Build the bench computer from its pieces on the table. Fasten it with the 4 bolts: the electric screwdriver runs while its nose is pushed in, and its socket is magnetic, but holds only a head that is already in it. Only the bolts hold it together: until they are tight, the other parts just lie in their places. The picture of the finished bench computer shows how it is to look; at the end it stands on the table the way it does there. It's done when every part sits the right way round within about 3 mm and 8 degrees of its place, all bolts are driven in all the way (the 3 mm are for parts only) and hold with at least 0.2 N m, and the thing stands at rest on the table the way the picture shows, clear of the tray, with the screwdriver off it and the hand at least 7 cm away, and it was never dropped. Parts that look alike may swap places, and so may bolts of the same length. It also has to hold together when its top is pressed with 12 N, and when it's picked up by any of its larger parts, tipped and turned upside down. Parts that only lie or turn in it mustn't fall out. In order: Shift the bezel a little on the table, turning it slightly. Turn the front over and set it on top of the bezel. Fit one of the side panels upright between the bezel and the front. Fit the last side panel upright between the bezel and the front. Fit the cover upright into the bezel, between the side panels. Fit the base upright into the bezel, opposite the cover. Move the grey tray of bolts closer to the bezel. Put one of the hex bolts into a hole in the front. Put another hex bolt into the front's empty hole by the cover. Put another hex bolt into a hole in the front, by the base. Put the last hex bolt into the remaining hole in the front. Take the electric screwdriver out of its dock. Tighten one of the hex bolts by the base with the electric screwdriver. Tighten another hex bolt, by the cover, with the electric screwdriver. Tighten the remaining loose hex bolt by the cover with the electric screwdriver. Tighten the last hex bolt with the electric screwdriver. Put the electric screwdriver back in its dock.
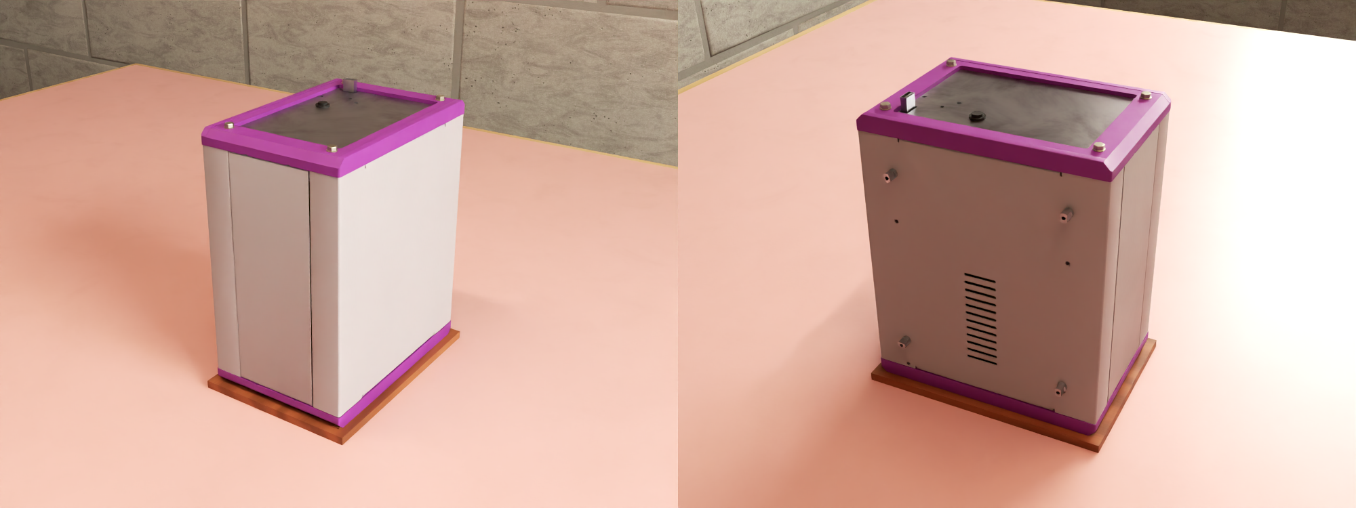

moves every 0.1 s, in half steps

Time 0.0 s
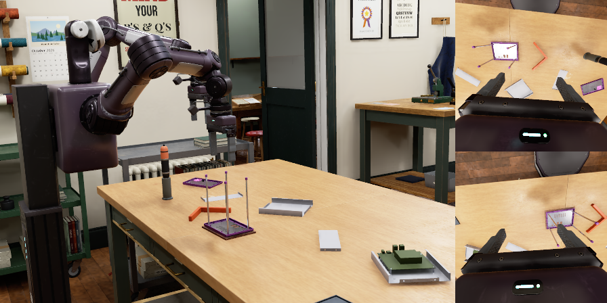C510 R490575648500600501454499589110e447496588 L471557730500600501454499589110e389471746

R497498500 L497498500
hold
hold
L496500502
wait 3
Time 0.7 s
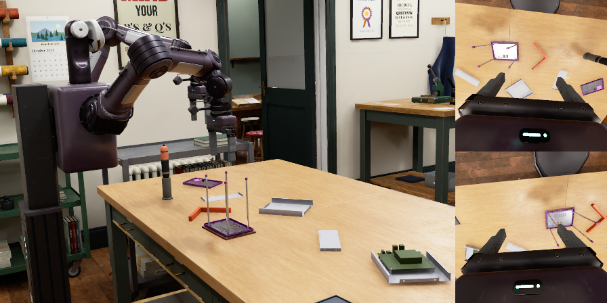C510 R490575648500600501454499589110e447496588 L471557730500600501454499589110e389471746

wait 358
L497498500498496499500
L498498503498492499500
L499500504498488499500
L501500506498482499500
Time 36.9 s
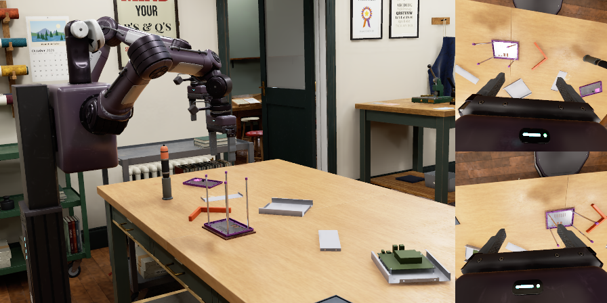C510 R490575648500600501454499589110e447496588 L471557731500600500449500586110e389471747

L500500507497476498500
L500500510495470496500
L502500511494464498500
L502502511494460498500e504506518
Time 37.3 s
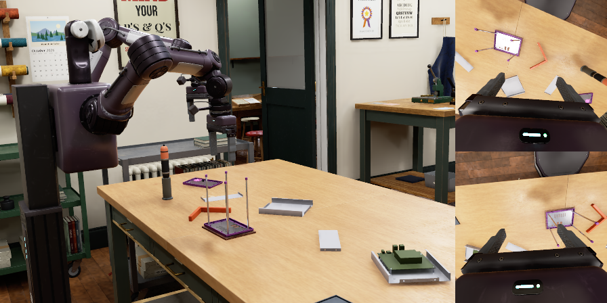C510 R490575648500600501454499589110e447496588 L472557733502600497431504572110e390473752

L502502514492456497500
L503502517491450499500
L503504520491446499500e504512528
L504504522491442499500
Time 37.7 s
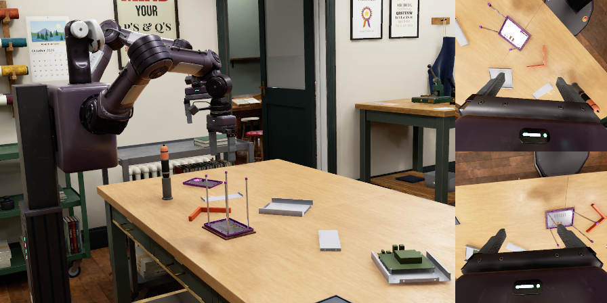C510 R490575648500600501454499589110e447496588 L473558736506600492409508541110e389474758

L502504521489436502500
L502506524488432503500e504516532
L503506530488430503500
L501508533488426503500
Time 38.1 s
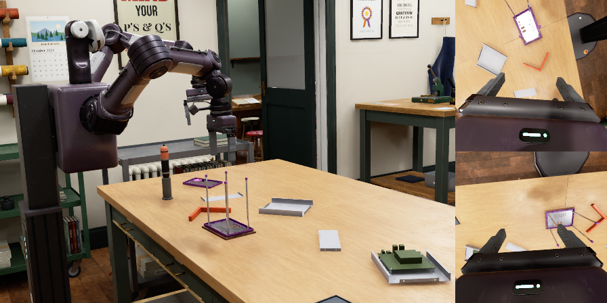C510 R490575648500600501454499589110e447496587 L475559741509599487401508490110e389477766

L500510534486424505500e498520540
L499512536485420507500
L497512538484418508500
L495514541484418508500e493526540
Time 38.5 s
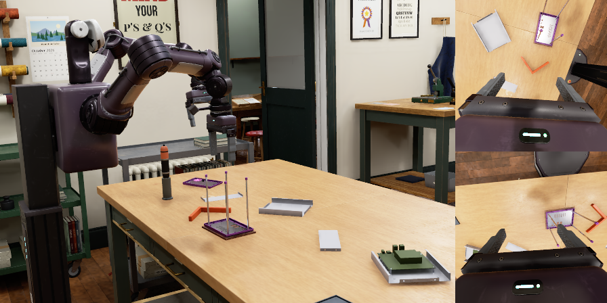C510 R490575648500600501454499589110e447496587 L475562749513598483425499434110e388483776

L493516544483416510500
L493518544485414511500
L491518546483412513500e492528534
L487520548483414513500
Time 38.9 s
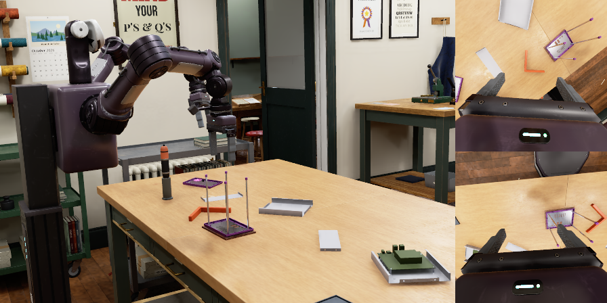C510 R490575648500600501454499589110e447496587 L474566759517597481482484403110e385489784

L485522548483414513500
L482524549482414514500
L479524549484416515500
L477526548484416515500e486526527
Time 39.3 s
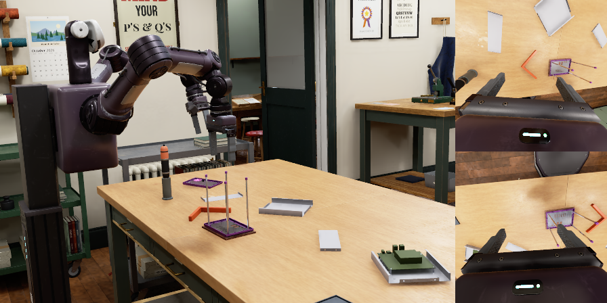C510 R490575648500600501454499589110e447496587 L471571770519596480547473416110e381496793

L477526545484418515500
L474526546487422515500
L473526544487424515500
L471526543487426515500
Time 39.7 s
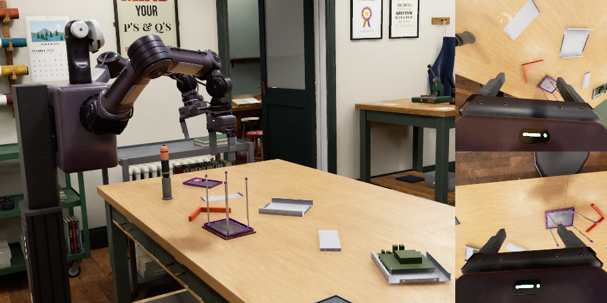C510 R490575648500600501454499589110e447496587 L466578780520596481589474462110e376503799

L471526540488430513500
L470526538488432513500
L470524535489436515500
L471522533491442513500
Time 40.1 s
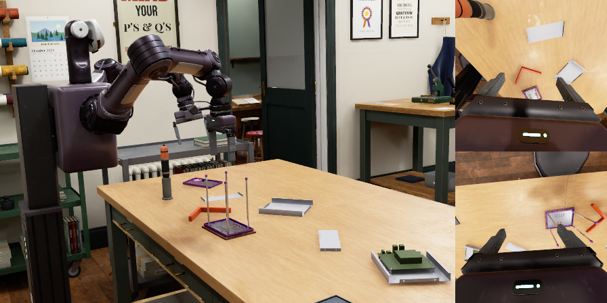C510 R490575648500600501454499589110e447496587 L460583789519597483598484515110e372509803

L472520529492448511500
L474518526495452511500
L476516522496456509500
L476516520496460509500
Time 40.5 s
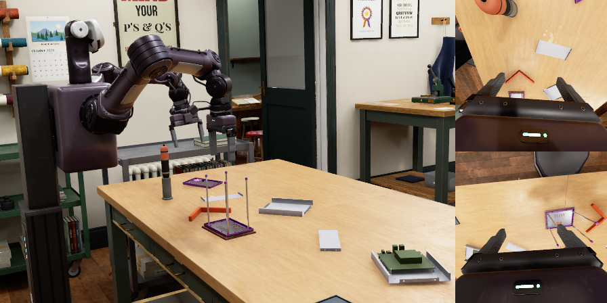C510 R490575648500600501454499589110e447496587 L455588795517597485586493551110e368513806

L477514518495466506500
L482510514496472505500
L485508511496478505500
L489506509498484503500
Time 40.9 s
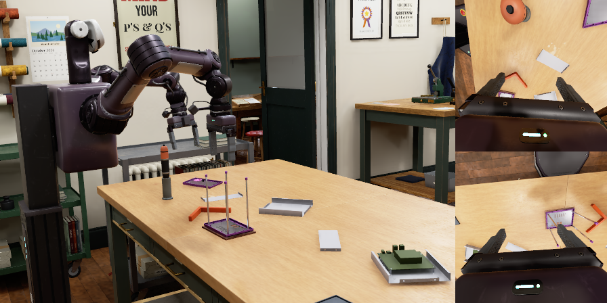C510 R490575648500600501454499589110e447496587 L451591798516598485572499569110e366515807

L491502506500490503500
L494500501500494503500
L498498499500498500500
hold
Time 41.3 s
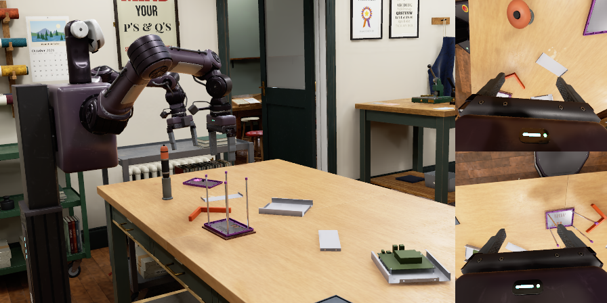C510 R490575648500600501454499589110e447496587 L450591799515598486568500573110e365516807

hold
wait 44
R498498496
R500498493501502498500
R504498488504504498500
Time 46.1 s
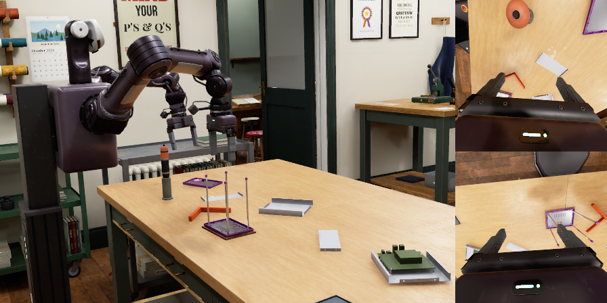C510 R490575648500600501455499589110e446497587 L450591799516598486569500573110e365516807

R506498485504504498500e493502492
R509498481504506498500
R508496479506506499500e488504489
R508498476507506498500
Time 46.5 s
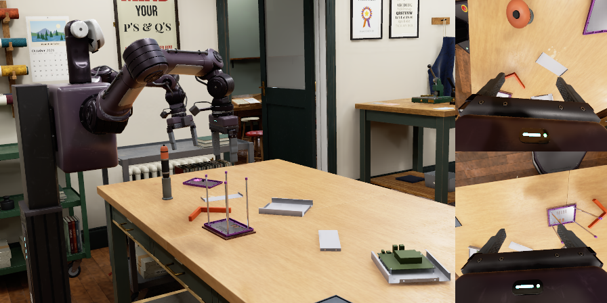C510 R492575644501600505458496591110e444499583 L450591799516598486569500573110e365516807

R509500474508508499500e484512481
R510502473508508499500
R510504473510508497500e484518478
R510506473511508498500
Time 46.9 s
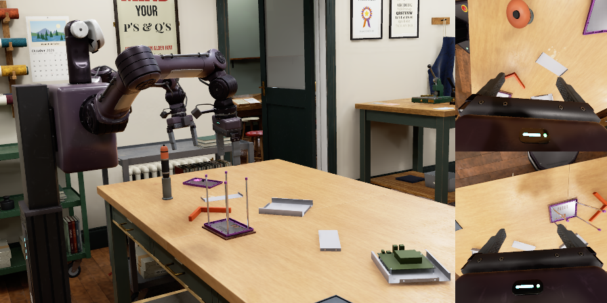C510 R495575638503599512464490593110e440503578 L450591799516598486569500573110e365516807

R509508474513508499500e485528477
R506514478513506499500
R506516482513504499500e490534480
R507520488514504501500
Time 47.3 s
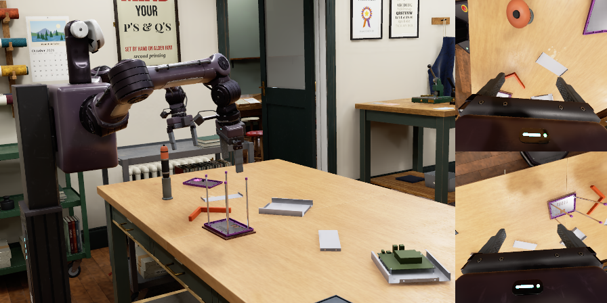C510 R497578634504598522468481593110e436511572 L450591799516598486568500573110e365516807

R505524494516502502500
R503526502516500502500e501548486
R503528510514498501500e507554488
R503528517514496501500e513554492
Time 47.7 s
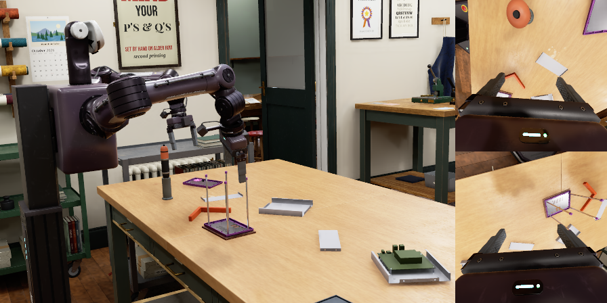C510 R499584634503594534468469590110e435521569 L450591799516598486568500573110e365516807

R502528524514492501500e518552496
R502530534513490499500e523552502
R503528540513488499500e529550508
R503526544511486498500
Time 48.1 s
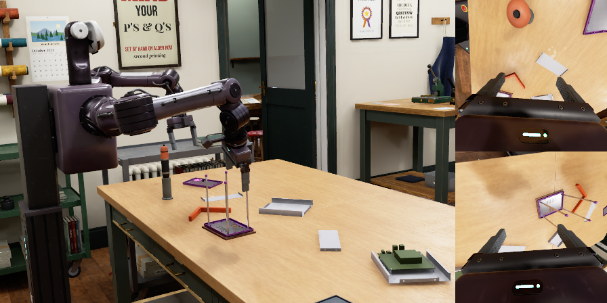C510 R500591641499590543462460583110e439531568 L450591799515598486568500573110e365517807

R504520550510484497500
R501520553507482498500e542536521
R502516551504482495500e543526526
R502514551502480494500e542516528 Le506498499
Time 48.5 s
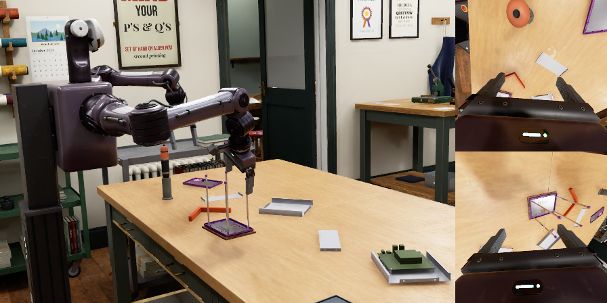C510 R502595652495588548450457575110e447538572 L450591799516598486569500573110e365515807

R503512550500480493500
R507500555497476490500e550502536
R510498551494474488500e551486539
R508502540494478488500e540484534
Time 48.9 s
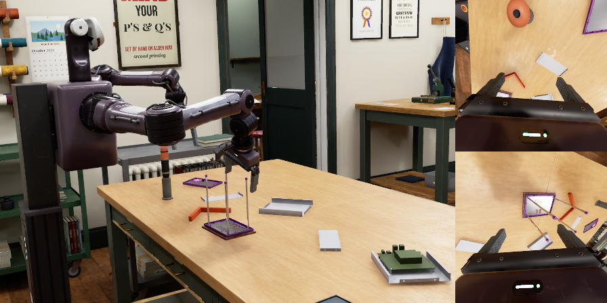C510 R503597663493589545436461567110e455538579 L450591799516598486569499573110e365515807

R509500529493482490500e532484531 Le505508496
R511496523491484489500e530478530
R515490516489484487500e529472531
R515490513489484487500e525468530
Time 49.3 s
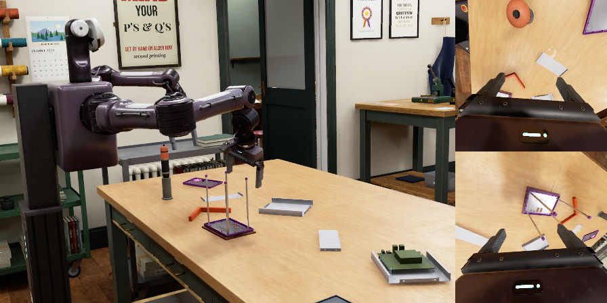C510 R506597668495592538425471560110e461533585 L450591799516598486569499573110e365515807

R515494506487488488500e520470527
R519488501488490486500e517470525
R520486497489490487500e514468522
R516490495488490489500
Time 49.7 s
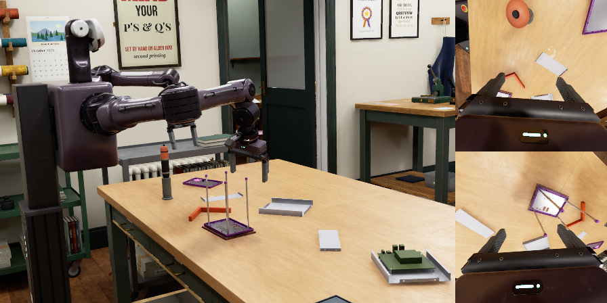C510 R511595669501596529418484554110e464527589 L450591799516598486569499573110e365516807

R518488493488494489500e509472521
R517486490490494490500
R514486491491496491500e504474515
R511488491493498492500
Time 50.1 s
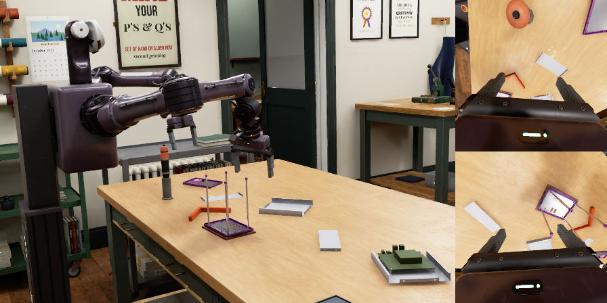C510 R515593667507597522414495551110e465521592 L450591799516598486568500573110e365516807

R510490493495496494500e503480512
R508492493495498496500
R504494495497500498500
R501498496
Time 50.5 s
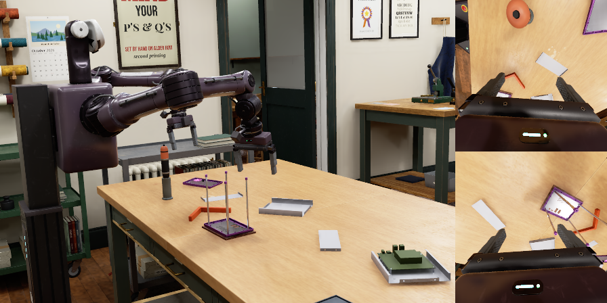C510 R517591666510598519414499550110e465518593 L450591799516598486569500573110e365516807

hold
R498498499
hold
R497498500
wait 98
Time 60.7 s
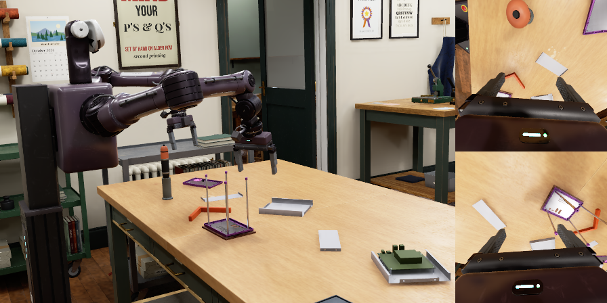C510 R517591666510598519414499550110e465518593 L450591799516598486569500573110e365516807

L497500498500502500497
R498498499 L499500494502504497500
R500498497 L502500487505510494495
R501500498 L505502479508518489505
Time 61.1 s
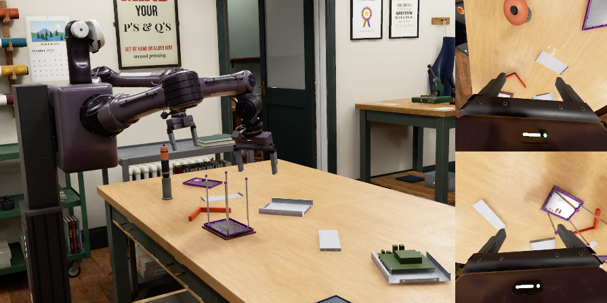C510 R517591666510598519414499550110e465519593 L451592797518598487573495569105e364516807

R504502498 L507504473513526482500
R505504496 L509504467516534477500
R506504495 L513504462518538476500e480504503
R509504494 L515506462520540475500
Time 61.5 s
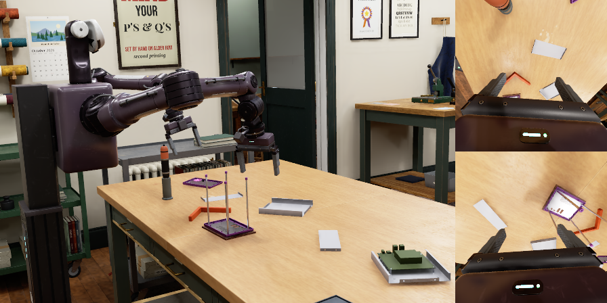C510 R519592665510598519414499550110e466519594 L454593790532595493585474545105e359518808

R511506495 L515508462522540474500
R512508494498500499500 L515508462519540474503
R515506493 L515506462519540474500
R516506492 L515506462520540473500
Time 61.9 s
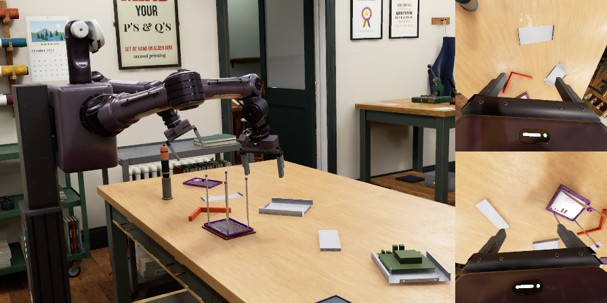C510 R523594664510598518414500550110e467519595 L458595781548587495587452512105e355521809

R514506491 L518508459520542473500
R514508491 L518506459519540474503e493510502
R517512490 L518504459519540474496
R523514489501500498500 L516504457519540474500
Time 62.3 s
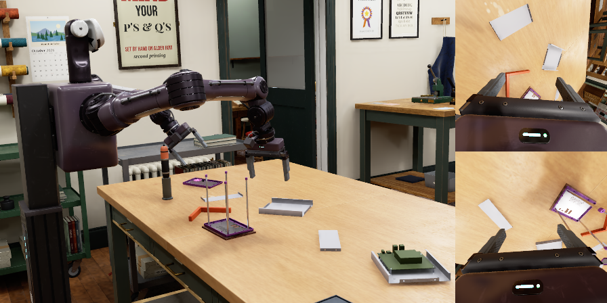C510 R527597661510598518414500550110e468519596 L462596772563577490574437477108e352524810

R525514489 L515506456519540474500
R523512489 L515502456520540473506
R520510490 L515502456520540473500
R521510491 L514504453522542474500
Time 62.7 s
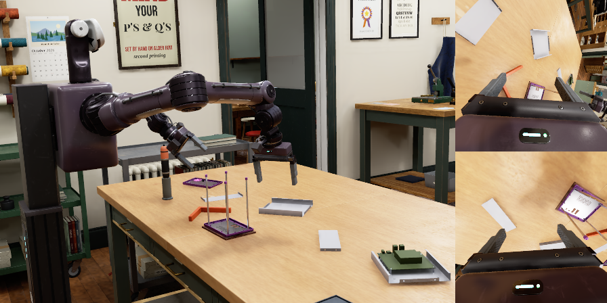C510 R532600659511598518413500550110e469520598 L466598762572566480549430447104e351528810

R523510492 L515506452522542474500e513522502
R523510492e510498520 L517506453519540474500
R520510493 L515506456519540474500
R520508490 L511506454520542473500
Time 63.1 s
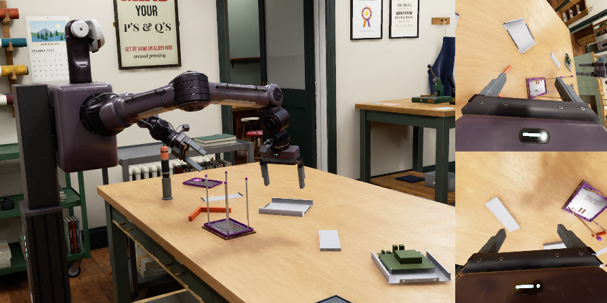C510 R538602658511598518413500550110e471520601 L470599752576555466515434426104e355531811

R519512487 L510508453519542474500e526524502
R521512488 L510504453519540474500
R520512490 L509506454519540474500
R516510492 L509506454520542473500
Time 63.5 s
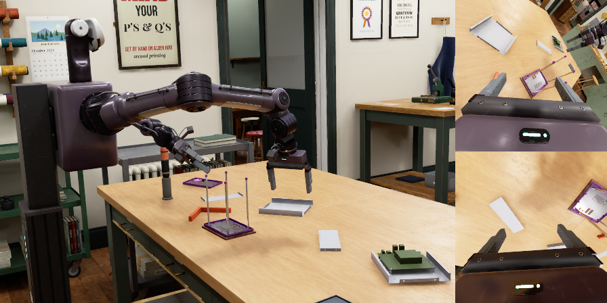C510 R543605655511598518413500550110e472521603 L473601741573547450478447418104e361535811

R514506491 L509508454522540474500
R513506492 L507508456520540475500
R512506494e510514517 L507508456519540474500
R511504495 L509508454519540474500
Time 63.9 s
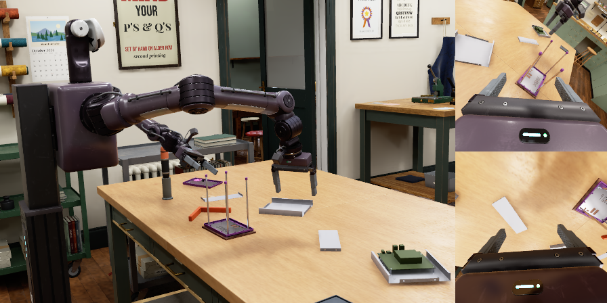C510 R547607654511598518413500550110e474522606 L475603731563542435444467424104e371536809

R508502496 L507508453520540475500
R507502498 L506506455519540474500
R505502496 L502506460518538476500
R504500498 L502506467515532479500e549490481
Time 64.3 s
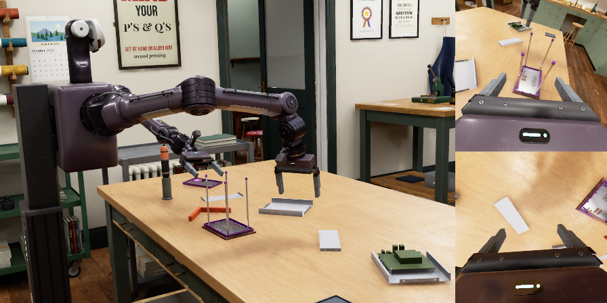C510 R549608653511598518414500550110e474523607 L477605722550542424419490442104e382536806

R501500498 L502504474513526482500
R500500500 L499504484508516489500
L498502493506508495500
R497498500
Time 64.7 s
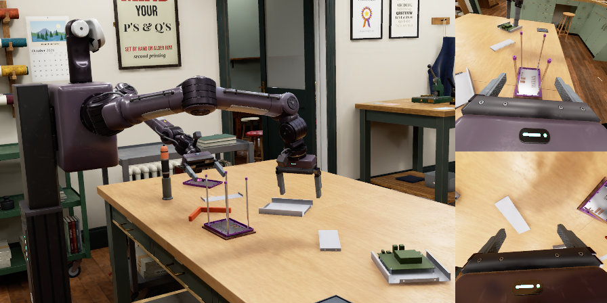C510 R549609653511598518413500550110e475524608 L477606718544543421413500451104e387534804

hold
hold
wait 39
L500502497
L501506496
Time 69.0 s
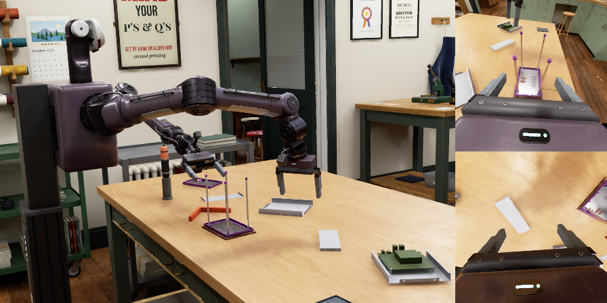C510 R549609653511598518414500550110e475524608 L477606718544543421413499451104e388534803

L503514490
L509524481498500499500
L513532475
L515536469
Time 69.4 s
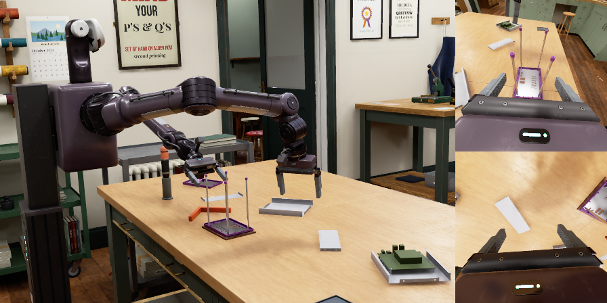C510 R549609653511598518414500550110e475524608 L480612714544542421413499451104e392538801

L516532467
L516526472
L511518478
L506510485
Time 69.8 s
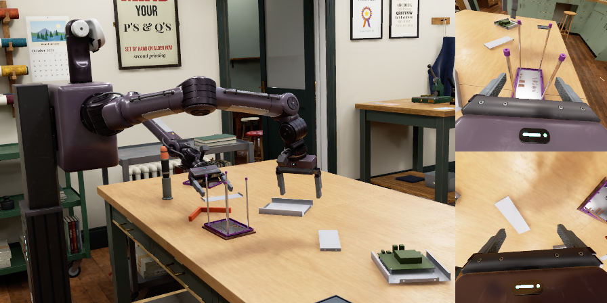C510 R549609652511598518414500550110e475524608 L484618708544542421413499451104e399543797

L504506488
L502504494
L500500497
hold
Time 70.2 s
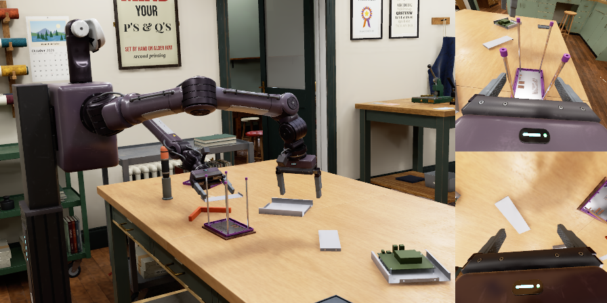C510 R549609653511598518414500550110e475524608 L485619706545542421413499451104e400545795

L497498500500500500460
L497498500500500500460
L497498500500500500460
hold
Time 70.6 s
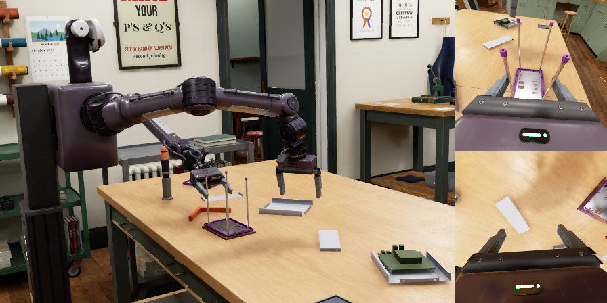C510 R549609653511598518414500550110e475524608 L485619706544543421413499451086e400545795

L497498500500500497460
L497498500500500497490
L499500502500500500490
L499500502500500500490
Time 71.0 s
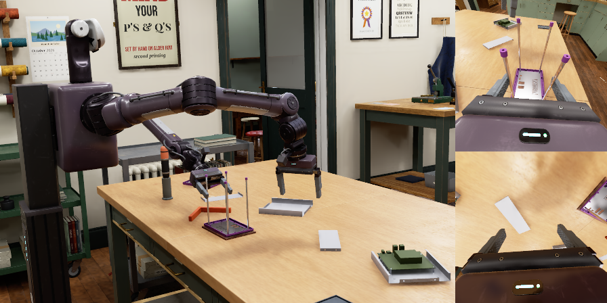C510 R549609653511598518414500550110e475524608 L485619706544542421413499451086e400545795

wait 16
L497498500
L499494502
L496490499
L490482493501496498500
L484478481498492499500
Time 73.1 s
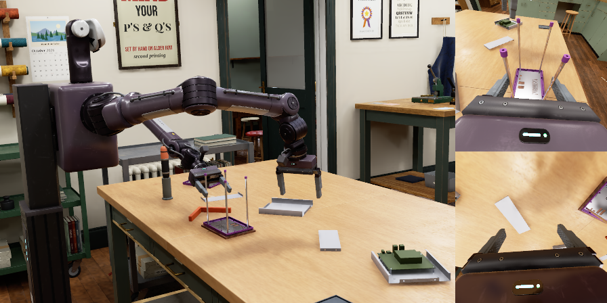C510 R550609653511598518413500550110e475524608 L484617705546543423414500449086e400544796

L476478468498486499500
L470484456498476499500e500506500
L465494442497468500500
L462498433497464500500
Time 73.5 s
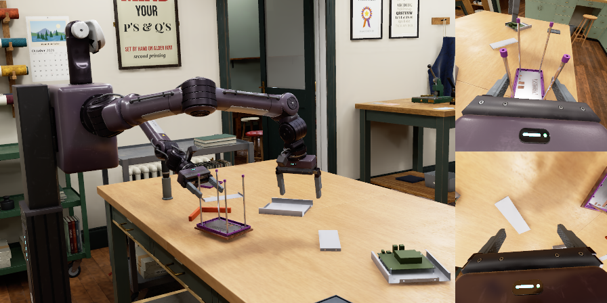C510 R549609653511598518413500550110e475524608 L477615694561543434427500432086e399545796

L462498430497462500500
L463500436497464500500
L466500448498470499500
L473500463498476499500
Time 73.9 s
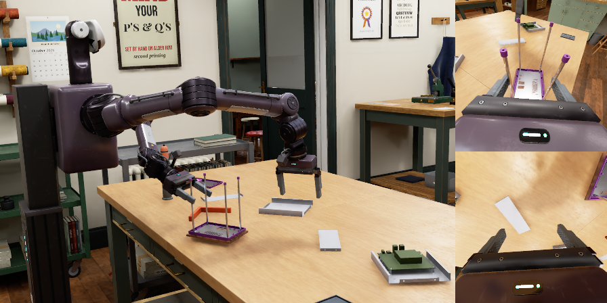C510 R549609652511598518414500550110e475524608 L470615681577543452447500415086e405557788

L480500476497484500500
L487498488497492500500
L494498495
hold
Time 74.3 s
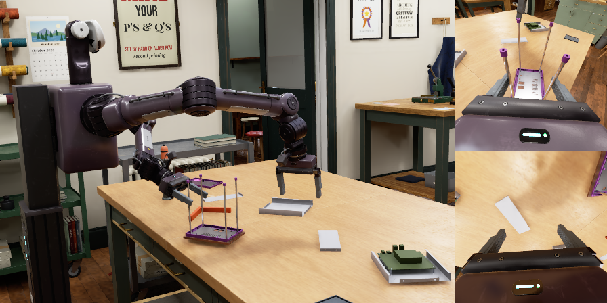C510 R549609653511598518414500550110e475524608 L469616678579543456452499412086e407561784

hold
L497496500501500498500
hold
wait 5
L497502500
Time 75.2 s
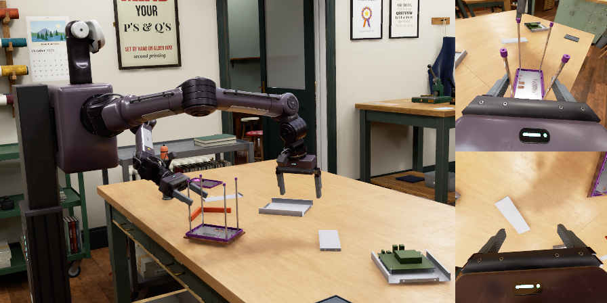C510 R549609653511598518414500550110e475524608 L469615678579543456452500412086e407561784

L497508500500500497500
L497512500
L497512500
L497510500
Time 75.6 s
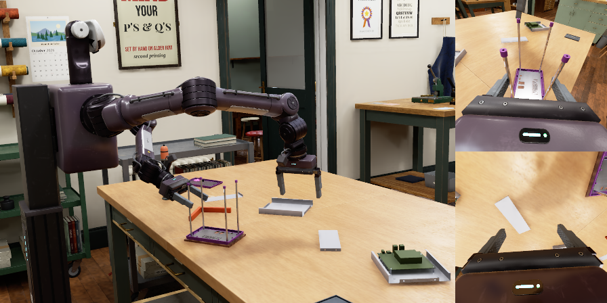C510 R549609653511598518414500550110e475524608 L469618678579542456452500412086e408562783

L497506500500500497500
L496502502
hold
hold
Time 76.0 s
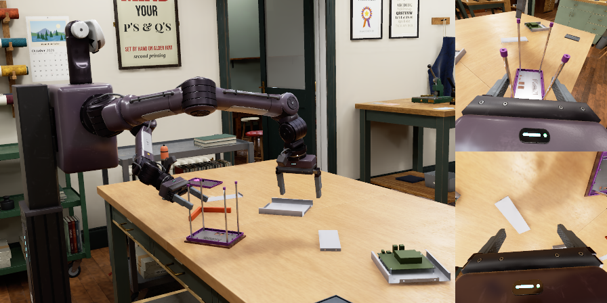C510 R549609653511598518414500550110e475524608 L469619678580541456452500412086e408563783

hold
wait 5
L496500499502500501518
hold
hold
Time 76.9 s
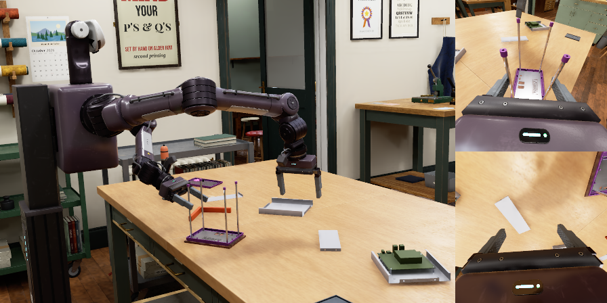C510 R549609653511598518413500550110e475524608 L468619678579542456452500412091e408563783

L497500500
hold
hold
L496496502
L489494505
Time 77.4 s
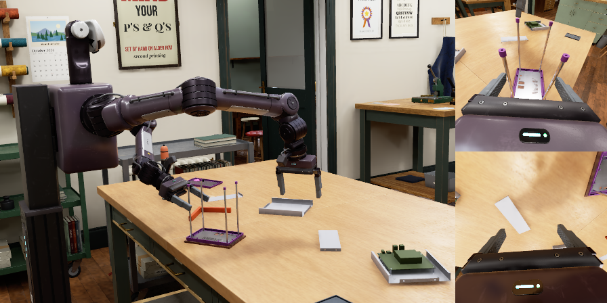C510 R549609653511598518414500550110e475524608 L468619678579542456452500412104e408563783

L480490510e497488508
L470484518
L459478522
L454474523
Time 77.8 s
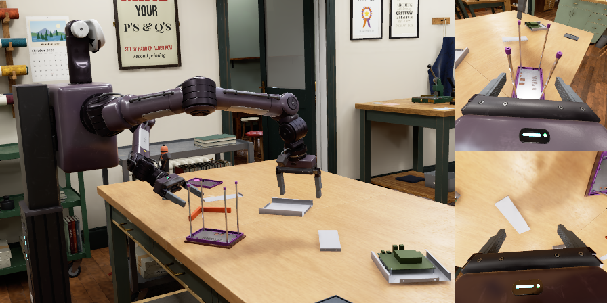C510 R549609653511598518414500550110e475524608 L463616681579542456452500412104e406560786

L452474522
L456478520e468508526
L464482516e462520525
L476490510e469518515
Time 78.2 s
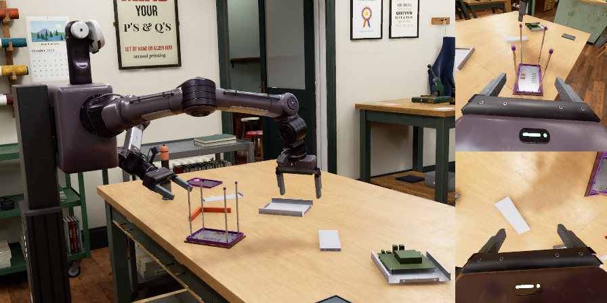C510 R549609653511598518413500550110e475524608 L453611686579542456452500412104e399561792

L488494506
hold
hold
L497500500
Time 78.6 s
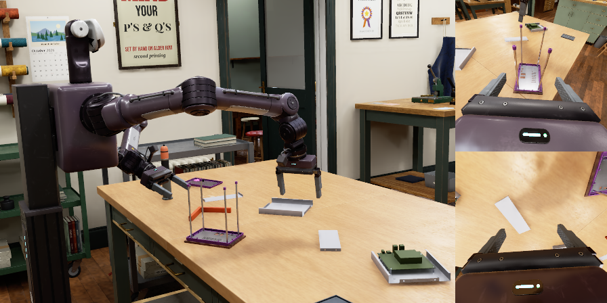C510 R549609652511598518414500550110e475524608 L452610686579542456452500412104e397562793

hold
hold
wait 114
B500502500
B500512500
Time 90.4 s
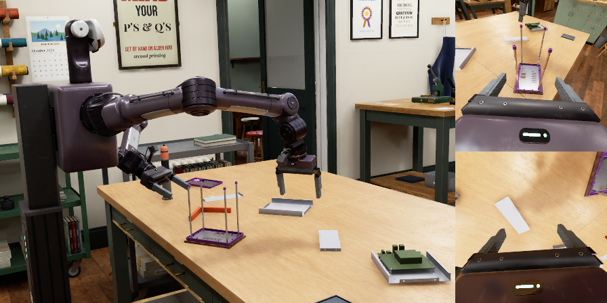C510 R549609653511598519414500550110e475524608 L452610687579542456452500412104e397562793

B500527499
B500541498
B500548498
B500546499
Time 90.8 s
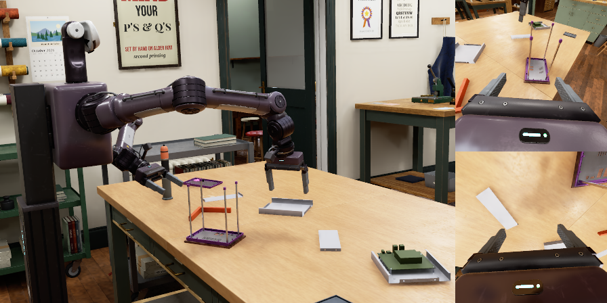C510 R540608669511598518414500551110e467524622 L443610704579542456451500413104e390561808

B500537499
B500521499
hold
hold
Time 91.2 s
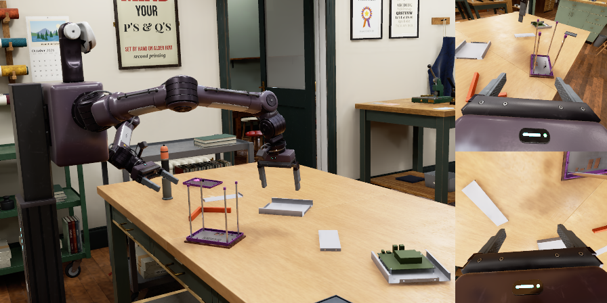C510 R537608676511598518414500551110e462524631 L440610710579542456451500413104e386562817

hold
hold
hold
hold
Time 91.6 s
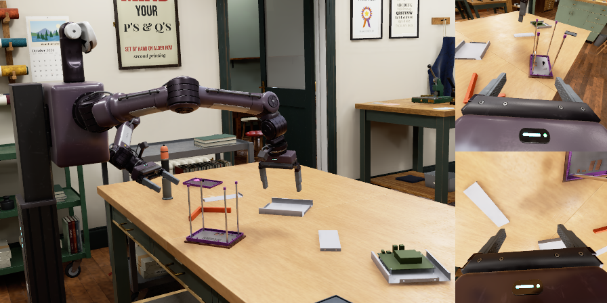C510 R537608675511598518414500551110e462524631 L440610709579542456451500413104e386562816

hold
hold
hold
hold
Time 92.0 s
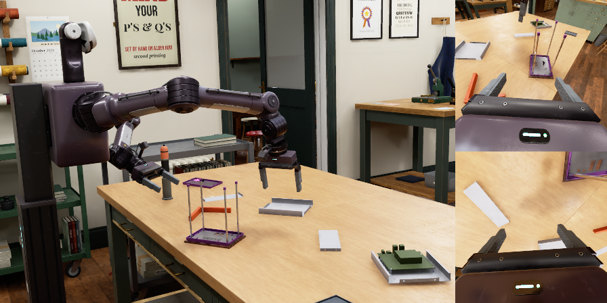C510 R537609675511598518414500551110e462524631 L441610709579542456451500413104e386562816

hold
hold
hold
hold
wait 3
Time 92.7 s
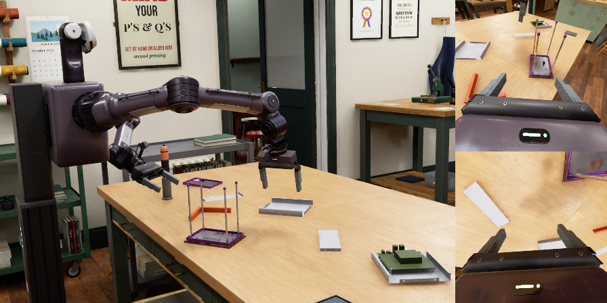C510 R537609675511598518414500551110e462524631 L440610709579542456451500413104e386562816

L497498500500500500460
L498500506500500500460
L500502517502500501460
L503504537504498505460
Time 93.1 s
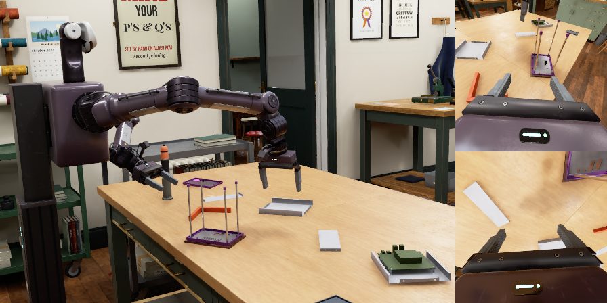C510 R537609675511598518414500551110e462524631 L441611712579544456451500413076e385560818

L506502553506498509460
L509504573507498510460
L512508590510498514460
L514508594511498515460
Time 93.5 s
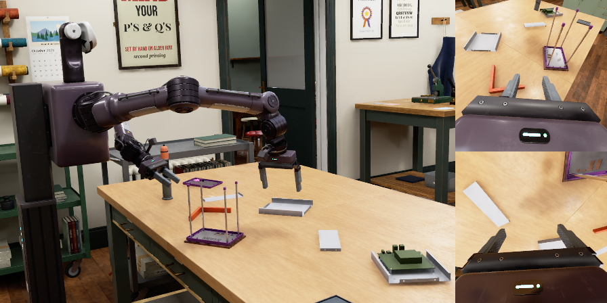C510 R537609675511598518414500551110e462524631 L444612729575553461453502412040e374550827

L518506592513496517471e457440526
L522506592514494518500
L529504597514492518500
L534502601514490518500e487454505
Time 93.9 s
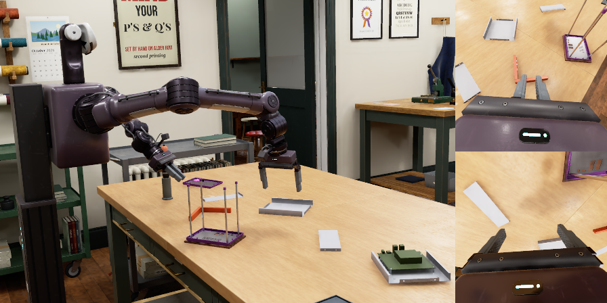C510 R537609675511598518414500551110e462524631 L450613750569566471457505410018e365538832

L535498602516490519500
L534498596516490519500
L536498594516488519500
L534496593518488520500
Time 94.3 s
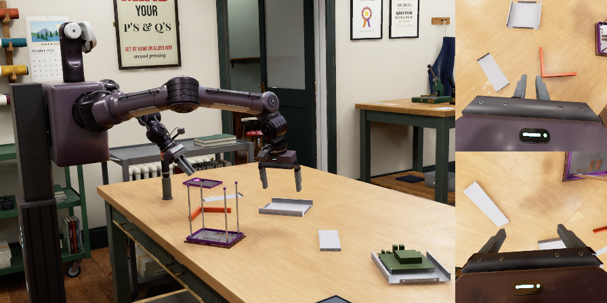C510 R537609675511598518414500551110e462524631 L458613772560578485464510407018e364530831

L531494594518488520500
L528492594516488519500e527472487
L527492596514490518500
L522500597512492518500
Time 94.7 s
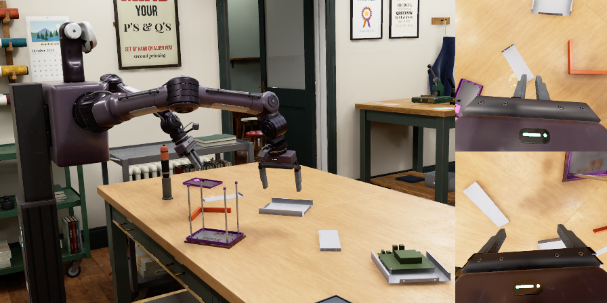C510 R537609675511598518414500551110e462524631 L465612793549587499470516406018e369524829

L514508597510494517500
L509510597507496515500
L506508598504498515500e519494491
L502512597502504514500
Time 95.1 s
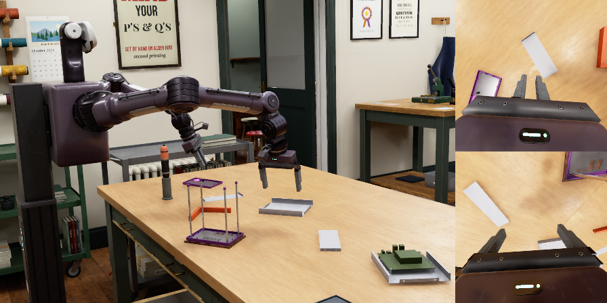C510 R537609675511598518414500551110e462524631 L468614815538593503470516406018e372523828

L499516598499508512500
L491526595495510511500
L485530590493514510500
L478532585493518507500
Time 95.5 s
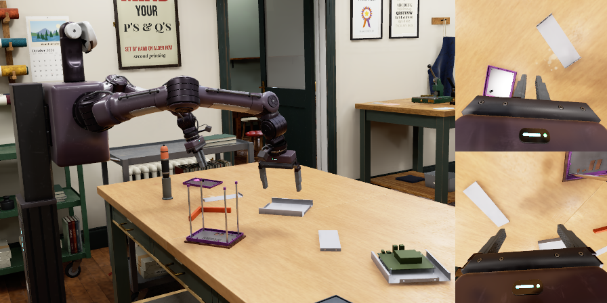C510 R537609675511598518414500551110e462524631 L466621836530595496460509409018e374526827

L477528584491520506500e526534491
L478526575491516506500
L481522560491512506500
L485514541495510504500
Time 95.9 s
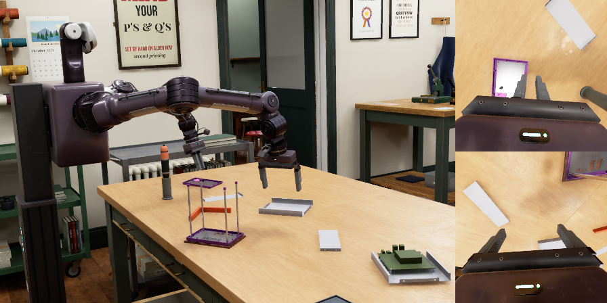C510 R537609675511598518414500551110e462524630 L462626851524596485449500414018e380532825

L489506526499506502500e529526484
L491502513499502502500
hold
hold
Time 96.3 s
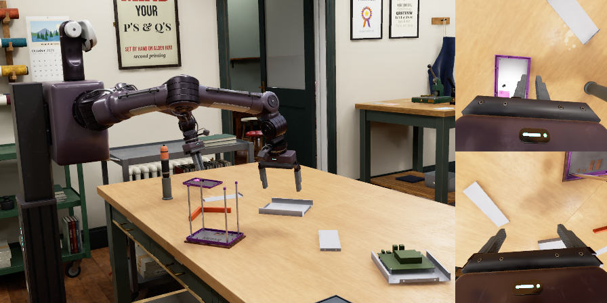C510 R537609675511598518414500551110e462523630 L461627854523596484447499415018e383535823

L498498499501500498500
hold
hold
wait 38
L494504498
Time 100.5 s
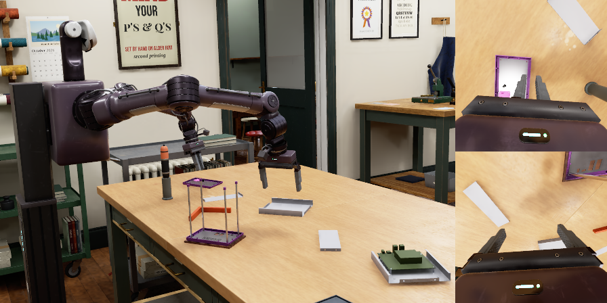C510 R537609675511598518414500551110e462523631 L461627854524596484447499415018e382535824

L492514501
L490528503
L489540505
L488550506
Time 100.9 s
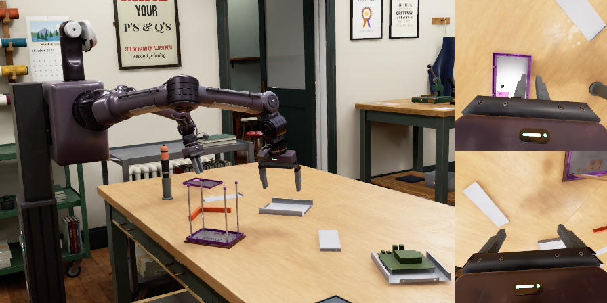C510 R537609675511598518414500551110e462523631 L460633855524596484447499415018e383538823

L488552506502498501500
L494546501
L500536497
L502526494
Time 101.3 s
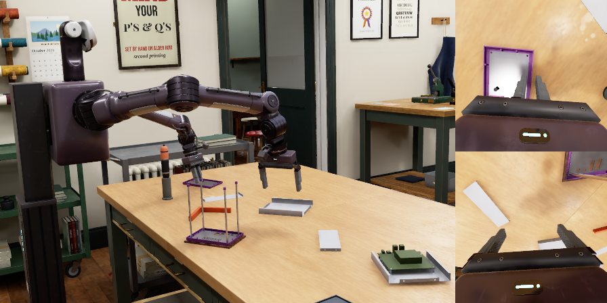C510 R537609675511598518414500551110e462523631 L459644855523596485448499415018e386545821

L499516494
L499508494
L498506496
hold
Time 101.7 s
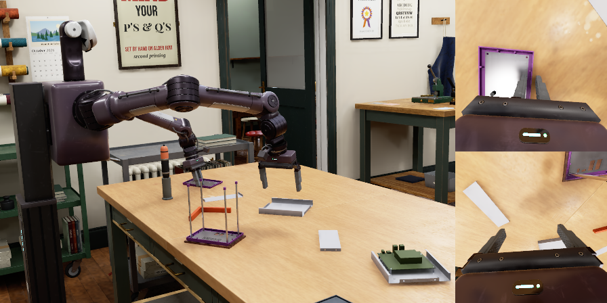C510 R537609675511598518414500551110e462523630 L460647855523596485448499415018e387548819

hold
L497498498500500500482
hold
L497498498
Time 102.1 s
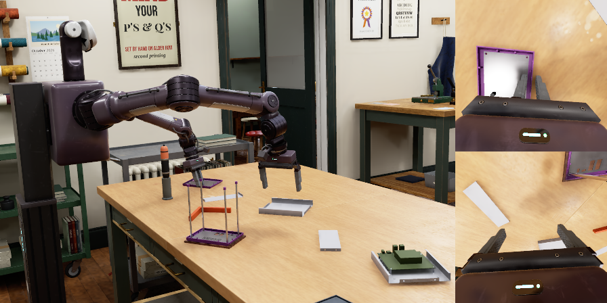C510 R537609675511598518414500551110e462523631 L460647855523596485448499414018e388548819

hold
hold
hold
hold
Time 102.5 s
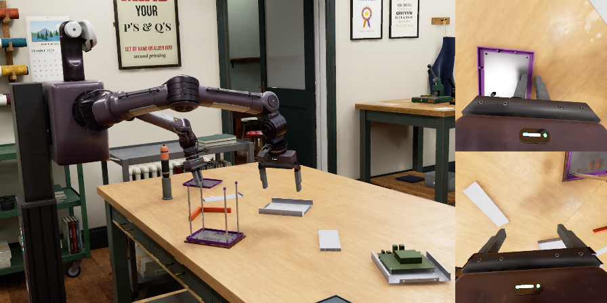C510 R537609675511598518414500551110e462523631 L460647855523596485448499414011e388548819

hold
hold
hold
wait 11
L496496499
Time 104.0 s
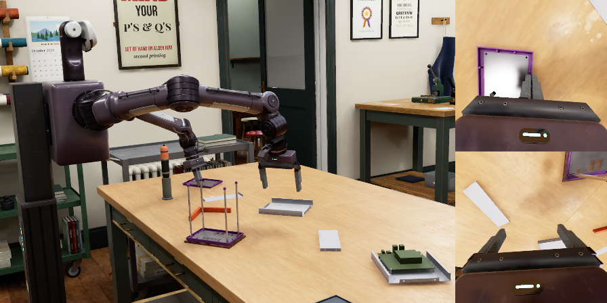C510 R537609675511598518414500551110e462523631 L460647855523596485448499414001e388548819

L495488497
L492474494
L485456490
L481446486
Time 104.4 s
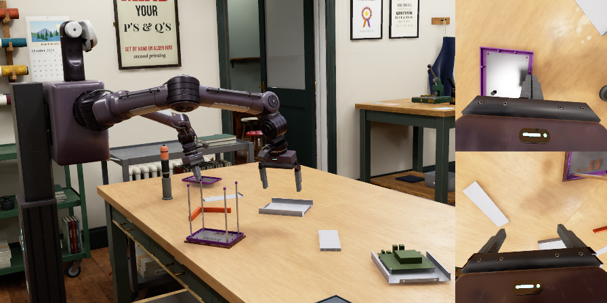C510 R537609675511598518414500551110e462523630 L459640854523596485448499415001e384543822

L481450486500502500500
L487464488
hold
L497496498
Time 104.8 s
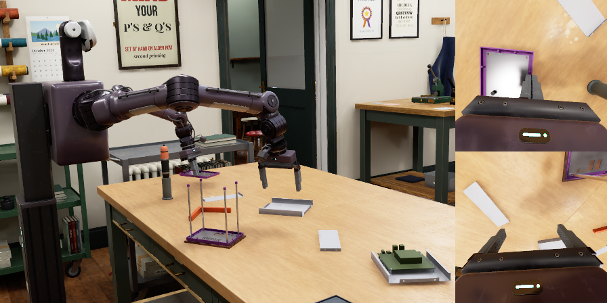C510 R537609675511598518414500551110e462523631 L457634852523596485447499415001e379537826

hold
hold
L497496498
hold
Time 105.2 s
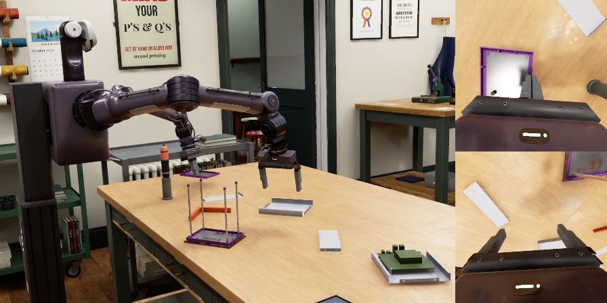C510 R537609675511598518414500551110e462523630 L457634852523596485447499415001e379537826

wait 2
R497496500 L498496499
R497486500 L497486498
R497474500e505478511 L496474499e508482496
R496462499e505462511 L496462499e512468494
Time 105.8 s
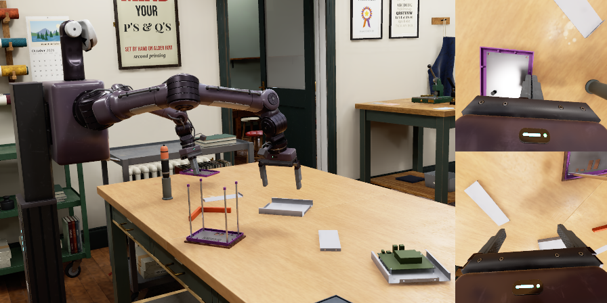C510 R537606675511598518414500551110e462521631 L457631852523596485447499415001e378534826

R496452499e505452511 L497454498e512458494
R497448498e505448511 L497448498e512452494
R498438499e506442512 L497438500e512444494
R496434499e507436510 L497432500e512440494
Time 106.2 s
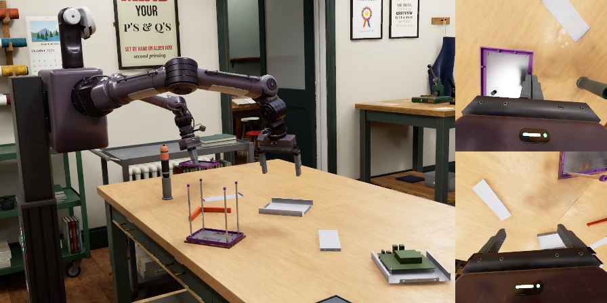C510 R537594675511598518414500551110e462509631 L457620852523596485447499415001e378523826

R496430499e509432509 L497428498e512436494
R496430499e510432510 L495430497e512436494
R498432499e513434509 L496432499e515440493
R498436499e515438506 L496436499e515446493
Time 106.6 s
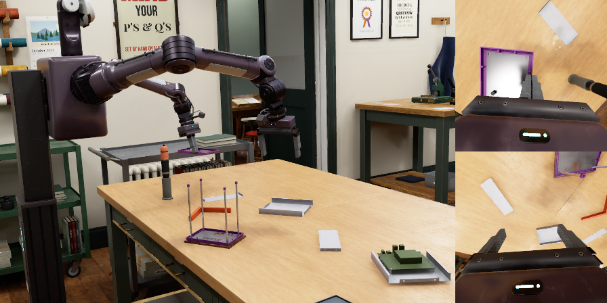C510 R537579675511598518414500551110e461494631 L457604852523596485447499415001e378507826

R498444499e516444504 L498442499e516450494
R496452499e518450503 L497452498e517458493
R496462499e518460503 L497462498e516470494
R496472499e518470503 L496472499e516482494
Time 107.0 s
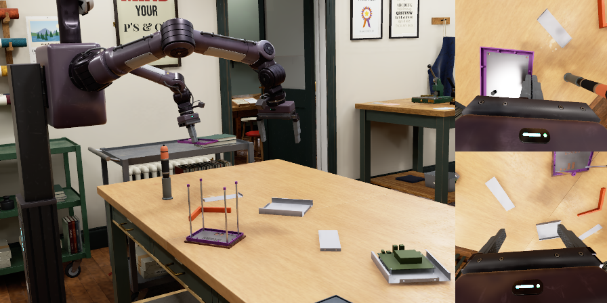C510 R537568675511598518414500551110e461483631 L457594852522596485447499415001e378497826

R497486498e518484503 L496484499e516492494
R498496499
hold
hold
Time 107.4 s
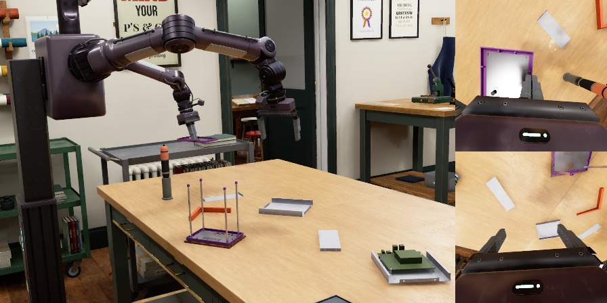C510 R537567675511598518414500551110e462481631 L457592852523596485447499415001e378495826

hold
hold
hold
hold
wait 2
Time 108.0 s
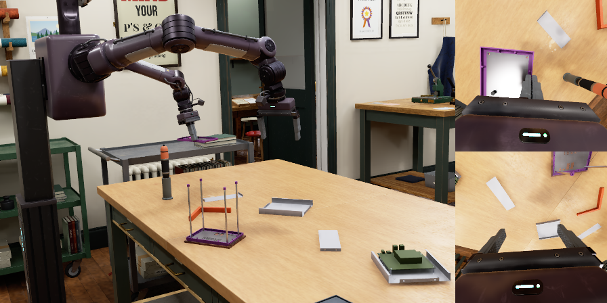C510 R537567675511598518414500551110e462481631 L457592852523596485447499415001e378495826

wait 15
R496498499500500500460
R492496504502500501460 L497494493497498498500
R487494511504500505460 L500492486491496496500
R478492524506500509500e510510517 L501486474484492496500
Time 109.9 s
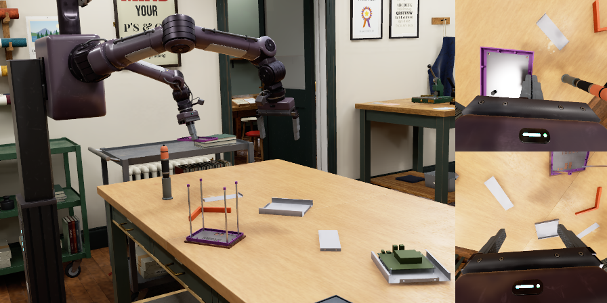C510 R536566676509598520414498551110e462481631 L457591850524595482449497414001e377495827

R469492537508498513500 L505480462475486494500
R459492550512498518460 L507474449466482493500
R450490563515498523460 L509468440460480491500
R442488567517498527460 L511464434458478490500
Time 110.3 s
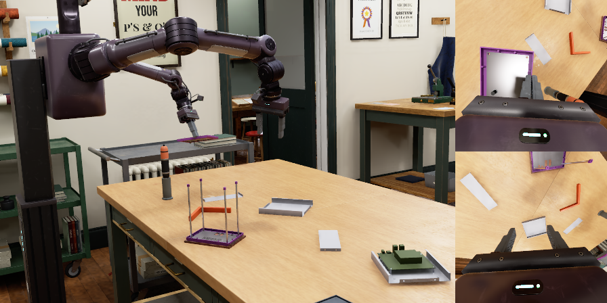C510 R528565687496596528415482549059e463483634 L459586840533587463459478411001e372497829

R441486568519496528465 L511464429457478489500
R443486570519498528500 L513464431455478487500
R446486572519498528500 L511464434454478489500
R448486569519498528500 L511466437455478490500
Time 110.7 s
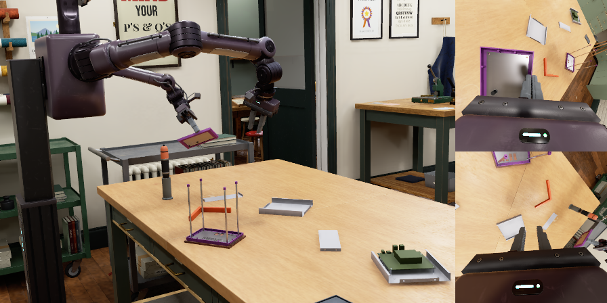C510 R516562703475588541420457543024e466485640 L463578825547568444471451418001e361503832

R447486570518498530500e511508547 L512468435455478490500
R444488571519498531500 L513466438457478489500
R444486571521496530500 L512464442457478489500
R444486571521498530500 L512464442455478487500
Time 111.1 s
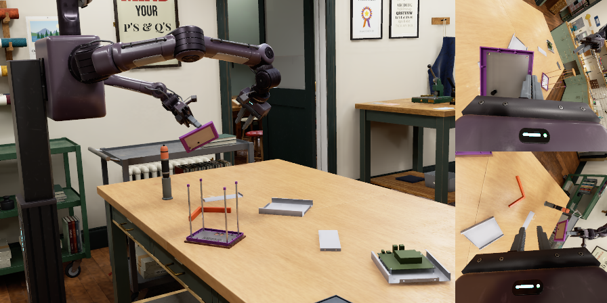C510 R505559719455573551432435533024e467488648 L466571812562543434480428434001e350514833

R445486569519498528500 L510466441454478489500
R445488569519498528500 L512464442455476490500e472540487
R445490569519498528500 L514464443457476489500
R447490570519498528500 L512464445455478487500
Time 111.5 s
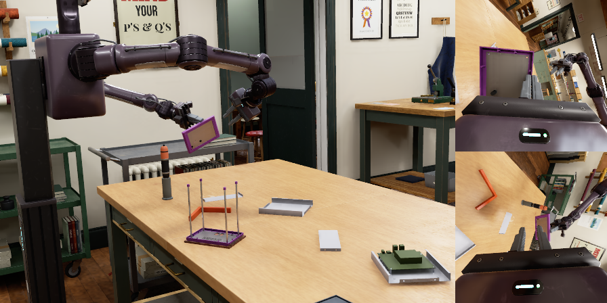C510 R493556735440553559448417522024e469495654 L469563799576515437483411459001e342523830

R450490570519498528500 L510466445454478489500
R451488565519498528500 L508466447455478490500
R451486558517500527500 L508468447458478490500
R459486550514500522500 L508472454463480490500
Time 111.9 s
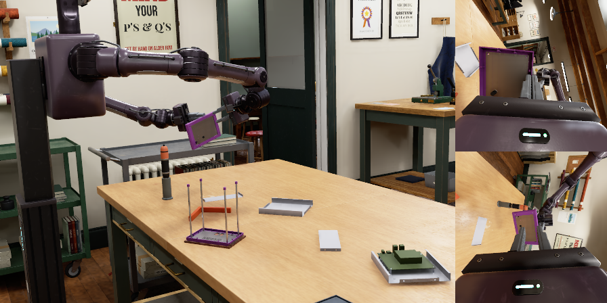C510 R483554751430531564468406509024e469505661 L472556788586489450480403488001e339534826

R470488538511500515500 L505478462469484492500
R480490525509500511500 L503486475479488495500
R485494514505500506500 L502492484488494496500
R491498506 L500494493494498498500
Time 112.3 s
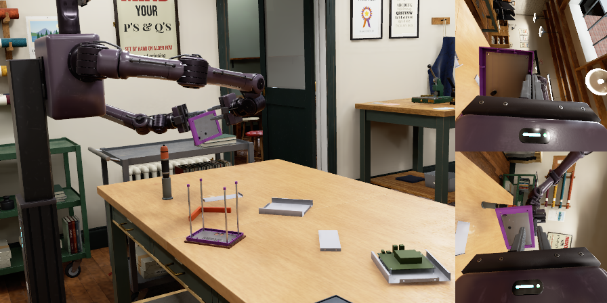C510 R479552757427520566476403503024e468509665 L473553782589477461477403503001e339541821

L498496496
hold
hold
hold
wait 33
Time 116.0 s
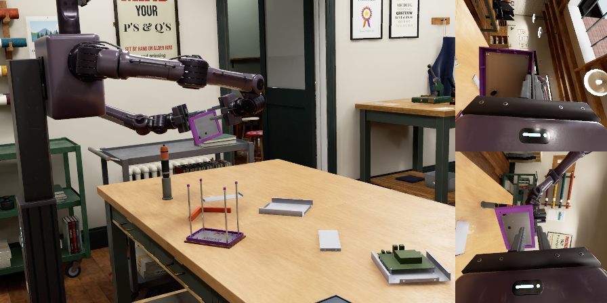C510 R478552757427520566476403503024e468510665 L473553782589477461477403504001e339541821

R492498501
R490498507
R486500517499498502500
R477504528
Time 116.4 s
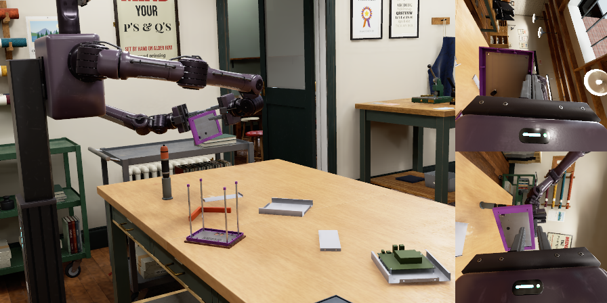C510 R477553761426520565477403503024e468510667 L473553782589477461477403504001e339541821

R474504536
R472504539500498500500
R474502536
R475502531499498502500
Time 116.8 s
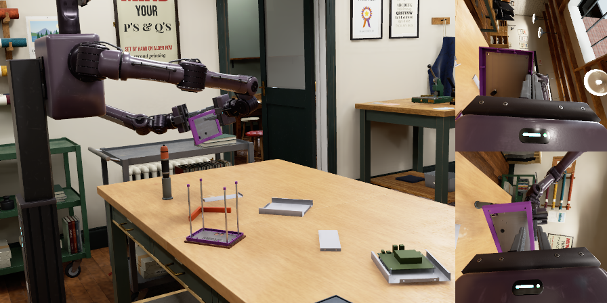C510 R472554769426520564477403503024e466512673 L473553782589477461477403504001e339541821

R477504525
R479504519
R483502510
R487500505
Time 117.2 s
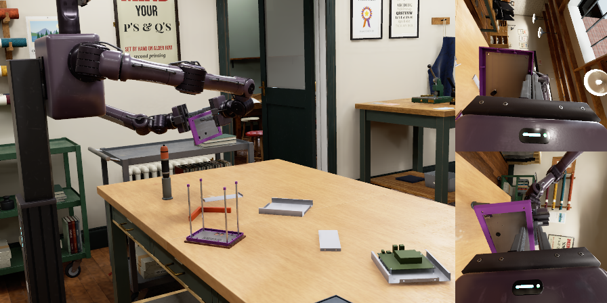C510 R468555774425520563478403504024e465514676 L473553782589477461477403504001e339541821

R490500503
R492500501 L500498497
hold
hold
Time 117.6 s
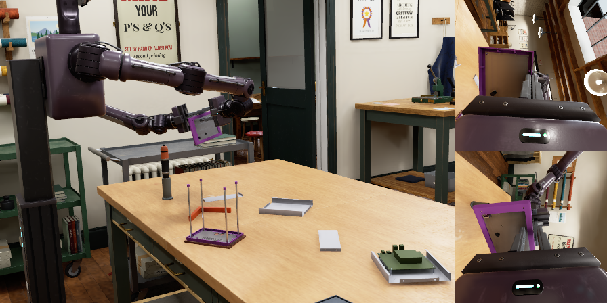C510 R468555775425520564478403504024e465515676 L473553782589477461477403503001e339541821

R492498497500500500476
hold
hold
hold
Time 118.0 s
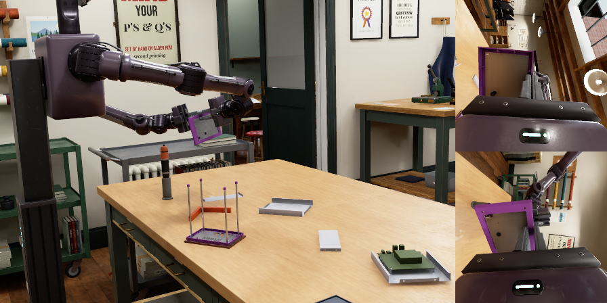C510 R468555774426520564477403504011e465515676 L473553782589477461477403504001e339541821

hold
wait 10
L501498496500498500517
hold
hold
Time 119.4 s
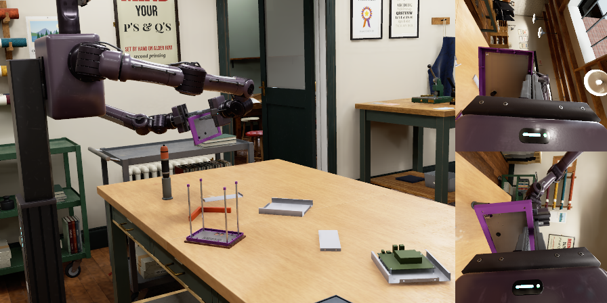C510 R468555774425520564477403504011e465515676 L473553782589477461477403504001e339541821

hold
hold
R494496498
L498502496500500500500
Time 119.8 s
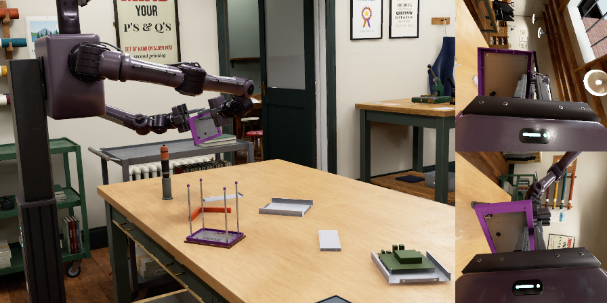C510 R468555774426520564478403504011e465515676 L473553782589477462477403504018e339541821

L491502499
L482504502
L469506509
L458508517501500498500
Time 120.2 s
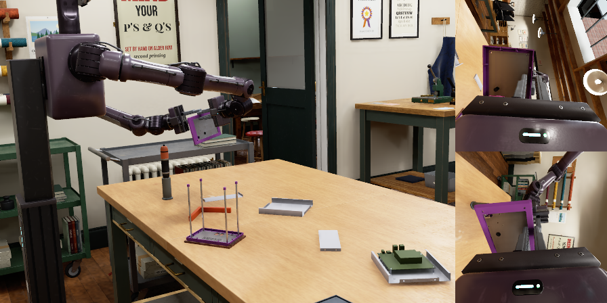C510 R467555775425520563478403504011e465515676 L468554784589477462476403504018e336540822

L454512519
L458510517
L471506509
L485502504
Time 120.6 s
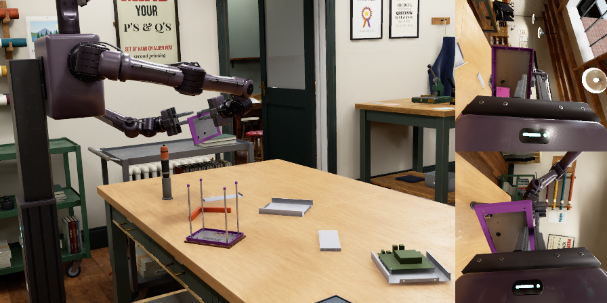C510 R467555775425520564478403504011e465515676 L461557788589477462476403503018e330536823

hold
L498500499
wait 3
L498498496
hold
hold
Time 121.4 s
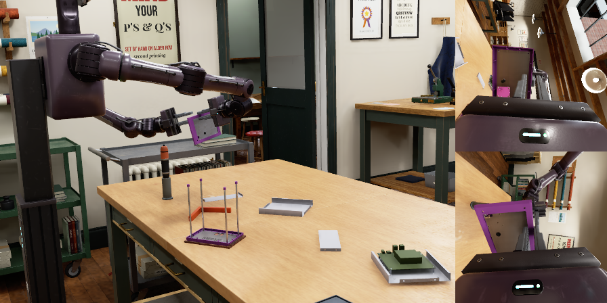C510 R467555775425520564478403504011e465515676 L460557788589477462476403503018e329536823

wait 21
R497498493500500497500
R499500487501498491500
R503506475503496485500
R506516460503494475500
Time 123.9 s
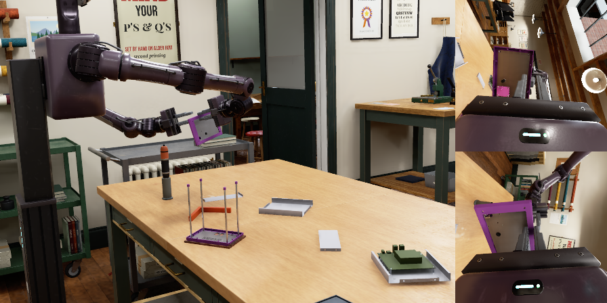C510 R468556772426524563471404503011e466514674 L460557788589477462476403503018e329536823

R511522447503492465500
R515524434503490458500
R515526427502486452500
R517526421502484450500
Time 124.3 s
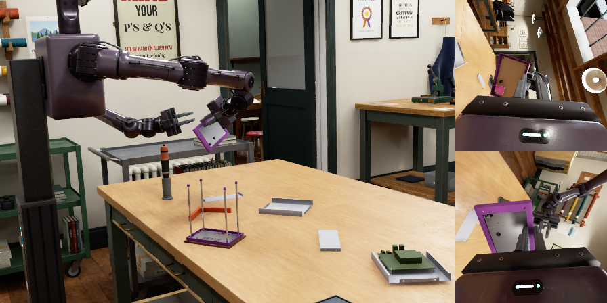C510 R472562760432545558443418497011e468510661 L460557788589477461476403503018e329536823

R518526420501482451500
R521526419499478453500e502456452
R522526418499476453500 Le507500500
R523526416497474453500e495462459
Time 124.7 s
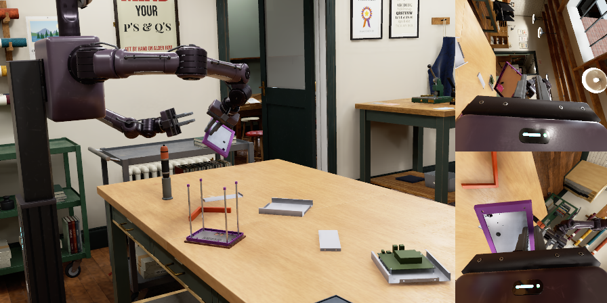C510 R477568742445568548418444486011e468500648 L460557788589477461476403503018e329536823

R523526416495472455500 Le507498497
R522528415495472459500e492476467
R522520418495470459500
R519532412491466461500
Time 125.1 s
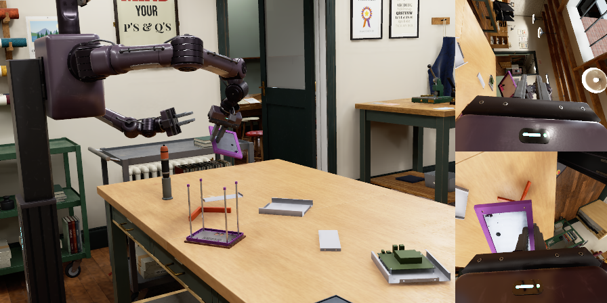C510 R482575723461585535409472468011e466494638 L460557788589477461476403503018e329536823

R520526414491464461500
R518526410491462464500
R517524404489460467500
R520524401488458469500
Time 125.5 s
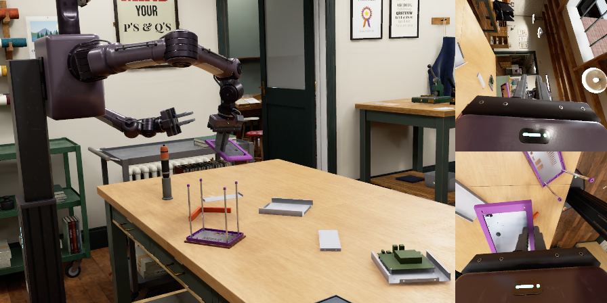C510 R487581703478596520418493443011e463491629 L460557788589477461476403503018e329536823

R522522400487458471500e481488464
R521522399487458473500
R519520408488460479500
R517520421488464482500
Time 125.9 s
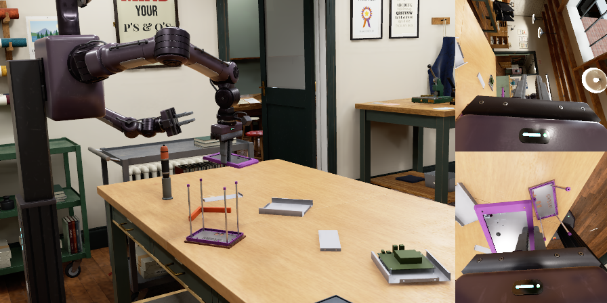C510 R492586681494600506439501420011e457490620 L460557788589477461476403503018e329536823

R516518440490472486500
R508510461493482493500
R502502480498490496500e500494497
hold
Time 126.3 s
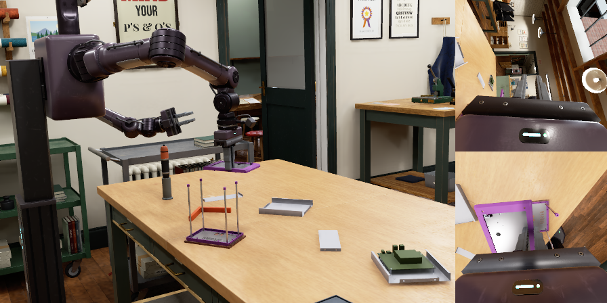C510 R495589672500600500453500412011e455490616 L461557788589477462476403503018e330535823

hold
hold
hold
hold
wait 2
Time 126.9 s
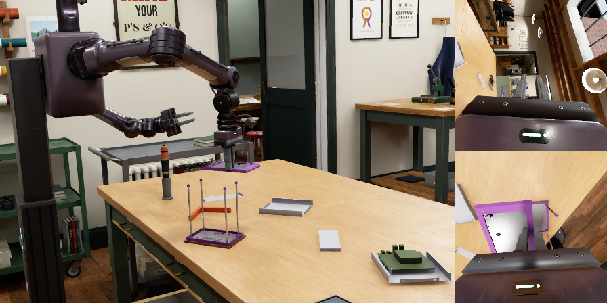C510 R495589672500600501453501412011e455490616 L461557788589477461476403503018e330535823

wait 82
R494498498
R489500495
R479504488
R468508479498500499500
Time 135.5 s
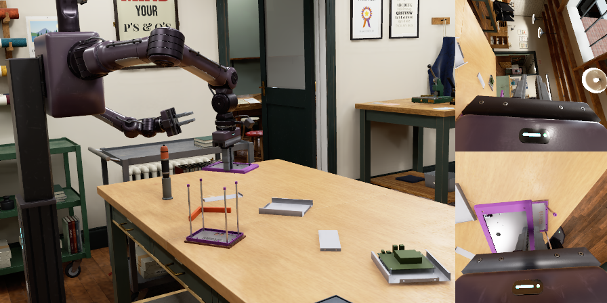C510 R493590671501600501453501412011e454490614 L461557788589477461476403503018e330535823

R457512471
R450514464
R449516461
R455520467
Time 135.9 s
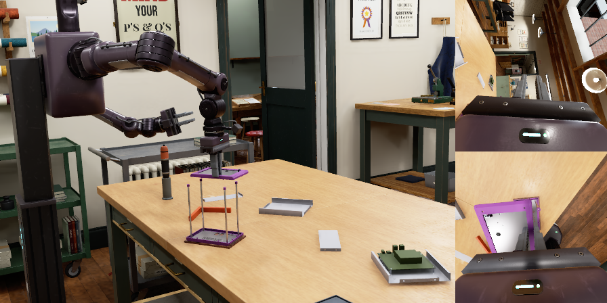C510 R483593663501600500453501412011e447493606 L460557788589477461476403503018e330535823

R465520477
R476520485
R489518492
R494512498
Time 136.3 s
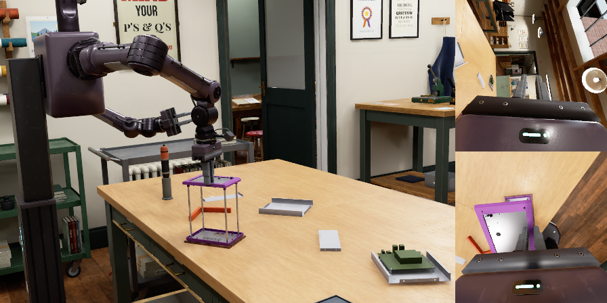C510 R478598659501600500453500412011e443495602 L461557788589477461476403503018e330535823

R499506502500500497500
R498502499
hold
hold
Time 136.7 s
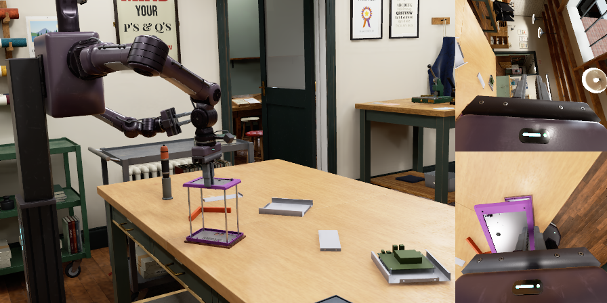C510 R478599659502600499453500412011e443496602 L461557788589477461476403503018e330535823

hold
hold
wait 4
R497498500502500501514
R497498500502500501511
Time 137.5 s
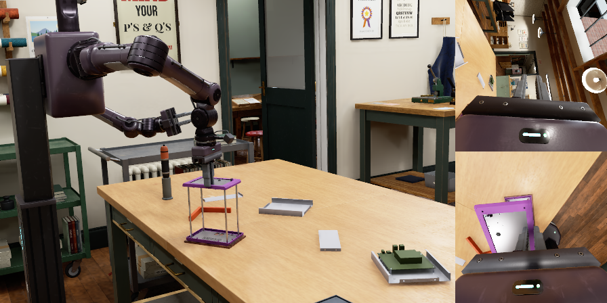C510 R478599659501600500453501412011e443496602 L461557788589477461476403503018e330535823

hold
hold
hold
hold
R498498499
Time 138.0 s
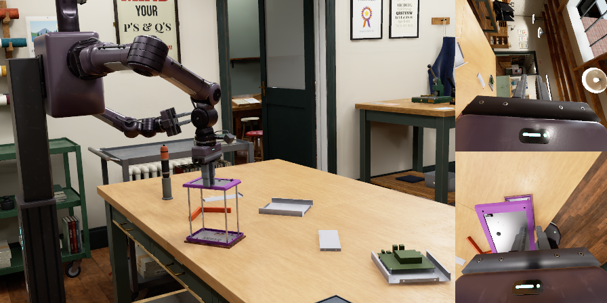C510 R478599659501600500453501412022e443496602 L461557788589477461476403503018e330535823

R498492499
R498484499
R498470499
R497456500
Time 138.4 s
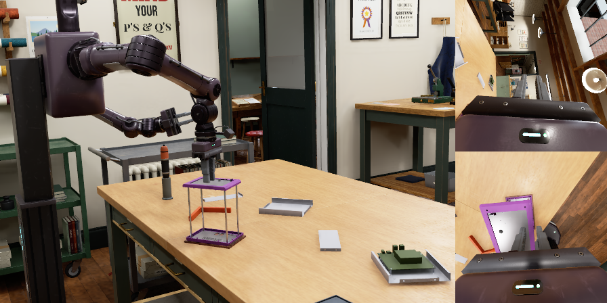C510 R478594659502600500453501412022e442495601 L461557788589477461476403503018e330535823

R496450499
R495452497
R497462498
R497476500
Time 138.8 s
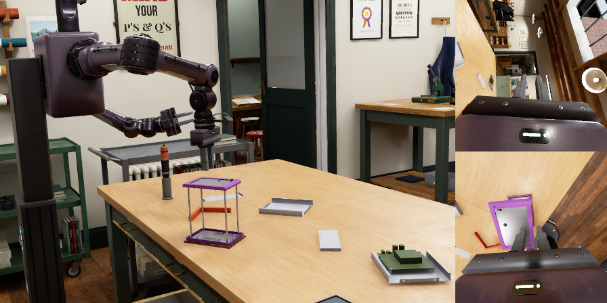C510 R477585659502600500453501412022e439495599 L460557788589477461476403503018e330535823

R497488500
hold
hold
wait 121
L499498502
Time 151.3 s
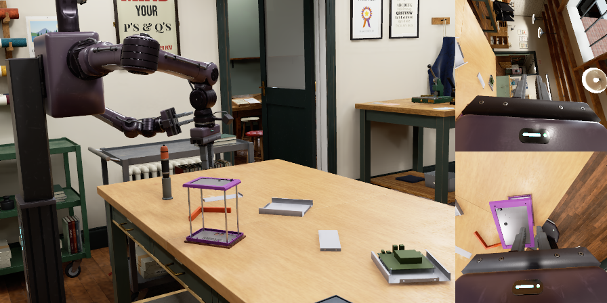C510 R477584659501600500453501412022e439495599 L461557788589477461476403503018e330535823

L501490513
L505482523501502498500
L504486518
hold
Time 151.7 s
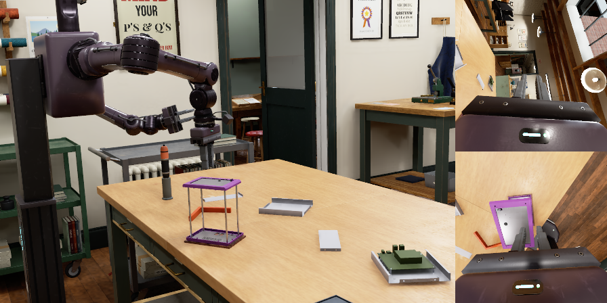C510 R477584659501600500453501412022e439495599 L462554791589476461476403503018e330534823

hold
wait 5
B500499500
B500494500
B500485500
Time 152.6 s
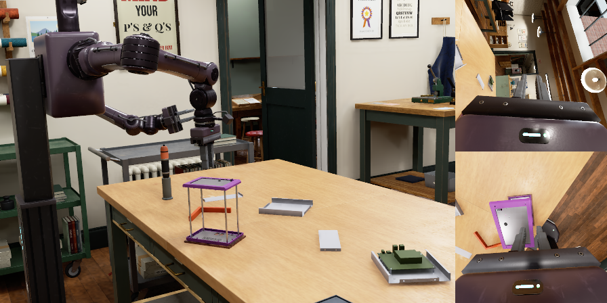C510 R478584658502600500453501412022e439495598 L462554791589476461476403503018e331534822

B500476499
L503498490500500500500 B500468499
B500460499
B500454499
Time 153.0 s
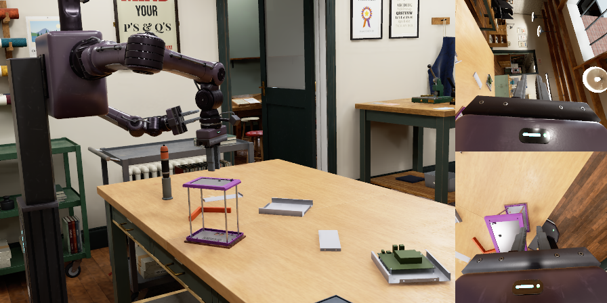C510 R484584646502600500453501412022e445495586 L468554778589476460475403504018e337534810

B500449499
B500445499
B499442498
B499441498
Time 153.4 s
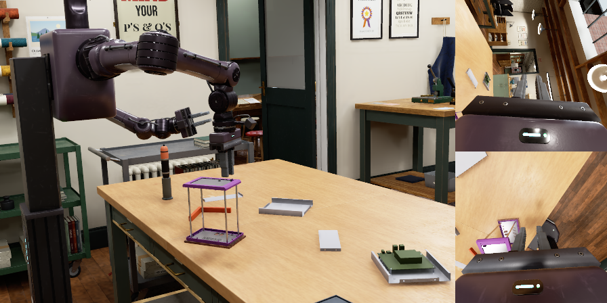C510 R494584624501600500452501412022e456495564 L480555756589476460476403504018e348534789

B500441498
B500441499
R499498502 B500443499
B500447499
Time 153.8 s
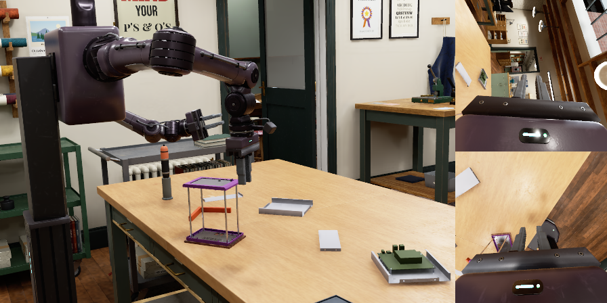C510 R506585599501600500452501412022e467495540 L492554731588476460476403504018e360534765

B500452498
B500457499
B500464499
B500472499
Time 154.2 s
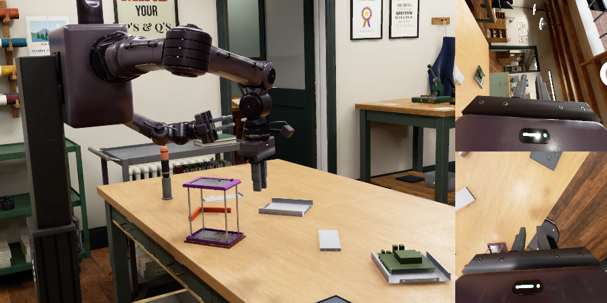C510 R514585581501600500452501413022e475495522 L501554713588476459476403504018e369534748

B500480499
B500489500
hold
R495498504498500499500
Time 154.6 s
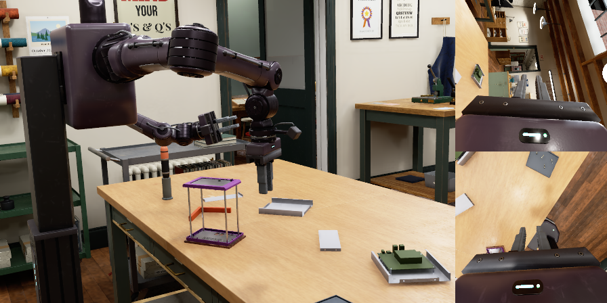C510 R517585576501600500451501413022e477495517 L503554708588476459476403504018e372534743

R496498502
L497498498
hold
hold
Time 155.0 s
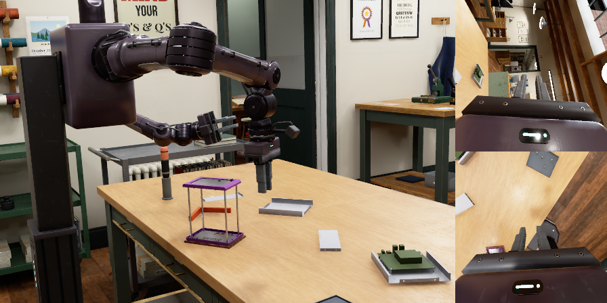C510 R516584576502600500451500413022e477495517 L503554709588476459476403504018e372534743

hold
hold
hold
hold
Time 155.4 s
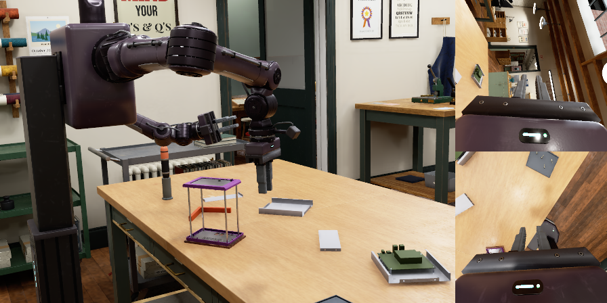C510 R516585576502600500451500413022e477495517 L503554709588476459476403504018e372534743

hold
hold
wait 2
R497500501 L497500501
R497510501e505510503 L497510501
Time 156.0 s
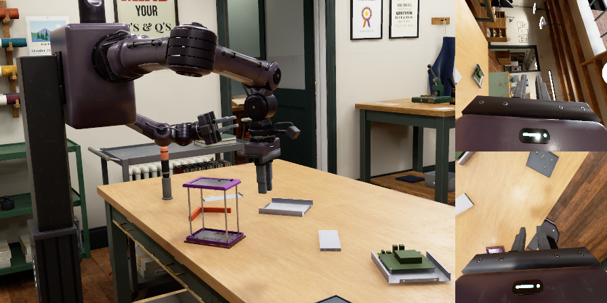C510 R516585576502600500451501413022e477495517 L503555709588476459476403504018e372534743

R498526499e503526502 L498526499e503530499
R498538499e503542502 L498540499e503544499
R497548501e503552502 L498548499e502552501
R497556501e503558502 L497554501e502560501
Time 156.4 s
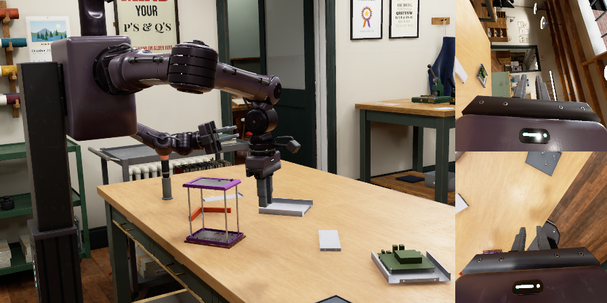C510 R516595576502600500451500413022e477503517 L503565709588476459476403504018e372542743

R498560499e503560502 L497558501e502566501
R498558499e503560502 L497560501e502566504
R497554501e503558502 L497554501e502564508
R497546501e503550502 L497546501e502558511
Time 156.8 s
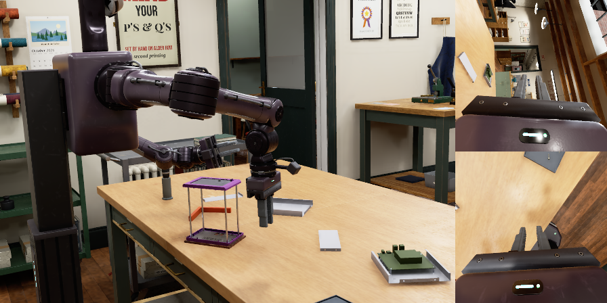C510 R516608576501600500451500413022e477517517 L503578709588476459475403504018e372555741

R498534499e503538502 L497536501e501548513
R498520499 L497520501e501534513
R497506501e503508502
Le501506506
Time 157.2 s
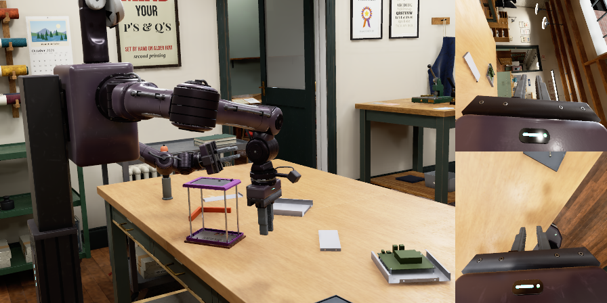C510 R516611576502600500451501413022e477523517 L503581709588476459475403504018e372560742

Re507492505
L497504498e502508504
Re505492503
Le501510503
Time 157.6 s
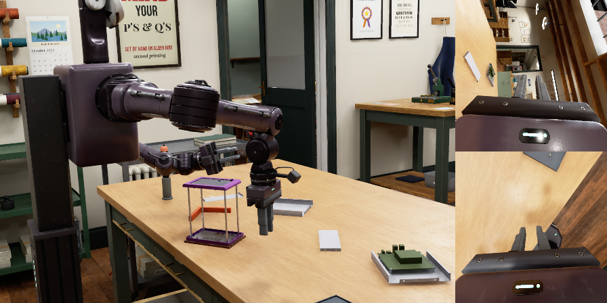C510 R516611576502600500451501413022e477523517 L503581709588476459475403504018e372560742

Re505492503
Le501508503
hold
hold
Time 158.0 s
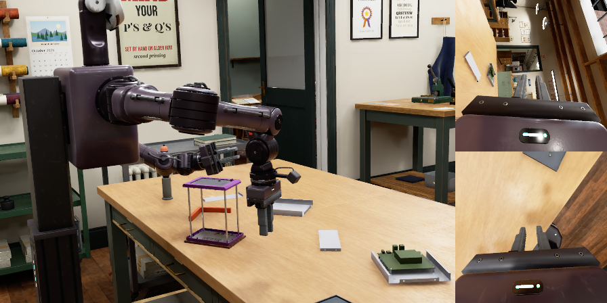C510 R516612576502600500451501413022e477524517 L503582709588476459476403504018e372561743

hold
hold
R498500499500500500540
R502502504502502501540
R508504513503506502540 L497500501
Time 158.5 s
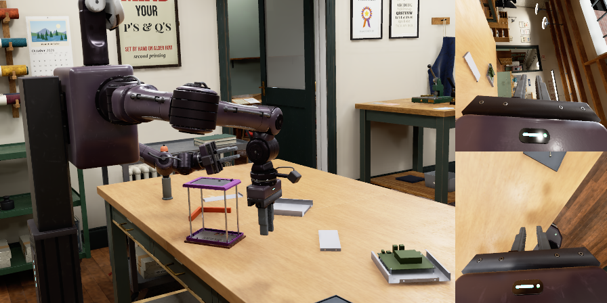C510 R517612577501600500451501413022e477524517 L503582709588476459476403504018e372561743

R517508524508512503540
R528512537511518505540
R538520551514524507540 L496498502
R548526565519530508530 L498500503
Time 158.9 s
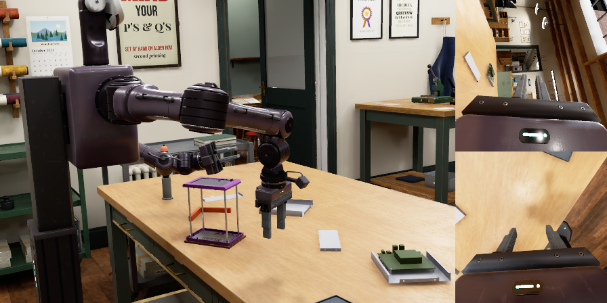C510 R523615585497600508440505420069e483525522 L502582709588476459476403504018e372561743

R554528574520536509500 L498500503500498500500
R560526578522540510500 L497500505
R558526577524540512500
R556528573525540510500 L495500504
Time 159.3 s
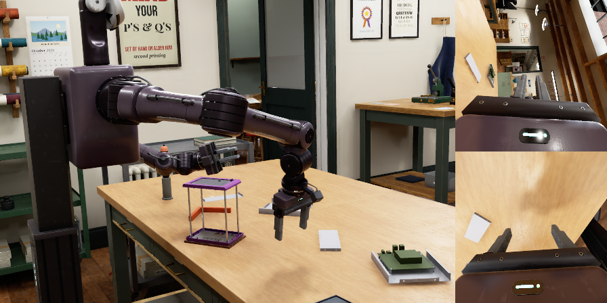C510 R536622602493596526419510443085e493529532 L502582710589476460476403504018e372561743

R556526570523540509500e530522548 L495500504500498500500
R557524572522540510500
R565522574524542512500
R570524571525542510500 L499500502
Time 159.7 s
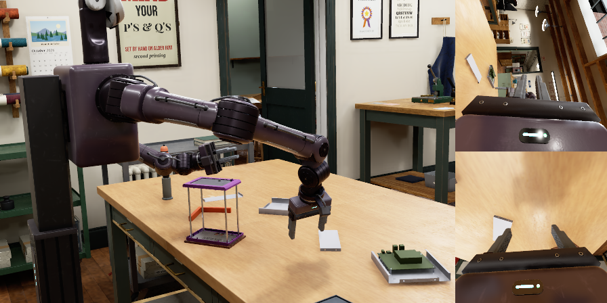C510 R550628618496590544404509472085e499535544 L502582710589477461476403503018e371560743

R569524570523542509500 L498498503
R561526567522540510500 L496498502
R552524558520536509500
R544520545517530507500
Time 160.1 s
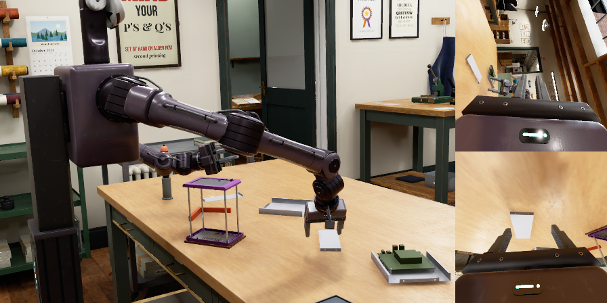C510 R564634633504581558400502503085e501545556 L502583711589476461476403503018e371560743

R533512530512522504500
R519506518507512500500
R506502509503506499500
hold
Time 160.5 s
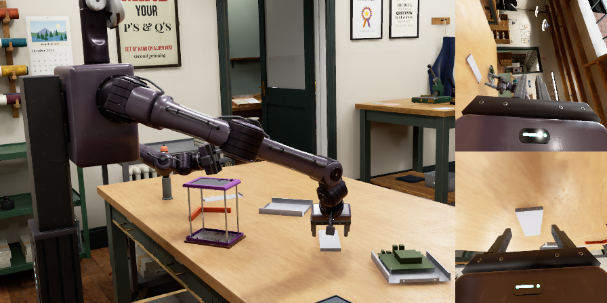C510 R569636638508577563401500514085e501548562 L502583711589476461476403503018e371560743

R498498499
hold
hold
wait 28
R498500503
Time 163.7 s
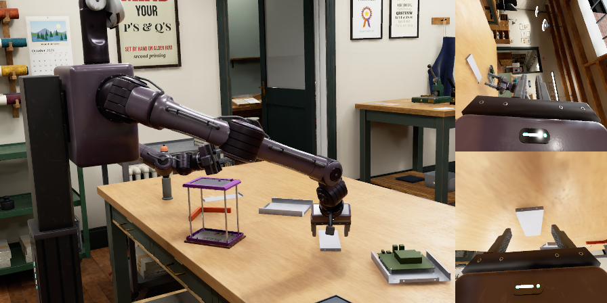C510 R569636638509578563401500514085e501548562 L502583711589476461476403503018e371560743

R498502510
R500508522
R502514536
R505520542 L497500501
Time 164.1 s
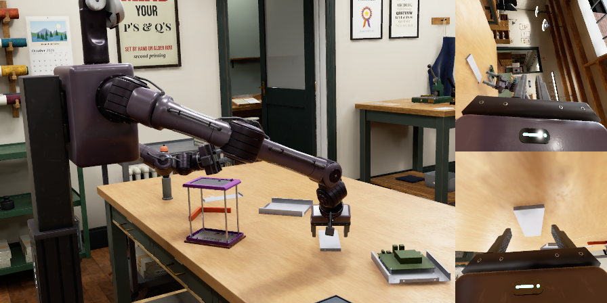C510 R570638643509578563401500514085e502550568 L502582711589476461476403503018e371560743

R506522543
R505522538
R502520533
R498518523
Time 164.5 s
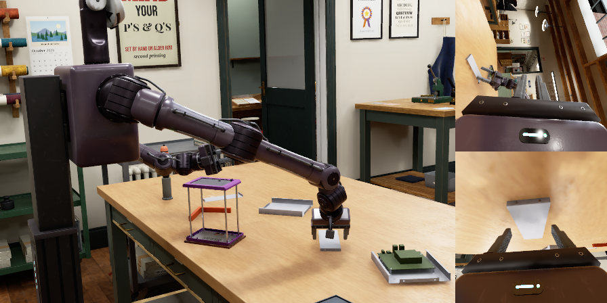C510 R571644652508578563401500514085e501553583 L502583711589476461476403504018e371560743

R498514513
R497508505
R495504504
Re495504514
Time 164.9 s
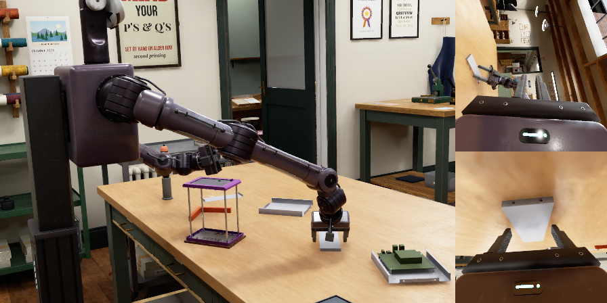C510 R572647654508578563401500514085e499554591 L502583711589476461476403504018e371560743

hold
hold
hold
R495496497500500500460
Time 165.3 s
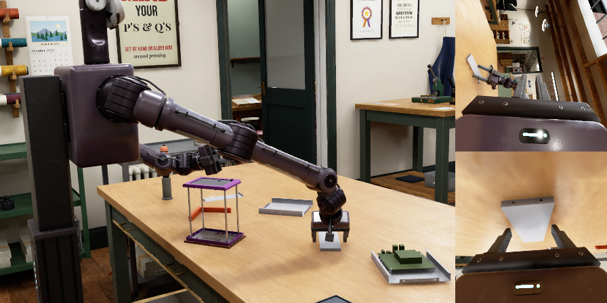C510 R572647655509578563401500514085e499555591 L502583711589476461476403503018e371560743

R495496497500500500460
R494496498500500500460
hold
R492496497500500500460
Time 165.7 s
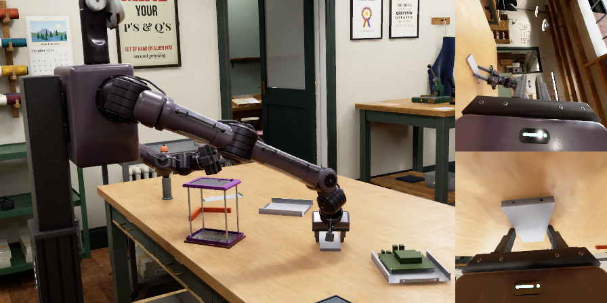C510 R572647655508578562401500514062e499555592 L502583711589476461476403503018e371560743

R493496495500500500460
R495496497500500500490
R494496498500500500490
R494496498501500498490
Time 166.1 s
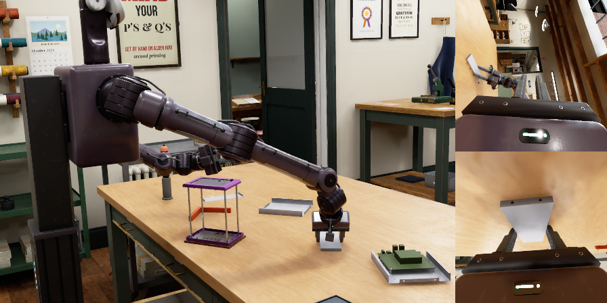C510 R572647655508578562401500514062e499554592 L502583711589476461476403504018e371560743

hold
hold
hold
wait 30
L499498497502500501505
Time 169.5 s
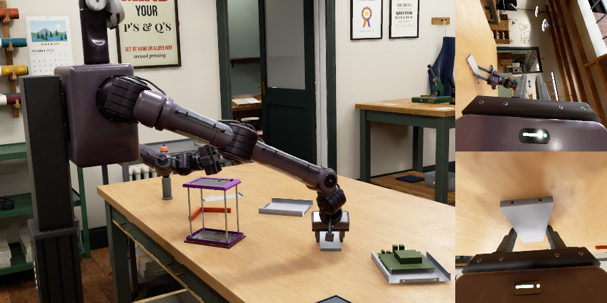C510 R572647655509578563401500514062e500554591 L502583711589477461476403503018e371560743

R495492497 L498498496
R492484497502500501500 L498498496501502498504
R486468495 L495498494499506497500
R480450491 L493494493499510497500
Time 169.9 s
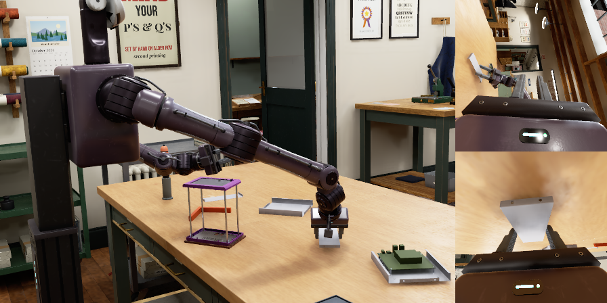C510 R571642654509577563401500514062e501553584 L501583710588476458475403504023e371560743

R472432481500500500500 L492494490499512497500
R464420475 L491496489497514498500
R458412476e498464411 L489496488497518498500
R453408480 L489496488499522494500
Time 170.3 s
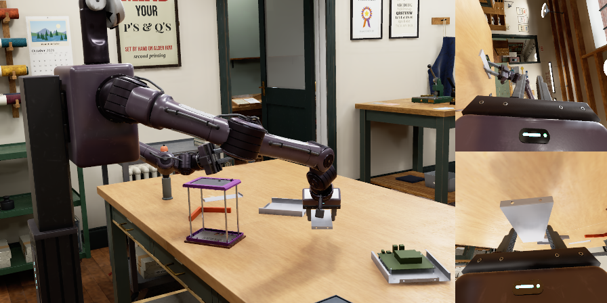C510 R563625649509578562401500515062e502547561 L500582708581473448474404509022e372560743

R452406479 L487496486497524493500
R450406477 L484496484496526495504
R450408477 L485494483499526494500
R447410478 L486496478502526494500
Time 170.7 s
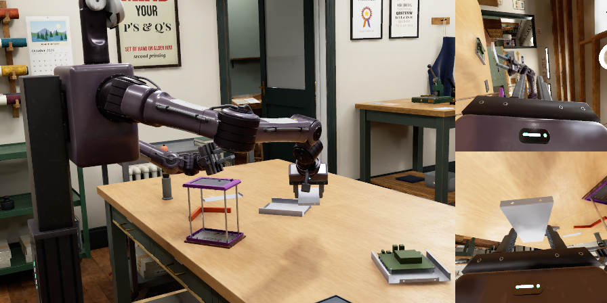C510 R553604643509578562401500515062e498539545 L497581705568469434472405516024e376561743

R449418482502494497500 L485494475503526492500
R454430485504486491500 L485494475505526493500
R463446484506478485500 L487498474507524493500
R470458484508470479500 L488498472508522491500
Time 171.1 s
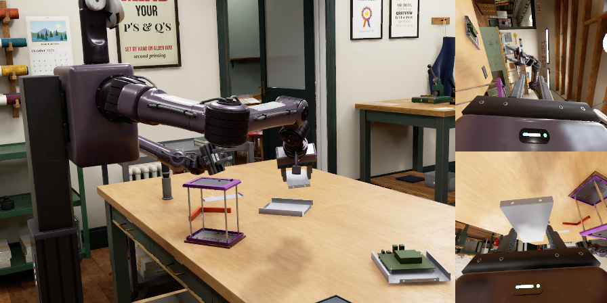C510 R544590639509575566401510502062e493534534 L494581699553468421470406517026e382560744

R473468483509464472500 L489498470510522492500
R471476485510460468500 L490498469515520493503
R471482485510458468500 L490498466518518491500
R470482484510458468500 L489498463520518492500
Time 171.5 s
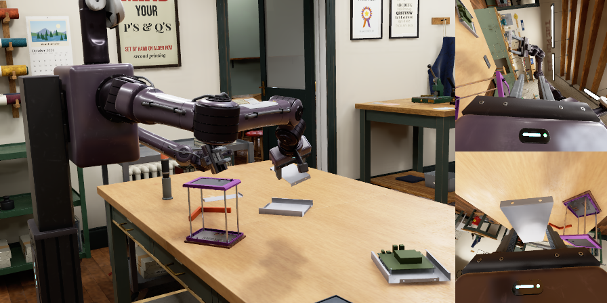C510 R538585636505568573409534474062e487532527 L492580692538475411466407511029e388556746

R470482484510458468500 L491498464522516493495
R470484484511458466500 L492500465522514493500
R473490486510460468500 L492500465522512493500
R474494489509460470500 L492500465523510494504
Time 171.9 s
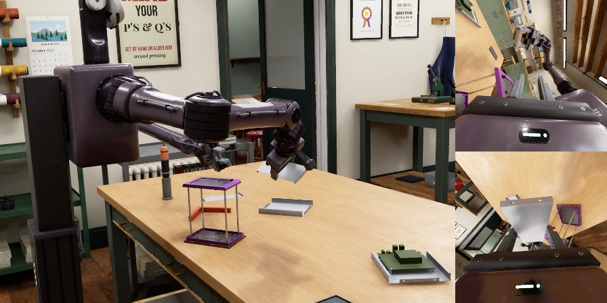C510 R532583633497562578433557452062e483530522 L491581684528489405462408500023e394548749

R477498491507460469500 L495504465526510494500
R477502494508458467500 L496504463527508492500
R477504494508458467500e508494506 L495504465526508494500
R476506496507458469500 L493504468526506494500
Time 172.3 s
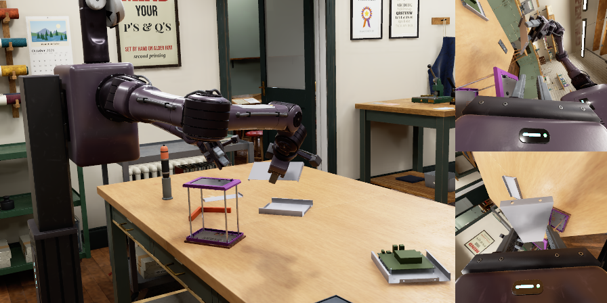C510 R528584631487559579467573440062e482529522 L490582676522507403457411484023e399539751

R478506497508458467500 L494504469528506495500
R478510497508458467500 L493504471529506496500
R481510499509458470500 L495502472528506495500
R482514502511458471500 L497502473527504497500
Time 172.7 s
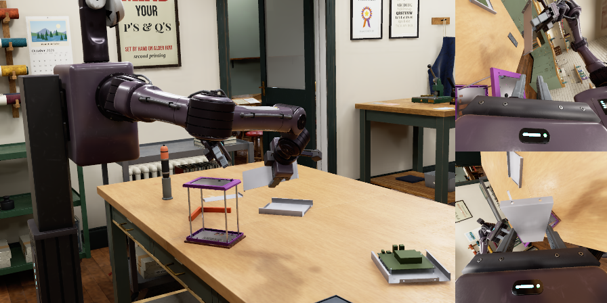C510 R524587631475558577506581441062e485529524 L489583670518527405453418467023e402531751

R482518502512458469500 L498502474526504498500
R482520502513456470500 L495504475527504497500
R483520503512456472500 L494504477528504498500
R483520503512456472500 L495504479528504498500
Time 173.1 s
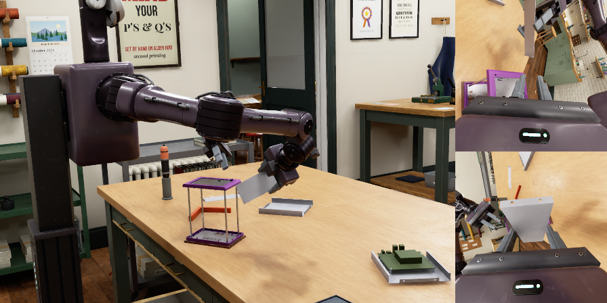C510 R520591631463558573542580457062e489530529 L489584665516546413450427452023e406525751

R483518503514458473500 L494502481527502499500
R484520506515458474500 L493504483526502501500
R484520509517458475500 L494502484526502501500
R486520510522458476500e529494542 L496502488528502502500
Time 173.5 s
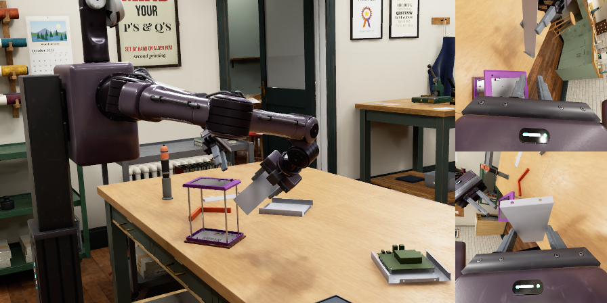C510 R518596632452557566566573485062e495531536 L488585661515563424450438439023e411519749

R486522513523458477500 L497502491529502503500e537462482
R488522514525458478500 L496502492528502505500
R488520514526458479500 L496502492528502505500
R490520515526460479500 L493502493527502504500
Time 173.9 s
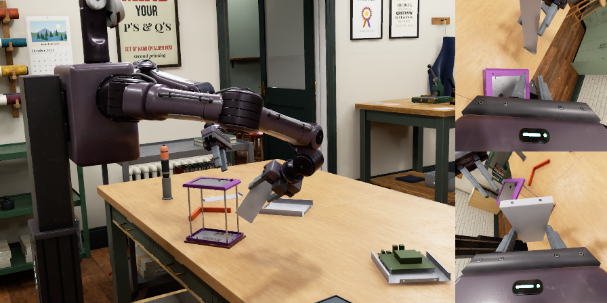C510 R516602635440554560576561522062e501529546 L488586659511579439451451428023e419511745

R490520518528460481500 L493502493527500504500
R491520523533462481500 L495502494527500504500
R494520530536464483500 L496500495528502505500
R495522535536466486500 L495500497530502506500
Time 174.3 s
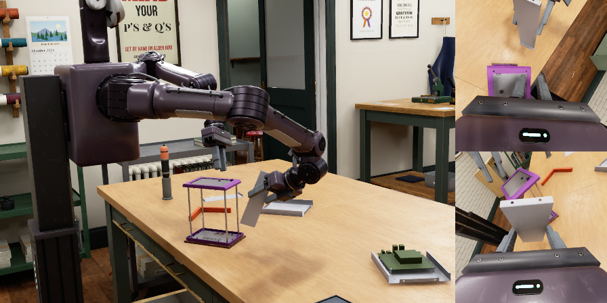C510 R515607641430548554572540557062e506529560 L488587658508590457451466420023e427504738

R497522539540468489500 L495500494528500505500
R497522539541468490500 L494500491525500505500
R495522538538470490500e500528578 L495500494527502507500e539466444
R493520534536474491500 L495500497528502505500
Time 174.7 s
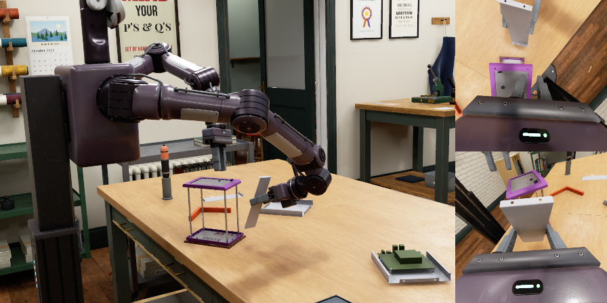C510 R515612649421537548557515581062e507533578 L487587657503597477452481414023e436496727

R488520531529478493500e492536550 L493498495527502504500
R482522529521484495500 L493498495522500503500
R473526525512492496500 L495498497518500503500
R467528523 L495498497515502503500
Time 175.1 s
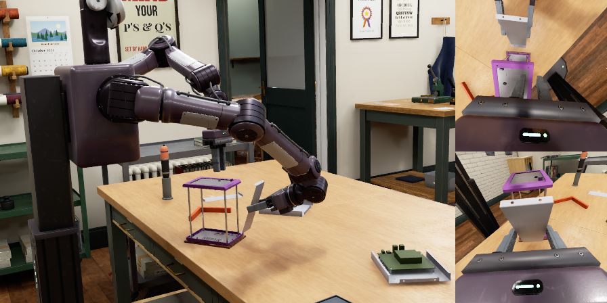C510 R511618655417533545548501588062e506539586 L487587655501600492452494413023e441492716

R466524520 L495498497513500502500
R471518514500500500500 L497498498510500502500
R479510510 L496498499506500502500
R485506507 L497498501504500501500
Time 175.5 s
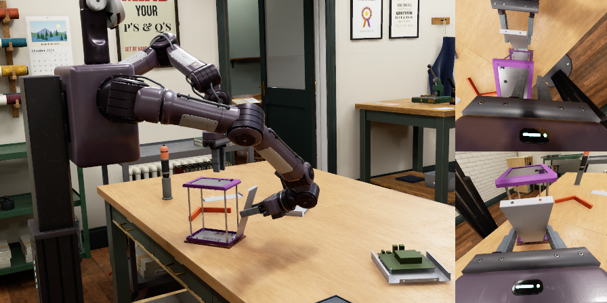C510 R506622658417533545548501588062e505542587 L486587655499600499452499412023e444490711

hold
hold
hold
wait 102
R494500501501500498500
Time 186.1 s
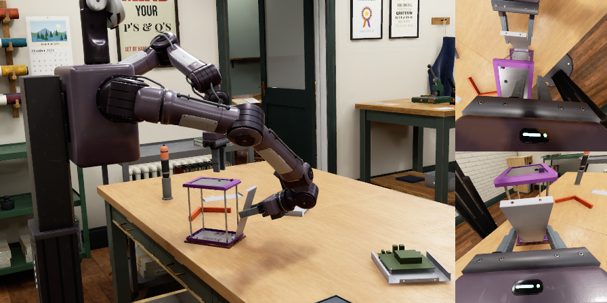C510 R505622659417533545548501588062e505542586 L486587655499600500452500412023e444490710

R489502505503498499500
R487504505
R489506505
R494504501
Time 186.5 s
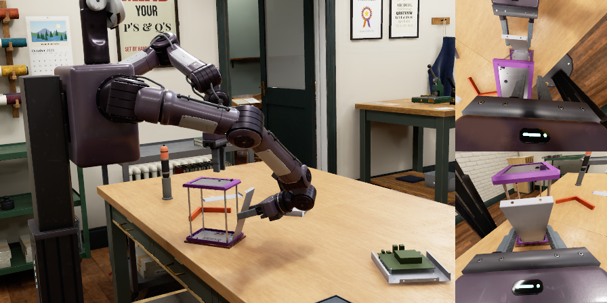C510 R504624660417533545547500588062e504543587 L486587655499600500452499412023e444490710

R496502499
R496502499
hold
hold
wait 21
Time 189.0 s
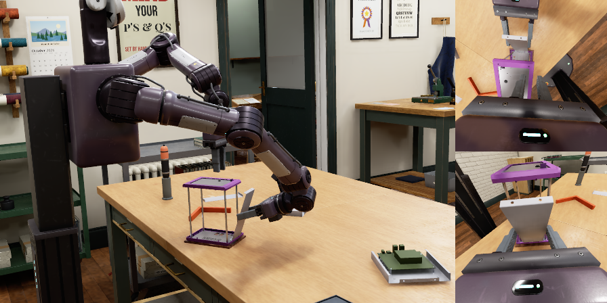C510 R503624660417532545547500588062e504544587 L486587655499600500452500412023e444490710

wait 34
R497502498
R496502499
R496502499499498497500
R494502501 L497500501
hold
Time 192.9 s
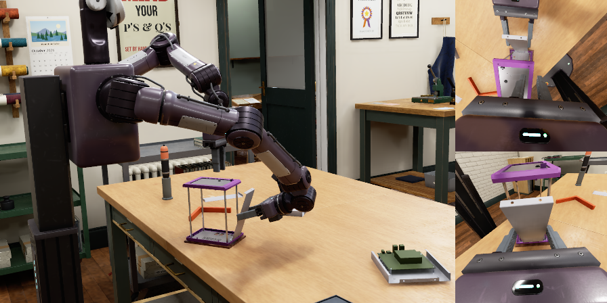C510 R504624660417532545547499588062e504544588 L486587655499600500452500412023e444490710

R493502500
hold
hold
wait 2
R493502500498498496500
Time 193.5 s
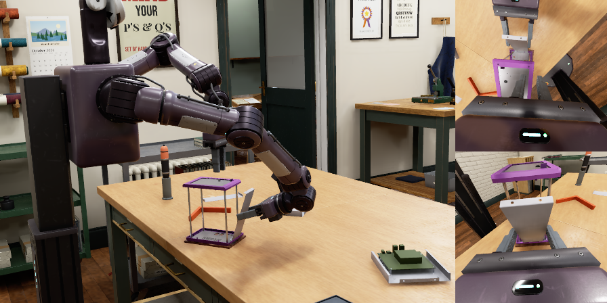C510 R503624660417533545547499588062e504544587 L486587655499600500452500412023e444490710

R493502500496498495500
R493502500496500492500
R490502500494500491500
R492502502494498491500
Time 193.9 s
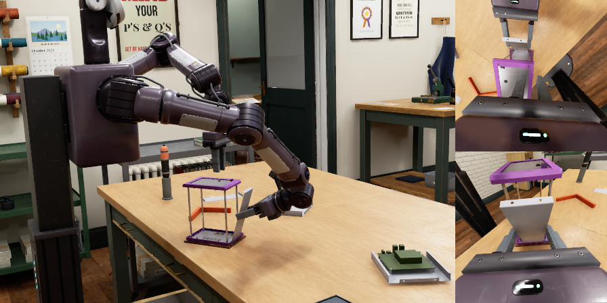C510 R503624660418537544547499588062e505541586 L486587655499600500452500412023e444490710

R493504500496498492500
R492504502496500492500
R490504500496500492500
hold
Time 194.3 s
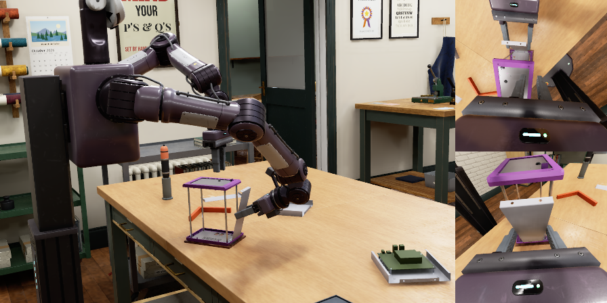C510 R502623660420542543547500588062e506538585 L486587655499600500452500412023e444490710

hold
hold
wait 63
L494502501500500500503
L491508503
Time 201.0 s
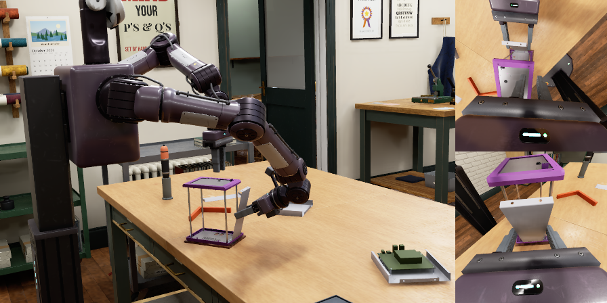C510 R502623660420542543547499588062e506538585 L486587655499600500452500412023e444490710

L487518505
L482526509498500499495
L479532510
L479536510
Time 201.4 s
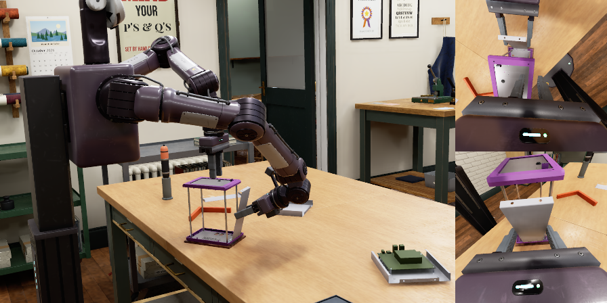C510 R502623660420542543547499588062e506538585 L483593656499600499452499412026e444493713

L485532507501498498505
L491526503
L496518499
L497512501
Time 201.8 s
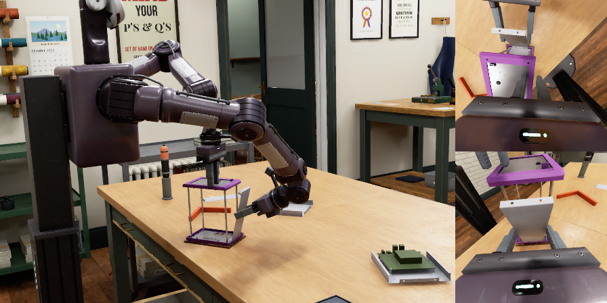C510 R502623660420542543547500588062e506538585 L481599657500600500452500412021e445496713

L497508501
L497506501
hold
hold
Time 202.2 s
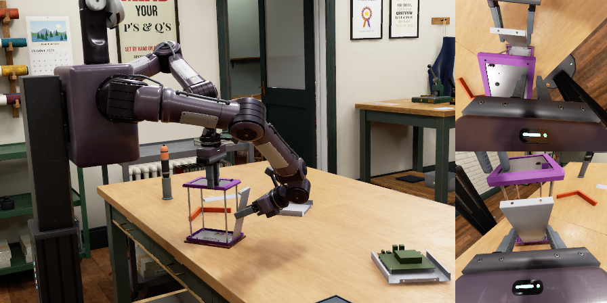C510 R502623660420542543547499588062e506538585 L481600657500600500452500412021e446497713

L499504502499500502479
hold
hold
hold
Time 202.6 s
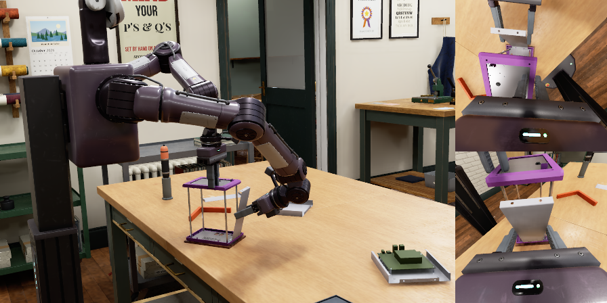C510 R502623660420542543547499588062e506538585 L481600657499600500452500412013e446497713

hold
L497504501
hold
L497504501500500500500
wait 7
L499502502498500499500
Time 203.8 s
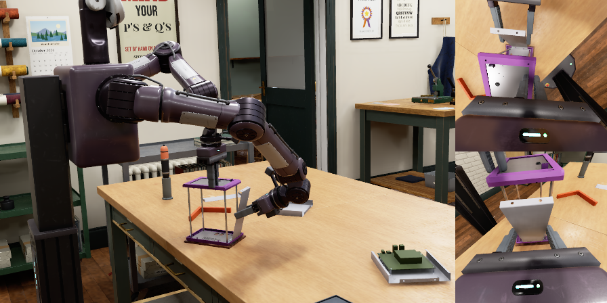C510 R502623660420542543547499588062e506538585 L481600657499600500452499412011e446497713

L499500502
L499498502499498497500
L497496501498498496500
L497496501498500496500
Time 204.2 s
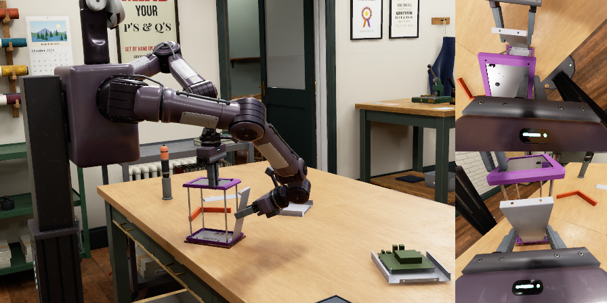C510 R502623660420542543547500588062e506538585 L481599657501600499453499412011e445497714

hold
L497498501498500499500
hold
hold
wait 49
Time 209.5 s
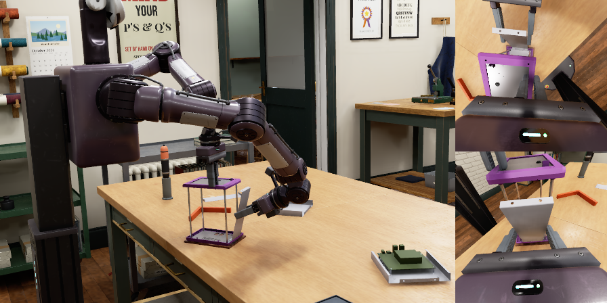C510 R502623660420542543547500588062e506538585 L481599657502600498453499412011e445496715

R493504500 L497498501499500497500
R493502500497498493500
R490502500497498491500 L497498501499500497500
R489500502495500489500
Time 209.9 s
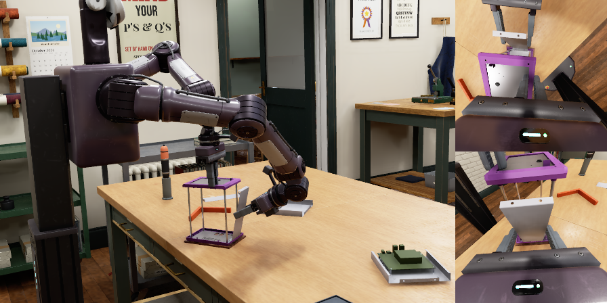C510 R501623661422546542547499588062e506537584 L481599657503600498453500412011e444496715

R488500504494500488500
R487500505492498487500
R487500505492498487500
R485500504493500485500 L497498501
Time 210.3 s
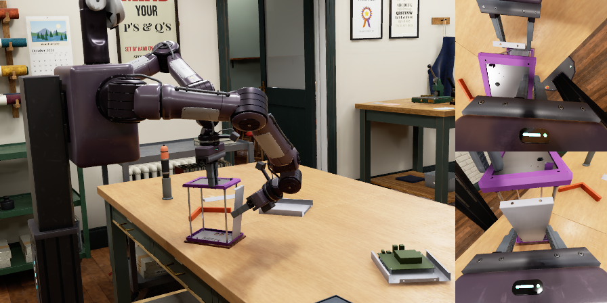C510 R499623662426555539547500588062e507532584 L481599657503600498453500412011e444496716

R485500504495500487500
R488500504494500488500
R488500504494500491500
R491500503496500492500
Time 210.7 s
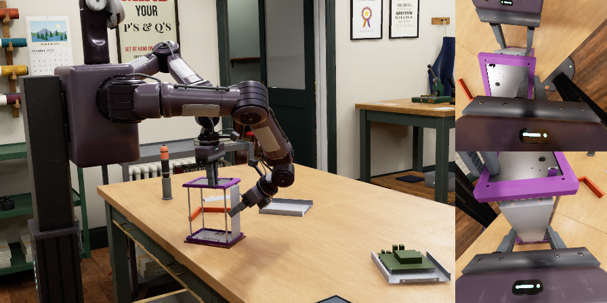C510 R497623663432563537547499588062e508528583 L481599657503600498453500412011e444496716

R492500502
R494500501498500496500
hold
hold
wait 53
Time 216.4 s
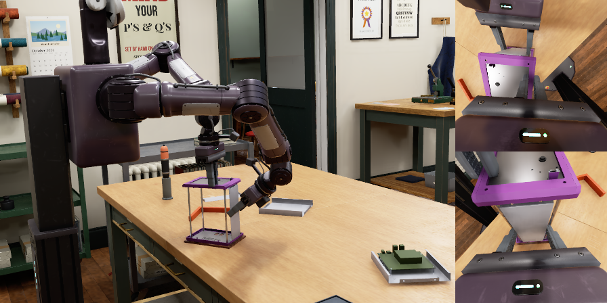C510 R497623663433565536547499588062e508527583 L481599657503600498453500412011e444496716

L499500502500502500514
L499500502500502500505
hold
hold
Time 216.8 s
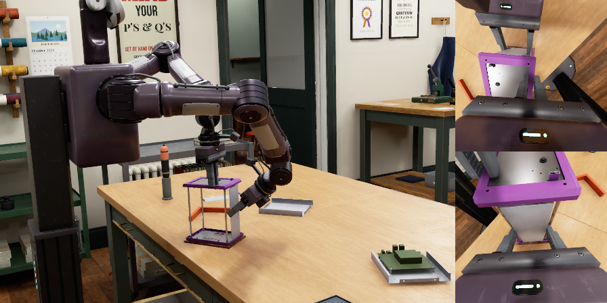C510 R497623663433565536547499588062e508527583 L481599658503600498452500412019e444496716

hold
hold
hold
hold
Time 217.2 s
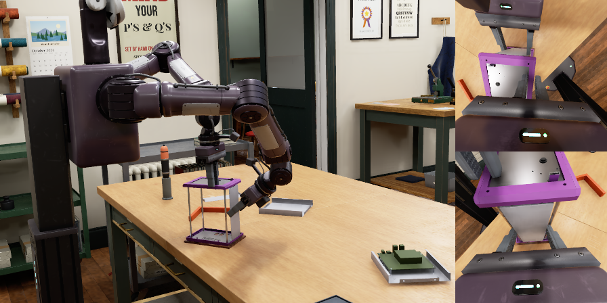C510 R497623663433565536547499588062e508527583 L481599658503600498452500412016e444496716

hold
L497498501501500503500
L497496498503500507540
L497496498501500506540
L498496499501500503540
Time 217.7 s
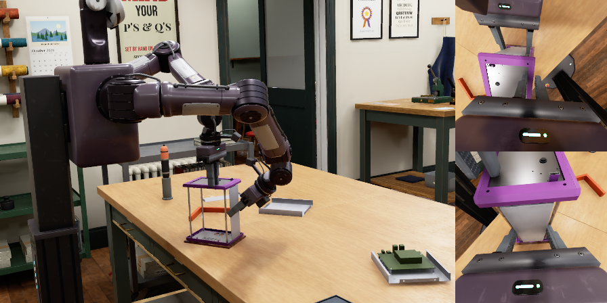C510 R497623663433565536547499588062e508527583 L481599657500600499452499412016e445496714

L497498501500500500540
L497500501500500500540
L497500501500500500534
hold
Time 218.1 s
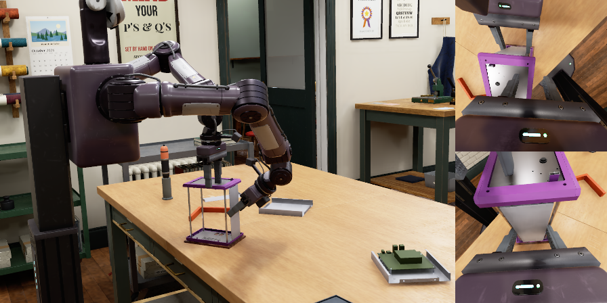C510 R497623663433565536547499588062e508527583 L481599657499600499452499412056e445496714

L497498501
hold
hold
hold
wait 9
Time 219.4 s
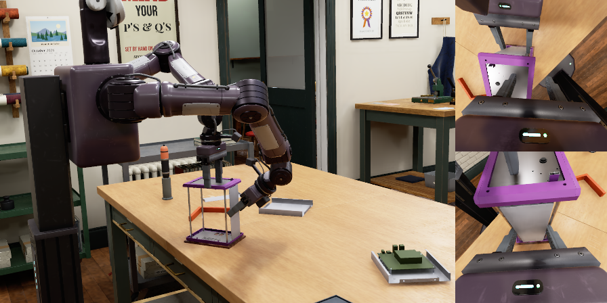C510 R497623663433565536547499588062e508527583 L481599657500600499452499412062e445496714

L497504501
L496510499501500503500
L496506499
L497502501
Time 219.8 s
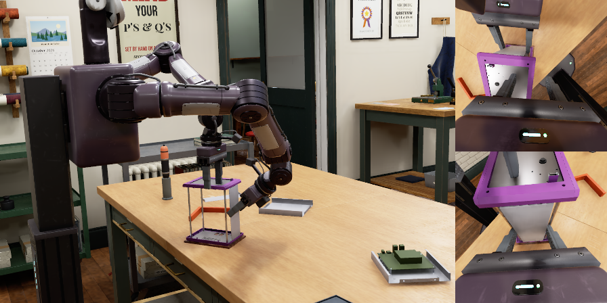C510 R497623663433565536547499588062e508527583 L481599657498600500452499412062e446497713

L498500503498500499500
L498500506499498497500
L496502502
L493502495
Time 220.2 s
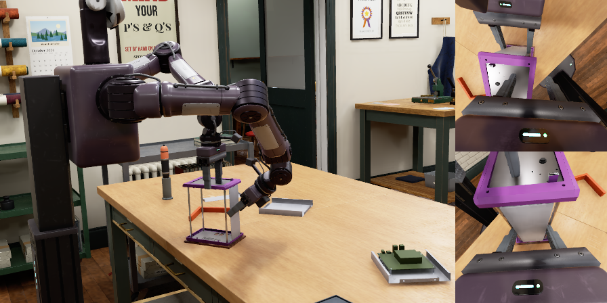C510 R497623663433565536547500588062e508527583 L481600658500600500453500412063e445497714

L495502494
hold
L502500501
L504500505
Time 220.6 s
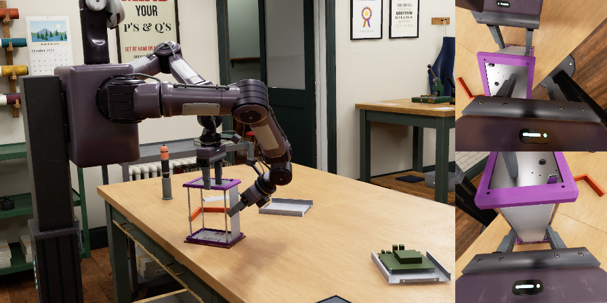C510 R497623663433565536547500588062e508527583 L481600657500600500453499412062e446497714

L500502507
L494502505
L491502503
L491502496
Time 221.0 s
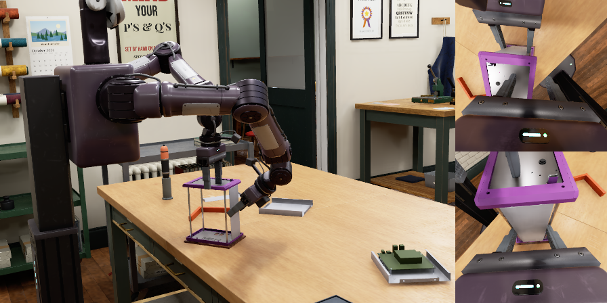C510 R497623663433565536547500588062e508527583 L481600658500600500453500412062e445497714

L493502495
L497502498
L500502500
hold
hold
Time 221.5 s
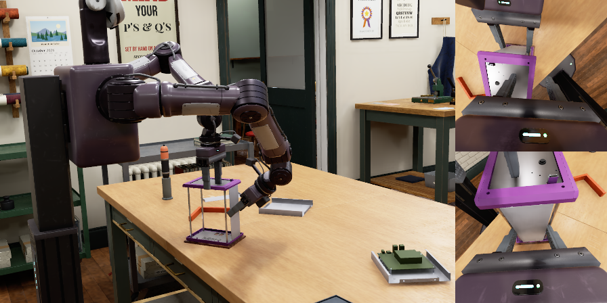C510 R497623663433565536547499588062e508527583 L481600658499600500453500412062e445497714

hold
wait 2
Le505562528
hold
L496504502498500499500
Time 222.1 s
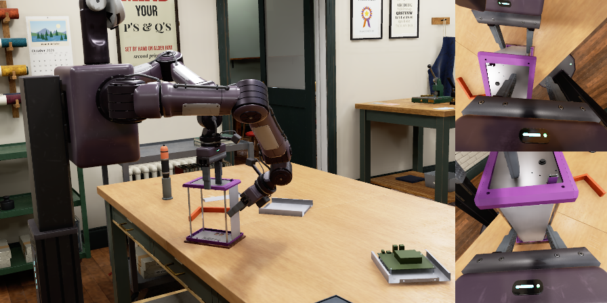C510 R497623663433565536547500588062e508527583 L481600658500600500453500412062e446504717

hold
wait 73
R497500501500500500514
R497500501500500500512
hold
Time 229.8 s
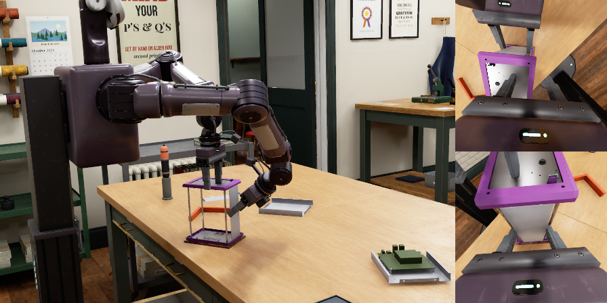C510 R497623663433565536547499588063e508527583 L481600658501600500453500412062e446504717

hold
L497502501
R500496500 L497498501
R505490496 L496494499e498486496
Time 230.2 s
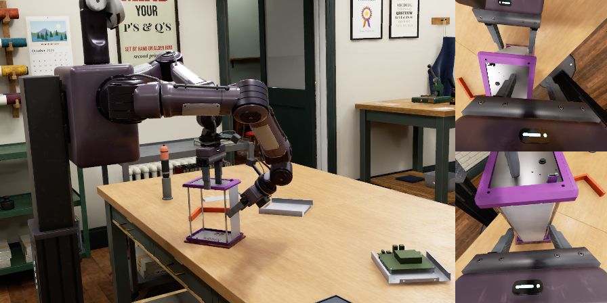C510 R497623663433565536547500588074e508527583 L481600658500600500453500412062e446504717

R517480490 L496478499e495466494
R525470485 L497460501
R530466482 L496448499
R530468482 L496446499
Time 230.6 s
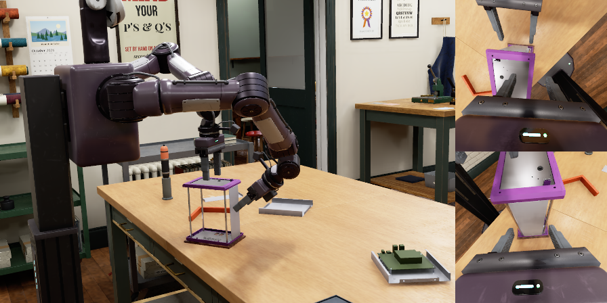C510 R503616659433565536547499588074e508522581 L480591657500600499453500412062e444497717

R524472487 L498454499e488470496
R513482492 L500468500
R503490495 L497482501e496482492
hold
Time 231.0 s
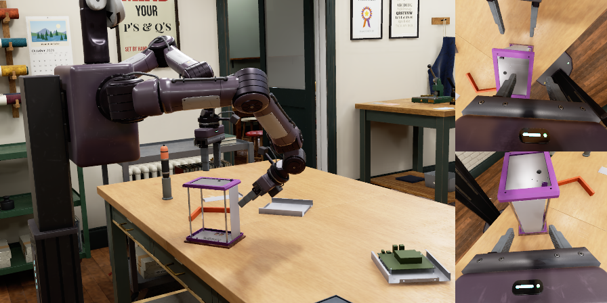C510 R506613658433565536547499588074e508520580 L481585657500600499453500412062e441492717

hold
hold
hold
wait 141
R498492503
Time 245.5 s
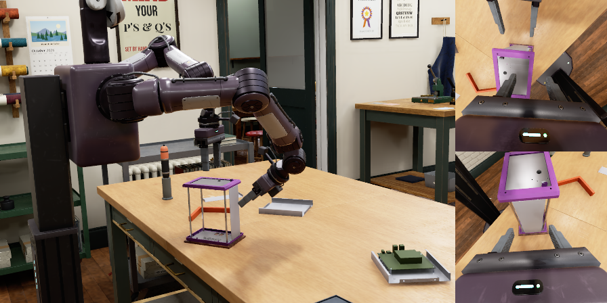C510 R506613658433565536547500588074e508520580 L481585657500600499453499412062e441491716

R500482507
R501464516
R504444522
R505430528
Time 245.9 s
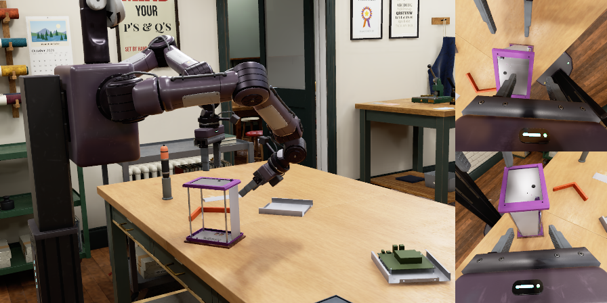C510 R508604661433565536547499588074e508516580 L481585657500600499453499412062e441491716

R508422530
R507424529
R505430525498502499500
R502446518
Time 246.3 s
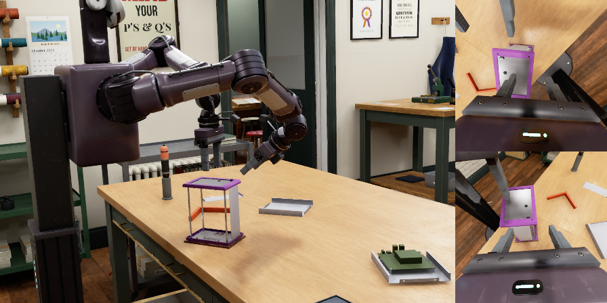C510 R509588667434566536548500588074e507508582 L480585657500600499453499412062e441491717

R499466512
R499484504
hold
hold
R496498499
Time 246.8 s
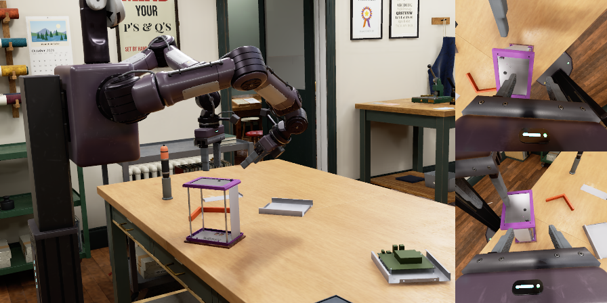C510 R510585668433565536548500588074e506506583 L481585657500600499453499412062e441491717

hold
hold
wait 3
B500502500
B500507500
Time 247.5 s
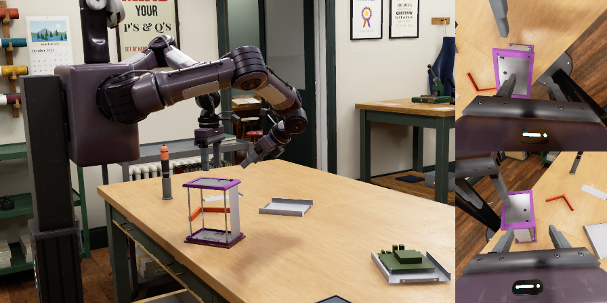C510 R510585668433565536548500588074e506506583 L480585658500600499453499412062e441491717

B500514500
B500522500
B500529500
B499535501
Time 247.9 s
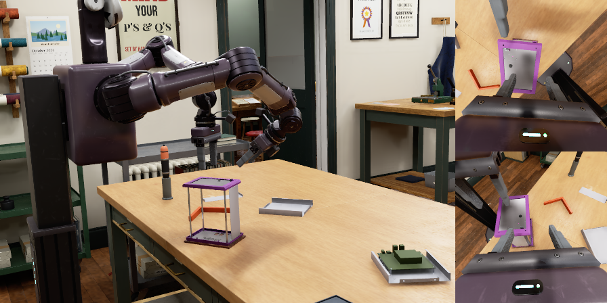C510 R506585676433565536548500588074e502506591 L477585666500600499453499412062e437491725

B499541501
B500547500
B500552500
B499555500
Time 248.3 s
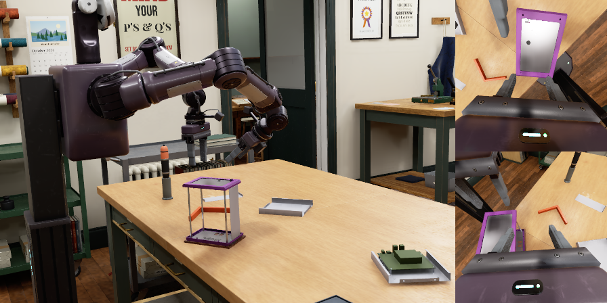C510 R497585695433565536547500588074e493506609 L467585684500600499453500412062e428491743

B499559501
B500563501
B500566500
B499567500
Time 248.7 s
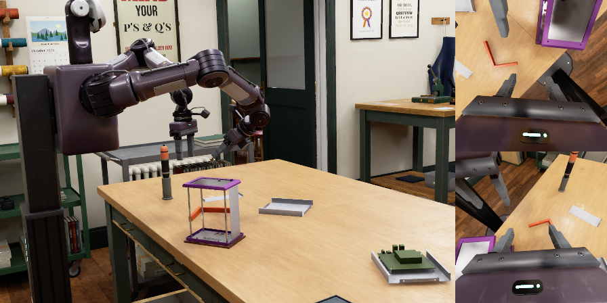C510 R484585720433565536547500588074e481506634 L455585709500600499453499412062e416491768

B499568501
B499568501
B500567500
B500566500
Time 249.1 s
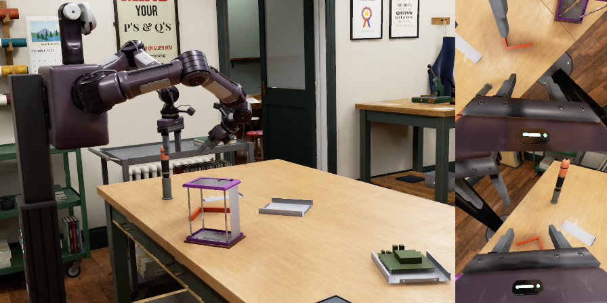C510 R470585747433565536547500588074e467506661 L441585736500600499453499412062e402491795

B499564501
B499561501
B500557500
B500553500
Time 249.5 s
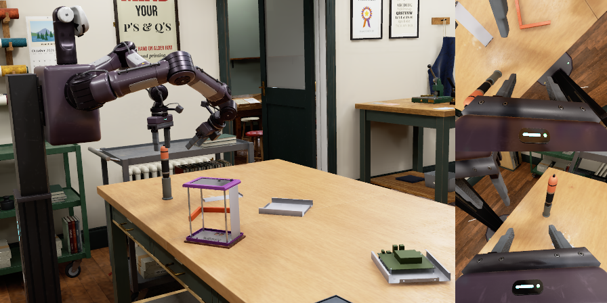C510 R458585772433566535547500588074e455506686 L429585761500600499453499412062e390491820

B499548500
B499543500
B500537500
B500530501
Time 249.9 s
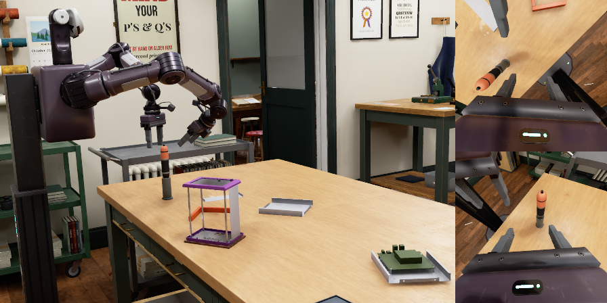C510 R449585790433566535547500588074e446506703 L420585779500600499453499412062e381491837

B500524501
B500517500
B500510499
hold
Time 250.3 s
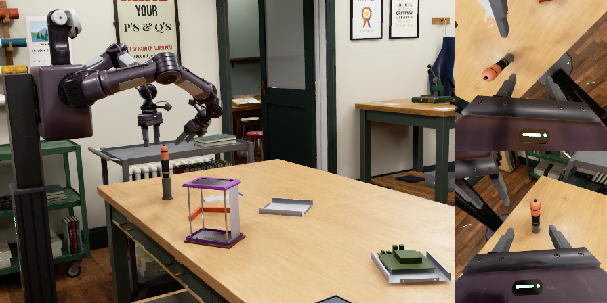C510 R446585797433566535547500588074e443506711 L416585786500600499453499411062e377491845

hold
hold
hold
hold
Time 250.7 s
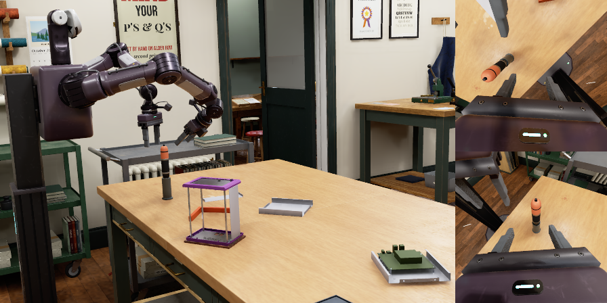C510 R446585796433565536547500588074e443506711 L417585785500600499453499412062e377491844

hold
hold
hold
hold
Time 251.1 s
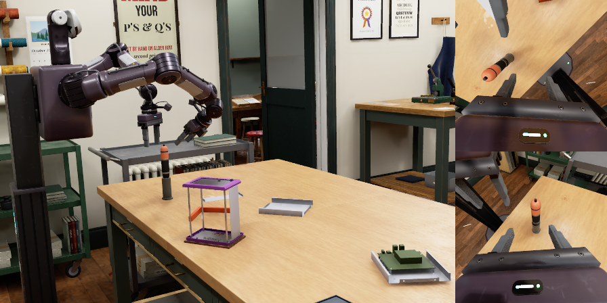C510 R446585797433565536547500588074e443506711 L417585786500600499453499412062e377491844

hold
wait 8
R497498500500500500507
R499502502497504500500 L497498500
R499506504494512501510 L498498503
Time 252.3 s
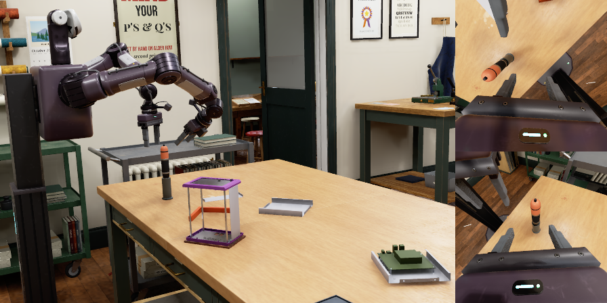C510 R446585797433566536548501588074e443506711 L417585786500600499453499412062e377491844

R501512508490520500500 L497496505
R505518511486530500500 L494496505
R508526513482538502500 L492496504
R511528515479544502500 L492496504
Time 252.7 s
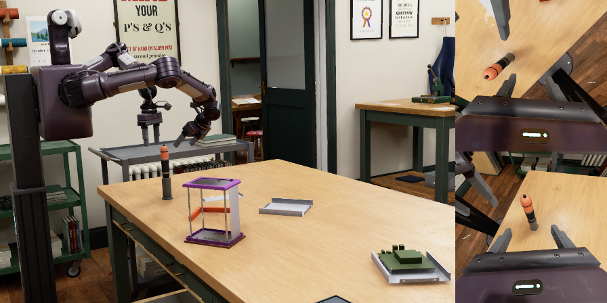C510 R448589799441569542566510575084e444510707 L416584787500600499453499412062e376491845

R516532516476548503500 L491496509
R518532513476548503500 L489496512
R517532507477546501500 L489496512
R519532504477548501500 L488494511
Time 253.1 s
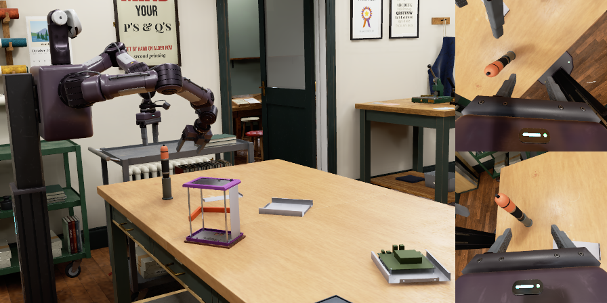C510 R452597802456576548587523543084e444515704 L415584789500600499453499412062e375491848

R519534501476548503500 L486494512
R519534501476546503500 L487494515
R519534501477546501500 L487494515
R520534499476546500500 L488494514
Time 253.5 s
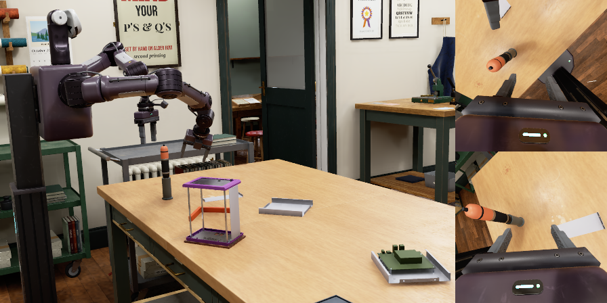C510 R457605802472584546596529504084e445519705 L412583792500600499453499412062e372490850

R520534499474548502500 L488494511
R521534498477548501500 L486494512500502500500
R520532497477546501500 L485496514
R520532497476546503500 L485496514
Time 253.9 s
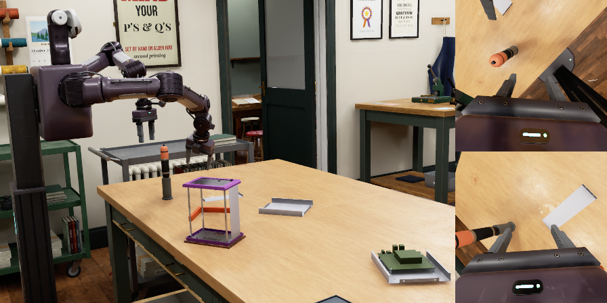C510 R462613801486592537589528464084e445522710 L410582795500600499453499412062e369490853

R518530498476546503500 L488494514e487492508
R518532498476546500500 L489494512e486484502
R517532497476548500500 L490494510
R516532494476548503500 L490494508e488486504
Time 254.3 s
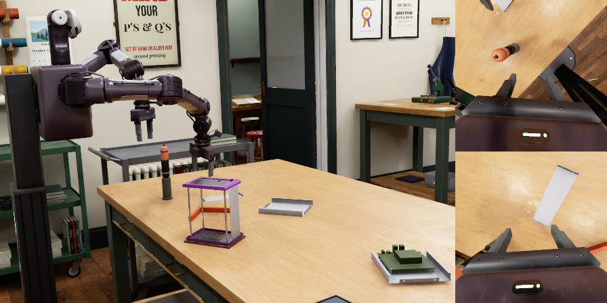C510 R467620801496597523569520431084e443525721 L408581797500600499453499412062e366487855

R513532495476546503500 L493496507
R512532494477544501500 L494496505
R512528494480540501500 L495496504
R510522492483532500500 L498496503
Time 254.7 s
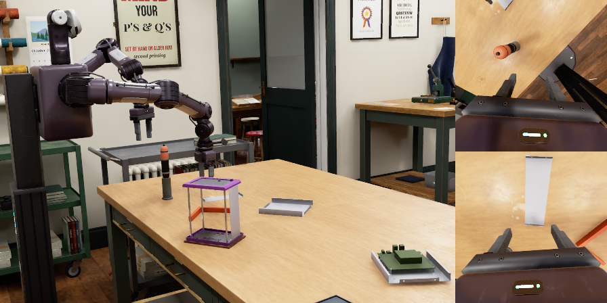C510 R470627800498600507541507409084e439530734 L407580799500600499453499412062e364486855

R506514495487522501500 L497496500
R501506498493512500500
hold
hold
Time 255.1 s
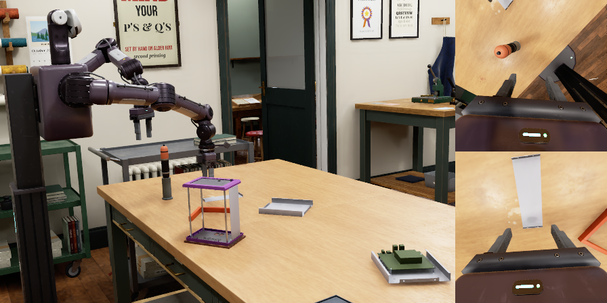C510 R471630800498600501531501405084e435533741 L407580799500600499453499412062e364485856

hold
L498500499
R498498496500502500500
hold
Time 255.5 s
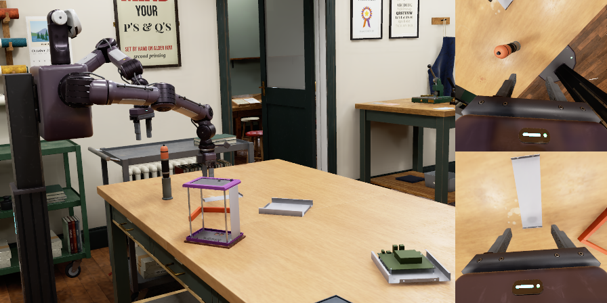C510 R471630800499600501531501405084e435533741 L407580799500600499453499412062e364486856

hold
hold
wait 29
R495504497
R492512494
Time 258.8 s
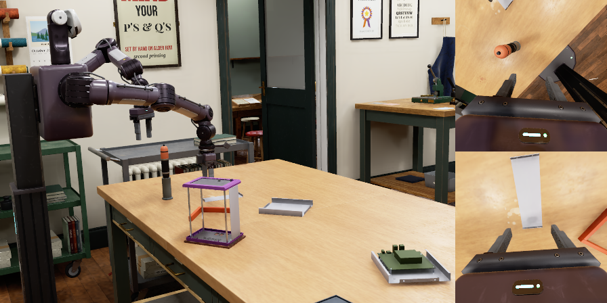C510 R471631800499600501530501405084e435533741 L407580799500600499453499412062e364486856

R486524492
R480534491498498499500
R479542492
R479546492500498497500
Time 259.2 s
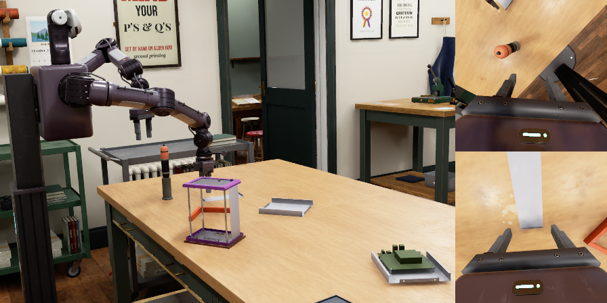C510 R467639799499600500531500405084e434537741 L407580799500600499453499412062e364486856

R485542494
R489536495
R492526497
R495520497
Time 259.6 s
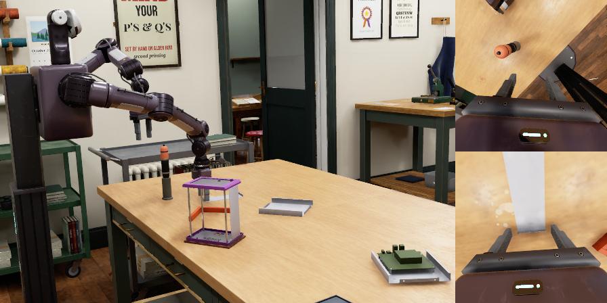C510 R466647798500600500531500405084e433542741 L407580799500600499453499412062e364486856

R497512498
R497506498
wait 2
R498498496500500500460
R498498496500500500460
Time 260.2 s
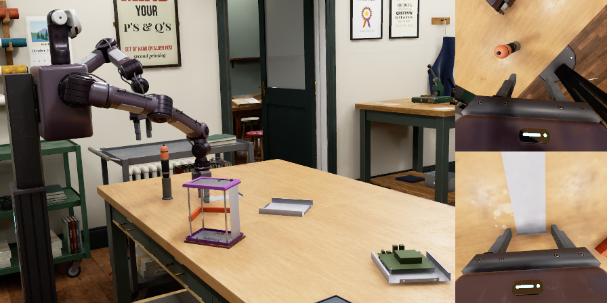C510 R466649798500600500532500405084e431543743 L407580799500600499453499412062e364486856

R497498498500500500460
hold
R498498496500500500460
R498498496500500500460
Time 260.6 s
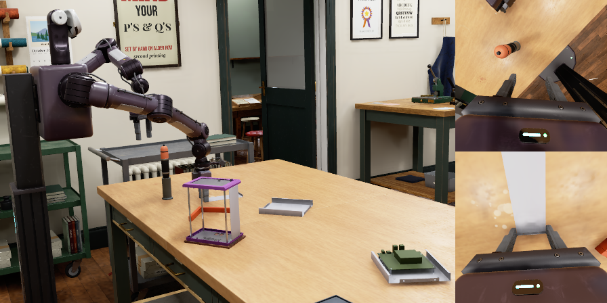C510 R466649798500600500532500405062e431543743 L407580799500600499453499412062e364486856

R498498496500500500490
R497498498500500500490
R497498498500500500490
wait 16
R498494496
R498490496
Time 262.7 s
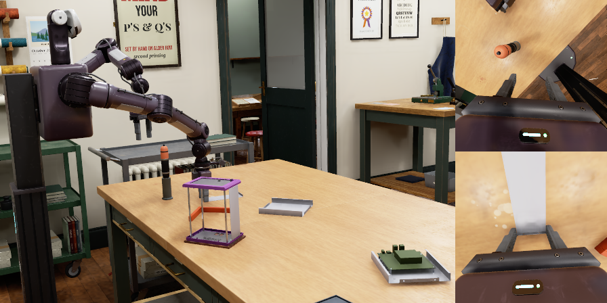C510 R466648798499600500532500405062e431543743 L407580799500600499453499412062e364486856

R497478498
R497462498
R498442496
R500422497
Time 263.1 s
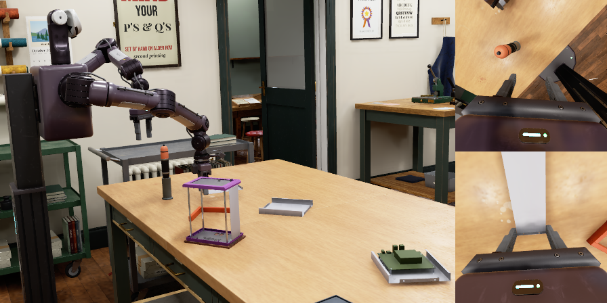C510 R466638798500600500532500405062e435538739 L407580799500600499453499412062e364486856

R500408497
R498400496e516440484
R498406496e511434491
R500420497 Le500500500
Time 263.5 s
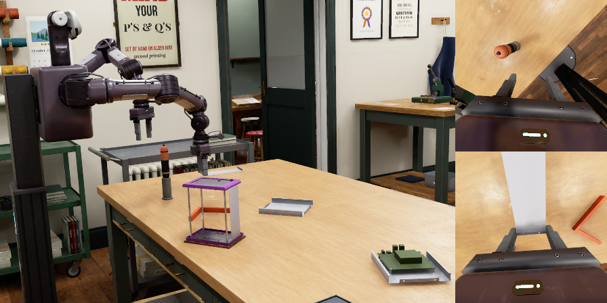C510 R466618798500600500532500405062e439525734 L407580799500600499453499412062e364486856

R498438496
R498458499e498468503
R495480497
hold
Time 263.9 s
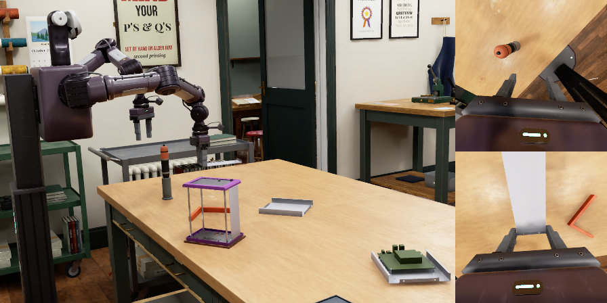C510 R466610798499600500532500405062e439517733 L407580799500600499453499412062e364486855

hold
hold
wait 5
B500498500
B500493500
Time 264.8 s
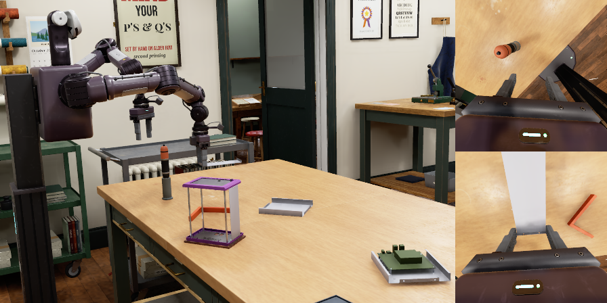C510 R466610798499600499532500405062e439517733 L407580799500600499453499412062e364486855

B500485500
B500476500
B500468501
B500461501
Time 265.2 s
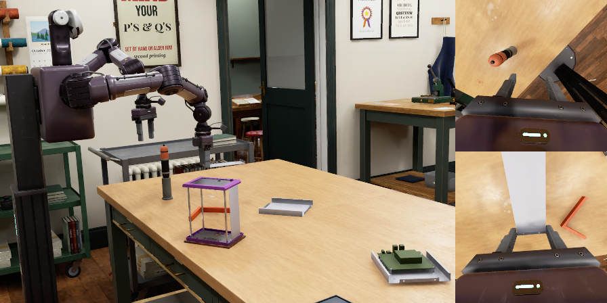C510 R470610789499600499532499405062e444517724 L411580791500600499453499412062e368486846

B501455500
B501449500
R498498499 B500444501
B500440501
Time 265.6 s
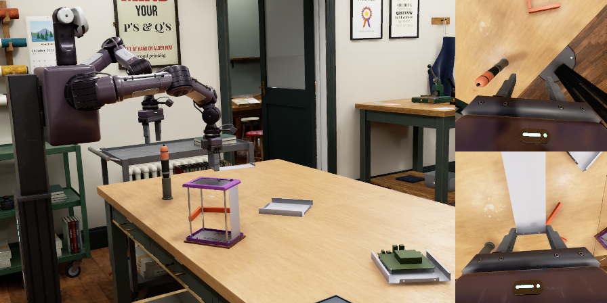C510 R480610770499600499532500405062e454517705 L421580771500600499453499412062e378486827

B501438500
B501437500
B500436501
B500436501
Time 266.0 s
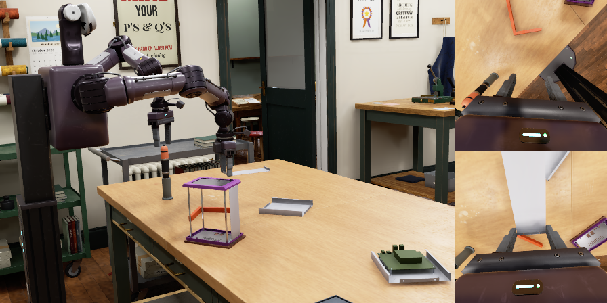C510 R493610744499600500532500405062e467517680 L434580746500600499453499412062e390486802

B500438501
B500441501
B501445501
B501451500
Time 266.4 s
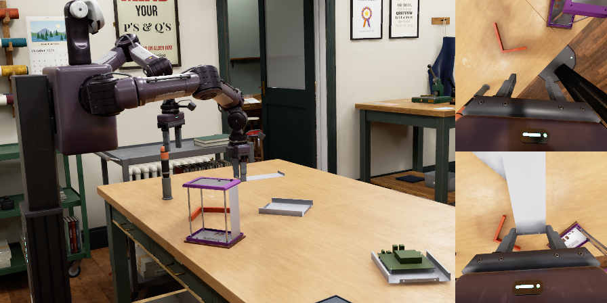C510 R505610721499600500533500405062e479517656 L446580722500600499453500412062e402486778

B500456500
B500462500
B500470501
B500478501
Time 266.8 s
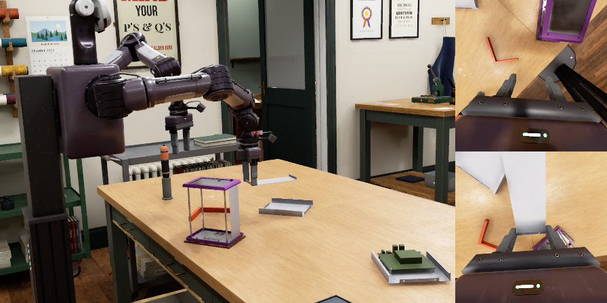C510 R513610706499600500533500405062e486517641 L454580706500600499453500412062e409486763

B500486500
B500494500
hold
hold
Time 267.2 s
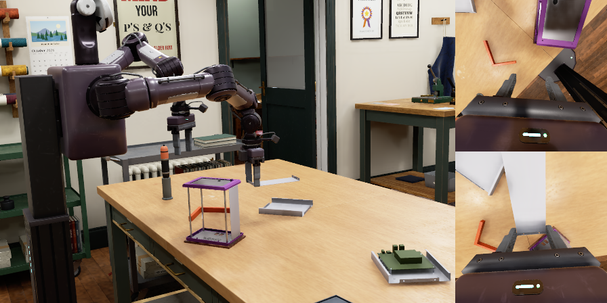C510 R514610703499600500533500405062e488517638 L455580703500600499453499411062e411486760

hold
hold
hold
hold
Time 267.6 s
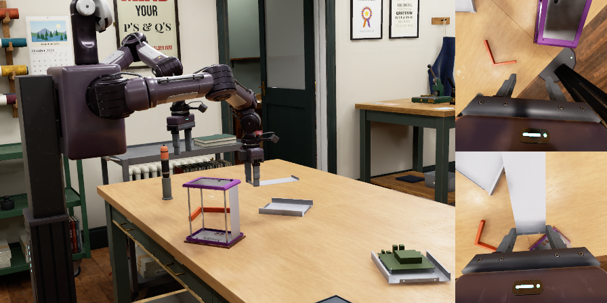C510 R514610703499600500533500406062e488517638 L455580704500600499453499411062e411486760

hold
hold
hold
hold
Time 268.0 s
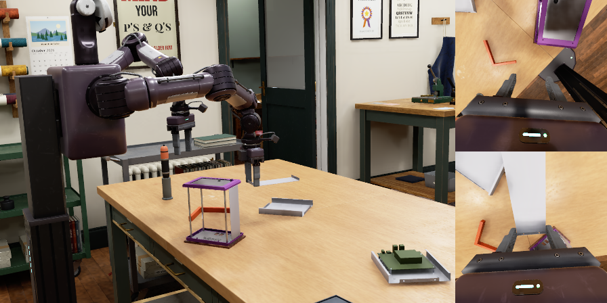C510 R514610703499600500533500406062e488517638 L455580704500600499453499411062e411486759

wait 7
L498498499500500500519
R497496498503498500500 L503498500498500499500
R495492497508494499500 L508494503495502497522
R495486497516488499500 L515492506487504493500
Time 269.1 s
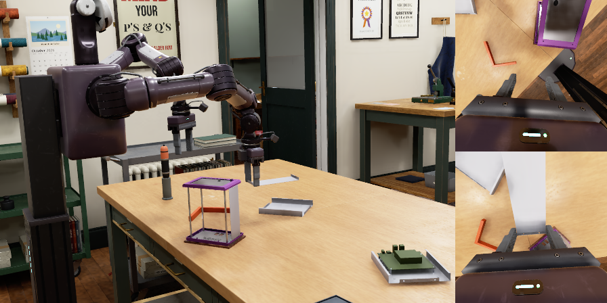C510 R514610703500600502535502406062e489516635 L456579704501600497453498412063e410486761

R492480497524480497500 L525488510481504492500
R486474502533474499500 L536480518474504489500
R481470506537470500500 L543474526468506487500
R476466513538468498500 L543472533464508484500
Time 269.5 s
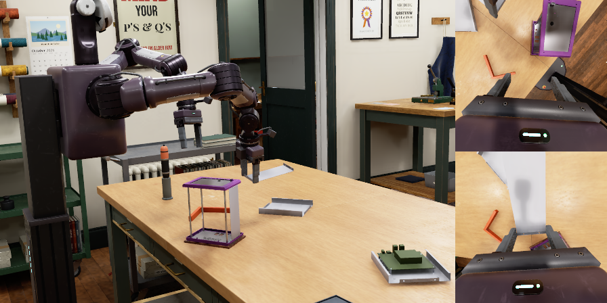C510 R511605703498597525552522417062e493515617 L464576708509597478449485415084e401491770

R474462519540468499500 L542472538463508483500
R472464522540466499500 L540470544461508482500
R472464522538466498500 L538468547461508482500
R470464521538466498500 L537466551462508485500
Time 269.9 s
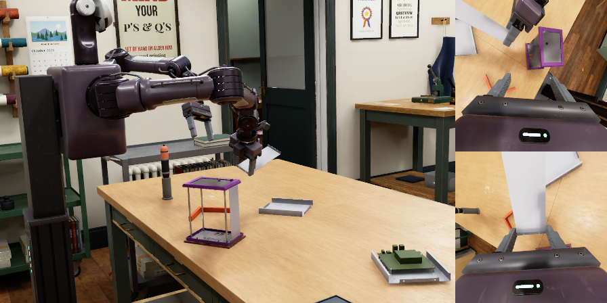C510 R506597708490586550571542443062e493518602 L473569718518585450441469426084e388500779

R470462521540466499500 L535466554462508485500
R468460521540468499500 L536466553461506482500
R466462520538468498500 L535464550461506482500
R464462519538466498500 L534464552460508484500
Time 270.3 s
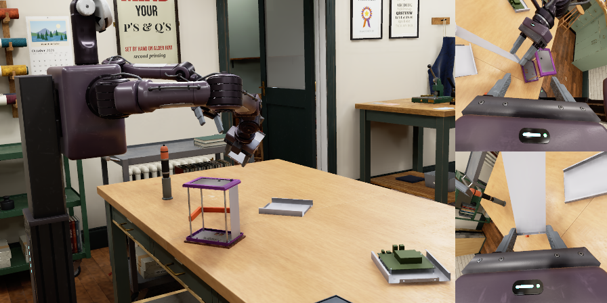C510 R499589713475568569582553477062e492522594 L482561730524563426432457441084e384508782

R466460517540466499500 L533464553460508484500
R468462517539466501500 L532464552463506483500
R471464513537468500500 L527466549466506486500
R473466513533472499500 L521472542472506487500
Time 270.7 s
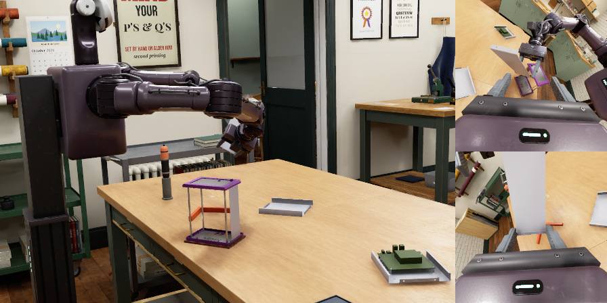C510 R492580717456547577583553515062e492526593 L489554742525536410424451458084e389514782

R477472511527476500500 L517478532478504489500
R483480507520484500500 L510484520485502494500
R489488502513492499500 L506490512491500496500
L502492504
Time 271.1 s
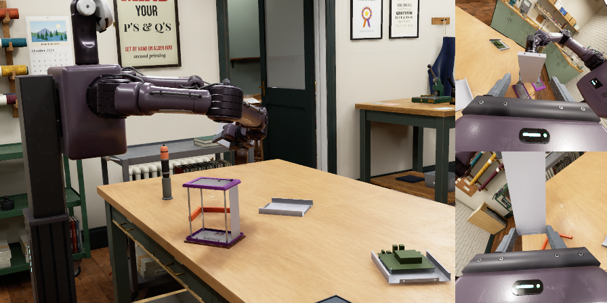C510 R489576719446535577580549534062e492529595 L492551748525523406420450466084e393518781

hold
L498498496500500500500
hold
hold
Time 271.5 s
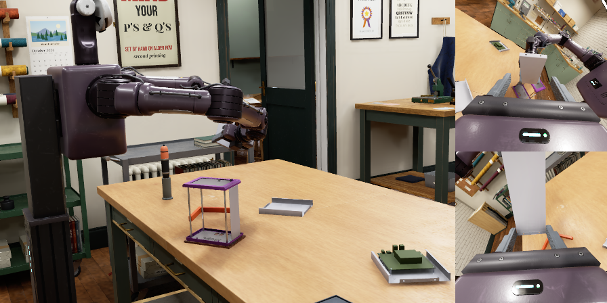C510 R488576719446534577580549534062e492529595 L492550748525523406420451467084e393518781

R498498499500498500500
hold
hold
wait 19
L497502490
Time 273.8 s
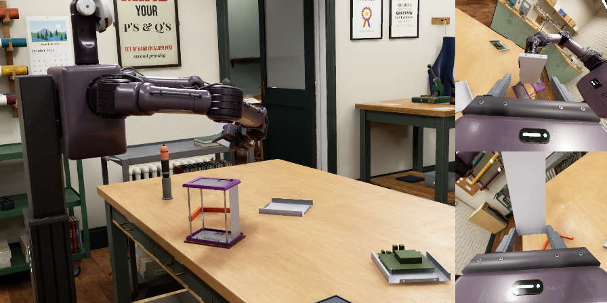C510 R489576719446535576580549535062e492529595 L492550748525523406420451466084e393518781

L497506483
L498514472
L500520463
L501524454
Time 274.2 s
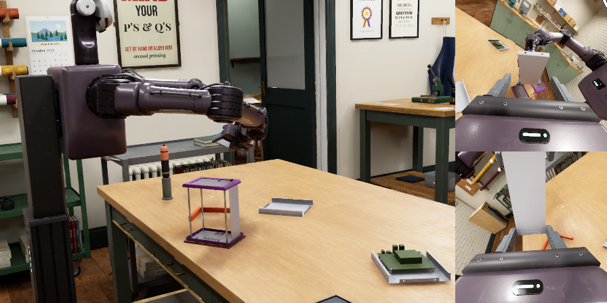C510 R488576719446535576580549535062e492529595 L492553743525523406420451466084e392521781

L502524450
L503520455
L503514465
L503508472
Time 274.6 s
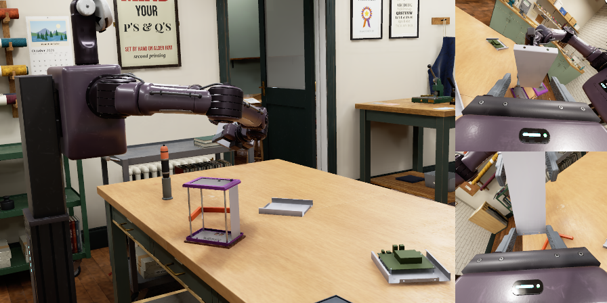C510 R489576719446535576580549535062e492529595 L493558734525523406420451466084e392524781

L502504480
L502502487
L501500491
L499498494
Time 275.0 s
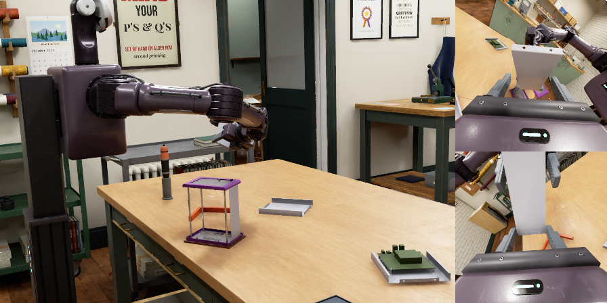C510 R489576719446535576580549535062e492529595 L494559731525523406420451466084e393525781

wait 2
L497498498500500500460
L497498498500500500460
L498498499500500500460
hold
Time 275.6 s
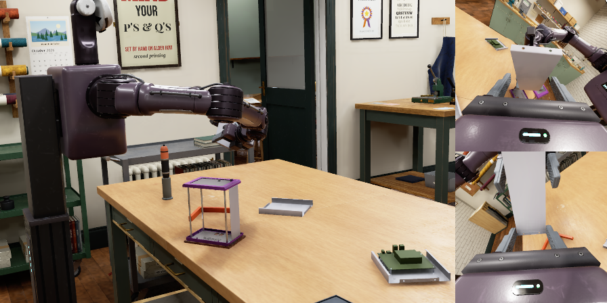C510 R489576719446535576580549535062e492529595 L494559730525523406420450467079e393525781

L497500498500500500460
L497500498500500500460
L498498499500500500490
L498498499500500500490
L498498499501500498490
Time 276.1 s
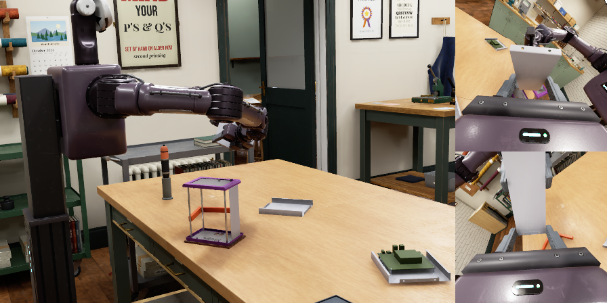C510 R489576719446535577580549534062e492529595 L494559730525522406420450467062e393525781

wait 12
R498498496500500500522
hold
hold
hold
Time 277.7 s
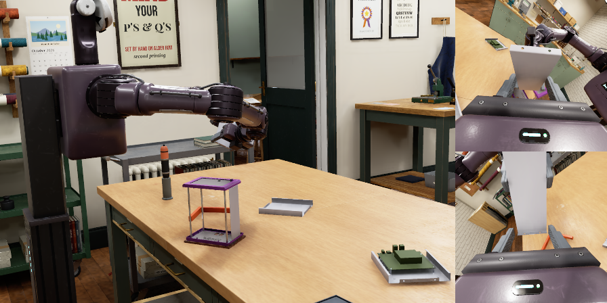C510 R489576719446535577580549534079e492529595 L494559731525523406420451467062e393525781

R498498499 L498498496
hold
R500498497
R503494490
R510490480 L497498498
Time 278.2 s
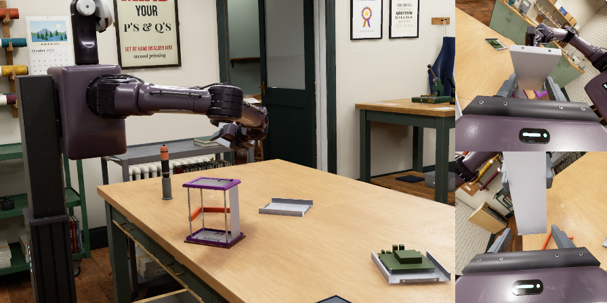C510 R489576718446535577580549534084e492528595 L494559730525523406420451467062e393525781

R517486470
R522484462
R525482459
R522486462
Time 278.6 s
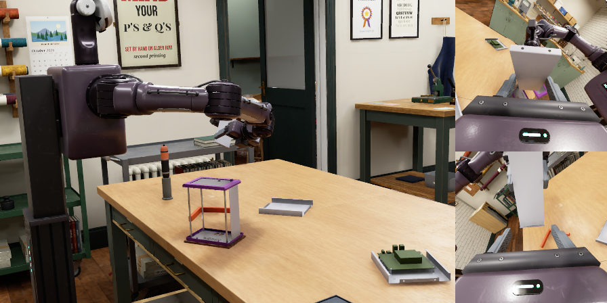C510 R494573711446535577580549534084e491526589 L494559730525523406420451467062e393525781

R514490473
R507492487
R501496496
hold
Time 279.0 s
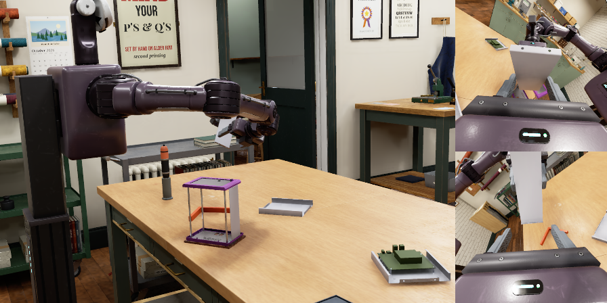C510 R496571708446535577580549534084e490525587 L494559730525523406420451467062e393525781

hold
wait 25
R497498498501500498460 L495500497500498500500
R495500497500498497460 L490504493
R492500494496496495460 L484514488502496497500
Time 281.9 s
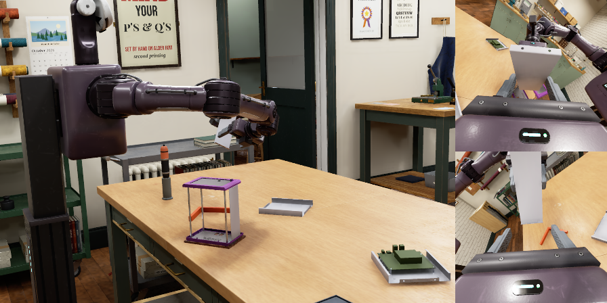C510 R496571707446535576580548535084e490525587 L494560730526523406420451466062e392526781

R487502493495492489500 L474528481506492495500
R484506491493488485460e506468519 L461542475509488494500
R478510489490484480464 L451552472511486491500
R475510487487480473500 L445562470513484489500
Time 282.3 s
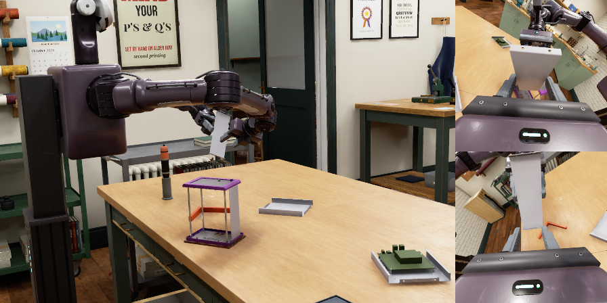C510 R493573706444545569582542539041e491518590 L486569725535528411421458456062e381529784

R474514484487478471500 L439568471514484490500
R474514481485478472500 L435568473515486489500
R472514480484478471500 L437570475515488489500
R474512481485478470500 L438572473515488489500
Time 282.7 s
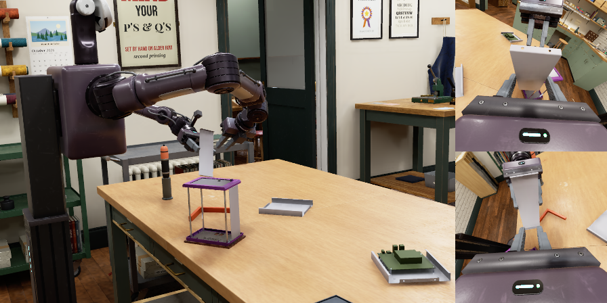C510 R488576702446565554582528549024e491507595 L473585719547534419424470443062e366532785

R476512483485478470500 L439572469514486488500
R477514481485478470500 L441570462514484488500
R480514480485476470500 L439564454514482488500
R480512480484476471500 L441558448512480487500e477514494
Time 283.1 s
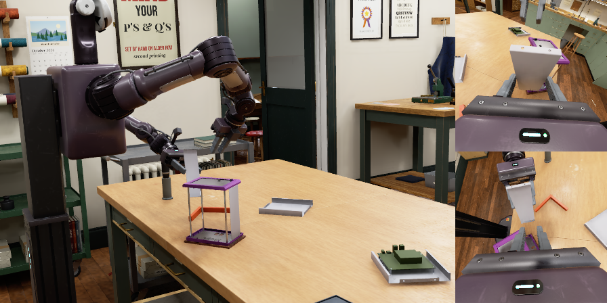C510 R483580698455581537578515561024e489497601 L460601711560537429429484431062e356534783

R478512482484478471500 L443552442509476487500
R481514482485478470500 L445546439507474487500
R481514482485478470500 L453540439505474489500
R481510482485478470500 L466534441505476489500
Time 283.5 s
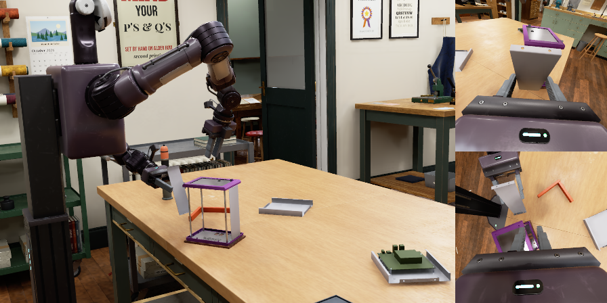C510 R479583695471593520569506573024e485488610 L448611698576535445442495418062e354542781

R481510482487478471500 L483528448503480492500e536566484
R481510482485478472500 L499526457502486494500
R483508483485480472500 L519524467501492496500
R483506486487482476500 L530524475
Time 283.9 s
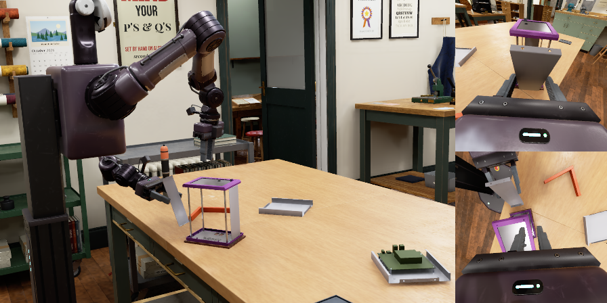C510 R475585691490599506556501583024e480481619 L448618689583531454452499412062e362556777

R485504487491484481500 L528520481
R490504490493488485500 L520516485502500501500
R493502493495494489500 L514512488
L507506493
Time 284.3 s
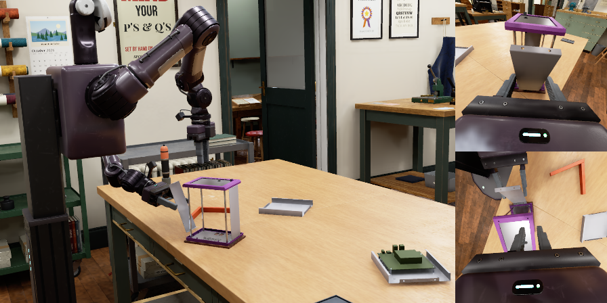C510 R473586689501600500549500587024e477477625 L453622686583532454452499412062e367561775

R498500496498498499500 L502502497
hold
hold
hold
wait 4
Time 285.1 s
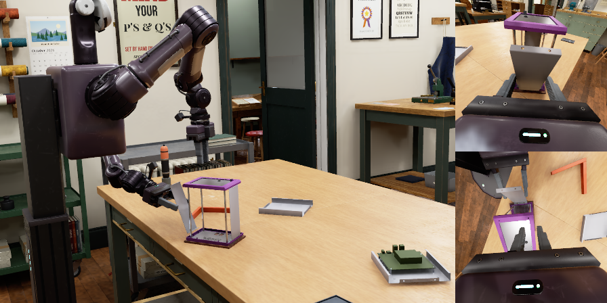C510 R473586689502600499548500588024e476477625 L454622686583532454452499412062e368561775

hold
hold
hold
hold
L500498497
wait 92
L502500497
L507502493501502498500
L507502493
L505504496
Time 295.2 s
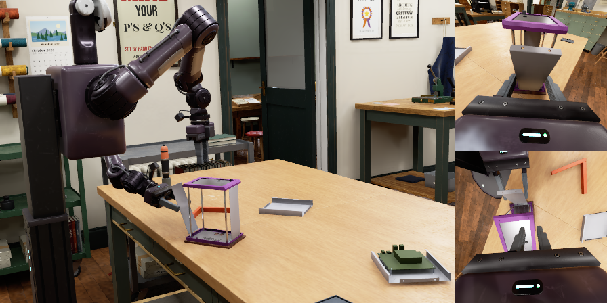C510 R473586689502600499548500588024e476477625 L455623685583532454451500413062e369562774

L502504497
L500504497
hold
hold
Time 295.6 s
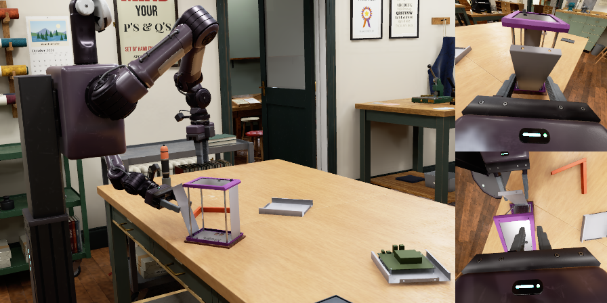C510 R473586689502600499548500588024e476477625 L456624685583531454451500413062e369562774

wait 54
L500500497
hold
hold
L501498496
hold
hold
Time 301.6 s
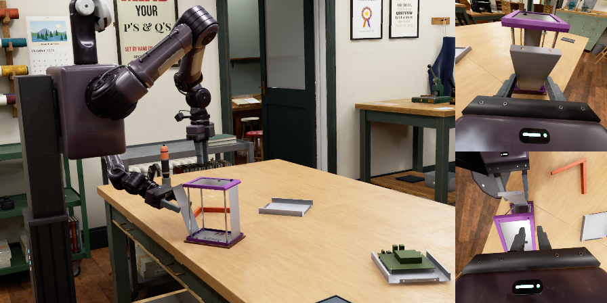C510 R473586689502600499548500588024e476477625 L456624685583532454451500413062e369562774

hold
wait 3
L501500496500500503500
L501498496502500504500
R500498497 L501498496504500505500
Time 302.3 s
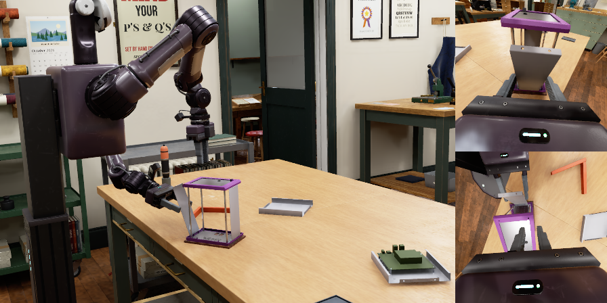C510 R473586689502600499548500588024e476477625 L456623684582534454452500412062e370562774

L501498496503500507500
L501500496503500507500
L501500496503500507500
L502500497503502507500
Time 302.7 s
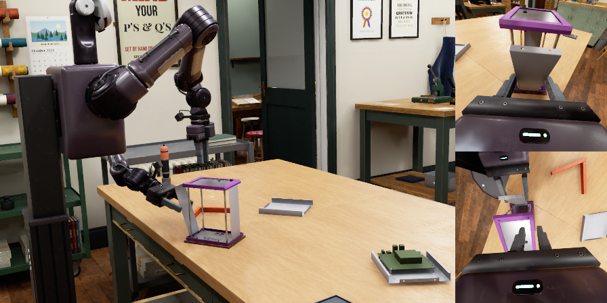C510 R473586689502600499548500588024e476477625 L457623684581538456452500412062e371561774

L503500495503502507500
L501500496502500504500
hold
hold
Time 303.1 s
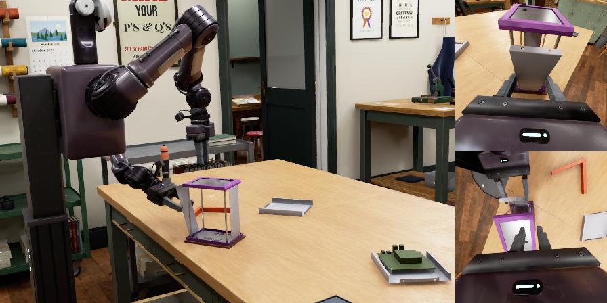C510 R473586689502600499548500588024e476477625 L457623684580541456452500412062e371561775

hold
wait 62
R500502497500500500497
R505510496502500501507
R512518494
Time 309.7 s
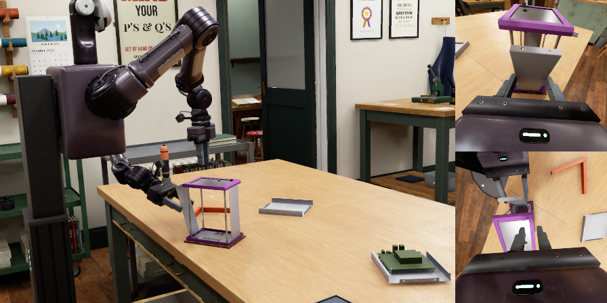C510 R474588689501600499548500588024e477478625 L457623684580541456452500412062e371561775

R516526492e506512502
R517532490502500501500
R515534489
R510532490502500501500
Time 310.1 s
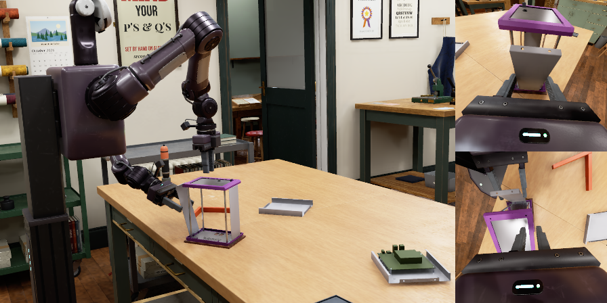C510 R477595687500600500548500588021e479481625 L457623684580541456452500412062e371561775

R505526493
R501520496
R500514497
R498508499
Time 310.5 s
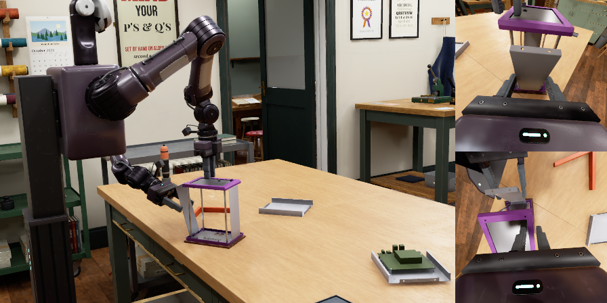C510 R478600687500600500548500588021e481484626 L457623684580541456452500412062e371561775

R498506499
R500504497e508510499
hold
hold
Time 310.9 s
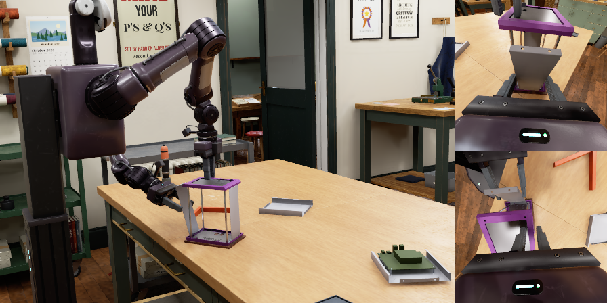C510 R478600687500600500548500588021e482485626 L457623684580541456452500412062e371561775

hold
R500502497500500500479
hold
hold
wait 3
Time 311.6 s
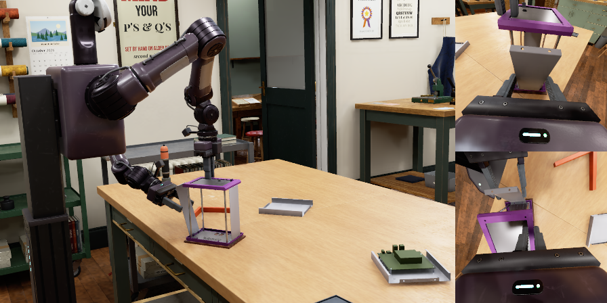C510 R478600687500600500548500588011e481485626 L457623684580541456452500412062e371561775

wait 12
R498498499502500501500
R497496500
R497496500503498502500
hold
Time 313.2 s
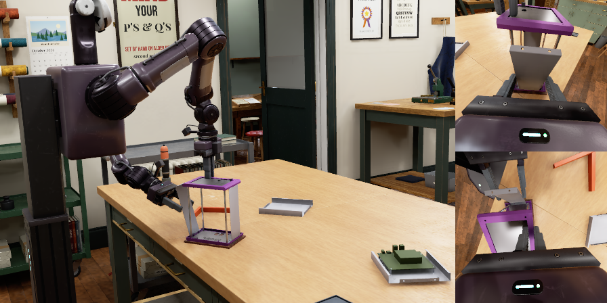C510 R478599687499600501547499588011e482485626 L457623684580541456452500412062e371561775

R498496496503500502500
hold
R500498497
R500498497
hold
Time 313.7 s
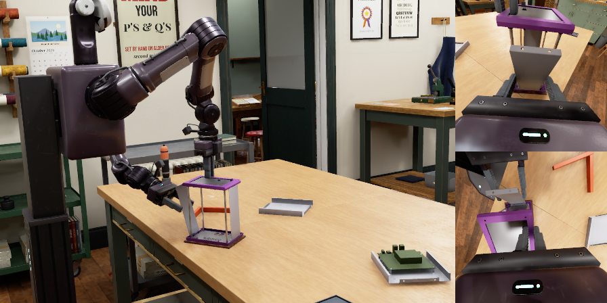C510 R478599687498600502547499588011e482485624 L457623684580541456452500412062e371561775

hold
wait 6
R500498497499500502500
hold
hold
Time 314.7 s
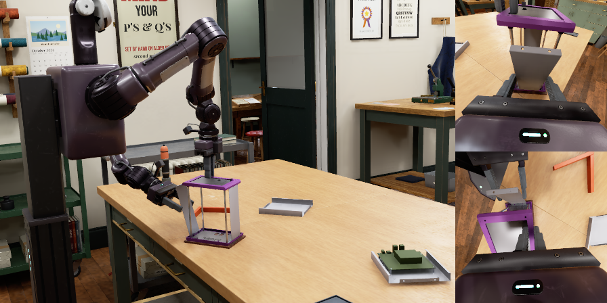C510 R478599687497600502547500588011e482485624 L457623684580541456452500412062e371561775

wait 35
L498500499502500501500
R498498496 L500498497502500504500
L503498495504500508500
L506496495506500509500
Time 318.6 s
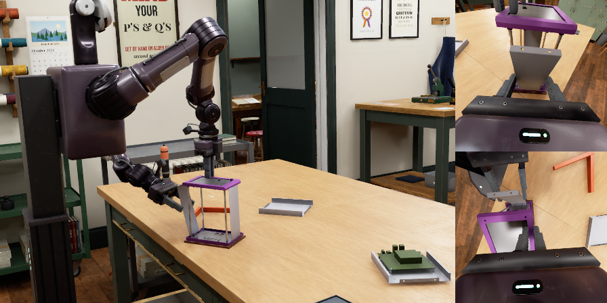C510 R478599687497600502547500588011e482485624 L458623683578545457452500412062e372561775

L507498493505500511500
L509498491506500512500
L509498491506500512500
L509498491506500512500
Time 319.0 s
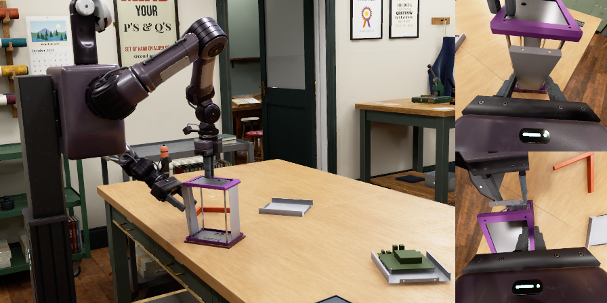C510 R478599687497600502547500588011e482485624 L460622682573554459452499412062e375559775

L507498493506500512500
L507498493506500509500
L506498495505500506500e524492500
L505498496504500505500
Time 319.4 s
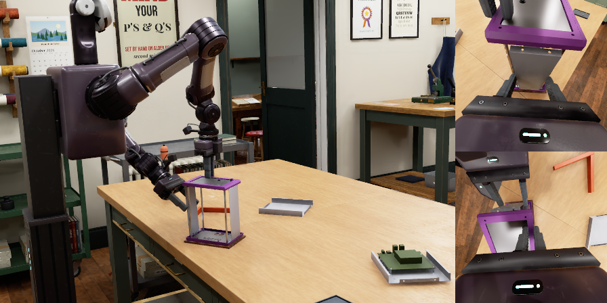C510 R478599687497600502547500588011e482485624 L462622681569561462452500412062e380558775

L504498498
L502498497502500501500
hold
L501498498
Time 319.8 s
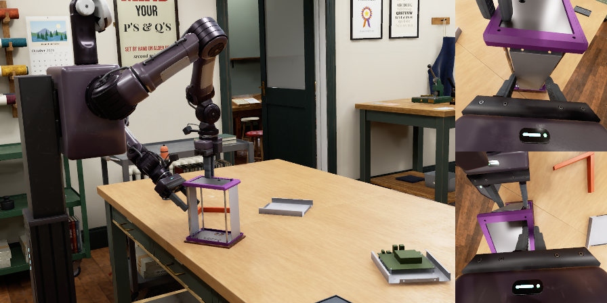C510 R478599687497600502547500588011e482485624 L462622681568563462452500412062e382557775

hold
hold
hold
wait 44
R497500498498500499500
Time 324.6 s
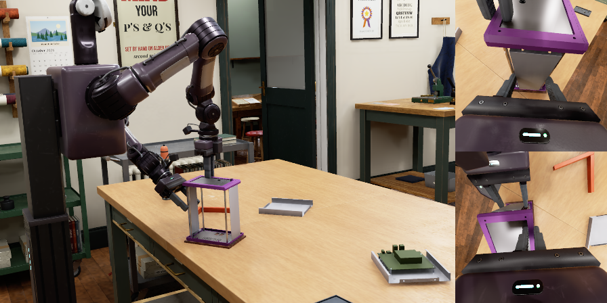C510 R478599687497600502547500588011e482485624 L462622681568563462452500412062e382557775

R497500498498498499515
R497500498498498499505
hold
hold
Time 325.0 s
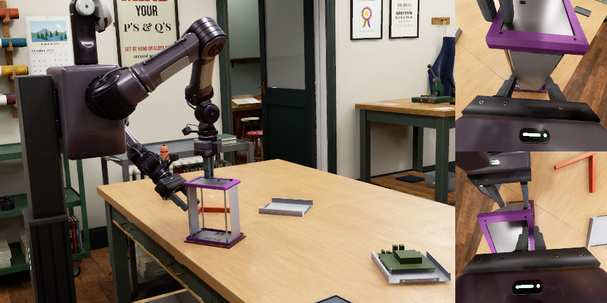C510 R477599687498600501547500589016e482485625 L462622681568563462452500412062e382557775

hold
hold
hold
R498498499
R498496499498500496540
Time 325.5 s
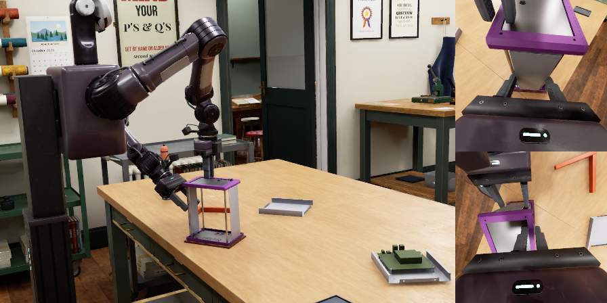C510 R477599687498600501547500589016e482485625 L462622681568563462452500412062e382557775

R500496497499500494540
R497496498500500497540
R498498496500500500540
R500498497500500500540
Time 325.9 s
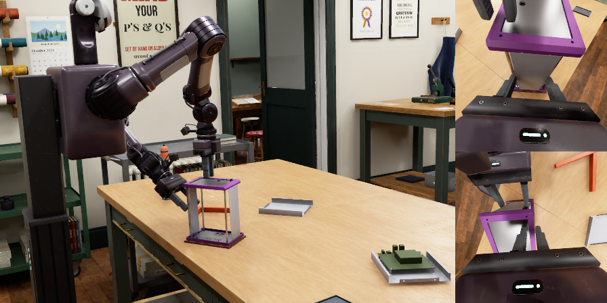C510 R477598687500600500546500589026e481484626 L462622681568563462452500412062e382557775

R500500497500500500537
hold
hold
R498498499
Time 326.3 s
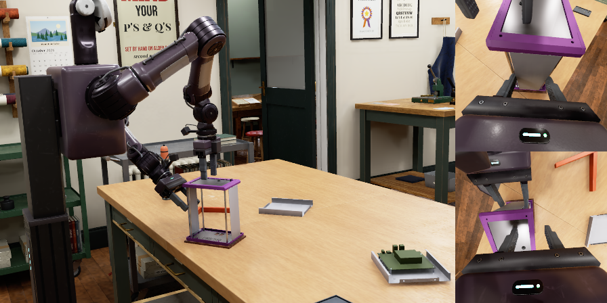C510 R477599687500600500546500589058e481484626 L462622681568563462452500412062e382557775

hold
hold
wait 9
R498504496
R500510497
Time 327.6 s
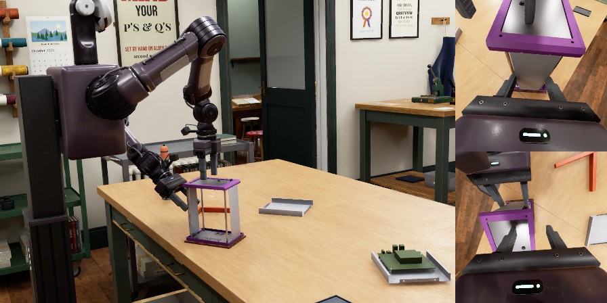C510 R477599687500600500546500589063e481485626 L462622681568563462452500412062e382557775

R498508499
hold
R498500496
R496500495502502501500
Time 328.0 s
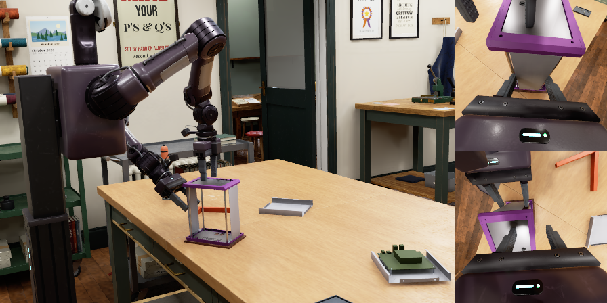C510 R477600687500600500547500588062e481485626 L462622681568563462452500412062e382557775

R498500499
R502500504
R501502506
R496502502503500500500
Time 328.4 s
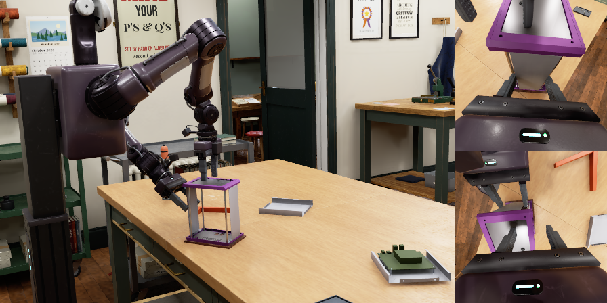C510 R478600687500600500547500588063e481485627 L462622681568563462452500412062e382557775

R494500498
R493502493
R497502490
R501502491
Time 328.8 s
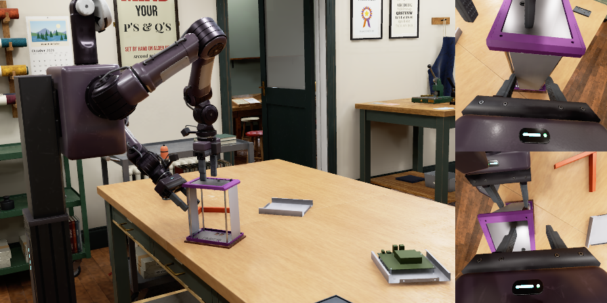C510 R477600687500600501547499588062e482485626 L462622681568563462452500412062e382557775

R505502496
R504502501
R502502501500500500500
R498500499
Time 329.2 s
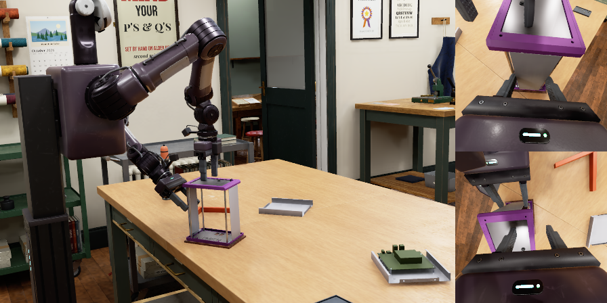C510 R478600687499600500547500588063e482485626 L462622681568563462452500412062e382557775

R497500498
hold
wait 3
R498502499
Re532554479
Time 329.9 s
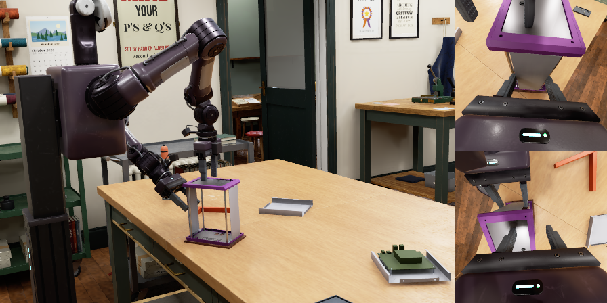C510 R477600687500600501547500588063e482485626 L462622681568563462452500412062e382557775

hold
hold
hold
hold
hold
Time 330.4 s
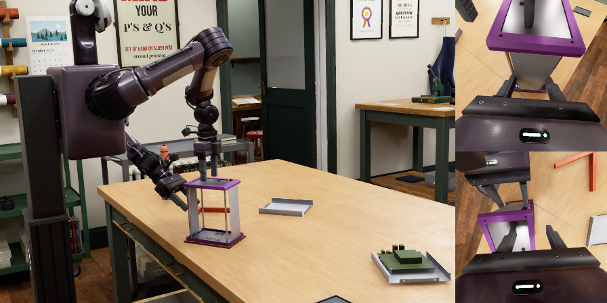C510 R477600687499600500547500588063e486492623 L462622681568563462452500412062e382557775

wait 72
L498498499500500500514
L498498499500500500512
hold
hold
hold
hold
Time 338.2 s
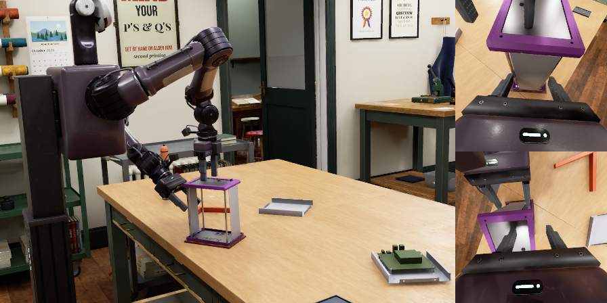C510 R477600687499600500547500588063e486492623 L462622681568563462452500412074e382557776

R497498498 L496498499
R497494498 L490494503
R498484499 L481484509
R500468500 L471474513
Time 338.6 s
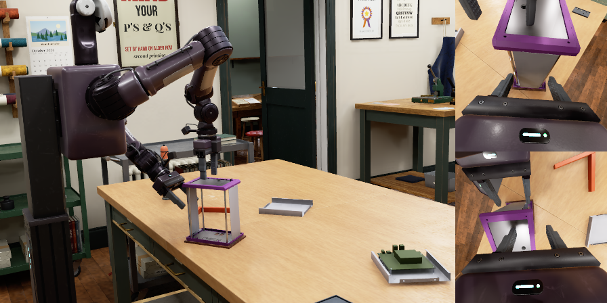C510 R477597687499600501547500588063e485491622 L460619683568563462452500412074e380556777

R500454500 L466468517
R500444497 L464466519
R501448496 L470474515
R500464497 L480484508
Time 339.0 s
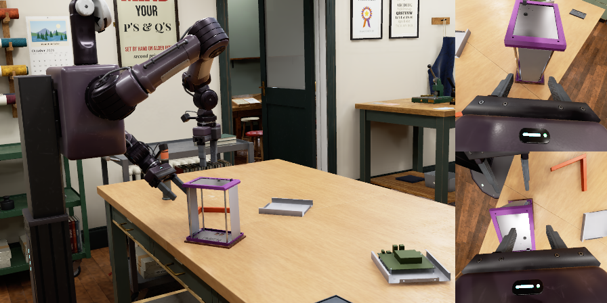C510 R477587687500600501547499588063e483486619 L453613687568563462452500412074e371550780

R500480497 L489492502
R500492497
hold
hold
hold
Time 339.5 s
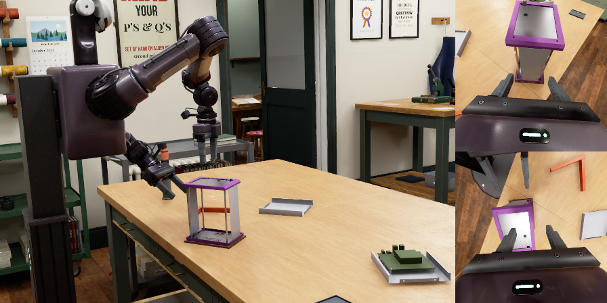C510 R477585687500600501547500588063e483485618 L452613687568563462452500412074e369549781

hold
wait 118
L498498499
R497496498 L495498504
R494494498 L491498513
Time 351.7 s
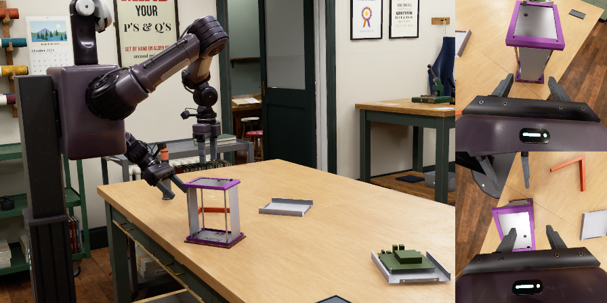C510 R477585687500600501547500588063e483484618 L452613688568563462452500412074e369549781

R488490499 L485496531
R483486500 L479494546
R479482502 L472492563
R476478503 L465492576
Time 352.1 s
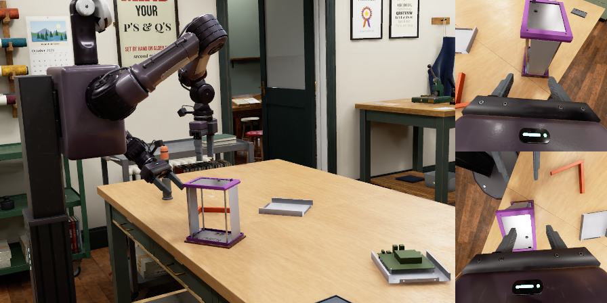C510 R474582687500600501547499588063e482483618 L447612698568563462452500412074e357541782

R472472502 L465492580
R467468501 L467494584
R464464502 L468494583
R463462503500502500500 L468492583
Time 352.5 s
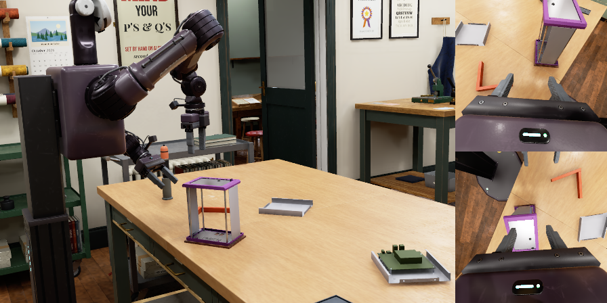C510 R467575688500600501547500588063e480480618 L440610717568563462452500412074e338527779

R466464503 L468488583
R467468501 L469486581
R470472501 L469488581
R476476500 L468490578e459478471
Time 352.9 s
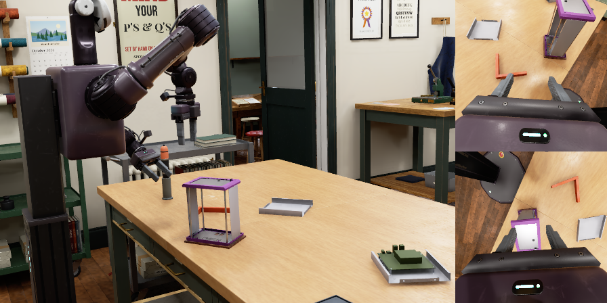C510 R460568689500600501548499588063e477477619 L433608736568563462452499412074e325517772

R481478499 L471492568500498497500
R485482497 L476492554
R490486497 L483496534500500500500
R494492498 L493496517
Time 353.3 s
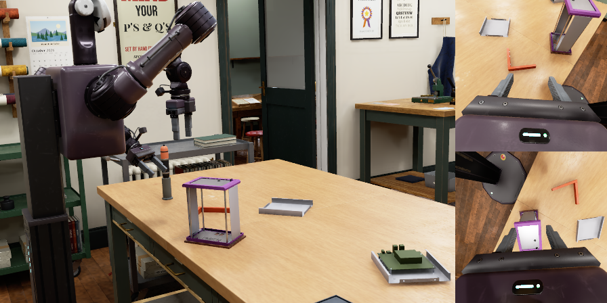C510 R457564690500600501548499588063e476475619 L427606749569562462452499412074e320514767

L498498506
hold
hold
hold
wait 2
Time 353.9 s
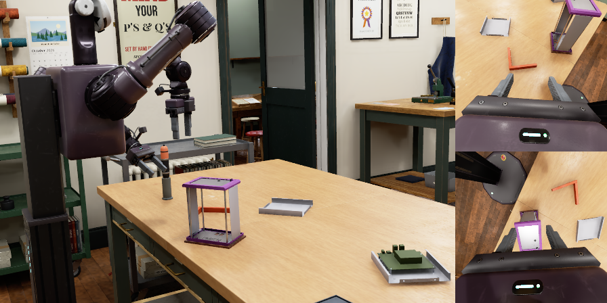C510 R457564690500600501548500588063e476475619 L427606750569562462452499412074e320514767

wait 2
R500500497 L498500499
R500510497e496508502 L498510499e500516500
R500526497e494524501 L500526497e500532500
R498540496e497542500 L500540497e500544500
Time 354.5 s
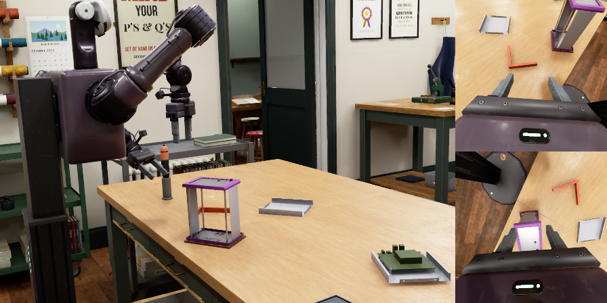C510 R457569690500600500548500588063e475477619 L427611750569562462452499412074e320517767

R500550497501500498500e499552502 L500550497e500554500
R500556497e499558502 L500554497e500560500
R500556497e497562500 L500556497e502560501
R500554497e496560499 L498554499e503556500
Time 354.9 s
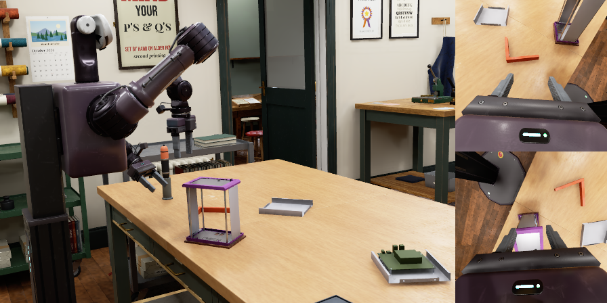C510 R457581690500600501548499588063e476489619 L427623750569562462452499412074e320530767

R498546496e492554497 L498544499e503546500
R498532496e490542497 L498532496e501534498
R500516497e490528497 L498518496
Le503506500
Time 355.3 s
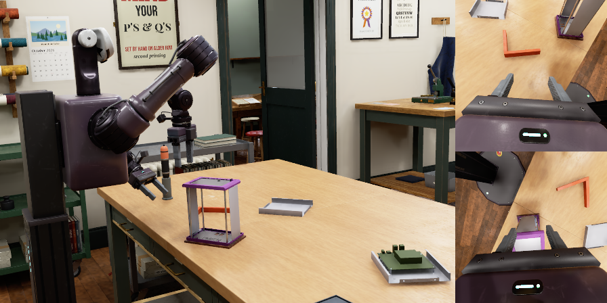C510 R457587690500600501548499588063e475497619 L427630750569562462452499412074e319538767

hold
hold
L501498498
hold
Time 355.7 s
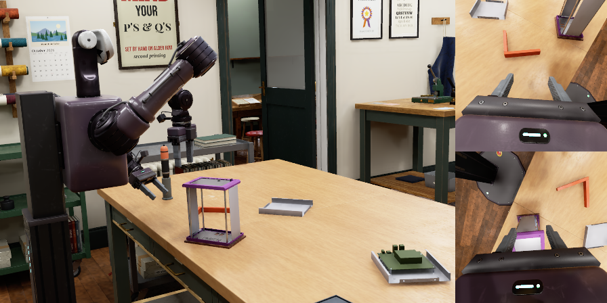C510 R457587690500600501548499588063e475498618 L427629750569562462452499412074e320537767

R497500498
hold
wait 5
L500498497500500500480
L504498498496496502500
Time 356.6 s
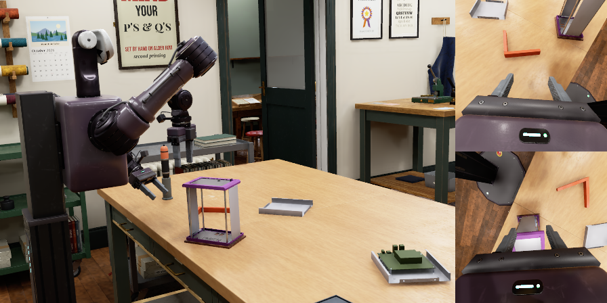C510 R457587690500600501548499588063e475498619 L427629750569562462452499412074e320537767

L511498495493492503461
L521498495488484506500
L529496494481476509460
L539496494475470511500
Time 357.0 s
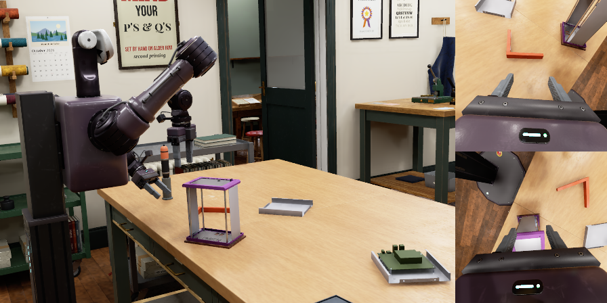C510 R457587690500600501548499588063e475498619 L432629749570562465463489408074e321539769

L545496493471464513500
L548496495468462514500
L548496495468462514467
L551496495470460515500
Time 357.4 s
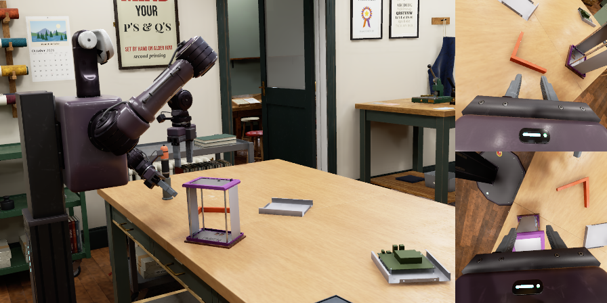C510 R457587690500600501548499588063e475498619 L442629748573561470493463407032e328544774

L552496493470460515500
L553496494468460514500
L553498494468460517500
L553500491468462517500e559518525
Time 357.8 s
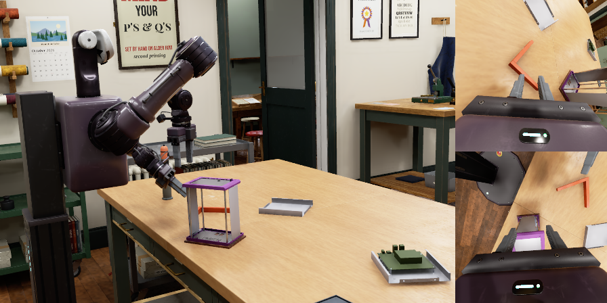C510 R457587690500600501548499588063e475498619 L454628747573564477525443422028e337549779

L555500492470462515500
L553502491470462515500
L552504493468460517500
L553502494468460517500e571516514
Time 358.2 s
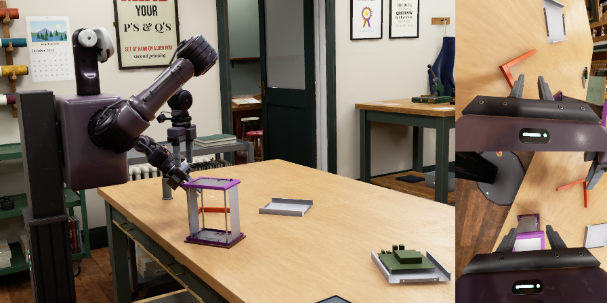C510 R457587690500600501548499588063e475497619 L467629746571568483553432449028e351553783

L555502492470462515500
L556504494471462516500
R500498497 L557506492470460518500
L557504492468460517500
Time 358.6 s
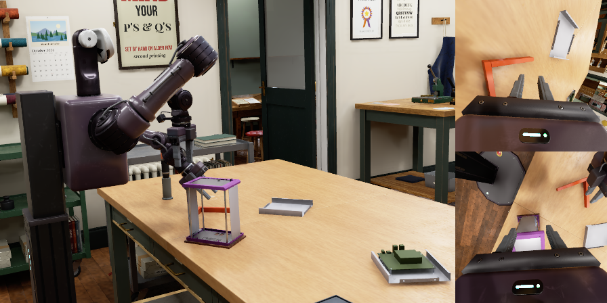C510 R457587690500600501548499588063e475497619 L480630745567573487572432484028e367557785

L557504489468460517500
L554502490468460517500
L554500490470460515500
L556500491470460515500e574508482
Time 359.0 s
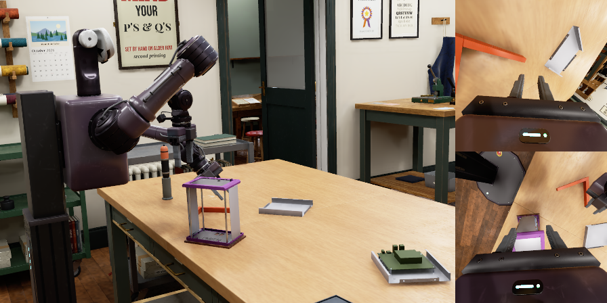C510 R457587690500600501548499588063e475497619 L492631744561578488578442523028e383560783

L557502492468460517500
L556502494468460517500
L553504491468460517500
L551504490471460516500
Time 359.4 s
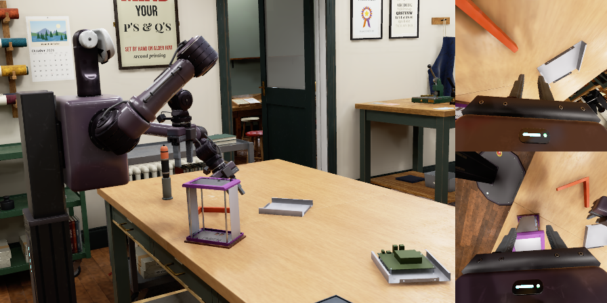C510 R457587690500600501548499588063e475497619 L505632742555583486572463559028e398562777

L551502490472462515500
L550500492470462515500
L549500493470462515500
L545500493475468511500
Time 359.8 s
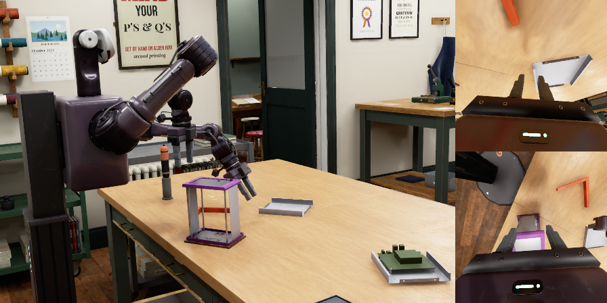C510 R457587690500600501548499588063e475497619 L517633741549585482553487584028e410565769

L536500491481474509500
L522498494488482506500
L512496494492490504500
hold
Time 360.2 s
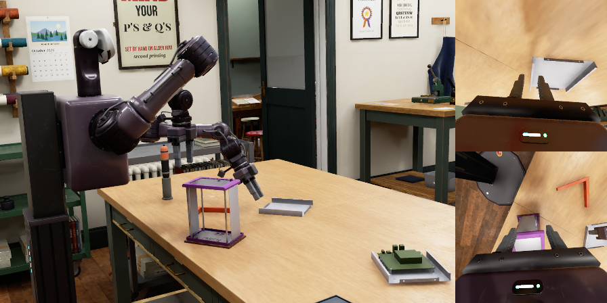C510 R457587690500600501548499588063e475497619 L523633739547586479541500591028e417565764

L500498500500498500500
hold
hold
hold
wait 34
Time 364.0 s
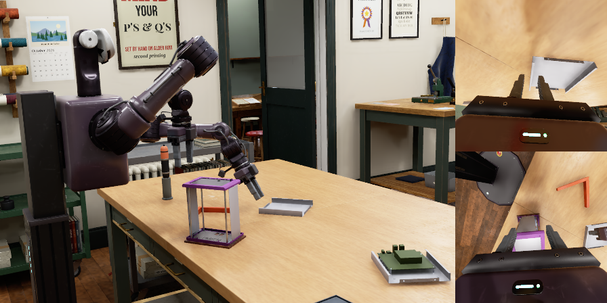C510 R457587690500600501548499588063e475497619 L523633740547586479540500592028e417565764

L502502497
L509508494
L523514489
L532520486502500501500
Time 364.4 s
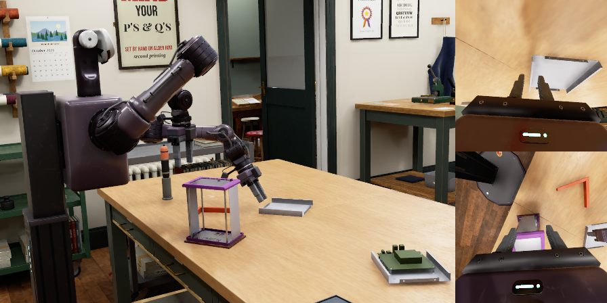C510 R457587690500600501548499588063e475497619 L527636738547586479540500592028e420566761

L536526484
L534528483
L529528487503498500500
L523526489
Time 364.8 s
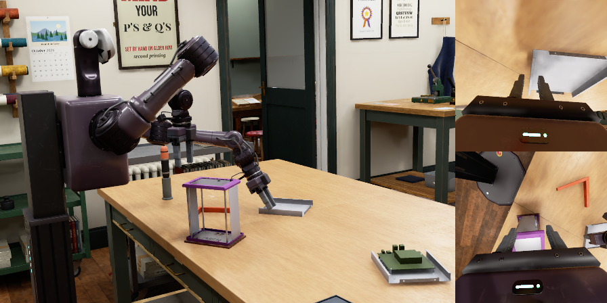C510 R457587690500600501548499588063e475497619 L535643735546586480540500592028e428566750

L513520492
L505516493
L500510497
L497504498
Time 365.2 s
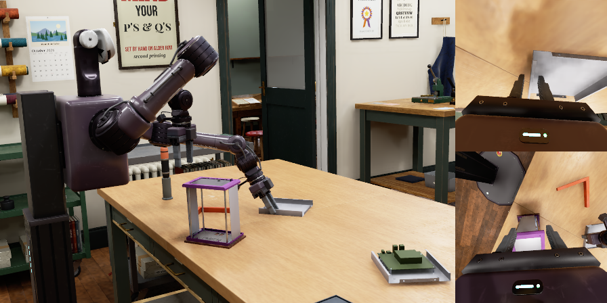C510 R457587690500600501548499588063e475497619 L537646734546586481539499592028e431567744

L497500498
hold
hold
L496498499500500500472
hold
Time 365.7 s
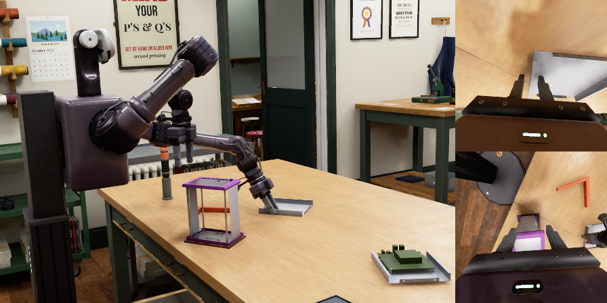C510 R457587690500600501548499588063e475497619 L537647734546586481539499592028e432567744

hold
L495496497
hold
hold
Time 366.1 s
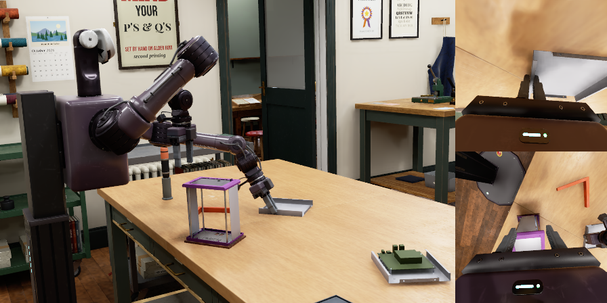C510 R457587690500600501548499588063e475497619 L537647734546586481539499592005e432567744

hold
hold
hold
L496498499
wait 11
L496494499
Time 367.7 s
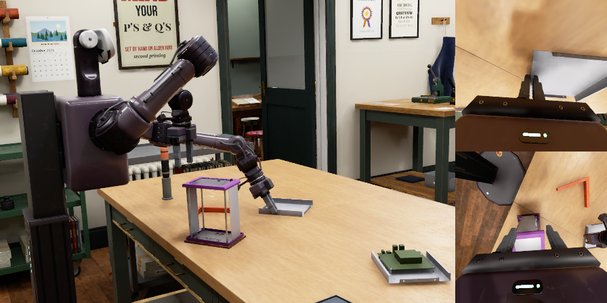C510 R457587690500600501548499588063e475497619 L537647734546586480539500592005e432567744

L496486499
L495470497
L493450493
L487444491
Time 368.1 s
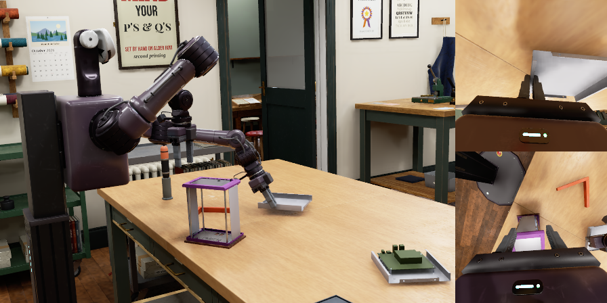C510 R457587690500600501548499588063e475497619 L536639734546587481539500592005e430565747

L485452494
L488466496e495484514
L492484497
hold
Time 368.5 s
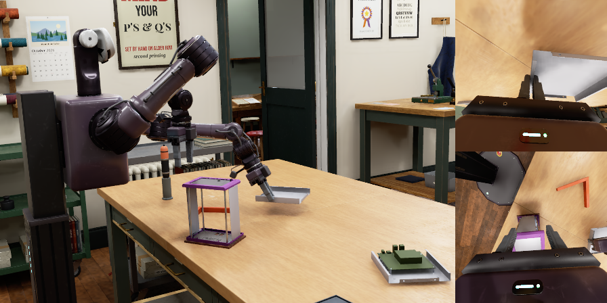C510 R457587690500600501548499588063e475497619 L534634733546587480539500592005e428563752

hold
L498496499
hold
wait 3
R498496499 L498494499
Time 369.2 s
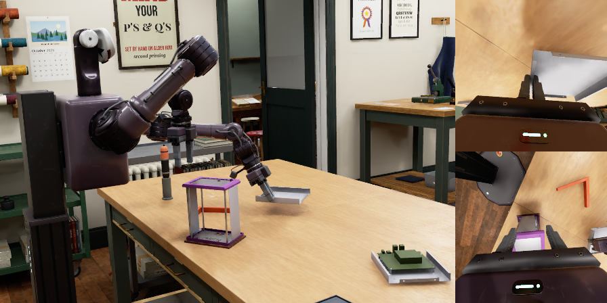C510 R457587690500600501548499588063e475497619 L534634733546587480539500592005e428563752

R498490499 L497488498
R498480499e502482501 L497478498e503480495
R497472498e502470504 L497468500e505468493
R497464498e504464505 L497460500e506460492
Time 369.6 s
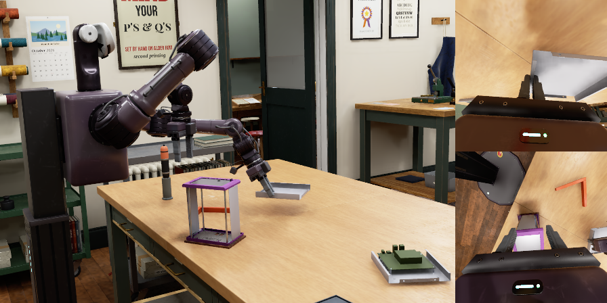C510 R457582690500600501548499588063e475493619 L534629733546587480539500592005e428559752

R497458498e502460504 L497456498501500498500e505458493
R498450499e500450503 L497446498e505450493
R498442499e502444504 L496440499e505444493
R498436499e505438503 L496434499e504436491
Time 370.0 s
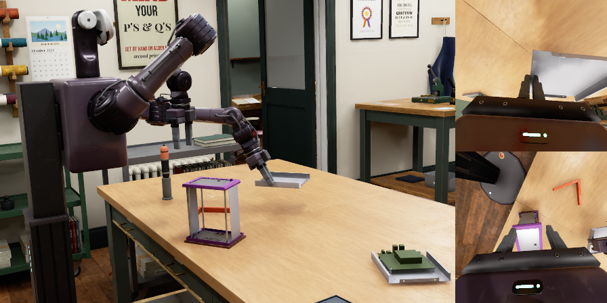C510 R457570690500600501548499588063e474483618 L534617733546587480539500592005e428548752

R497432498e507430505 L497430500e505432489
R497430498e511422508 L498428499e505428486
R498428499e516416512 L497424498e503426485
R498426499e521408512 L496424499e502426484
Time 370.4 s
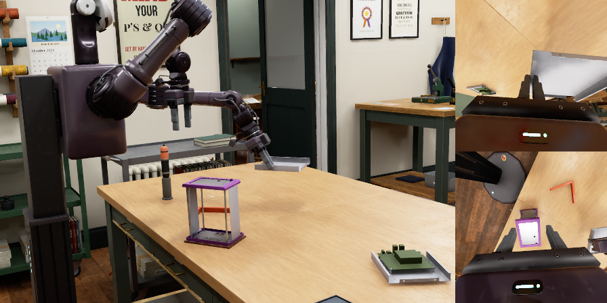C510 R457555690501600501548499588063e472470617 L534601733546587481539500592005e429532754

R497426498e526402516 L496424499e501426481
R497428498e533396519 L494426498e501426478
R497430498e539392521 L496428499e502428477
R498434496e543388523 L496432499e501434474
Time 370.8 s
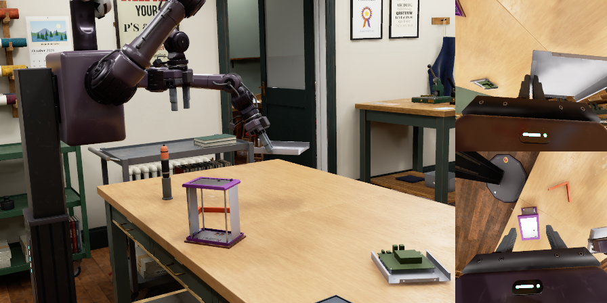C510 R457539690501600500548500588063e469457616 L534586733545587481540500592005e429516754

R498438496e547386524 L497436498e501440474
R500444497e550388526 L496440499e500446473
R498452496e553392528 L494450498e500452473
R497460498e556396528 L496456499e500460473
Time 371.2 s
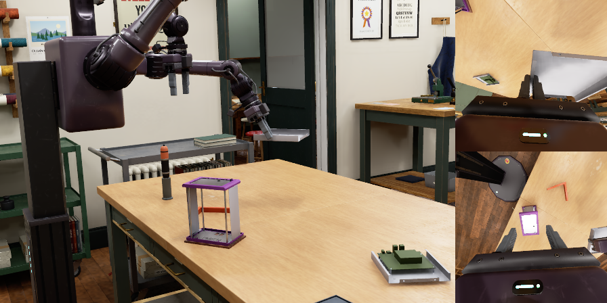C510 R457527690501600500548500588063e468446616 L534574733545587481540500592005e429503755

R497468498e555404527 L496464499e500468473
R498476496e555414527 L496474499e500478473
R498484496e551428525 L494484498e500486473
R498492496e547442524 Le500494476
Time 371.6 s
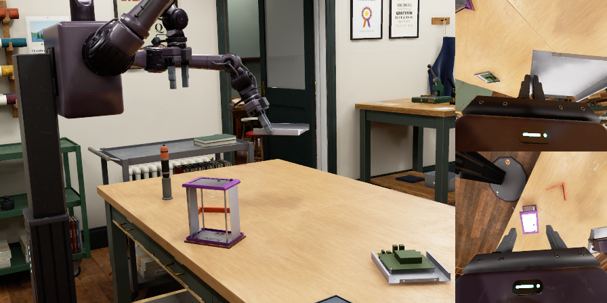C510 R457523690501600500548500588063e470438616 L534569733546587481540500592005e429498754

Re541456522 Le500498476
Re532468518 Le501500478
Re524478515 L496496499e501500481
L496496499
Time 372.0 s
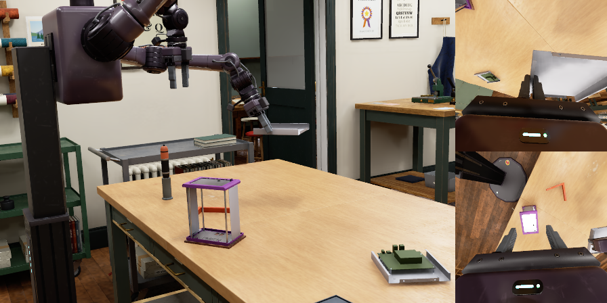C510 R457522690500600501548499588063e474433618 L534569733546586480540500592005e428498752

hold
hold
hold
hold
hold
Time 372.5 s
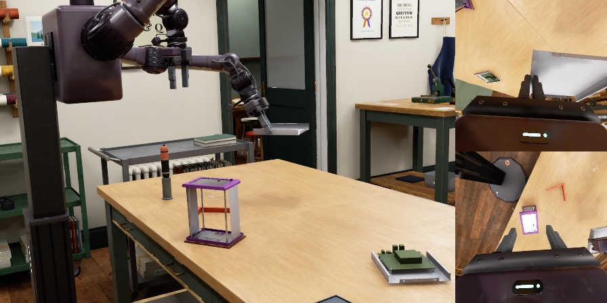C510 R457523690500600501548499588063e475433619 L534569733546586480539500592005e428498752

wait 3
R498498499500502500473 L495496497
R504502501500506503500 L492498494499500494500
R512506504499512504470 L489500492497502493500
R524508507498522506500 L481502489495504489500
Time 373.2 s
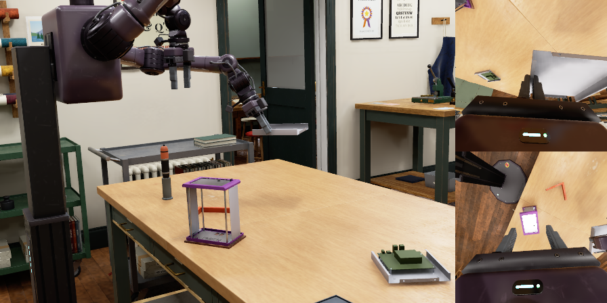C510 R459523690498600501552500585063e476434619 L533570732548585479540500592005e426500755

R536514511498532506500 L474504484492504484500
R548520515499542509500 L465508477486504478500
R556526518499550512500 L458508470483506473500
R559528518498552513500 L450510467482508470500
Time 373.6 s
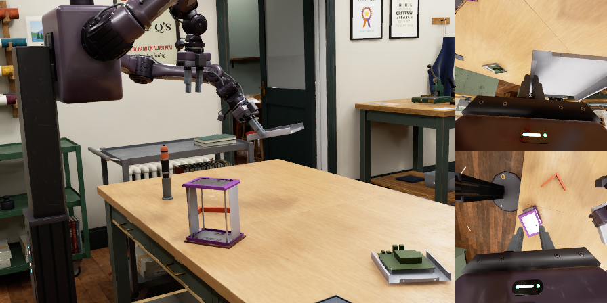C510 R469528694491600501576506565033e480440620 L526572728560574470543502590005e412509765

R559528518498550513500 L450510464480508466500
R557526516497550510500 L451514462480508466500
R556526518497550510500 L452516461482508467500
R556524518497550510500 L451512462480508466500
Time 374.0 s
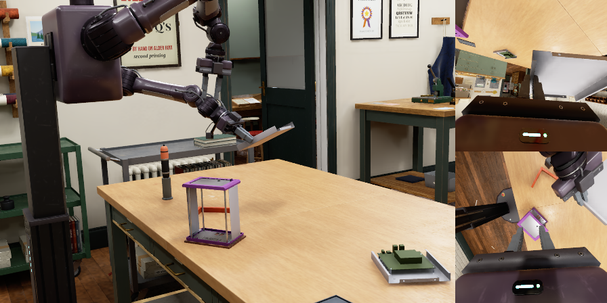C510 R483534698482598504594516531033e484448623 L516575720573552456550503587005e394520770

R556522518499550512500 L448512463477508466500e445534495
R558522519499550512500 L445512463479508468500
R560524519497550510500 L447512464482506467500
R560524519497550510500 L448514463480506466500
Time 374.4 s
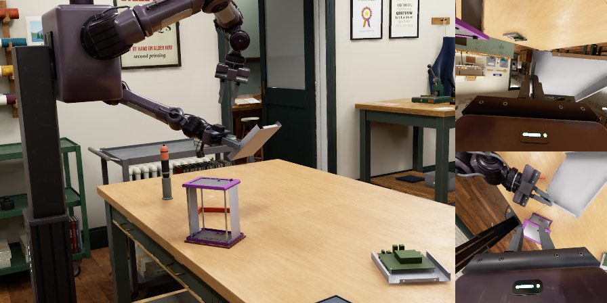C510 R496540703475596510596525493033e487456626 L504578712580525445556504583005e381527768

R560524519499550512500 L448512463480508466500
R561524521499550512500 L450510467481508469500
R558524522497548510500 L457508471483506473500
R549522518497542510500 L463506476488504479500
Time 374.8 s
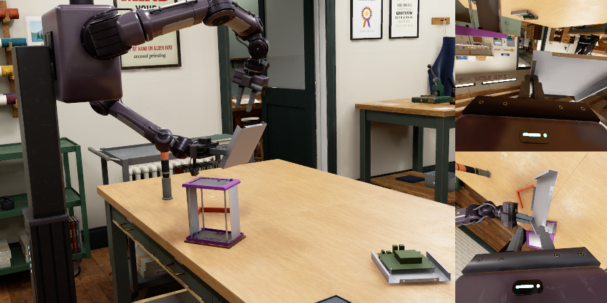C510 R510545709472594518584534457033e488464633 L494581705579497439561502579005e376536761

R538516512500534507500 L472504480492504484500
R524510507500522503500 L482500484494504488500
R512506501499512502500 L488498489496502492500
R504502498500506500500
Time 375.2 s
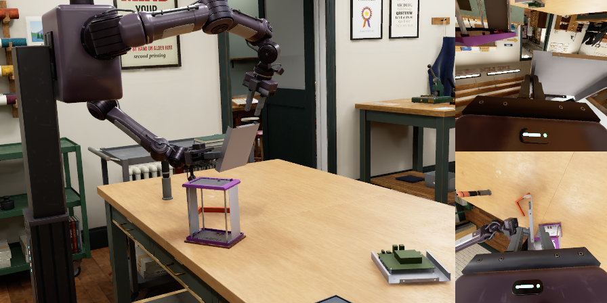C510 R516549711471593522573536442033e487469638 L490582702577487438563501578005e374539758

hold
R495498497 L498498499
hold
hold
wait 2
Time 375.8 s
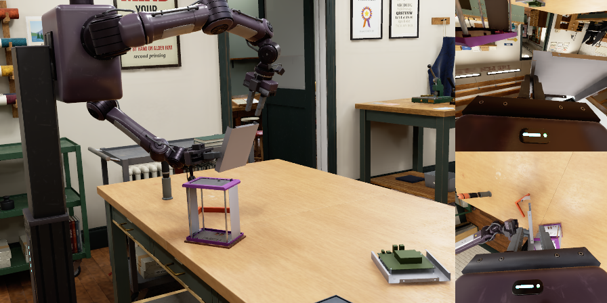C510 R517548711472593523572536441033e487469637 L489582702577487438563501578005e374539758

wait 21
R495502497
R492506494
R486516495499500502500
R482526494
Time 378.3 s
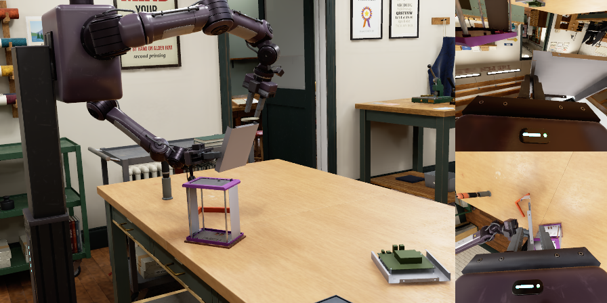C510 R516550711471593523572537441033e488470637 L489582702577487438563501578005e374539758

R475534494
R472540495498500499500
R472542497
R476538500499500502500
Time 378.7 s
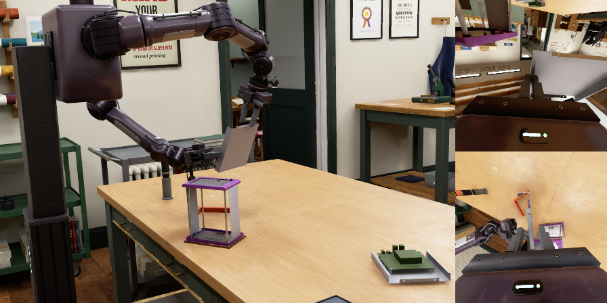C510 R511559711471593522572536441033e489474634 L489582702577487438563501578005e374539758

R480532500
R486526502
R490520500
R491514499
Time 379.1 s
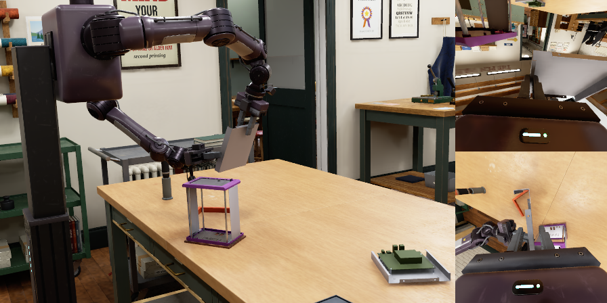C510 R508566712470593521572536441033e489478635 L489582702577487438563501578005e374539758

R492508497
R494504498
hold
hold
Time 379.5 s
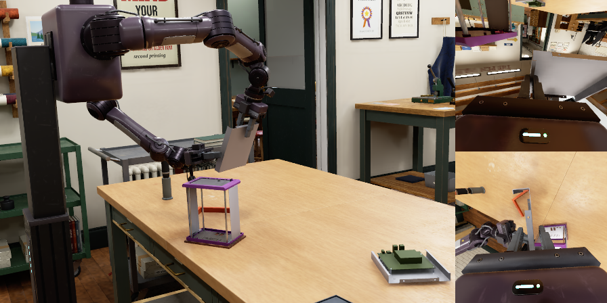C510 R507567712470593521572536441033e489479635 L489582702577487438563501578005e374539758

R497498498500500500468
hold
hold
hold
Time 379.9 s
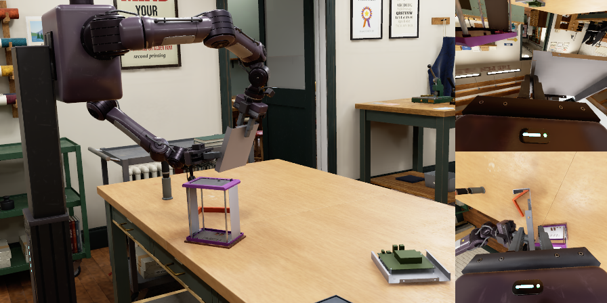C510 R507567712470593521572536441022e489479635 L489582702577487438563501578005e374539758

hold
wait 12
L500498497501500498523
hold
R496498495
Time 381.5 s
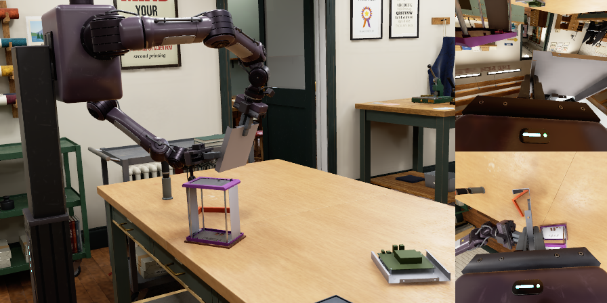C510 R507567712471593521572536441010e489479635 L489582702577486438563501578005e374539758

hold
hold
hold
L496500499
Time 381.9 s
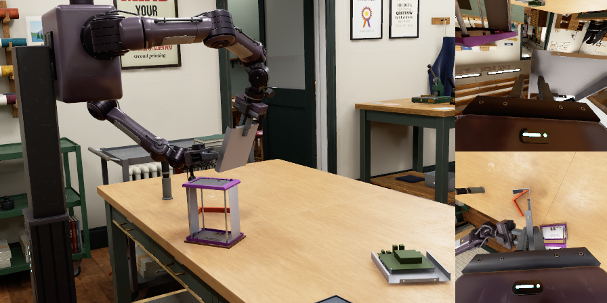C510 R507567712471593521572536441010e489479635 L490582702577486438563501578028e375539758

L489500505
L482502512
L469502522
L461500526
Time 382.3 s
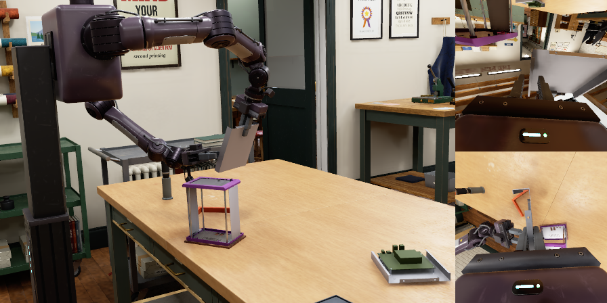C510 R507567712470593521572536441010e489479635 L486583705577486438563501578028e371538759

L459502527
L462504522
L475502514
L487502508
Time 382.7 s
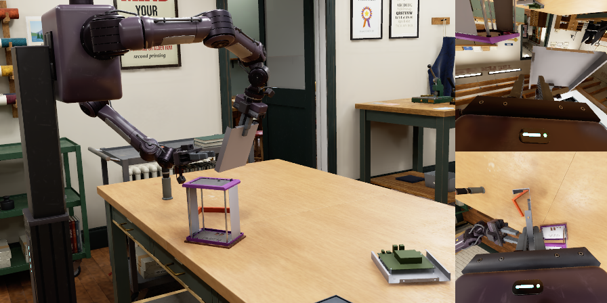C510 R507567712471593521572536441010e489479635 L478583711577486438563501578028e366536762

hold
L498498499
hold
hold
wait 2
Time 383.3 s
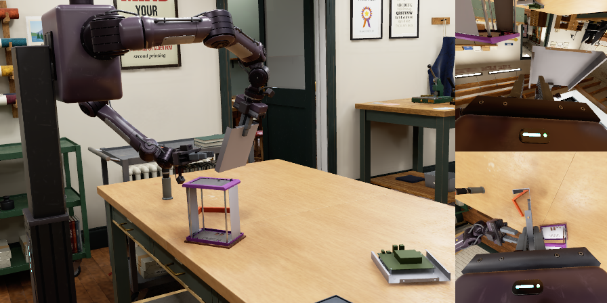C510 R507567712471593521572536441010e489479635 L478584711577486438563501578028e365536762

hold
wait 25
R496496492500502500500 L498498496499500502503
R494492484500506500500 L499498494498502503500
R492486470502512501500 L499498492497506508496
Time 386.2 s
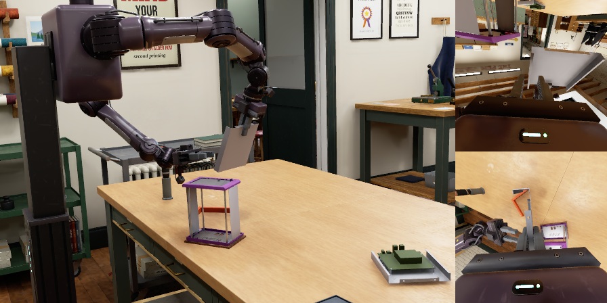C510 R506566710472593522570536438010e490478633 L478584711577487437564503577030e365536762

R488480452500516503500 L498498489496510512500
R482476436501522506500 L497498483494514515500
R477474422501530506500 L495500479492518521500
R472474411499532504500e503498386 L494498478490520527500
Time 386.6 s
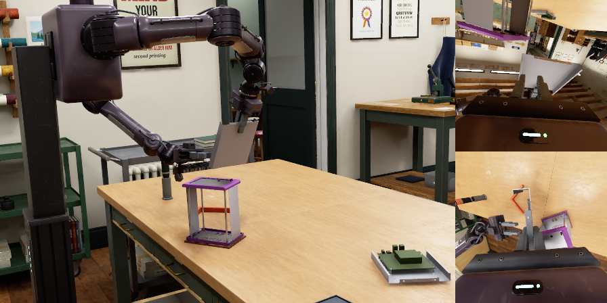C510 R503562696474593528555538426010e493478612 L477584708570494429571517569024e368533764

R474474410499532504500 L494496478491522530500
R474474410499532504500 L492498480493524530500e536476518
R476478406498530503500 L492500480496524529500
R479478406497528500500 L495500479499524532500
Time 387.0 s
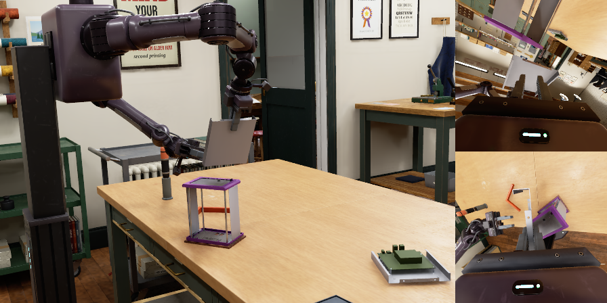C510 R498557675480592532535538414010e490478586 L476584703557505418575537554024e373528769

R480480407496528499500 L494498478503522534500
R480482407494528498500 L492498480507522532500
R479488406495528497500 L491500481511522530500
R475496408497528498500 L491500481513520529500
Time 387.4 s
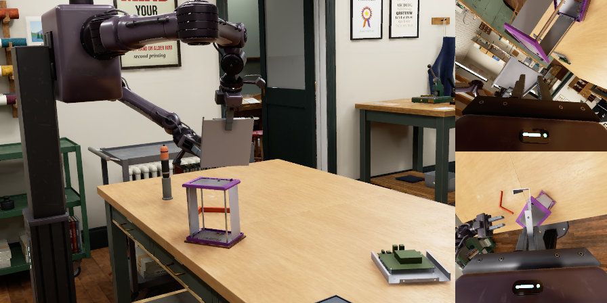C510 R494554655489594533516534407010e479479565 L475584699539522411572553545024e381523772

R471506413497530498500 L490500483518518530500
R465518418496530495500 L492502484521516530500
R455532426496532495500 L492502487523514526500
R450546439497532498500 L491502489524514525500
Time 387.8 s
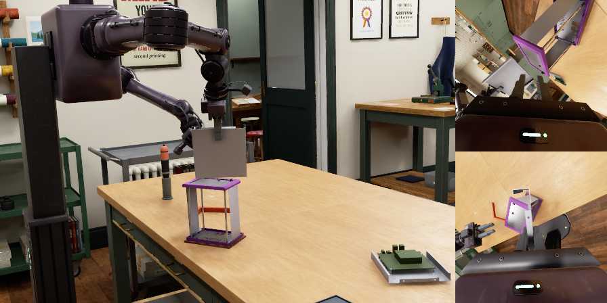C510 R486560637501595532494532405010e462481548 L474585695522543413565560546024e390516773

R448558456498530499500 L494502488528512523500
R450568474498528499500 L494502488531510522500
R449574488498526499500 L493502490532508521500e551466490
R450578501501522498500 L493502493536504518500
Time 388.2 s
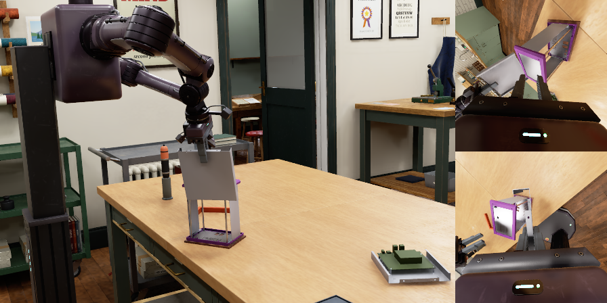C510 R475576632508595530474531409010e453483543 L473586693508565425558558557024e401510771

R450582511503520500500 L495502494538502515500
R450584511502520501500 L493502493538502512500
R451582509500520500500 L495500494539502511500
R459576512501518498500 L496498495539500508500
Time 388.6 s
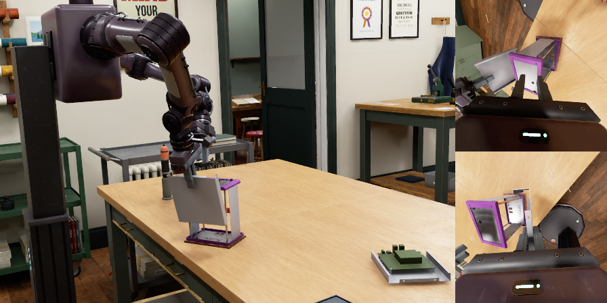C510 R465595634513595529460531414010e460487548 L472586691500585447554544571024e411504767

R470564518503514500500 L496498495538498505500
R484550526502508501500 L495500497539496504500
R497536535502504501500 L497500498540494502500
R506528539503502500500e541528546 L497500498537494500500e551474453
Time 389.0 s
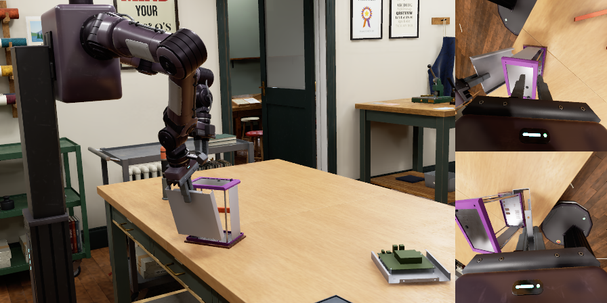C510 R463606640514595529454532417010e469495556 L472586691499597475550522584024e421500760

R514522539 L497498498536496498500
R515516538 L498496499531496498500
R512510531 L498496499524496497500e537472455
R508506523 L497498498517498500500e531466463
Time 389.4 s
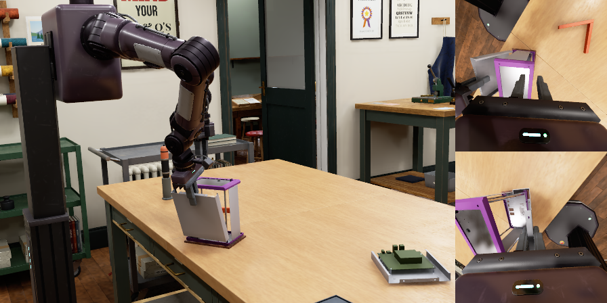C510 R467610648514594529454533417010e476500565 L472586690501600496548503588024e430494750

R504504515503500500500 L496498499512500501500
R500502507 Le512488484
R498498503501500498500 L496496499501500498500
hold
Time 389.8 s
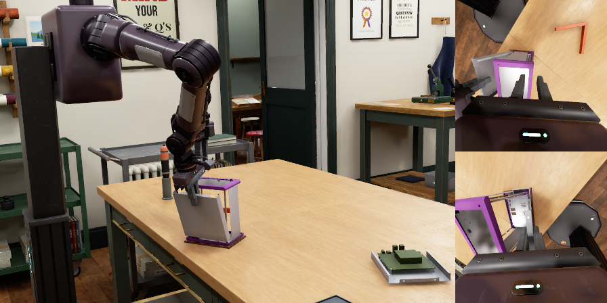C510 R467611649515594531454534418010e476501566 L472586690501600500548499588024e433490747

L496500502500500500500
hold
hold
hold
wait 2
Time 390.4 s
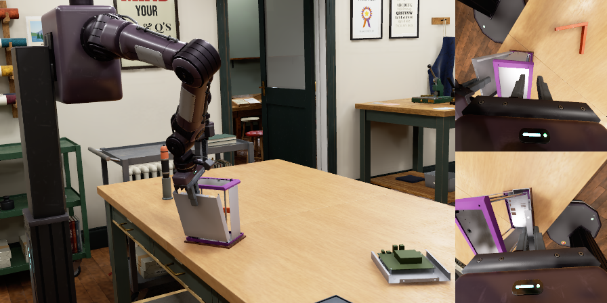C510 R467610649515594531454534418010e476501566 L472586690501600500548499588024e433490747

hold
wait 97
R499500504497500498500
R500502507495498497500
R500502507
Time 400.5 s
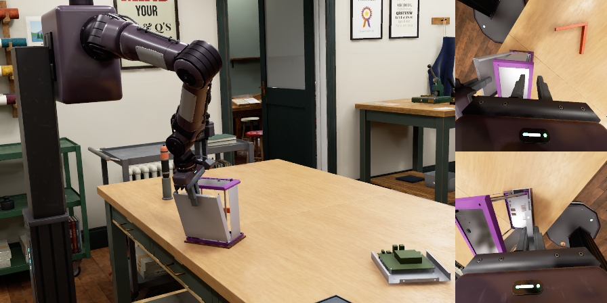C510 R468611650516594529455533417010e477502568 L472586690501600500548499588024e433490747

R500502503
R499502502
R497502500500500500500
R497500500
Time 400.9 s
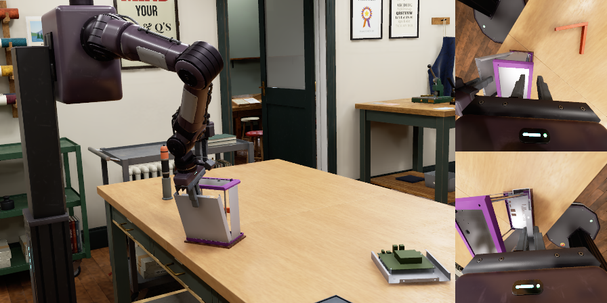C510 R468612650516595529456533417010e478503569 L472586690501600500548499588024e433490747

hold
hold
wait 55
R496496502
R495494504
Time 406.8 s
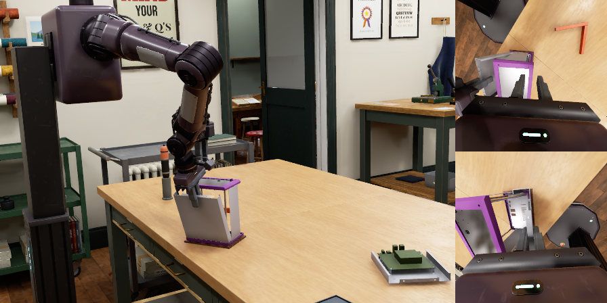C510 R468612650515595528455532417010e478503569 L472586690501600500548499588024e433490747

R495496504
R494498501501500498500
R496500499504500498500
R497498500
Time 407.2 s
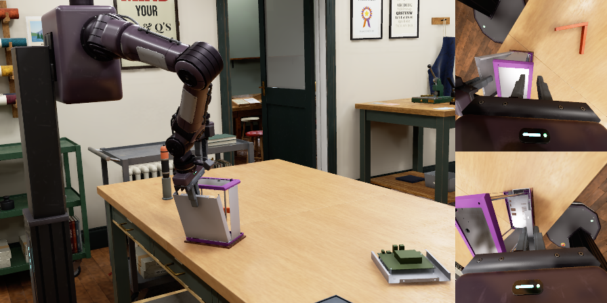C510 R468612651516594530456534417010e477503568 L472586690501600500548500588024e433490747

R499498502
R502498501501500498500
R502498501502498497500
hold
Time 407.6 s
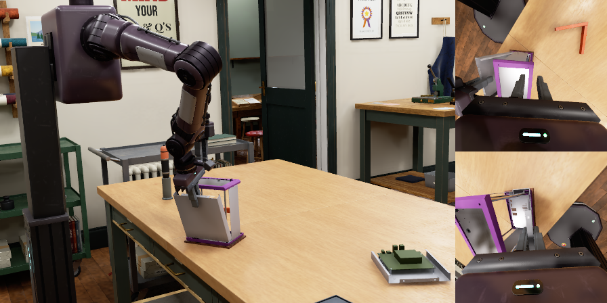C510 R468612651516594531456535417010e477502568 L472586690501600500548499588024e433490747

R496498502504500498500
R495498504
R493500503501502498500
R496500502500504500500
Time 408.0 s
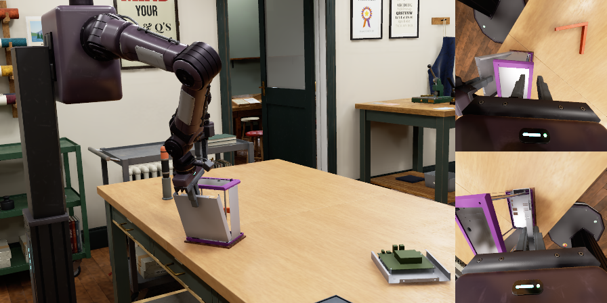C510 R468612651518593532456536418010e477503567 L472586690501600500548499588024e433490747

hold
R500500500
R501500498500498500500
R502500501497496500500
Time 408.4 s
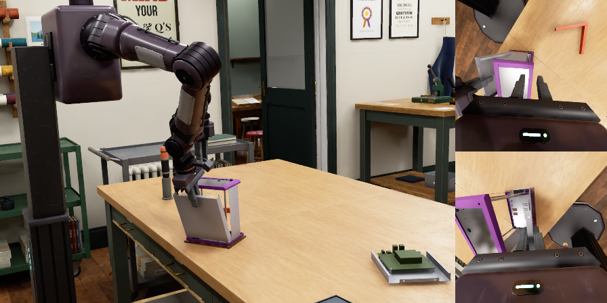C510 R468612651517593532456536418010e477503567 L472586690501600500548499588024e433490747

R501500506493496503500
R503498510489500505500
R503498512489504505500
R503498512492506504500
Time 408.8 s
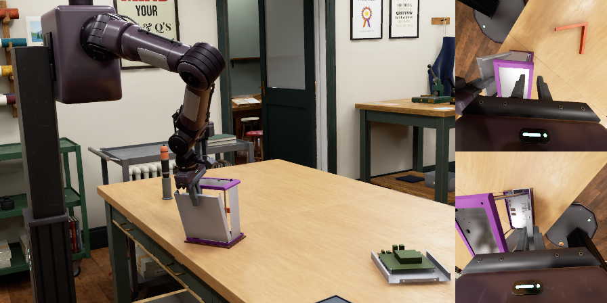C510 R468611652514596525455529415010e480503572 L472586690501600500548499588024e433490747

R504498508493504503500
R503498507493502503500
R500500503496500502500
R500502503497496500500
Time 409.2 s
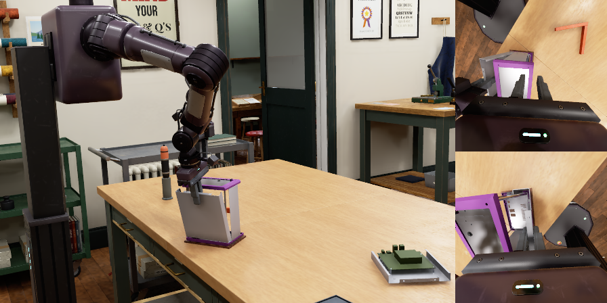C510 R469611653512597521453524415010e482504575 L472586690501600500548500588024e433490747

hold
hold
R500502500
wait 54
R498500499501500498500
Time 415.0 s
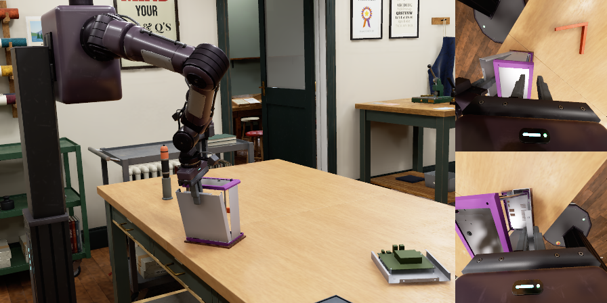C510 R469611653511597521454523414010e482504576 L472586690501600500548499588024e433490747

R497498493505500496500
R495496489508500496500e491488479
R491494489508500496500
R489494487508500496500 L496498499
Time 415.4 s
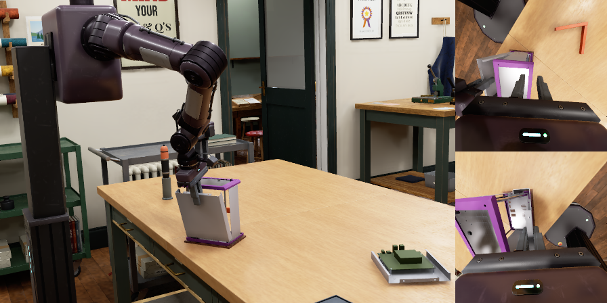C510 R469611651514596525455529415010e480502571 L472586690501600500548500588024e433490747

R489496487505500496500
R491494491504500498500
R495496497
hold
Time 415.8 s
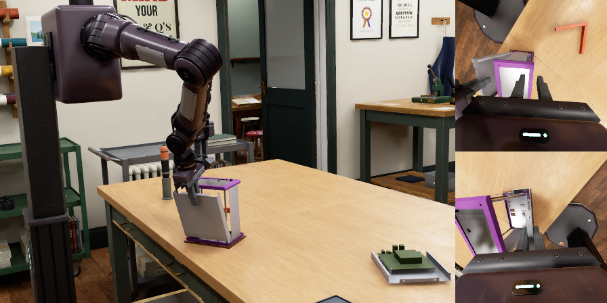C510 R468610649515595528455532416010e478501568 L472586690501600500548499588024e433490747

hold
hold
hold
hold
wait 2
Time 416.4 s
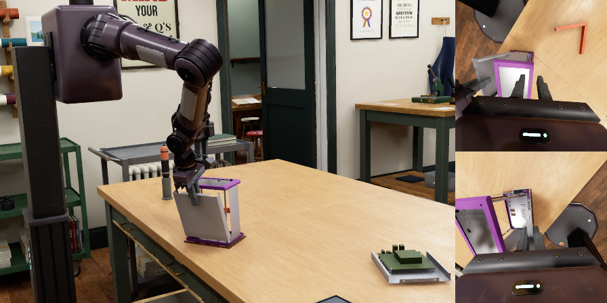C510 R468610649515595528455532416010e478501568 L472586690501600500548499588024e433490747

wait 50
R497502505
R497504508
R500504507
R499504504
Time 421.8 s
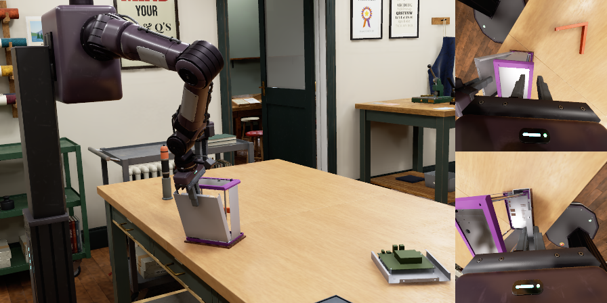C510 R468611650515595528455532416010e478502569 L472586690501600500548499588024e433490747

R496502502
R496500499
R496500499
hold
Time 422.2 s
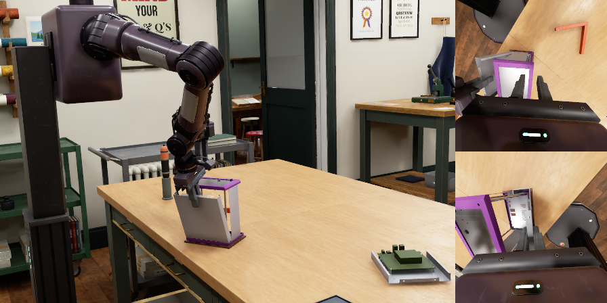C510 R468612650515595528455532416010e478503569 L472586690501600500548499588024e433490747

hold
hold
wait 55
R500500500501500498500
hold
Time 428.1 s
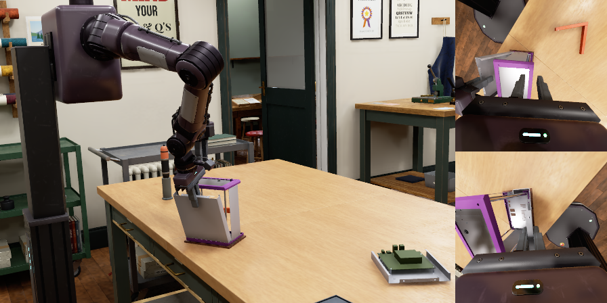C510 R468612650515595528456532416010e478502569 L472586690501600500548499588024e433490747

R500498500502500497500
R500498503
R498500503502502497500
hold
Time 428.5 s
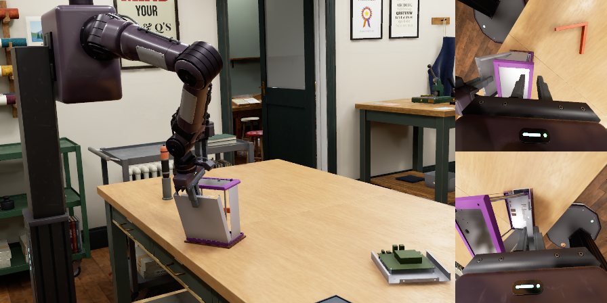C510 R468612650517594529456534417010e478503568 L472586690501600500548499588024e433490747

R498500503503498500500
R499498502503498500500
R500498500
R502498501
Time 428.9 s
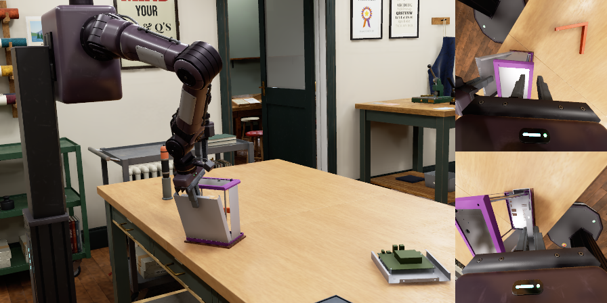C510 R468612650517594531456535417010e477502568 L472586690501600500548500588024e433490747

R500498503501502498500
R498500503
R495502504501502498500
hold
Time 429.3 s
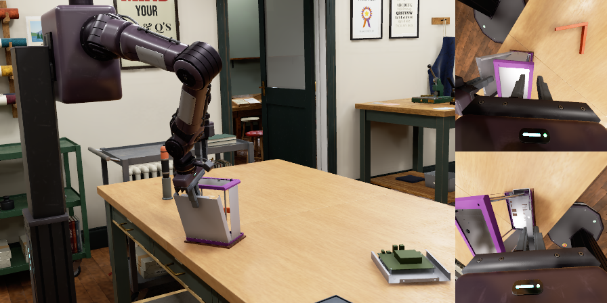C510 R468612651517594531455535418010e477503568 L472586690501600500548499588024e433490747

R496502502500498500500
R499502504497496500500
R503500507492496504500
R506498509491498506500
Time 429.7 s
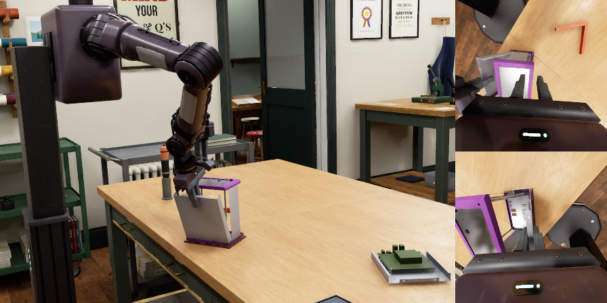C510 R468612651516595528456532416010e478503570 L472586690501600500548499588024e433490747

R505498511491502506500
R502498511492504504500
R501498508493504503500
R501498506494502501500
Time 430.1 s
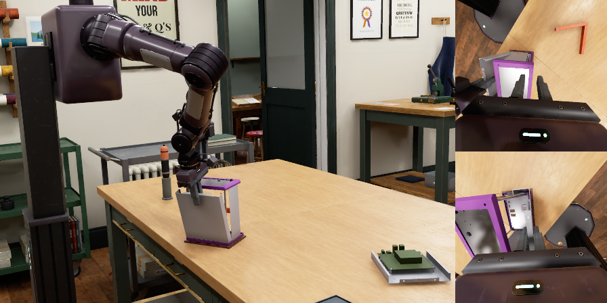C510 R469611653512597522453525415010e481504575 L472586690501600500548500588024e433490747

R499500504496500502500
R499500502497498500500
hold
hold
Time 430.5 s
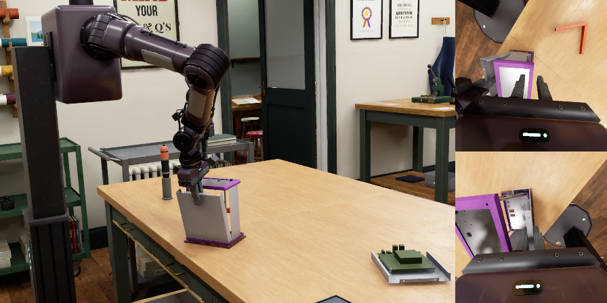C510 R469611653512597520454523414010e482504576 L472586690501600500548499588024e433490747

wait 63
L497500500500500500497
L500504500500500500507
L501510498
L505520496
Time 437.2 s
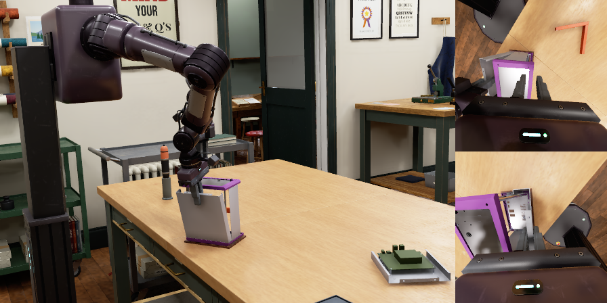C510 R469611653511597520454523414010e482504576 L472587690500600500548500588021e433491746

L510532493500498500500
L513538492
L511538495
L507532497
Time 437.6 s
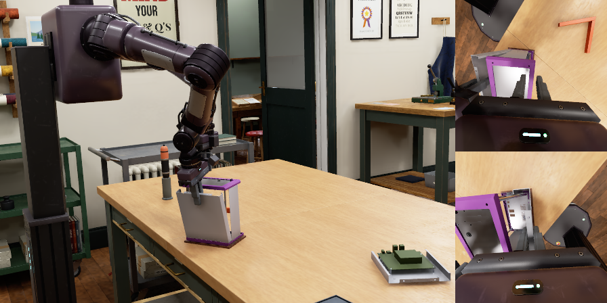C510 R469611653511597520454523414010e482504576 L475595688500600500547500588021e435495742

L504526498
L503518500
L499512502
L498506503
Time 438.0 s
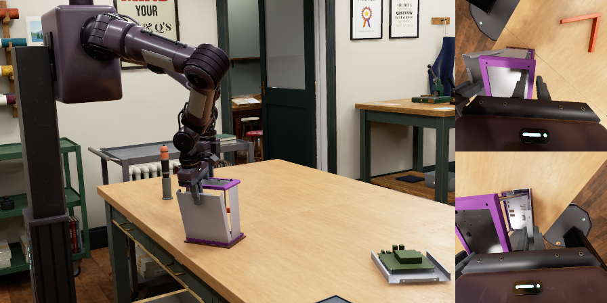C510 R469611653511597520454523414010e482504576 L477600688500600500547500588021e435498740

L496504502
hold
R499500502500500500514 L496504502500500500479
R499500502500500500506
hold
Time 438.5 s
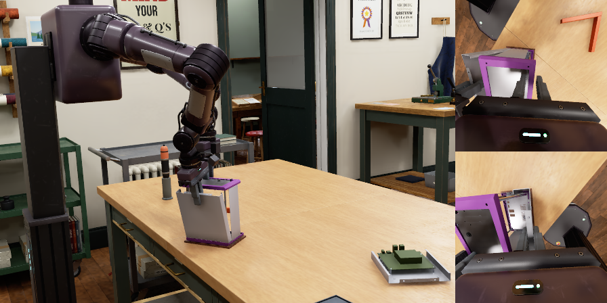C510 R469611653512597520454523414015e482504576 L476600688500600500547500588015e435498740

L496504502
hold
hold
R497498500500500500504
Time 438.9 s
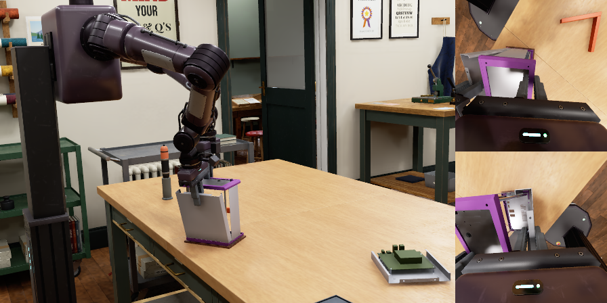C510 R470612653511597520454523414016e482504576 L477600688501600500547500588011e435498740

R498494503503500500500 L497504498
R498486506505500496500 L500502497
R499482504512500494500 L501500496
R500484500519500491500
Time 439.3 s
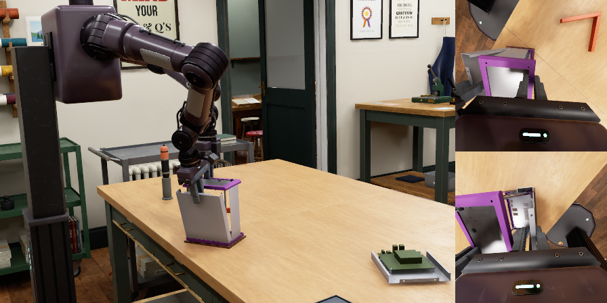C510 R470609654514596525455528416020e481503573 L477600687500600500547500588011e435498739

R495484497523500489500 L498502499
R494482498525500486506 L497504500497500500500
R494484498529500484500 L496504502496500502500
R497486498532500483514 L496504502495500504500
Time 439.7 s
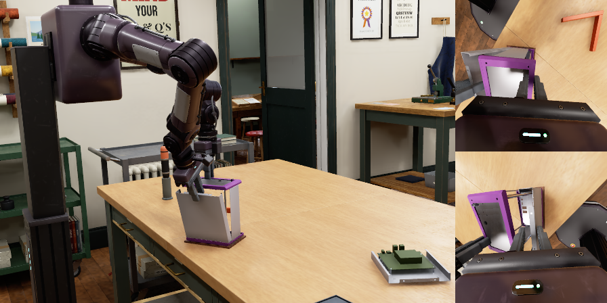C510 R469606654523588542458548423026e473501562 L477600687500600499547501588011e435498740

R500488500533500482500
R500490503533500482515e471518479 L494504501496500502500
R502490504526500484500
R504488505517500490500
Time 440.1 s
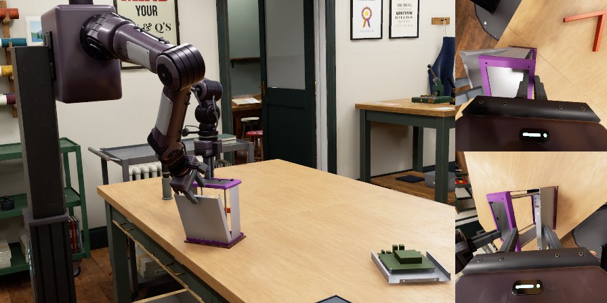C510 R470604653533573560465568436055e467503557 L477600687498600496547504588011e435498740

R503488510509500494500
R500490510
R499492509
hold
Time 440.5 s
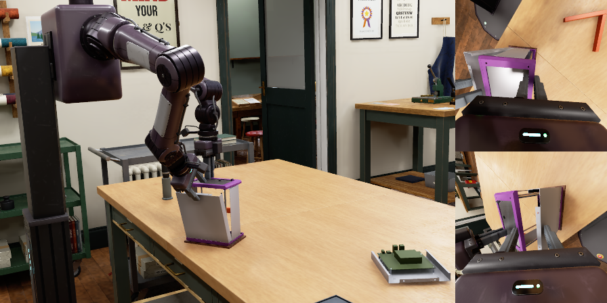C510 R471602655535570563467572439054e467504557 L477600687498600496547504588011e435498740

hold
hold
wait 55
R499498504500498500500
R500498510
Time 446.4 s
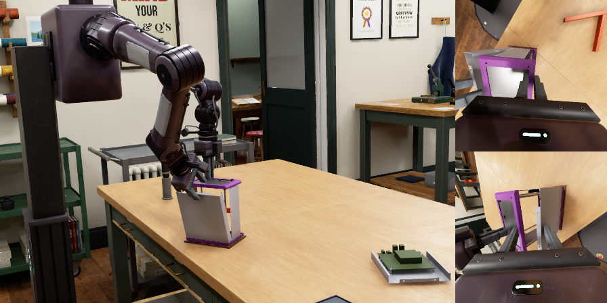C510 R471601656534570563468572438054e467504557 L477600687498600496547504588011e435498740

R505496513
R506496516
R506496516
R506494516
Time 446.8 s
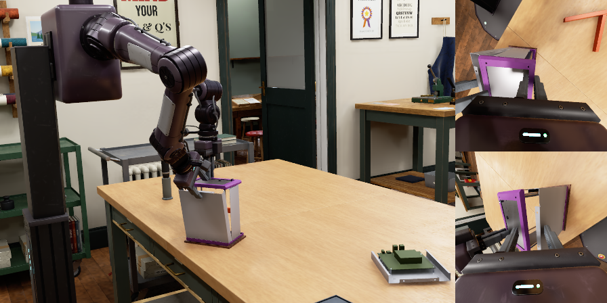C510 R473601659534570563468572438054e469504559 L477600687498600496547504588011e435498740

R507494517
R506496516
R504498515
R504496515
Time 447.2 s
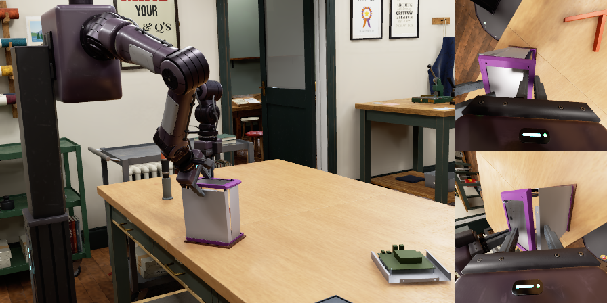C510 R474600662534570563468572438054e470505560 L477600687498600496547504588011e435498740

R504496515
R502498511
R500498507
R499498504
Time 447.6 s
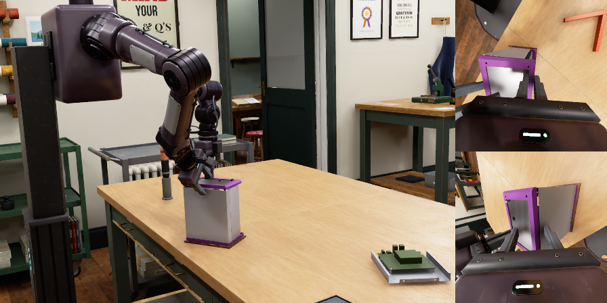C510 R475600664534570563468572438054e471506562 L477600687498600496547504588011e435498740

R497500500
R496500499
hold
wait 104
L496502502
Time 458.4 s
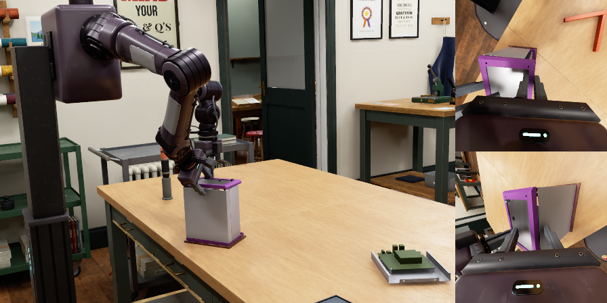C510 R475600664534570563468572438054e471506562 L477600687498600496547504588011e435498740

L496500502504500498500
L496500502504500498515
L496500502503500500505
hold
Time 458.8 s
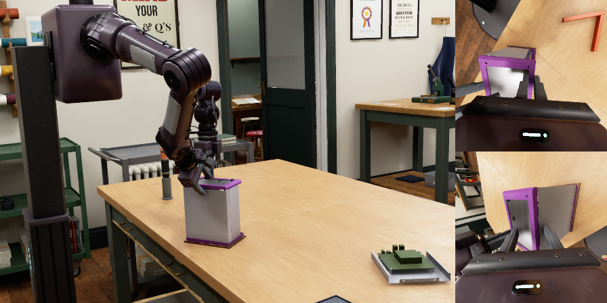C510 R475600664534570563468572438054e471506562 L477600687499600498547502588011e435498740

hold
hold
hold
hold
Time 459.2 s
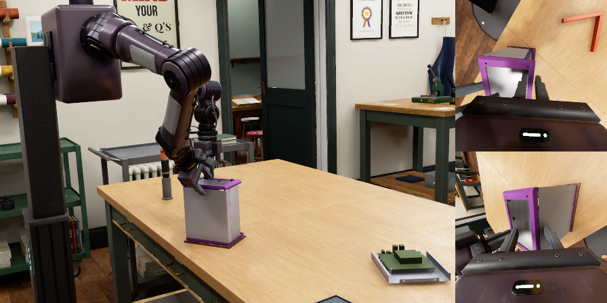C510 R475600664534570563468572438054e471506562 L477600687499600498547502588016e435498740

hold
L497498500
L497494500504500498500
L497492500505500496540
L497494500503500500540
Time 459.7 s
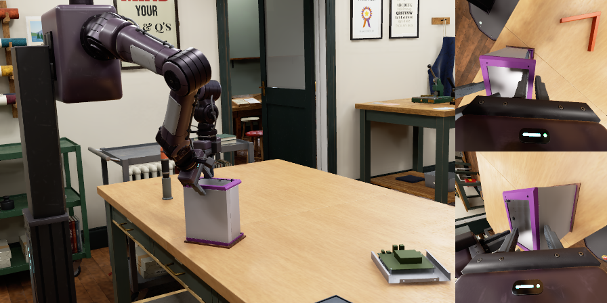C510 R475600664534570563468572438054e471506562 L477599687500600501547499588016e435498739

L496498499500500500540
L497498500500500500540
L496498502500500500540
L497498500500500500526
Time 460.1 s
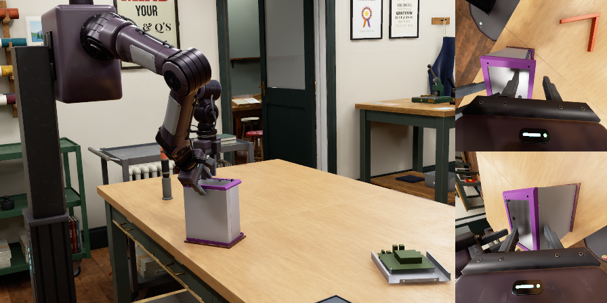C510 R475600664534570563468572438054e471506562 L477599687500600501547499588056e435498739

hold
hold
hold
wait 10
L497502500
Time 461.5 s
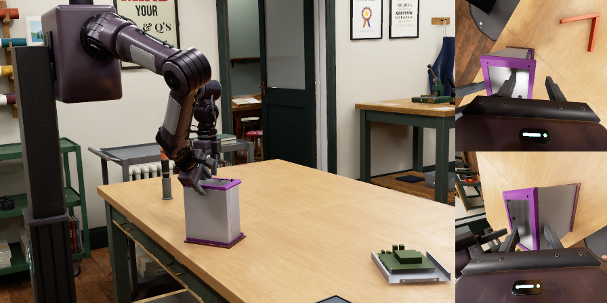C510 R475600664534570563468572438054e471506562 L477599687500600501547499588061e435498739

L497506500
hold
hold
L499500502
L502500501500502497500
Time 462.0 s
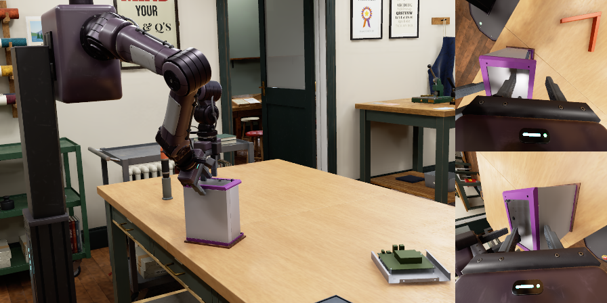C510 R475600664534570563468572438054e471506562 L477600687500600501547499588061e435498739

L499502502
L492502504
L493500503
L498502499
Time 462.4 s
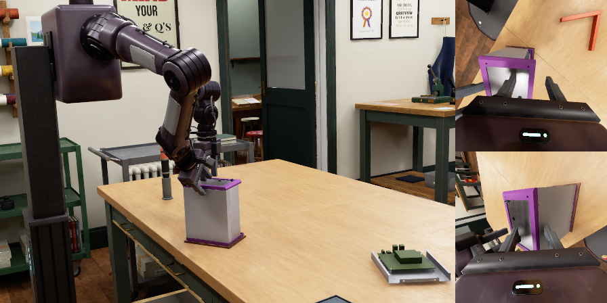C510 R475600664534570563467572438054e471506562 L477600687501600500548499588061e435498739

L497502500
L494500505
L497500505
L502502501
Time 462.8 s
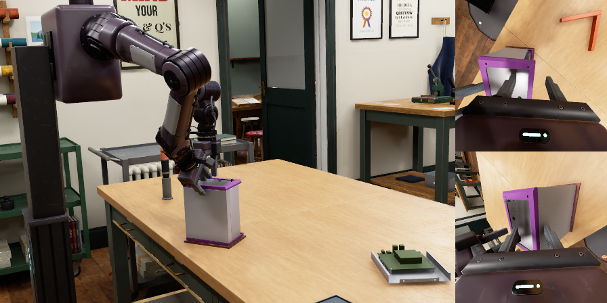C510 R475600664534570563468572438054e471506562 L477600688501600500548499588062e435498740

L498502499
L493500500
hold
L498500499
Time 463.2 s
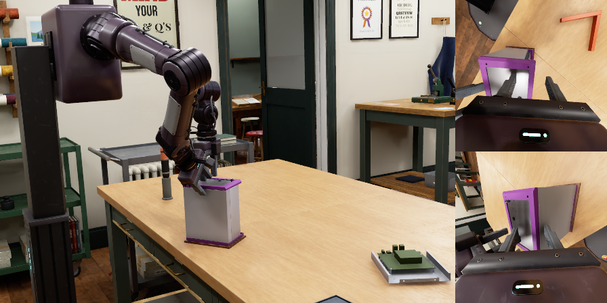C510 R475600664534570563468572438054e471506562 L477600687501600500548499588061e435498739

hold
L497500500
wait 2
L496500502
hold
Le468584507
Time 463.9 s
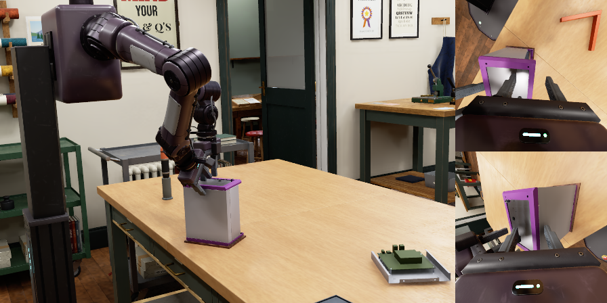C510 R475600664534570563468572438054e471506562 L477600687501600500548499588061e435498739

hold
hold
hold
hold
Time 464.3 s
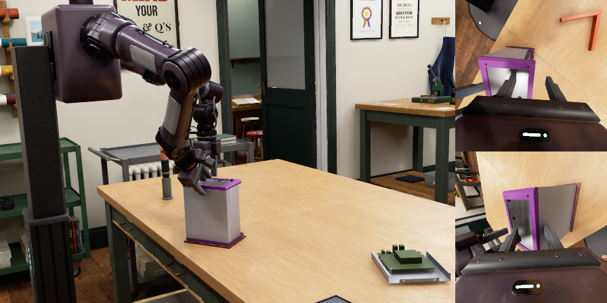C510 R475600664534570563468572438054e471506562 L477600688501600500548499588061e431509741

hold
hold
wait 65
R496498499
R495494494 L497496500
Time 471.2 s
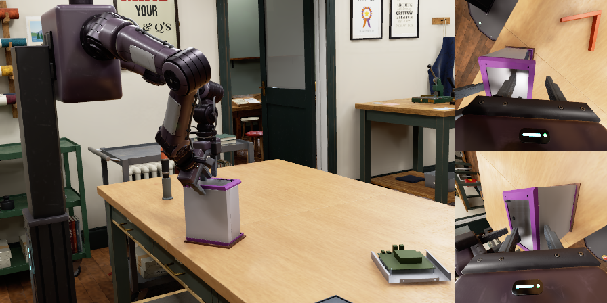C510 R475600664534570563468572438054e471506562 L477600687501600500548499588061e431509741

R491490489 L497488500e507482500
R486480478 L497472500e512466504
R481472469 L499458502e514458505
R478470465 L497450500e515448503
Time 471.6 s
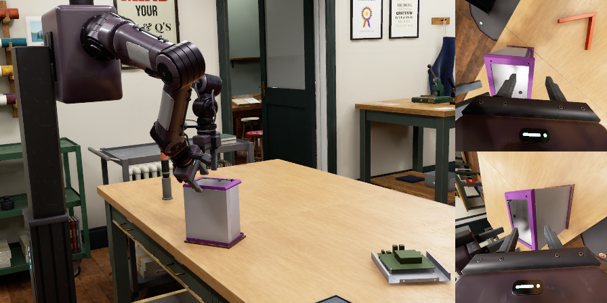C510 R472595658534570563467572438054e468502557 L477593687501600501548499588061e433503742

R477472466 L498448499e514440500
R483478476 L498458499e511452498
R489486487 L496472502
L496486502
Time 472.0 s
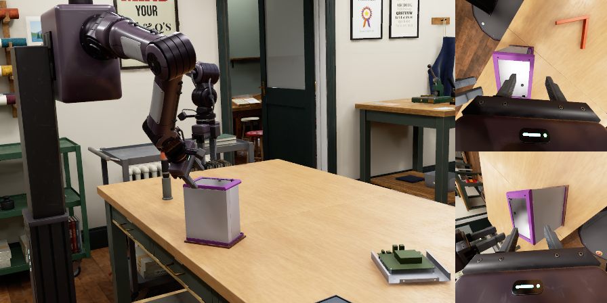C510 R469591653534570563468572438054e463497551 L477585687501600501548499588061e435493743

hold
R497500500
hold
hold
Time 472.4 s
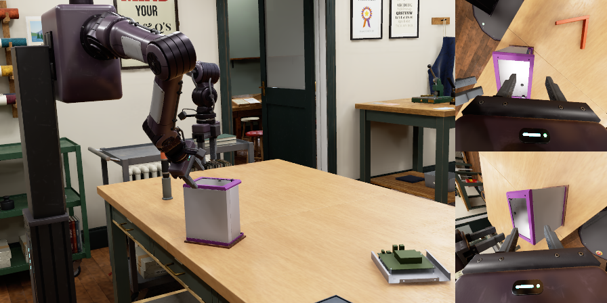C510 R470591653534570563468572438054e463496551 L477585687501600501548499588061e435493743

hold
hold
hold
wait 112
R497498500 L495498504e501492498
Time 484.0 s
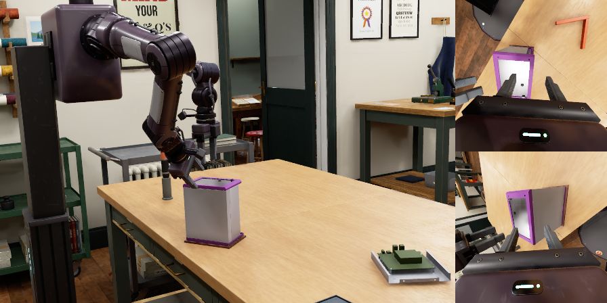C510 R470591653534570563468572438054e463496551 L477585687501600501548499588061e435493743

R498498496 L489500509
R499498487 L479502519e496484516
R504496478 L461506534e487480532
R507492470 L447506546
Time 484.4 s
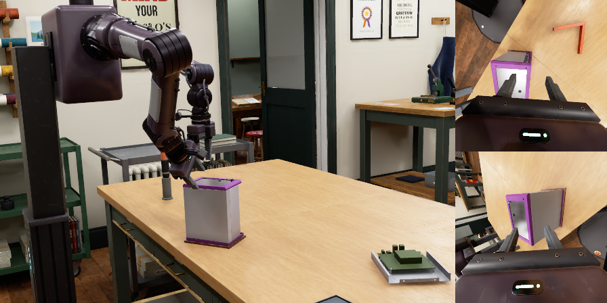C510 R471591650534570563468572438054e461494549 L472586693501600501548499588061e433489747

R509492460 L437512561
R511492451 L428518574
R517488446 L426516575e441496568
R519488440e454456472 L428514574
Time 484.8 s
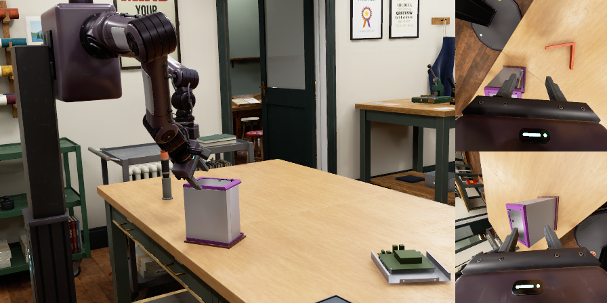C510 R474589638534570563468572438054e454486544 L456590708501600501548499588061e421489762

R521488434 L427516571
R520488431 L425518570
R521488434 L425516570
R521490439 L423516573
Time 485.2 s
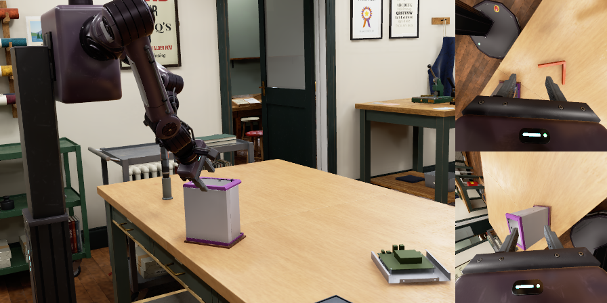C510 R479587623534570563468572438054e443476539 L440594724501600501548499588061e404490776

R520490445 L426516572
R518490451 L428516569
R514492463e476488495 L435512559501500498500
R511494474500498500500 L446508548e430490516
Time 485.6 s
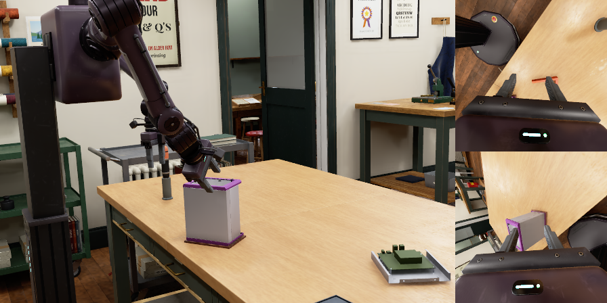C510 R483585614534570563468572438054e437471538 L426597738502600501548498588061e383489784

R508496481 L464504533
R505500486 L482502519
R500500493 L490502507
L496500502
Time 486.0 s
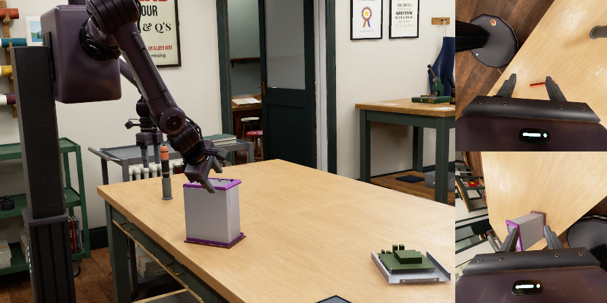C510 R485585611533570564468572438054e436470537 L422597742502600501548498588061e376488785

hold
hold
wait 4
B500499501
B499495503
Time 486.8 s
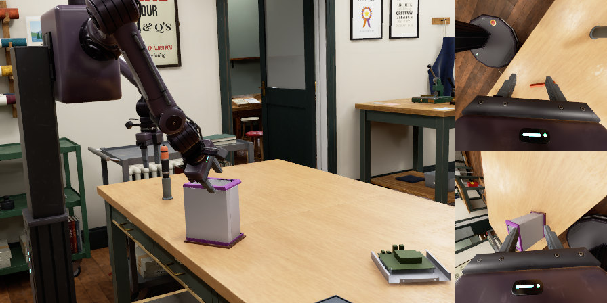C510 R485585611533570564468572438054e436470537 L422597742502600501548498588061e375488785

B497487507
B496479512
B495472516
B493466520
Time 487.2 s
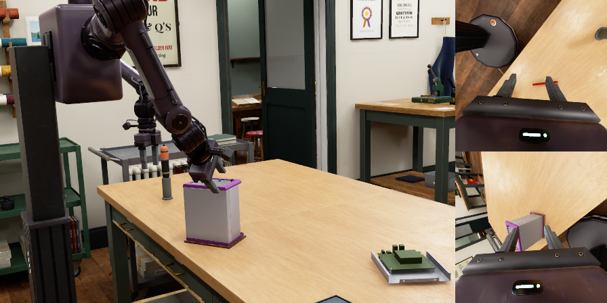C510 R488584607531570565471572437054e442470531 L421598735502600501545498589061e373488776

B492460524
B491455527
B491450529
B490446532
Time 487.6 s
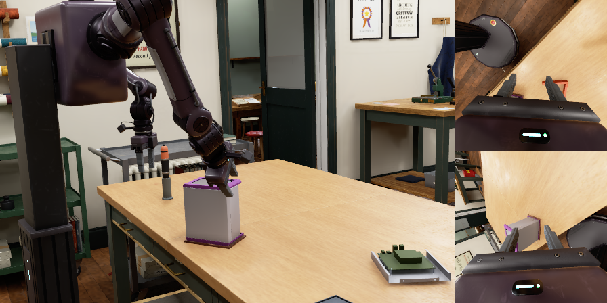C510 R497585597526570567476572435054e457470518 L420597719502600501538498593061e369488756

B490443534
B490441535
B489440535
B489440535
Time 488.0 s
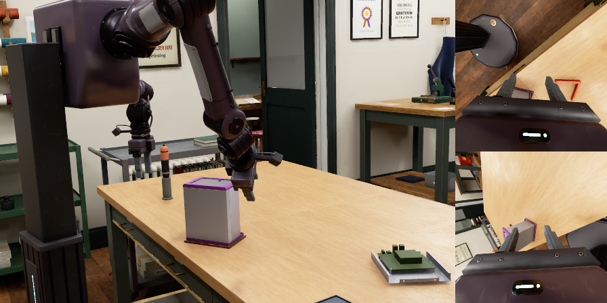C510 R511585584518570569483572432054e480470502 L421597698501600501528498596061e366488729

B489441535
B490442534
B490445532
B491449530
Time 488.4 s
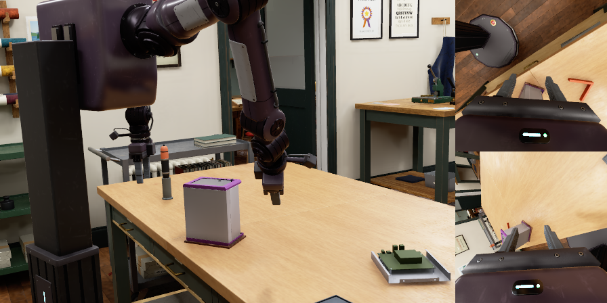C510 R525585574511570571490572431054e503470488 L424597677501600502517498598061e366488703

B491454528
B492459525
B493465521
B494471517
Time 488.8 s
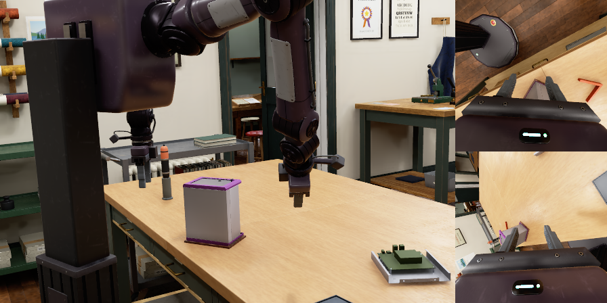C510 R536585567505570572495572431054e521470480 L427597662501600502510498600061e367488684

B496478513
B497485509
B498492504
hold
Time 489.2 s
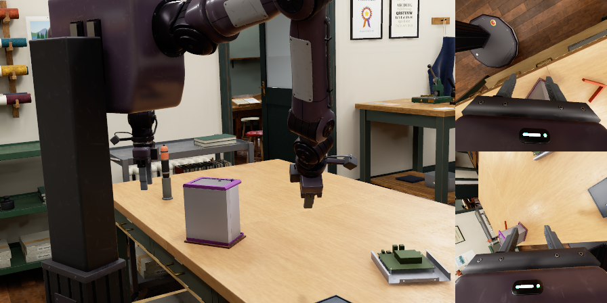C510 R541585565503570572497572430054e528470477 L429597657501600502507498600061e368488676

hold
hold
R499500498
hold
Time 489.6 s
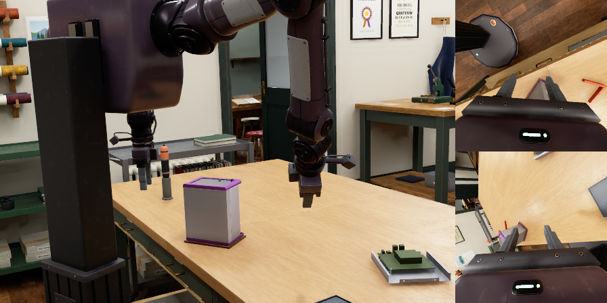C510 R540585565503570572497572430054e527470477 L428597657501600502507498600061e368488676

hold
hold
hold
hold
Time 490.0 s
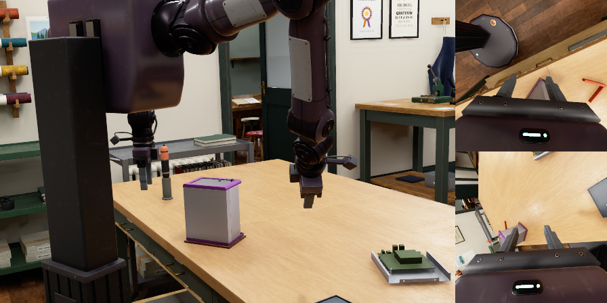C510 R541585565503570572497572430054e528470477 L429597657501600502507498600061e369488676

hold
hold
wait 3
R497504499 L497504499
R497514499e501518502 L497514499e503516501
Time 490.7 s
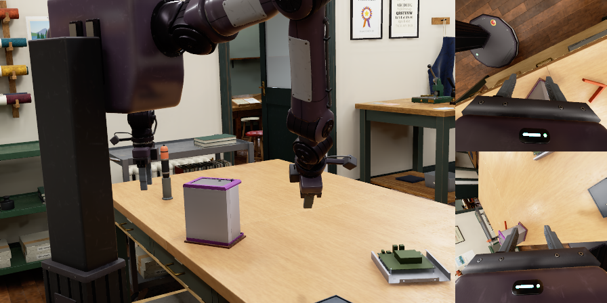C510 R541585565503570572497572430054e528471478 L429598657501600502507498600061e369488676

R497528499e499530498 L497528499e500530500
R497538499e497542499 L499538498e500542500
R500546500e500550500 L500548500e503550501
R499556498e500558500 L497556499e501558502
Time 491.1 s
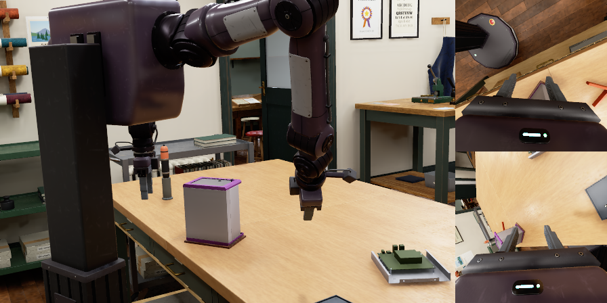C510 R541594565503570572497572430054e528480477 L429607657501600502507498600061e369497676

R497560499e498562501 L497560499e500562500
R497564499e498566501 L497566499e501568502
R497564499e498568501 L497566499e501570502
R499562498e497564502 L497562499e500568504
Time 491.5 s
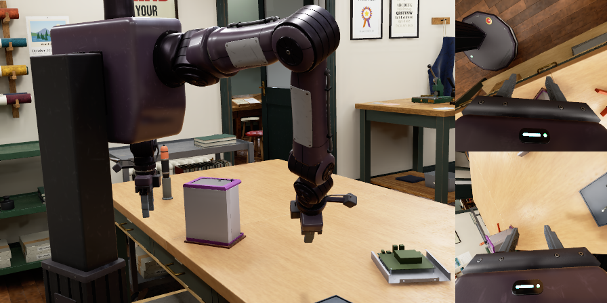C510 R541608565503570572497572430054e528494477 L429621657501600502507498600061e369511676

R497558499e497560504 L497558499e501562506
R497552499e497552504 L497552499e502556508
R497542499e496542505 L499542498e502548508
R497530499e496532505 L499530498e502538508
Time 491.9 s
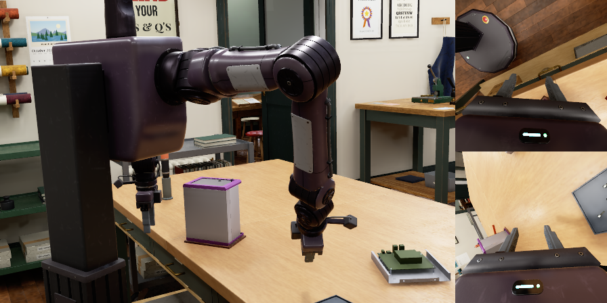C510 R541620565503570572498572430054e528506477 L429633657501600502507498600061e369523675

R497518499e496518505 L497518499e502524508
hold
hold
hold
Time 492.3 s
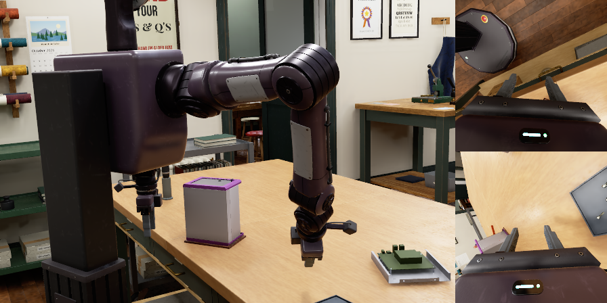C510 R540622565503570572498572430054e528508477 L429635657501600502507498600061e368525676

hold
hold
hold
hold
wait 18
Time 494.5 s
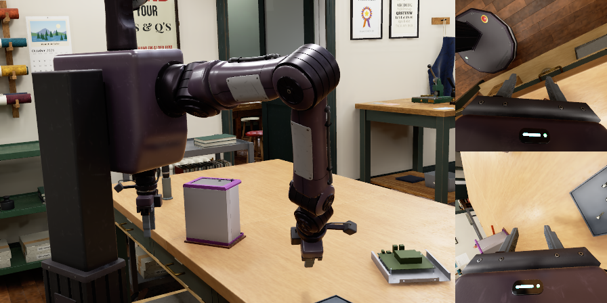C510 R540623565503570572497572430054e528509477 L429635657501600502507498600061e368525676

R503500501500502500519
R510500506499506503500
R521500513498512508520 L498498501
R537500521494520515500 L497498502
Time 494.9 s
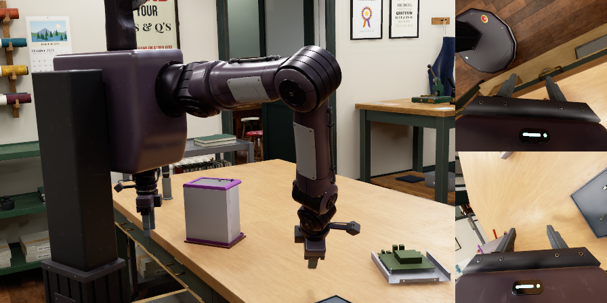C510 R544623567505571570489570430072e529509478 L429635657501600502507498600061e368525676

R553500525493528520500 L496500500
R571502529493536525500 L494500501
R581502530491542528500 L494500501
R583502529491544528500 L496500500
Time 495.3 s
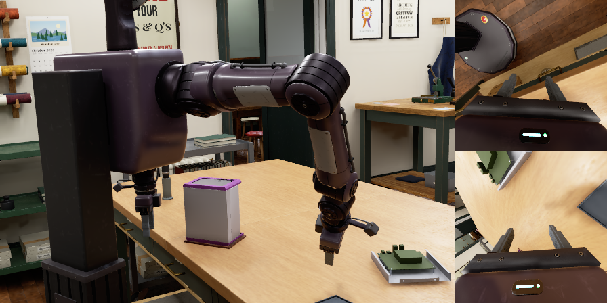C510 R561624574509577564456561434074e533513482 L428635657501600502507498600061e367525675

R585504528491544528500 L495502498
R583502525489544529500 L493500499
R583500522489544529500 L492498502
R584500519492542530500 L492500502
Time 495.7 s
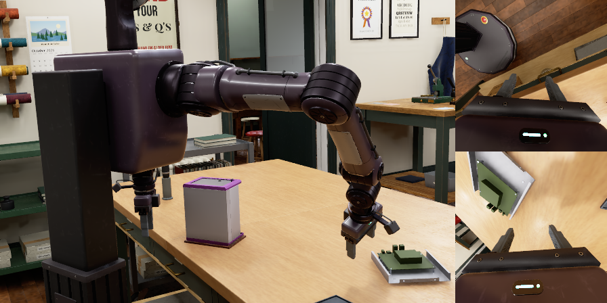C510 R580625579511583554424542450074e541517490 L427635657501600502507498600061e366525675

R584502519492544530500 L494500501
R582504520489544529500 L494500501
R580504519489542529500
R582502518491542528500 L496500500
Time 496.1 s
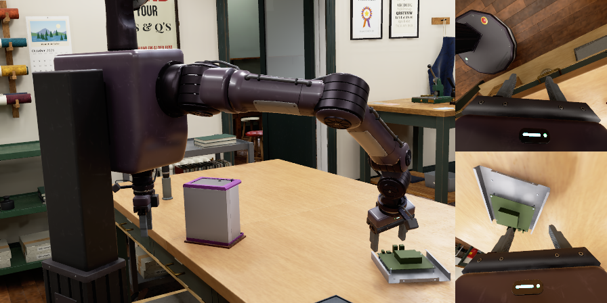C510 R599626584507589545405519476074e549522503 L426635658501600502507498600061e365525675

R579502518490540526500 L496500500
R565502518492534523500e528514590
R549500514494528517500 L498498501
R534494508494518510500
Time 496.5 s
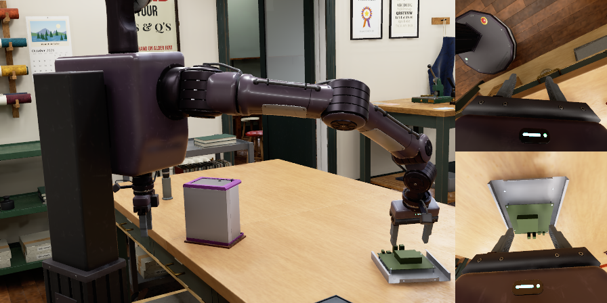C510 R613627588501592539400502500074e555525521 L426635658501600502507498600061e364526674

R516496505497510504500
L496500497
R499498498500502500500
hold
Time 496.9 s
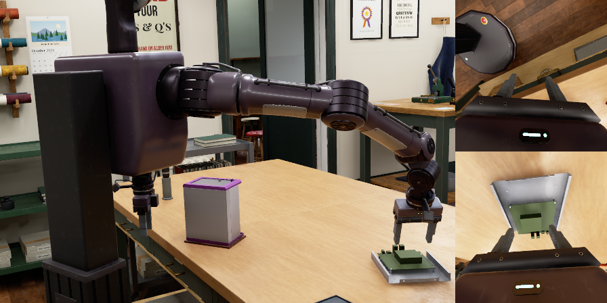C510 R615626588502592538400500503074e555526525 L426635658501600502507498600061e364526674

hold
hold
hold
R497498499
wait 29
R497498499
R497502504
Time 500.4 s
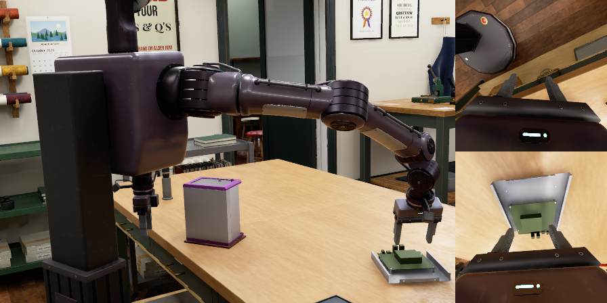C510 R615627588502592538400501503074e555526525 L426635658501600502507498600061e364526674

R498508508500498500500
R496516518
R497524527
R496530534
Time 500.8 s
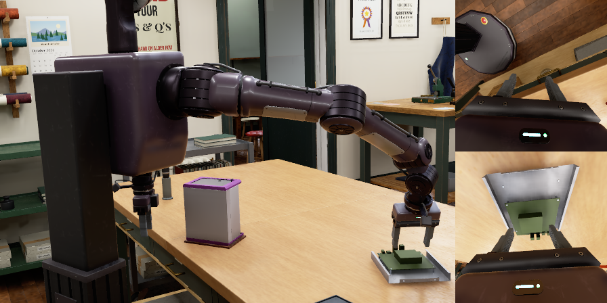C510 R615632593501593538400500502074e555529530 L426635658501600502507498600061e364526674

R496536534498498501500
R498534529
R498528522
R498520513
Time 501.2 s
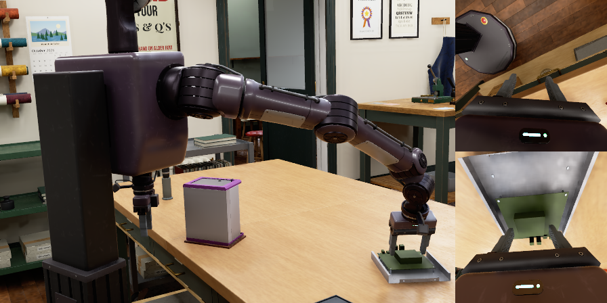C510 R615639599500593537400499501074e554535541 L426635658501600502507498600061e364526674

R498516508
R497510504
R497506502
hold
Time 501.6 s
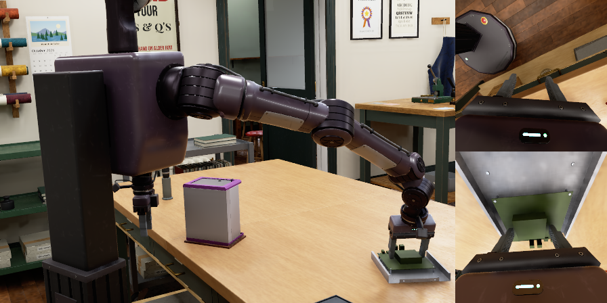C510 R615642600500593537400500501074e553538545 L426635658501600502507498600061e364526674

hold
R499496498500500500460
R497496499500500500460
R495498498499500498460
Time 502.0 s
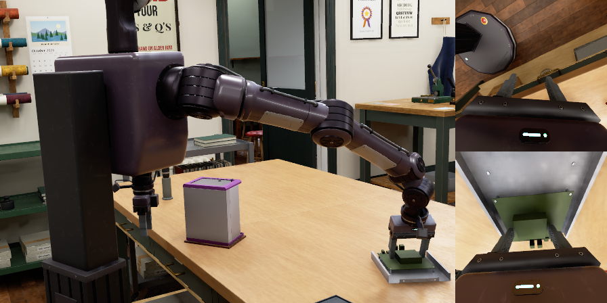C510 R615642600500593537400500501074e553538545 L426635658501600502507498600061e364526674

R496498497
hold
R497498499500500500460
R497498499500500500490
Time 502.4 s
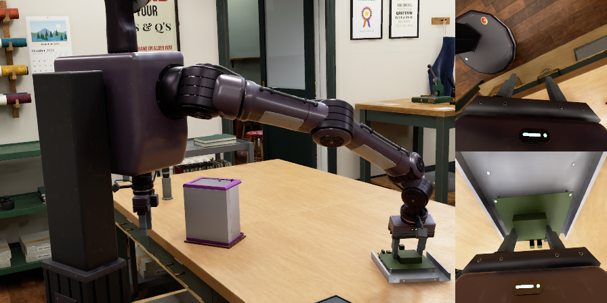C510 R615642600501593537400500501058e553538545 L426635658501600502507498600061e364526674

R497498499501500502490
R497498499501500502490
hold
hold
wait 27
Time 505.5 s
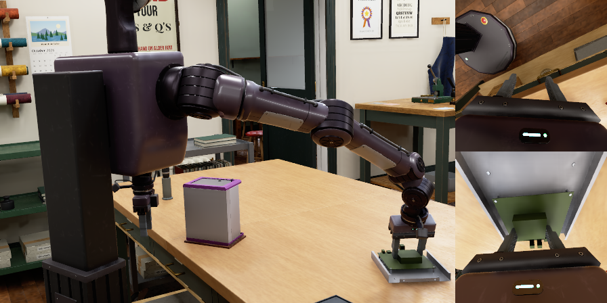C510 R615642600500593537400500501058e553538545 L426635658501600502507498600061e364526674

R495498498500500500500
hold
hold
hold
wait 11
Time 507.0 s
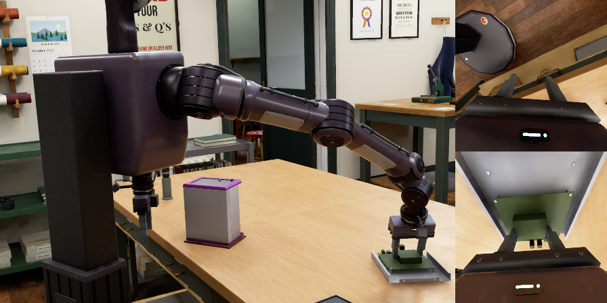C510 R615642600501593537400501501058e553538544 L426635658501600502507498600061e364526674

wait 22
R496494497
R497488499
R495474498
R491458496
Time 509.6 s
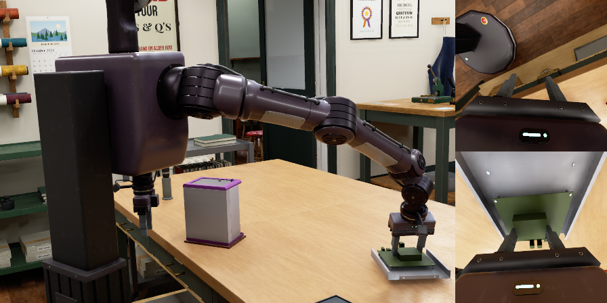C510 R615639600500593537400500501058e553536543 L426635658501600502507498600061e364526674

R486442492
R478432489
R477442492
R485460497
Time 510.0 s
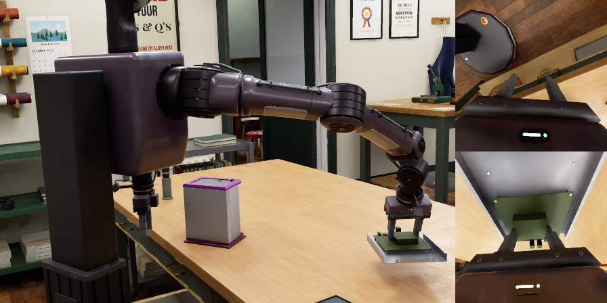C510 R611627598501593537400500501058e555528531 L426635658501600502507498600061e364526674

R491480500
R496490500
hold
hold
hold
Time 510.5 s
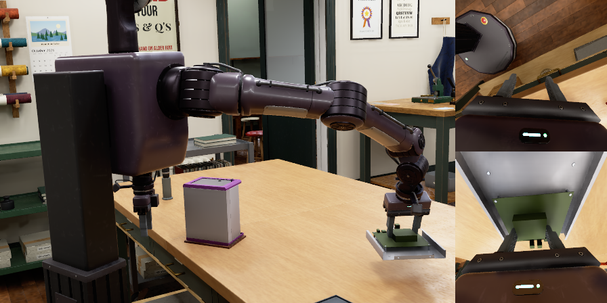C510 R611625598500593537400500501058e556527530 L426635658501600502507498600061e364526674

hold
hold
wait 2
B501504497
B503513491
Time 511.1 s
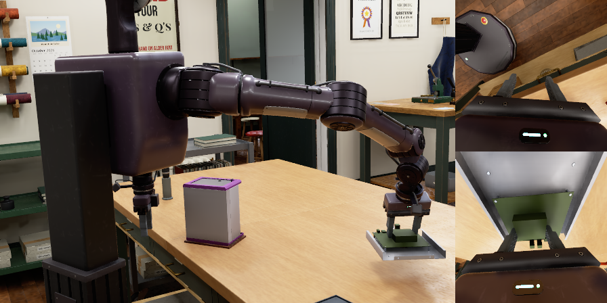C510 R611626598501593537400500502058e555527530 L426635659501600502507498600061e364526675

B505523484
B507532479
B509541473
B511548468
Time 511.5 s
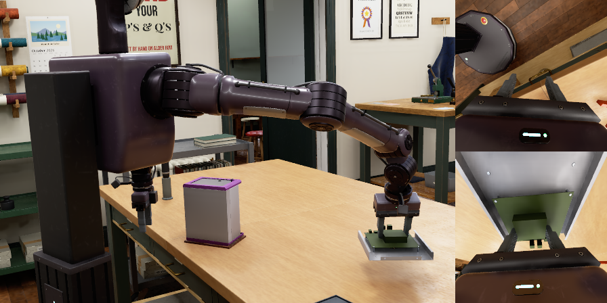C510 R603625597503593537400500509058e545527533 L423635671501600502515498599061e363525689

B513554464
B515558460
B516562457
B516564457
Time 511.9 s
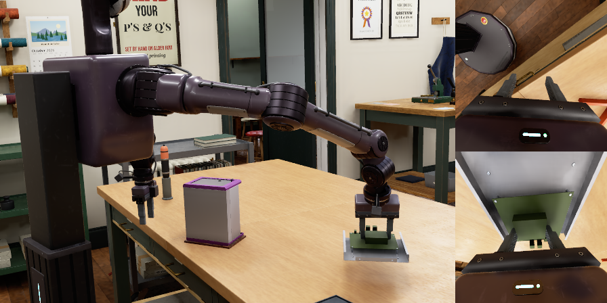C510 R591625597508593536402500522058e525527540 L422635693501600501527498596061e364526717

B516564457
B515563457
B514560458
B514557461
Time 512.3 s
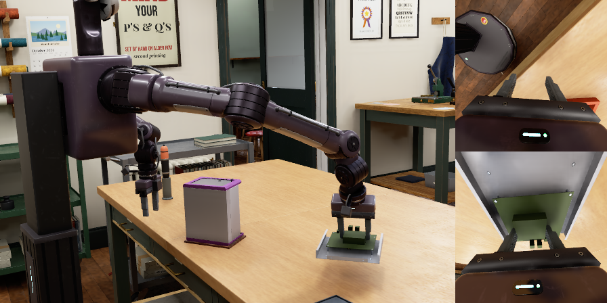C510 R577625598513593535406500534058e505527550 L422635715502600501539498592061e369526747

B513552465
B511544470
R498498499 B508537475
B506529480
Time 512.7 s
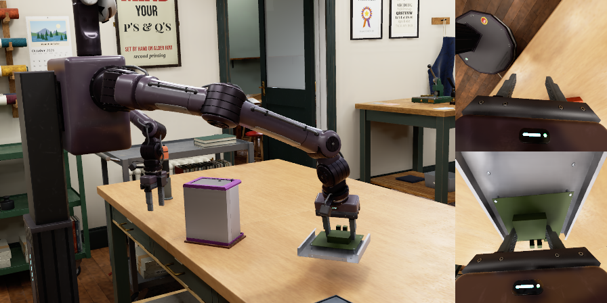C510 R569625600516593533409500542058e491527559 L425636731502600501547499588061e375526769

B504519486
B502509493
hold
hold
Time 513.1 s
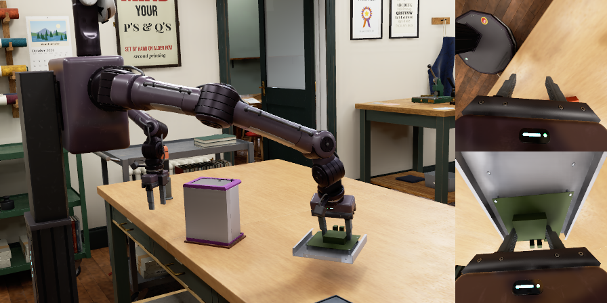C510 R567625600516593533410500544058e488527562 L426635733502600501549498587061e377526774

hold
hold
hold
hold
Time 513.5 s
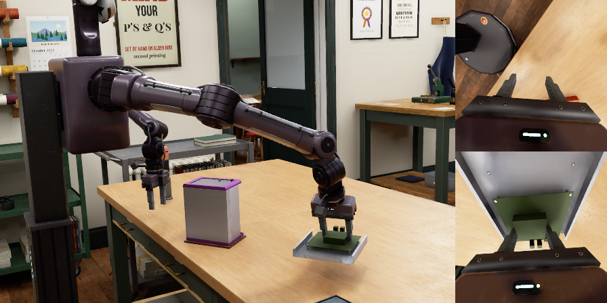C510 R567625600516593533410500544058e488527562 L426635733502600501549498587061e377526774

hold
hold
hold
hold
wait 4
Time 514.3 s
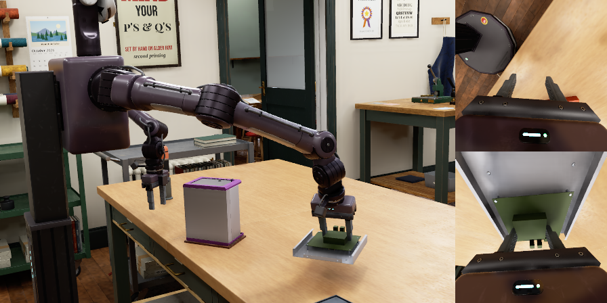C510 R567625600516593533410500544058e488527562 L426635733502600501549498587061e377526774

R497500500 L497504500
R497510500e504516508 L497514500e504514501
R496514502 L497518500
R494506501 L497510500
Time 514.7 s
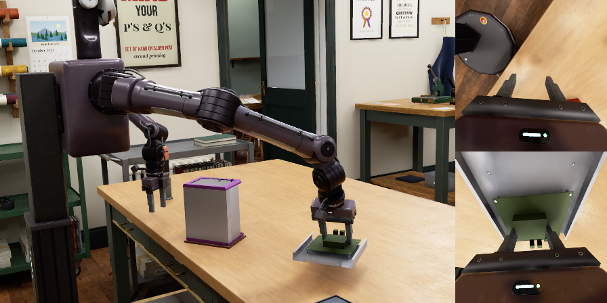C510 R567628600516593533410500544058e488529562 L426638733502600501549498587061e377528774

R497496500
hold
hold
hold
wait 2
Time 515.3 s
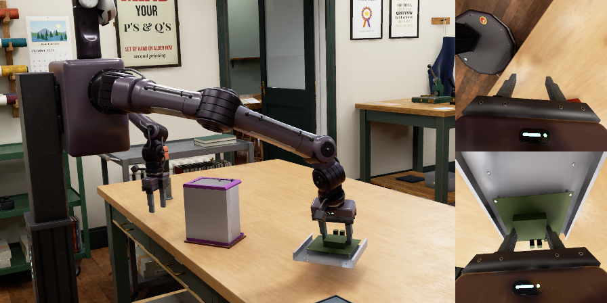C510 R567628600516593533410500544058e488529562 L426638733502600501549498587061e377528774

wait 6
L499498502500500500489
R494494505500496497500 L500498500
R492490511500490493500 L501496498498498499477
R491486520499480487500 L504492498498496499500
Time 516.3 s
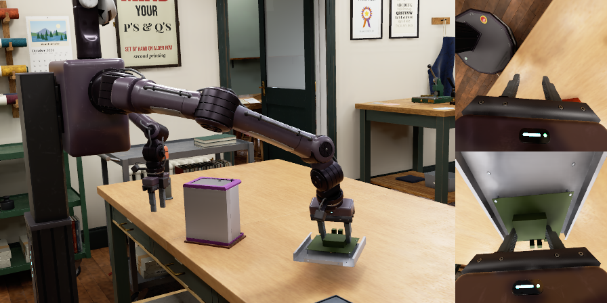C510 R566628601518592534408504539058e487529561 L426638733502600501548499588040e378528774

R489482529498472482500 L510488497498496499484
R485478538499466477500 L517482497496494499500
R482476543500460473500 L521476498496492499500
R479474547499458470500 L524472497496490499500
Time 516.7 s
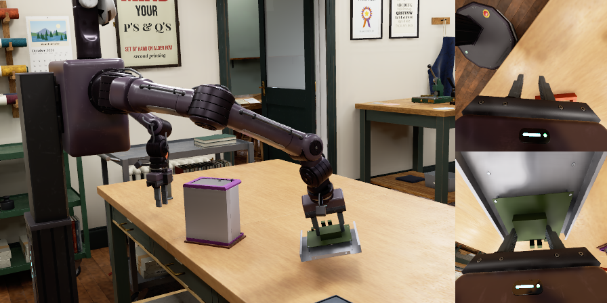C510 R563624610525589539403522512057e484527556 L431633732502600498543501590032e379527774

R480474549499458470500 L525470496494490498500
R480474552498456472500 L525466496494488498500
R481476555496456470500 L528462495494488498500
R481478555497456469500 L533462494492488497500
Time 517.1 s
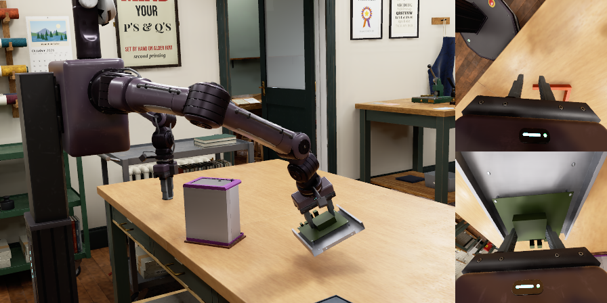C510 R559619622530583547412543479057e482525552 L437626731504600494535505594032e380525774

R476480554499456470500 L536462494491486499500
R474482550498456472500e503494502 L537460496493486500500
R475482549498458472500 L534460500494486498500e516484499
R478482553500458473500e506498509 L532460500492486497500
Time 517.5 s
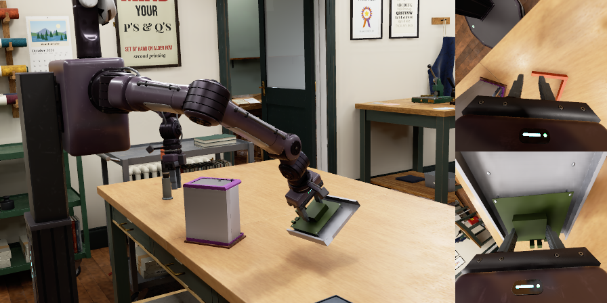C510 R555615633531577556435560453057e482524552 L446617730506599489525510596032e382522774

R476482554498456472500 L533460499492486497500
R474484555499456470500 L534462497491484499500
R477480557499456470500 L537460496491484499500
R474482555496456470500 L538462498492486497500
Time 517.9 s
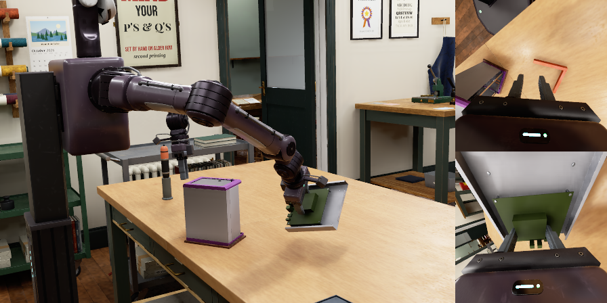C510 R550613646527571565470570435058e483524554 L454608729509598483513516598032e384520774

R474480555497454469500 L537462499492486497500
R472480554499456470500 L533462499492486497500
R469482554499456470500e520492527 L531462497492486497500
R470482553498456472500 L531462497492486497500e517486497
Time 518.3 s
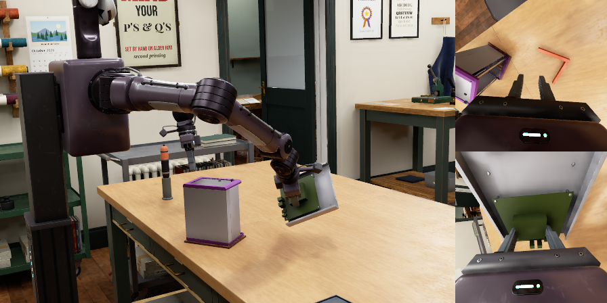C510 R544610658519567572510571430058e486523558 L462600729513597478503521598032e386518774

R474482548498458472500e518494530 L533460499491486499500
R475480549499458470500 L534462500491486499500
R474486548498456472500 L534464500494486498500
R475478553499456470500 L539458500492486497500
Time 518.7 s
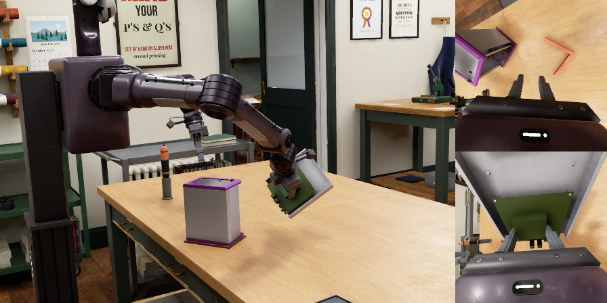C510 R539606669509565575548563439058e489521564 L471592729517595475493527596032e390515773

R472484551499456470500 L540458499492484497500
R469486551499456470500 L539460500492484497500
R472484551499456470500 L538462502492486497500
R471484548496458470500 L536462501491486499500
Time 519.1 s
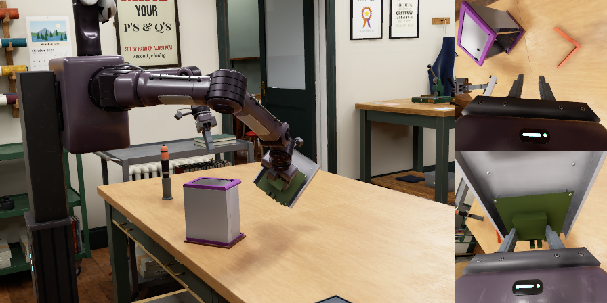C510 R533604680498566575578548461058e493519572 L480583729522593471482533593032e393514772

R475482546498458472500 L536460498492486497500
R475484546498456472500e516478560 L534462497492486497500e520486492
R473488545498456472500 L534462497492486497500
R473484549499456470500e510492556 L534460497492486497500
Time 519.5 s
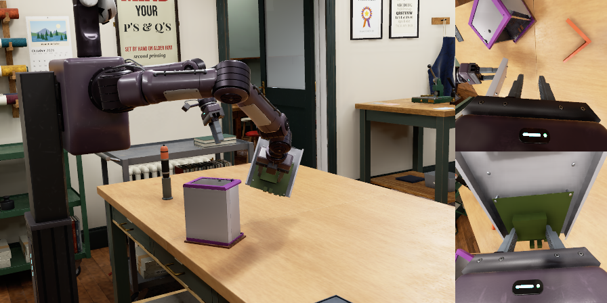C510 R527601691488569572596528490058e497514584 L488575729527591468472539588032e397511771

R474482550499458470500 L531462497492486497500e521492491
R474482550498456472500 L530466496494486498500
R475480549499456470500e503482568 L528468498494488498500
R476488544498458472500e501498562 L526476498494490498500
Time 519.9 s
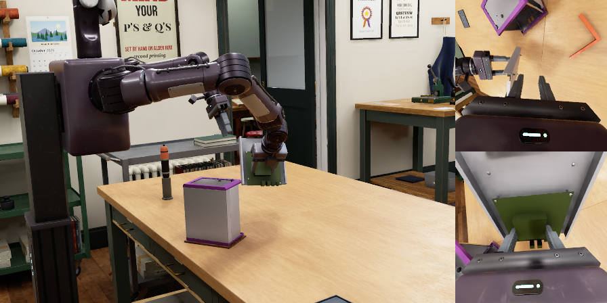C510 R522598702481574565597505523058e498510597 L495568729531589466464544582032e401509769

R479486544500460473500 L524476497496492499500
R480486539500464476500 L518480495496494499500
R481488531499470480500 L512486494498494499500
R486490520499480487500 L505490496498496499500
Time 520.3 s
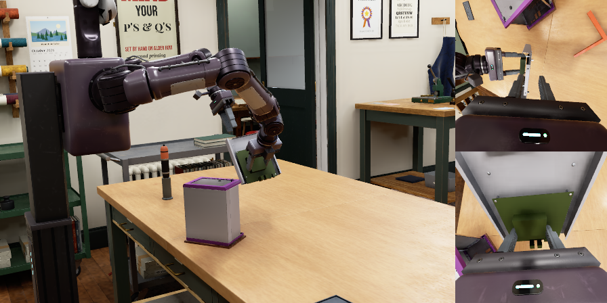C510 R518596711477578558588490547058e497507608 L499564728533588465461546580032e403508768

R493494510500488493500e497508522 L502494497
hold
R498496499501500498500
L498496496
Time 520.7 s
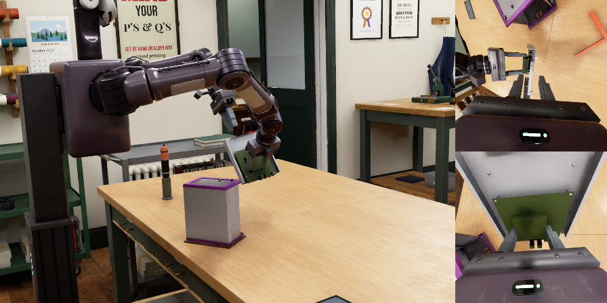C510 R518596712478579558586487550058e496507610 L500564728533588465461547579032e404509768

R497496498500500500500
L497498498
R498498496
R498498496
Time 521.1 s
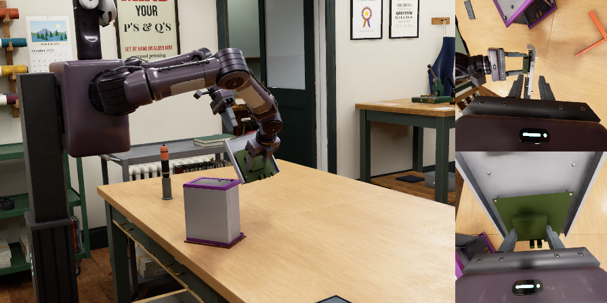C510 R518596712477579557586488550058e496507610 L500564728533588465461547579032e404509768

hold
hold
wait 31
L501502498
L507508497
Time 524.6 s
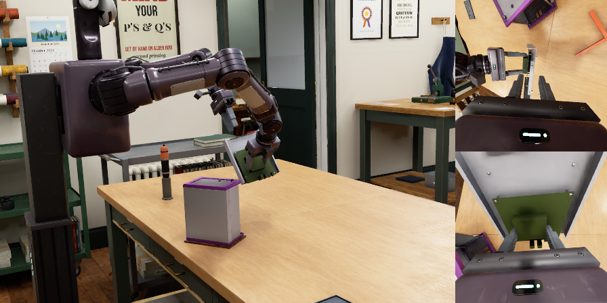C510 R518596712477579557586488550058e496507610 L500564728533588465461547579032e404509768

L515518496
L525526496501500498500
L529532494e529508486
L529536491500500497500
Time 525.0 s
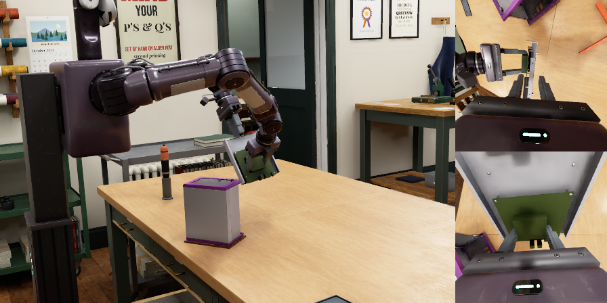C510 R518596712477579557586488550058e496507610 L506571728533587465461547579032e408511766

L522532489
L515528489
L510520490
L504514491
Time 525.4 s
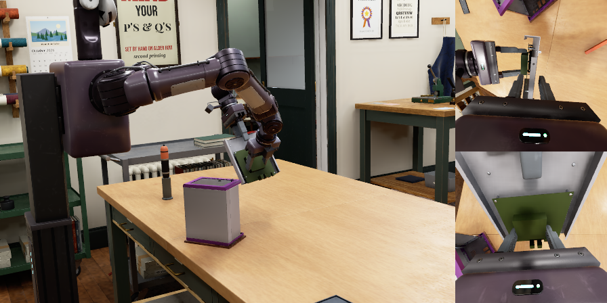C510 R518596712477579557586488550058e496507610 L510577726534587464461547579032e412514764

L502508494
L500504497
L497502498
hold
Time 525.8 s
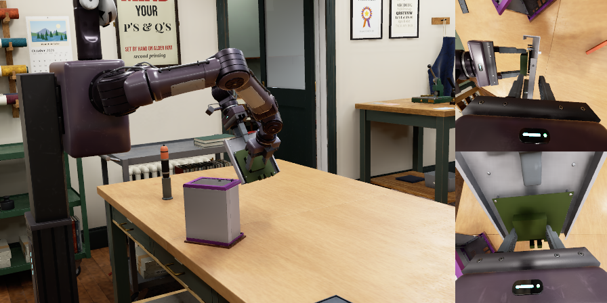C510 R518596712477579557586488550058e496507610 L510578725534587464461547579032e413514764

hold
L497498498500500500468
hold
hold
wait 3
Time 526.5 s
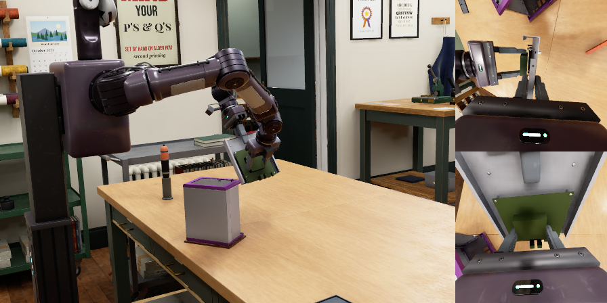C510 R518596712477579557586488550058e496507610 L510578725534587464461547579009e412514764

hold
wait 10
R498498499500500500517
hold
hold
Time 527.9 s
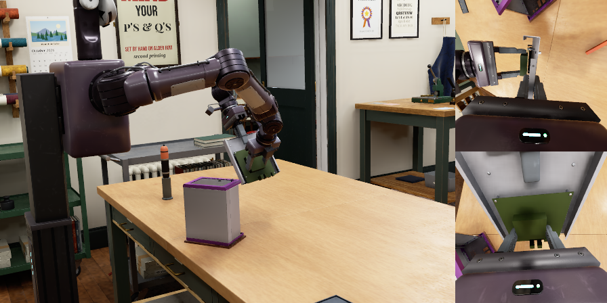C510 R518596712477579557585488550064e496507610 L510579725534587465461547579009e412514764

hold
hold
hold
hold
R499494492
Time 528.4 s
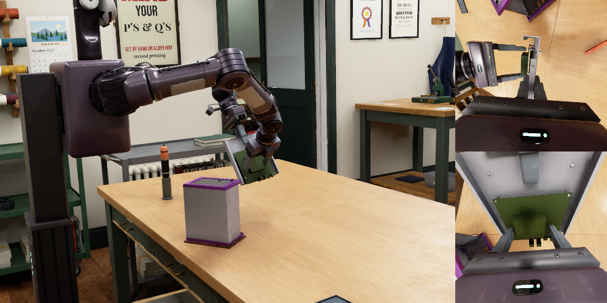C510 R518596712477579557586488550075e496507610 L510579725534587465461547579010e413514764

R499488487
R505476479
R510466472
R511460471
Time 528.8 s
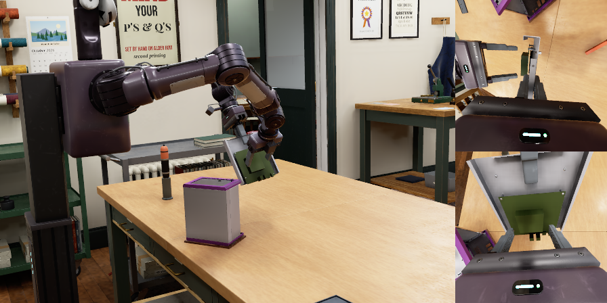C510 R520591707478579557586488550075e496504606 L510579725534587465461547579010e413514764

R510464472
R506470477 L498496499
R503480482
R500490490
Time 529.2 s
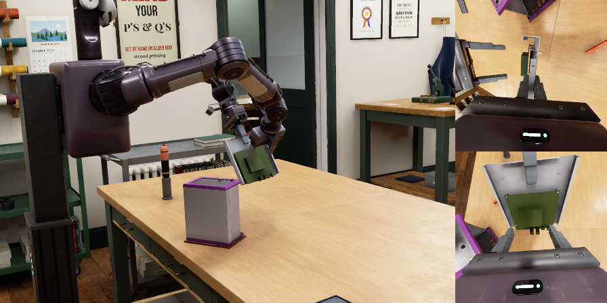C510 R522585703478579557586488550075e496500601 L510579725534587465461547579010e413514763

R498494496
hold
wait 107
R497498498500500500460
R493498495500498500460 L496500495500502500500
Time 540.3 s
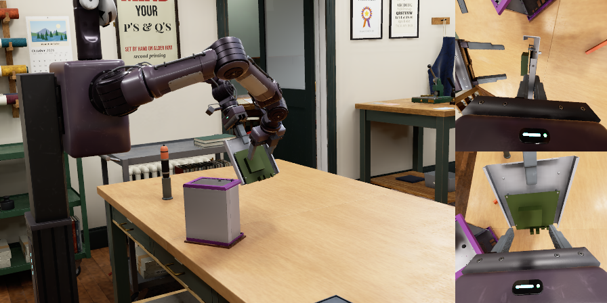C510 R522585703477579557586488550075e496499601 L510579725534587465461547579010e413514763

R489498492498498499460 L494504491500508500500
R477500484493496495500e502502497 L490512486502518501500
R462502478490492493500 L485522480505526503500
R445502471487488491460 L482530473507536505500
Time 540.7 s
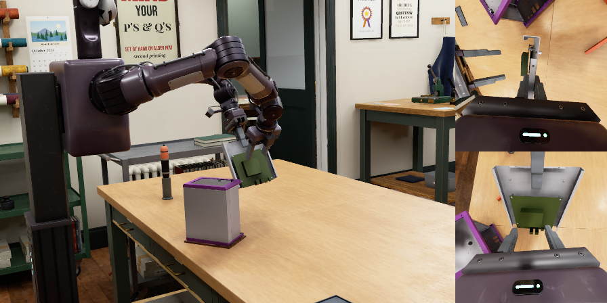C510 R517585700478582553583488554051e495498599 L509582723527589463471544585010e416514762

R433504463484486488474 L481536472508544506500
R427502458482484487500e494482491 L479538471509548504500
R423500456480484486500 L479540471509550504500
R423498456480484486500 L480540473510550507500
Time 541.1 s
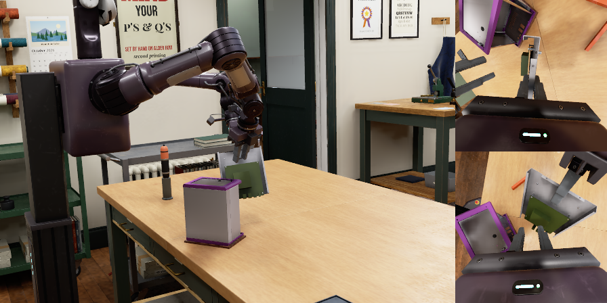C510 R501586692481590539575488565024e493492596 L505591716509592463502537593010e425513754

R426496455480482486500 L478538475508550506500
R425498457480482486500 L478536475508548506500e547492443
R422502458480482486500 L481532475507544505500
R419504458479482488500 L484526471505534503500
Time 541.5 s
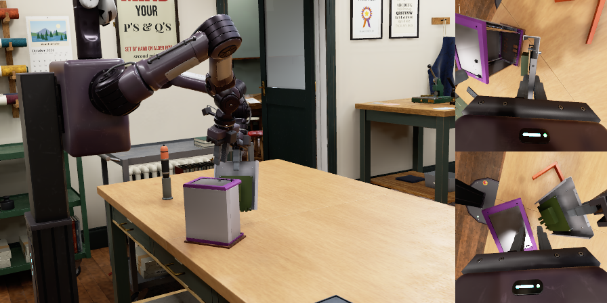C510 R485586682487596523564490576025e490485598 L501600711491595469534532588010e435511742

R418502460479482488500 L480526466503524502500
R423502460480484486500 L474524460500514503500
R427502458480484486500 L472520456
R439500465484486488500 L476516458496500502500
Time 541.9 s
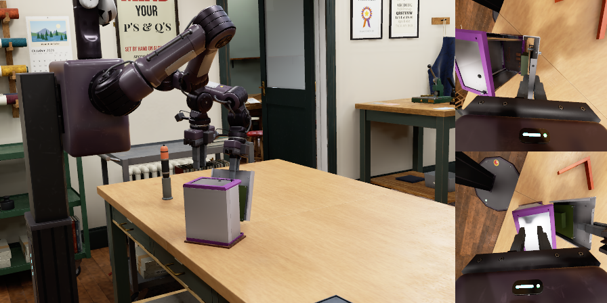C510 R469587673495600507553496585025e486479605 L497606702486595472544531584010e437514739

R452498474489488492500 L478514465494500501500
R467498484491492496500 L484510474
R480498491492496497500 L489504485
R489498495497498498500e494492513 L493500493
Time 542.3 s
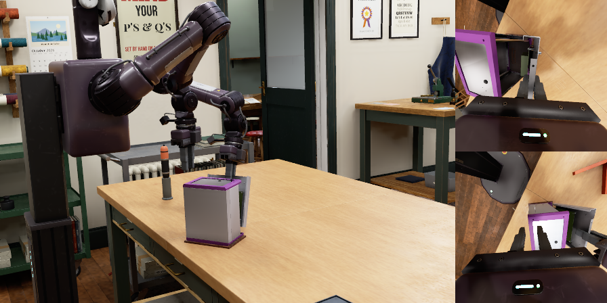C510 R461587669500600500548500588025e484476610 L494609696486594470545533583010e437516740

R493500495
hold
hold
R498498499
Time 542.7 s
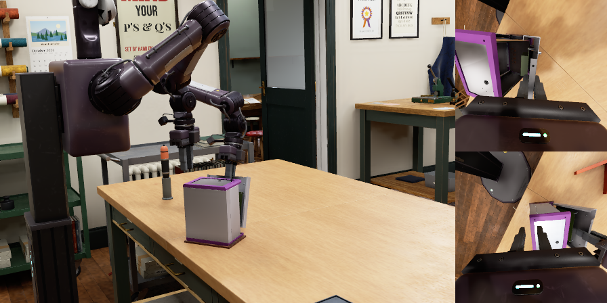C510 R461587668500600499547500588025e483475611 L493609696486594470544533583010e436516741

hold
hold
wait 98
L495498497
L491504489
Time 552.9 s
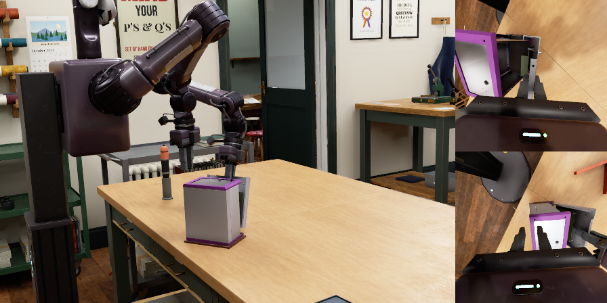C510 R461587668500600499547500588025e483475611 L493609696486594470544533583010e436516741

L488510482500500503500
L490508486
L495504494
L495502497
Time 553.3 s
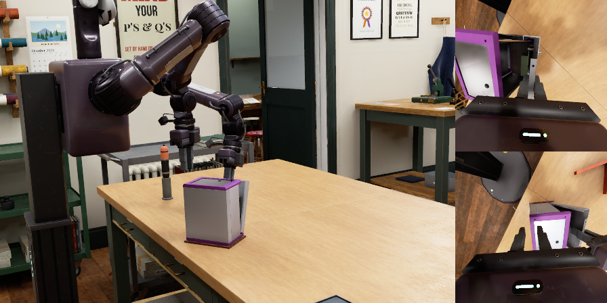C510 R461587668500600500547500588025e483475611 L492612693485594470544533583010e437518740

L497502498
hold
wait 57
L497496500
L498494503
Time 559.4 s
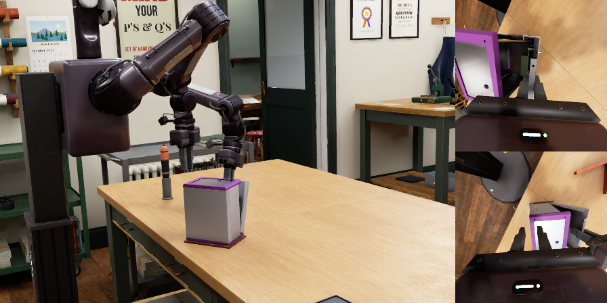C510 R461587668500600499547500588025e483475611 L492612693485594470544533583010e437518740

L499496502
L500500497497500500500
L498500496496500502500
L495498497
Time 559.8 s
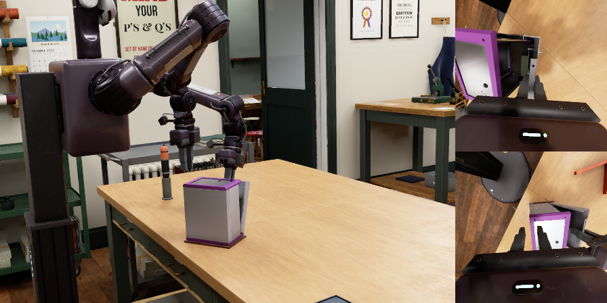C510 R461587668500600499547500588025e483475611 L492612694484594469544534583010e437518739

L492498497496500502500
L491498499
L493498500496500502500
hold
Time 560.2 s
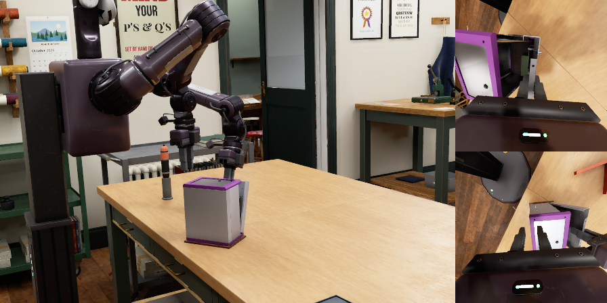C510 R461587668500600499547501588025e483475611 L492612694484593468544536582010e437519740

L494498498496498502500
L498498496
L499498494498502503500
L497498493498504503500
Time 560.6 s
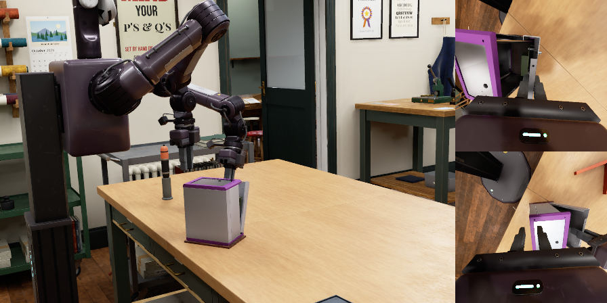C510 R461587668500600499547501588025e483475611 L492612694483593468544536582010e437519739

L495500497
L492500497
L491500499497500500500
L491500499499496502500
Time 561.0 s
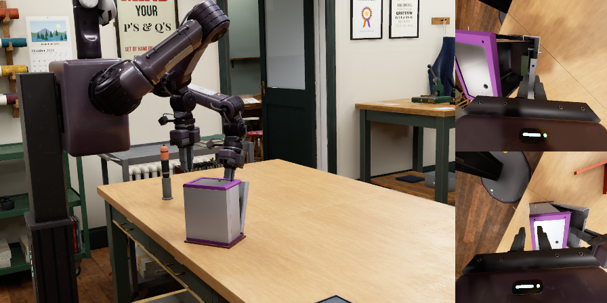C510 R461587668500600499547500588025e483475611 L492612694484593468544536582010e437519740

L490500493503496500500
L489498488508498499500
L490498486510500497500
L492498487507504497500
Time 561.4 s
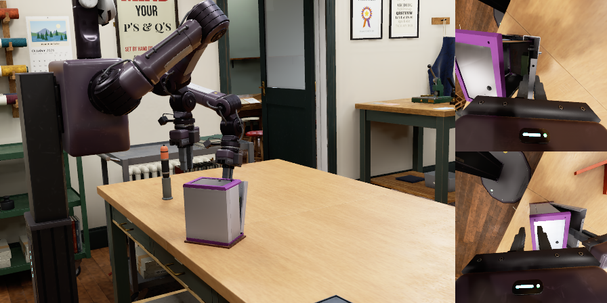C510 R460587668500600499547500588025e483475611 L491612692487596474545529584010e437518740

L492498490507504497500
L494498491506502499500
L493500495503500500500
L495500497501500498500
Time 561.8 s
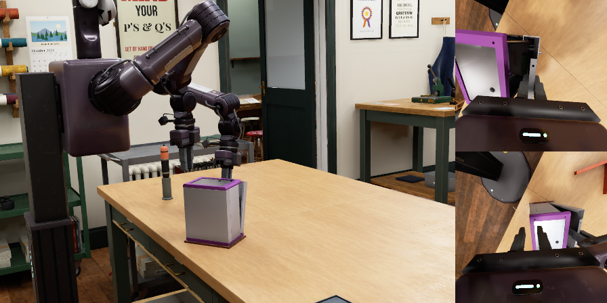C510 R461587668500600499547500588025e483475611 L490611691489597477546525585010e437517740

hold
L496500499500498500500
hold
hold
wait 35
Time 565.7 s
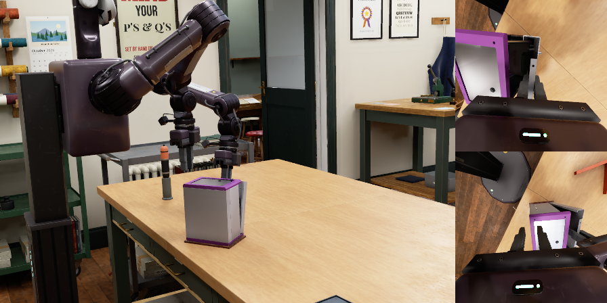C510 R461587668500600500547500588025e483475611 L490611691489597478546525586010e437517740

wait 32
L498500499500500500514
L498500499500500500505
hold
hold
L497496500
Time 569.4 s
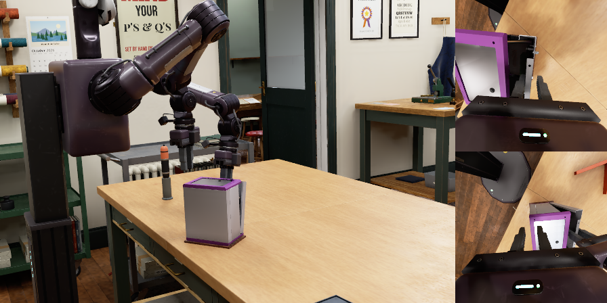C510 R461587668500600499547500588025e483475611 L490612690489597478546525586024e437517740

L499494502497500500500
L499490502496500502509
L497486500492500504500
L497482500489500505500
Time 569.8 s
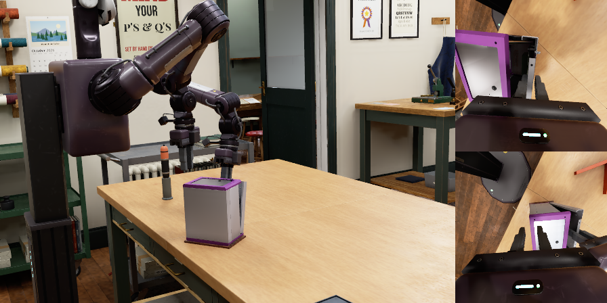C510 R461587668500600500547500588025e483475611 L490610691487596475545529585015e437517740

L497480500487500508500e503494495
L495480497483502510500
L495484494480500511500
L493488493483500510500
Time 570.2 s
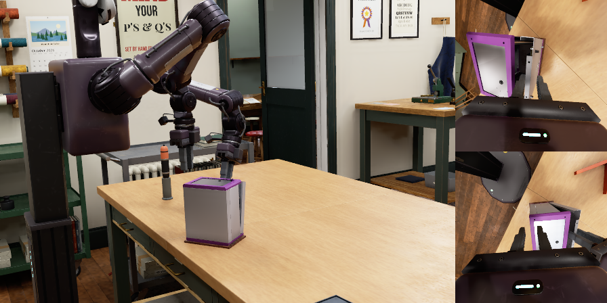C510 R461587668500600499547500588025e484475611 L490606690480591463543542580023e437517740

L493488493487500508500
L494490491492500504500
L495490494494500501500
L495490497497500500490
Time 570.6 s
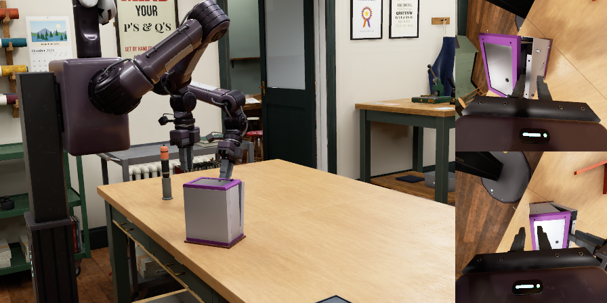C510 R461587668500600500547500588025e483475611 L489604689477587456541549577023e437517740

L498486503
L501480508497504498500
L504478515495508494500
L501478520490516490500
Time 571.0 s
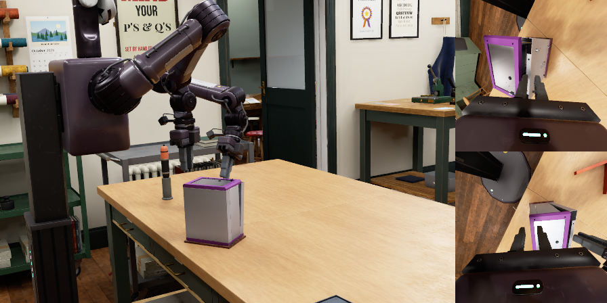C510 R461587668500600500547500588025e483475611 L490600691477586455544550574013e436515741

L496482519484524484500
L492488519479530481500
L489496519477534477500
L490500518476536476500
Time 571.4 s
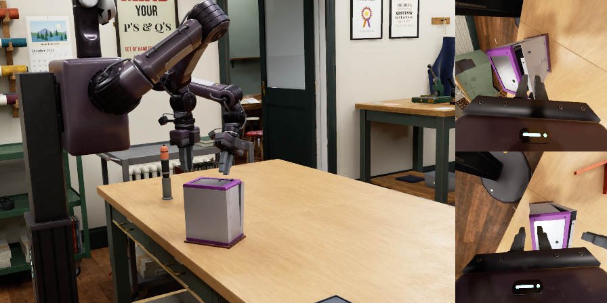C510 R461587668500600500547500588025e483475611 L489598695479582447566552554013e433514746

L491500513476538476500
L491500513476538476500
L488502514476538476500
L486504512474538474500
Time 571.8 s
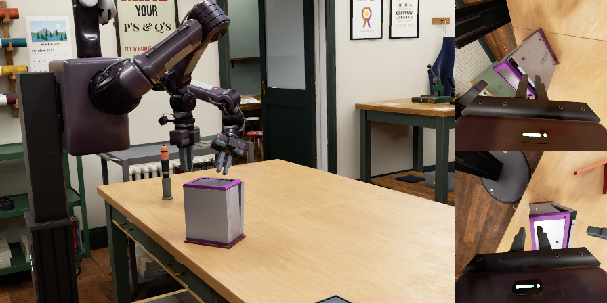C510 R461587668500600499547500588025e483475611 L487598699477575438587545522013e431513748

L486506510474538474500
L485508507476538476500
L485508507477538474500
L485510507476538476500
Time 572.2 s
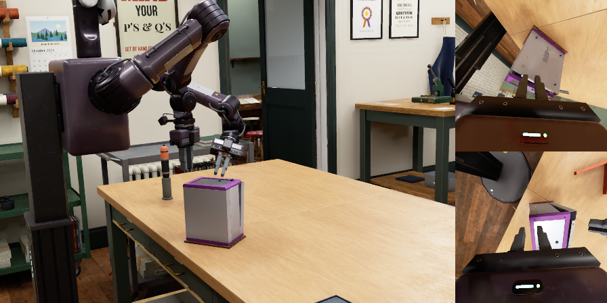C510 R461587668500600499547500588025e483475611 L485600701472567432595527487013e432513746

L484510508477536477500
L483508507479534478500
L484506508481530479500
L488506506484522484500
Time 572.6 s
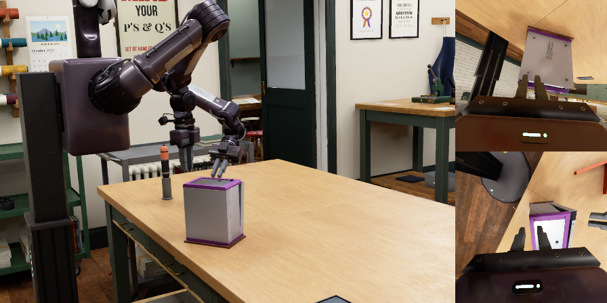C510 R461587668500600499547500588025e483475611 L482602703464561429591507460013e434513743

L492504504491514491500
L496502502495508497500
hold
hold
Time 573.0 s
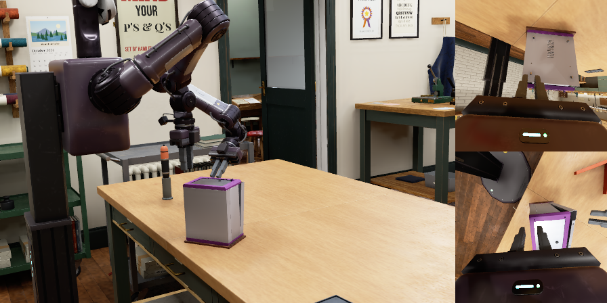C510 R461587668500600499547500588025e483475611 L481603704462559429588501453013e435514742

L497498498
hold
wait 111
R498500499500500500497 L497500498
R502506497 L493502493501500498500
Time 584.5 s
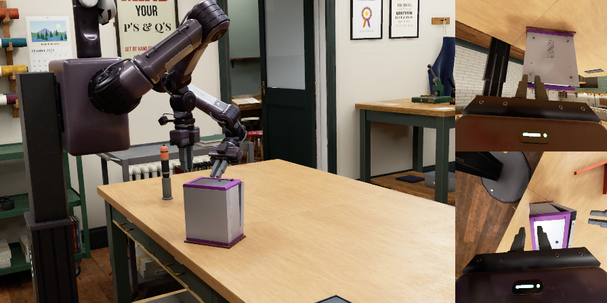C510 R461587668500600499547501588025e484475611 L481603704462559429588501453013e435514742

R506514495500500500507 L491506489
R513524492 L489512485
R519532491 L487518481501498498500
R516534492501498498500 L488520479
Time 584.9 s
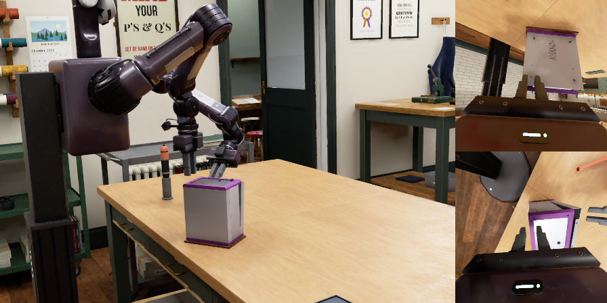C510 R464592667500600499547501588022e485478611 L479606701463560429588500453013e434515744

R510530492 L488516482500500497500
R502526494 L488512482
R500520497 L492508487
R499514502 L494504491
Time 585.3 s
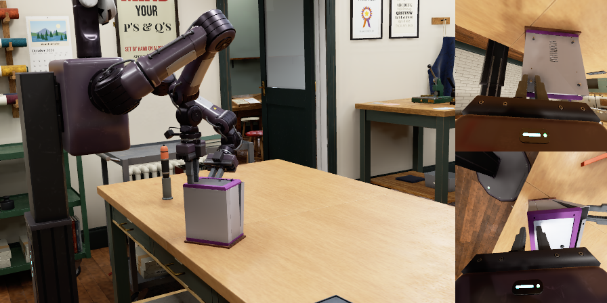C510 R465598666500600500547500588022e487481613 L477609697463560429588499453013e434517745

R499510502 L496502492
R498506499 L496502495
R500504497
L497500498
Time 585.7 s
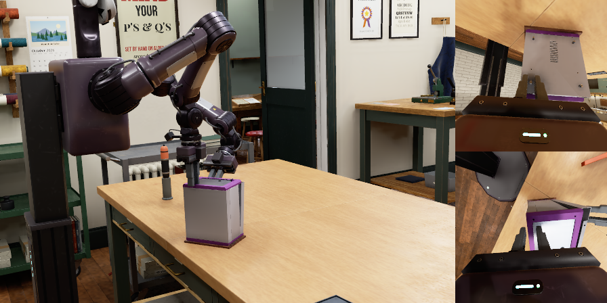C510 R465600666500600500547500588022e488482614 L477610696463560429588499453013e434518745

hold
hold
R500502497500500500479 L498498499500500500493
hold
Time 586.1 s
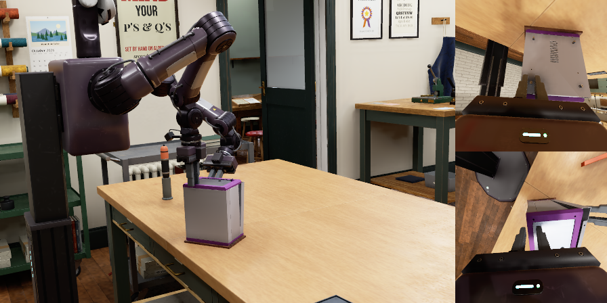C510 R465600666500600500547499589022e488482613 L477610696463560429588499453013e434518745

hold
hold
hold
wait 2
R498504499503500500500
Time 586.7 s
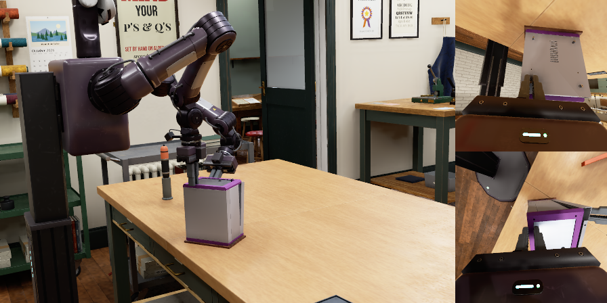C510 R465600666500600500547500588011e488482613 L477610696463560429588499453006e434518745

R501504498504500498500
R501504498504500498500
R501504498504500498500
R501502498504500498500
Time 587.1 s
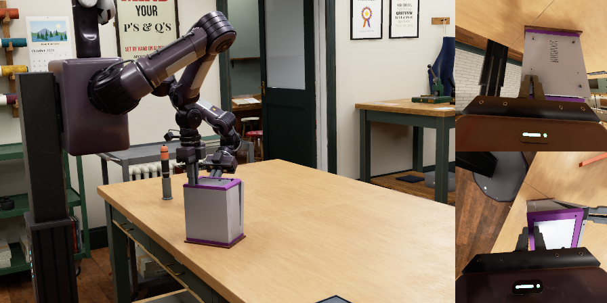C510 R465600666502600503547497588011e488482612 L477610696463560429588499453006e434518745

R500502500504500498500
hold
hold
hold
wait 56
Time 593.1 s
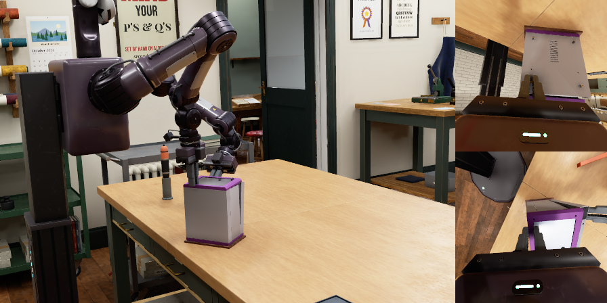C510 R466600666502600505547495588011e488482612 L477610696463560429588499453006e434518745

L497500498503500500500
L495500497
L495498494504500498500
L495498494507500497500
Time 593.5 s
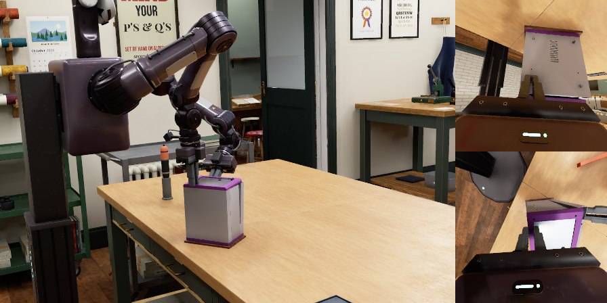C510 R466600666502600505547495588011e488482612 L476610695464563431588499453006e433517745

L495498494507500497500
L493498493505500496500
L493498493505500496500
L492498494507500497500e499486502
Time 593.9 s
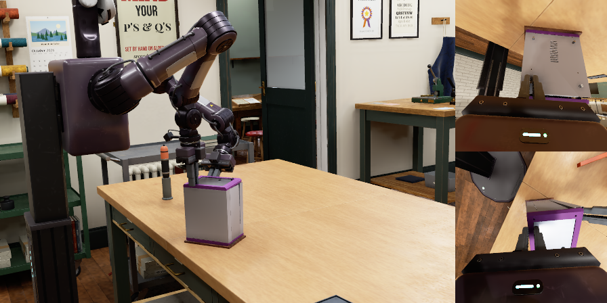C510 R466600666502600505547495588011e488482612 L476609694466567434589499454006e432516747

L492498494507500497500
L492498494507500497500
L495498494504502498514
L495498497501502498506
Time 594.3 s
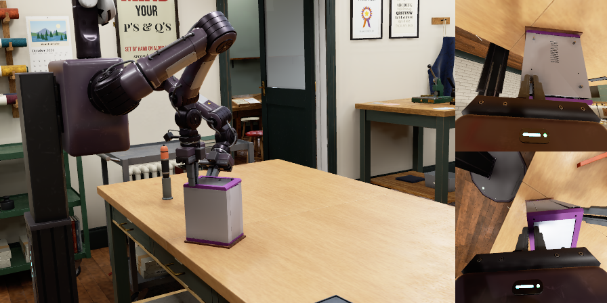C510 R466600666502600505547495588011e488483611 L475609693467570436588499453006e431513748

hold
hold
hold
hold
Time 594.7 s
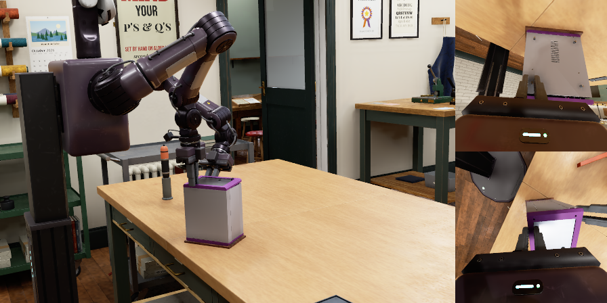C510 R466600666502600504547495588011e488483611 L474609693467570436588499453012e431513748

hold
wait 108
R498500499497498500514
R498500499497498500505
hold
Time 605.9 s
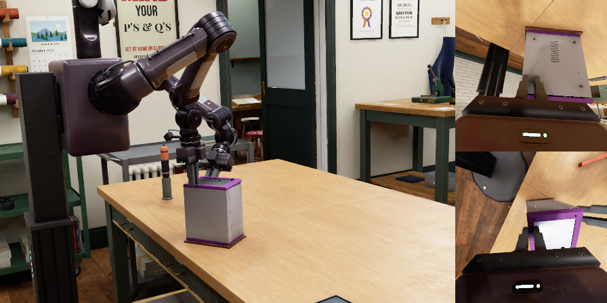C510 R466600666502600503546496589012e488482612 L474609693467570436588499453012e431513748

hold
R498500499500500500500
hold
hold
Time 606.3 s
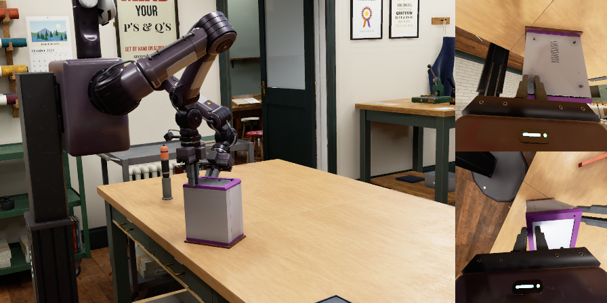C510 R466600666502600503546496589016e488482612 L474609693467570436588499453012e431513748

R498498499497500500500
R498494499493500503540
R498494499496500502540
R498496499499500502540
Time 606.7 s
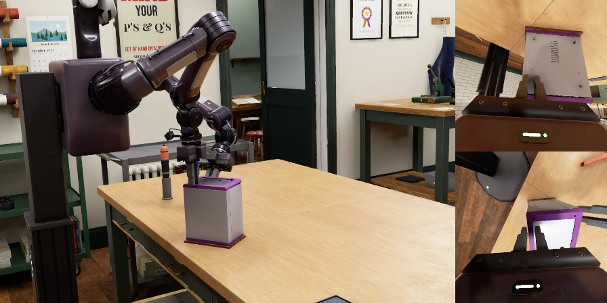C510 R466599666500600500546500589023e487482613 L474609693467570436588499453012e431513748

R500498497500500500540
R500498497500500500532
hold
hold
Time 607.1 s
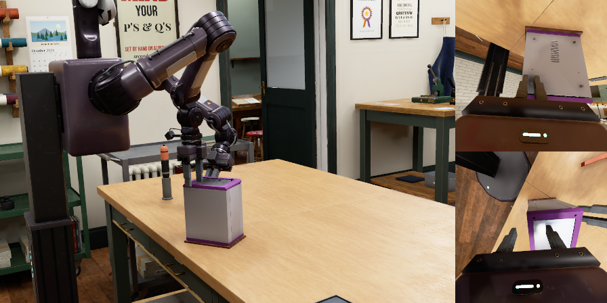C510 R466599666500600500546500589062e488482612 L474609693467570436588499453012e431513748

R497500500
hold
hold
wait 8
R498504499498502499500
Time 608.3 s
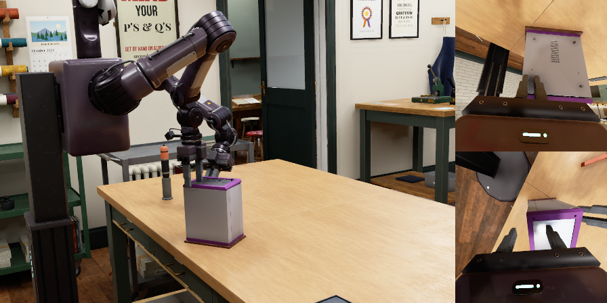C510 R466599666500600500546500589062e488482613 L474609693467570436588499453012e431513748

R497506498
R497502498
hold
R496500499
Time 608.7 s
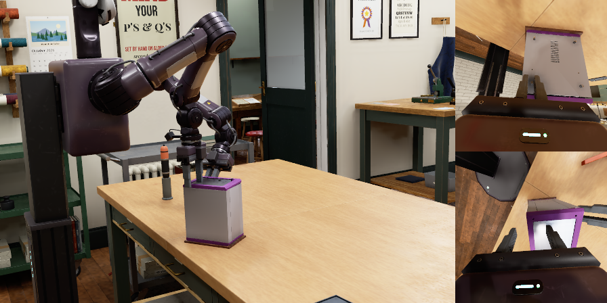C510 R466600666501600500547500588062e488482613 L474609693467570436588499453012e431513748

R493500500
R497500498 L498498499
R503500495
R501500498
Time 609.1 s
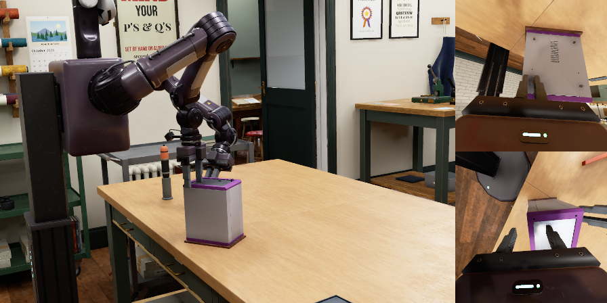C510 R466600666500600500547500588062e488483613 L474609693467570436588499453012e431513748

R496502502
R496502499
R499502494
R496502495
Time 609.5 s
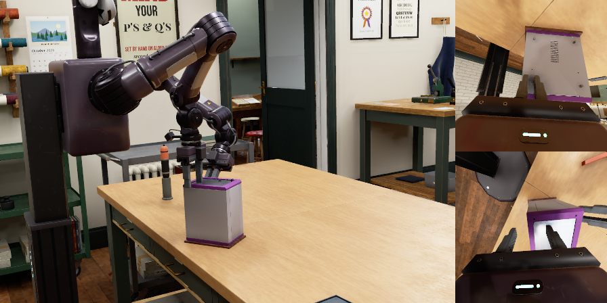C510 R465600666500600500547500588062e488483613 L475609693467570436588499453012e431513748

R494502498
R498502499
R503502500
R500502500
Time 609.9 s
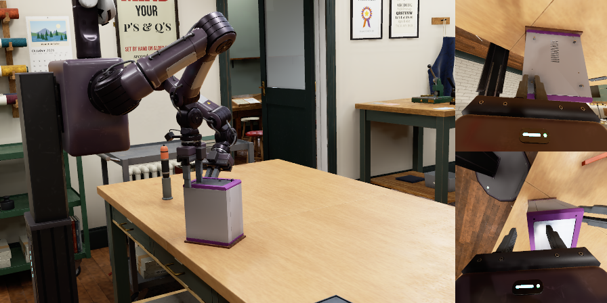C510 R466600666500600500547500588062e488483613 L474609693467570436588499453012e431513748

R496504499
hold
R497502498
hold
hold
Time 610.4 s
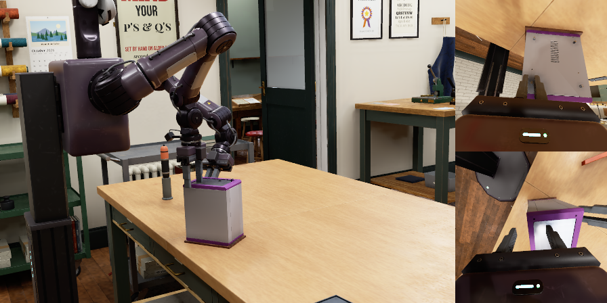C510 R466600666501600500547500588062e488483613 L475609693467570436588499453012e431513748

hold
hold
Re536568474
hold
hold
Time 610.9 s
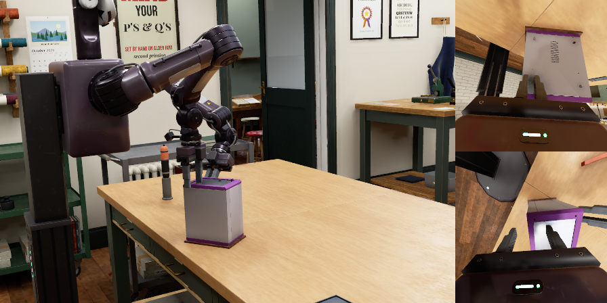C510 R465600666500600500547500588062e492491610 L475609693467570436588499453012e431513748

hold
hold
hold
hold
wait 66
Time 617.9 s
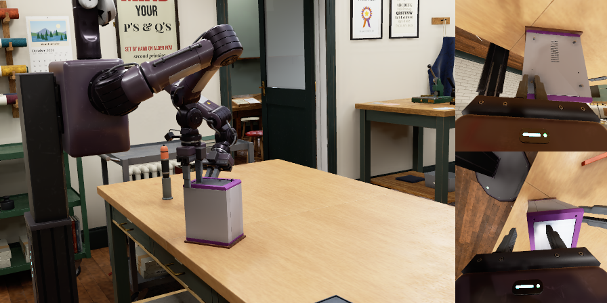C510 R465600666500600500547500588062e492491610 L475609693467570436588499453012e431513748

R500498497 L500494503
R498492499 L504488508
R497476500 L508478516
R494460501 L513468524
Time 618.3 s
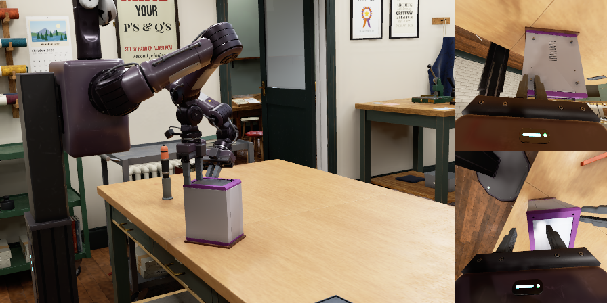C510 R465596666500600499547500588062e492490609 L476606696467570436588499453012e431511748

R493450500 L515462528
R497446500 L516464526
R500456500 L512474521
R500470500 L506486512
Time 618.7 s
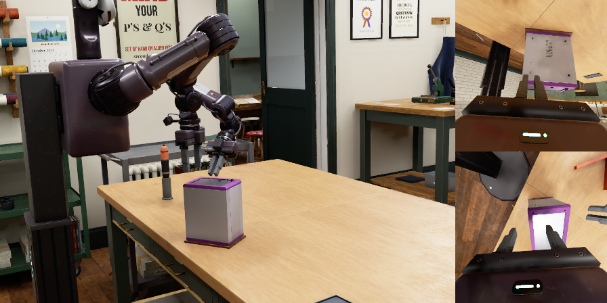C510 R465586667501600500547500588062e489484605 L480599701467570436588499453012e431507747

R500484500 L501492506
hold
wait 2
L498500499
hold
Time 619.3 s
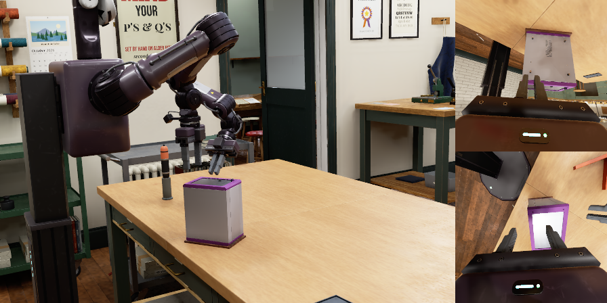C510 R465585667500600499547500588062e489483605 L480599702467570436588499453012e431506746

hold
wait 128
L494496498
L487482494
L482464487
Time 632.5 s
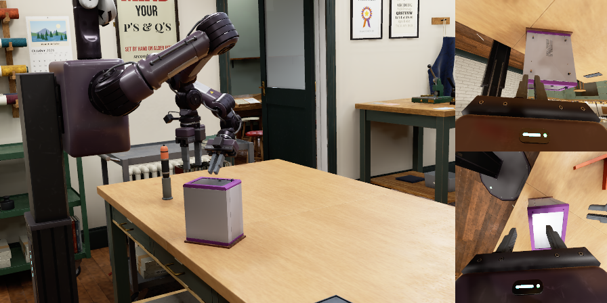C510 R466585667500600499547500588062e489483605 L479597701467570436588499453012e430505747

L473446479
L470436474500500497500
L474448477
L482466485
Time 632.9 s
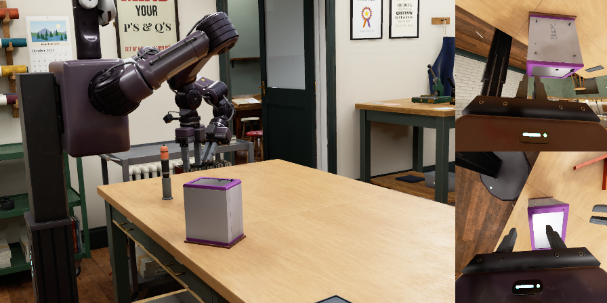C510 R465585667500600499547500588062e489483605 L474586697468570436588498453012e423499752

L490484493
R498500499
hold
hold
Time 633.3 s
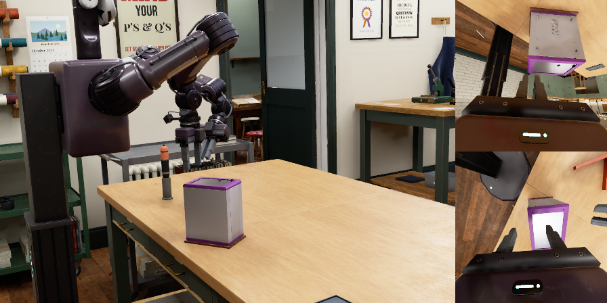C510 R465585667500600499547500588062e489483605 L473584696468570436588498453012e422498753

hold
hold
hold
hold
B500499500
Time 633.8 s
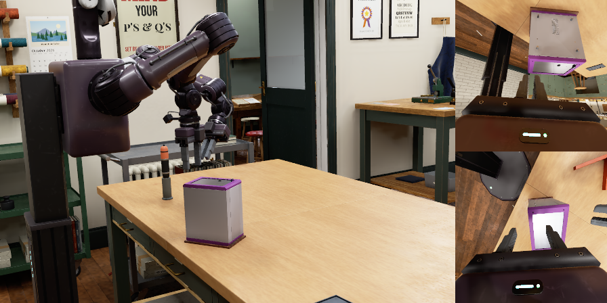C510 R465585667500600499547500588062e489483605 L473584696468570436588498453012e422498753

B500492500
B500482501
B500471501
L502498487 B501460500
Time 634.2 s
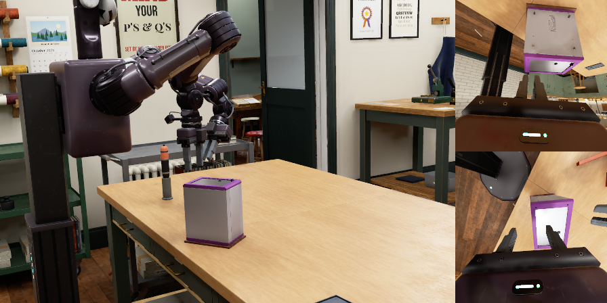C510 R468585661501600499547501588062e492483598 L475584691468570436588498453012e425498746

B501452500
B501446501
B501443502
B501441502
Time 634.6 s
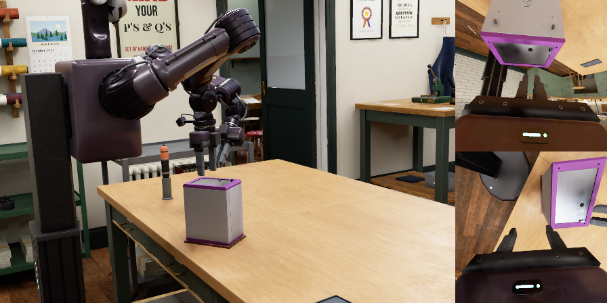C510 R479585639500600499547500589062e503483578 L487584668468570436588498453012e436498726

B500442501
B500444501
B501450501
B501457501
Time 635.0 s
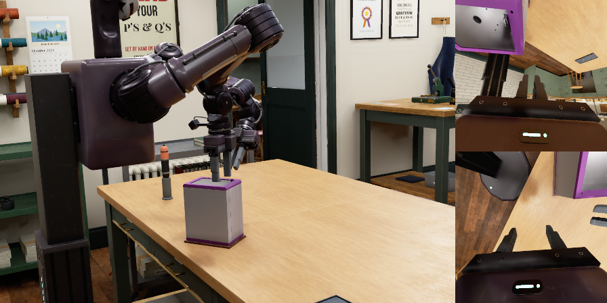C510 R490585618500600500546500589062e515483557 L498584647468570436589498454012e446498704

B500465500
B500475500
B500487501
hold
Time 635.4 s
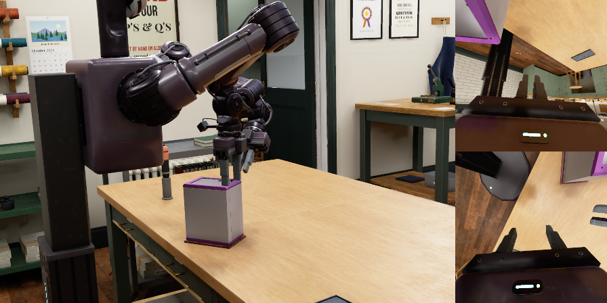C510 R496585607500600500546500589062e520483547 L503584636468570436589498454012e451498694

hold
hold
hold
hold
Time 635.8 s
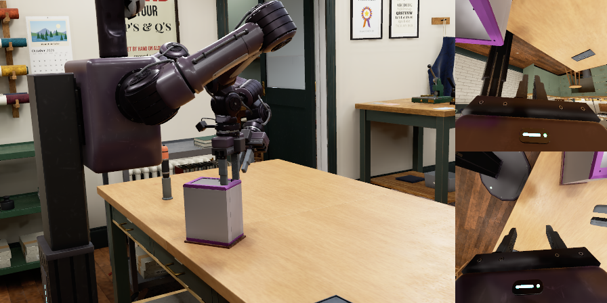C510 R495585609501600499546500589062e520483547 L502584638468570436589498454012e451498694

hold
hold
hold
hold
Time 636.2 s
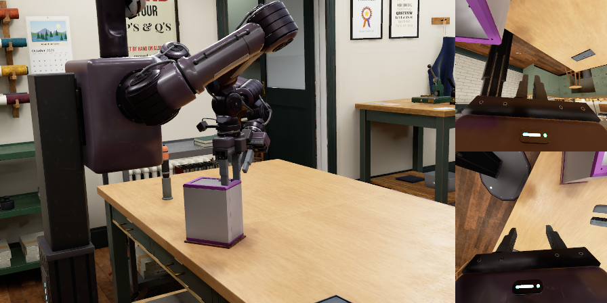C510 R495585608500600499546500589062e520483547 L503584637468570436589498454012e452498694

hold
hold
hold
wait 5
R498500499500500500526
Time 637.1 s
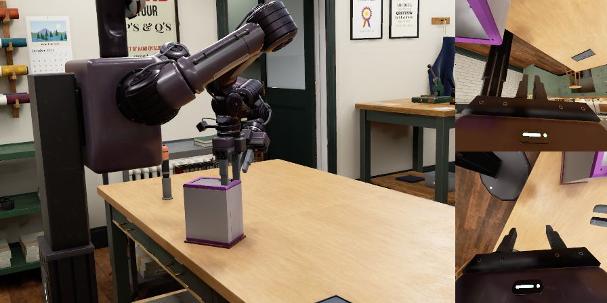C510 R495585608500600499546500589062e520483547 L503584637468570436589498454012e451498694

R501502498502504501500
R507504497503510502536
R514506495506518505500
R519510494511526508500
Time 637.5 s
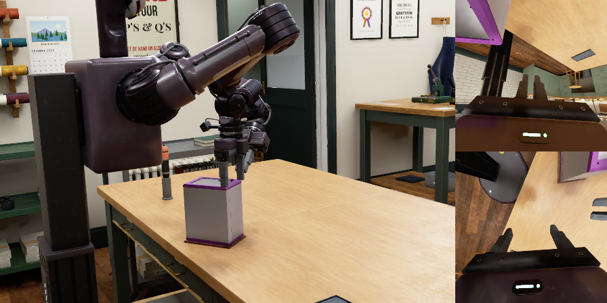C510 R497586608498600502553499585087e521485543 L503584637468570436589498454012e451498694

R529514491513534509500
R539518491515542511500
R543522489515546513500
R544522487513546512500
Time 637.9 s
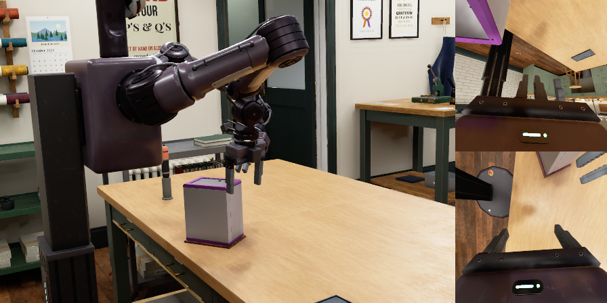C510 R505590606492599514576497565098e524493529 L503584637468570436589498454012e451498694

R547524482510548510500
R551528477507548510500
R553528471507548510500
R553530467506548509500e489526453
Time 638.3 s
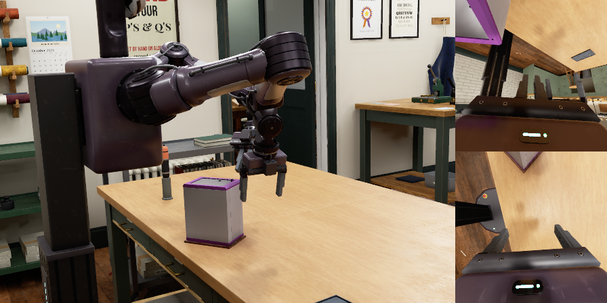C510 R517596601491597524595501533098e523502515 L503584637468570436589498454012e451498694

R552534461501548508500
R554538455500548507500
R552542449498548506500
R549542442495548506500
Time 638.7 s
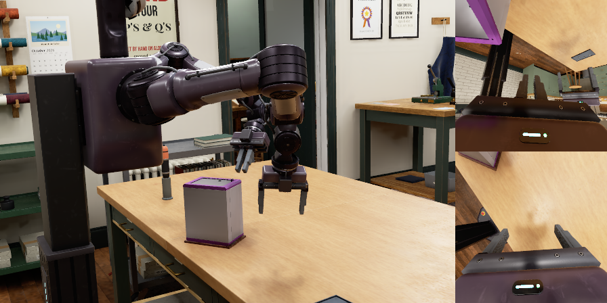C510 R529605592494596527600507496098e520508506 L503584637468570436589498454012e451498694

R550542437495548506500
R553542437494546505500e489530475
R551542433490546503500
R548542426488546503500
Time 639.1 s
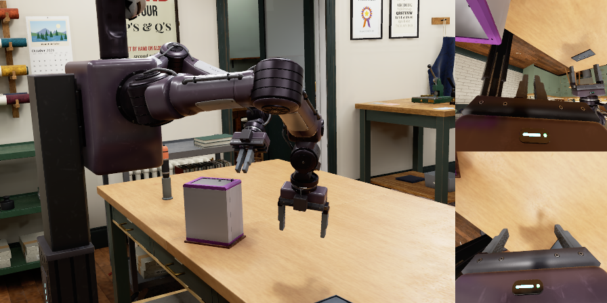C510 R541615577499597523591510460098e517514499 L503584637468570436589498454012e451498694

R544540421488546503500
R540538420486544502500
R536536415486542502500e492522487
R532532415486540499500
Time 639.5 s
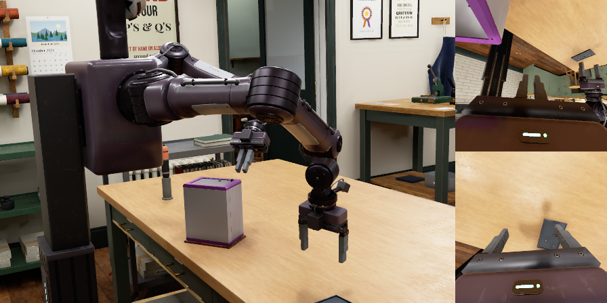C510 R551624559503599513572507431098e514518495 L503584637468570436589498454012e451499694

R524524426487534501500
R516516443490526500500
R509512460493518500500
R505506476496510499500
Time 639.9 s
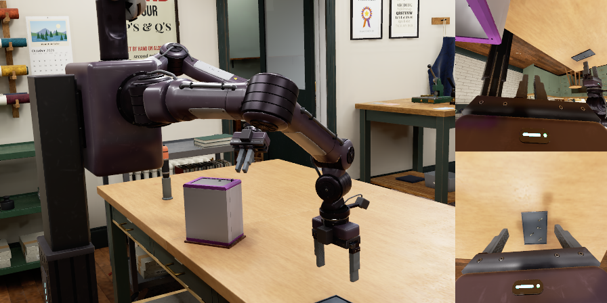C510 R556629545504600505555502417098e513520493 L503584637468570436589498454012e451499694

R503502490497504500500
hold
R497498500498500499500
hold
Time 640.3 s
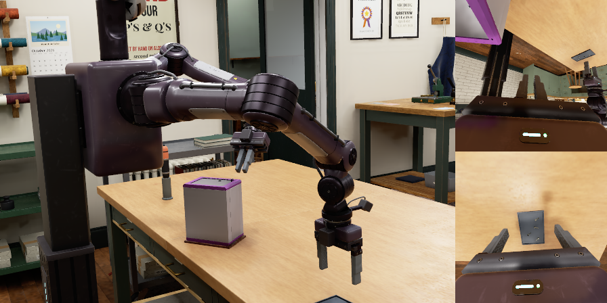C510 R556630544504600504554501416098e513520493 L503584637468570436589498454012e451499694

hold
hold
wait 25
R497502500
R494508501
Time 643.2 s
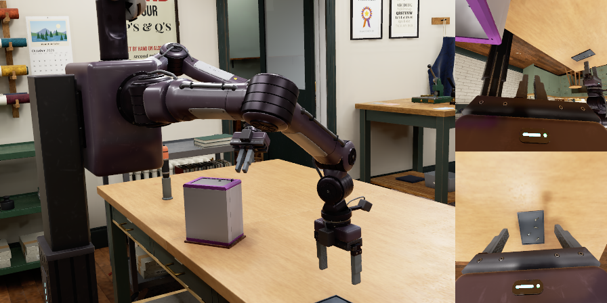C510 R556630544504600503554501416098e513520493 L503584637468570436589498454012e451499694

R490518497e502516501
R485530494
R481538492
R483544493500500497500
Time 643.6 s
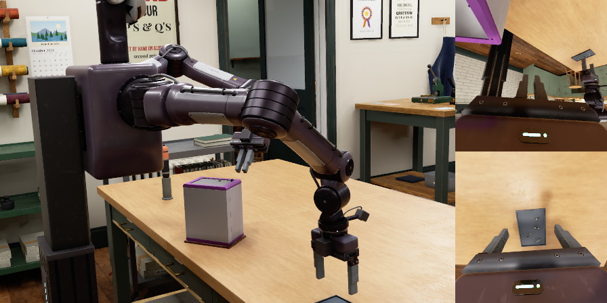C510 R554636543504600503554501416098e513523493 L503584637468570436589498454012e451500694

R486546492
R489540495
R492532497
R496522499
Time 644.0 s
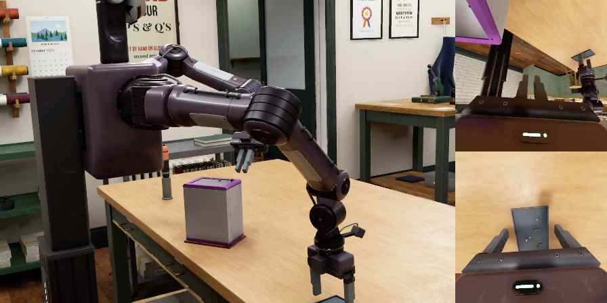C510 R552646542505600503554500416098e514527495 L503584637468570436589498454012e451500694

R497514500
R497508500
hold
R497498500
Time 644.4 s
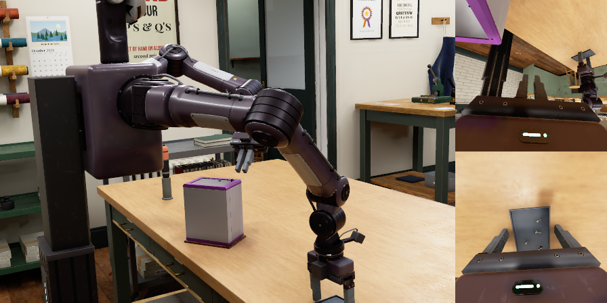C510 R552648542505600503554500416098e515528496 L503584637468570436589498454012e451500694

R497498500500500500460
R497498500500500500460
R499498502500500500460
hold
R497498500500500500460
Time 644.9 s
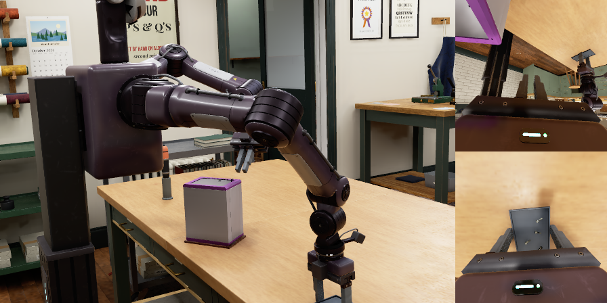C510 R552648542505600503554500416078e515528496 L503584637468570436589498454012e451500694

R496498502500500500490
R496498502500500500490
R496498502500500500490
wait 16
R496494502
R496484502
R496468502e491500489
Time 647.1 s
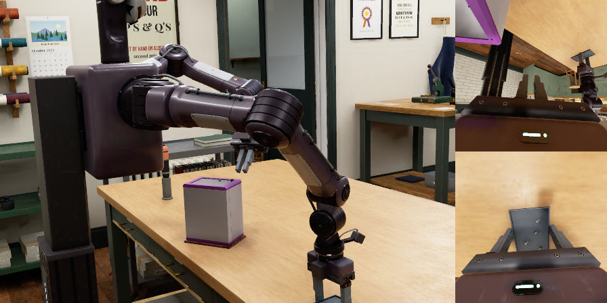C510 R551648542504600503554500416078e514527495 L503584637468570436589498454012e450500694

R500448503
R497438500
R497442500
R498460499
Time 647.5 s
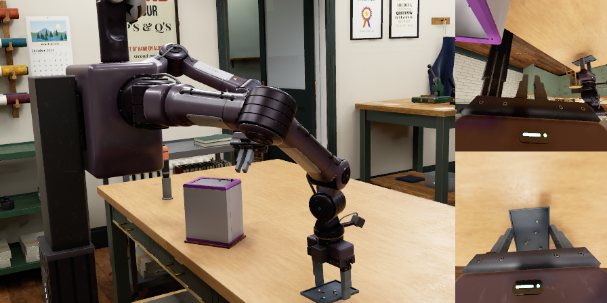C510 R551637542505600503554500416078e511525490 L503584637468570436589498454012e450499694

R498480499
hold
hold
R496492502
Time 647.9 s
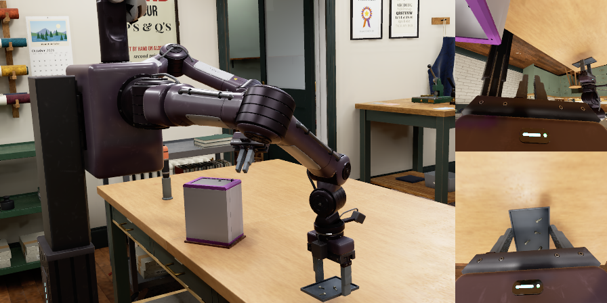C510 R552636541505600503554500416078e510525490 L503584637468570436589498454012e451499694

hold
hold
hold
hold
R497488500 L497494500
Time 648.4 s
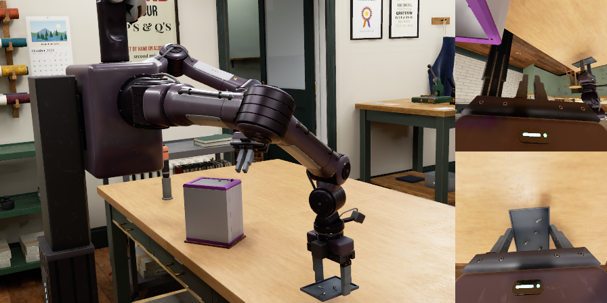C510 R552636541505600503554500416078e510525490 L503584637468570436589498454012e451499694

R497478500e504488505 L497486500
R497474500 L494480501
R496482499e507486507 L494486501
hold
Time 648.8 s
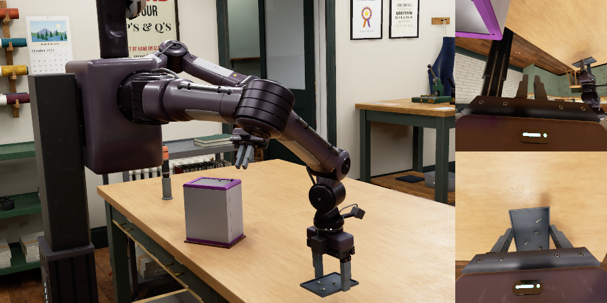C510 R551633541505600503554500416078e510522490 L503581637468570436589498454012e450497694

hold
hold
hold
hold
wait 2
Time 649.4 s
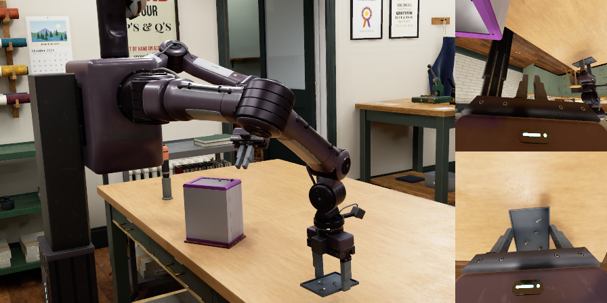C510 R552633541505600503554500416078e510522490 L503581637468570436589498454012e451497694

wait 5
R496492502
R494492508
R490494517
R481498533500498500500 L496500502
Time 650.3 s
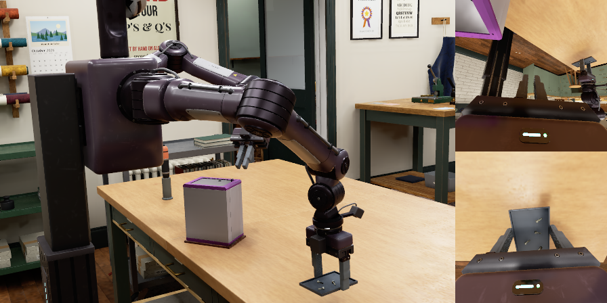C510 R551633543505600503554500416078e511522490 L503581637468570436589498454012e451497694

R473502547
R467504563500496500500 L494500501
R465504573500494500500 L494502501
R462500581500494500500 L493504500
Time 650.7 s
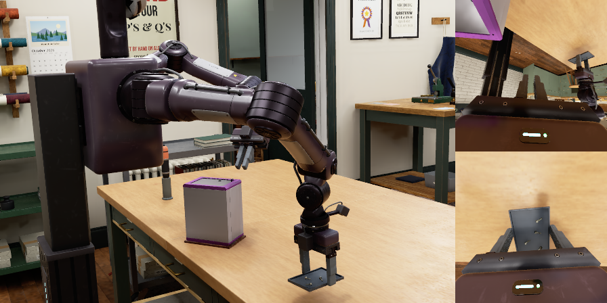C510 R545636556505600504556500417078e516524497 L503581637468570436589498454012e451497694

R459496584500494500500e537506561 L493504500500502500500
R460494587500494500500 L494502501e509502491
R462494586498494499500e532510572 L496502502
R460496590500494500500 L497502500
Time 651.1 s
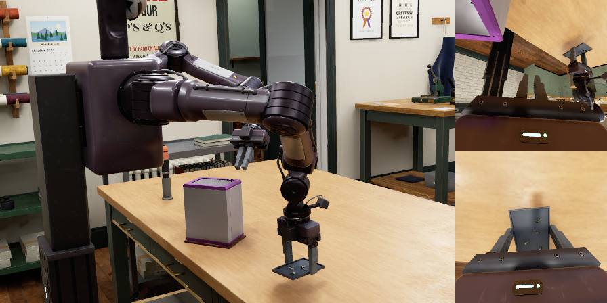C510 R537636576505600504560500420078e523526511 L503582637468570436588498453012e451497694

R455502586500494500500 L494506498
R458498586501494498500 L496502499
R455496583500494500500 L494502501
R456496582500494500500e510512586 L493502500
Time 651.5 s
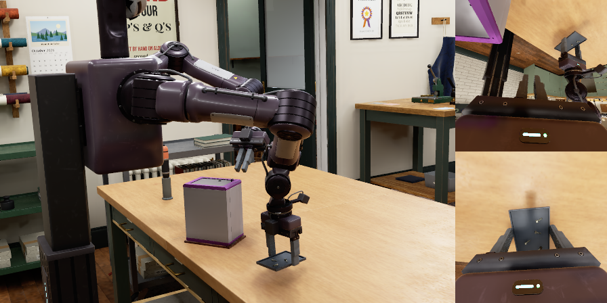C510 R527638594505600504563500423078e527530528 L502583637468570436588498453012e451498694

R463496579500494500500 L493502500500502500500
R469496567500494500500
R475492551 L497500498
R484490533500498500500
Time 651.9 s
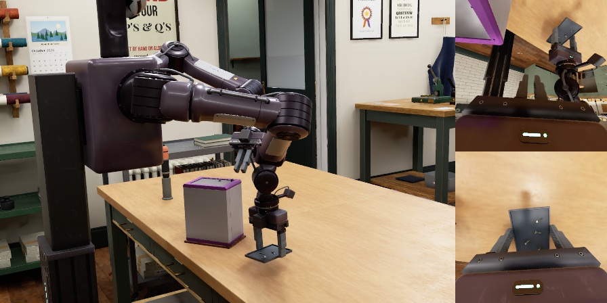C510 R521638610505600504566500425078e528533543 L502584637467570437588498452012e452497694

R490492517
R494494505
hold
hold
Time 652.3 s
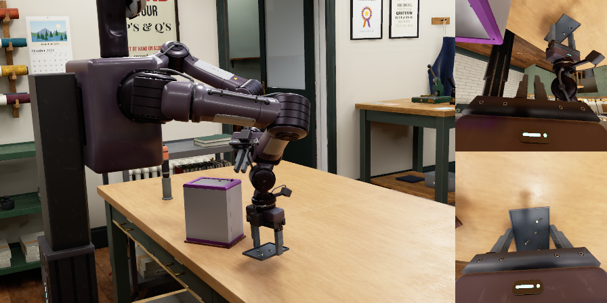C510 R519638612505600504567500425078e527533545 L502584637467570437588498452012e452497694

hold
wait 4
R497494500
R498502499
R498512499
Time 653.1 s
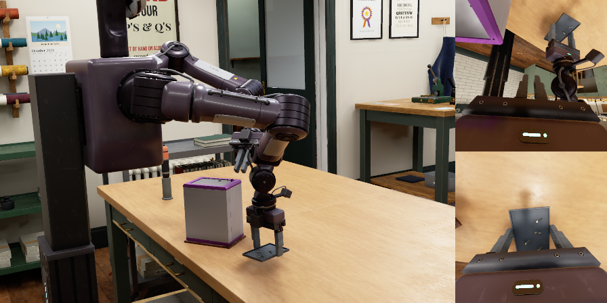C510 R519639612505600504567500425078e527534545 L502584637467570437588498452012e452497694

R500524497500498500500
R500532497
R498528499
R497516500500500503500
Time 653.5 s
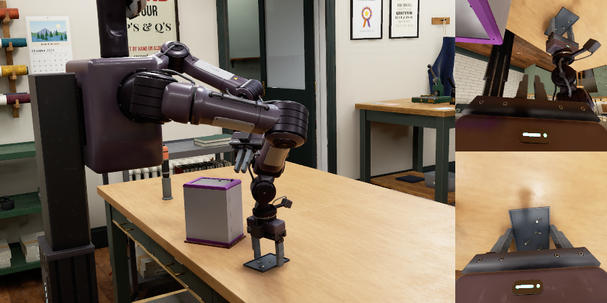C510 R520647612504600504567500426078e526538547 L502584637467570437588498452012e452497694

R497506500
R496500499500500500500
hold
hold
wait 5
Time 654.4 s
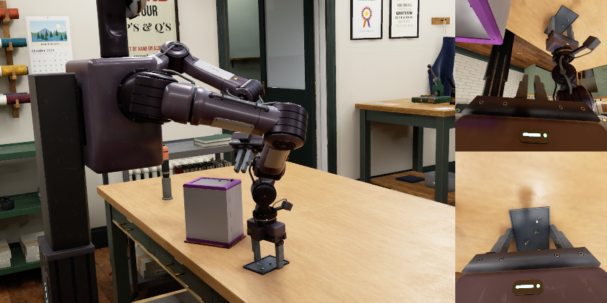C510 R519648612504600504567501426078e526539547 L502584637467570437588498452012e452497694

hold
R498498499500500500518
hold
R497496498
hold
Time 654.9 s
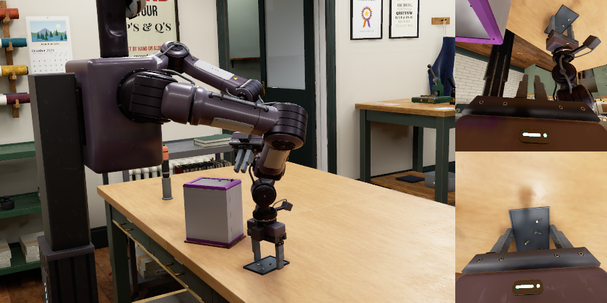C510 R519648612504600504567500426079e526539547 L502584637467570437588498452012e452497694

hold
hold
hold
R500492500
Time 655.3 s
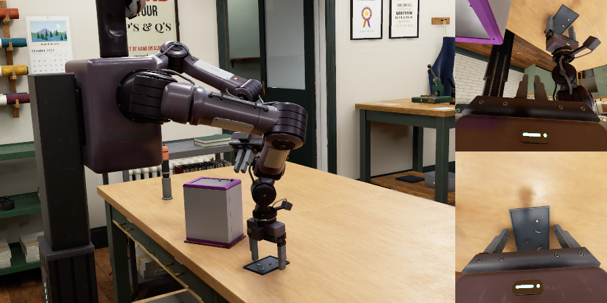C510 R519648612504600504567501426096e526539547 L502584637467570437588498452012e452497693

R499482502
R502470504
R504458505
R507446507e508468503
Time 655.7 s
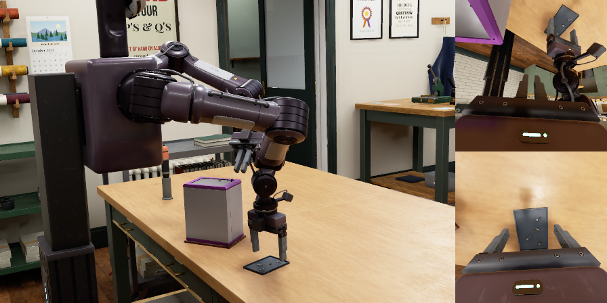C510 R520640613504600504567501426096e527536546 L502584637467570437588498452012e452497693

R508444506
R506446505
R505452504
R504466501
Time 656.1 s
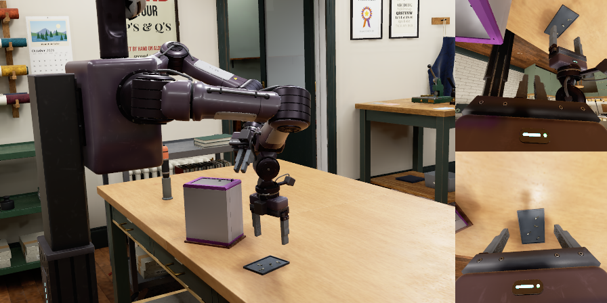C510 R522630615504600505567501426096e528529546 L502584637467570437588498452012e451498693

R501480498
R500490500
R500496500
hold
hold
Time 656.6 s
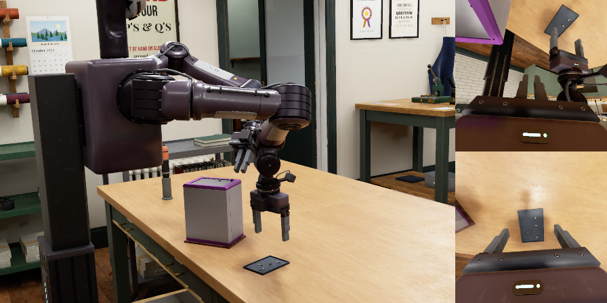C510 R523628614504600504567501426096e528528545 L502584637467570437588498452012e451498693

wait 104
R498498499500498500460
R498500499500494500460
R497502498500486500460
R492504497500478500500
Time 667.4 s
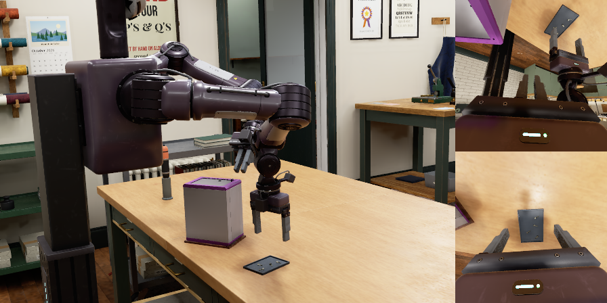C510 R522628614504600504571501430095e528527545 L502584637467570437588498452012e451498693

R492506497498468499500
R492510497498460499460
R492512497498456499460
R494514495497452500464
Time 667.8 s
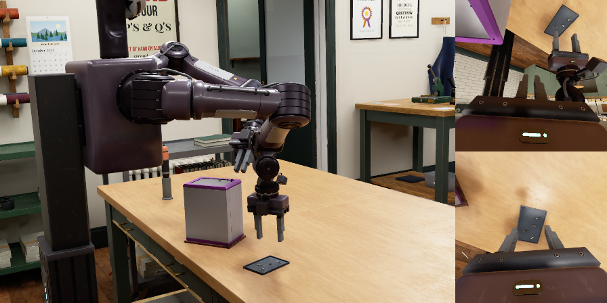C510 R521631614503600504588499453052e528527546 L502584637467570437588498452012e451498693

R495516494497450500500
R496518492499450502500
R496516492499452502500e499492514
R497516493498452499500
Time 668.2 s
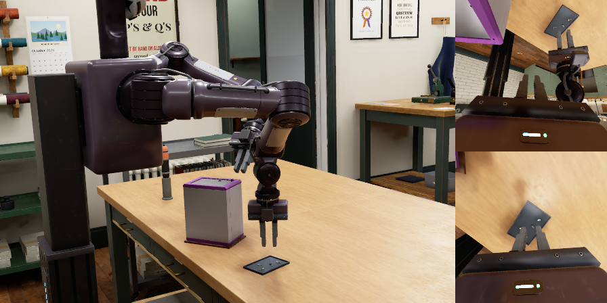C510 R521635613501600503599500490020e528526548 L502584637467570437588498452012e451498693

R498516496498450499500
R496516495497452500500
R496516495497458500500
R498514496498464499500
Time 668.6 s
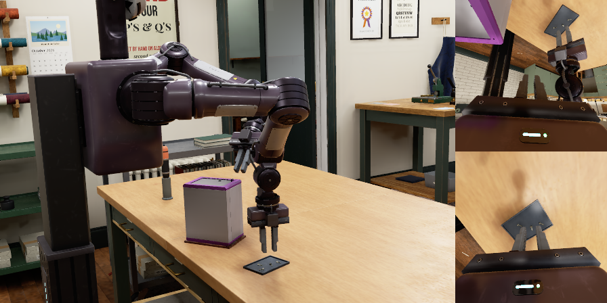C510 R520639612500600501597499526020e528525552 L502584637467570437588498452012e451498694

R497510498498472499500
R497504498500482500500
R498502496500492500500
R498500496
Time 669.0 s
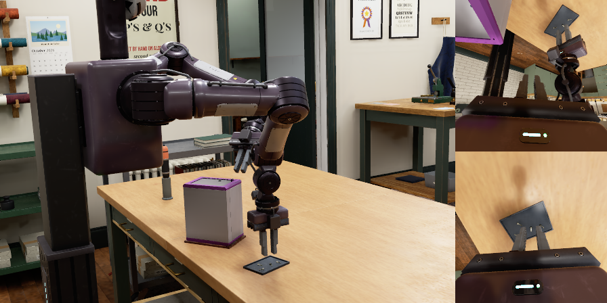C510 R520640611501600501592499540020e528525553 L502584637467570437588498452012e451498694

hold
hold
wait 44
R498500499500500500493
R498508499500502500500
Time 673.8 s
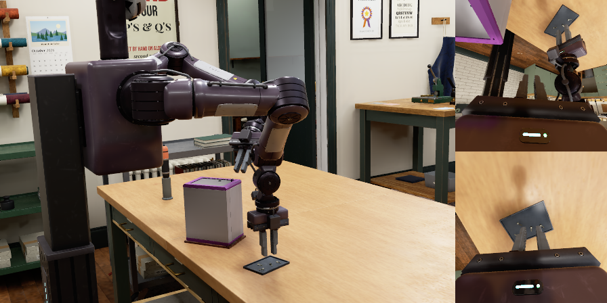C510 R520641611501600501592499540020e528525553 L502584637467570437588498452012e451498693

R498516499500506500491
R498524499500510500500
R499528502500510500500
R498522499500506500500
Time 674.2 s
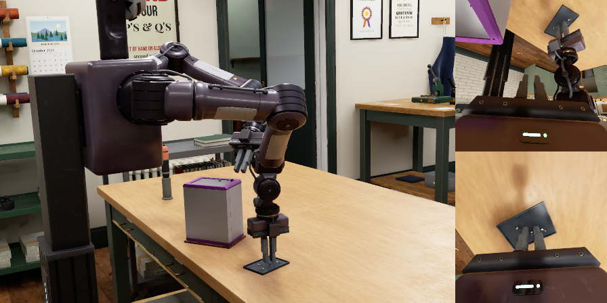C510 R520646612500600500594500534011e527529554 L502584637467570437588498452012e451498693

R498512496
R498508496500502500500
R498504499
R499500502
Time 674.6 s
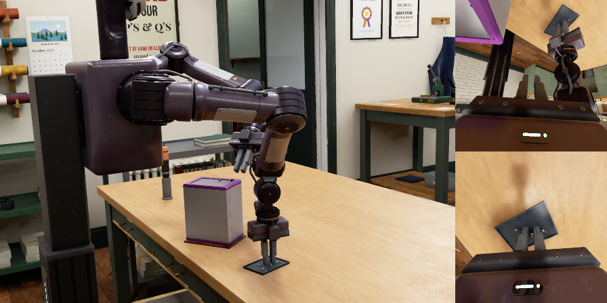C510 R520648611500600500595500533011e527530555 L502584637467570437588498452012e451498694

R499498502500500500489
hold
hold
hold
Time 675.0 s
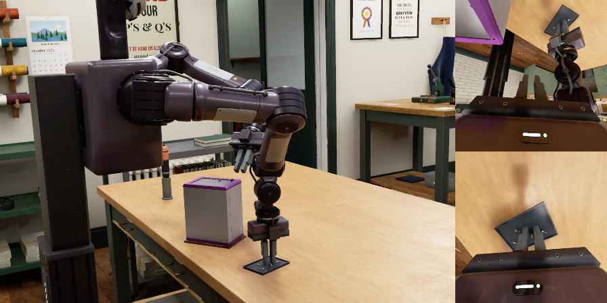C510 R520648611500600500595500533007e527530555 L502584637467570437588498452012e451498694

hold
hold
hold
hold
hold
hold
hold
hold
hold
R498500499
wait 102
R498498499 L496500499500500497505
R498494499 L490502497500502493500
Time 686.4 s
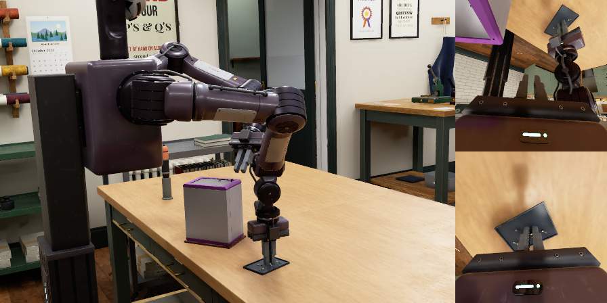C510 R520648611500600500595500533006e527530555 L502584637467570436588498452012e451498694

R497488498 L480506498501504486508
R496480499 L468510497503506475500
R494474501502498501500 L456514493503508465500
R491470506505494504500 L447518491502512457500
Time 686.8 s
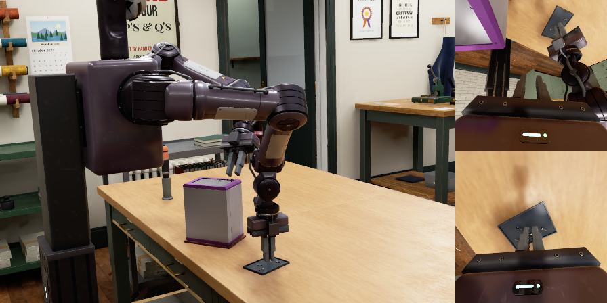C510 R520644611500600501594500533006e527528553 L495587636478576439584483448020e441498701

R488464513507490507500 L445520487502514450500
R483458520509488511500 L452520481504514446500
R481454526512486514500 L463522476507514449500e438528532
R481454530516482519500 L477524474509514450500
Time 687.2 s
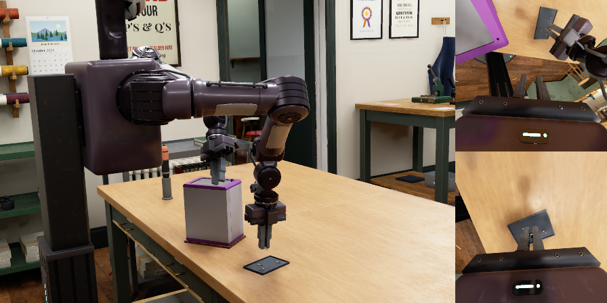C510 R516635616492599507591504542006e528523550 L485591633503582443565455438020e424501710

R483456534518478520500 L488524472511514451500e467538518
R481458536518476520500 L499522467512512452500
R479458536518476520500 L507522466514512453500e494538508
R477456535516476522500 L511524464515512452500e501550506
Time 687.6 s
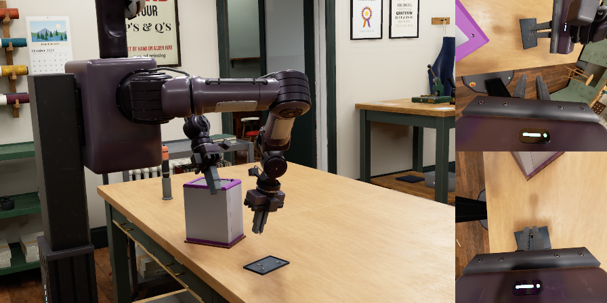C510 R512626624474595517581511558006e529521548 L485597626527581449538442428020e420509713

R477456532516476522500 L516522460518510451500
R478454534518476520500 L522520456521508451500
R478456534518474520500 L529526452522508452500
R478456534518474523500 L534532453526506454500
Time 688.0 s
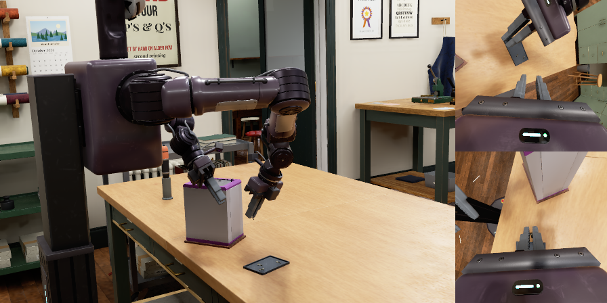C510 R508616632456587522566514574006e528519550 L490602617553574457510445417020e427520711

R478456534518476523500 L537540455528504461500e565582468
R478456531516478522500 L542548456531502471500
R476456530515478521500 L544556456533502482500e584568438
R473456535516478522500 L544564456534502495500
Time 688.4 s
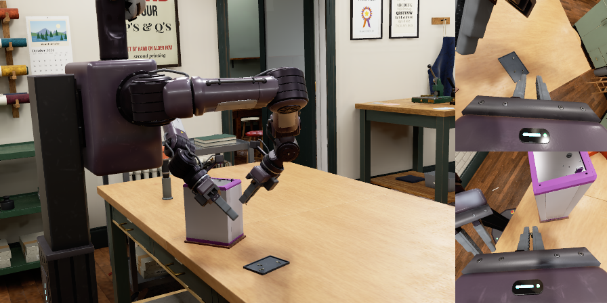C510 R503607640438575523548514586006e527519555 L499613607567569472497465406020e443536702

R469458537517482524500 L541568460530504509500e563558430
R468462534515484523500 L536562474525504520500
R469464532515486523500 L532556486523504529500
R465466534514488522500 L531558495522506538500
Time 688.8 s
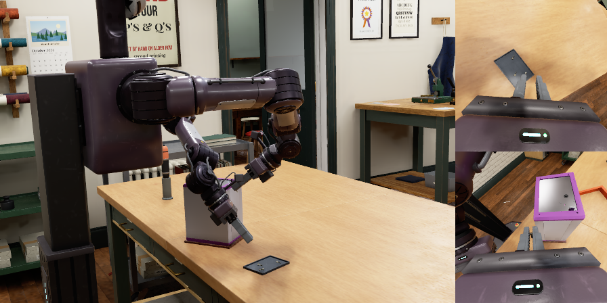C510 R496598648423560522534510593006e525520563 L508627601557581486497484401020e454550687

R464468533513490519500 L529558501520506544500
R471476526512494518500 L522550501520506541500
R479484519509496514500 L514538498515506533500
R486488512506496509500 L508524499511504523500
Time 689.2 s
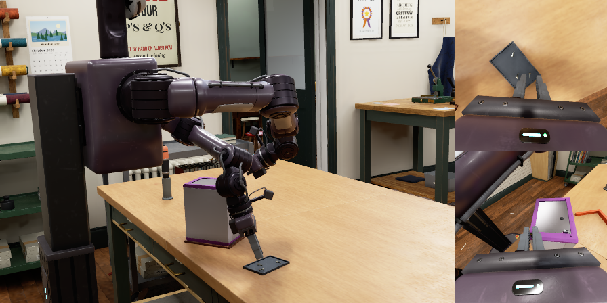C510 R491593654414547522527506596006e523523568 L513639601529595496495497400020e462555671

R489492509504498505500 L504512501505502514500
L500504500503500507500
R494498501
hold
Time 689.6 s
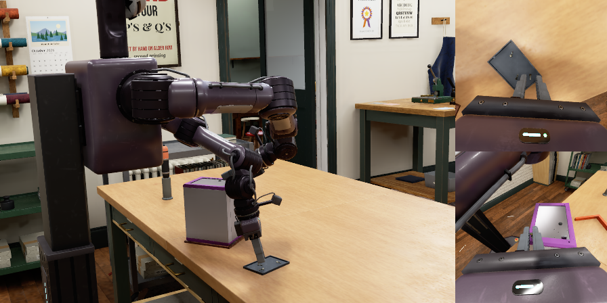C510 R489592655413544521526505596006e523524569 L514641601523597498495499400020e464554666

hold
hold
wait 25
R497500500
R493506503502498501500
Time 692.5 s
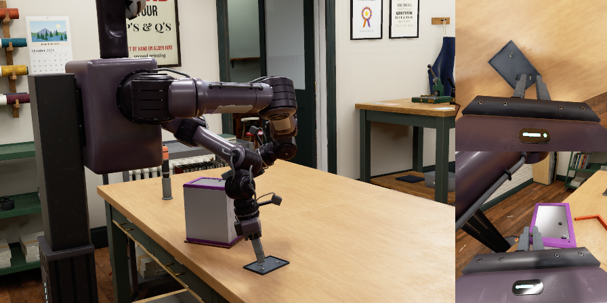C510 R489592655413544521526505596006e523524569 L514641601523597498495499400020e464554666

R493512503500496500500
R496510502497498500500
R497506500494502501500
hold
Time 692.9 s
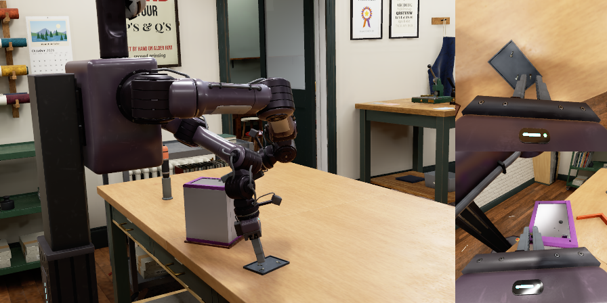C510 R489594656412544520526508596006e522525571 L514641601523597498495499400020e464554666

R498500499500500500500
hold
R497500498
hold
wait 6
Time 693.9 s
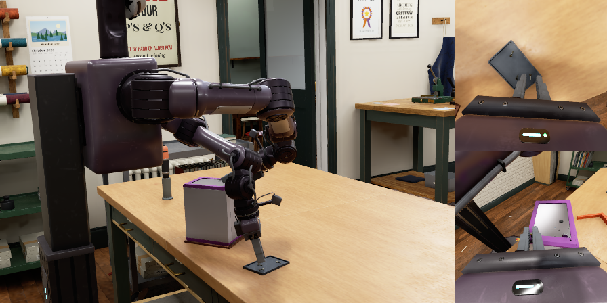C510 R489595656412544520525507596006e522525571 L514641601523597498495499400020e464554666

R494502501
R494504501
R494504501
R496502499
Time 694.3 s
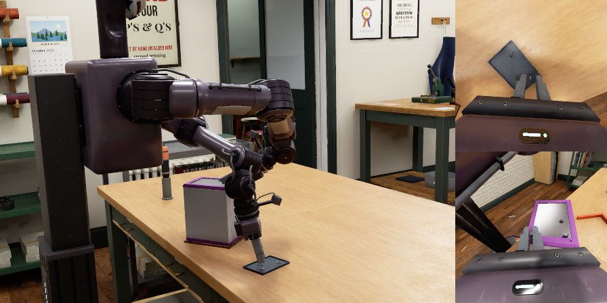C510 R488595656412544520525507596006e522526572 L514641601523597498495499400020e464554666

R494502498
R493504500
R493502500
R494498501502500501500
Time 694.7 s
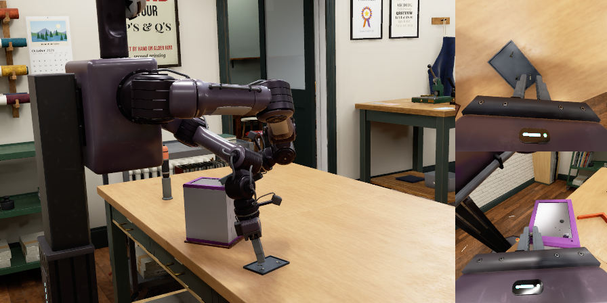C510 R488596656412544520526507596006e522526572 L514641601523597498495499400020e464554666

R496498499503500507500
R497496500503500512500 L497498500
R499496502504500518500
R500498500505500521500
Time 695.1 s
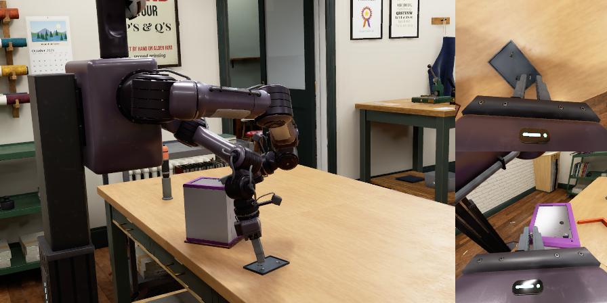C510 R488595656408534521524507597006e521529572 L514641601523597498495499400020e464554666

R501500498505500521500
R503500500506500519500
R501498498504500515500
R501498498503500510500
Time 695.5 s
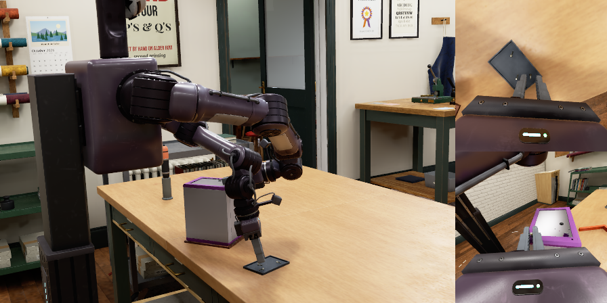C510 R489595656404521521523507597006e519535574 L514641601523597498495499400020e464554666

R498498499
R498500499502502501500
hold
hold
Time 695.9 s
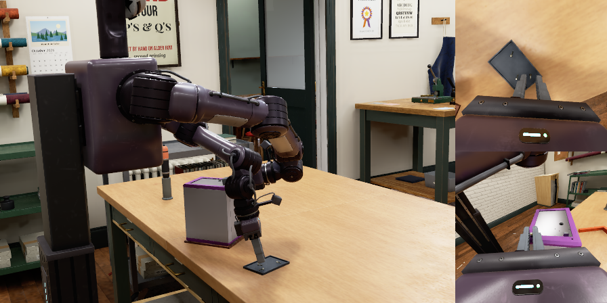C510 R489596656404519522524507597006e519536574 L514641601523597498495499400020e464554666

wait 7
R497500498
R497502498500500500515
R497502498500500500508
hold
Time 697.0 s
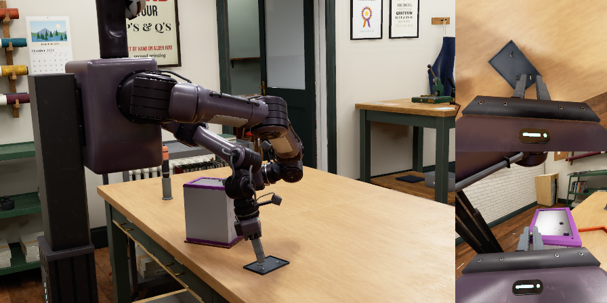C510 R489596656404519522524507597006e519536574 L514641601523597498495499400020e464554666

hold
hold
hold
R498496499
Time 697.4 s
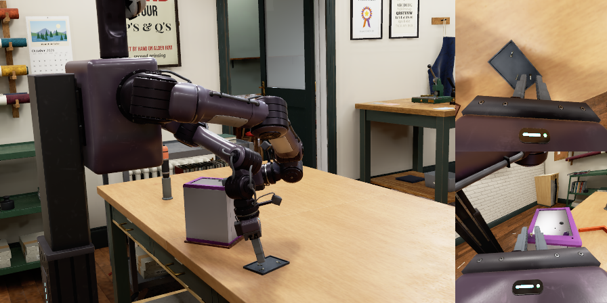C510 R489596656404519522524507597014e519536574 L514641601523597498495499400020e464554666

R501494498
R508488496
R520476492
R527466493
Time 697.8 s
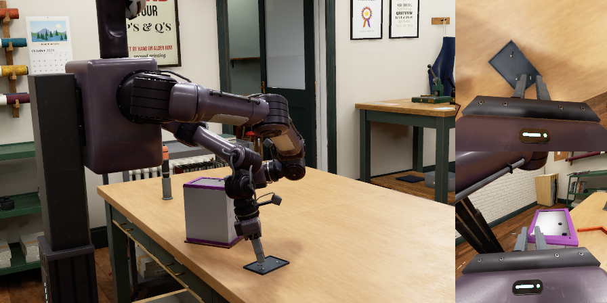C510 R492593655404519522524507597014e520535573 L514641601523597498495499400020e464554666

R525470493
R515480493
R505490496
hold
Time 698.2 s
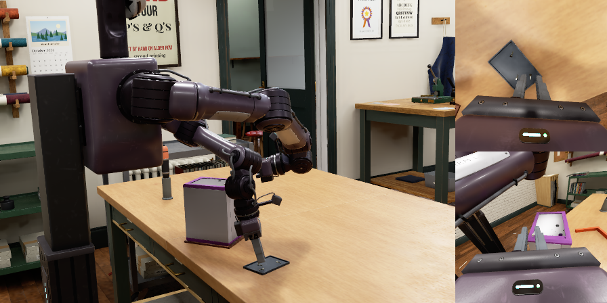C510 R496589654404519522524507597014e521532572 L514641601523597498495499400020e464554666

hold
hold
hold
hold
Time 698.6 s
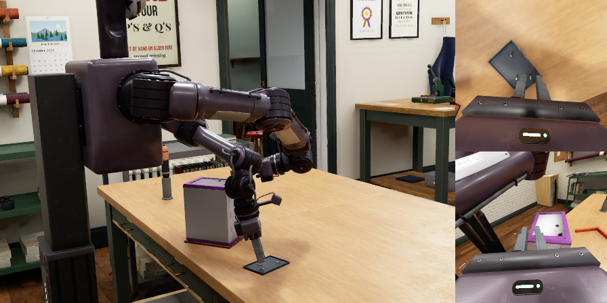C510 R496589654404519522524507597014e521532572 L514641601523597498495499400020e464554666

hold
hold
hold
hold
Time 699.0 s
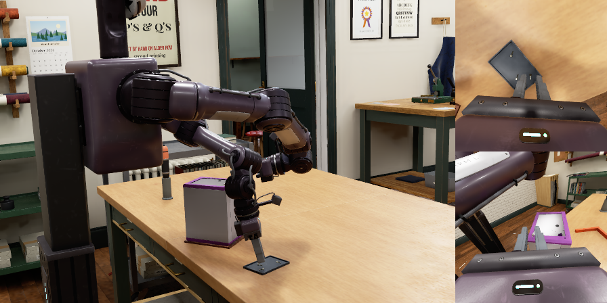C510 R496589654404519522524507597014e521532572 L514641601523597498495499400020e464554666

hold
hold
hold
hold
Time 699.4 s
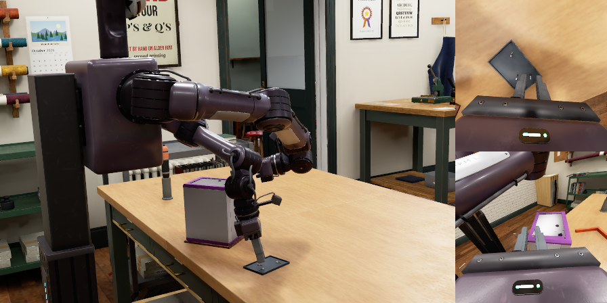C510 R496589654404519522524507597014e521532572 L514641601523597498495499400020e464554666

hold
hold
hold
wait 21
L500502500500498500493
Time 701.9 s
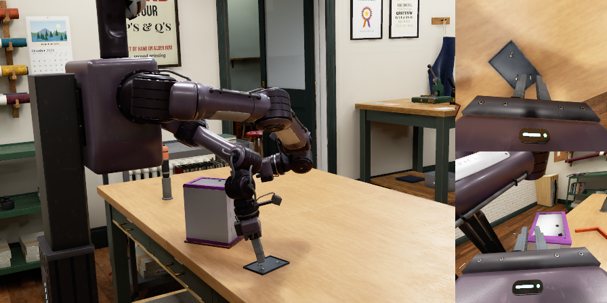C510 R496589654404519522524507597014e521532572 L514641601523597498495499400020e464554666

L502508501501494498500
L502516501501490498491
L504524501500488500500
L507524500500490500500
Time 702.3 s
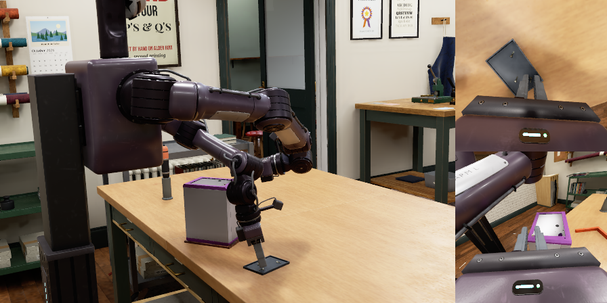C510 R496589654404519522524507597014e521532572 L515645602523597500503500400011e464556664

L506518502501494498500
L502512501
L499508502500500500500
hold
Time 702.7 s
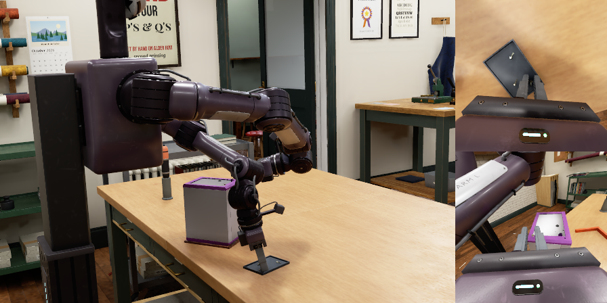C510 R496589654404519522524507597014e521532572 L516648602523597501504500400011e464557663

hold
L499502502500500500489
hold
hold
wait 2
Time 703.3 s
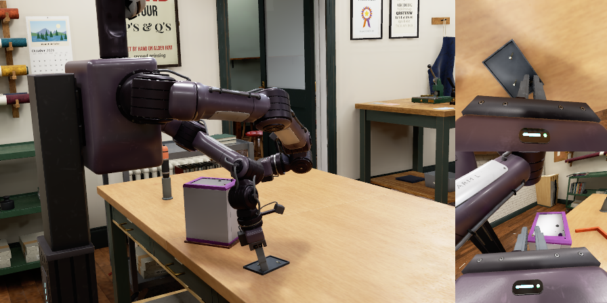C510 R496589654404519522524507597014e520532572 L516647602524597500504500400006e464557663

hold
hold
hold
hold
hold
hold
hold
hold
hold
hold
hold
hold
L497502500
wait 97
R497500498500500500505 L497500500
R498502496500502497500 L497494500
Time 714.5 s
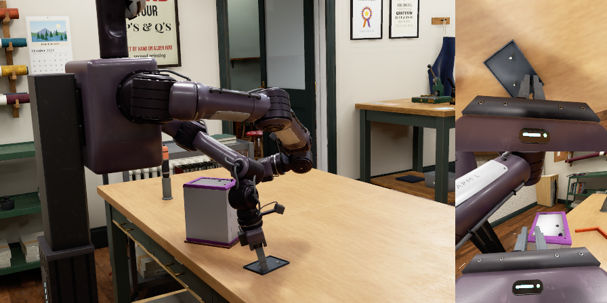C510 R496589654404519522524507597014e521532572 L516648602524597501504500400006e464557663

R499508494497504493506 L494484501
R501514491497508490500 L493466500501502498500
R502522487494512488500 L487450501500504497500
R508532481493514483500 L476438505497508493500
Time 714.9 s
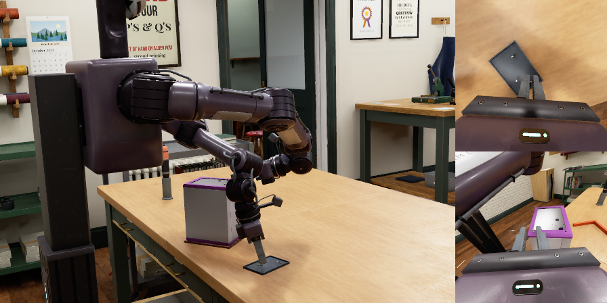C510 R497592652407526527530508595020e523531567 L515641602525597500503500400006e464555666

R514542478492516477500 L463430508497514490500
R517548473490518473500 L453424513494518488500
R518550468488518472500 L446426517493522485500
R517552466487516471500e509500460 L444430523490524483500
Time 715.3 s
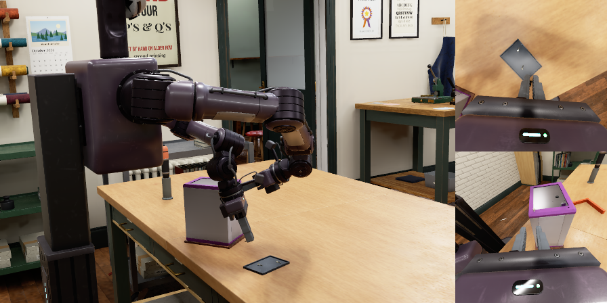C510 R501603647418545536544507590020e527530556 L505625605534594493489496401006e459550680

R519554464486512468500 L445438529488526482500
R520554465486508468500 L448444541487526481500
R522552466485506467500 L449448554484526481500
R520550465485504467500 L450452563484526481500
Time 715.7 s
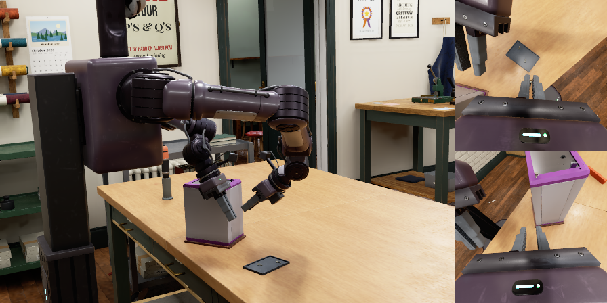C510 R506615639435567535552505585020e528528549 L494612614543587476469490406006e438544702

R520546462485502467500 L451454568482526480500
R518544461483500468500 L452456567482526480500
R521542461483496468500 L455458566482526480500
R527538463485494469500 L459462571481524479500
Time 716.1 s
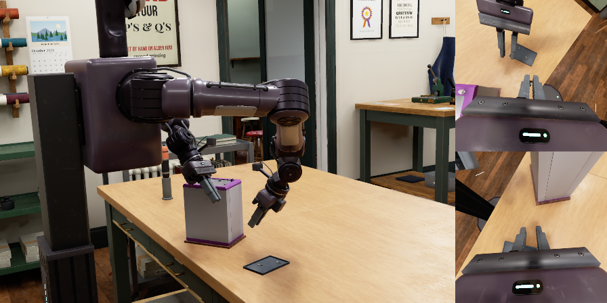C510 R511625631454585526553502585020e528525549 L483602629549576457449484415006e400533714

R528538461486492468500 L462466576481524479500
R528538461486490468500 L459468577480524476500
R525536462485488469500 L458470576480522473500
R524532463487486471500 L456474579480522473500
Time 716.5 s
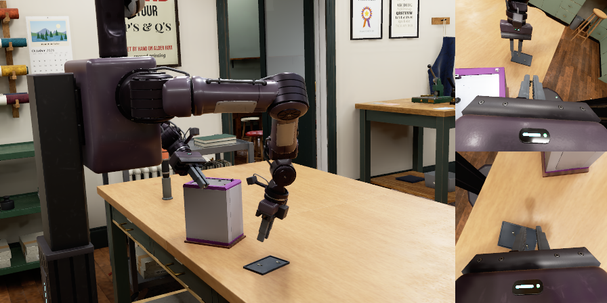C510 R517634623474596513546500589020e528522553 L474595646552559438433483428006e372521708

R525528466489484470500 L454478581479522470500
R523524468490482473500 L457486577479520468500e473492486
R520518472489484477500 L460494570482518467500
R515514479493488483500 L464496560485516469500
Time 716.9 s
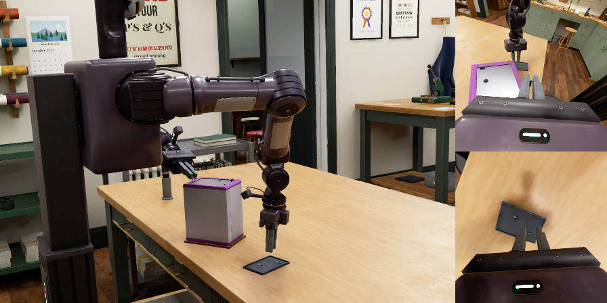C510 R522640616493600503535499594020e527521557 L465591662552536423419491442006e364517704

R511510485495490486500 L469498549486512475500
R507506487496494492500 L478500531490508483500
R503502492498498496500 L487502518495504489500
hold
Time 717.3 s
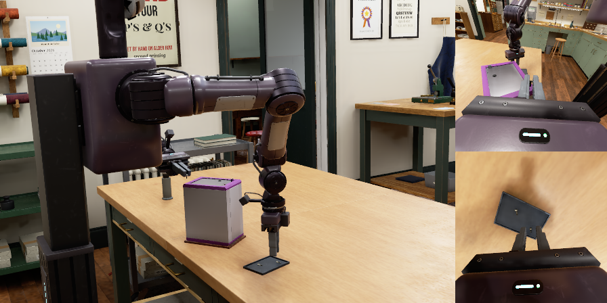C510 R524641614500600500530500595020e526521559 L460591671551522417415499447006e366518705

hold
hold
R498500499
hold
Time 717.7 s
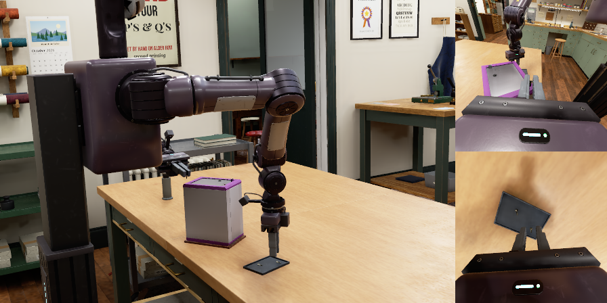C510 R524642614500600500530500595020e526521559 L460592671551522417415499447006e366518705

hold
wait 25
L501502496
L504508495
L504512495498500499500
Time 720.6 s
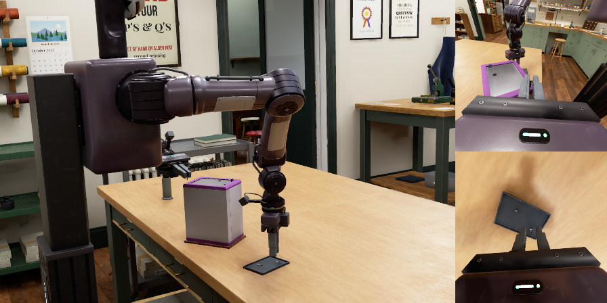C510 R524641614500600500530500595020e526521559 L461593671551522417415499447006e367519706

L502512494
L501508496500500500500
R500498497 L501504498
hold
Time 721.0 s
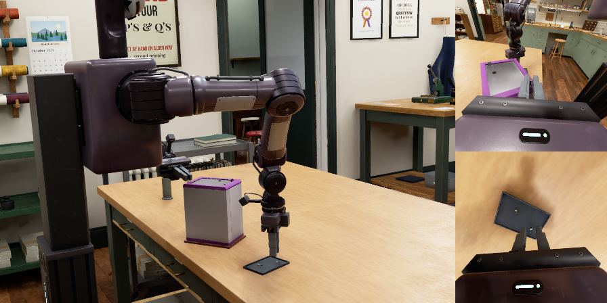C510 R524641614500600500530500595020e526521559 L461595671551521417415499447006e368520707

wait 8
L498500496
L499502494
L499502494
hold
L499504494
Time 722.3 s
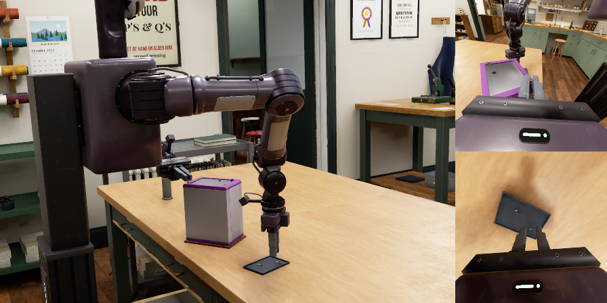C510 R524641614500600500530500595020e526521559 L461595670551521417415499447006e369520707

L500504493
L501504491
L503504490
L501504491497500500500
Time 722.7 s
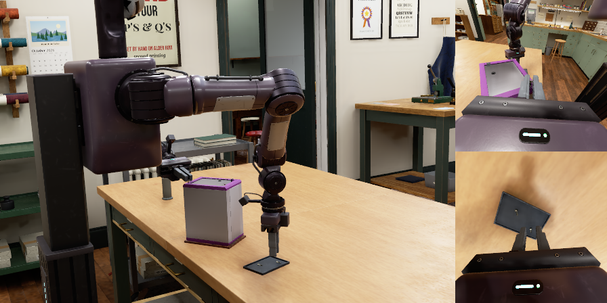C510 R524641614500600500530500595020e526521559 L461595669551521417415499448006e369520707

L500504493494500498500
L500500497489500492500
L498500499484498488500
L500500500482498487500
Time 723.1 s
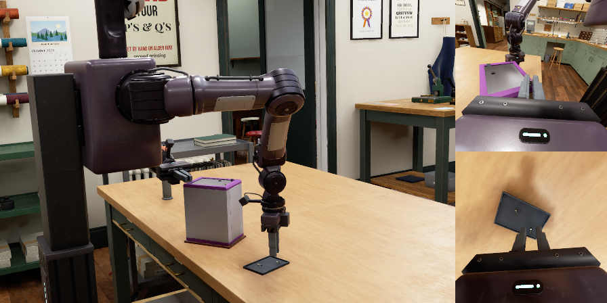C510 R524641614500600500530500595020e526521559 L461596670553509415415498447006e371522708

L497500500483500490500
L497498500484500491500
L498500499489500492500
L498500499492500494500
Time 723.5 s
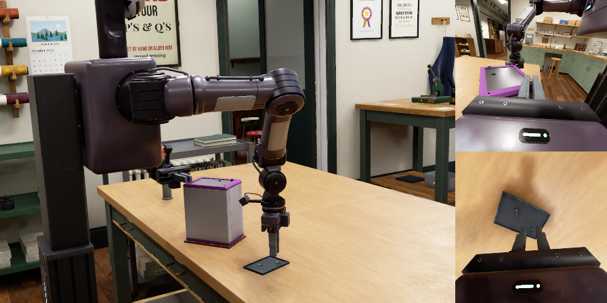C510 R524641614500600500530500595020e526521559 L461596670552497415415498448006e376527710

hold
hold
hold
hold
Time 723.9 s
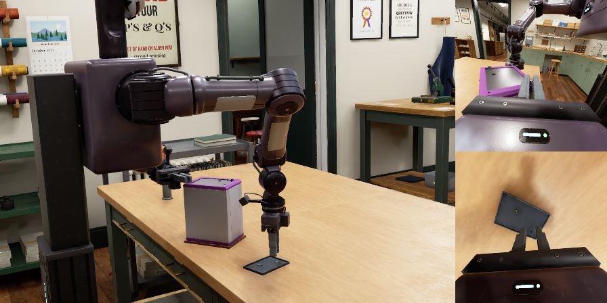C510 R524641614500600500530500595020e526521559 L461596671552496415415498448006e377528710

hold
hold
hold
hold
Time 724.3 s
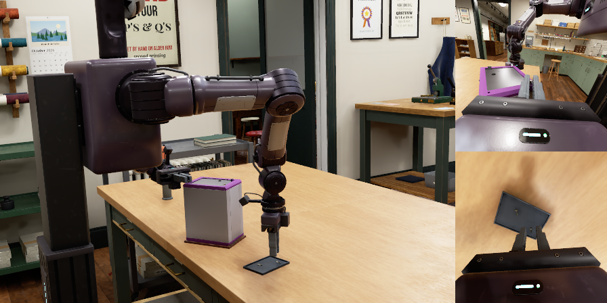C510 R524641614500600500530500595020e526521559 L461596671552496415415498448006e377528710

hold
hold
L498500496
L498502496501500498514
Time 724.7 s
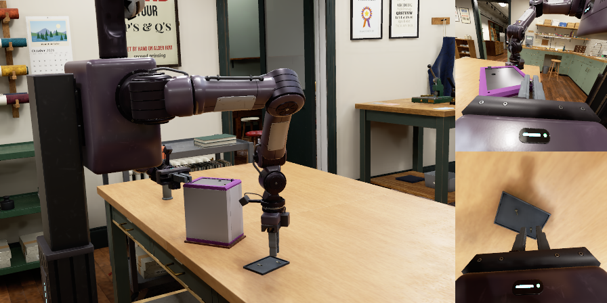C510 R524641614500600500530500595020e526521559 L461596670552496415415498448006e377528710

L498500496500500500508
hold
hold
hold
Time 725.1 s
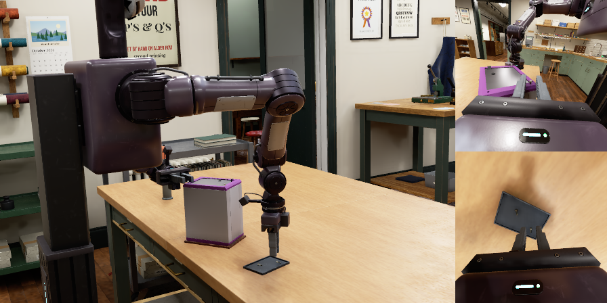C510 R524641614500600500530500595020e526521559 L461596670552496415415498448016e377528710

hold
hold
L495494504
L489484515
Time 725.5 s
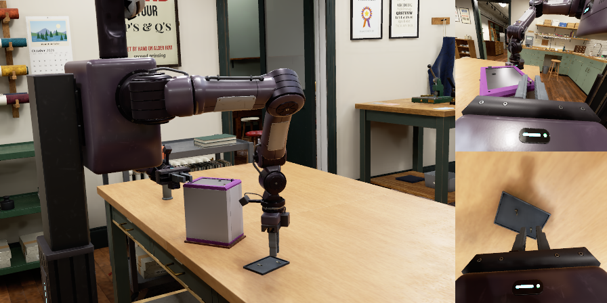C510 R524641614500600500530500595020e526521559 L460596672552496415415498448014e377528710

L484476523
L481470526
L484476518
L493488507
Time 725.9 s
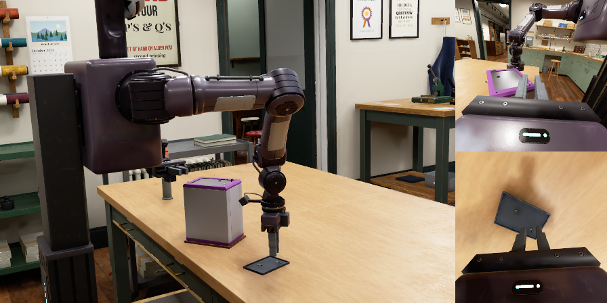C510 R524641614500600500530500595020e526521559 L457591677552496415415498448014e373524709

hold
hold
hold
hold
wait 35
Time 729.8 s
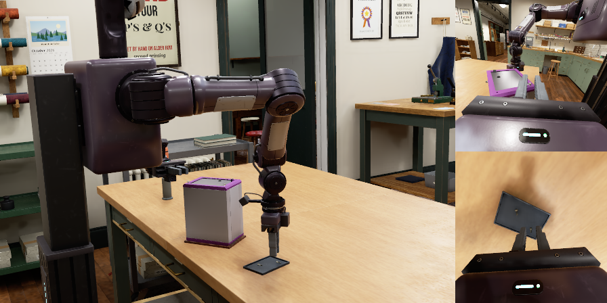C510 R524641614500600500530500595020e526521559 L457591677552496415415498448014e373524709

R500500497501500498493
R498504496
R498510496500504500491
R498520496500506500500
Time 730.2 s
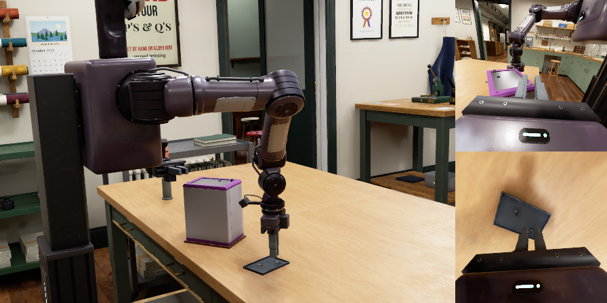C510 R524643614500600500532500595011e526522559 L457591677552496415415498448014e373524709

R498526499498508499500
R498522499
R498514499
R498508496
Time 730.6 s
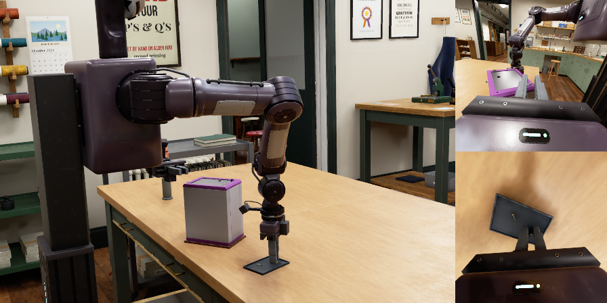C510 R524648614501600499535500594011e526525561 L457591677552496415415498448014e373524709

R498504496
hold
R498502499501500498489
hold
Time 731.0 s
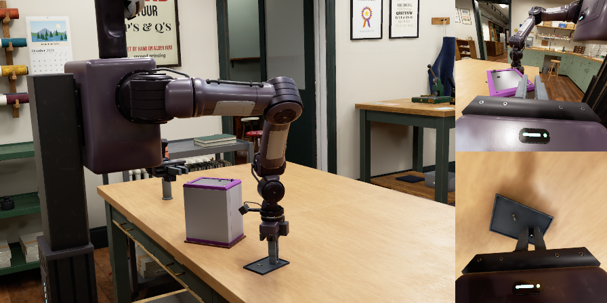C510 R524648614501600500535500594011e526526561 L457591677552496415415498448014e373524709

hold
hold
hold
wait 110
R500498497 L498500496
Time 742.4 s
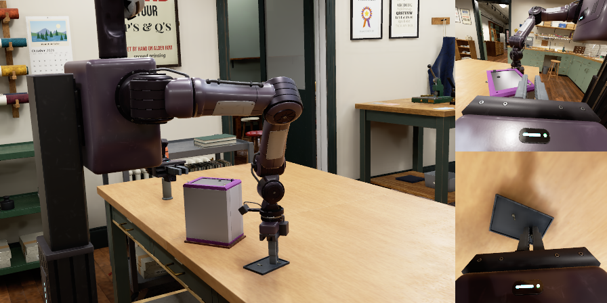C510 R524648614501600500535500594006e526526561 L457591677552496415415498448014e373525709

R498490499 L496500499
R495476504502500501500 L492502501
R490460507502500504500 L489504502
R485448521505502511500 L485508504
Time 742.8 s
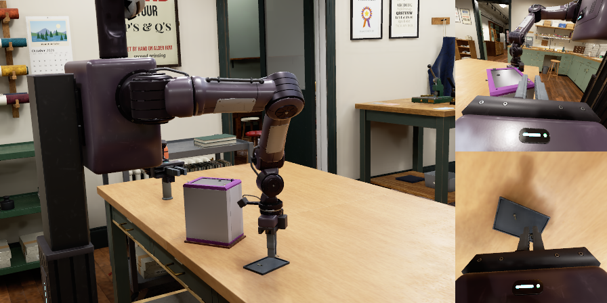C510 R523642616499600501535499594006e526523560 L455592678552496415415498448014e373525709

R480438542509504519500 L480510508
R475436558513504527500 L477514511
R477434570515506533500 L475516514
R479432574518508537500 L474516516
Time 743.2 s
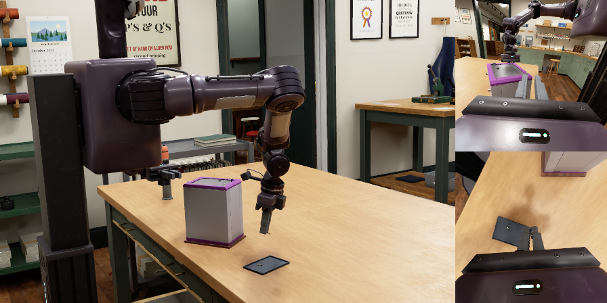C510 R518627630478597511539498592006e527519559 L450596682553496415415498448014e374528709

R478426578521508540500 L475516511
R479428574520508537500 L475514507
R480436562515506533500 L475514507e504552491
R480444555515504531500 L475516507
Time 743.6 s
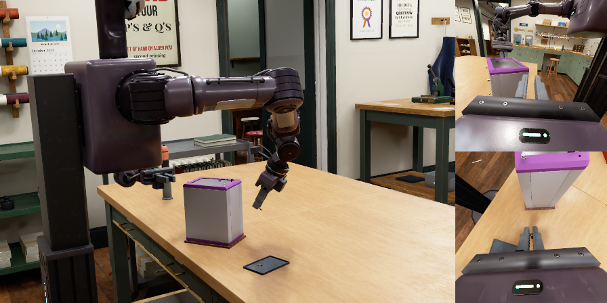C510 R513613646454585525544497590006e526519560 L444599685552496415415498448014e376536708

R478442558517506532500 L477516508
R474436563518508533500 L476516510
R467436567519508536500 L477514511
R459438571519508538500 L480512510
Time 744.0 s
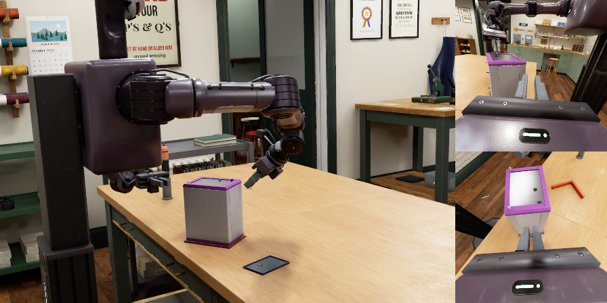C510 R507599661435566538550498587006e525523563 L439603688553496415415498448014e370544703

R457448570519508536500 L484510508
R462460559518506530500 L488506506
R471472541514506522500 L490502503
R480484525508504516500 L493500500
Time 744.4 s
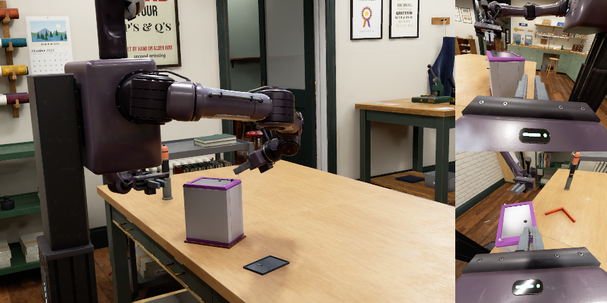C510 R499591673426547548554500584006e523531567 L437605690553496415415498447014e368546701

R490492510504502508500
R496496502
hold
hold
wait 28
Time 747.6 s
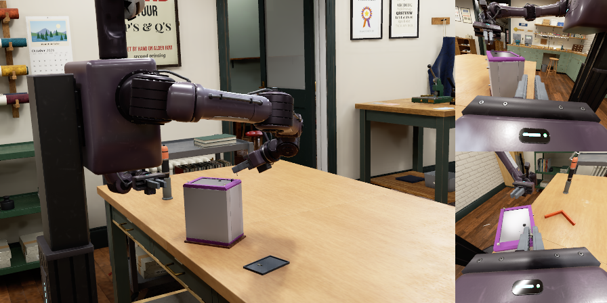C510 R499591674425545548554500584006e522533568 L436605690552496415415498448014e367546701

R497502498
R494510501499502502500
R493514500498502503500
R496512499
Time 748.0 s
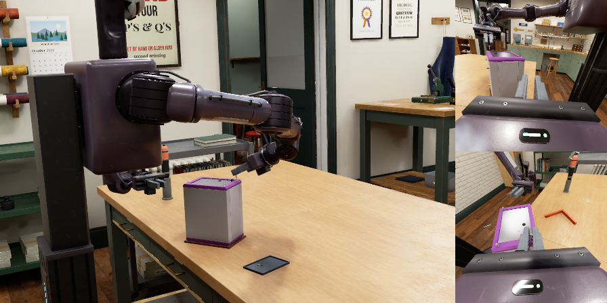C510 R498593674425544549555502584006e522534569 L436605690553496415415498448014e367546701

R498508496499500502500
R499504494
hold
hold
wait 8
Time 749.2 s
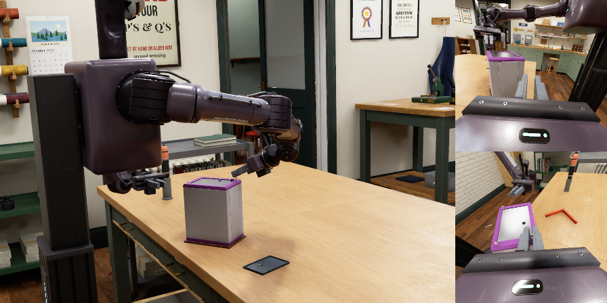C510 R498594674424544548555502584006e521535570 L436605690552496415415498448014e367546701

R498502499
hold
R497502498
R497502498
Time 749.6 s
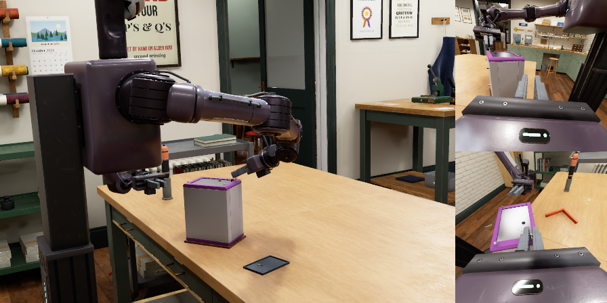C510 R498595675424544548555503584006e521535570 L436605690552496415415498448014e367546701

R496502499
hold
R494498501
R494498501502502501500
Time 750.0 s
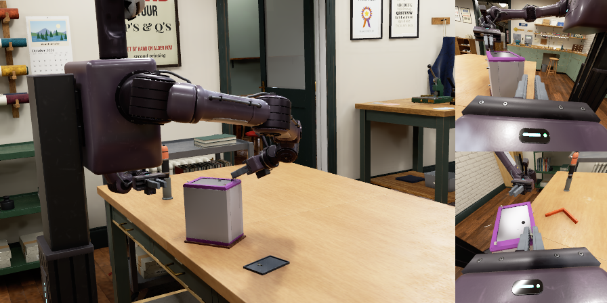C510 R498595675424544548555503583006e521535570 L437605690552496415415498448014e367546701

R497498498505500506500
R498500496508500513500
R500500497510500517500
R501500496513500519500
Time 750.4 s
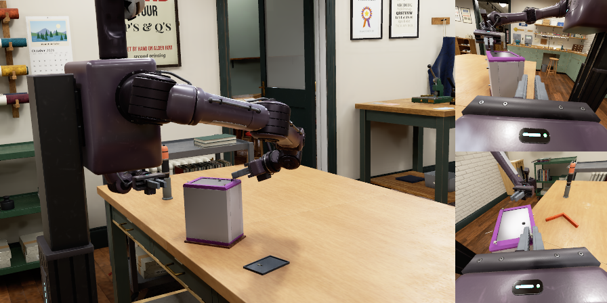C510 R498595675421533551555503584006e520538570 L437605690553496415415498448014e367546701

R501498496514500518500
R501498496511500515500
R501498496508500513500
R499498494506500509500
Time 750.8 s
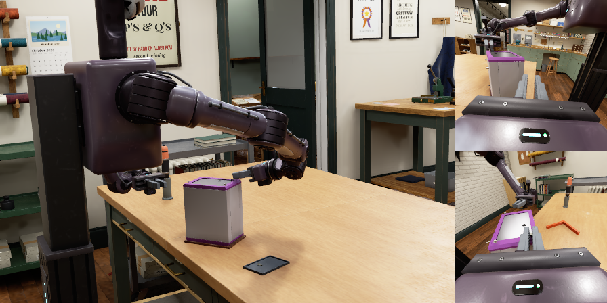C510 R499595674417520553554503584006e518543571 L436605690553496415415498447014e367546701

hold
hold
hold
hold
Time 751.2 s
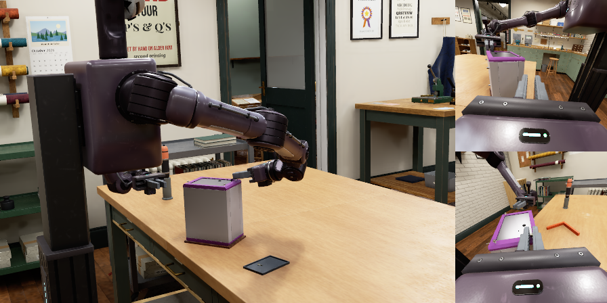C510 R499595674417519553554503584006e518544571 L436605690553496415415498448014e367546701

hold
hold
hold
hold
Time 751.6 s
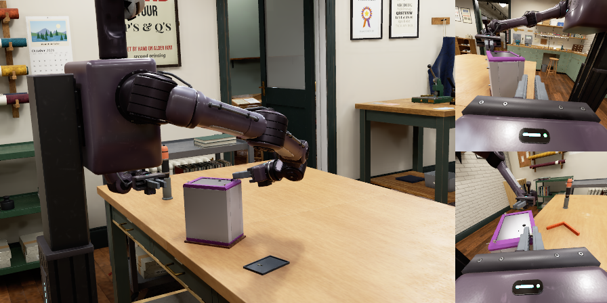C510 R499595674417519553554503584006e518544571 L436605690552496415415498448014e367546701

hold
R500500497
R500502497
R498502496500500500514
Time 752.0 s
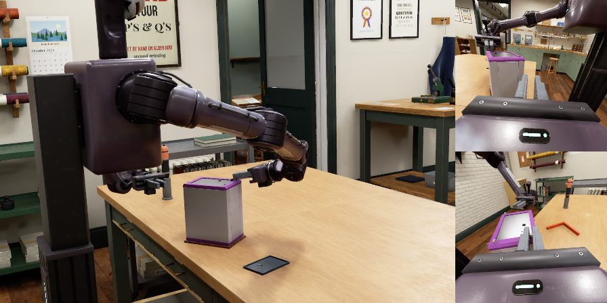C510 R499596674417519553554503584006e518544571 L436605690552496415415498448014e367546701

R498500496501500498508
hold
hold
hold
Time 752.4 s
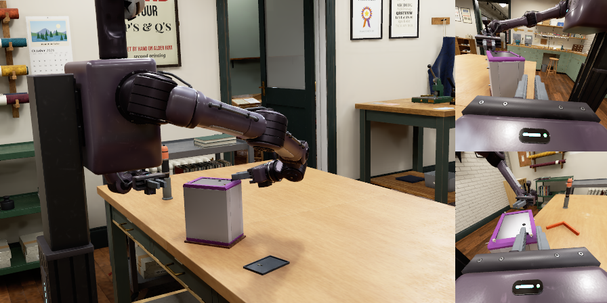C510 R499596674417520553554502584020e518544571 L437605690553496415415498448014e367546701

hold
hold
R502494494
R506490492
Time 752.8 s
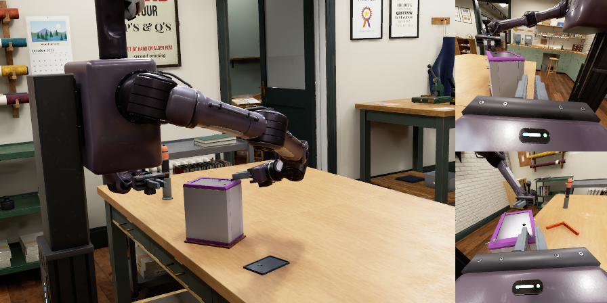C510 R499595674417520553554502584014e518544570 L436605690553496415415498448014e367546701

R517478487
R524464483
R522464484
R515472486
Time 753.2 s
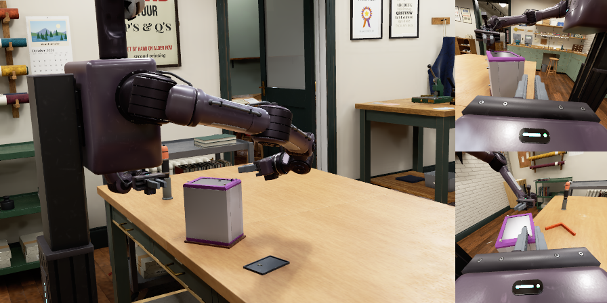C510 R504589671417520553554502584014e520541568 L437605690552496415415498448014e367546701

R507484490
hold
hold
hold
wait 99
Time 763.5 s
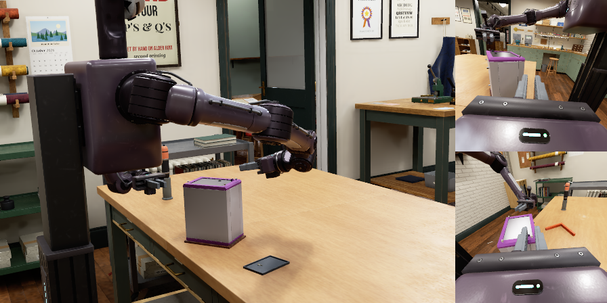C510 R505588671417520553554502584014e521540567 L436605690552496415415498448014e367546701

R503500490 L497496498
R507500480 L494494501
R517502466 L492488504
R525504452 L493484507
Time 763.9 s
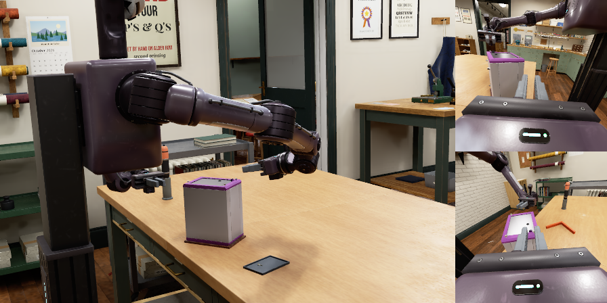C510 R508589666417520553554502584014e522539564 L435603691552496415415498448014e366545700

R538506434500500500500 L490476510
R548508419 L488470513
R553508413e511486464 L486470517
R553508413 L486472517
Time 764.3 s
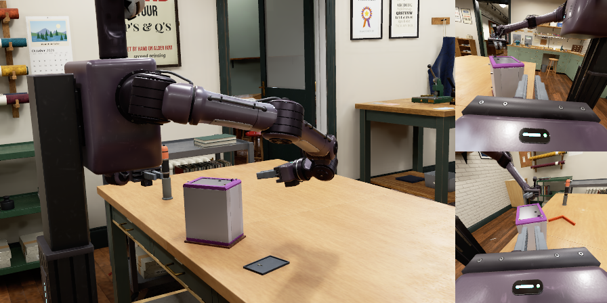C510 R519591648418520553555502584014e526537554 L433597695552496415415498448014e363543699

R554506418 L486472517
R553506420 L487472518
R542506432 L489474515
R530506445498500499500 L491478509
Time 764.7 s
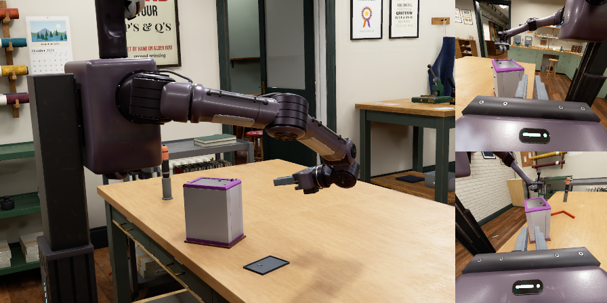C510 R530593633418520553554502584014e527534547 L431592699553496415415498447014e359542696

R519506460 L494486505
R510502475 L496490502
R504500488
R502498494
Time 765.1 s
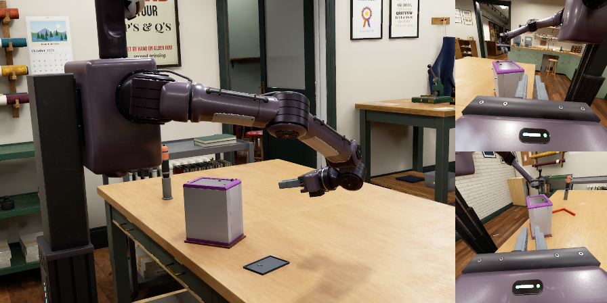C510 R532593628418521553554503584014e528532544 L430591700552496415415498448014e358542696

hold
hold
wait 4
B500498500
B500489500
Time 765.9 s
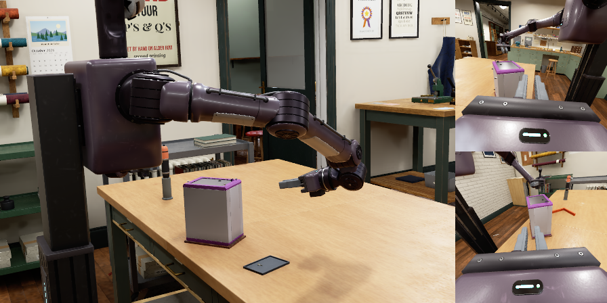C510 R532593628418521553554503584014e528532544 L430591700552495415415498448014e358542695

B499474500
B499461500
R505498486503500500500 B499456500
B499460500
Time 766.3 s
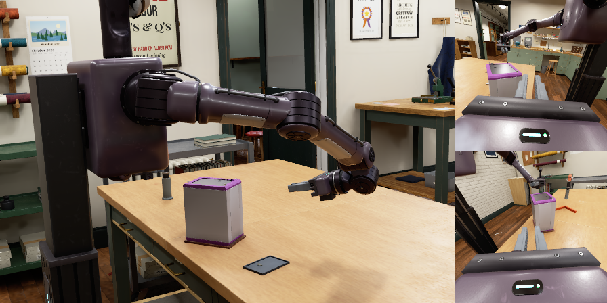C510 R539593614418520553554502584014e534532531 L437590686552496415415498448014e364542682

B499472501
hold
R488498513
hold
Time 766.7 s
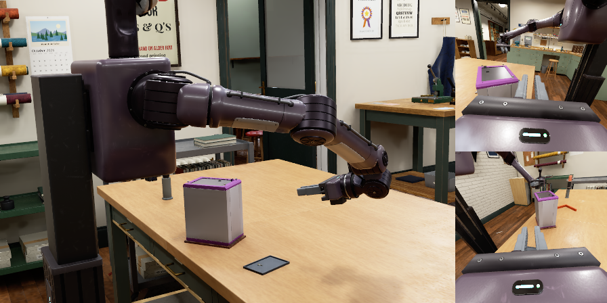C510 R542593608418520553554502584014e537532525 L440590679553496415415498447014e367543675

hold
hold
hold
hold
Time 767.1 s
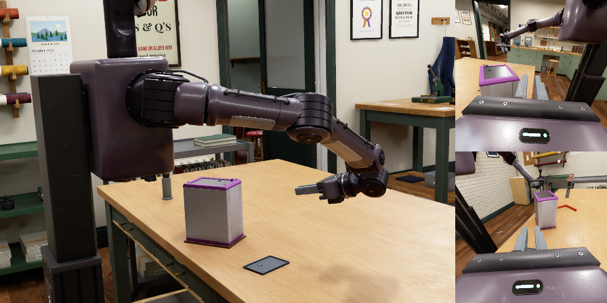C510 R542593608418521553554502584014e537532525 L439590680553496415415498447014e367542676

hold
hold
hold
hold
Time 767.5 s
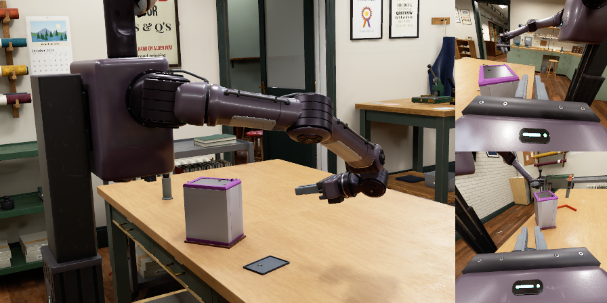C510 R541593609418521553554502584014e537532525 L439591680553495415415498447014e367542675

hold
hold
hold
hold
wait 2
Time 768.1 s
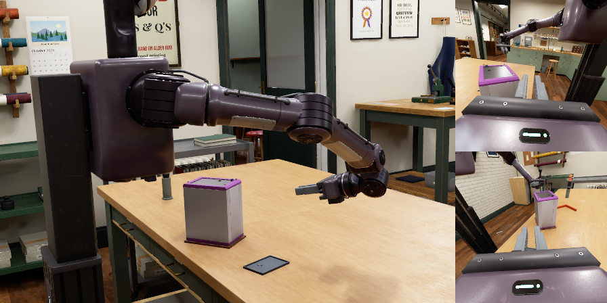C510 R541593609418521553554502584014e537532525 L439591680553496415415498447014e367542676

hold
L500496497499500502505
L506494499496502505500
L514488501492504511503
L525478503486504519500
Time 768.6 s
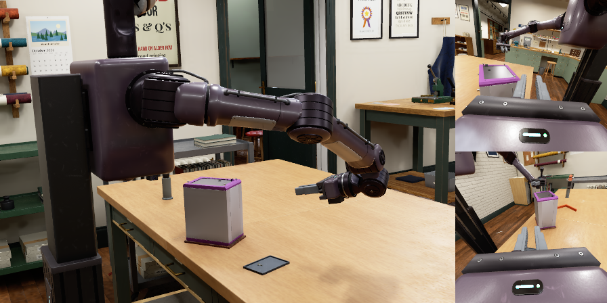C510 R541593609418521553554502584014e537532525 L442589681551495414414490449019e368542677

L535468506480506528500
L545462510477508535500
L551456512473510540500
L553452511471510541503
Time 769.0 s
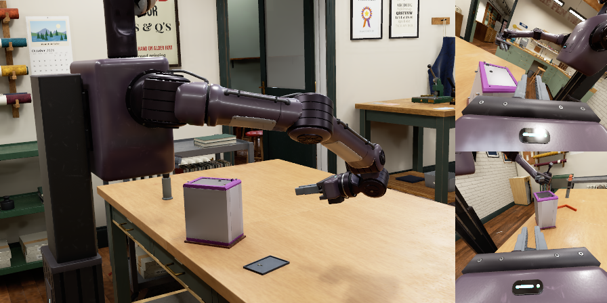C510 R541593609418521553554502584014e537532525 L452580683547491412419458461017e372537681

L553450511471510541500
L554452514471510541500
L554456514472510542500
L552456513471508543500
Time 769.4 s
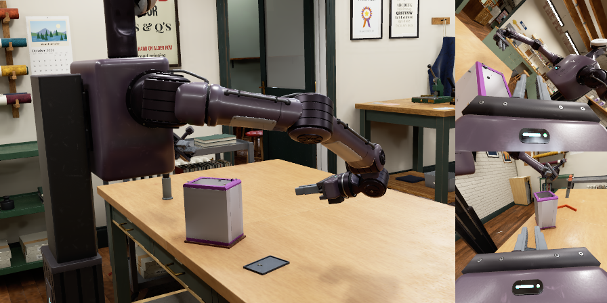C510 R541593609418521553554502584014e537532525 L465571687543486411435427480020e379536685

L551456508473508544500
L550464499476508544500
L552472493480506545500
L551482485484506545500
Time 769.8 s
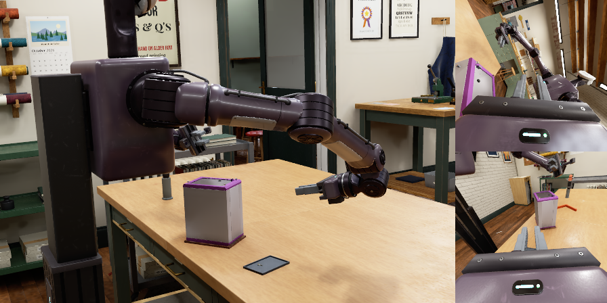C510 R541593609418521553554502584014e537532525 L477564688543484411464407499020e384535688

L547488482487506545500
L543492482490504542500
L538494481491504540500
L535494479493504540500
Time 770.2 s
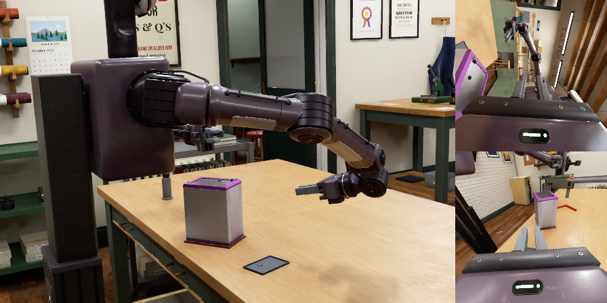C510 R542593609418521553554502584014e537532525 L487563684543491410496400508020e390532691

L534492480493504540500
L537492483491504543500
L542496479490506547500
L545500476492504549500
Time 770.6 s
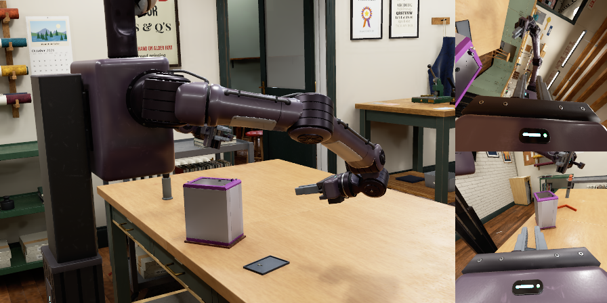C510 R541593609418521553554502584014e537532525 L496562680541499409531406515020e396527693

L544506470495500551500
L539514464498498550500
L535520459502496548500
L530526455504494550500
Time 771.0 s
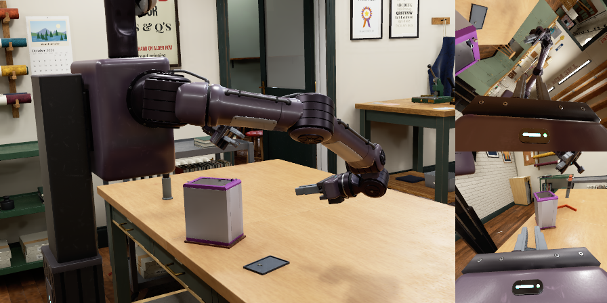C510 R542593609418521553554502584014e537532525 L505566672541514410564425517020e403522695

L527528456505492551500
L523528455507492552500
L520528455507492552500
L519528457508490550500
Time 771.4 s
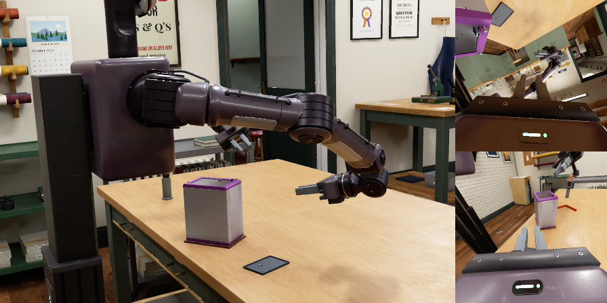C510 R542593609418521553554502584014e537532525 L510573663537534413587455519020e409518695

L517530456508488550500
L514532453508486547500
L511536451509484546500
L505540452512480545500
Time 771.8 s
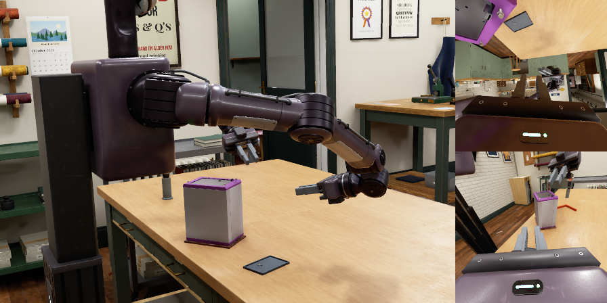C510 R542593609417521553554502584014e537532525 L513581653530552420595488528020e415517695

L500542453516476543500
L494542456517474542500
L490544456517474542500e535492496
Re499504509 L490548456517476542500
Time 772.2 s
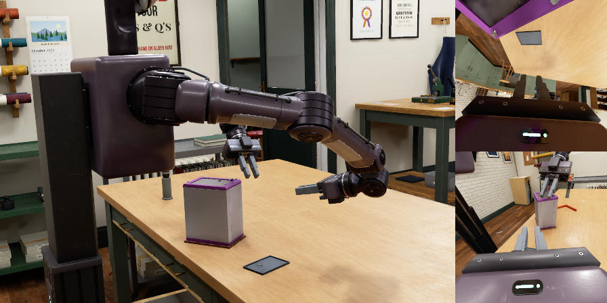C510 R542593609418521553554502584014e537532525 L512591644525570433587514547020e420516695

L492552457518476540500e553498491
L494556456520474537500
L500556453525472533500
L498566449529472531500
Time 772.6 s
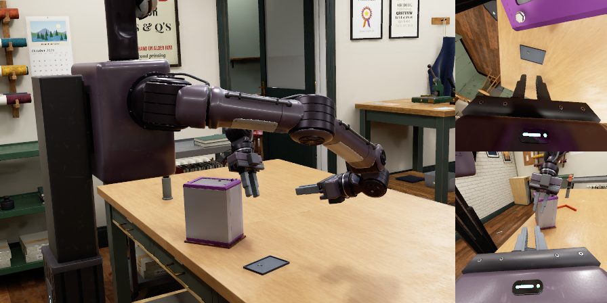C510 R542593608418521553554502584014e538533524 L511605634515586451570526566020e432517693

L499570447533472529500
L500574446534472527500
L500576446536472529500
L500576446537472527500e619526414
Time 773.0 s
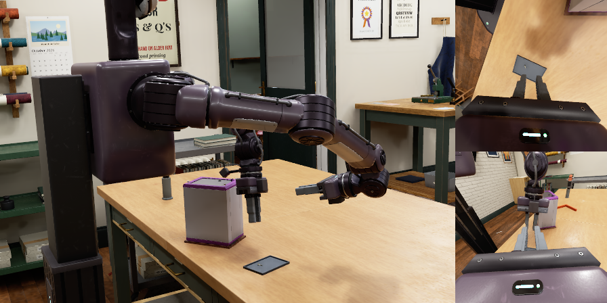C510 R542594608418521553554502584014e537533524 L512622622502597478549519585020e455521682

L503572445536472526500
L500568448532476523500
L494562454529480521500e577536393
L494546464523484516500
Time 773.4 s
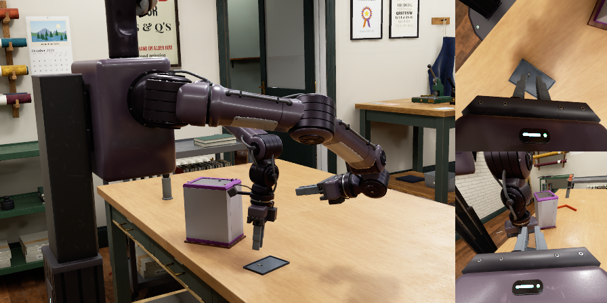C510 R542594608417521553554502584014e537532525 L512637612487599500531504595020e476529660

L497528480516488509500
L497514490506494505500
L497506498502498501500
hold
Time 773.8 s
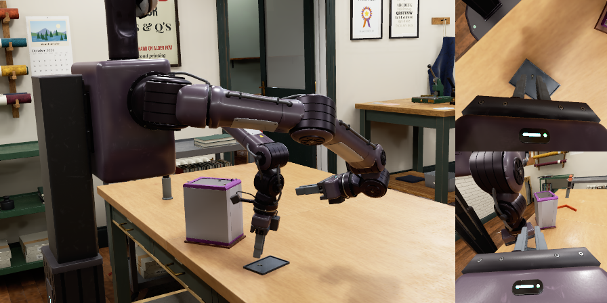C510 R542593608418521553554502584014e537533524 L512640610483598505526500597020e480532651

hold
L497500500
hold
hold
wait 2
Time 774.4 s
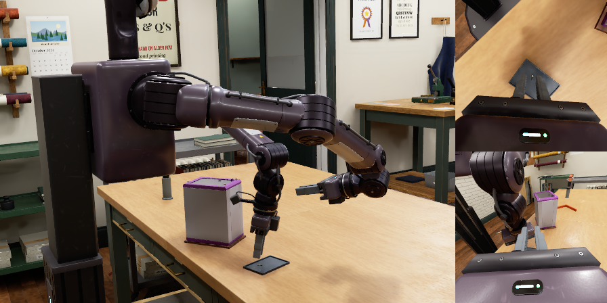C510 R542593608417521553554502584014e537533524 L512640610483598505526500596020e480532651

L497498500
hold
hold
hold
hold
hold
hold
L497498500
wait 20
L497500500500500500493
L496504502499502494500
L494512505495506486491
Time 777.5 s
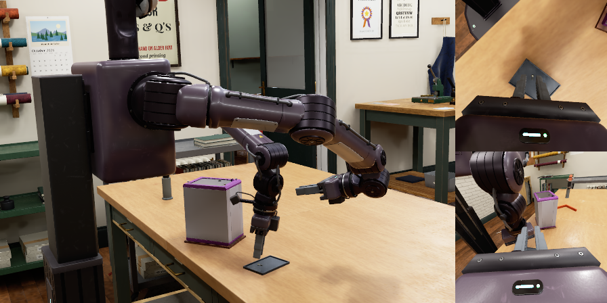C510 R542593608417520553554502584014e537533524 L512641610485599505527500596020e479532652

L494522508492512477500
L493530510491514471500e474502543
L494526505492510480500
L494520501495506489500
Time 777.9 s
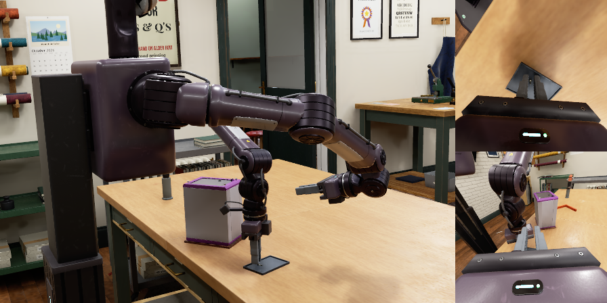C510 R542593608417521553554502584014e537532524 L511646611501600499535500594011e475533660

L496514499
L497508500
hold
L499504502500500497489
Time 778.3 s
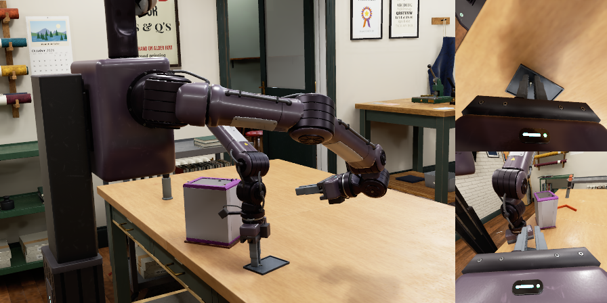C510 R542593608418521553554502584014e537532525 L511648611503600499536500593011e474534661

hold
L499504502500500500500
hold
hold
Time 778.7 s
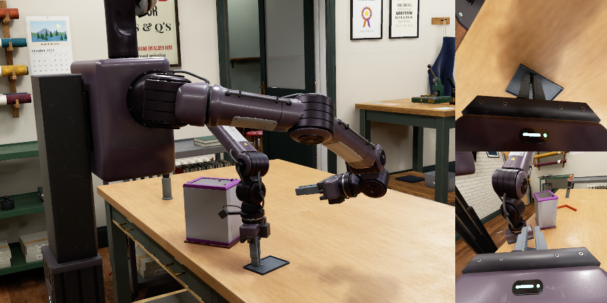C510 R542593608417521553554502584014e537532525 L511648611504600499537500593006e474534661

hold
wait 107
L498502499
L498496499
L498484499
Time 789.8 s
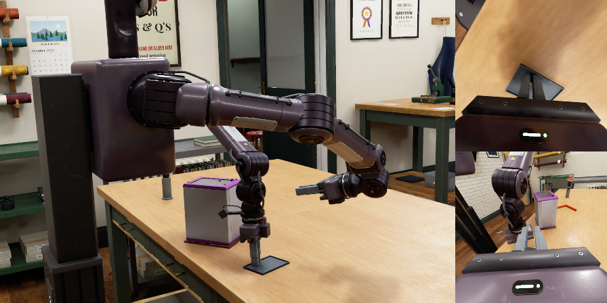C510 R542594608417521553554502584014e537532525 L511648611504600499536500593006e474534661

L497464500
L496448499
L497436498
L497430500498500499500e494458515
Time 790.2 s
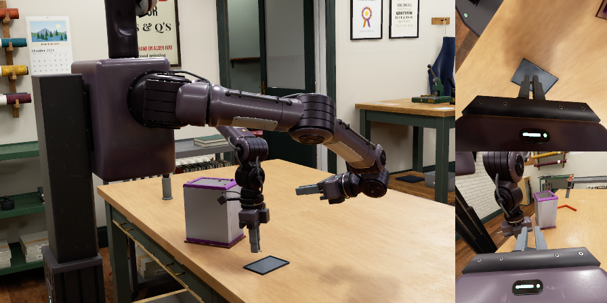C510 R542593608418521553554502584014e537532524 L511635611504600499536500593006e473528664

L494430505494504498500
L490432510488508496500
L486436519479514492500
L482438524471520489500
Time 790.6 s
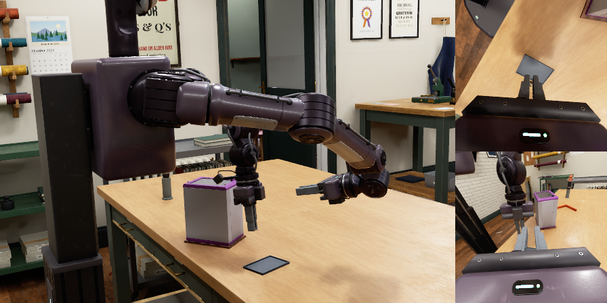C510 R542594608417520553554502584014e537532525 L509621614508599486544509589006e465519674

L476446530465524487500
L474452533463526483500e390488571
L475456531469526475500
L477460528478524469500
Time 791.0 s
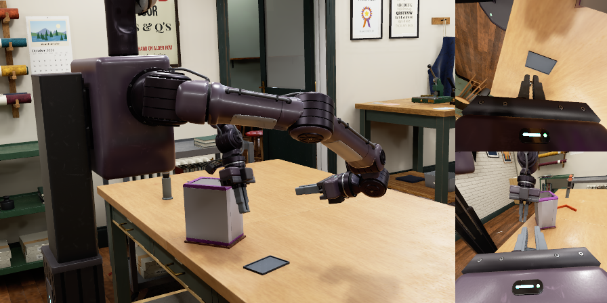C510 R542593609417521553554502584014e537532525 L504610621518590460563520575006e441516690

L479466529487524463500
L483468534492524457500
L483468540497522453500
L481468543500520453500
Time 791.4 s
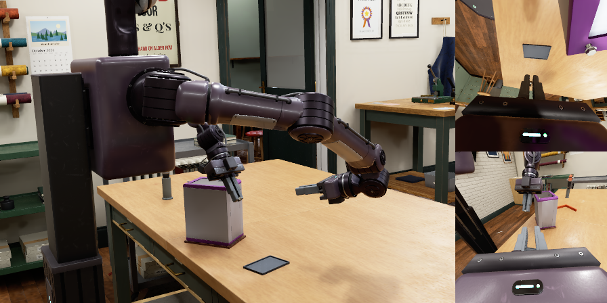C510 R542593608418521553554502584014e537532525 L500603629538578451579500561006e415518695

L481470543502520452500
L481474540510520453500
L482476539516518455500
L483478540522516456500
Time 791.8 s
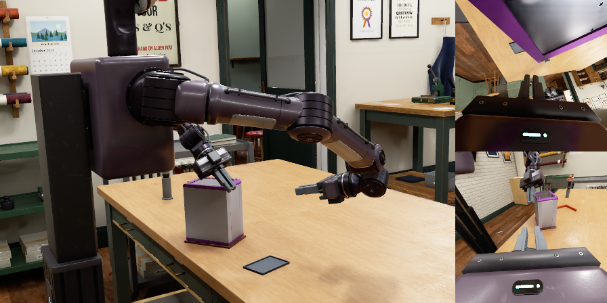C510 R541593609418521553554502584014e537532525 L496597638557565450581467548006e392520692

L482480542527516456500e426514473
L481482543529514457500
L480480542529514457500
L481478540530514458500e441506465
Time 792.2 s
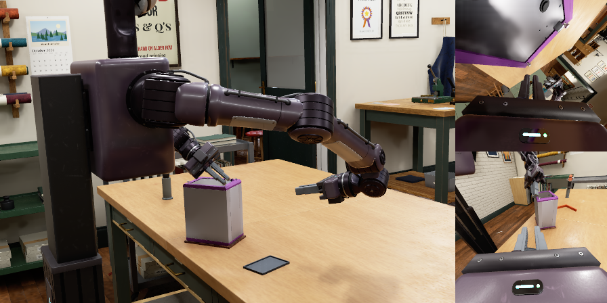C510 R541593609418521553554502584014e537532525 L492593648571554456568433528006e374522685

L482480539531514461500
L483482537534514463500
L483484537539516467500
L483486537541516470500e474502478
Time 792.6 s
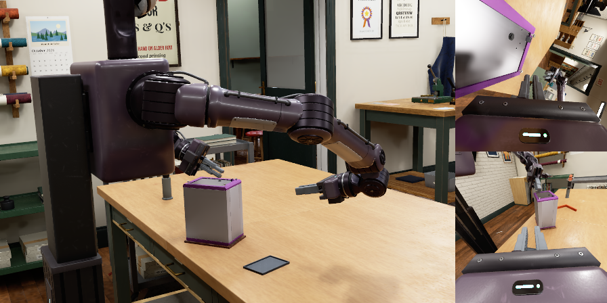C510 R541593609418521553554502584014e537533525 L488589657580545461549413499006e365522678

Re499500509 L481490536544514473500
L481492533546514474500e480500480
L481492533546514474500
L480492535543516474500
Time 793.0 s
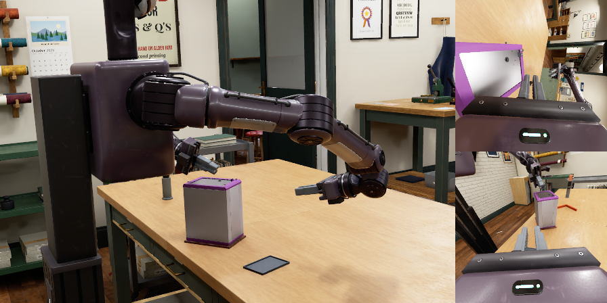C510 R541593609418521553554502584014e537533524 L484588665585541466529411464006e359522673

L478492534545516476500
L479494532545516476500
L482494529544518477500
L482498529543520482500e500498500
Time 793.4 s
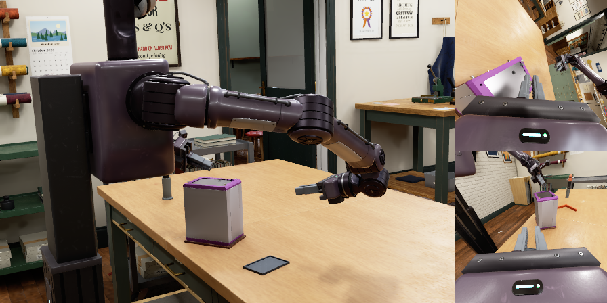C510 R541593609418521553554502584014e537533524 L480587673587537468507425434006e356520670

Re499498509 L484500525543524484500
L485504524543526484500e512496514
L486506522545528486500
L485510521544528487500
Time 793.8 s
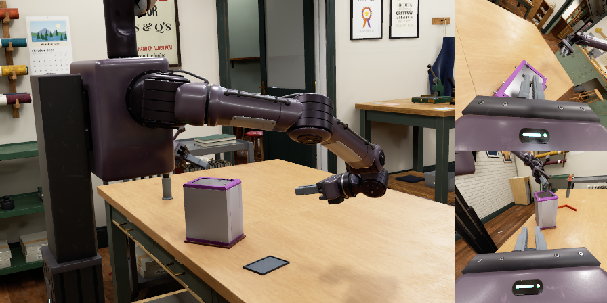C510 R541594609417521553554502584014e537533525 L476588679584539463483452414006e358519672

L484510523544528487500
L482510524544528487500
L482508524544528487500
L484506523541526488500
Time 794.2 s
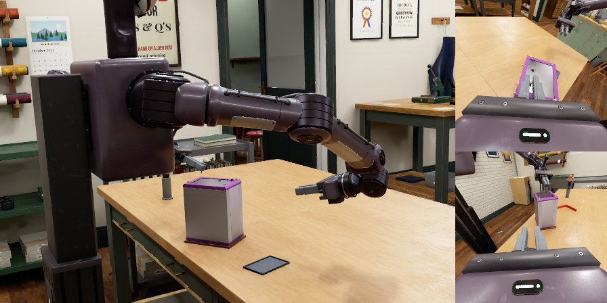C510 R541593609418521553554502584014e537532525 L473591685580543458461485409006e361516674

L485506521535522489500
L487506515529518491500
L491502509519512494500
L495500504512506497500
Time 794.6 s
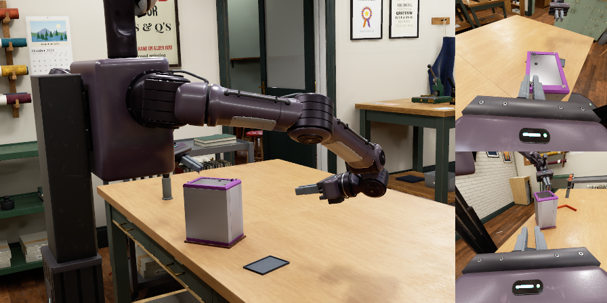C510 R541593609418521553554502584014e537532525 L470592689578547458450504413006e362515676

hold
hold
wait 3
L500498497500502500500
hold
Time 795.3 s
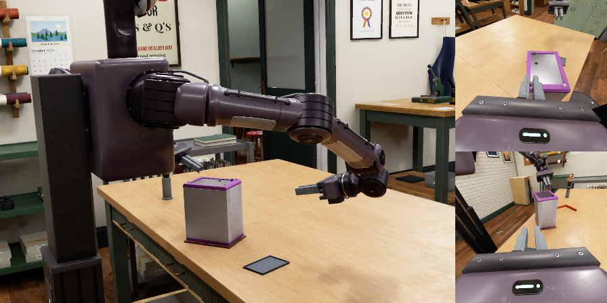C510 R541593609418521553554502584014e537532525 L470592689577547457449506414006e362515676

hold
hold
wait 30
L501502496500498500500
L504506495498494503500
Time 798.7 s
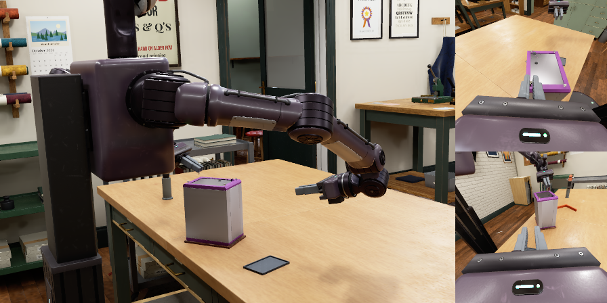C510 R541593609418521553554502584014e537532525 L471593689578547458450505414006e362515676

L504508495499494502500
L502508494504498498500
L501506496
L501504496
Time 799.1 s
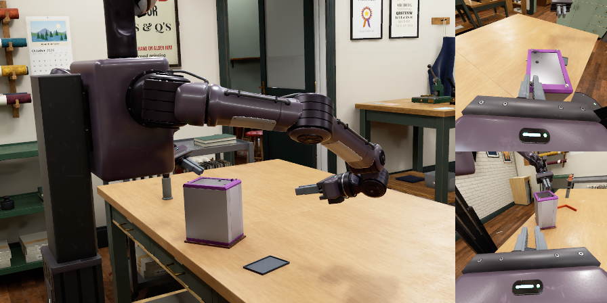C510 R541593609418521553554502584014e537532525 L471594688578547460452506413006e363515676

hold
hold
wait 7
L500500497501502498500
L498502496
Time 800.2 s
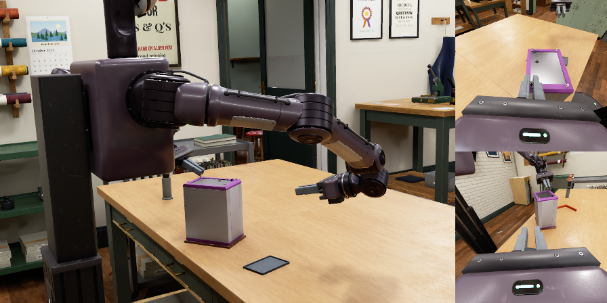C510 R541593609418521553554502584014e537532525 L471595688578547459451507413006e363515677

L498502496
L500502497
hold
L502504497
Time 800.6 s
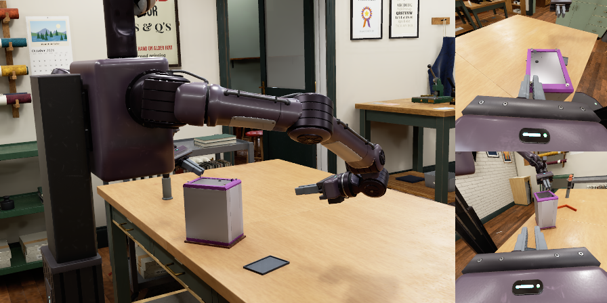C510 R541593609418521553554502584014e537532525 L471595688579547459451507413006e363515677

L504504495
L504504495
L504504495498500496500
L500502497495500489500
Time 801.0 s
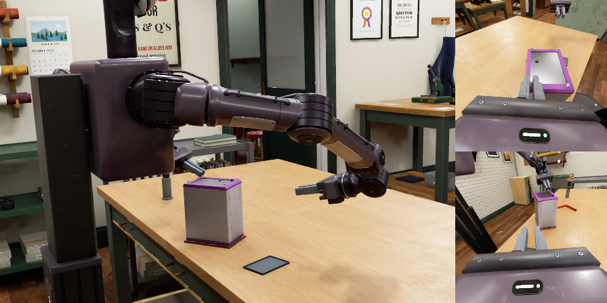C510 R541593609417521553554502584014e537533525 L472596688580544459451507413006e364516677

L498500499493500485500e505516506
L497500498490500483500
L497496498491500481500
L497496498491500481500
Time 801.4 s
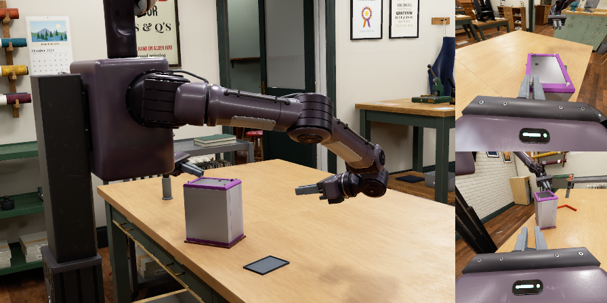C510 R541593609418521553554502584014e537532525 L471596688584531456452508413006e365518678

L497496500492500484500
L496498499494500488500
hold
hold
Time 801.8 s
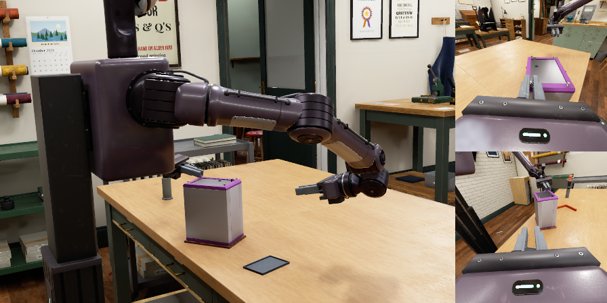C510 R542593609418521553554502584014e537532525 L471596688586523455452507412006e367520680

hold
hold
hold
hold
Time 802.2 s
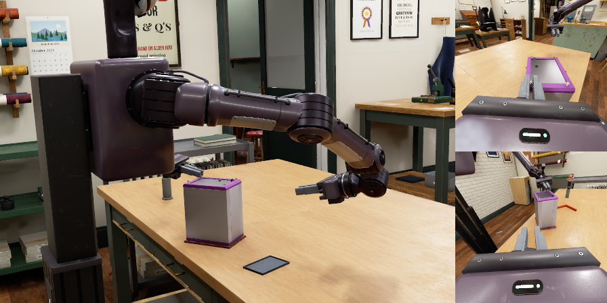C510 R541593609418521553554502584014e537532525 L471596688586523455452507412006e367520680

hold
hold
hold
hold
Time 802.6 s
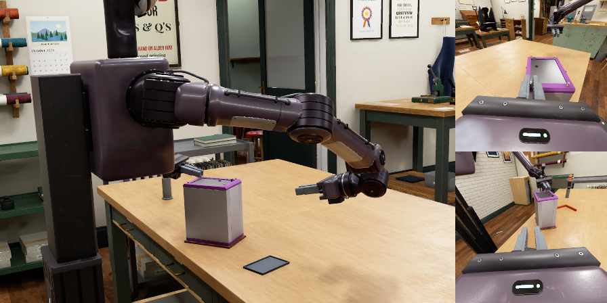C510 R541593609418521553554502584014e537532525 L471596688586523455452507412006e367520680

L498500499
hold
L498500499500500500514e513498509
L498500499500500500508
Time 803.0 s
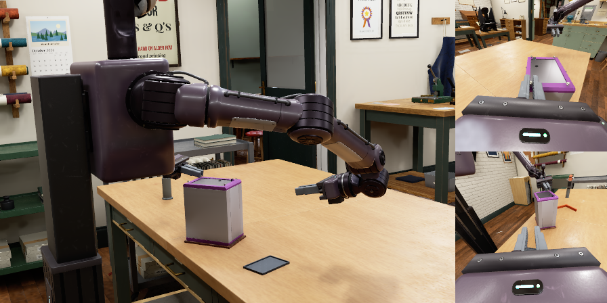C510 R541594608418521553554502584014e537533525 L471596688586523455452508413006e368520681

hold
hold
hold
hold
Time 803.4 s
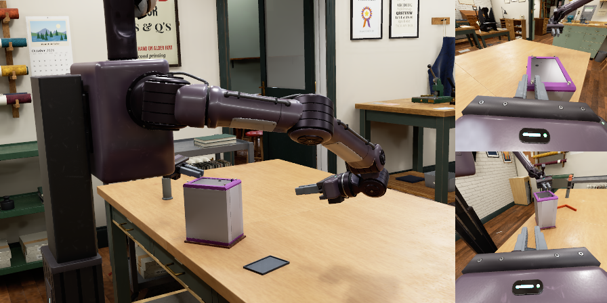C510 R541593609418521553554502584014e537533524 L471596689586523455452507412014e368520681

L498496496
L494492498
L488484503
L477472508
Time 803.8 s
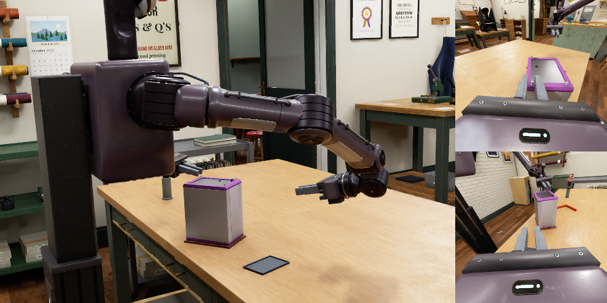C510 R542593609418521553554502584014e537533524 L469594689586523455452507412014e367519680

L470466511
L473470510
L481478506
L492488501
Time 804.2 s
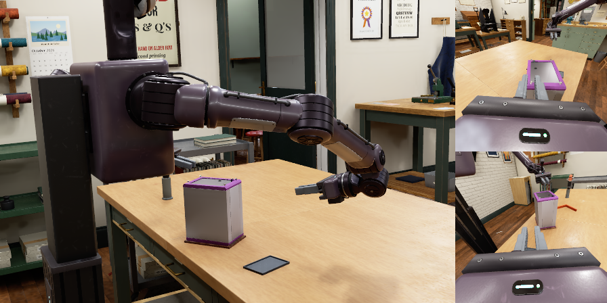C510 R541593609418521553554502584014e537533524 L464589692586523455452507412014e362516676

hold
hold
hold
hold
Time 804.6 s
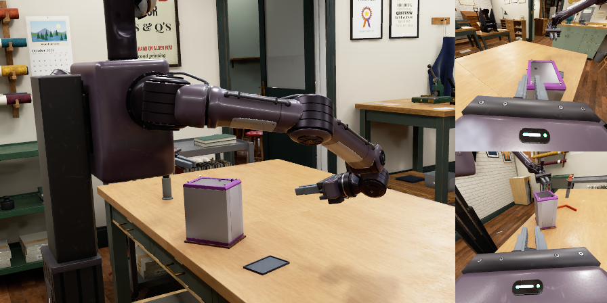C510 R541593609417521553554502584014e537533524 L464589692586523455452507412014e362516676

hold
hold
hold
hold
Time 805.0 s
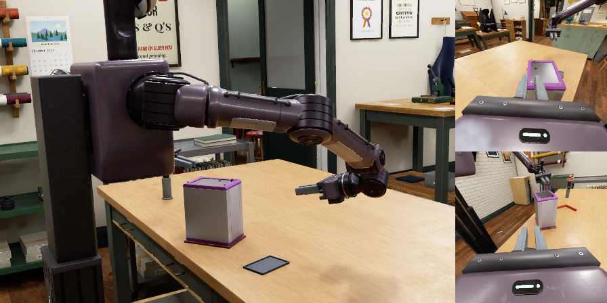C510 R541593609418521553554502584014e537533524 L464589692586523455452507412014e362516676

hold
hold
hold
hold
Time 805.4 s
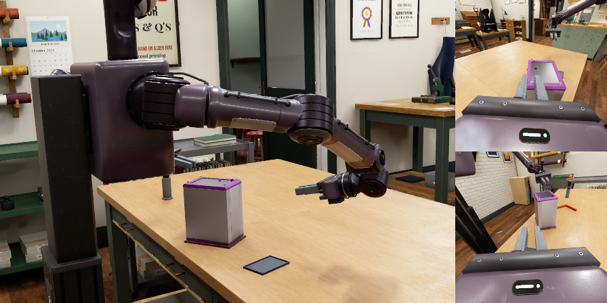C510 R541593609418521553554502584014e537533524 L464589692586523455452507412014e362516676

hold
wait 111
R493490500
R485474504
R475458507
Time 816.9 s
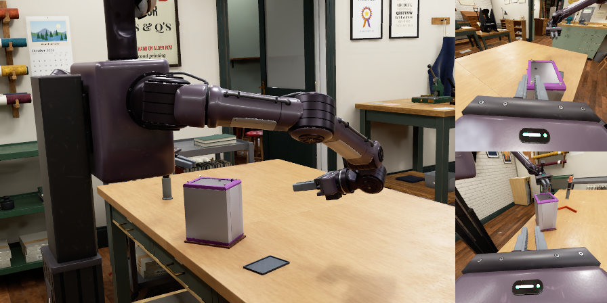C510 R539590610417521553554502584014e538532523 L464589692586523455452507412014e362516676

R466444510
R466444513498500499500
R474456508
R486474505
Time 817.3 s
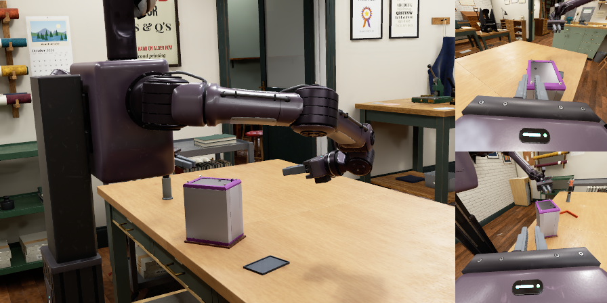C510 R533579612418522553554502584014e538528516 L464589692586523455452507412014e362516676

R494490501
hold
hold
hold
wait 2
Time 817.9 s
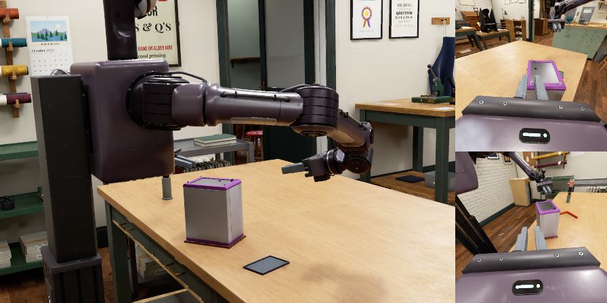C510 R533579613418522553554502584014e538528516 L464589692586523455452507412014e362516676

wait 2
B500502500
B500506500
B500512500
B500518500
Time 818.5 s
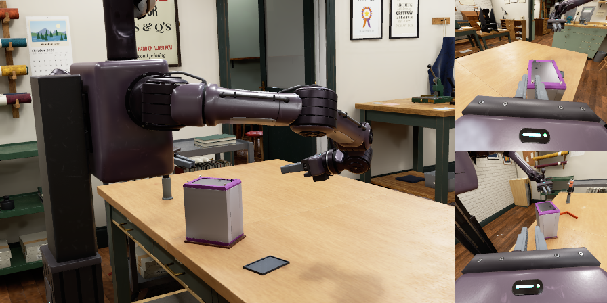C510 R532579614418521553554502584014e537528518 L463588694586523455452507412014e361516678

B500524499
B500528499
R497498500 B500533500
B500537500
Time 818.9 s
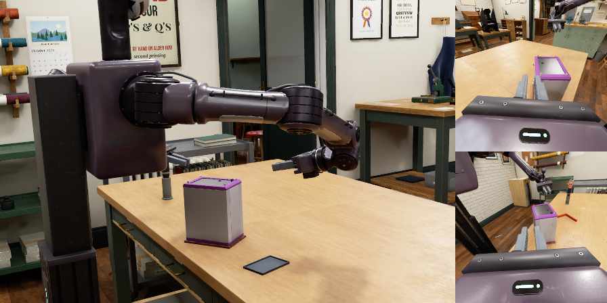C510 R526579626418521553554502584014e531528529 L458589705586523455452507412014e355516689

B501542499
B501546499
B500549500
B500552500
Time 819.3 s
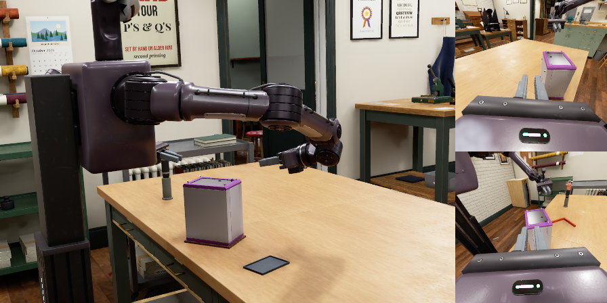C510 R518579644418521553555502584014e522528547 L449589723586523455452507413014e347516707

B500555500
B500557499
B500559499
B500561499
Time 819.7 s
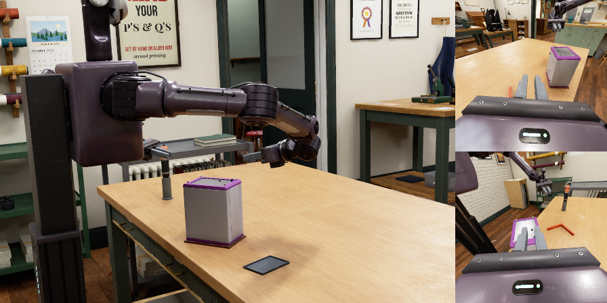C510 R506579666418522553555502584014e511528569 L438589745586523454452507413014e336516730

B500562500
B501561500
B501561499
B500561499
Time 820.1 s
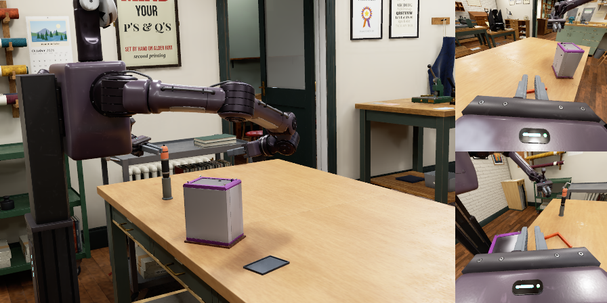C510 R494579691418522553555502584014e499528594 L426589770586523454452507413014e324516755

B500560499
B500558499
B500557499
B500554500
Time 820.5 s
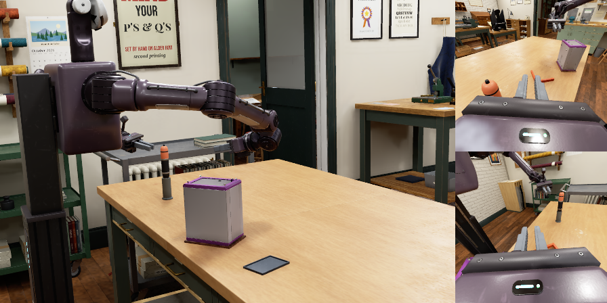C510 R483579714418522553555502583014e487528617 L414589794586523454451507413014e312516778

B501550500
B501547499
B500544499
B500540500
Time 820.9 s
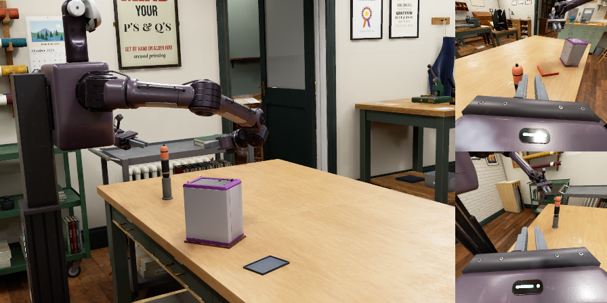C510 R474579733418522553555503583014e477528636 L406589813586523454451507413014e303516798

B500535500
B500530500
B500526500
B500521500
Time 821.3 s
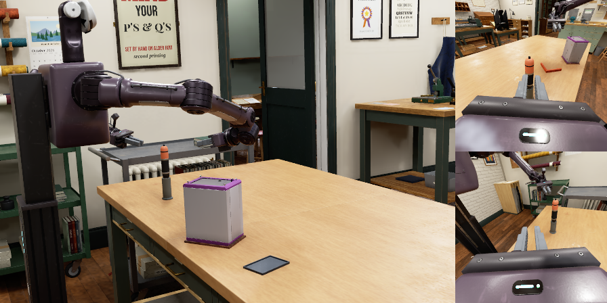C510 R467579745418522553555502583014e471528648 L399589825586523454451507413014e297516810

B500515499
B500509499
B500504500
hold
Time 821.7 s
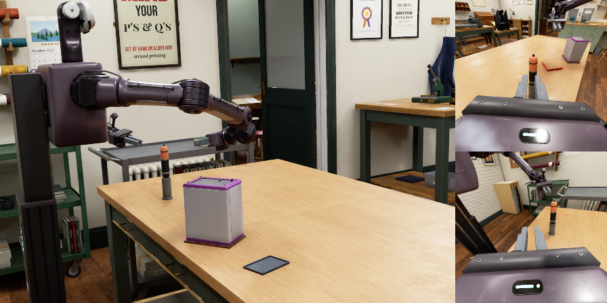C510 R465579750418522554555502583014e469528652 L397589830586523454451507413014e295516814

hold
hold
hold
hold
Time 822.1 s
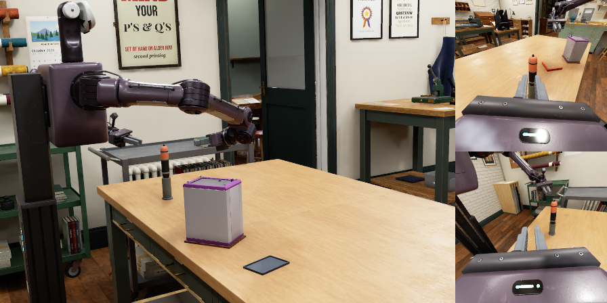C510 R465579749418522554555502583014e469528652 L397589829586523454451507413014e295516814

hold
hold
hold
hold
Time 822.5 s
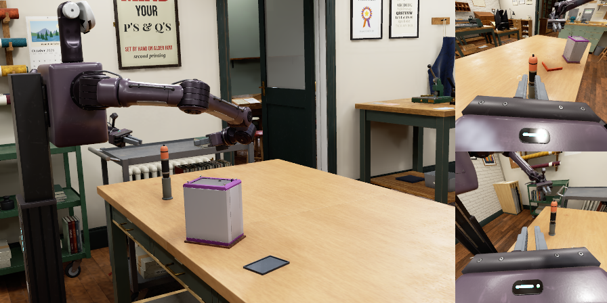C510 R465579749418522554555502583014e469528652 L397589829586523454451507413014e295516814

hold
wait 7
L500498497500500500532
R497498498 L502498497498500503500
L505498496497500508500
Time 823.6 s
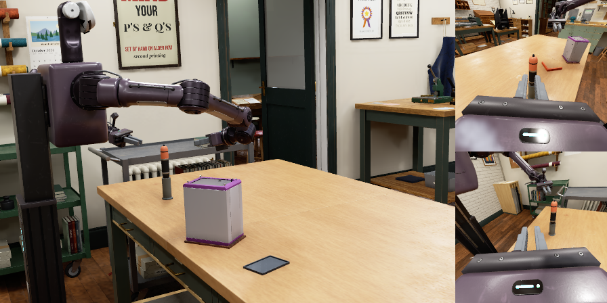C510 R465579750418522554555502583014e469528652 L398589829585524454451506413014e295516814

R498498499 Le511492508
Re500502507 L500498497499500502500e516486512
Le517488514
R497498498 Le518486515
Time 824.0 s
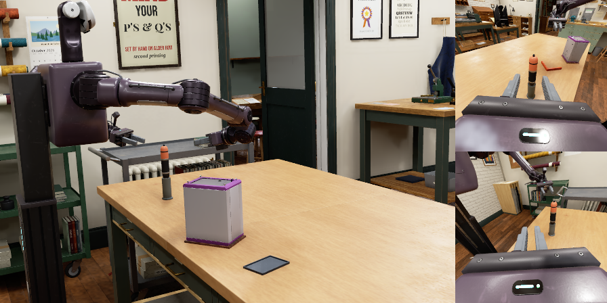C510 R465579750418522554555502583014e469527653 L398589829585525453451504413046e297513816

Re499504504 Le520490514
Le519490511
Le518492510
Le516492512
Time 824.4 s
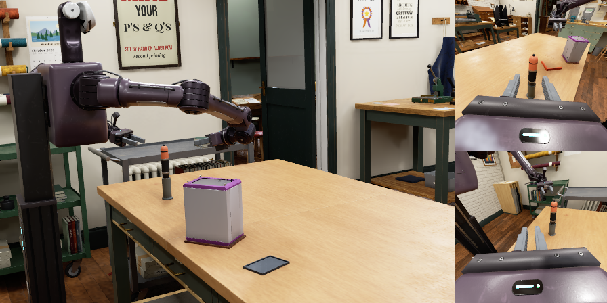C510 R465579750418522554555502583014e469528653 L398589829585525453451504413046e301510818

Le518494513
Le519494511
L502500497497500505504
R498498499 L512498494491502516500
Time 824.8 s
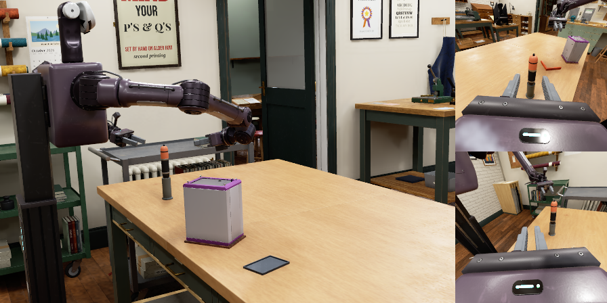C510 R465579750418522554555502583014e469528653 L399589829584527453451500413046e304508820

R496498499 L521494491488502528500
R496500499 L529490484486500537500
R494500501 L533486477489498544500
R495498504 L531480470495496545500
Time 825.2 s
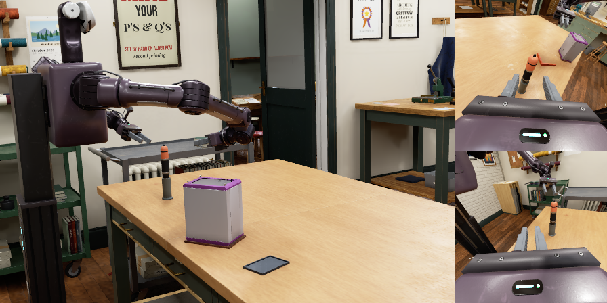C510 R464579751418522554555503583014e469528653 L406587826574545450454478414050e304504819

R494498505 L529472466502494546500
R494498505 L526468467510492549500e511466495
R492498504 L520464468515490548500
R492498504500498500500 L515460469521488544500
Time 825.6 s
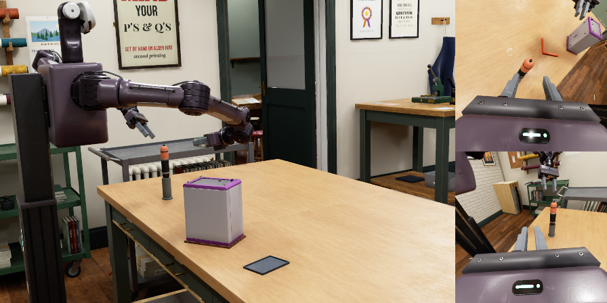C510 R463579752418521553555503583014e469529653 L411580819556572459470472409050e306496818

R494498505 L510460473523488541500
R497500505 L508468479520490534500
R497500505 L507474483519492528500
R495500504 L505478486519492525500e544520531
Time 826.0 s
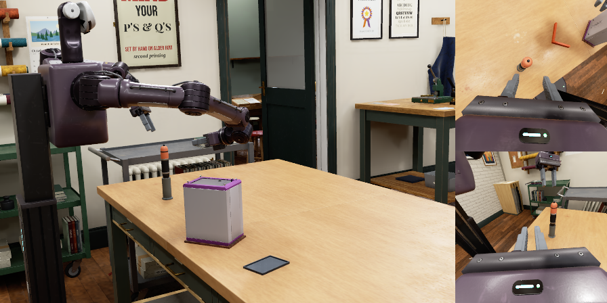C510 R462579754418522553554503584014e469529655 L413573815538589476484481403050e311495820

R496498502 L505480486515492523500
R497498500 L508482489515492523500e565454509
R497498500 L509484487515494523500
R496498499 L519492484517496524500
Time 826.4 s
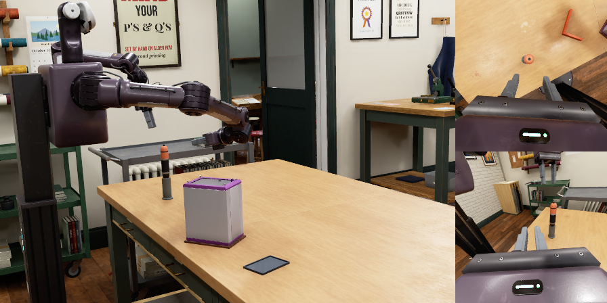C510 R462579755418522553554503584014e469529656 L415570813522597489492491401050e323488822

R494498501 L529504486518498527500
R495500504 L542522488514502525500
R495500504 L549538493511506520500e627480489
R493498503 L546544498507508515500e606518506
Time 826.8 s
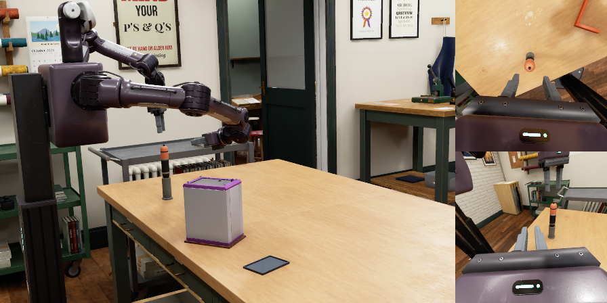C510 R461579756418521553555503584014e469530656 L425576811504600499490500400050e350475818

R493498503 L539544500503508510500e581536513
L527534500501508506500e556534510
L516520499
L507510497499502502500e522514503
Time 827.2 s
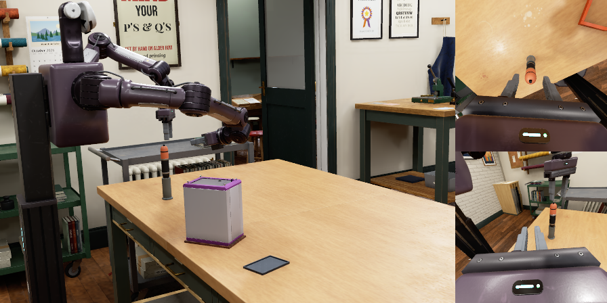C510 R461579757418522553555503584014e469530656 L431583811500600500486500401050e362481820

R497498498
hold
hold
hold
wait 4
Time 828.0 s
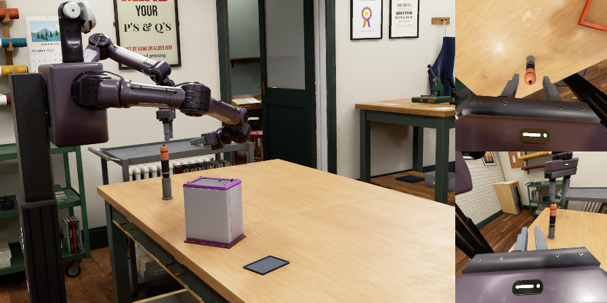C510 R461579757418521553555503584014e469530656 L431583811499600499486499401050e363482820

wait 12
L494504498
L488512499501500498503
L482526502
L477540501500500500496
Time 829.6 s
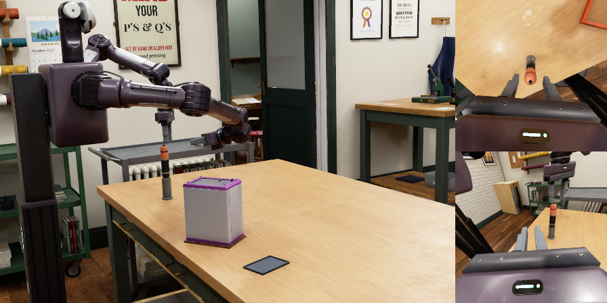C510 R461579757418521553555503584014e469530656 L429587812500600500486500401050e362483821

L478554504
L482560502500500500494
L487558501
L496548499
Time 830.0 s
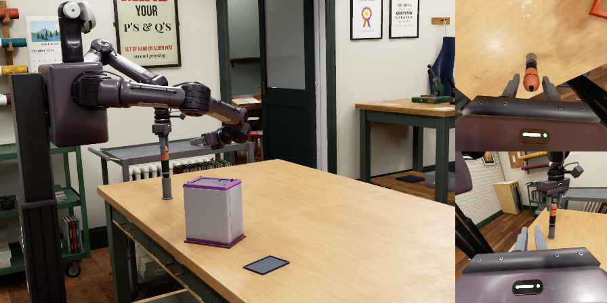C510 R461579757418522553555503584014e469530656 L426600813499600499486499401044e364488824

L498536499501500498500
L498526499
L500514497
L498506496
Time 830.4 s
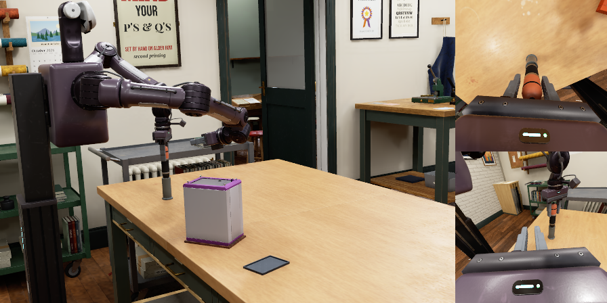C510 R461579757418522553555503584014e469530656 L426606813500600500486500401044e366491824

hold
hold
L500498497500500500460
L500498497500500500460
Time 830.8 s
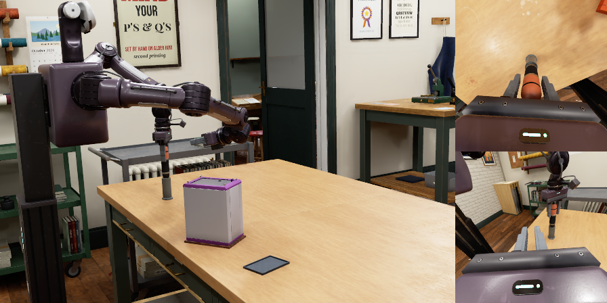C510 R461579757418521553555503584014e469530656 L426606812500600500486500401044e366491824

L498498499500500500460
L498498499500500500463
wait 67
L498496499
L498492499
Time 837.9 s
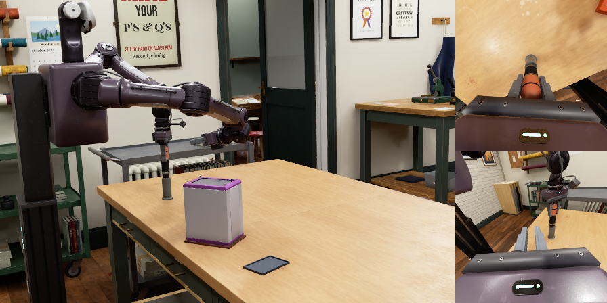C510 R461579757418521553555503584014e469530656 L426606812500600499486499401033e366491824

L500480500
L500466500
L500452497e487488498
L498440496
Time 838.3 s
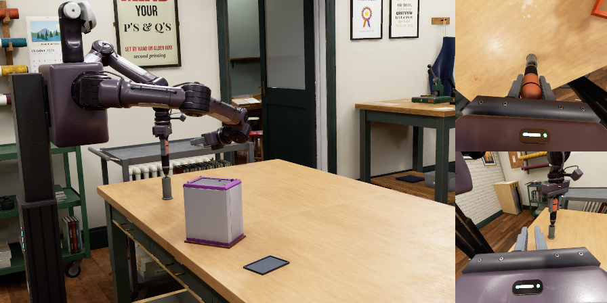C510 R461579757418521553554503584014e469530656 L426599813500600500486500401033e363489824

L495434497
L498430499
L500430497
L500430497
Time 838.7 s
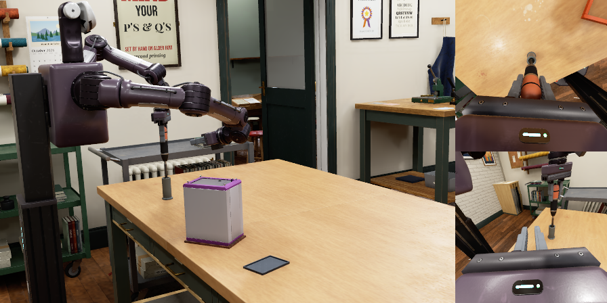C510 R461579757418521553554503584014e469530656 L426584812500600500486500401033e358483822

L498438496
L498452496
L499466494
L501478496
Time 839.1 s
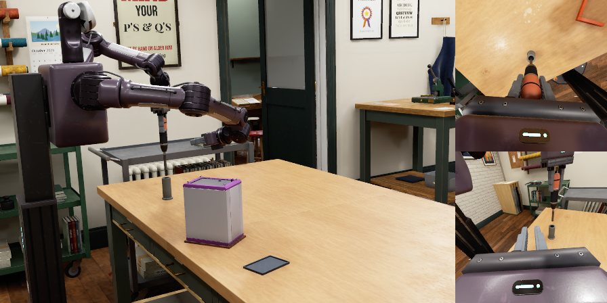C510 R461579757418521553554503584014e469530656 L426575812500600500486500401033e355479820

L499488494
hold
L500494497
hold
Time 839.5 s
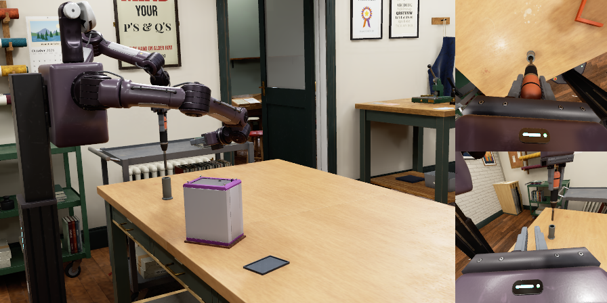C510 R461579757418521553554503584014e469530656 L426574812500600500486500401033e355478820

hold
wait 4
B500497500
B500489500
L499496494 B500479500
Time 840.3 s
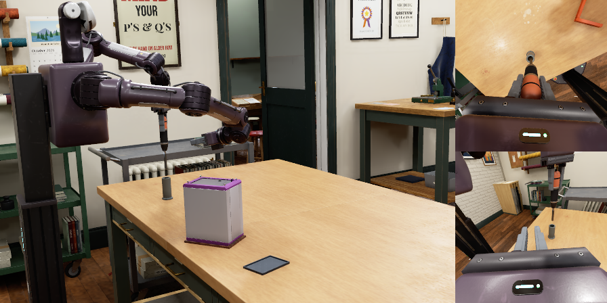C510 R461579756418522553554503584014e470530655 L427574811500600499486499401033e356478818

B500469500
B501460500
B501452500
B501446501
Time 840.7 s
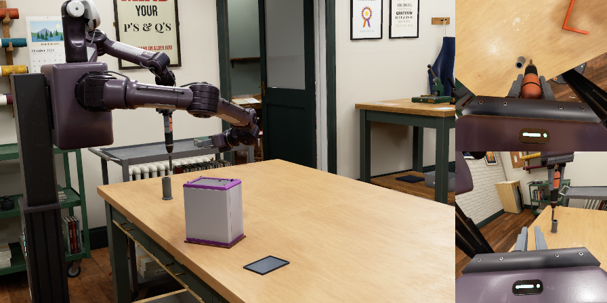C510 R469579740418521553554503584014e478530639 L435574795500600500486500401033e364478802

B500442501
B500439501
B501437500
B501436500
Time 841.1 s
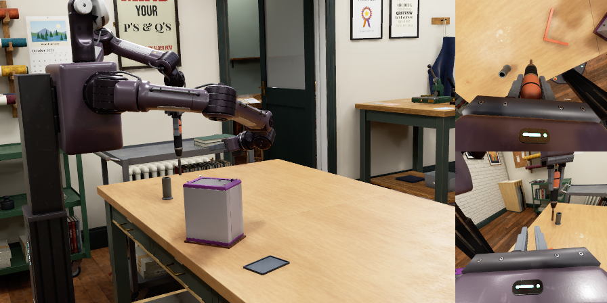C510 R481579716418522553554503584014e490530616 L446574771500600500486500401033e376478779

R500498497 B501438501
B501442501
B500446500
B500452500
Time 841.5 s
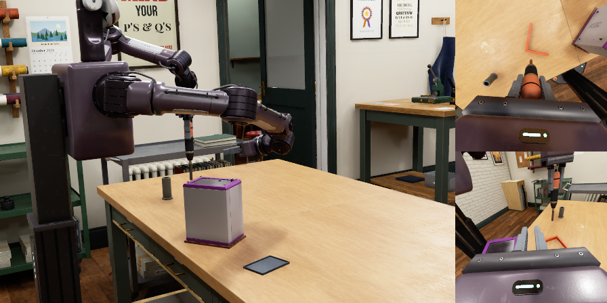C510 R493579692418521552554503584014e502530592 L459574747499600500486500401033e387478755

B501460501
B501469501
B500477500
B500487500
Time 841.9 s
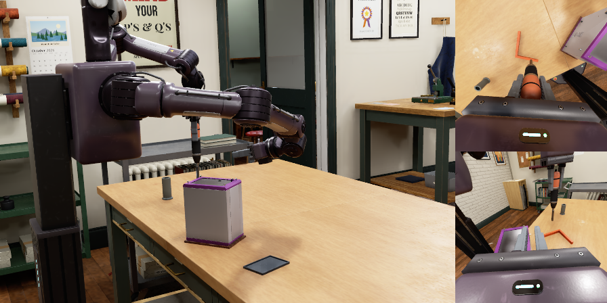C510 R500579679418521552554502584014e509530580 L465574734499600500486500401033e394478742

hold
hold
hold
hold
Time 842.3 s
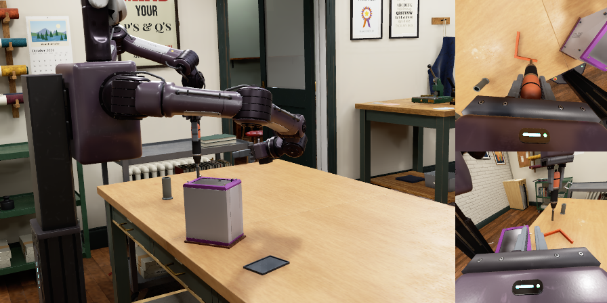C510 R500579679417522552554503584014e509530579 L465574734500600500486500401033e394478741

hold
hold
hold
hold
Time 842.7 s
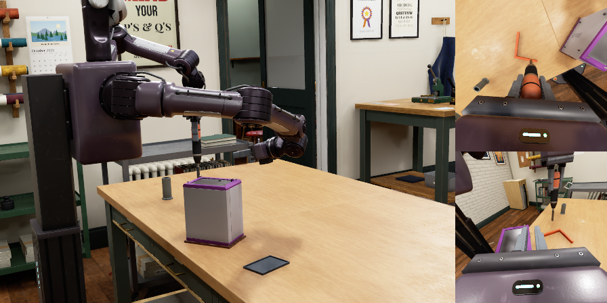C510 R500579679418521552554503584014e509530579 L466574734500600500486500401033e394478741

hold
hold
hold
hold
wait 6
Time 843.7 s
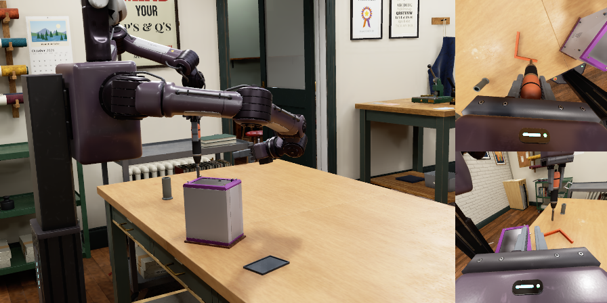C510 R500579679418521552554503584014e509530579 L465574734500600500486500401033e394478741

R499498494 L499496494500502500500
R501496491 L502492487500504500500
R503496485 L504488473500510500500
R506498477 L507482459500516500500
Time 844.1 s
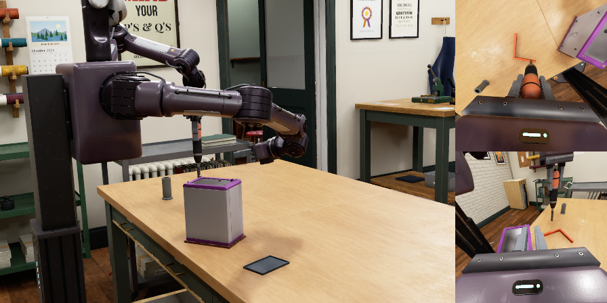C510 R501579677417522552554503584014e509529578 L466573730500600500481499402033e395477740

R511498471 L510476445500524500500e522498493
R518498461 L510468434500532500500
R524498453 L507460431500538500500e523484482
R528498447 L504450436500544500500
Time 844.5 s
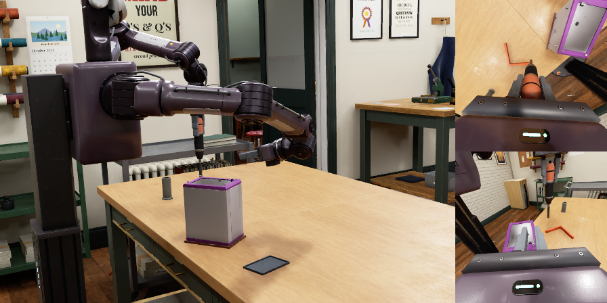C510 R506579668418521552554503584014e509527574 L469566716499600500456500410033e399475738

R531500443 L499444443500546500500
R529500442 L494442447500548500500
R528498444 L494446447500548500500
R529496442 L495452445500548500500e507478476
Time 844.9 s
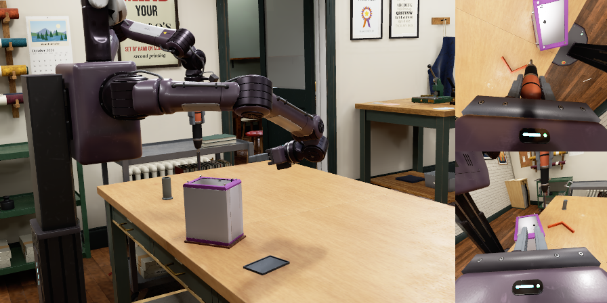C510 R513579656418521552554502584014e509523569 L468554705499600500426500432033e398468731

R528494444 L498460444500546500500e520496490
R525496451 L501476447500542500500e535516506
R521496461500500500500 L502490452500534500500e546530515
R516496470 L503500465500526500500e547536516
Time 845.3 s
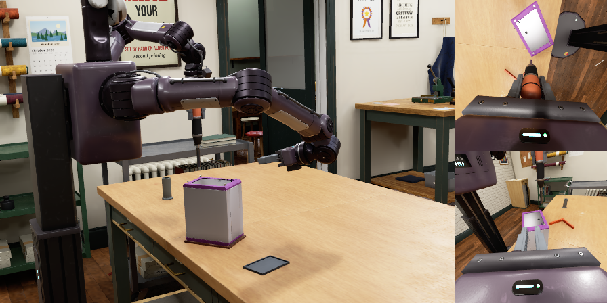C510 R519578646418521553554502584014e509519566 L469550693499600501410500457033e404470732

R509498477 L502506477500518500500e540534516
R503496485 L498508486
R500496490 L496506495500502500500e515512503
hold
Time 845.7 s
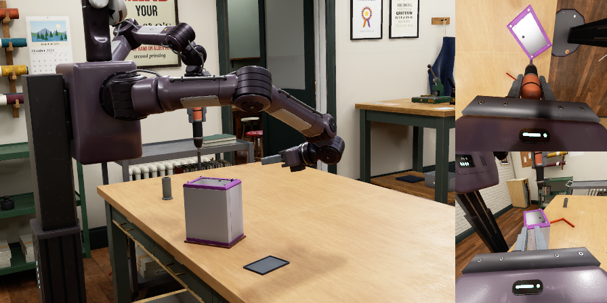C510 R521578642418521553554502584014e509518565 L469552691499600501407500463033e409475734

hold
hold
hold
hold
hold
R496498499
L496498499
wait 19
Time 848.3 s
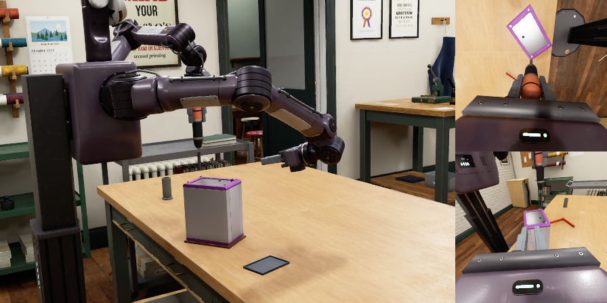C510 R521578643418521552554502584014e509518565 L469552691499600501407500463033e409475734

L498498496
L499502492498500499500
L498504489
L497506490498500499500
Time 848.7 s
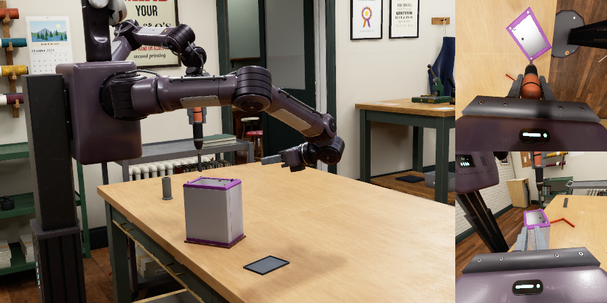C510 R521578643418521552554502584014e509518565 L470553689500600500407500463033e410476734

L497506493e511512505
L498506496
L500504497
L498500499
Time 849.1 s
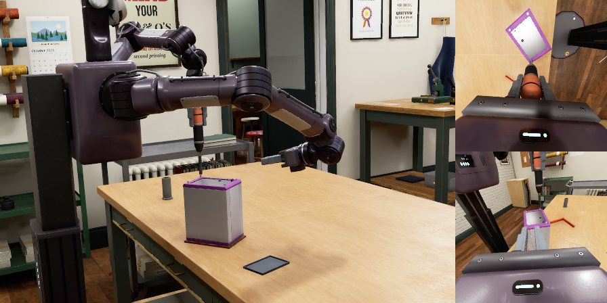C510 R521578643418521552554503584014e509518565 L470555688500600500407500463033e412477735

hold
hold
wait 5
L496500499
L496502502498500499500
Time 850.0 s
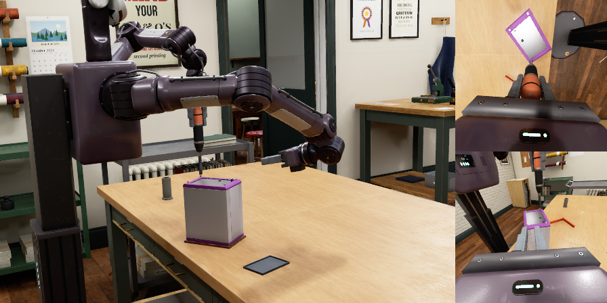C510 R521578642418521552554502584014e509518565 L470555688500600500407500463033e412477735

L496504502
hold
L496500499
L498502499
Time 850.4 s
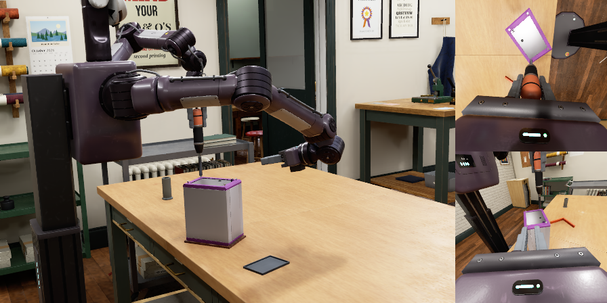C510 R521578643418521552554502584014e509518565 L470556689500600499407500463033e411478736

L497502500
L497502500
hold
L496504502
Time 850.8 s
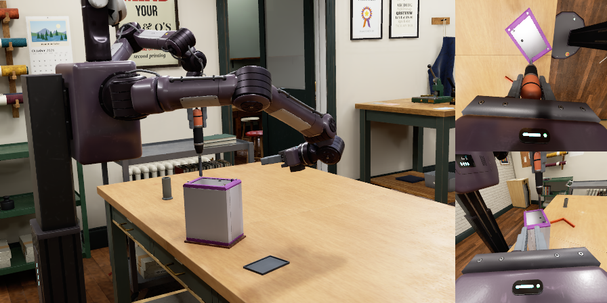C510 R520578642418521552554502584014e509518565 L470557689500600499407500463033e411478736

hold
L494502501
L496502499
L497502498
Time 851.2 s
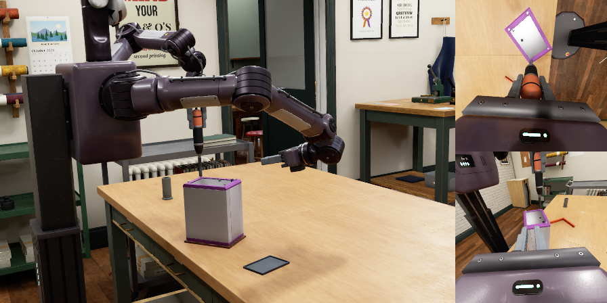C510 R520578643418521552554502584014e509518565 L469557689500600499407500462033e411478736

L499502494
L500502497
L500502500
L499502502
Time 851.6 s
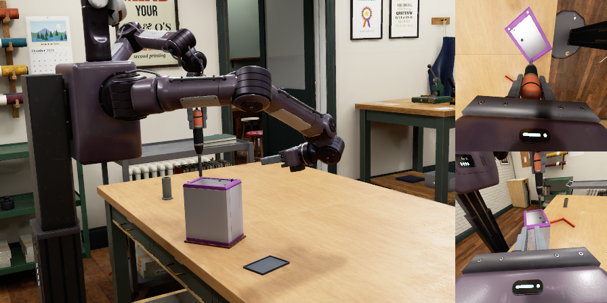C510 R520578642418521552554502584014e509518565 L470557689500600500407500463033e412478735

hold
L497504500
hold
L497502498
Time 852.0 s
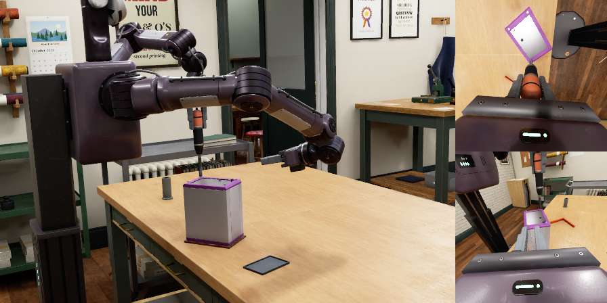C510 R520578642418521552554502584014e509518565 L470557689500600499407500463033e412478736

hold
hold
L498504499
hold
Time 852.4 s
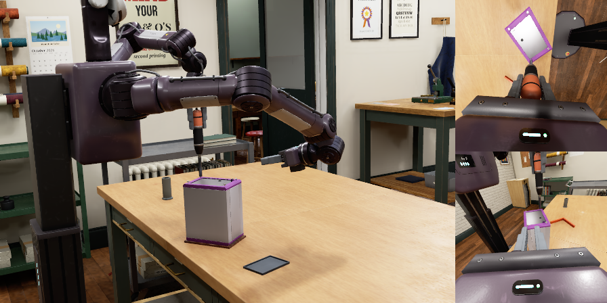C510 R520578642418521552554502584014e509518565 L470557689500600500407500462033e412478736

hold
hold
hold
L497504498
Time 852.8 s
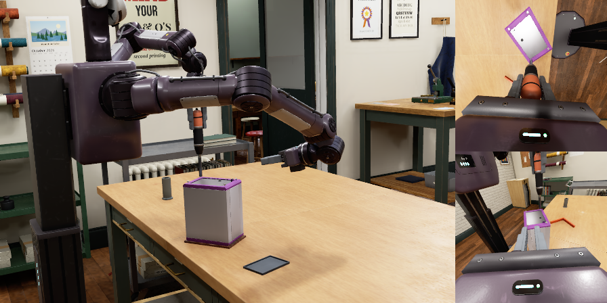C510 R520578642418521552554502584014e509518565 L470557689500600500407500462033e412478736

hold
L498504499
hold
hold
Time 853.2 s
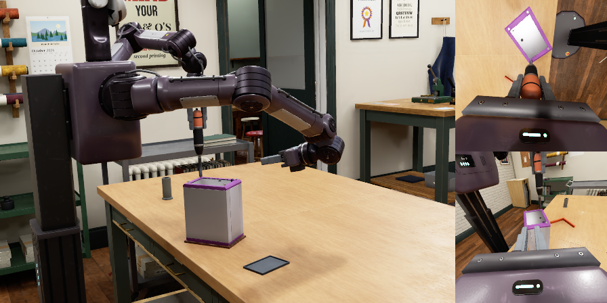C510 R520578642418521552554502584014e509518565 L470558689500600500407500462033e412478736

L498504499
hold
L497506498
hold
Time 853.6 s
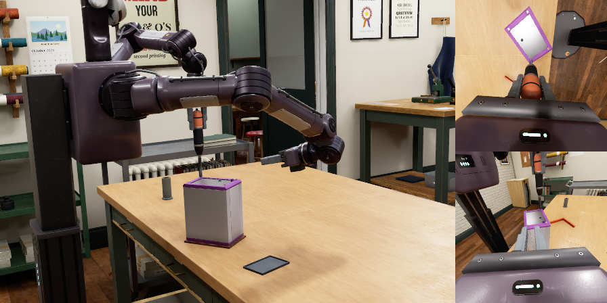C510 R520578642418521552554502584014e509518565 L470558689500600500407500462033e412478736

hold
L498502499
hold
hold
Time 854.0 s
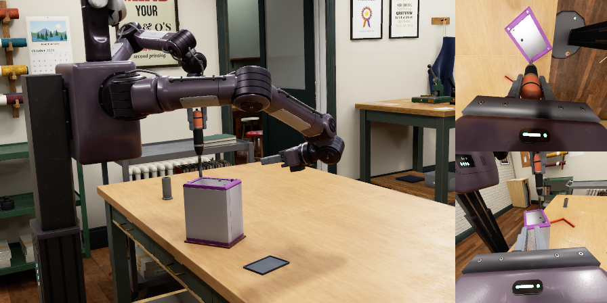C510 R520578642418521552554502584014e509518565 L470558689500600500407500462033e412478735

hold
hold
Le497496498
hold
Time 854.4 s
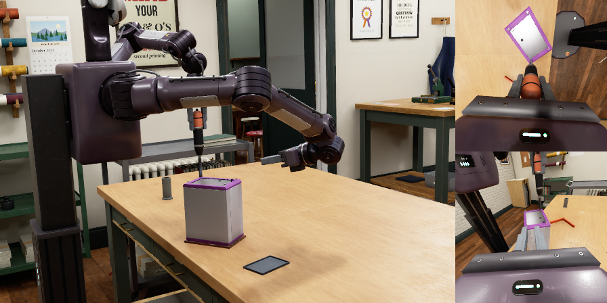C510 R520578643418521552554502584014e509518565 L470558689500600500407500462033e412477735

L497504498
hold
hold
hold
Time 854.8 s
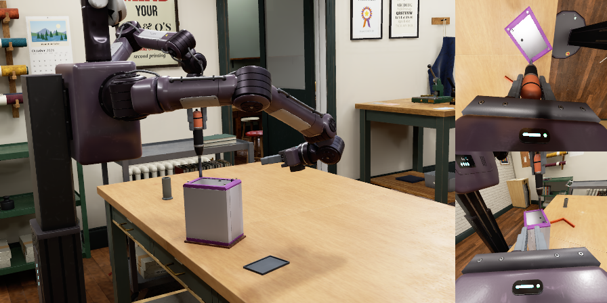C510 R520578642418521552554502584014e509518565 L470558689500600500407500462033e411477735

L498504499
hold
hold
hold
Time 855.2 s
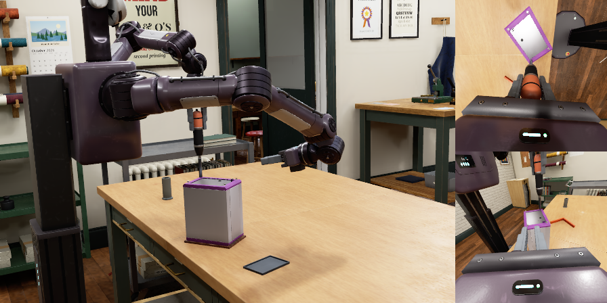C510 R520578642418521552554502584014e509518565 L470558689500600500407500462033e412477735

hold
hold
L498504499
hold
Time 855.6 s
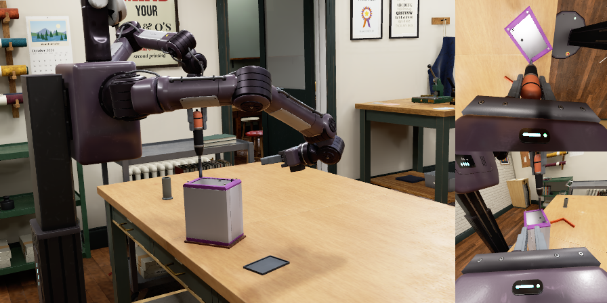C510 R520578642418521552554502584014e509518565 L470558689500600500407500462033e412477735

hold
hold
L497504498
hold
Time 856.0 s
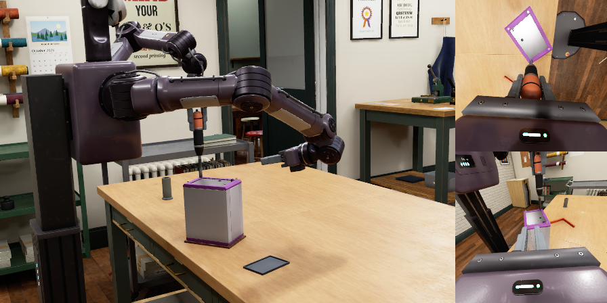C510 R520578642418521552554502584014e509518565 L470559689500600500408500462033e412477735

hold
hold
hold
hold
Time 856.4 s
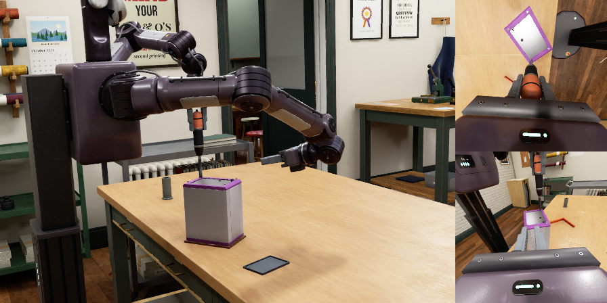C510 R520578642418521552554502584014e509518565 L470559689500600500407500462033e412477735

L498504499
hold
hold
hold
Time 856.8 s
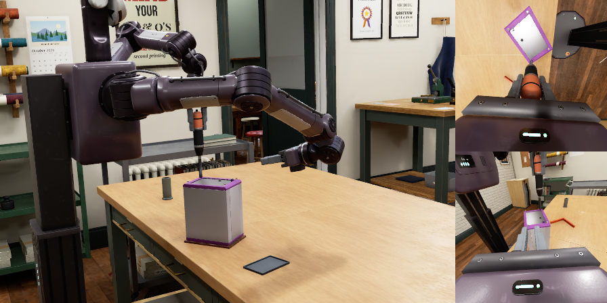C510 R520578642418521552554502584014e509518565 L470559689500600500407500462033e412477735

hold
hold
hold
hold
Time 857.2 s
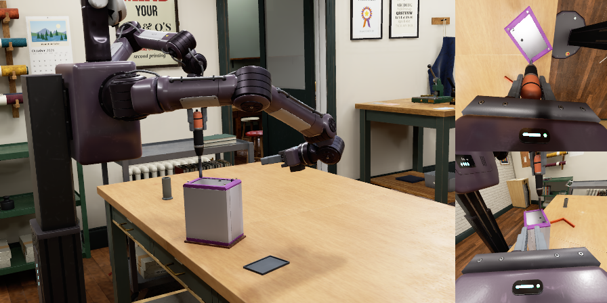C510 R520578642418521552554502584014e509518565 L470559689500600500407500462033e412477735

hold
hold
hold
hold
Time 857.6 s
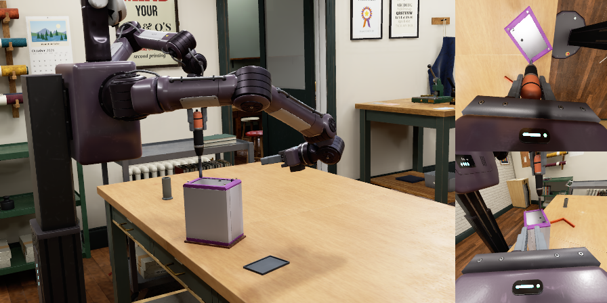C510 R520578642418521552554502584014e509518565 L470559689500600500407500462033e412477735

hold
hold
hold
hold
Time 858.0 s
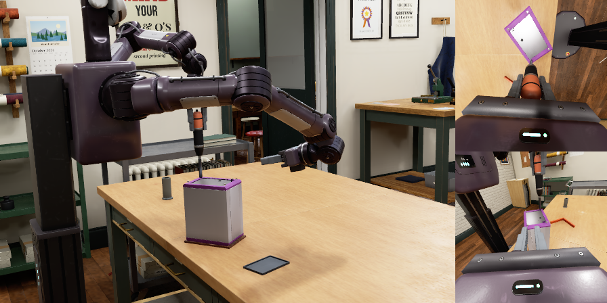C510 R520578642418521552554502584014e509518565 L470559689500600500407500462033e412477735

hold
hold
hold
hold
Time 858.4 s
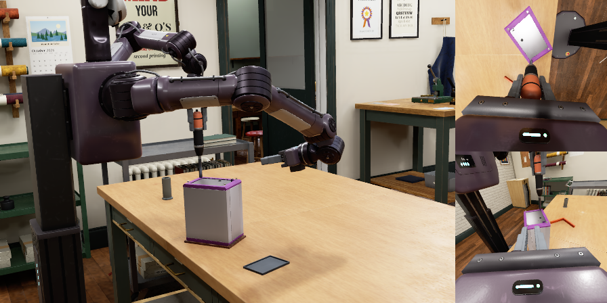C510 R520578642418521552554502584014e509518565 L470559689500600500407500462033e412477735

hold
hold
hold
hold
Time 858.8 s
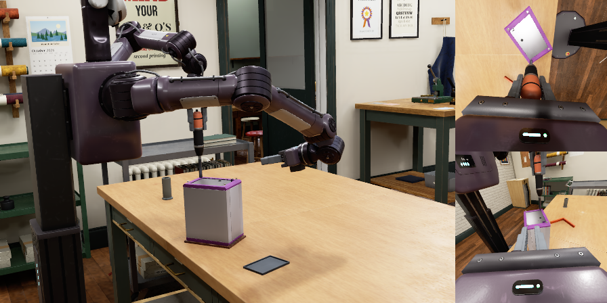C510 R520578642418521552554502584014e509518565 L470559689500600500407500462033e412477735

hold
hold
hold
hold
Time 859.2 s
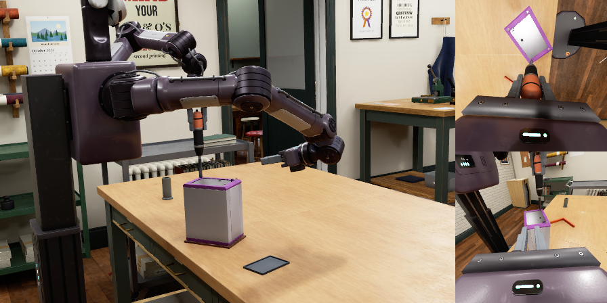C510 R520578642418521552554502584014e509518565 L470559689500600500407500462033e412477735

hold
hold
hold
hold
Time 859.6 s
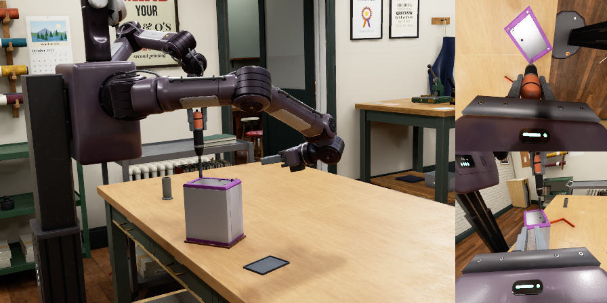C510 R520578642418521552554502584014e509518565 L470559689500600500407500462033e412477735

hold
hold
hold
hold
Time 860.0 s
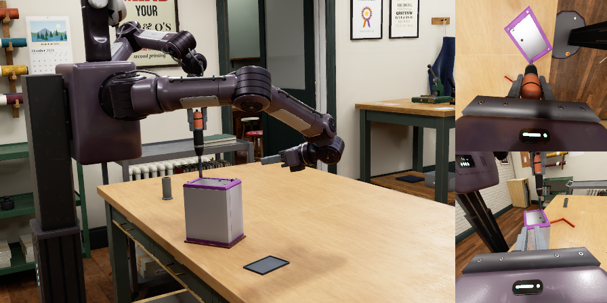C510 R520578642418521552554502584014e509518565 L470559689500600500407500462033e412477735

hold
hold
hold
hold
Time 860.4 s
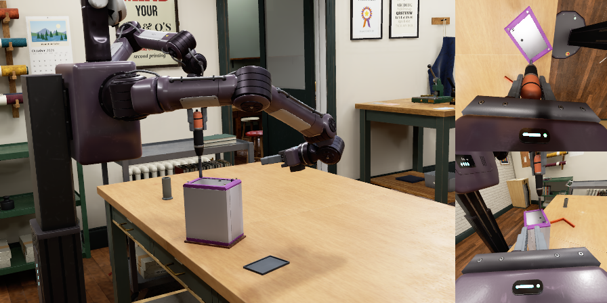C510 R520578642418521552554502584014e509518565 L470559689500600500407500462033e412477735

hold
hold
hold
hold
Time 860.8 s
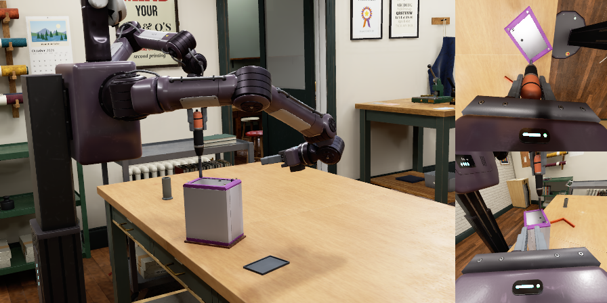C510 R520578642418521552554502584014e509518565 L470559689500600500407500462033e412477735

hold
hold
hold
hold
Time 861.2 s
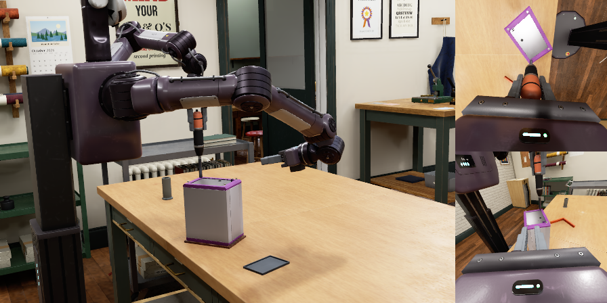C510 R520578642418521552554502584014e509518565 L470559689500600500407500462033e412477735

hold
hold
hold
hold
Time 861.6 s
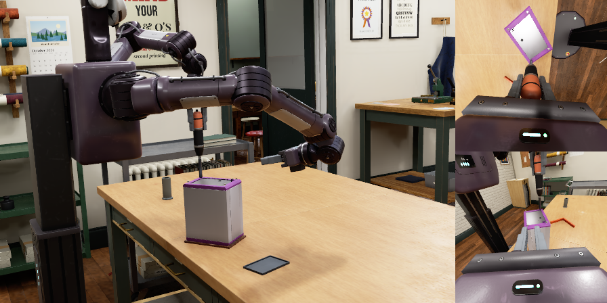C510 R520578642418521552554502584014e509518565 L470559689500600500407500462033e412477735

hold
hold
hold
hold
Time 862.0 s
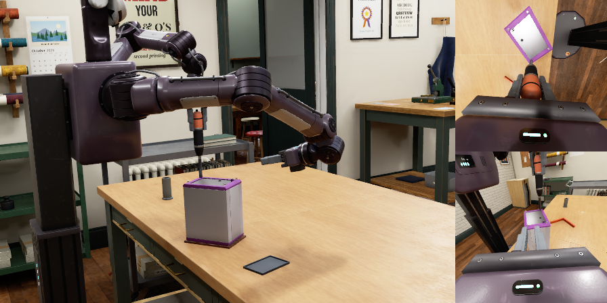C510 R520578642418521552554502584014e509518565 L470559689500600500407500462033e412477735

hold
hold
hold
hold
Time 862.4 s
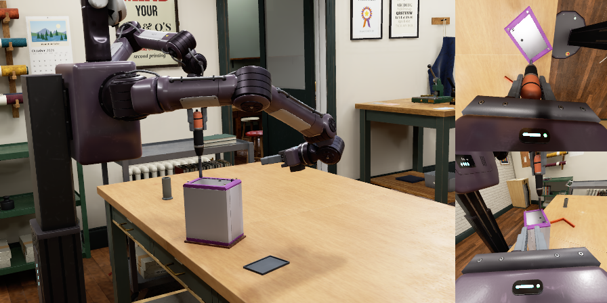C510 R520578642418521552554502584014e509518565 L470559689500600500407500462033e412477735

hold
hold
hold
hold
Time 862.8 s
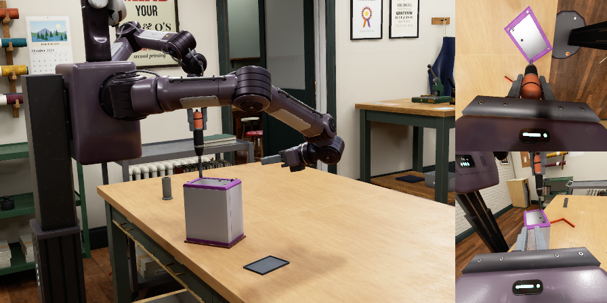C510 R520578642418521552554502584014e509518565 L470559689500600500407500462033e412477735

L498500499
L497494500
L497490500
L497488500
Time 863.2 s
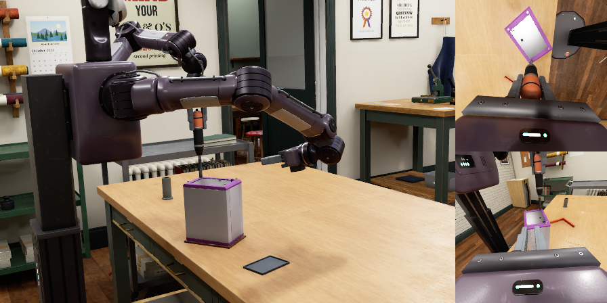C510 R521578642418521552554503584014e509518565 L470558689500600499407500463033e411477735

L497480498
L495474497e501498498
L497476498
L498478499e507502497
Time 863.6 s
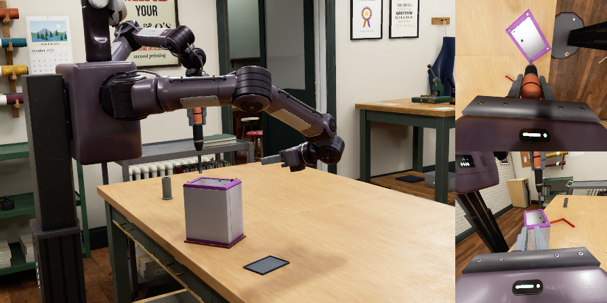C510 R520578642418521552554502584014e509518565 L470554688500600499407500463033e410476735

L501482498e513510502
L501490498e517516504
L501494498
hold
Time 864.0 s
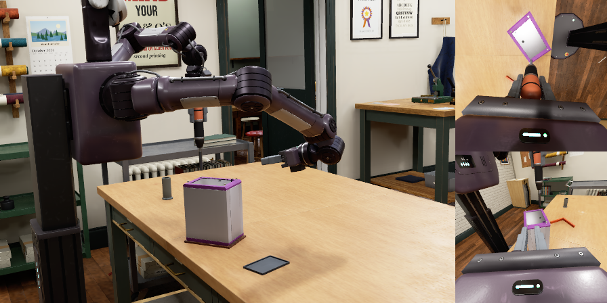C510 R521578643418521552554503584014e509518565 L471552688500600499407500463033e412478735

hold
L496498499
hold
hold
hold
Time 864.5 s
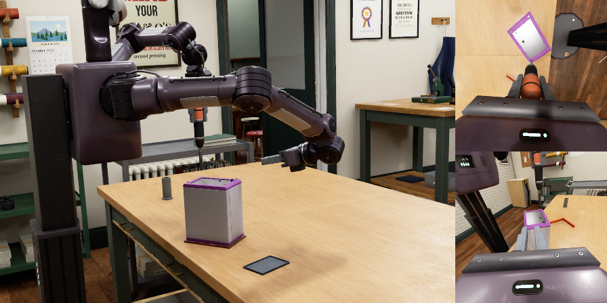C510 R521578643418521552554502584014e509518565 L471552688500600499407500463033e412478735

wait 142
L496496502
L489496509500496497500
L479496519498488496500e470500515
L466492537495478494500e439496523
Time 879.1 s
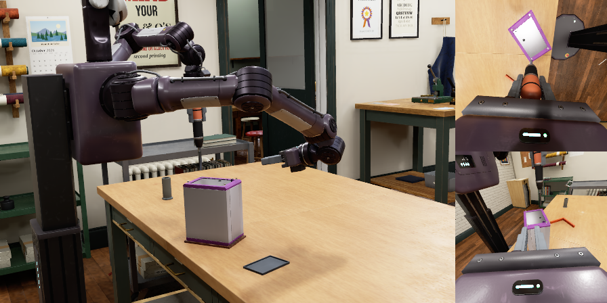C510 R521578642418521552554503584014e509518565 L469552690502600499409501459033e409479737

L452488554494470491500e409498528
L442486567493462490500e387506527
L437484575491454489500e374516521
L434482576491452489500e375528514
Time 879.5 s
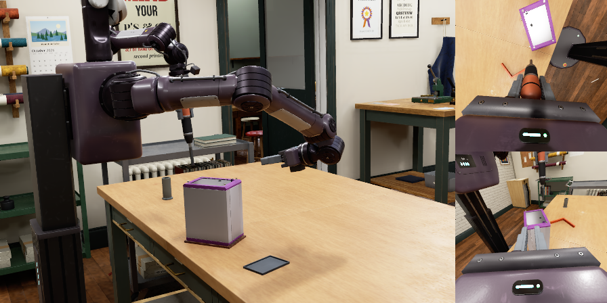C510 R520578643418521552554502584014e509518565 L457549704511599494425504434033e383480743

L434484571493456490500e385540509
L450486560494462491500e413542504
L463488552496466492500e436540501
L468490548495468494500e442530495
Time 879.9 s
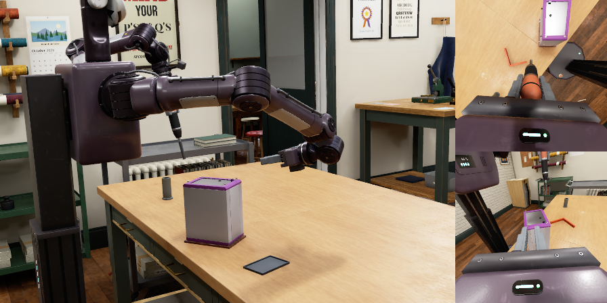C510 R520578643418522552554503584014e509518565 L446547718521598493448505414033e362491745

L469490540492472494500e444524489
L469492530490474493500e446522486
L469492527490474493500
L473492525489474492500
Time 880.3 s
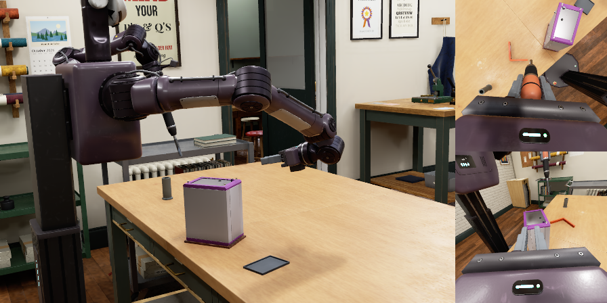C510 R520578643418521552554503584014e509518565 L440546726527596491467500405033e350498743

L476496517487476491500e455522480
L476496513486478492500e453518476
L476496513484476491500e450506464
L474496513478470489500e434492441
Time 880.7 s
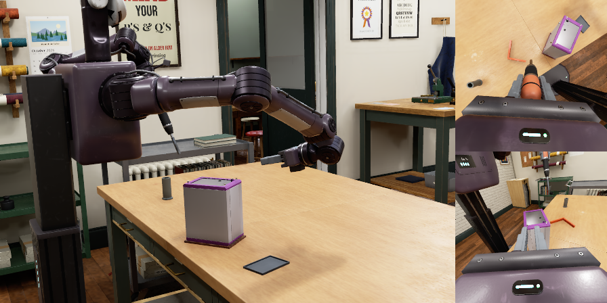C510 R520578643418521552554503584014e509518565 L436546730536592485485490402033e339502736

L472492512470466486500e430492430
L478488499469468485500
L494486484471472489500
L516480460471482492500e494534505
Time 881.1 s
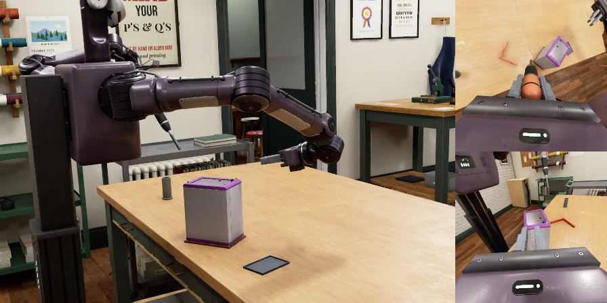C510 R520578643418522552554502584014e509518565 L432544729549584475507468406033e326504724

L531472439471488492500
L539470422476496495500
L538470412483502500500
L533474413491506506500
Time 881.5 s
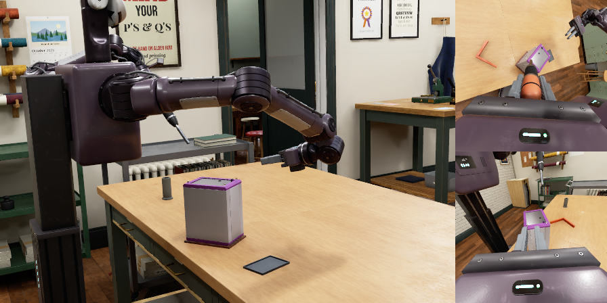C510 R520578643418522552554503584014e509519565 L440539714552577463510451413033e330510731

L527480421497508510500
L523486433500510510500
L513492455500508507500e597530564
L505494472501504506500
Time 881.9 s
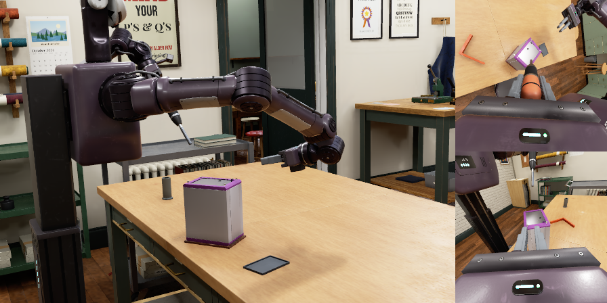C510 R521578643418521552554503584014e509518565 L446536700544580460508452413033e350516747

L500492476500504503500e553512526
L497494476500504503500e537498514
Re500506500 L499496477502504504500e540492513
L502496477502504504500
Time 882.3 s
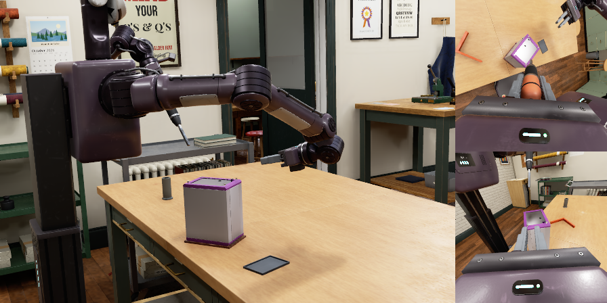C510 R520578643418522552554502584014e509518565 L446536695540582459508453412033e360517751

L505492476502504504500e547488514
Re501502506 L505492476502504504500e539482511
L503498475504506505500e537478507
L509498460510508510500e571456507
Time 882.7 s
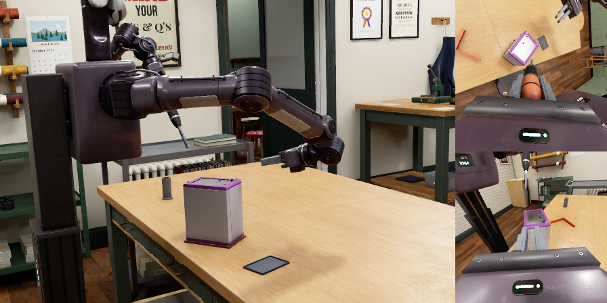C510 R520579643418521552554503584014e508518565 L447535690535585460506456411033e369514753

L517506441517512517500e605426501
L524522439524514522500e621408486
L528534444531512525500e624396463
L524544456535512523500e619400443
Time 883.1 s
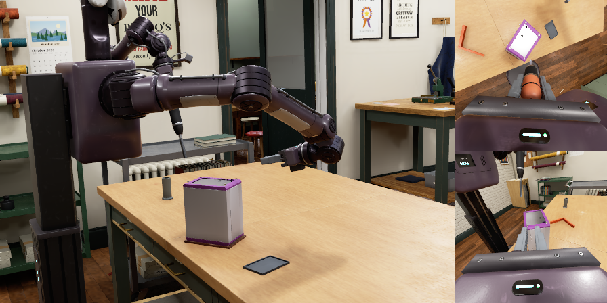C510 R521578643418521552554503584014e508518565 L453540678517595475503474404033e394494750

L520546465537510521500e604412429
L516540474530508516500e581428428
L512532484522506511500e557448437
L506522492513504507500e532466459
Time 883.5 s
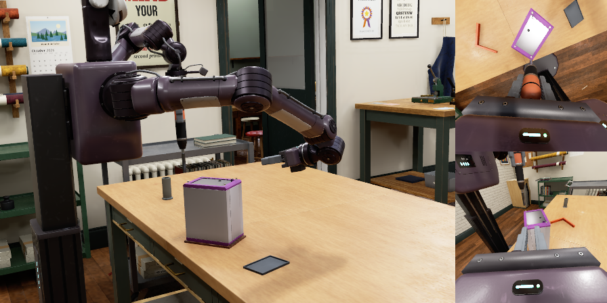C510 R521578642418521552554502584014e508518564 L458550672502600497499497400033e412477735

L500514497505502503500
L497506500e504494491
hold
hold
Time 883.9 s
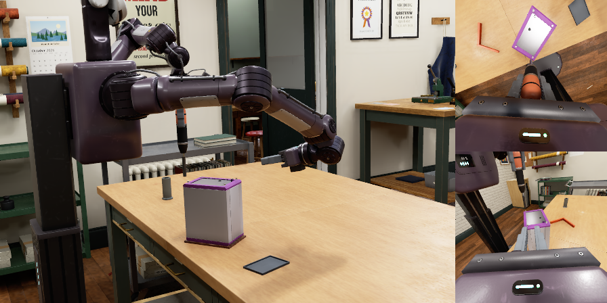C510 R521578643418521552554503584014e508518564 L458553672500600500498500400033e414475732

hold
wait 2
L497498500500500500500
hold
hold
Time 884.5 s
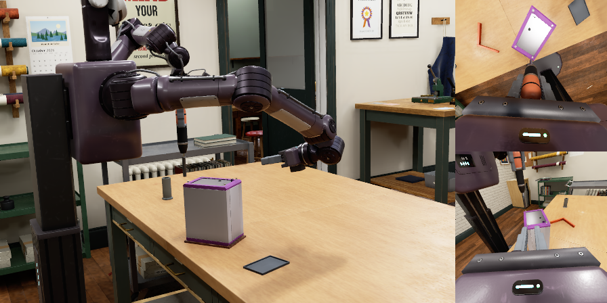C510 R521578642418521552554502584014e508518564 L458553672500600500498500400033e414475732

L496496499
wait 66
L500498500
L503500500e500494493
L504504498e498490489
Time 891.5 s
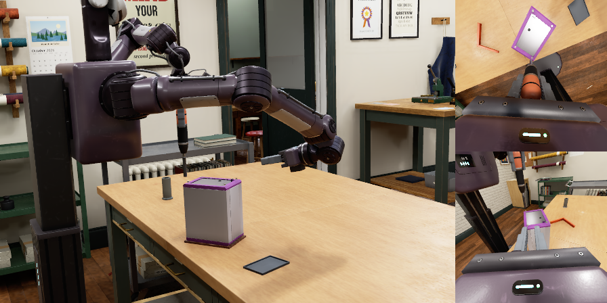C510 R521578643418521552554502584014e508518564 L459553672500600500498500400033e414474732

L505506496501500498500
L503504495e503490490
L502502497e497486490
L500500497
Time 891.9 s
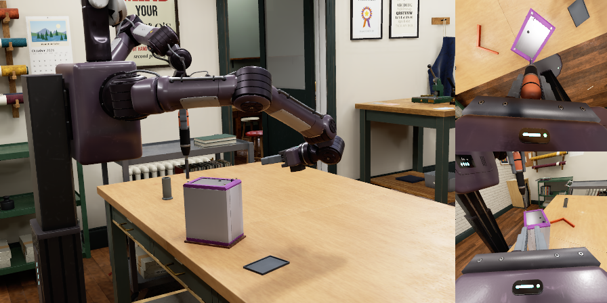C510 R521578642418521552554502584014e508518564 L460555671501600500498500400033e414472729

hold
hold
hold
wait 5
L496502502498500499500
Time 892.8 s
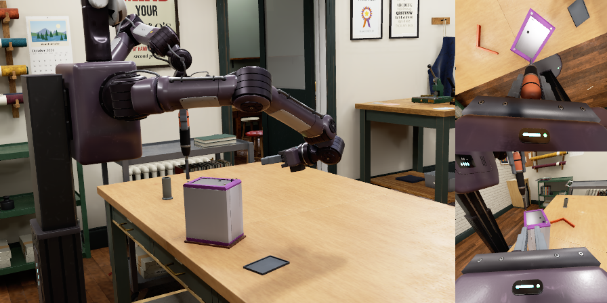C510 R521578642418521552554502584014e508518564 L460555671501600500498500400033e414472729

L496504502
L496504502
L497502500
L497500500
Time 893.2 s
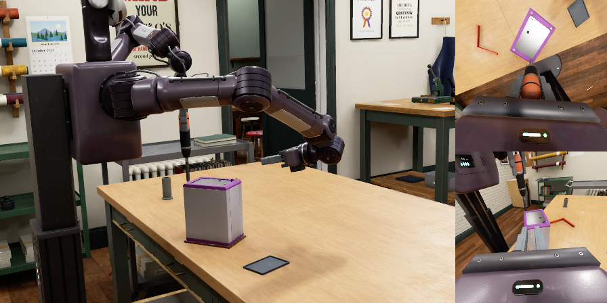C510 R521578642418521552554502584014e508518564 L460556671501600500498500400033e414473730

L497500500
L497502500
hold
L498504503
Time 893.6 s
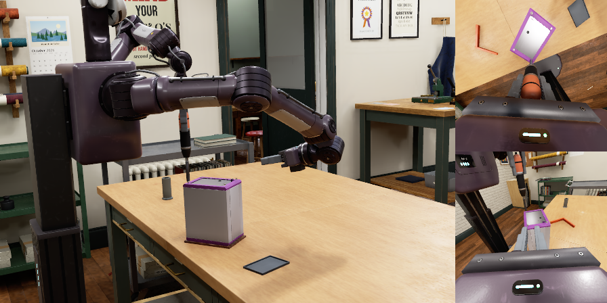C510 R520578642418521552554502584014e508518564 L460556671501600500498500400033e414473730

hold
L494502501
hold
L494502498
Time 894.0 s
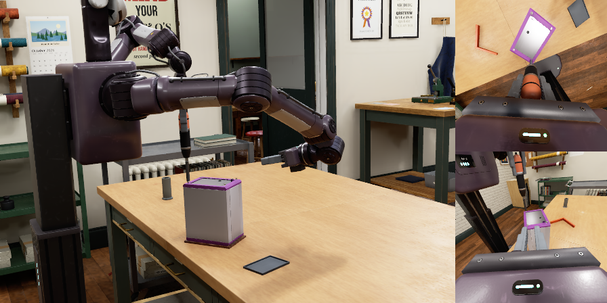C510 R521578642418521552554502584014e508518564 L460556671501600500498500400033e414473730

L497502498
L498502499
L500502500
L499504502
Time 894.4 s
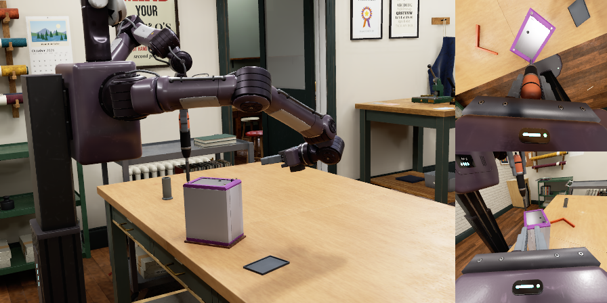C510 R520578642418521552554502584014e508518564 L461556671501600500498500400033e415473729

L498502503
hold
L496502502
L494504501
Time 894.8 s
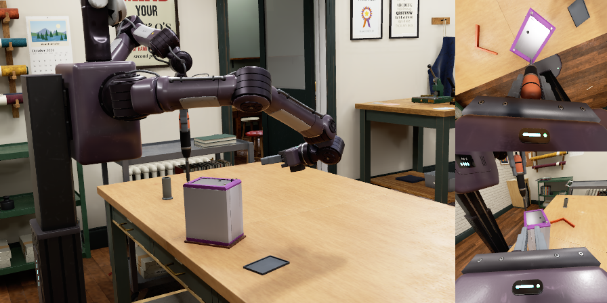C510 R521578642418521552554502584014e508518564 L460556671501600499498499400033e414473730

hold
L497502500
L497502500
hold
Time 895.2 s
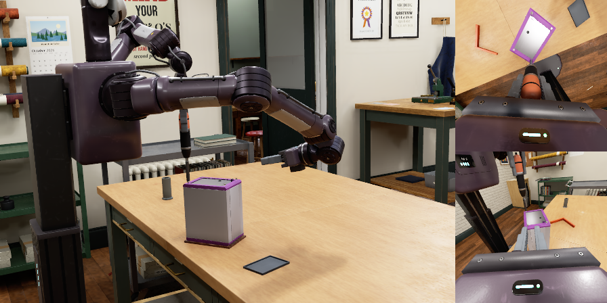C510 R521578642418521552554502584014e508518564 L460556671501600500498500400033e414473730

hold
L497504500
hold
hold
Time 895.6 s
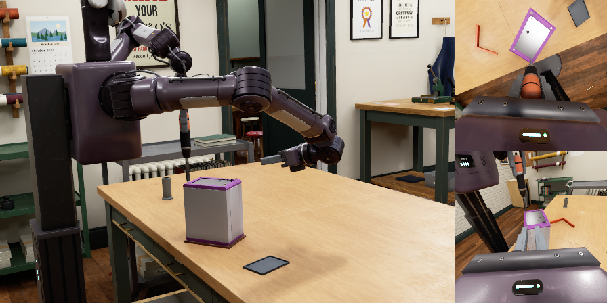C510 R520578642418521552554502584014e508518564 L460557671501600499498500400033e414473730

L496504502
hold
hold
hold
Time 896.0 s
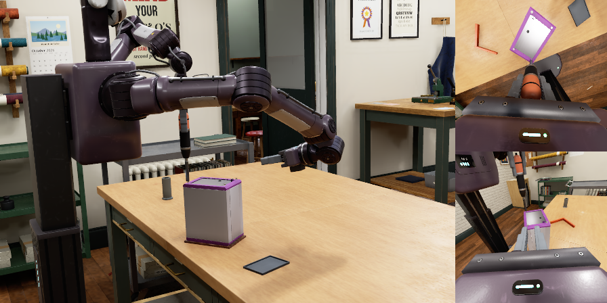C510 R520578642418521552554502584014e508518564 L460557671501600500498500400033e414473730

hold
hold
hold
hold
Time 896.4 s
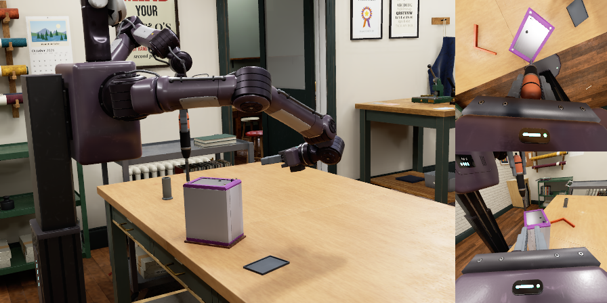C510 R520578642418521552554502584014e508518564 L460557671501600498498498400033e414473730

hold
hold
hold
hold
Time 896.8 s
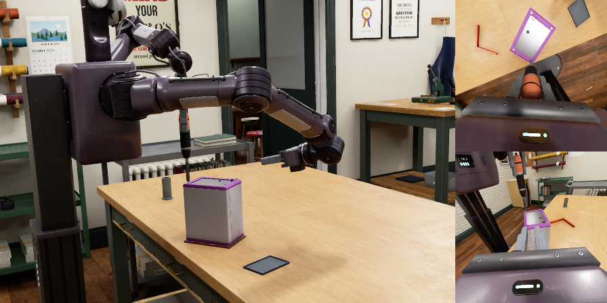C510 R521578642418521552554502584014e508518565 L460557671501600500498500400033e414473730

hold
hold
hold
Le553580533
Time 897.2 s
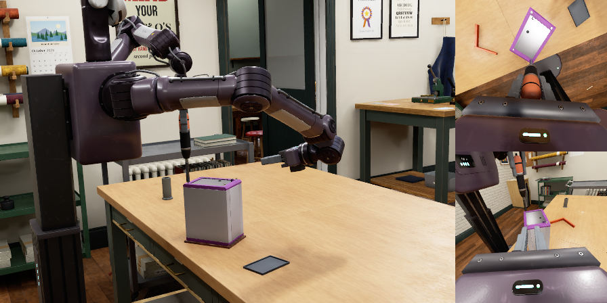C510 R520578642418521552554502584014e508518564 L460557671501600500498500400033e414473730

L497502500
hold
hold
hold
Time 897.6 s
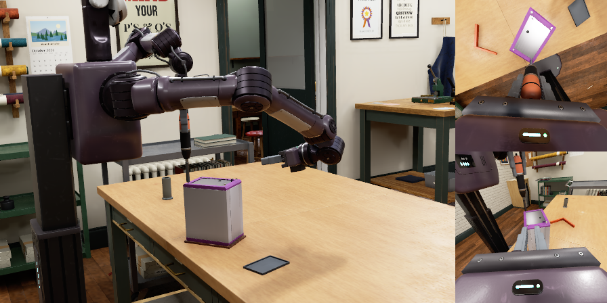C510 R521578643418521552554502584014e508518564 L460557671501600499498499400033e421483734

hold
hold
hold
hold
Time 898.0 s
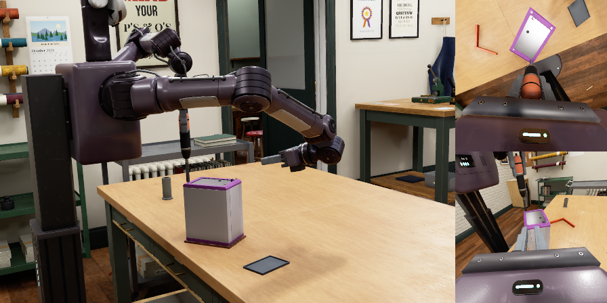C510 R521578642418521552554502584014e508518564 L460557671501600499498499400033e421483734

L497504500
hold
hold
hold
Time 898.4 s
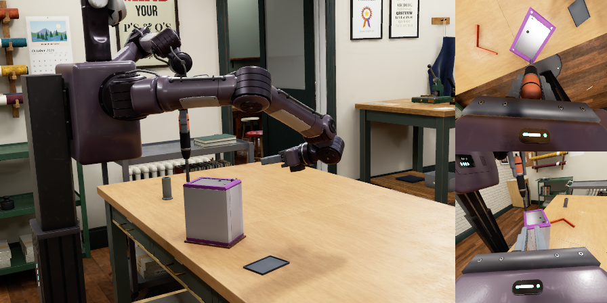C510 R520578642418521552554502584014e508518564 L460557671501600500498500400033e421483734

hold
hold
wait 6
L497504500
hold
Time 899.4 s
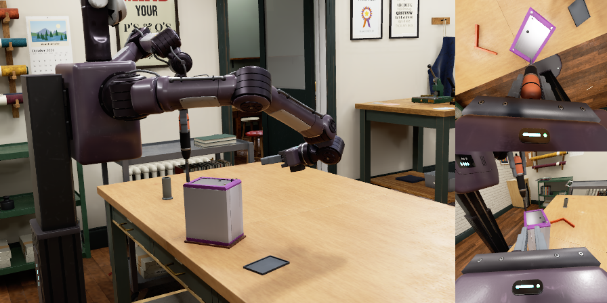C510 R520578642418521552554502584014e508518564 L460557671501600500498500400033e421483734

hold
hold
hold
hold
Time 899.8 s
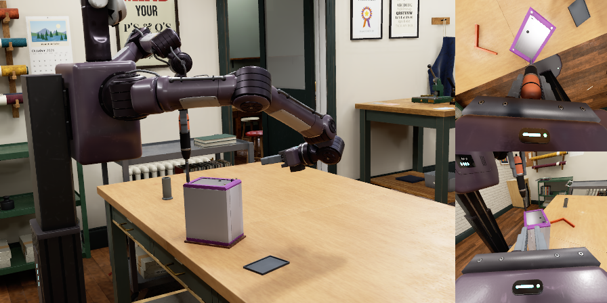C510 R520578642418521552554502584014e508518564 L460557671501600500498500400033e421483734

hold
hold
hold
hold
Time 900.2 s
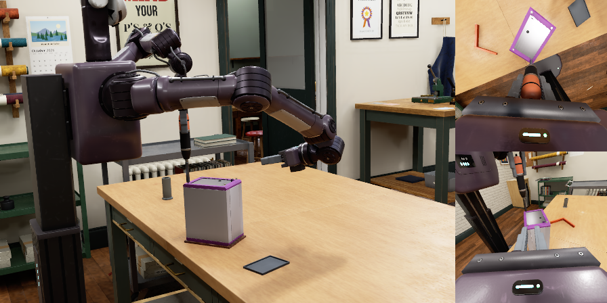C510 R520578642418521552554502584014e508518564 L460557671501600500498500400033e421483734

hold
hold
hold
hold
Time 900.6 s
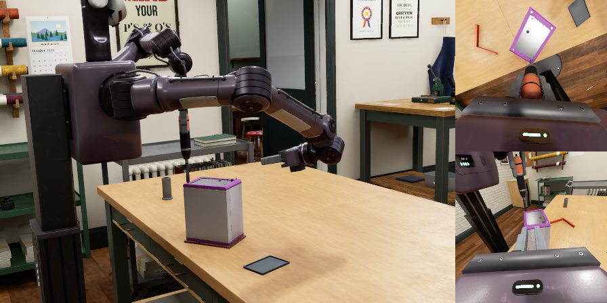C510 R520578642418521552554502584014e508518564 L460557671501600500498500400033e421483734

hold
hold
hold
hold
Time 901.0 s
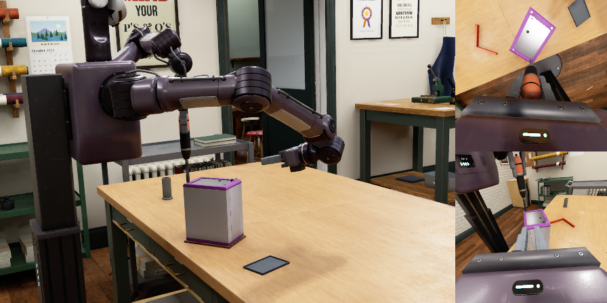C510 R520578642418521552554502584014e508518564 L460557671501600500498500400033e421483734

hold
hold
hold
hold
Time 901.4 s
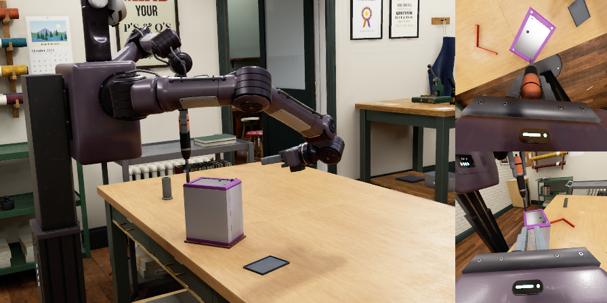C510 R520578642418521552554502584014e508518564 L460557671501600500498500400033e421483734

hold
hold
hold
L497500500e494496501
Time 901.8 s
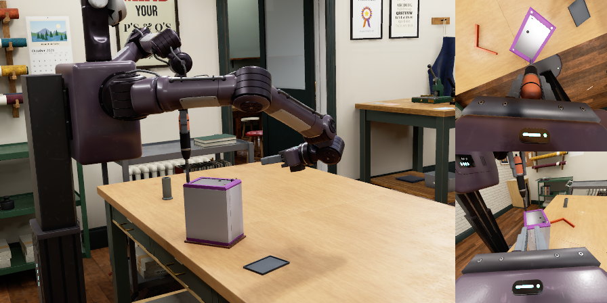C510 R520578642418521552554502584014e508518564 L460557671501600500498500400033e421483734

L496496502e491488499
L496494502e490486497
L497492500e491486496
hold
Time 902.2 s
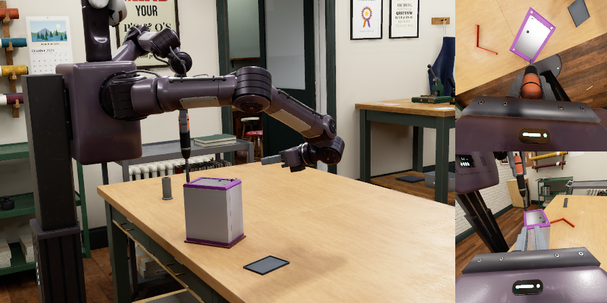C510 R521578642418521552554503584014e508518564 L460557671501600499498499400033e419481733

hold
hold
L497496500
hold
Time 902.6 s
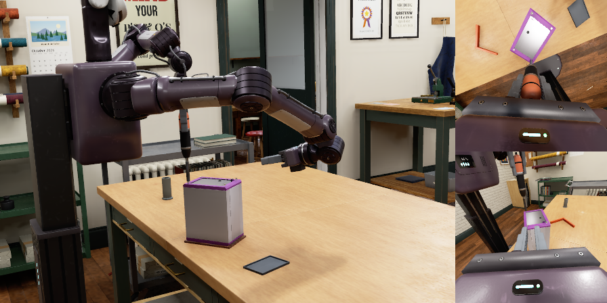C510 R521578642418521552554502584014e508518564 L460556671501600500498500400033e419480733

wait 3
L497498500
L497502500
L497506500
hold
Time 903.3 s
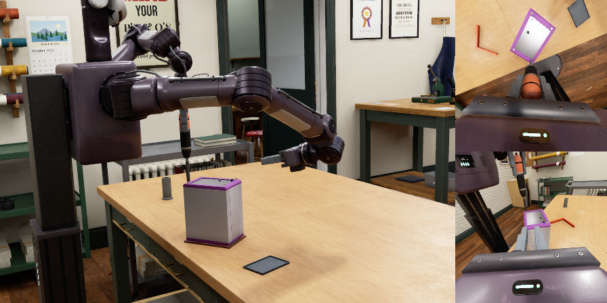C510 R520578642418521552554502584014e508518564 L461557671501600500498500400033e419480733

hold
L497504500
hold
L497504500
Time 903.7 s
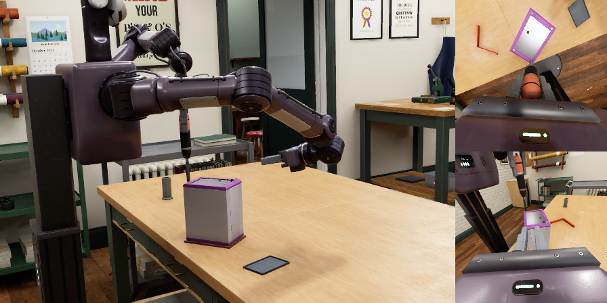C510 R521578642418521552554502584014e508518564 L461557671501600500498500400033e419480733

hold
L495504504
L494504505
L494504505
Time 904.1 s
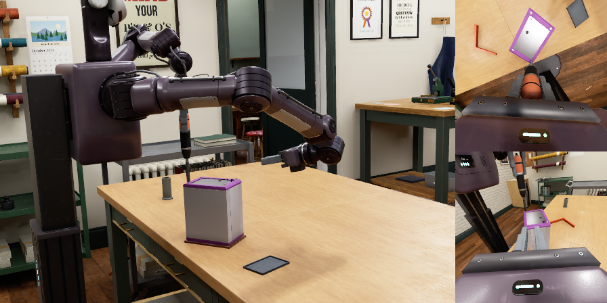C510 R520578642418521552554502584014e508518564 L460557671501600499498499400033e419481733

L493504503
L496504499
L501504496
L501502498
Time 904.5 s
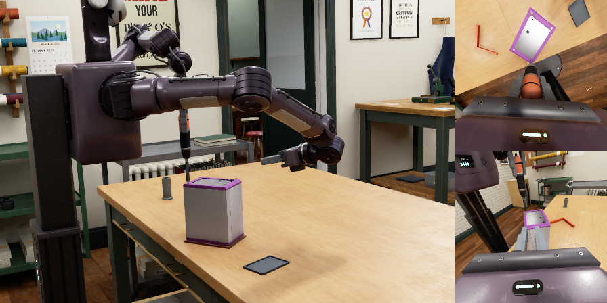C510 R520578642418521552554502584014e508518564 L460557671501600500498500400033e419480733

L502502501
L500502503
L497504505
hold
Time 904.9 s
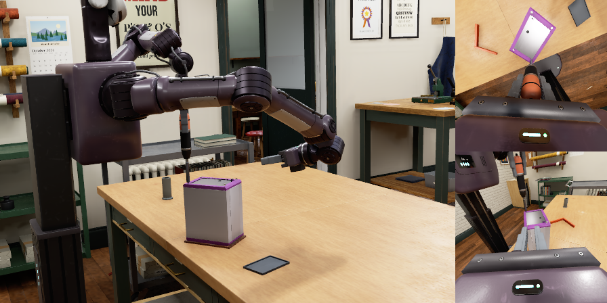C510 R521578642418521552554502584014e508518564 L461557671500600499498499400033e419481733

L495502504
L497502500
hold
L497504500
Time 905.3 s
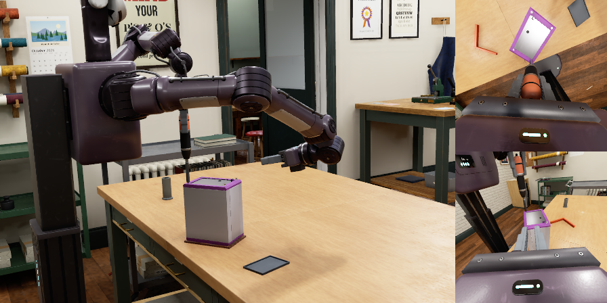C510 R520578642418521552554502584014e508518564 L460557671501600499498499400033e419481733

hold
L497502500
hold
hold
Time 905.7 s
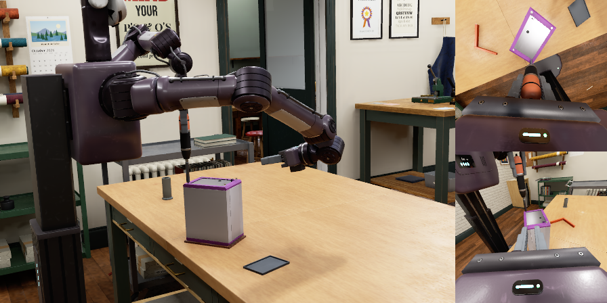C510 R520578642418521552554502584014e508518564 L460557671501600499498499400033e419481733

hold
hold
hold
hold
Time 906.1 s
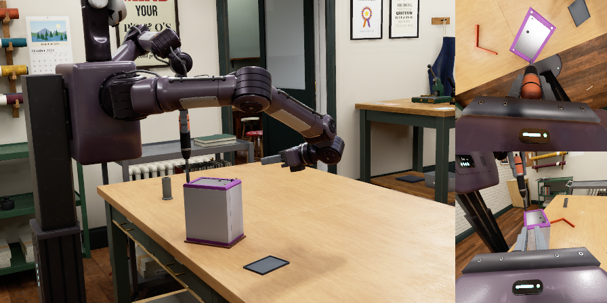C510 R520578642418521552554502584014e508518564 L460557671501600499498499400033e419481733

hold
hold
hold
hold
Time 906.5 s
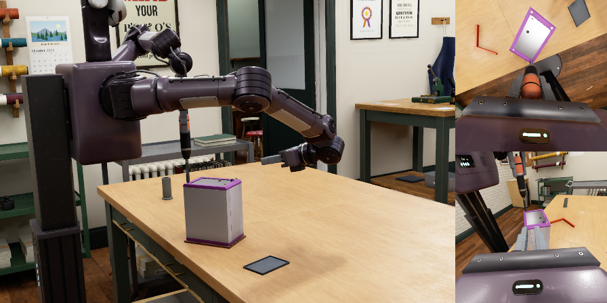C510 R520578642418521552554502584014e508518564 L460557671501600499498500400033e419481733

hold
Le515524506
hold
hold
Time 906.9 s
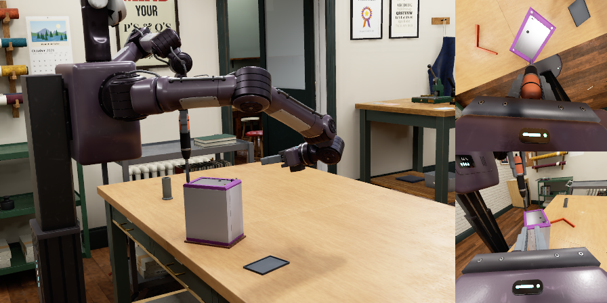C510 R520578642418521552554502584014e508518564 L460557671501600500498500400033e421483734

hold
hold
hold
hold
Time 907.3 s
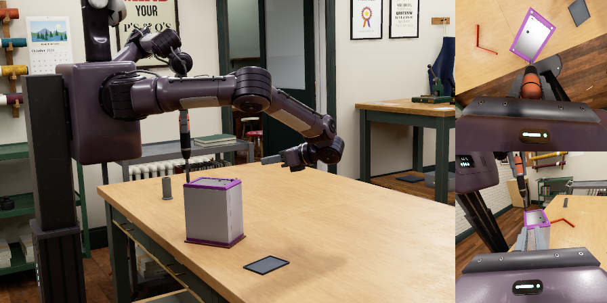C510 R520578642418521552554502584014e508518564 L460557671501600500498500400033e421483734

hold
L497504500
hold
hold
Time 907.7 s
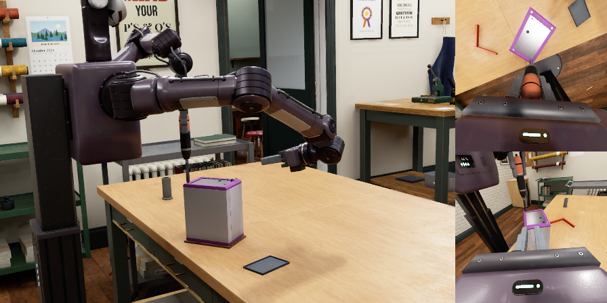C510 R521578642418521552554502584014e508518564 L460557671501600500498500400033e421483734

hold
hold
hold
hold
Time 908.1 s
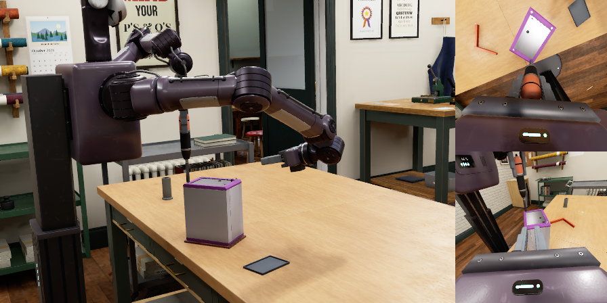C510 R520578642418521552554502584014e508518564 L460557671501600500498500400033e421483734

hold
hold
hold
hold
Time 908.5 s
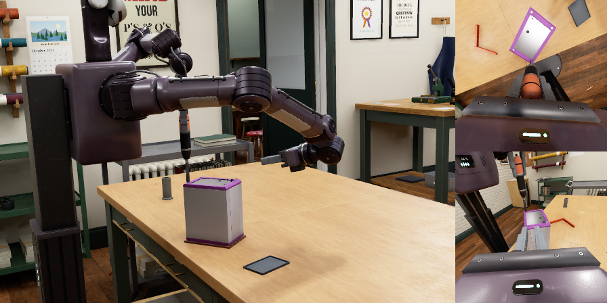C510 R520578642418521552554502584014e508518564 L460557671501600500498500400033e421483734

hold
hold
hold
hold
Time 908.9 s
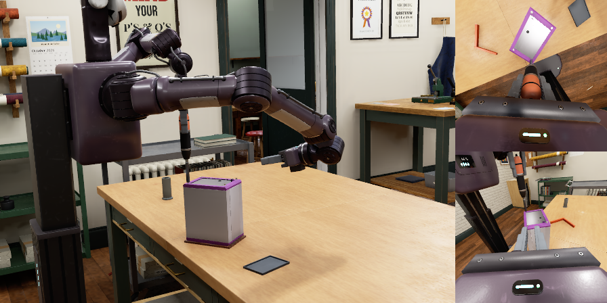C510 R520578642418521552554502584014e508518564 L460557671501600500498500400033e421483734

hold
hold
hold
hold
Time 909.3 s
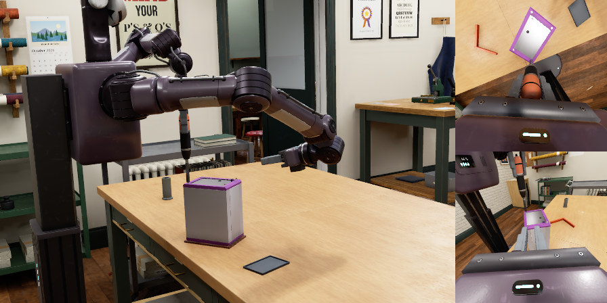C510 R520578642418521552554502584014e508518564 L460557671501600500498500400033e421483734

hold
hold
hold
hold
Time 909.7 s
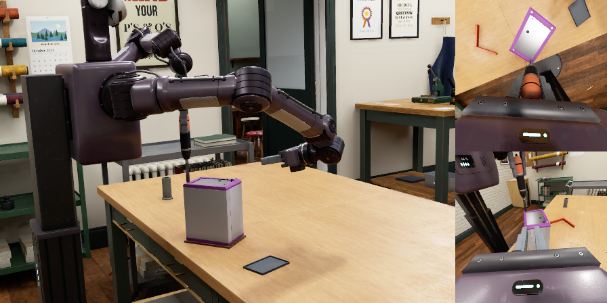C510 R520578642418521552554502584014e508518564 L460557671501600500498500400033e421483734

hold
L496502502
L496500502e496492499
L496496502
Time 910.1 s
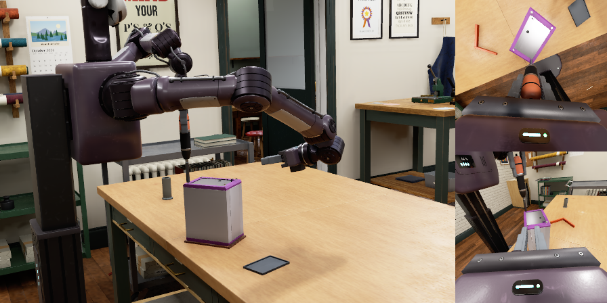C510 R521578642418521552554502584014e508518564 L460557671501600499498499400033e421482734

L497494500e492484494
L499492502
hold
hold
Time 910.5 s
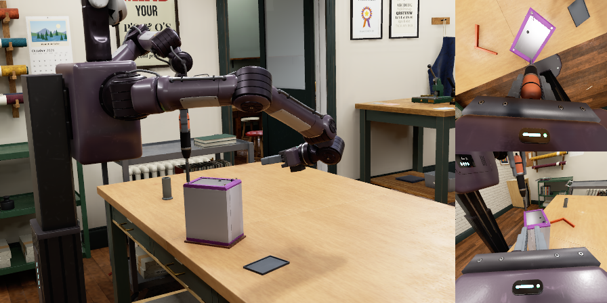C510 R521578642418521552554502584014e508518564 L461557671501600499498499400033e419480733

hold
hold
hold
hold
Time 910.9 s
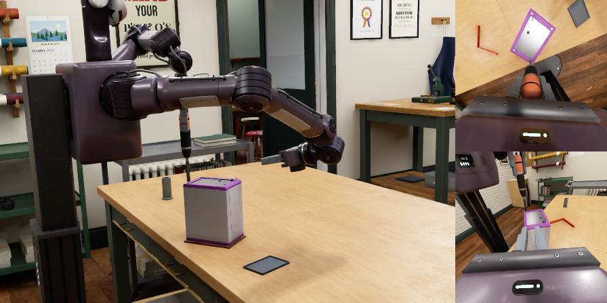C510 R521578642418521552554502584014e508518564 L461556671501600500498500400033e419480733

hold
hold
L496500499
L494504498
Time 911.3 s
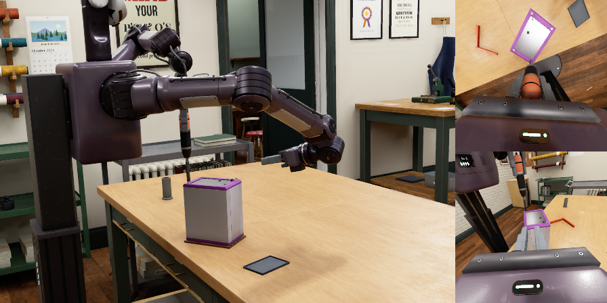C510 R521578642418521552554502584014e508518564 L461556671501600500498500400033e419480733

L494506498
L496506499
hold
hold
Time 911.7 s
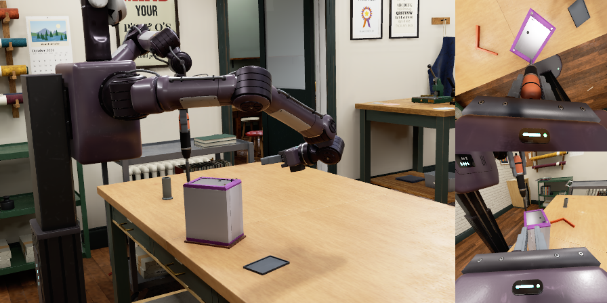C510 R520578642418521552554502584014e508518565 L460557671502600500498500400033e420480733

hold
L498504503
L498504506
L498504506
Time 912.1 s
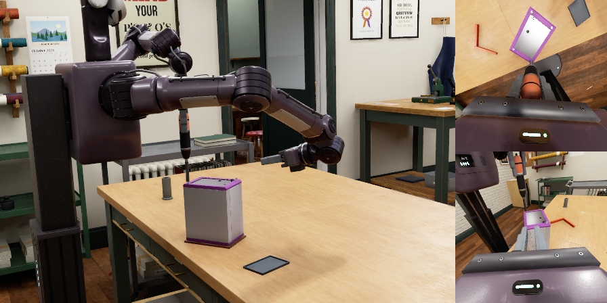C510 R520578642418521552554502584014e508518565 L460557671501600500498500400033e420481733

L493504503
L493500500
L492502497
L496504495502500501500
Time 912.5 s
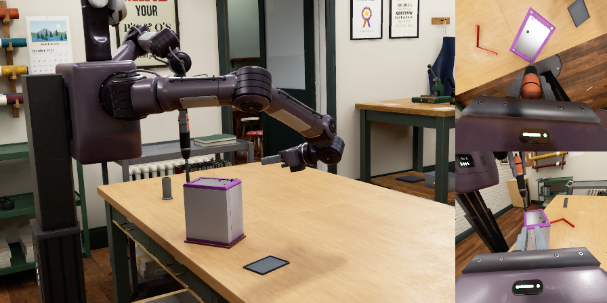C510 R521578642418521552554502584014e508518564 L460557671502600500498500400033e419481733

L500504497
L503502500
L500502503
L498502506
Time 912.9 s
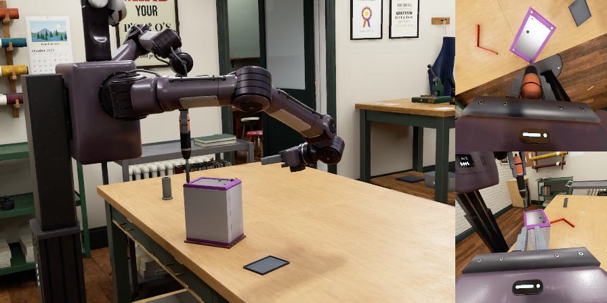C510 R521578642418521552554502584014e508518565 L461557671500600500498500400033e421480732

hold
L495504504
L494504501
L496502499
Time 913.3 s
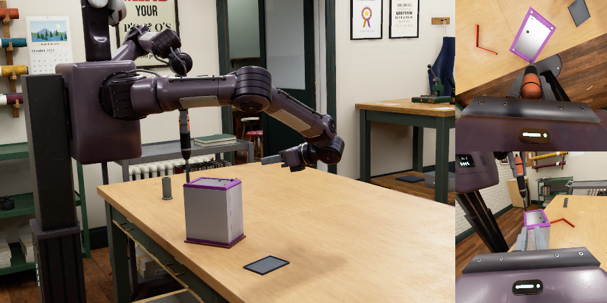C510 R520578642418521552554502584014e508518565 L460558671501600499498499400033e420481733

hold
hold
hold
hold
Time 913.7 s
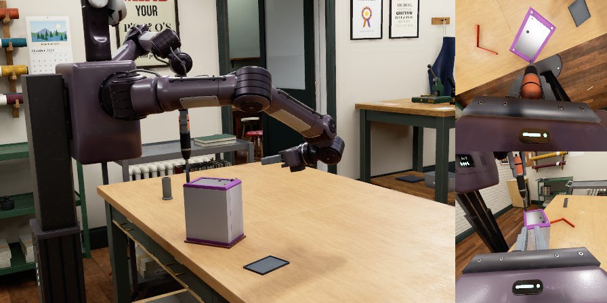C510 R521578642418521552554502584014e508518565 L460557671501600500498500400033e420481733

L496504502
hold
hold
hold
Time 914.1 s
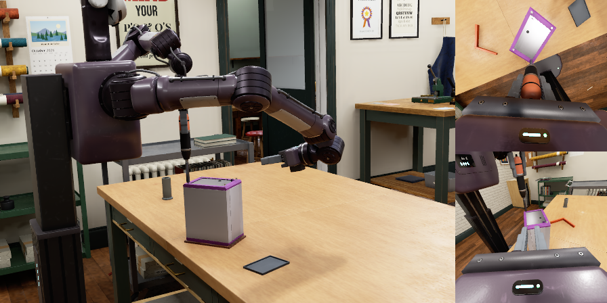C510 R520578642418521552554502584014e508518565 L460558671501600500498500400033e420481733

hold
hold
hold
hold
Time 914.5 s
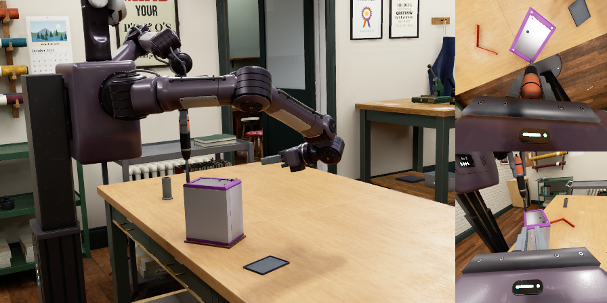C510 R521578642418521552554502584014e508518565 L460558671501600500498500400033e420481733

hold
hold
Le514520505
hold
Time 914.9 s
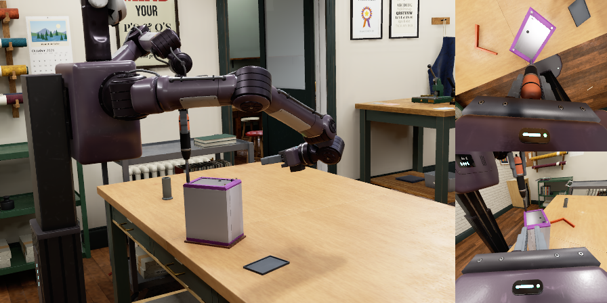C510 R520578642418521552554502584014e508518565 L460558671501600500498500400033e421482734

hold
hold
hold
hold
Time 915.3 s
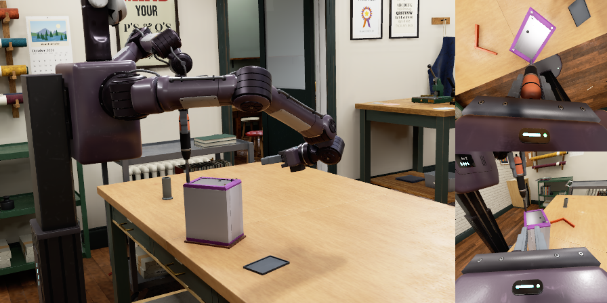C510 R520578642418521552554502584014e508518565 L460558671501600500498500400033e421483734

hold
hold
hold
hold
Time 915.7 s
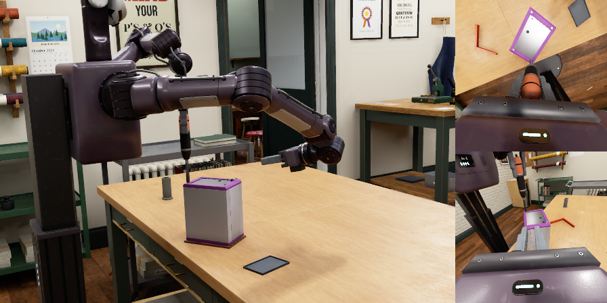C510 R521578642418521552554502584014e508518565 L460558671501600500498500400033e421483734

hold
hold
hold
hold
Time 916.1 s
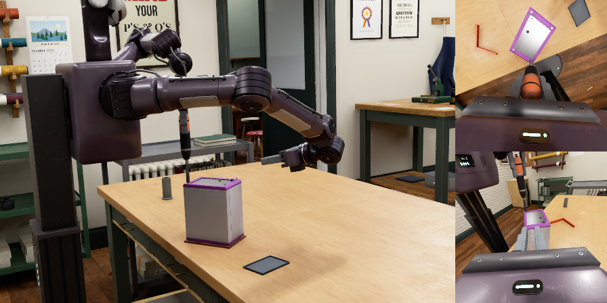C510 R521578642418521552554502584014e508518565 L460558671501600500498500400033e421483734

hold
hold
hold
hold
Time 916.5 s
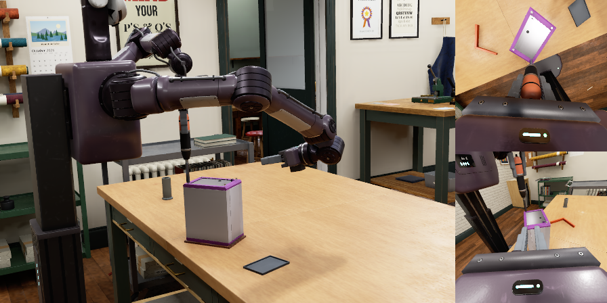C510 R521578642418521552554502584014e508518565 L460558671501600500498500400033e421483734

hold
L494498501e495492497
L494492501
L497488500e490484493
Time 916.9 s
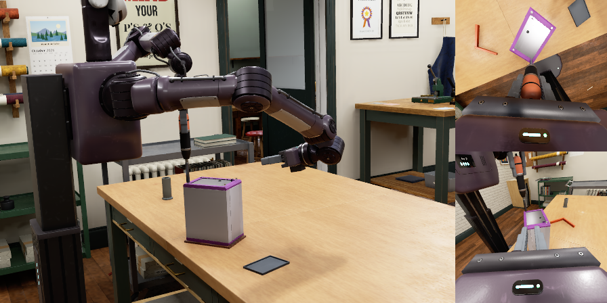C510 R521578642418521552554502584014e508518564 L460557671501600500498500400033e420482733

L497482500e487476491
L497478500
L494478501e487480493
L496478499e484478491
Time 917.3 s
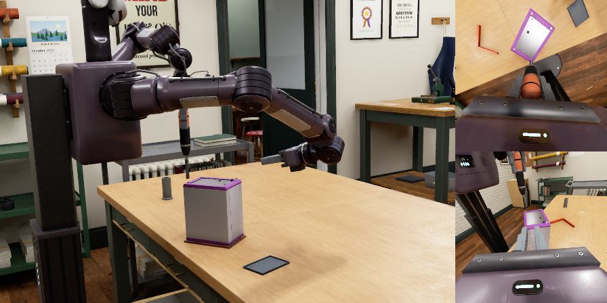C510 R521578642418521552554502584014e508518564 L460554671501600500498500400033e417477732

L493478500e483480493
L484484501e481484496
L482490502
L486494502
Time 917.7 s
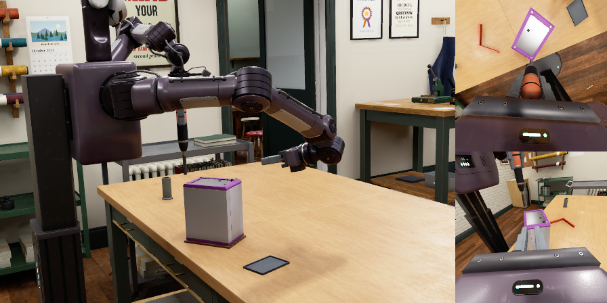C510 R521578642418521552554502584014e508518564 L458551671501600500498500400033e413474731

hold
hold
hold
hold
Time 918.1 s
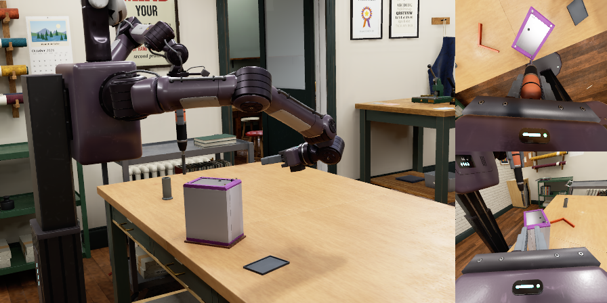C510 R521578642418521552554502584014e508518564 L458551671501600500498500400033e413474731

hold
L496496499
hold
hold
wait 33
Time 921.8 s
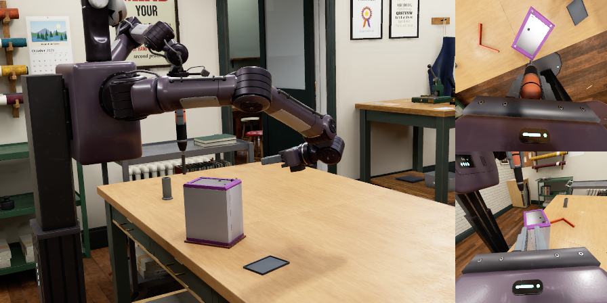C510 R521578642418521552554502584014e508518564 L458550671501600500498500400033e413474731

L500500500e501494496
L504504498e500490493
L507508497e501492491
L507512497e503494492
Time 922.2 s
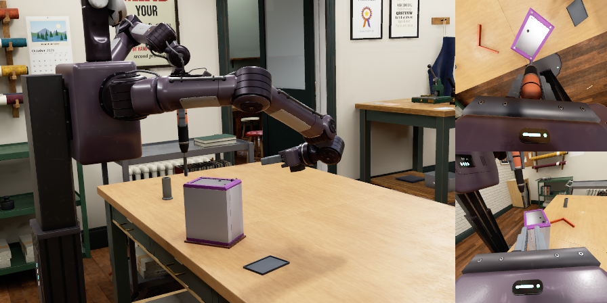C510 R520578642418521552554502584014e508518564 L459552671501600500498500400033e413472730

L506510499e502494494
L503508500e499492494
L500504500
L497500500
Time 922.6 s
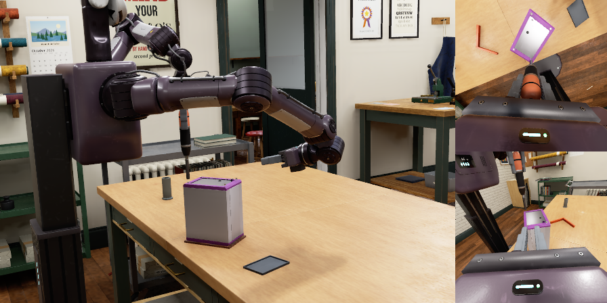C510 R521578642418521552554502584014e508518564 L461554670501600500498500400033e413471728

L497498500498500499500
hold
hold
hold
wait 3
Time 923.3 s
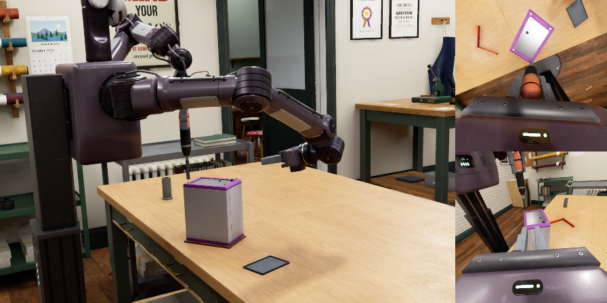C510 R521578642418521552554502584014e508518564 L461555670501600499498499400033e413471729

L496498502e496492495
L497500505
L495498504501500498500
hold
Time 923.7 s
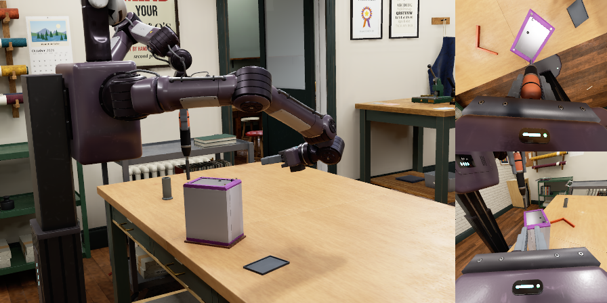C510 R521578642418521552554502584014e508518564 L460555671502600500498500400033e412470729

L497496500
hold
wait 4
L497498500
L497502500
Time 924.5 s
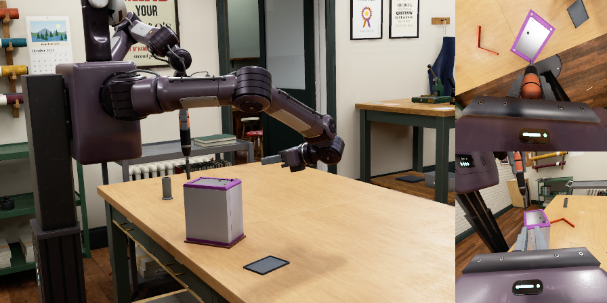C510 R521578642418521552554502584014e508518564 L461555671502600500498500400033e412470729

L497504500499500502500
L496504499
hold
L496500499
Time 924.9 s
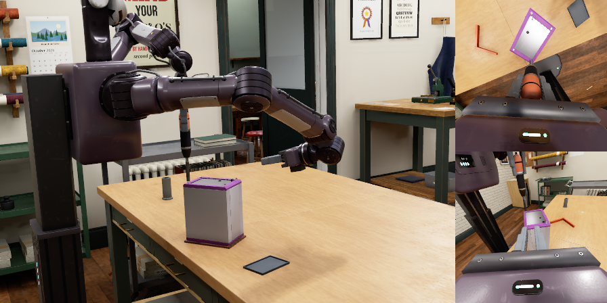C510 R521578642418521552554502584014e508518564 L461556671501600499498499400033e413471729

L497500500
L497500500
L499502502
L496502502
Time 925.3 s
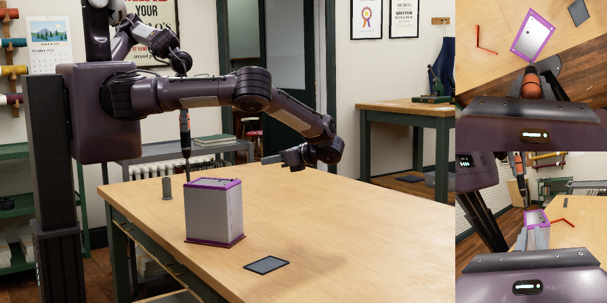C510 R520578642418521552554502584014e508518564 L461557671501600499498499400033e413471729

hold
L494504501
hold
L496502499
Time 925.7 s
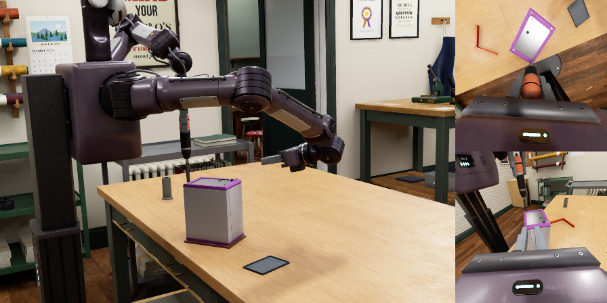C510 R521578642418521552554502584014e508518564 L461557671501600499498499400033e413471729

L497502498
L498502499
L500502500500500500500
L499502502
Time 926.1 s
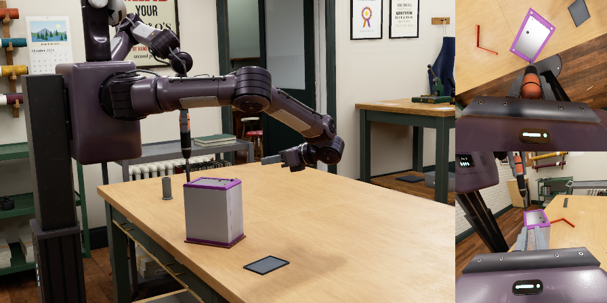C510 R520578642418521552554502584014e508518564 L461557671501600500498500400033e414471728

L498502503
L495504504
hold
L494502501
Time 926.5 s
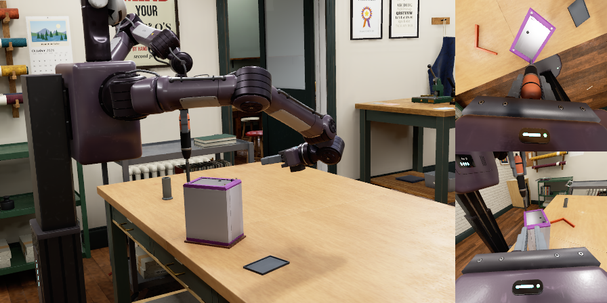C510 R521578642418521552554502584014e508518564 L461557671501600499498499400033e413471729

L496502499
hold
hold
hold
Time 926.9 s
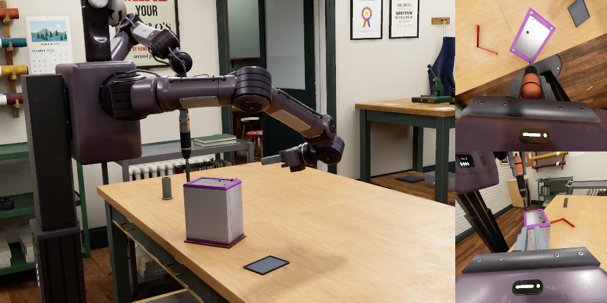C510 R521578642418521552554502584014e508518565 L461557671501600500498500400033e413471729

L496504502
hold
hold
hold
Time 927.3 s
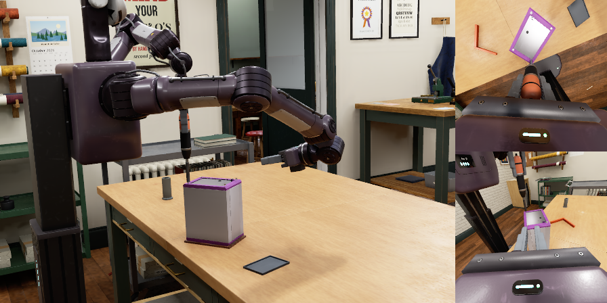C510 R520578642418521552554502584014e508518564 L461557671501600499498499400033e413471729

hold
hold
hold
L497504500
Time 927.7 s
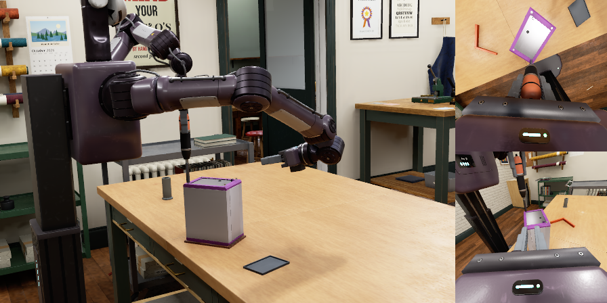C510 R521578642418521552554502584014e508518565 L461558671501600500498500400033e413471729

L497502500
hold
hold
L497504500
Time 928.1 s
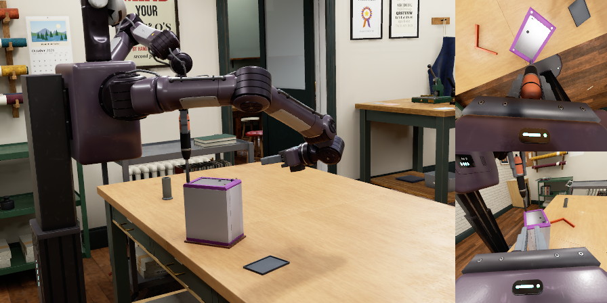C510 R520578642418521552554502584014e508518564 L461558671501600500498500400033e414471729

hold
hold
hold
hold
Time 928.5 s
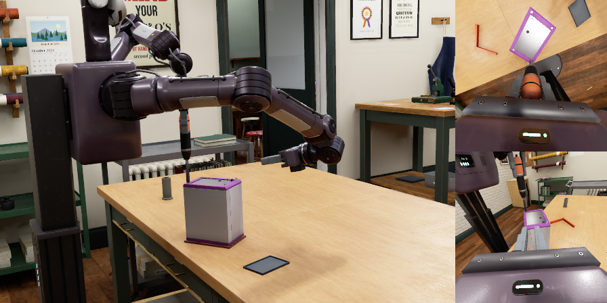C510 R521578642418521552554502584014e508518564 L461558671501600500498500400033e414471729

hold
hold
hold
Le563598540
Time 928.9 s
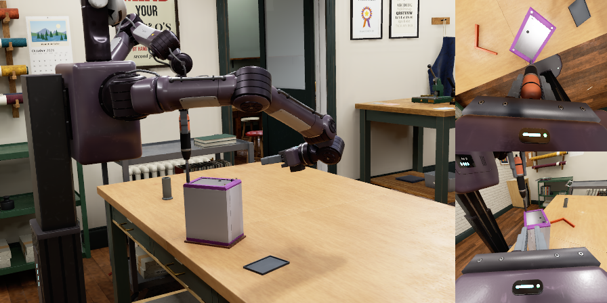C510 R520578642418521552554502584014e508518565 L461558671501600500498500400033e414471729

hold
hold
hold
hold
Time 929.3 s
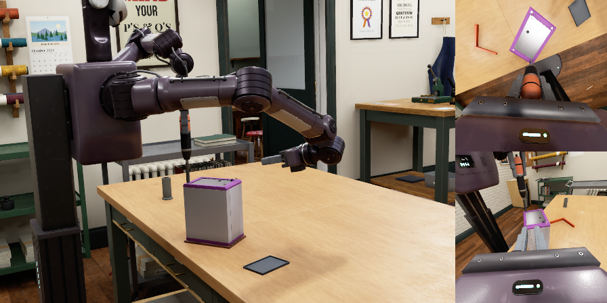C510 R521578643418521552554503584014e508518564 L461558671500600499498499400033e421483734

hold
hold
hold
hold
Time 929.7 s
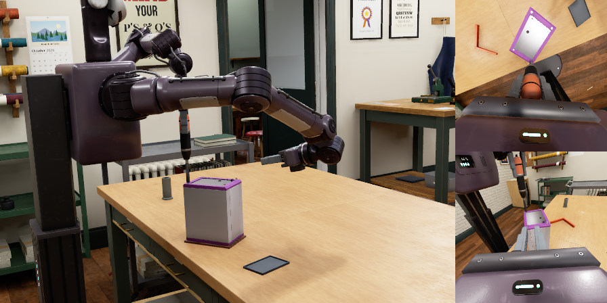C510 R520578642418521552554502584014e508518564 L461558671501600500498500400033e421483734

hold
hold
hold
hold
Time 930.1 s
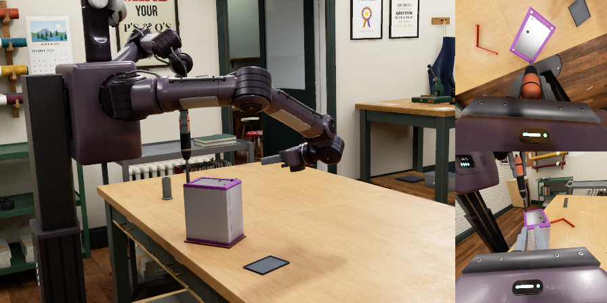C510 R520578642418521552554502584014e508518564 L461558671501600500498500400033e421483734

hold
hold
hold
hold
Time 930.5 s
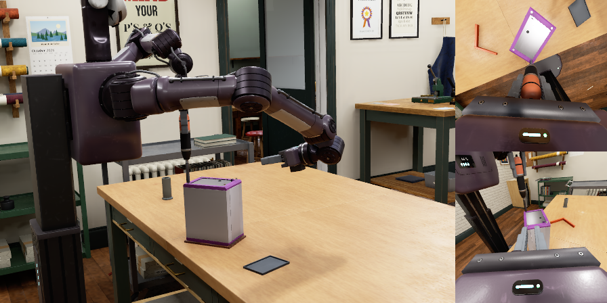C510 R521578642418521552554502584014e508518564 L461558671501600500498500400033e421483734

hold
hold
L496498502e496492499
L496494502e490484497
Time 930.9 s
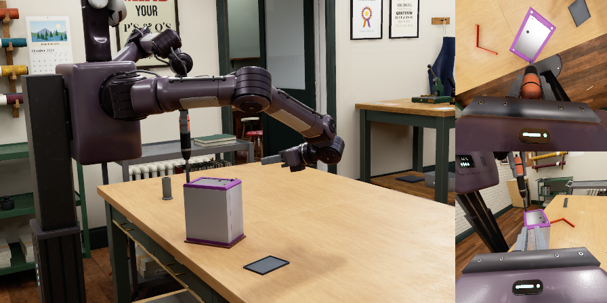C510 R521578642418521552554502584014e508518564 L461557671501600500498500400033e421483733

L496492502e489484495
hold
L497492500
hold
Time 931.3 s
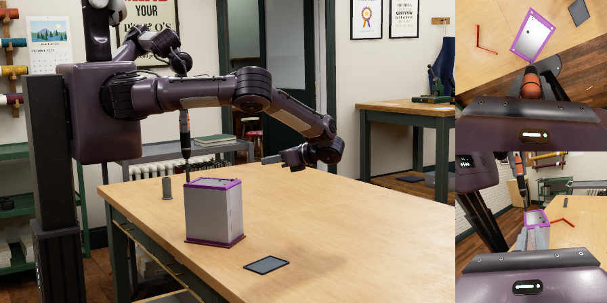C510 R521578642418521552554502584014e508518564 L461557671501600499498499400033e419481733

hold
hold
hold
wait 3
L496502499
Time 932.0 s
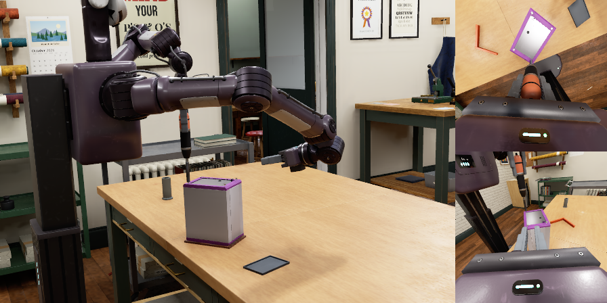C510 R521578642418521552554502584014e508518564 L461557671501600500498500400033e419480733

L496504499
L496504502
L496502502
hold
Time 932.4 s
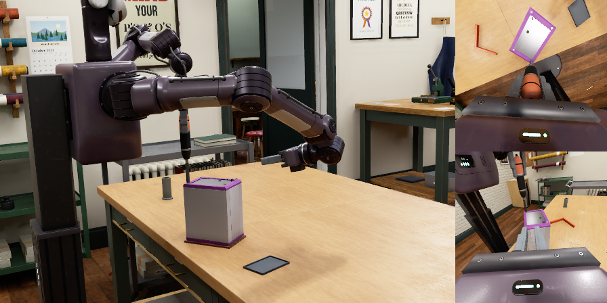C510 R521578642418521552554502584014e508518564 L460557671501600499498499400033e419481733

L497504500
hold
L499502502
L498502503
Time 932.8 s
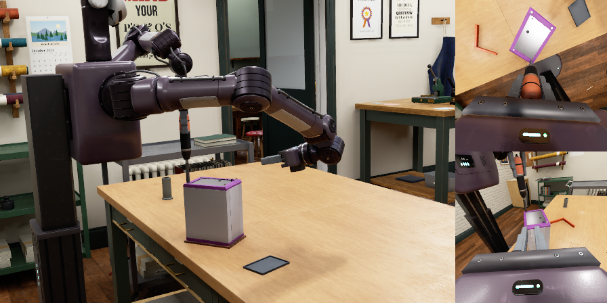C510 R521578642418521552554502584014e508518564 L461558671501600499498499400033e420481733

L495502504
L493502503
L493502500
L494502498
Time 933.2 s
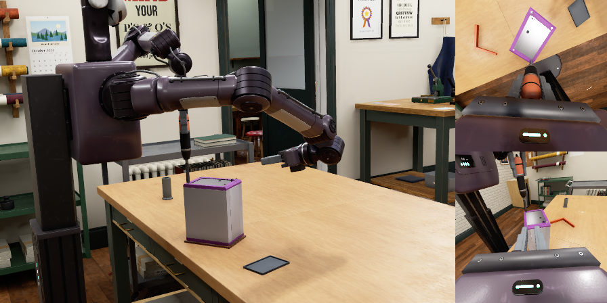C510 R521578642418521552554502584014e508518564 L460558671501600499498499400033e419481733

L497504498
L498504499
L500502500
L500502503
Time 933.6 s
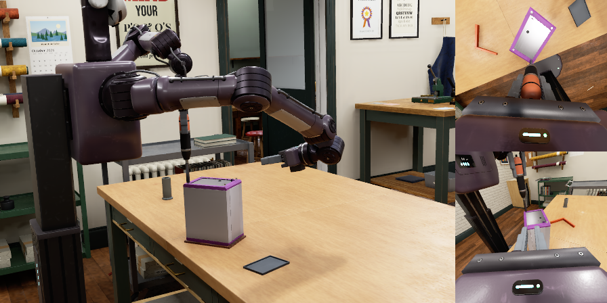C510 R520578642418521552554502584014e508518564 L461558671501600500498500400033e420481733

L499504504
L495504504
L493502503
hold
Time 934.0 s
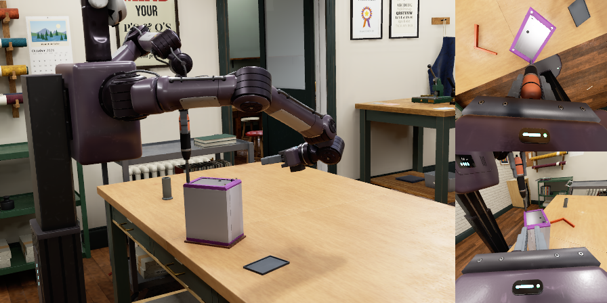C510 R521578642418521552554502584014e508518564 L460558671501600499498499400033e419481733

L497504500
L497504500
L497502500
hold
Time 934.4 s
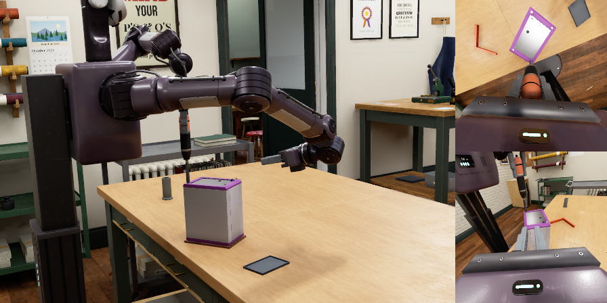C510 R521578642418521552554502584014e508518564 L461558671501600499498499400033e420481733

hold
hold
L496504502
hold
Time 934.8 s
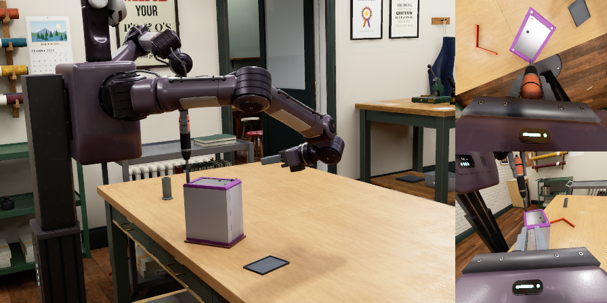C510 R520578642418521552554502584014e508518564 L460558671501600499498499400033e420481733

hold
hold
hold
hold
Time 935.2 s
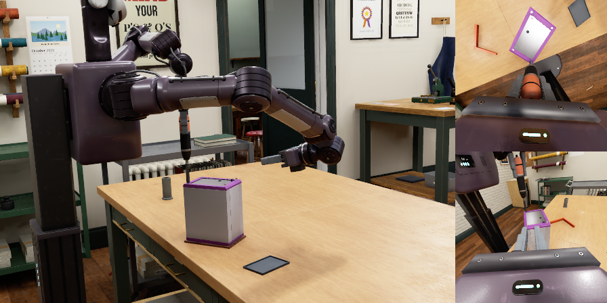C510 R521578642418521552554502584014e508518564 L460558671501600499498499400033e420481733

hold
hold
hold
Le517520504
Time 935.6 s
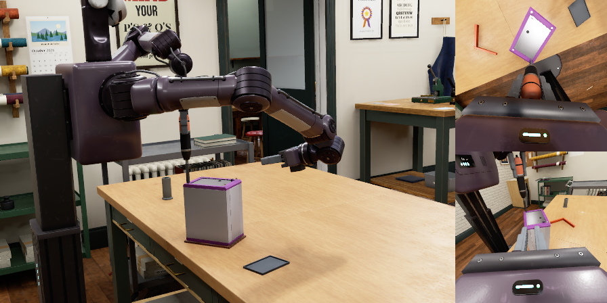C510 R521578642418521552554502584014e508518564 L460558671501600499498499400033e420481733

hold
hold
hold
hold
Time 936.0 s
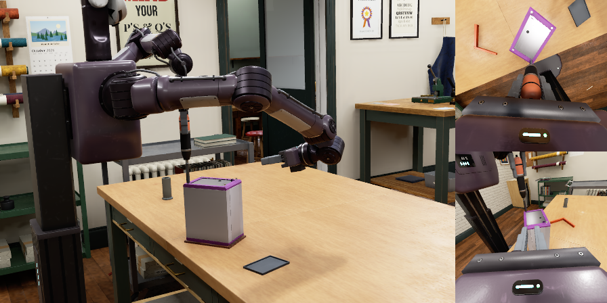C510 R521578642418521552554503584014e508518565 L461558671501600499498499400033e421484734

hold
hold
L497504500
hold
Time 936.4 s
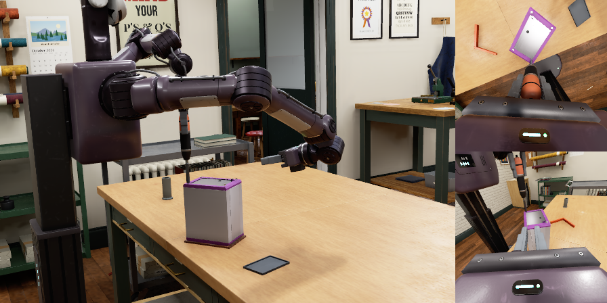C510 R520578642418521552554502584014e508518565 L460558671501600499498499400033e421483734

hold
hold
hold
hold
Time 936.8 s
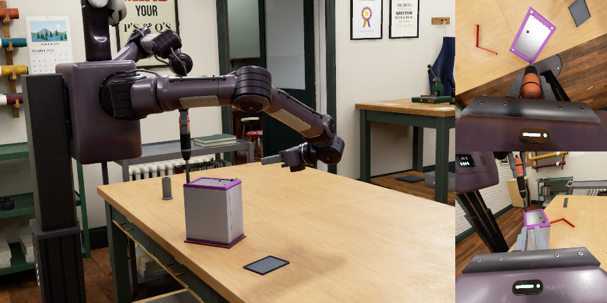C510 R521578642418521552554502584014e508518565 L461558671501600500498500400033e422483734

hold
hold
hold
hold
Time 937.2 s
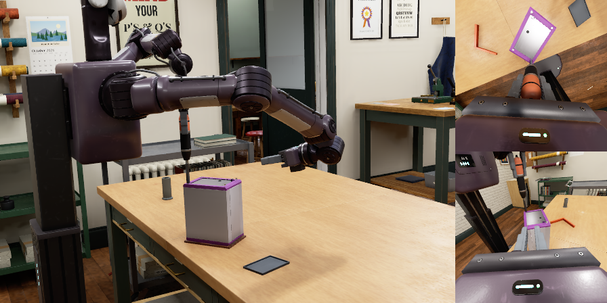C510 R520578642418521552554502584014e508518565 L460558671501600500498500400033e422483734

hold
hold
hold
hold
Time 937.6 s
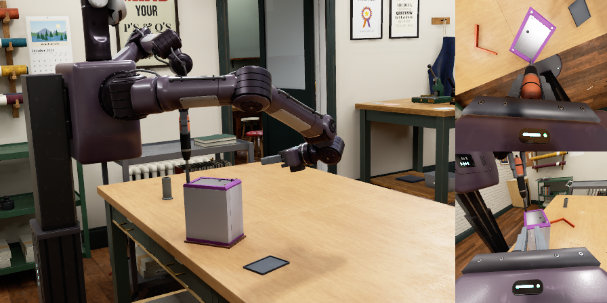C510 R520578642418521552554502584014e508518565 L461558671501600500498500400033e422483734

hold
hold
hold
hold
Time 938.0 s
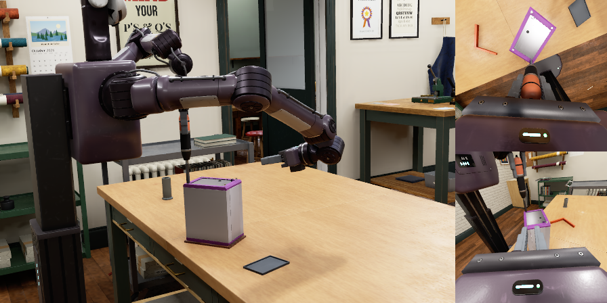C510 R521578642418521552554502584014e508518565 L461558671501600500498500400033e422483734

hold
hold
hold
hold
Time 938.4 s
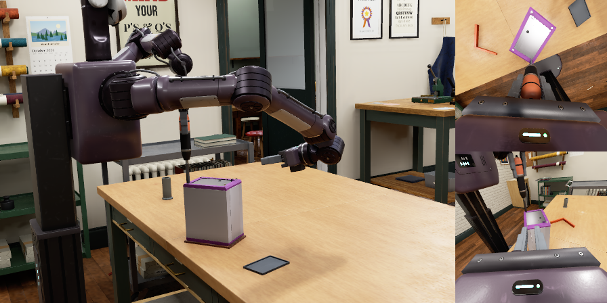C510 R521578642418521552554502584014e508518565 L460558671501600500498500400033e422483734

hold
hold
hold
L496500502
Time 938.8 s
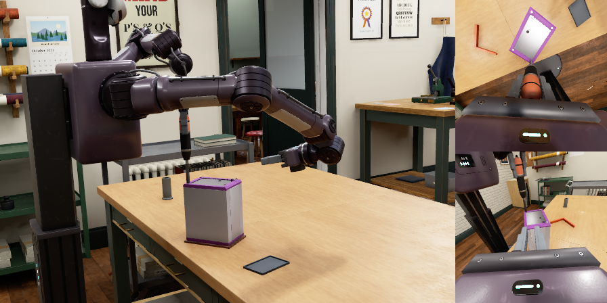C510 R521578642418521552554502584014e508518565 L460558671501600500498500400033e422483734

L496496502e492490497
L496494502e489482495
L496492502
Le495488494
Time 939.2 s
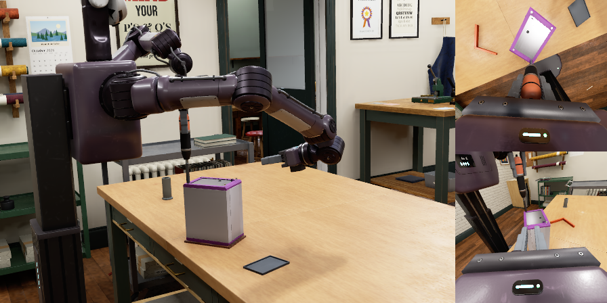C510 R521578642418521552554502584014e508518564 L460558671501600499498499400033e420481734

hold
L496494499
hold
hold
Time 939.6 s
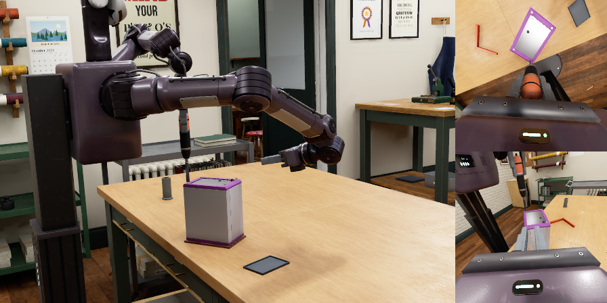C510 R521578642418521552554502584014e508518564 L460557671501600500498500400033e419480733

hold
hold
hold
L497498500
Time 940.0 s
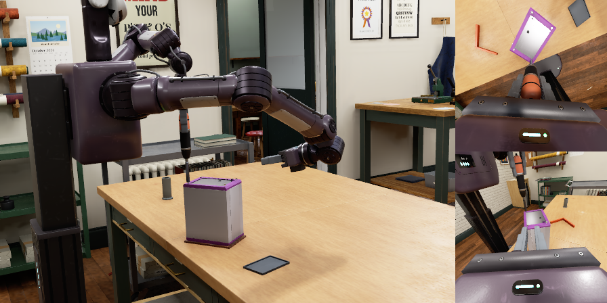C510 R521578642418521552554502584014e508518564 L460557671501600500498500400033e419480733

L497502500
L498506499
L497504500501500498500
L497502500
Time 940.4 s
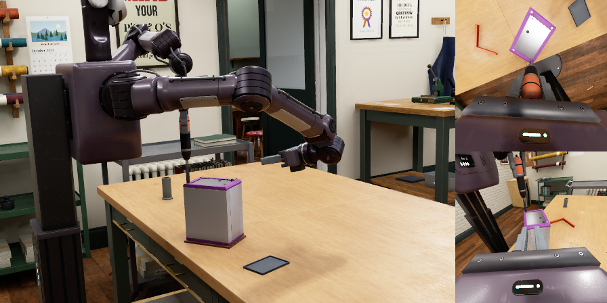C510 R521578642418521552554502584014e508518564 L460558671501600500498500400033e420480733

hold
hold
L499502502
L500504503
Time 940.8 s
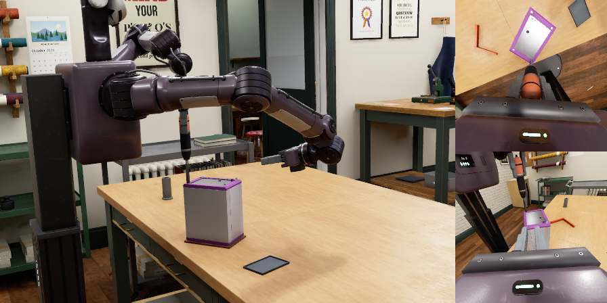C510 R520578642418521552554502584014e508518565 L460558671501600500498500400033e420480733

L497504505
L494502505
L493502503
L494504498
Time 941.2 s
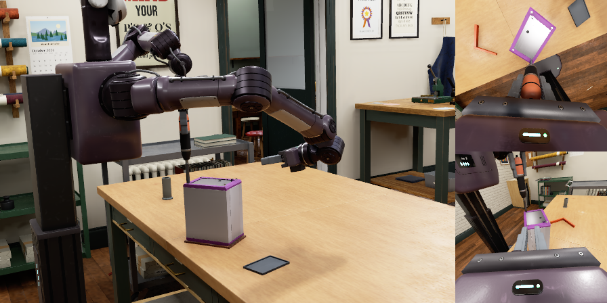C510 R520578642418521552554502584014e508518565 L460558671501600499498499400033e419481734

L495504497
L498502496
L501502498
L502504501
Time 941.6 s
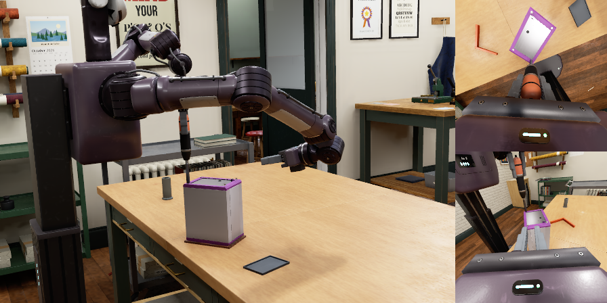C510 R520578642418521552554502584014e508518565 L460558670501600501498501400033e420480732

L501504506
hold
L497502505
L493502503
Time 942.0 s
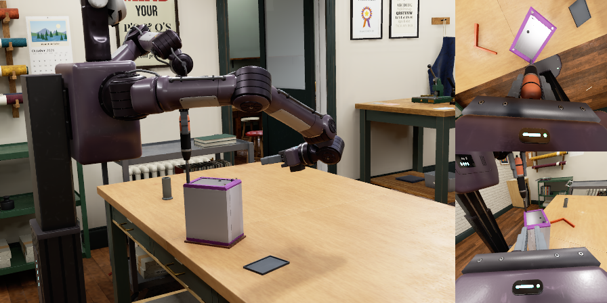C510 R520578642418521552554502584014e508518565 L461558671501600499499499400033e420481733

L494504501
L497504500
hold
hold
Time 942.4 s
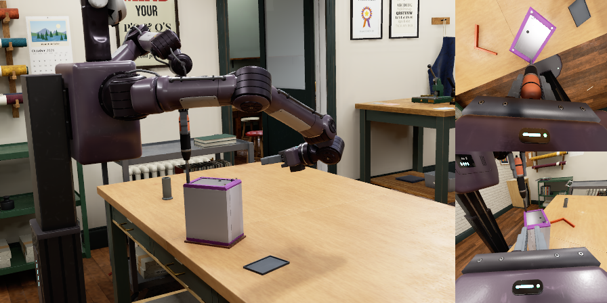C510 R520578642418521552554502584014e508518565 L460558671501600500498500400033e420481733

L497504500
hold
hold
hold
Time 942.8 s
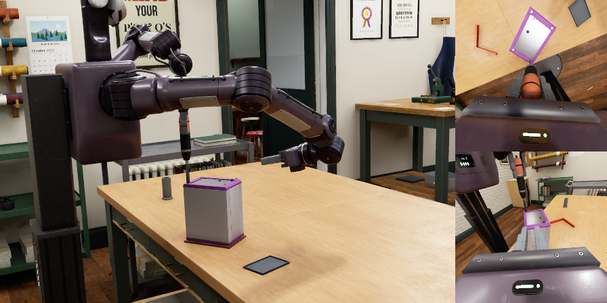C510 R520578642418521552554502584014e508518565 L460558671501600500498500400033e420481733

hold
hold
hold
hold
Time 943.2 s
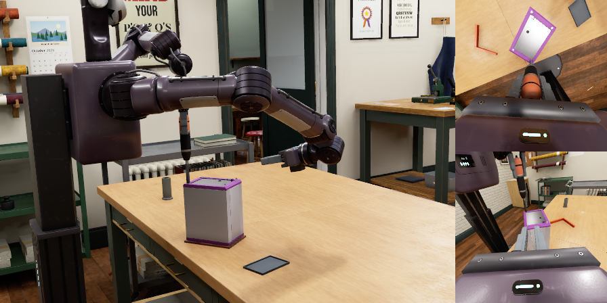C510 R520578642418521552554502584014e508518565 L460558671501600500498500400033e420481733

hold
hold
hold
hold
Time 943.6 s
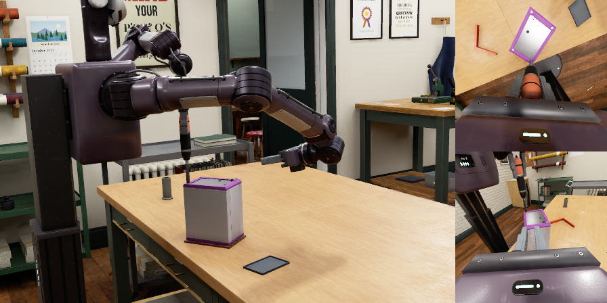C510 R520578642418521552554502584014e508518565 L460558671501600500498500400033e420481733

Le516528509
hold
hold
hold
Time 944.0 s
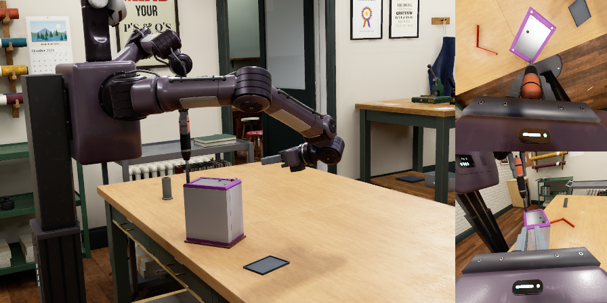C510 R521578642418521552554502584014e508518564 L460558671501600500498500400033e422484734

hold
hold
hold
hold
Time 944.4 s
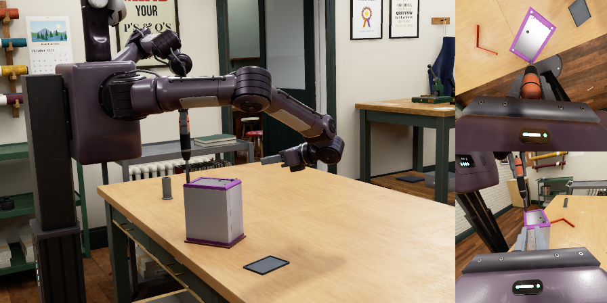C510 R520578642418521552554502584014e508518564 L460558671501600500498500400033e422484734

hold
hold
hold
hold
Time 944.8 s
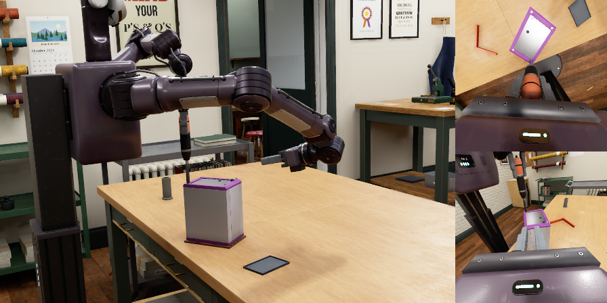C510 R521578642418521552554502584014e508518564 L460558671501600500498500400033e422484734

hold
hold
hold
hold
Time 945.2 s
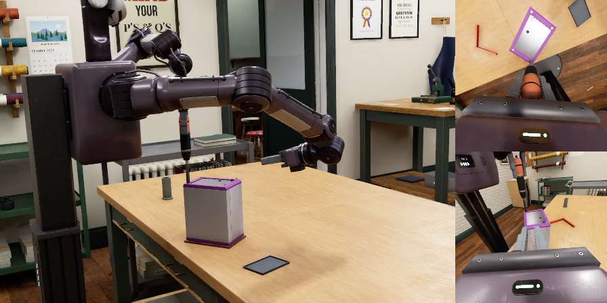C510 R520578642418521552554502584014e508518564 L460558671501600500498500400033e422484734

hold
hold
hold
hold
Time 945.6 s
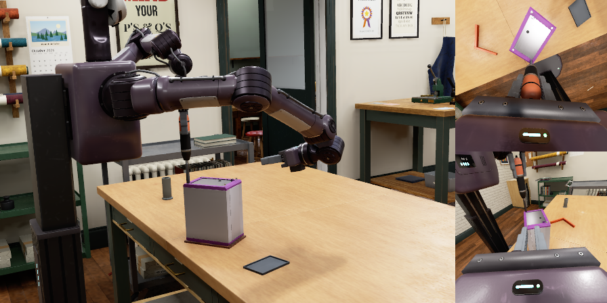C510 R520578642418521552554502584014e508518564 L460558671501600500498500400033e422484734

hold
hold
hold
hold
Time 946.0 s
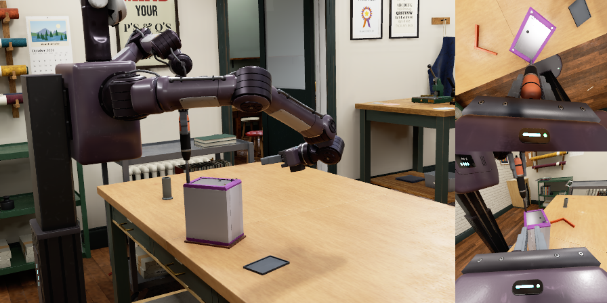C510 R520578642418521552554502584014e508518564 L460558671501600500498500400033e422484734

hold
hold
hold
hold
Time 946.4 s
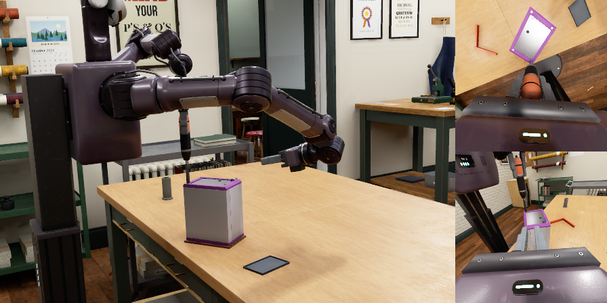C510 R520578642418521552554502584014e508518564 L460558671501600500498500400033e422484734

hold
hold
hold
hold
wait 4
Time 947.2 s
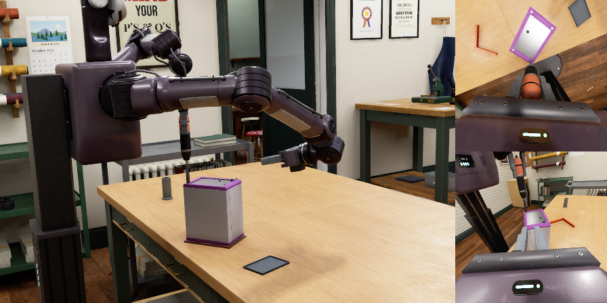C510 R520578642418521552554502584014e508518564 L460558671501600500498500400033e422484734

hold
hold
hold
hold
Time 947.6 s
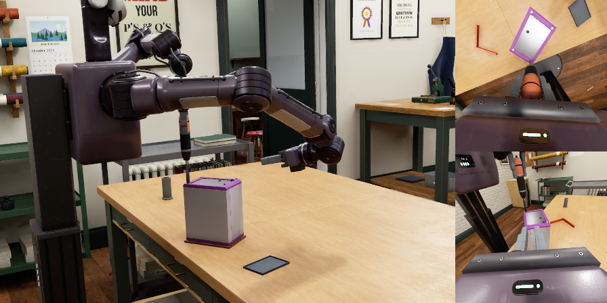C510 R520578642418521552554502584014e508518564 L460558671501600500498500400033e422484734

hold
hold
hold
hold
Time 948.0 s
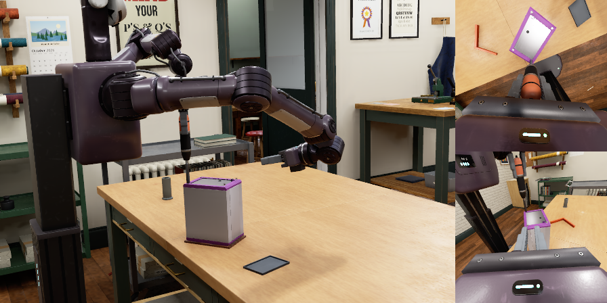C510 R520578642418521552554502584014e508518564 L460558671501600500498500400033e422484734

hold
hold
hold
hold
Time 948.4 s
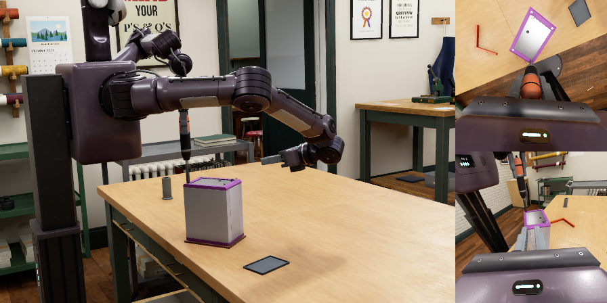C510 R520578642418521552554502584014e508518564 L460558671501600500498500400033e422484734

hold
hold
hold
L497500500
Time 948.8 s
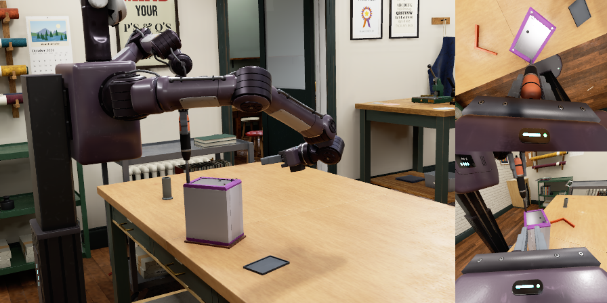C510 R520578642418521552554502584014e508518564 L460558671501600500498500400033e422484734

L496496502e494490498
L497492500e488482496
L497488500e487482493
L497480500e489480492
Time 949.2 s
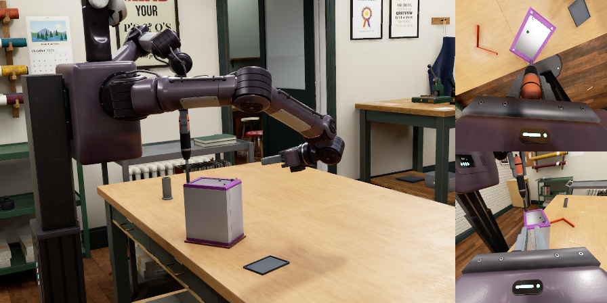C510 R521578643418521552554503584014e508518564 L460557671501600500498500400033e420481733

L497478500e487478493
L497478500e487480493
L497476500e486480492
L498480499e487480491
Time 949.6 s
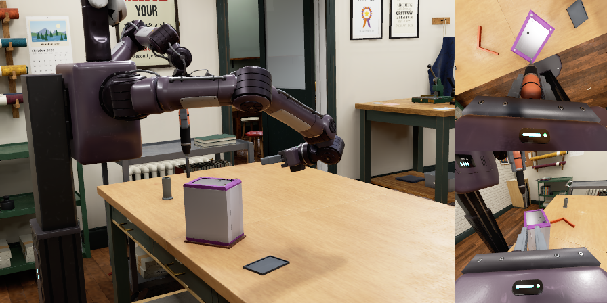C510 R521578642418521552554502584014e508518564 L461553671501600500498500400033e416476731

L501486498
L510492493500504500500e500482483
L522492486500506500500e504472471
L539494476500508500500e514466453
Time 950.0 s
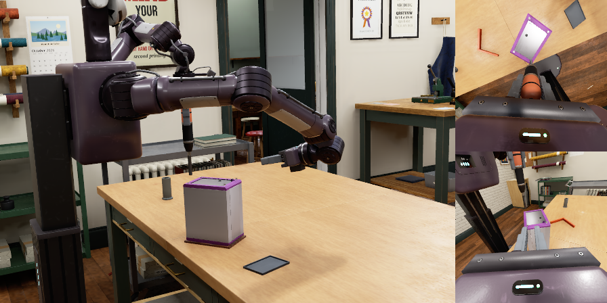C510 R520578643418521552554503584014e508518564 L464551669501600500496500400033e416471727

L557496465500514500500e525462437
L569500461500516497500e536472432
L572502461500516497500
L562502465500514497500
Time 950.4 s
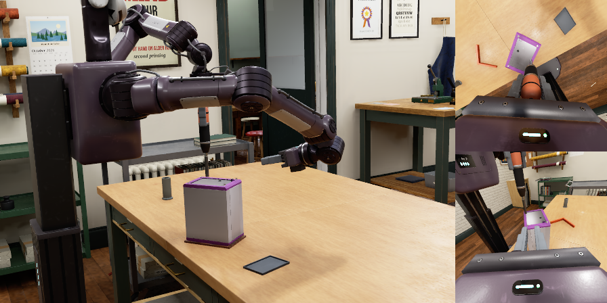C510 R521578642418521552554502584014e508518564 L479551661501600500484500401033e423465713

L550500472498512499500
L534498480498510499500
L519498487
L507498493501502498500
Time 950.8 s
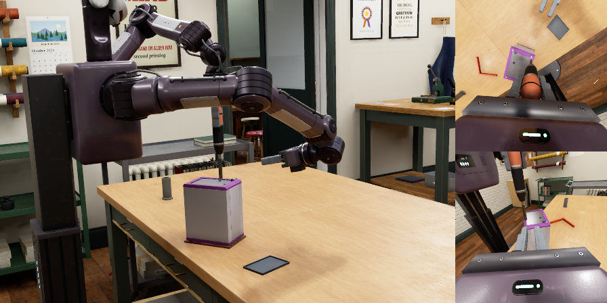C510 R521578642418521552554502584014e508518564 L488552656502600499478499403033e429466706

hold
hold
hold
hold
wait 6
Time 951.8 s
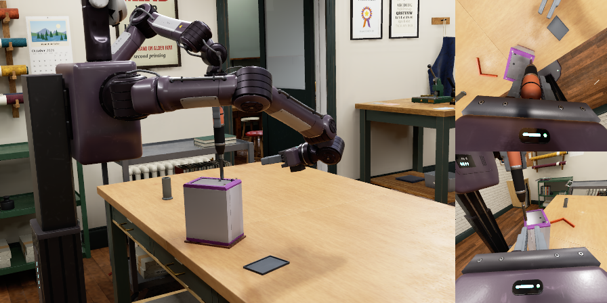C510 R521578642418521552554502584014e508518564 L488552655502600500477500403033e430466705

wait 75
L500498500
L503502500499500502500
L503506500
L504508501
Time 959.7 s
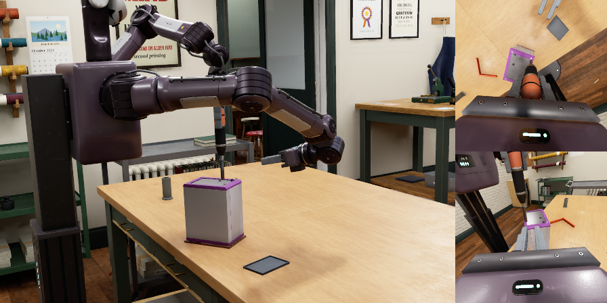C510 R521578642418521552554502584014e508518564 L489553655501600499477499403033e431467705

L503508500
L498506499
L497502500
hold
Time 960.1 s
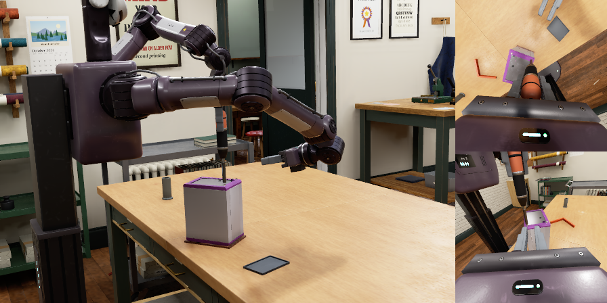C510 R521578642418521552554502584014e508518564 L490555655501600499477499403033e432468705

hold
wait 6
L494502501
L494506501
L496506502
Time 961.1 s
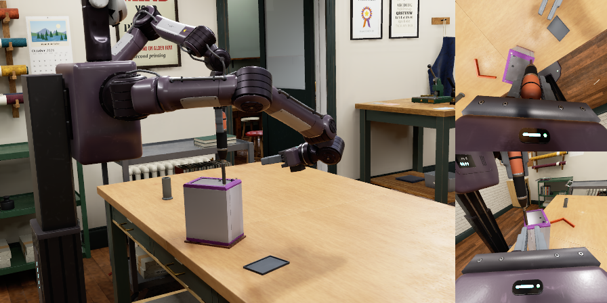C510 R521578642418521552554502584014e508518564 L490556655501600499477499403033e432468705

L496504502
L497504500499500502500
L497504500
L497506500
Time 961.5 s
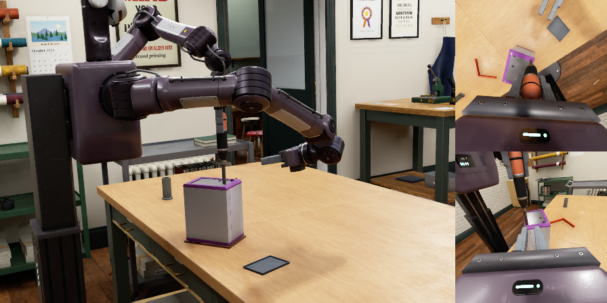C510 R520578642418521552554502584014e508518564 L490556655501600499477499403033e433468705

L496506502
hold
L493506503
hold
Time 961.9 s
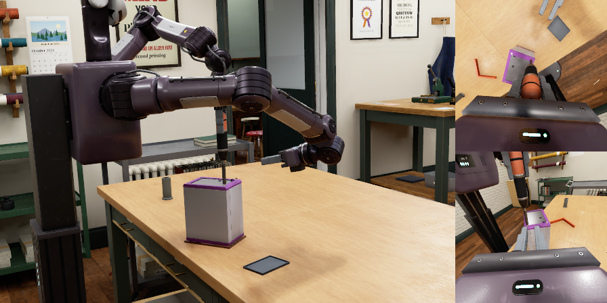C510 R521578642418521552554502584014e508518564 L490557655501600499477499403033e433469705

L493506500
L494504498
L495504497
L497506498
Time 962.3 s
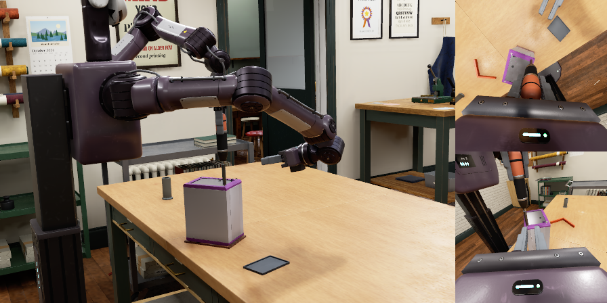C510 R521578642418521552554502584014e508518564 L490557655501600499477500403033e433469705

L498506499
L497506500
L496506502
L495506504
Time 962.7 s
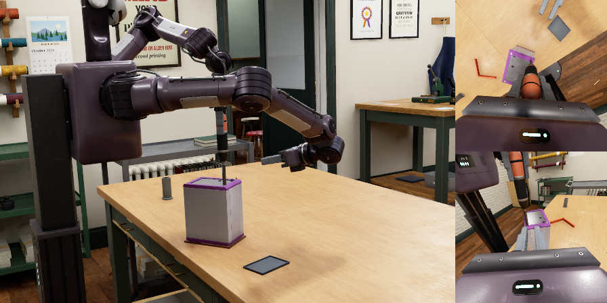C510 R521578642418521552554502584014e508518564 L490557655501600499477499403033e433469705

L493506503
hold
L496506499
hold
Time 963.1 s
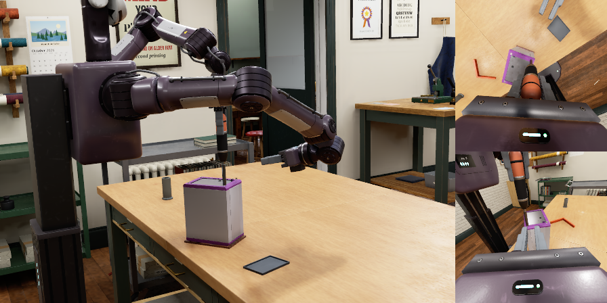C510 R520578642418521552554502584014e508518564 L490558655501600499477499403033e433469705

hold
hold
L494506501
hold
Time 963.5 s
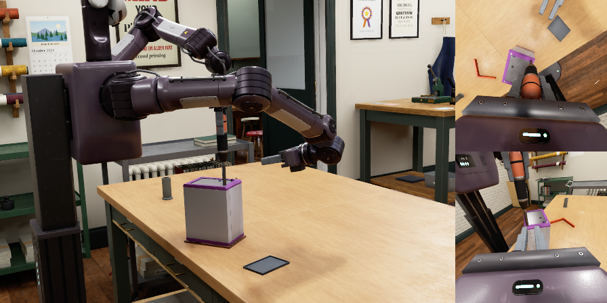C510 R521578642418521552554502584014e508518564 L490558655501600499477499403033e433469705

hold
L496506499
hold
hold
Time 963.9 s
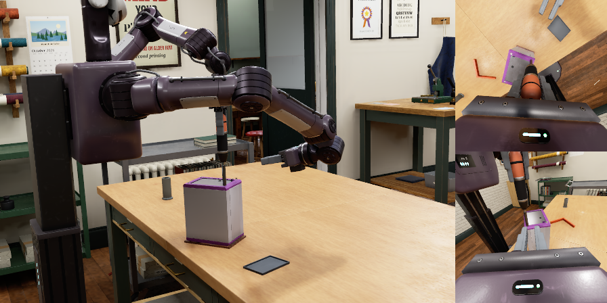C510 R520578642418521552554502584014e508518564 L490558655501600499477499403033e433469705

hold
L494506501
hold
hold
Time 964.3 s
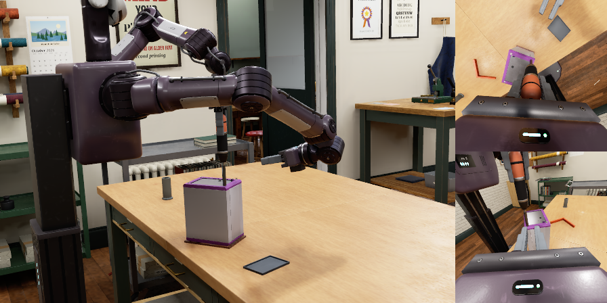C510 R521578642418521552554502584014e508518564 L490558655501600499477499403033e433469705

L496506499
hold
hold
L494506501
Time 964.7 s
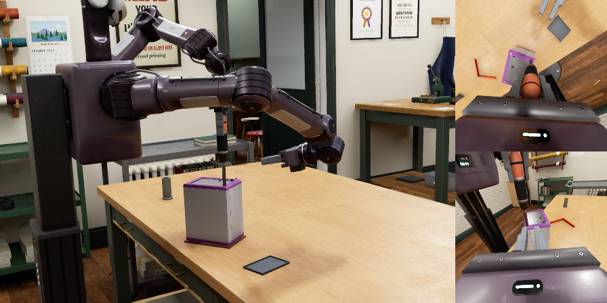C510 R521578642418521552554502584014e508518564 L490558655501600499477500403033e433469705

L494508501
hold
hold
hold
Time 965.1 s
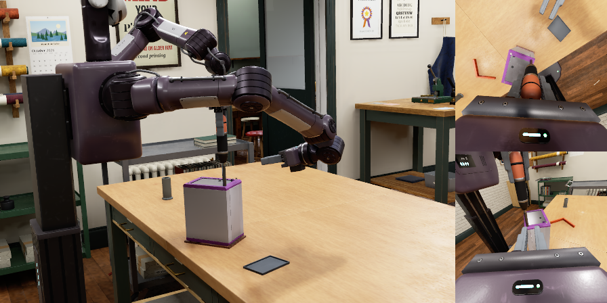C510 R521578642418521552554502584014e508518564 L490559655501600499478499402033e433469705

hold
Le562604547
hold
hold
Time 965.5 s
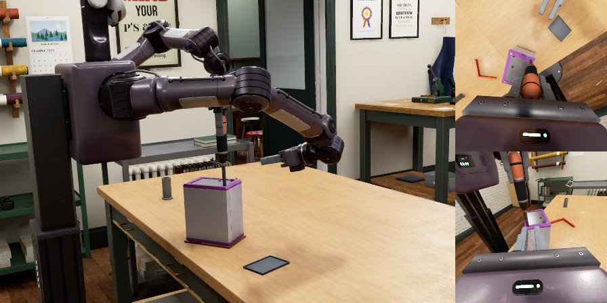C510 R520578642418521553554502584014e508518564 L490559655501600500477501403033e440481710

hold
hold
hold
hold
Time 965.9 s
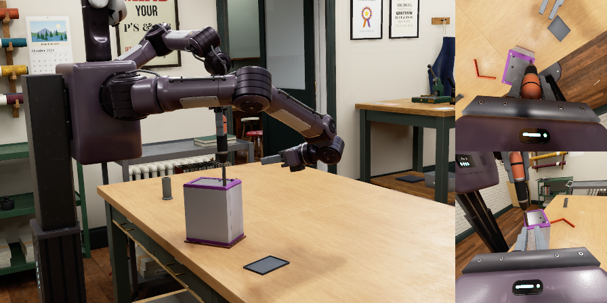C510 R520578642418521552554502584014e508518564 L490558655501600499477499403033e441482711

L497508500
hold
hold
hold
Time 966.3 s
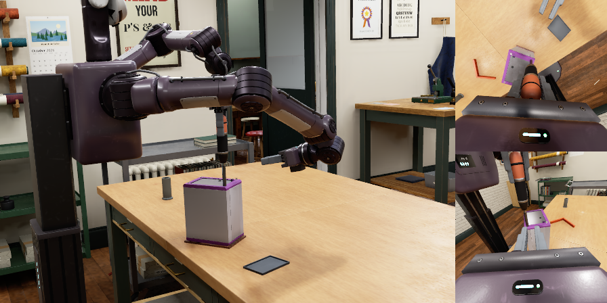C510 R521578642418521552554502584014e508518564 L490559655501600499477499403033e441482711

hold
hold
L494506501
hold
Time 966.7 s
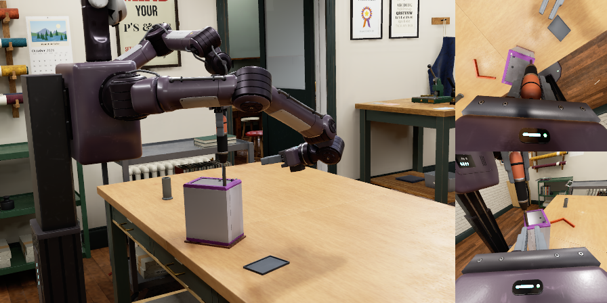C510 R520578642418521552554502584014e508518564 L490559655501600499477499403033e441482711

hold
hold
hold
hold
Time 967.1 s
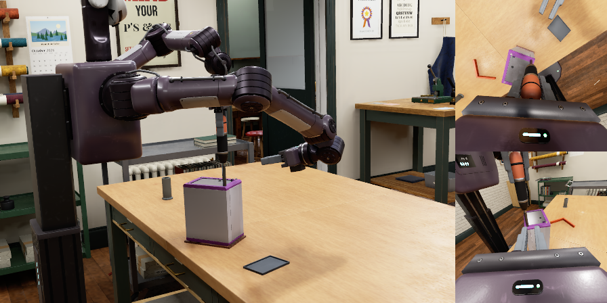C510 R521578642418521552554502584014e508518564 L490559655501600499477499403033e441482711

hold
hold
hold
hold
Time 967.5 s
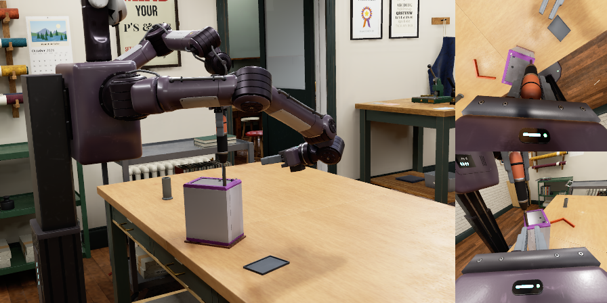C510 R521578642418521552554502584014e508518564 L490559655501600499477499403033e441482711

hold
hold
hold
hold
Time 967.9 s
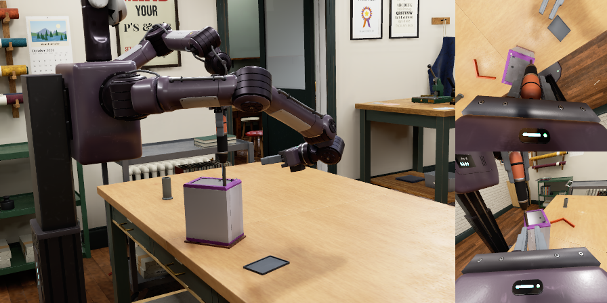C510 R521578642418521552554502584014e508518564 L490559655501600499477499403033e441482711

hold
hold
hold
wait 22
L496500499e501496496
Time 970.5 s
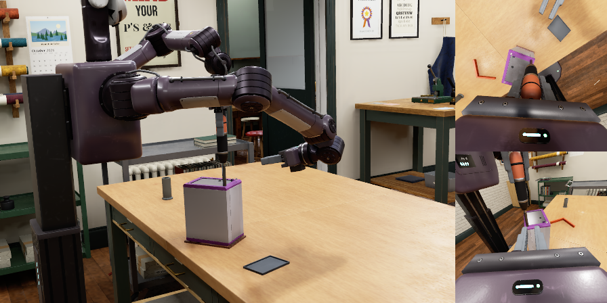C510 R521578642418521552554502584014e508518564 L490559655501600499477499403033e441482711

L496494499
L494492501e493486493
L494490501
L494482501e491482489
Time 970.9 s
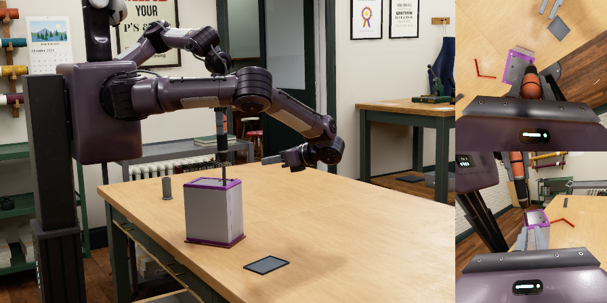C510 R521578642418521552554503584014e508518564 L490557655501600499477499403033e439479711

L494474501
L496474502e489476487
L498478503
L500484507e491482489
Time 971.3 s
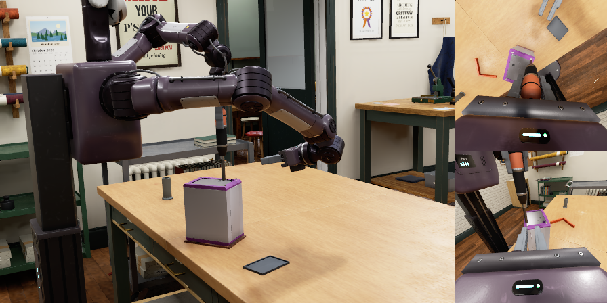C510 R520578642418521552554502584014e508518564 L490553655500600499477499403033e436474709

L504490518e485480490
L511490540e479476495
L517494559501500498500e479480502
L522500570
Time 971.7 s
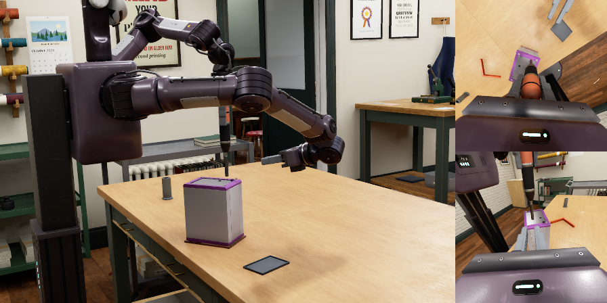C510 R521578642418521552554502584014e508518564 L493551663500600499477499403033e431469709

L518504564
L512504545
L505502523
L500498507
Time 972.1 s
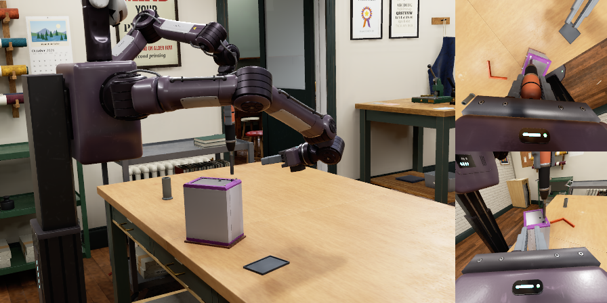C510 R521578643418521552554503584014e508518564 L497553674501600499477499403033e430470712

hold
hold
hold
hold
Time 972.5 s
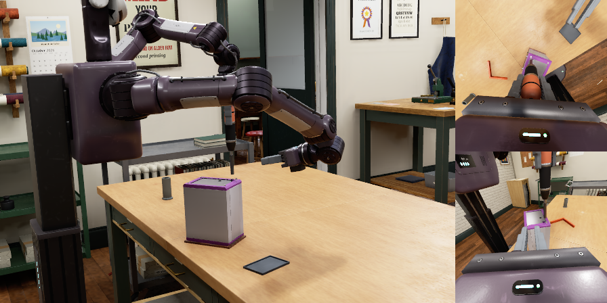C510 R521578642418521552554502584014e508518564 L497553673501600499477499403033e430470711

hold
hold
hold
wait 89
L499498502
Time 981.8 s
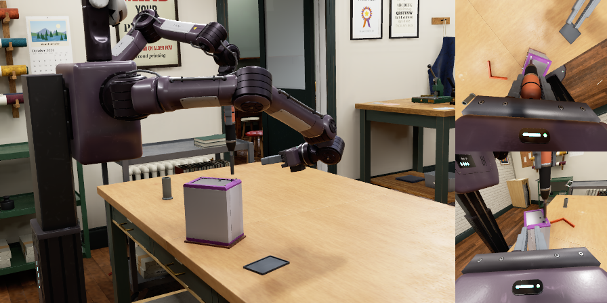C510 R521578642418521552554502584014e508518564 L497553673501600499477499403033e430470712

L504500501
L508502499
L508506496
L505506496
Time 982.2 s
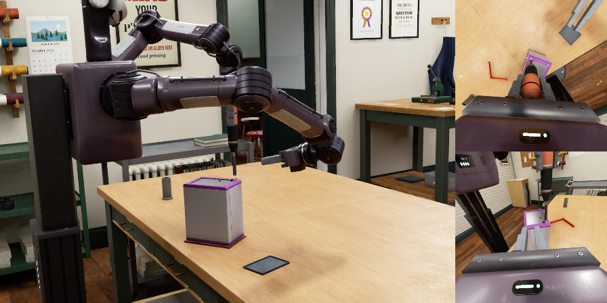C510 R521578642418521552554502584014e508518564 L499554673500600499477499403033e432471710

L501502498
L498500499
hold
hold
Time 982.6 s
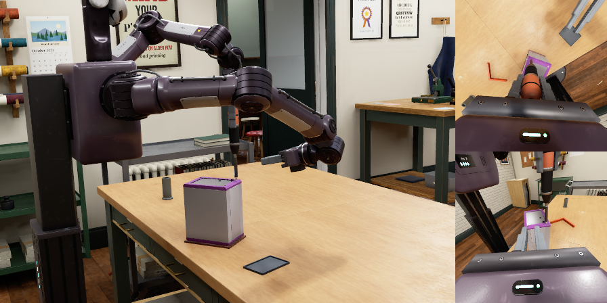C510 R521578642418521552554502584014e508518564 L500555673501600499477499403033e433471710

hold
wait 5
L496500502
L495506504
L495506504
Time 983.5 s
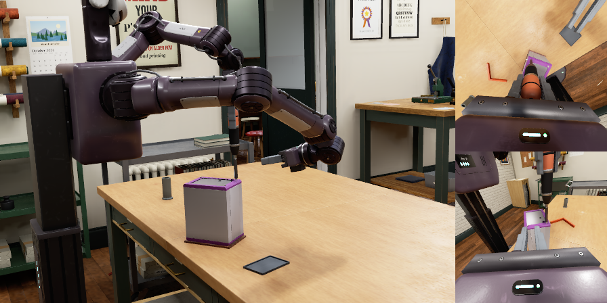C510 R521578642418521552554502584014e508518564 L500556673501600499477499403033e433472710

L496502502
L497504500
L497506500
hold
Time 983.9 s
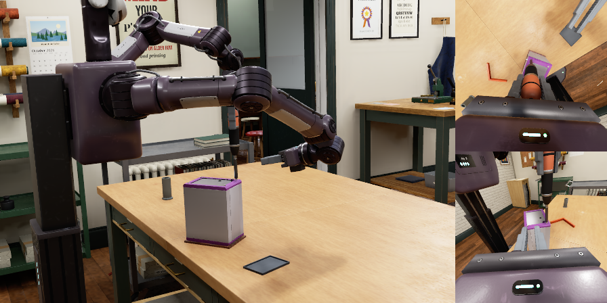C510 R520578642418521552554502584014e508518564 L500556673501600499477500403033e433472710

L498506503
hold
hold
L494504501
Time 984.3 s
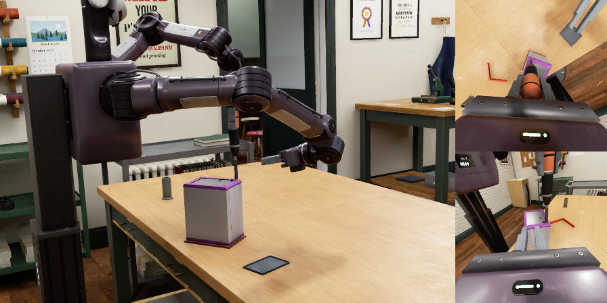C510 R521578642418521552554502584014e508518564 L500557673501600499477499403033e433472710

L493504500
hold
L496504499
L498504499
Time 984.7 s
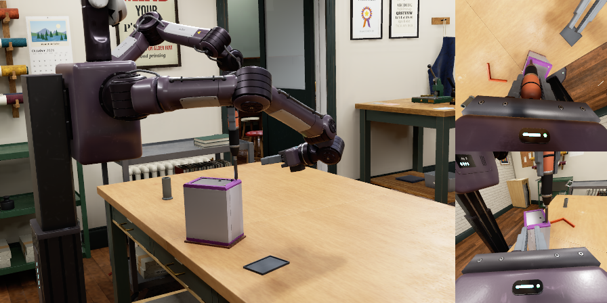C510 R520578642418521552554502584014e508518564 L500557673501600500477500403033e433472711

L498506499
L499506502
L498504503
hold
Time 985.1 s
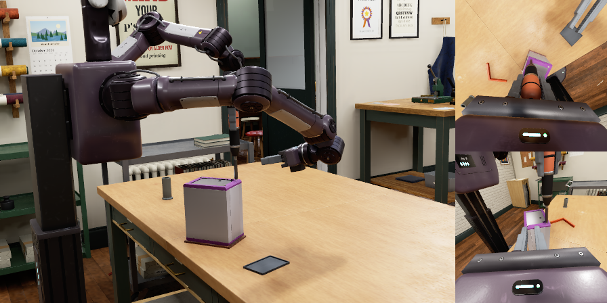C510 R521578642418521552554502584014e508518564 L500557673500600499477499403033e434473710

L493506503
L494506501
hold
hold
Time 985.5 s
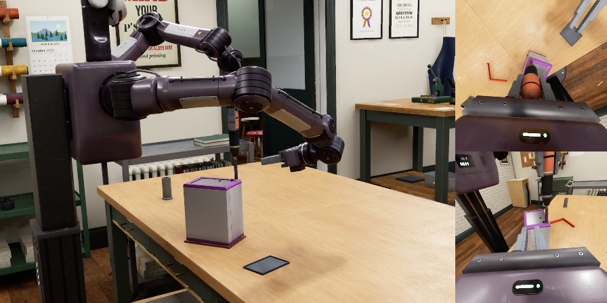C510 R520578642418521552554502584014e508518564 L500557673501600499477499403033e434473711

hold
hold
hold
L497506500
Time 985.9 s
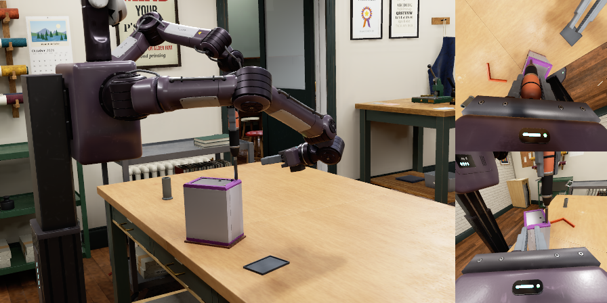C510 R521578642418521552554502584014e508518564 L500557673501600499477499403033e434473710

hold
hold
hold
hold
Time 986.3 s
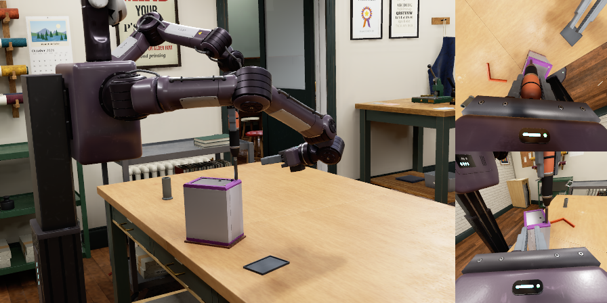C510 R521578642418521552554502584014e508518564 L500558673500600499477500403033e434473710

hold
hold
hold
hold
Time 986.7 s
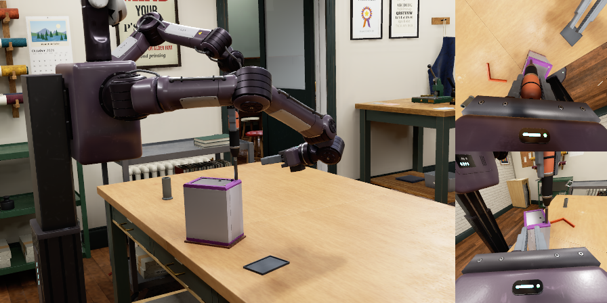C510 R521578642418521552554502584014e508518564 L500558673500600499477500403033e434473710

hold
L494504501
hold
hold
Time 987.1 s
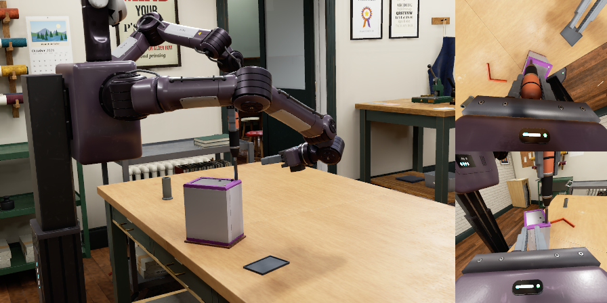C510 R521578642418521552554502584014e508518564 L500558673501600499477500403033e434473711

L497504500
hold
hold
hold
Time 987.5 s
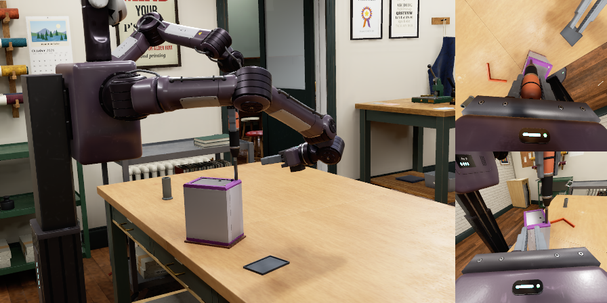C510 R521578642418521552554502584014e508518564 L500558673501600500477500403033e434473710

hold
Le542590547
L496504502
hold
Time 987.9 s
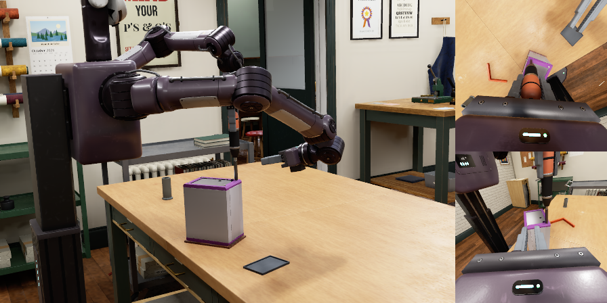C510 R521578642418521553554503584014e508518564 L500558673500600499477500403033e439483716

hold
L494504498
hold
hold
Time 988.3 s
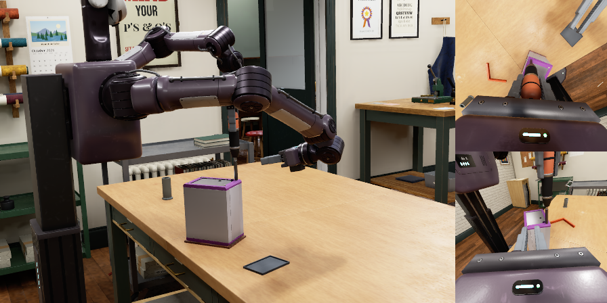C510 R520578642418521552554502584014e508518564 L500558673501600500478500402033e439484716

hold
L496504502
L496504502
hold
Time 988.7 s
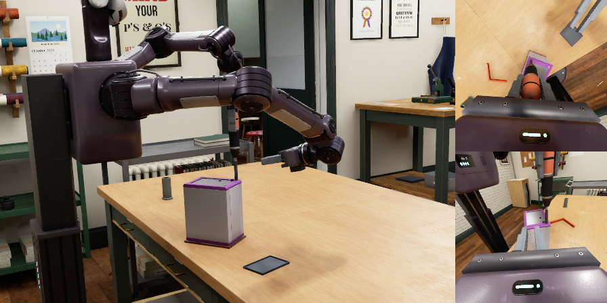C510 R520578642418521552554502584014e508518564 L500558673501600499477499403033e439484716

hold
L497506500
hold
hold
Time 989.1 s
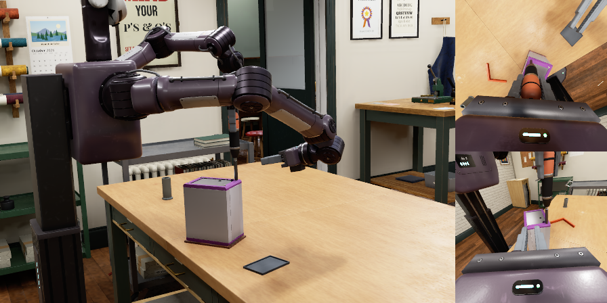C510 R521578642418521552554502584014e508518564 L500558673501600499477500403033e439484716

hold
hold
hold
hold
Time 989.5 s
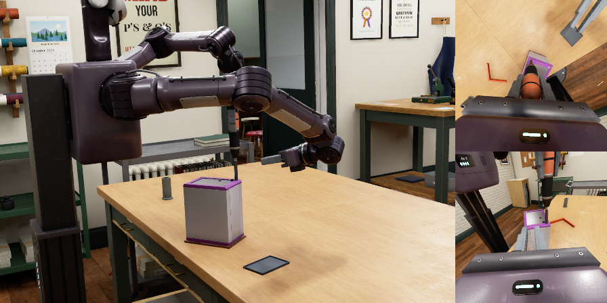C510 R520578642418521552554502584014e508518564 L500558673501600499477500403033e439484716

hold
hold
hold
hold
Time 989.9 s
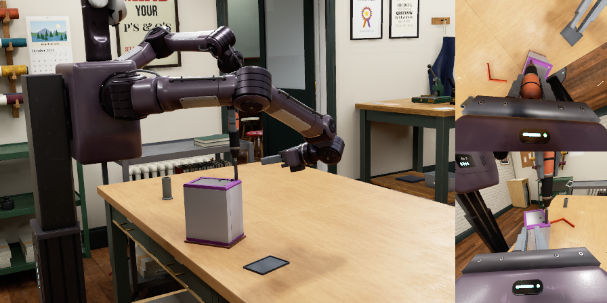C510 R520578642418521552554502584014e508518564 L500558673501600499477500403033e439484716

hold
hold
hold
hold
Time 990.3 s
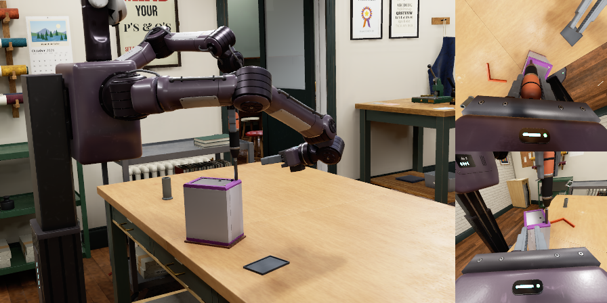C510 R520578642418521552554502584014e508518564 L500558673501600499477500403033e439484716

hold
hold
hold
hold
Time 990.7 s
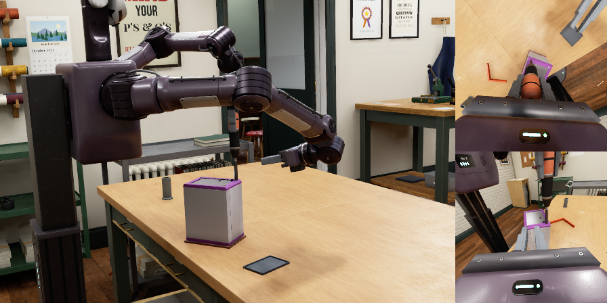C510 R520578642418521552554502584014e508518564 L500558673501600499477500403033e439484716

hold
hold
hold
hold
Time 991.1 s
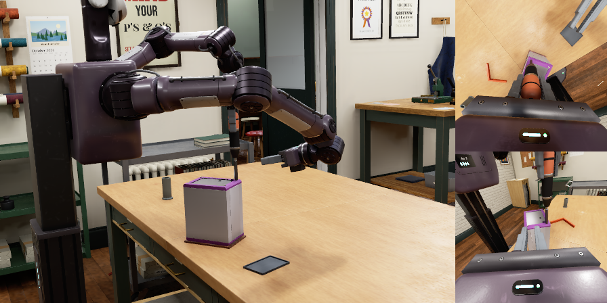C510 R521578642418521552554502584014e508518564 L500558673501600499477500403033e439484716

hold
hold
hold
hold
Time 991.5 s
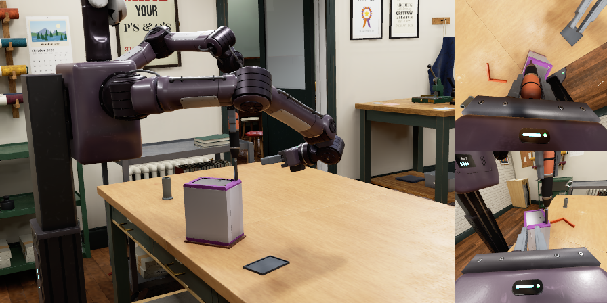C510 R521578642418521552554502584014e508518564 L500558673501600499477500403033e439484716

hold
hold
hold
hold
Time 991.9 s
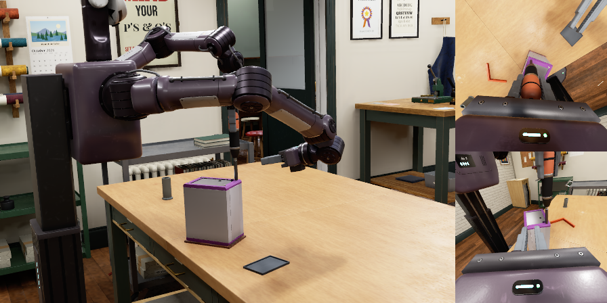C510 R520578642418521552554502584014e508518564 L500558673501600499477500403033e439484716

hold
hold
hold
hold
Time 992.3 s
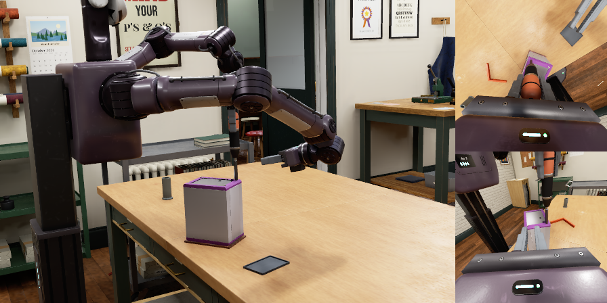C510 R520578642418521552554502584014e508518564 L500558673501600499477500403033e439484716

hold
hold
hold
hold
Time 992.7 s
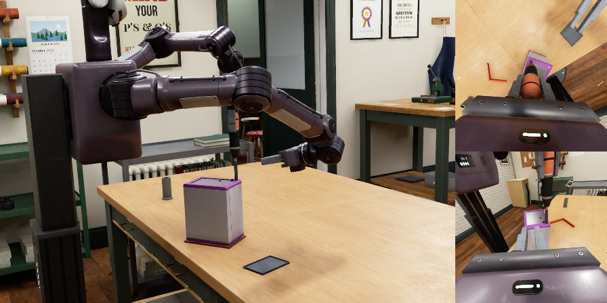C510 R520578642418521552554502584014e508518564 L500558673501600499477500403033e439484716

hold
hold
hold
hold
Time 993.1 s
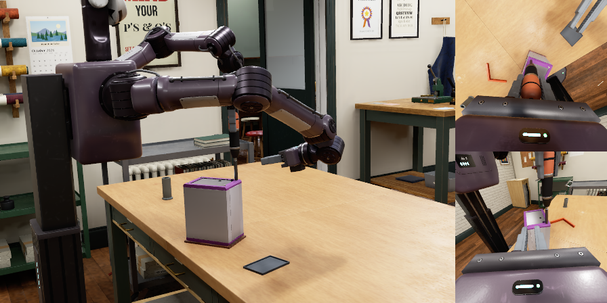C510 R520578642418521552554502584014e508518564 L500558673501600499477500403033e439484716

hold
hold
hold
hold
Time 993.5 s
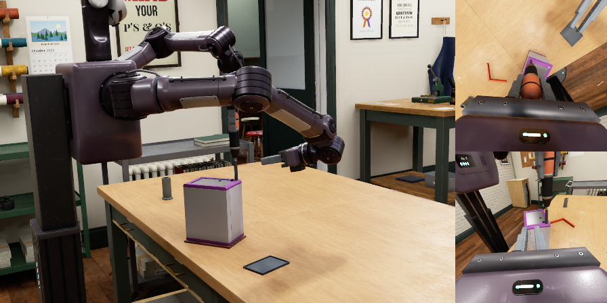C510 R520578642418521552554502584014e508518564 L500558673501600499477500403033e439484716

hold
hold
hold
hold
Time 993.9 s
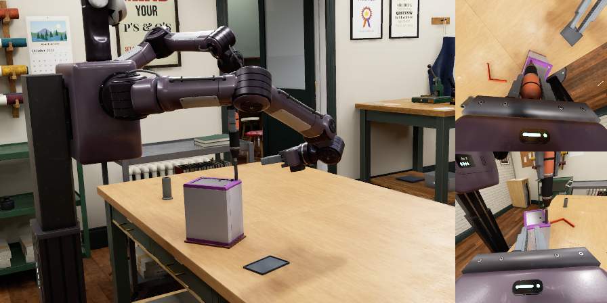C510 R520578642418521552554502584014e508518564 L500558673501600499477500403033e439484716

hold
hold
hold
hold
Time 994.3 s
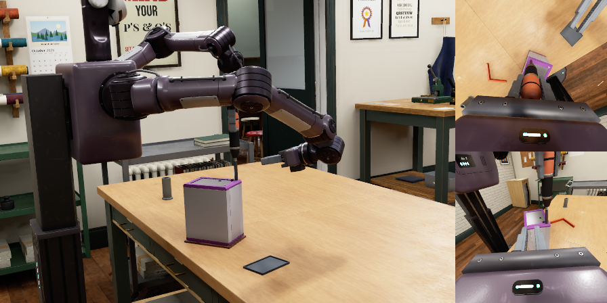C510 R520578642418521552554502584014e508518564 L500558673501600499477500403033e439484716

hold
hold
hold
hold
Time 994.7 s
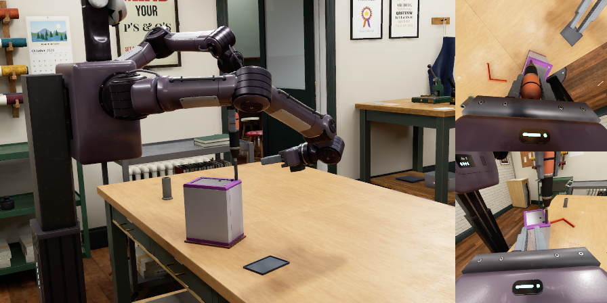C510 R520578642418521552554502584014e508518564 L500558673501600499477500403033e439484716

hold
L496502502
L496496502e496492495
L497490500
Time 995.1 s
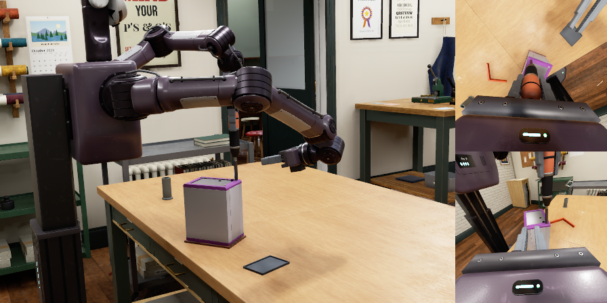C510 R521578642418521552554502584014e508518564 L500558673500600499477499403033e438483716

L497488500e495484489
L497482500
L496476499e492478487
L493476500
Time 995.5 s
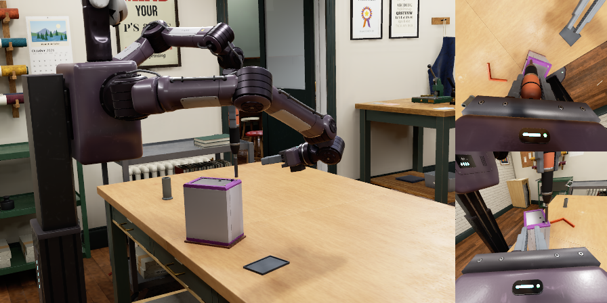C510 R521578642418521552554502584014e508518564 L500555673501600499477499403033e437479714

L494476501e493480485
L497474500
L497474500e492480484
L497480500
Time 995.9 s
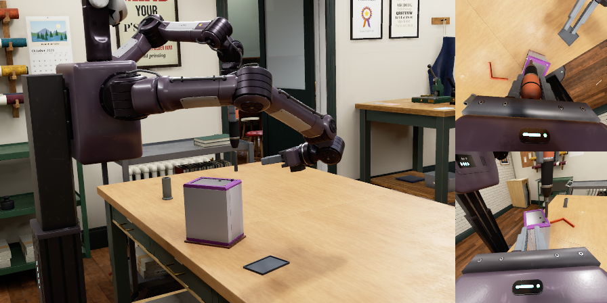C510 R521578642418521552554502584014e508518564 L500550673501600499477499403033e434474712

hold
hold
L494498501
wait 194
L493490503
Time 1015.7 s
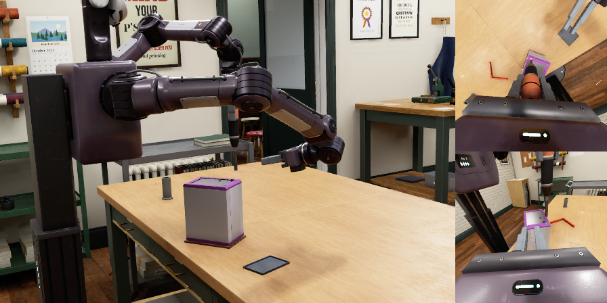C510 R521578642418521552554502584014e508518564 L500549673501600499477499403033e434474711

L490480503500502497500e489488495
L490482503
hold
hold
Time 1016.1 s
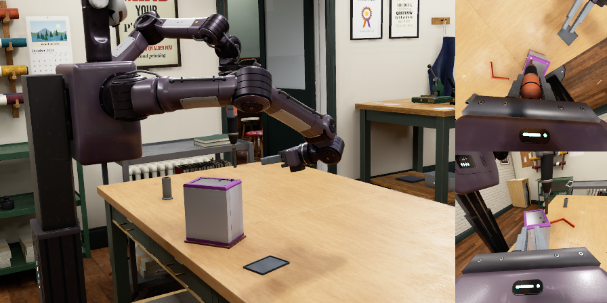C510 R520578642418521552554502584014e508518564 L499547673502600499476499403033e432472711

hold
hold
hold
hold
hold
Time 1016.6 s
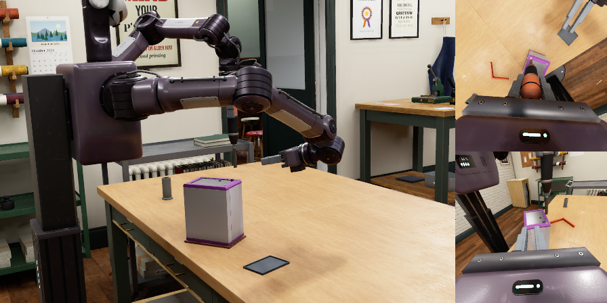C510 R521578642418521552554502584014e508518564 L499547673502600499476499403033e432472711

hold
R497492500 L497490500
R497480500e503486510 L497478500e503480495
R496466499e502470511 L496464499e504464498
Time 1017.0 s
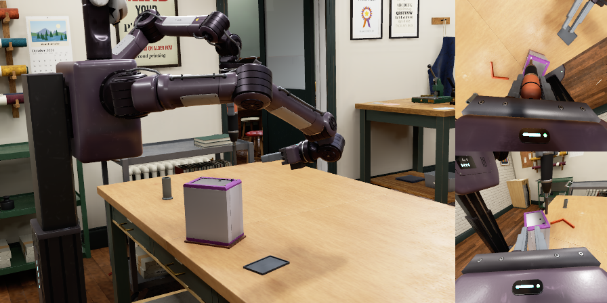C510 R521575642418521552554502584014e508516564 L499544673502600499476499403033e432470711

R494454501e502458511 L494452501e504454498
R494446501e502452511 L494444501e505448496
R496438502e503444510 L496436502e507440497
R496436502e503438510 L496434502e508434499
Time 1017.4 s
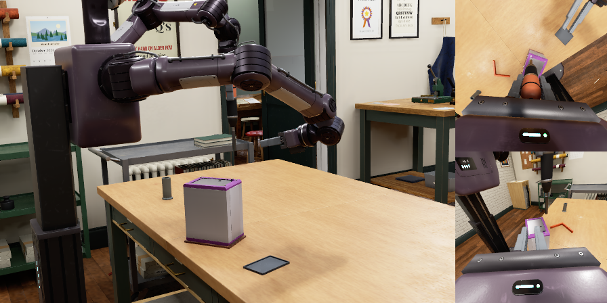C510 R521563642418522552554503584014e508505564 L499531673502600499476499403033e431459711

R497436500e503436510 L497436500e510432503
R497438500e501436508 L496438499e514432505
R496448499e503440507 L494446501e516434509
R494458501e503450507 L496458502e517442510
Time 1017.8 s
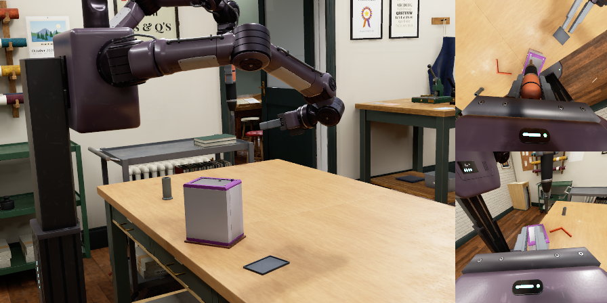C510 R521550642418522552554502584014e508493564 L499519673502600499476499403033e430447709

R496472502e504462508 L497472500e519456511
Re504478508 L497486500e519472508
R497498500
hold
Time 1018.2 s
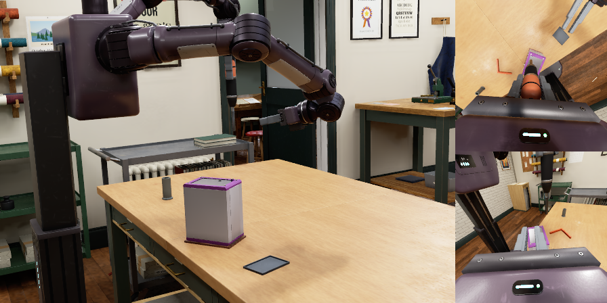C510 R521548642418521552554503584014e508488565 L499517673502600499476499403033e432441711

hold
L494492501
hold
hold
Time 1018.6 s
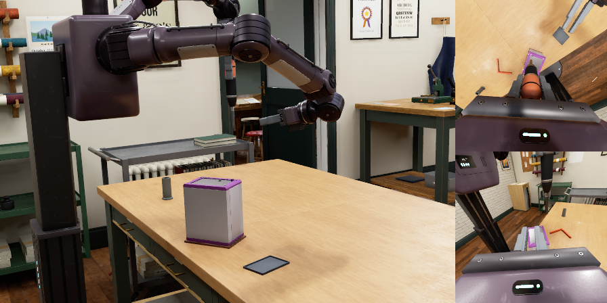C510 R521548642418521552554502584014e508488564 L499517673502600499476499403033e432442711

hold
hold
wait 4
L495498504498498499500
L491502513498496499500e496498512
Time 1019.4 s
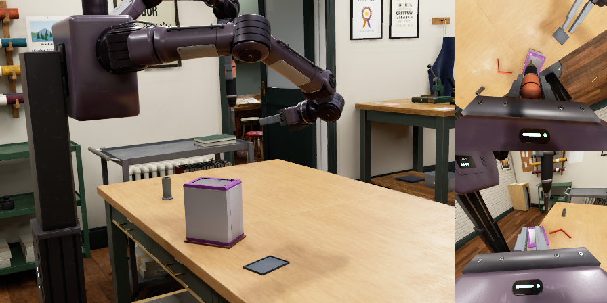C510 R521548642418521552554502584014e508488564 L499517673502600499477499403033e431442712

L483508524497494498500
L475512539492492494500
L464520553489488495500
L458528569486484492500e446530579
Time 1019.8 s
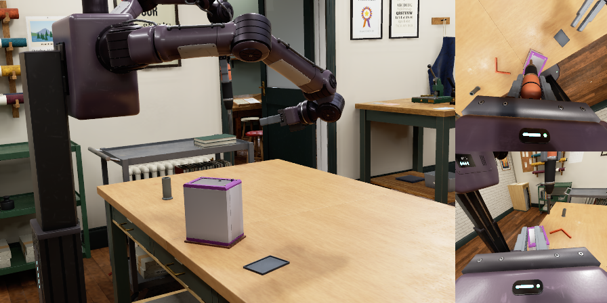C510 R521548642418521552554503584014e508488565 L495521681505600494483495402033e425444723

L456532579484482491500
L454530582486480492500
L455528581487480493500
L455530576489480495500
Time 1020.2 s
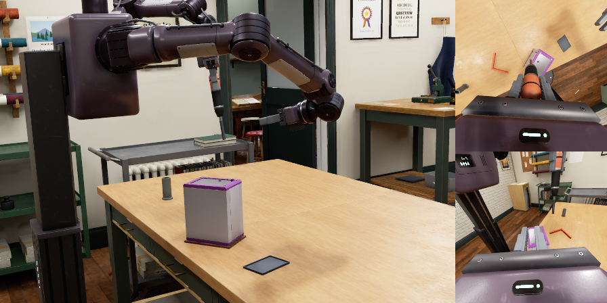C510 R520548643418521552554503584014e508488564 L485528699513598484498484401033e407454741

L458532573489478495500
L455534576491476496500e426544535
L454534582492476497500
L453532587492476497500
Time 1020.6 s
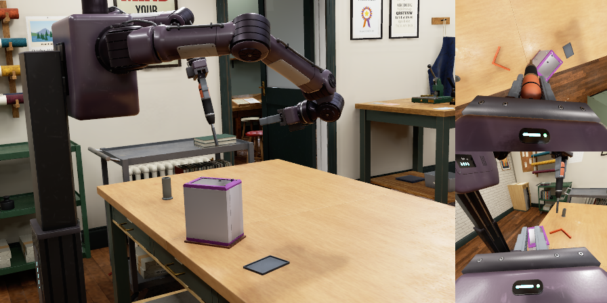C510 R521548643418521552554503584014e508488564 L476536717520596480514477404033e390464750

L453532590494476498500
L456530589496476499500
L457530587497474500500e452532505
L453532587498472503500
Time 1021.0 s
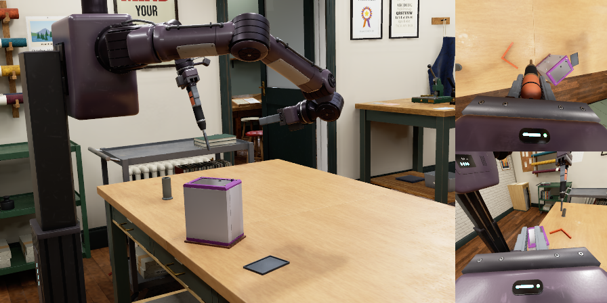C510 R520548643418521552554503584014e508488565 L467544737524595480532473409033e375475753

L451532583498474503500
L449532582498474503500
L452532584499474504500
L453534587503472507500
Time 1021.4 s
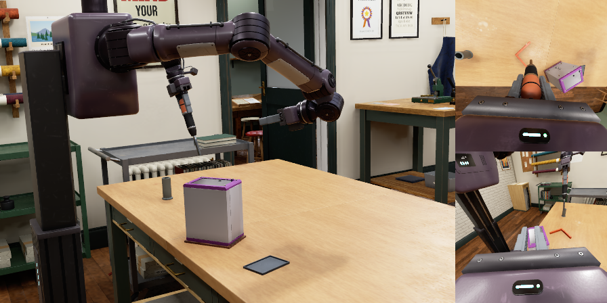C510 R520548643418522552554503584014e508488565 L456552757525595484551473418033e366482752

L451536586501472508500
L450536584501472508500
L451534583503472510500
L453530580503472512500
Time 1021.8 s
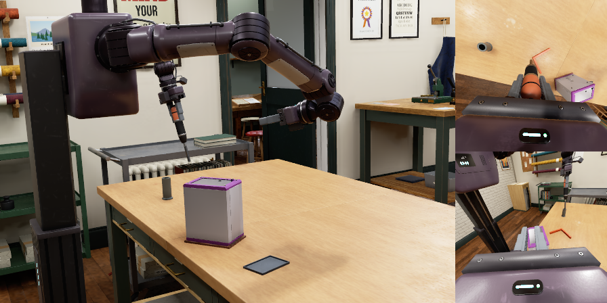C510 R520548643418522552554503584014e508488565 L445562776521597490569478431033e364485752

L453528580503474512500
L455530581505474513500
L454530582505472513500
L454530582506474516500
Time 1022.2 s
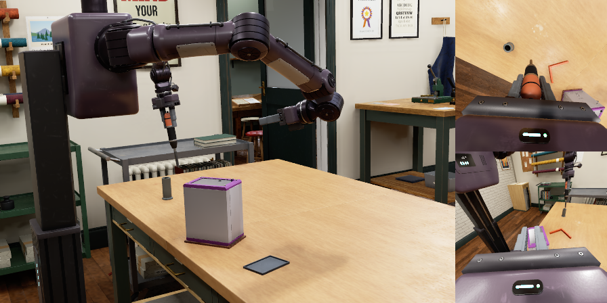C510 R520548643418522552554503584014e508488565 L435569795513599496584487447033e369484753

L454530578506476516500
L462526564505480513500
L470518545503484510500
L480508528503490507500
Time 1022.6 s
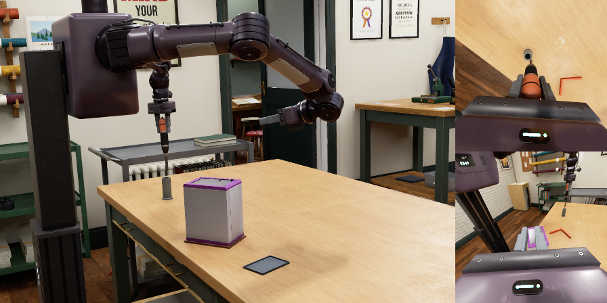C510 R520548643418522552554503584014e508488565 L426576810502600499592497461033e380484755

L491502513502494504500
L496498502
hold
hold
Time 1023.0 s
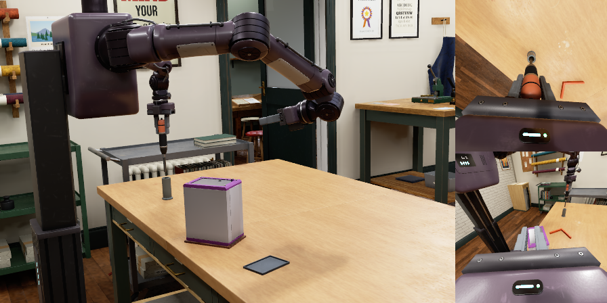C510 R520548643418522552554503584014e508488565 L425577813501600500593499464033e382485755

hold
hold
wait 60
L501500496
L500510497
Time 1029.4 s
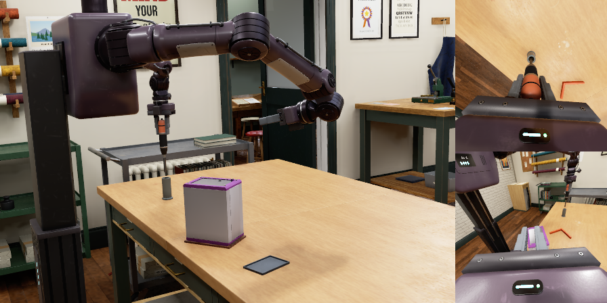C510 R520548643418522552554503584014e508488565 L426578813501600500593499463033e383485755

L500524497
L500538497503500500500
L500552500e522536501
L500562500
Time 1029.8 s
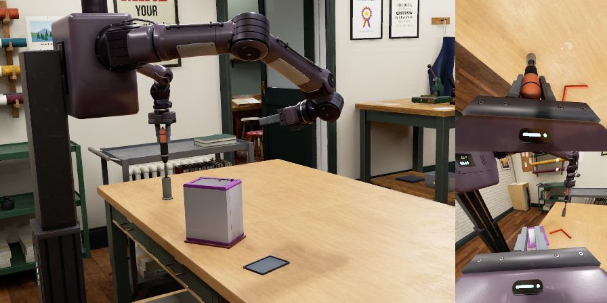C510 R520548643418522552554503584014e508488565 L426589813501600501593499463033e385490755

L497564498
L496558495
L496548495
L497538493
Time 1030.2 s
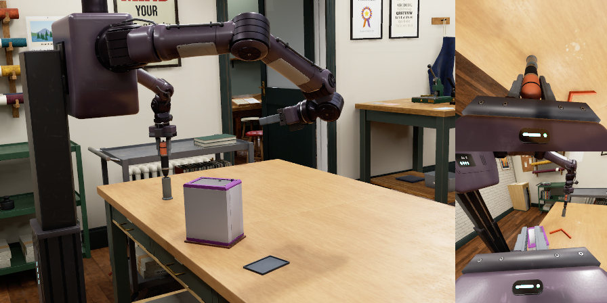C510 R520548643418522552554503584014e508488565 L426603814501600501593499463033e390497755

L497524493
L498512496
L497516498
L497516498
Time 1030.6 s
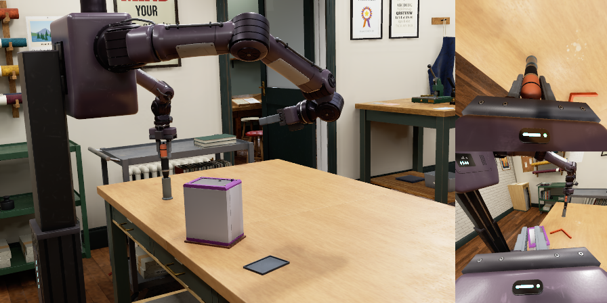C510 R520548642418521552554502584014e509488565 L426604813501600502593500464033e392499754

hold
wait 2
L497516498498500499500
hold
hold
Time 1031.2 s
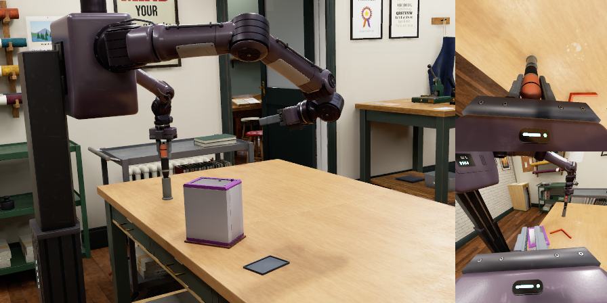C510 R520548642418521552554502584014e509488565 L426604813500600502593500464033e392499754

hold
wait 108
L497508498
L496502495
L496496495
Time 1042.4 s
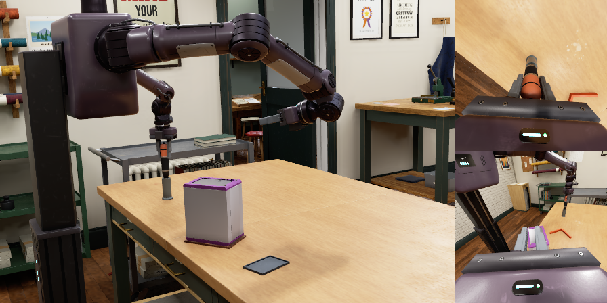C510 R521548643418521552554503584014e509488565 L426604813500600501593500464033e391499754

L496492492
L498488489
L498488489
L499490492
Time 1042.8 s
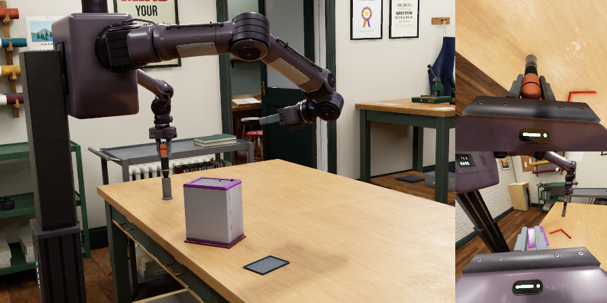C510 R520548643418522552554503584014e508488565 L426603812501600501593499464033e389497755

hold
hold
hold
hold
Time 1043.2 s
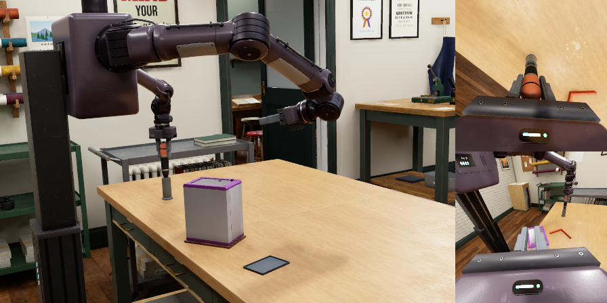C510 R520548643418522552554503584014e508488565 L426603812501600501593499464033e389497755

hold
hold
hold
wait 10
L498496496
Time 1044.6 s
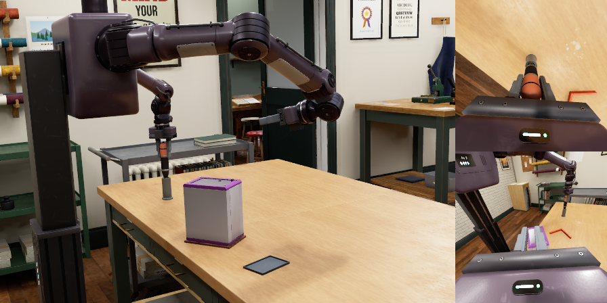C510 R520548643418522552554503584014e508488565 L425603812501600501593499464033e389497755

L500500497
L501500496
L499500494
L498502496
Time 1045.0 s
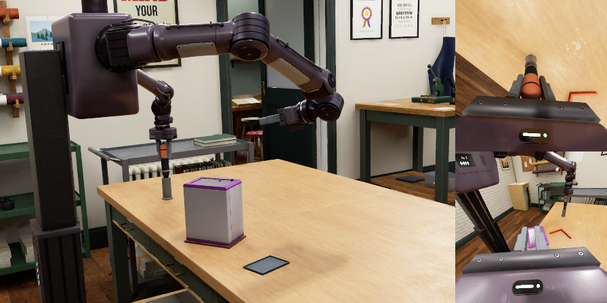C510 R520548643418522552554503584014e508488565 L426604812501600501593499464033e389498754

L498502496
L496502495
L496502495
L498500496
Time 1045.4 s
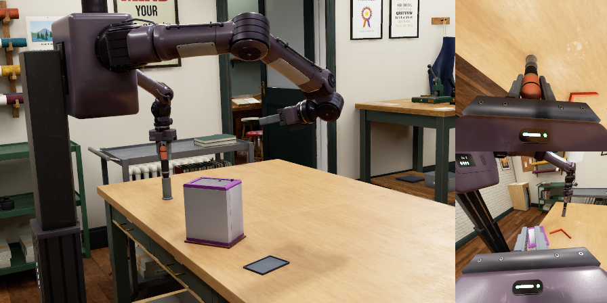C510 R520548643418522552554503584014e508488565 L426606812501600501593499464033e390499754

L498498496
L499498494
hold
L498496496
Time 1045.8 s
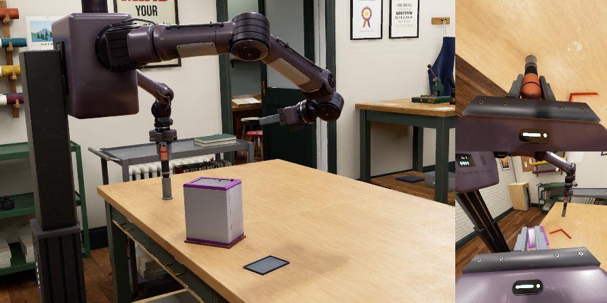C510 R520548643418522552554503584014e508488565 L426606812501600501593499464033e390499754

hold
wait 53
L498498496500500500517
hold
hold
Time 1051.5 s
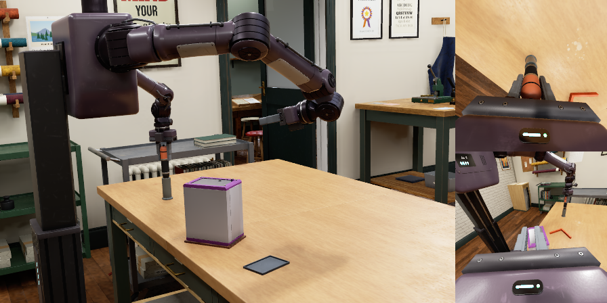C510 R520548643418522552554503584014e508488565 L426606812501600501593499464033e391500754

hold
hold
hold
L499496494
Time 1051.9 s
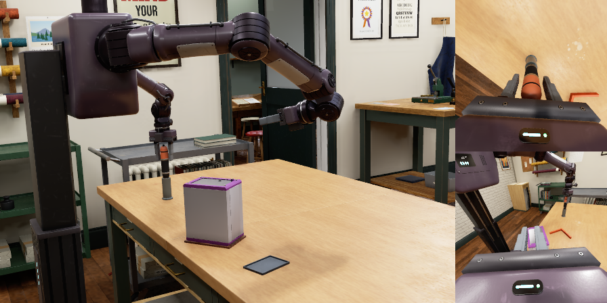C510 R520548643418522552554503584014e508488565 L426606812501600501593499464050e391500754

L499486494
L499474494
L499454494
L499434494
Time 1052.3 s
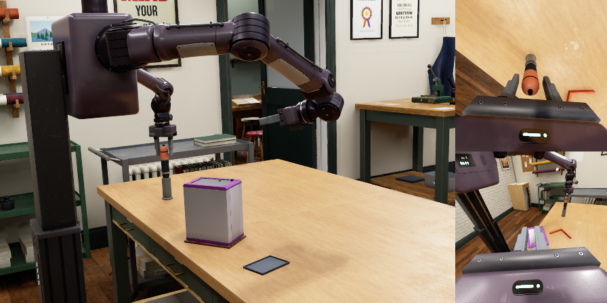C510 R520548643418522552554503584014e508488565 L426599812501600501593499464050e388496755

L498422496
L497420498
L496436495
L496458495
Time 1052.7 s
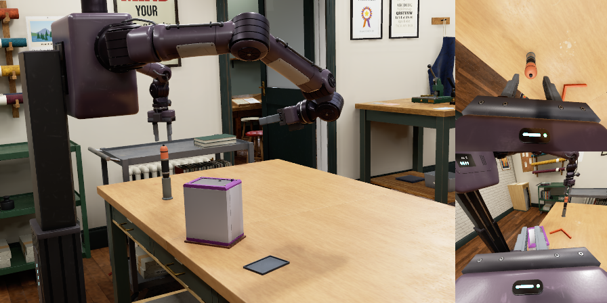C510 R520548643418521552554503584014e508488565 L425584812502600501593499464050e382490755

L498478496
hold
hold
hold
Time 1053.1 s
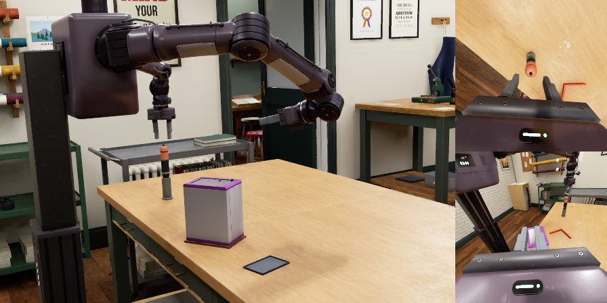C510 R520548643418522552554503584014e508488565 L425583812501600501593499464050e382489755

hold
hold
hold
hold
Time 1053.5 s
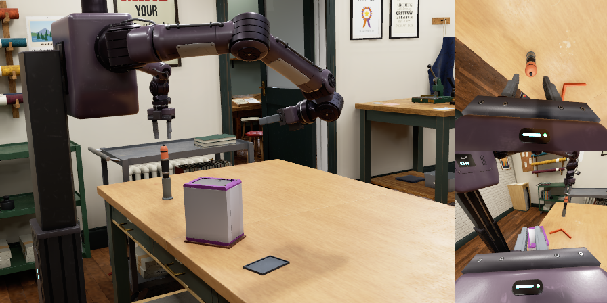C510 R520548643418522552554503584014e508488565 L425583812501600501593499464050e382489755

hold
hold
hold
hold
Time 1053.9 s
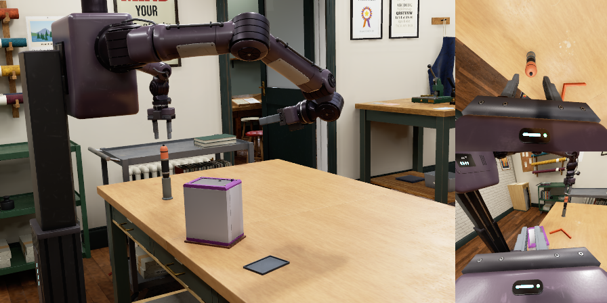C510 R520548643418522552554503584014e508488565 L425583812501600501593499464050e382489755

done
